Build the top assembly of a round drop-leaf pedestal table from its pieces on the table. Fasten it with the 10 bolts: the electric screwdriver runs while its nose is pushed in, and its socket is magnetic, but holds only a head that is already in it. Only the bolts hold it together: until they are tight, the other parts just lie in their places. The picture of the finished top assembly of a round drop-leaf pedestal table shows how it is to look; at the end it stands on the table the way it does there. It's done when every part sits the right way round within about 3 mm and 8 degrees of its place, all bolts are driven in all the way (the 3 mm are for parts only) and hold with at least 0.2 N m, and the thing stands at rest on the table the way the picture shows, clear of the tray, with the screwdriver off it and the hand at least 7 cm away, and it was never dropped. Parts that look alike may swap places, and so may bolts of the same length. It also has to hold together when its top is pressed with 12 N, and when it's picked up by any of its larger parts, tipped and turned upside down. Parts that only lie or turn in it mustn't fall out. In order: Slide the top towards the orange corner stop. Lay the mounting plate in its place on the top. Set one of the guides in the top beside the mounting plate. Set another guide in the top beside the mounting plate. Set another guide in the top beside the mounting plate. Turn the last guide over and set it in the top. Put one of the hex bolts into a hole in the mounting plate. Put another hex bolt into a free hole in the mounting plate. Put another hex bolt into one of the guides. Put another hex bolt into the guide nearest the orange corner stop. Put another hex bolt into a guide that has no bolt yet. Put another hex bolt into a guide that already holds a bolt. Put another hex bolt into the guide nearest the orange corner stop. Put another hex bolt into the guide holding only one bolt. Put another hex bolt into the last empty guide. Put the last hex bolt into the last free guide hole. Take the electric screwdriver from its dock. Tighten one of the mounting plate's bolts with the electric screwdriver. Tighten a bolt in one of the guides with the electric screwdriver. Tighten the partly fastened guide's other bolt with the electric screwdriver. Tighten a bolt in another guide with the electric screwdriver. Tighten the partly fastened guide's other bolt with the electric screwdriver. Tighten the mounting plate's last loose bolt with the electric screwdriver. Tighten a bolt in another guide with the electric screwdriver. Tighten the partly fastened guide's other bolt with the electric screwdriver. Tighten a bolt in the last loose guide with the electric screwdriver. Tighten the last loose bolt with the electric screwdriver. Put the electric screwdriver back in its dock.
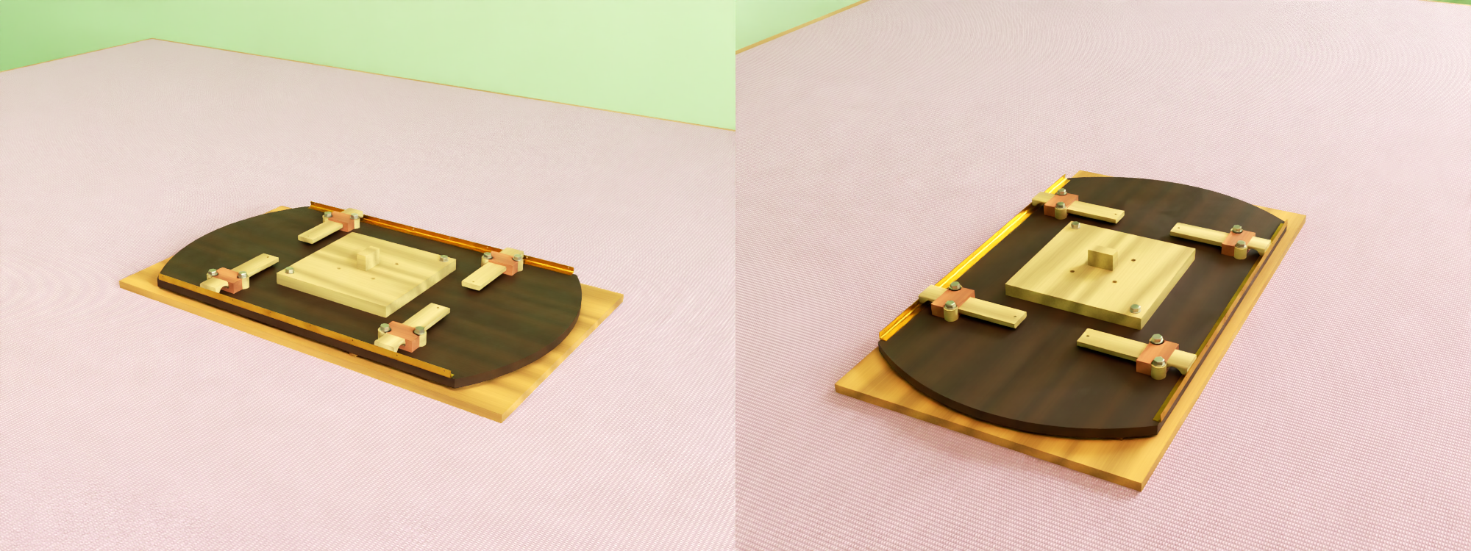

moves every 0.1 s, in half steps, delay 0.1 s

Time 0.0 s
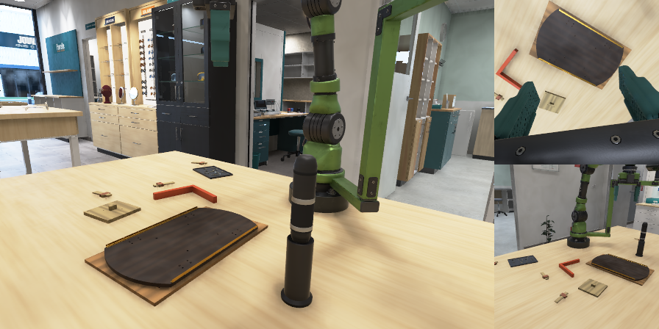C514 R491493391500600500508500400094e546451444

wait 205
R500500500500500500460
R504506501500494500460
R511512505500484500460
R519530508500470500500
R528552513500462500500
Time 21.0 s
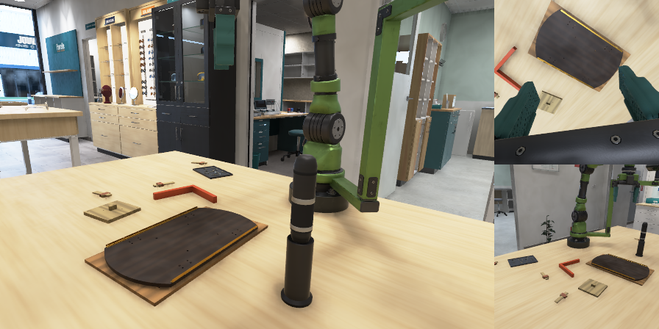C514 R493497392500600500520500402080e548450446

R530570514500460500460
R526582511500462500460
R523588509500466500467
R519590510500470500500
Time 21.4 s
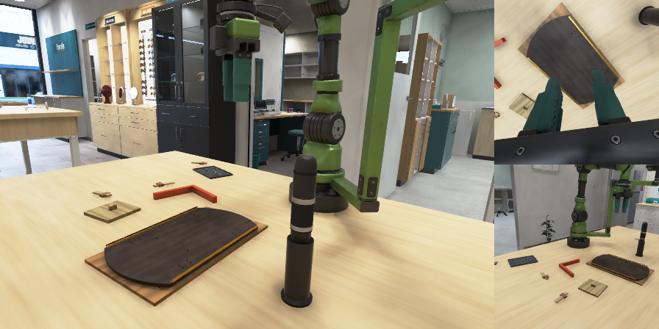C514 R499515395500600500548500412022e553450450

R517590510500474500500
R515592510500476500500
R515592508500476500500
R515592504500478500500
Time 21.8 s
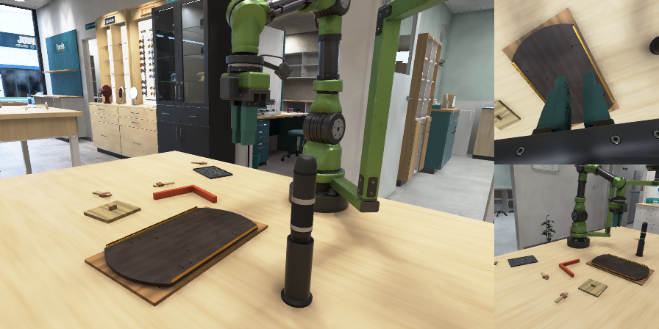C514 R503538397500600500566500425018e553450450

R515590504500480500500
R513588506500480500500
R511588507500480500500
R511588505498482500500
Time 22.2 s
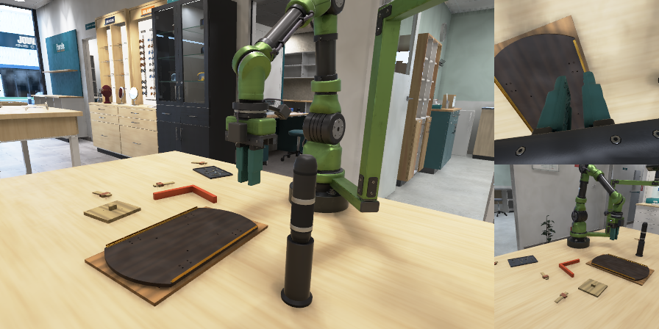C514 R506558399500600501577500436018e547451444

R511582505498484500500
R511572505500486500500
R508552503500490500500
R504532500
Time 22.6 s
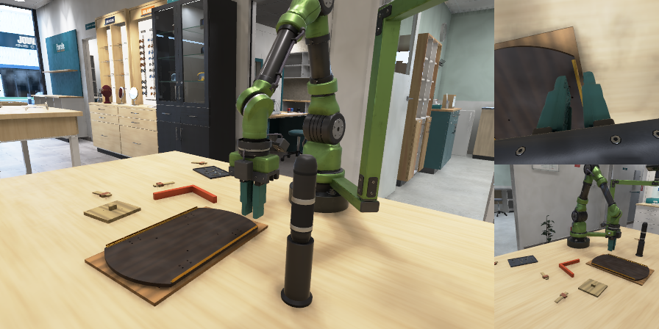C514 R508572399500600500582500443018e539453437

R500514500
R500504500
hold
hold
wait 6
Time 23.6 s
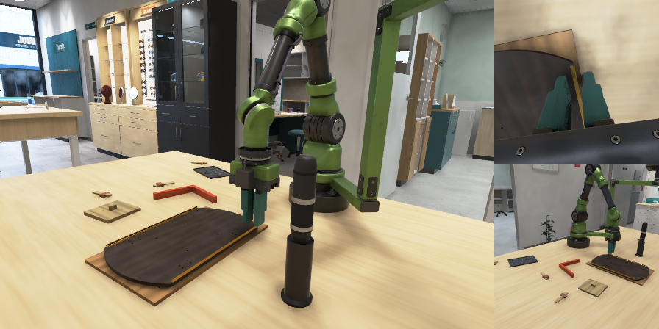C514 R508573399500600500582500443018e538454435

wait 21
R500504502
R500510502
R500516502500498502500
R500518502
R500516502
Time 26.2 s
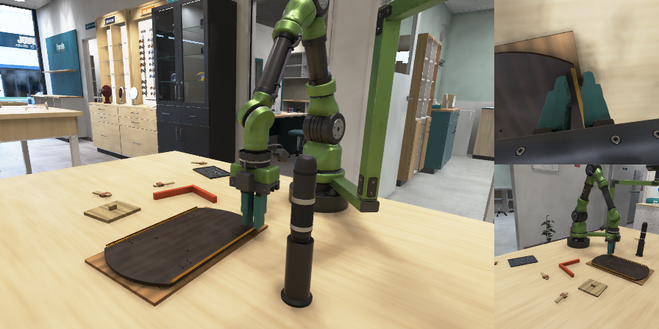C514 R508576400500600500583500444018e536455434

R500510502
R500506500
hold
hold
hold
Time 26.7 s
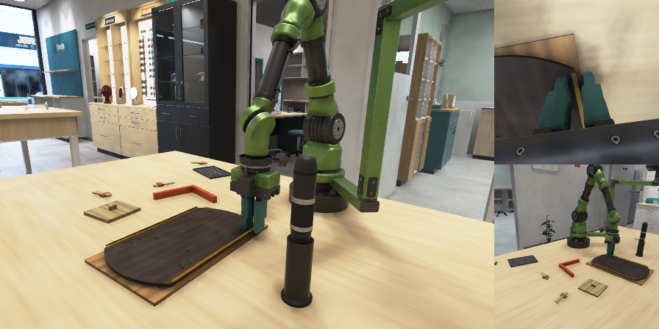C514 R508578400499600500583501444018e535455433

hold
hold
hold
hold
hold
R500504500500500500482
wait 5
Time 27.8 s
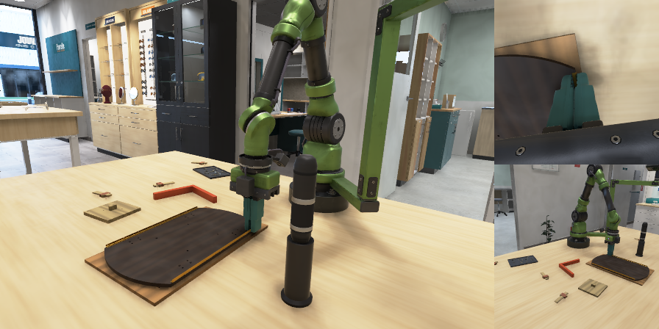C514 R508578400499600501582501443004e535455433

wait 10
R502504500
R500502504498498498500
R499500510498494498500
R496500519500490500500
R495500521500486500500
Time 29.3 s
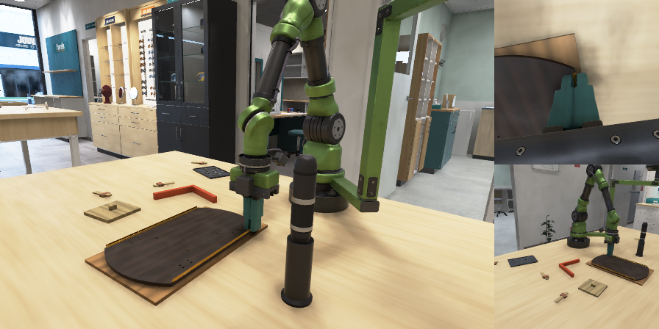C514 R507578401500600500584500445004e535455434

R488498530500482498500
R484498536500476498500
R479498541500476500500
R477498539500474500500
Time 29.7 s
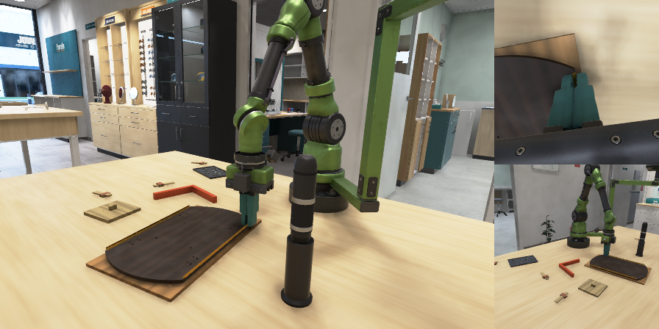C514 R505577409501600500591499458004e534454438

R478498535500474500500
R480498533500478500500
R481500529500482500500
R485502522500486500500
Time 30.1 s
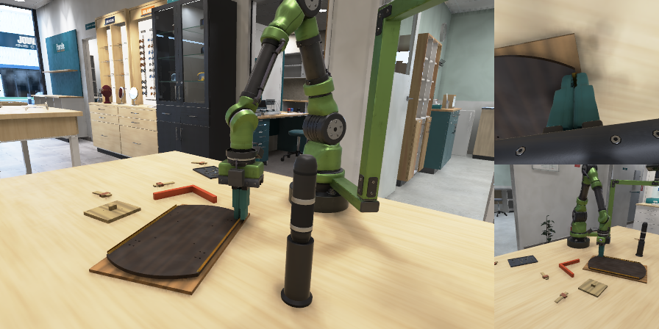C514 R499577417501600500597499476004e532454442

R490500513500490500500
R495500507500492500500
R498500502
hold
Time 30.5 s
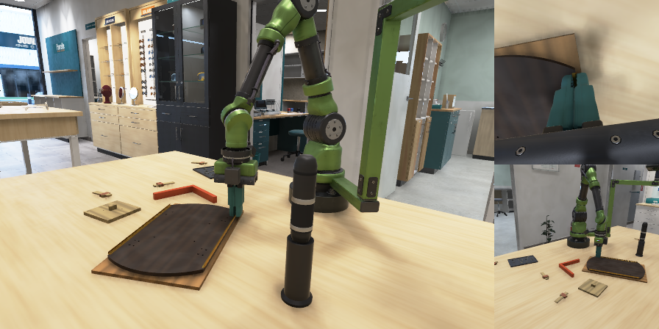C514 R498578419501600500598499480004e532454443

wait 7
R500500500500496500514
R500500500500496500509
hold
hold
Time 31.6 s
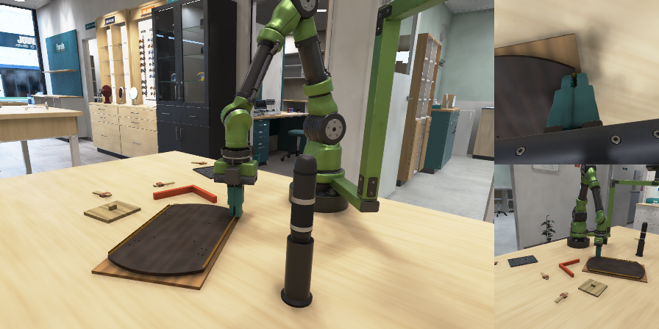C514 R498577419500600500598500481013e532454443

hold
hold
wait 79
R500496500
R500488500
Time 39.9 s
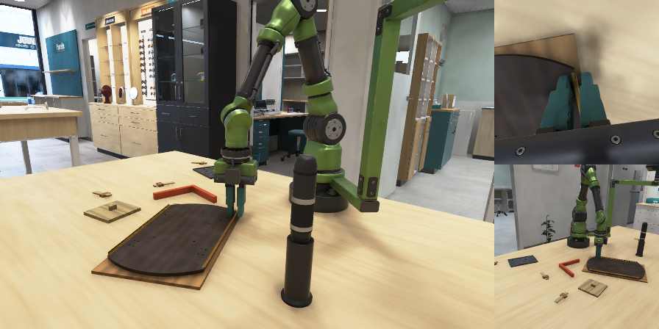C514 R498577419501600500598499482013e532454443

R494478501500502500516
R476468503500504500500
R454462506500506500500
R433466508500508500500
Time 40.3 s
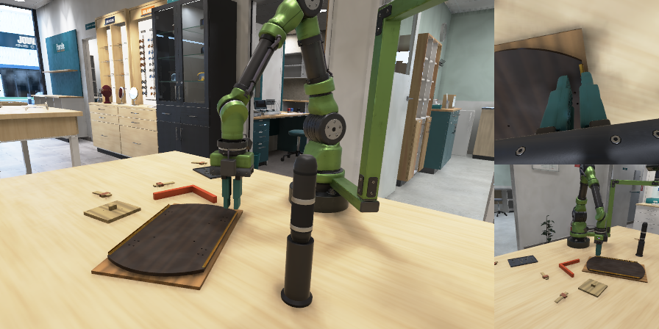C514 R492571420500600500598500479013e535453445

R418476508502510500500
R412488509502510500500
R408496509500510500500
R406498510500512500500
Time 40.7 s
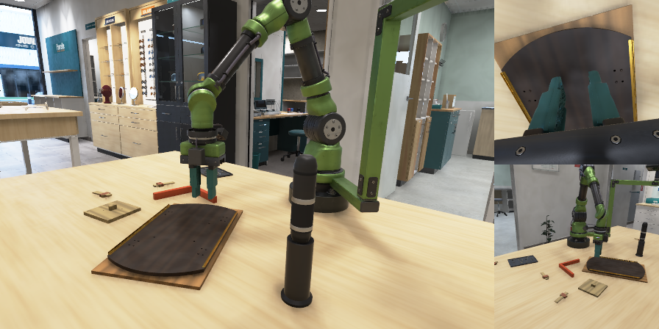C514 R473567422501600500596499472029e525457444

R408498509500512500500e446530487
R408498507500512502500
R408500505500510502500
R408502507500510502500
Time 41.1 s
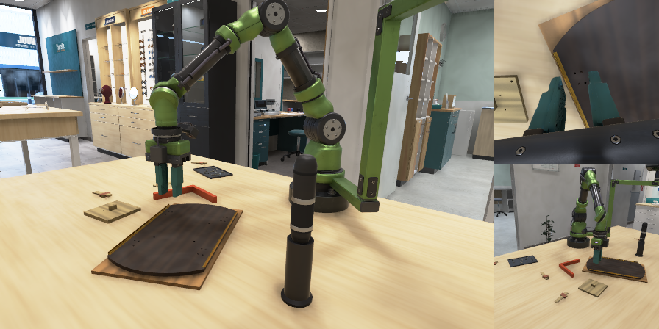C514 R450567423501600500593499462029e512464442

R410502509500512502500
R410504509500512502500
R410508509500510500500
R414516509500510500500
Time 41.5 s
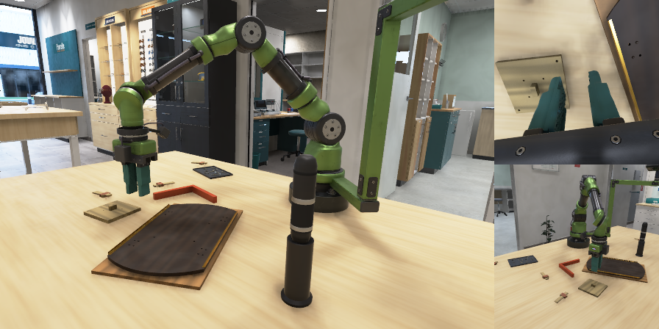C514 R430568425502600501589499454029e499476440

R424522507498510502500
R446522505498506502500
R468516502500504502500
R486508500
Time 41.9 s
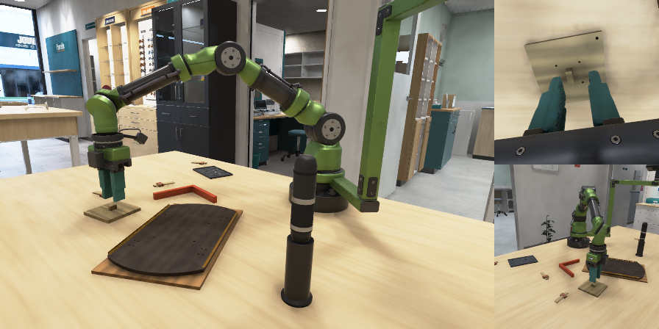C514 R420572426501600500587499450029e491487440

hold
hold
hold
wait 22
R500506502
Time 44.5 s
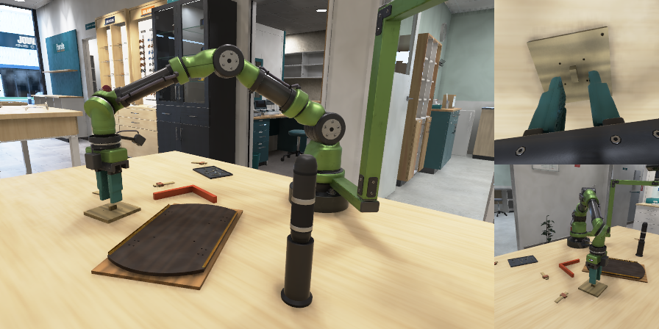C514 R420573426500600500587500450029e491487440

R499516504
R499524504
R500526502
R500522502
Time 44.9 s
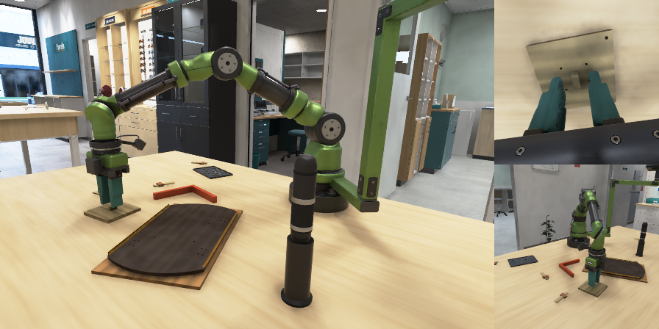C514 R420578427501600500587500450029e490489440

R500514502
hold
R500502500
hold
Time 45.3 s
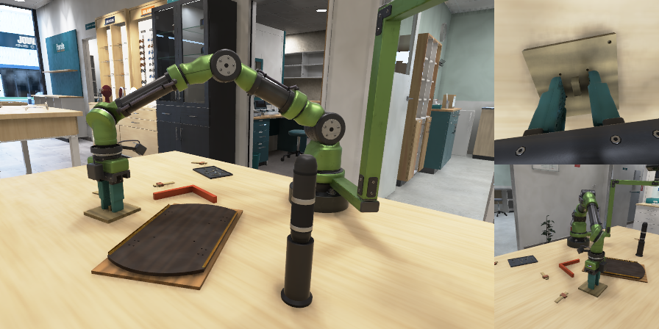C514 R419579427501600500587500450029e489490440

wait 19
R500500500500500500470
hold
hold
hold
hold
hold
hold
hold
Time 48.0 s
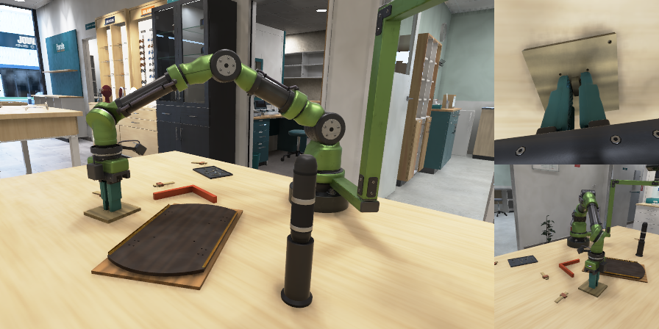C514 R419579427501600500587500450007e489490440

hold
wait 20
R500490500
R500478500500502500500
R507462495500508502500
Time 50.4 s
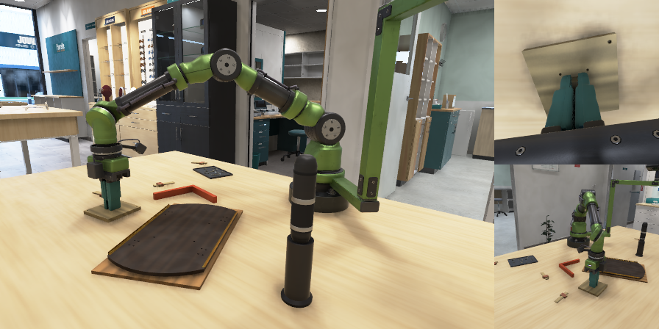C514 R420576427500600500586500449007e490489440

R520448485500516500500
R541448473500530500500
R560456462500542500500
R571470457500550498500
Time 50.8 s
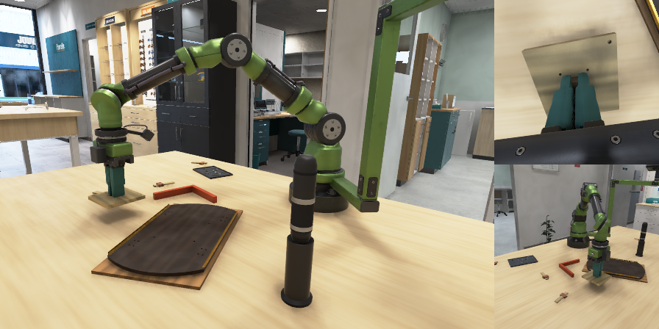C514 R428566422499600500573501432007e498478437

R577484454500556498500
R581494454500556500500
R581498452500556500500
R581502452500558498500
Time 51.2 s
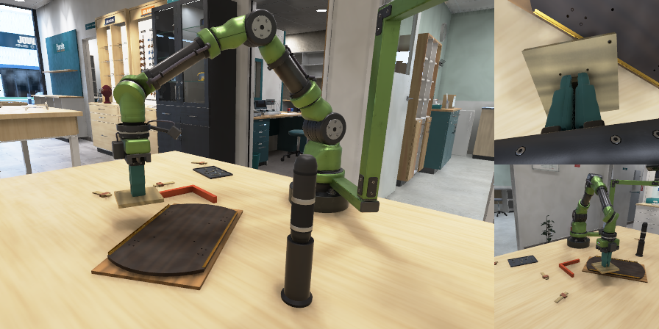C514 R448564410499600500533500406007e511468432

R581506454500558498500
R579510454500556500500
R577514456500554500500
R564522464500546498500
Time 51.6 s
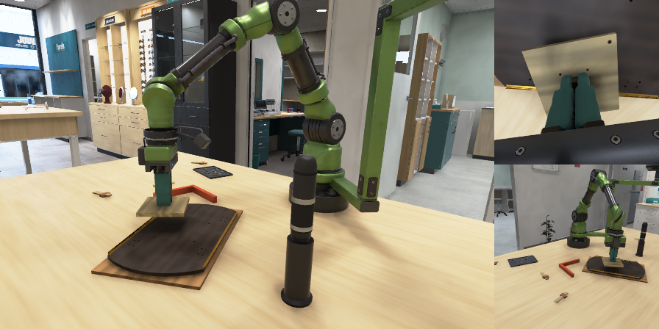C514 R465567400500600500492500400007e522463427

R547528474500534498500
R524526485500518500500
R507520495500506500500
R502510500
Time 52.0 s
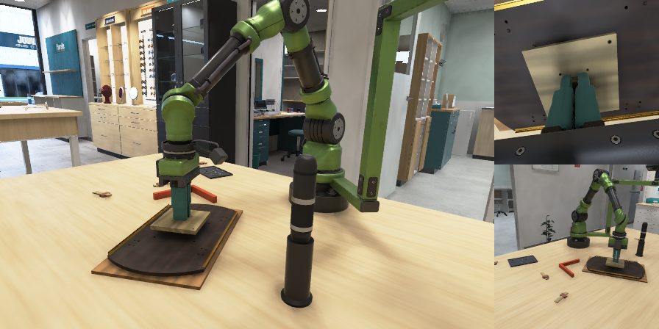C514 R470572397500600501480501402007e523464423

hold
hold
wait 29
R500502500
R500510500
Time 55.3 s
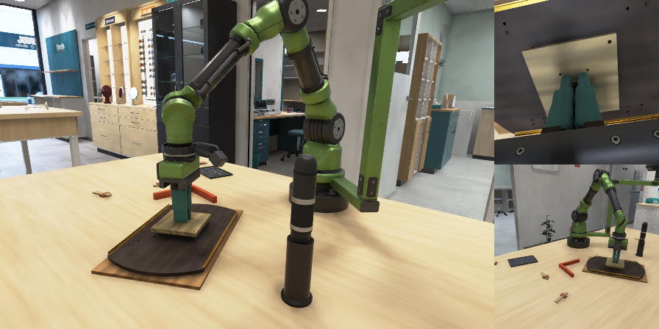C514 R470572397500600500480500402007e523464423

R500518500
R500516500
R500512500
hold
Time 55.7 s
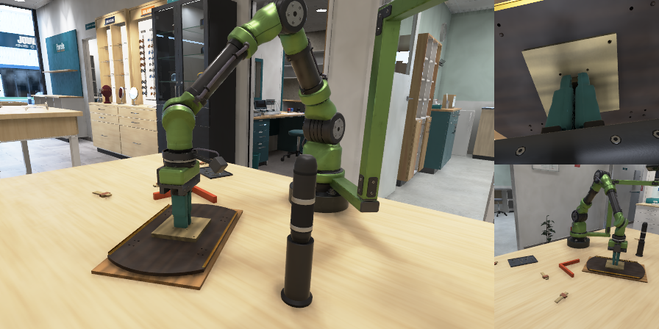C514 R470575397500600500480500402007e522465422

R500502500
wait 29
R500504500500500500515
hold
hold
hold
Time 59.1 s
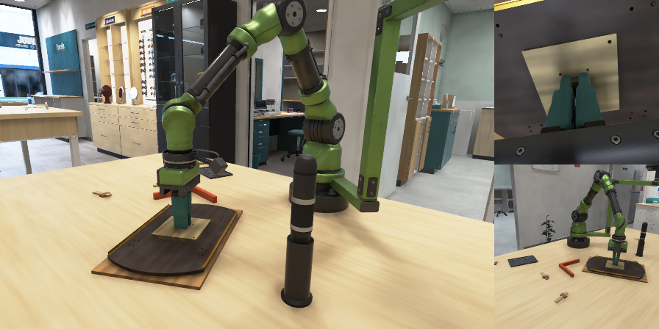C514 R470575398500600500480501402021e521465422

hold
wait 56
R500500498
R498490500
R493478507500500502505
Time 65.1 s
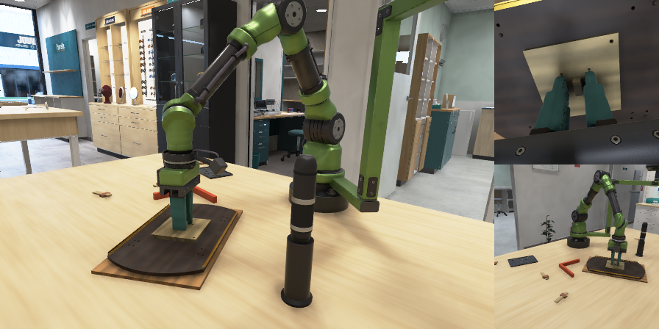C514 R470575397500600500480500402022e522465422

R480470521500504502500
R464468533498506502500
R443472547498506502500
R429480559499506504505
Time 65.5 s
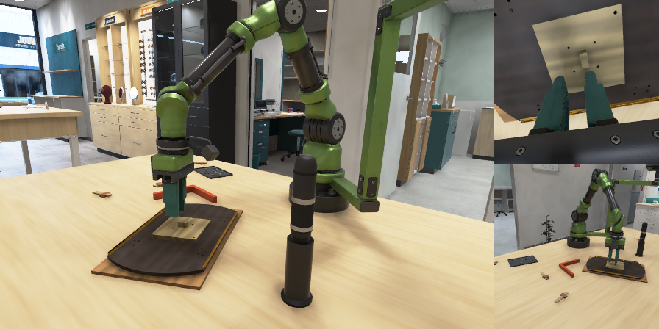C514 R462568404498600500476499403026e521463427

R421490564499508504500
R419494564499508504497e461520513
R423496564499508506500
R425496564499510506500
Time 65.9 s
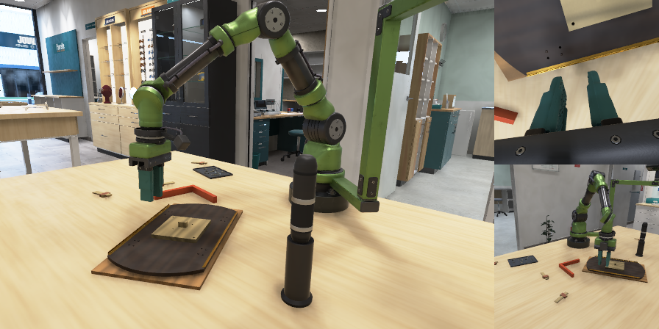C514 R442566420494600498470497405024e512467430

R425498564499510506500
R425500564499508506500
R423502564499508506500
R422504566499508506500
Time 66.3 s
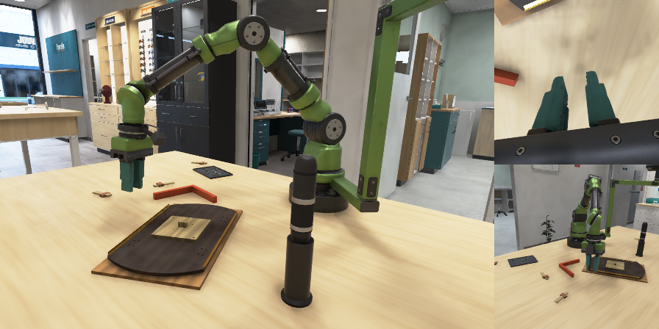C514 R427566433491600498464495407024e502474436

R422506566499508506500
R423506564499508506500
R423510562499508506500
R425516562499508506500
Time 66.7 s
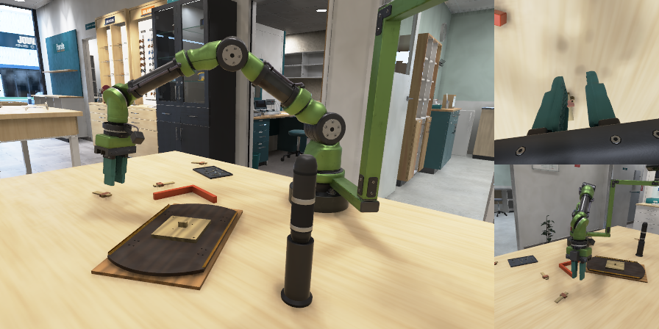C514 R410568447487599497459492409024e491486443

R429524559499508506500
R438530554499506506500
R454528538500504504500
R472520522500504502500
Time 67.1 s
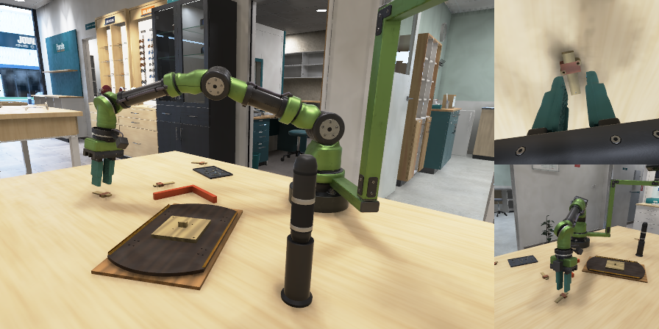C514 R397574459484599497455490411024e482503451

R487510510
R495502505500500502500
hold
R500500498
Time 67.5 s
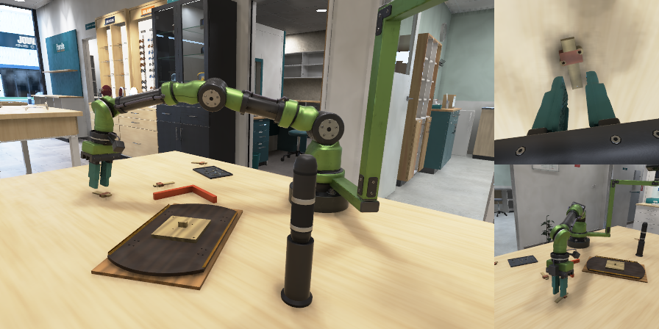C514 R395575460483599498454490412024e481507453

hold
hold
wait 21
R500504500
R500508500
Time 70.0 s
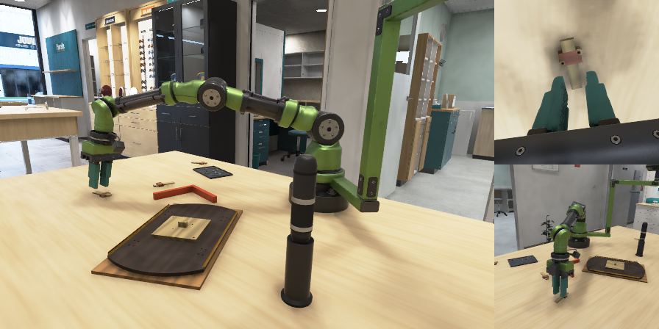C514 R395575460483598498454490412024e481507453

R500510500
R498510500500502500500
R498510500
R500510500
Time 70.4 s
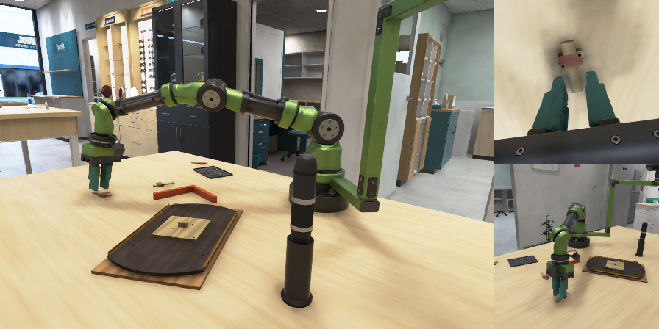C514 R395577460483599498453490412024e481508453

R500512500
R500512500
R500512500
R500512500
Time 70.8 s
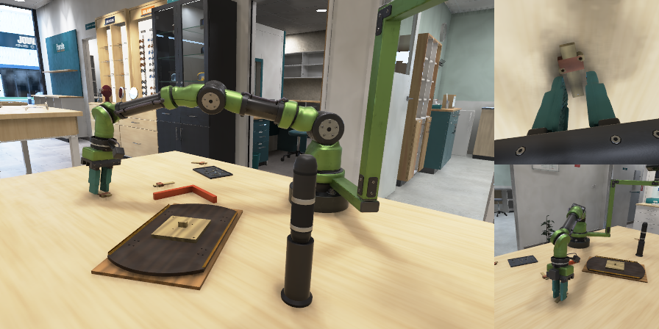C514 R395580460483599498453490412024e481509453

R500508500
R500500500
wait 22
R500500500500500500476
hold
hold
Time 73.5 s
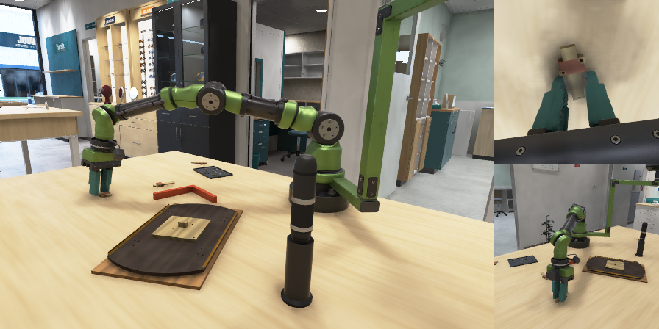C514 R395580460483599498453490412024e481509453

hold
hold
hold
hold
hold
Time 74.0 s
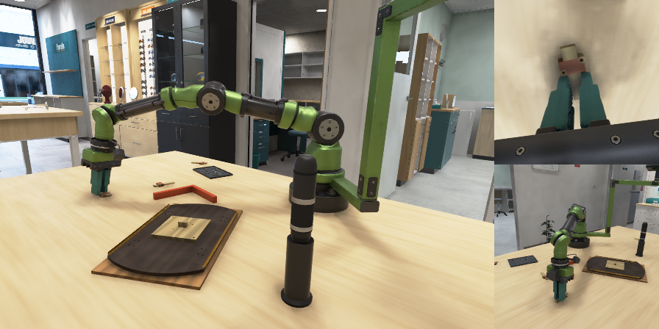C514 R395580460483599498453490412013e481509453

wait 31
R500498500
R502488500
R506474499
R521460491500498500500
R538452481500496500500
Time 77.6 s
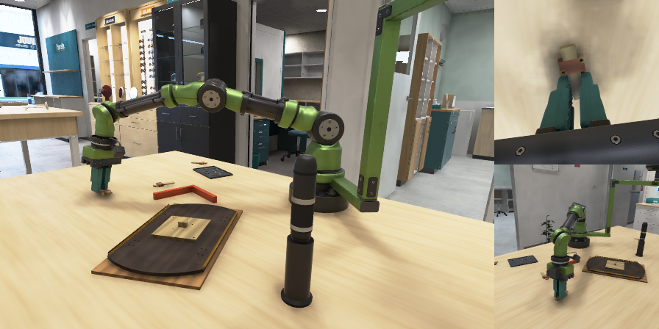C514 R396576460483598498453490412013e483502451

R559454469500494498500
R573464459500492498500
R583476453500492500500
R587488453500492498500
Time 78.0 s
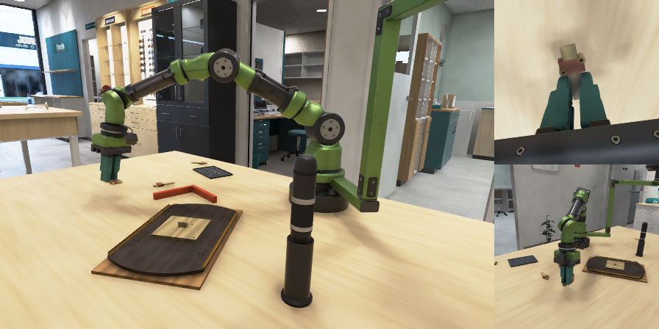C514 R412567451482598496459489409013e494481445

R587494453500492498500
R589496453500492498500
R591498450500492498500
R593500450500490498500
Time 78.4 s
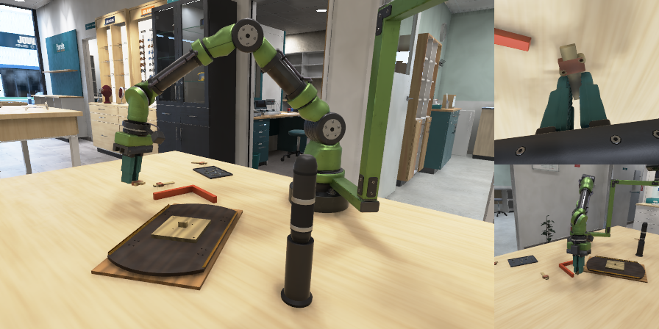C514 R430566442483598495464489407013e508468441

R593502450500490498500
R593502450500492498500
R593502452500492500500
R591502452500492500500
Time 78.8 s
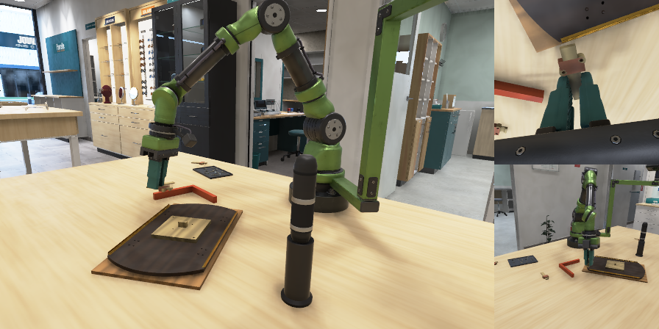C514 R450566431483598494471489405013e522459439

R589504453500492498500
R587506455500490498500
R585510455500490498500
R577514458500492500500
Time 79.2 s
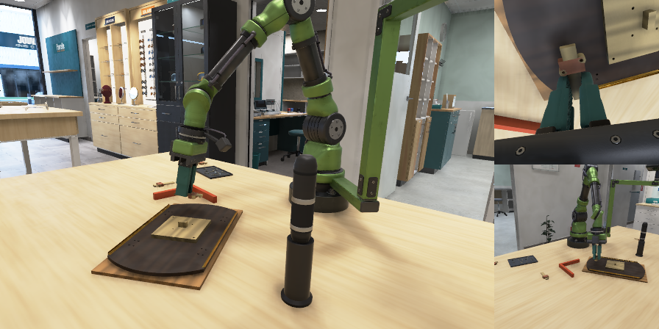C514 R473567419484598493478489403013e533454439

R562520466500494500500
R545522476500496498500
R523520487
R507516495
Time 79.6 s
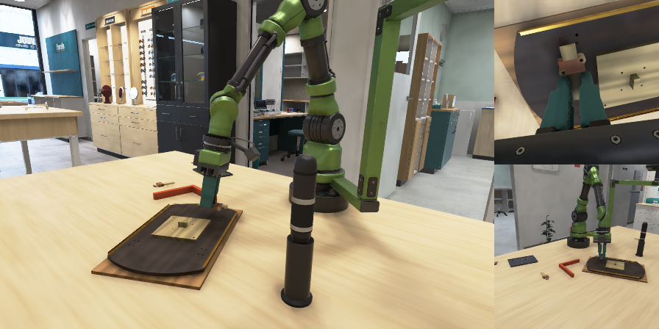C514 R483572414485599493481490402013e536454438

R502508500
hold
hold
hold
hold
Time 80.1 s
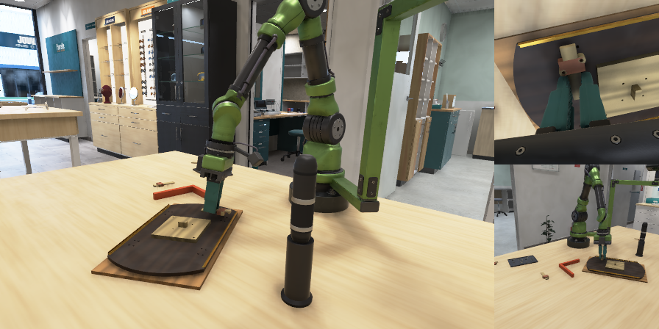C514 R483573414485599492481490402013e535454437

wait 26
R502506500
R504514500
R504518500
R502516500
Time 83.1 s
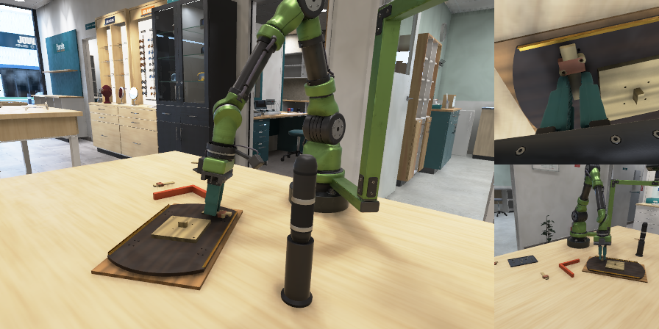C514 R484575414485599492481490402013e533455436

R500510500
hold
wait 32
R500504500500500502500
R502502500500500504500
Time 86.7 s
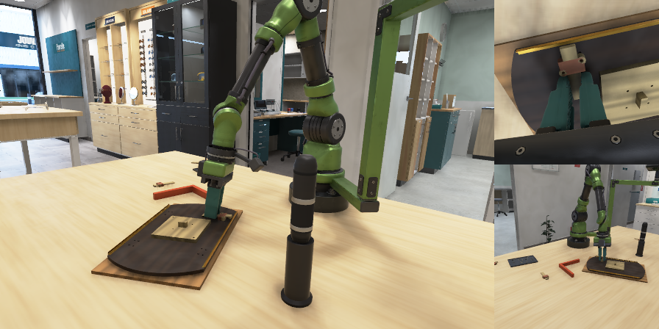C514 R484576414485599492481490402013e533455436

R504502498
R506504497
hold
R504504500
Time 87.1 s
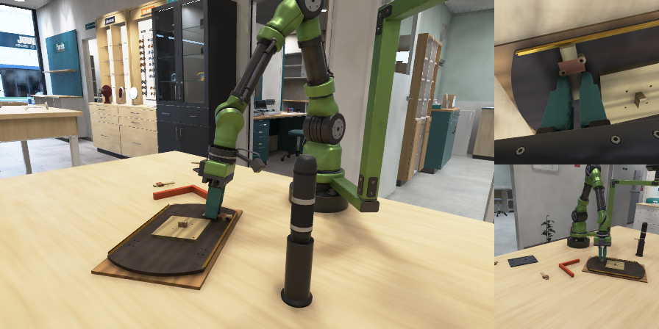C514 R484576413483598492481489402013e534455435

hold
R504506500
hold
hold
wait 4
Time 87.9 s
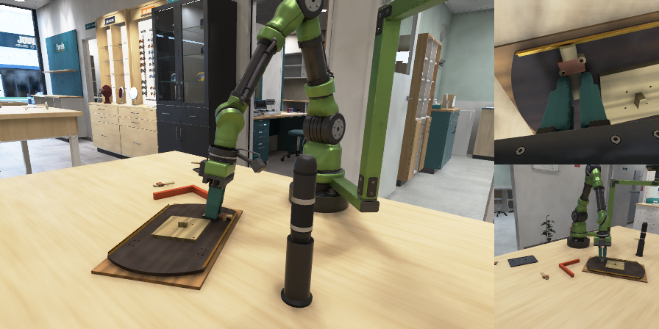C514 R484576413483598492481489402013e534455435

hold
hold
hold
hold
hold
hold
hold
hold
hold
hold
hold
R500504500
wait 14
R498500500
R500500500
hold
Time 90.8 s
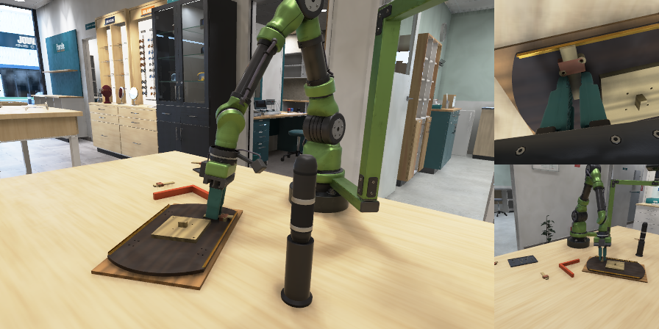C514 R485577413483598492481489402013e533455435

R502502500
hold
R502502498500500498500
R502504498
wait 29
R502504500500500500515
R502504500500502500507
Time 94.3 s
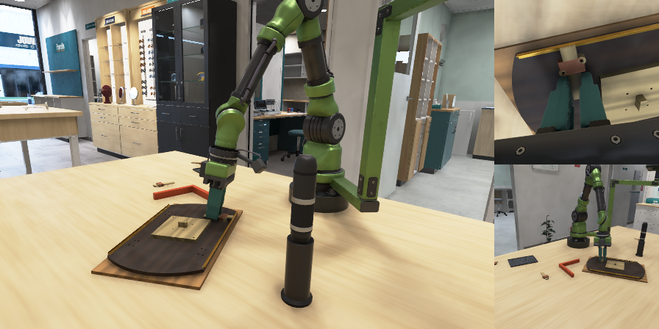C514 R485577413483598493481490402013e534455435

hold
R502504498500500498500
hold
hold
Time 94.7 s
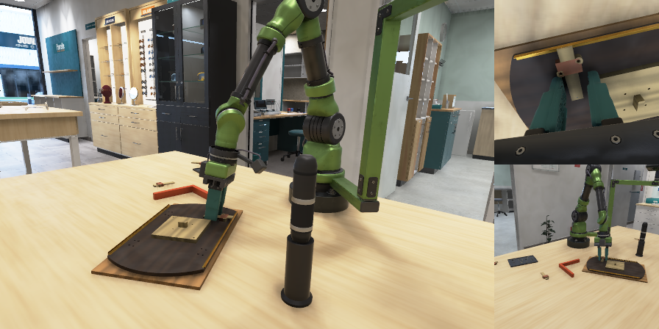C514 R485577413484598493481490402021e533455435

hold
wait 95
R500500500
R502492502
R499480508500500500503
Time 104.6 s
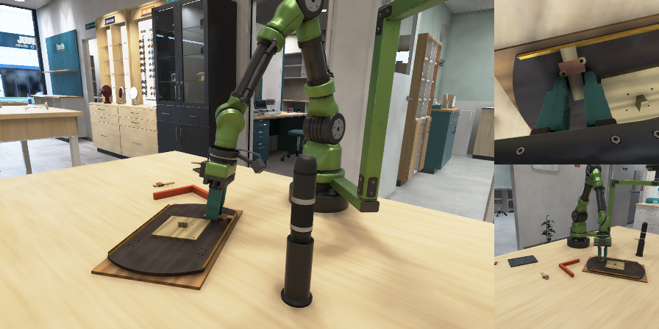C514 R485576413484598493481490402020e534455435

R493470527500502500500
R488468548500504498500
R483476573502504498500
R481482591502506498500
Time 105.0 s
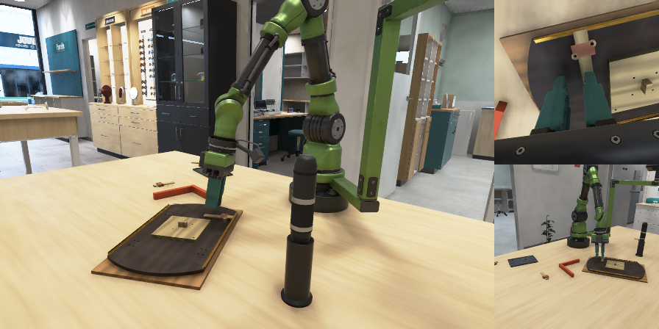C514 R482570424485599494478490403023e538453442

R480486597501508496500
R478490597501506496500
R478494597502506498500
R478498597502506498500
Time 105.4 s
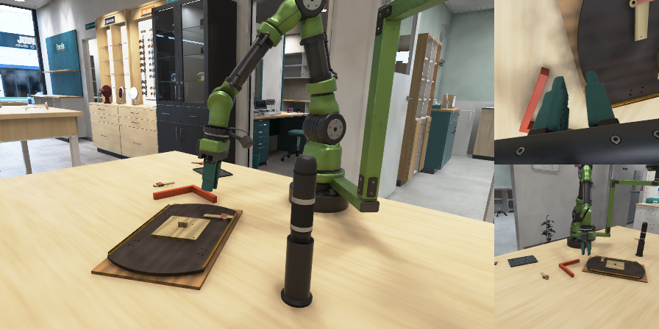C514 R478567446487599495473491404023e537452448

R478500597502508498500
R480500595502506498500
R479498593501506496500
R477496594501506496500
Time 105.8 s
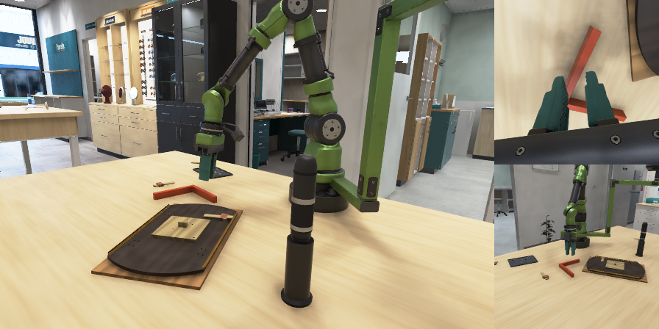C514 R473567464489599496469492405023e530454452

R476498596502506498500
R476500598502508498500
R474500600502508498500e453524524
R474500600502506498500
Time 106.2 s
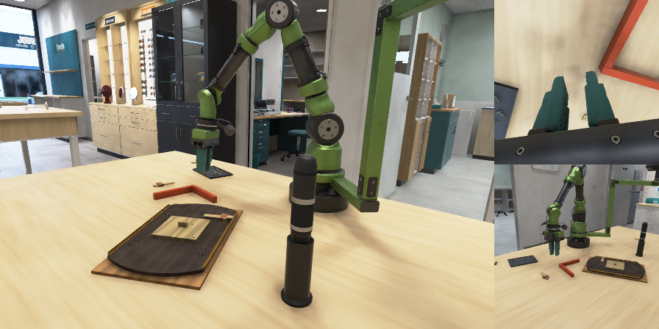C514 R468567486491600497464494407023e521458458

R476500600502506498500
R478500599502506498500
R478502597501506496500
R478502595501508496500
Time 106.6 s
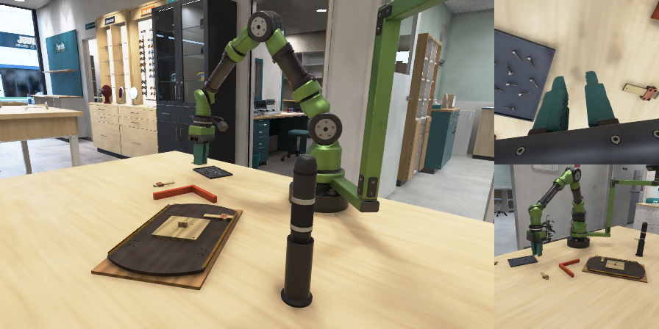C514 R462567508494600498459495409023e511466467

R478502595502508498500
R478502597502506498500
R478502597502506498500
R480506597502506498500
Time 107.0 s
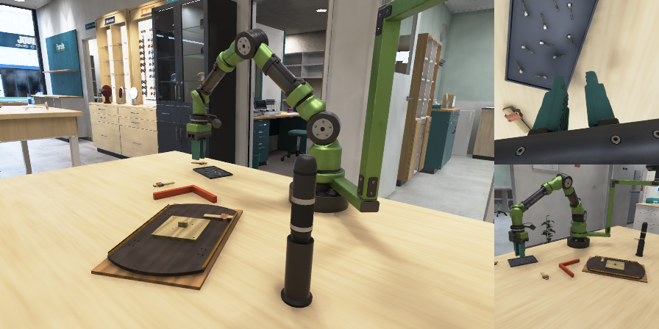C514 R457567530497600498454497411023e503476479

R478514595502506498500
R477522592502506498500
R479528587502506498500
R482530579502506500500
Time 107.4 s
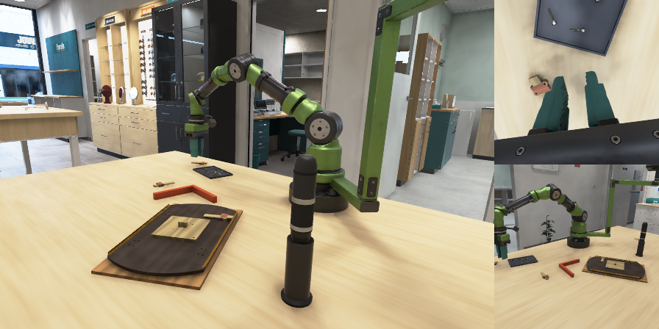C514 R452572553499600499450499414023e499494494

R485522556502504500500
R490512533
R494504515
hold
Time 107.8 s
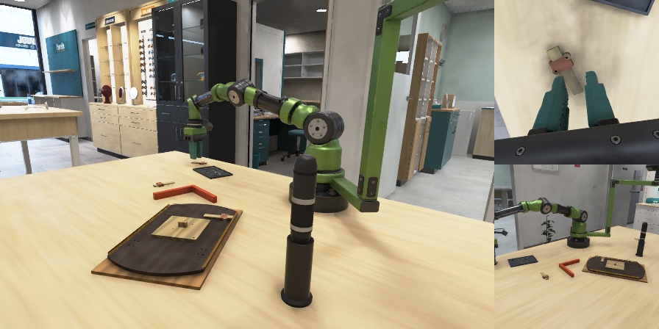C514 R450575561500600499448499415023e499507502

R498500502
hold
R500500500
hold
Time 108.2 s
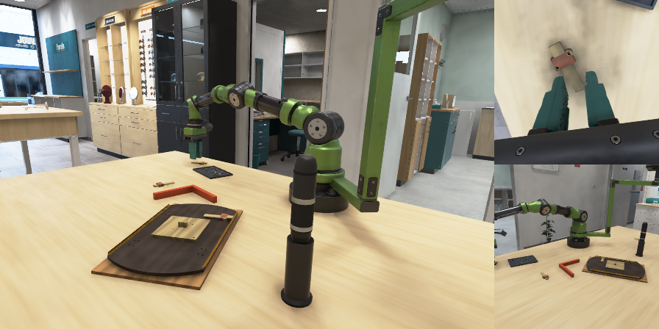C514 R450575562500600500448499415023e499507502

hold
hold
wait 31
R500502502500496500500
R502508504500484500500
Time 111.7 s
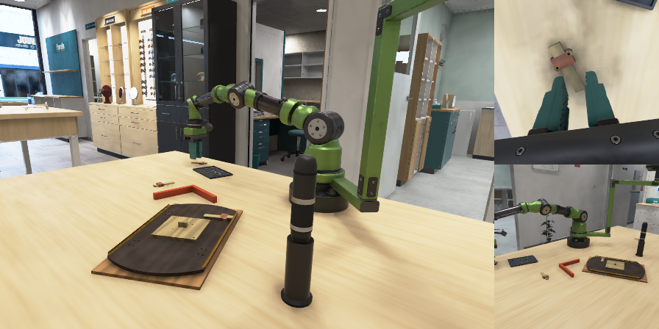C514 R450575562500600500449500414023e499507502

R502516504500472500500
R502524504500464500500
R502524502500468498500
R502518500500482498500
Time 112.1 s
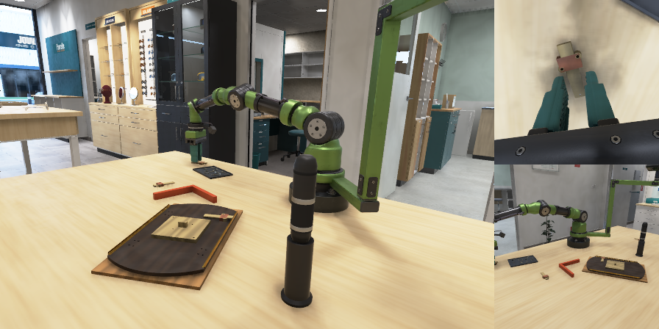C514 R450580563500600499472500404023e499510504

R500512500500494500500
hold
hold
hold
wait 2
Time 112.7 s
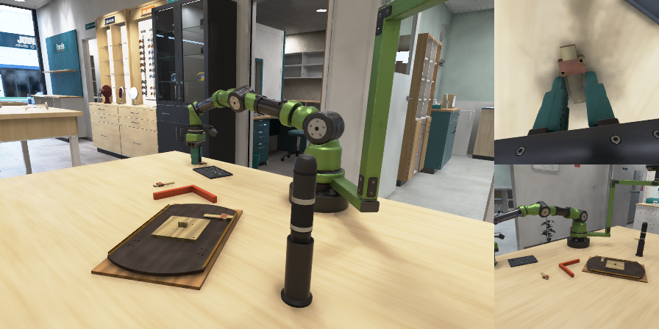C514 R450581563500600500473500404023e499510504

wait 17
R500500500500500500476
hold
hold
hold
hold
hold
hold
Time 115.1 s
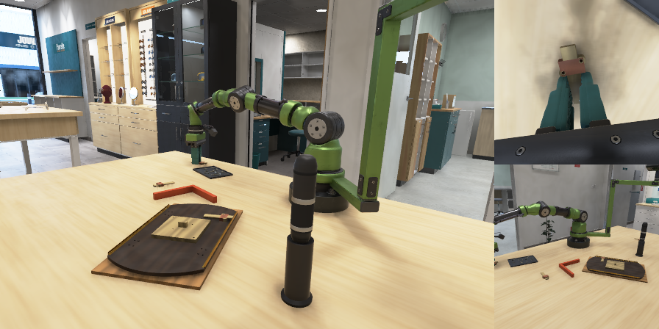C514 R450581563500600500473500404013e499510504

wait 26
R500496500
R500486500
R501474492500494500500
R503462473500482500500
R502454451500470500500
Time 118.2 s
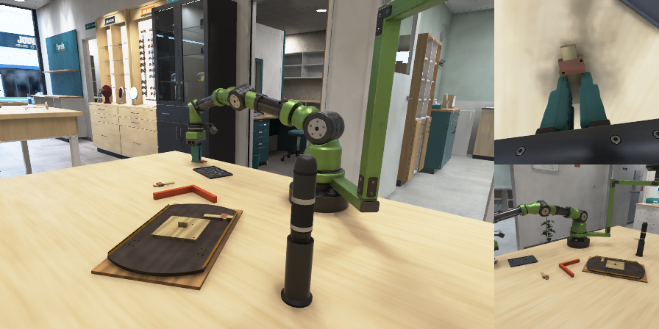C514 R451577561500600500477500403013e499504501

R505454429500456500500
R507462412500446500500
R510474406500440498500
R510484404500438498500e517432441
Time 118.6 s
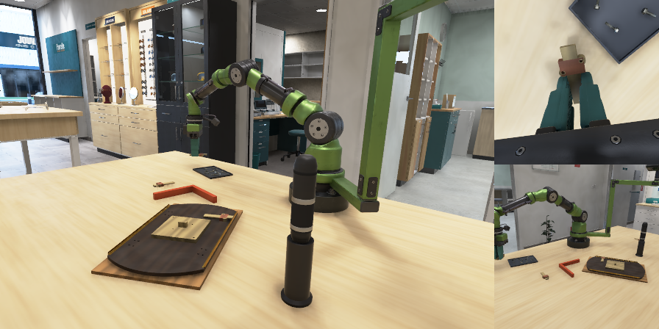C514 R452568542500600500518500402013e502483488

R510490402498438498500
R512494400498438498500
R511496398500436500500
R511498396500436500500
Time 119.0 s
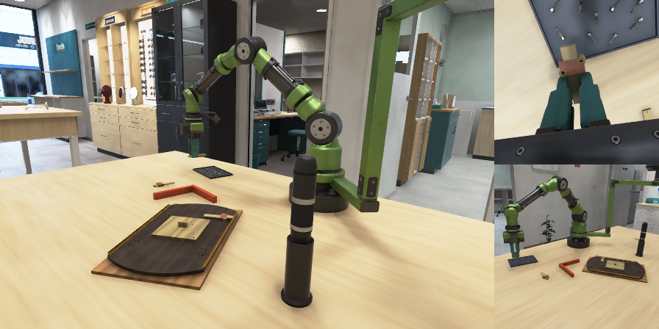C514 R455566520500600500563500422013e508471477

R511498396500436498500
R509498398500436498500
R507498398498434500500
R507500398498434500500
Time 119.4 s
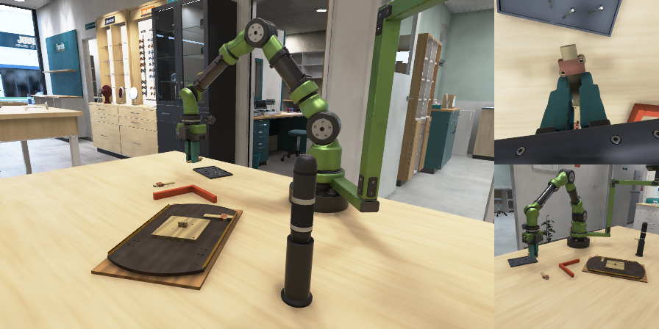C514 R457566499500600500590500456013e515463469

R507500398500436500500
R509502396500436500500
R509502398500436498500
R510502400500436498500
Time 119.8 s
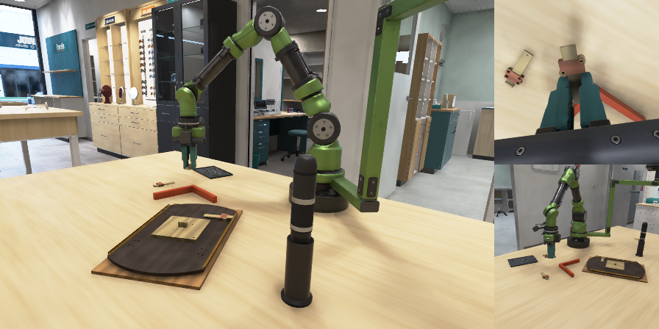C514 R459566476500600500600500506013e519460463

R508502400498436500500
R506504401498436500500
R506504399500436500500
R508504400500436500500
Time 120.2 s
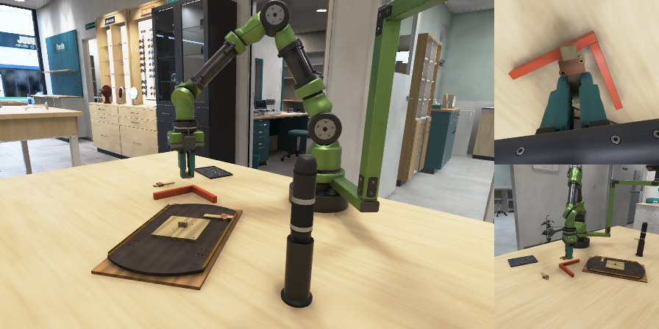C514 R461567451500600501581499559013e520459458

R510504402500438500500
R510504402500440500500
R508506402498440500500
R507512410498444500500
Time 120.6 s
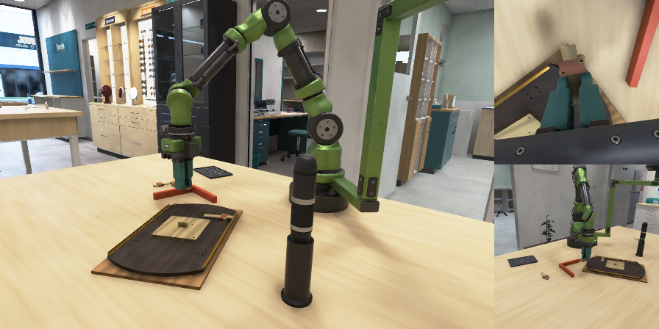C514 R463568429500600501545499590013e518460452

R507518427500454500500
R505522447500468500500e481514476
R502522471498484500500
R501516492498494500500
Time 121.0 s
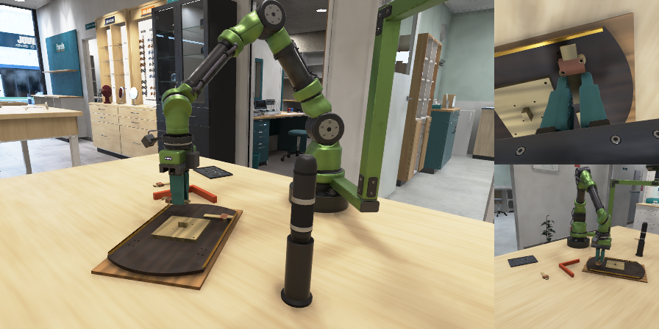C514 R464572417500600501521499598013e513463448

R500508500
hold
hold
hold
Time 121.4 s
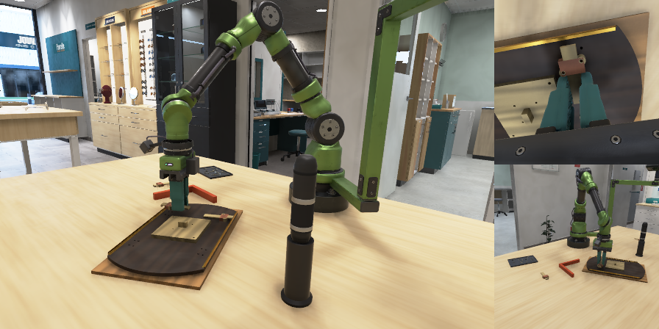C514 R464573417500600500519500598013e513463448

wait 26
R500502500
R498508502
R497514504500502500500
R497516504
R498514502
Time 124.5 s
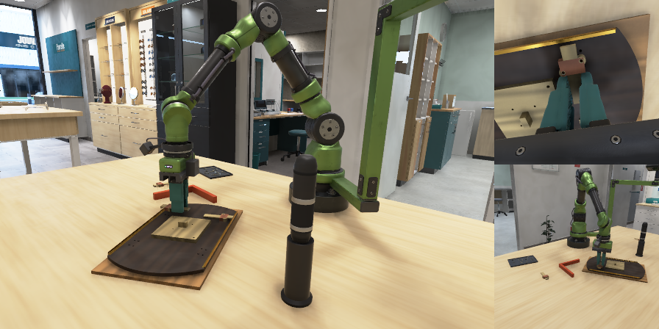C514 R464575418500600500520500598013e511464448

R500510500
R500506498
hold
hold
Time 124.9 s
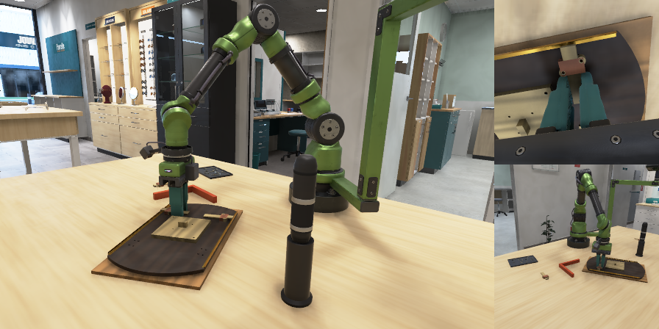C514 R464577418500600500521500598013e510465448

hold
hold
hold
hold
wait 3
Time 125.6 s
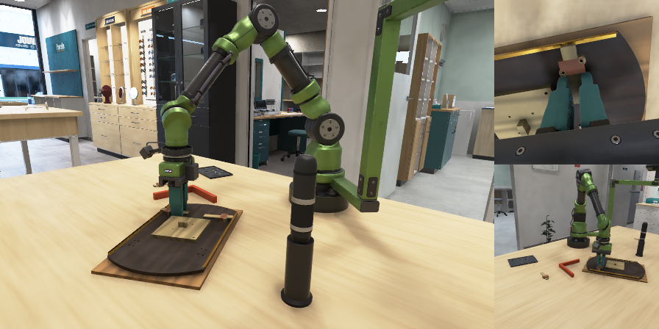C514 R464577418500600500520500598013e510465448

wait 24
R498504498
R496504499
R498504500
hold
hold
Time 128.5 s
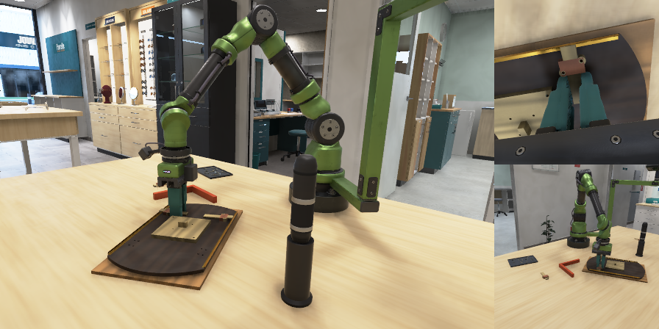C514 R463578418500600500520500598013e510465448

R502502502
hold
hold
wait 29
R500502502502502498514
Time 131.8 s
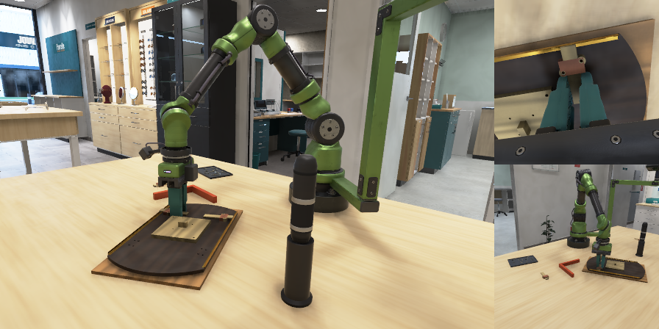C514 R463578418500600500520500598013e510465448

R500502502502502498507
hold
R500502502500500500500
hold
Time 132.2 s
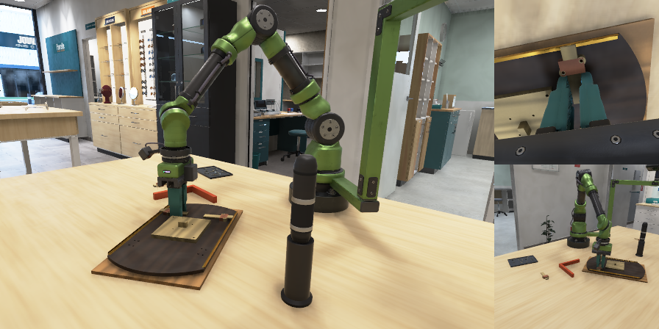C514 R463578418500600500521500598020e510465448

R500502498
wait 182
R502494500
R506484499
R519472494500502498500
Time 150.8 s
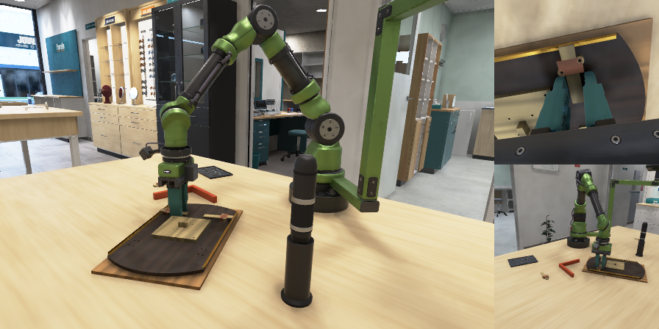C514 R464576418500600500521500598020e511464448

R538464485500504496500
R563464472499506494500
R584470461497506492500
R590476461497508490500
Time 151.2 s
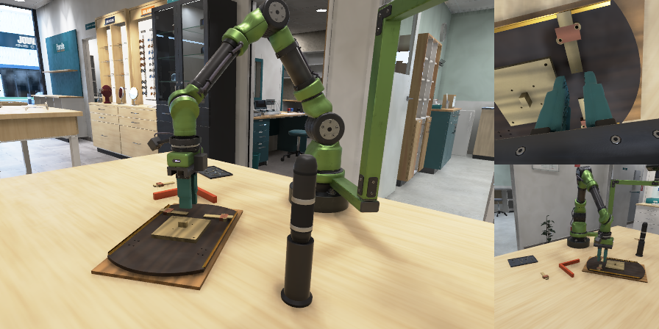C514 R477569412504600499525500597020e521458447

R590482459497508490500
R591488456497508490500
R591490456497508490500
R591494454497508490500
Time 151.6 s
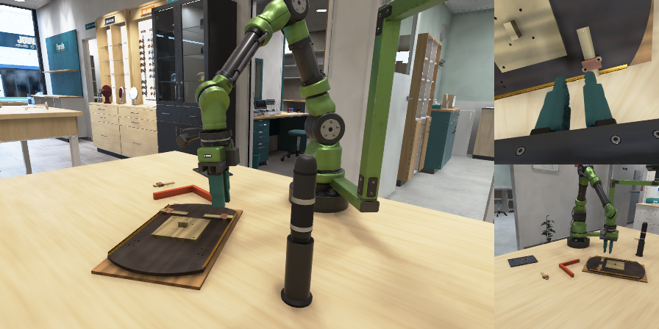C514 R498565403511599496531500595020e530454446

R593496452497508490500
R593498452497508488500
R591500454497508488500
R591502454497508490500
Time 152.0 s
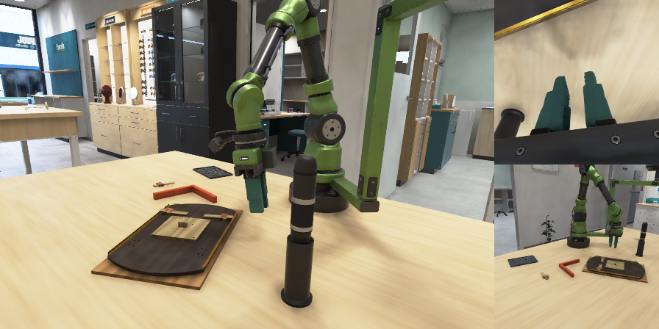C514 R516565394517598494536500593020e536453443

R591502452495508491500
R591502450495508491500
R591500450495508491540
R588498449495508491540
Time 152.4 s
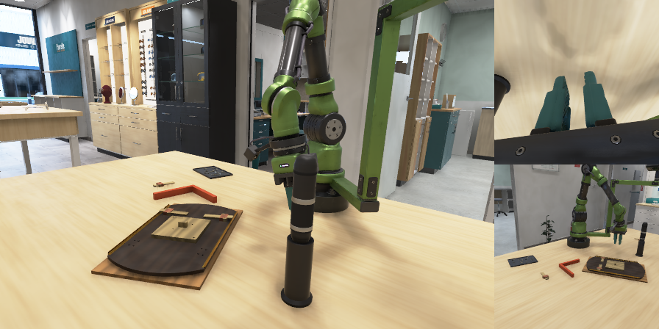C514 R539565382524597489542500591020e538453440

R584498447495510491540
R584500447495510491540
R586500447495508491540
R584502445495508493540
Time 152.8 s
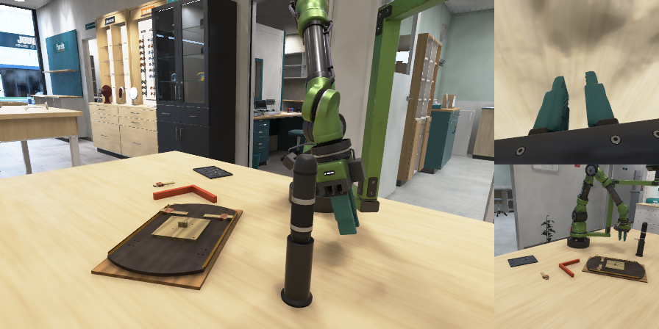C514 R556565372528595485548500588037e538454433

R581506441495508493540
R581510438493508491533
R579512436493508491500
R579514436495508493500
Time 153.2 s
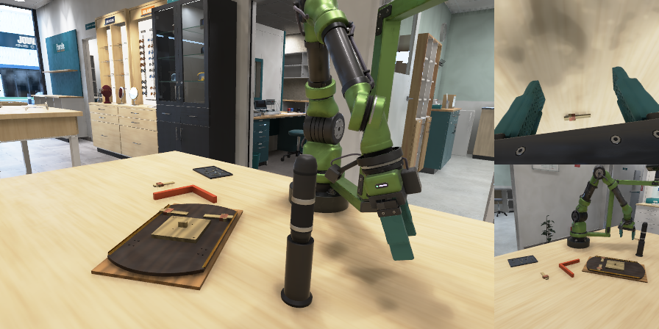C514 R575567359533592479553500585092e539459421

R579514438493508493500e514530438
R577512438493508493500e509534442
R575512440493508493500e507538443
R569514443493508493500e495546442
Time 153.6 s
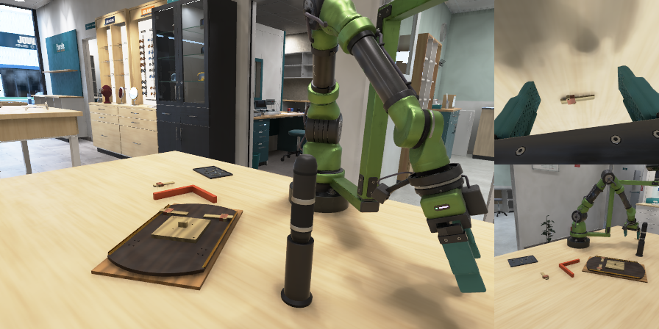C514 R592570346537589474558500581092e542466408

R564514446495506493500e483556442
R554512451495506495500e481558446
R540510463496506497500e485548460
R525506477496504497500e489532475
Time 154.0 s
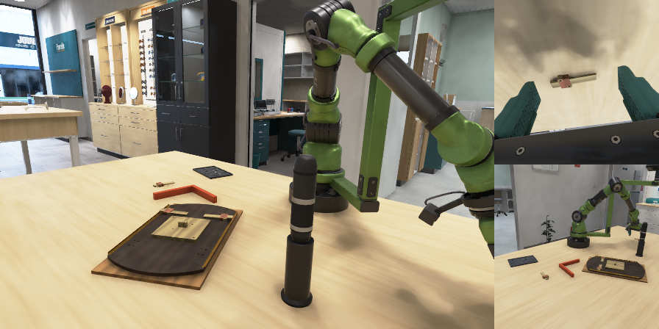C514 R606573335539587469562500579092e539478396

R511504489
R501502496
hold
hold
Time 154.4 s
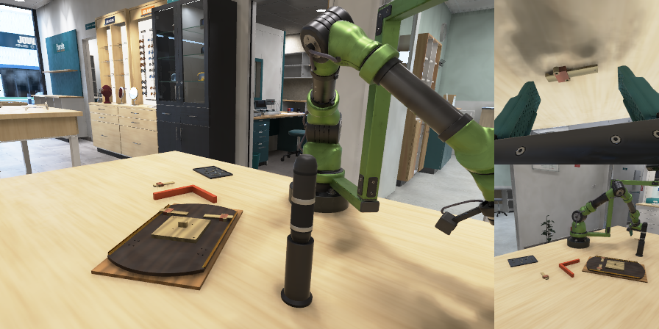C514 R609573333540586468563500578092e539479395

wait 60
R502500500500500500490
R503506494e495510493
R508512487498500498500e492522485
R516516480498498496500e489534477
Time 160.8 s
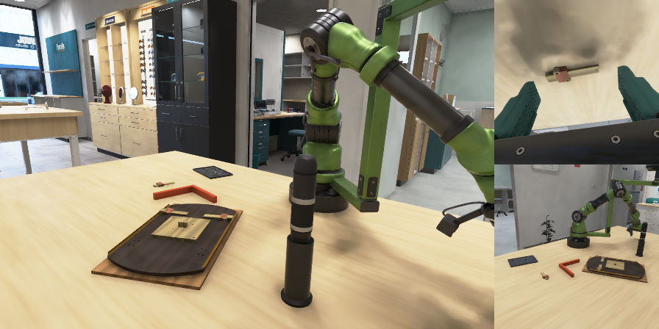C514 R610575332540585467563500578090e538482393

R517520478498498496500e491540475
R512518484498498498500e492532481
R507514493498498498500
R504510498e495514493
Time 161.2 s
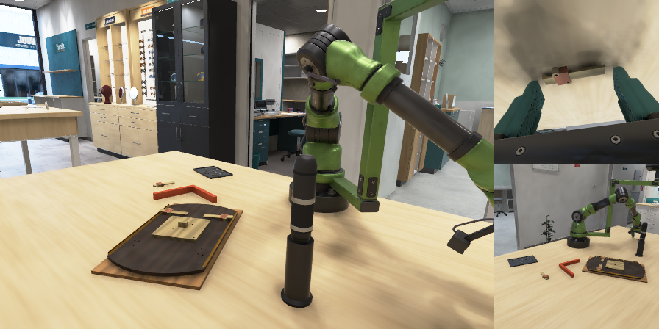C514 R612578328543584467561500579082e536489389

R502506500
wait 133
R500500500500500500460
R500500500500500500460
R500500500500500500460
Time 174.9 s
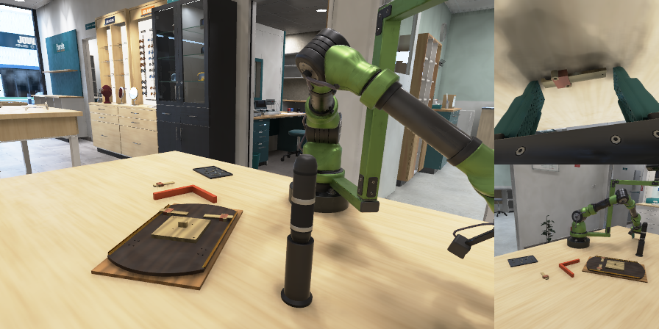C514 R613579328543584466561500579082e536490388

hold
R500500500500500500460
R500500500500500500490
R500500500500500500490
R500500500500500500490
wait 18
R498496502e492502501
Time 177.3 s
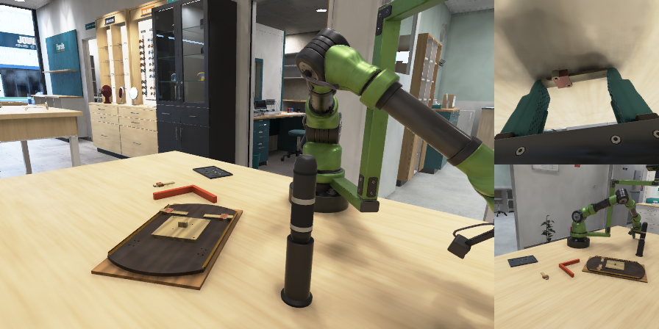C514 R613579328543584466561500579068e536490388

R495490505
R482482514502500502500e473496511
R465472529505500505500
R449472543505500507500
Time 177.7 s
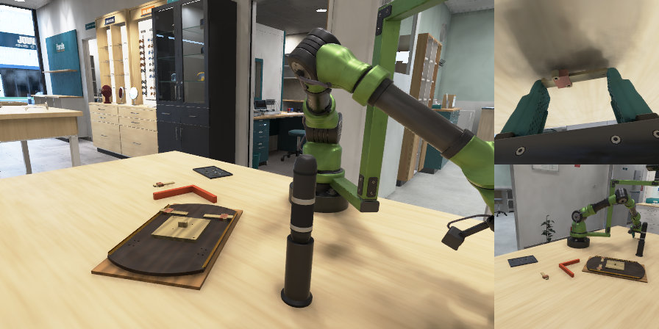C514 R607574333540586468562501579068e531488391

R438472556507500509500
R431476563509498511500
R427480563509498511500
R427484563509500511500
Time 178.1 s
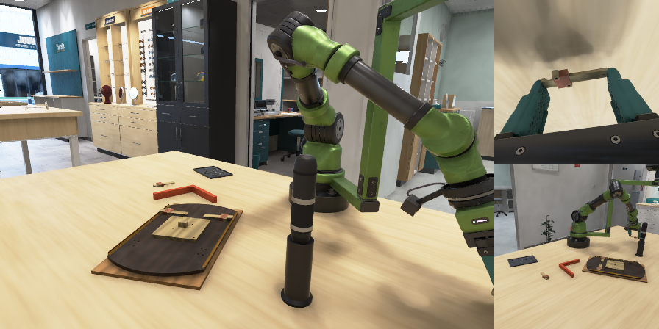C514 R591569346534590473561501579068e522479404

R428488565510500513500
R426492566509500511500
R423492564509500507500
R419492562505500505500
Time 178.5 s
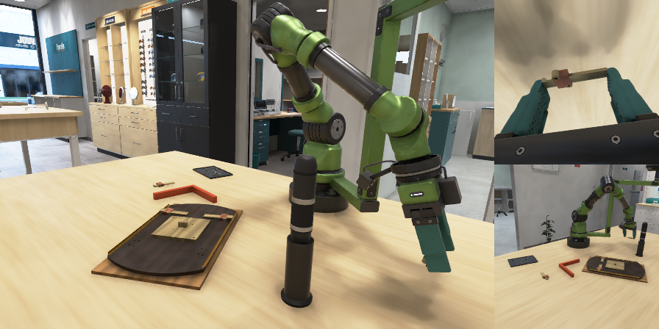C514 R577567359528593478561500579068e514472418

R417496561e452494583
R416498557
R416498555502502500500
R414498551502504500500
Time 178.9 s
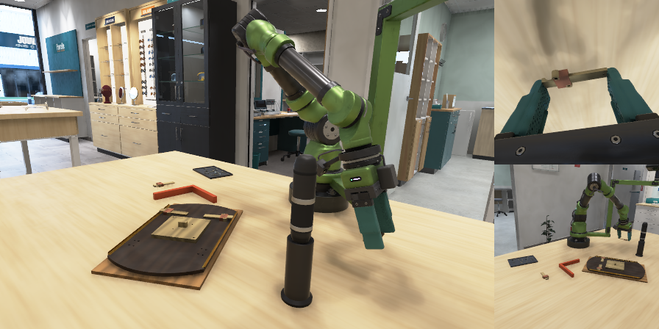C514 R555566373526594478562501578068e504472438

R415498547502506500500
R413498543500510500500
R410498537500516500500
R407498530500522500500
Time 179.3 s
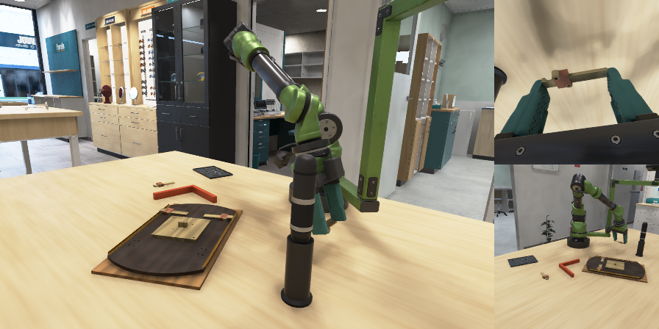C514 R536566382525594476570500572068e499475459

R402498522500528500500e500512566
R399500513498536498500
R396504503496542499500
R394502493494546497500
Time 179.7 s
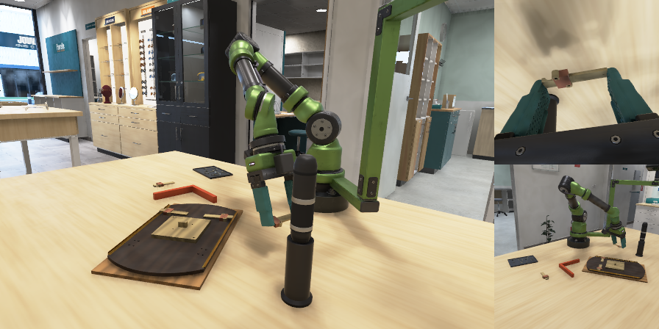C514 R516566385519593469585500553068e500477472

R396500487492548497500
R397502483490548497500e493512511
R397504479490548497500
R396504475488546499500
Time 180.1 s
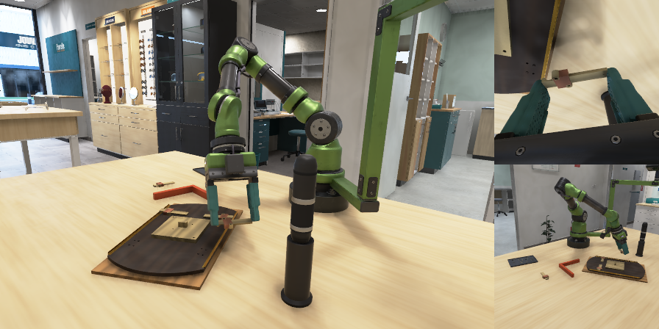C514 R493566381509590457598500519068e498480474

R400506470488544501500
R403508468488540501500
R407510467488536501500e480514472
R420516472490528501500
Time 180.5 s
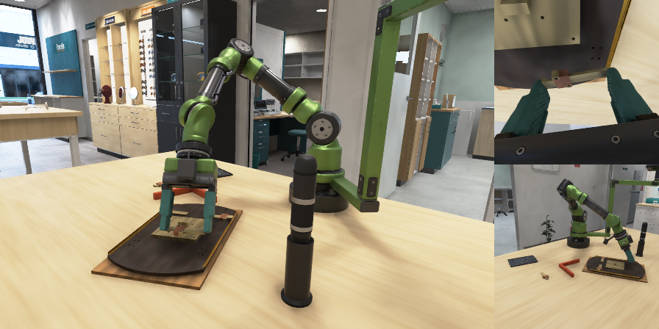C514 R471568374494586449599500488068e495482469

R438520475494518503500
R457520481496508502500
R476514487
R489508491500500500500
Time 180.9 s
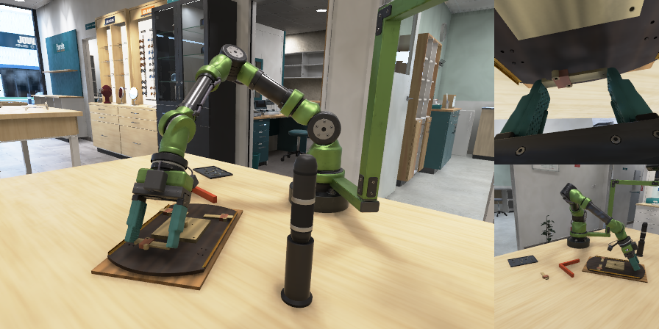C514 R461573369489584447598500479068e491487464

hold
hold
R502500500
hold
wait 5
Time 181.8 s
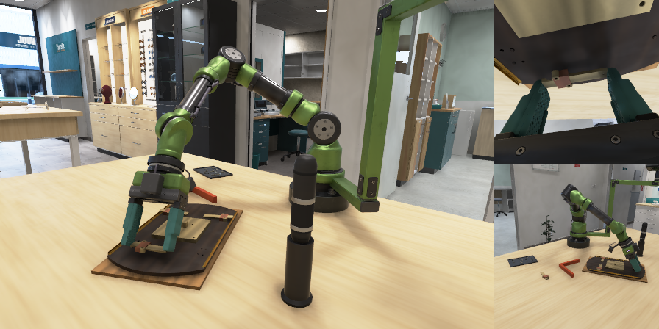C514 R461573369489584447598500479068e491487464

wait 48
R500506500
R502510500
R502512500
R500510500
R500508500
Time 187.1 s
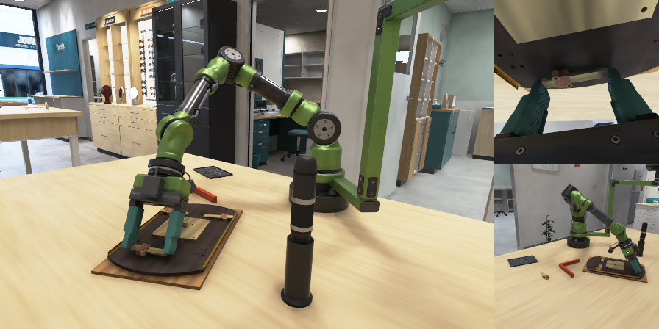C514 R461575369489584447598500480068e490488463

R500506500
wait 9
R500502500500500500514
R500502500500500500508
hold
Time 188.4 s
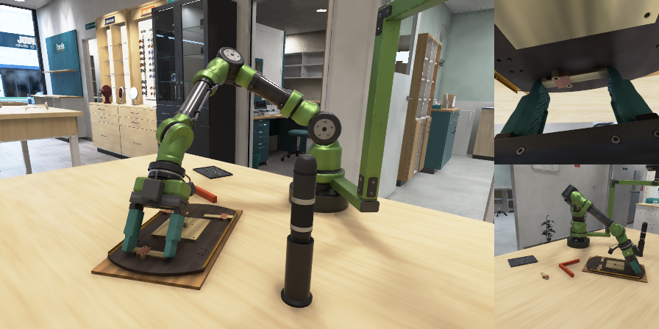C514 R461576369489584447598500480068e490488463

hold
hold
hold
hold
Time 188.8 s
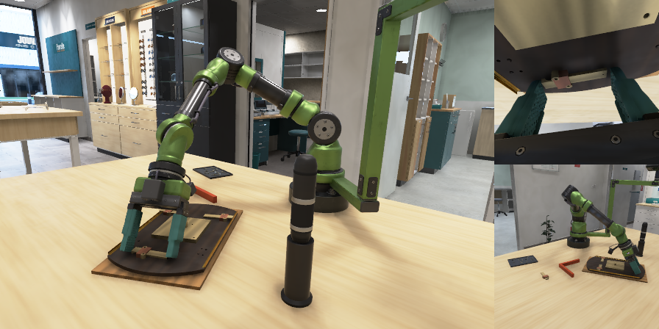C514 R461576369489584447598500480076e490488463

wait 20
R500498500
R500490500502498500500
R500484500504490500460
R502484500508476499460
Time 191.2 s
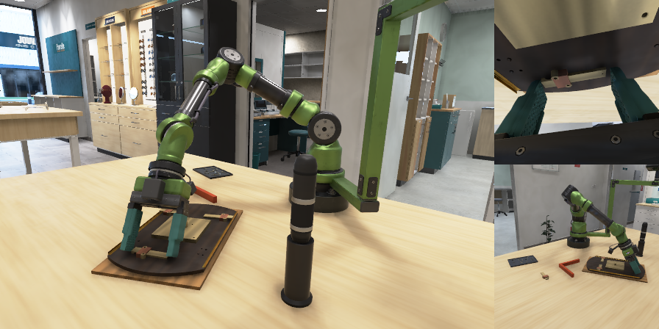C514 R461574369491585448599500483076e490488464

R502486500514462500460
R502494502518450500500
R504500501520444501500
R504500501521442505460
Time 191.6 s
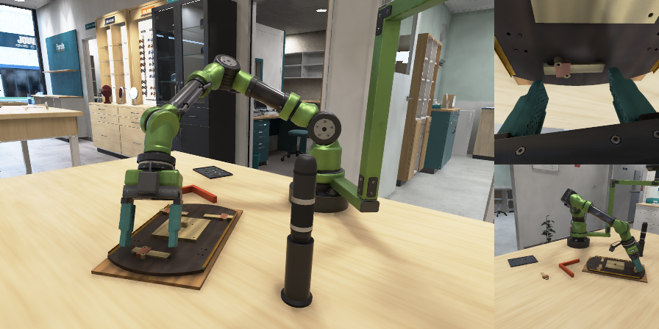C514 R462572370508591459598500518050e486494461

R504500501521442507473e490512455
R504500501519442510500
R504500501517442510500
R504500503518442512500
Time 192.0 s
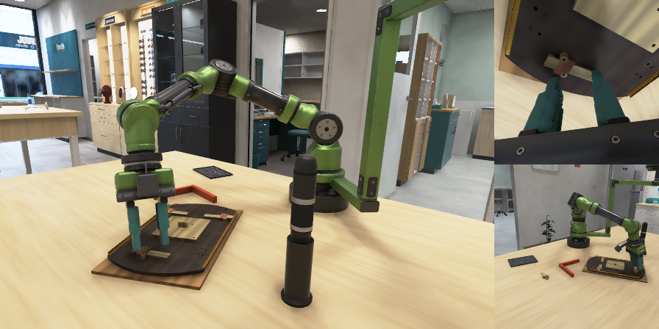C514 R462572370515596476584500555024e485496450

R504502503516442516500
R502502502512442519500
R502500502510442519500
R504500503510444517500e508490483
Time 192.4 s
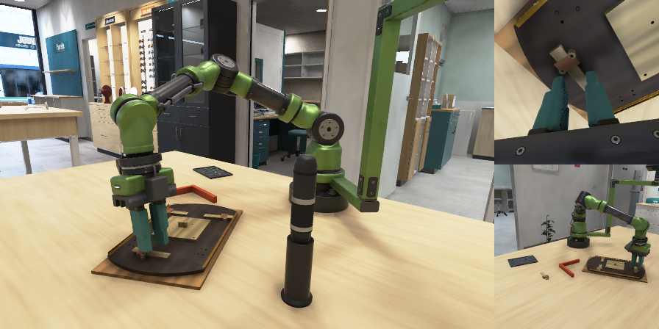C514 R463572371508600495547501588023e487493443

R504500501508452515500
R504500501503468512500
R502500502501482508500
hold
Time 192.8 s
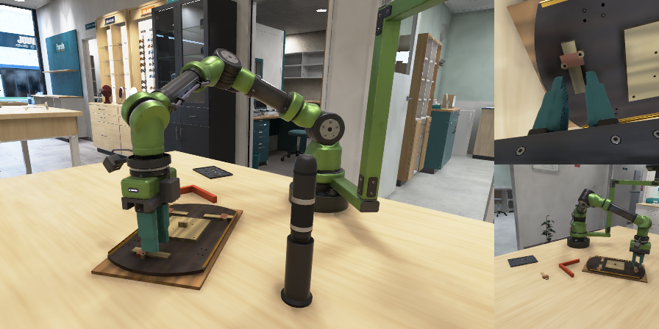C514 R464572371500600499521501598023e489491441

R500500500500498500500
hold
hold
hold
hold
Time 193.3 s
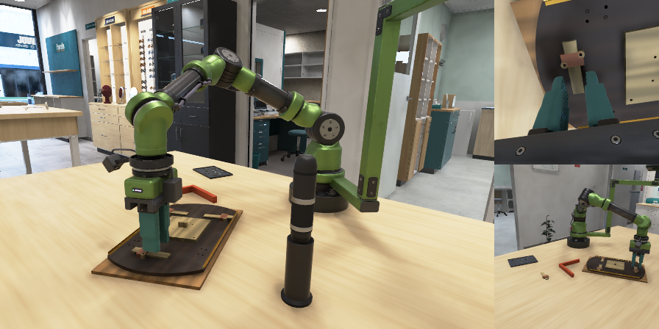C514 R464572371500600499520501598023e489491441

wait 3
Re507488491
Re520472479
Re527464472
Re531466470
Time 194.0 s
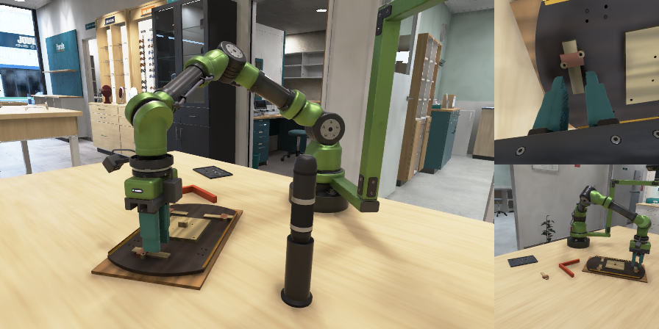C514 R464572371500600500520500598023e492486438

R500500500e531468470
Re530472468
R500500500e530476468
Re530480468
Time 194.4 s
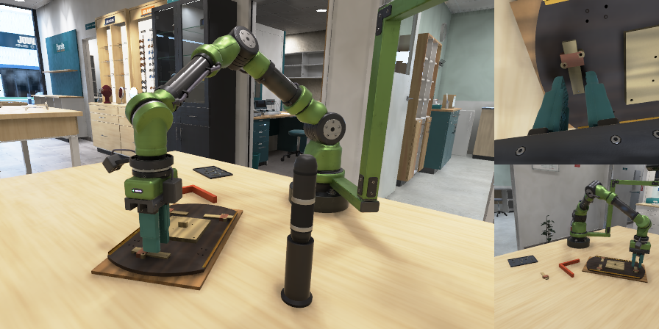C514 R464573371500600500520500598023e499479431

Re530482468
Re530484468
Re527488470
hold
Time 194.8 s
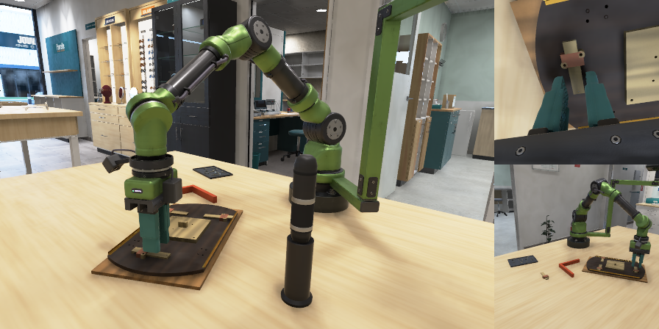C514 R464573371500600499520501598023e506476424

hold
hold
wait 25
R500506500500502500500
R500512500
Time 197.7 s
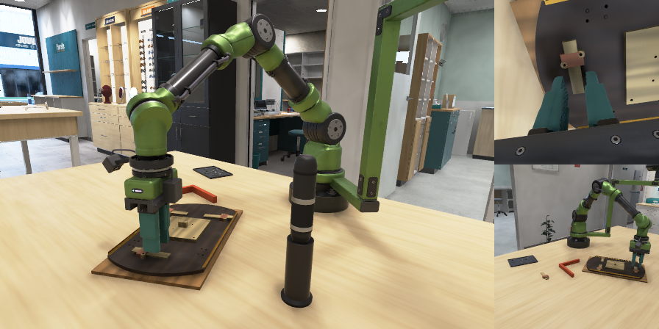C514 R464573371500600499521501598023e506476424

R502518500502502500500
R502520500
R500514500500502500500
R500508500
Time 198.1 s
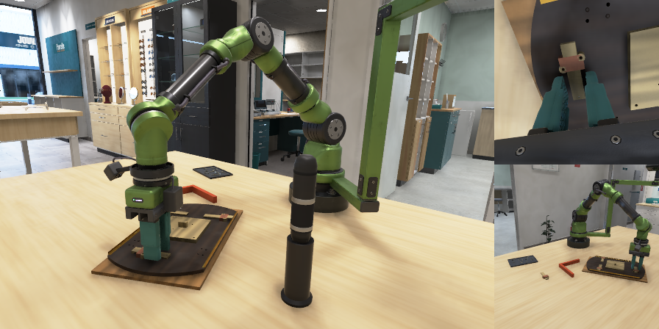C514 R464577371500600500522500598023e505478423

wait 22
R500500500500500500476
hold
hold
hold
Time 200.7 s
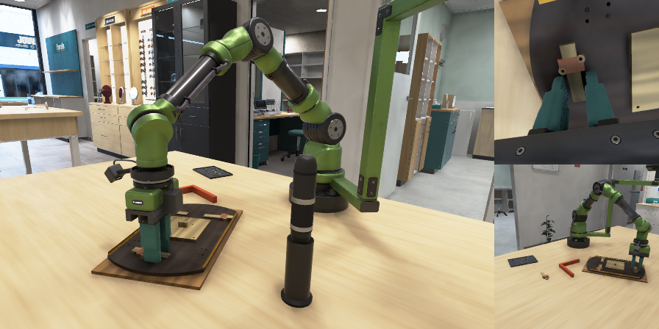C514 R464577371500600500522500597014e505478423

hold
hold
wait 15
R500494500
R500484500
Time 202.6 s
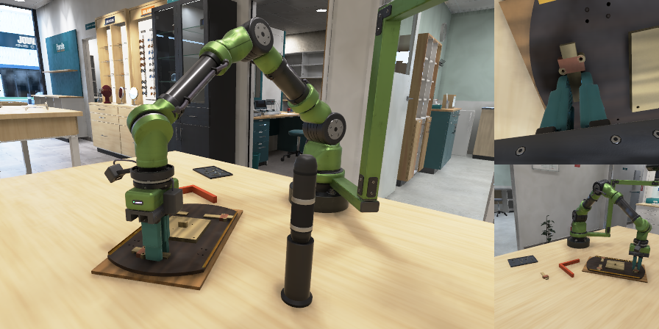C514 R464577371500600500522500597013e505478423

R497468504
R492454513
R483460524500498500500
R474474537500496500500
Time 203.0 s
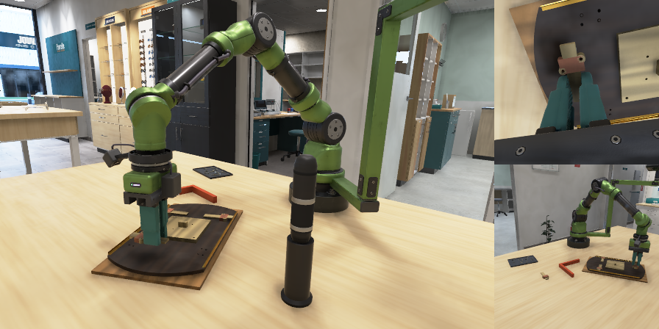C514 R462568375500600500521500598013e507474426

R475500539
R480524531500498500500
R488532520
R495524509
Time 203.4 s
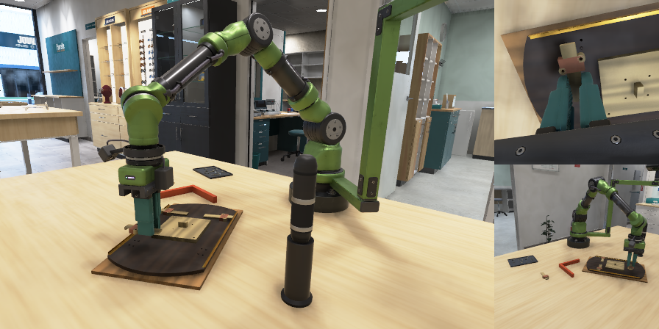C514 R458572381500600500520500598013e504475429

R498512502
R498504500
hold
hold
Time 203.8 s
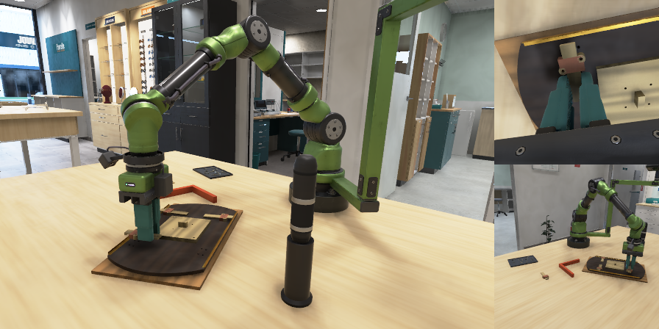C514 R458573381500600500520500598013e504475429

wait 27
R500502500
R500508500
R498514500
R498516500
R498514500
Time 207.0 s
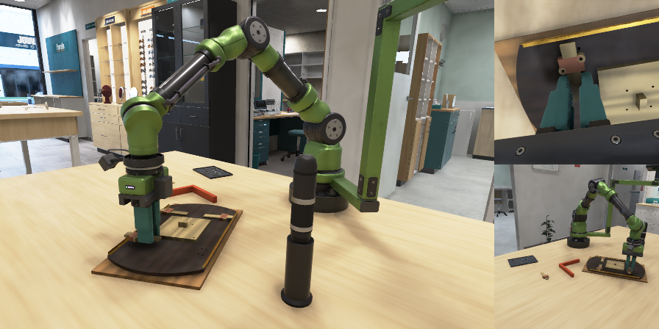C514 R457576381500600500520500598013e503477429

R498510500
hold
R498504500
hold
R500504500
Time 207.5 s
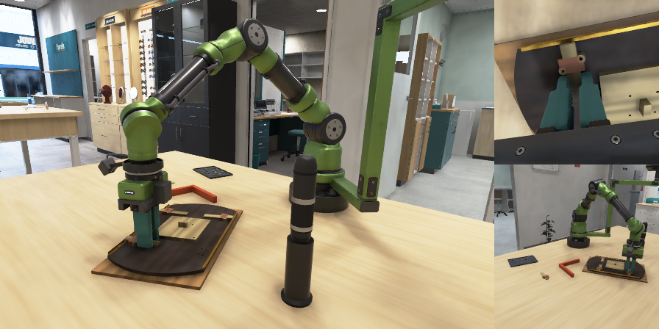C514 R457577381499600500520500598013e502477428

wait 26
R500504500
hold
R498502500500498498500
R496502500
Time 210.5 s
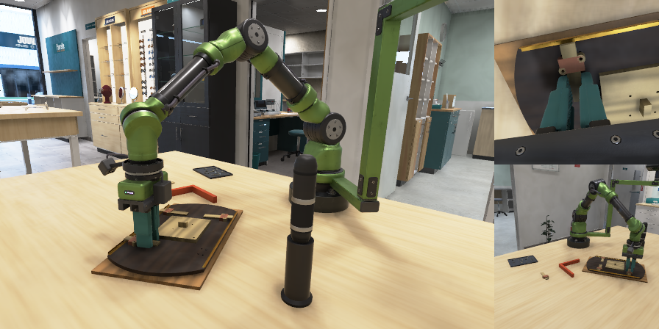C514 R457577381500600500520500598013e502477428

R494502501500500498500
hold
hold
R500502500
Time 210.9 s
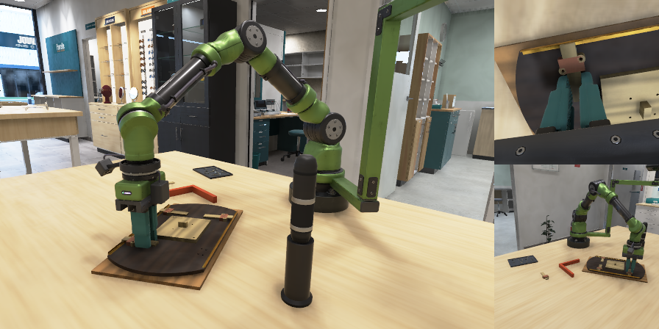C514 R456577381501600500520500598013e502478428

R500504500
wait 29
R500502498500500500514
R500502498500500500507
hold
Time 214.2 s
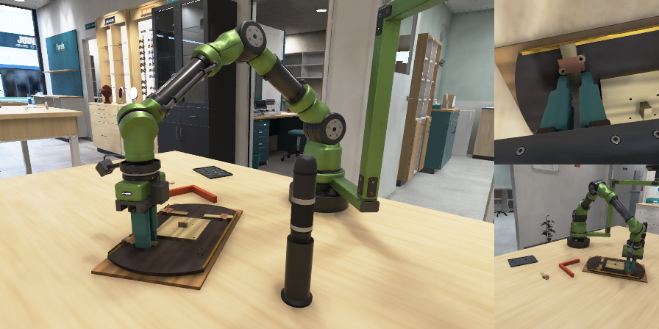C514 R456577381501600500520499598013e502478428

hold
R500500500
hold
hold
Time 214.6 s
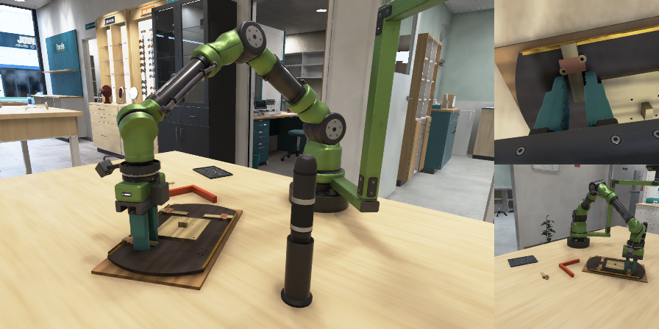C514 R456577381501600500520500598020e501478428

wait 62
R500498500
R500488500
R499478506500504500503
R497470527500514500500
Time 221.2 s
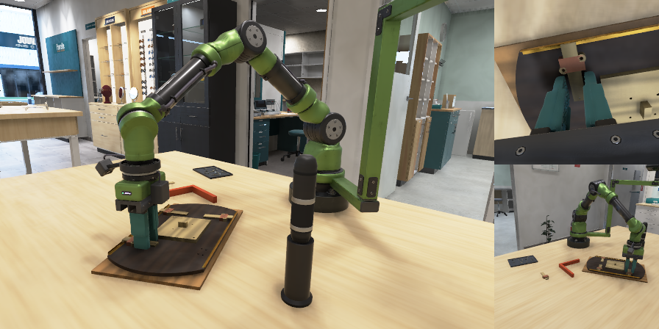C514 R456575381501600500521500598020e502477429

R494468547500526500500
R492472567500540500500
R492478584500550500500
R491486592500552500500
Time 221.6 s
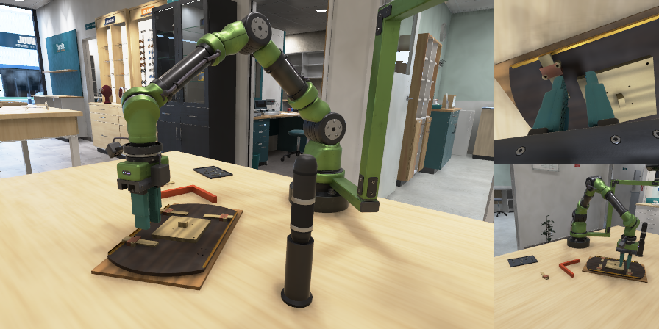C514 R454569396500600500548500588023e507470436

R490492594500554500500
R490494594500554500500
R488496596500554500500
R488496598502554498500
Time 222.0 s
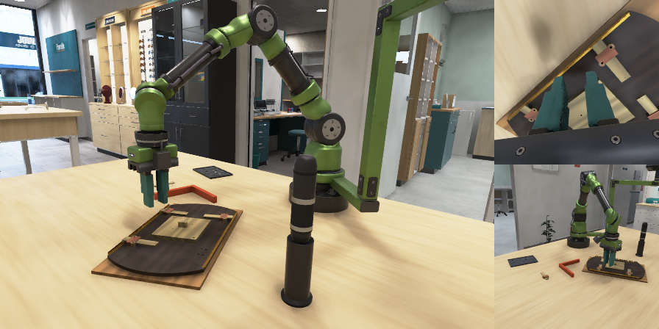C514 R452567414500600499576501565023e510465444

R488496598502554498500
R490498596500554500500e508492519
R490498594500556500500
R490498594502556500500
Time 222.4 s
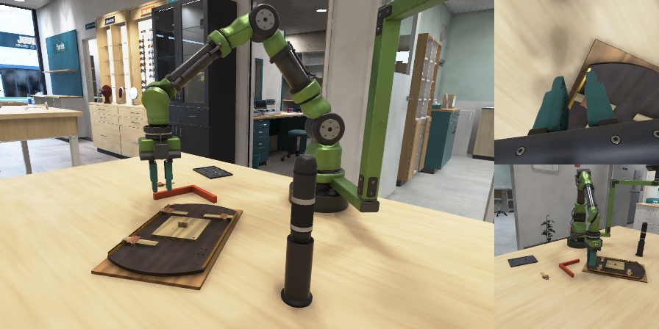C514 R450567436500600499596500527023e512464450

R490502596502554500500
R490504594500554500500
R488504594500554500500
R490502596502554500500
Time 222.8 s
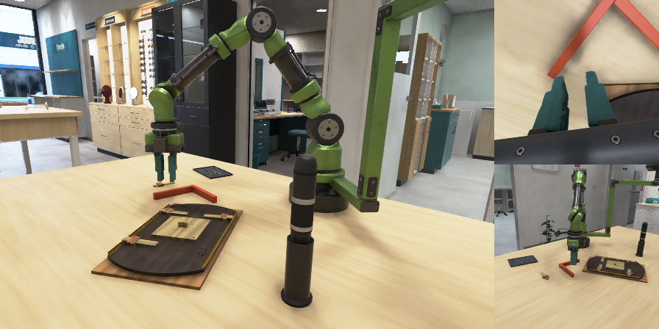C514 R447567460500600499598500479023e510465455

R492504598502554500500
R490512596500554500500
R487520592500552500500
R490530584500546500500
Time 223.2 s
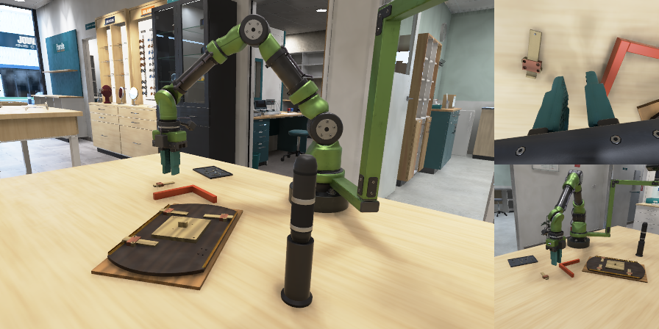C514 R445569479501600500584499445023e506469462

R493534571502540502500
R494528551502530502500
R496518531500518500500
R498508512500508500500
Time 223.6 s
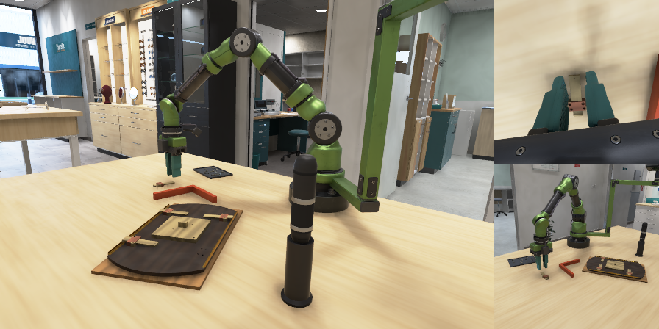C514 R443575492500600500566500425023e501474466

hold
hold
hold
hold
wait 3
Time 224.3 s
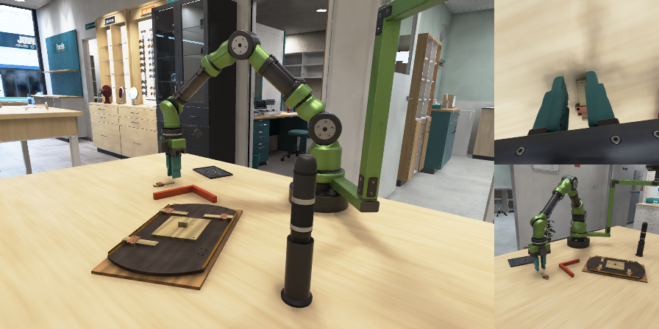C514 R443576493500600500565500424023e501474466

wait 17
R502504500
R502508498500502500500
R503510496
R504510498500502500500
R502510498500504500500
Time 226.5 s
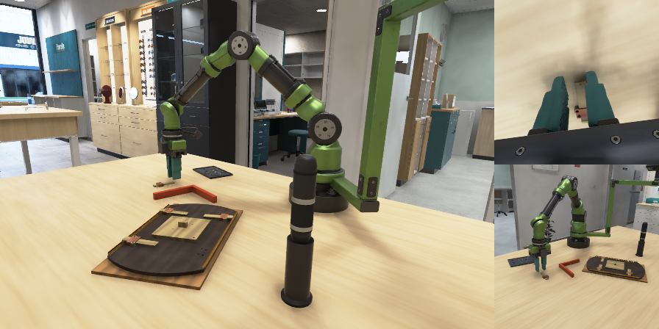C514 R443578493500600500564500423023e501474466

R501510496
R501512496498502500500
R500512498
R500510500500500500500
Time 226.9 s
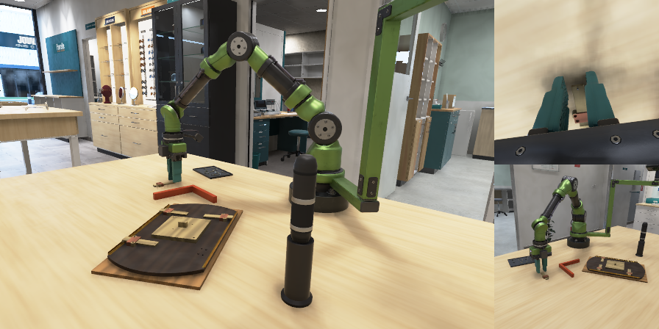C514 R444580492500600499562499422023e500475466

R500508500
R500508500
hold
R500500500
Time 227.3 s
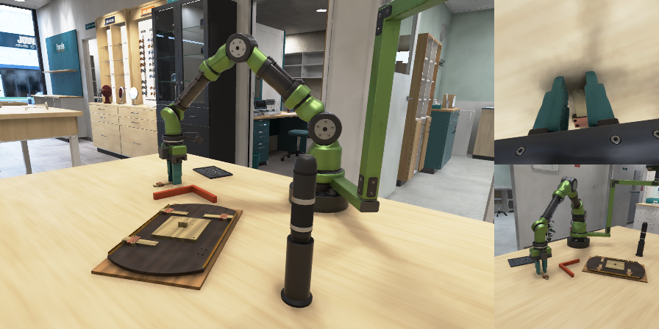C514 R444581492500600500562500422023e499476466

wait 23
R500500500500500500497
R500500500500500500496
R500500500500500500508
hold
R500500500500500500497
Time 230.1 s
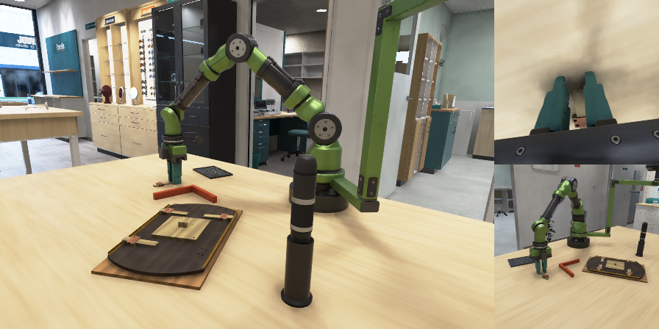C514 R444581492500600500562500422019e499476466

hold
hold
hold
R500500500500500500497
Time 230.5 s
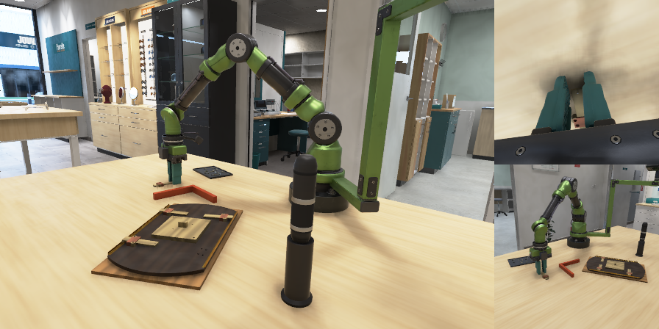C514 R444581492500600500562500422016e499476466

hold
R500500500500500500497
hold
R500500500500500500497
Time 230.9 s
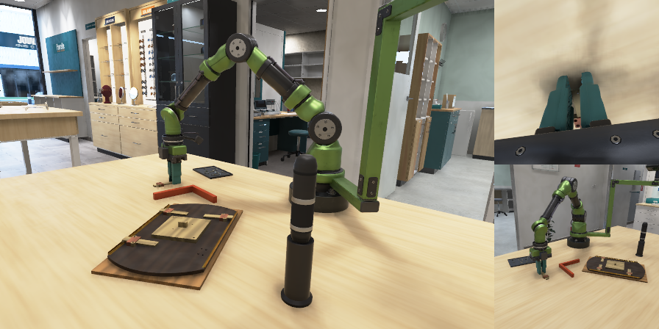C514 R444581492500600500562500422014e499476466

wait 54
R500496500
R500486500
R500470498502498498500
R498448496505494493500
R495432493509490489500
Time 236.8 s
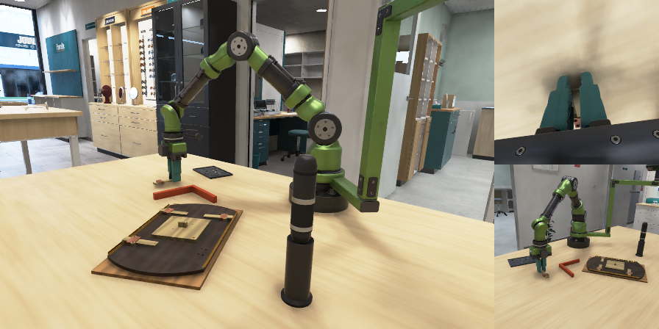C514 R444576492501600501563500422014e501473465

R488420485514484484500
R484426484520478479500
R484446482525474475500
R483468480531472474500
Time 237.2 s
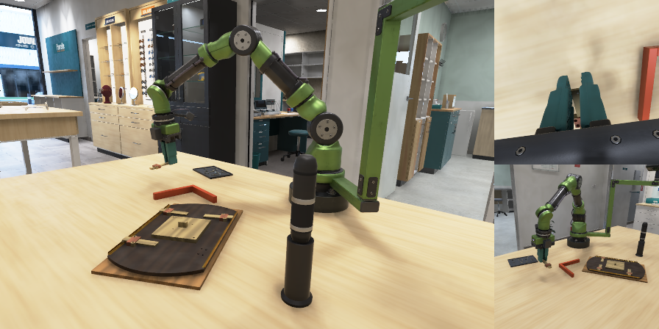C514 R441560489513598514573500432014e500473457

R481484480533470474500
R481494480535468475500
R479496478537468477500
R477496477538468479500
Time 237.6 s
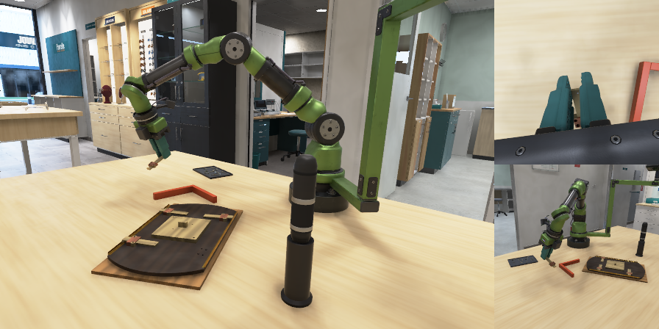C514 R437556484524587544587500451014e494481445

R477498477538468483500
R477498477541468487500
R479500478541468489500
R479502478541468491500
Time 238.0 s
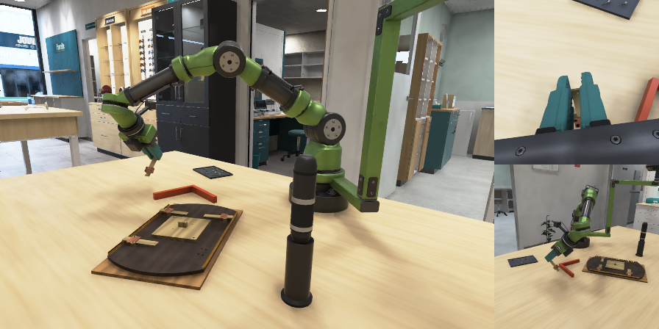C514 R432556479519566573597500474014e492488432

R477502477543468493500
R477504477544468495500
R479508478542468499500
R479512478540470501500
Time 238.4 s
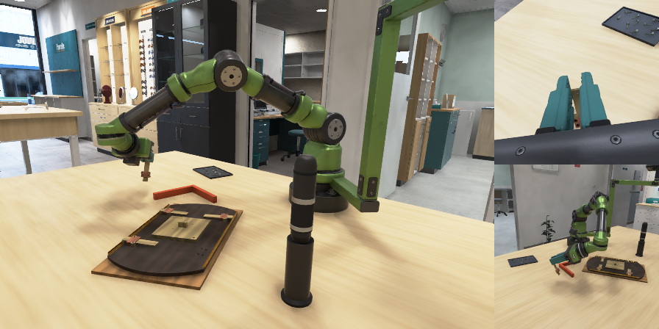C514 R426557473498533594600500502014e494497419

R483520480534474502500
R488526483525482503500
R493522491514490502500
R498516498
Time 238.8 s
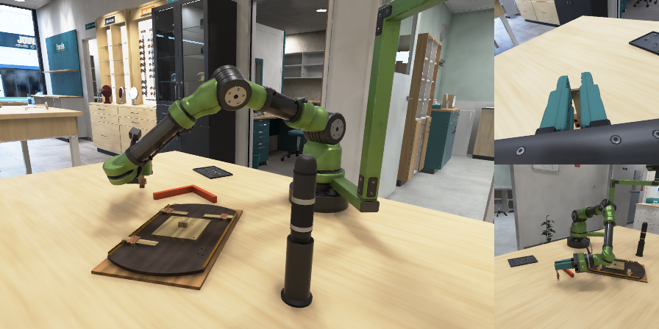C514 R423561470484514598599500516014e494506412

R500508500
hold
R500500500500500500500
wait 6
R500502500
R500506500
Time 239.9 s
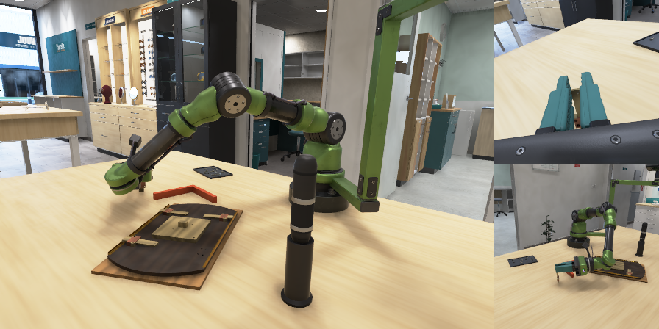C514 R423562470483514598599500517014e494507412

R500508498
R500506496
R503508490
R504508481
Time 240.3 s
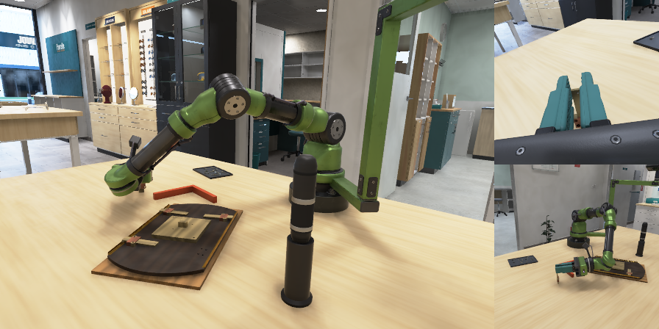C514 R423563469484513598599500516014e494508411

R505510475
R505508475498500500508
R505512473496500499500
R506514471494500499500
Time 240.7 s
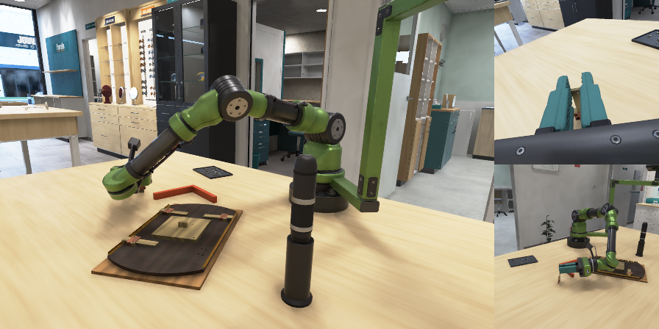C514 R424564465483513598599500517014e495508409

R506518471486500498500
R504520471477500497500
R505520475469500494500
R503520477463500495500
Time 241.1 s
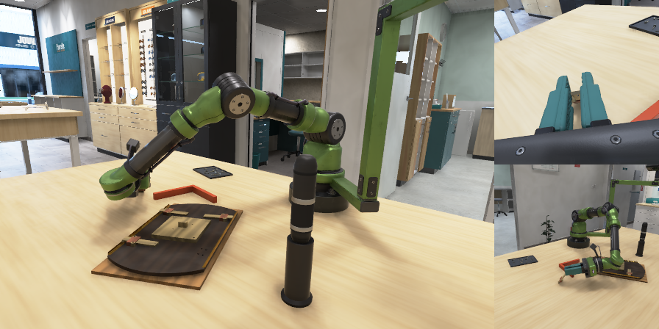C514 R425568458484529594599500517015e496504410

R503522479461500493500
R502522484461500493500
R500520486459500493500
R501520488459500493500
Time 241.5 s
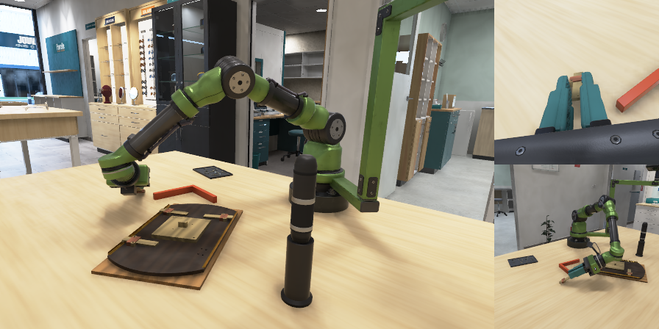C514 R426572454486557581599500517015e496494418

R501520490461500495500
R501518494461500495500
R503516496461500493500
R501514496461500493500
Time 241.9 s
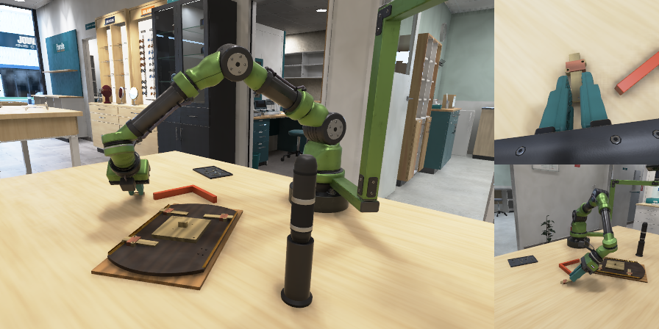C514 R426576452489576564599500517014e495486429

R501514496463500495500
R500514498463500495500
R500512498461500493500
R500506500461500493500
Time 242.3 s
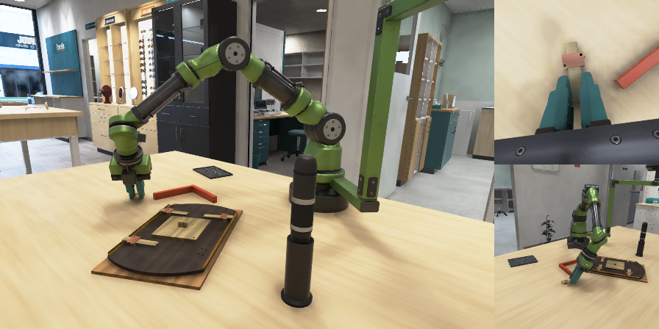C514 R426579451494593535599500517014e494483442

R500504498465500494500
R500506498471500496500
R500504500482500498500
hold
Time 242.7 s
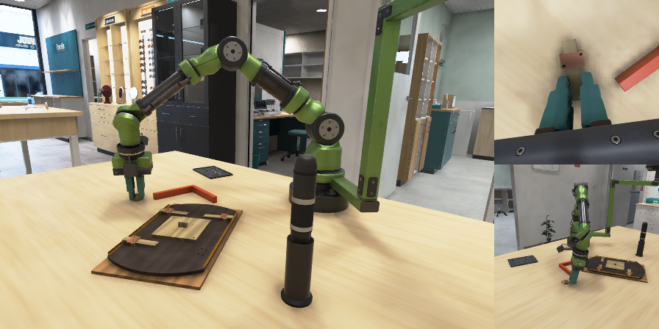C514 R426580451497599514599500517014e493482452

hold
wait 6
R500502500500500500515
R500502500500500500510
hold
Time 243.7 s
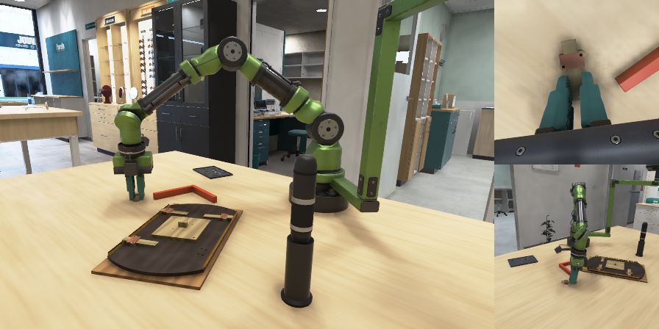C514 R426580451497599514599500517014e493482452

hold
R500500500
hold
hold
hold
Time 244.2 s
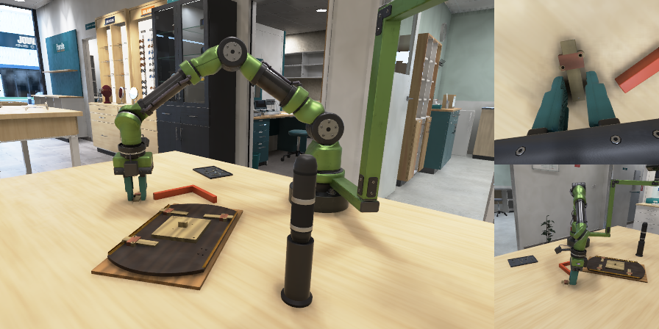C514 R426580451497599514599500517024e493482452

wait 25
R500500500498500498500
R500500502494500497500
R499500504488502498500
R500500502481502496500
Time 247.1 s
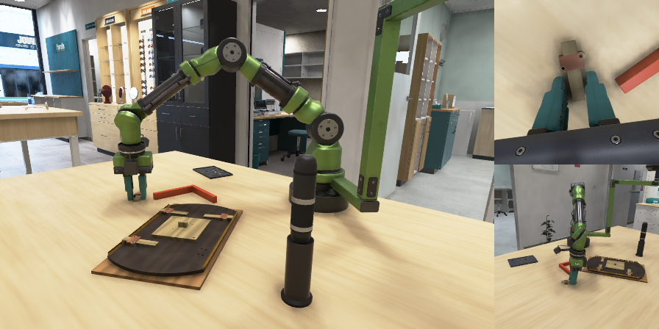C514 R426580451499600509599500516024e493482455

R500502502481502496500
hold
R500500500496500500500
hold
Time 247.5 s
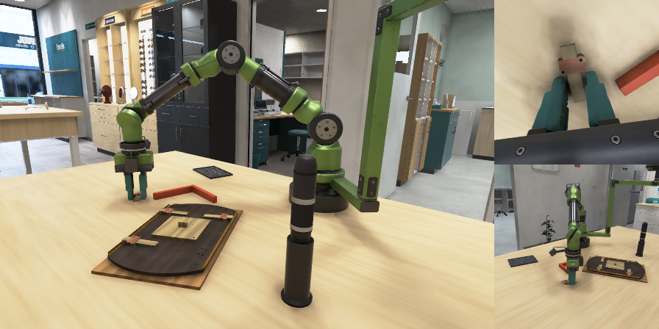C514 R426581452501600500599499515024e492483459

hold
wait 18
R500500500500500500476
hold
hold
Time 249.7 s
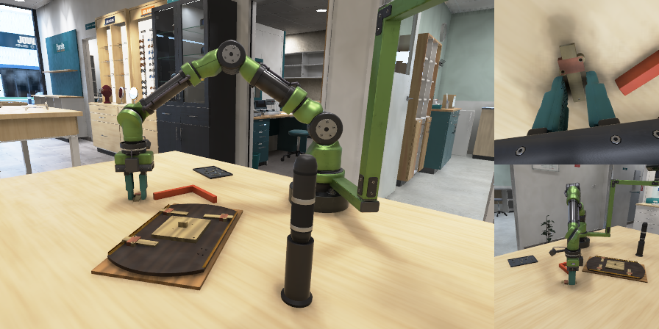C514 R426581452500600500599500515014e493483459

hold
hold
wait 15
R500492500
R500482498
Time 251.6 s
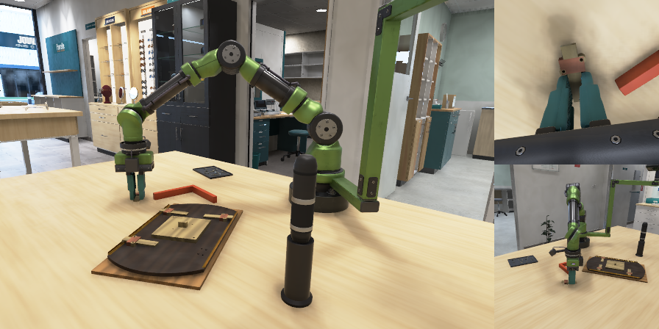C514 R426580452500600500599500515014e493483459

R505468489500506500500
R513458478500516500500
R528454462500528500500
R540456447500540498500
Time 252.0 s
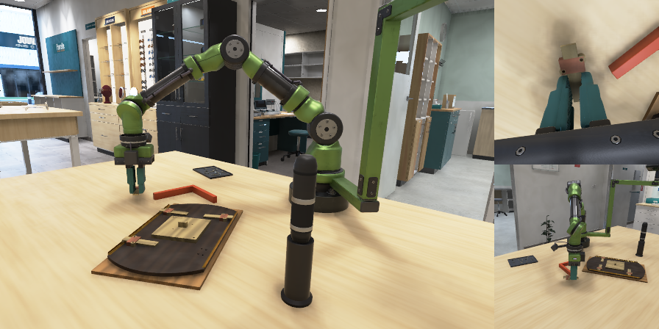C514 R430571447500600500600500503014e497476456

R544466434500550498500
R547480428500554498500
R549490423500556500500
R551496421500558500500
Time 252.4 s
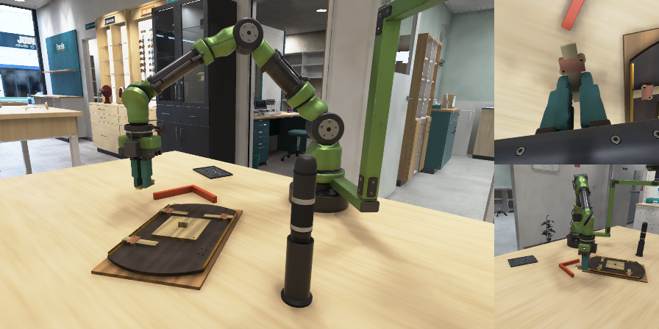C514 R439566433500600500595500469014e505469447

R553498421500558498500
R553500421500558498500
R551500421500558500500
R551500421500558500500
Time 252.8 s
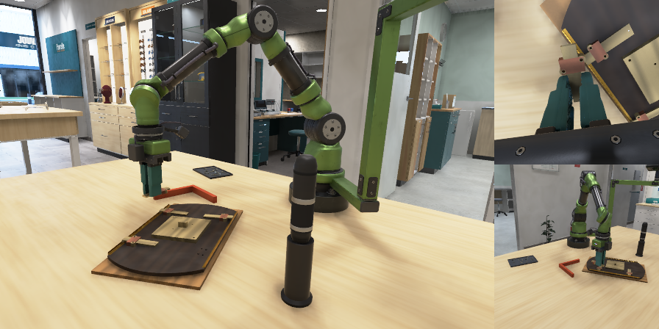C514 R452566413500600500568500427014e512465438

R551502423500558500500
R553504423500558498500
R553506421498558500500
R553508421500558500500
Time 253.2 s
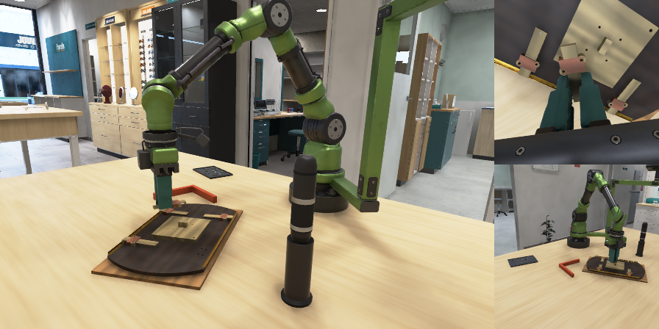C514 R462566398500600500535500406014e518464429

R553510421500558500500
R547512426500556500500
R537518439498546500500
R527524456498534500500
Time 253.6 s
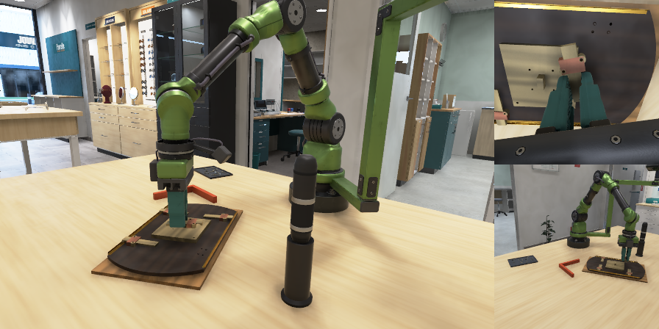C514 R474570380500600500490500401014e523466419

R517522476500520500500
R507518491
R500510498
R500504500
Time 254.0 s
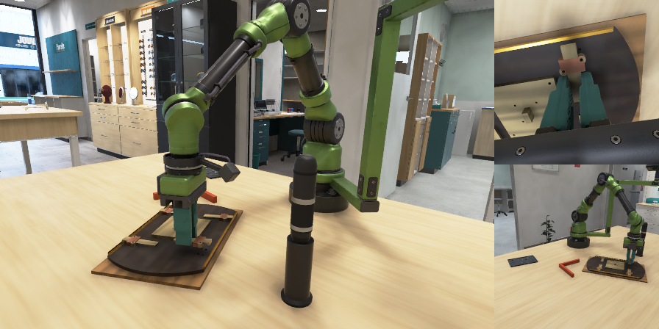C514 R476574377500600500481500402014e523468416

hold
hold
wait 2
R500500500500502500500
hold
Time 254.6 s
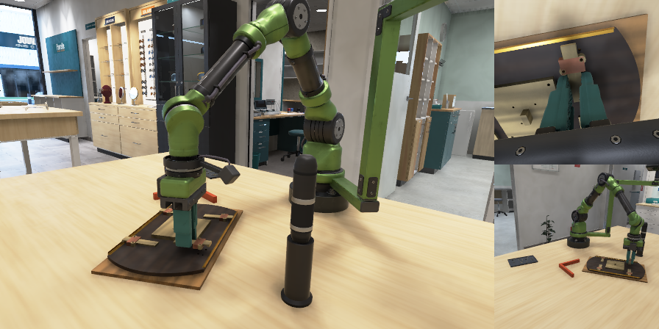C514 R476574377500600500480500402014e523468416

hold
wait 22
R502504500
R502512500
R502516502
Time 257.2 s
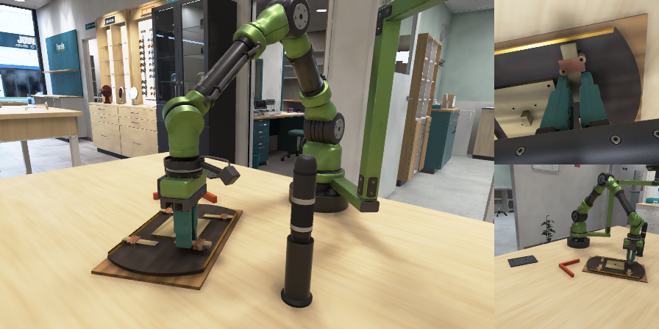C514 R476576377500600500480500402014e522468416

R500514500
R500508500
R500504500
hold
hold
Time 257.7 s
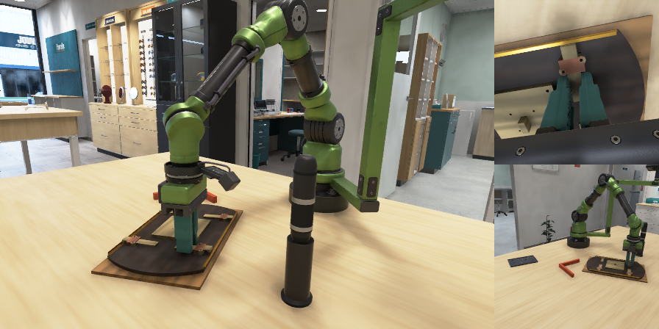C514 R476577377500600500480500402013e522469415

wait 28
R502502500
R504504500
R506504499
hold
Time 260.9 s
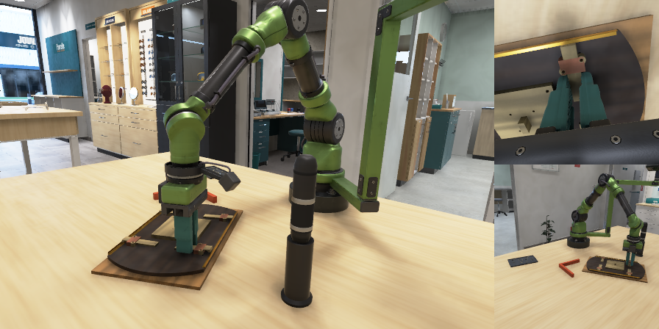C514 R477577377499600500480500402013e522469415

hold
R504506500
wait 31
R502504500500498498500
R502502500
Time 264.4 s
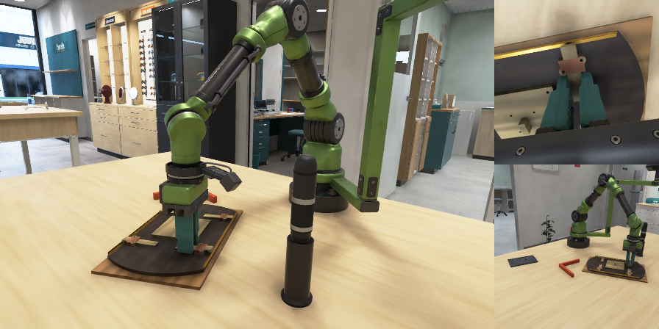C514 R477577377500600500480500402014e522469416

R504504498500498500500
R506504497
R504504498
hold
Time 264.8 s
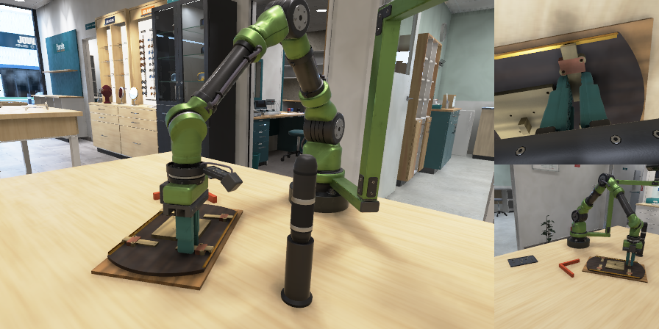C514 R477577377499600500481499402014e522469415

R502506500
hold
hold
hold
hold
hold
hold
hold
hold
hold
hold
hold
hold
hold
hold
hold
hold
hold
hold
hold
hold
hold
hold
hold
hold
hold
hold
hold
hold
hold
hold
hold
hold
R502504500
hold
R504504500
hold
hold
hold
R504506500
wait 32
R504504500
hold
hold
hold
hold
R504506500
hold
hold
hold
hold
hold
hold
hold
hold
hold
hold
hold
hold
hold
hold
hold
hold
hold
hold
hold
hold
hold
hold
hold
hold
hold
hold
hold
hold
hold
hold
R502506500500500498515
R502506500500500498507
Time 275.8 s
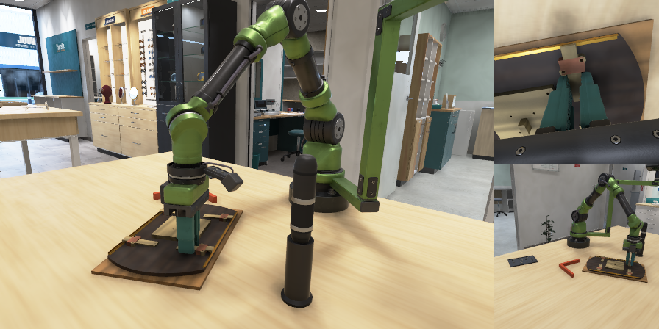C514 R477577377499600500481499402014e522468415

hold
hold
hold
hold
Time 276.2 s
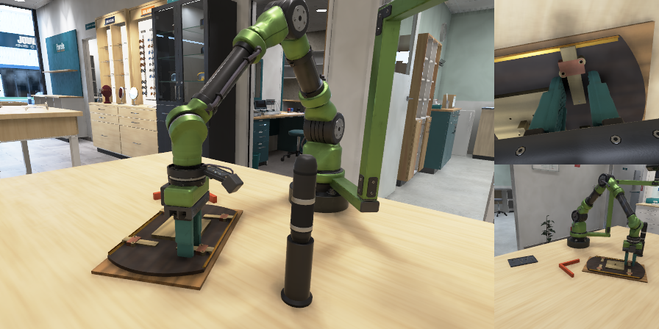C514 R478578377500600500481500402021e522469415

hold
hold
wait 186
R500498500
R502488502
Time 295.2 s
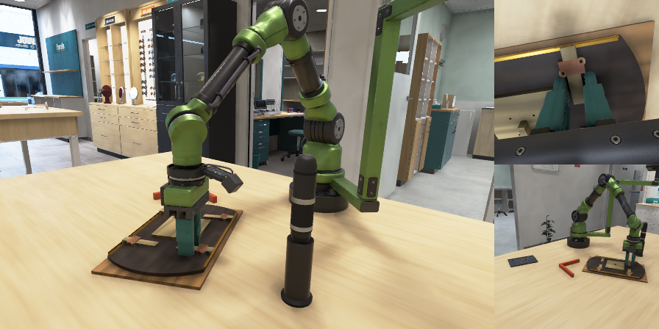C514 R478578377500600500481500402021e522469415

R501478510500500500540
R498468531500504498540
R495464555499506494540
R495466577499508492540
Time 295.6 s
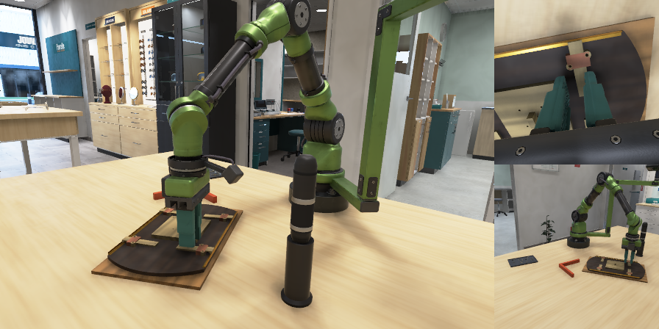C514 R477571383502600499479499402021e524464421

R495474591499510492540
R494484596499510492540
R494490596499512492540
R494492596499512492535
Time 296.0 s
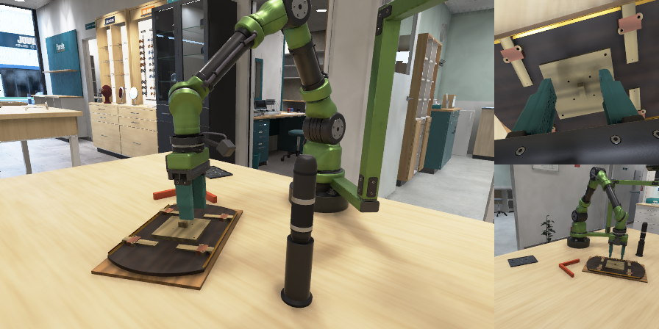C514 R476567404507600497471500404061e525459432

R494494596499510492500
R496496597497510492500
R496498601497512492500
R494496601499512492500
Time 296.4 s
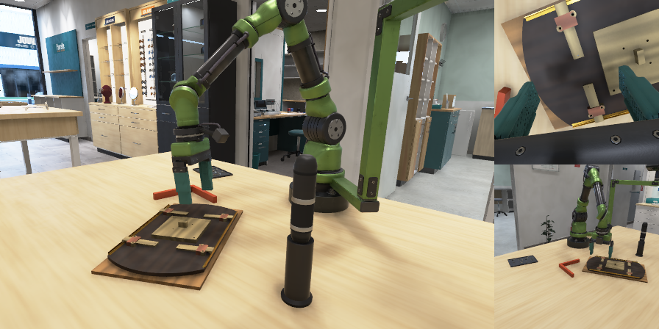C514 R475566426513599494463499407094e525457441

R496496601499510492500
R496500601497510492500
R496500601497512492500
R494498601497512492500
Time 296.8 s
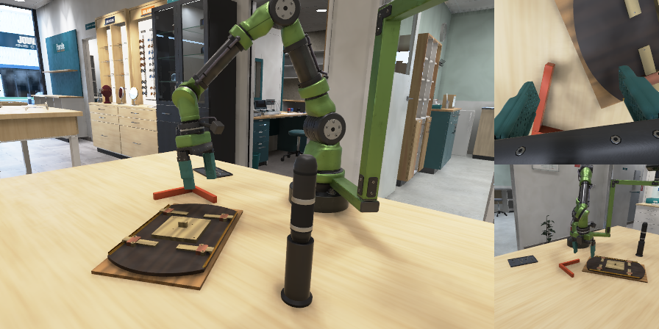C514 R474565446518598491456500410094e522458448

R492496600497510492500
R490498598497510492500
R492496598497512492500
R496494599497512494500
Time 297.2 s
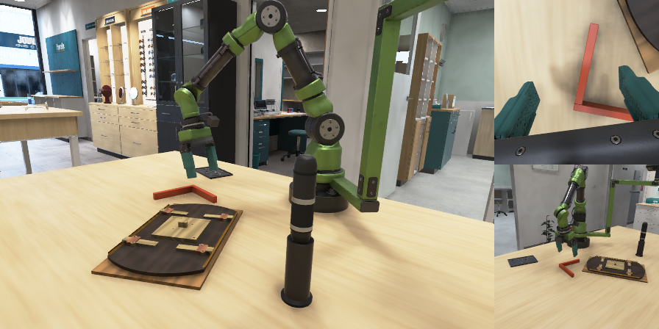C514 R472564468522596486448500414094e515461456

R496494601497512494500
R496494599495510493500e465528539
R494496599495510493500
R492498598497512494500
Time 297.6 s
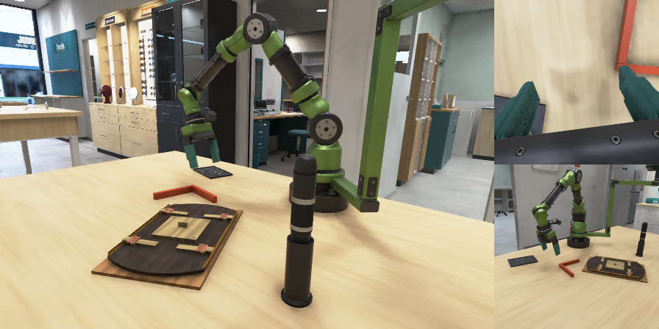C514 R471563493527594480440500420094e508467465

R492498596497512494500
R492500596495510495500
R494500596495510495500
R495498593495510495500
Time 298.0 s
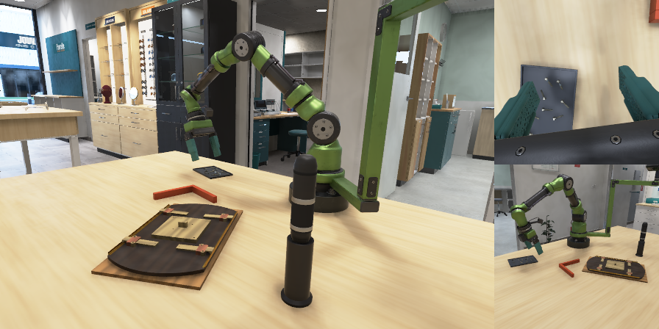C514 R469562515529592474433500426094e502478479

R496498581495510495500
R497500559
R498500536500504498500
R498500516500502500500
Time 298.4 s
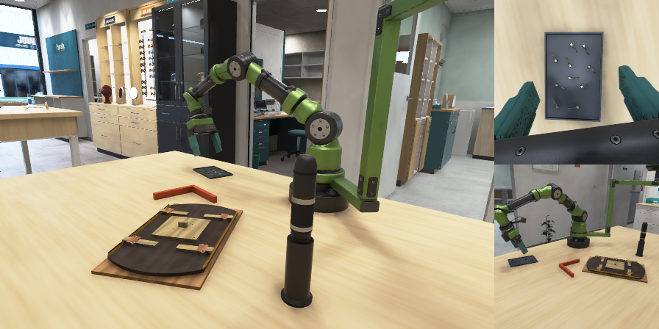C514 R468562529530590470429500429094e500488489

hold
hold
hold
hold
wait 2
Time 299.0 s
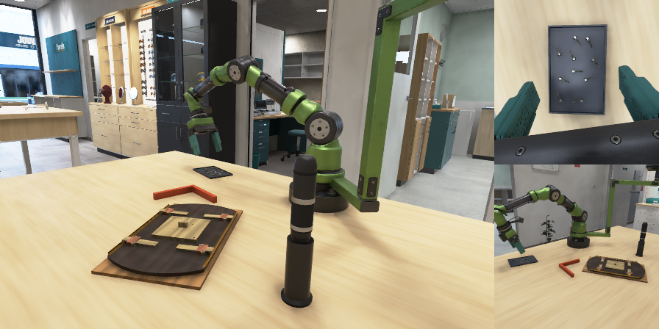C514 R468562529530591470429500429094e500488490

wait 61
R500500500500498500460
R500500502504492503460
R502500504509484511460
R503502506515472520460
R503504506519462526460
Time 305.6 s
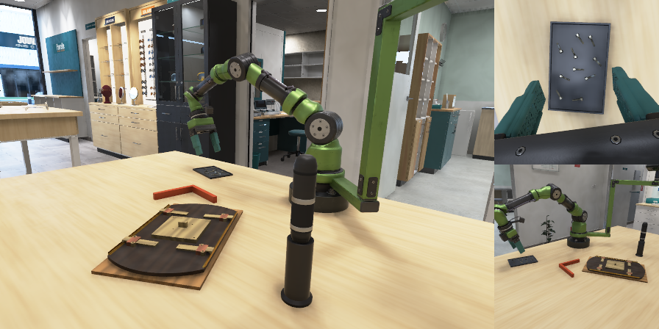C514 R469563530525595480439499421058e502482486

R505506505520458530460
R505510507518456534470
R505516507515456536500
R505518507513456537500
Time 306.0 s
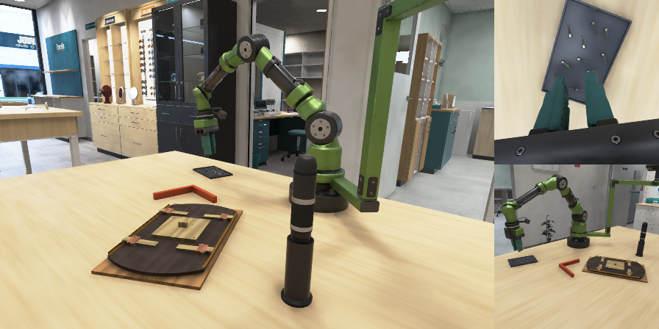C514 R470565531503600498469499405014e512470481

R505520505509456537500
R505522505507456537500
R507522507503458538500
R507520505500462532500e542500543
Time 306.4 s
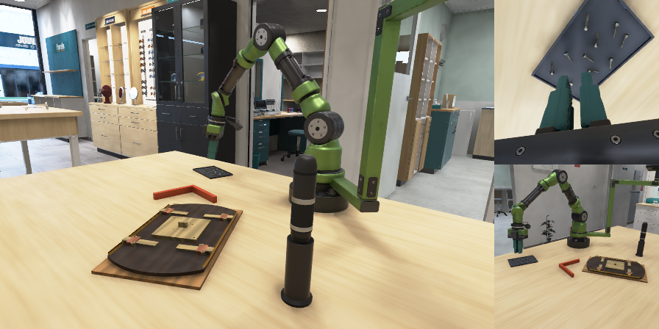C514 R471570532475597499502499400014e524465487

R506516503499472524500e522506530
R504512501500482514500
R502504502501492506500
hold
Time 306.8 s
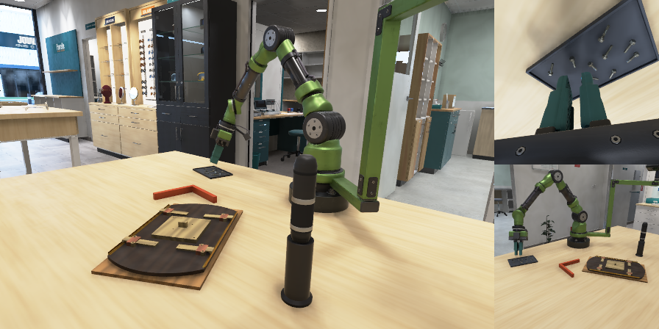C514 R472573533464593494517500401014e527466491

hold
hold
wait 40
R500502500498500502500
R500506500497498510500e505504509
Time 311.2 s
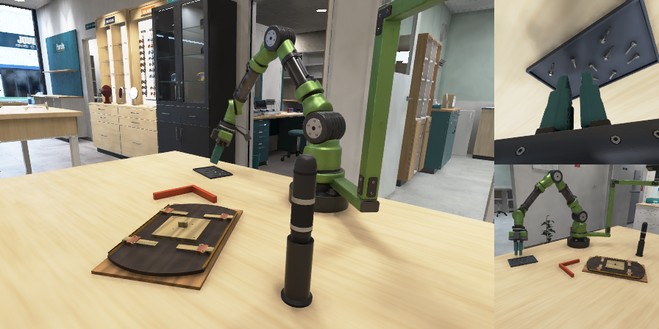C514 R472573533463593493517500401014e527466492

R500510500497496521500e512506519
R502514500492494533500e518514532
R502518500491492541500
R500516502495494537500
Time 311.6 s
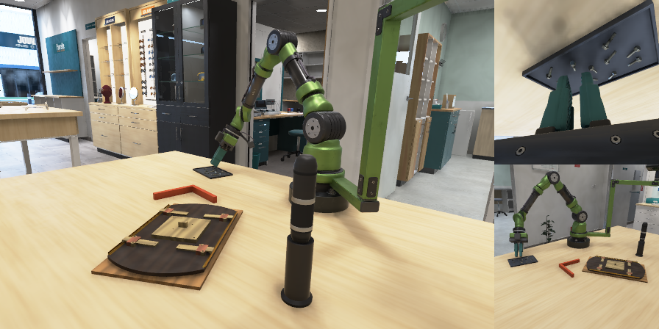C514 R472576533440579486522499402014e530469498

R500514502497496525500
R502512500498498512500e485516510
R502510498
Re490504499
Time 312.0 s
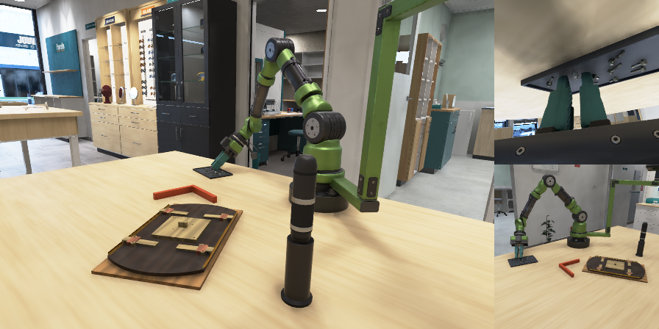C514 R472578533434573484523499403014e528472501

R500504500500500500500
hold
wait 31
R500504500500500500486
hold
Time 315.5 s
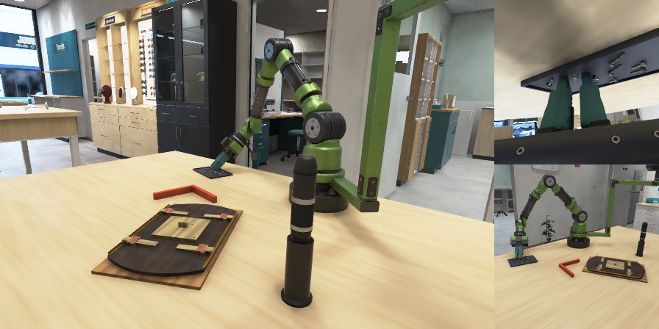C514 R472578533433573484523500403014e528472501

hold
hold
hold
hold
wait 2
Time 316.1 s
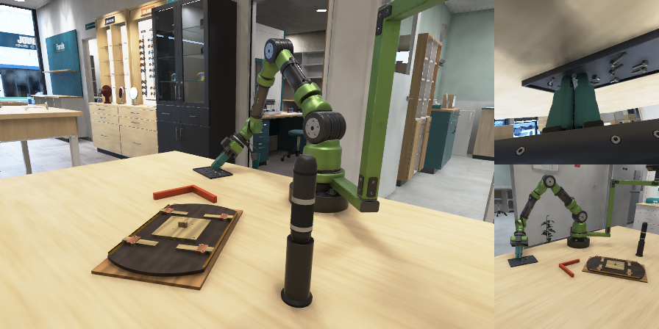C514 R472578533433573484522500403006e528473501

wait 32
R502496498
R502486498e492492485
R500474486501496494500e484480466
R500462466503492490500e485468447
R501460443504488483500
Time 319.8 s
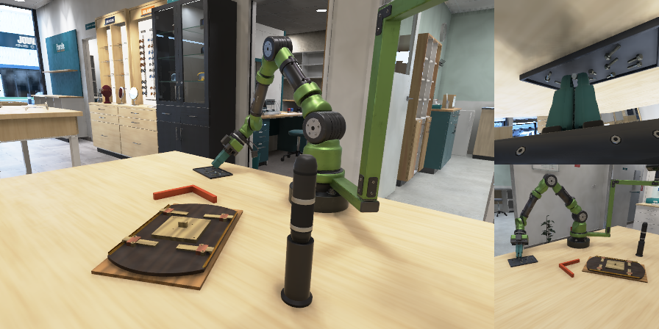C514 R472573529437576483525500403006e526468494

R503466423505482479500
R503474411507478477500
R502482405509478475500
R502488403511478474500
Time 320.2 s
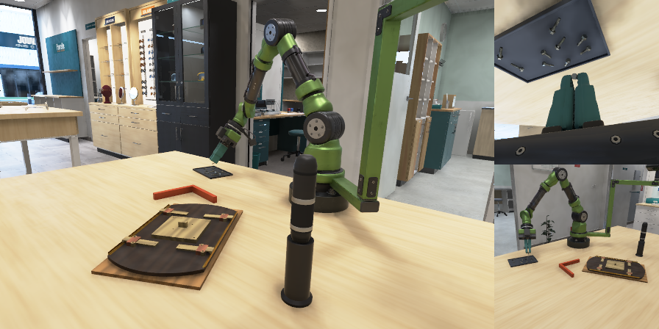C514 R473567510454586480539500408006e527459478

R502492401511478474500
R504494401511478474500
R502494401513478476500
R502496401513480478500
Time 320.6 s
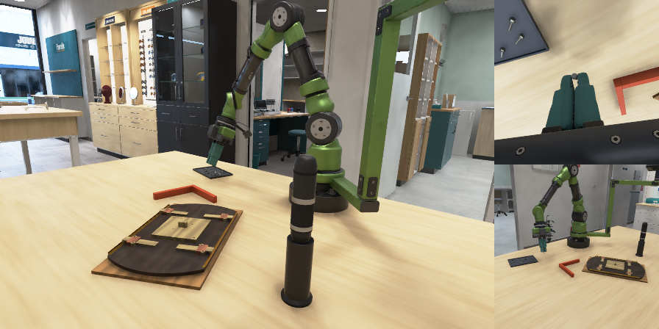C514 R474565488474595483555500416006e531454464

R502498403513480478500
R502498405515480478500
R503498407518480480500
R505500407518478480500
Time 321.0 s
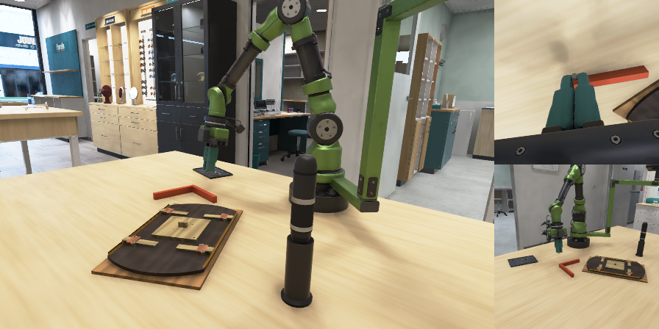C514 R475565467492599493567500426006e533453455

R502502405518478480500
R502502403518480482500
R500500401518480484500
R500500403520480483500e475516445
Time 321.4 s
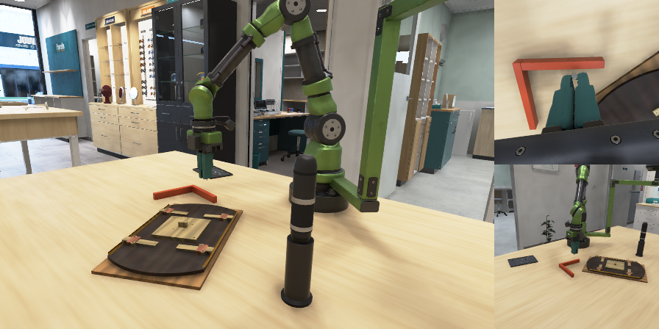C514 R475565445506599508578500438006e529455445

R503504407520480483500
R505506409520480485500
R505504407521480487500
R504504405521480487500
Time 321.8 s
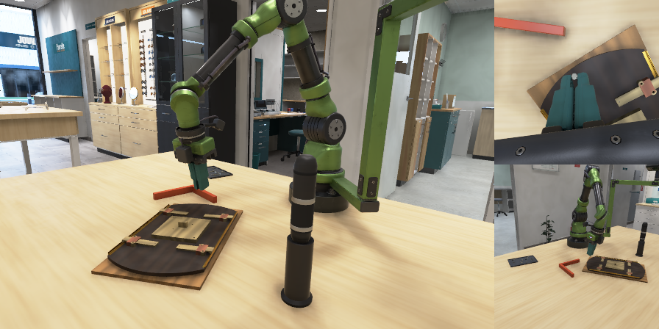C514 R476565425515595526587500451006e523460432

R504504405521480487500
R505506407523480489500
R505510409523480491500
R503512409523480491500
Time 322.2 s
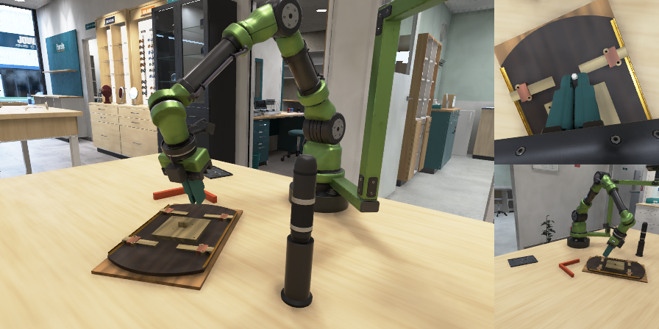C514 R477567404517588545594500465006e518471416

R503512409523480493500
R502514421522482495500
R504520439516486496500
R503522461510492497500
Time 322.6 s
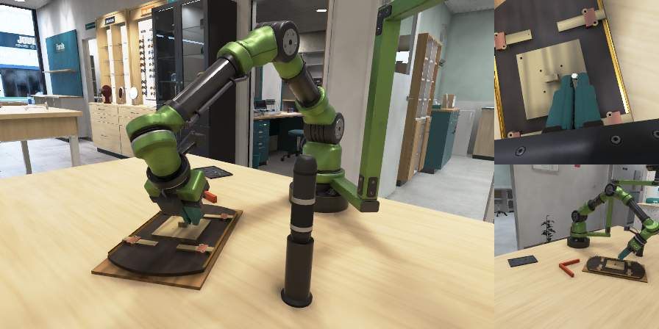C514 R478570386514578561597500478006e516487401

R500520482
R497512494500498500500
hold
hold
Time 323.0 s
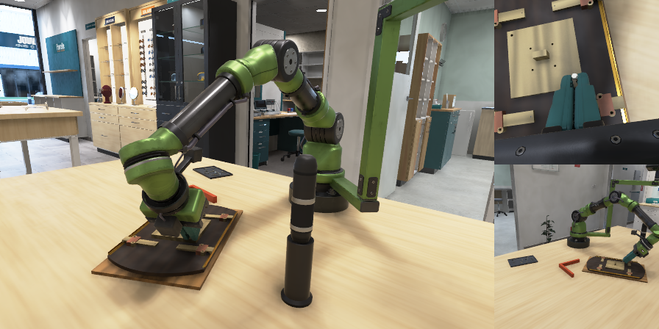C514 R478573384513577562598500480006e516490398

hold
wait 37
R502504500
R504508498
R502510498
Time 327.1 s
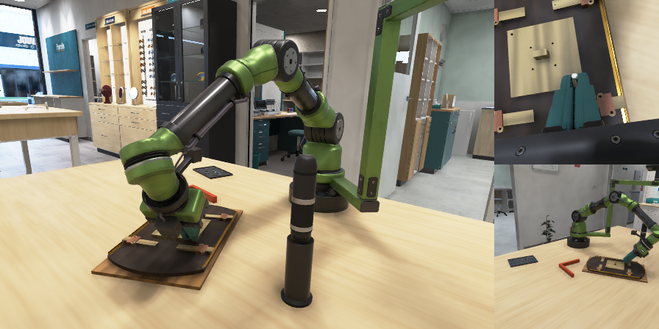C514 R478573384513577562598500480006e516491398

R502508498
R500506498
R500500500
hold
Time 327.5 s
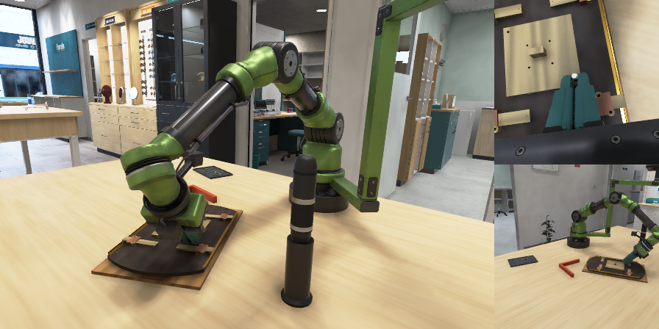C514 R478574383513577563598500480006e516491398

hold
hold
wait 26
R500502498
R498502498
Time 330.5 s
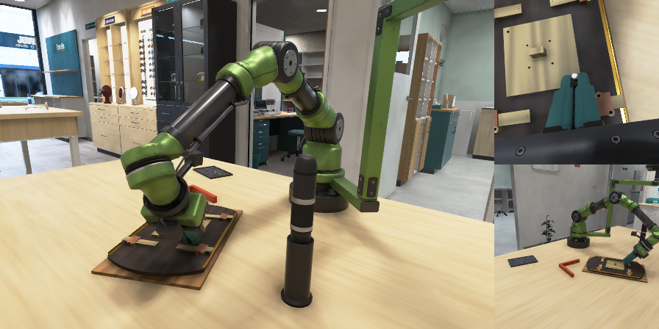C514 R478574383513577563598500479006e515491398

R498502498
R498502498
R498502498
hold
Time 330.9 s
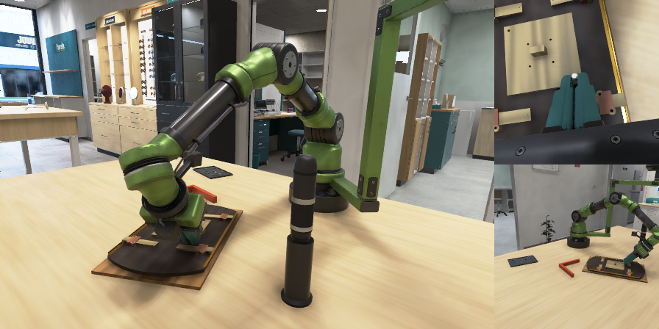C514 R478574383513577563598500479006e515492398

R498502498
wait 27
R500504498
R500506500
R500508500
R500506500
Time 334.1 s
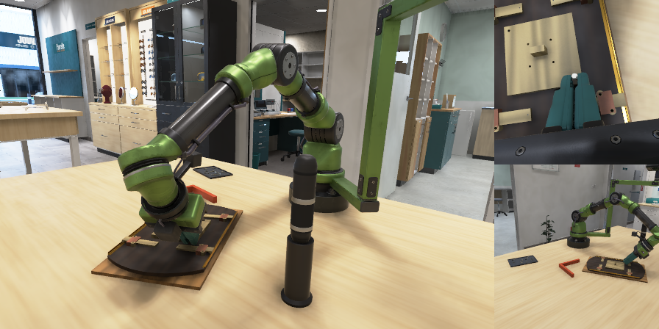C514 R478575383513577562598500480006e515492398

hold
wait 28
R500502500500500500515
R500502500500500500505
hold
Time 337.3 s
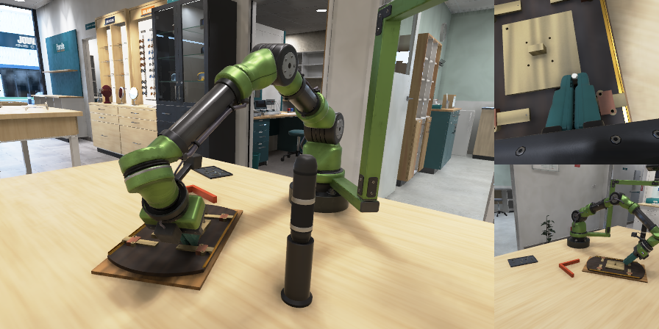C514 R477575383513577562598500480014e515492398

R502502500
hold
hold
hold
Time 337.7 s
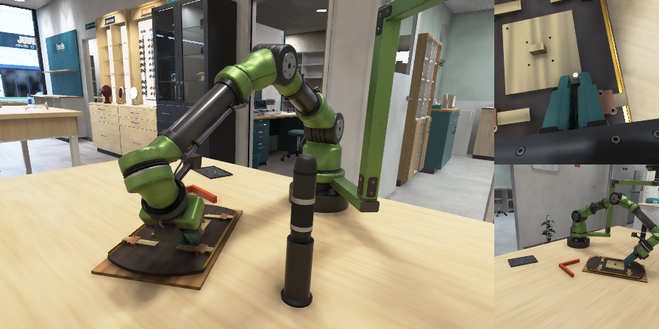C514 R478575383513577562598500480011e515492398

hold
hold
hold
hold
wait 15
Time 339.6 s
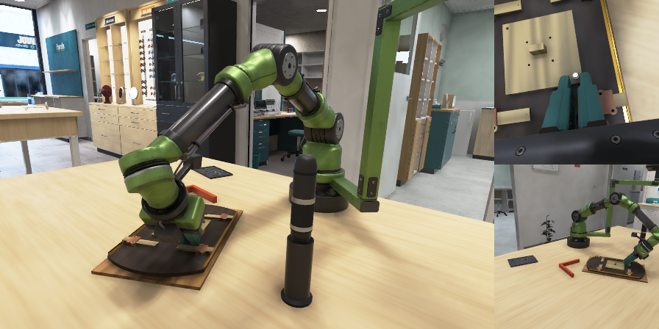C514 R478575383513577562598500480011e515492398

hold
hold
hold
hold
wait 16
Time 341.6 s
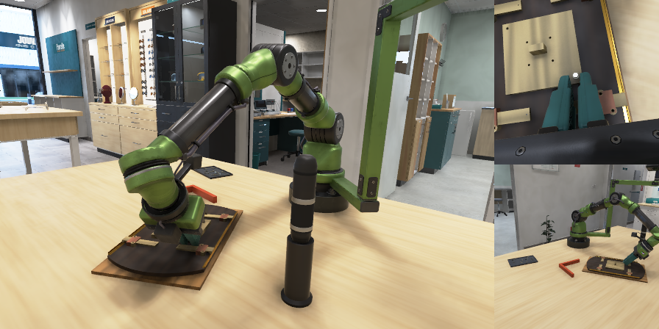C514 R478575383513577562598500480011e515492398

hold
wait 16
R500496496
R499488494
R498476496498502500500
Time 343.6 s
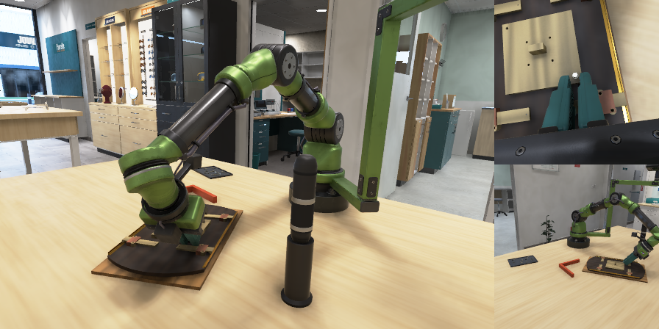C514 R478574382513577562598500480011e515492397

R497468504496506500503
R494474531492512503500
R491484558486520504500
R492490578482526504500
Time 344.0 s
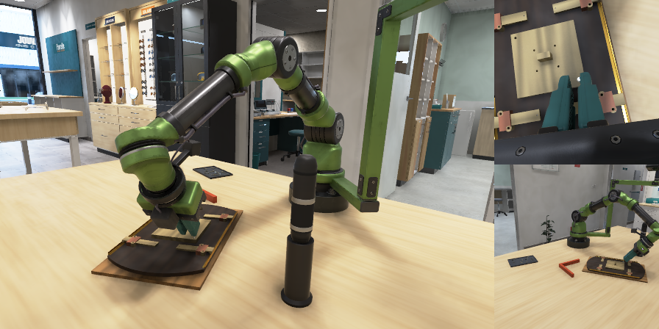C514 R477569387516580558596500473011e515484404

R493496590483528506500
R492498594483528508500
R491496592481530510500
R491496592481530510500
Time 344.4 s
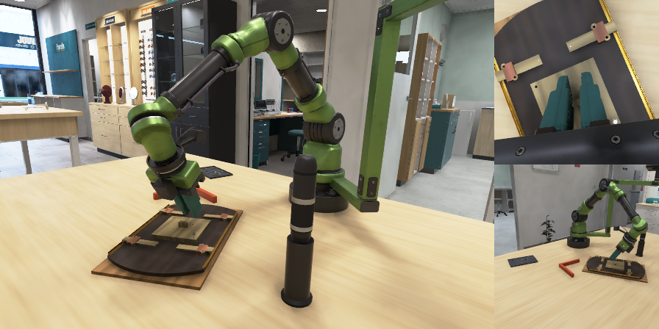C514 R475568407522588541588500453014e515471420

R491496592483528510500
R491496592485528512500
R491496590486530514500
R491496592486530514500
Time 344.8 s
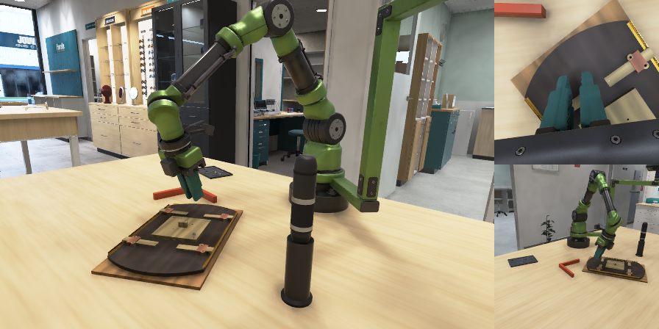C514 R473568427521595524575500434014e518463434

R492496594486530514500
R492498594486530516500
R490498596488528518500
R492498596490528517500
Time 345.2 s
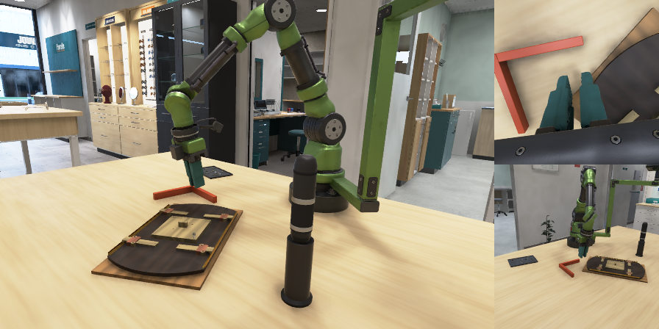C514 R470567448514599509558499419014e521458445

R492498596490530517500
R492498596492530519500
R494496596492530519500
R492496594494528519500
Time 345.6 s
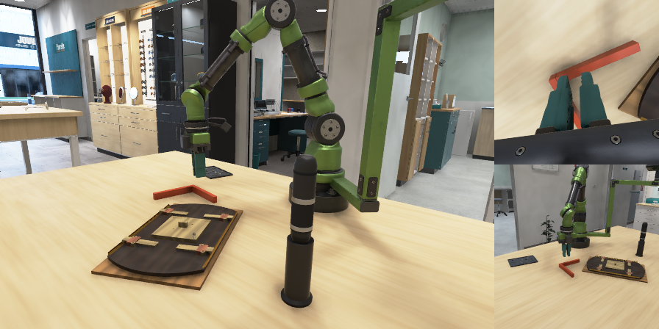C514 R468566472499600499535499406014e524457454

R490498594495528521500
R492500596497530521500
R496500597497530521500
R496504595499530522500e494506533
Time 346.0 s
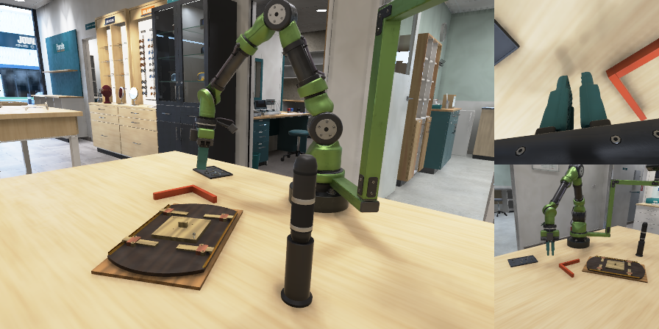C514 R467566491484599497516499401014e524457463

R493512592501530522500
R493520592500530520500
R497524587500526518500
R500522566502520514500
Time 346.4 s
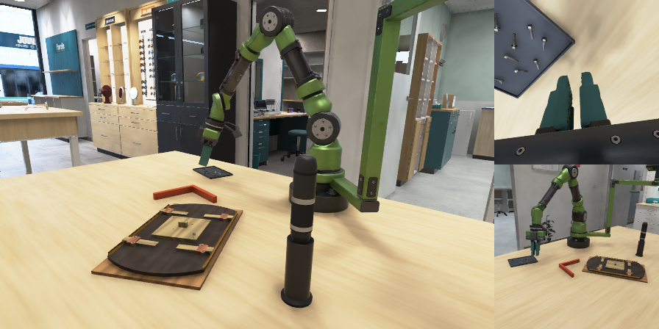C514 R465570512469595501493499400014e521460473

R499514542503514510500
R500506518
R500502504500500502500
hold
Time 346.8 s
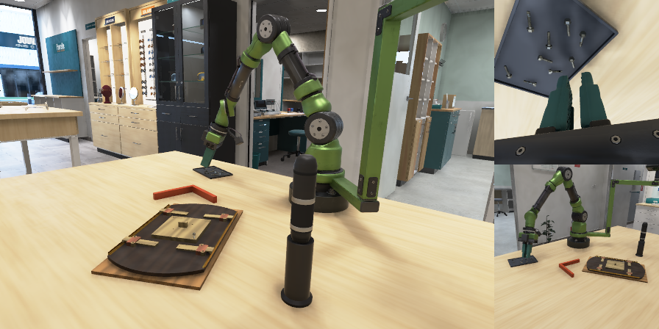C514 R465572519463593505485500401014e521462477

hold
hold
hold
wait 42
R498502498501500506500
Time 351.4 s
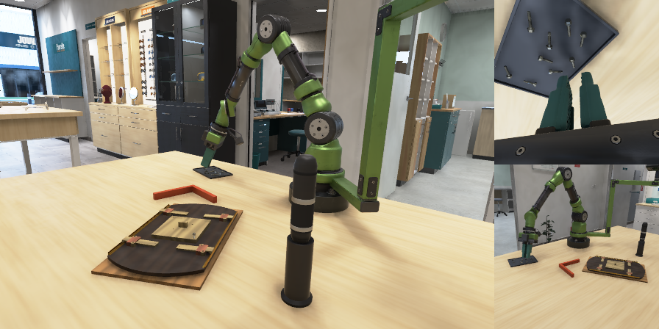C514 R465572519463593505485499401014e521462477

R498508498502498518500
R500512498503496524500
R502510500503496526500
R502508500503496524500e543508551
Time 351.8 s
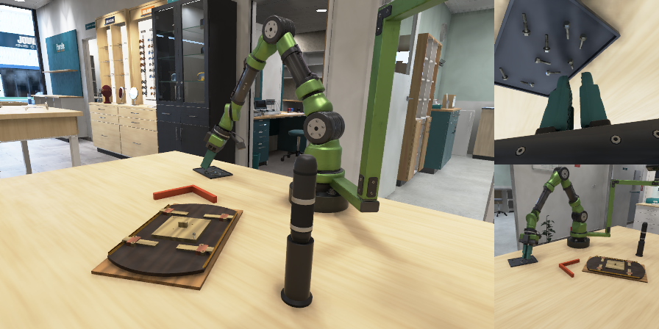C514 R465574519450587506487499401014e530462487

R504508500503496524500
R502512500503496522500
R500514502502496520500e488514516
R500512504504498516500
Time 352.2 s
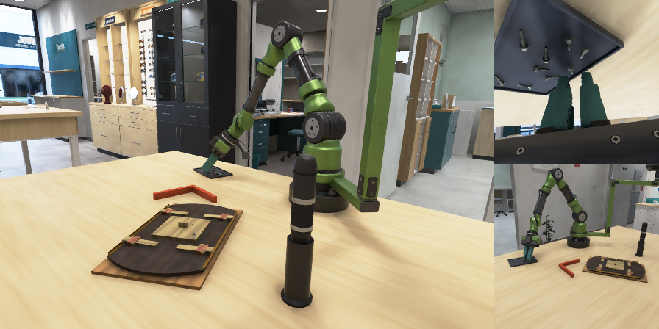C514 R465577519436577506490499401014e531465493

R500510502
R498506500
hold
hold
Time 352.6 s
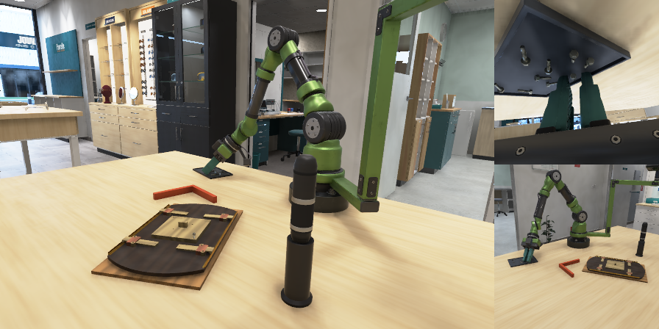C514 R465578519432573506490500400014e530466494

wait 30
R500502500500500500486
hold
hold
hold
hold
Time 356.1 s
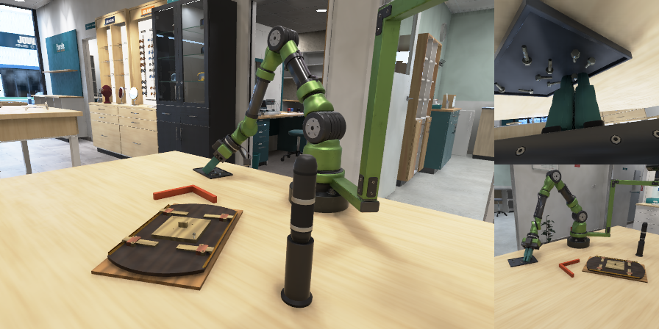C514 R465578519432573507490500400006e530466494

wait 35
Re493500495
R500492498
R501480492500502498500e501484476
R497466478499508492500e499470446
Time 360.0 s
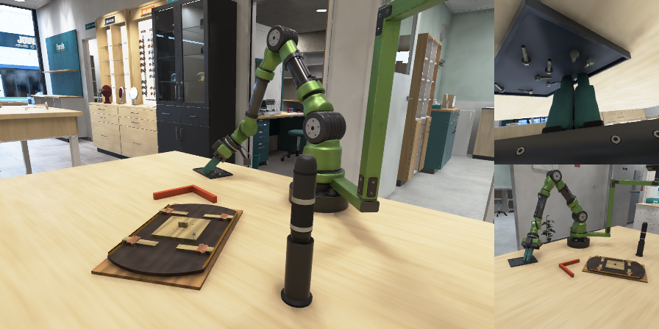C514 R466577519433574507490500400006e530464491

R497458462498514486500e503462423
R497466460496516486500
R498480468497514488500
R497488472497510490500
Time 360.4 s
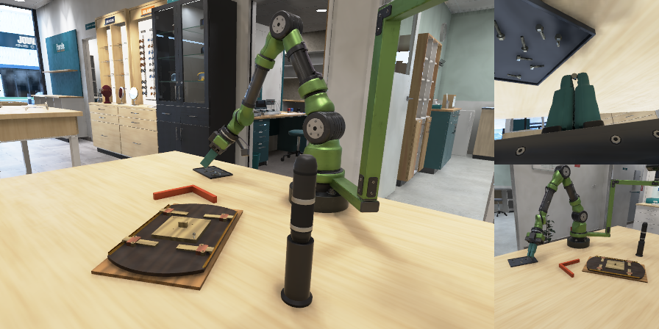C514 R465569511441580512479499402006e532457478

R496488470497510490500
R498490470497512490500
R498490470497512490500
R499492472495512491500
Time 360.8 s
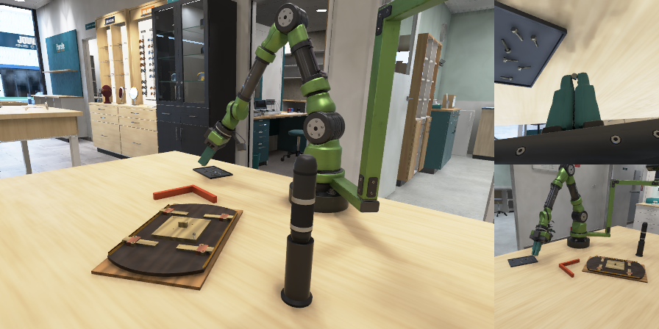C514 R465567505448584515472499404006e534455473

R497494472495512491500
R497496472495512489500
R499498472495514489500
R498498470495514491500
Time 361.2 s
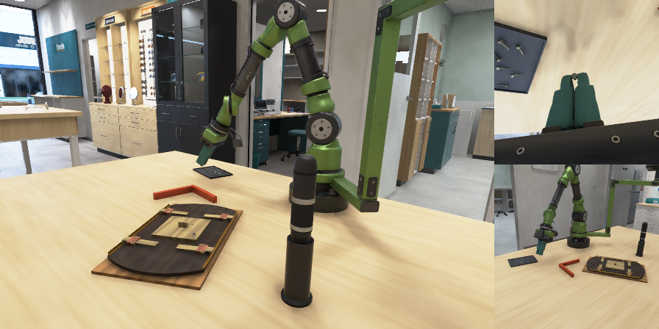C514 R464566498457589516462498407006e530454461

R498496470495514491500e491500463
R497496462492516487500
R495498444488524481500e483506448
R495498426485530478500
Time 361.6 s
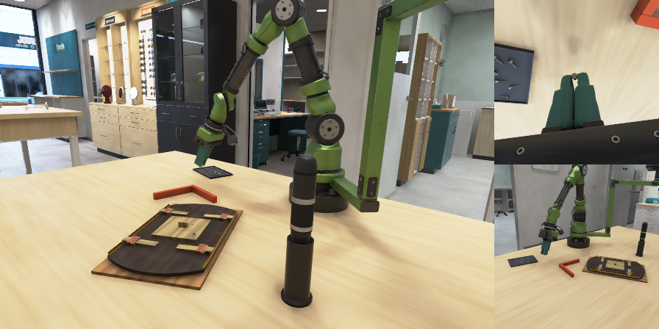C514 R464565489469594515450498414006e527455451

R496498416481536474500
R496496404476540473500
R496498400473544475500
R496502400469544478500
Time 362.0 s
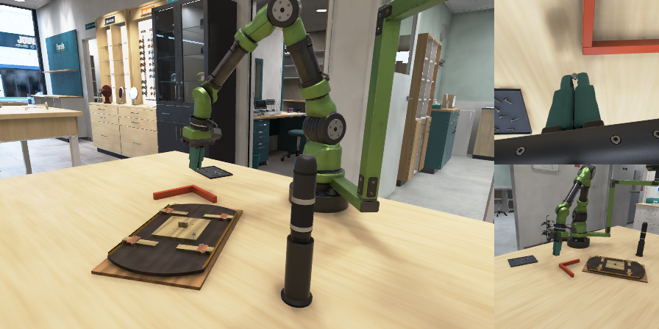C514 R463564469492600505425497433006e523459439

R496502400465544478500
R496502400464544482500
R498504402464542486500
R500506403464542488500
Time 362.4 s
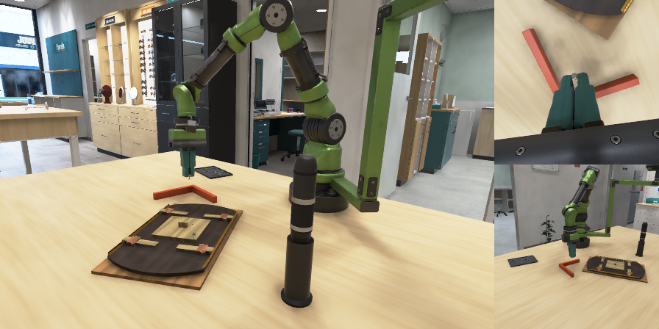C514 R462565447504598480407496463006e518461436

R498508405463542491500
R496508406461542495500
R498508405462542499500
R501512407464542500500e503502490
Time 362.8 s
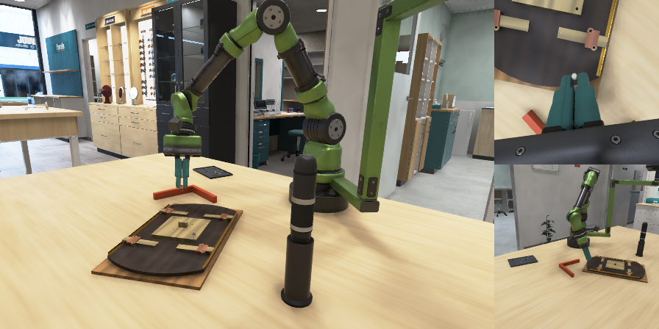C514 R462566425498588453400495496006e517462436

R500518421468536502500
R501526439476528503500
R500524464486518504500
R500518486494508503500
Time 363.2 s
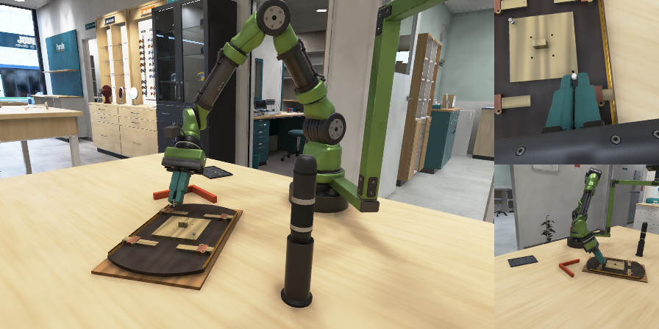C514 R462571411485578439402495519006e516464433

R501510496
R502504500
hold
hold
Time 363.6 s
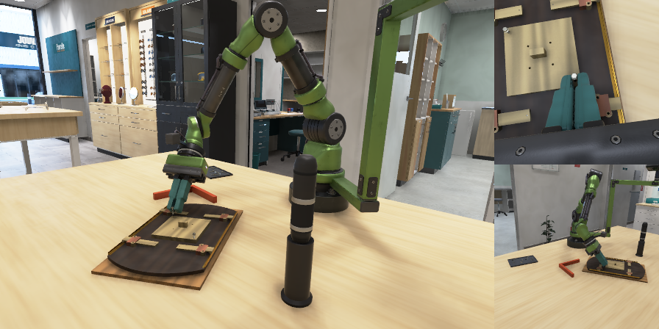C514 R462573411484577439402495520006e515465433

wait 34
R500502500
R500506500
R500508500
R500506500
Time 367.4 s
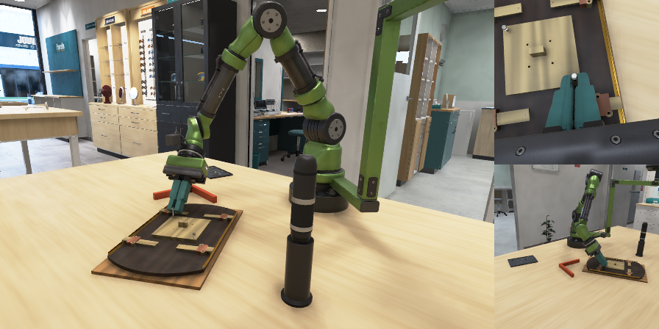C514 R462574411484577439402495520006e514465433

R500506500
R500506500
R500506500
R500506500
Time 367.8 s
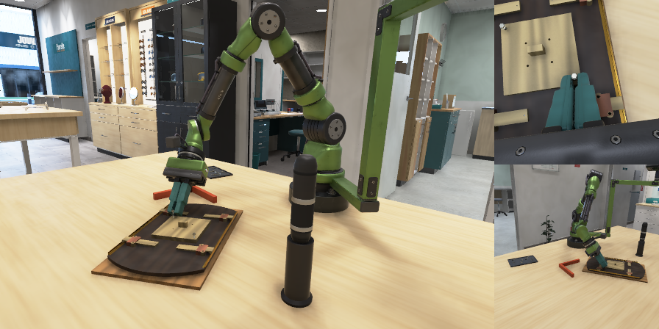C514 R462575411484577439402495520006e513466432

R500504500
R500502500
hold
hold
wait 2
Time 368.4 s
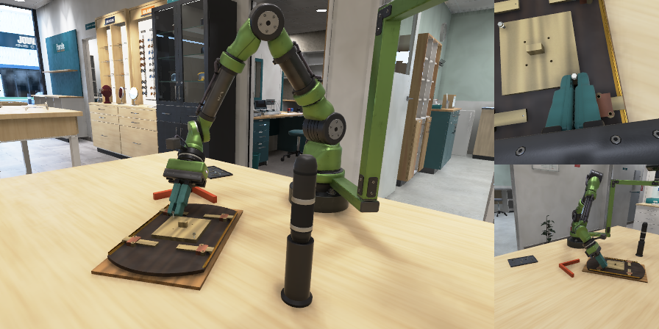C514 R462575411484577439402495520006e513466432

hold
hold
hold
hold
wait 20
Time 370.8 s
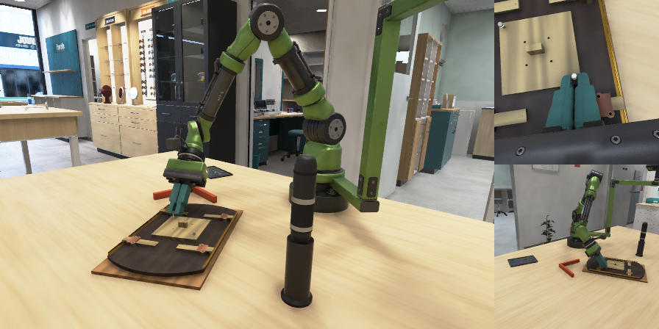C514 R462575411484577439402495520006e513466432

R500500500500500500515
R500500500500500500505
hold
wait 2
R498502500
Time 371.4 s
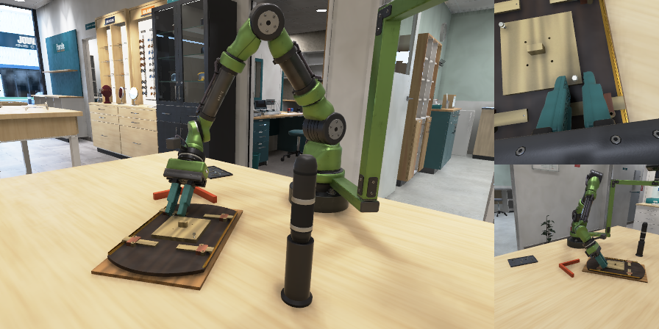C514 R463575411484577438402495520011e513466432

hold
hold
hold
hold
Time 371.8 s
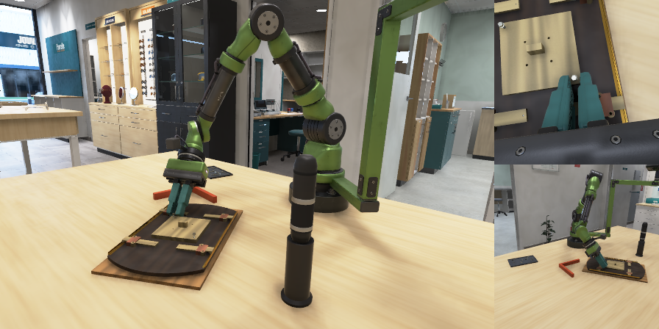C514 R462575411484577438402495520011e513466432

hold
hold
hold
hold
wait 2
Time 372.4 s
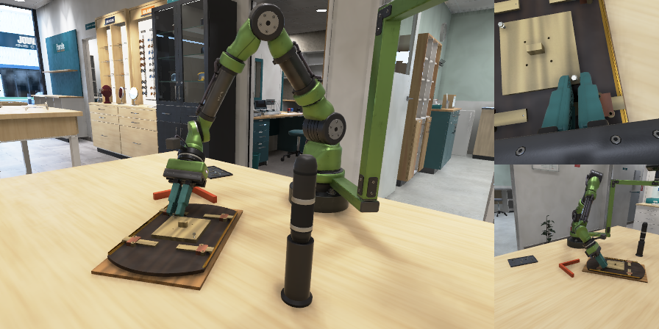C514 R462575411484577438402495520011e513466432

hold
hold
hold
hold
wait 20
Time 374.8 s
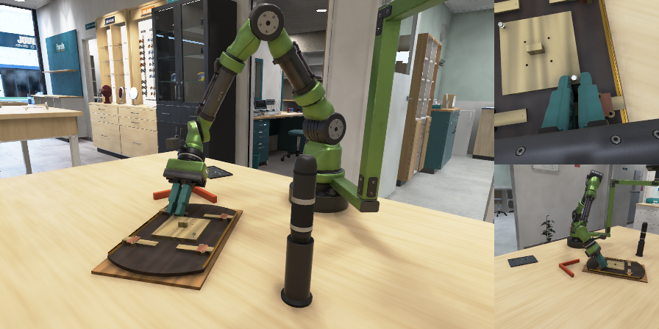C514 R462575411484577438402495520011e513466432

hold
hold
hold
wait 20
R500496502
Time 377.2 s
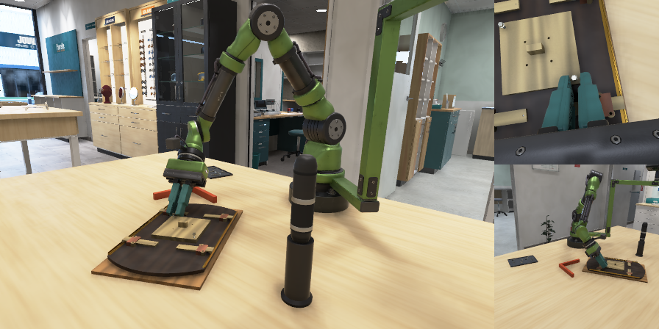C514 R462575411484577438402495520011e513466432

R502490504
R504480514502502500500
R505472526504506500503
R510472545510518497500
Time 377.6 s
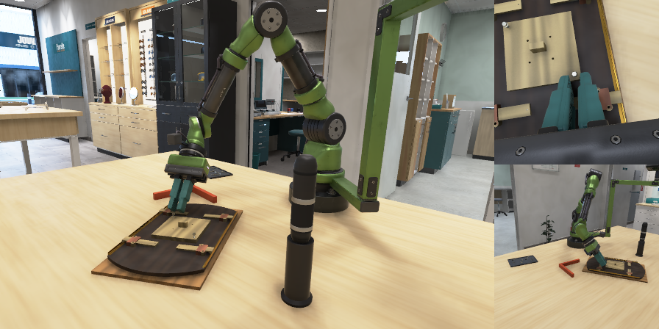C514 R463571414483578440403495522011e517463434

R515480569515530494500
R515490585521540491500
R516496597523544489500
R516498599522546485500
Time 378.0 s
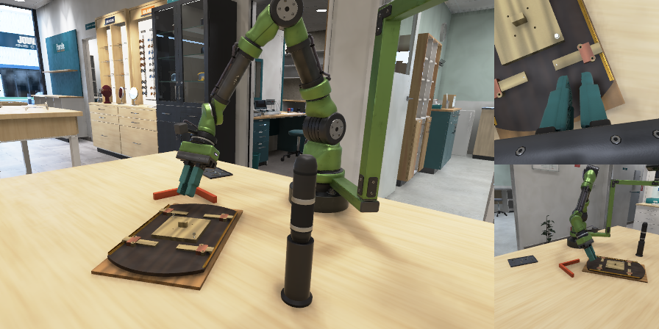C514 R466568432473587459412495548014e527457438

R516500597522548483500e524492495
R516500595522548481500
R516496595520546479500
R514496595517546478500
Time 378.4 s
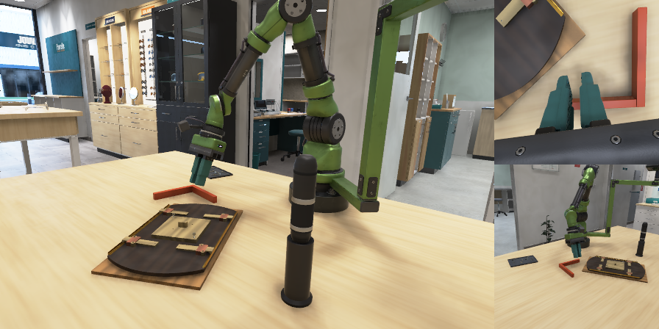C514 R470568457477596485438497578014e530456437

R514498595515548476500
R514498595513548474500
R514498595511546474500
R514498593509546473500
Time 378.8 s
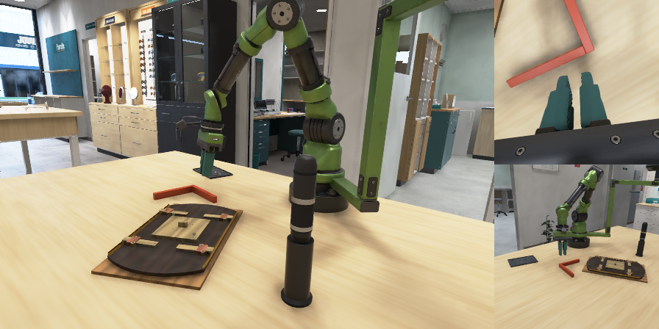C514 R473567478494600500469498595014e520462431

R514498593507548473500
R512498593503548473500
R510500594501546474500
R507506592499546472500
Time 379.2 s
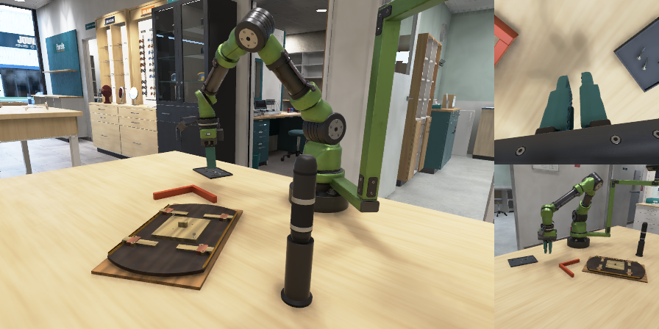C514 R476567496513599501501499600014e502474435

R507510590497546474500
R507516588495544476500
R506524584491542479500
R506524566492534483500
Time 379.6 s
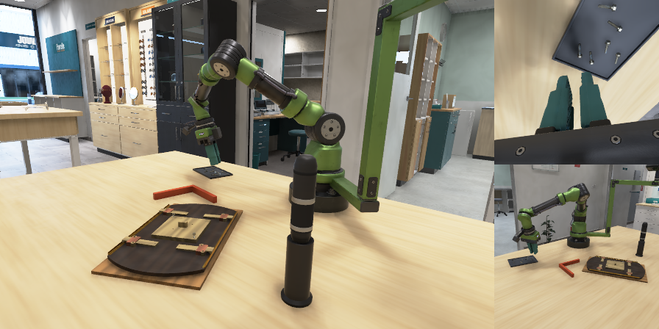C514 R477570516530595489535500594014e489489455

R505518542495522489500
R502510520498510496500
R501504508
hold
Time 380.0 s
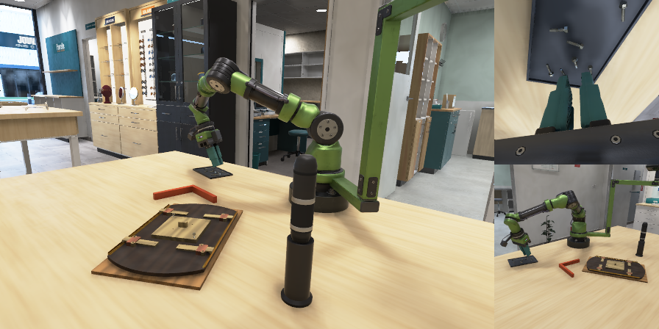C514 R478573522533593483545501589014e487494464

hold
hold
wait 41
R500500500500500498500
R500504500497500488500
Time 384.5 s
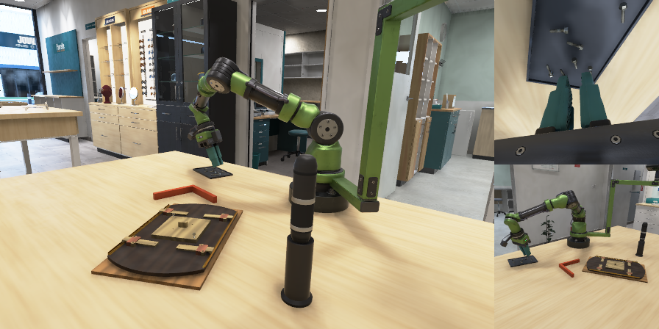C514 R478573522535592483545500590014e486494464

R500508502489498479500
R500512502484496468500
R500516502481496462500
R500518502486498467500
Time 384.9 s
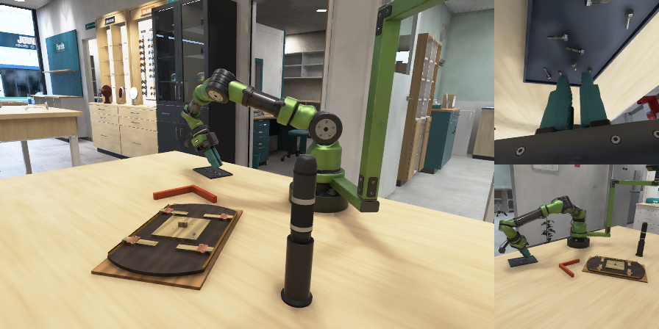C514 R478575522554580475542500591014e484505473

R500518502491498479500
R500514500
R502510500
hold
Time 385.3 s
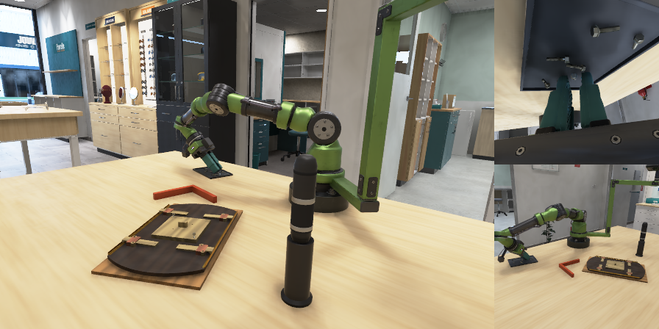C514 R478578522562574472542499591014e484511478

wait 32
R502504500500500500486
hold
hold
hold
hold
hold
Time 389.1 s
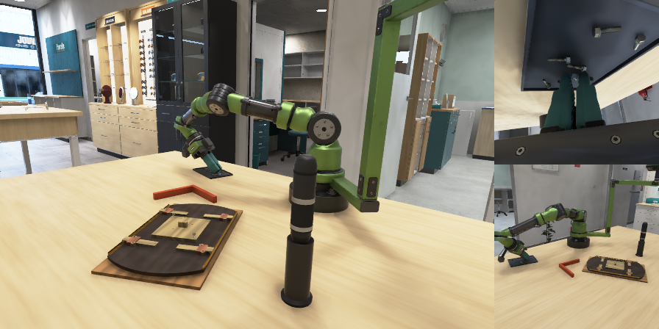C514 R478578522562574472541500591006e484511478

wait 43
R502502500
R502492500
R499480494
R493468479503494506500
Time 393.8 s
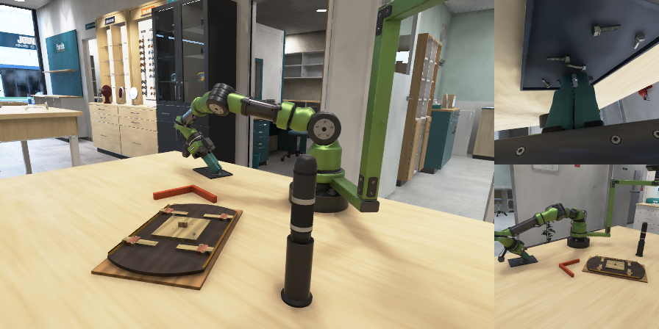C514 R478576522562574472542500591006e484509477

R489460461505488511500
R487460441506482515500
R485466425506476519500
R485472415507474523500
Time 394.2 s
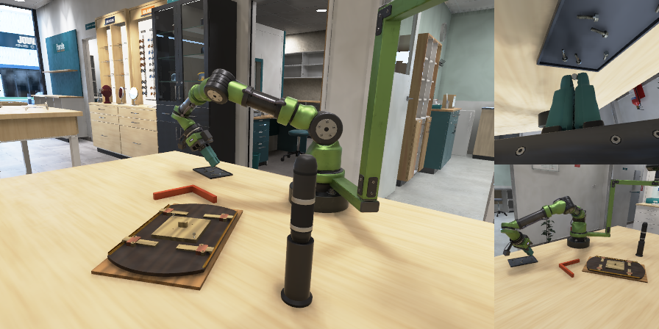C514 R476569512556580482531500595006e485495458

R485480411505474526500
R483488409505474526500
R483494409503474526500
R480498408501472528500e556458414
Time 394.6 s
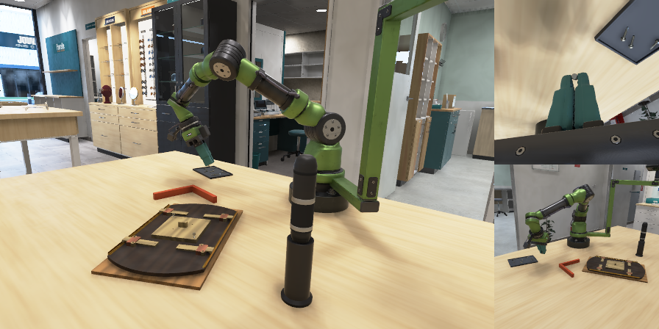C514 R472565489539592497508500600006e496482436

R480500404501472528500
R480500404499472528500
R480500404498470529500
R480498404496470529500
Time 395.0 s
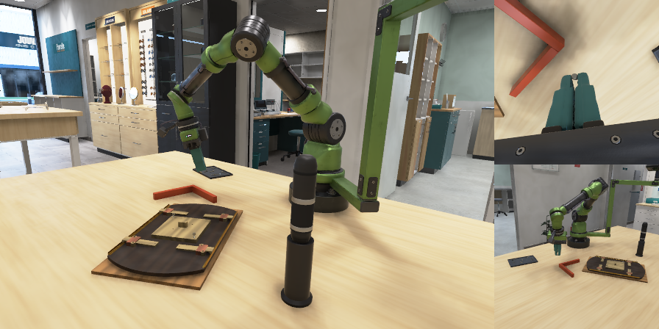C514 R467565468517598503486499599006e511473421

R480498402493470527500
R478500402491470527500
R478502404489470528500
R478500406487470528500e548468512
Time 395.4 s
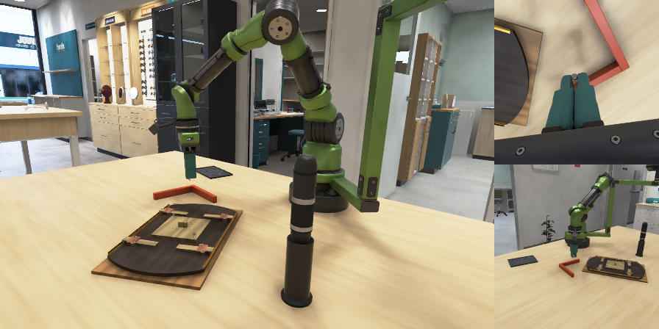C514 R463565449498600500466499594006e524467416

R478500404487472526500e539462537
R480500404485472526500
R480500408485470526500
R478504408483470524500
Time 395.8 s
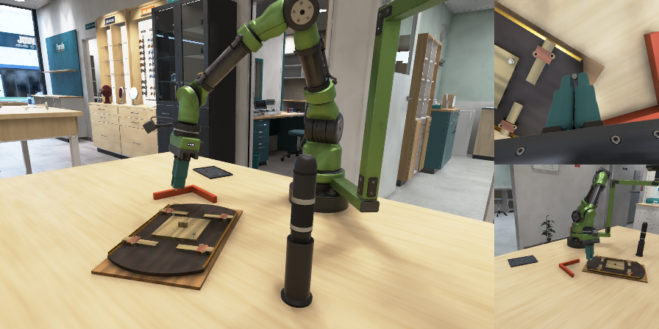C514 R458565425477596485443499582006e531461423

R478504408481470523500
R479504410481472523500
R479506412478472521500
R479510412478472519500
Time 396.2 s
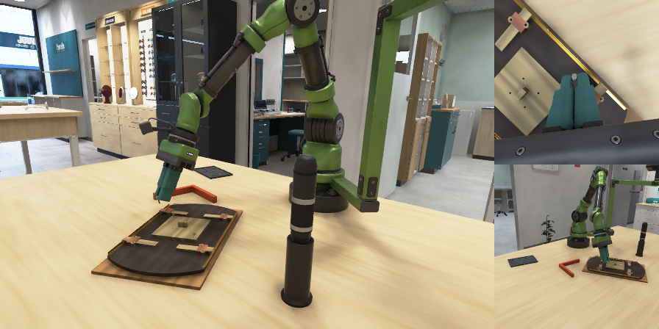C514 R454567404468588465426500568006e527461426

R477512414478472519500
R481518430482476514500
R486522449485484510500
R492520471491492505500
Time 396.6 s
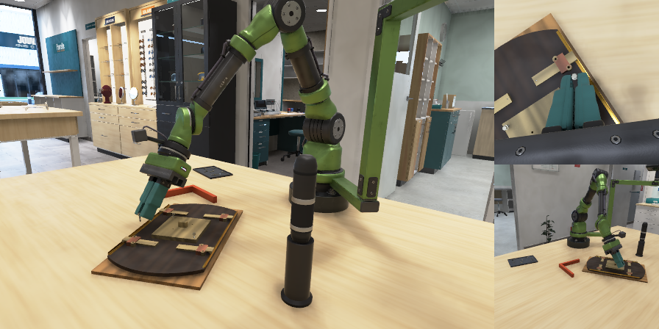C514 R450570389466579449416500555006e519466424

R497516488496496502500
R500510498
hold
hold
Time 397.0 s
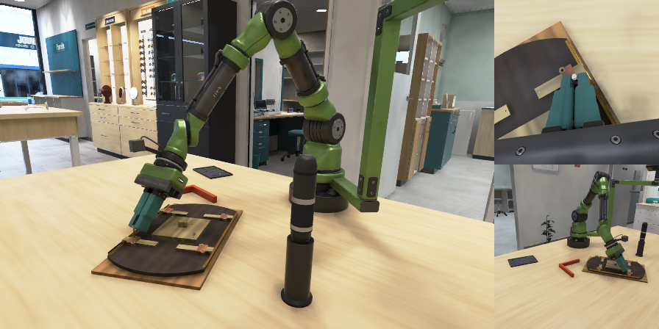C514 R450573387466577446415500553006e517467423

hold
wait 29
R500504500
R500508498
R500508498
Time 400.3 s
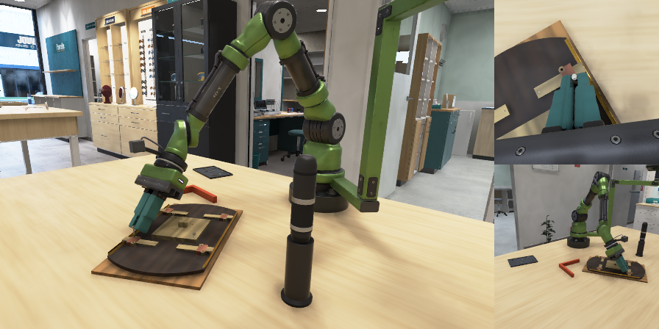C514 R450574387466577446415500553006e517468423

R500508498
R500506500
R500500500
hold
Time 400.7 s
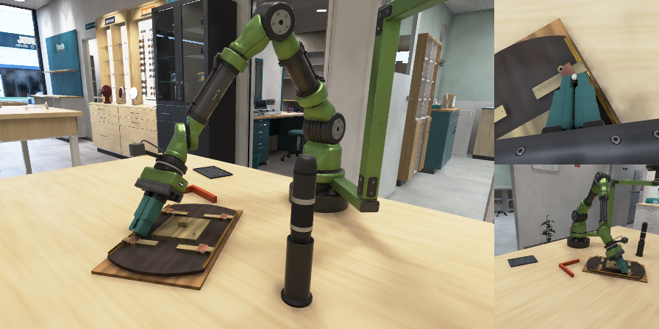C514 R450574387466577446415500553006e516468422

hold
hold
hold
hold
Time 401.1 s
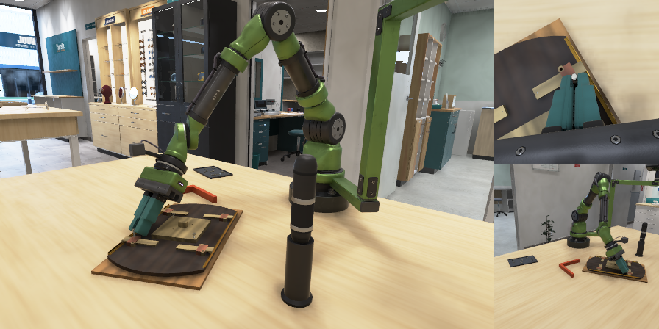C514 R450574387466577446415500553006e516468422

hold
hold
hold
hold
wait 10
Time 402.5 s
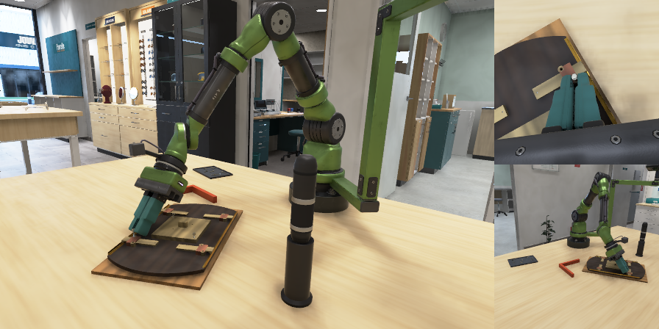C514 R450574387466577446415500553006e516468422

hold
hold
hold
hold
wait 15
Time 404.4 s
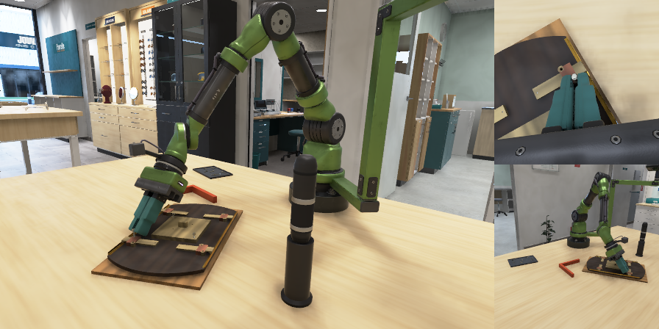C514 R450574387466577446415500553006e516468422

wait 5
R498502500
R498502498
R498502498
R496500497
hold
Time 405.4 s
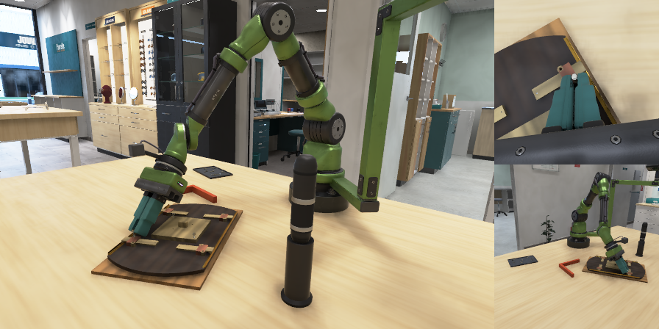C514 R450575387467577446415500553006e516468422

hold
hold
hold
hold
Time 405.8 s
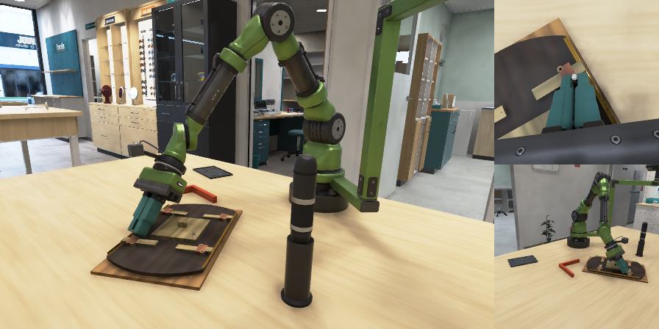C514 R449575386467577446415500553006e516469422

hold
hold
hold
hold
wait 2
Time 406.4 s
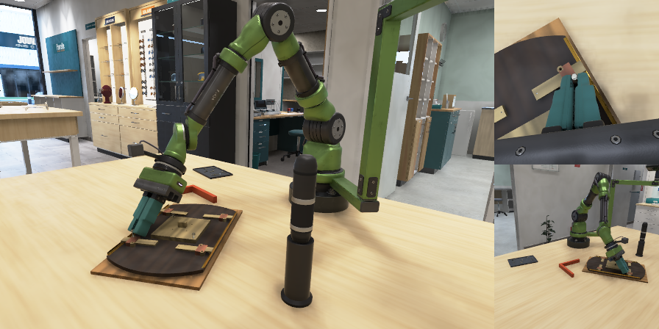C514 R449575386467577446415500553006e516469422

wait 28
R498500498
R498502498
R498504500
R500506500
R500506500
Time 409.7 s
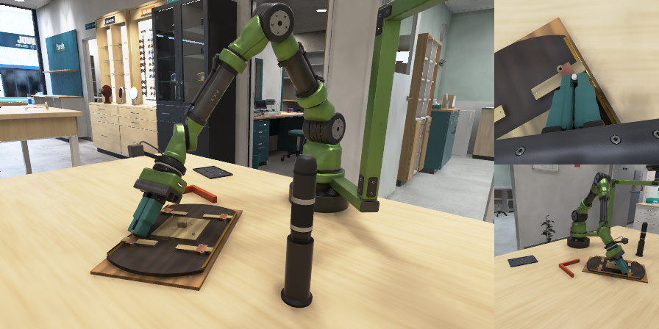C514 R449575386466577446415500553006e516469422

hold
R500500500
hold
hold
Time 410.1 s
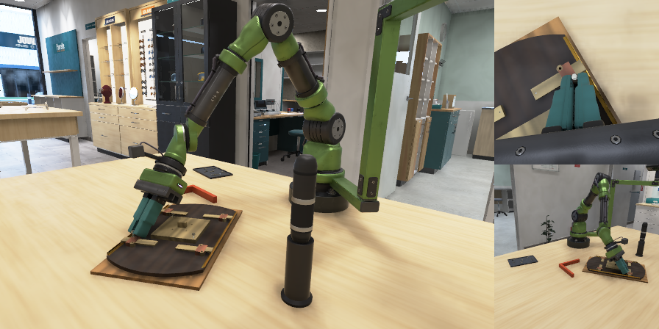C514 R449575386466577446415500553006e516469422

hold
hold
hold
hold
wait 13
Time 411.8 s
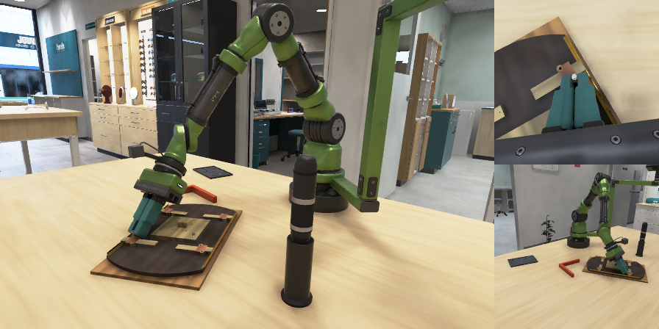C514 R449575386466577446415500553006e516469422

hold
hold
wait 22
R498500500500500500514
R498500500500500500505
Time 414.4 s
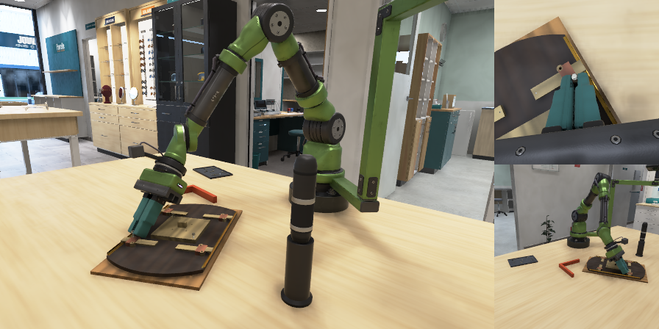C514 R449575386466577446415500553006e516469422

hold
hold
hold
hold
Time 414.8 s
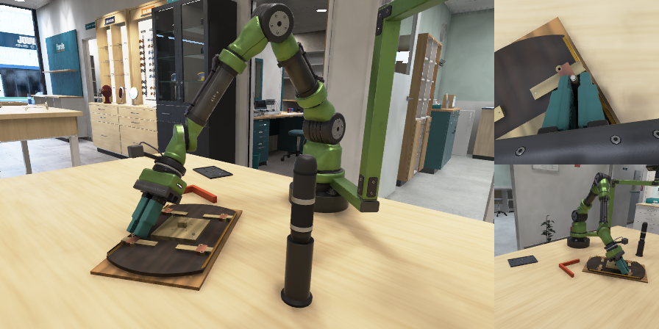C514 R449575386466577446415500553011e515469422

hold
hold
hold
hold
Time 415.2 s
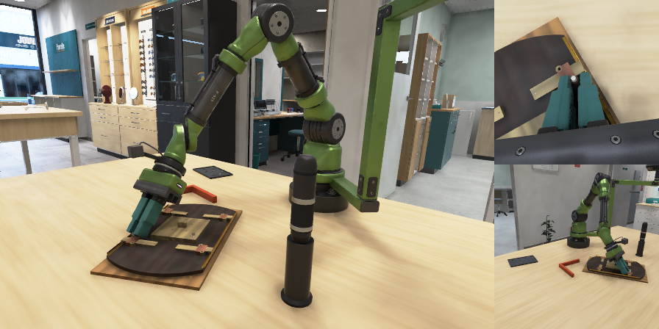C514 R449575386466577446415500553011e515469422

hold
hold
hold
hold
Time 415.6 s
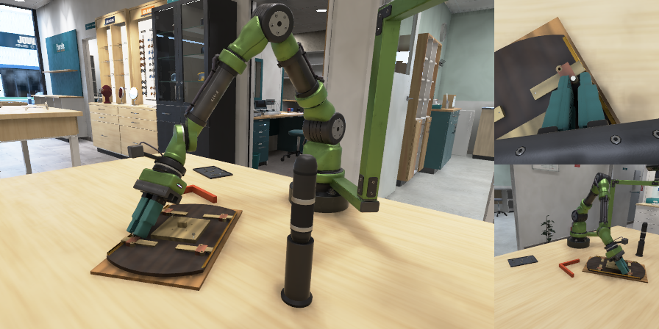C514 R449575386466577446415500553011e515469422

hold
hold
hold
hold
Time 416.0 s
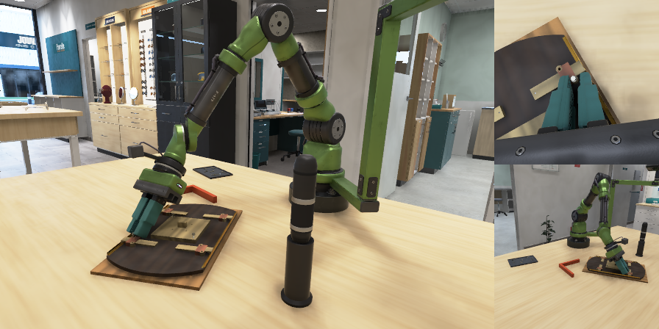C514 R449575386466577446415500553011e515469422

hold
hold
hold
hold
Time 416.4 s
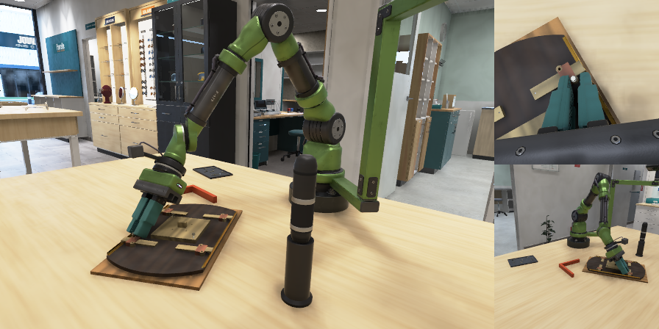C514 R449575386466577446415500553011e515469422

hold
hold
hold
hold
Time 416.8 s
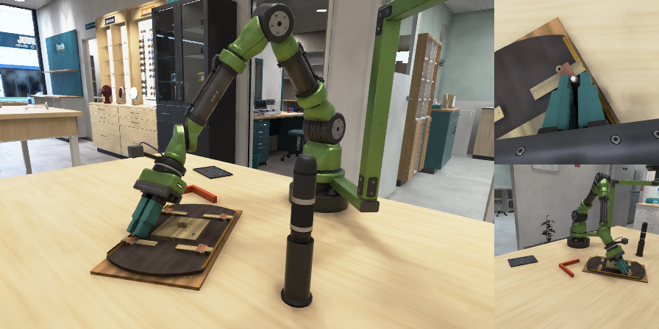C514 R449575386466577446415500553011e515469422

hold
hold
hold
hold
hold
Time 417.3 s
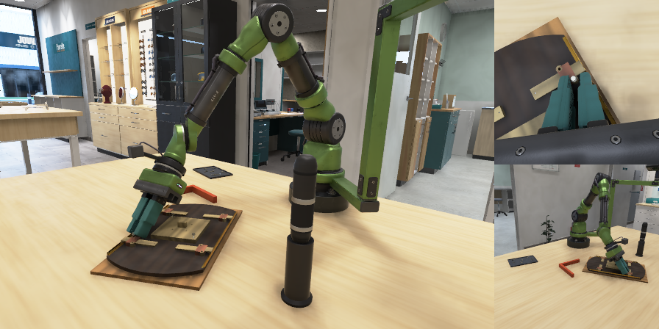C514 R449575386466577446415500553011e515469422

hold
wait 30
R502498500
R502492504
R503482510500500500503
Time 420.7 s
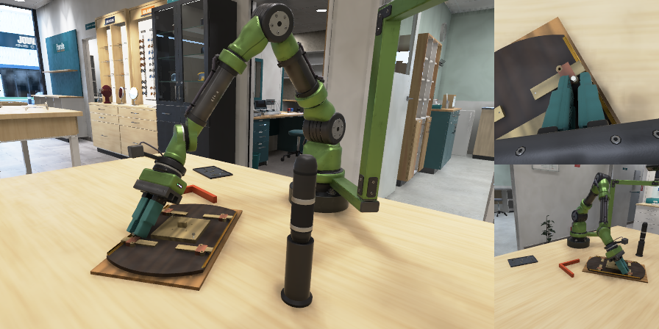C514 R449575386466577446415500553011e516468422

R504474520502500500500
R508472535506500497500
R509476559509502493500
R508486580513502490500
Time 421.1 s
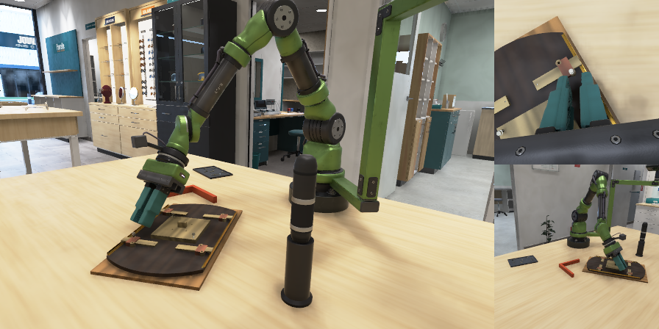C514 R451569395468580449415500553014e520464427

R508492594515502490500
R510498599517504488500
R513502601519504488500
R513502601519502488500
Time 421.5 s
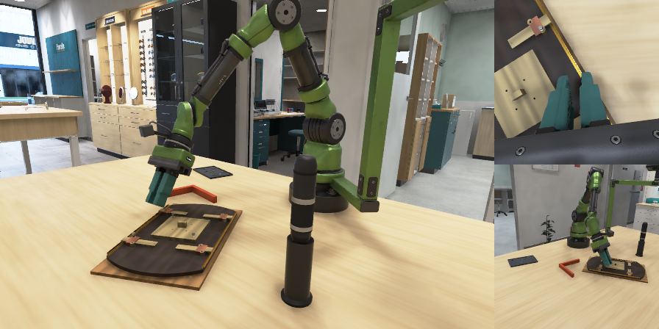C514 R453568417474588461417500555014e521461433

R512500599519502488500
R510500599519504488500
R509498602517504488500
R509496606517502488500
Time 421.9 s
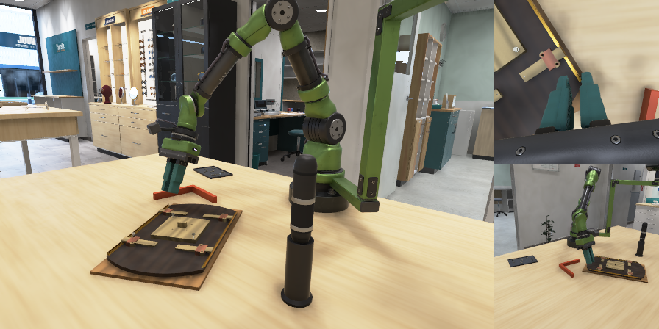C514 R455568436481594472418500557014e520461436

R511496603517502488500
R511496603519502488500e480512502
R513498605519502488500
R513498603517504488500
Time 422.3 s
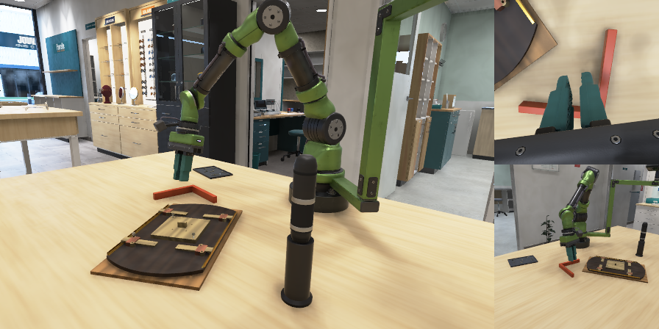C514 R458567460489598485419500558014e516463438

R513498601516504486500
R512498599518504486500
R510500597519502488500
R508502598517502488500
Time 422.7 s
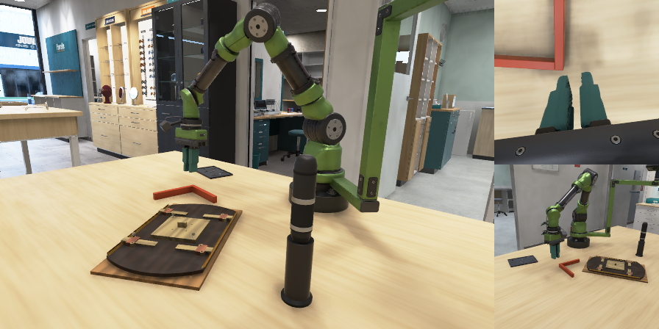C514 R460567483499600499420500561014e509467441

R510500599517504488500
R512496599517504488500
R511496601517502488500
R509502604516502486500
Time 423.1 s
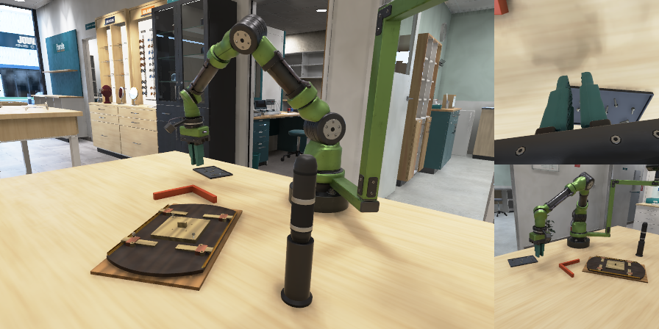C514 R462566505509599511422500562014e500474447

R509508602516502486500
R508514598517504488500
R509522592517504488500
R508524578513502490500
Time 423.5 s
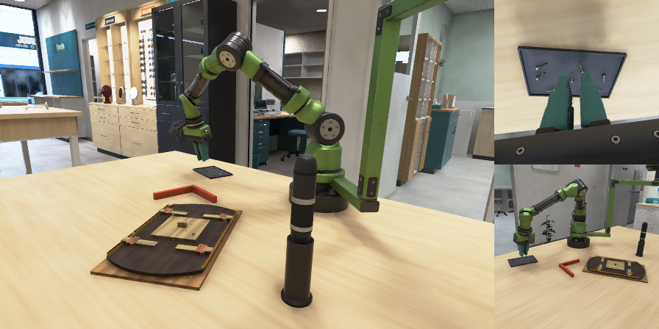C514 R465569530521595524424501565014e491484456

R505520556509500495500
R502512534508500497500
R500504514504500498500
hold
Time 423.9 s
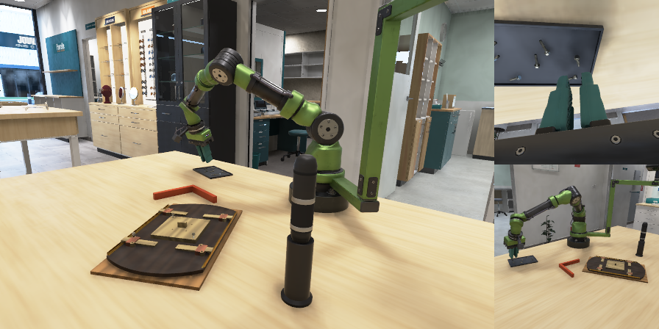C514 R465572538525593528424500565014e489490461

hold
hold
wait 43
R500502500502500500500
R498506500509498493500
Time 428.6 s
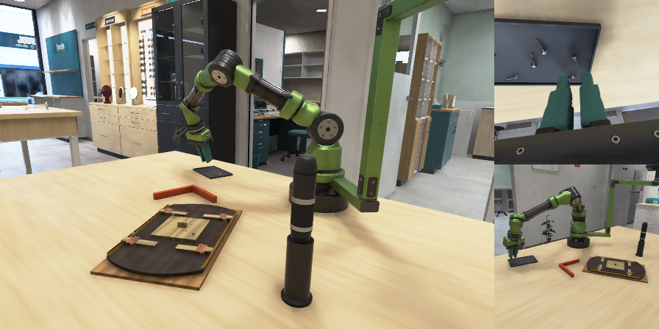C514 R465572538525593529424500565014e489490460

R496512499518496484500
R496518499529496476500
R496518499533494474500
R496516500526496479500
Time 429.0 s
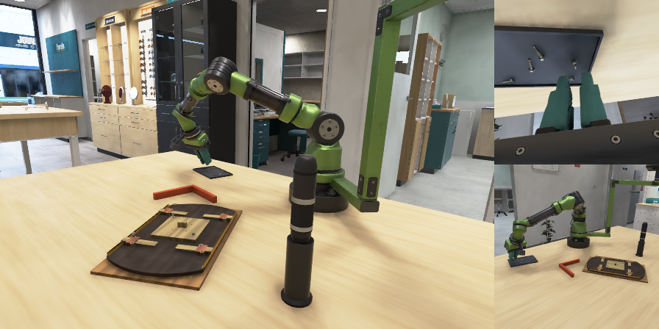C514 R464576538537580547422500562014e483501451

R496516500517498488500
R498514498509498495500
R500510500
hold
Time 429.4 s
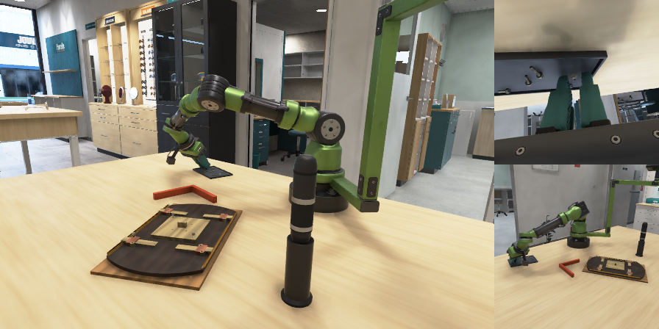C514 R464578538541573554421500561014e481507448

hold
hold
R500504500
hold
hold
R500504500498500500500
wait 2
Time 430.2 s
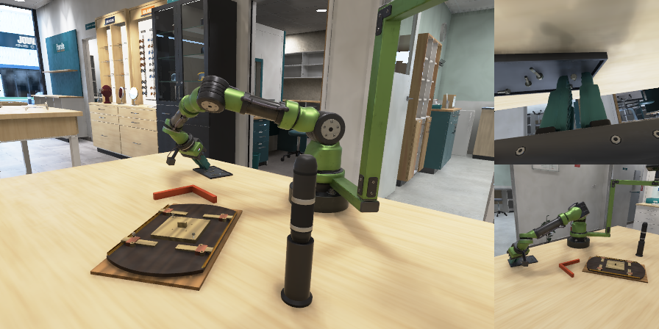C514 R464578538542573554421500561014e481507448

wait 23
R500504500500500500486
hold
hold
hold
hold
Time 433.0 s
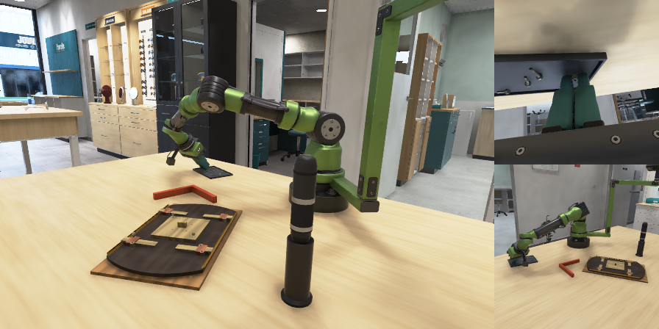C514 R464578538542573554421500561006e481507448

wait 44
R500496498
R497484494496500502500
R496466480493500505500
R495456462489498507500
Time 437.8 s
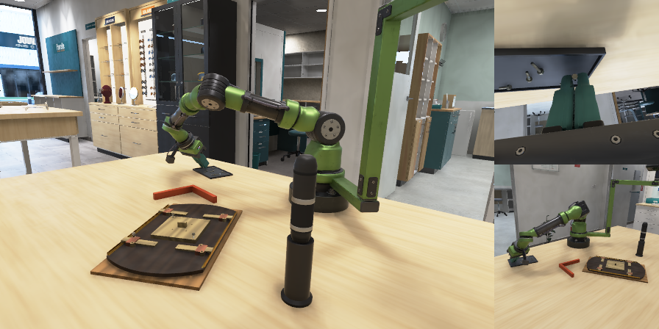C514 R463574536540575552421500561006e483503447

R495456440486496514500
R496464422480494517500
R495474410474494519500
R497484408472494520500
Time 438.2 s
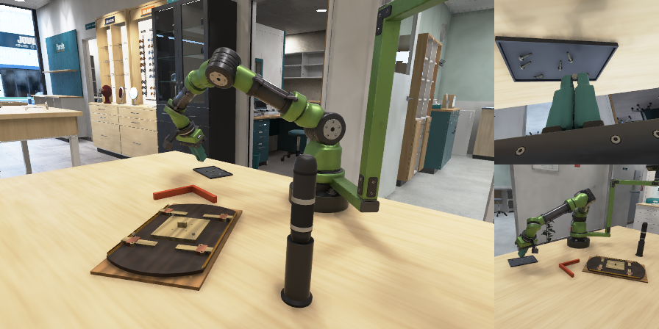C514 R462566520528587541418499557006e491487440

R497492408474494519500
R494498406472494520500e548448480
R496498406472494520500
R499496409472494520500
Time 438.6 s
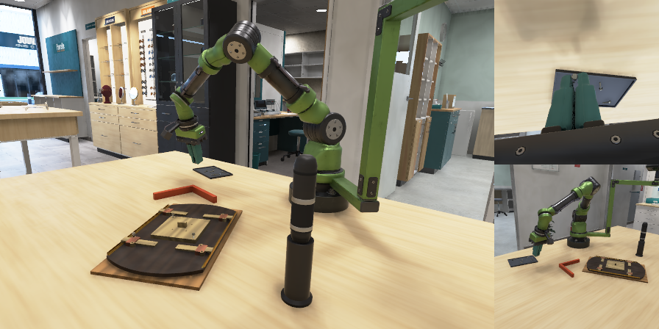C514 R461565496510597521415497553007e503474435

R497498410472494520500
R495502408470494518500
R492502406470494518500
R492500406472494520500
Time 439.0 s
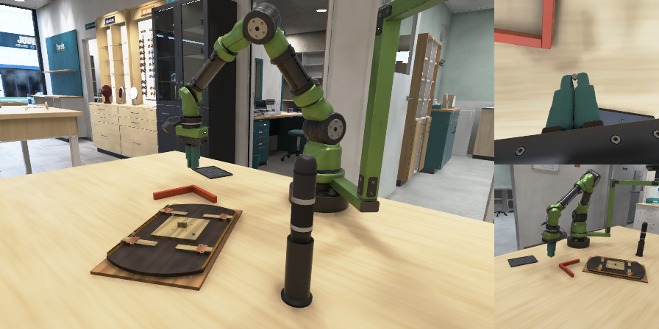C514 R461565478497600502414496550006e513465437

R492500406472496520500
R492500406470494518500
R494502406470494516500
R495502410470496516500
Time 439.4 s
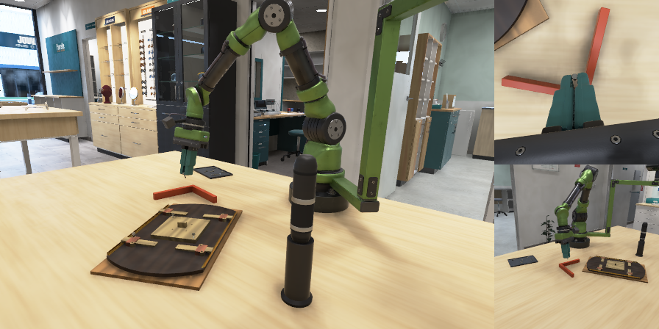C514 R459565454482596477412495547006e521459440

R493504410470496518500
R492504406470494518500
R493508408472494516500
R493512414472496516500
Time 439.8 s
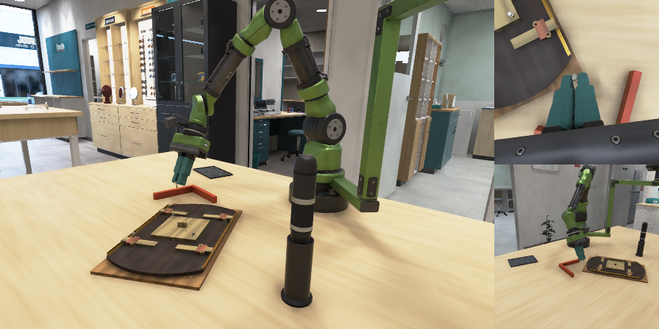C514 R457567434472585455411494545006e522459442

R493520428475496513500
R491526443481496510500
R496524464487498506500e470520486
R498520486
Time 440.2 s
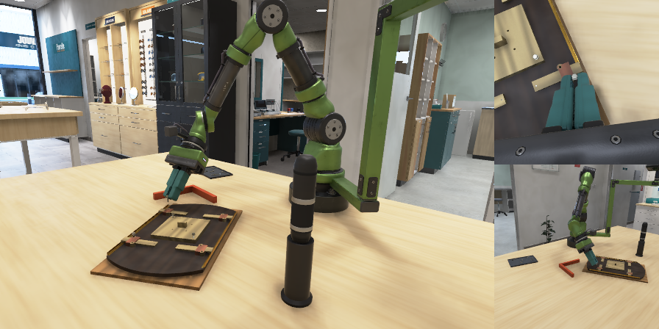C514 R456571424468577445410494544006e515462440

R500512496
hold
hold
hold
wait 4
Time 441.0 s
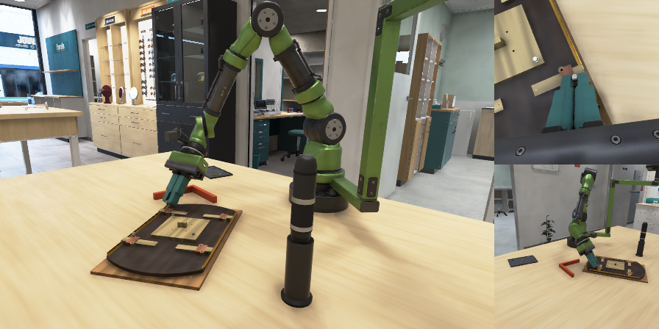C514 R456573423468577444410494544006e514463440

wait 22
R500502500
R502504500
R502504500
R500506500
R500506500
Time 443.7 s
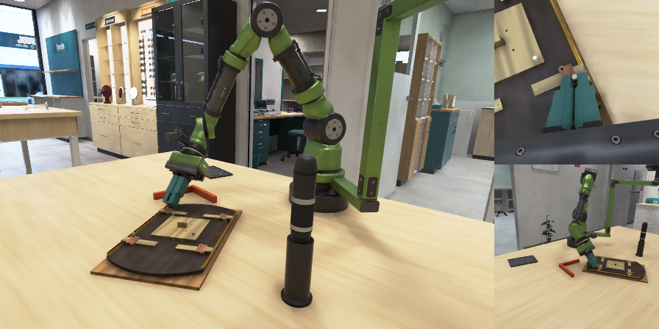C514 R456574423468576444410494544006e513464440

R500504500
R500508500
R500500500
hold
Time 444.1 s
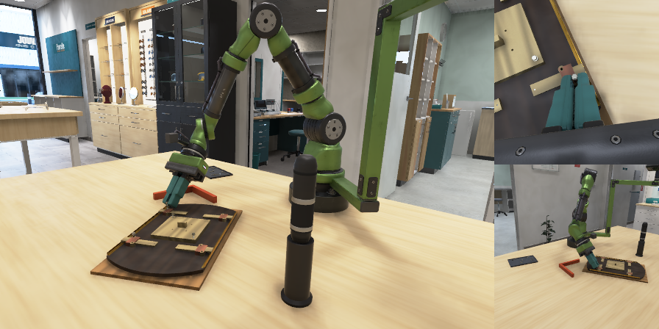C514 R456574423468576444410494544006e513464440

hold
hold
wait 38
R500500502
R502502504
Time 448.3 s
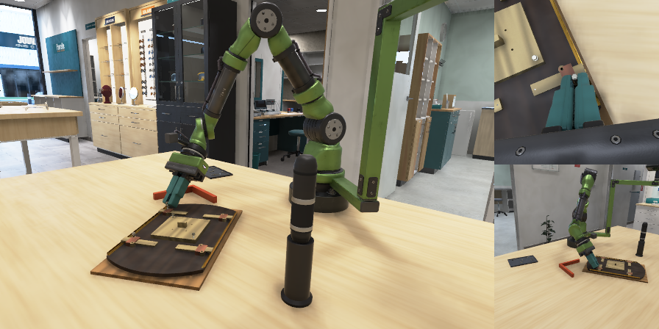C514 R456574423468577444410494544006e513464440

hold
R500502502
R500502502
hold
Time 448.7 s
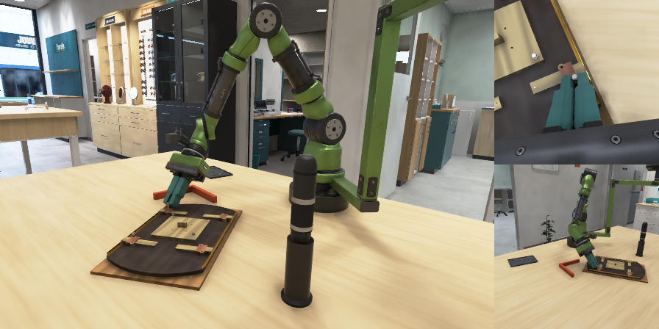C514 R457574423468576444410494544006e513464440

R500500504
hold
hold
hold
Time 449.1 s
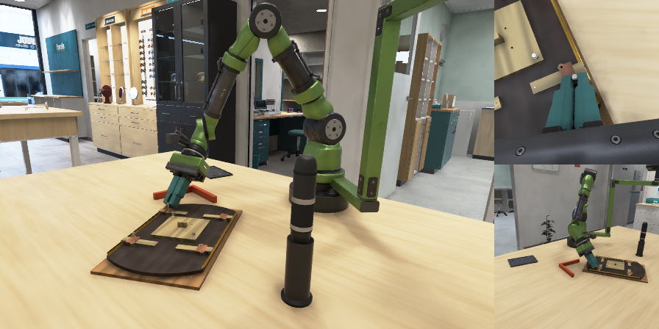C514 R457574424468576444410494544006e513464440

hold
hold
hold
hold
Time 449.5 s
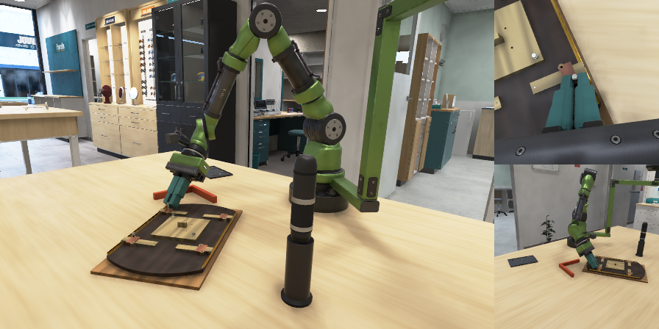C514 R457574424468576444410494544006e513464440

hold
hold
hold
hold
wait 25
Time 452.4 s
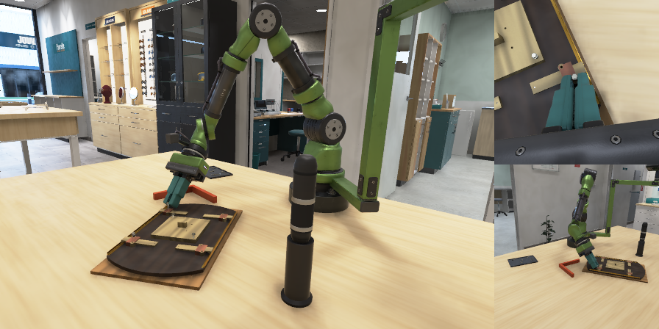C514 R457574424468576444410494544006e513464440

hold
R500502502
R502504502
R502506500
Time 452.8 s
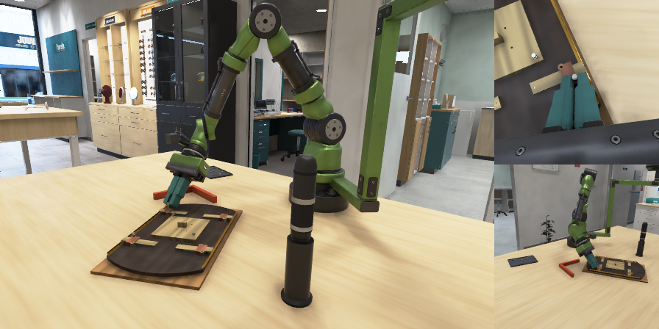C514 R457575424468576444410494544006e513464440

R502506500
R500504502
hold
hold
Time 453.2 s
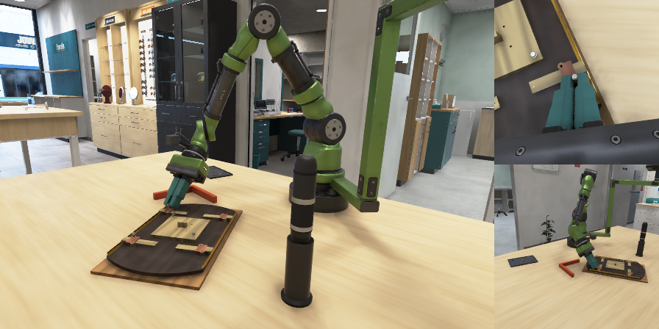C514 R457575424468576444410494544006e512465440

hold
hold
hold
hold
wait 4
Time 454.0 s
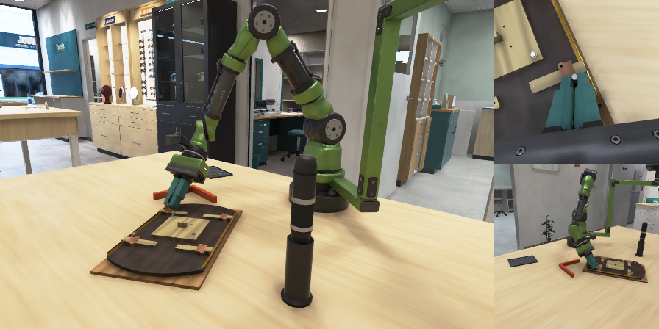C514 R457575424468576444410494544006e512465440

hold
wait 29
R500502500500500500514
R500502500500500500505
hold
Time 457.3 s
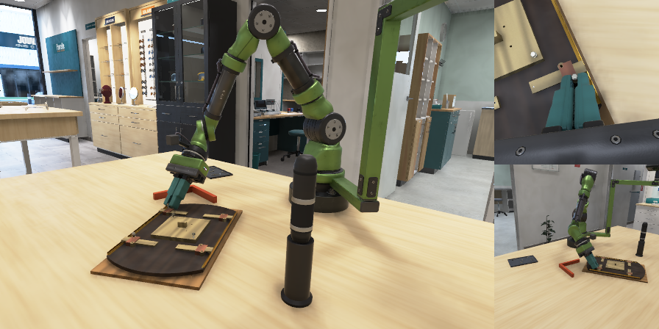C514 R457575424468576444410495544006e512465440

hold
hold
hold
hold
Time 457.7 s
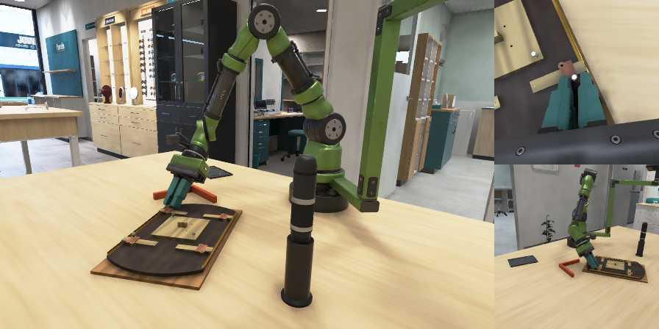C514 R457575424468576444410495544011e512465440

hold
hold
hold
hold
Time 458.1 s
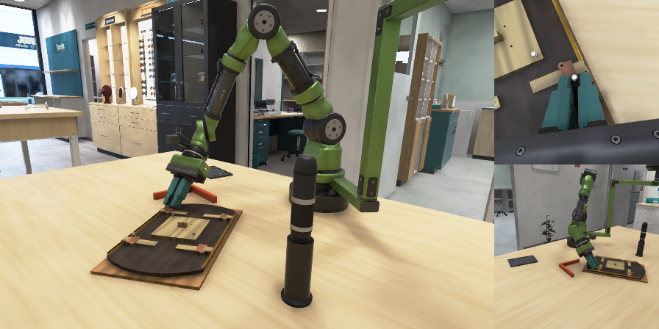C514 R457575424468576444410495544011e512465440

hold
hold
hold
hold
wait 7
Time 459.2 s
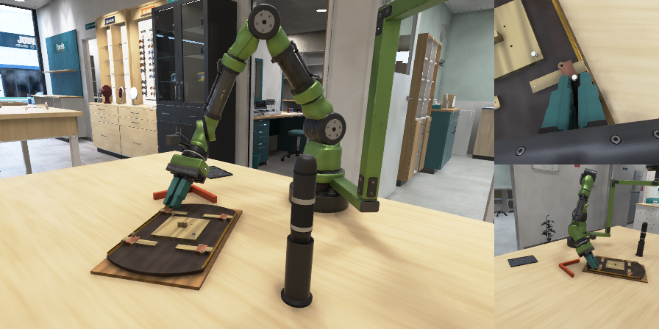C514 R457575424468576444410495544011e512465440

hold
hold
hold
hold
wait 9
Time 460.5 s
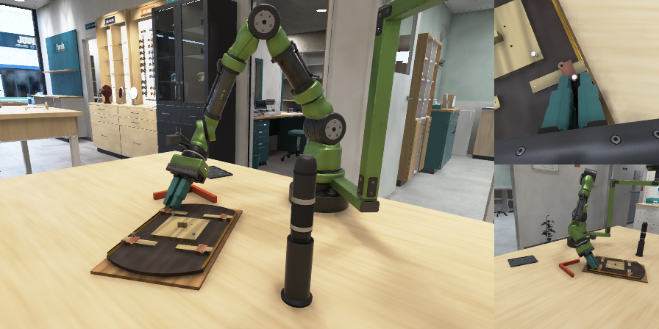C514 R457575424468576444410495544011e512465440

hold
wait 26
R500502502
R500496504
R503488508502502500504
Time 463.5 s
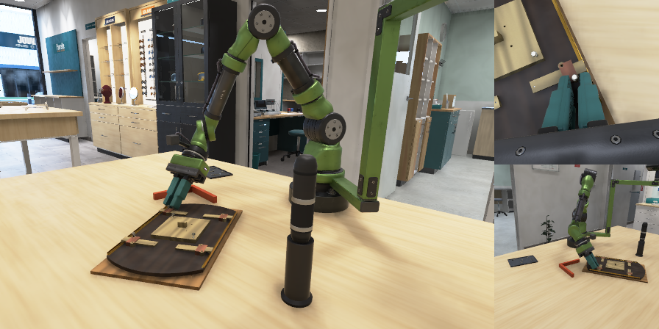C514 R457575424468576444410495544011e512464440

R506476515504504500500
R511470527506508497500
R516476550511520493500
R521484574517532488497
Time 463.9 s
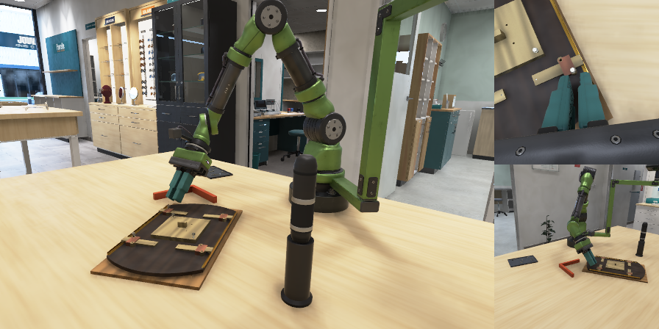C514 R459570429466579449413494549015e520459442

R525492588520538483500
R526498596522542481500
R528498597522544479500
R532496597521544475500
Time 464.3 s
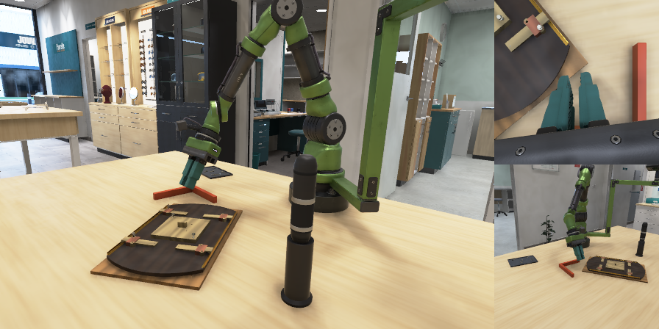C514 R464568449465590472431495572012e528455444

R530496595519544473500
R528496593515544472500e482512468
R528498595512544470500
R526498598510546470500
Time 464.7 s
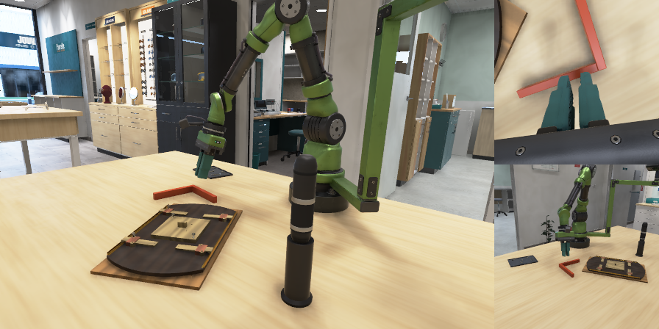C514 R471567470479598494458496590012e525457439

R524496598508546469500
R524496596506544469500
R526500594502544469500
R526502594498544470500
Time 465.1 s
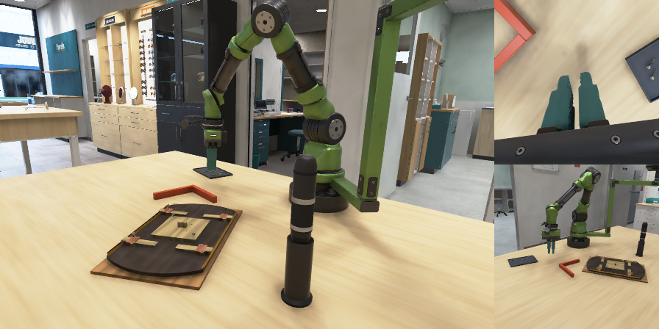C514 R477567494505600502495498600012e509467438

R524504592496544470500
R521508588494544470500
R519518586493542473500
R518526580493538477500
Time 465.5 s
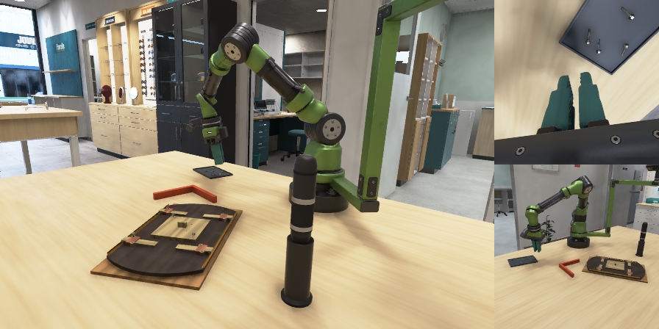C514 R482569515527596492529499596012e493482453

R515524559494528483500
R508518535495518489500
R504508518498510496500
hold
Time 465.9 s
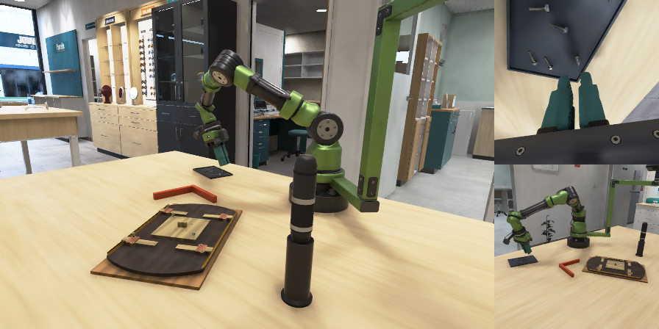C514 R484573524535592484543500590012e489491465

hold
hold
hold
hold
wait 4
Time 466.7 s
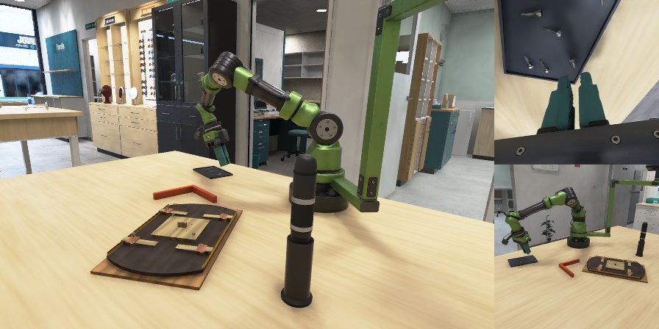C514 R484573524534593484544500590012e489490465

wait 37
R500500500500500500503
R500502500497498494500
R500506500492498485500
R500510500487496473495
R500514502484494466500
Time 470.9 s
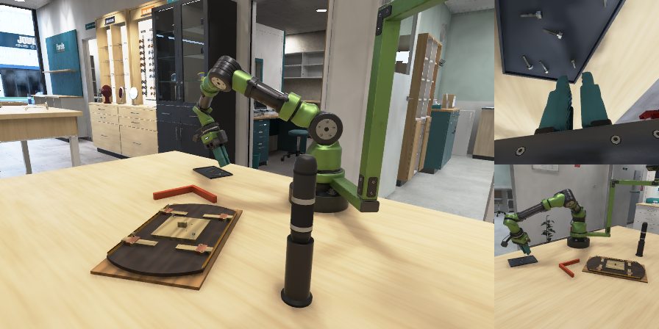C514 R484574524548585479541500591015e487496469

R498516500484496466500
R498512500489498473500
R500508500494498483500
hold
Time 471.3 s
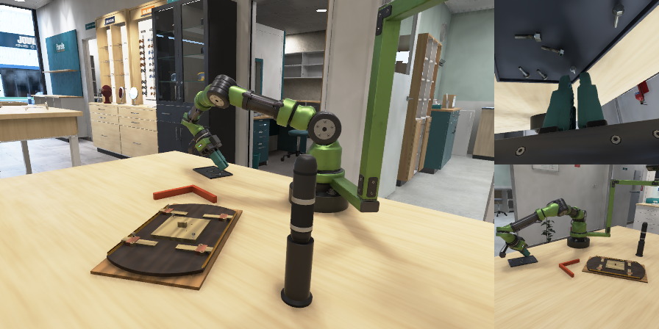C514 R484576524562574474539499592010e485506476

hold
hold
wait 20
R500502500
R500504500
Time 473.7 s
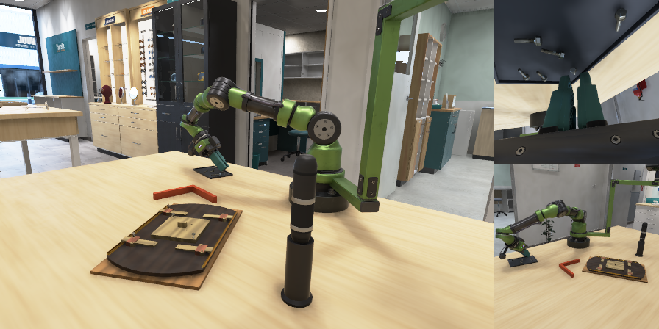C514 R484577524563573474539499592010e485507476

R500508500498500500500
R500510500
R500510500
hold
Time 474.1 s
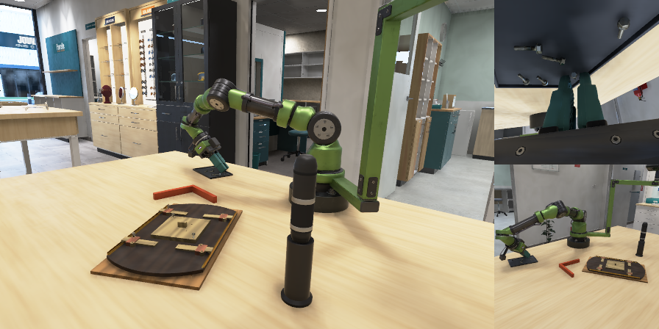C514 R484578524563573473539500592010e485508477

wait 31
R500504500500500500490
hold
hold
hold
hold
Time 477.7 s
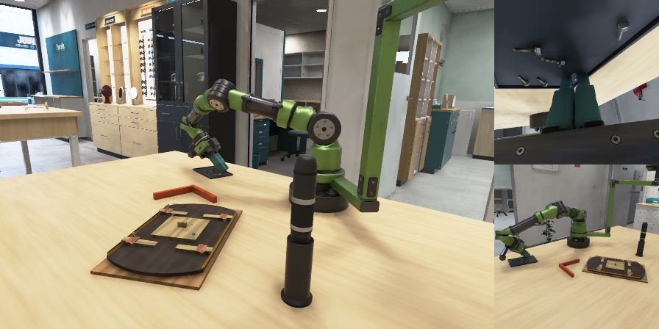C514 R484578524563573473539500592006e485508477

hold
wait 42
R500498498500498502500
R500488498
R501472490502494504500
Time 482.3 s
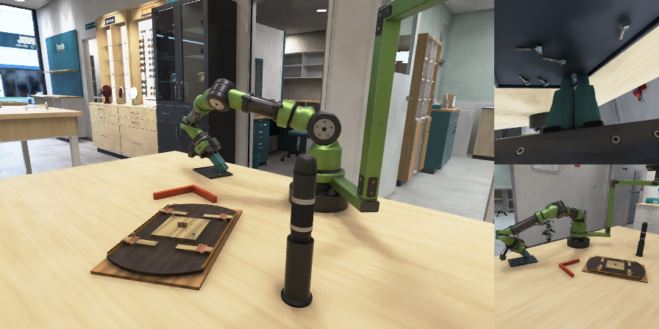C514 R484576524562574474538500593006e485507476

R501460474505484509500
R500456452506472515500
R502460431507460523500
R504468419505454528500
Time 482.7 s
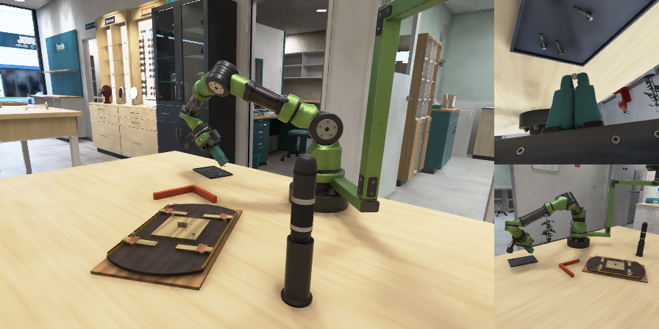C514 R484568514556582490518500598006e488491458

R507476412504450530500
R507486410500448532500
R507492408498448532500
R507494410494448531500
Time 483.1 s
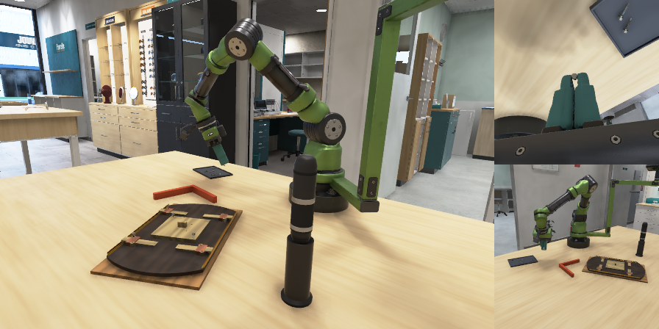C514 R486565491531595510474498597006e507470436

R507496412490448531500
R503500413486448532500
R497502414484446530500
R493504412481446529500
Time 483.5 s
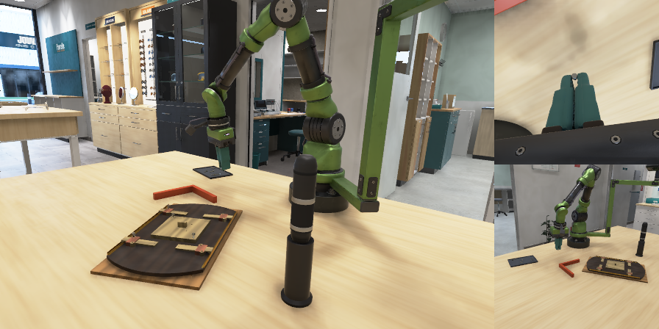C514 R487565472503600506438497578006e531455438

R493502410479448525500
R495502412475448523500
R499504411472446522500
R503502413470448520500
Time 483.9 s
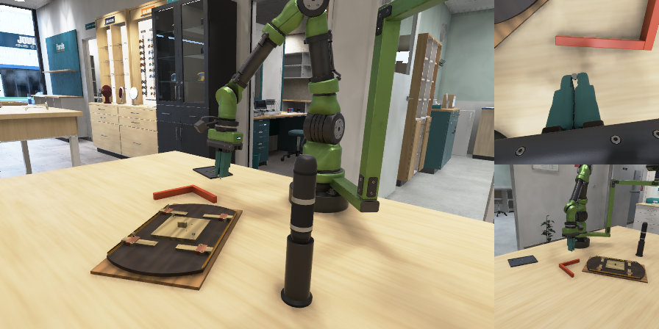C514 R486565454488599488414496551006e543451448

R506502415468448516500
R507502414467448512500
R511506414467448508500
R512510416466448504500
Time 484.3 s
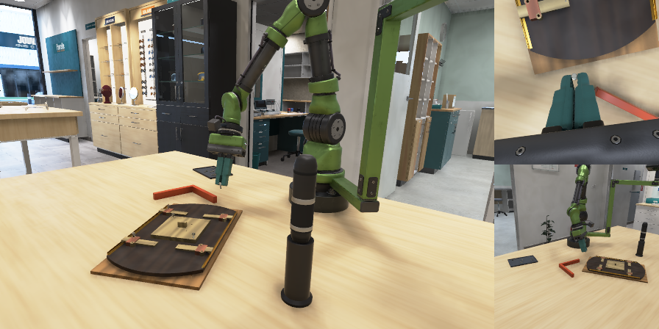C514 R488566435490591460401495515006e539452447

R508512416466450502500
R505516425468456500500
R503522441473464497500
R501524462483476496500
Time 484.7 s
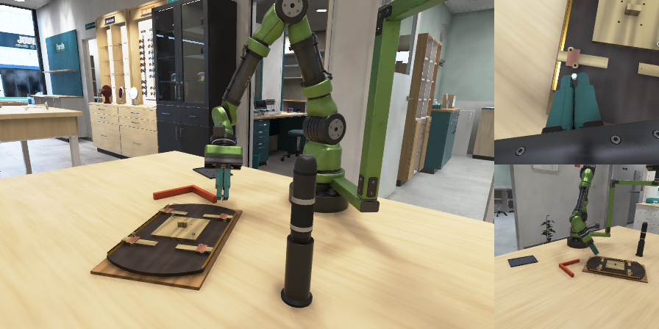C514 R490571418509578439402495480006e524458440

R500520482492488497500
R501512494
R500506500
hold
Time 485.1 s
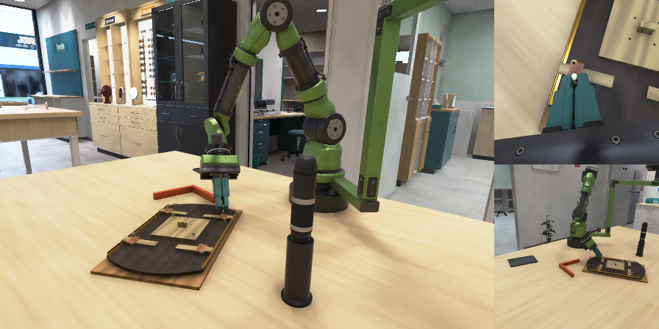C514 R490573417511577437403495477006e519461439

hold
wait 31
R498502500
R498506500
R500506500
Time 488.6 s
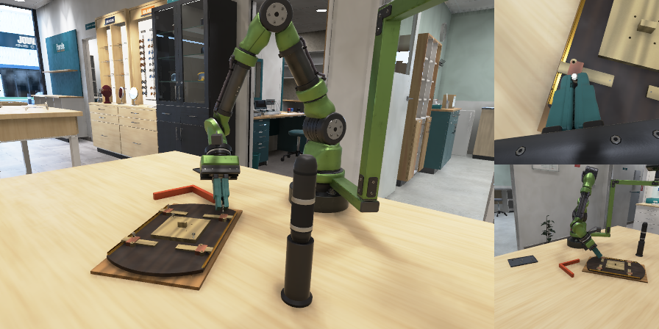C514 R489574417511577437403495477006e518461438

R500506500
R500506498
R500506498
R502504500
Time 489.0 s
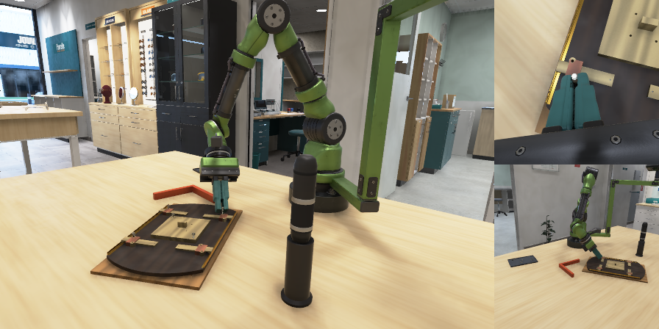C514 R489575416511577437403495477006e517462438

hold
hold
hold
hold
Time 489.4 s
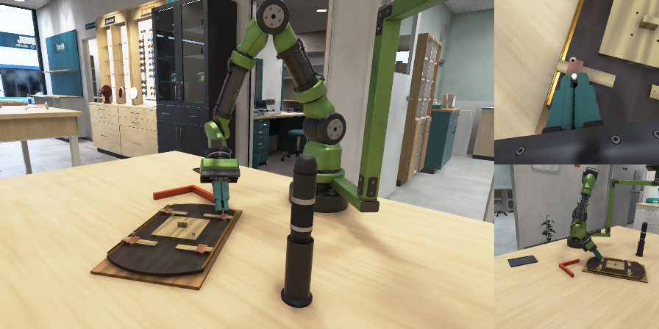C514 R490575416511577437403495477006e517462438

hold
hold
hold
hold
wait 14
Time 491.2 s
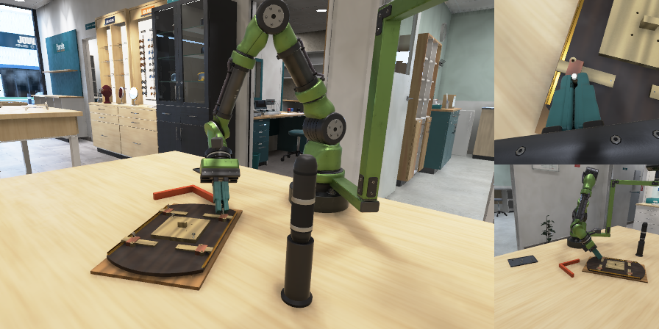C514 R490575416511577437403495477006e517462438

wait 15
R500500500500500500515
R500500500500500500505
hold
hold
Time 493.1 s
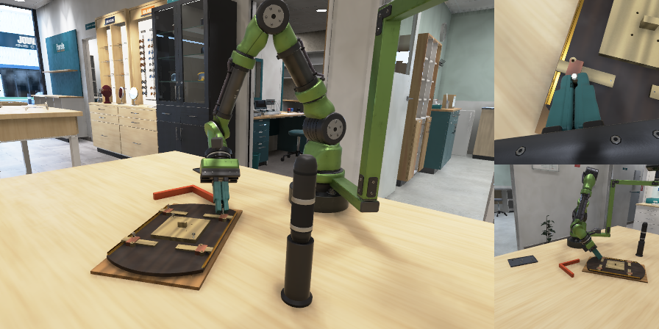C514 R490575416511577437403495477021e517462438

hold
hold
hold
hold
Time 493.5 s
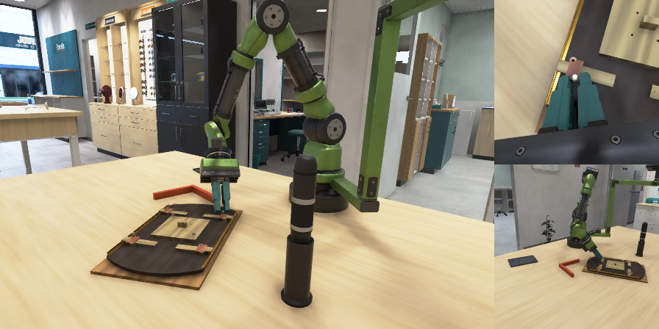C514 R490575416511577437403495477011e517462438

hold
hold
hold
hold
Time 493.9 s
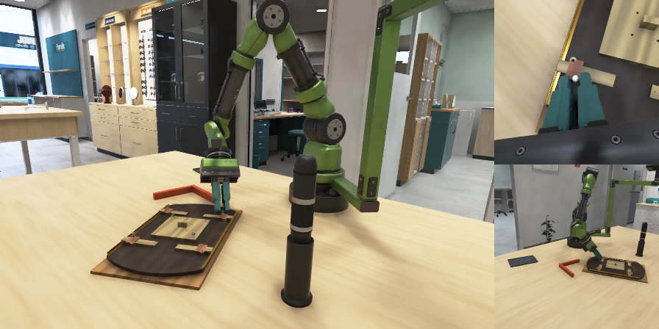C514 R490575416511577437403495477011e517462438

hold
hold
hold
hold
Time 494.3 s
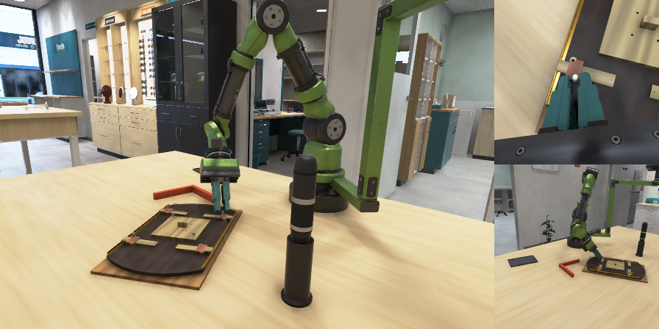C514 R490575416511577437403495477011e517462438

hold
hold
hold
hold
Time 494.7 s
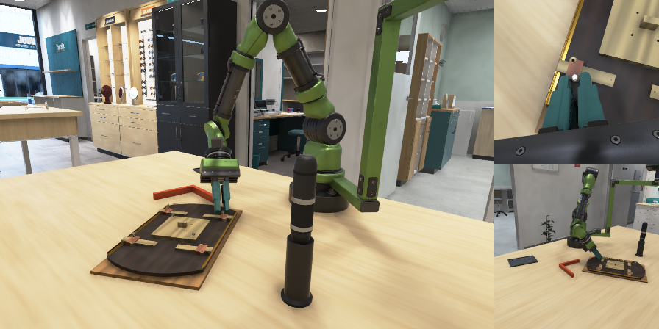C514 R490575416511577437403495477011e517462438

hold
hold
hold
hold
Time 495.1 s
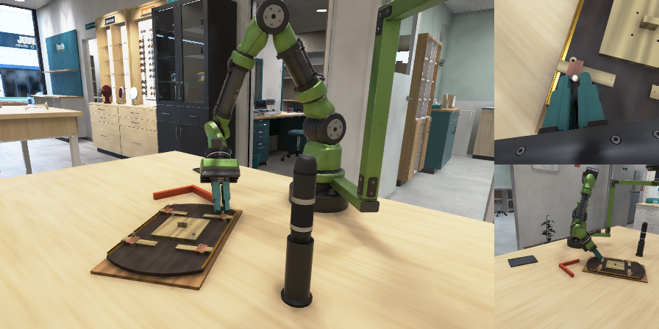C514 R490575416511577437403495477011e517462438

hold
hold
hold
hold
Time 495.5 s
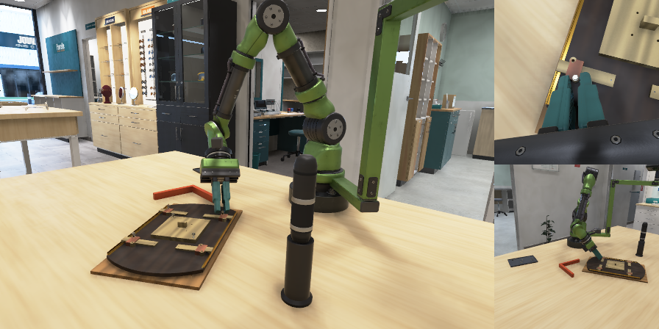C514 R490575416511577437403495477011e517462438

hold
hold
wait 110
R499496504
R499488508
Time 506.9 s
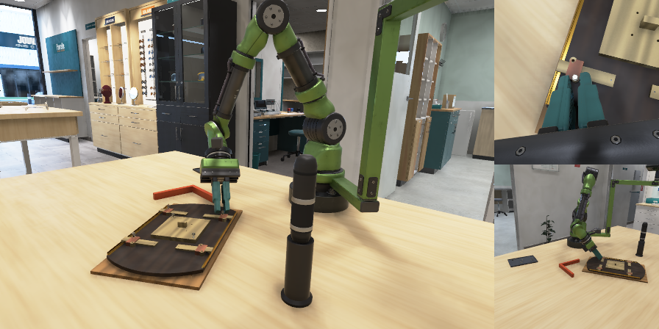C514 R490575417511577437403495477011e517462438

R498478516502498502500
R497472527504492501503
R492476547510478503500
R487484570517466506500
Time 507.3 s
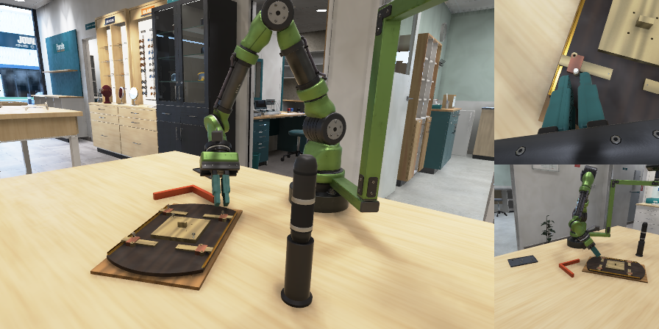C514 R489570422513579440404495472011e521459441

R482492585521458509500e492504503
R479498591524454511500
R479498593524450513500
R480496595522450515500
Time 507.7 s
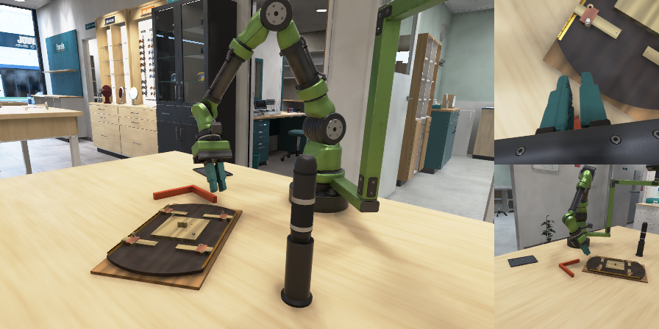C514 R485568441523589460419495441014e519460442

R482496595521452520500
R482496597519452522500
R482496597517450522500
R482496597517450522500
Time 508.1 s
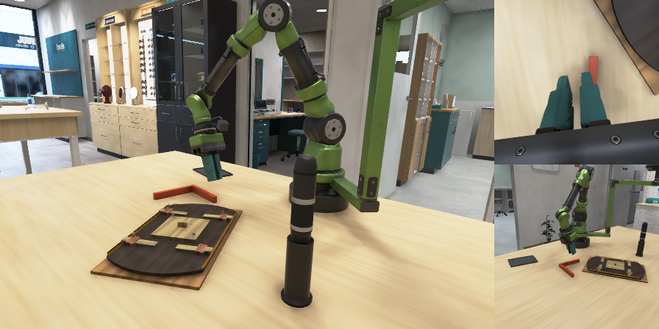C514 R480567462520596482448495415014e520459446

R482498595513452525500
R483498593509452525500
R485498593507452527500
R481500593505452528500
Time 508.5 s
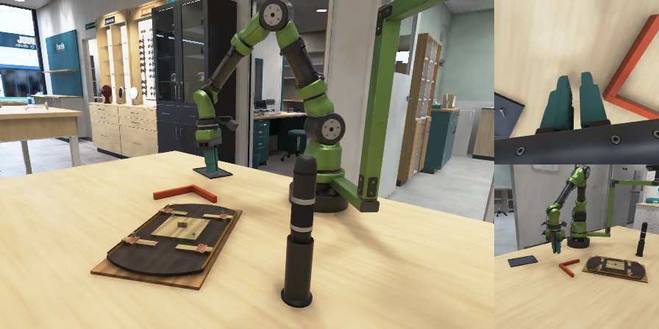C514 R476567486502600496488496401014e522458454

R483502591503452528500
R485502591501452528500
R487502592497452527500
R491506590495452527500
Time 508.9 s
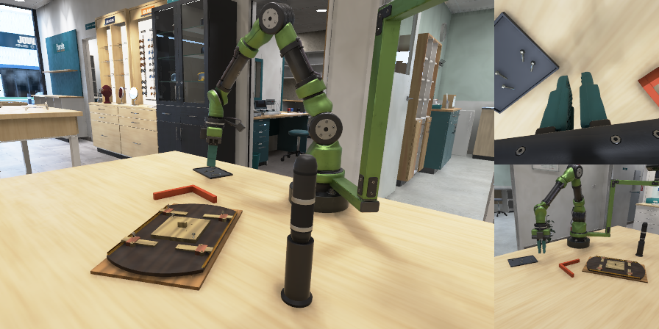C514 R473567504486599494521497402014e521459468

R491514586493454525500e488530580
R490522580493458523500
R491522560494466519500
R495516537496478513500
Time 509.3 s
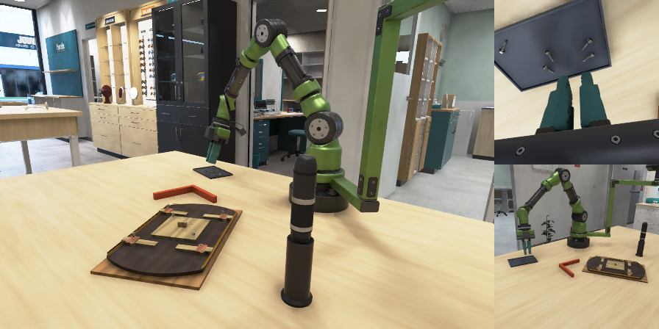C514 R470571523471594480554499416014e519467485

R498510518497490506500
hold
hold
R500498500
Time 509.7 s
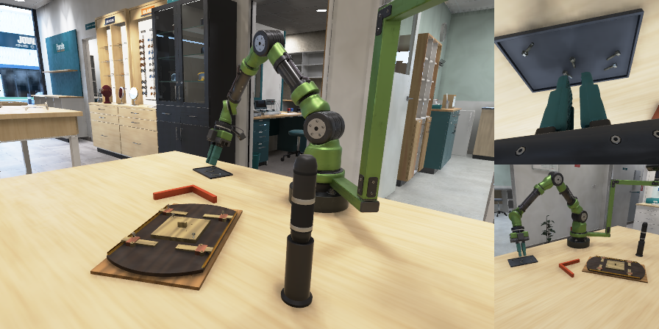C514 R470572526469592477558499419014e519469489

hold
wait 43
R500502500
R500506500495498509500
R500510500486496520500
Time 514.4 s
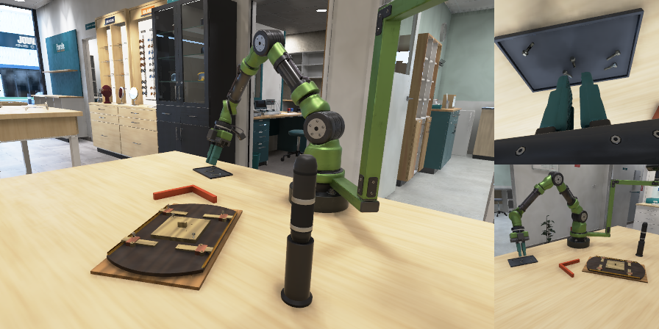C514 R470573526465590474559500419014e520469490

R500516500479496529500
R500520500476494533500e511536555
R500518500479496529500
R500516500488498518500e498526529
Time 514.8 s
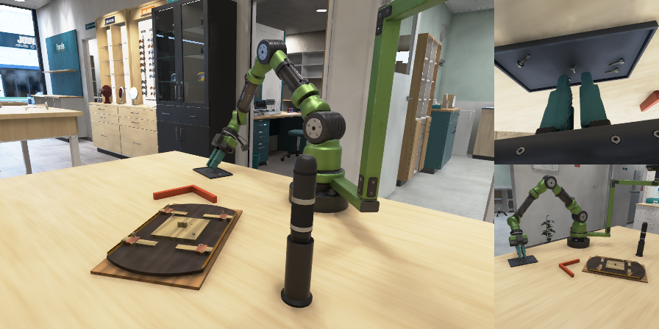C514 R470577526450577461561500421014e523476501

R500512500495498509500
R500508500e488508501
hold
hold
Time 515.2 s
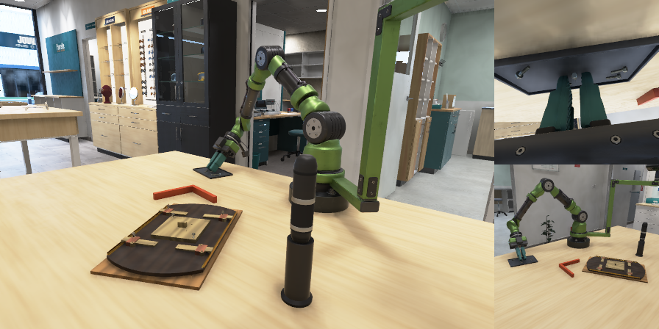C514 R470578526447574458562500422014e521478502

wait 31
R502502500500500498486
hold
hold
hold
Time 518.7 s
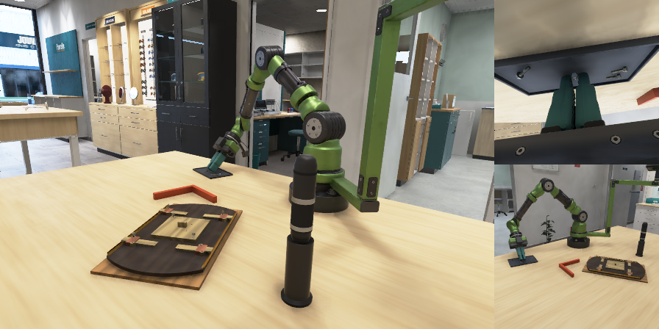C514 R470578526447574458562500422006e521478502

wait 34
R500502500
hold
hold
hold
hold
hold
hold
R500500500
R500490498
R499476490502500498500e495482478
R497464472505494495500
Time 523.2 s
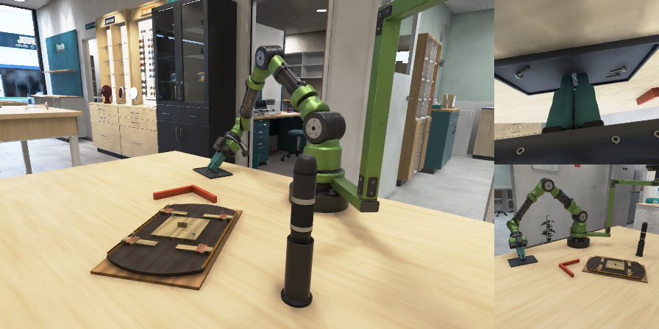C514 R470577525448574458562500422006e521476500

R492460453509490491500
R490460435512486484500
R488466419514482482500
R485476411516480482500
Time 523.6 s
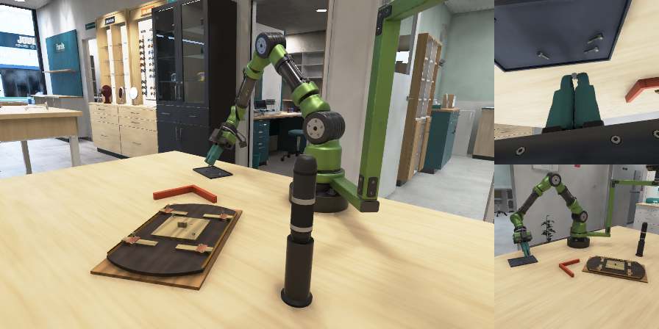C514 R468568513458582460569500427006e521466486

R482484407518480482500
R482490405518480482500
R484494403518480484500
R486496403520480485500
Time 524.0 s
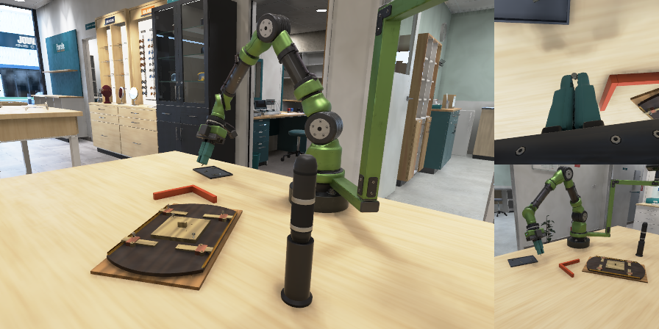C514 R465565493475591468579500439006e521460470

R486498405520480485500
R488500407520480485500
R490502406520480485500
R488500405523480487500e494500438
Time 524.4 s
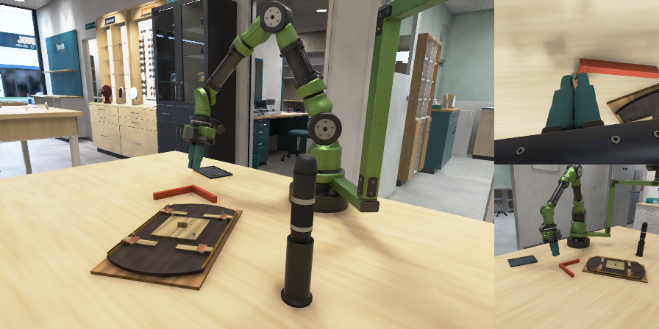C514 R462565471490598481588499452006e522458458

R486498403523482489500
R486498405523482489500
R488500407523480489500
R489502409523480491500
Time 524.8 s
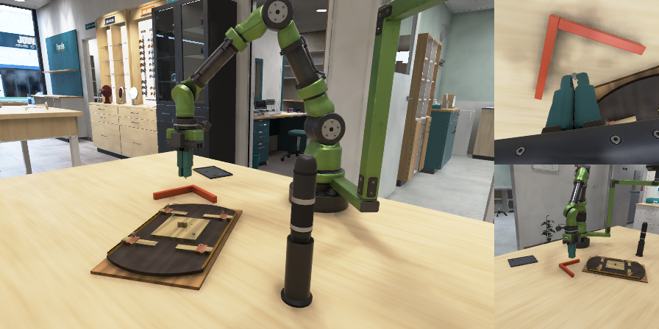C514 R459564448502600501594499467006e520459444

R489502409523482493500
R489502409523482493500
R489504409525480493500
R490504404526480495500
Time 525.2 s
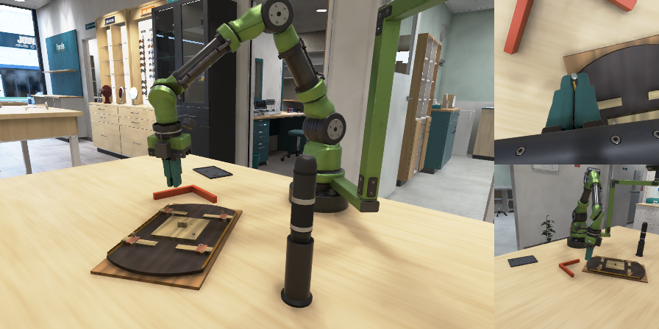C514 R457565427506598520598498481006e516465430

R490504403524482497500
R488504403524482497500e490552421
R488506405526480497500
R488508407526480499500
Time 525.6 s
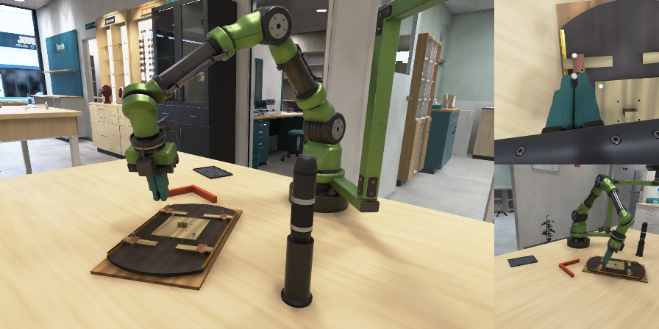C514 R454565408504593537600498494006e514476413

R487508409524480501500
R485508409524480501500
R487512413524482501500
R491520429518486502500
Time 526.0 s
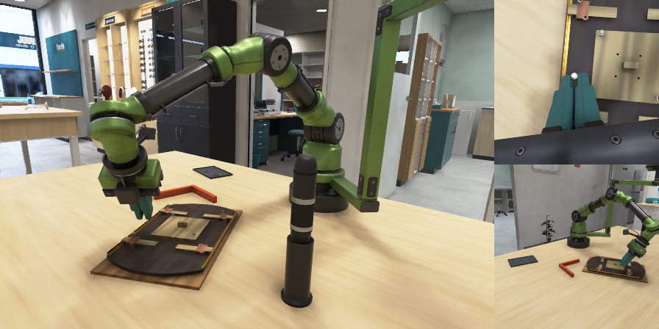C514 R452567388497583555600498508006e512496398

R494524448512490502500
R495522472506494501500
R497516490
hold
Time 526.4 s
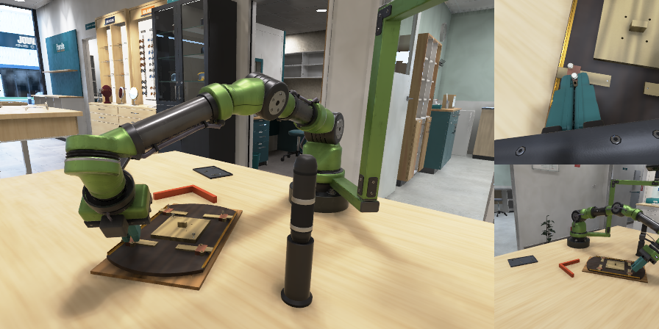C514 R451572378492578562599498515006e510508394

R500502500500500500500
hold
hold
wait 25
R500504500
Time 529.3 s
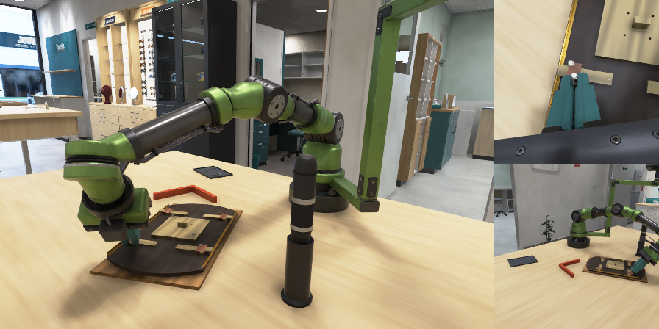C514 R451573378492578562599498515006e510508394

R498508498
R498510498
R500506500
R500504500
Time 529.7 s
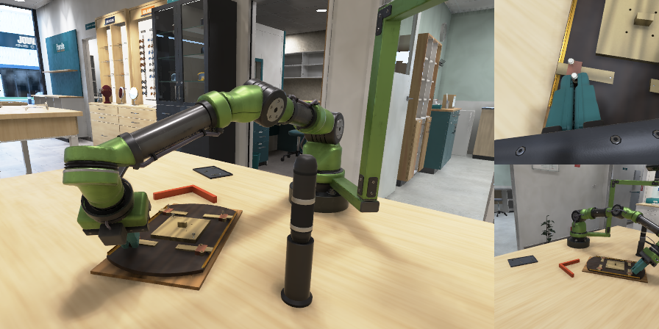C514 R450574378492578562599498515006e510510394

R500504500
R500506500
R500506500
hold
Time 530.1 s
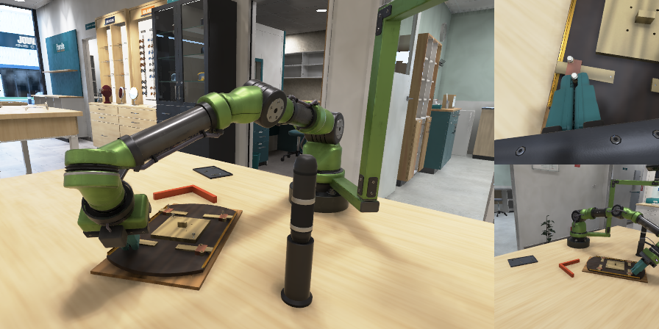C514 R450575378492578562599498515006e510510393

hold
hold
hold
hold
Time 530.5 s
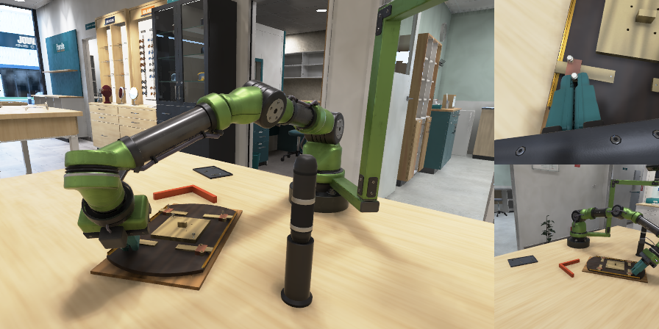C514 R450575378492578562599498515006e510510393

hold
hold
hold
hold
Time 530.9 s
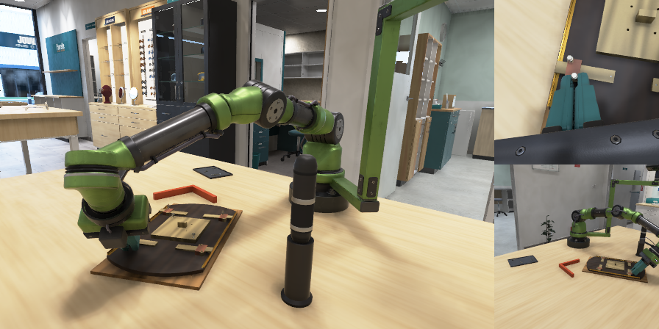C514 R450575378492578562599498515006e510510393

hold
hold
hold
hold
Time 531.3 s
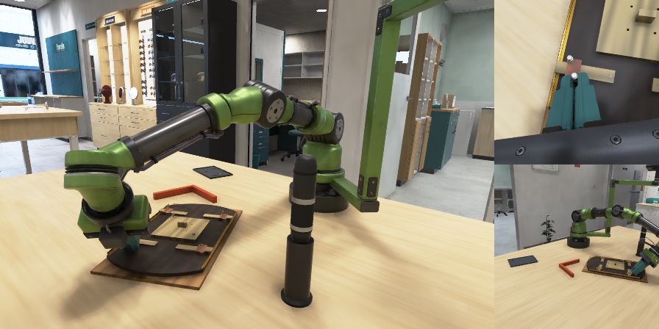C514 R450575378492578562599498515006e510510393

hold
hold
hold
hold
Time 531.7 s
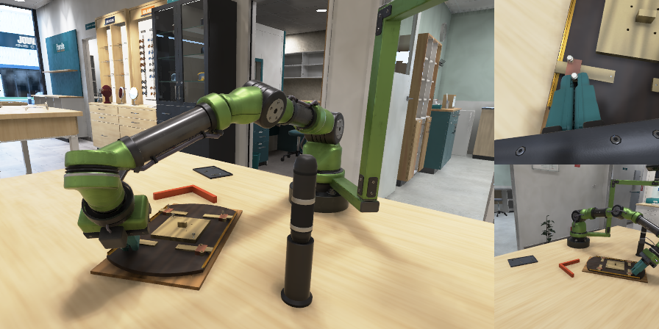C514 R450575378492578562599498515006e510510393

hold
hold
hold
hold
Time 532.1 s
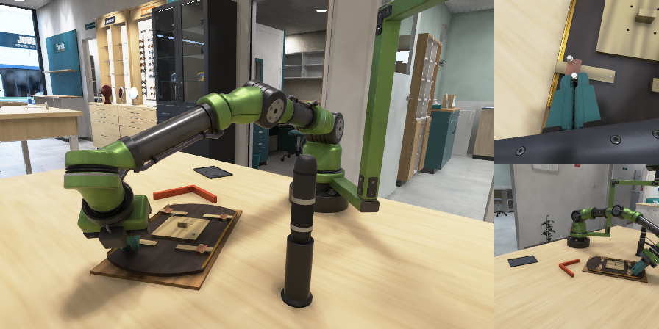C514 R450575378492578562599498515006e510510393

hold
hold
hold
hold
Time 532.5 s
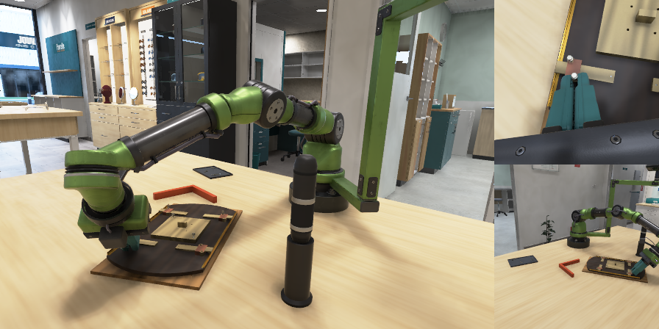C514 R450575378492578562599498515006e510510393

hold
hold
hold
hold
hold
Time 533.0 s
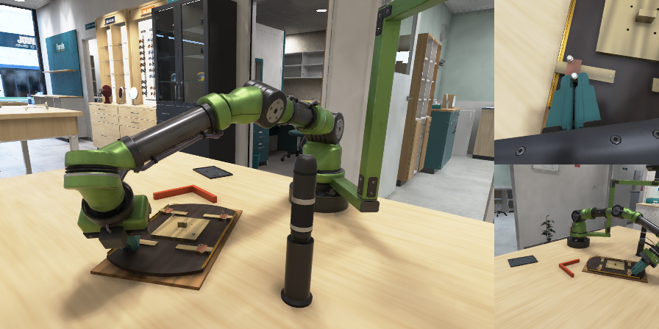C514 R450575378492578562599498515006e510510393

hold
hold
hold
R500502500500500500514
R500502500500500500505
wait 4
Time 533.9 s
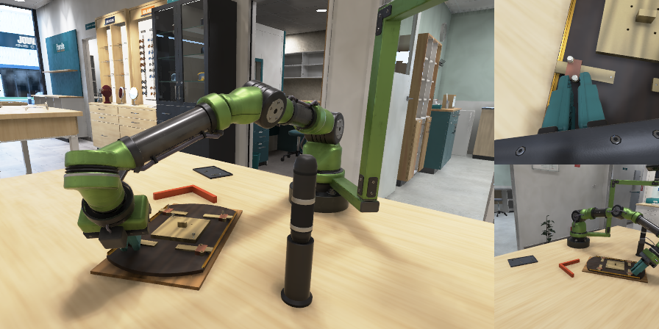C514 R450575378492578562599498515011e510510393

hold
hold
hold
hold
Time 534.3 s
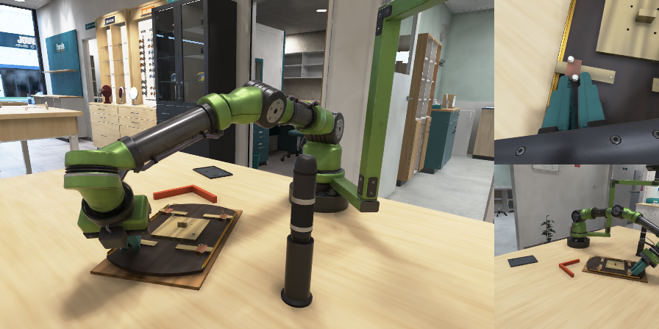C514 R450575378492578562599498515011e510510393

hold
hold
hold
hold
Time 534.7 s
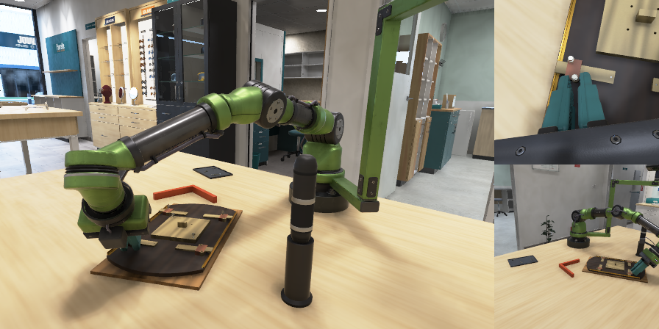C514 R450575378492578562599498515011e510510393

hold
hold
hold
hold
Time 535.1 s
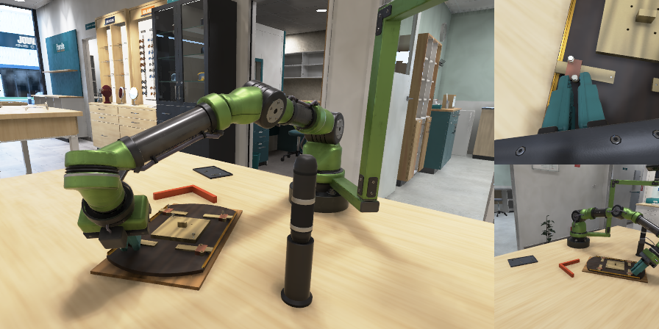C514 R450575378492578562599498515011e510510393

hold
hold
hold
hold
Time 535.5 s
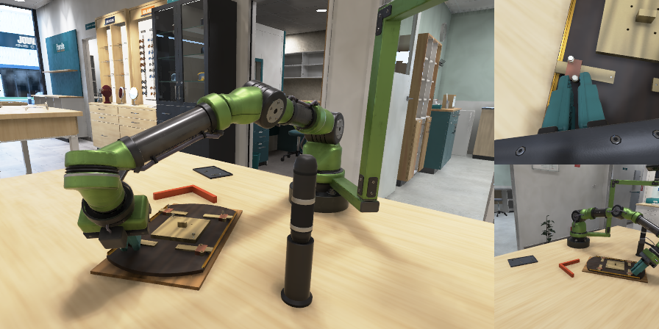C514 R450575378492578562599498515011e510510393

hold
hold
hold
hold
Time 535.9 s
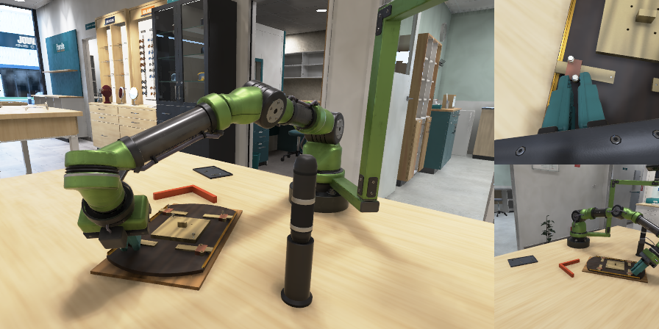C514 R450575378492578562599498515011e510510393

hold
hold
hold
hold
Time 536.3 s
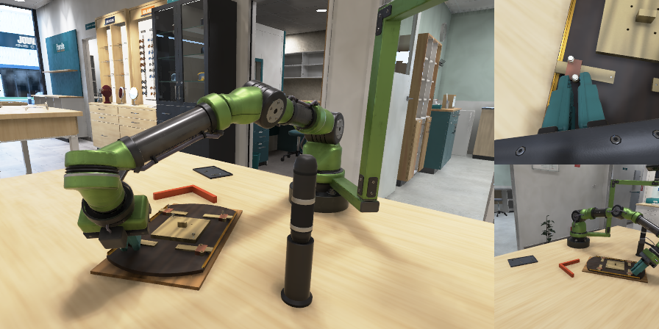C514 R450575378492578562599498515011e510510393

hold
hold
hold
hold
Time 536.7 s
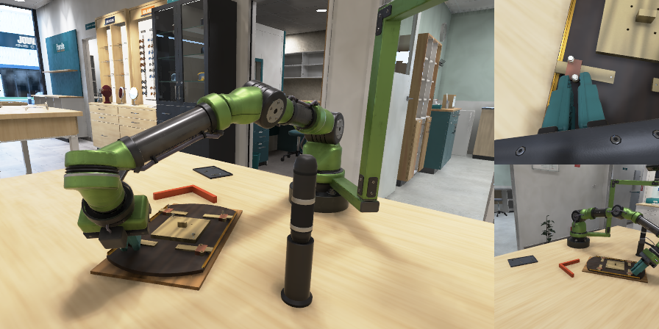C514 R450575378492578562599498515011e510510393

hold
hold
hold
hold
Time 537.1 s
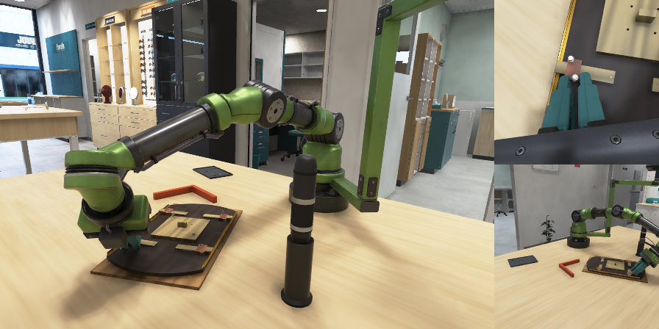C514 R450575378492578562599498515011e510510393

hold
hold
hold
hold
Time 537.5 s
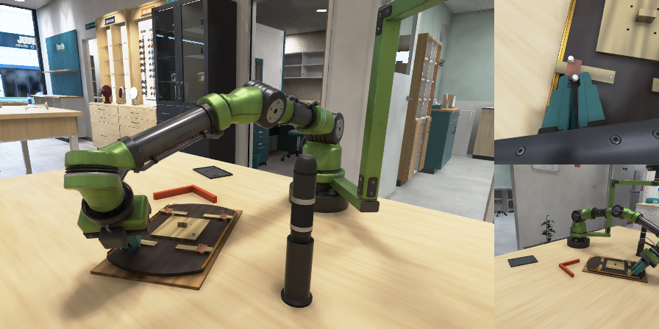C514 R450575378492578562599498515011e510510393

hold
hold
hold
hold
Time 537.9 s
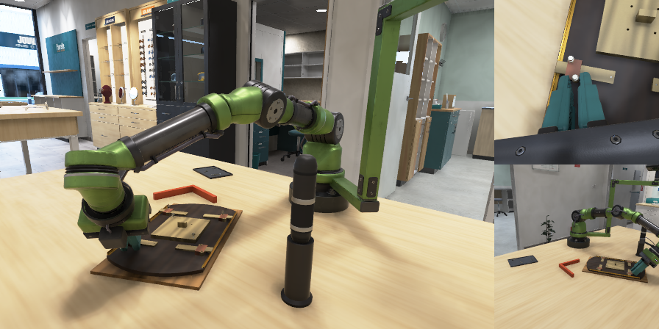C514 R450575378492578562599498515011e510510393

hold
hold
hold
hold
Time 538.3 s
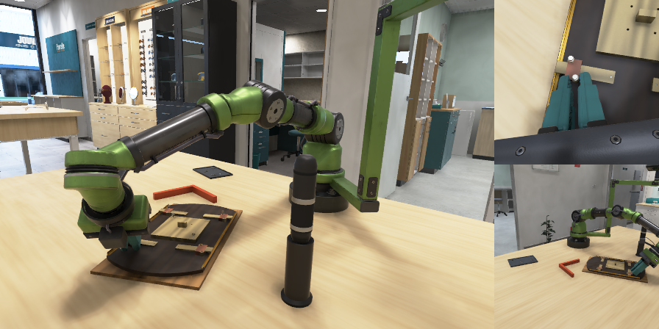C514 R450575378492578562599498515011e510510393

hold
hold
hold
hold
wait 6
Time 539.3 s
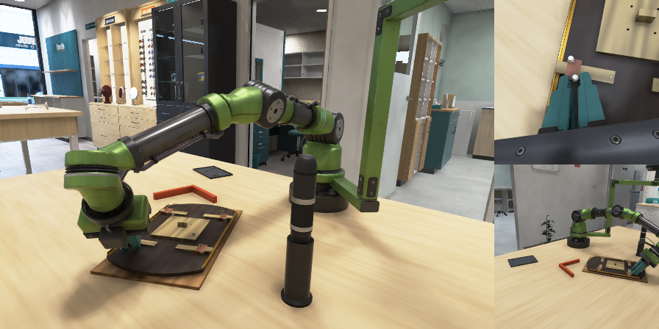C514 R450575378492578562599498515011e510510393

hold
hold
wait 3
R500498500
R500492498
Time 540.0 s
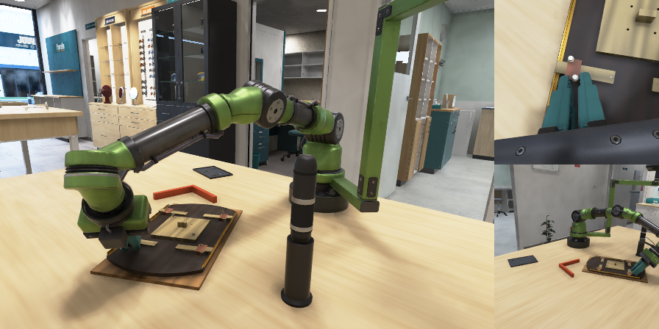C514 R450575378492578562599498515011e510510393

R500484496
R502474498
R503470512496502500503
R505478542490508499500
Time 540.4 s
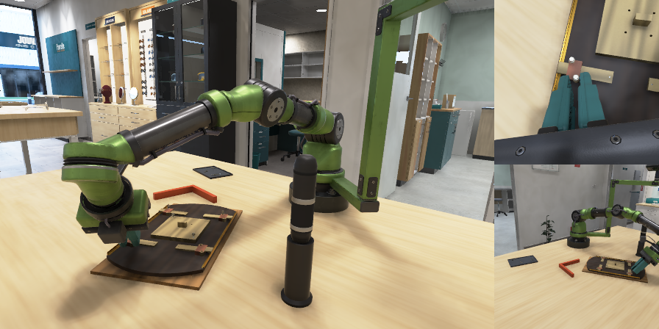C514 R451570378492579561599499514011e511506394

R506488568486510498500
R508496584482512498500
R511498589480514499500
R512496593482514498500
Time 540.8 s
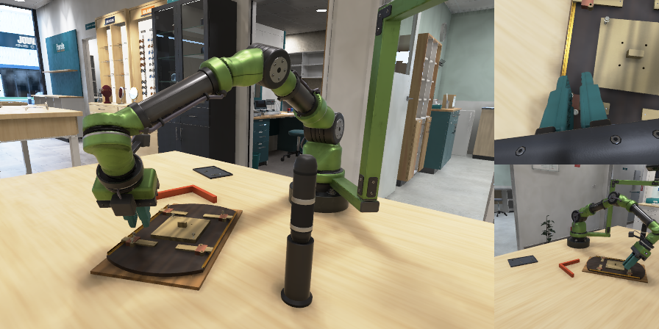C514 R452569393498585552600499507014e512485405

R510496596482512498500
R510496596482512500500
R510496594482514500500
R510496596482514500500
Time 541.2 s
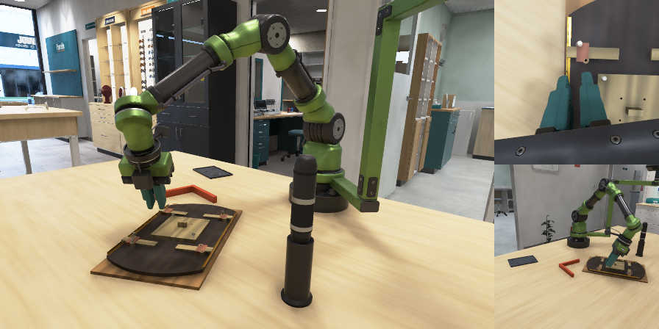C514 R454568417503593537600499495014e513472420

R510496596480512502500e511462559
R510496596480512502500
R510496594482514502500
R510496594482514502500
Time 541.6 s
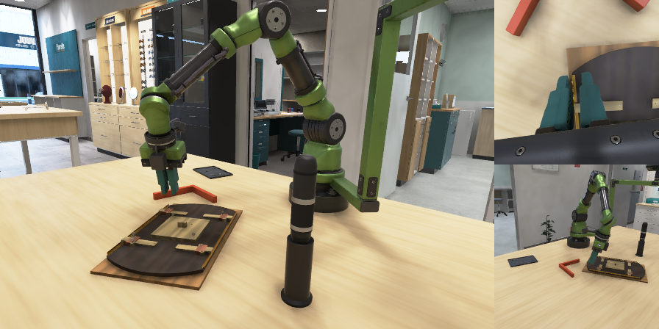C514 R456567436504597524599499487014e515464434

R510498594482514502500
R510498596482514504500
R510498596480512504500
R512496593481512506500
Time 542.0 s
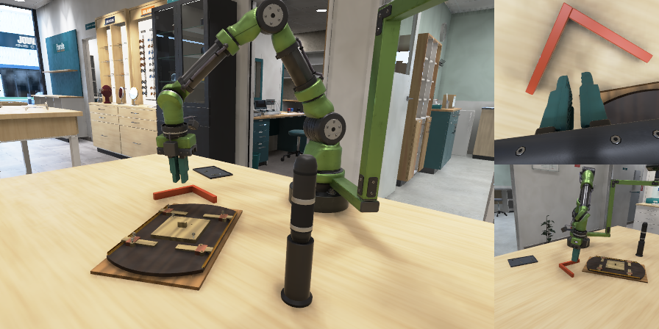C514 R458567457503600509597499477014e517460447

R512496593483512506500
R510498594485512506500
R508500594483514506500
R510500594483514506500
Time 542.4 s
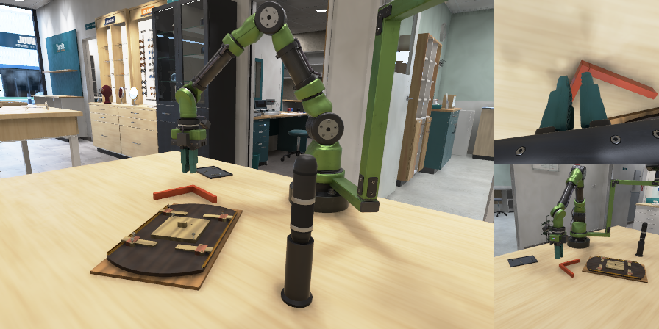C514 R460566478499600495595499468014e517460460

R510498594483512506500
R508500594483512508500e489518554
R506506596485514508500
R508512594485514508500
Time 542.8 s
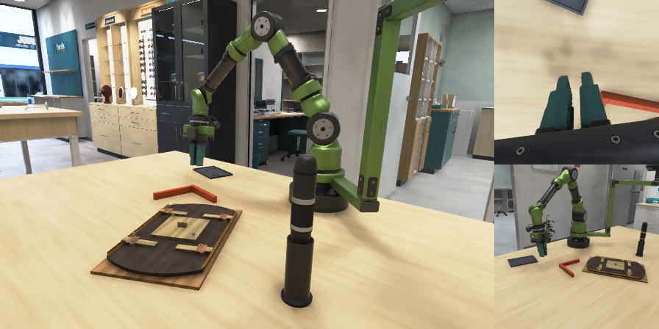C514 R462567502491598480590499457014e515464473

R509516590485512510500
R506522584485512510500
R505524574487510508500
R505516554491508505500
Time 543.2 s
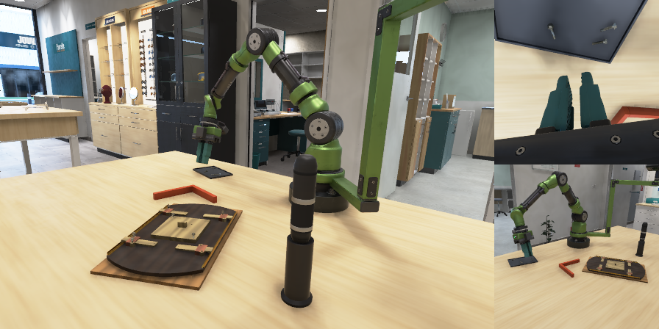C514 R464571520483594470586499449014e513472488

R502508532495506505500
R500504514
R500502504
hold
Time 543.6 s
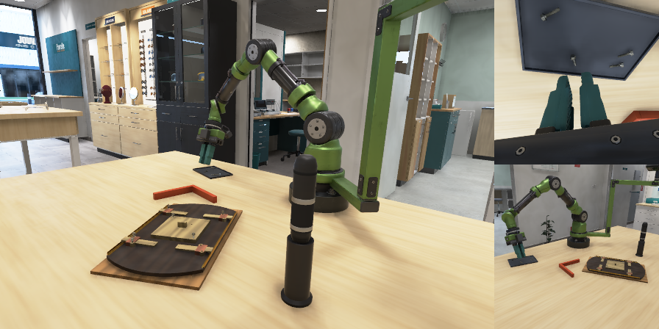C514 R464572525480593468585500447014e513475492

hold
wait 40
R500502500494498503500
R502508500485496510500
R502514500476494515500
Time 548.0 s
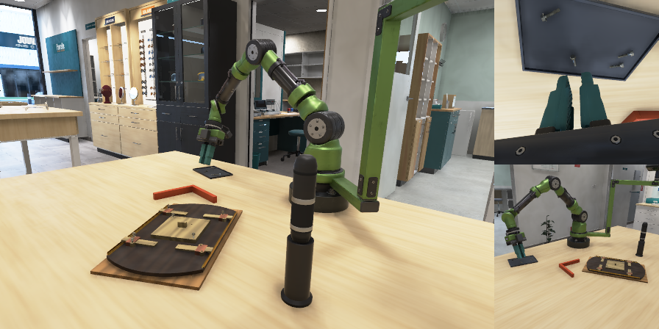C514 R464573525479591465585500448014e514476494

R500516502466494520500
R500518502466494520500
R502518502476496515500
R502514500485498510500
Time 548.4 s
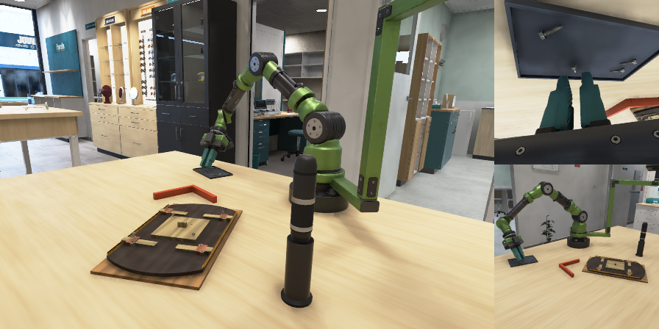C514 R465577525469576443588500452014e517486507

R500510498
R500508498
hold
hold
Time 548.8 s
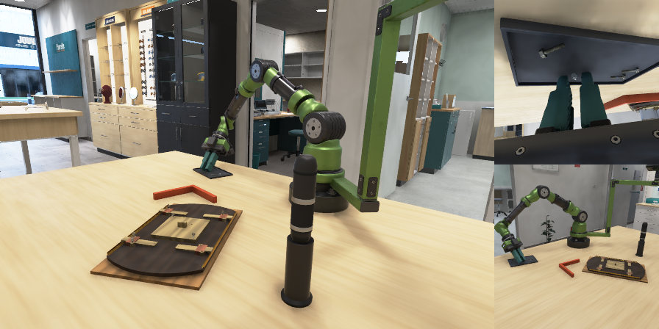C514 R465578525467573440588500452014e517488508

hold
hold
hold
hold
hold
hold
hold
hold
hold
hold
hold
hold
hold
hold
hold
hold
hold
hold
hold
hold
hold
hold
hold
hold
hold
hold
hold
hold
hold
hold
R502502502
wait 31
R502502502
hold
hold
hold
hold
hold
hold
hold
hold
hold
hold
hold
hold
hold
hold
hold
hold
hold
hold
hold
hold
hold
hold
hold
hold
hold
hold
hold
hold
hold
R502502502502500498486
hold
R502502502500500500500
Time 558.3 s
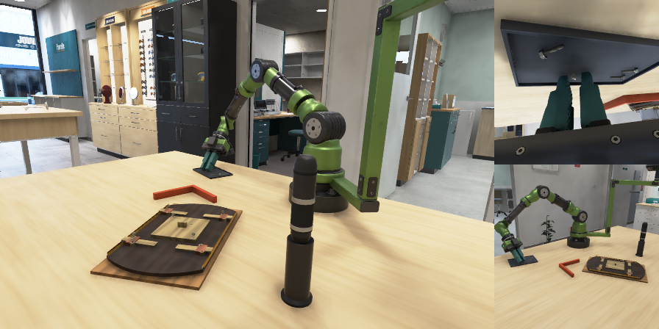C514 R465578525468574441588500452014e517488508

hold
R500502500
hold
hold
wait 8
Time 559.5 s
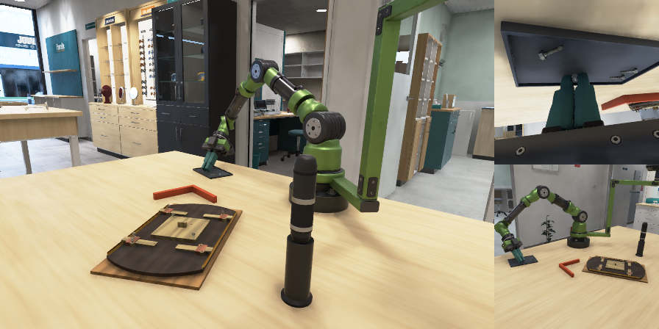C514 R465578525467573440588500452006e518488508

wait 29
R500498500
R500488498
R499474488504500498500
R497460472509498495500
R496454452515498490500
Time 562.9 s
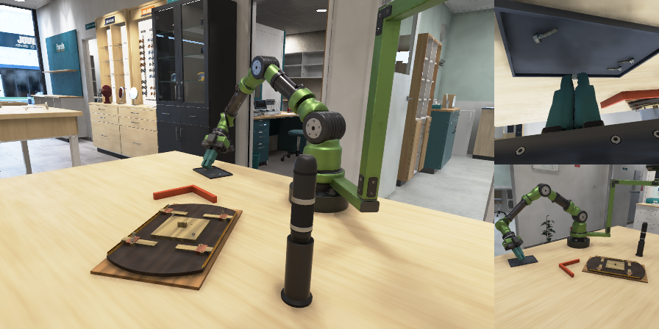C514 R465573522469576443588500452006e518482504

R496458432520500485500e495426414
R496466420526500485500
R496478416528498484500
R493488414526500483500
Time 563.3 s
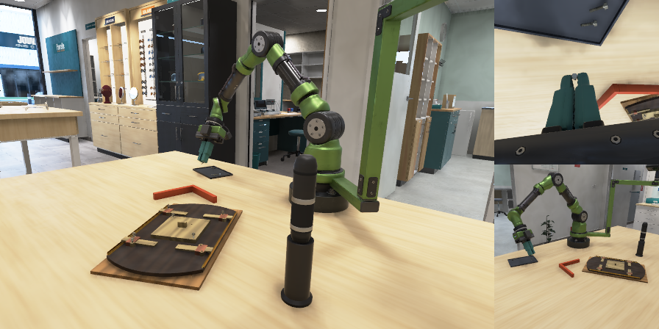C514 R464565505478588459588500453006e518467484

R491494412526500481500
R491498410528500482500
R491500412528500482500
R493500412528500482500
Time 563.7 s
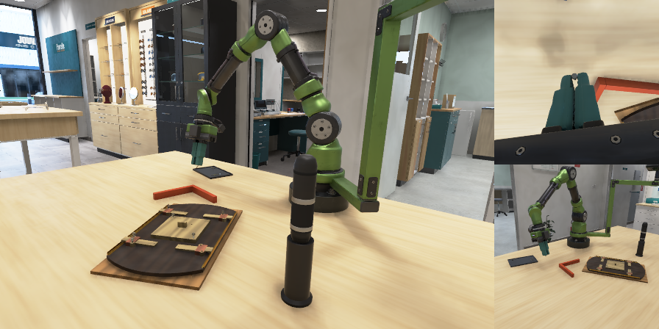C514 R462565486491597479588498452006e519460466

R493502410528500482500
R495502408528500482500
R494500406528502482500
R492500406526502483500
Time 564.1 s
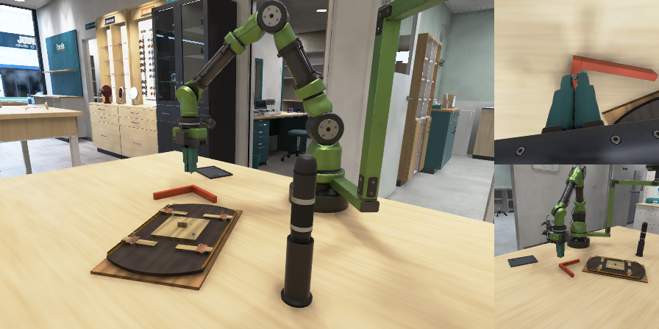C514 R461565462506600504587497452006e518459451

R493502408526502481500
R493502408528502482500e473528425
R493504408528500482500
R493504410528500482500
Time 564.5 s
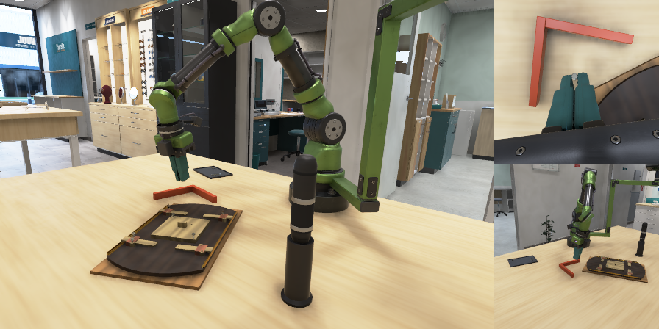C514 R459565442519595525587496450006e513465436

R491506410526502483500
R491508410526502483500
R495512412526500483500
R496516420524500485500
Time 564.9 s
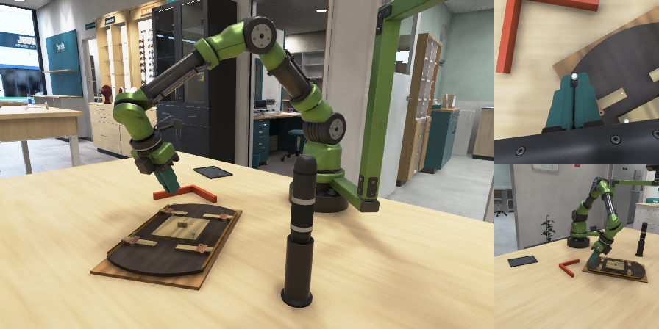C514 R458567422531584544586495449006e505479420

R498524436519502488500
R499526456513502492500
R498522480505500495500
R498516496
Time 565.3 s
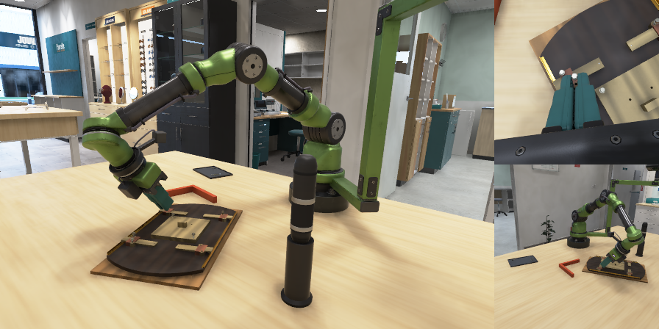C514 R457572415536578551585495448006e501492412

R498508500500500500500
hold
hold
hold
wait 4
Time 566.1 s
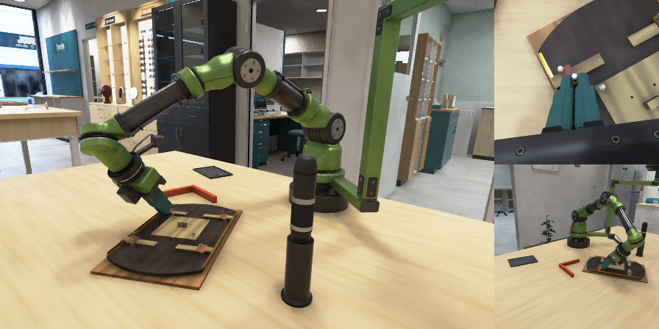C514 R457573415536578551585495448006e501493412

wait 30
R500504500
R498506500
R498506500
R500506500
R500506500
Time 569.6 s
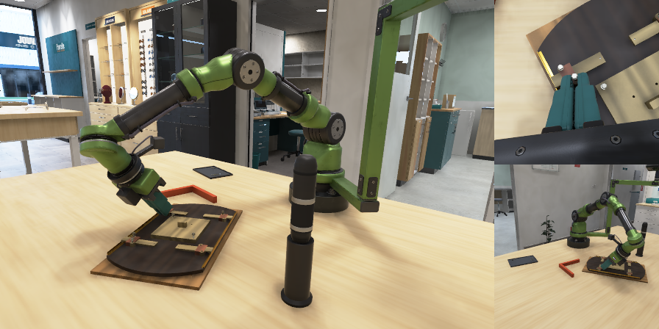C514 R457574415536578551585495448006e500493412

R500506500
R500506500
R500504500
hold
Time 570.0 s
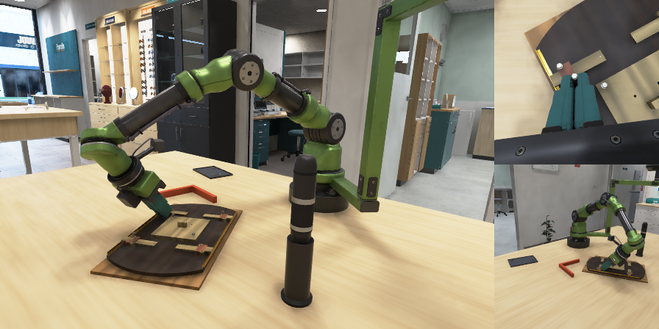C514 R457575415536578551585495448006e500494412

hold
hold
hold
hold
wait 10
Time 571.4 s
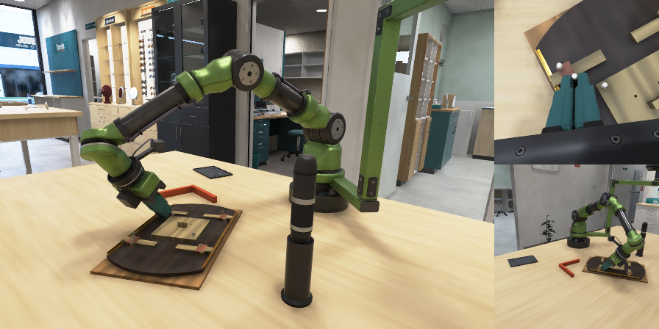C514 R457575415536578551585495448006e500494412

hold
hold
hold
hold
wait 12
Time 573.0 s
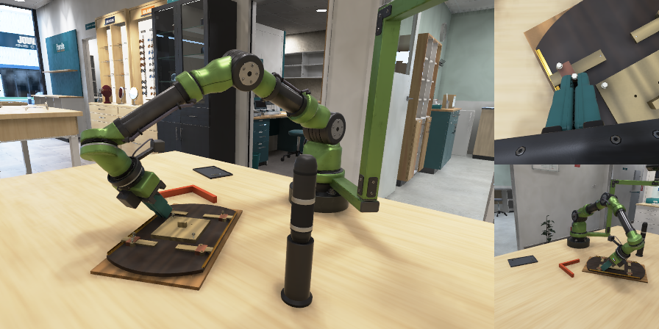C514 R457575415536578551585495448006e500494412

hold
hold
hold
hold
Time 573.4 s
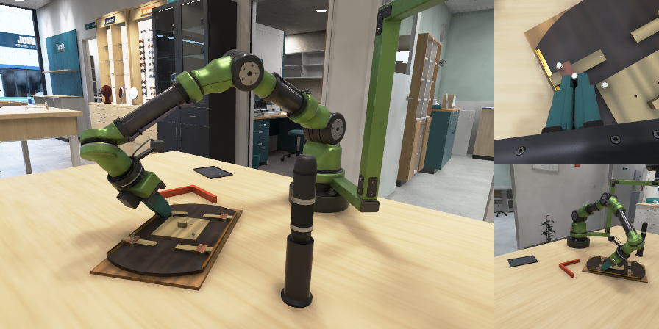C514 R457575415536578551585495448006e500494412

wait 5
R500500500500500500515
R500500500500500500505
hold
hold
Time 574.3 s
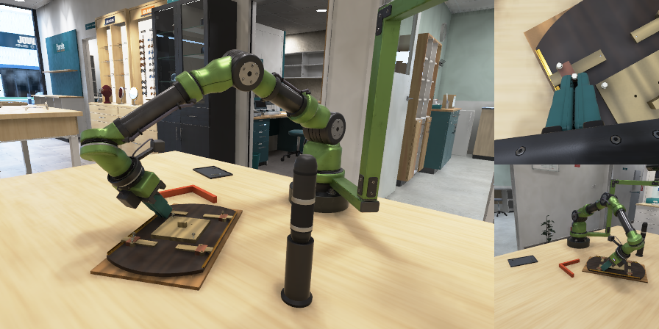C514 R457575415536578551585495448011e500494412

hold
hold
hold
hold
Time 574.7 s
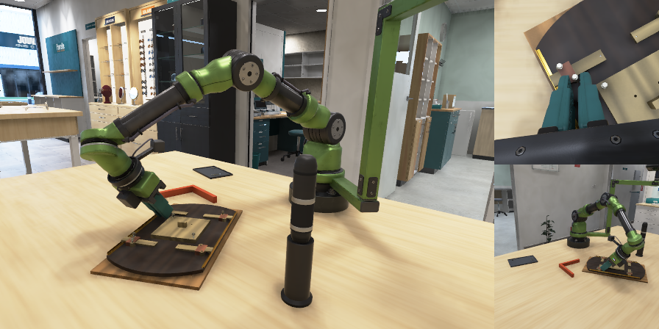C514 R457575415536578551585495448011e500494412

hold
hold
hold
hold
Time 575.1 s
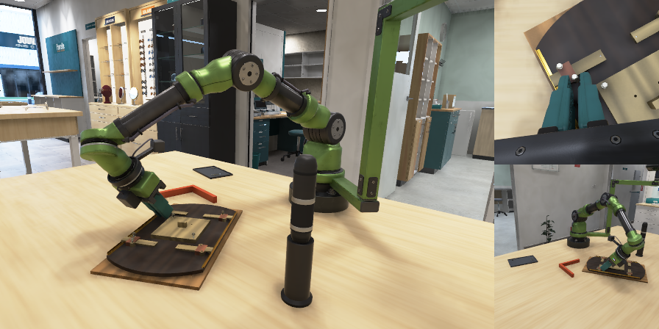C514 R457575415536578551585495448011e500494412

hold
hold
hold
hold
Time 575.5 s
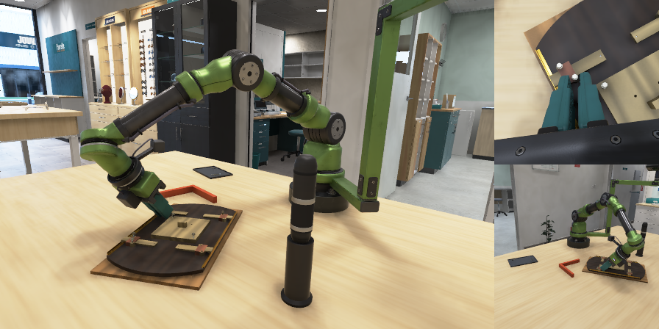C514 R457575415536578551585495448011e500494412

hold
hold
hold
hold
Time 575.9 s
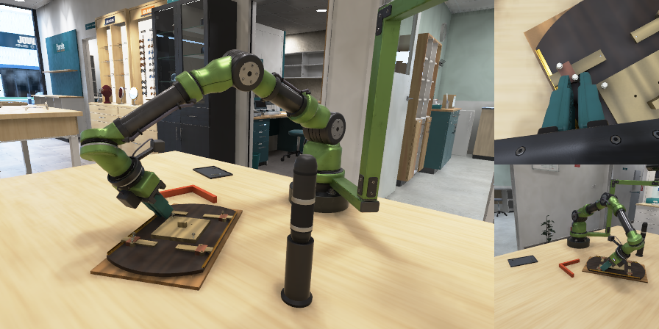C514 R457575415536578551585495448011e500494412

hold
hold
hold
hold
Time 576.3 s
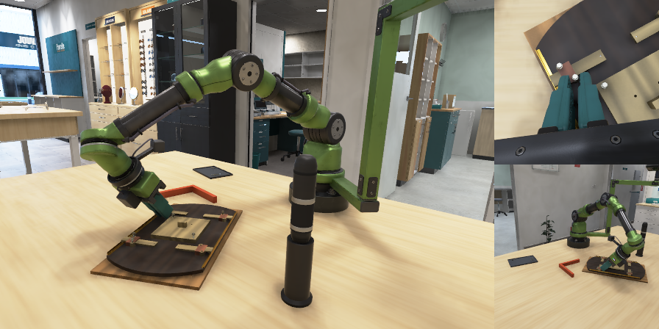C514 R457575415536578551585495448011e500494412

hold
hold
hold
hold
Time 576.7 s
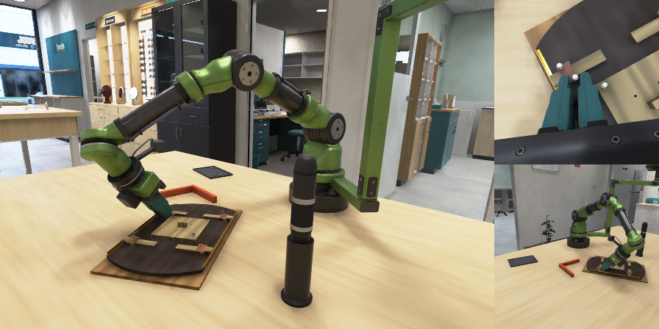C514 R457575415536578551585495448011e500494412

hold
hold
hold
hold
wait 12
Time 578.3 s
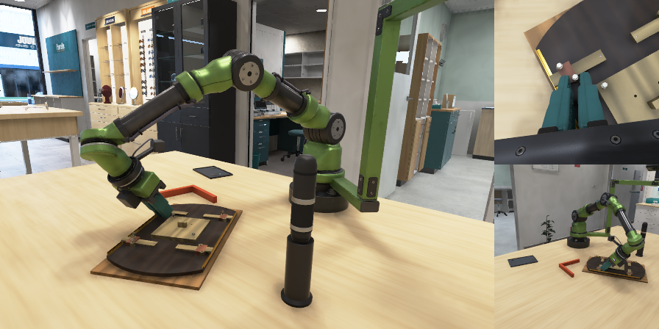C514 R457575415536578551585495448011e500494412

hold
hold
hold
hold
hold
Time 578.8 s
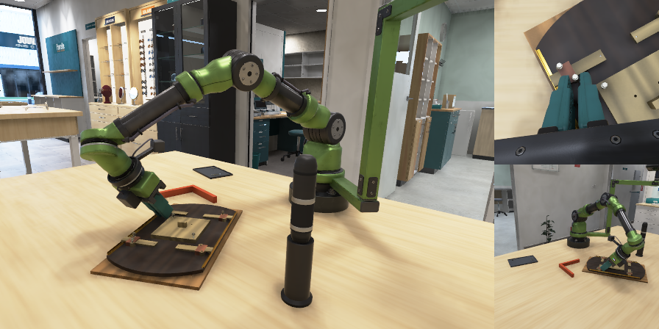C514 R457575415536578551585495448011e500494412

hold
hold
hold
hold
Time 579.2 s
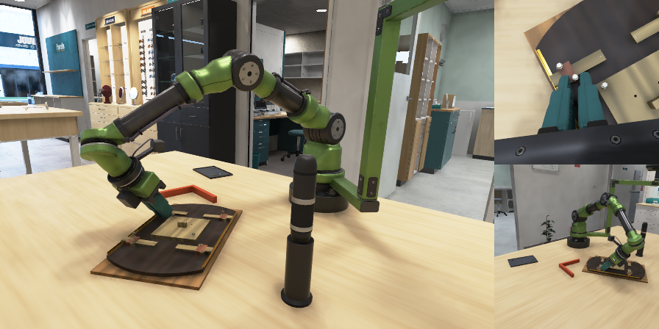C514 R457575415536578551585495448011e500494412

hold
hold
hold
hold
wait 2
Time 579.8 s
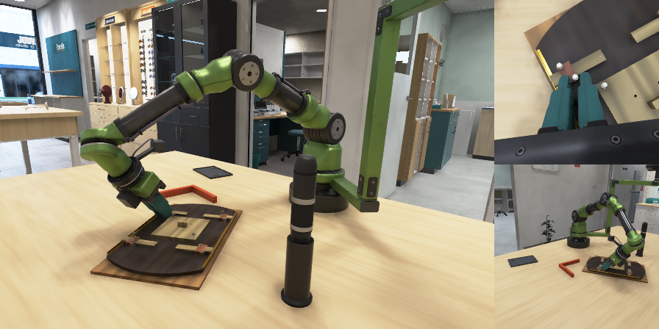C514 R457575415536578551585495448011e500494412

hold
hold
hold
hold
R500498498
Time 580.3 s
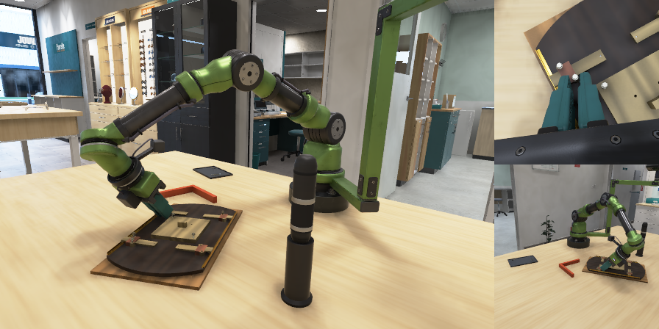C514 R457575415536578551585495448011e500494412

R498494496
R496484499500502500500
R496472502498504502500
R498472518493510505503
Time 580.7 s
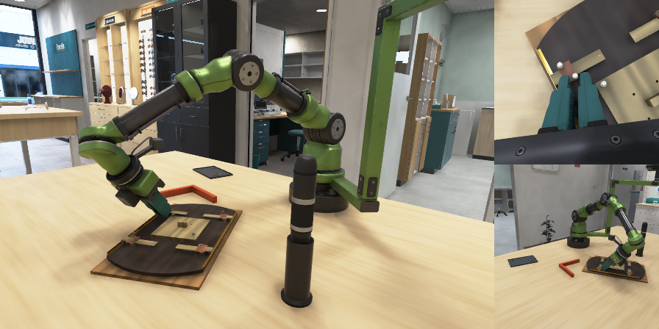C514 R456572414536579550584495446011e500492412

R506480546487518508500
R511488569485526512500
R512494581484530516500
R513498587482532518500e523440556
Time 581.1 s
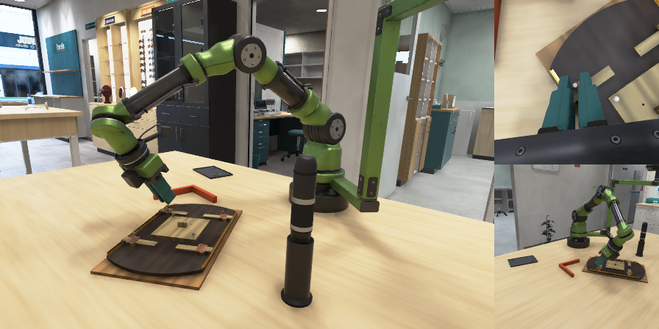C514 R458569428536587534574496433014e503480423

R515496587482532520500
R517494587482532520500
R517494589485532522500
R515492591487532522500
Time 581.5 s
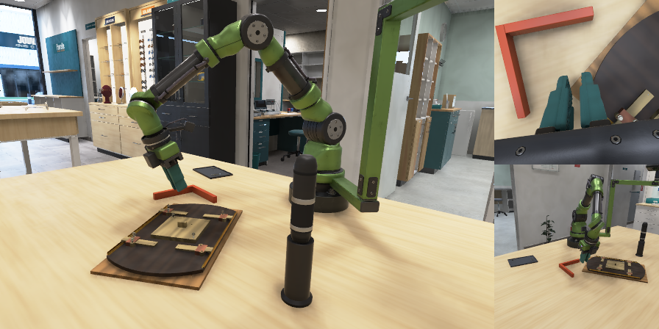C514 R461568448527595513555496417014e509468436

R515492591489532522500
R518492593491532523500
R520492592493532525500
R522496592493532525500
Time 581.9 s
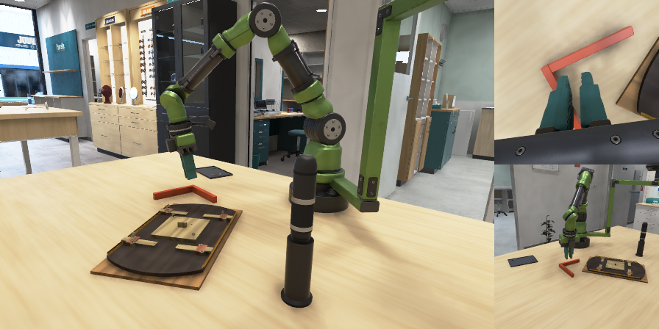C514 R465566468511599501533497406014e517461448

R521500590495532525500
R522500592497534527500
R522500592499534526500
R524502594499534526500
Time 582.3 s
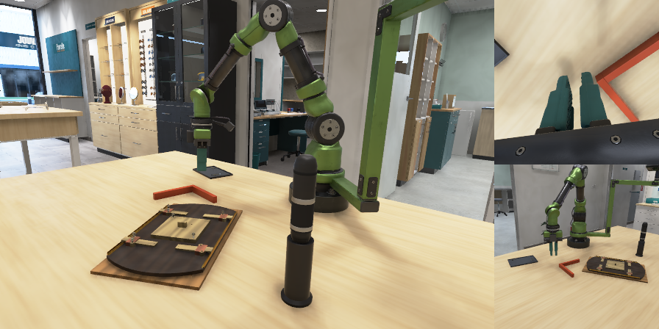C514 R469566486493600497512498401014e523457457

R524506596501534528500
R522514594503534528500
R519524588505532526500
R517526572506526519500e495510541
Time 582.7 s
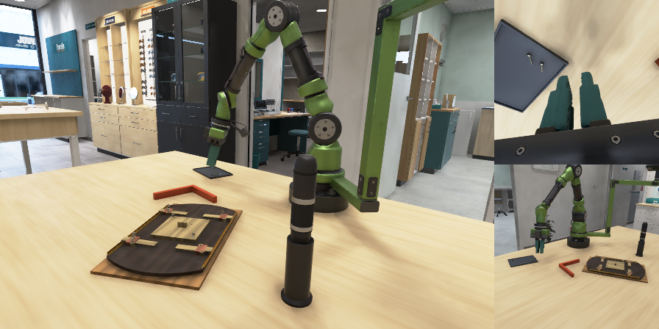C514 R474570510469595504483499401014e526457467

R514522551506518513500
R508512529503512508500
hold
hold
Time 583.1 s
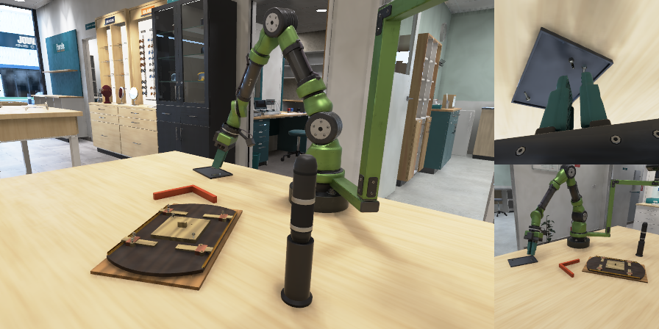C514 R477573517464593510474500404014e525458472

R500500498
hold
R500500500
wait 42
R498504500501498508500
R498508500504496520500
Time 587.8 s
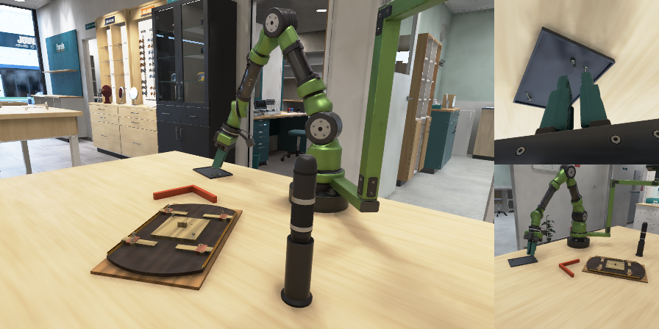C514 R476573517463592510474500403014e526458473

R500510500507496523500
R502510498505496524500
R500510498505496524500
R498508502507496523500
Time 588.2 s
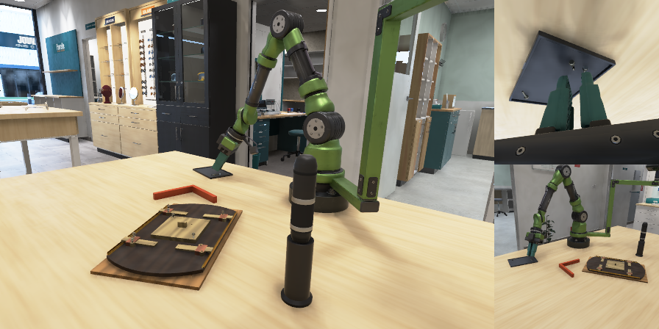C514 R476575517447584511477498403014e531459482

R500510502507496521500e480514515
R502514502506496519500
R500512502506498513500
R500510502
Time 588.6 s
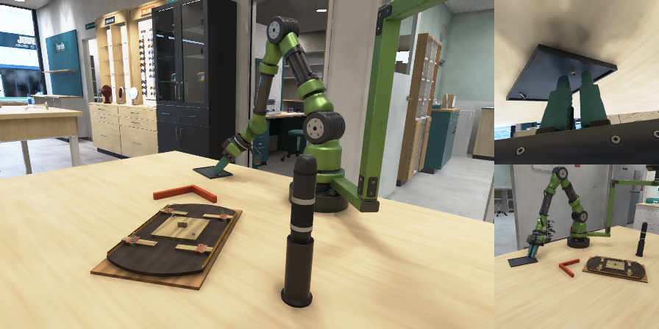C514 R476578517434574514479499402014e527462485

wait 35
R502504500
hold
hold
hold
hold
hold
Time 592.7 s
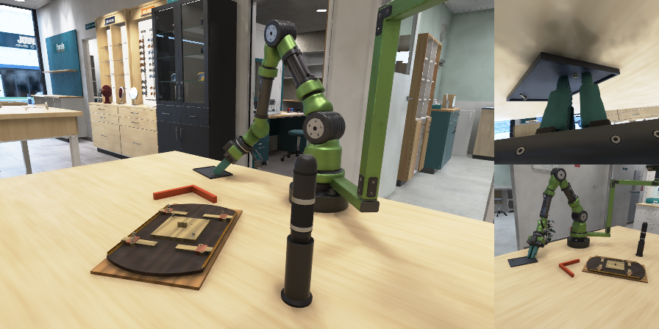C514 R476578517433573514479500402014e527463486

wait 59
R504504500
hold
hold
hold
hold
hold
hold
hold
hold
hold
hold
hold
hold
hold
hold
hold
hold
hold
hold
hold
hold
hold
hold
hold
hold
hold
hold
hold
hold
hold
hold
hold
R502504500500500498486
hold
hold
hold
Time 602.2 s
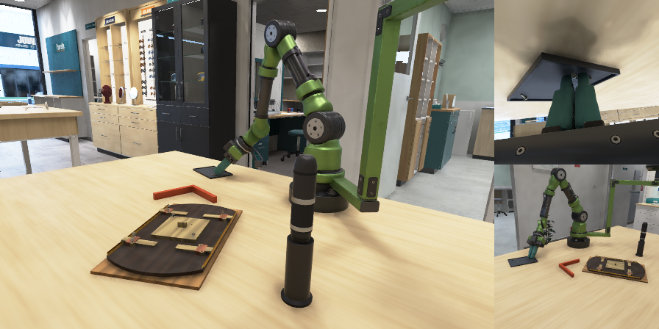C514 R476578517433573514479500402006e527463486

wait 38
R502502498
R502494498
R501480492500496498500
R499464478497492492500
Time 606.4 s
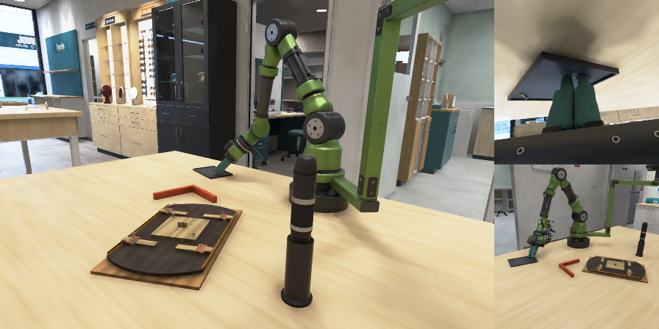C514 R477575516434574513481500402006e529461484

R503458461496488486500
R505462445496482480500
R508468436497478476500
R507474431499476474500
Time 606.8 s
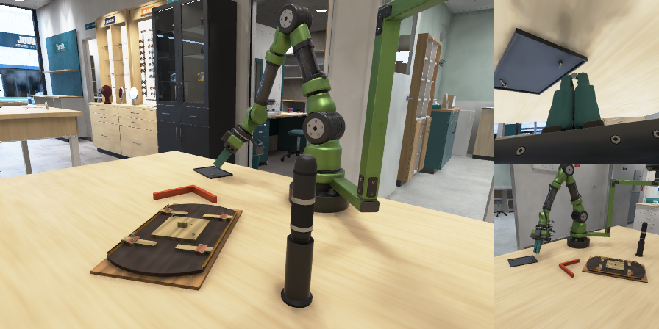C514 R478567503446584503495500400006e538454472

R506480423499476472500e519484441
R507486414500474468500
R510494406502470466500
R512500404504470465500
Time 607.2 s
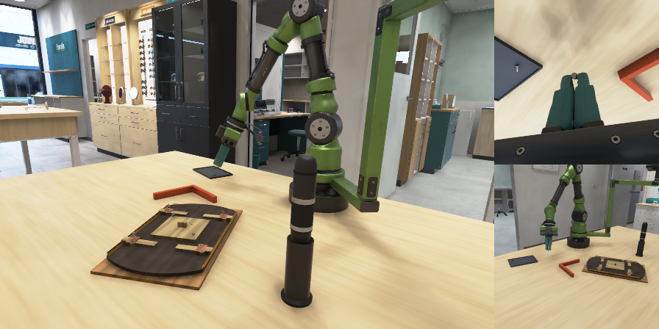C514 R480564486465594495514500401006e542451461

R512500404506470465500
R512498406508470465500
R511500408510470465500
R511504410512470466500
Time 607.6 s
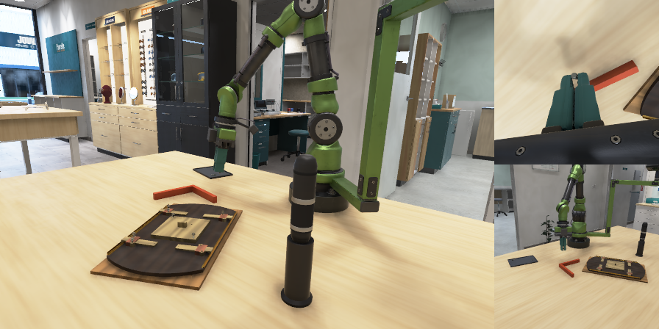C514 R483564463495600498539500408006e540451456

R511504410512470470500
R509502410515472472500
R509502412517472472500
R509504414517472474500
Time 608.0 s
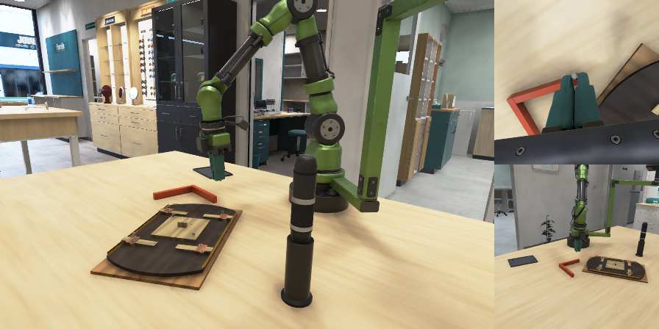C514 R485565446514598510556500417006e532454449

R509506414517472474500e451524448
R511506414519474475500
R513508414519474477500
R513512414522474479500
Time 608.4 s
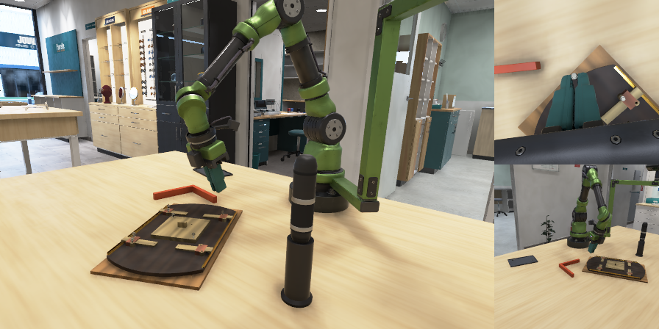C514 R488566426528591529572500431006e521460437

R514512416522472481500
R511516424520476483500
R507524441517482488500
R505526461511488491500
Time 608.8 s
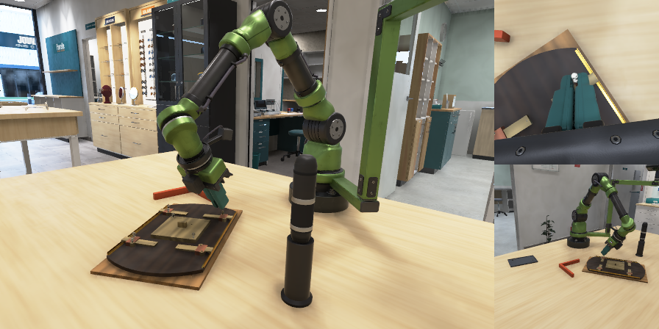C514 R490570410532581549583500445006e513471422

R504520481
R501514494500498500500
hold
R500502500500500500500
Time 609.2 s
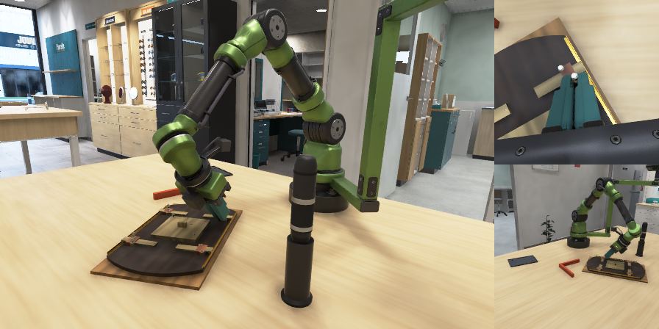C514 R491573407532580551585500447006e512474419

hold
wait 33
R498502502
R499506504
R500506502
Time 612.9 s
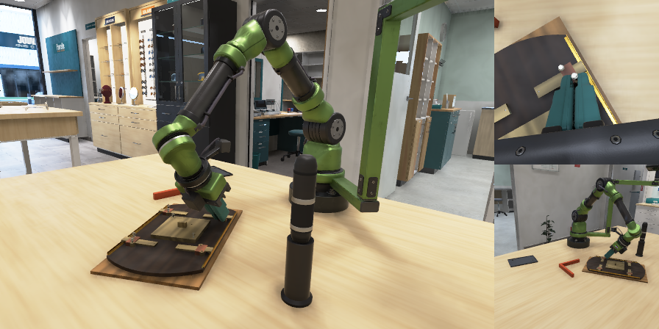C514 R490574408532580551585500447006e511474419

R502506500
R500506500
R500504500
R500506500
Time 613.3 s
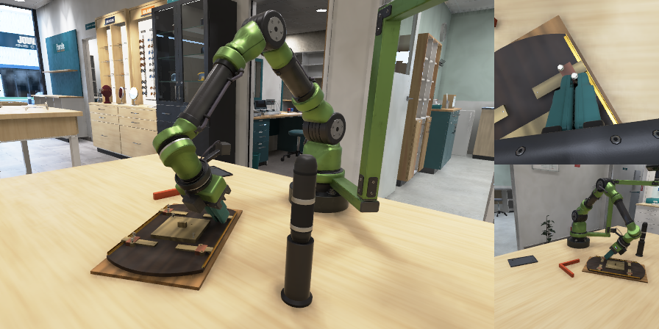C514 R490575408532580551585500447006e511475418

R500508500
R500500500
hold
hold
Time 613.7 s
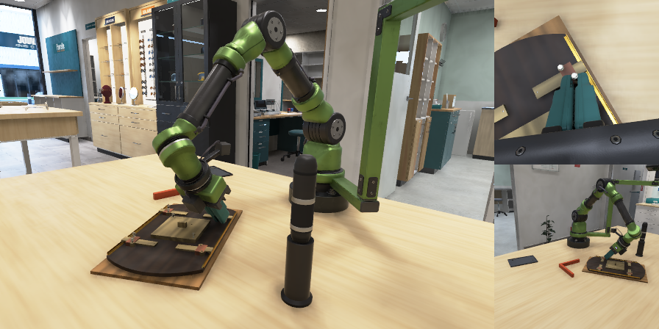C514 R490575408532580551585500447006e511475418

hold
hold
hold
hold
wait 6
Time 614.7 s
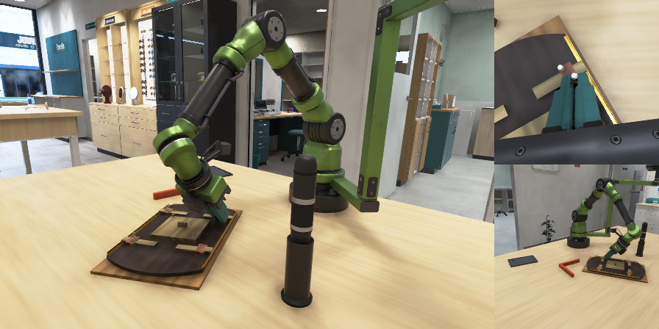C514 R490575408532580551585500447006e511475418

hold
hold
hold
hold
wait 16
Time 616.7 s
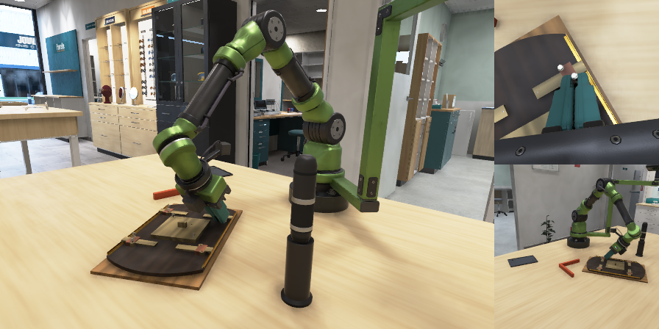C514 R490575408532580551585500447006e511475418

hold
hold
hold
hold
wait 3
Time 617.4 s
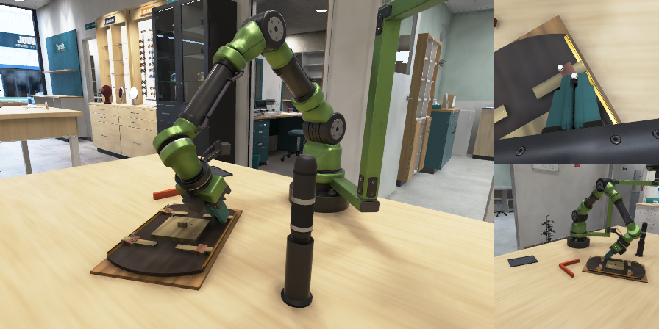C514 R490575408532580551585500447006e511475418

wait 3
R500502500
hold
R498504500
R498504498
hold
hold
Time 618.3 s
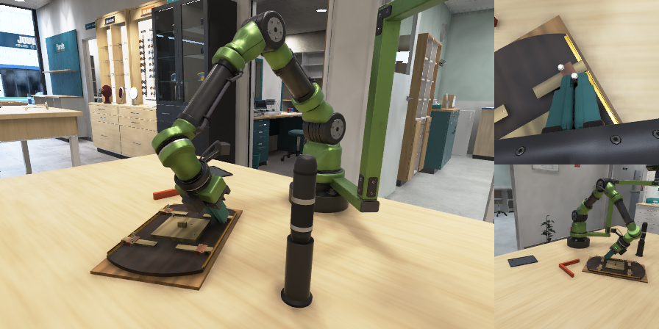C514 R490575408532579552585500447006e511475418

hold
hold
hold
hold
hold
hold
hold
hold
hold
R500502500
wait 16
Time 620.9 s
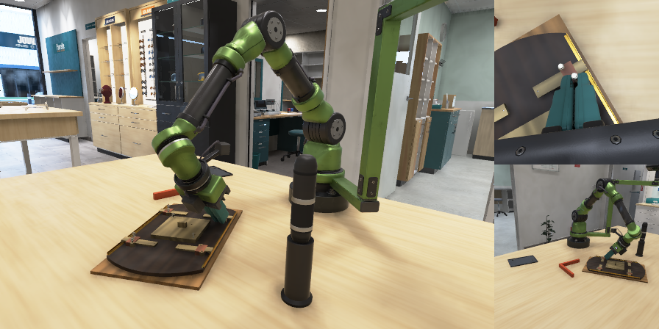C514 R490575408532580551585500447006e511475418

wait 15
R502502500
R504502500
R504502500
hold
R504500501
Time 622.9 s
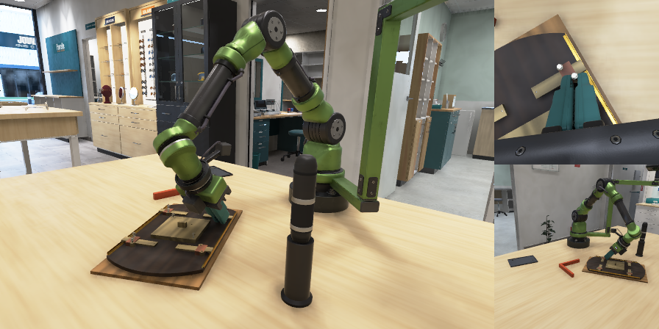C514 R491575408532580551585500447006e511475418

hold
hold
R502500500
hold
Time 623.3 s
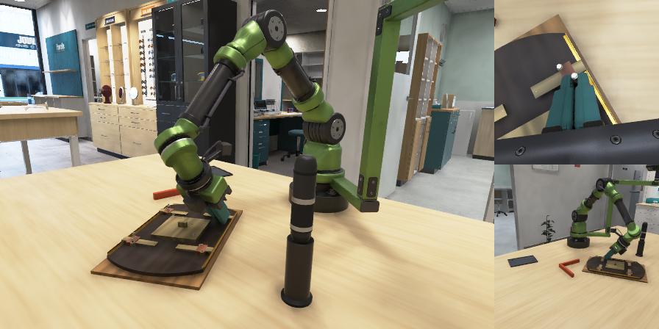C514 R491575408532580551585500447006e511474418

hold
hold
hold
hold
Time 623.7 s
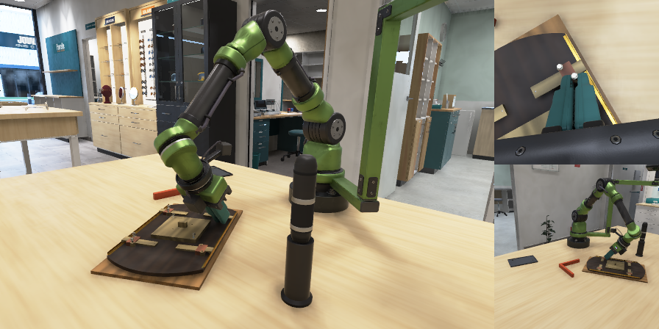C514 R491575408532580551585500447006e511475418

hold
hold
hold
hold
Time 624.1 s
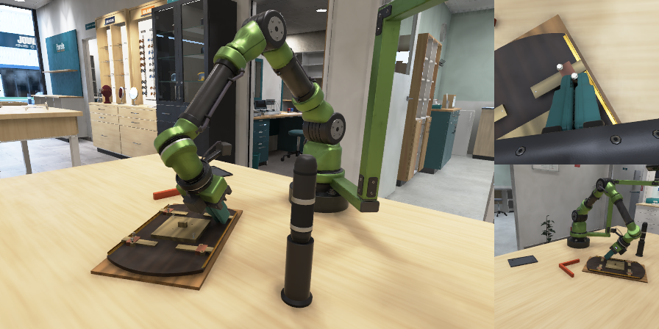C514 R491575408532580551585500447006e511475418

hold
hold
hold
hold
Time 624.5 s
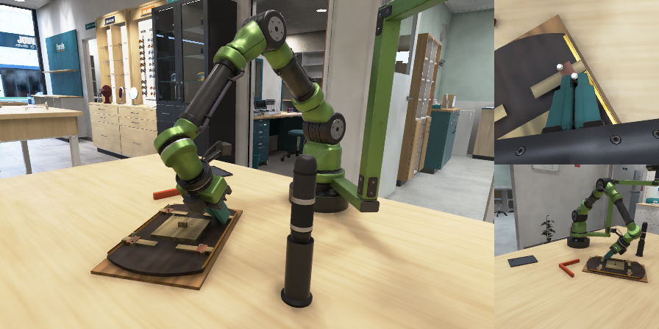C514 R491575408532580551585500447006e511475418

hold
hold
hold
hold
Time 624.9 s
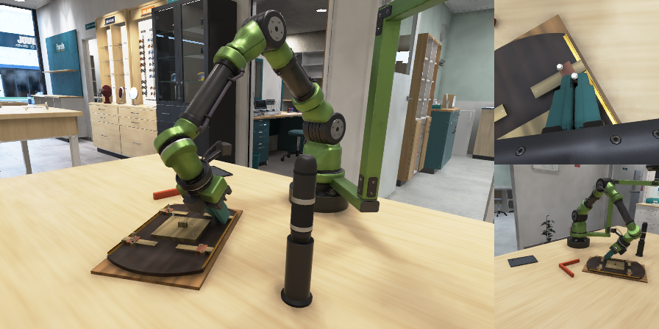C514 R491575408532580551585500447006e511475418

hold
hold
hold
hold
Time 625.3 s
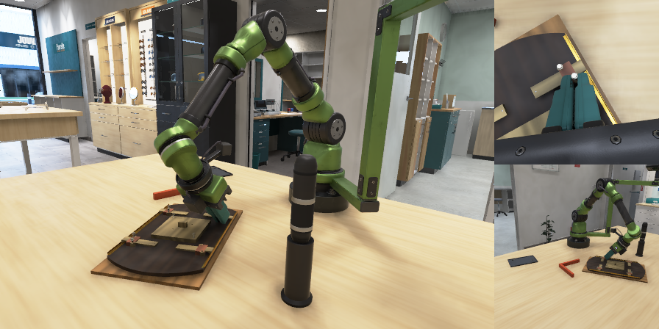C514 R491575408532580551585500447006e511475418

hold
hold
hold
hold
hold
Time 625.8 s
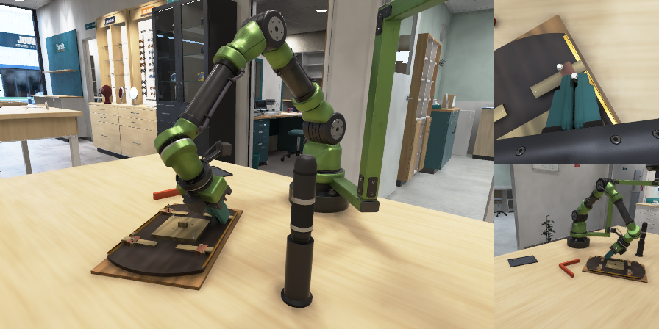C514 R491575408532580551585500447006e511475418

hold
hold
hold
hold
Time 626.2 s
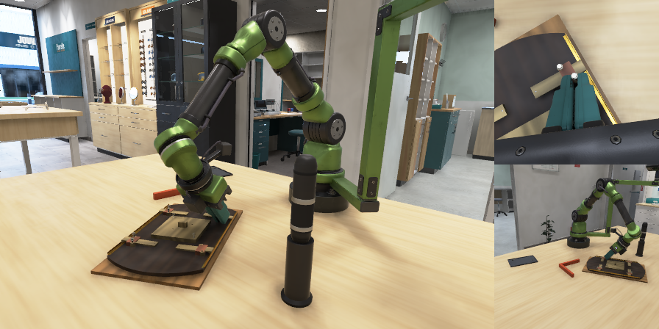C514 R491575408532580551585500447006e511475418

hold
hold
hold
hold
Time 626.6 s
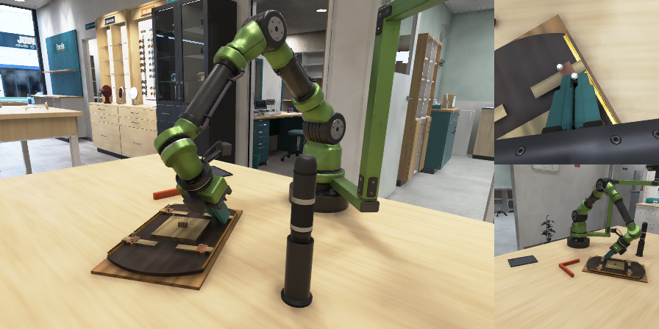C514 R491575408532580551585500447006e511475418

hold
hold
R500502500
R500504500
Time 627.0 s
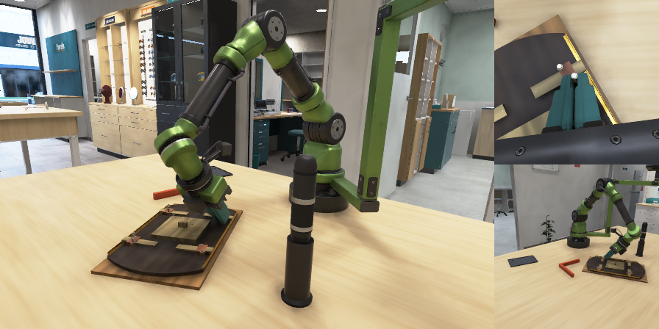C514 R491575408532580551585500447006e511475418

R500504500
R500504500
R500504500
R500500500
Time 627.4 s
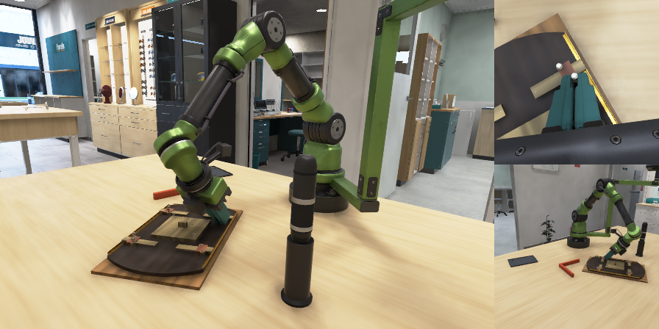C514 R491575408532580551585500447006e511475418

hold
hold
hold
hold
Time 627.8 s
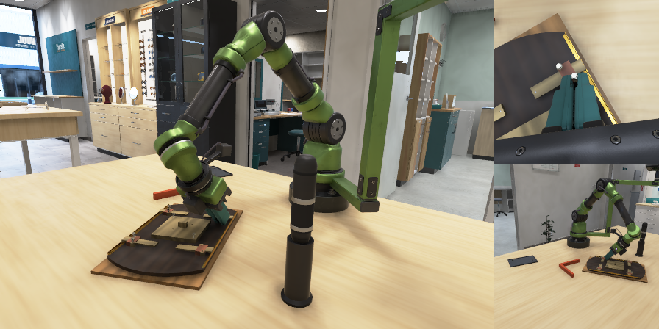C514 R491575408532580551585500447006e511475418

hold
hold
hold
hold
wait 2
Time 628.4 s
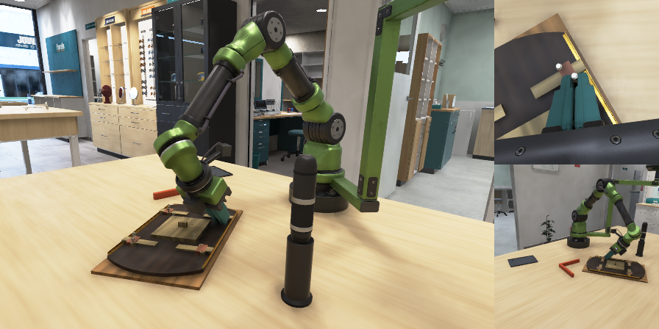C514 R491575408532580551585500447006e511475418

hold
hold
hold
hold
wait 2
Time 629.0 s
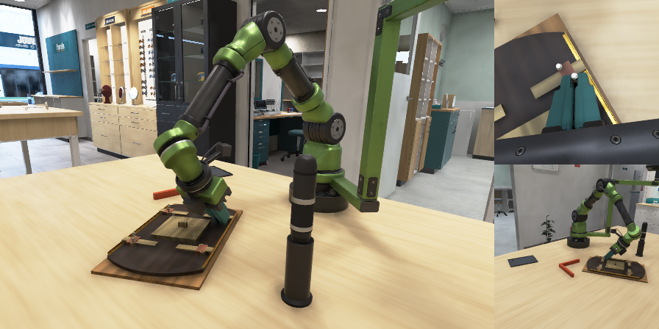C514 R491575408532580551585500447006e511475418

hold
hold
hold
hold
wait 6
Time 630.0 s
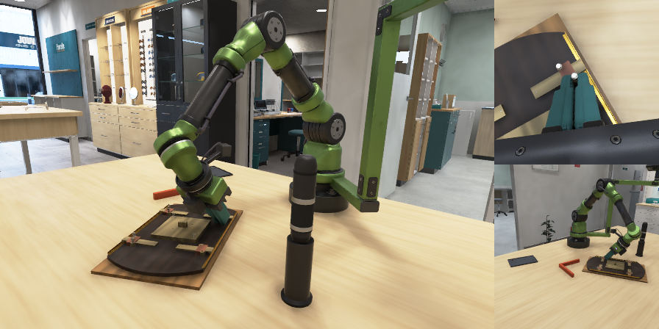C514 R491575408532580551585500447006e511475418

hold
hold
hold
hold
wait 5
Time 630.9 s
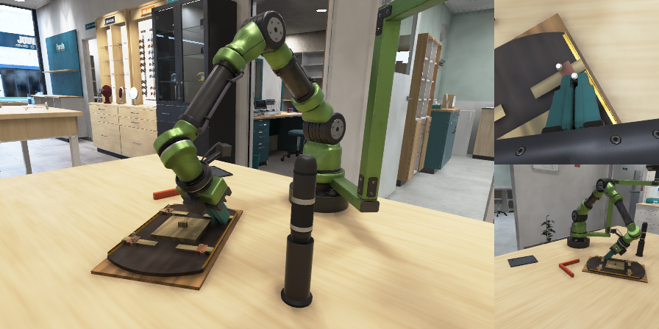C514 R491575408532580551585500447006e511475418

hold
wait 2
R500500500500500500514
R500500502500500500505
hold
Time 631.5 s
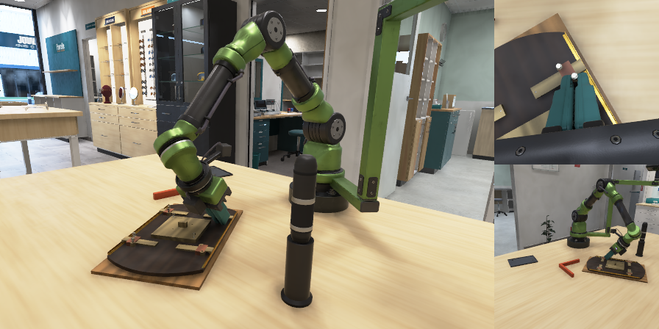C514 R491575408532580551585500447006e511475418

R500500500
hold
hold
hold
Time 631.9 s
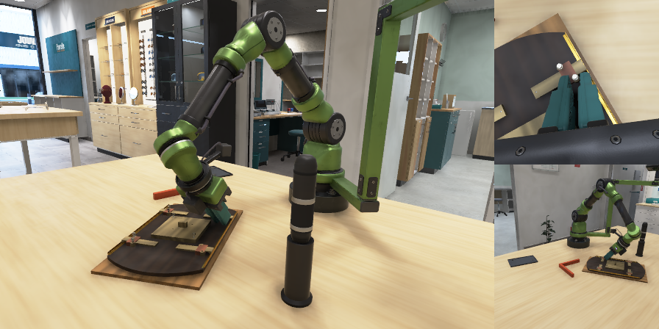C514 R491575408532580551585500447011e511475418

hold
hold
hold
hold
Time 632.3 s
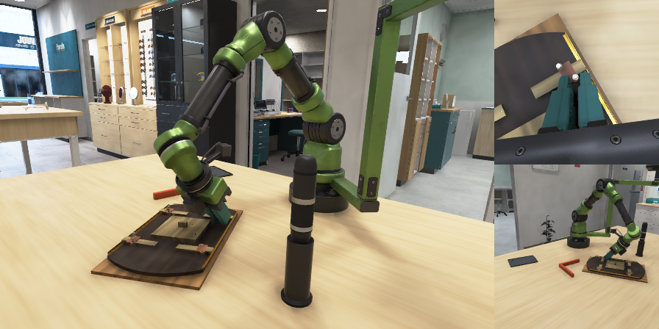C514 R491575408532580551585500447011e511475418

hold
hold
hold
hold
hold
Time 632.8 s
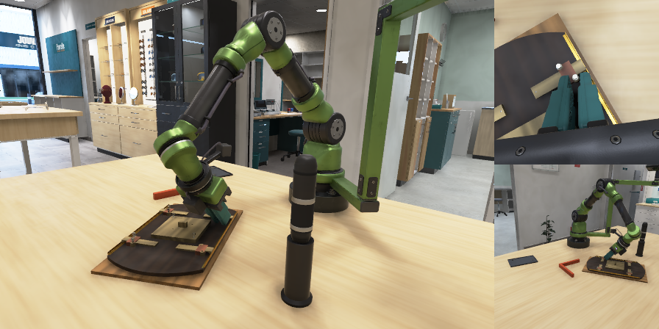C514 R491575408532580551585500447011e511475418

hold
hold
hold
hold
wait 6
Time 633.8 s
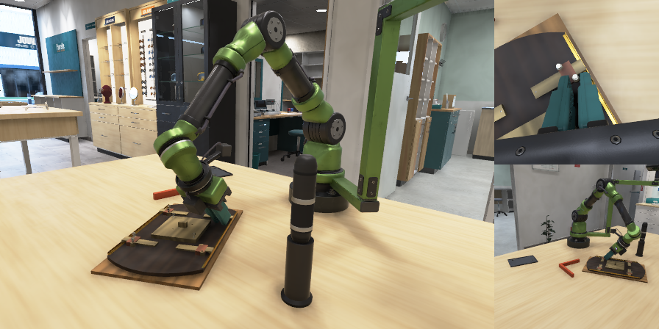C514 R491575408532580551585500447011e511475418

hold
hold
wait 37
R500498500
R498492498
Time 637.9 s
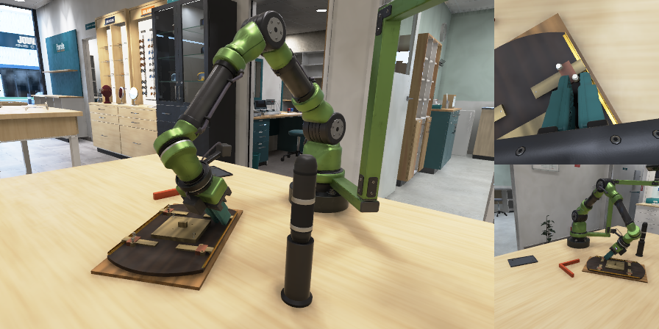C514 R491575408532580551585500447011e511475418

R496482499500502500500
R492472501498504502500
R488470518495510505503
R486480546489518507500
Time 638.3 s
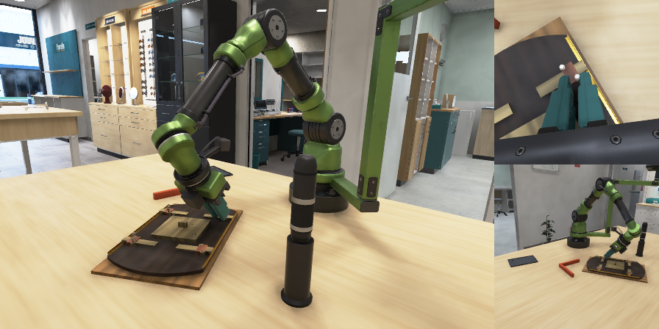C514 R490571408532581549584500445011e513472421

R484490568485526512500
R486494580484532514500
R484496585482534516500
R483496587484534518500
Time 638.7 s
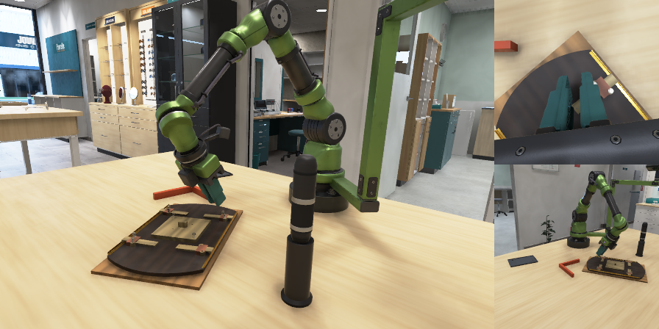C514 R486569424533589532570500429014e517463435

R483496591486536520500
R484498595487536522500
R482496597487536524500
R482494599489536524500
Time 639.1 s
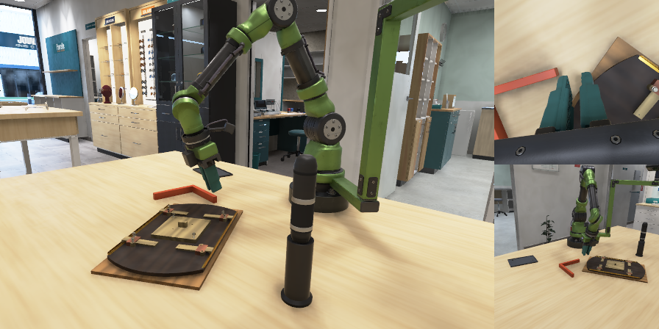C514 R482568444524596513548500412014e523457447

R482496599491538523500
R484496599493538525500
R486496596495536527500
R488498596497536527500
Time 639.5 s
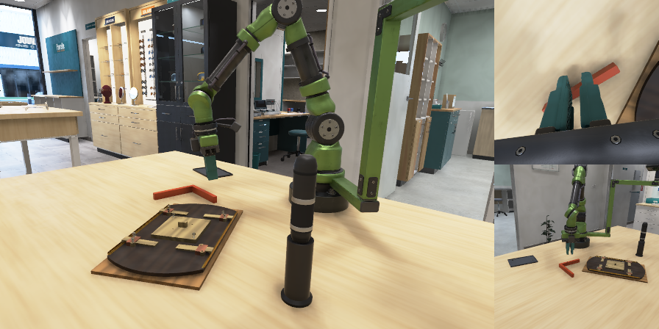C514 R478567469505600501517500401014e529455456

R486498598499536526500
R484500601501538526500
R487504602501538526500
R487506602503538528500
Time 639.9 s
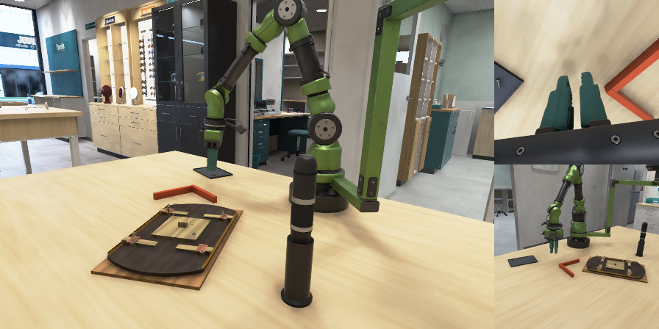C514 R475567491485599501488499401014e530455462

R486510600507538527500
R489520592509536523500
R491524576508528519500
R492520551506520513500
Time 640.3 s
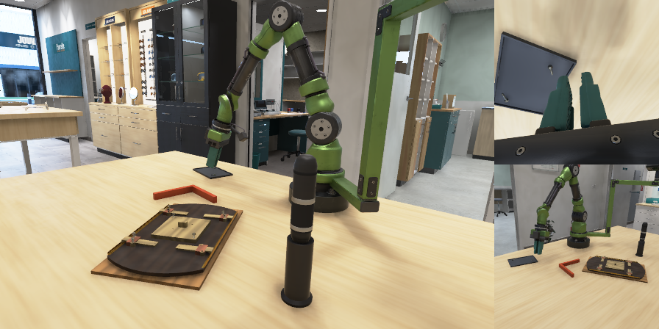C514 R472571511469594513462500407014e527457471

R496512529503512508500
R497504510502504504500
hold
hold
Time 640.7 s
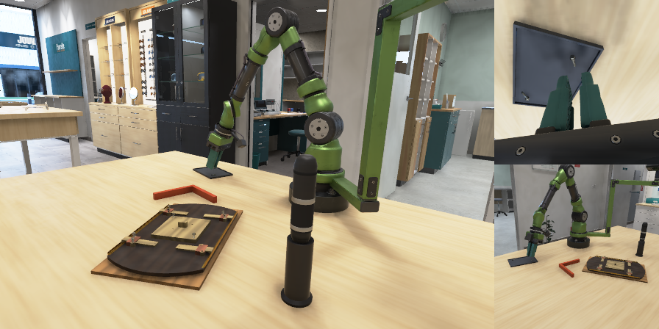C514 R471573515466593516458500409014e527458474

hold
hold
R500500500
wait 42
Re507500511
Re514500518
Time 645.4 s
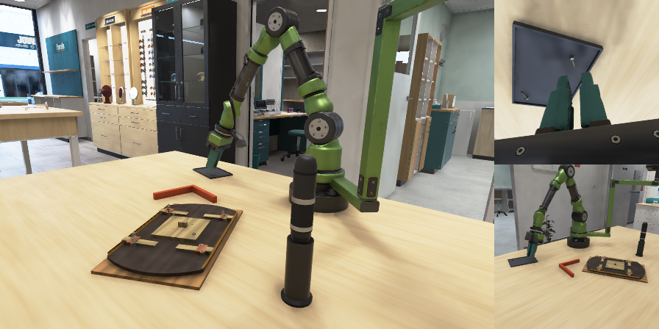C514 R471573515466593516458500409014e527458475

Re514500518
Re514500518
hold
Re512502517
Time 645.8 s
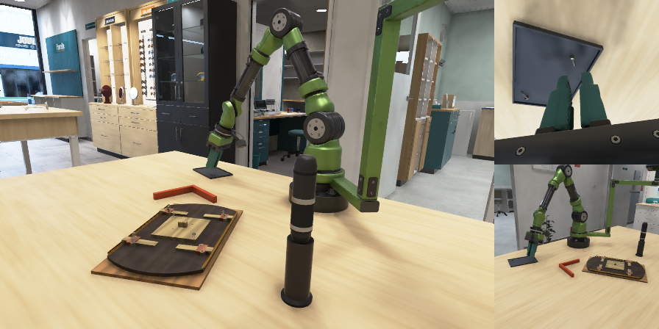C514 R472572515466593516458500409014e530458478

Re517502522
R500502500500500502500
R500506500503498512500
R502508502510498519500
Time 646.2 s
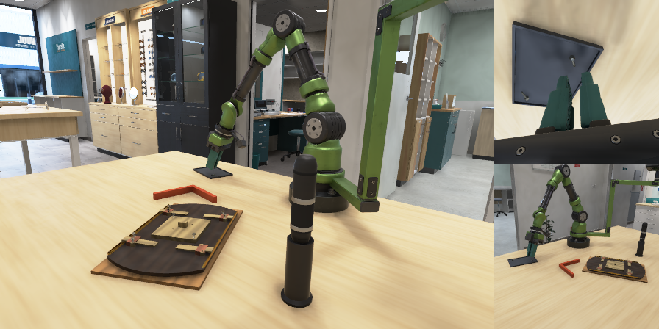C514 R471573515463591517458500409014e533459482

R504508503513498521500
R502508500509496521500e503504510
R501508496507496521500
R499510492507496523500
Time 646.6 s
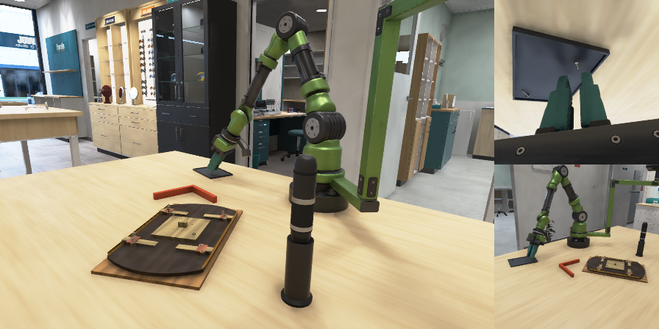C514 R472575516449583523460500408014e534459484

R501512496507496521500e478510505
R504516500506498517500
R502514500505498511500
R500510500503500506500e482510504
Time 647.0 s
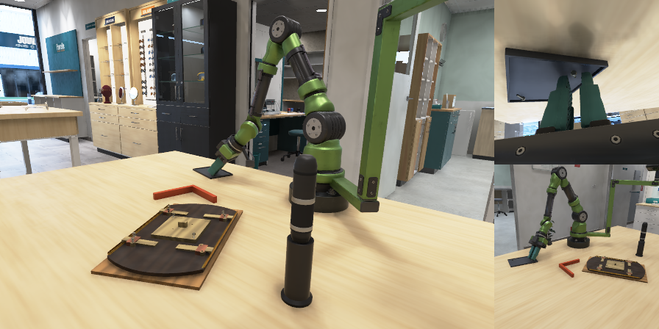C514 R472578515437574525463500407014e530462487

R500506500
R502506500
hold
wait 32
R502504500e493500495
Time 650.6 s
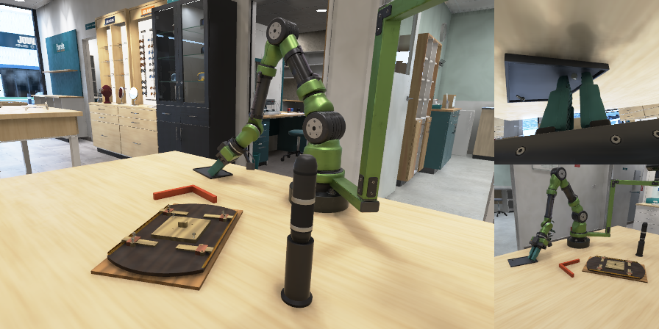C514 R472578515437573525462500407014e529462486

R504504498
hold
hold
R502504500
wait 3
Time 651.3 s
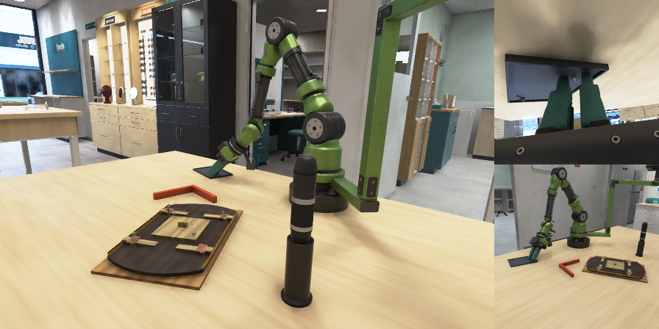C514 R472578515437573525462500407014e528462485

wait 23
R502504500500500498486
hold
hold
hold
hold
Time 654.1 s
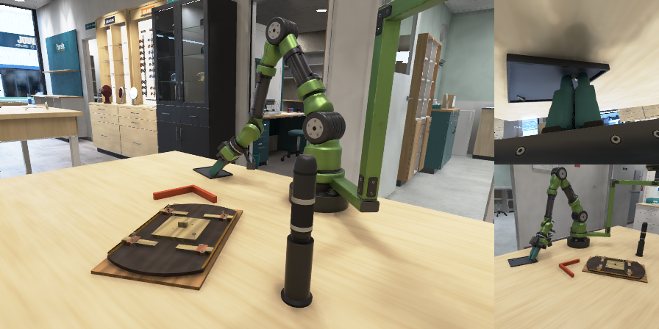C514 R473578515437573525462500407006e528462485

hold
hold
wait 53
R500498498
R500490498
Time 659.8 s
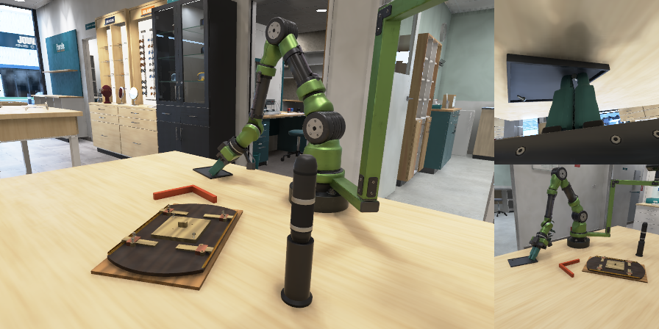C514 R473578515437574525462500407006e528462485

R497478492497500494500
R493468479492498485500
R491468473492498481500
R495478476494498483500
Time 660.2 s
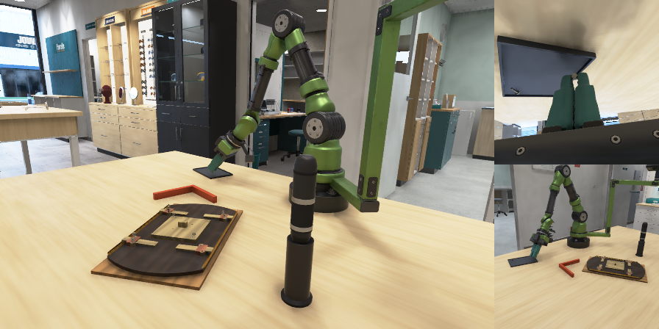C514 R471571510445581521463499407006e534457478

R495488478494498485500
R496492480494500487500
R496492486496500486500
R497492488498500486500
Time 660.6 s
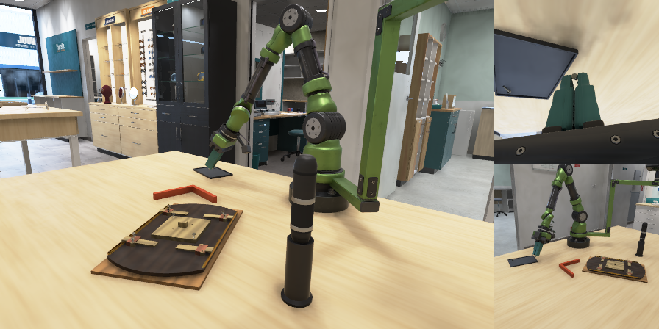C514 R471569507455587518463501407006e538456478

R495490478494498483500
R490486455486494471500e487496479
R486482433483490464500
R484484417485482462500
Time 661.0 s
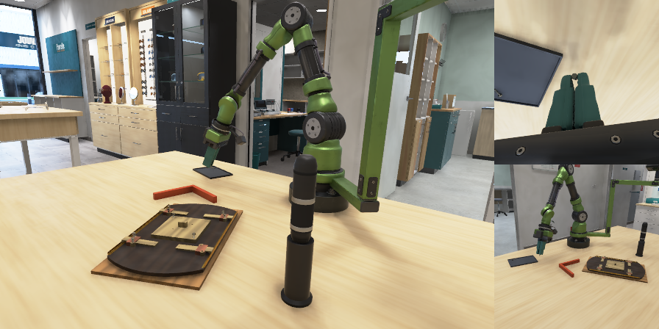C514 R469566497472595510467500406006e536455475

R485492411489474463500
R486496405494468468500
R488498403495464476500
R490498403498462484500
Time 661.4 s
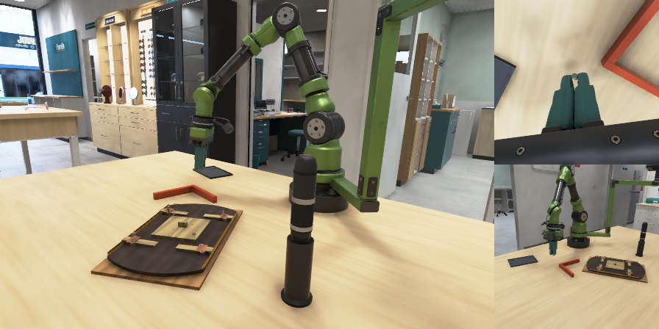C514 R466565477494600501490500400006e528457473

R492500400499462490500
R496500402499462494500
R500498403500460496500
R504498405500462498500
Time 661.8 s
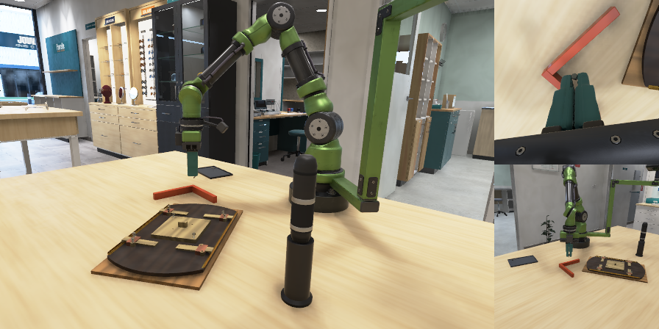C514 R465565455500600500521500402006e524458468

R506500404500462498500
R508500404500462500500
R508500404500462500500
R510502404500462498500
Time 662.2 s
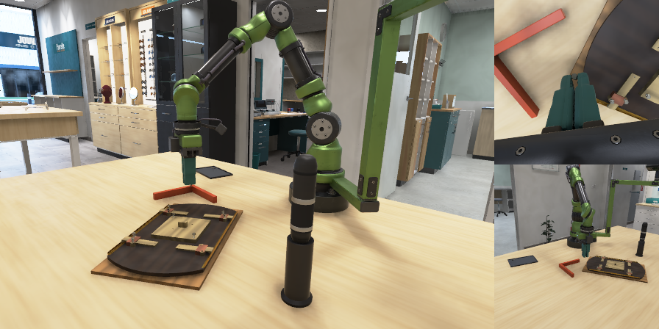C514 R467565433501600501548500412006e520459462

R514504405500462498500
R519502407502464498500
R523502408503464496500
R525502408507464491500
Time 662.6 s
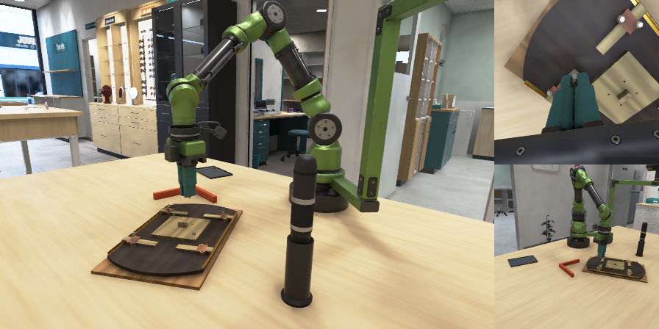C514 R471565412503600503571500430006e514462454

R527504408512466486500
R525506410518470486500
R526506414524474485500
R524508418530480482500
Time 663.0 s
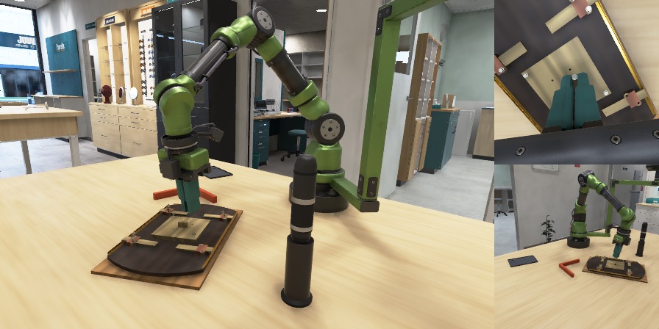C514 R477566392512598519586500449006e505470438

R521512425534488480500
R523514429537494477500
R524514435538496479500
R520518447530498484500
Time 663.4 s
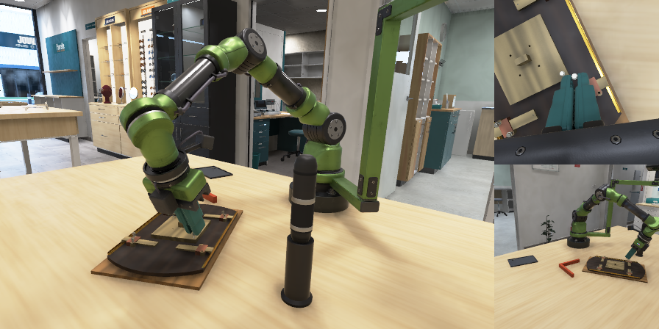C514 R482569376525585546589499454006e502490413

R515520462523498489500
R507520479513500494500
R501516492504500498500
R500508498
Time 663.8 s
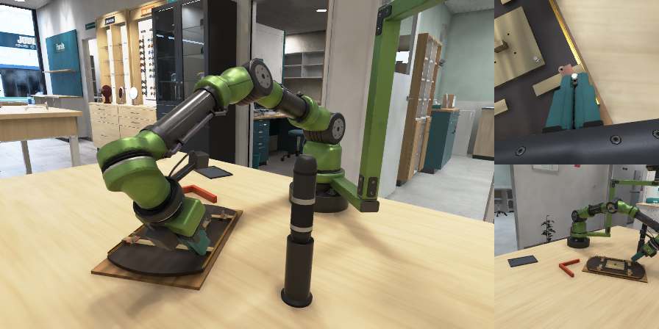C514 R484573371529578555589499455006e504502402

hold
hold
hold
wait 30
R498502502
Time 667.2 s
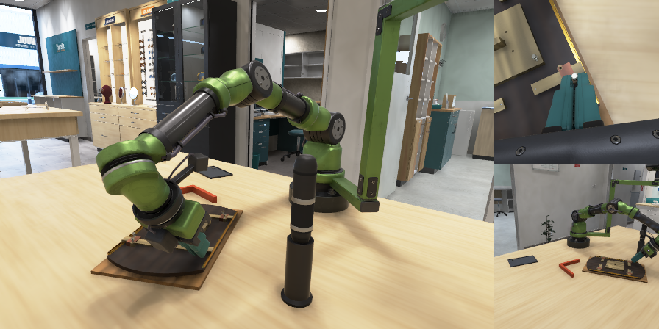C514 R484573371529578555589499455006e504502402

R499504504
R499506504
hold
R500504500
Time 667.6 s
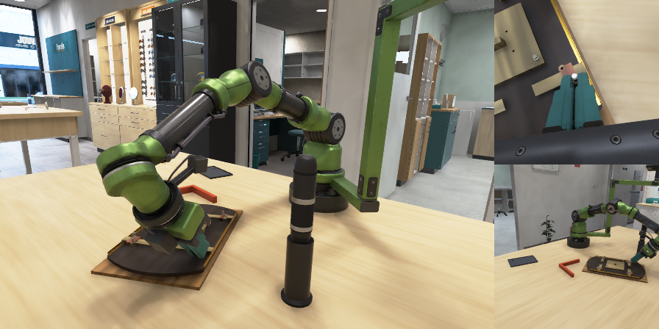C514 R484574371529578555589499455006e503502403

R500506500
R500500500
hold
hold
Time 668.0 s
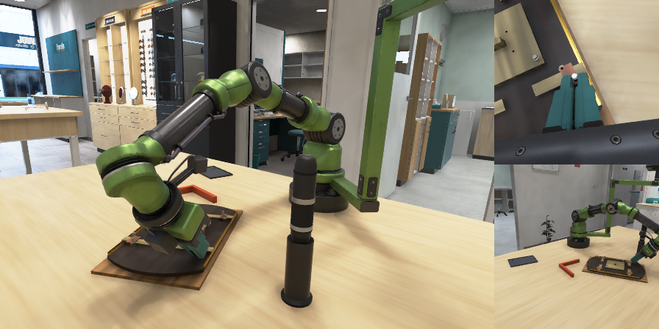C514 R484574371529578555589499455006e503502403

hold
hold
hold
hold
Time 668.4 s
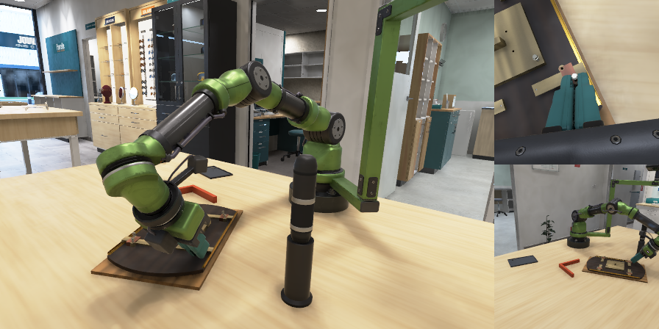C514 R484574371529578555589499455006e503502403

hold
hold
hold
hold
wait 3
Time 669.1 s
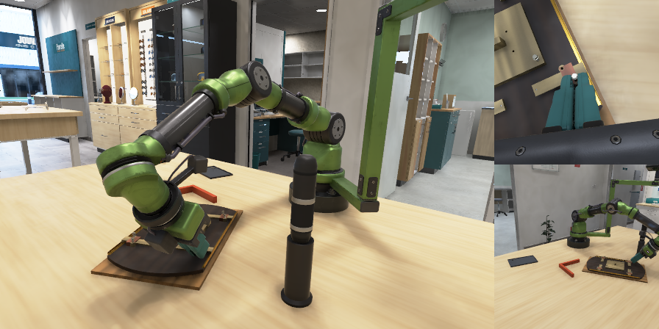C514 R484574371529578555589499455006e503502403

hold
hold
hold
hold
hold
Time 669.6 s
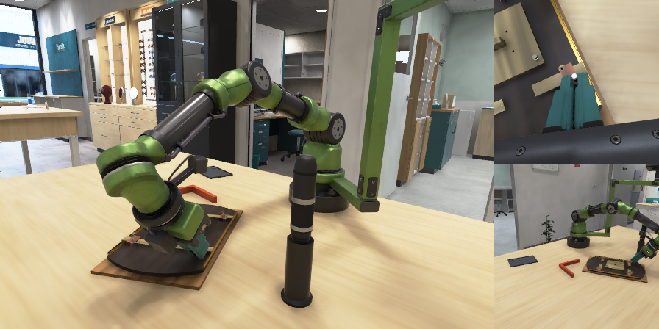C514 R484574371529578555589499455006e503502403

hold
hold
hold
hold
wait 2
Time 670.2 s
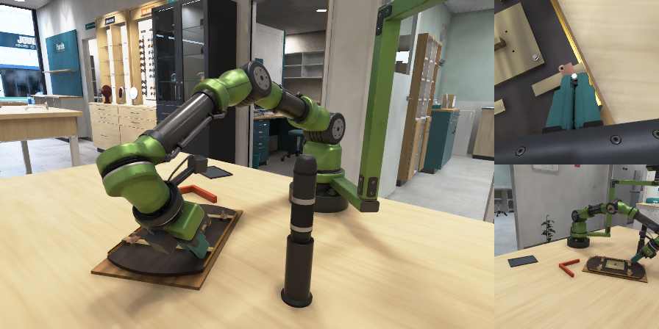C514 R484574371529578555589499455006e503502403

hold
hold
hold
hold
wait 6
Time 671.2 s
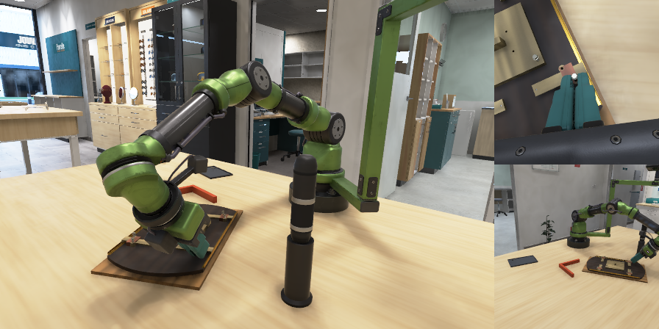C514 R484574371529578555589499455006e503502403

hold
hold
hold
hold
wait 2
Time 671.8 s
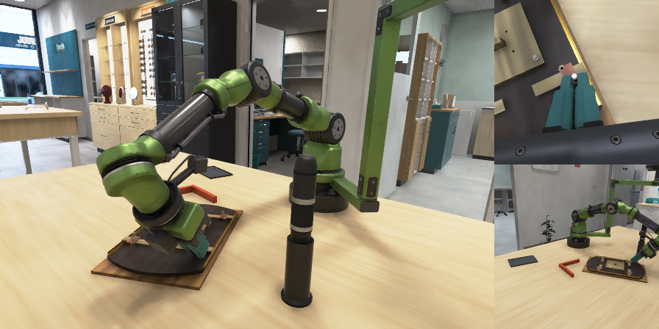C514 R484574371529578555589499455006e503502403

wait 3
R500502500
R500502498
hold
R498502498
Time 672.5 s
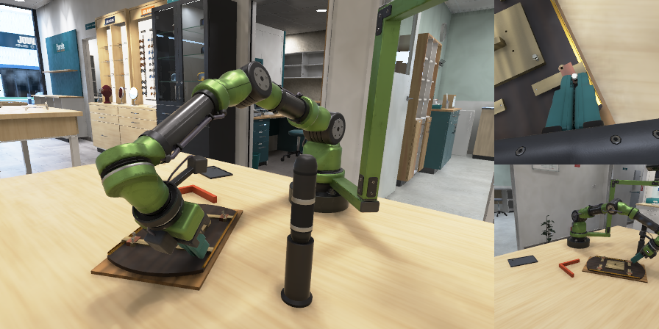C514 R483574371529578555589499455006e503502402

hold
R500500498
hold
hold
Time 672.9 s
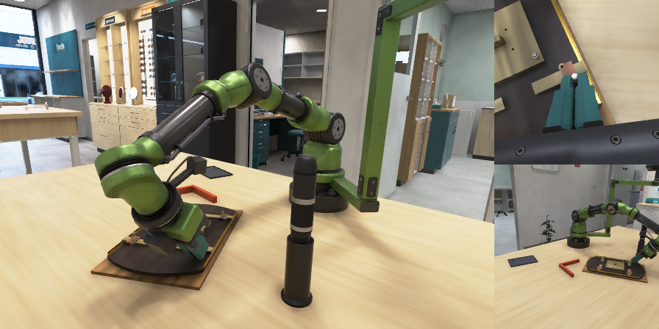C514 R483574371529578555589499455006e504502402

hold
hold
hold
hold
hold
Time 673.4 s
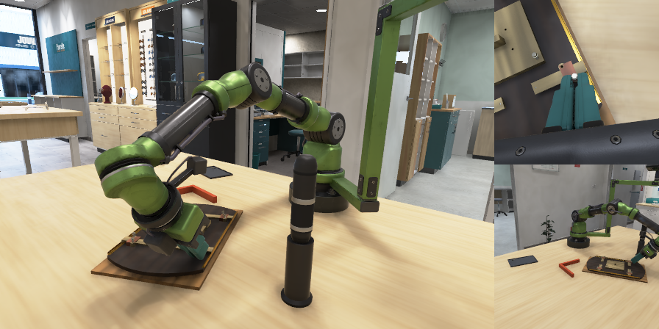C514 R483574371529578555589499455006e504502402

hold
hold
hold
hold
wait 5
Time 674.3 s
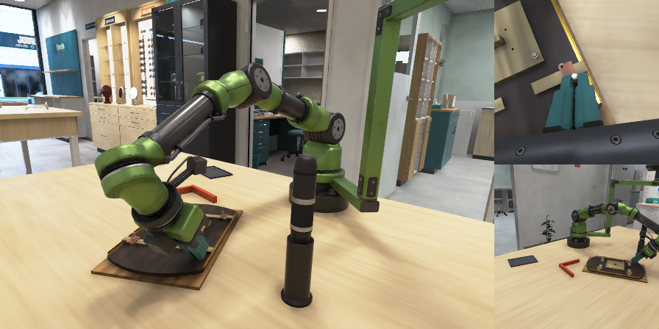C514 R483574371529578555589499455006e504502402

hold
hold
hold
hold
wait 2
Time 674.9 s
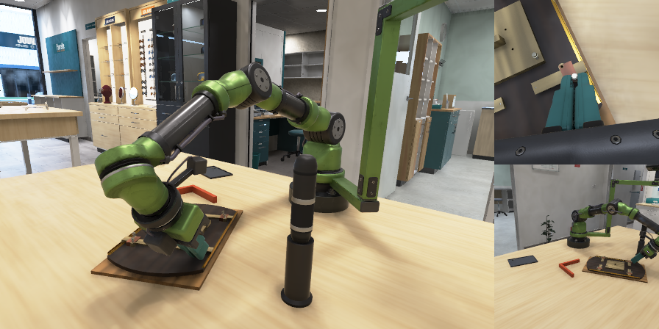C514 R483574371529578555589499455006e504502402

hold
hold
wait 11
R500500500
R500502500
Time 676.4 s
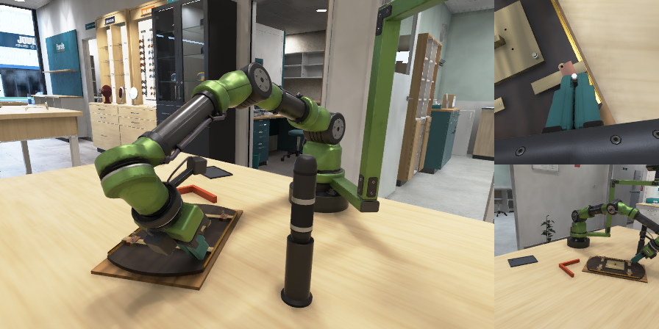C514 R483574371529578555589499455006e504502402

R500504500
R498506500
R498506500
hold
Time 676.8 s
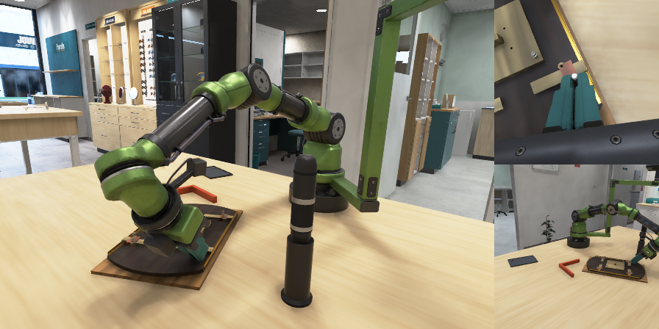C514 R483575371529578555589499455006e503503402

R500500500
hold
hold
hold
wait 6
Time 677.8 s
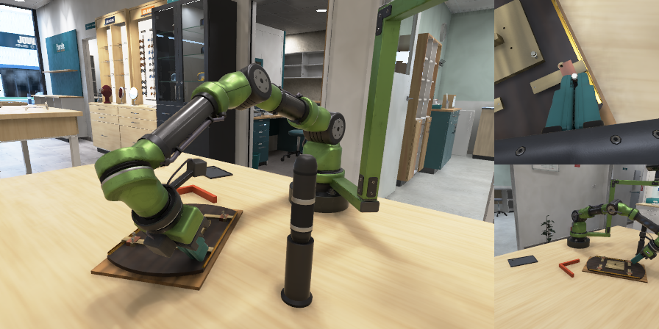C514 R483575371529578555589499455006e503503402

hold
hold
hold
hold
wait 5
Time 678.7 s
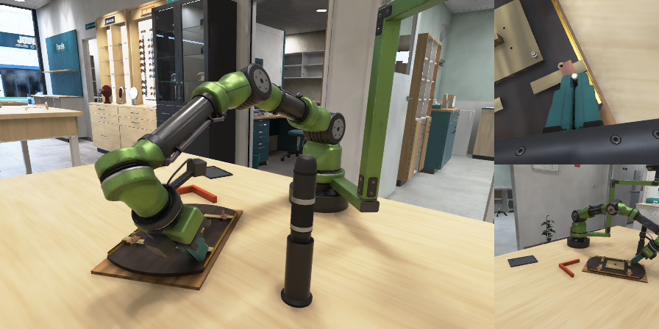C514 R483575371529578555589499455006e503503402

hold
hold
hold
hold
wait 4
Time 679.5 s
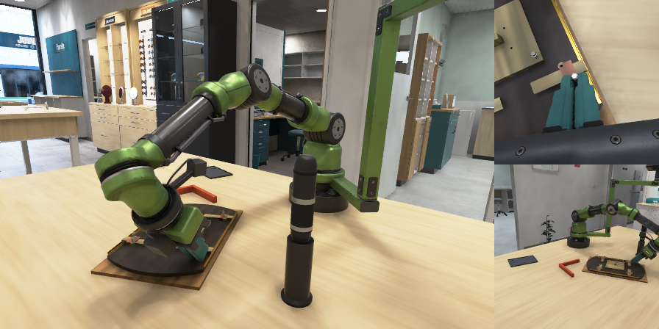C514 R483575371529578555589499455006e503503402

hold
hold
hold
hold
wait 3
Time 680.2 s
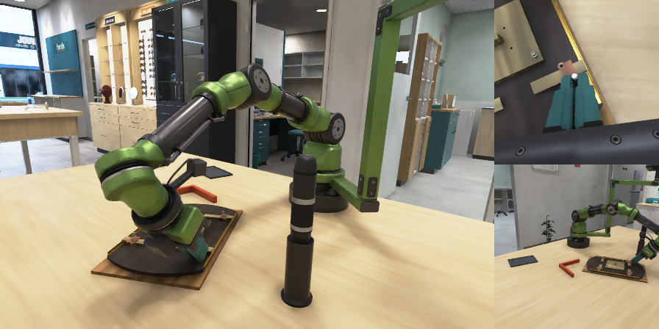C514 R483575371529578555589499455006e503503402

hold
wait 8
R500500500500500500514
R500500500500500500505
hold
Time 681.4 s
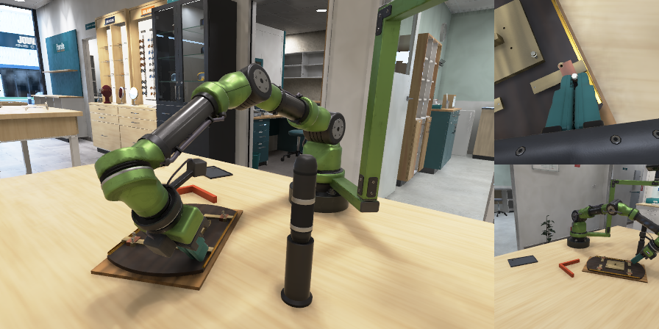C514 R483575371529578555589499455006e503503402

hold
hold
hold
hold
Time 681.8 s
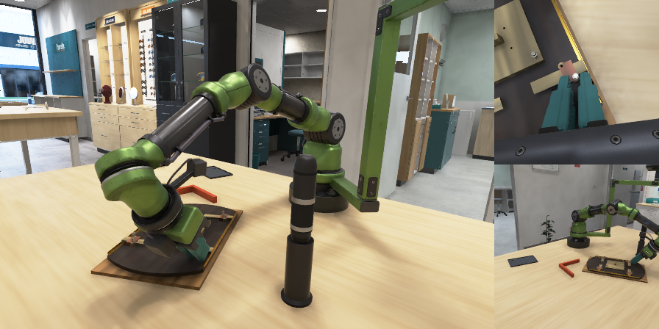C514 R483575371529578555589499455011e503503402

hold
hold
hold
hold
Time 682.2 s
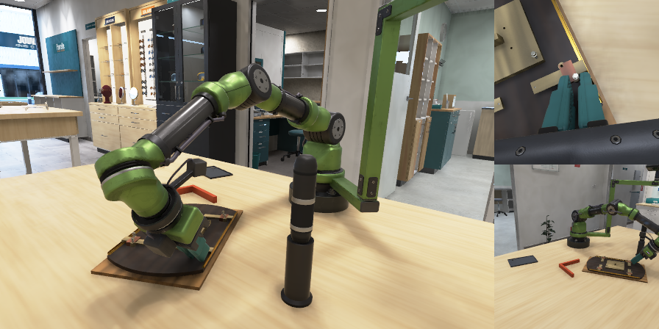C514 R483575371529578555589499455011e503503402

hold
hold
hold
hold
hold
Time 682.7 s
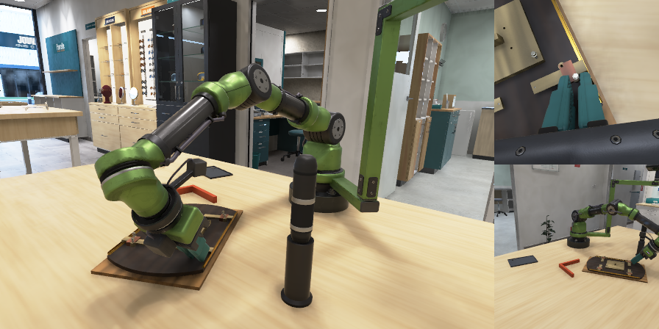C514 R483575371529578555589499455011e503503402

hold
hold
hold
hold
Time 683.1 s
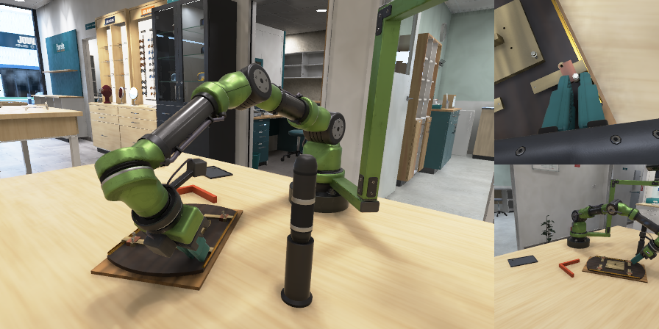C514 R483575371529578555589499455011e503503402

hold
hold
hold
hold
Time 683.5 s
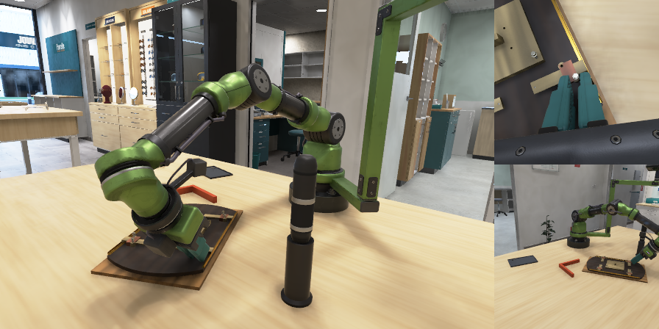C514 R483575371529578555589499455011e503503402

hold
hold
hold
hold
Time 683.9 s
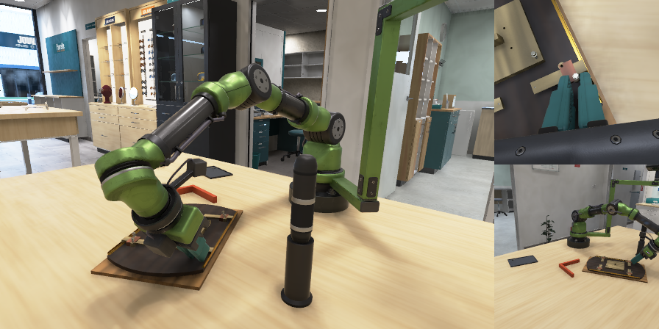C514 R483575371529578555589499455011e503503402

hold
hold
hold
hold
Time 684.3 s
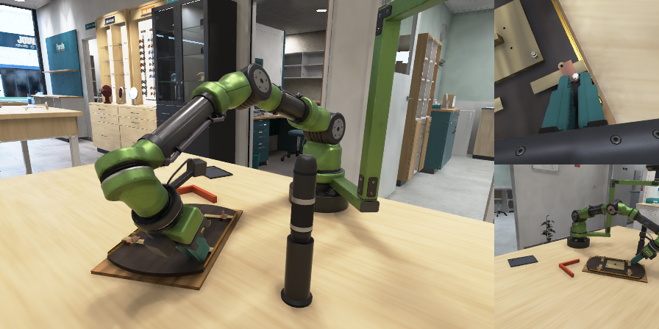C514 R483575371529578555589499455011e503503402

hold
hold
hold
hold
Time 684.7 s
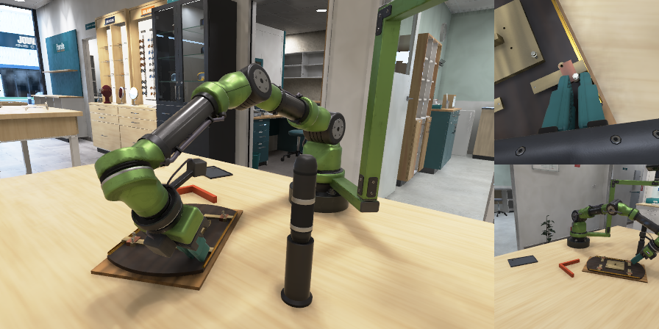C514 R483575371529578555589499455011e503503402

hold
hold
hold
hold
hold
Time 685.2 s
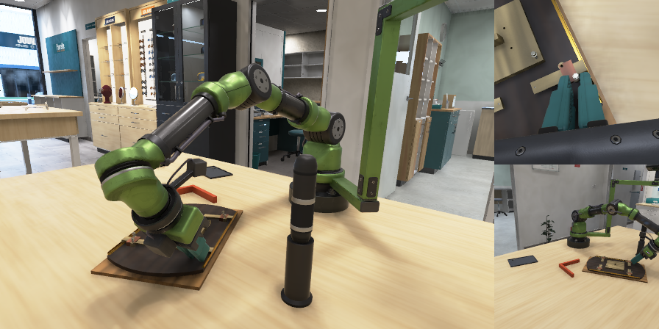C514 R483575371529578555589499455011e503503402

hold
hold
hold
hold
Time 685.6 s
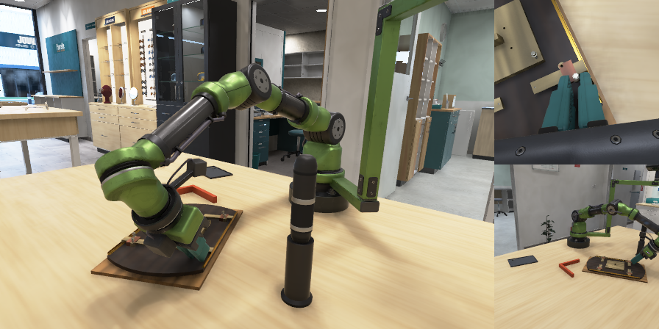C514 R483575371529578555589499455011e503503402

hold
hold
hold
hold
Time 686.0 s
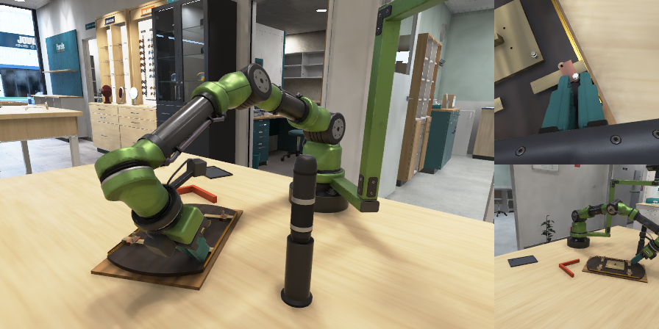C514 R483575371529578555589499455011e503503402

hold
hold
hold
hold
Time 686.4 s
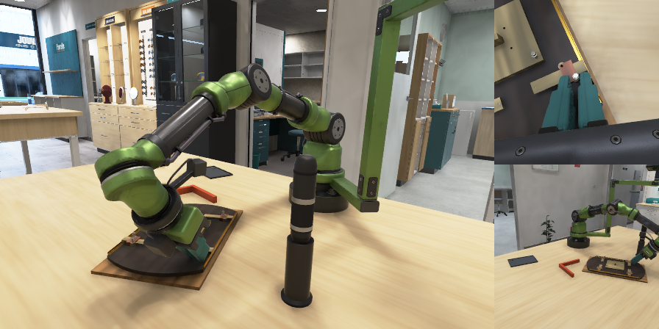C514 R483575371529578555589499455011e503503402

hold
hold
hold
hold
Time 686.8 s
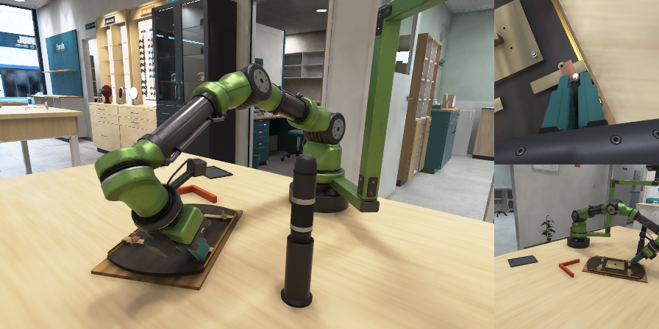C514 R483575371529578555589499455011e503503402

hold
hold
hold
hold
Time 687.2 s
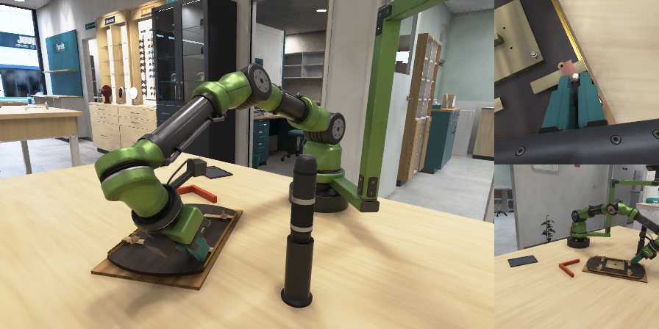C514 R483575371529578555589499455011e503503402

hold
hold
R498496498
R497492494
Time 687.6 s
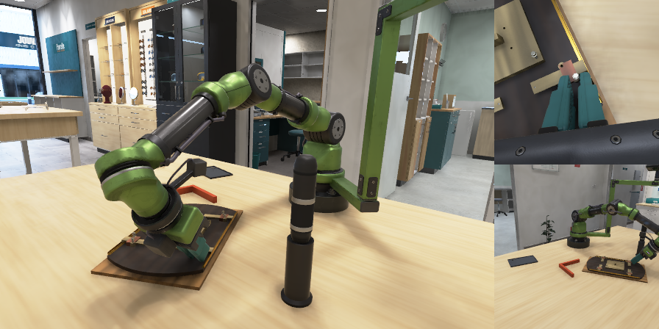C514 R483575371529578555589499455011e503503402

R495484495500504500500
R492474499500508500504
R489474522498522502500
R488480550495540505500
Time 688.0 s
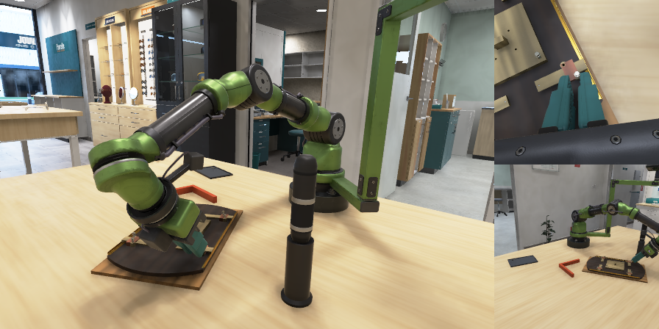C514 R481570372533579552585499447015e503500404

R491488570493554505497
R490496582495562505500
R489500588495566507500
R487500590495566509500
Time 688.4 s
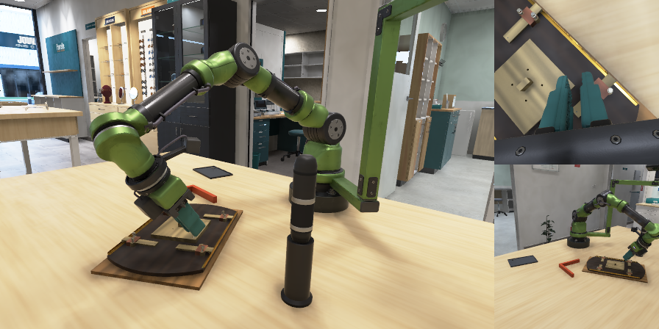C514 R479569387547582533559499419012e496486426

R487500592497566508500
R490500594497564508500
R492498594499564508500
R493496592501566510500
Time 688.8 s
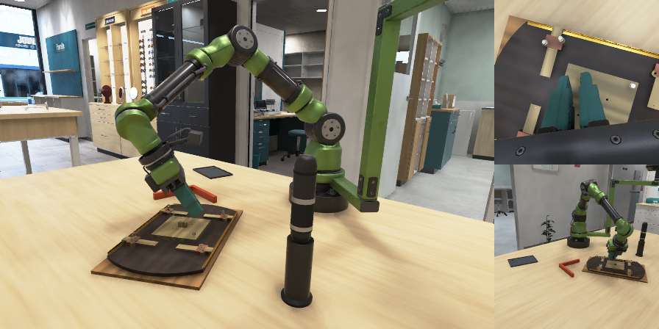C514 R477569408550586505512499401012e500474446

R495496591501566510500e541456569
R497498591501564510500
R497500593505566507500
R497500593505566507500
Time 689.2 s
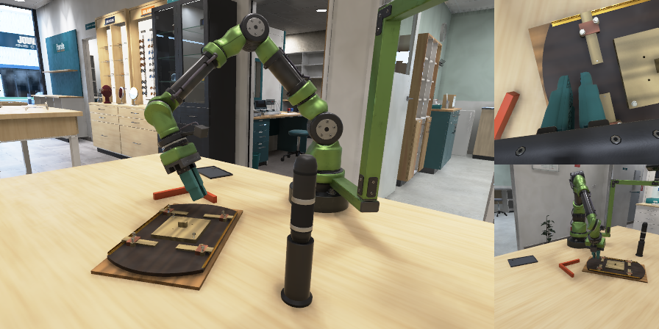C514 R476569428540590482461499408012e510465459

R498498595507566507500
R500496599507568507500
R500496597509570507500
R502496595511570505500
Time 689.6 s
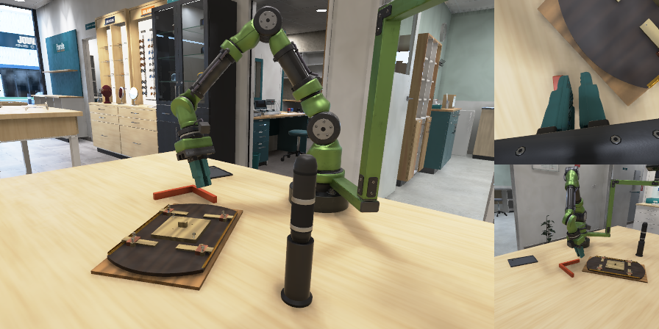C514 R475568452519593469416499446012e520460466

R502496595510570503500
R502496595510572503500
R503498592510572501500
R507500592510570499500
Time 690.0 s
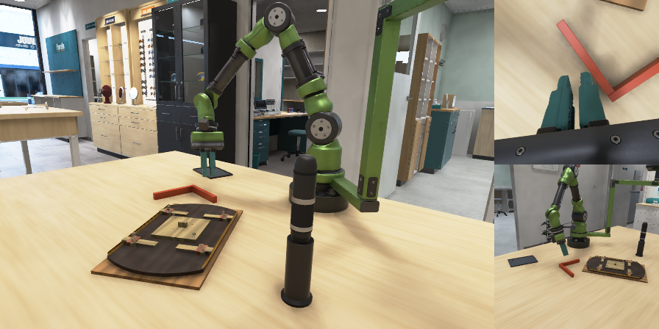C514 R476567473500596471400500499012e526457468

R507502590512570499500
R507502588512570497500
R507500588511572495500
R505500586509572495500
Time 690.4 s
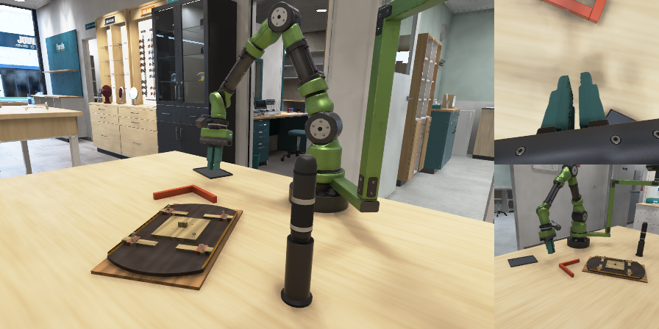C514 R477568491491598481411500545012e528457470

R502500584509570493500
R500500583507570491500
R498500581507572491500e478514515
R498504581505572491500
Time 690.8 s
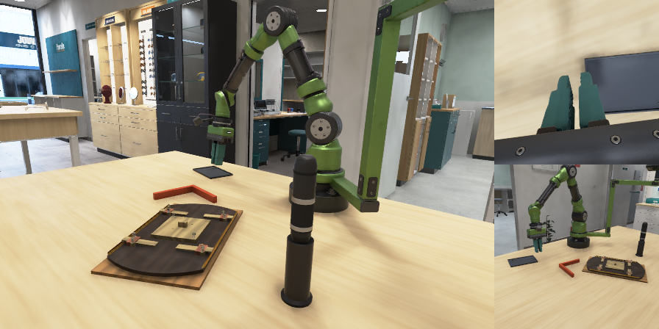C514 R477568512490599494454500589012e523459472

R498510581503570492500
R498516579503570490500
R495522577503568490500
R491522572501564490500
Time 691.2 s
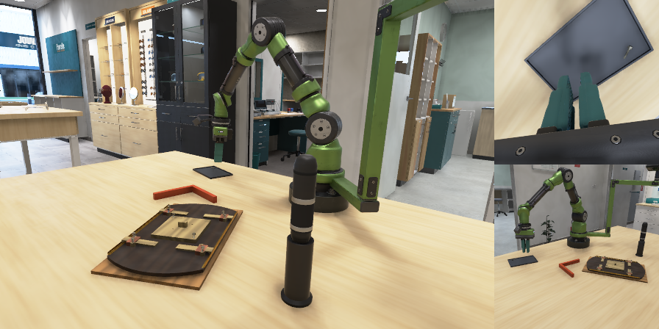C514 R477571530496600500507500600012e513467477

R491518558499552492500
R495514539500536496500
R497508521500518498500
R499504508500506500500
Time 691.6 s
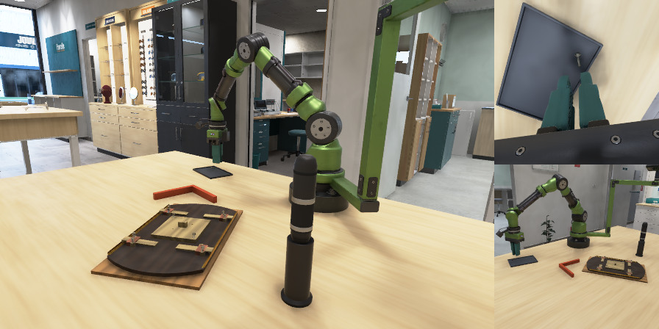C514 R475574539501600499535500594012e506475481

hold
hold
hold
hold
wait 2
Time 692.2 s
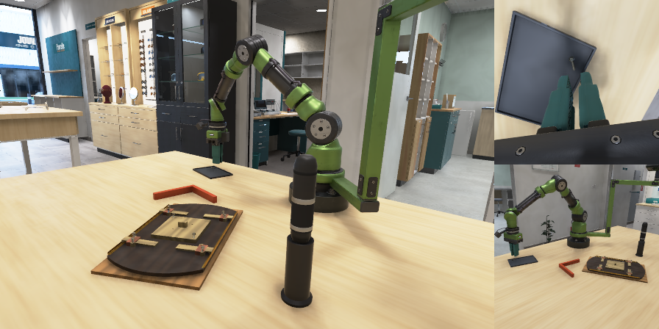C514 R475574539500600500536500593012e506475482

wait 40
R498502500
R492508501
R484516504500498500500
R482520504
R486520504
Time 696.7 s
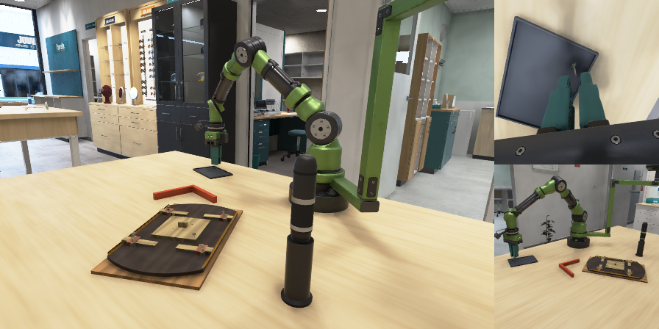C514 R472577540500600500535500594012e504478483

R492516503
R498510502
R500506502
hold
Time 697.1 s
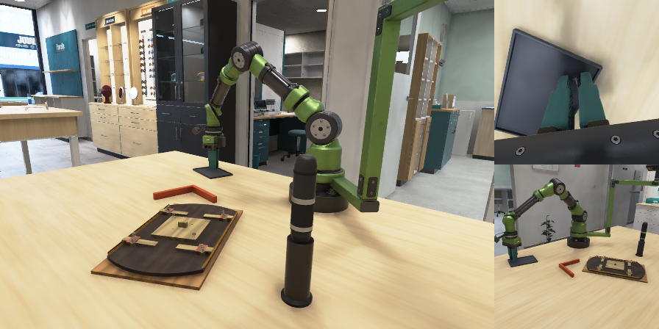C514 R471580540500600500535500594012e503479484

R500506500
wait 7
R500506500500500500488
hold
hold
hold
hold
hold
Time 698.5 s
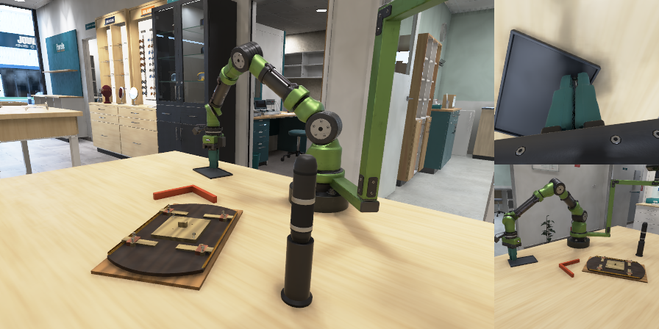C514 R471580541501600500535500594006e503479484

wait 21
R500504498
R500496498
R502486498500498500500
R501470492500492500500
R500460480500486500500
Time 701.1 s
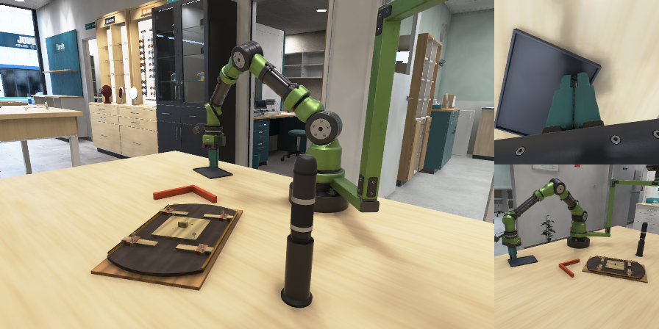C514 R472576540500600500532500595006e504477482

R499466460500474500500
R499482442498464500500
R497508442498464500500
R498530452500470500500
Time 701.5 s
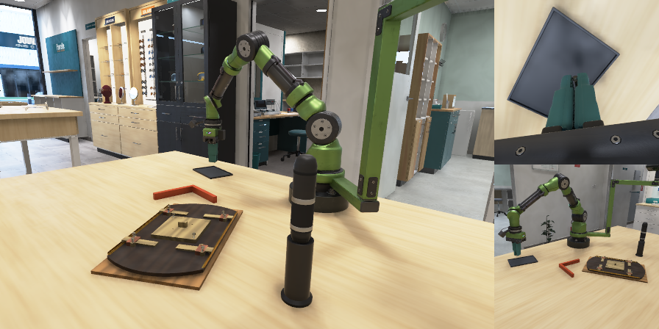C514 R471573529500600499509501600006e508471476

R500534470500482500500
R501526488498492500500
R500514498
hold
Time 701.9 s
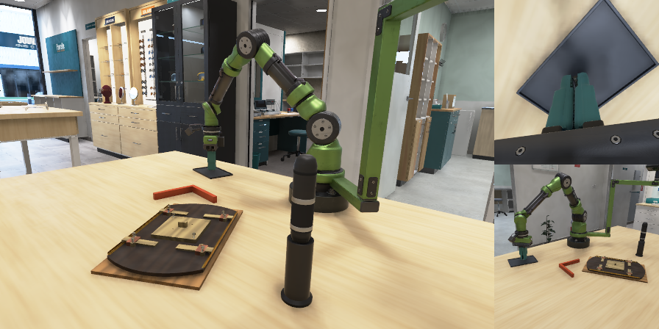C514 R471578525500600499500501600006e507472476

R500500500
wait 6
R500502500502500500500
R500504502
R500506502
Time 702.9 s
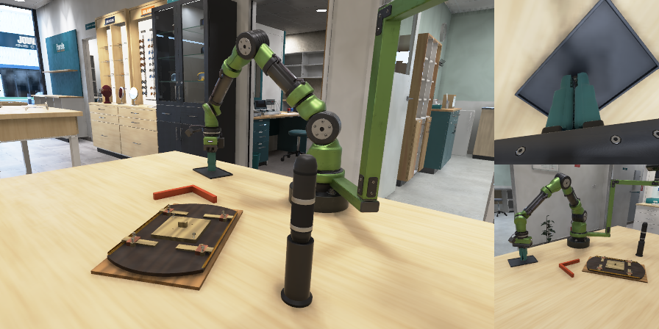C514 R471579525500600500500500600006e506472476

R500506502
R498504502
hold
R500502500
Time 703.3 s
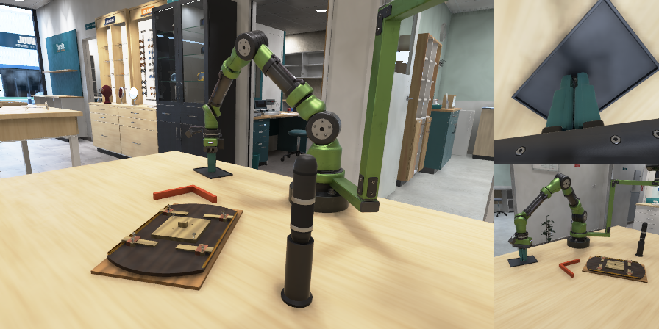C514 R471579525500600500501500600006e506473477

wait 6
R500502500502500498514
R500502500502500498507
R500502500500500500500
hold
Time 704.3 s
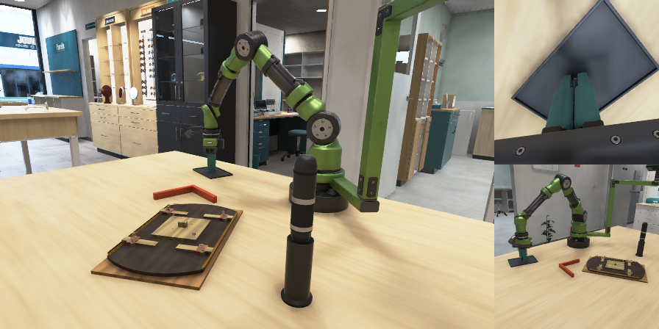C514 R471580525501600500501500600011e506473476

hold
hold
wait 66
R502498500
R508494499
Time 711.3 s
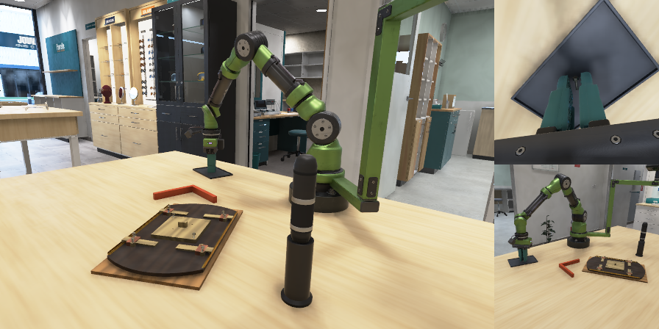C514 R471579525500600500501500600013e506473476

R512490499500500498504
R514484500499500490500
R512480501500500482500
R504480500499500472497
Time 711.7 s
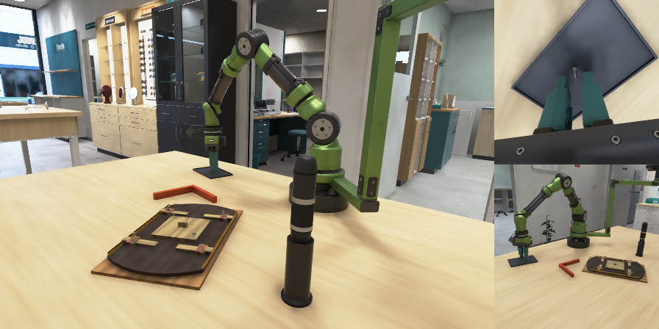C514 R474576525510599500501500600017e506472475

R498482500500500466500
R496486500500500466500
R496490499498500470507
R496494499499500478500
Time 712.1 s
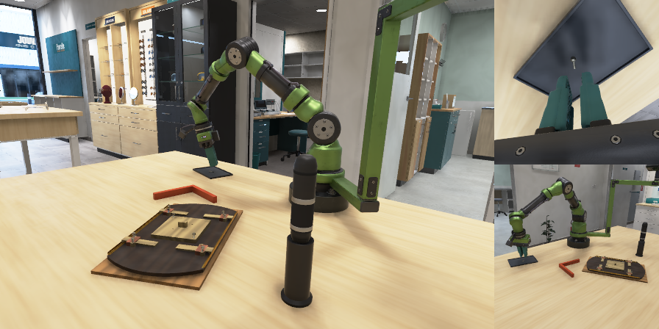C514 R473573525534594499501500600014e498480473

R496498500501500488500
hold
R500500500500500498500
hold
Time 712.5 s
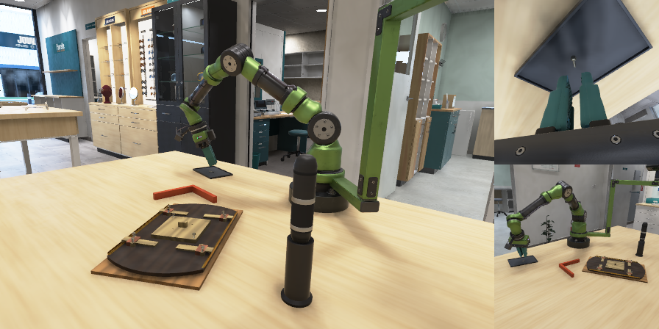C514 R473572525538593500501500600014e496483473

hold
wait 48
R500504500499500492500
R500508500500500480500
R498514502500498468500
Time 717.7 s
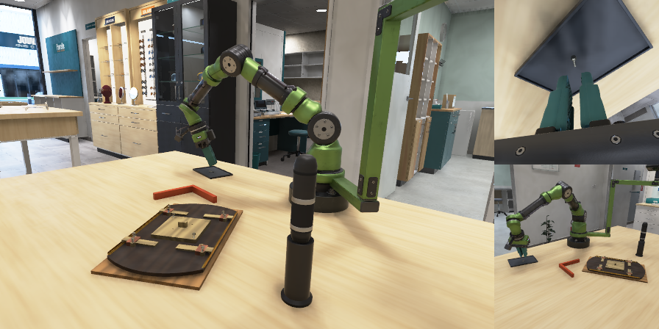C514 R473573525542591499501501600014e493486474

R496518502499498460500
R498518500500498464500
R498518500501498474500
R498514500500500486500
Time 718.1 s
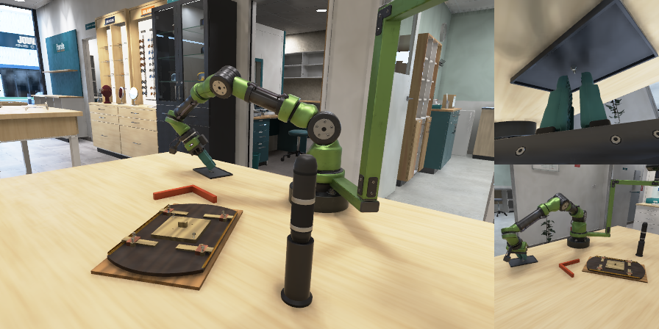C514 R472577526566575500499500600014e486503476

R500510500
R500506500
hold
hold
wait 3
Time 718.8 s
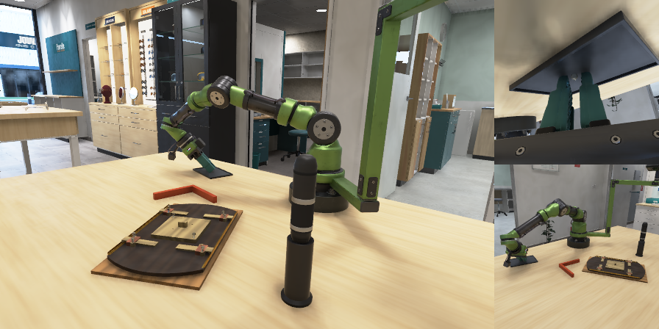C514 R472578526568574500500500600014e485505477

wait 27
R500504500500498500486
hold
hold
hold
hold
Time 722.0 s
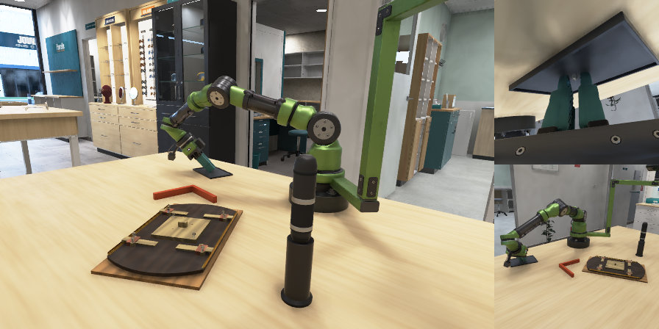C514 R472578526568573501499500600006e485505477

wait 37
R500498498
R500488498
R501474488500498504500
R504464467499494510500e516434468
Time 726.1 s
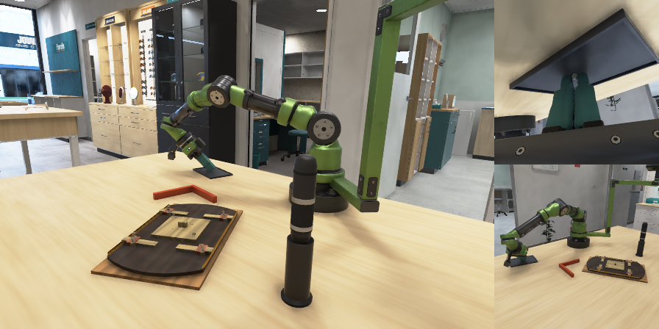C514 R472576525567574501499500600006e486502475

R505460445500488516500
R507464425500484520500
R507470410499482522500
R508476404497480525500
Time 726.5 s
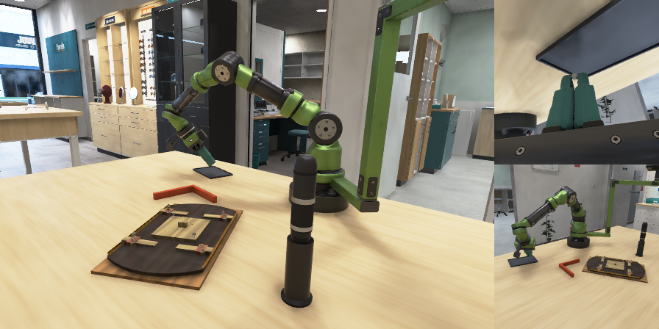C514 R474568509554584508487499599006e494481461

R508484402495480527500
R506490401495480527500
R506494399493478527500
R507496398491478527500
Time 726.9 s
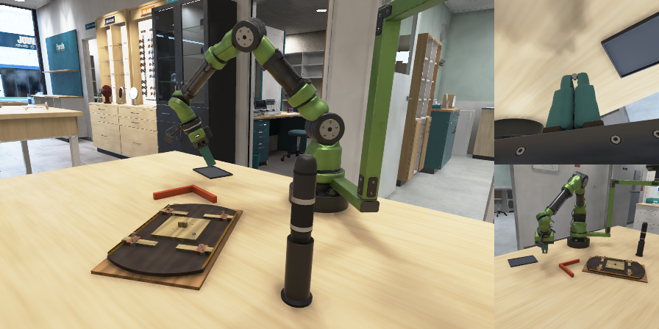C514 R475565487534593512470498595006e510465449

R508498400491480527500
R507498398491480527500
R507496398489478526500
R508496402487478526500
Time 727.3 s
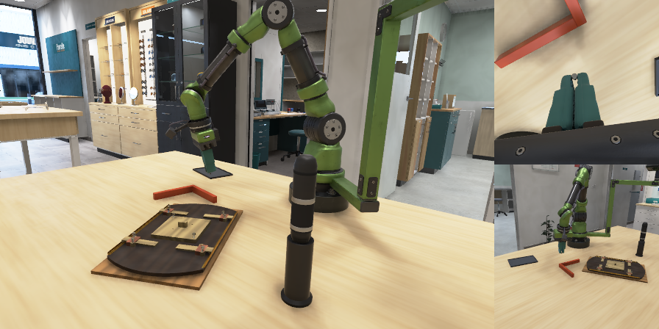C514 R477564464511599509455497589006e527455446

R508498402487478526500
R508500400487480524500
R508502400485480524500
R510502400483478524500
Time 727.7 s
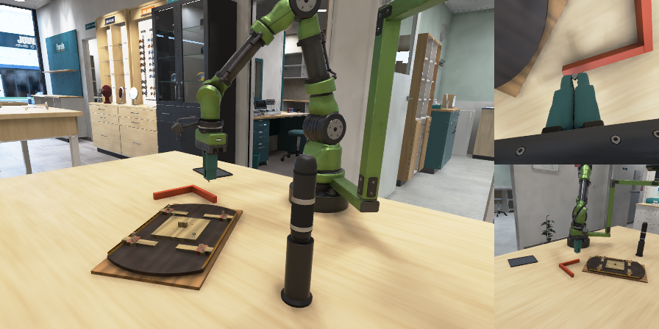C514 R479565442491600499442495581006e539452447

R509500398483478522500
R507502396483480522500
R507504396481480523500
R507504398478478521500
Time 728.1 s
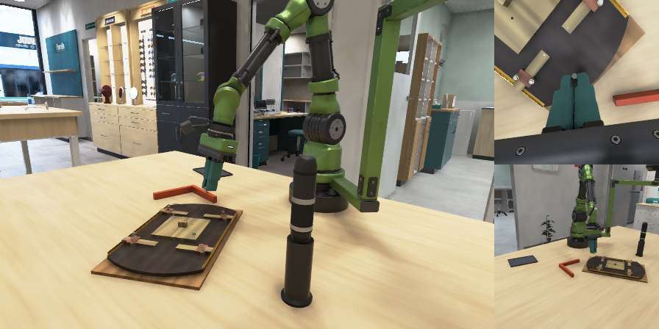C514 R481565421477596485432494573006e543451446

R505502413482482516500
R503502445487488512500
R504502465491492507500
R502502471493494505500
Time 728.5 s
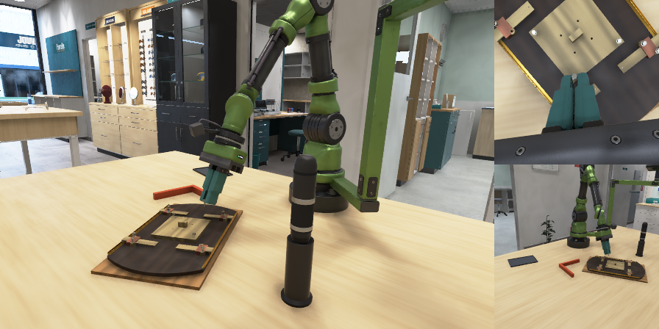C514 R482566405469590471424494565006e541451445

R503502473495494505500
R503502473495494505500
R503504473495494505500
R502504471495494505500
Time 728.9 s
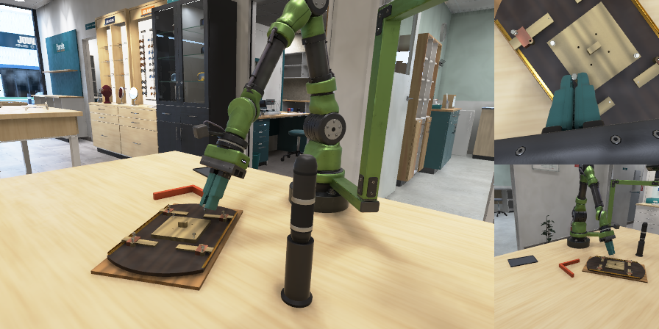C514 R483567399467588465421494561006e536452447

R502504466491494507500
R501504458489492507500
R500500452487490508500
R502502453489490507500
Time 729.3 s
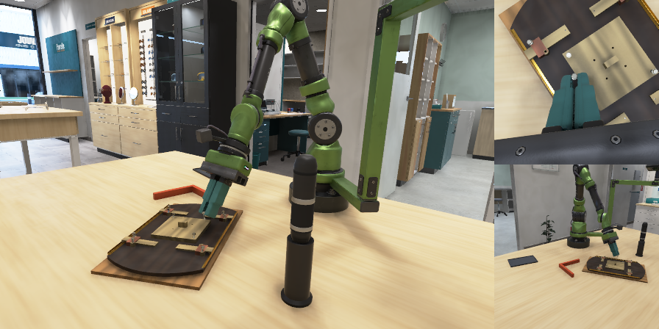C514 R483568391465584458418494558006e523457456

R502510453489490507500
R502522449487490508500
R501524460489492505500
R500520482494496503500
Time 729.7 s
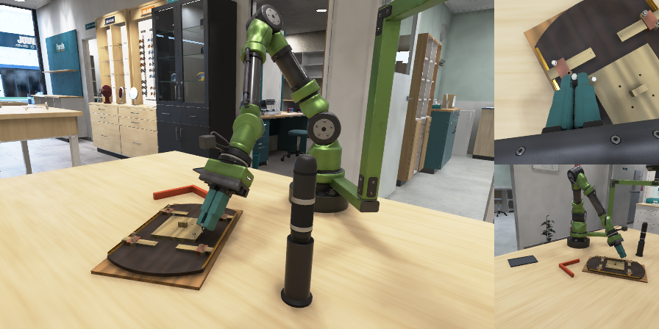C514 R484571381464578449415494552006e507467460

R501512496
R502506500
hold
hold
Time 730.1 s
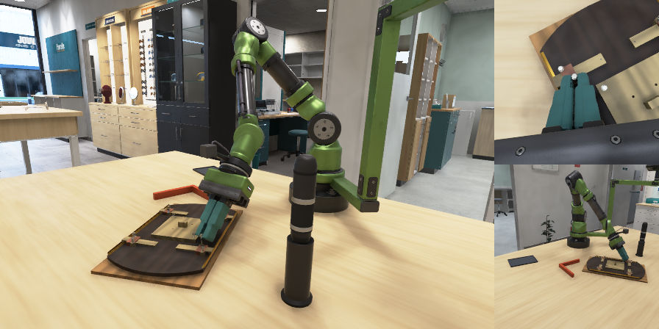C514 R484573380464577447414495551006e504470460

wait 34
R498500500
R498502500
R498504500
R498506500
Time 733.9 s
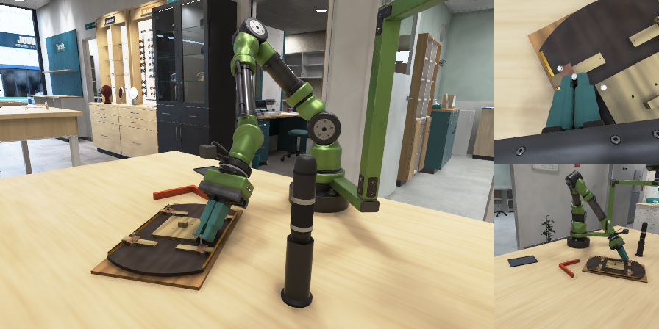C514 R483574380464577447414495551006e504470460

R500506500
R500506500
R502508502
R500500500500500500500
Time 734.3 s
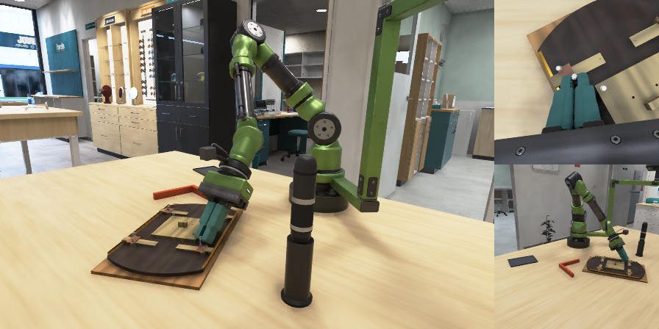C514 R483574380463576447414494551006e503471461

hold
R500500500
hold
hold
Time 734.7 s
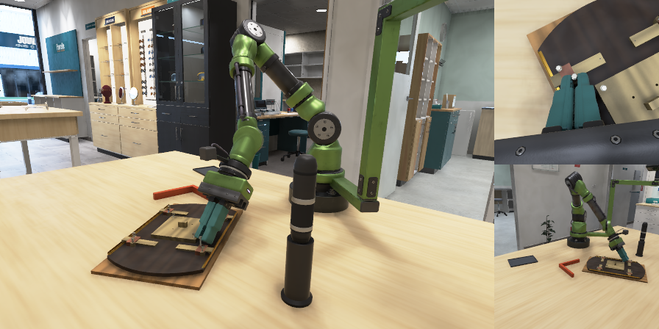C514 R483574380463576447414494551006e503471461

hold
hold
hold
hold
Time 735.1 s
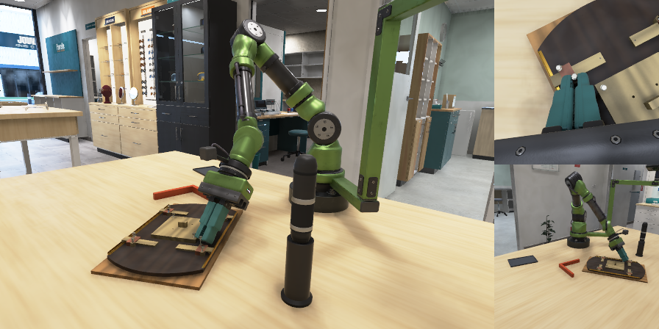C514 R483574380463576447414494551006e503471461

hold
hold
hold
hold
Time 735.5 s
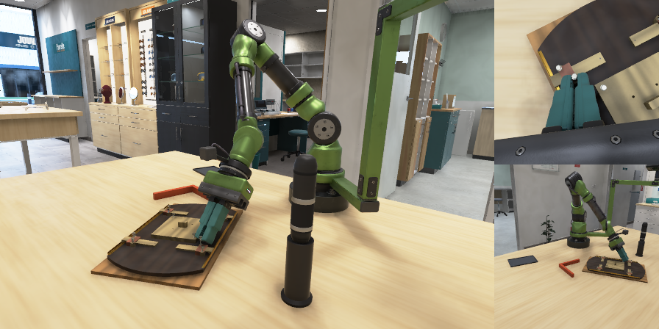C514 R483574380463576447414494551006e503471461

hold
hold
hold
hold
hold
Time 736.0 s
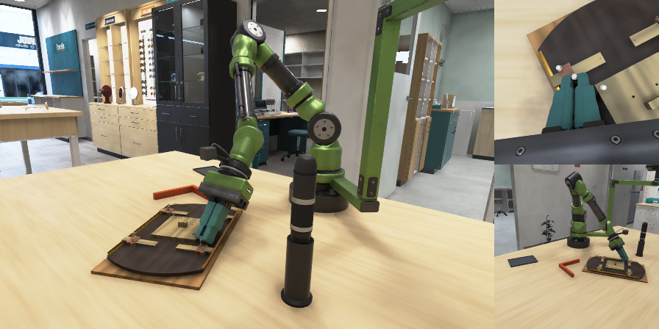C514 R483574380463576447414494551006e503471461

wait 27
R502500500
hold
R502500500
R502500498
hold
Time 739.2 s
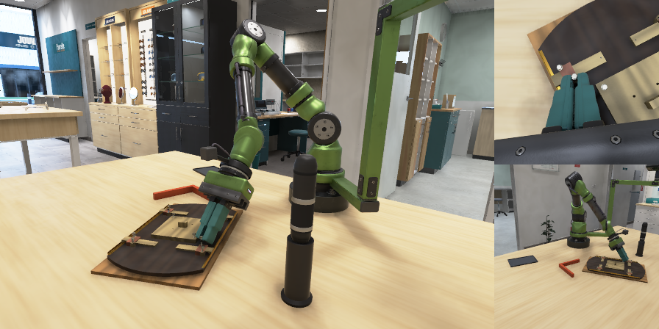C514 R484574380463576447414494551006e503471460

hold
hold
hold
hold
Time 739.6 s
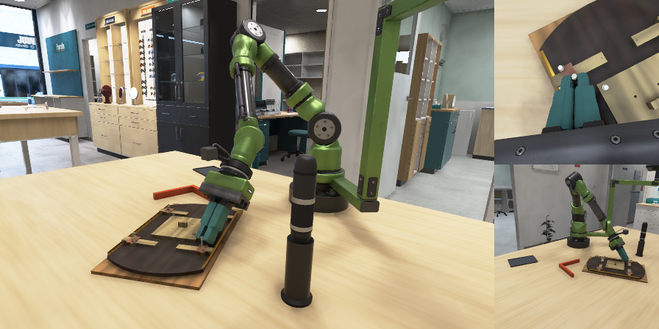C514 R484574379463576447414494551006e503471460

hold
hold
hold
hold
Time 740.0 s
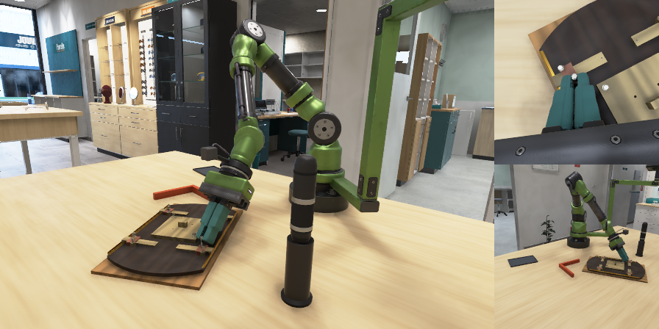C514 R484574379463576447414494551006e503471460

hold
hold
hold
hold
hold
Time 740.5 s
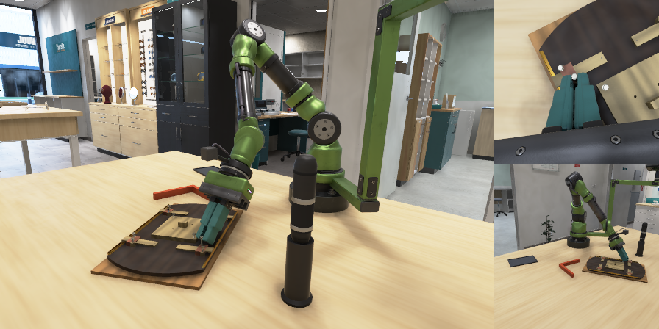C514 R484574379463576447414494551006e503471460

hold
hold
hold
hold
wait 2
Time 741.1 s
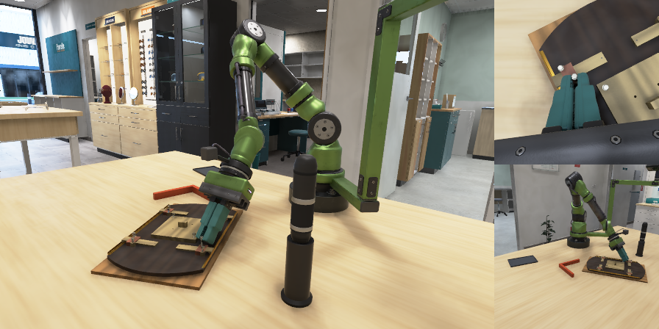C514 R484574379463576447414494551006e503471460

hold
hold
hold
hold
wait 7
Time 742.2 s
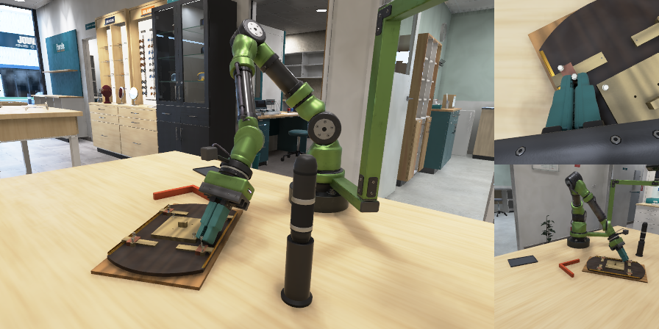C514 R484574379463576447414494551006e503471460

hold
hold
hold
hold
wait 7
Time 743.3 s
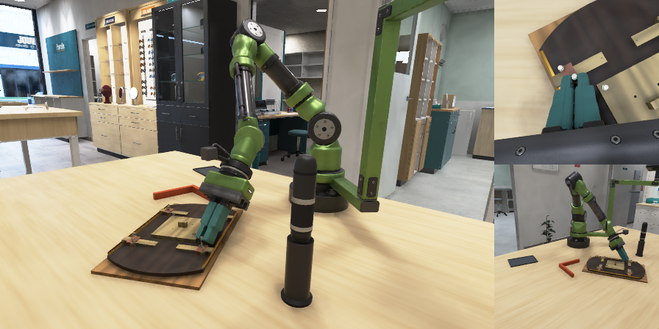C514 R484574379463576447414494551006e503471460

R500502500
R498504498
hold
R498504500
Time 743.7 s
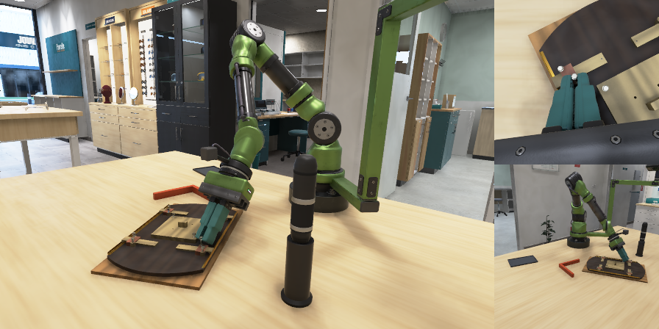C514 R484574379463576447414494551006e503471460

R496504502
hold
hold
hold
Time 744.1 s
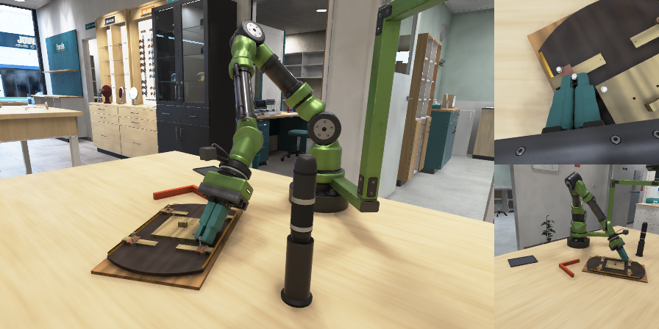C514 R483574379463576446414494551006e503471461

hold
hold
hold
hold
hold
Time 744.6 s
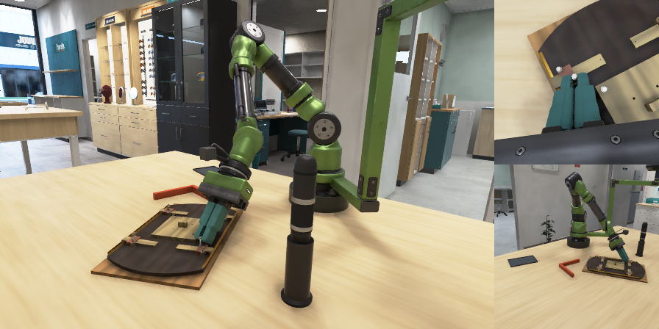C514 R483574379463576446414494551006e503471461

hold
hold
hold
hold
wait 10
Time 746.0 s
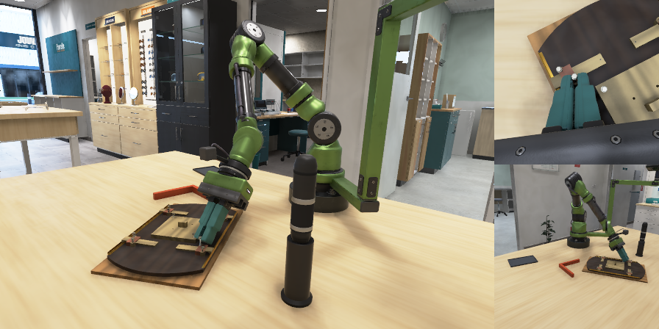C514 R483574379463576446414494551006e503471461

hold
hold
hold
hold
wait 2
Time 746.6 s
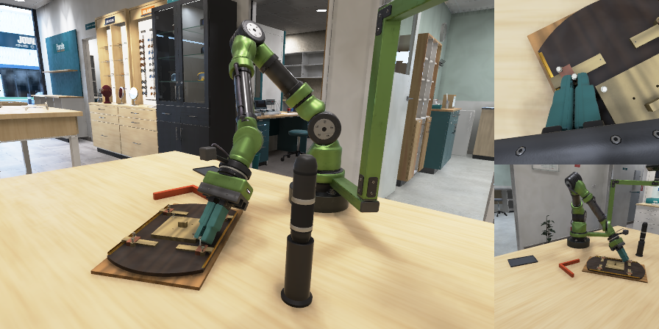C514 R483574379463576446414494551006e503471461

hold
hold
hold
hold
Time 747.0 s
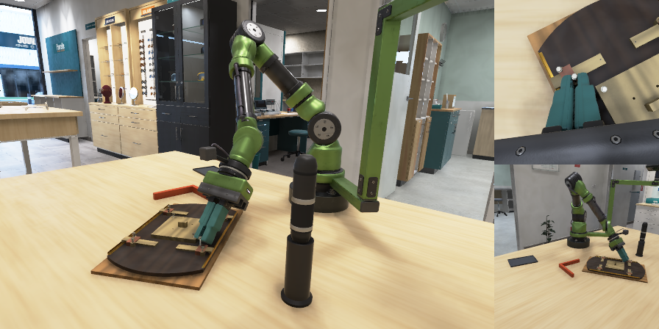C514 R483574379463576446414494551006e503471461

hold
hold
hold
hold
hold
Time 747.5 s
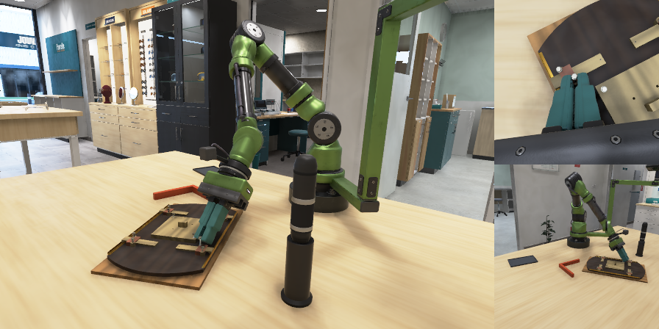C514 R483574379463576446414494551006e503471461

hold
hold
hold
hold
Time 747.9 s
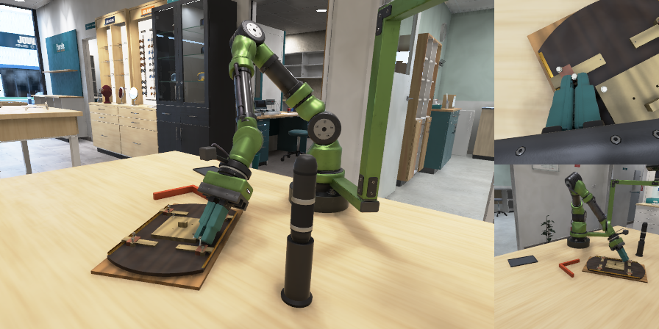C514 R483574379463576446414494551006e503471461

hold
hold
R500506500
R502508498
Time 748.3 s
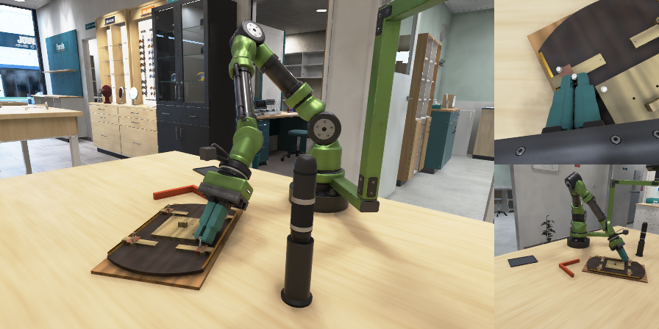C514 R483574379463576446414494551006e503471461

R502510498
R500500500
hold
hold
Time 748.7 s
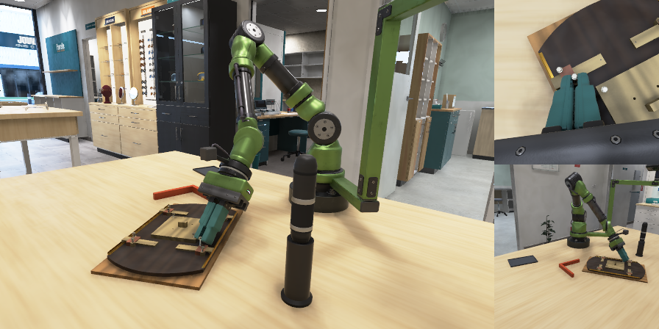C514 R483574379463576447414494551006e503471460

hold
hold
hold
hold
hold
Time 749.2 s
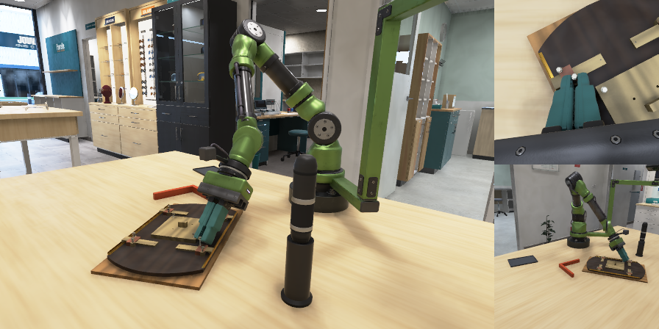C514 R483574379463576447414494551006e503471460

hold
hold
hold
hold
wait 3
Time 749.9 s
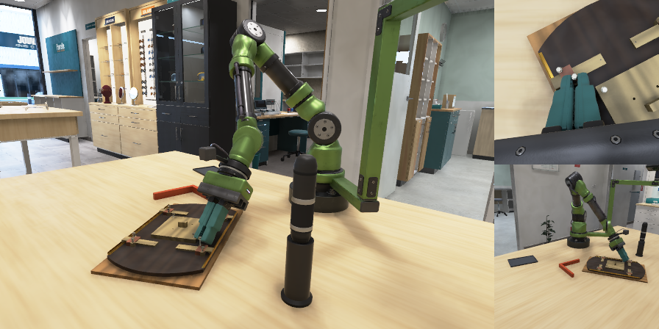C514 R483574379463576447414494551006e503471460

hold
hold
hold
hold
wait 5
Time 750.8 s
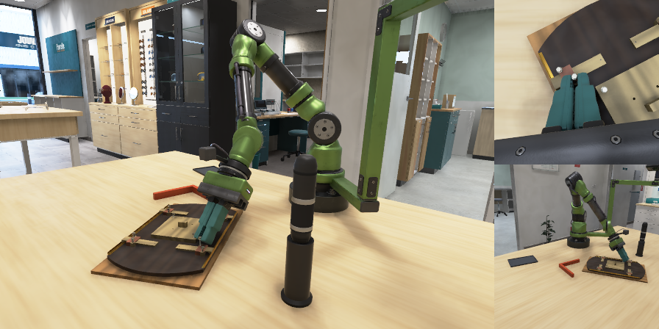C514 R483574379463576447414494551006e503471460

hold
hold
hold
hold
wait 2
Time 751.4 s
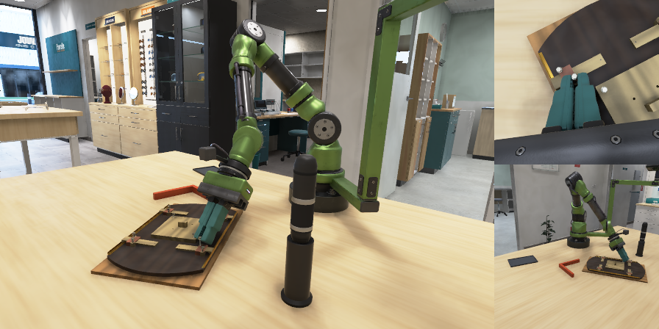C514 R483574379463576447414494551006e503471460

hold
hold
hold
hold
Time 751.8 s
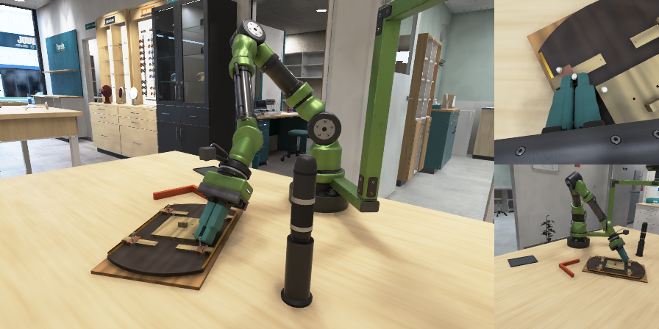C514 R483574379463576447414494551006e503471460

hold
hold
hold
hold
hold
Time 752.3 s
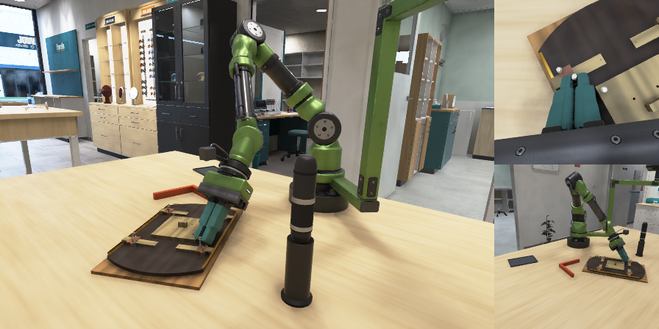C514 R483574379463576447414494551006e503471460

hold
hold
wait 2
R502502500
R502502502
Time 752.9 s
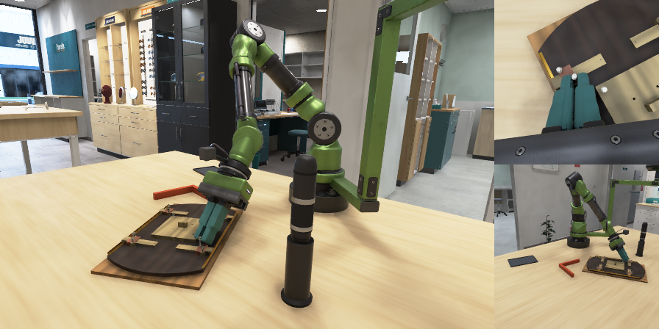C514 R483574379463576447414494551006e503471460

hold
R500504504
hold
hold
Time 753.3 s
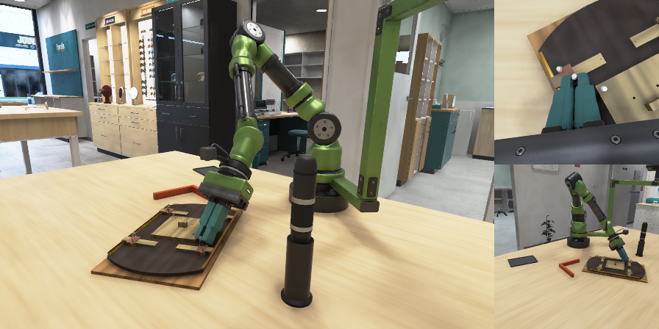C514 R483574380463576446414494551006e503471461

hold
hold
hold
hold
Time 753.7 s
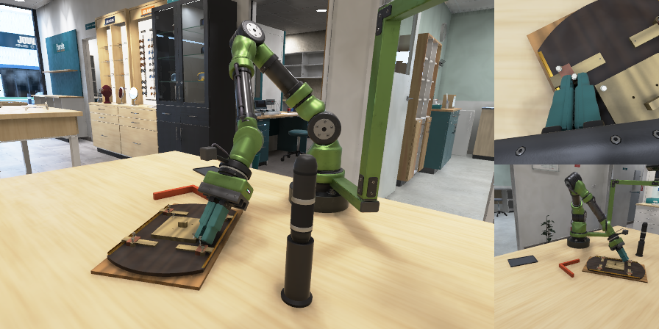C514 R483574380463576446414494551006e503471461

hold
hold
hold
hold
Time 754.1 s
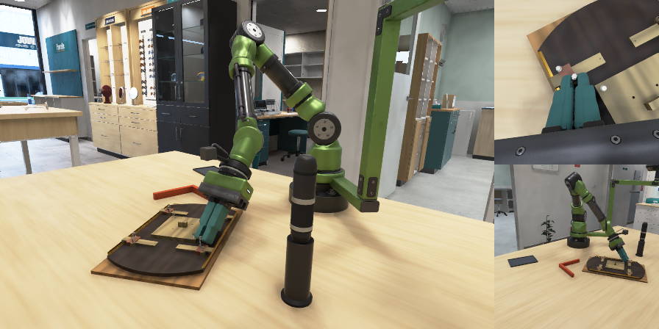C514 R483574380463576446414494551006e503471461

hold
hold
hold
hold
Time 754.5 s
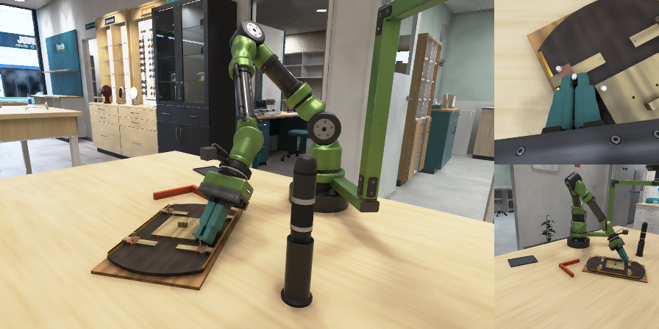C514 R483574380463576446414494551006e503471461

hold
hold
hold
hold
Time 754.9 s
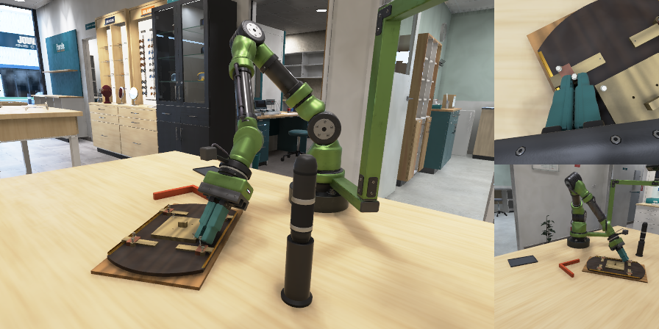C514 R483574380463576446414494551006e503471461

hold
hold
hold
hold
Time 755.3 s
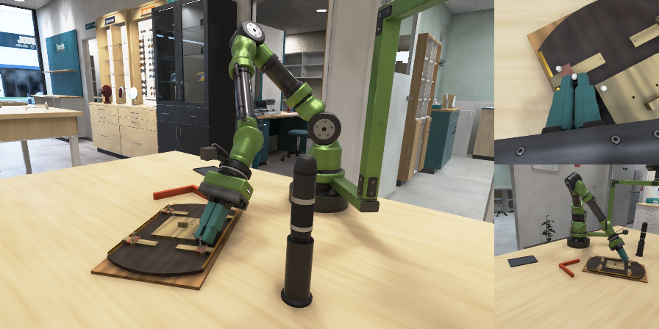C514 R483574380463576446414494551006e503471461

hold
hold
hold
hold
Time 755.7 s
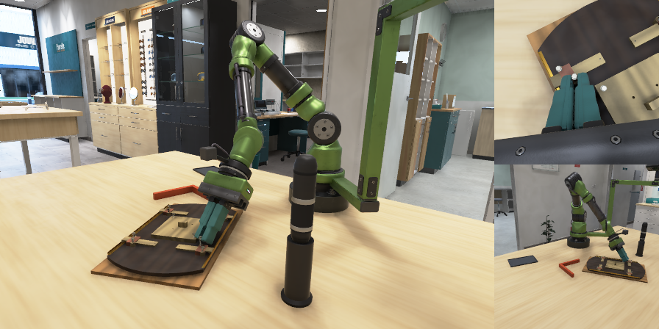C514 R483574380463576446414494551006e503471461

hold
hold
R500502502
hold
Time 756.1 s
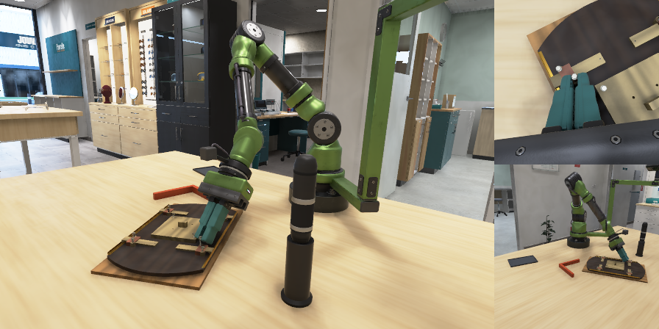C514 R483574380463576447414494551006e503471461

hold
hold
hold
hold
hold
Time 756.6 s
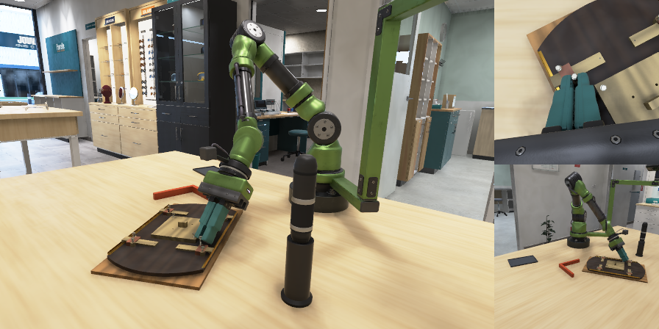C514 R483574380463576447414494551006e503471461

hold
hold
hold
hold
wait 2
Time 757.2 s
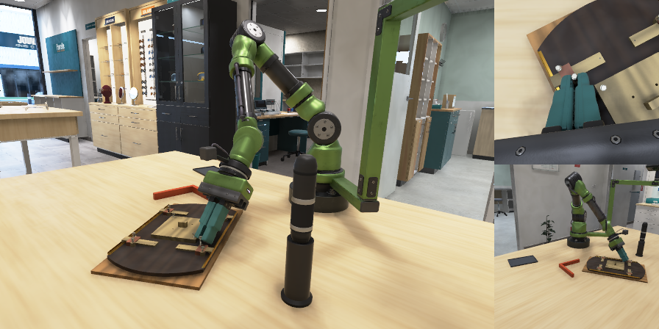C514 R483574380463576447414494551006e503471461

hold
hold
R500504500
hold
R500508498
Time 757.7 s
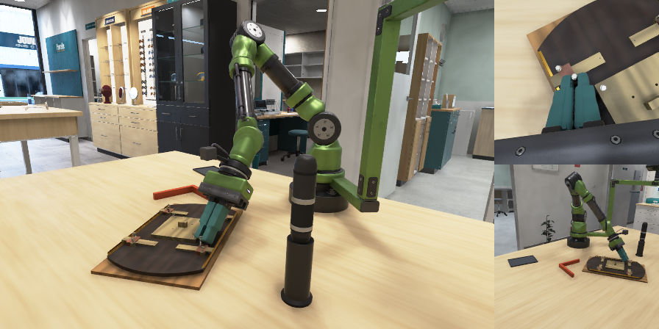C514 R483574380463576447414494551006e503471461

R500510498
R500500500
hold
hold
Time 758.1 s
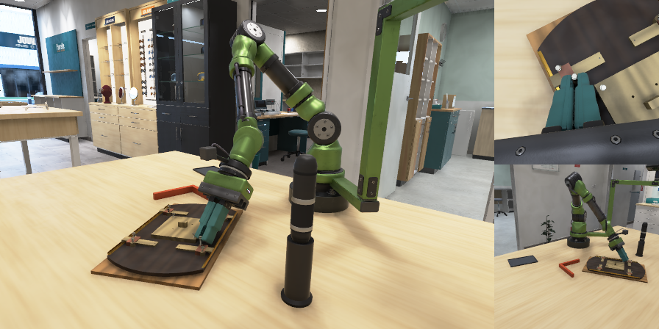C514 R483574380463576447414494551006e503471461

hold
hold
hold
hold
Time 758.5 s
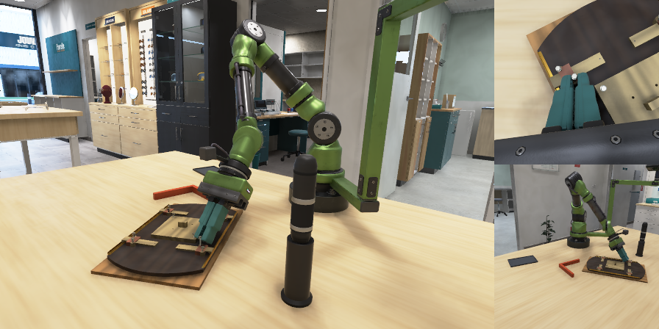C514 R483574380463576447414494551006e503471460

hold
hold
hold
hold
hold
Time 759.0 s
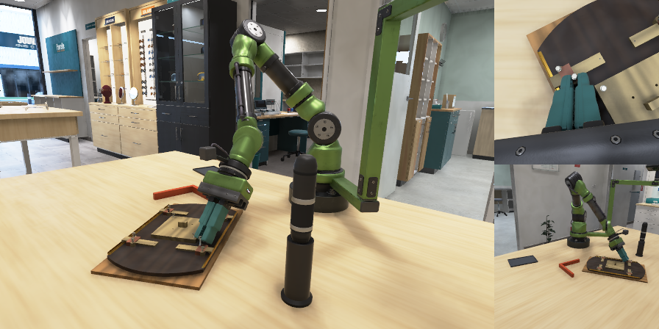C514 R483574380463576447414494551006e503471460

hold
hold
hold
hold
hold
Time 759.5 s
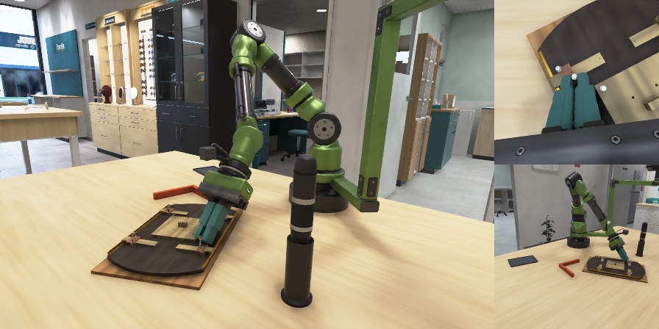C514 R483574380463576447414494551006e503471461

hold
hold
hold
hold
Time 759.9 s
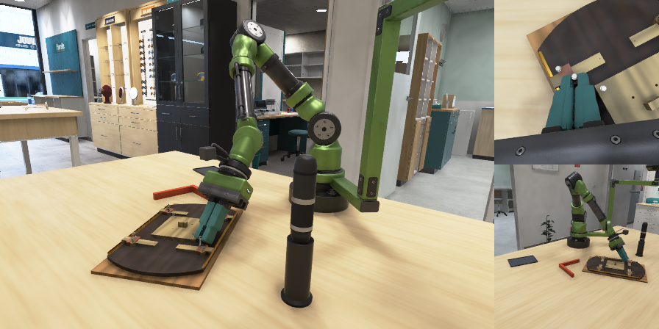C514 R483574380463576447414494551006e503471461

hold
hold
hold
hold
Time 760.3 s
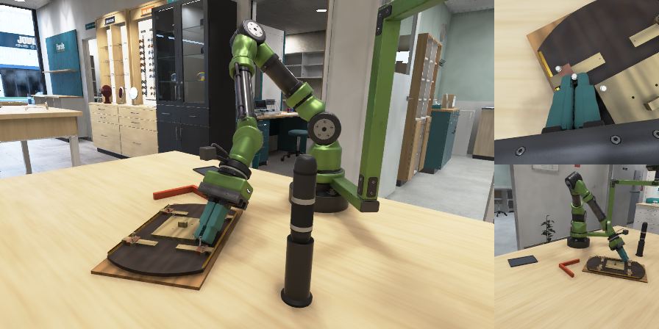C514 R483574380463576447414494551006e503471461

hold
hold
hold
hold
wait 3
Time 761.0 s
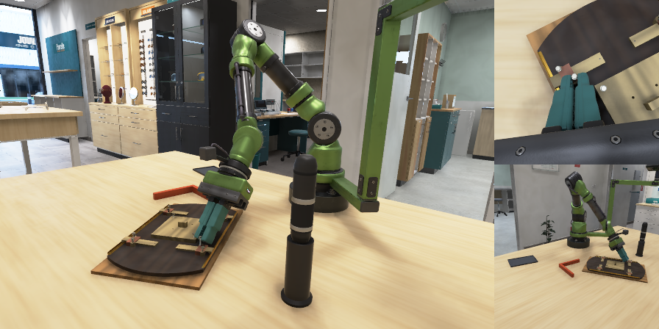C514 R483574380463576447414494551006e503471461

hold
hold
hold
hold
hold
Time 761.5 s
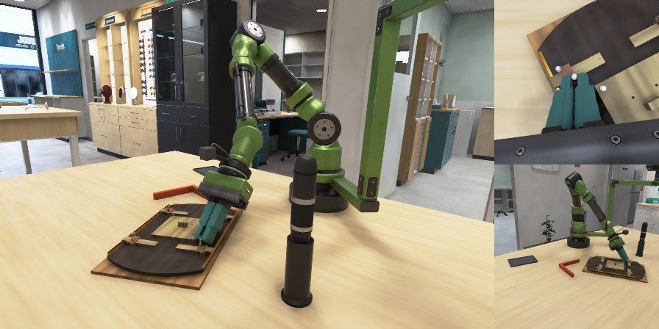C514 R483574380463576447414494551006e503471461

hold
hold
hold
hold
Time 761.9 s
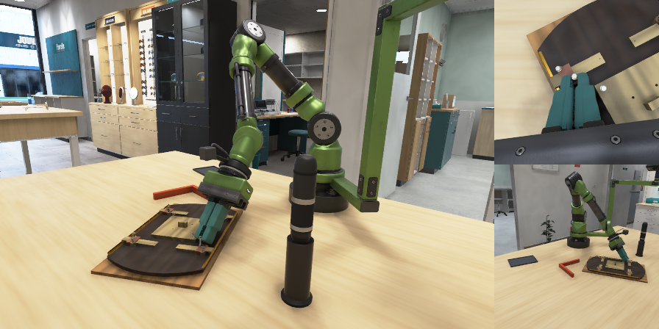C514 R483574380463576447414494551006e503471461

hold
hold
R502502500
hold
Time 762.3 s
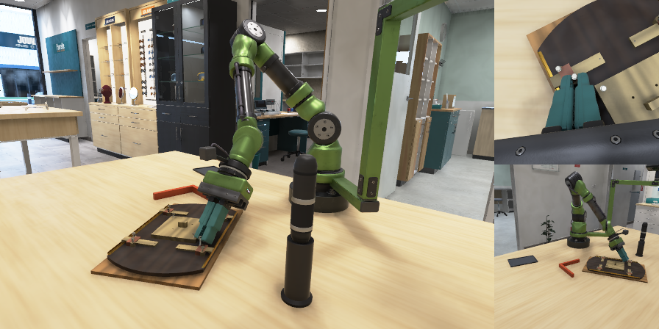C514 R483574380463576447414494551006e503471461

R504502500
hold
R504502500
R504502500
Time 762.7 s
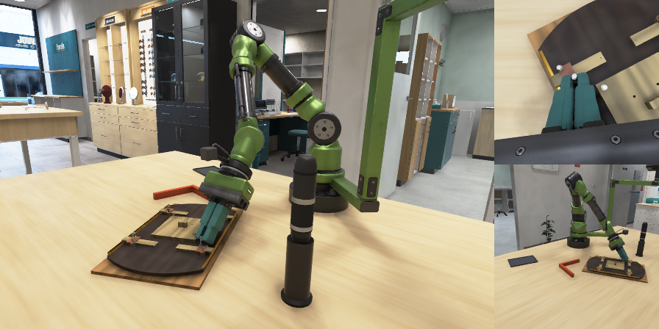C514 R484574380463576447414494551006e503471460

hold
hold
hold
hold
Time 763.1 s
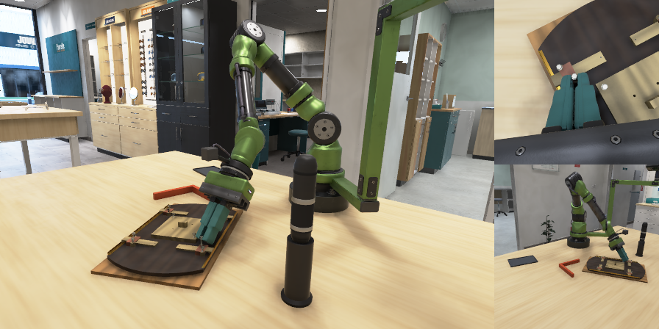C514 R484574380463576447415494552006e503471460

hold
hold
hold
hold
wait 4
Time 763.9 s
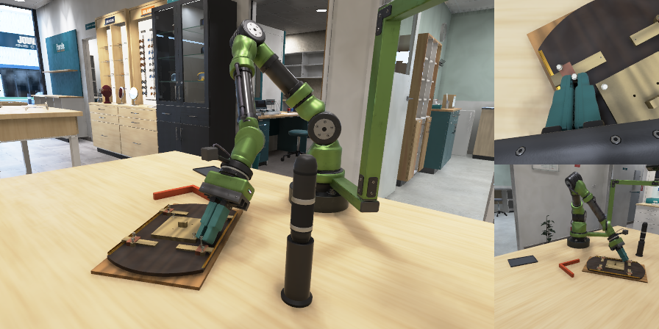C514 R484574380463576447415494552006e503471460

hold
hold
hold
hold
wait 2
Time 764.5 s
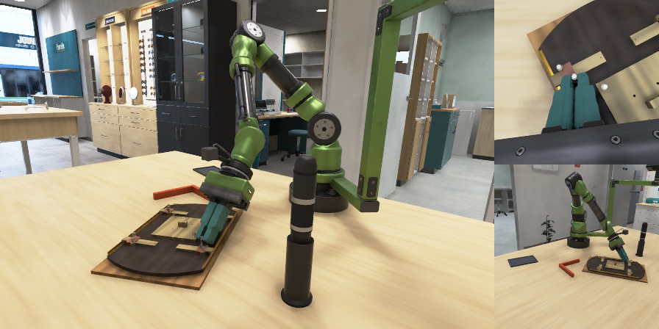C514 R484574380463576447415494552006e503471460

hold
hold
hold
hold
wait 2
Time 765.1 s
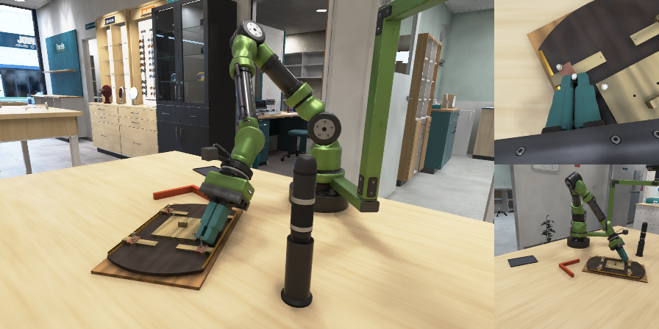C514 R484574380463576447415494552006e503471460

hold
hold
hold
hold
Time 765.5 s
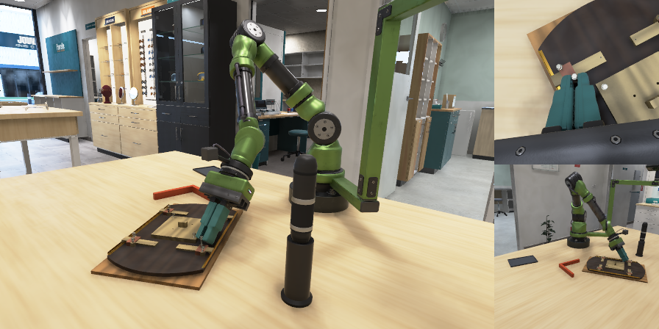C514 R484574380463576447415494552006e503471460

hold
hold
hold
hold
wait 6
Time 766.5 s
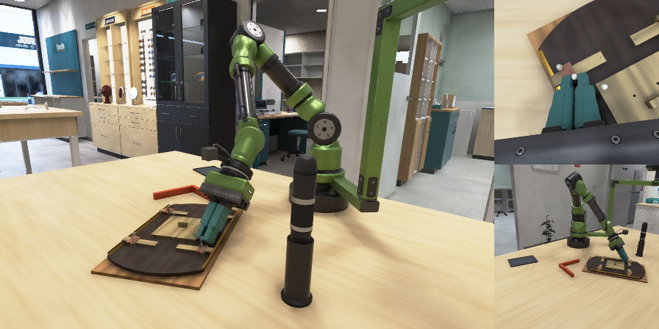C514 R484574380463576447415494552006e503471460

hold
hold
hold
hold
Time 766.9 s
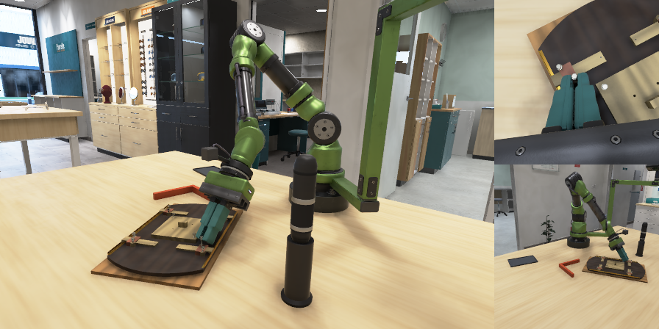C514 R484574380463576447415494551006e503471460

R502504500
R500506500
R500508500
hold
R500500500
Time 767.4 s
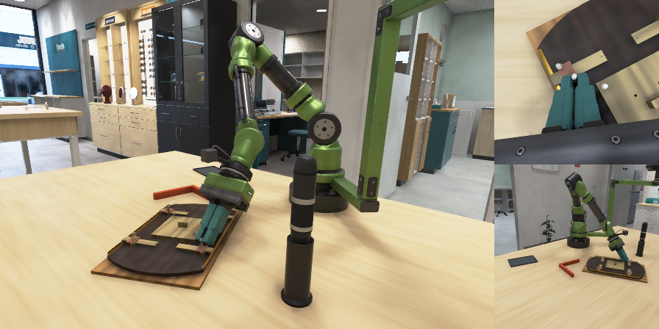C514 R484575380463576447414494551006e502472461

hold
hold
hold
hold
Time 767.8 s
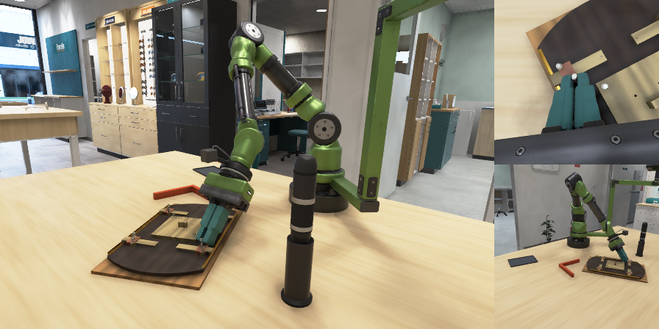C514 R484575380463576447414494551006e502472460

hold
hold
hold
hold
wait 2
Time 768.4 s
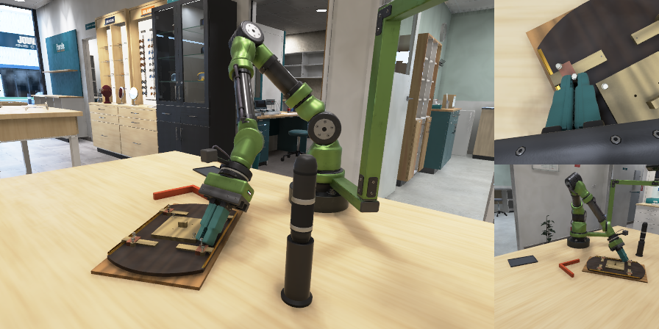C514 R484575380463576447414494551006e502472460

hold
hold
hold
hold
hold
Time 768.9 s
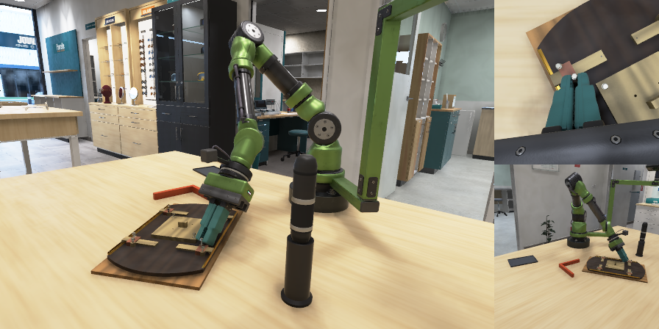C514 R484575380463576447414494551006e502472460

hold
hold
hold
hold
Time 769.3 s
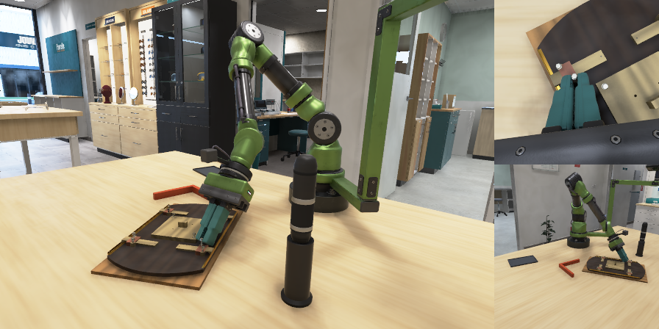C514 R484575380463576447414494551006e502472460

hold
hold
hold
hold
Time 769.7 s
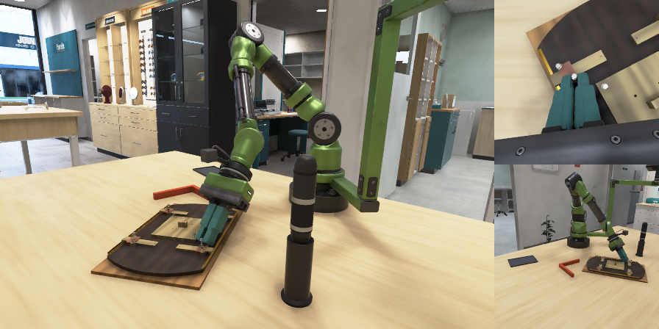C514 R484575380463576447414494551006e502472460

hold
hold
hold
hold
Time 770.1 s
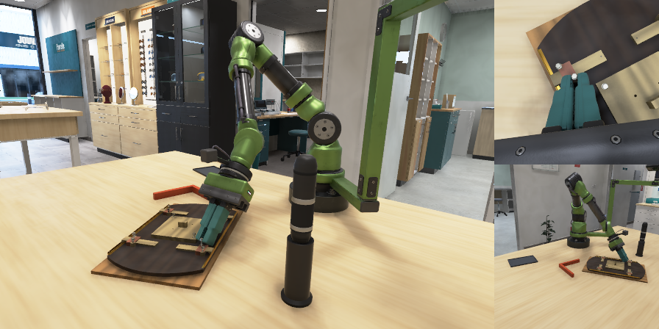C514 R484575380463576447414494551006e502472460

hold
hold
hold
hold
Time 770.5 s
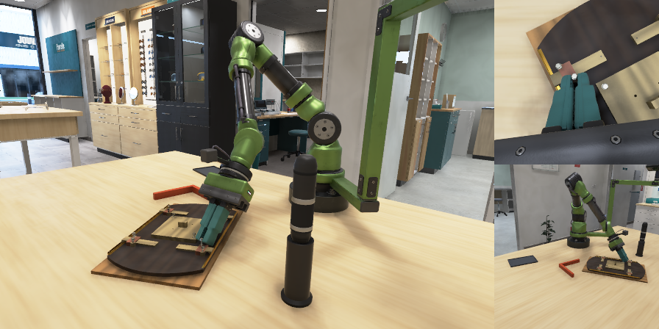C514 R484575380463576447414494551006e502472460

hold
hold
hold
hold
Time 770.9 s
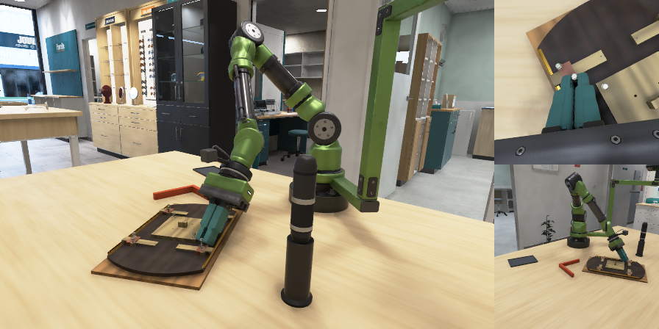C514 R484575380463576447414494551006e502472460

hold
hold
hold
hold
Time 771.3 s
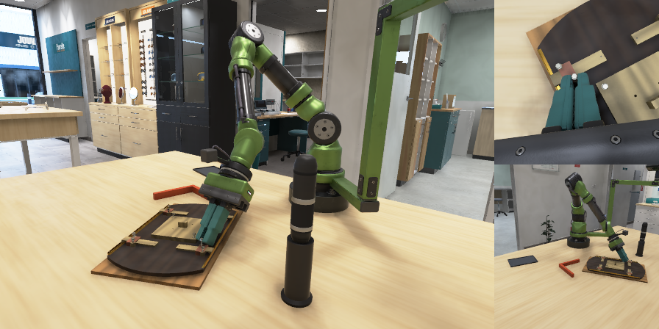C514 R484575380463576447414494551006e502472460

hold
hold
hold
R500500500500500500514
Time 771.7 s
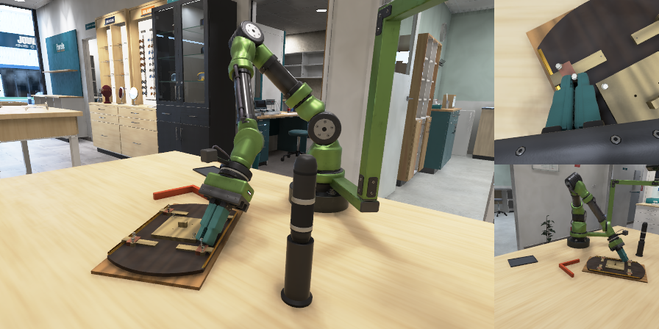C514 R484575380463576447414494551006e502472460

R500500500500500500505
hold
hold
hold
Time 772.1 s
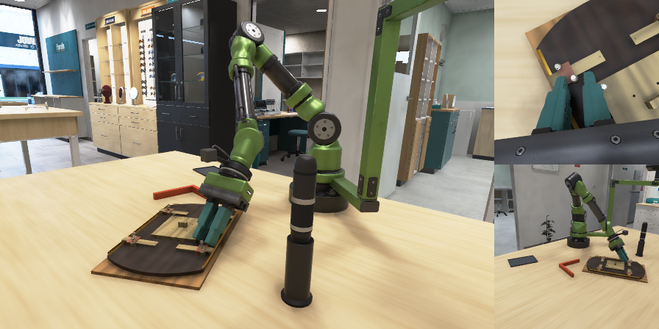C514 R484575380463576447414494551016e502472460

hold
hold
hold
hold
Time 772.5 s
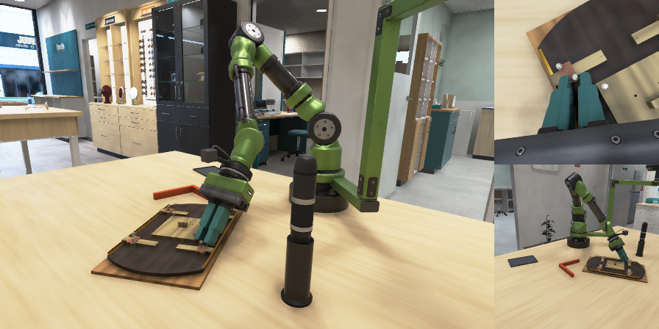C514 R484575380463576447414494551011e502472460

hold
hold
hold
hold
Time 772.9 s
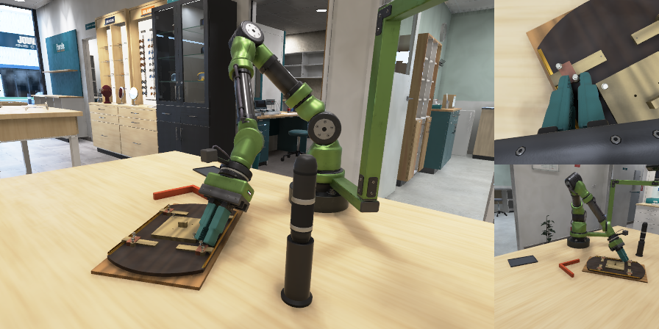C514 R484575380463576447414494551011e502472461

hold
hold
hold
hold
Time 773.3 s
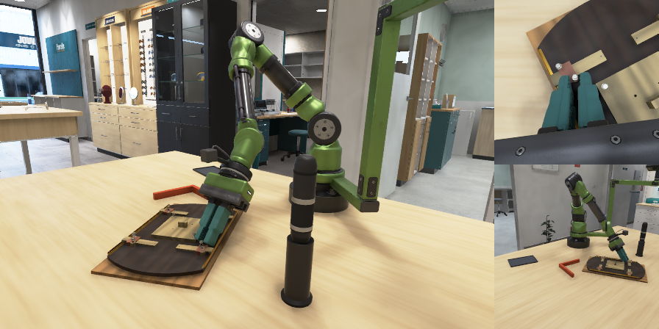C514 R484575380463576447414494551011e502472461

hold
hold
hold
hold
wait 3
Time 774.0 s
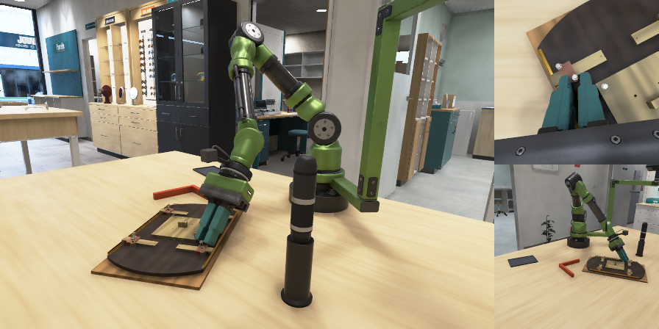C514 R484575380463576447414494551011e502472461

hold
hold
hold
hold
hold
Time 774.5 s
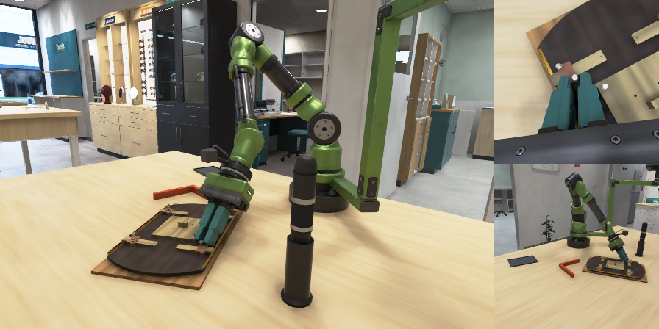C514 R484575380463576447414494551011e502472461

hold
hold
hold
hold
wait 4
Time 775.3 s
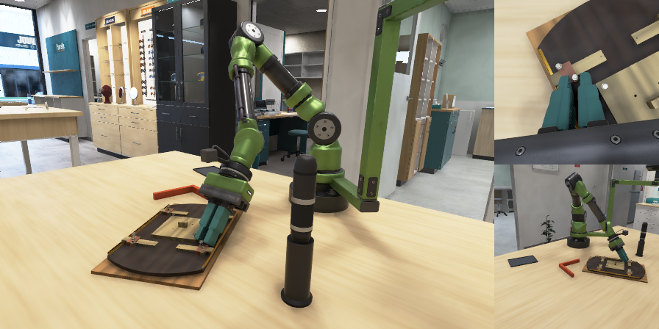C514 R484575380463576447414494551011e502472461

hold
hold
hold
hold
hold
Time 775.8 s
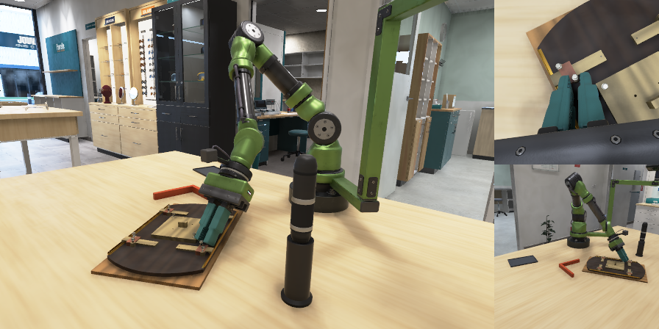C514 R484575380463576447414494551011e502472461

hold
hold
hold
hold
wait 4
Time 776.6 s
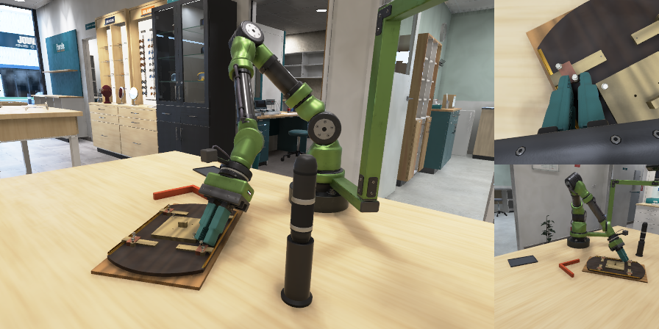C514 R484575380463576447414494551011e502472461

hold
hold
hold
hold
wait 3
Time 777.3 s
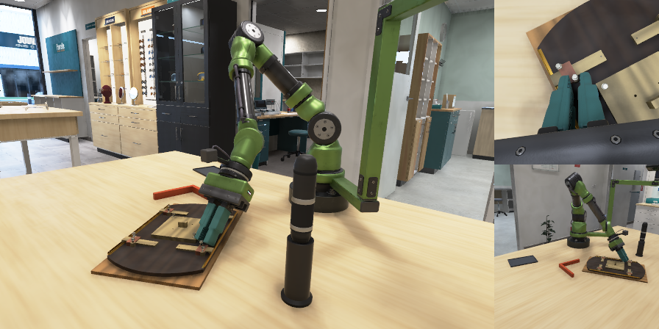C514 R484575380463576447414494551011e502472461

hold
hold
hold
hold
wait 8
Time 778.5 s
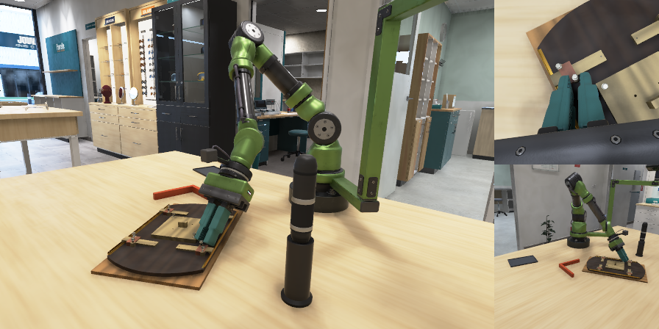C514 R484575380463576447414494551011e502472460

hold
hold
hold
hold
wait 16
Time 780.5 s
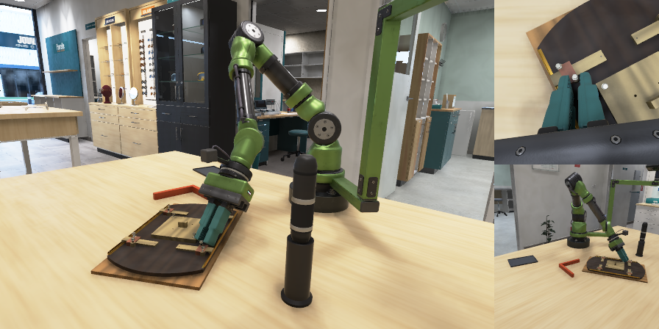C514 R484575380463576447414494551011e502472460

hold
hold
hold
hold
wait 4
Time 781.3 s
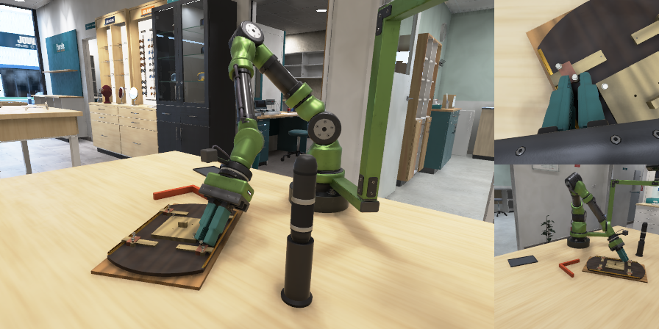C514 R484575380463576447414494551011e502472460

hold
hold
hold
hold
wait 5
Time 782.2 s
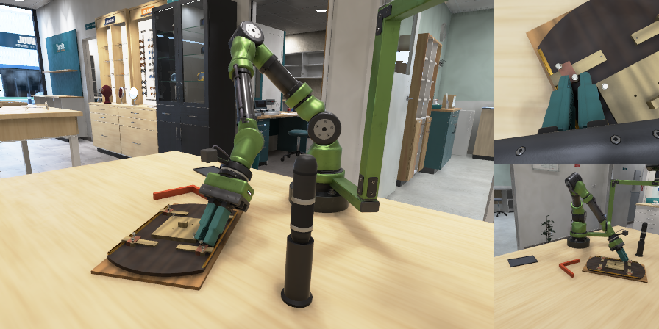C514 R484575380463576447414494551011e502472460

hold
hold
hold
hold
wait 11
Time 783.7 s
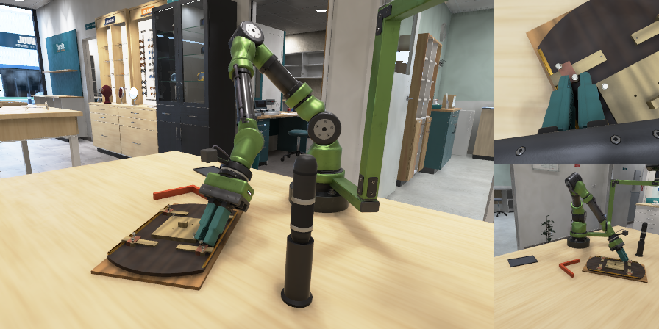C514 R484575380463576447414494551011e502472460

hold
hold
hold
hold
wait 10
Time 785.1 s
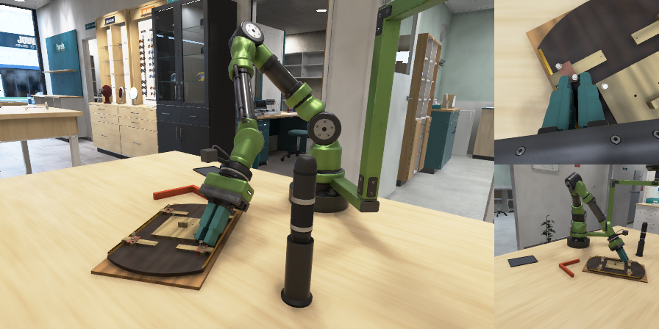C514 R484575380463576447414494551011e502472460

hold
hold
hold
hold
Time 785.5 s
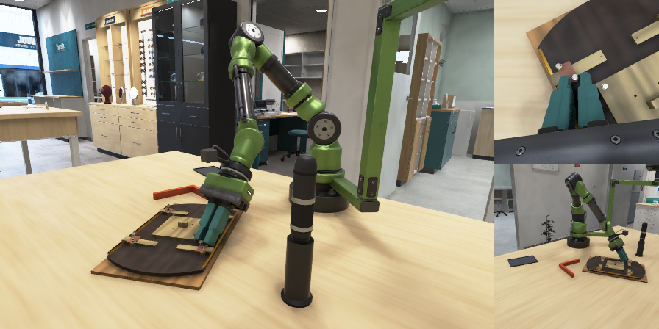C514 R484575380463576447414494551011e502472460

hold
hold
hold
hold
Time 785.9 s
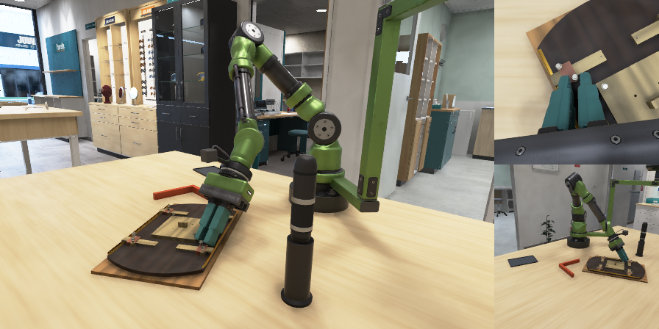C514 R484575380463576447414494551011e502472460

hold
hold
hold
hold
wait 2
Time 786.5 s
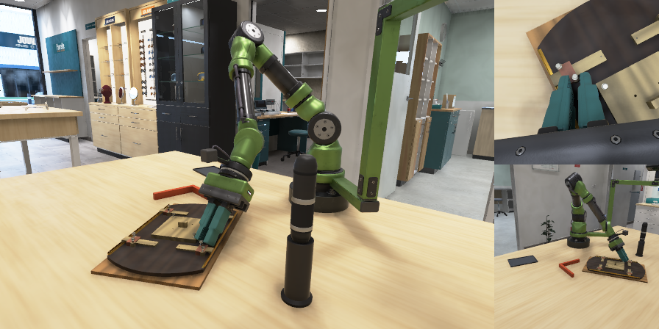C514 R484575380463576447414494551011e502472460

hold
hold
hold
hold
hold
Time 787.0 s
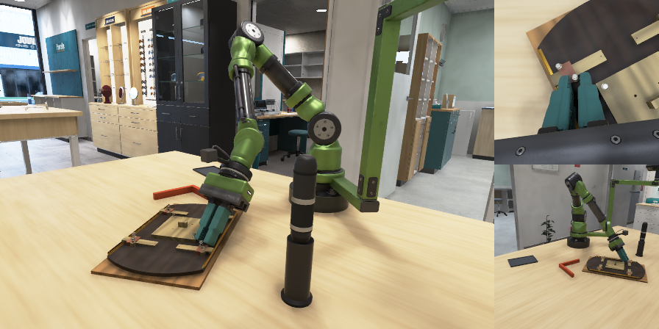C514 R484575380463576447414494551011e502472460

hold
hold
hold
hold
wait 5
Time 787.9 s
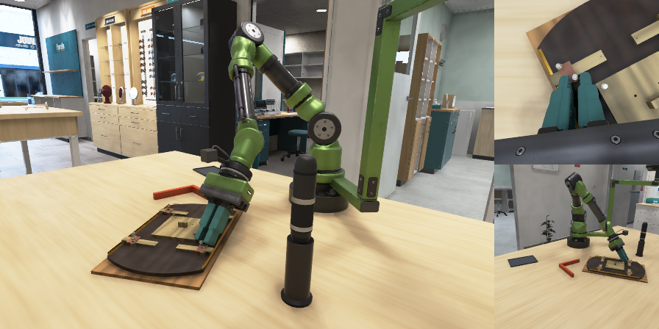C514 R484575380463576447414494551011e502472460

hold
hold
hold
hold
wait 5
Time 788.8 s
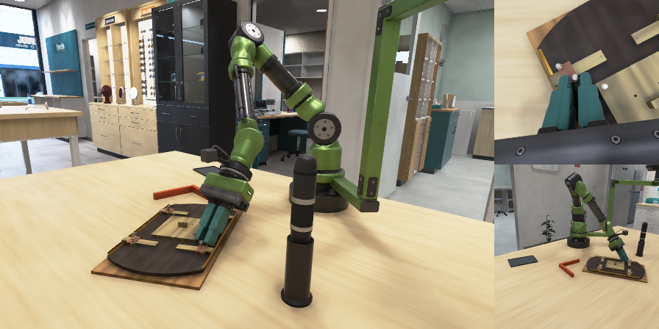C514 R484575380463576447414494551011e502472460

hold
hold
hold
hold
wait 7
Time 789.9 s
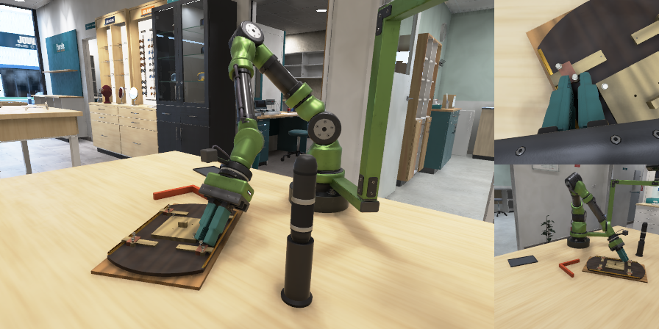C514 R484575380463576447414494551011e502472460

hold
hold
hold
hold
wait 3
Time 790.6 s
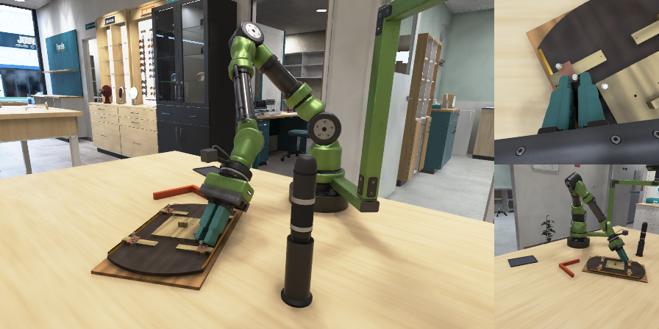C514 R484575380463576447414494551011e502472460

hold
hold
hold
hold
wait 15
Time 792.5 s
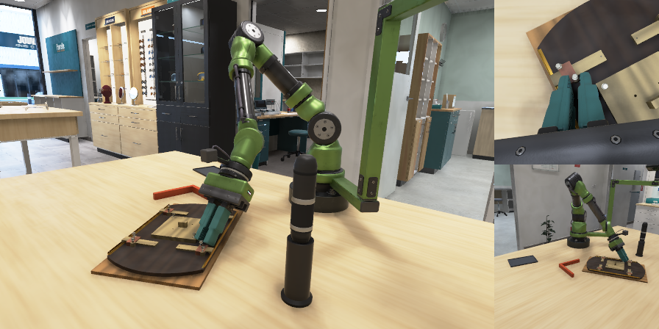C514 R484575380463576447414494551011e502472460

hold
R500498498
R500492496
R500482496
R500470496502500500500
R500468496e546460484
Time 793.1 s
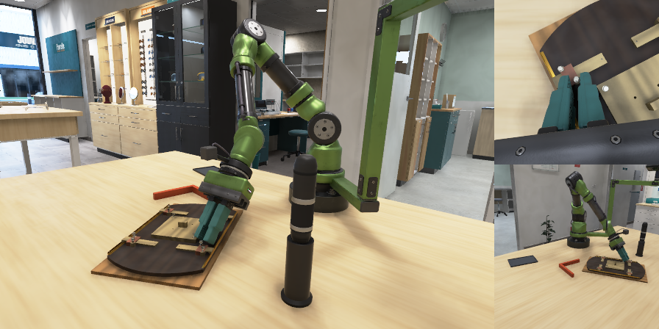C514 R484572379463577447414494551011e507467459

R500482498e543466474
Re534474468
Re530480466
Re528482468
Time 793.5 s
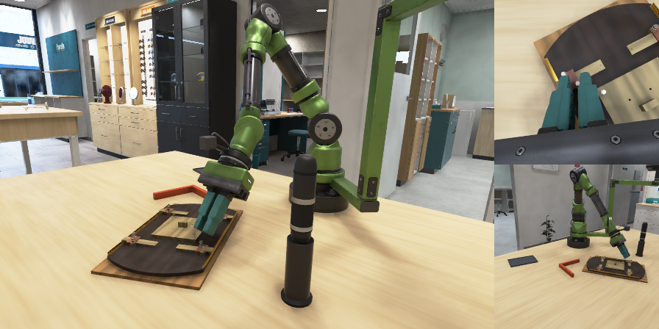C514 R484569379463577448414494551011e515461453

Re527486470
Re525488473
R500500500500500500540e523490475
R506488503507500495540
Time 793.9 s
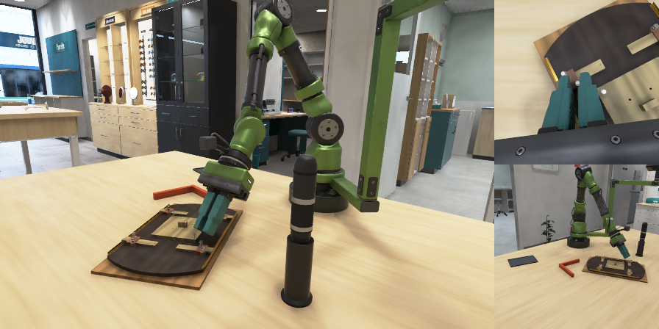C514 R484569379463577448414494551011e520459447

R513474506517500490540
R519470508520498485540
R523474507524498483529e569482473
R523476507526498483500
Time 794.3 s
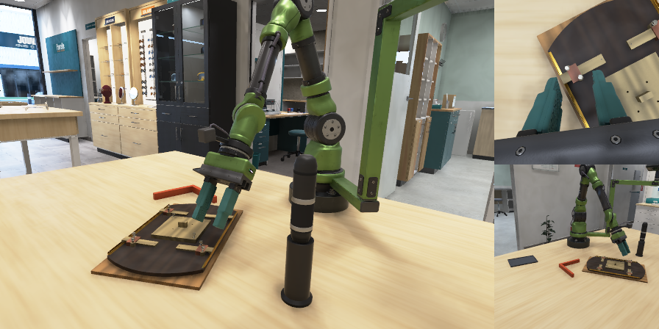C514 R488563380472587460413495549051e535453442

R530474512530492482500
R538470515532482480500
R540468517532468482500
R542466517531456486500
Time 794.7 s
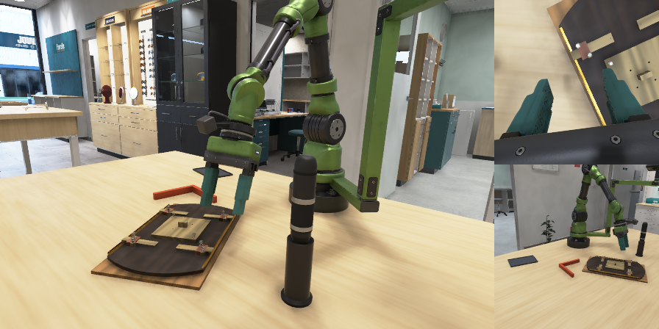C514 R494557383486596477408496539060e541452441

R544466517527446489500
R544464515523440491500
R542462513520438496500
R543458509516434500500
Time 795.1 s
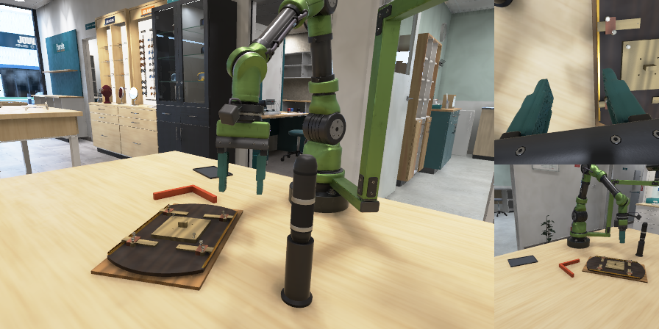C514 R503549387499600493400499498060e545451443

R541456505512432501500
R538456501506430499500
R536458498502426500500
R532460494500426500500
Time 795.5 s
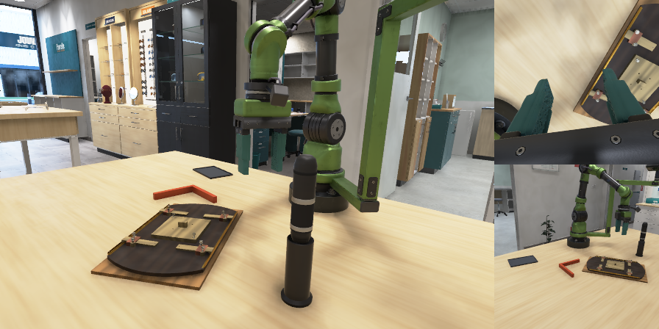C514 R512539388499600500415500447060e552450448

R529462490500426500500
R527464489502426500500
R523468487502426500500
R520470481500426498500
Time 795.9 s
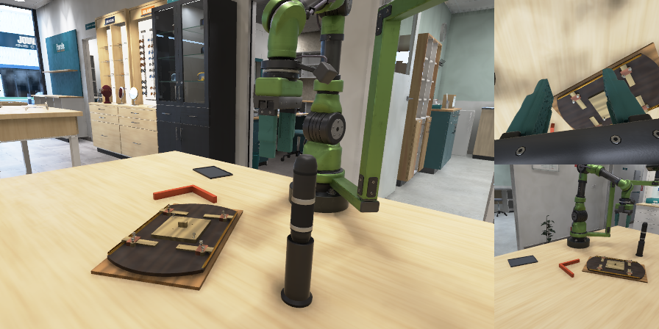C514 R519530385499600500464500407060e556450450

R517472478500426498500
R513474476500426498500
R511478474500426496500
R509482473501426496500
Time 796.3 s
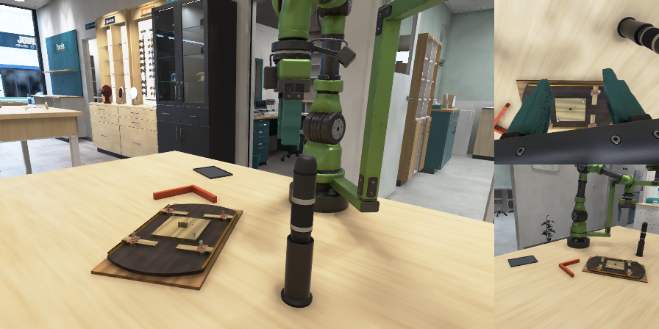C514 R522525381500600500514500401060e555450449

R508484467501430496500
R507488463500434498500
R506490449498450500500
R504492431498470502500
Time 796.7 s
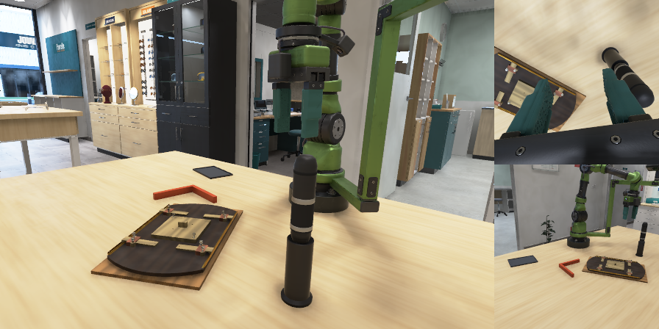C514 R524521373502600501561500421060e549451442

R504494417499486504500e466516440
R505496413
R503500427498500502500
R500502450
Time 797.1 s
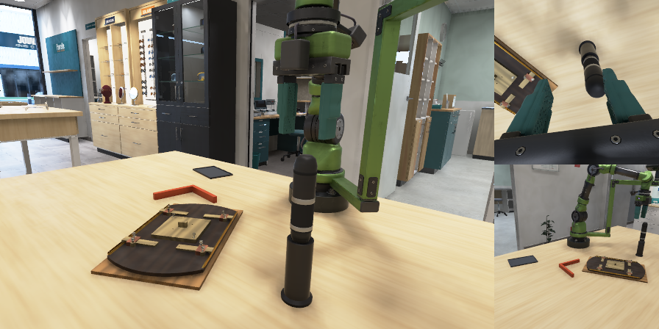C514 R525520355500600501569500427060e542455429

R501502474
hold
hold
R498498500
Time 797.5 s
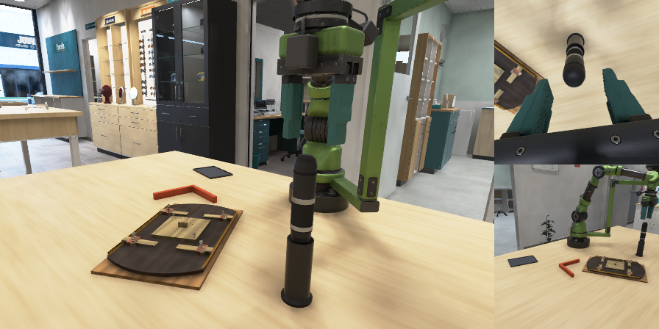C514 R525521350500600500568500427060e541456426

hold
hold
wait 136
R500502500
R498510498
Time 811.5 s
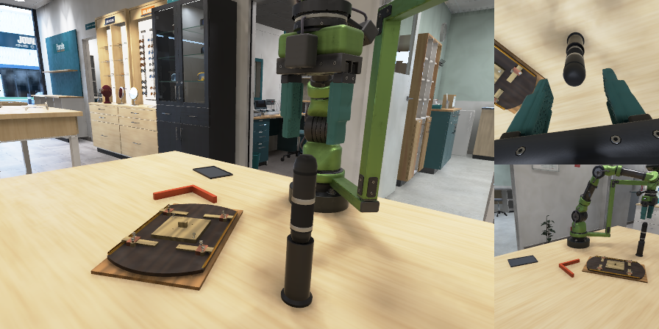C514 R525521350500600500568500427060e541456426

R496522499
R494538499
R494550499
R496554500
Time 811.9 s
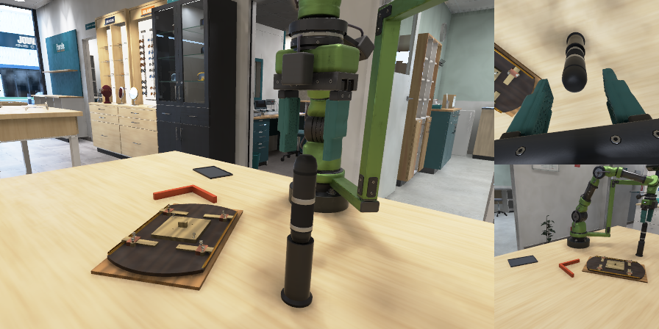C514 R524530350500600500568500427060e539457425

R498556500
R500552500498500500500
R500546500
R500534500
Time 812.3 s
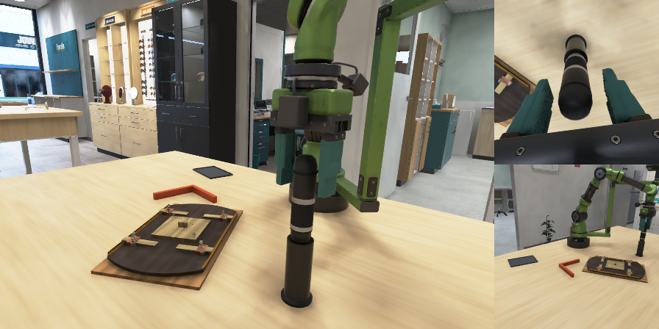C514 R523540350500600500568500427060e538458423

R500520500
R500508500
hold
hold
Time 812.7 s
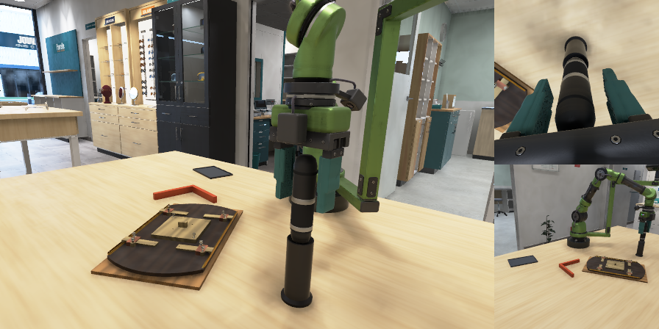C514 R523543350500600499568500427060e537459422

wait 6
R500500500500500500460
R500500500500500500460
R500500500500500500460
hold
R500500500500500500460
R500500500500500500464
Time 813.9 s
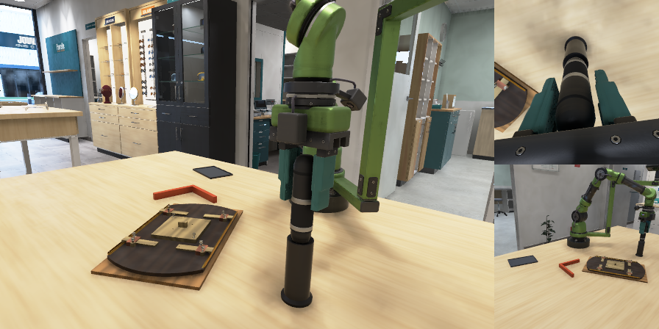C514 R523543350500600500568500427032e537459422

hold
hold
hold
hold
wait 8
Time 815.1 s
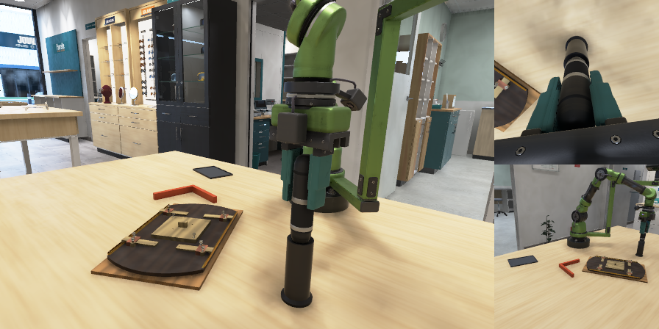C514 R523543350499600500568500427032e537459422

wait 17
R500488498
R500474496
R498448498
R498424500
R498412500
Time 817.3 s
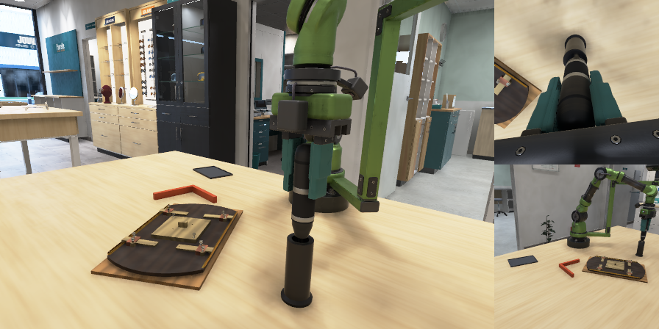C514 R523532350500600499568500427032e539457424

R496414500
R485430510
R470450522
R452476538
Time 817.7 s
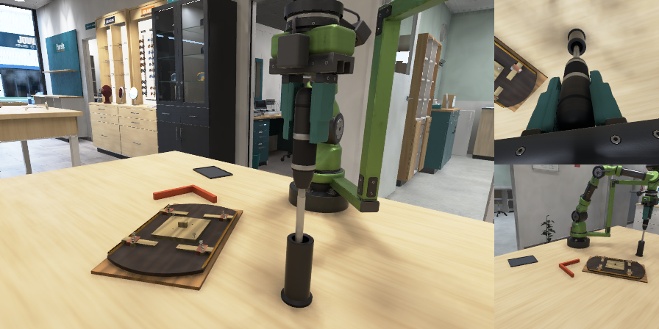C514 R520517352500600499568500427032e540456427

R436498550
R428512555
R427518558
R427524558
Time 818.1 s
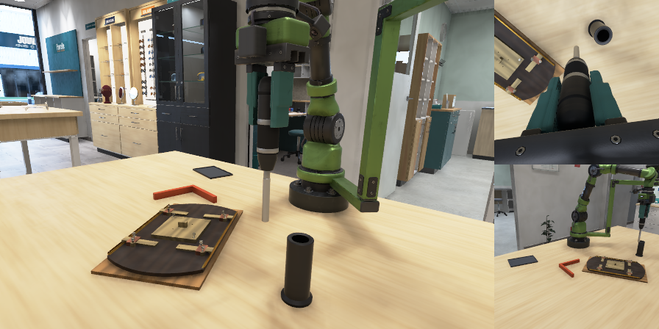C514 R505519364500600499568499427032e539454434

R427530558
R430534555
R432534553500500502500
R439536546
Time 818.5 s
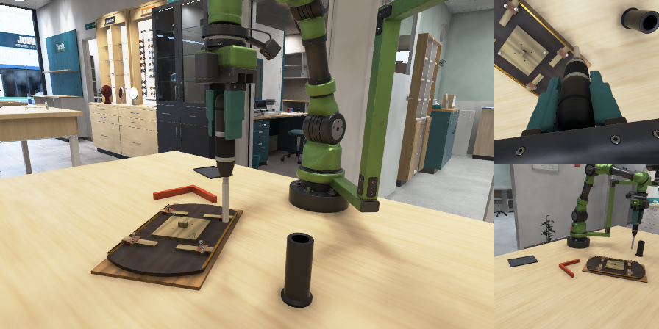C514 R490525375500600499568499427032e536454437

R448534539
R467526526
R483516512
R495508505
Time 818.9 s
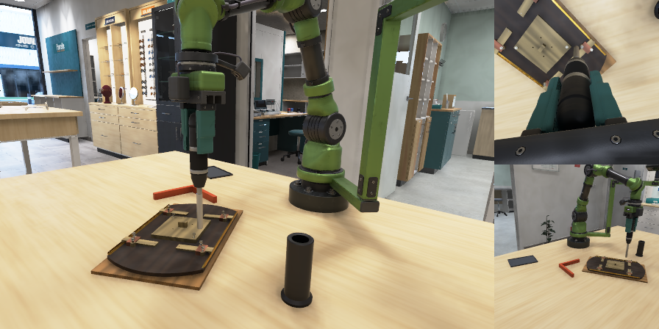C514 R481533382499600499568500427032e533455437

hold
R500498500
hold
hold
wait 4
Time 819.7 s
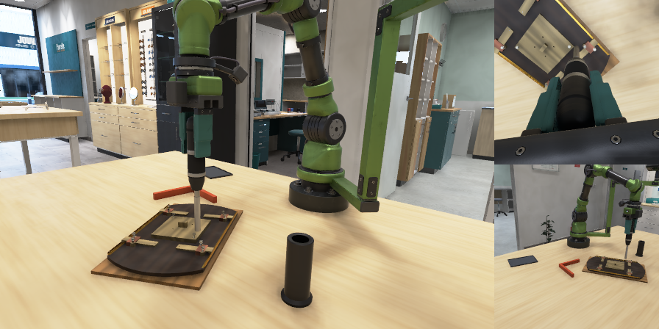C514 R481533382499600499568500427032e533455437

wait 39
R498500502
R493504507
R489506511
R490506513
R493506511
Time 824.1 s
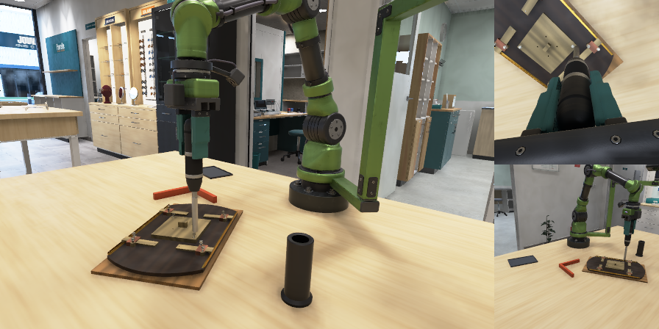C514 R478535385499600499568500427032e532455437

hold
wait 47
R498500500
R498502502
R500504502
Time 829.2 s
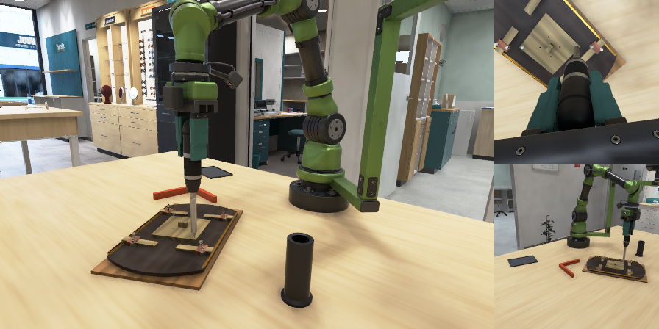C514 R478535385499600499568500427032e532455437

R502504502
R502502502
R500502500
hold
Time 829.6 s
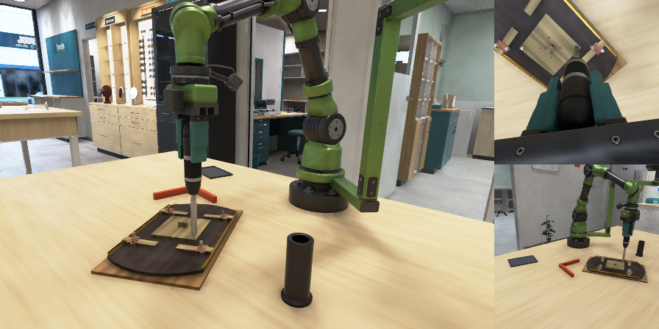C514 R478536385499600499568500427032e532455437

R500500498
hold
R500500498
hold
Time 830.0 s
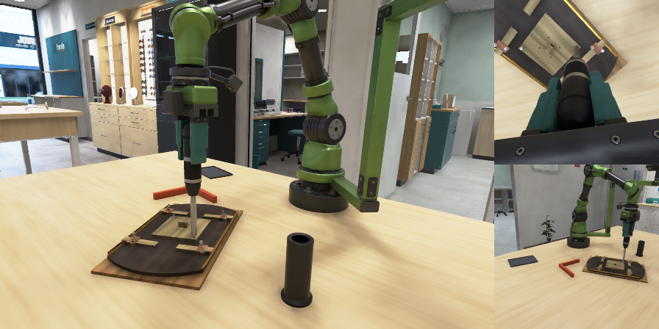C514 R478537385499600499568500427032e531455437

hold
hold
hold
hold
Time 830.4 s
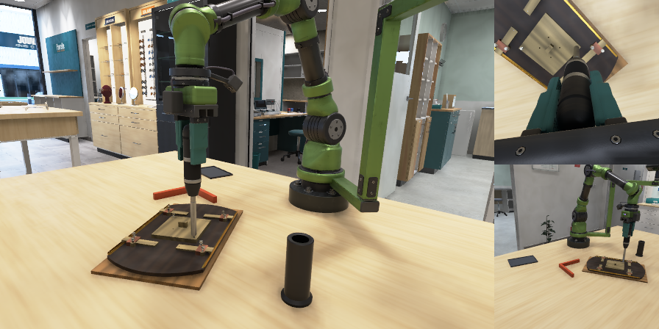C514 R478537385499600500568500427032e531455437

hold
hold
hold
hold
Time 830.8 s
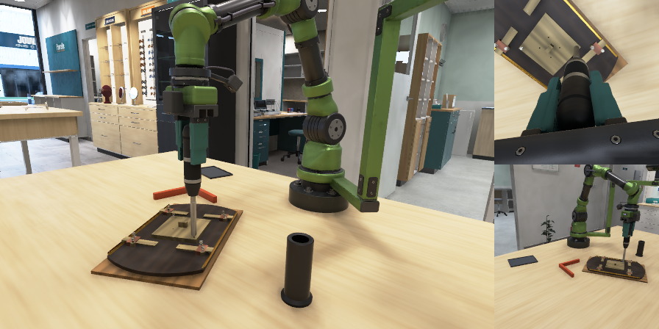C514 R478537385499600500568500427032e531455437

hold
R500504500
R500510500
R500514500
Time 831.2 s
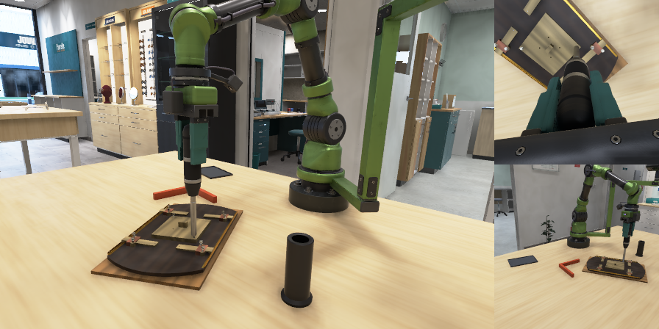C514 R478537385499600500568500427032e531455437

R500514500
R500512500
R500512500
hold
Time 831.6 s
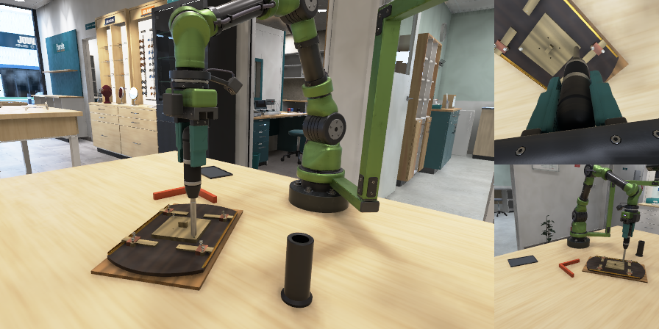C514 R478538385499600500568500427032e531456437

hold
R502512500
hold
R500512500
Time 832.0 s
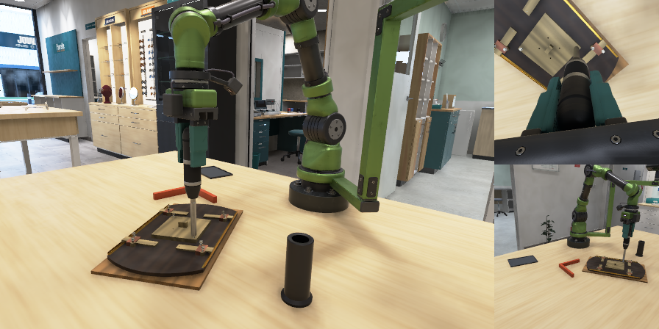C514 R478538385499600500568500427032e531456437

R500512500
hold
R500514500
hold
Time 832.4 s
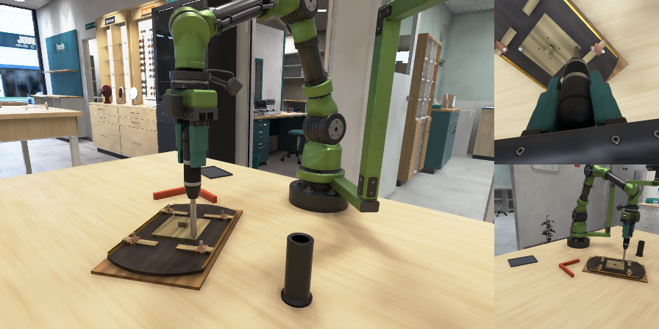C514 R478538385499600500568500427032e531456437

R500512500
hold
hold
hold
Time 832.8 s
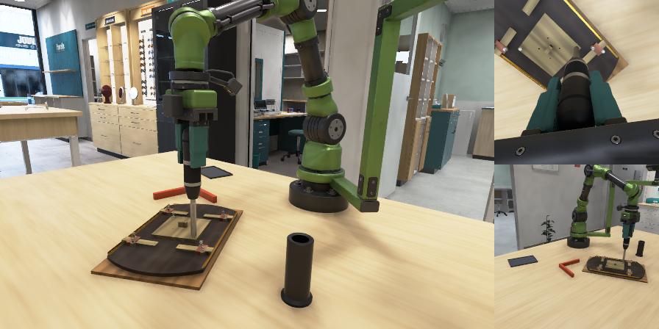C514 R478538385499600500568500427032e531456437

R502512500
hold
R500512500
R500512500
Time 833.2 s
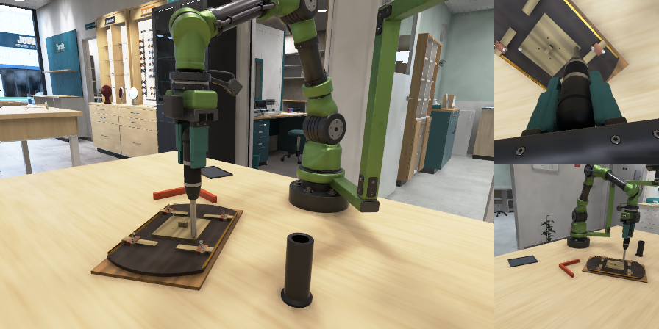C514 R478539385499600500568500427032e531456437

hold
hold
hold
hold
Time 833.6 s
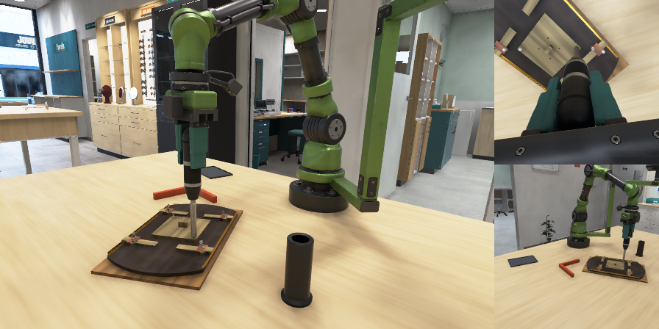C514 R478539385499600500568500427032e531456437

R500512500
hold
R500512500
hold
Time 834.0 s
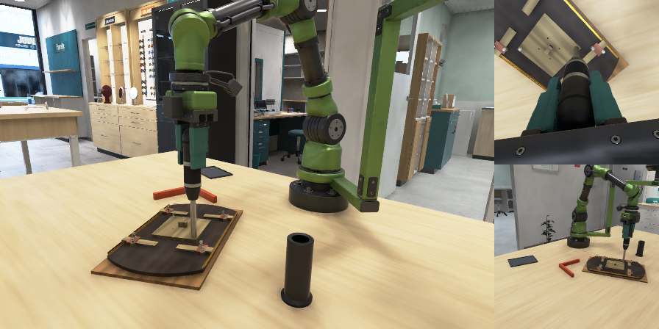C514 R478539385499600500568500427032e531456437

hold
R502512500
hold
R500512500
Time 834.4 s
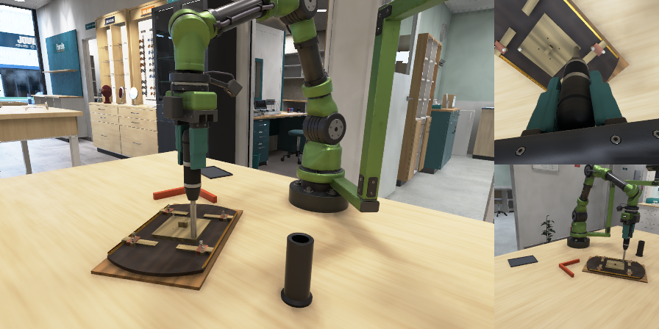C514 R478539385499600500568500427032e531456437

R500512500
hold
hold
hold
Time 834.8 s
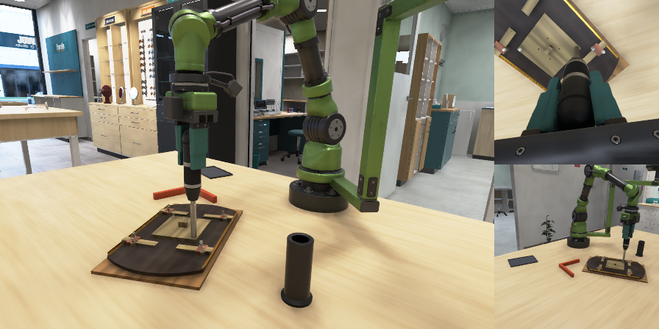C514 R478539385499600500568500427032e531456437

R500512500
hold
hold
hold
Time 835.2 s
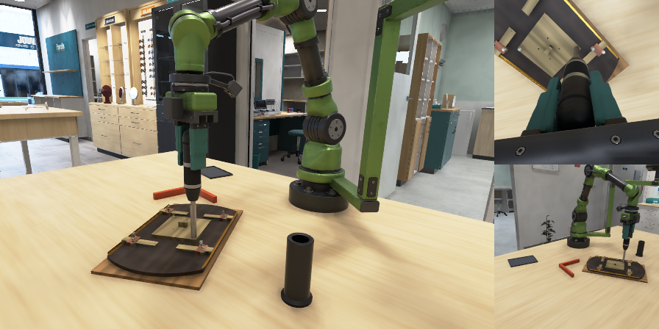C514 R478539385499600500569500428032e531456437

hold
hold
R502512500
R502514500
hold
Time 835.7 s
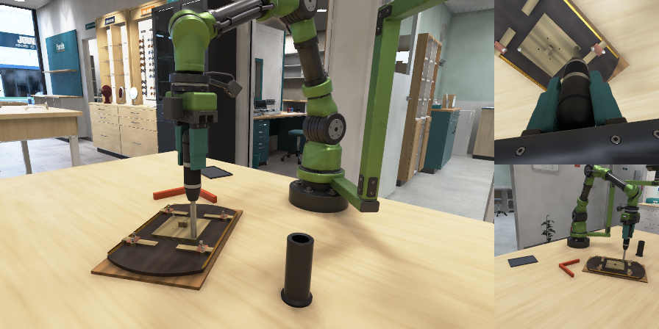C514 R478539385499600500568500427032e531456437

hold
hold
hold
hold
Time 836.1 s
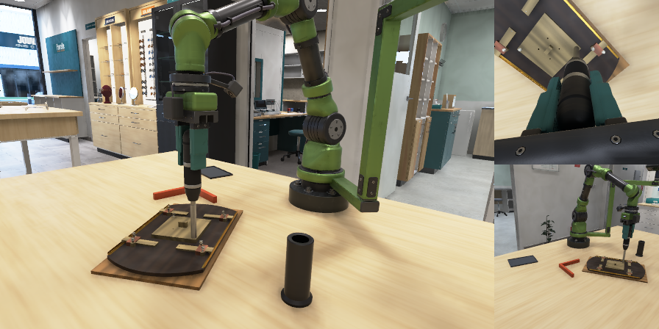C514 R478539385499600500568500427032e531456437

hold
hold
hold
hold
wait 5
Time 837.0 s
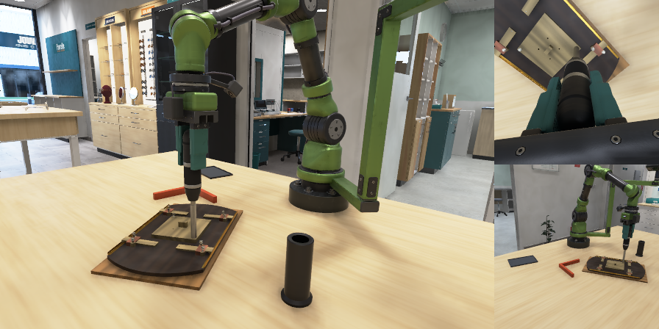C514 R478539385499600500568500427032e531456437

hold
hold
hold
hold
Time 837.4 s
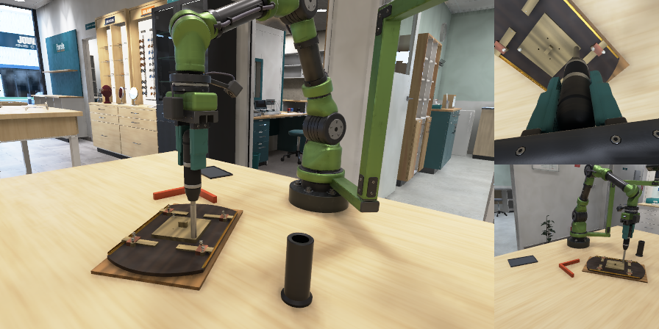C514 R478539385499600500568500427032e531456437

hold
hold
hold
hold
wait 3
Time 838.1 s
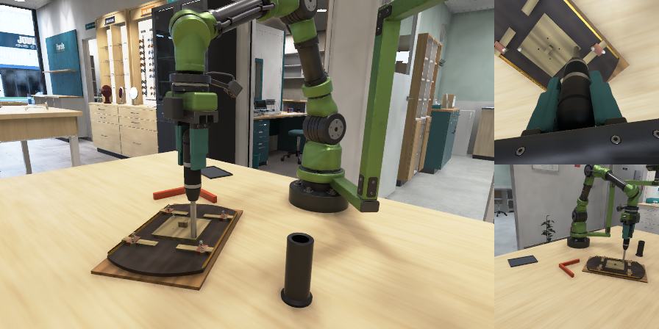C514 R478539385499600500568500427032e531456437

hold
hold
hold
hold
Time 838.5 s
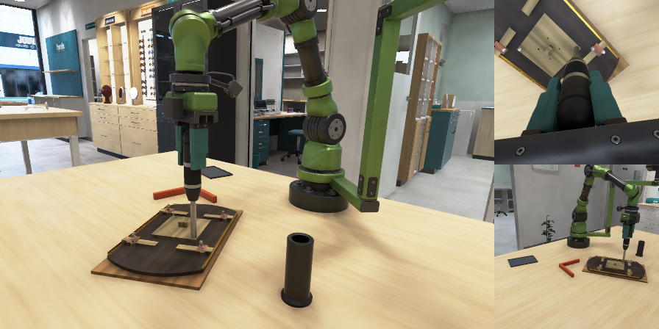C514 R478539385499600500568500427032e531456437

hold
hold
hold
hold
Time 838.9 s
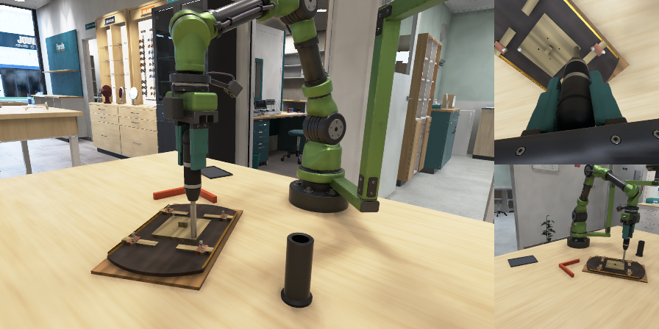C514 R478539385499600500568500427032e531456437

hold
hold
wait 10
R502512502498500500500
R505510507492500503500
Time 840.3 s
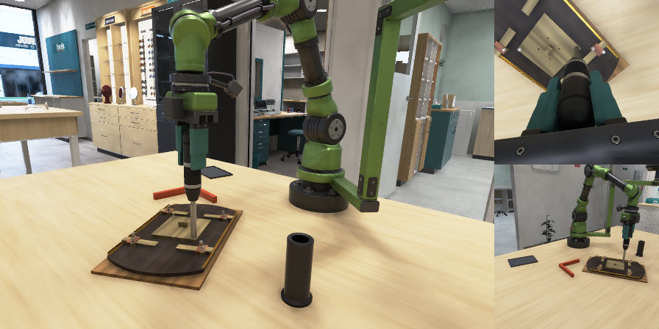C514 R478539385499600500568500427032e531456437

R510508515487500506500
R515508524479500509500
R518512532473500513500
R523514535469500514500
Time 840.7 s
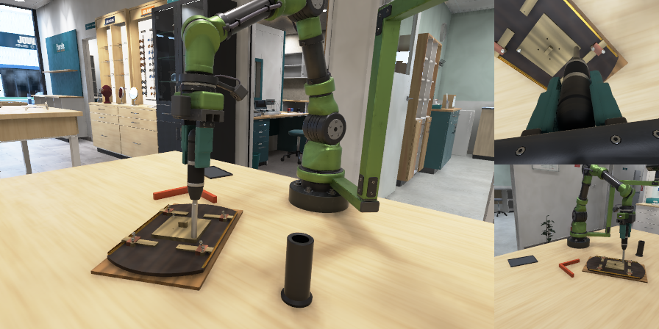C514 R481540390491598484568494427032e541451445

R523516535470500516500
R522516532475500513500
R517510524481500508500
R512500515
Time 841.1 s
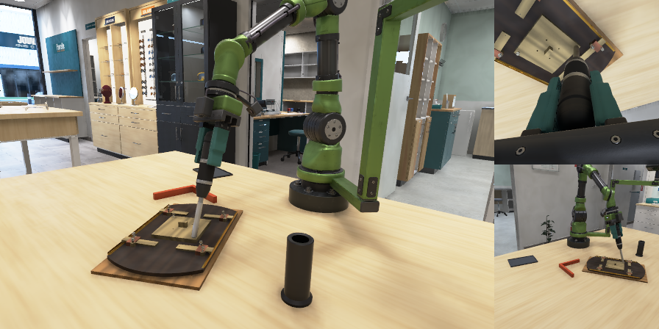C514 R485541398480591464569487429032e555449452

R509486505502498498500
R511470505513498490500
R511460511521500487500
R521466520526500485500
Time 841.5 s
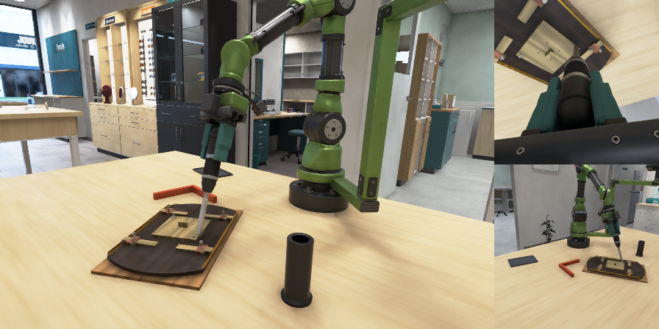C514 R487536399486595472569490428032e556449452

R525476525530500484500
R527488525532500484500
R525498523528500484500
R516504514519500490500
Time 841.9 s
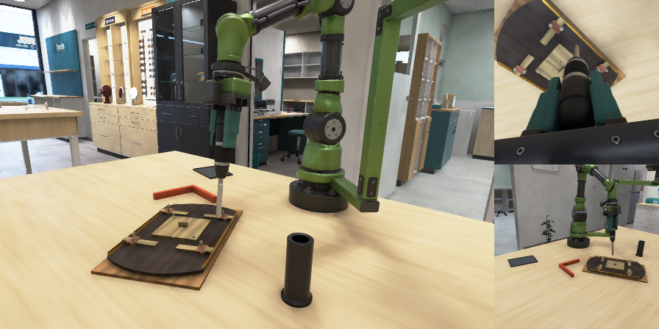C514 R493533404496600493568497427032e554450451

R509504507509500495500
R504502503504500498500
hold
R500498500
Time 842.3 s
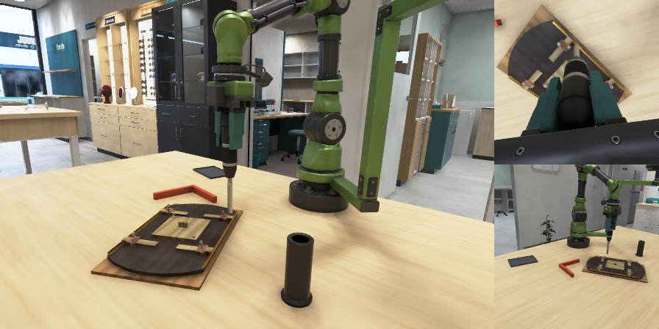C514 R494534406500600500568500427032e553450450

hold
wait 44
R495502505
R491504509500500502500
R490506513
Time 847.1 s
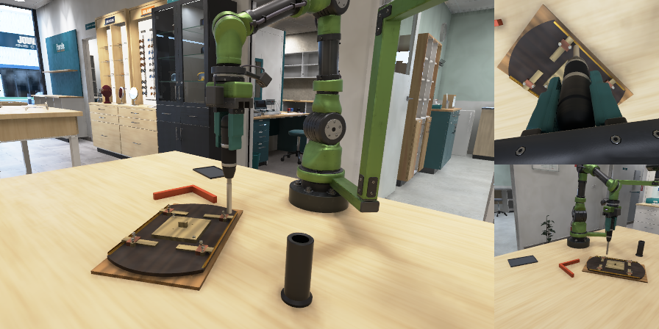C514 R493534407499600500568500427032e552450450

R488504514
R491502509
hold
hold
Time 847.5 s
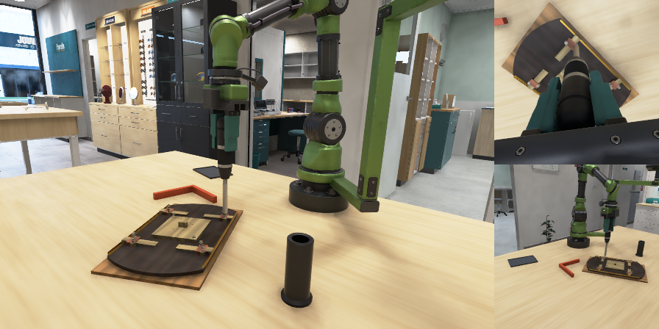C514 R492535409499600500568500427032e552450450

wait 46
R498502500
R498506500
R500508500
R500506500
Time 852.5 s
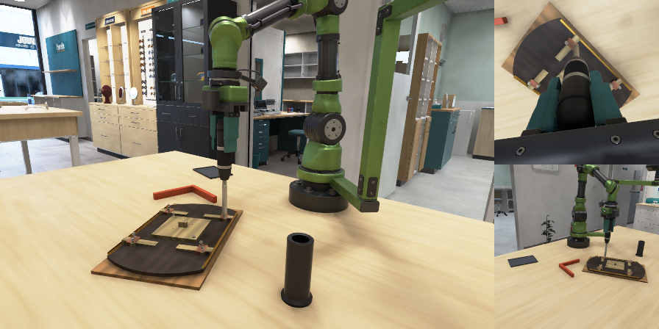C514 R491536409499600500568500427032e551450450

hold
R500506500
R500506500500500502500
R500506500
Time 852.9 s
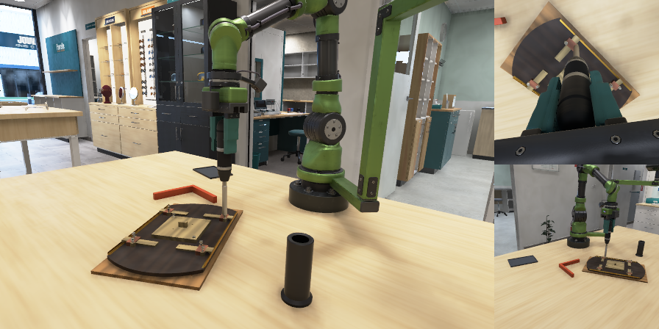C514 R491537409500600500568500427032e551450450

R500506500
hold
hold
hold
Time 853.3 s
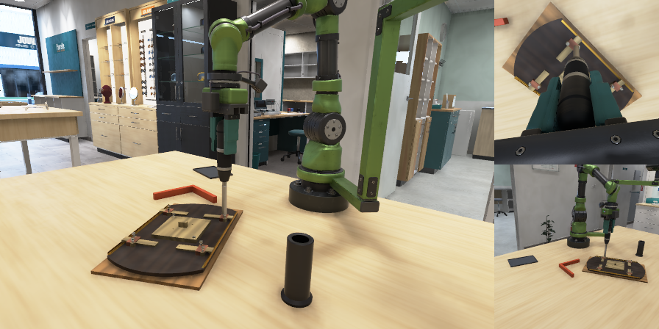C514 R491537409500600500568501427032e551450450

hold
hold
hold
hold
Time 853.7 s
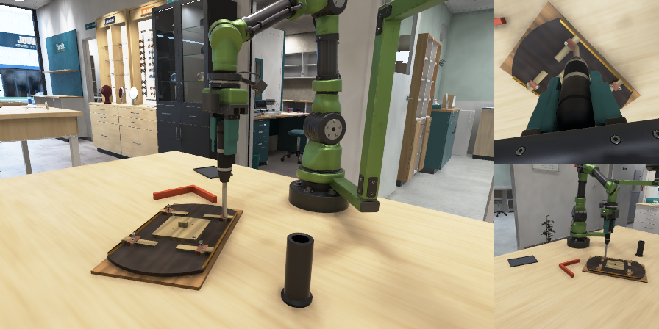C514 R491537409499600500568500427032e551450450

hold
R500504500
R500508500
R498508500
R498508500
R500508500
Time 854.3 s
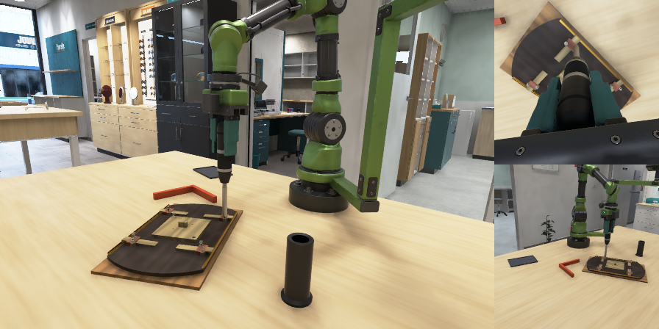C514 R491538408500600500568500427032e550450449

R500510500
hold
hold
R498510500
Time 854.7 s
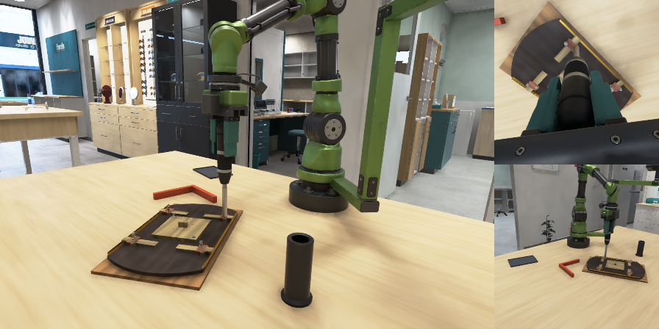C514 R491538408499600500568500427032e550450449

hold
R500510502
hold
hold
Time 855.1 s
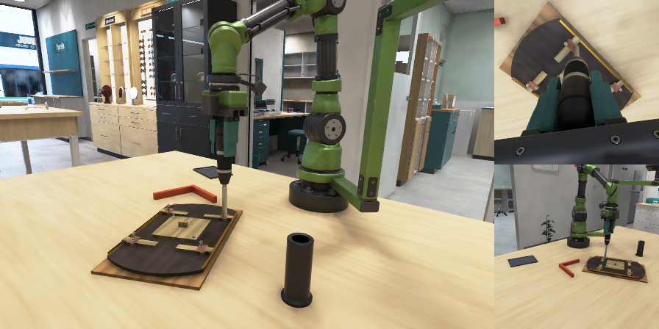C514 R491538409499600500568500427032e550450449

R498510500
hold
R500510500
hold
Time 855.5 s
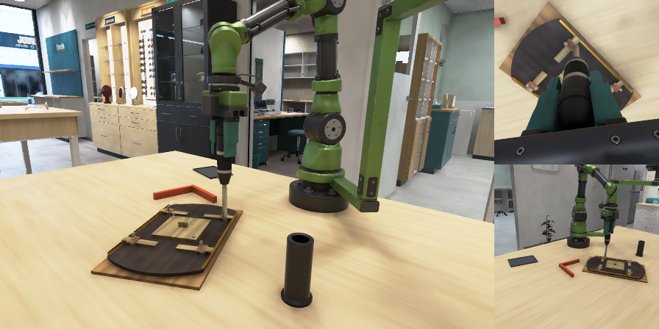C514 R491538408500600500568500427032e550450449

R500510500
hold
hold
hold
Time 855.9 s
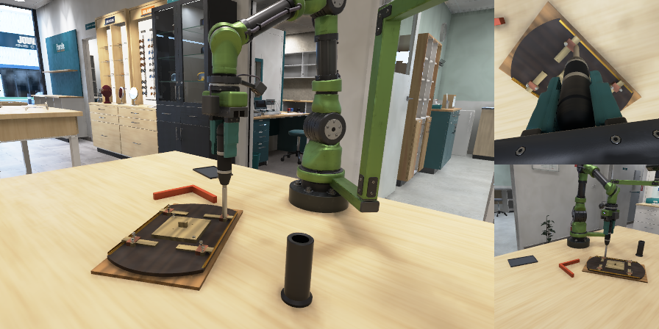C514 R491539408499600500568500427032e550450449

hold
hold
hold
hold
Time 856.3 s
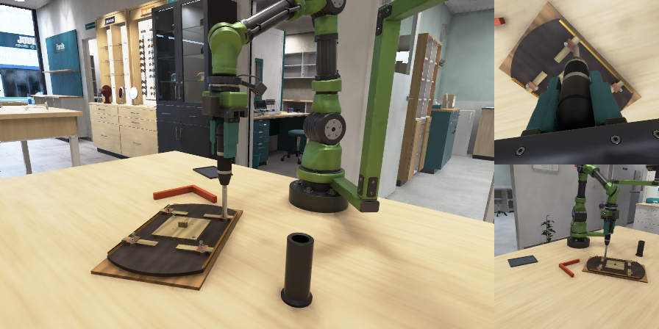C514 R491539408499600500568500427032e550450449

hold
hold
hold
R498508500
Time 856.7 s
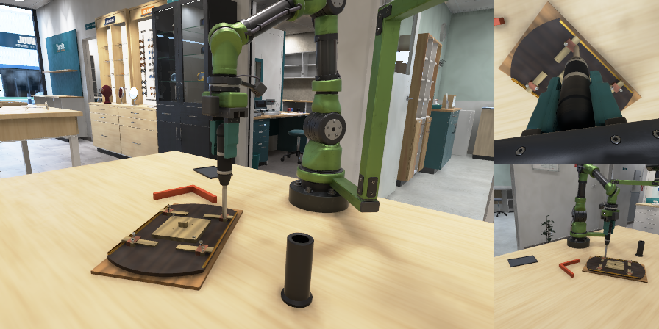C514 R491539408499600500568500427032e550450449

hold
R500508500
R500510502
hold
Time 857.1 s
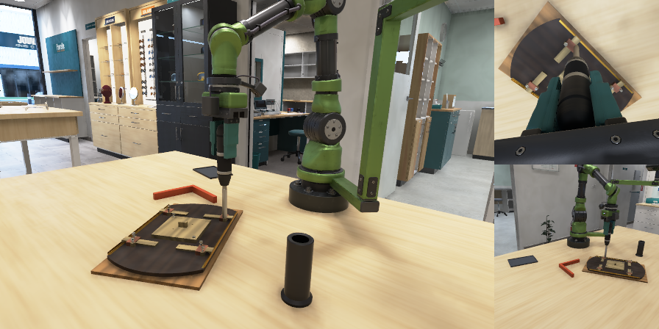C514 R491539408499600500568500427032e550450449

hold
R498510500
hold
R500510500
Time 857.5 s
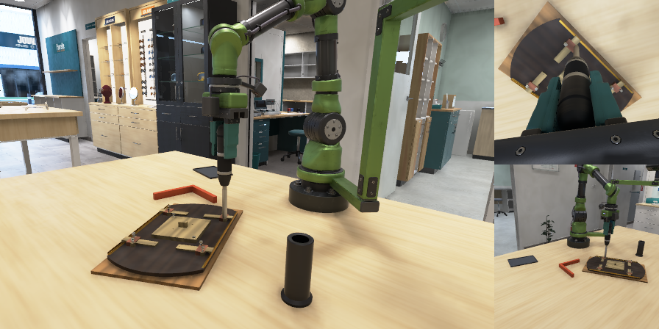C514 R491539408500600500568500427032e550450449

hold
hold
hold
hold
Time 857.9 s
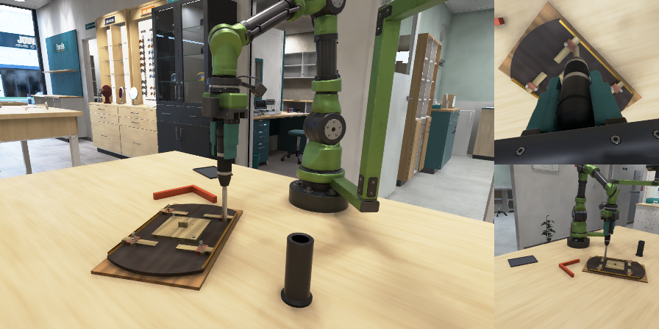C514 R491539408499600500569500427032e550450449

R498510500
hold
R500512500
hold
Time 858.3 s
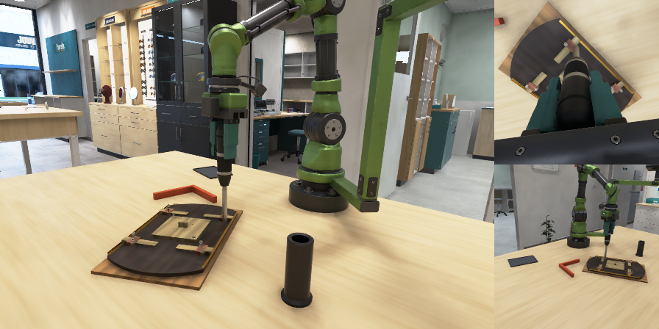C514 R491539408500600500568500427032e550450449

hold
R500510502
hold
R498510500
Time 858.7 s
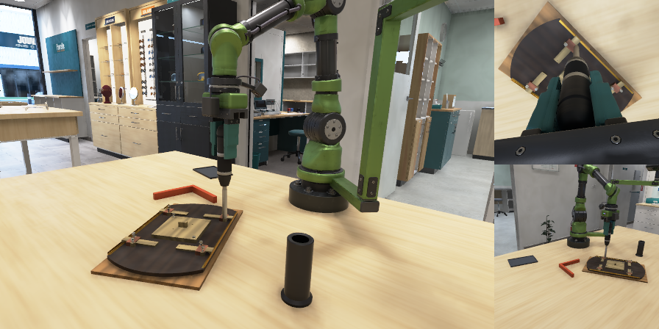C514 R491539409499600500568500427032e550450449

hold
hold
hold
hold
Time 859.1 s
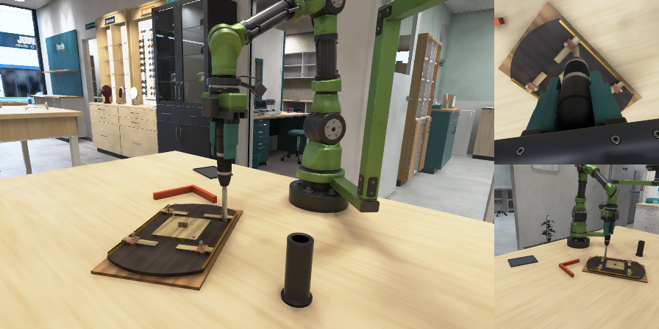C514 R491539408499600500568500427032e550450449

hold
R500512500
hold
hold
R500510502
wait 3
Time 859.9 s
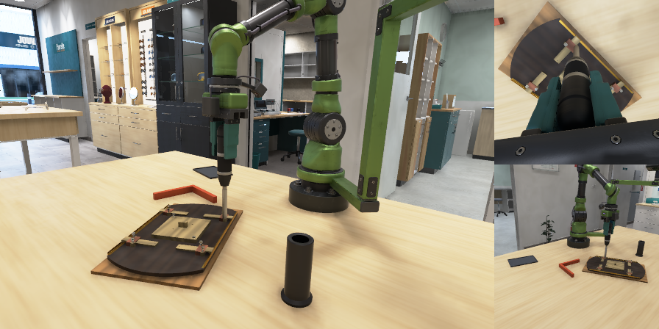C514 R491539409499600500568500427032e550450449

hold
hold
hold
hold
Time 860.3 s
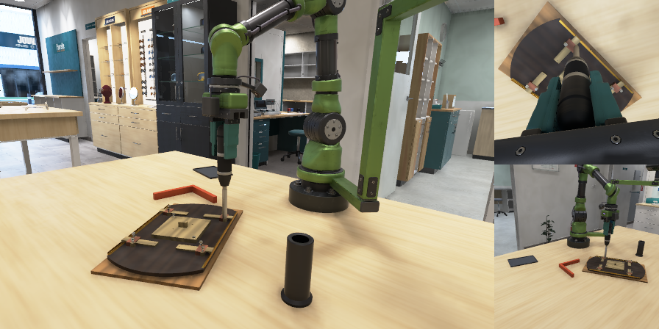C514 R491539409499600500568500427032e550450449

hold
hold
hold
hold
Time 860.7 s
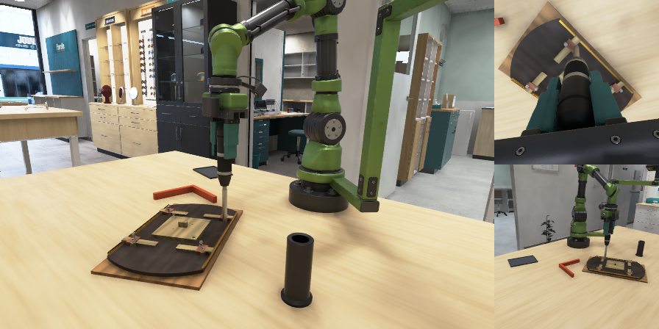C514 R491539409499600500568500427032e550450449

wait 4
R498510502498500500500
R497506506494500501500
R498502512488500499500
R495504523479500497500
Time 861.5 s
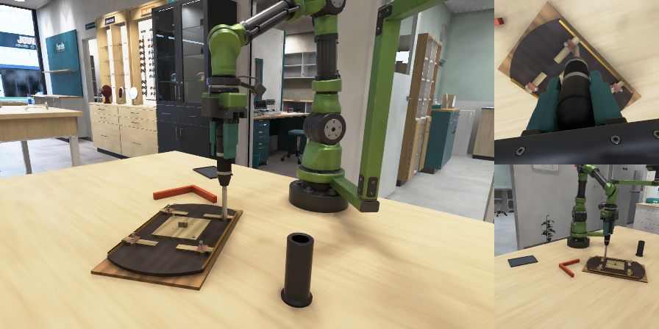C514 R491539410500600497568498427032e551450450

R494508533471502494500
R493512539469502494500
R493514539469500494500
R492516535469500494500
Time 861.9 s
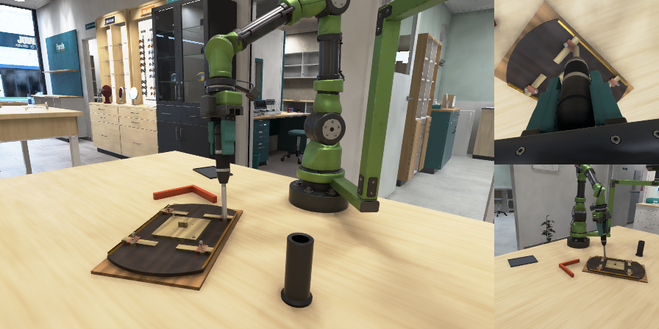C514 R489540417505597475567479429032e553450452

R494512529475500495500
R496502519484500498500
R499494506494500499500
R501482494506500501500
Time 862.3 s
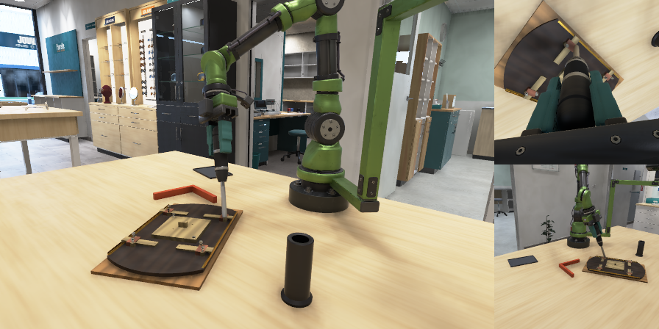C514 R488541423508591460566465434032e551450453

R504470485517500504500
R507472477529500506500
R509478473535500508500
R506486471535500510500
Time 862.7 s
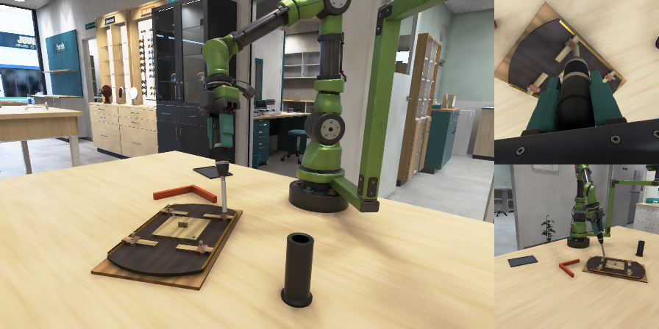C514 R489536419505597477567480429032e556449453

R505494473529500508500
R504500481519500506500
R501502490510500503500
hold
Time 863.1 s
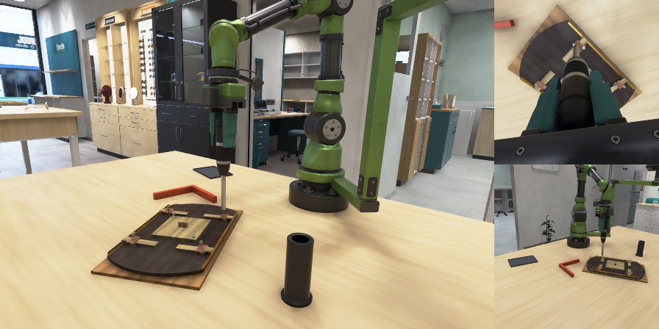C514 R490535414499600496568498427032e554449451

hold
hold
hold
hold
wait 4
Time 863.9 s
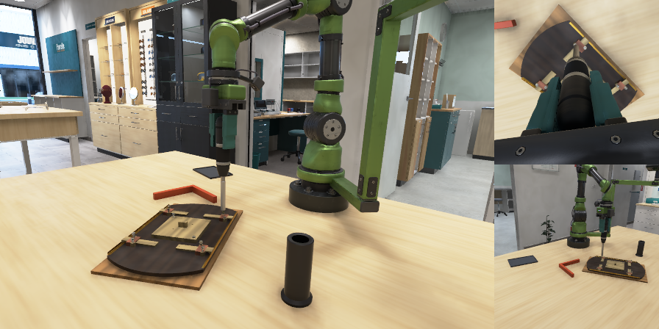C514 R490535414499600497568499427032e554449451

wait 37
R500500500
R500502504
R501504506
R500504504
R500504502
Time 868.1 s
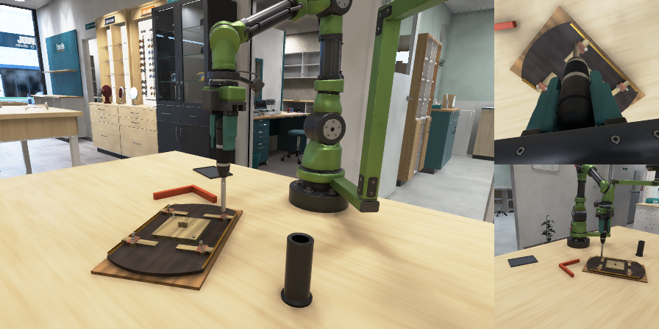C514 R490536415499600497568499427032e554449451

R500504500502500500500
R500506500
hold
R500506500
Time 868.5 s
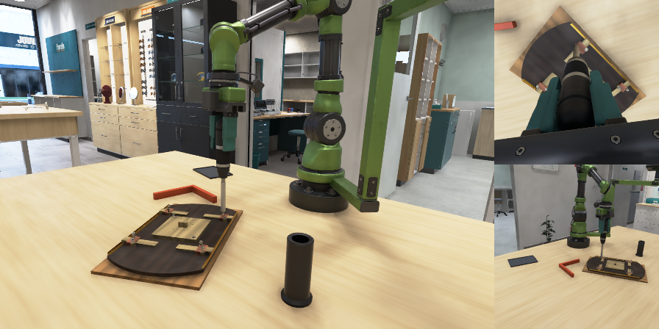C514 R490537415499600497568499427032e554450451

hold
R500506500
hold
hold
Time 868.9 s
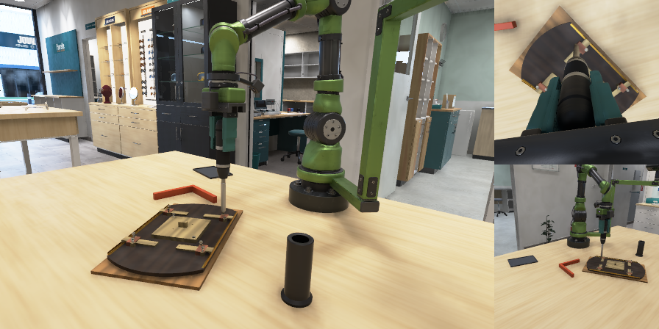C514 R490537415499600497568499427032e553450451

hold
hold
hold
hold
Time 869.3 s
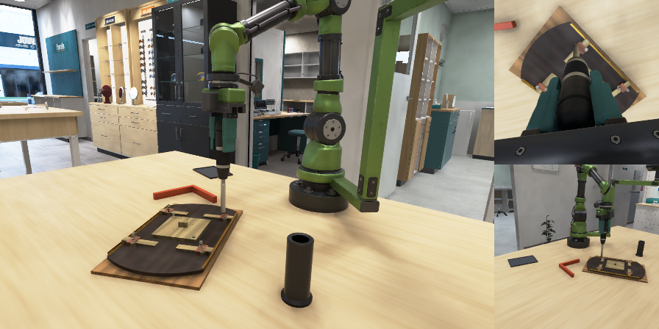C514 R490537415499600498568499427032e553450451

hold
hold
hold
R500506500
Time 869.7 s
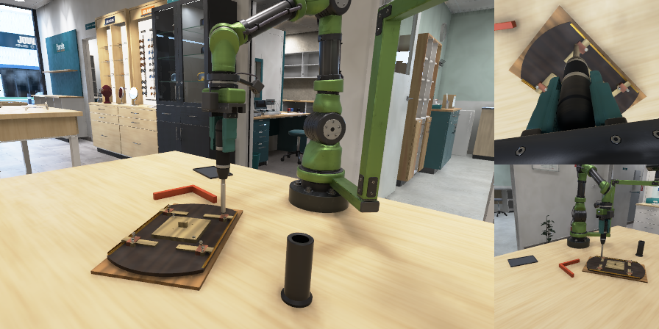C514 R490537415499600498568499427032e553450451

R500508500
R500508500
R500510502
hold
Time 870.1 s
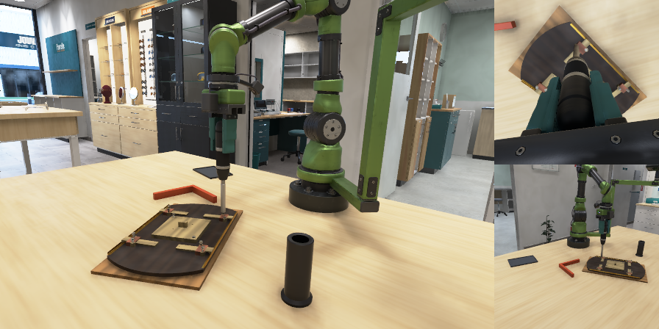C514 R490538415499600498568499427032e553450451

R500508502
R500510500
hold
hold
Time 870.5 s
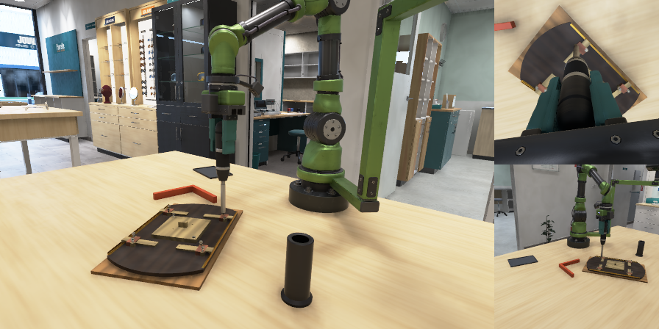C514 R490538415499600498568499427032e553450451

R502510502
hold
R500512502
hold
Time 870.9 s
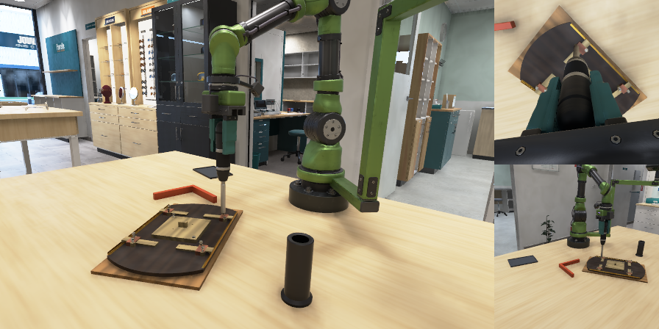C514 R490538415499600498568499427032e553450451

hold
hold
hold
hold
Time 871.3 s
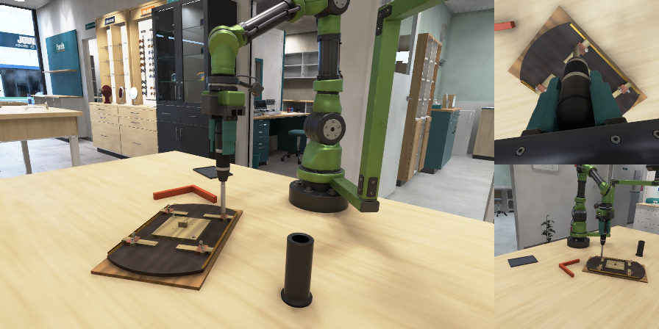C514 R490539415499600498568499427032e552450451

hold
R502512500
hold
hold
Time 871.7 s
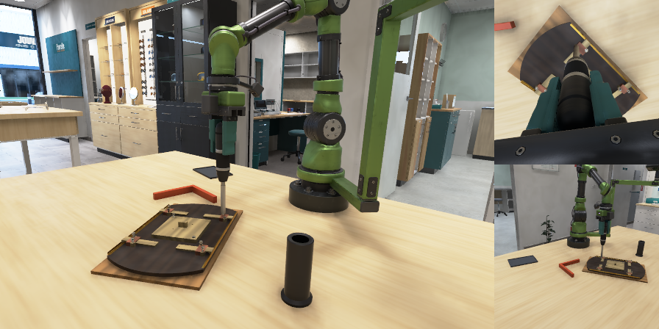C514 R490539415499600498568499427032e552450451

R500512502
hold
hold
hold
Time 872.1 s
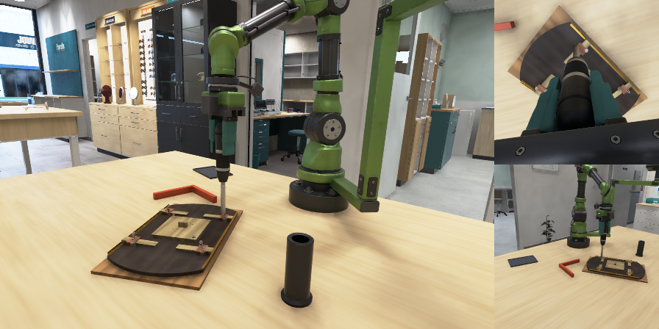C514 R490539415499600498568499427032e552450451

hold
hold
hold
R500512502
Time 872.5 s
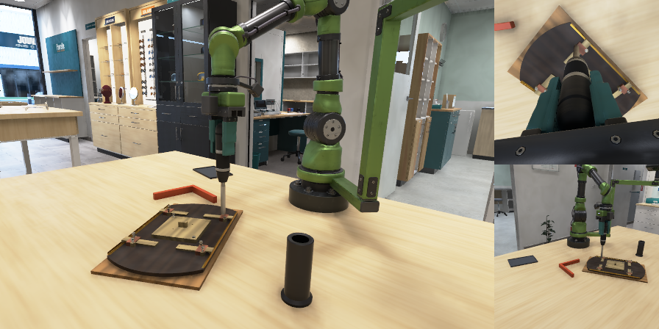C514 R490539415499600498568499427032e552450451

hold
R502512502500500502500
hold
hold
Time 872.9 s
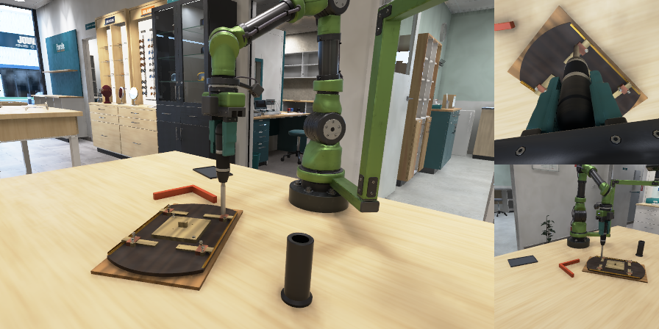C514 R490539415499600498568499427032e553450451

hold
hold
hold
hold
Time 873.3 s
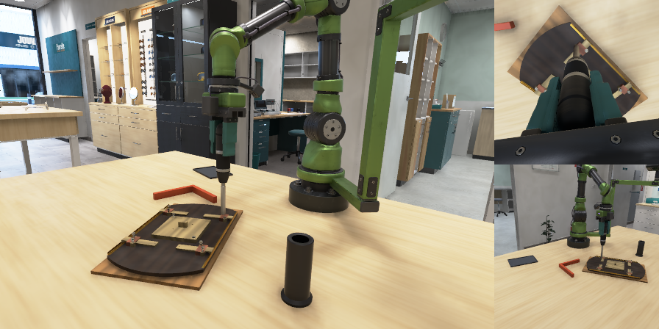C514 R490539415499600498569499427032e553450451

hold
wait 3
R500512502
hold
hold
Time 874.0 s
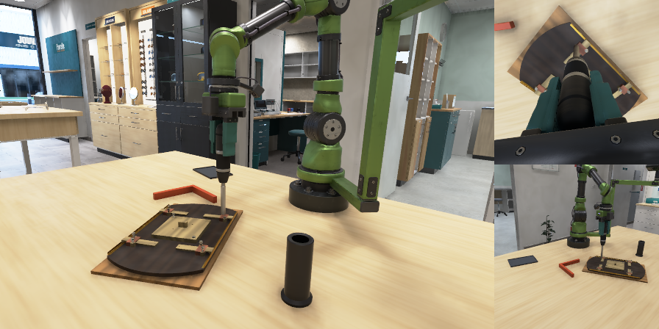C514 R490539415499600498568499427032e552450451

hold
R500510502
hold
hold
R500512500
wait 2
R500512502
hold
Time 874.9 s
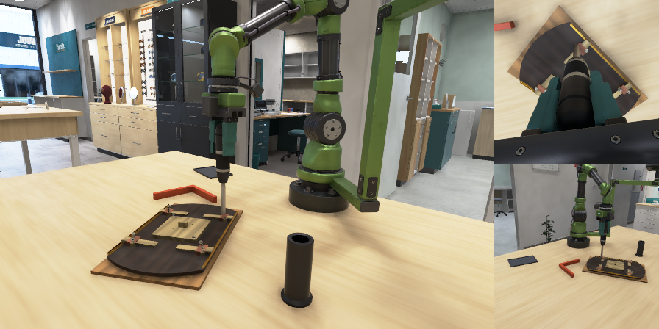C514 R490539415499600498568499427032e552450451

hold
hold
hold
hold
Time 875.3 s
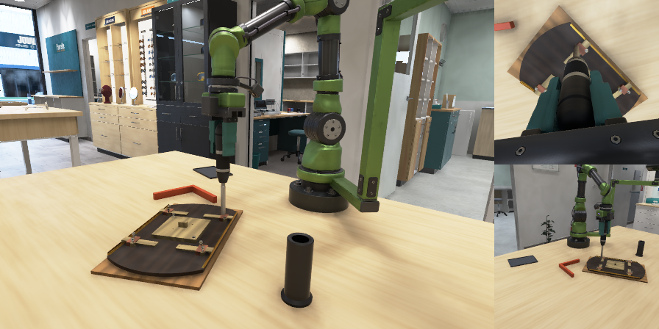C514 R490539415499600498568499427032e552450451

hold
hold
hold
hold
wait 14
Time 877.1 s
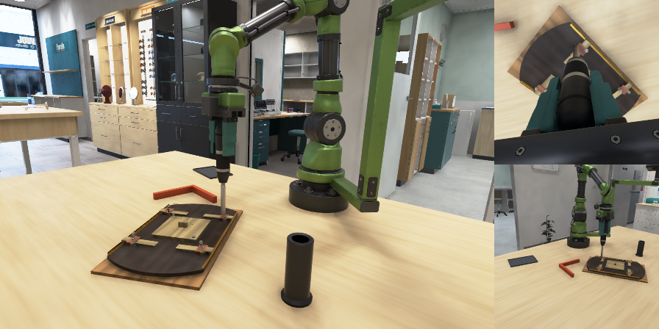C514 R490539415499600498568499427032e552450451

hold
hold
hold
hold
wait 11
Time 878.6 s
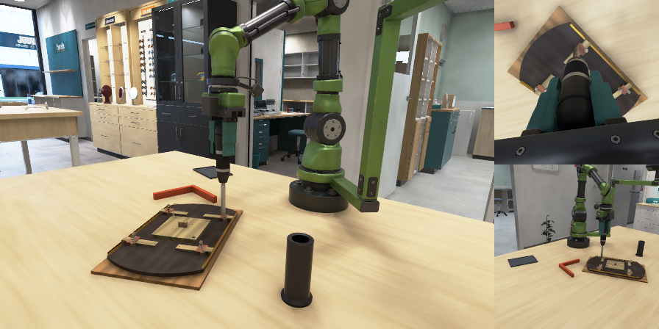C514 R490539415499600498568499427032e552450451

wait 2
R498510502500500498500
R492506503499498494500
R482504504496498486500
R471508508495498478500
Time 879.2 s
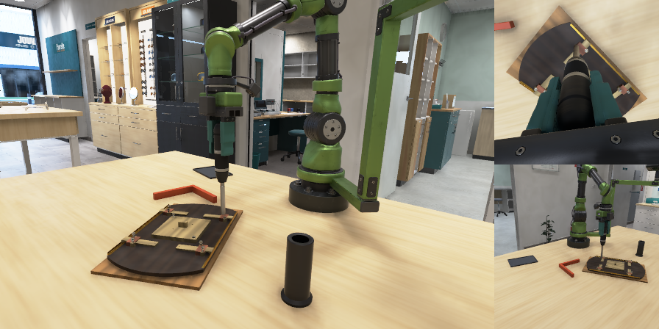C514 R487539415507600496568492428032e548450450

R463514511495500472500
R461516511492500469500
R461516511494500468500
R465518508495502472500
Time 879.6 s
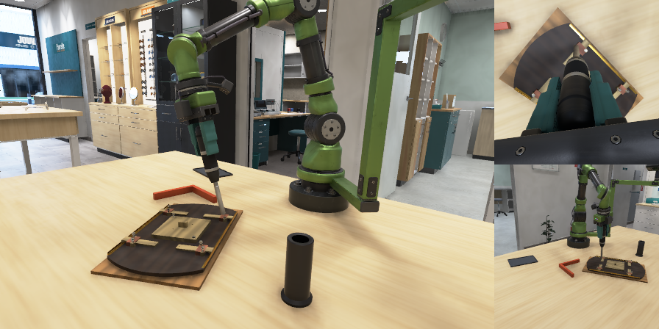C514 R478541417532594491564472428032e529455448

R473514507495502478500
R484502504499500490500
R492486501502500502500
R490470501503500512500
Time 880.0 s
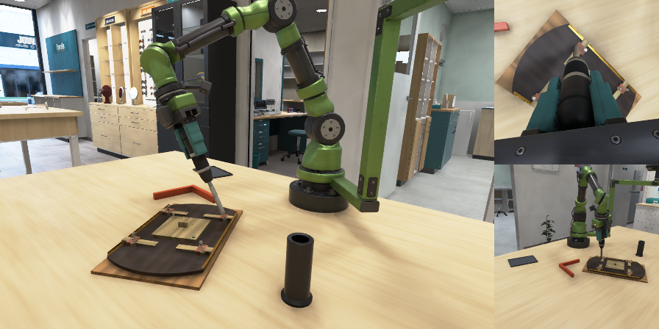C514 R475540418536593490562468428032e521458447

R480460504504500518500
R467460508505498522500
R455470510505498526500
R449482508508500529500
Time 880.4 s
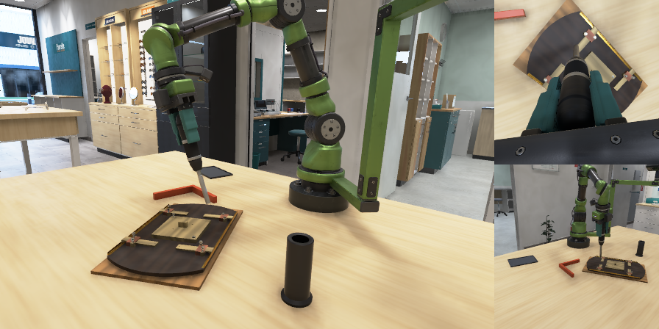C514 R467533420519598494567483428032e526456448

R449494508508500529500
R453506508505500526500
R461514507505502522500
R474514505504502514500
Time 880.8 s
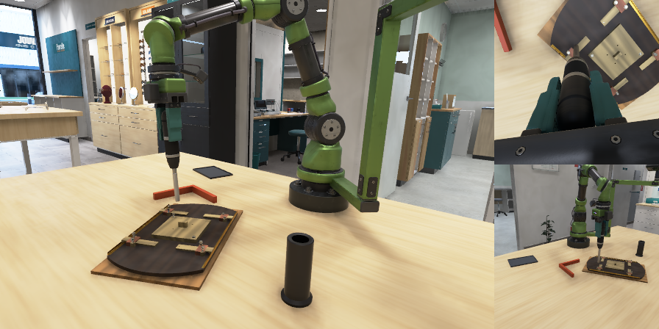C514 R457534421500600499568499427032e527455447

R488510503503500508500
hold
hold
hold
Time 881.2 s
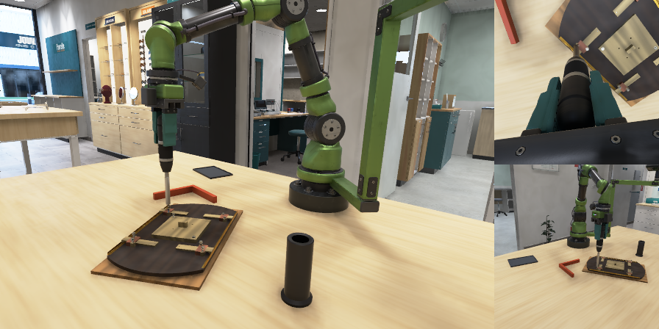C514 R456535421498600500568501427032e527455447

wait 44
R502500498
R504502498
R504504498
R500504500
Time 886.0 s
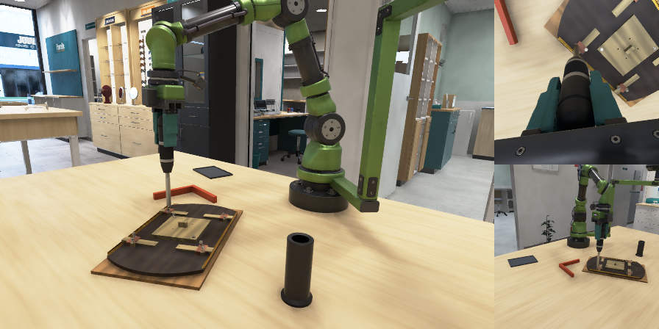C514 R457536421498600499568501427032e527455447

R500504500
hold
R500504500
hold
R500506500
hold
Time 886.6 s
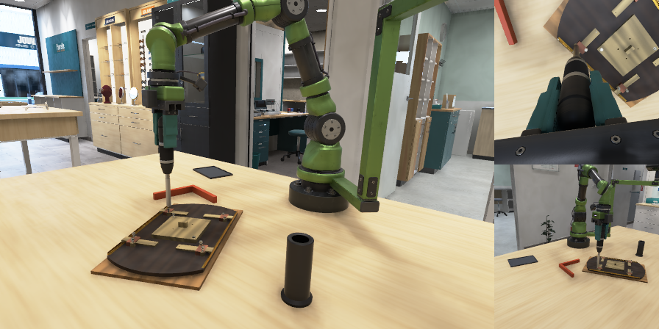C514 R456537421498600500568501427032e527455447

hold
hold
hold
hold
hold
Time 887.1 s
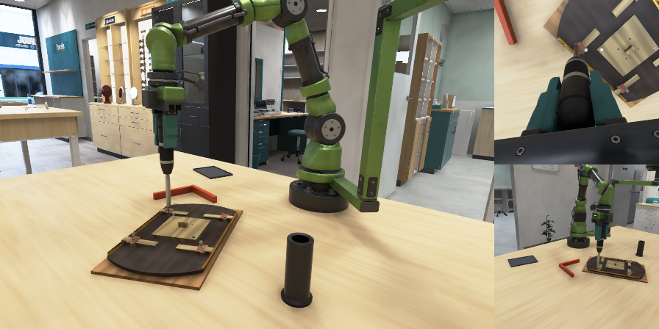C514 R456537421498600500568501427032e527455447

hold
hold
hold
hold
R500506500
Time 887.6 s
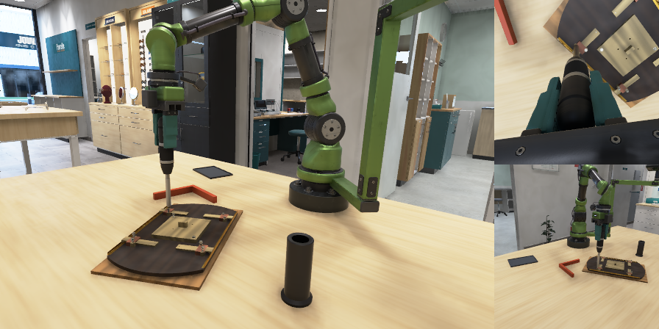C514 R456537421498600500568501427032e527455447

R500510500
R500510500
R500510500
R500510500
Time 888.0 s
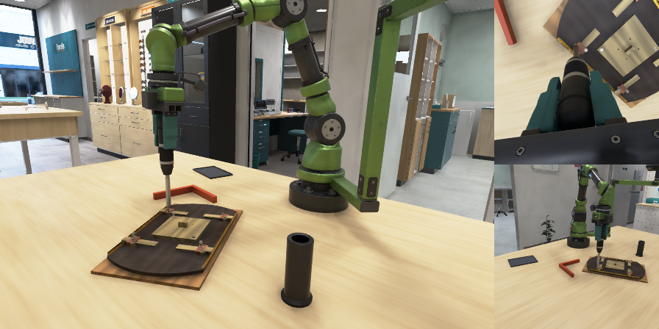C514 R456537421498600500568501427032e527456447

R502510500
R502510500
R500510500
R500512500
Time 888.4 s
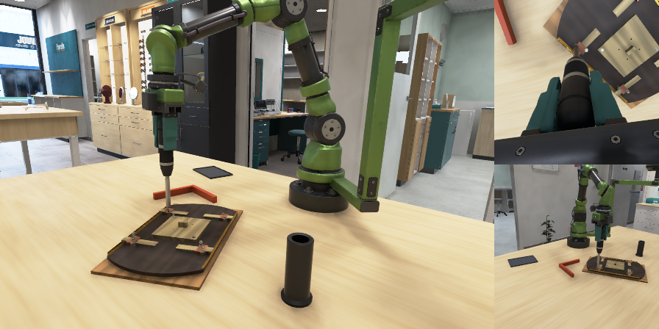C514 R456538421498600500568501427032e527456447

hold
R502512500
hold
R502512500
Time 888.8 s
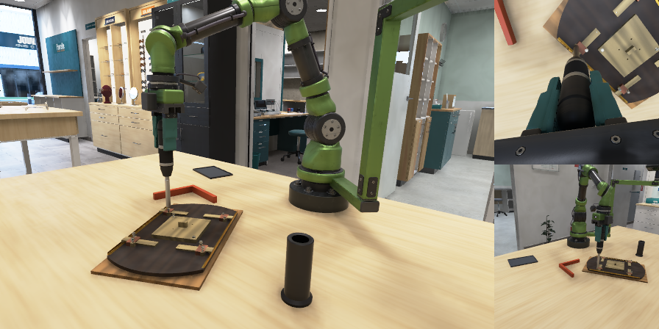C514 R456538421498600500568501427032e527456446

hold
R502514500
hold
hold
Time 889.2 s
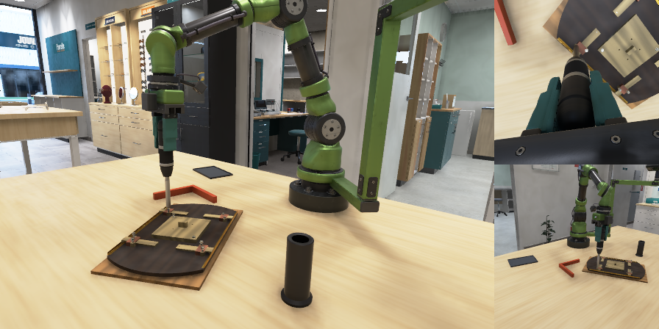C514 R456538421498600500568501427032e527456446

R500512500
hold
hold
R502512500
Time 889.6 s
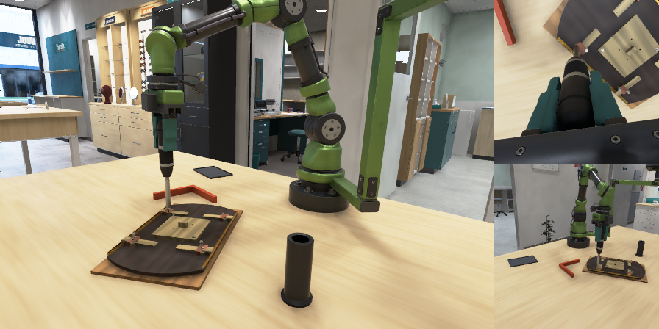C514 R456538421498600500568501427032e526456446

hold
hold
hold
hold
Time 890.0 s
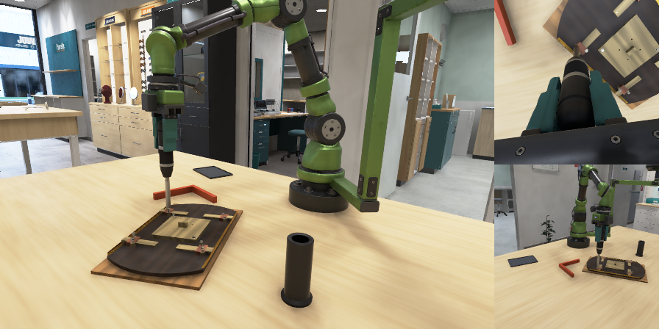C514 R456539421498600500568501427032e526456446

hold
hold
hold
hold
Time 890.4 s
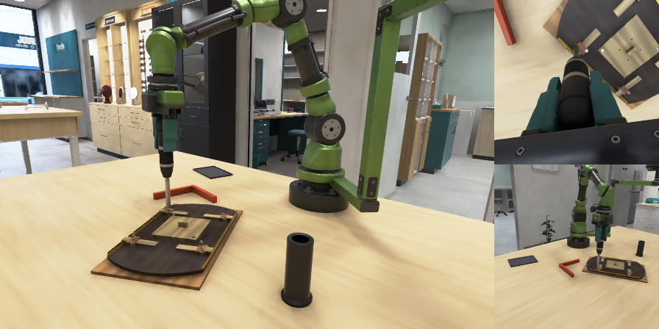C514 R456539421498600500568501427032e526456446

hold
R500510500
R500512500
hold
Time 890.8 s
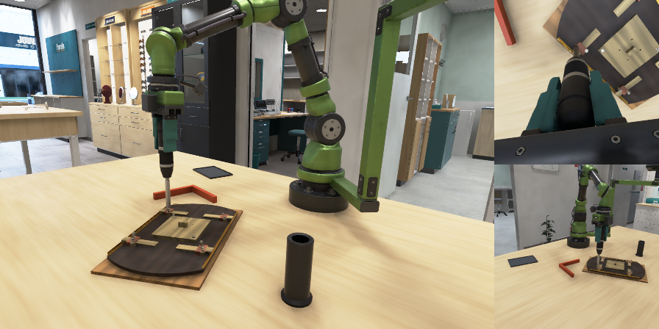C514 R456539421498600500568501427032e526456446

R502512500
hold
hold
hold
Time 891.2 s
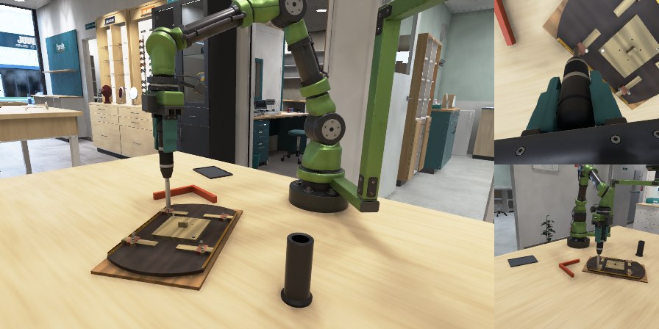C514 R456539421498600500568501427032e526456446

R500512500
hold
R502512500
hold
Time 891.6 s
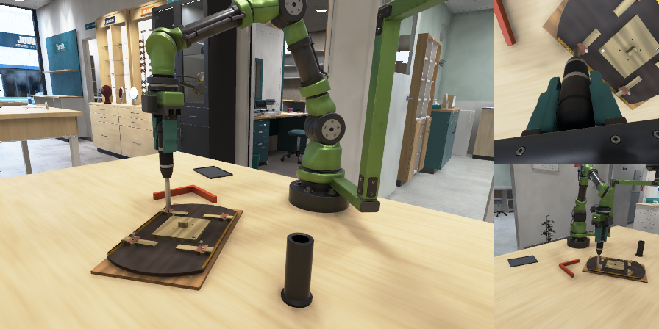C514 R456539421498600500568501427032e526456446

R502514500
hold
R500512500
hold
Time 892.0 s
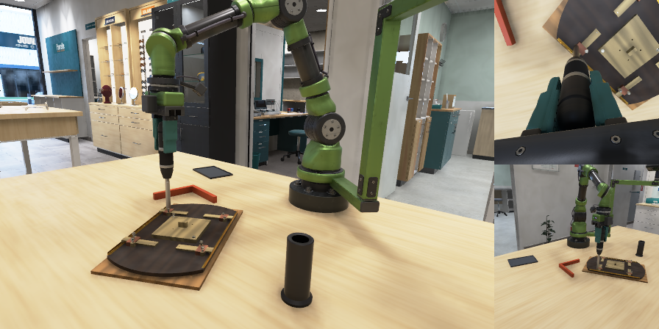C514 R456539421498600500569501428032e526456446

R502512500
hold
hold
hold
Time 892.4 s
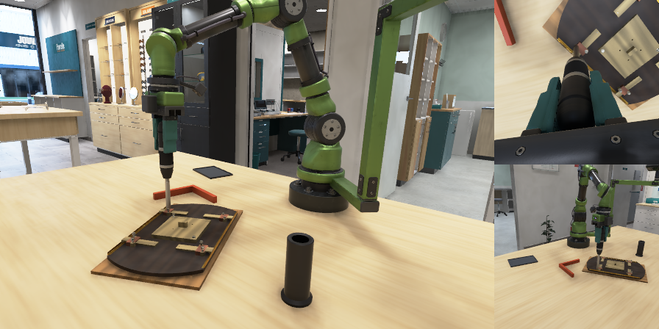C514 R456539421498600500568501427032e526456446

hold
hold
hold
hold
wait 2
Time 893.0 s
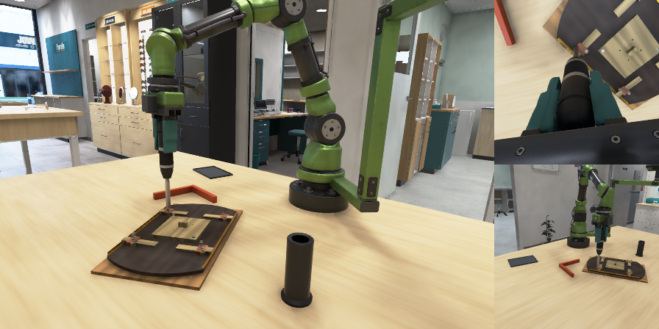C514 R456539421498600500568501427032e526456446

hold
hold
hold
hold
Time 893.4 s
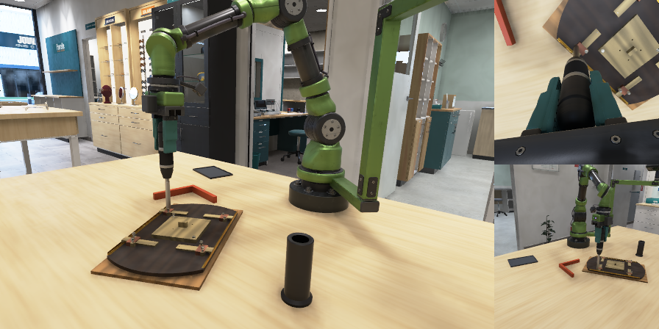C514 R456539421498600500568501427032e526456446

hold
hold
hold
hold
hold
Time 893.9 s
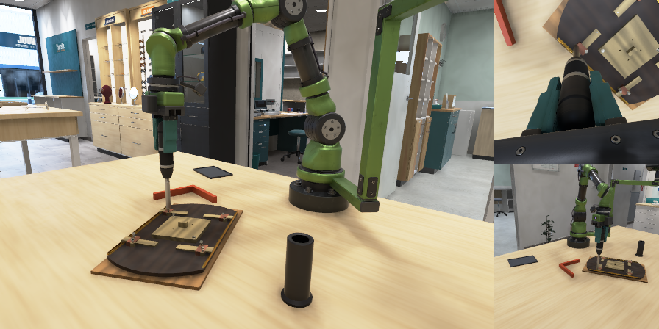C514 R456539421498600500568501427032e526456446

hold
hold
hold
hold
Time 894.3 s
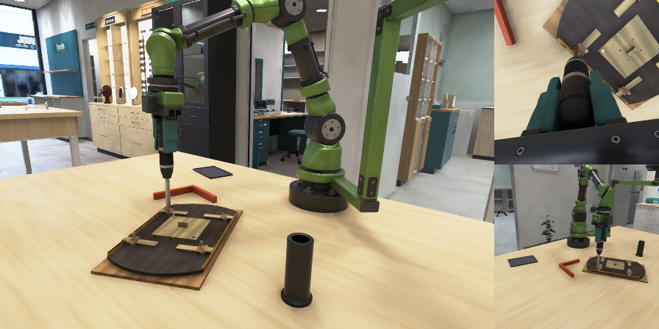C514 R456539421498600500568501427032e526456446

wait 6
R501508496502500500500
R505504489508502501500
R507506479516502502500
R508510469525502503500
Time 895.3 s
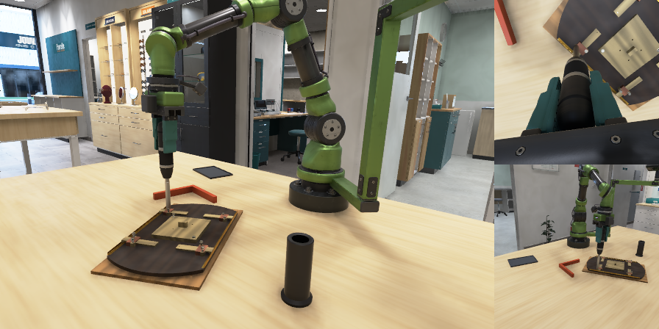C514 R457539419497600505568506427032e526456444

R509512461529502504500
R511514460531500504500
R509516461529500504500
R508518465527500505500
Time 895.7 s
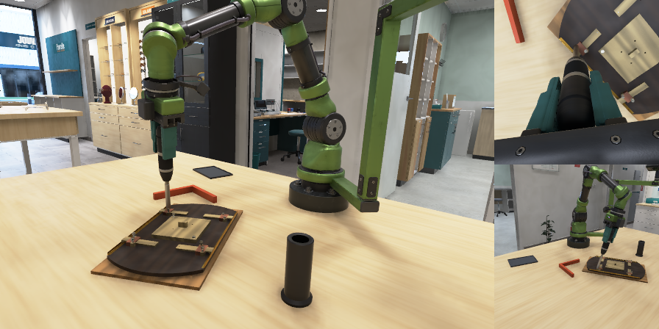C514 R458540410492596528567526430032e523460434

R507512475519498504500
R504500487
R500486500494500499500
R497474510483502496500
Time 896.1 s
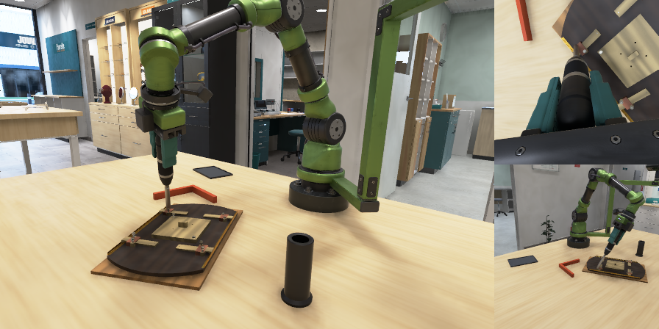C514 R460541406490592538567535434032e522461431

R495468521473502493500
R496470529465500492500
R494480533463500493500
R494492533465500492500
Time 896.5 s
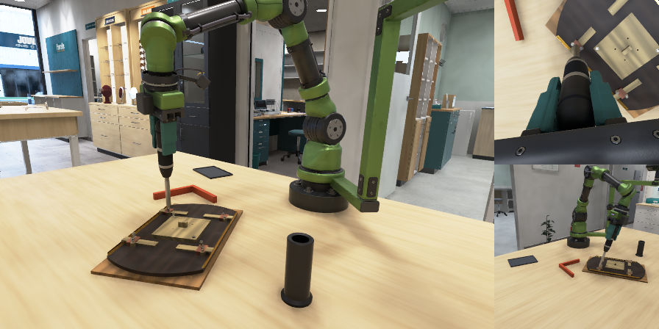C514 R458535412496599513567513427032e526457441

R495498525473498495500
R498500516486498498500
R499500508494500499500
hold
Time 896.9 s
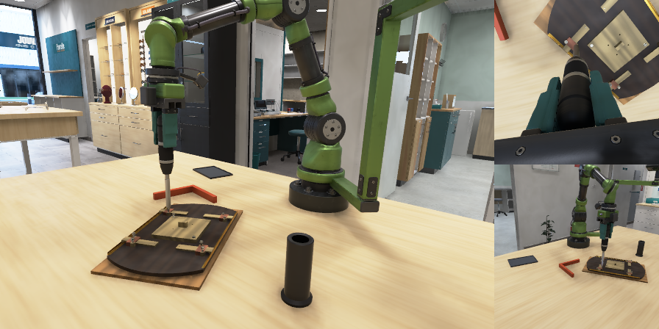C514 R458535416498600499568501427032e527455445

hold
hold
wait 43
R500500500
R500504500
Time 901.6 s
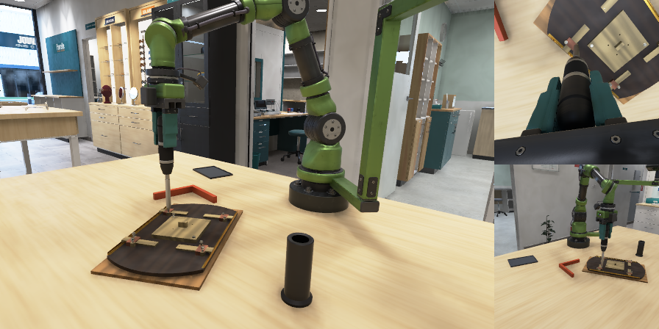C514 R458535416498600499568500427032e527455445

R500506500
R500506500
R500504500
R500506500
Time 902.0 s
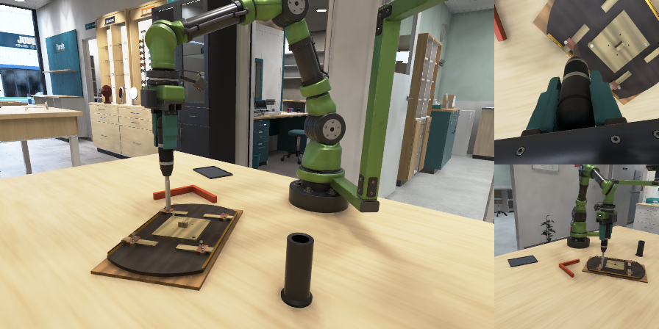C514 R458536416498600499568500427032e527456445

R498506498
hold
hold
hold
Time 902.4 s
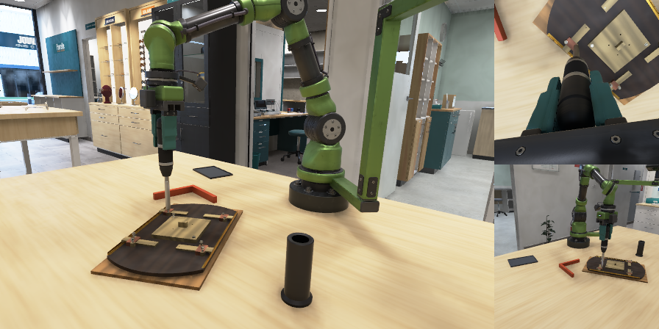C514 R457536416499600499568500427032e527456445

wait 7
R500506500
R500508500
R500510500
R500512500
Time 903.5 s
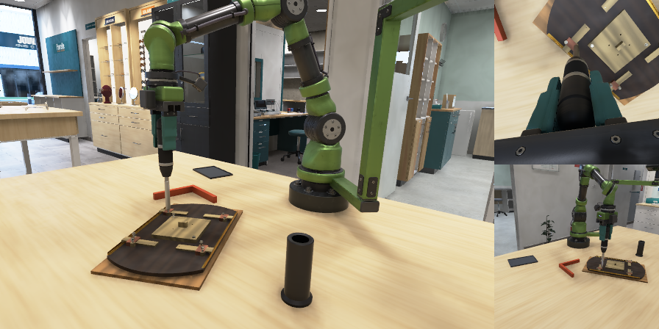C514 R457537416499600499568500427032e526456445

hold
R500510500
R502512500
hold
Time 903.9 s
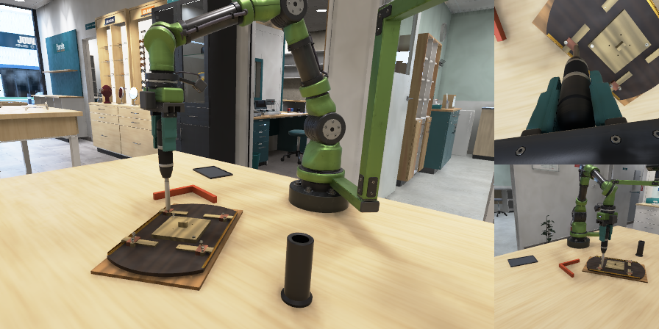C514 R457537416499600499568500427032e526456445

R500512500
R500512500
hold
R500514500
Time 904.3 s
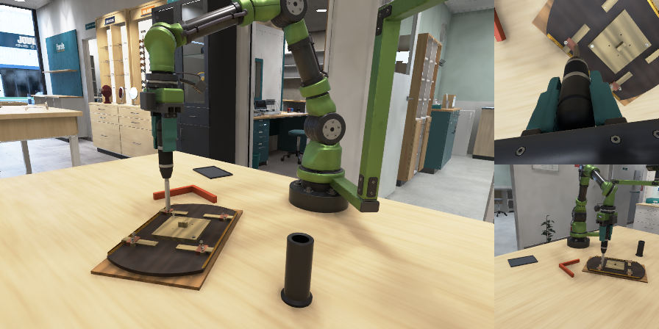C514 R457538416498600499568500427032e526456445

hold
hold
hold
hold
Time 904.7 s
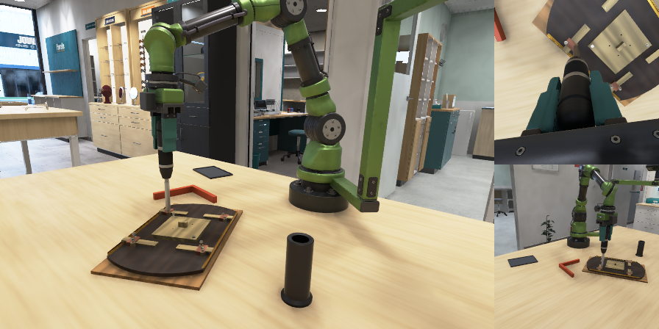C514 R457538416499600499568500427032e526456445

hold
hold
hold
hold
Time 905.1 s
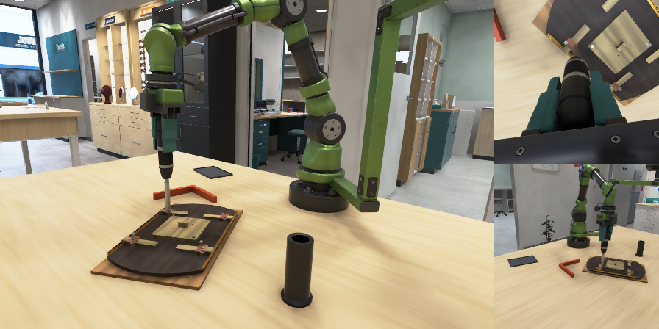C514 R457538416499600499568500427032e526456445

R502512500
hold
R500514500
hold
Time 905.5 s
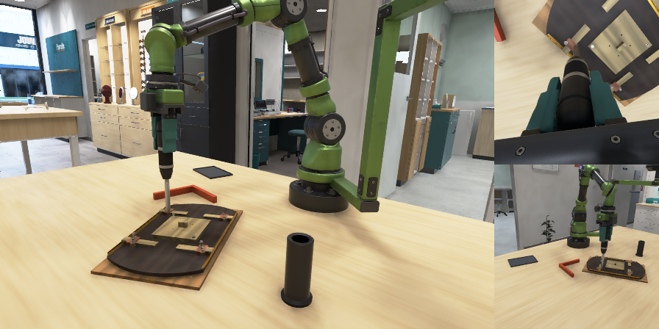C514 R457538416499600499568500427032e526456445

hold
hold
hold
hold
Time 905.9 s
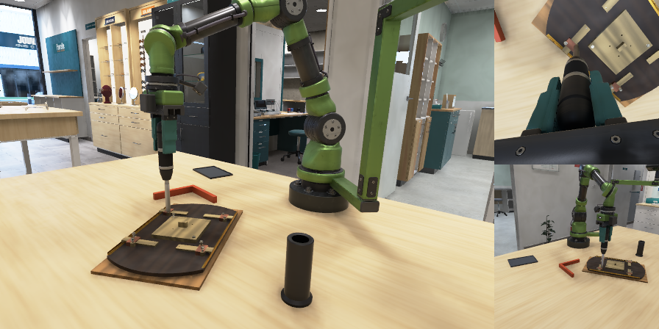C514 R457539416499600499568500427032e526456445

R502512500
hold
hold
R500512500
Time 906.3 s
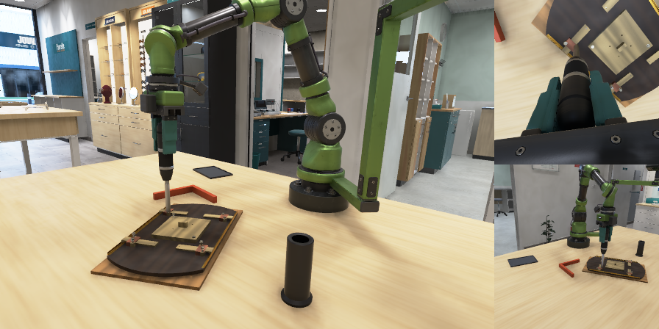C514 R457539416498600499568501427032e526456445

hold
hold
hold
R502512500
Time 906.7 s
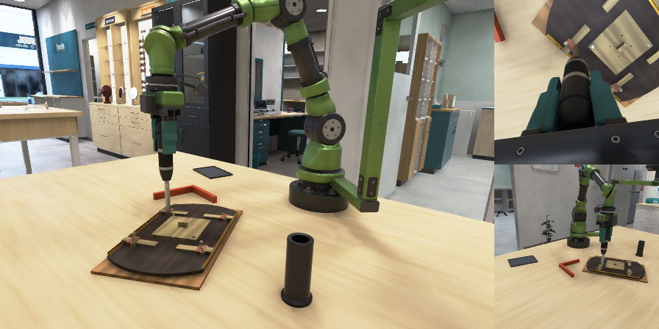C514 R457539416499600499568500427032e526456445

hold
R500514500
hold
hold
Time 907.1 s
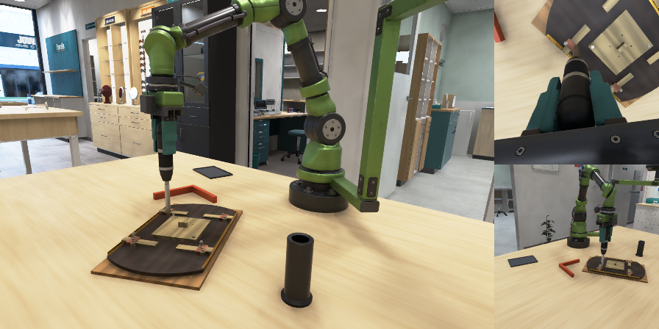C514 R457539416499600499568500427032e526456445

R502512500
hold
hold
hold
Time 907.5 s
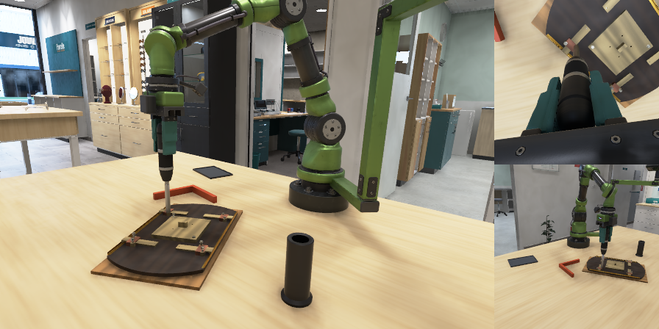C514 R457539416498600499568501427032e526456445

hold
R500514500
hold
hold
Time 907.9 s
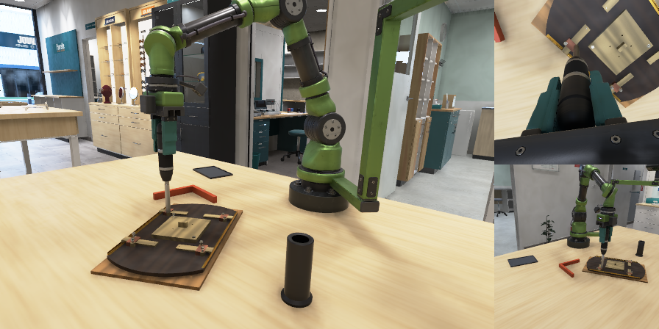C514 R457539416499600499568500427032e526456445

hold
hold
hold
hold
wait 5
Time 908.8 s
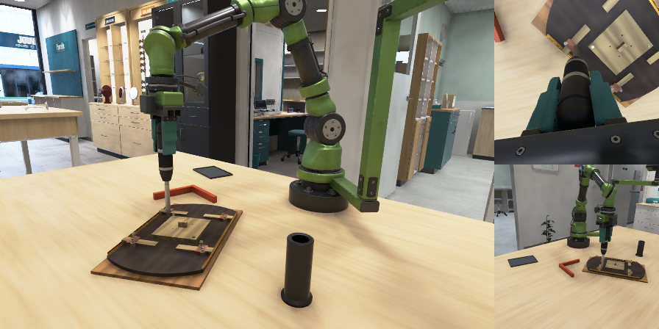C514 R457539416499600499568500427032e526456445

hold
hold
hold
hold
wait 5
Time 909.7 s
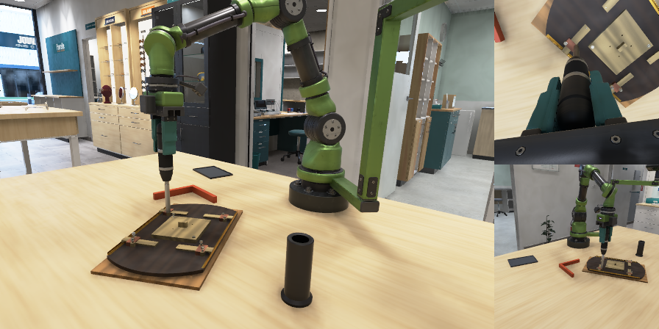C514 R457539416499600499568500427032e526456445

hold
hold
hold
hold
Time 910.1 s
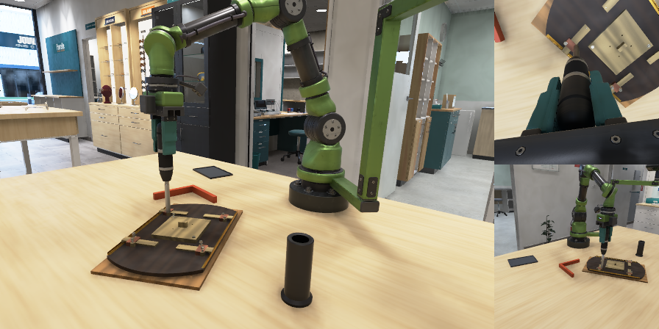C514 R457539416499600499568500427032e526456445

hold
hold
hold
hold
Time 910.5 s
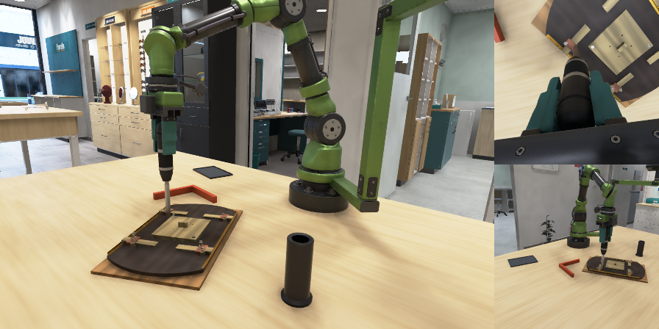C514 R457539416499600499568500427032e526456445

hold
hold
hold
hold
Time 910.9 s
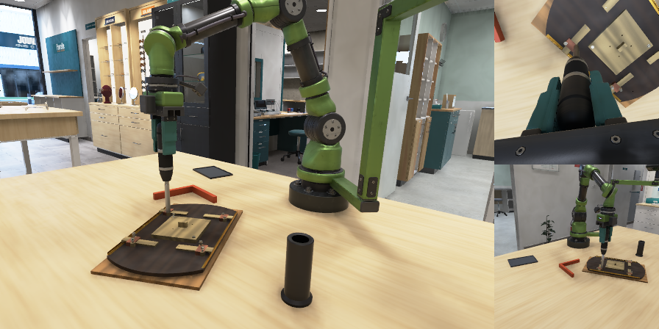C514 R457539416499600499568500427032e526456445

hold
hold
hold
hold
hold
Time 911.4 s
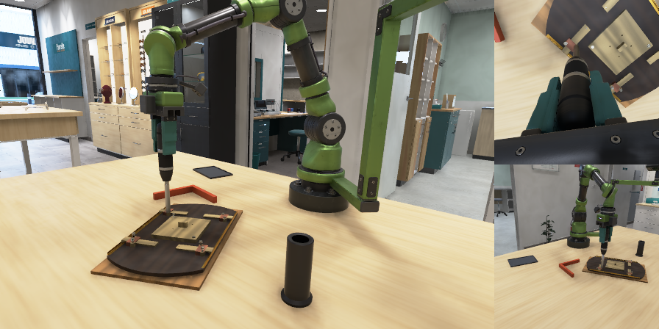C514 R457539416499600499568500427032e526456445

hold
hold
hold
hold
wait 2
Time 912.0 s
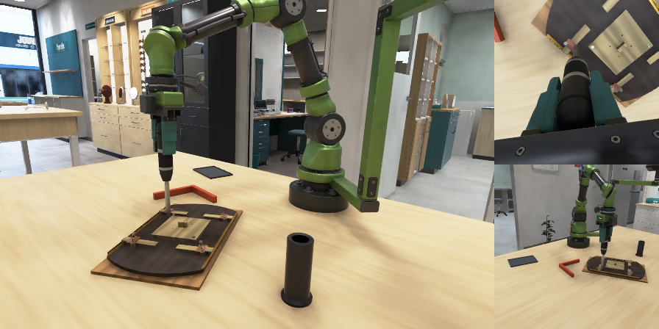C514 R457539416499600499568500427032e526456445

hold
hold
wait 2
R503510496502500502500
R509506491507500505500
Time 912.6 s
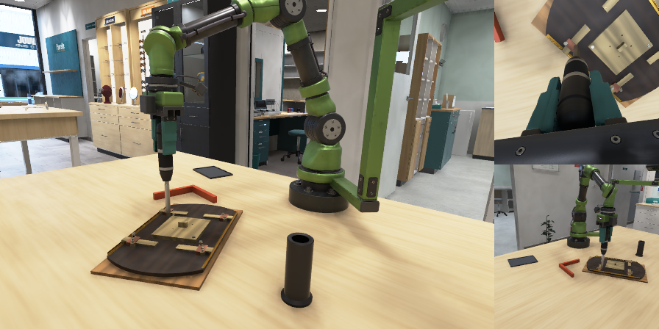C514 R457539415498600500568501427032e526456445

R514506482513500508500
R519510473520500512500
R522514467526500515500
R524516465526500517500
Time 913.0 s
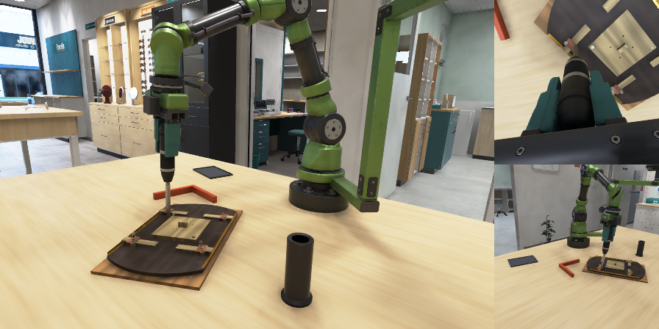C514 R460539411490599513567516428032e529456440

R522516467524500515500
R519516471522500513500
R514510480515498510500
R509500489507498505500
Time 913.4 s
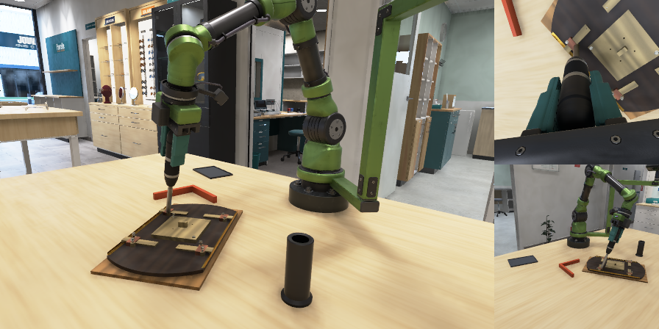C514 R465541404478592532564538433032e530457434

R502488500496500497500
R497476504487500492500
R491470511478500487500
R490472517469500482500
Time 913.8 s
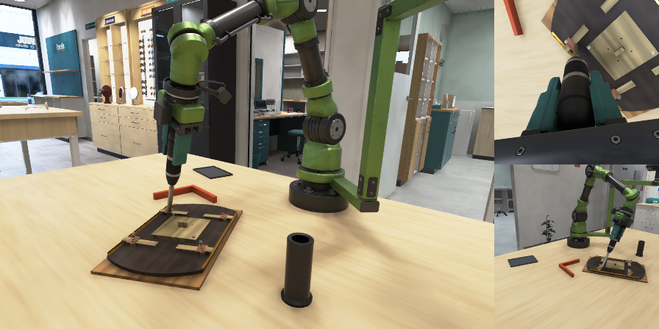C514 R465537404483596524566529431032e531456437

R489480522467500480500
R488490520469500480500
R492496513478500485500
R497502508487500492500
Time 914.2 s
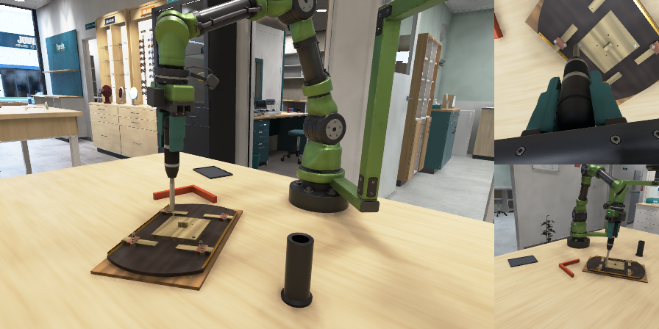C514 R462535408496600503568504427032e529455443

hold
R500500502
hold
hold
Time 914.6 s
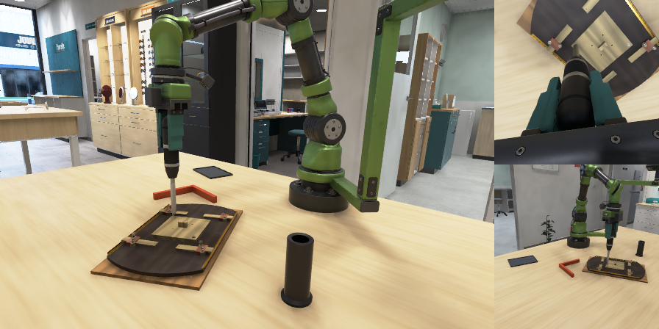C514 R462535409499600499568500427032e529455444

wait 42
R500500500
R500502498
R500504498
R500506498
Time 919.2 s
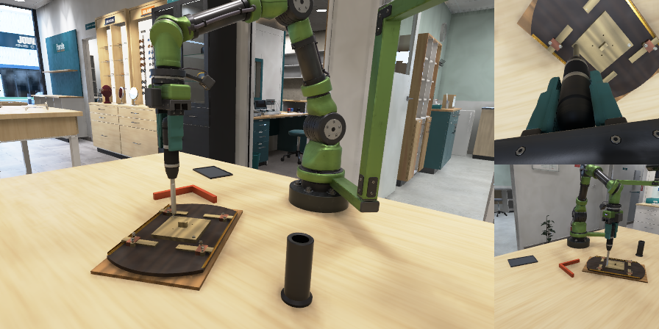C514 R462536409499600499568500427032e529455443

R500506500
R500506500
R500506498498500498500
R500506498
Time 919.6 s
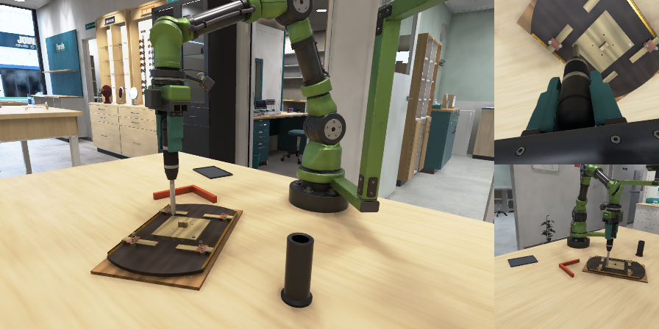C514 R462536408498600499568500427032e529455443

R500506498
hold
hold
hold
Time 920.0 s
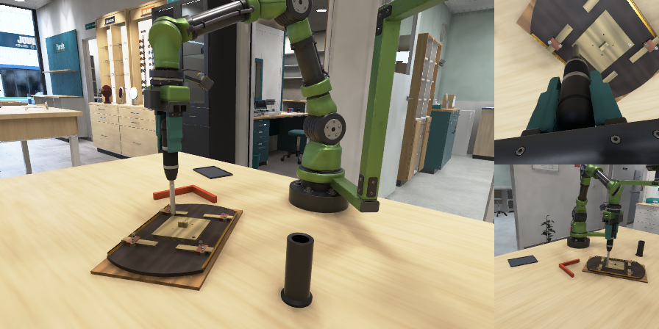C514 R462536408499600499568500427032e528455443

hold
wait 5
R502508498
R502510498
R502512498
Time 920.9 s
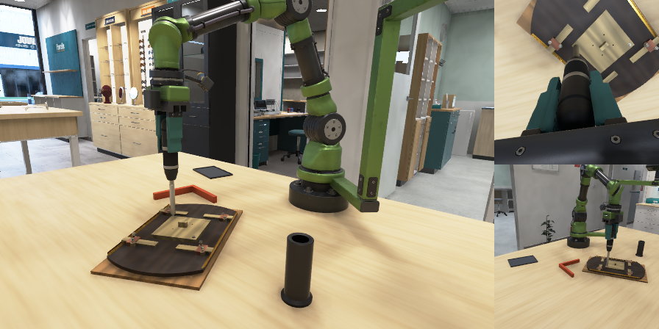C514 R462537408499600499568501427032e528455443

hold
R500508498
R502510498
R502512498
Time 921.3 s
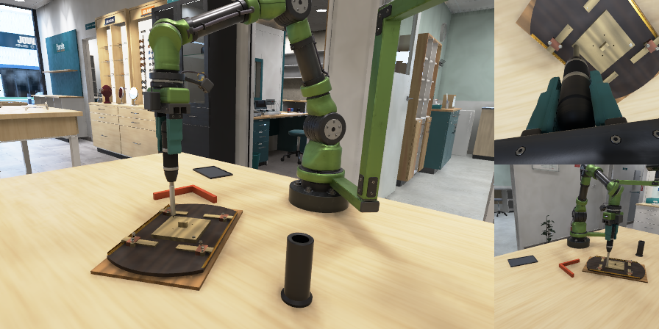C514 R462538408499600499568500427032e528456443

R502512498
hold
R502512498
hold
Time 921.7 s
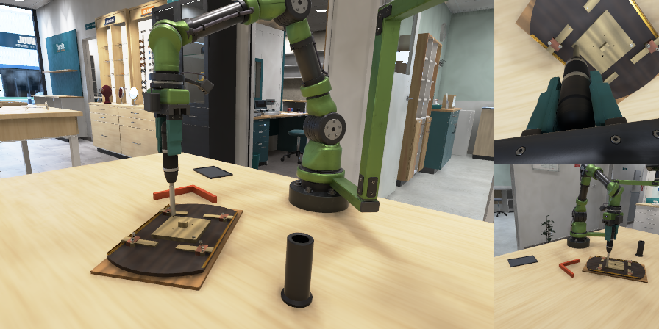C514 R462538408499600500568500427032e528456443

R502512498
hold
R502514498
hold
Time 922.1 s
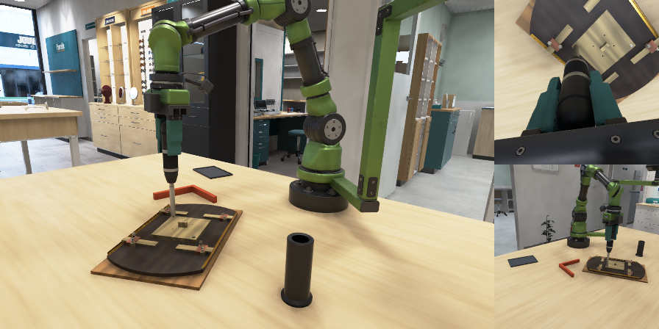C514 R462538408499600500568501427032e528456443

hold
hold
hold
hold
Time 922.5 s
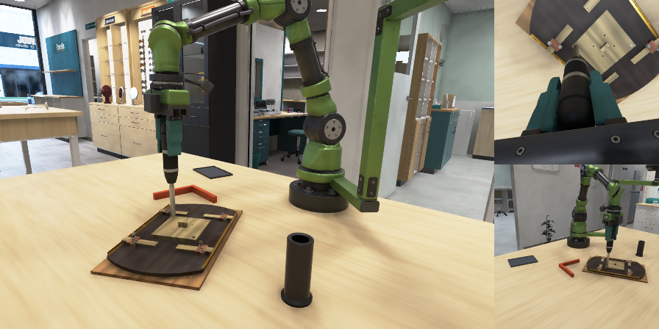C514 R462538408499600500568501427032e528456443

hold
hold
hold
R502512498
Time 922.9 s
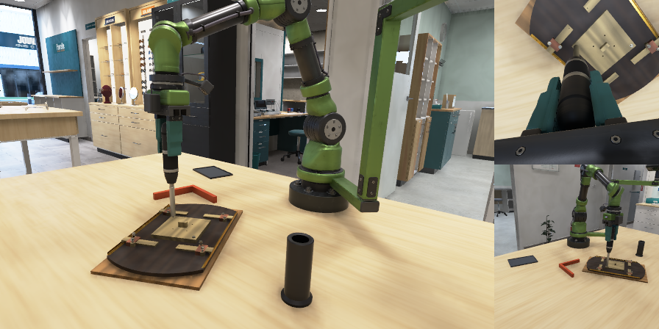C514 R462538408499600500568501427032e528456443

hold
R502514498
hold
hold
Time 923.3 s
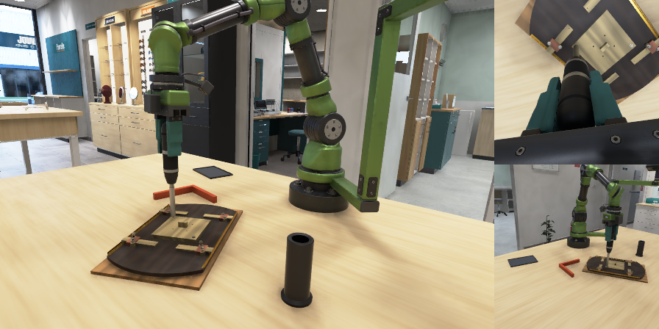C514 R462539408499600500568501427032e528456443

hold
hold
hold
hold
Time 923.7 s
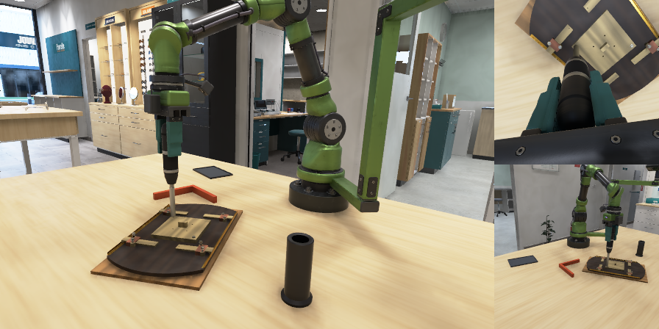C514 R462539408499600500568501427032e528456443

hold
hold
hold
R502512498
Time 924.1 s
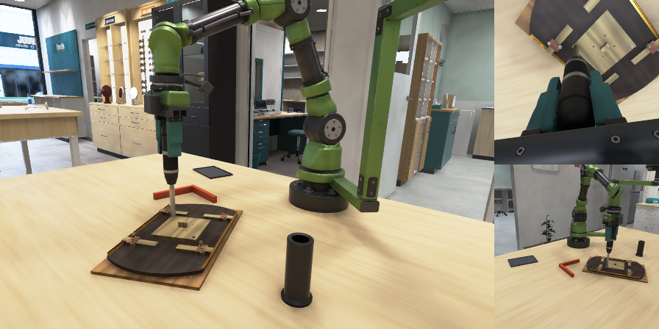C514 R462539408499600500568501427032e528456443

hold
R502512498
hold
R502512498
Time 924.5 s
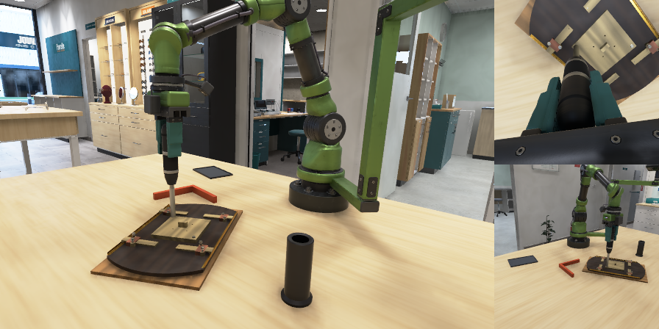C514 R462539408499600500568501427032e528456443

hold
R502514498
hold
R502512498
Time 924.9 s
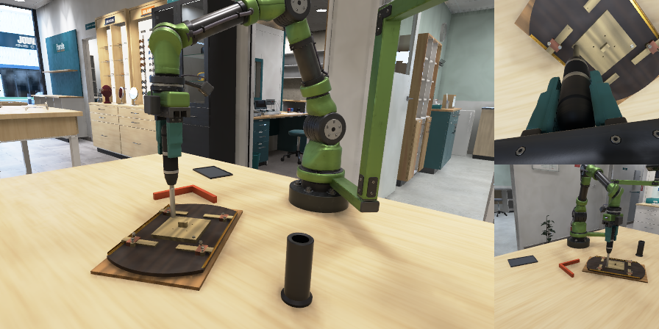C514 R462539408499600500568501427032e528456443

hold
hold
R502514498
hold
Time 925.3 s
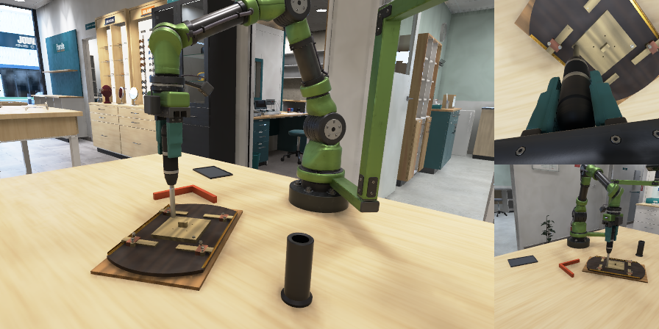C514 R462539408499600499568501427032e528456443

hold
R502512498
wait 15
R499508494502500498500
R496504486507500495500
R491506475515502492500
R488510465523502489500
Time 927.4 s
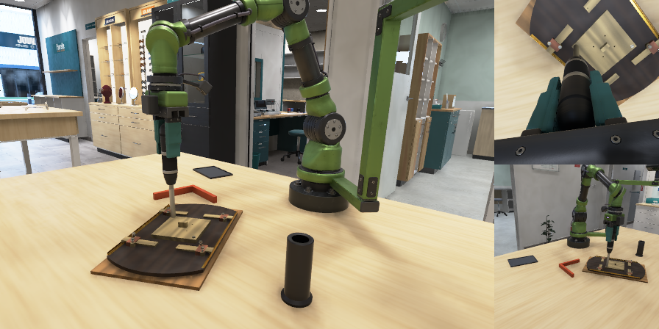C514 R461539406501600505568503427032e523458439

R485514462527500487500
R485518462527500487500
R487518463525500489500
R488516465523500489500
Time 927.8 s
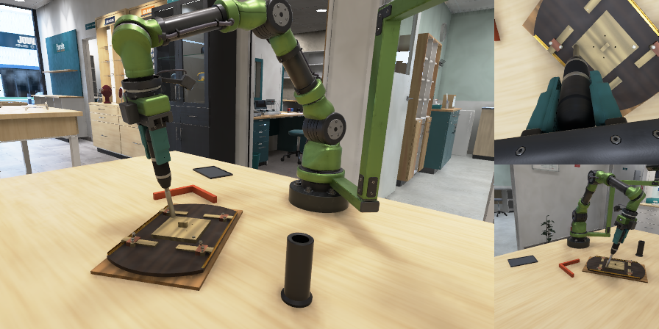C514 R457541397511595530569515429032e512470425

R493508477513500492500
R499496488
R499480490492500501500
R497464488484500504500
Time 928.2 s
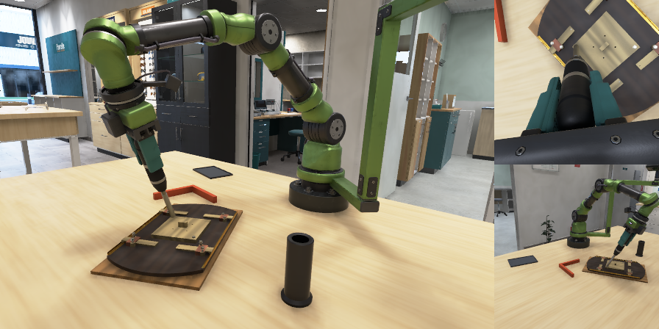C514 R456541394514592536569516430032e509475421

R491460479479502509500
R488466465477502511500
R483478460475500511500
R481490458473500511500
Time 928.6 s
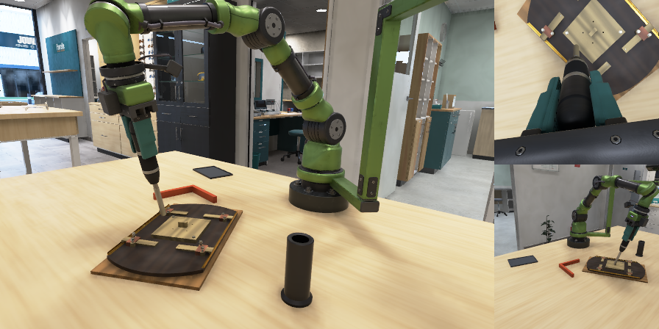C514 R454533387507598517568508427032e511471424

R481502460473500511500
R485510464477500511500
R489512477483500508500
R494510487490498503500
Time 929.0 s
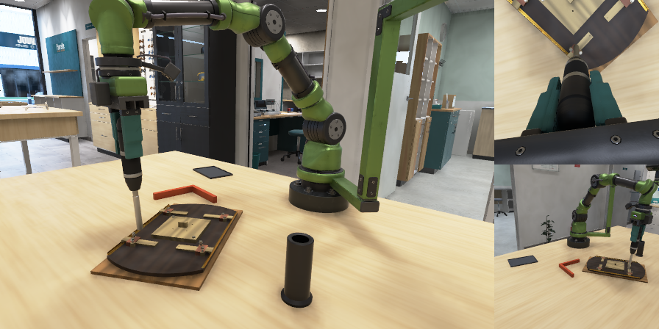C514 R451534379500600501568501426032e511469427

R497506494
hold
hold
hold
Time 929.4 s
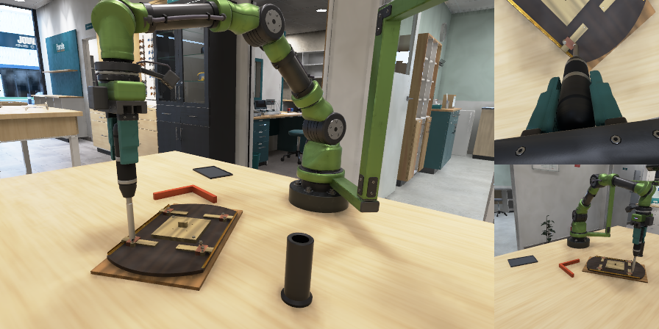C514 R450536378499600499568500427032e511470427

hold
R500498500498500500500
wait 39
R500496502502500502500
hold
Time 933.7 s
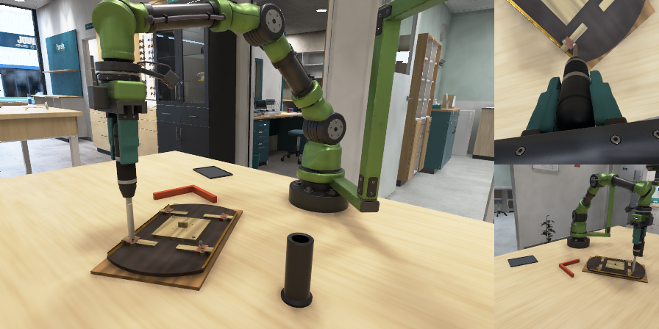C514 R450536378499600498568499427032e511469427

hold
hold
R500496500
hold
R500498500
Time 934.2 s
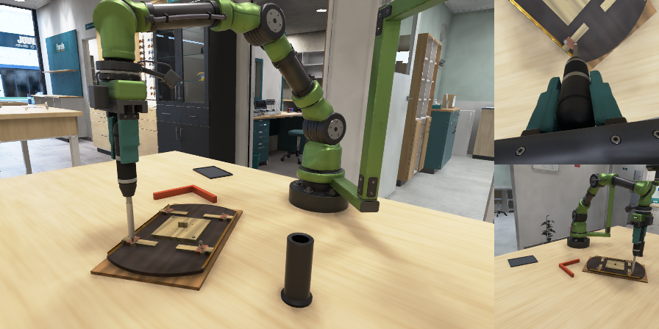C514 R450535379498600499568500427032e512469427

hold
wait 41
R502502500
R502504500
R500504500
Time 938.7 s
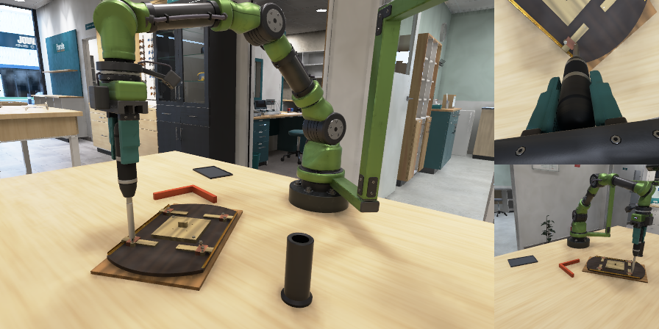C514 R450536379498600499568500427032e512469427

R500504500
hold
R500504500
R500506502
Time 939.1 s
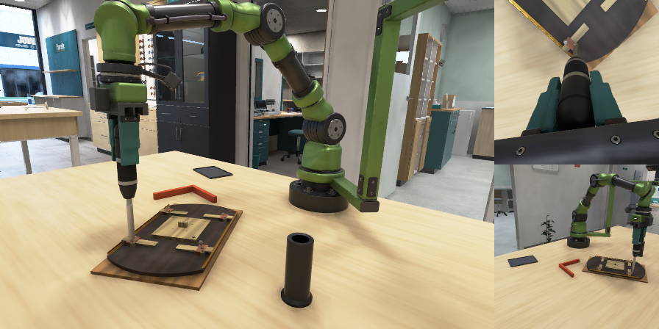C514 R450536379498600499568501427032e512469427

hold
hold
R498506502
hold
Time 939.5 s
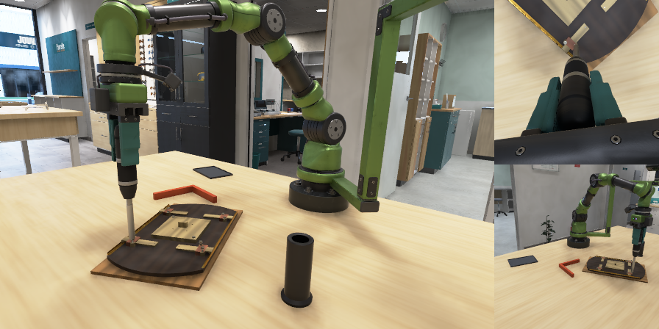C514 R450536379498600499568500427032e512469428

hold
hold
hold
hold
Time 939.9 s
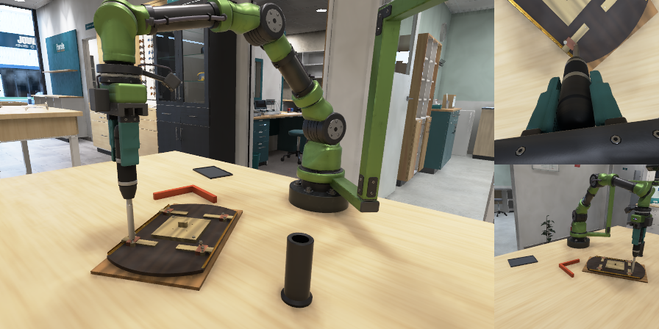C514 R450537379498600499568500427032e511469428

hold
hold
hold
hold
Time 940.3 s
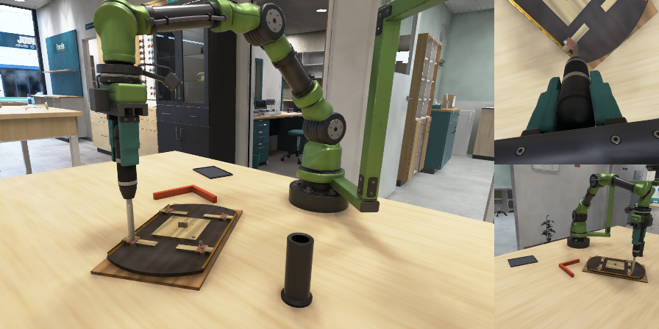C514 R450537379498600499568500427032e511469428

hold
R500510502
R500512502
R500512500
hold
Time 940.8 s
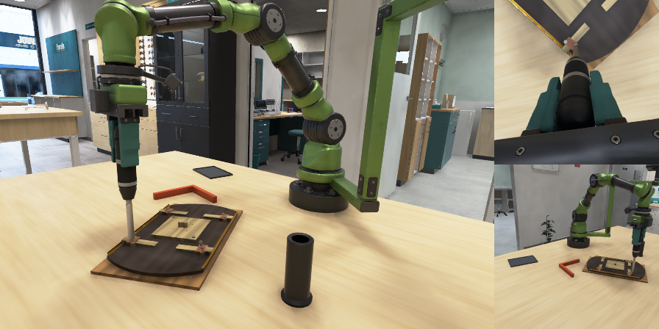C514 R450537379497600499568501427032e512469428

R502512500
R504514498
R502514498
hold
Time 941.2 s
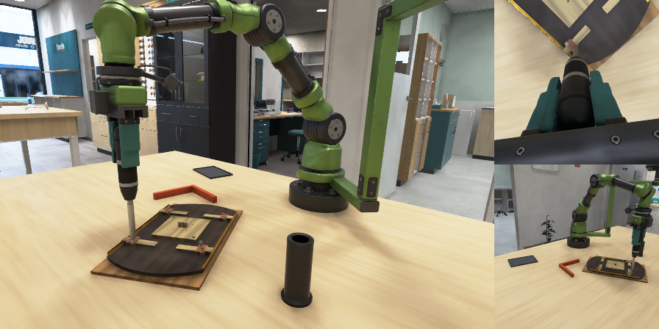C514 R450538379498600499568500427032e511469428

R500514500
hold
R500512500
R500514500500500500500
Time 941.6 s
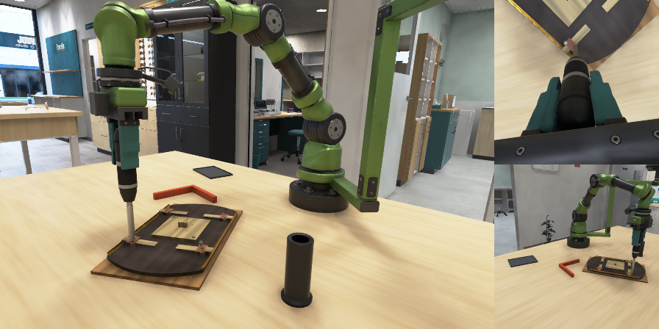C514 R450538379498600499568501427032e511470427

hold
hold
R500514500
hold
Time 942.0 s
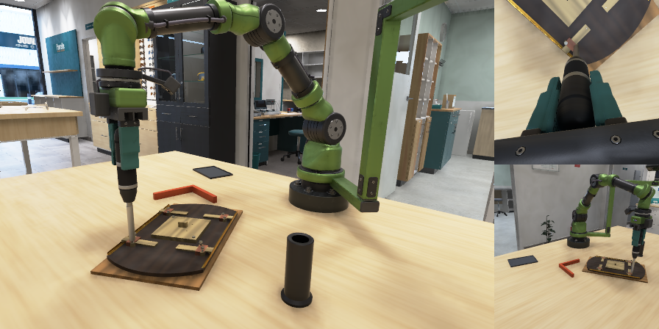C514 R450538379498600499568501427032e511470427

R500514500
hold
R500516502
hold
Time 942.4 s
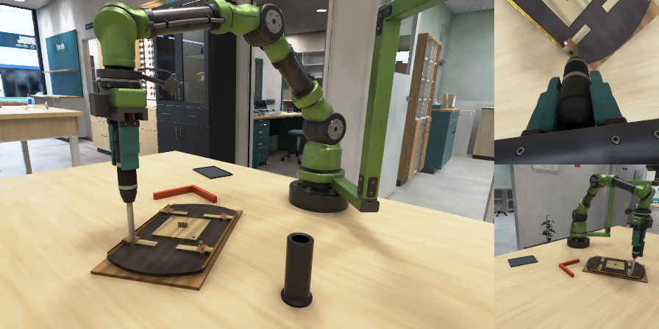C514 R450538379498600499568501427032e511470427

hold
hold
R500514500
hold
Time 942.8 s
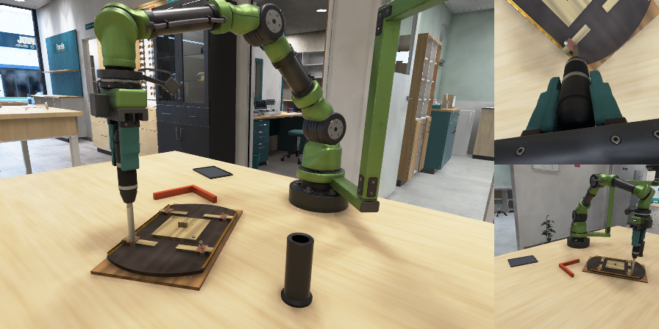C514 R450539379498600499568501427032e511470427

hold
hold
hold
hold
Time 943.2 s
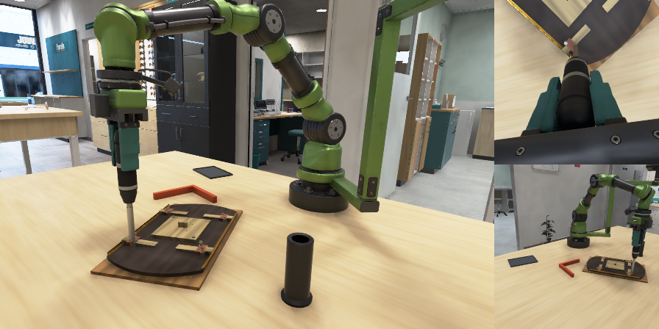C514 R450539379498600499568501427032e511470427

hold
hold
R500514500
hold
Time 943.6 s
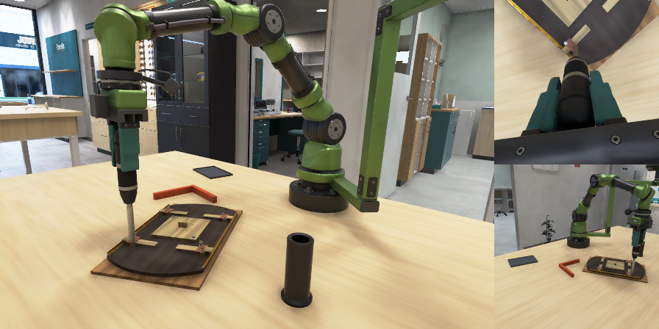C514 R450539379498600499568501427032e511470427

hold
R500514502
hold
R500516500
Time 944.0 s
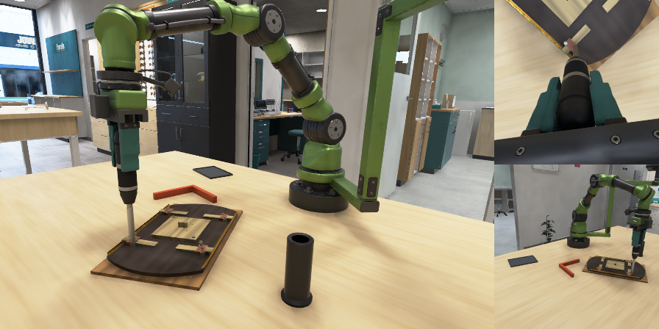C514 R450539379498600499568501427032e511470427

hold
hold
hold
hold
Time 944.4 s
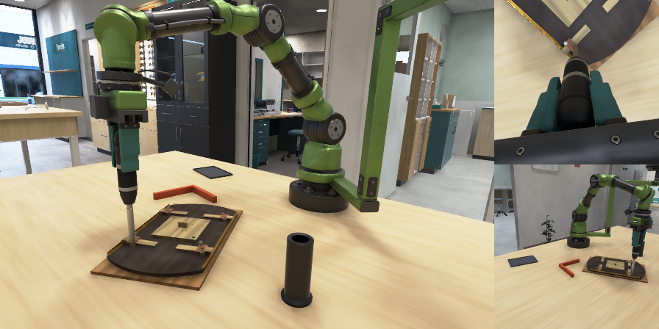C514 R450539379498600499568501427032e511470427

hold
hold
hold
hold
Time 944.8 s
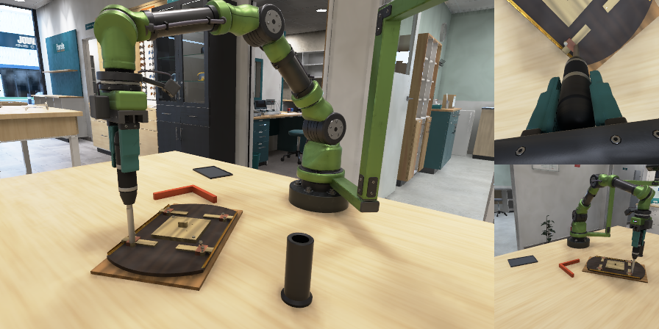C514 R450539379498600499568501427032e511470427

hold
hold
hold
hold
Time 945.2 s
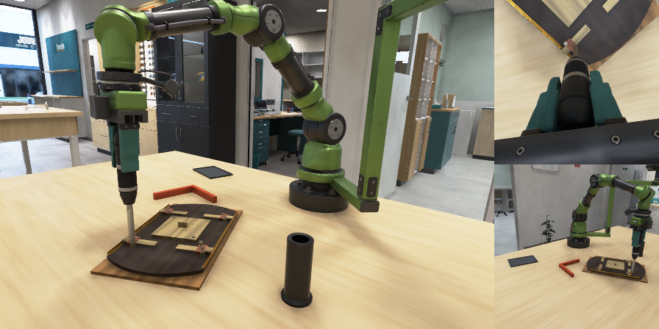C514 R450539379498600499568501427032e511470427

hold
hold
hold
hold
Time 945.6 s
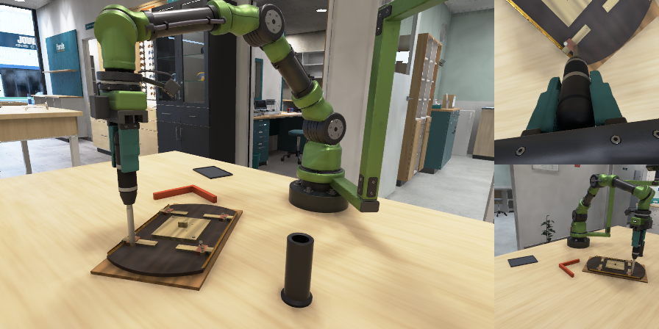C514 R450539379498600499568501427032e511470427

R500516502
hold
hold
hold
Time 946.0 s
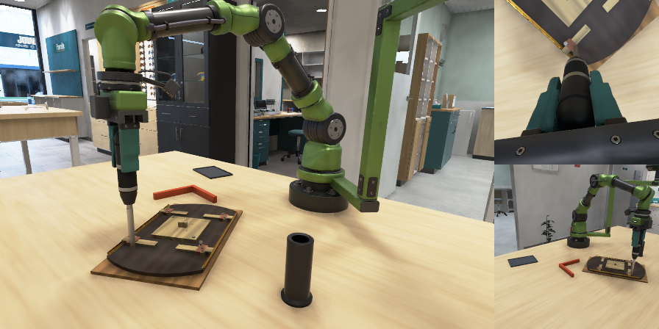C514 R450539379498600499568501427032e511470427

hold
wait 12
R501512506496500499500
R499510512492500497500
R497510523483502494500
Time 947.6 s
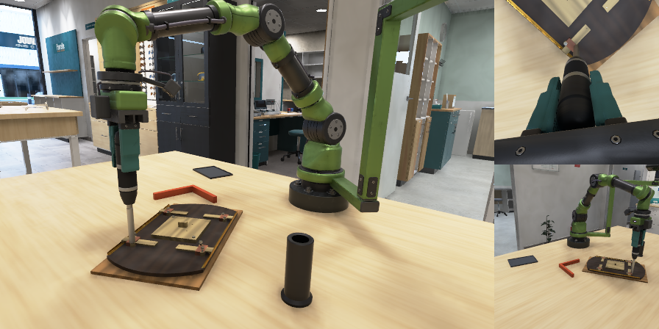C514 R450539380499600496568498427032e511469429

R496512533475502493500e503482542
R495514539471500492500
R493516539471500492500
R493518539471500492500
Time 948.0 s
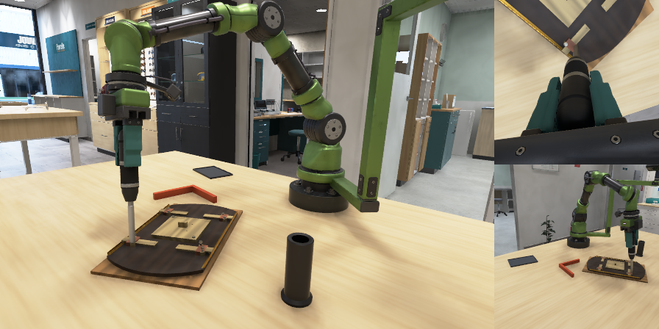C514 R448540388504596473567478429032e511465440

R495518537473498493500
R497510525483498496500
R499502512494498497500
R502490500506500499500
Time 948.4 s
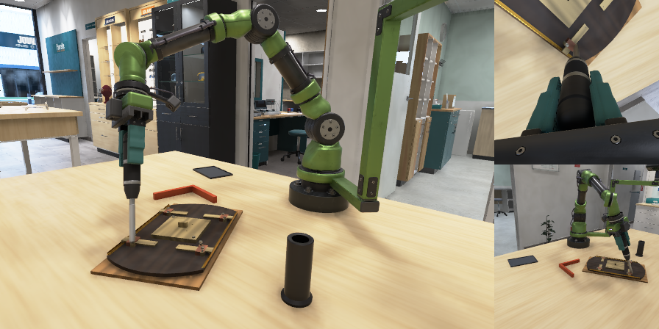C514 R446541394507591459566465434032e510465448

R502478488518500502500
R503472477529500504500
R504474471535500508500
R506482467537500507500
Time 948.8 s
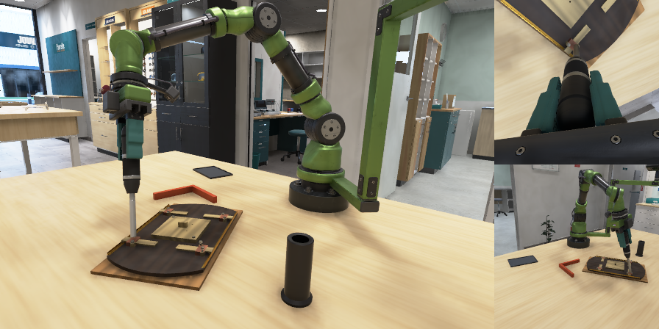C514 R447536390504598479567482428032e512465439

R506490467535500508500
R505498477527498507500
R502502488515498504500
R499502494
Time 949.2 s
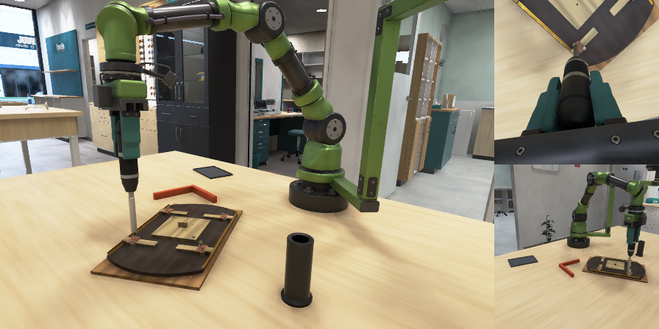C514 R448536385499600499568499427032e512468430

hold
R500498500500500500500
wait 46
R502498500
R502500500
R500502500
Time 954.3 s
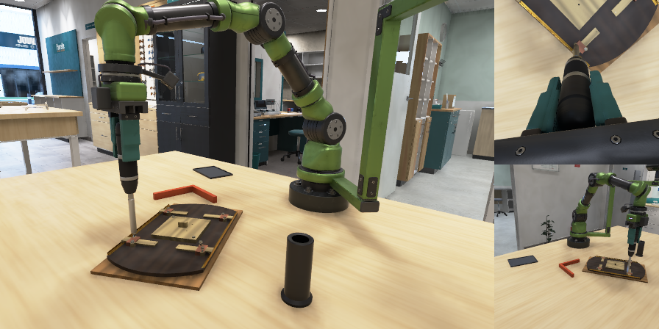C514 R449536384499600499568500427032e512468430

R500502500
R500502502
hold
R502500500
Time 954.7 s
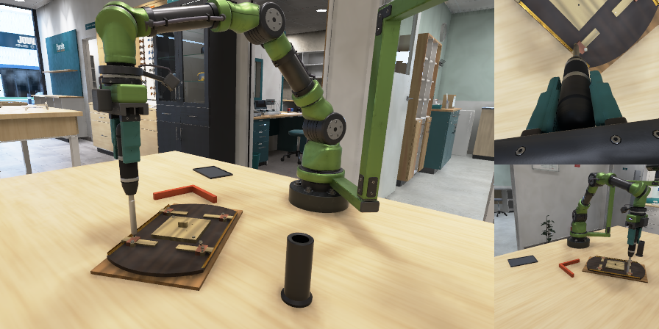C514 R448537384499600499568500427032e512468430

hold
hold
hold
hold
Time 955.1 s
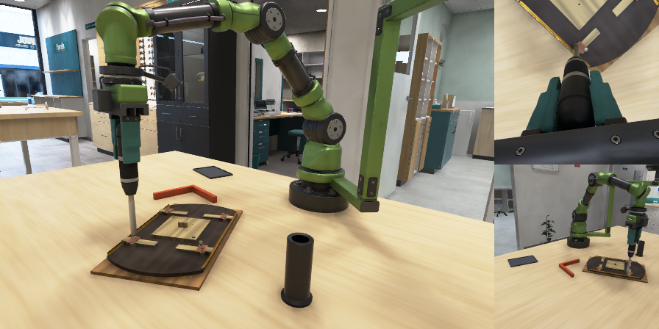C514 R449537384498600499568501427032e512468430

hold
hold
hold
hold
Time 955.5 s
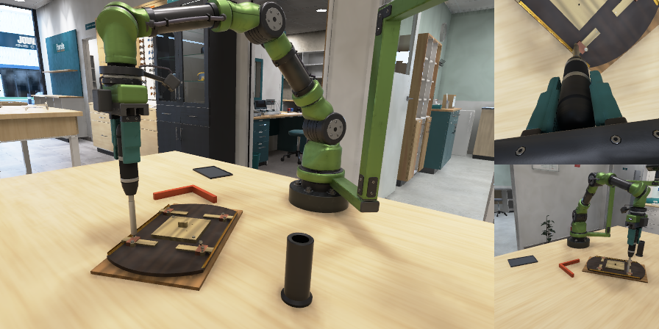C514 R449537384498600499568501427032e512468430

hold
R502502500
R502506500
R502512500
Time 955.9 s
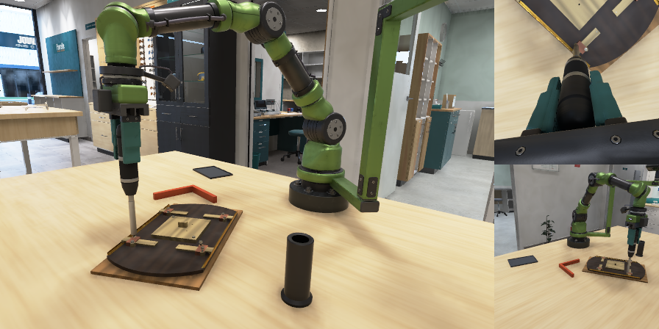C514 R449537384498600499568501427032e512468430

R502516500
R502516500
hold
hold
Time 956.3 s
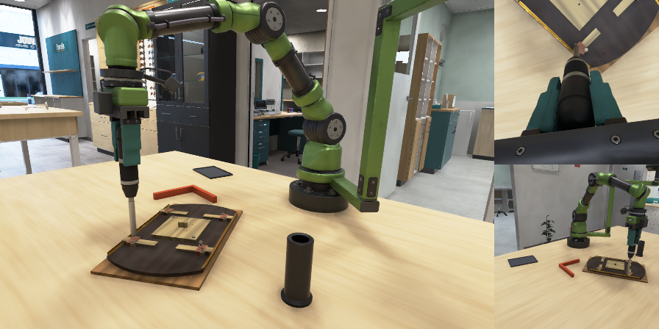C514 R449538384498600499568501427032e512468430

R500514502
hold
hold
R502514500502500498500
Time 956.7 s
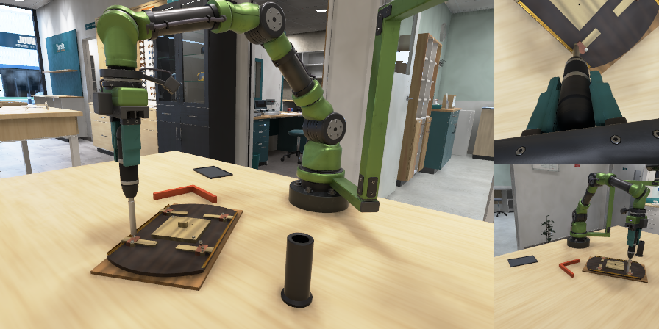C514 R448538384498600499568501427032e512468430

hold
hold
hold
hold
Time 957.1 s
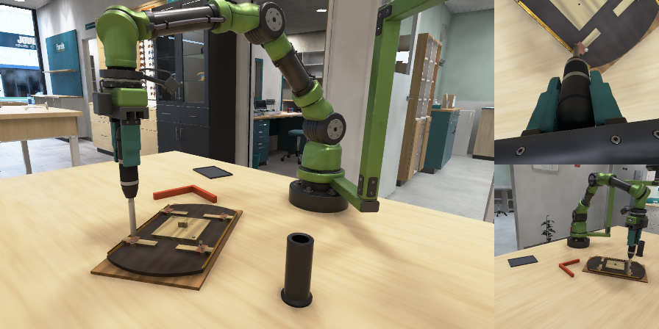C514 R448538384498600500568501427032e512468430

R502514502
hold
hold
R502514502
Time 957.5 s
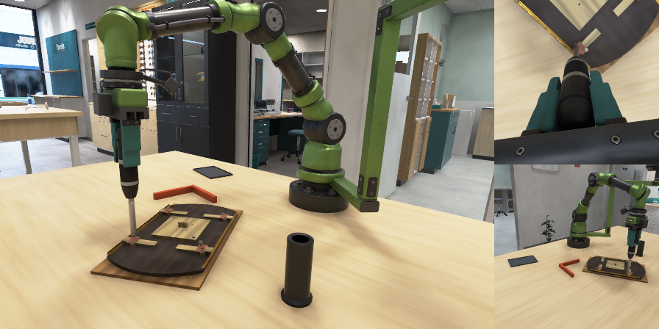C514 R449538384498600500568501427032e512468430

hold
R502516502
hold
hold
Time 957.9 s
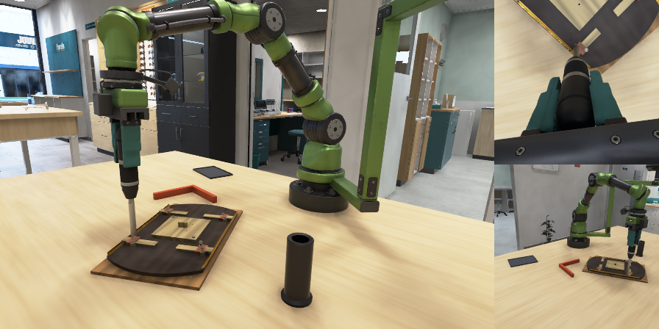C514 R449538384498600500568501427032e512468430

hold
hold
hold
hold
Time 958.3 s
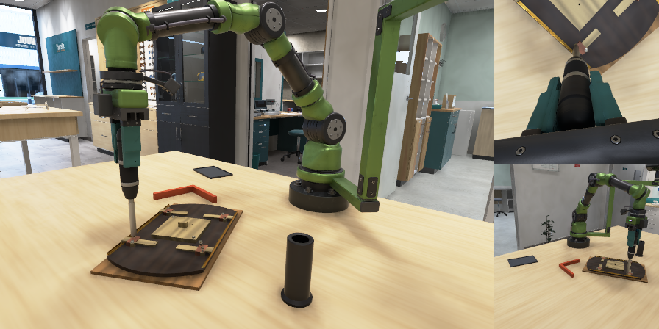C514 R449539384498600500568501427032e512468430

hold
R502516502
hold
hold
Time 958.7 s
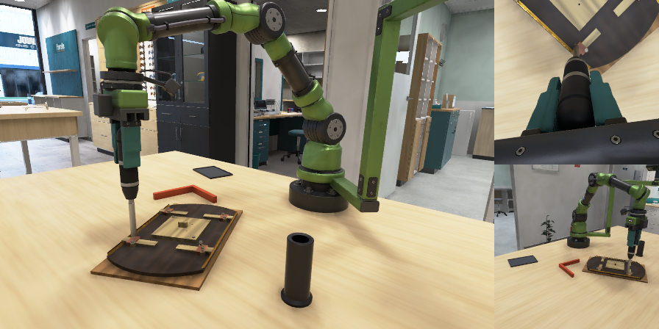C514 R449539384498600500568501427032e512468430

hold
R502516502
hold
hold
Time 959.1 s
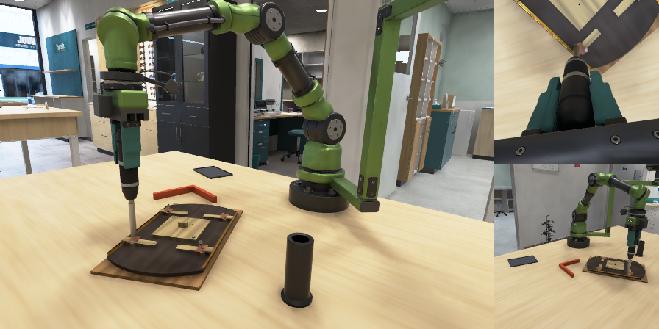C514 R449539384498600500568501427032e512468430

R502516502
hold
R502516502
hold
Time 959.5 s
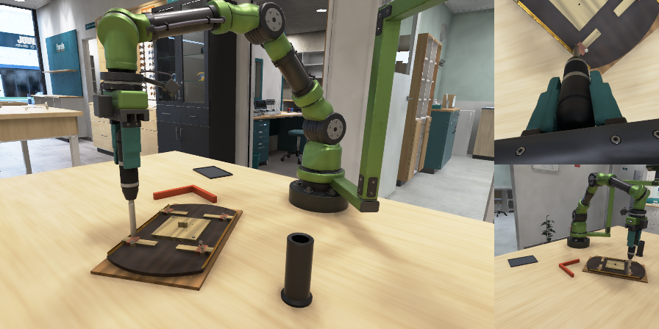C514 R449539384498600500568501427032e512468430

R502516502
hold
hold
hold
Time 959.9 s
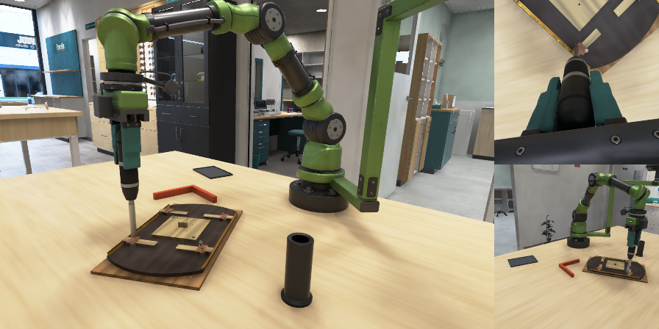C514 R449539384498600500569501427032e512468430

hold
hold
hold
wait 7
Re501502492
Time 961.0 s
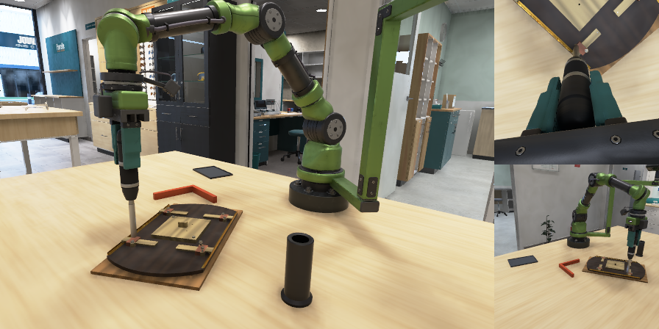C514 R449539384498600500568501427032e512468430

hold
hold
hold
hold
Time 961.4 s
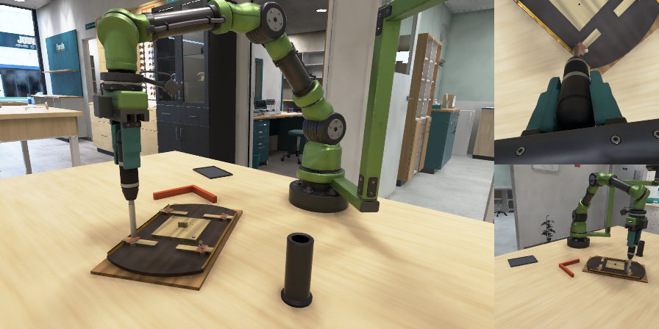C514 R449539384498600499568501427032e512468429

hold
hold
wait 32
R504514500502500500500
R512510501502500504500
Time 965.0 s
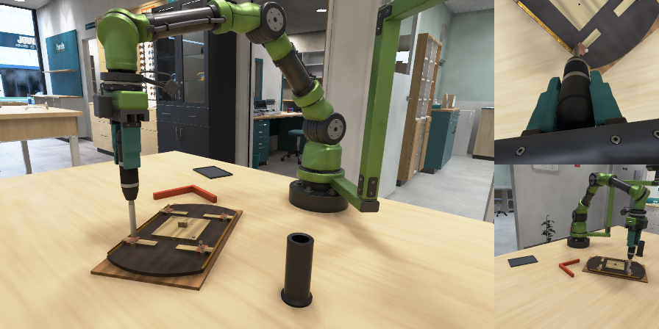C514 R449539384497600500568502427032e512468429

R520508500503498512500
R532510494506498519500
R539512491509498525500
R543514493507500527500
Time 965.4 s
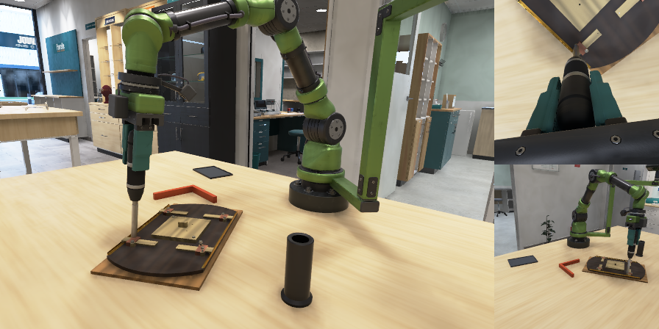C514 R456540383478597504567518428032e522461430

R544518495505500528500
R541518493505500526500
R533514494504502520500
R522506497503502508500
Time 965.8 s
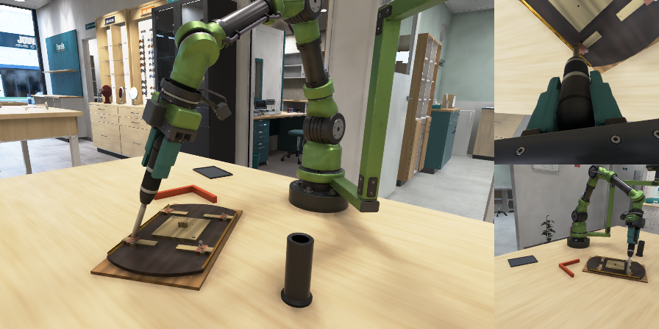C514 R463541381458590508561535429032e533457430

R512494501500500496500
R512478501498500486500
R516464496496500480500
R529462490495498478500
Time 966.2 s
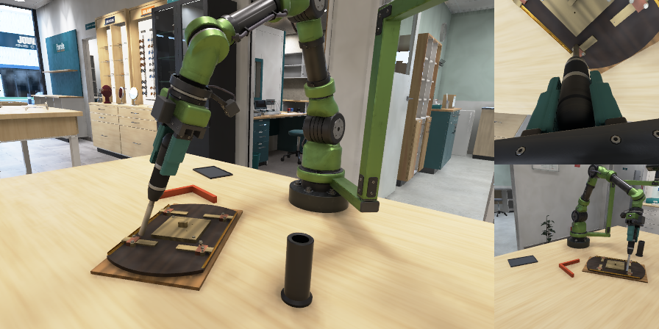C514 R467536381469595506564526428032e534456432

R543470489495498474500
R549482490495500472500
R549494492495500472500
R545504492495502474500
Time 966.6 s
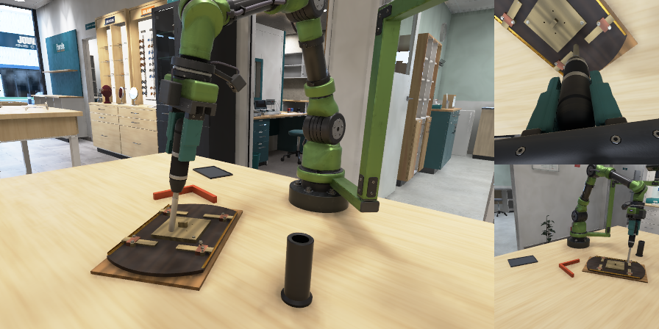C514 R478534379490599502568509427032e534455433

R537510493495502478500
R526512495496500484500
R512508499
R504502500500500498500
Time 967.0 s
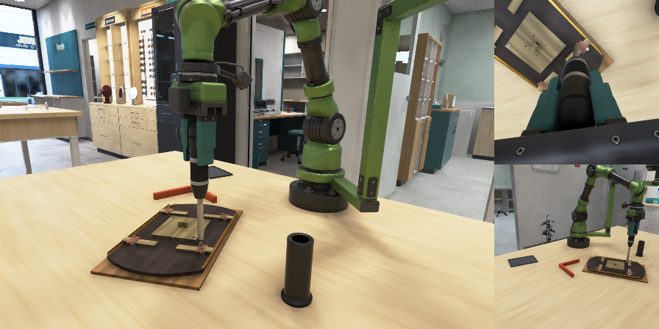C514 R483536378499600500568500427032e533456433

hold
hold
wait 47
R500496500498500502500
R500496498
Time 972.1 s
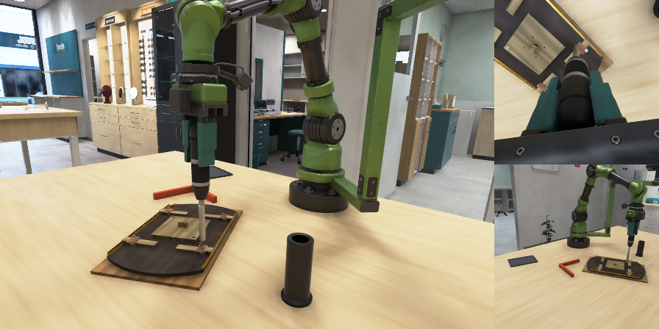C514 R483536378499600499568500427032e533456434

hold
hold
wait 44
R500500500
R500502502
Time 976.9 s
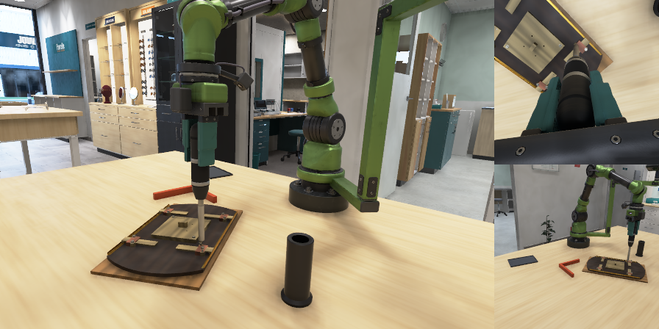C514 R483536377498600499568500427032e533456434

R498504502
R498504500
R500506500
R500508500
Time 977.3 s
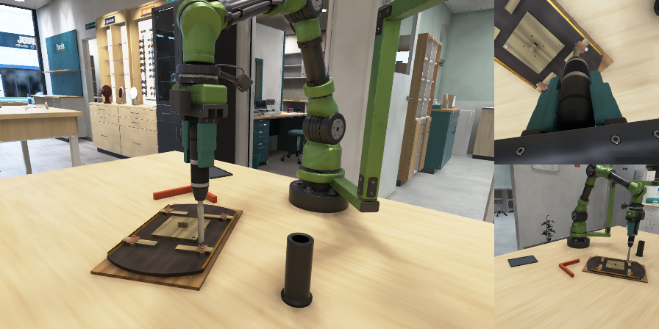C514 R482536378498600498568500427032e533456434

hold
R502506500
R502506500
hold
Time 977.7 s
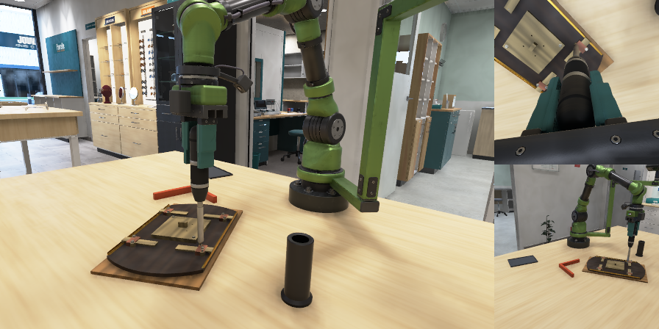C514 R482537377498600499568500427032e533456434

hold
hold
hold
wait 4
R502508500
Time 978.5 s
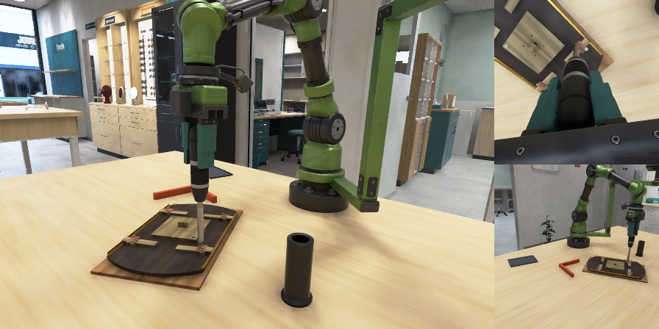C514 R482537377498600499568500427032e533456434

R502510500
R502512500
R502512500
R500510500
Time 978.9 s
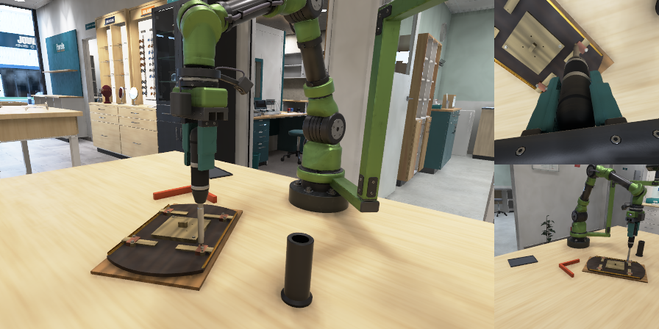C514 R483538377498600499568501427032e533456433

R500510500
R500512500
hold
R502512500
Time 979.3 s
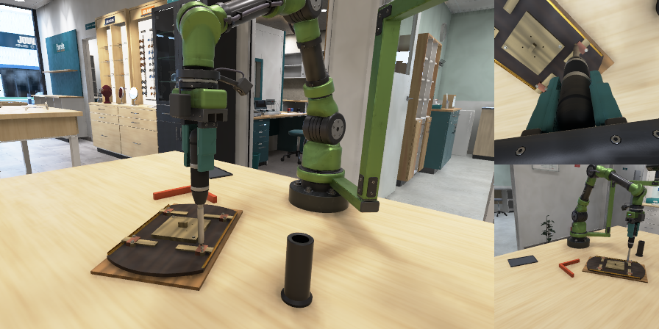C514 R482538377498600499568500427032e533456433

hold
hold
R500512500
R500514500
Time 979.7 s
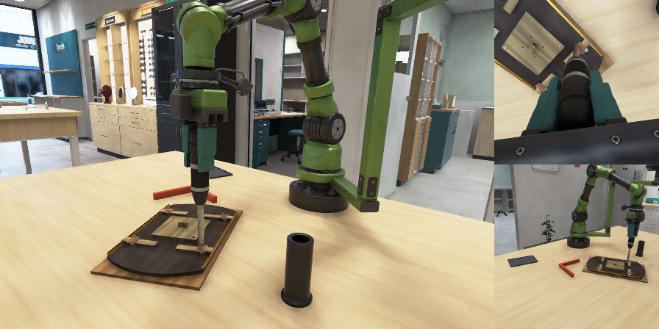C514 R482538377498600499568501427032e533456433

hold
hold
hold
hold
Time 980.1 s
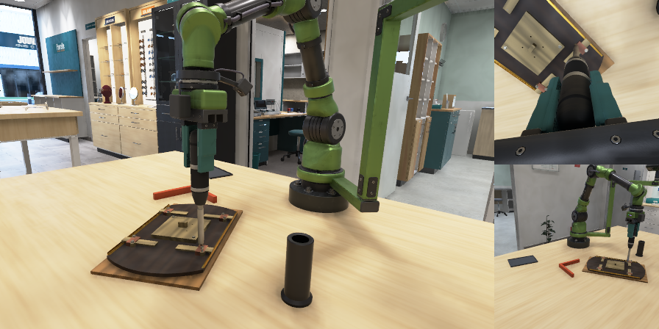C514 R482538377498600499568501427032e532456433

hold
hold
hold
hold
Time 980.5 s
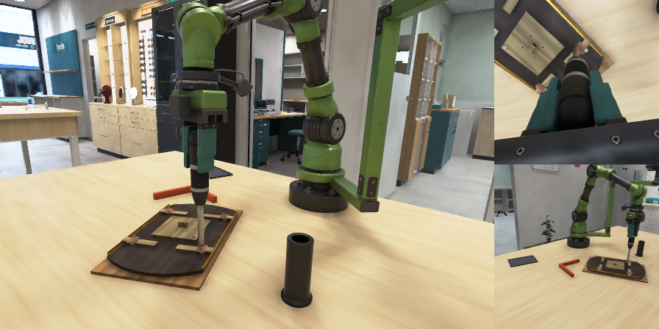C514 R482538377498600499568500427032e532456433

hold
hold
hold
hold
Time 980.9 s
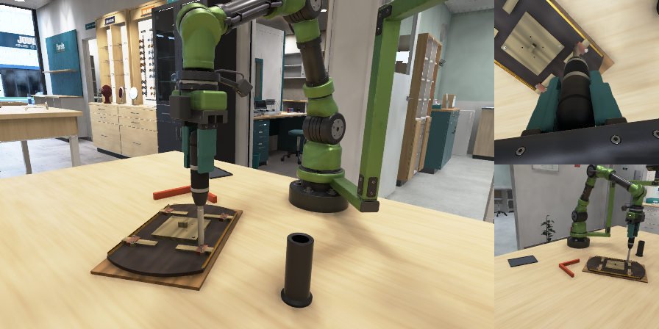C514 R482539377498600499568500427032e532456433

hold
hold
hold
hold
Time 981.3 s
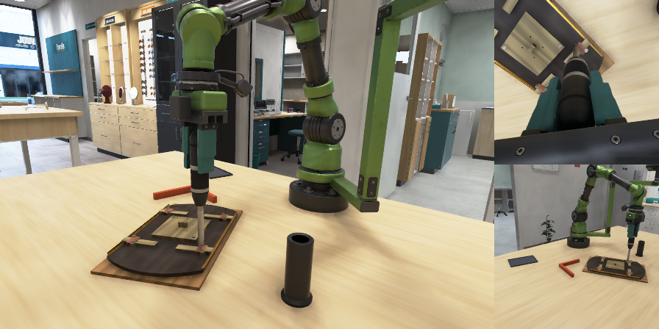C514 R482539377498600499568500427032e532456433

hold
R502510500
R502512500
R502512500
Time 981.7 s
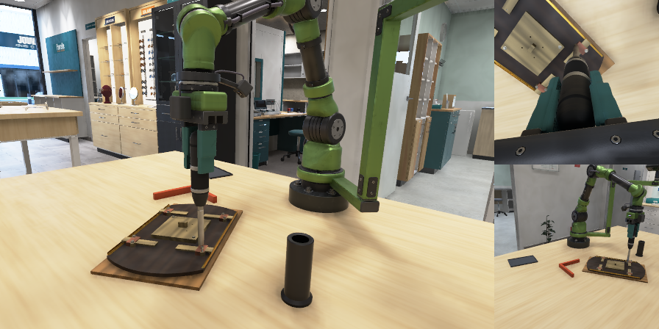C514 R483539377498600499568501427032e532456433

R500514500
hold
hold
hold
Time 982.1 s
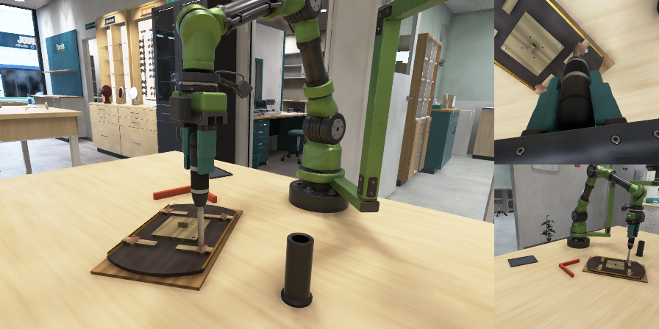C514 R482539377498600499568501427032e532456433

hold
R502514500
hold
hold
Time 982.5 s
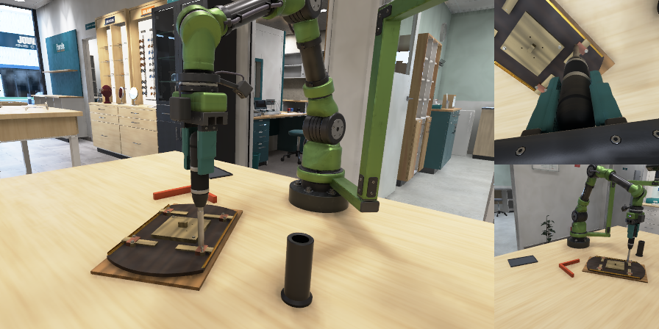C514 R483539377498600499568501427032e532456433

hold
hold
R500514500
hold
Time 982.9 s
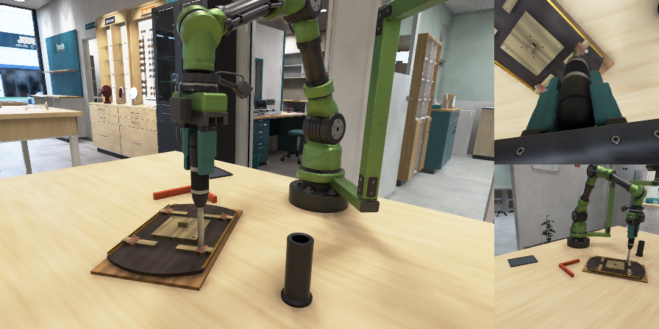C514 R482539377498600499568501427032e532456433

hold
hold
hold
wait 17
Re489502507
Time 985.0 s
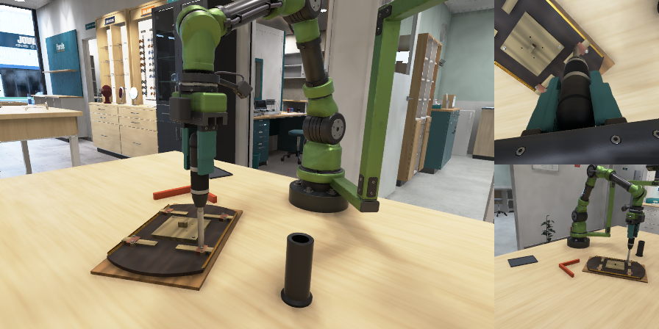C514 R482539377498600499568501427032e532456433

hold
hold
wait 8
R502512500
R503510496504500501500
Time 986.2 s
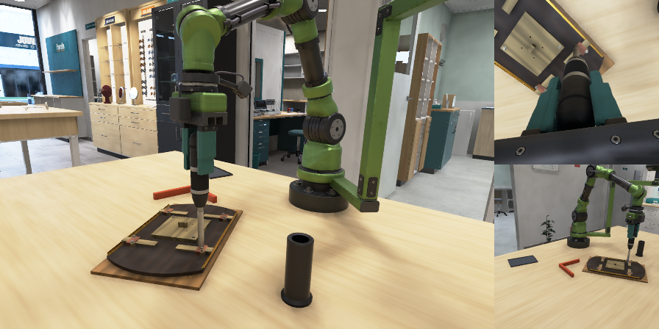C514 R483539377498600500568501427032e531456434

R506506487510502503500
R509508477519502504500
R512512468525500507500
R513516462529500506500
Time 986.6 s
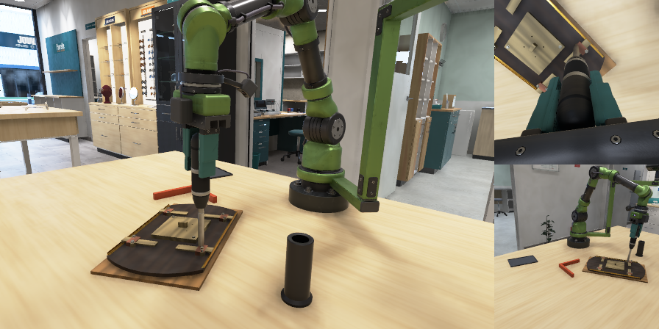C514 R484539372494599513567514427032e529460426

R511518460531500506500
R512518464529500504500
R510514469525500505500
R507506479516500502500
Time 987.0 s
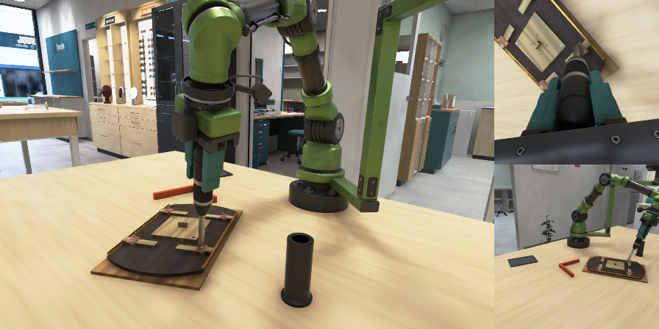C514 R486541364488593536566534433032e527469411

R505498489
R500482502492500497500
R498470512481500494500
R491472523471502492500
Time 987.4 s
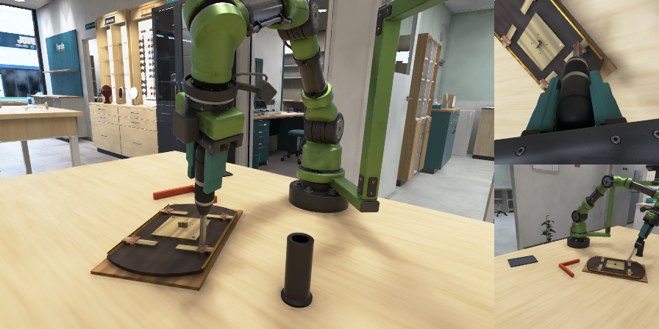C514 R486538364490594531567530432032e528467414

R492478529465502490500
R492484531465500490500
R491492527469498490500
R494498519477498493500
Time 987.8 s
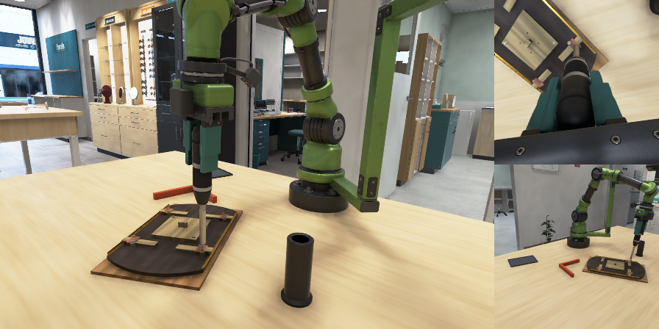C514 R484535371498600503568503427032e530458429

R497502510488500498500
hold
hold
hold
hold
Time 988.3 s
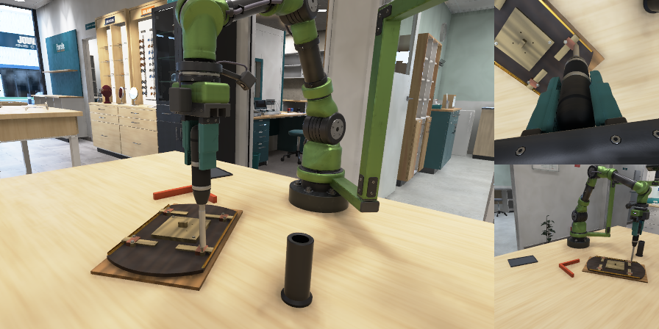C514 R484536372499600499568500427032e530457432

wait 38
R500500500
R498504500
R498506500
R500504502
R500504502
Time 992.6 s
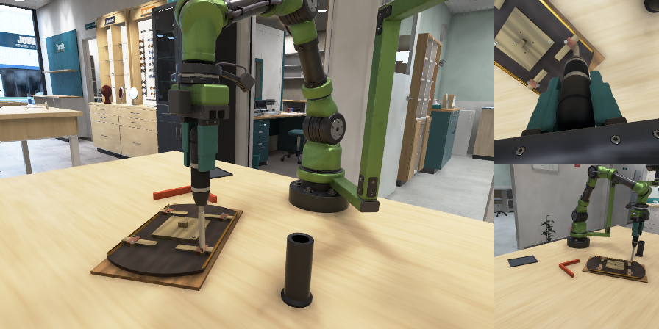C514 R484537372499600499568500427032e530457431

R500504500
R498504500500500498500
hold
R500506500
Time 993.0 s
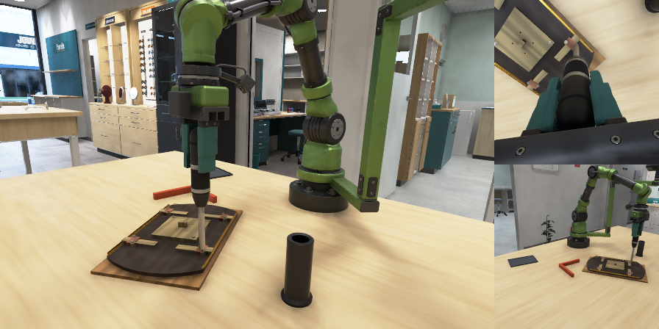C514 R483537372499600499568500427032e530458431

hold
hold
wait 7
R500508500
R500510500
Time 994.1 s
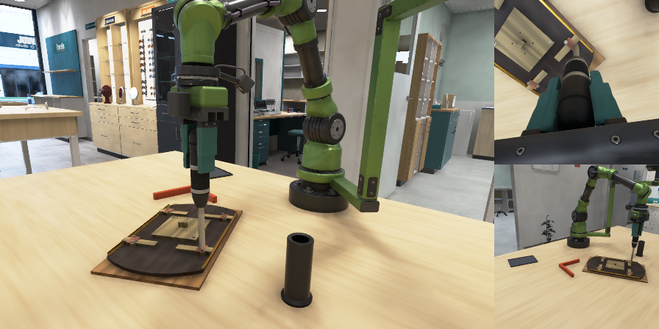C514 R483537372499600499568500427032e530458431

R500510500
R502510500
R502512500
hold
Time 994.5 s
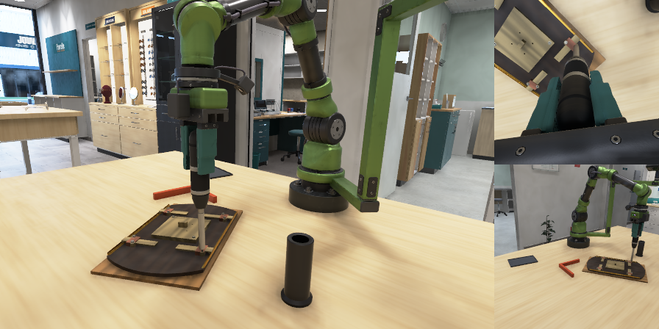C514 R483538372499600499568500427032e530458431

R500512500
hold
hold
hold
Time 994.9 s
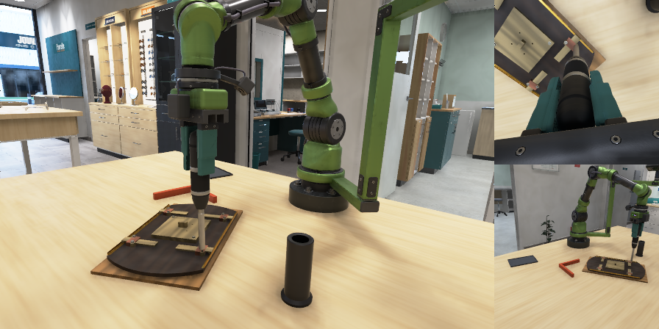C514 R483538372499600499568500427032e529458431

R500512500
hold
hold
R502512502
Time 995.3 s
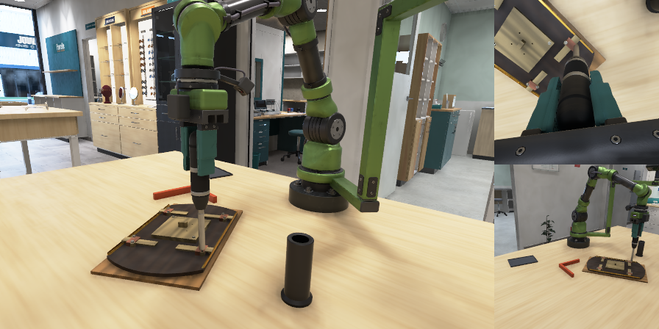C514 R483538372499600499568500427032e529458431

hold
R500512500
R500512500
hold
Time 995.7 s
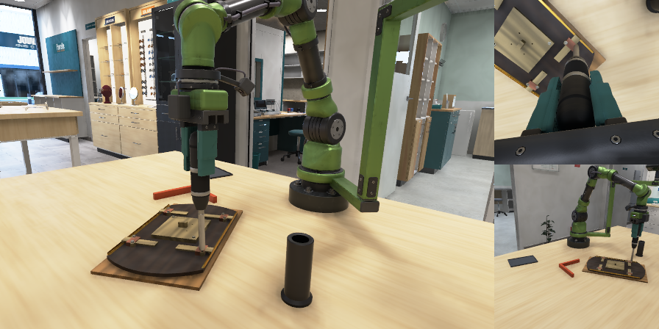C514 R483538372499600499568500427032e529458431

hold
hold
R502512500
hold
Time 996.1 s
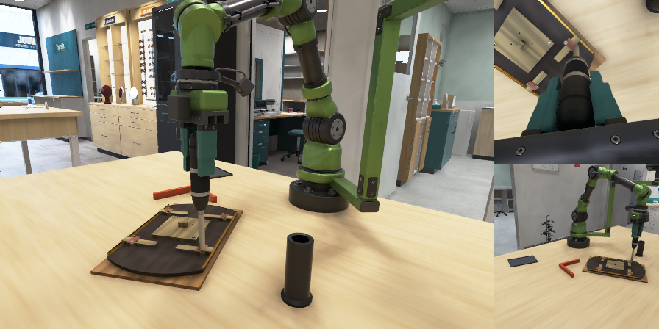C514 R483538372499600499568500427032e529458431

R500512500
hold
hold
hold
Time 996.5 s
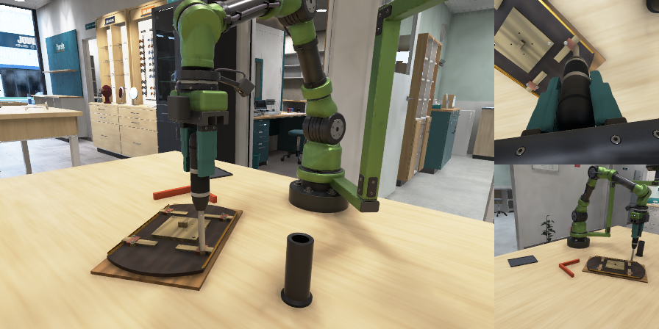C514 R483539372499600499568500427032e529458431

R502512500
hold
hold
R500512502
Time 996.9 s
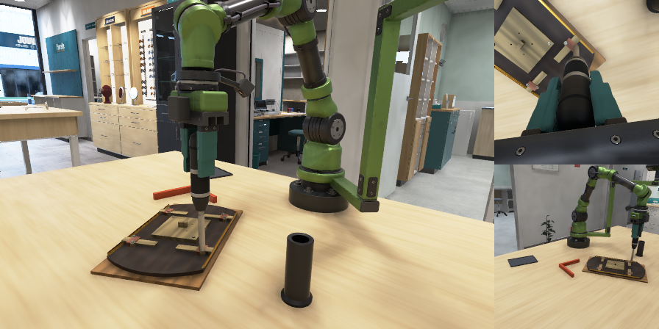C514 R483539372499600499568500427032e529458431

hold
R500512500
hold
R502514500
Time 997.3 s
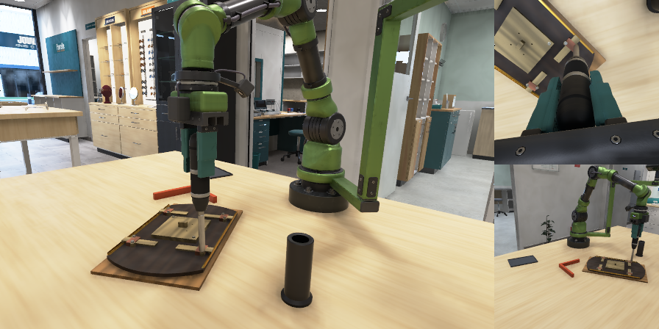C514 R483539372499600499568500427032e529458431

hold
R500512500
hold
hold
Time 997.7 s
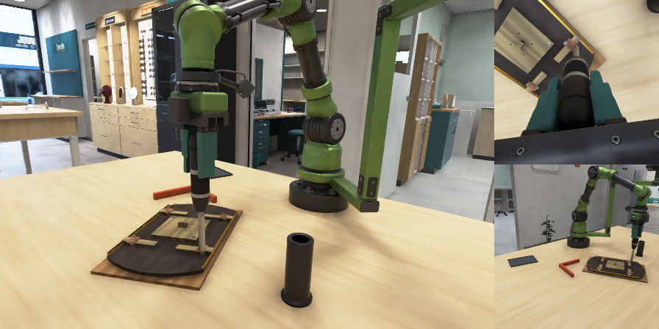C514 R483539372499600499568500427032e529458431

hold
hold
R502512502
hold
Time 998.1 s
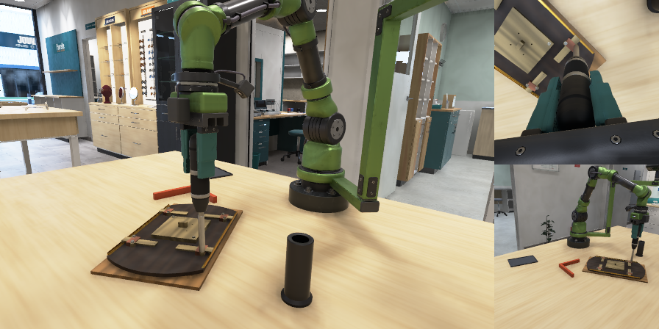C514 R483539372499600499568500427032e529458431

R500512500
hold
hold
hold
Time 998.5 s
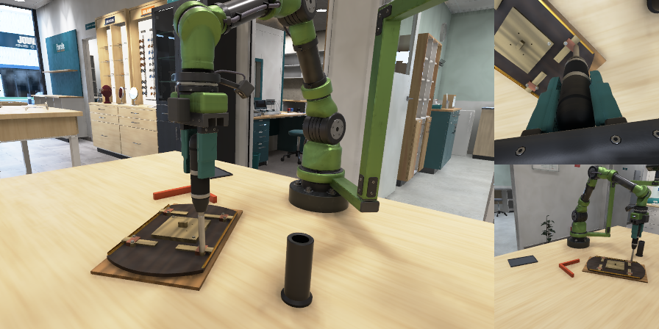C514 R483539372499600499568500427032e529458431

R500514500
hold
hold
hold
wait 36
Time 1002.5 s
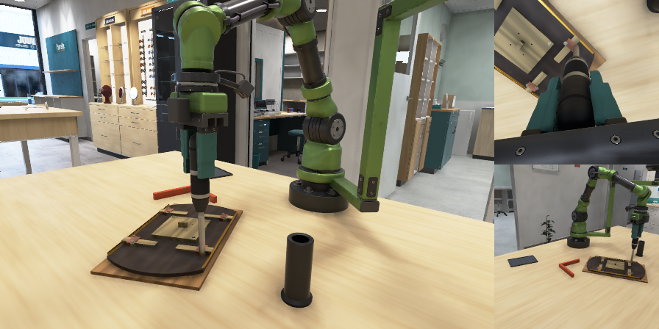C514 R483539372499600499568500427032e529458431

hold
hold
hold
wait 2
R504512500500500502500
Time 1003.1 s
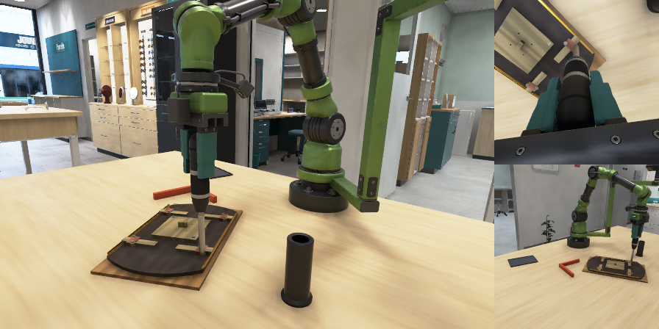C514 R483539372499600499568500427032e529458431

R510508497503498508500
R517506492508498513500
R525506487510500519500
R532512484515500524500
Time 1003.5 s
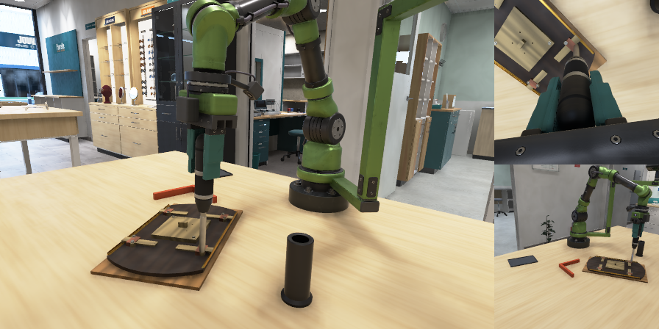C514 R488539369487599506567513427032e533457430

R536514481515498526500
R534516482515500526500
R532518482515500524500
R524514485511500521500
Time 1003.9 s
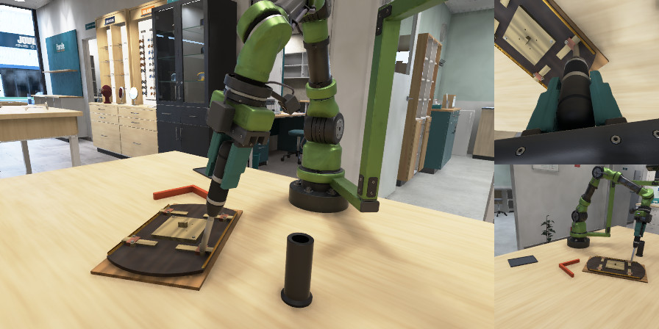C514 R495541365468593517563534430032e538458423

R515504492505500511500
R507490495500500502500e495500505
R506474499495500495500
R511454495495500491500
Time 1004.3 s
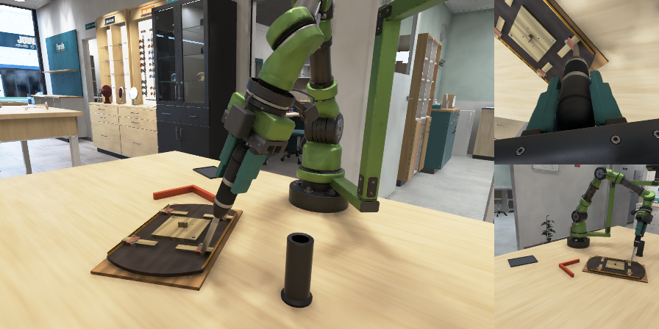C514 R497539364465592518562537430032e538458424

R523444487495500489500
R534444480492500487500
R543448476490498485500
R547450474490498483500
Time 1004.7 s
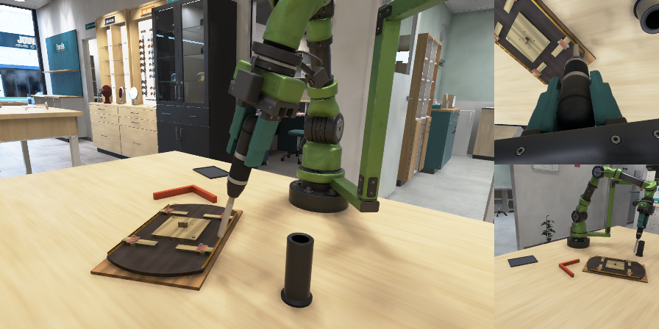C514 R506526360477597511566524429032e540456427

R549452472490500483500
R549456472490500483500
R547460474490500483500
R545470474490500485500
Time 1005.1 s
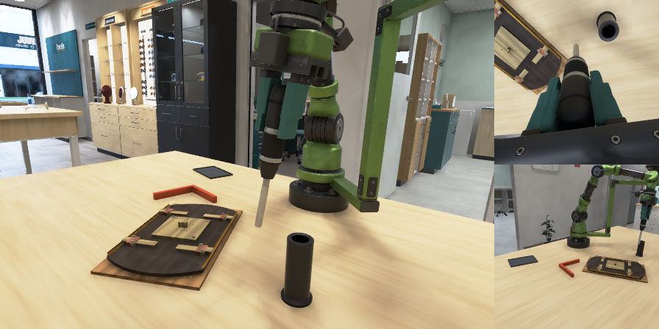C514 R515517355489599504568511428032e541456427

R543482474492500485500
R534492480494500487500
R521500487495502493500
R511502495
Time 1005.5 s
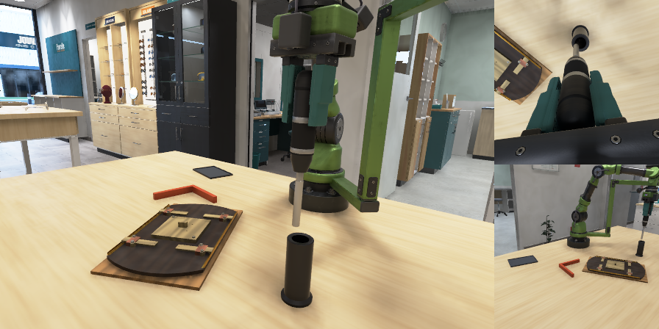C514 R523515350498600499568501427032e541456426

hold
R500498500500500498500
hold
hold
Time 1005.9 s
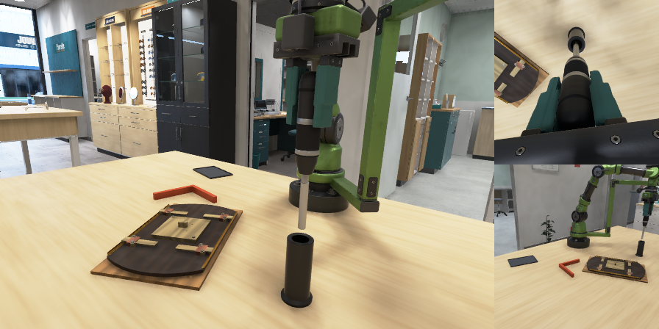C514 R523516350499600499568500427032e541456426

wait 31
R500500500
R500506500
R500516500500498502500
R500532498
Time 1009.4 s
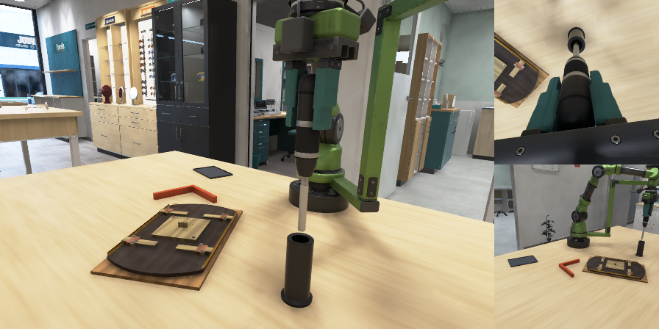C514 R523518350498600499569501427032e541456426

R500544498498500500500
R500550502
R500552502
R500552502
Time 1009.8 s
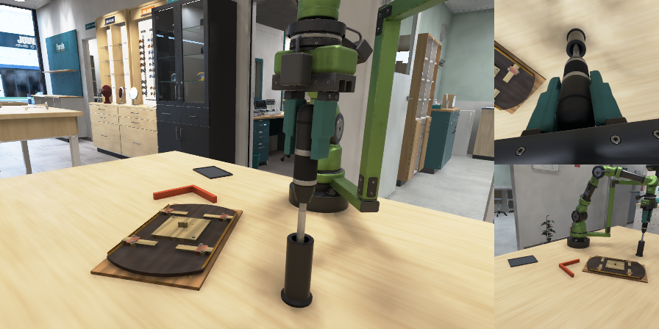C514 R523529350498600498569500427032e540456426

R500548500
R500540500
R500532500
R500524500
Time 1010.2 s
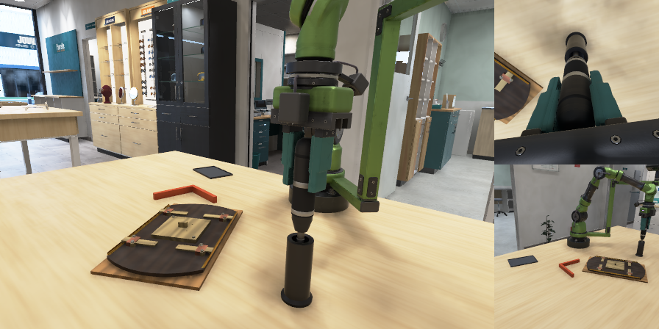C514 R523539350498600498568500427032e539458424

R500520500
R500516500
R500512500
R500506500
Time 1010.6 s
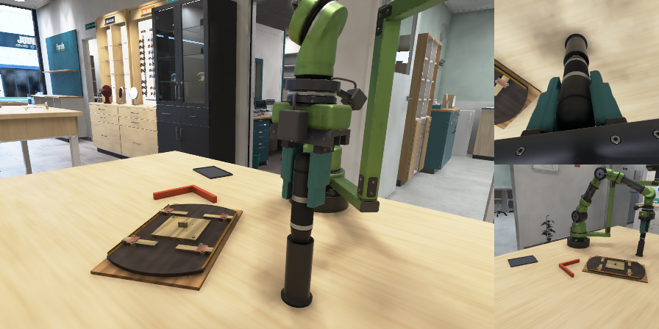C514 R523543350498600498568500427032e538458423

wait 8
R500502500500500500520
hold
hold
hold
hold
hold
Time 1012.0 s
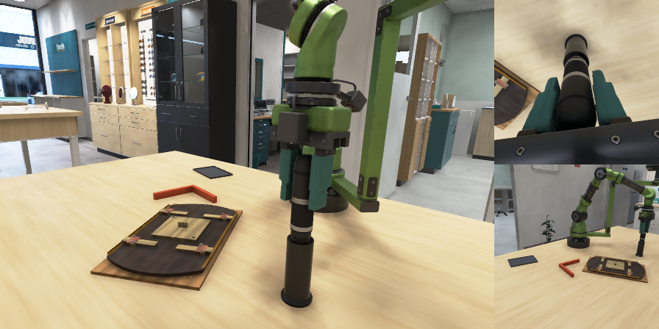C514 R523543350498600498568500427052e538458423

R500500500
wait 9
R500498500
R500490500
R500476500
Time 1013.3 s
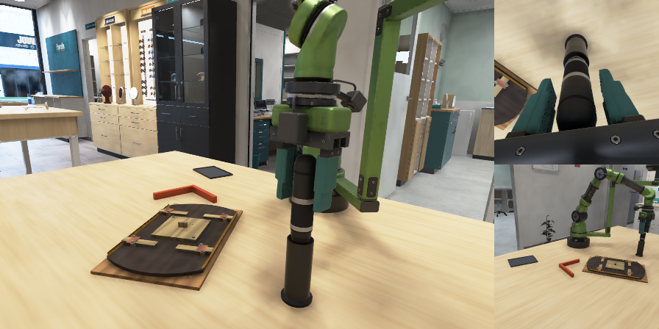C514 R523541350498600498569500427052e538458423

R500460502
R502446504
R502436504
R502434502
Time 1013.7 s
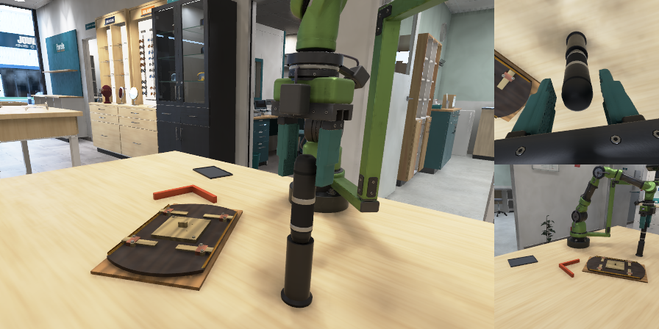C514 R523529351498600498568500427052e540456426

R502436502
R502448502
R500464500
R500478500
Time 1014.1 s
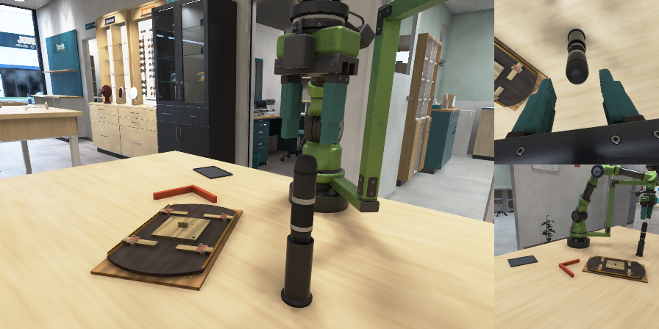C514 R524518351498600498568500427052e542455428

hold
hold
hold
hold
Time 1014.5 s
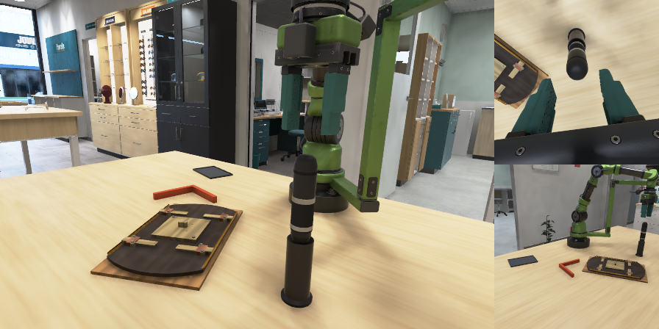C514 R524518351498600498568500427052e542455428

hold
hold
hold
hold
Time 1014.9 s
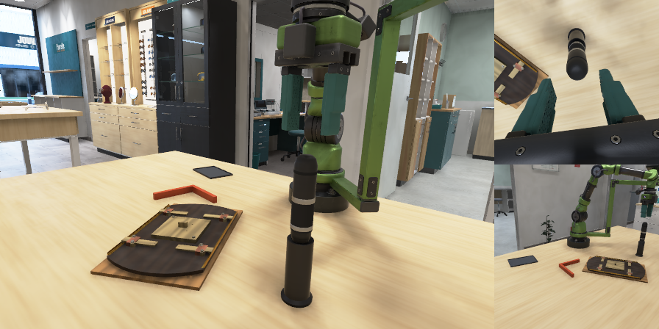C514 R524518351498600498568500427052e542455428

hold
hold
hold
hold
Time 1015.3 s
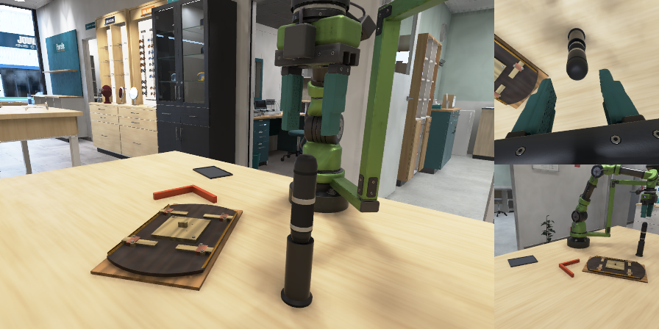C514 R524518351498600498568500427052e542455428

done
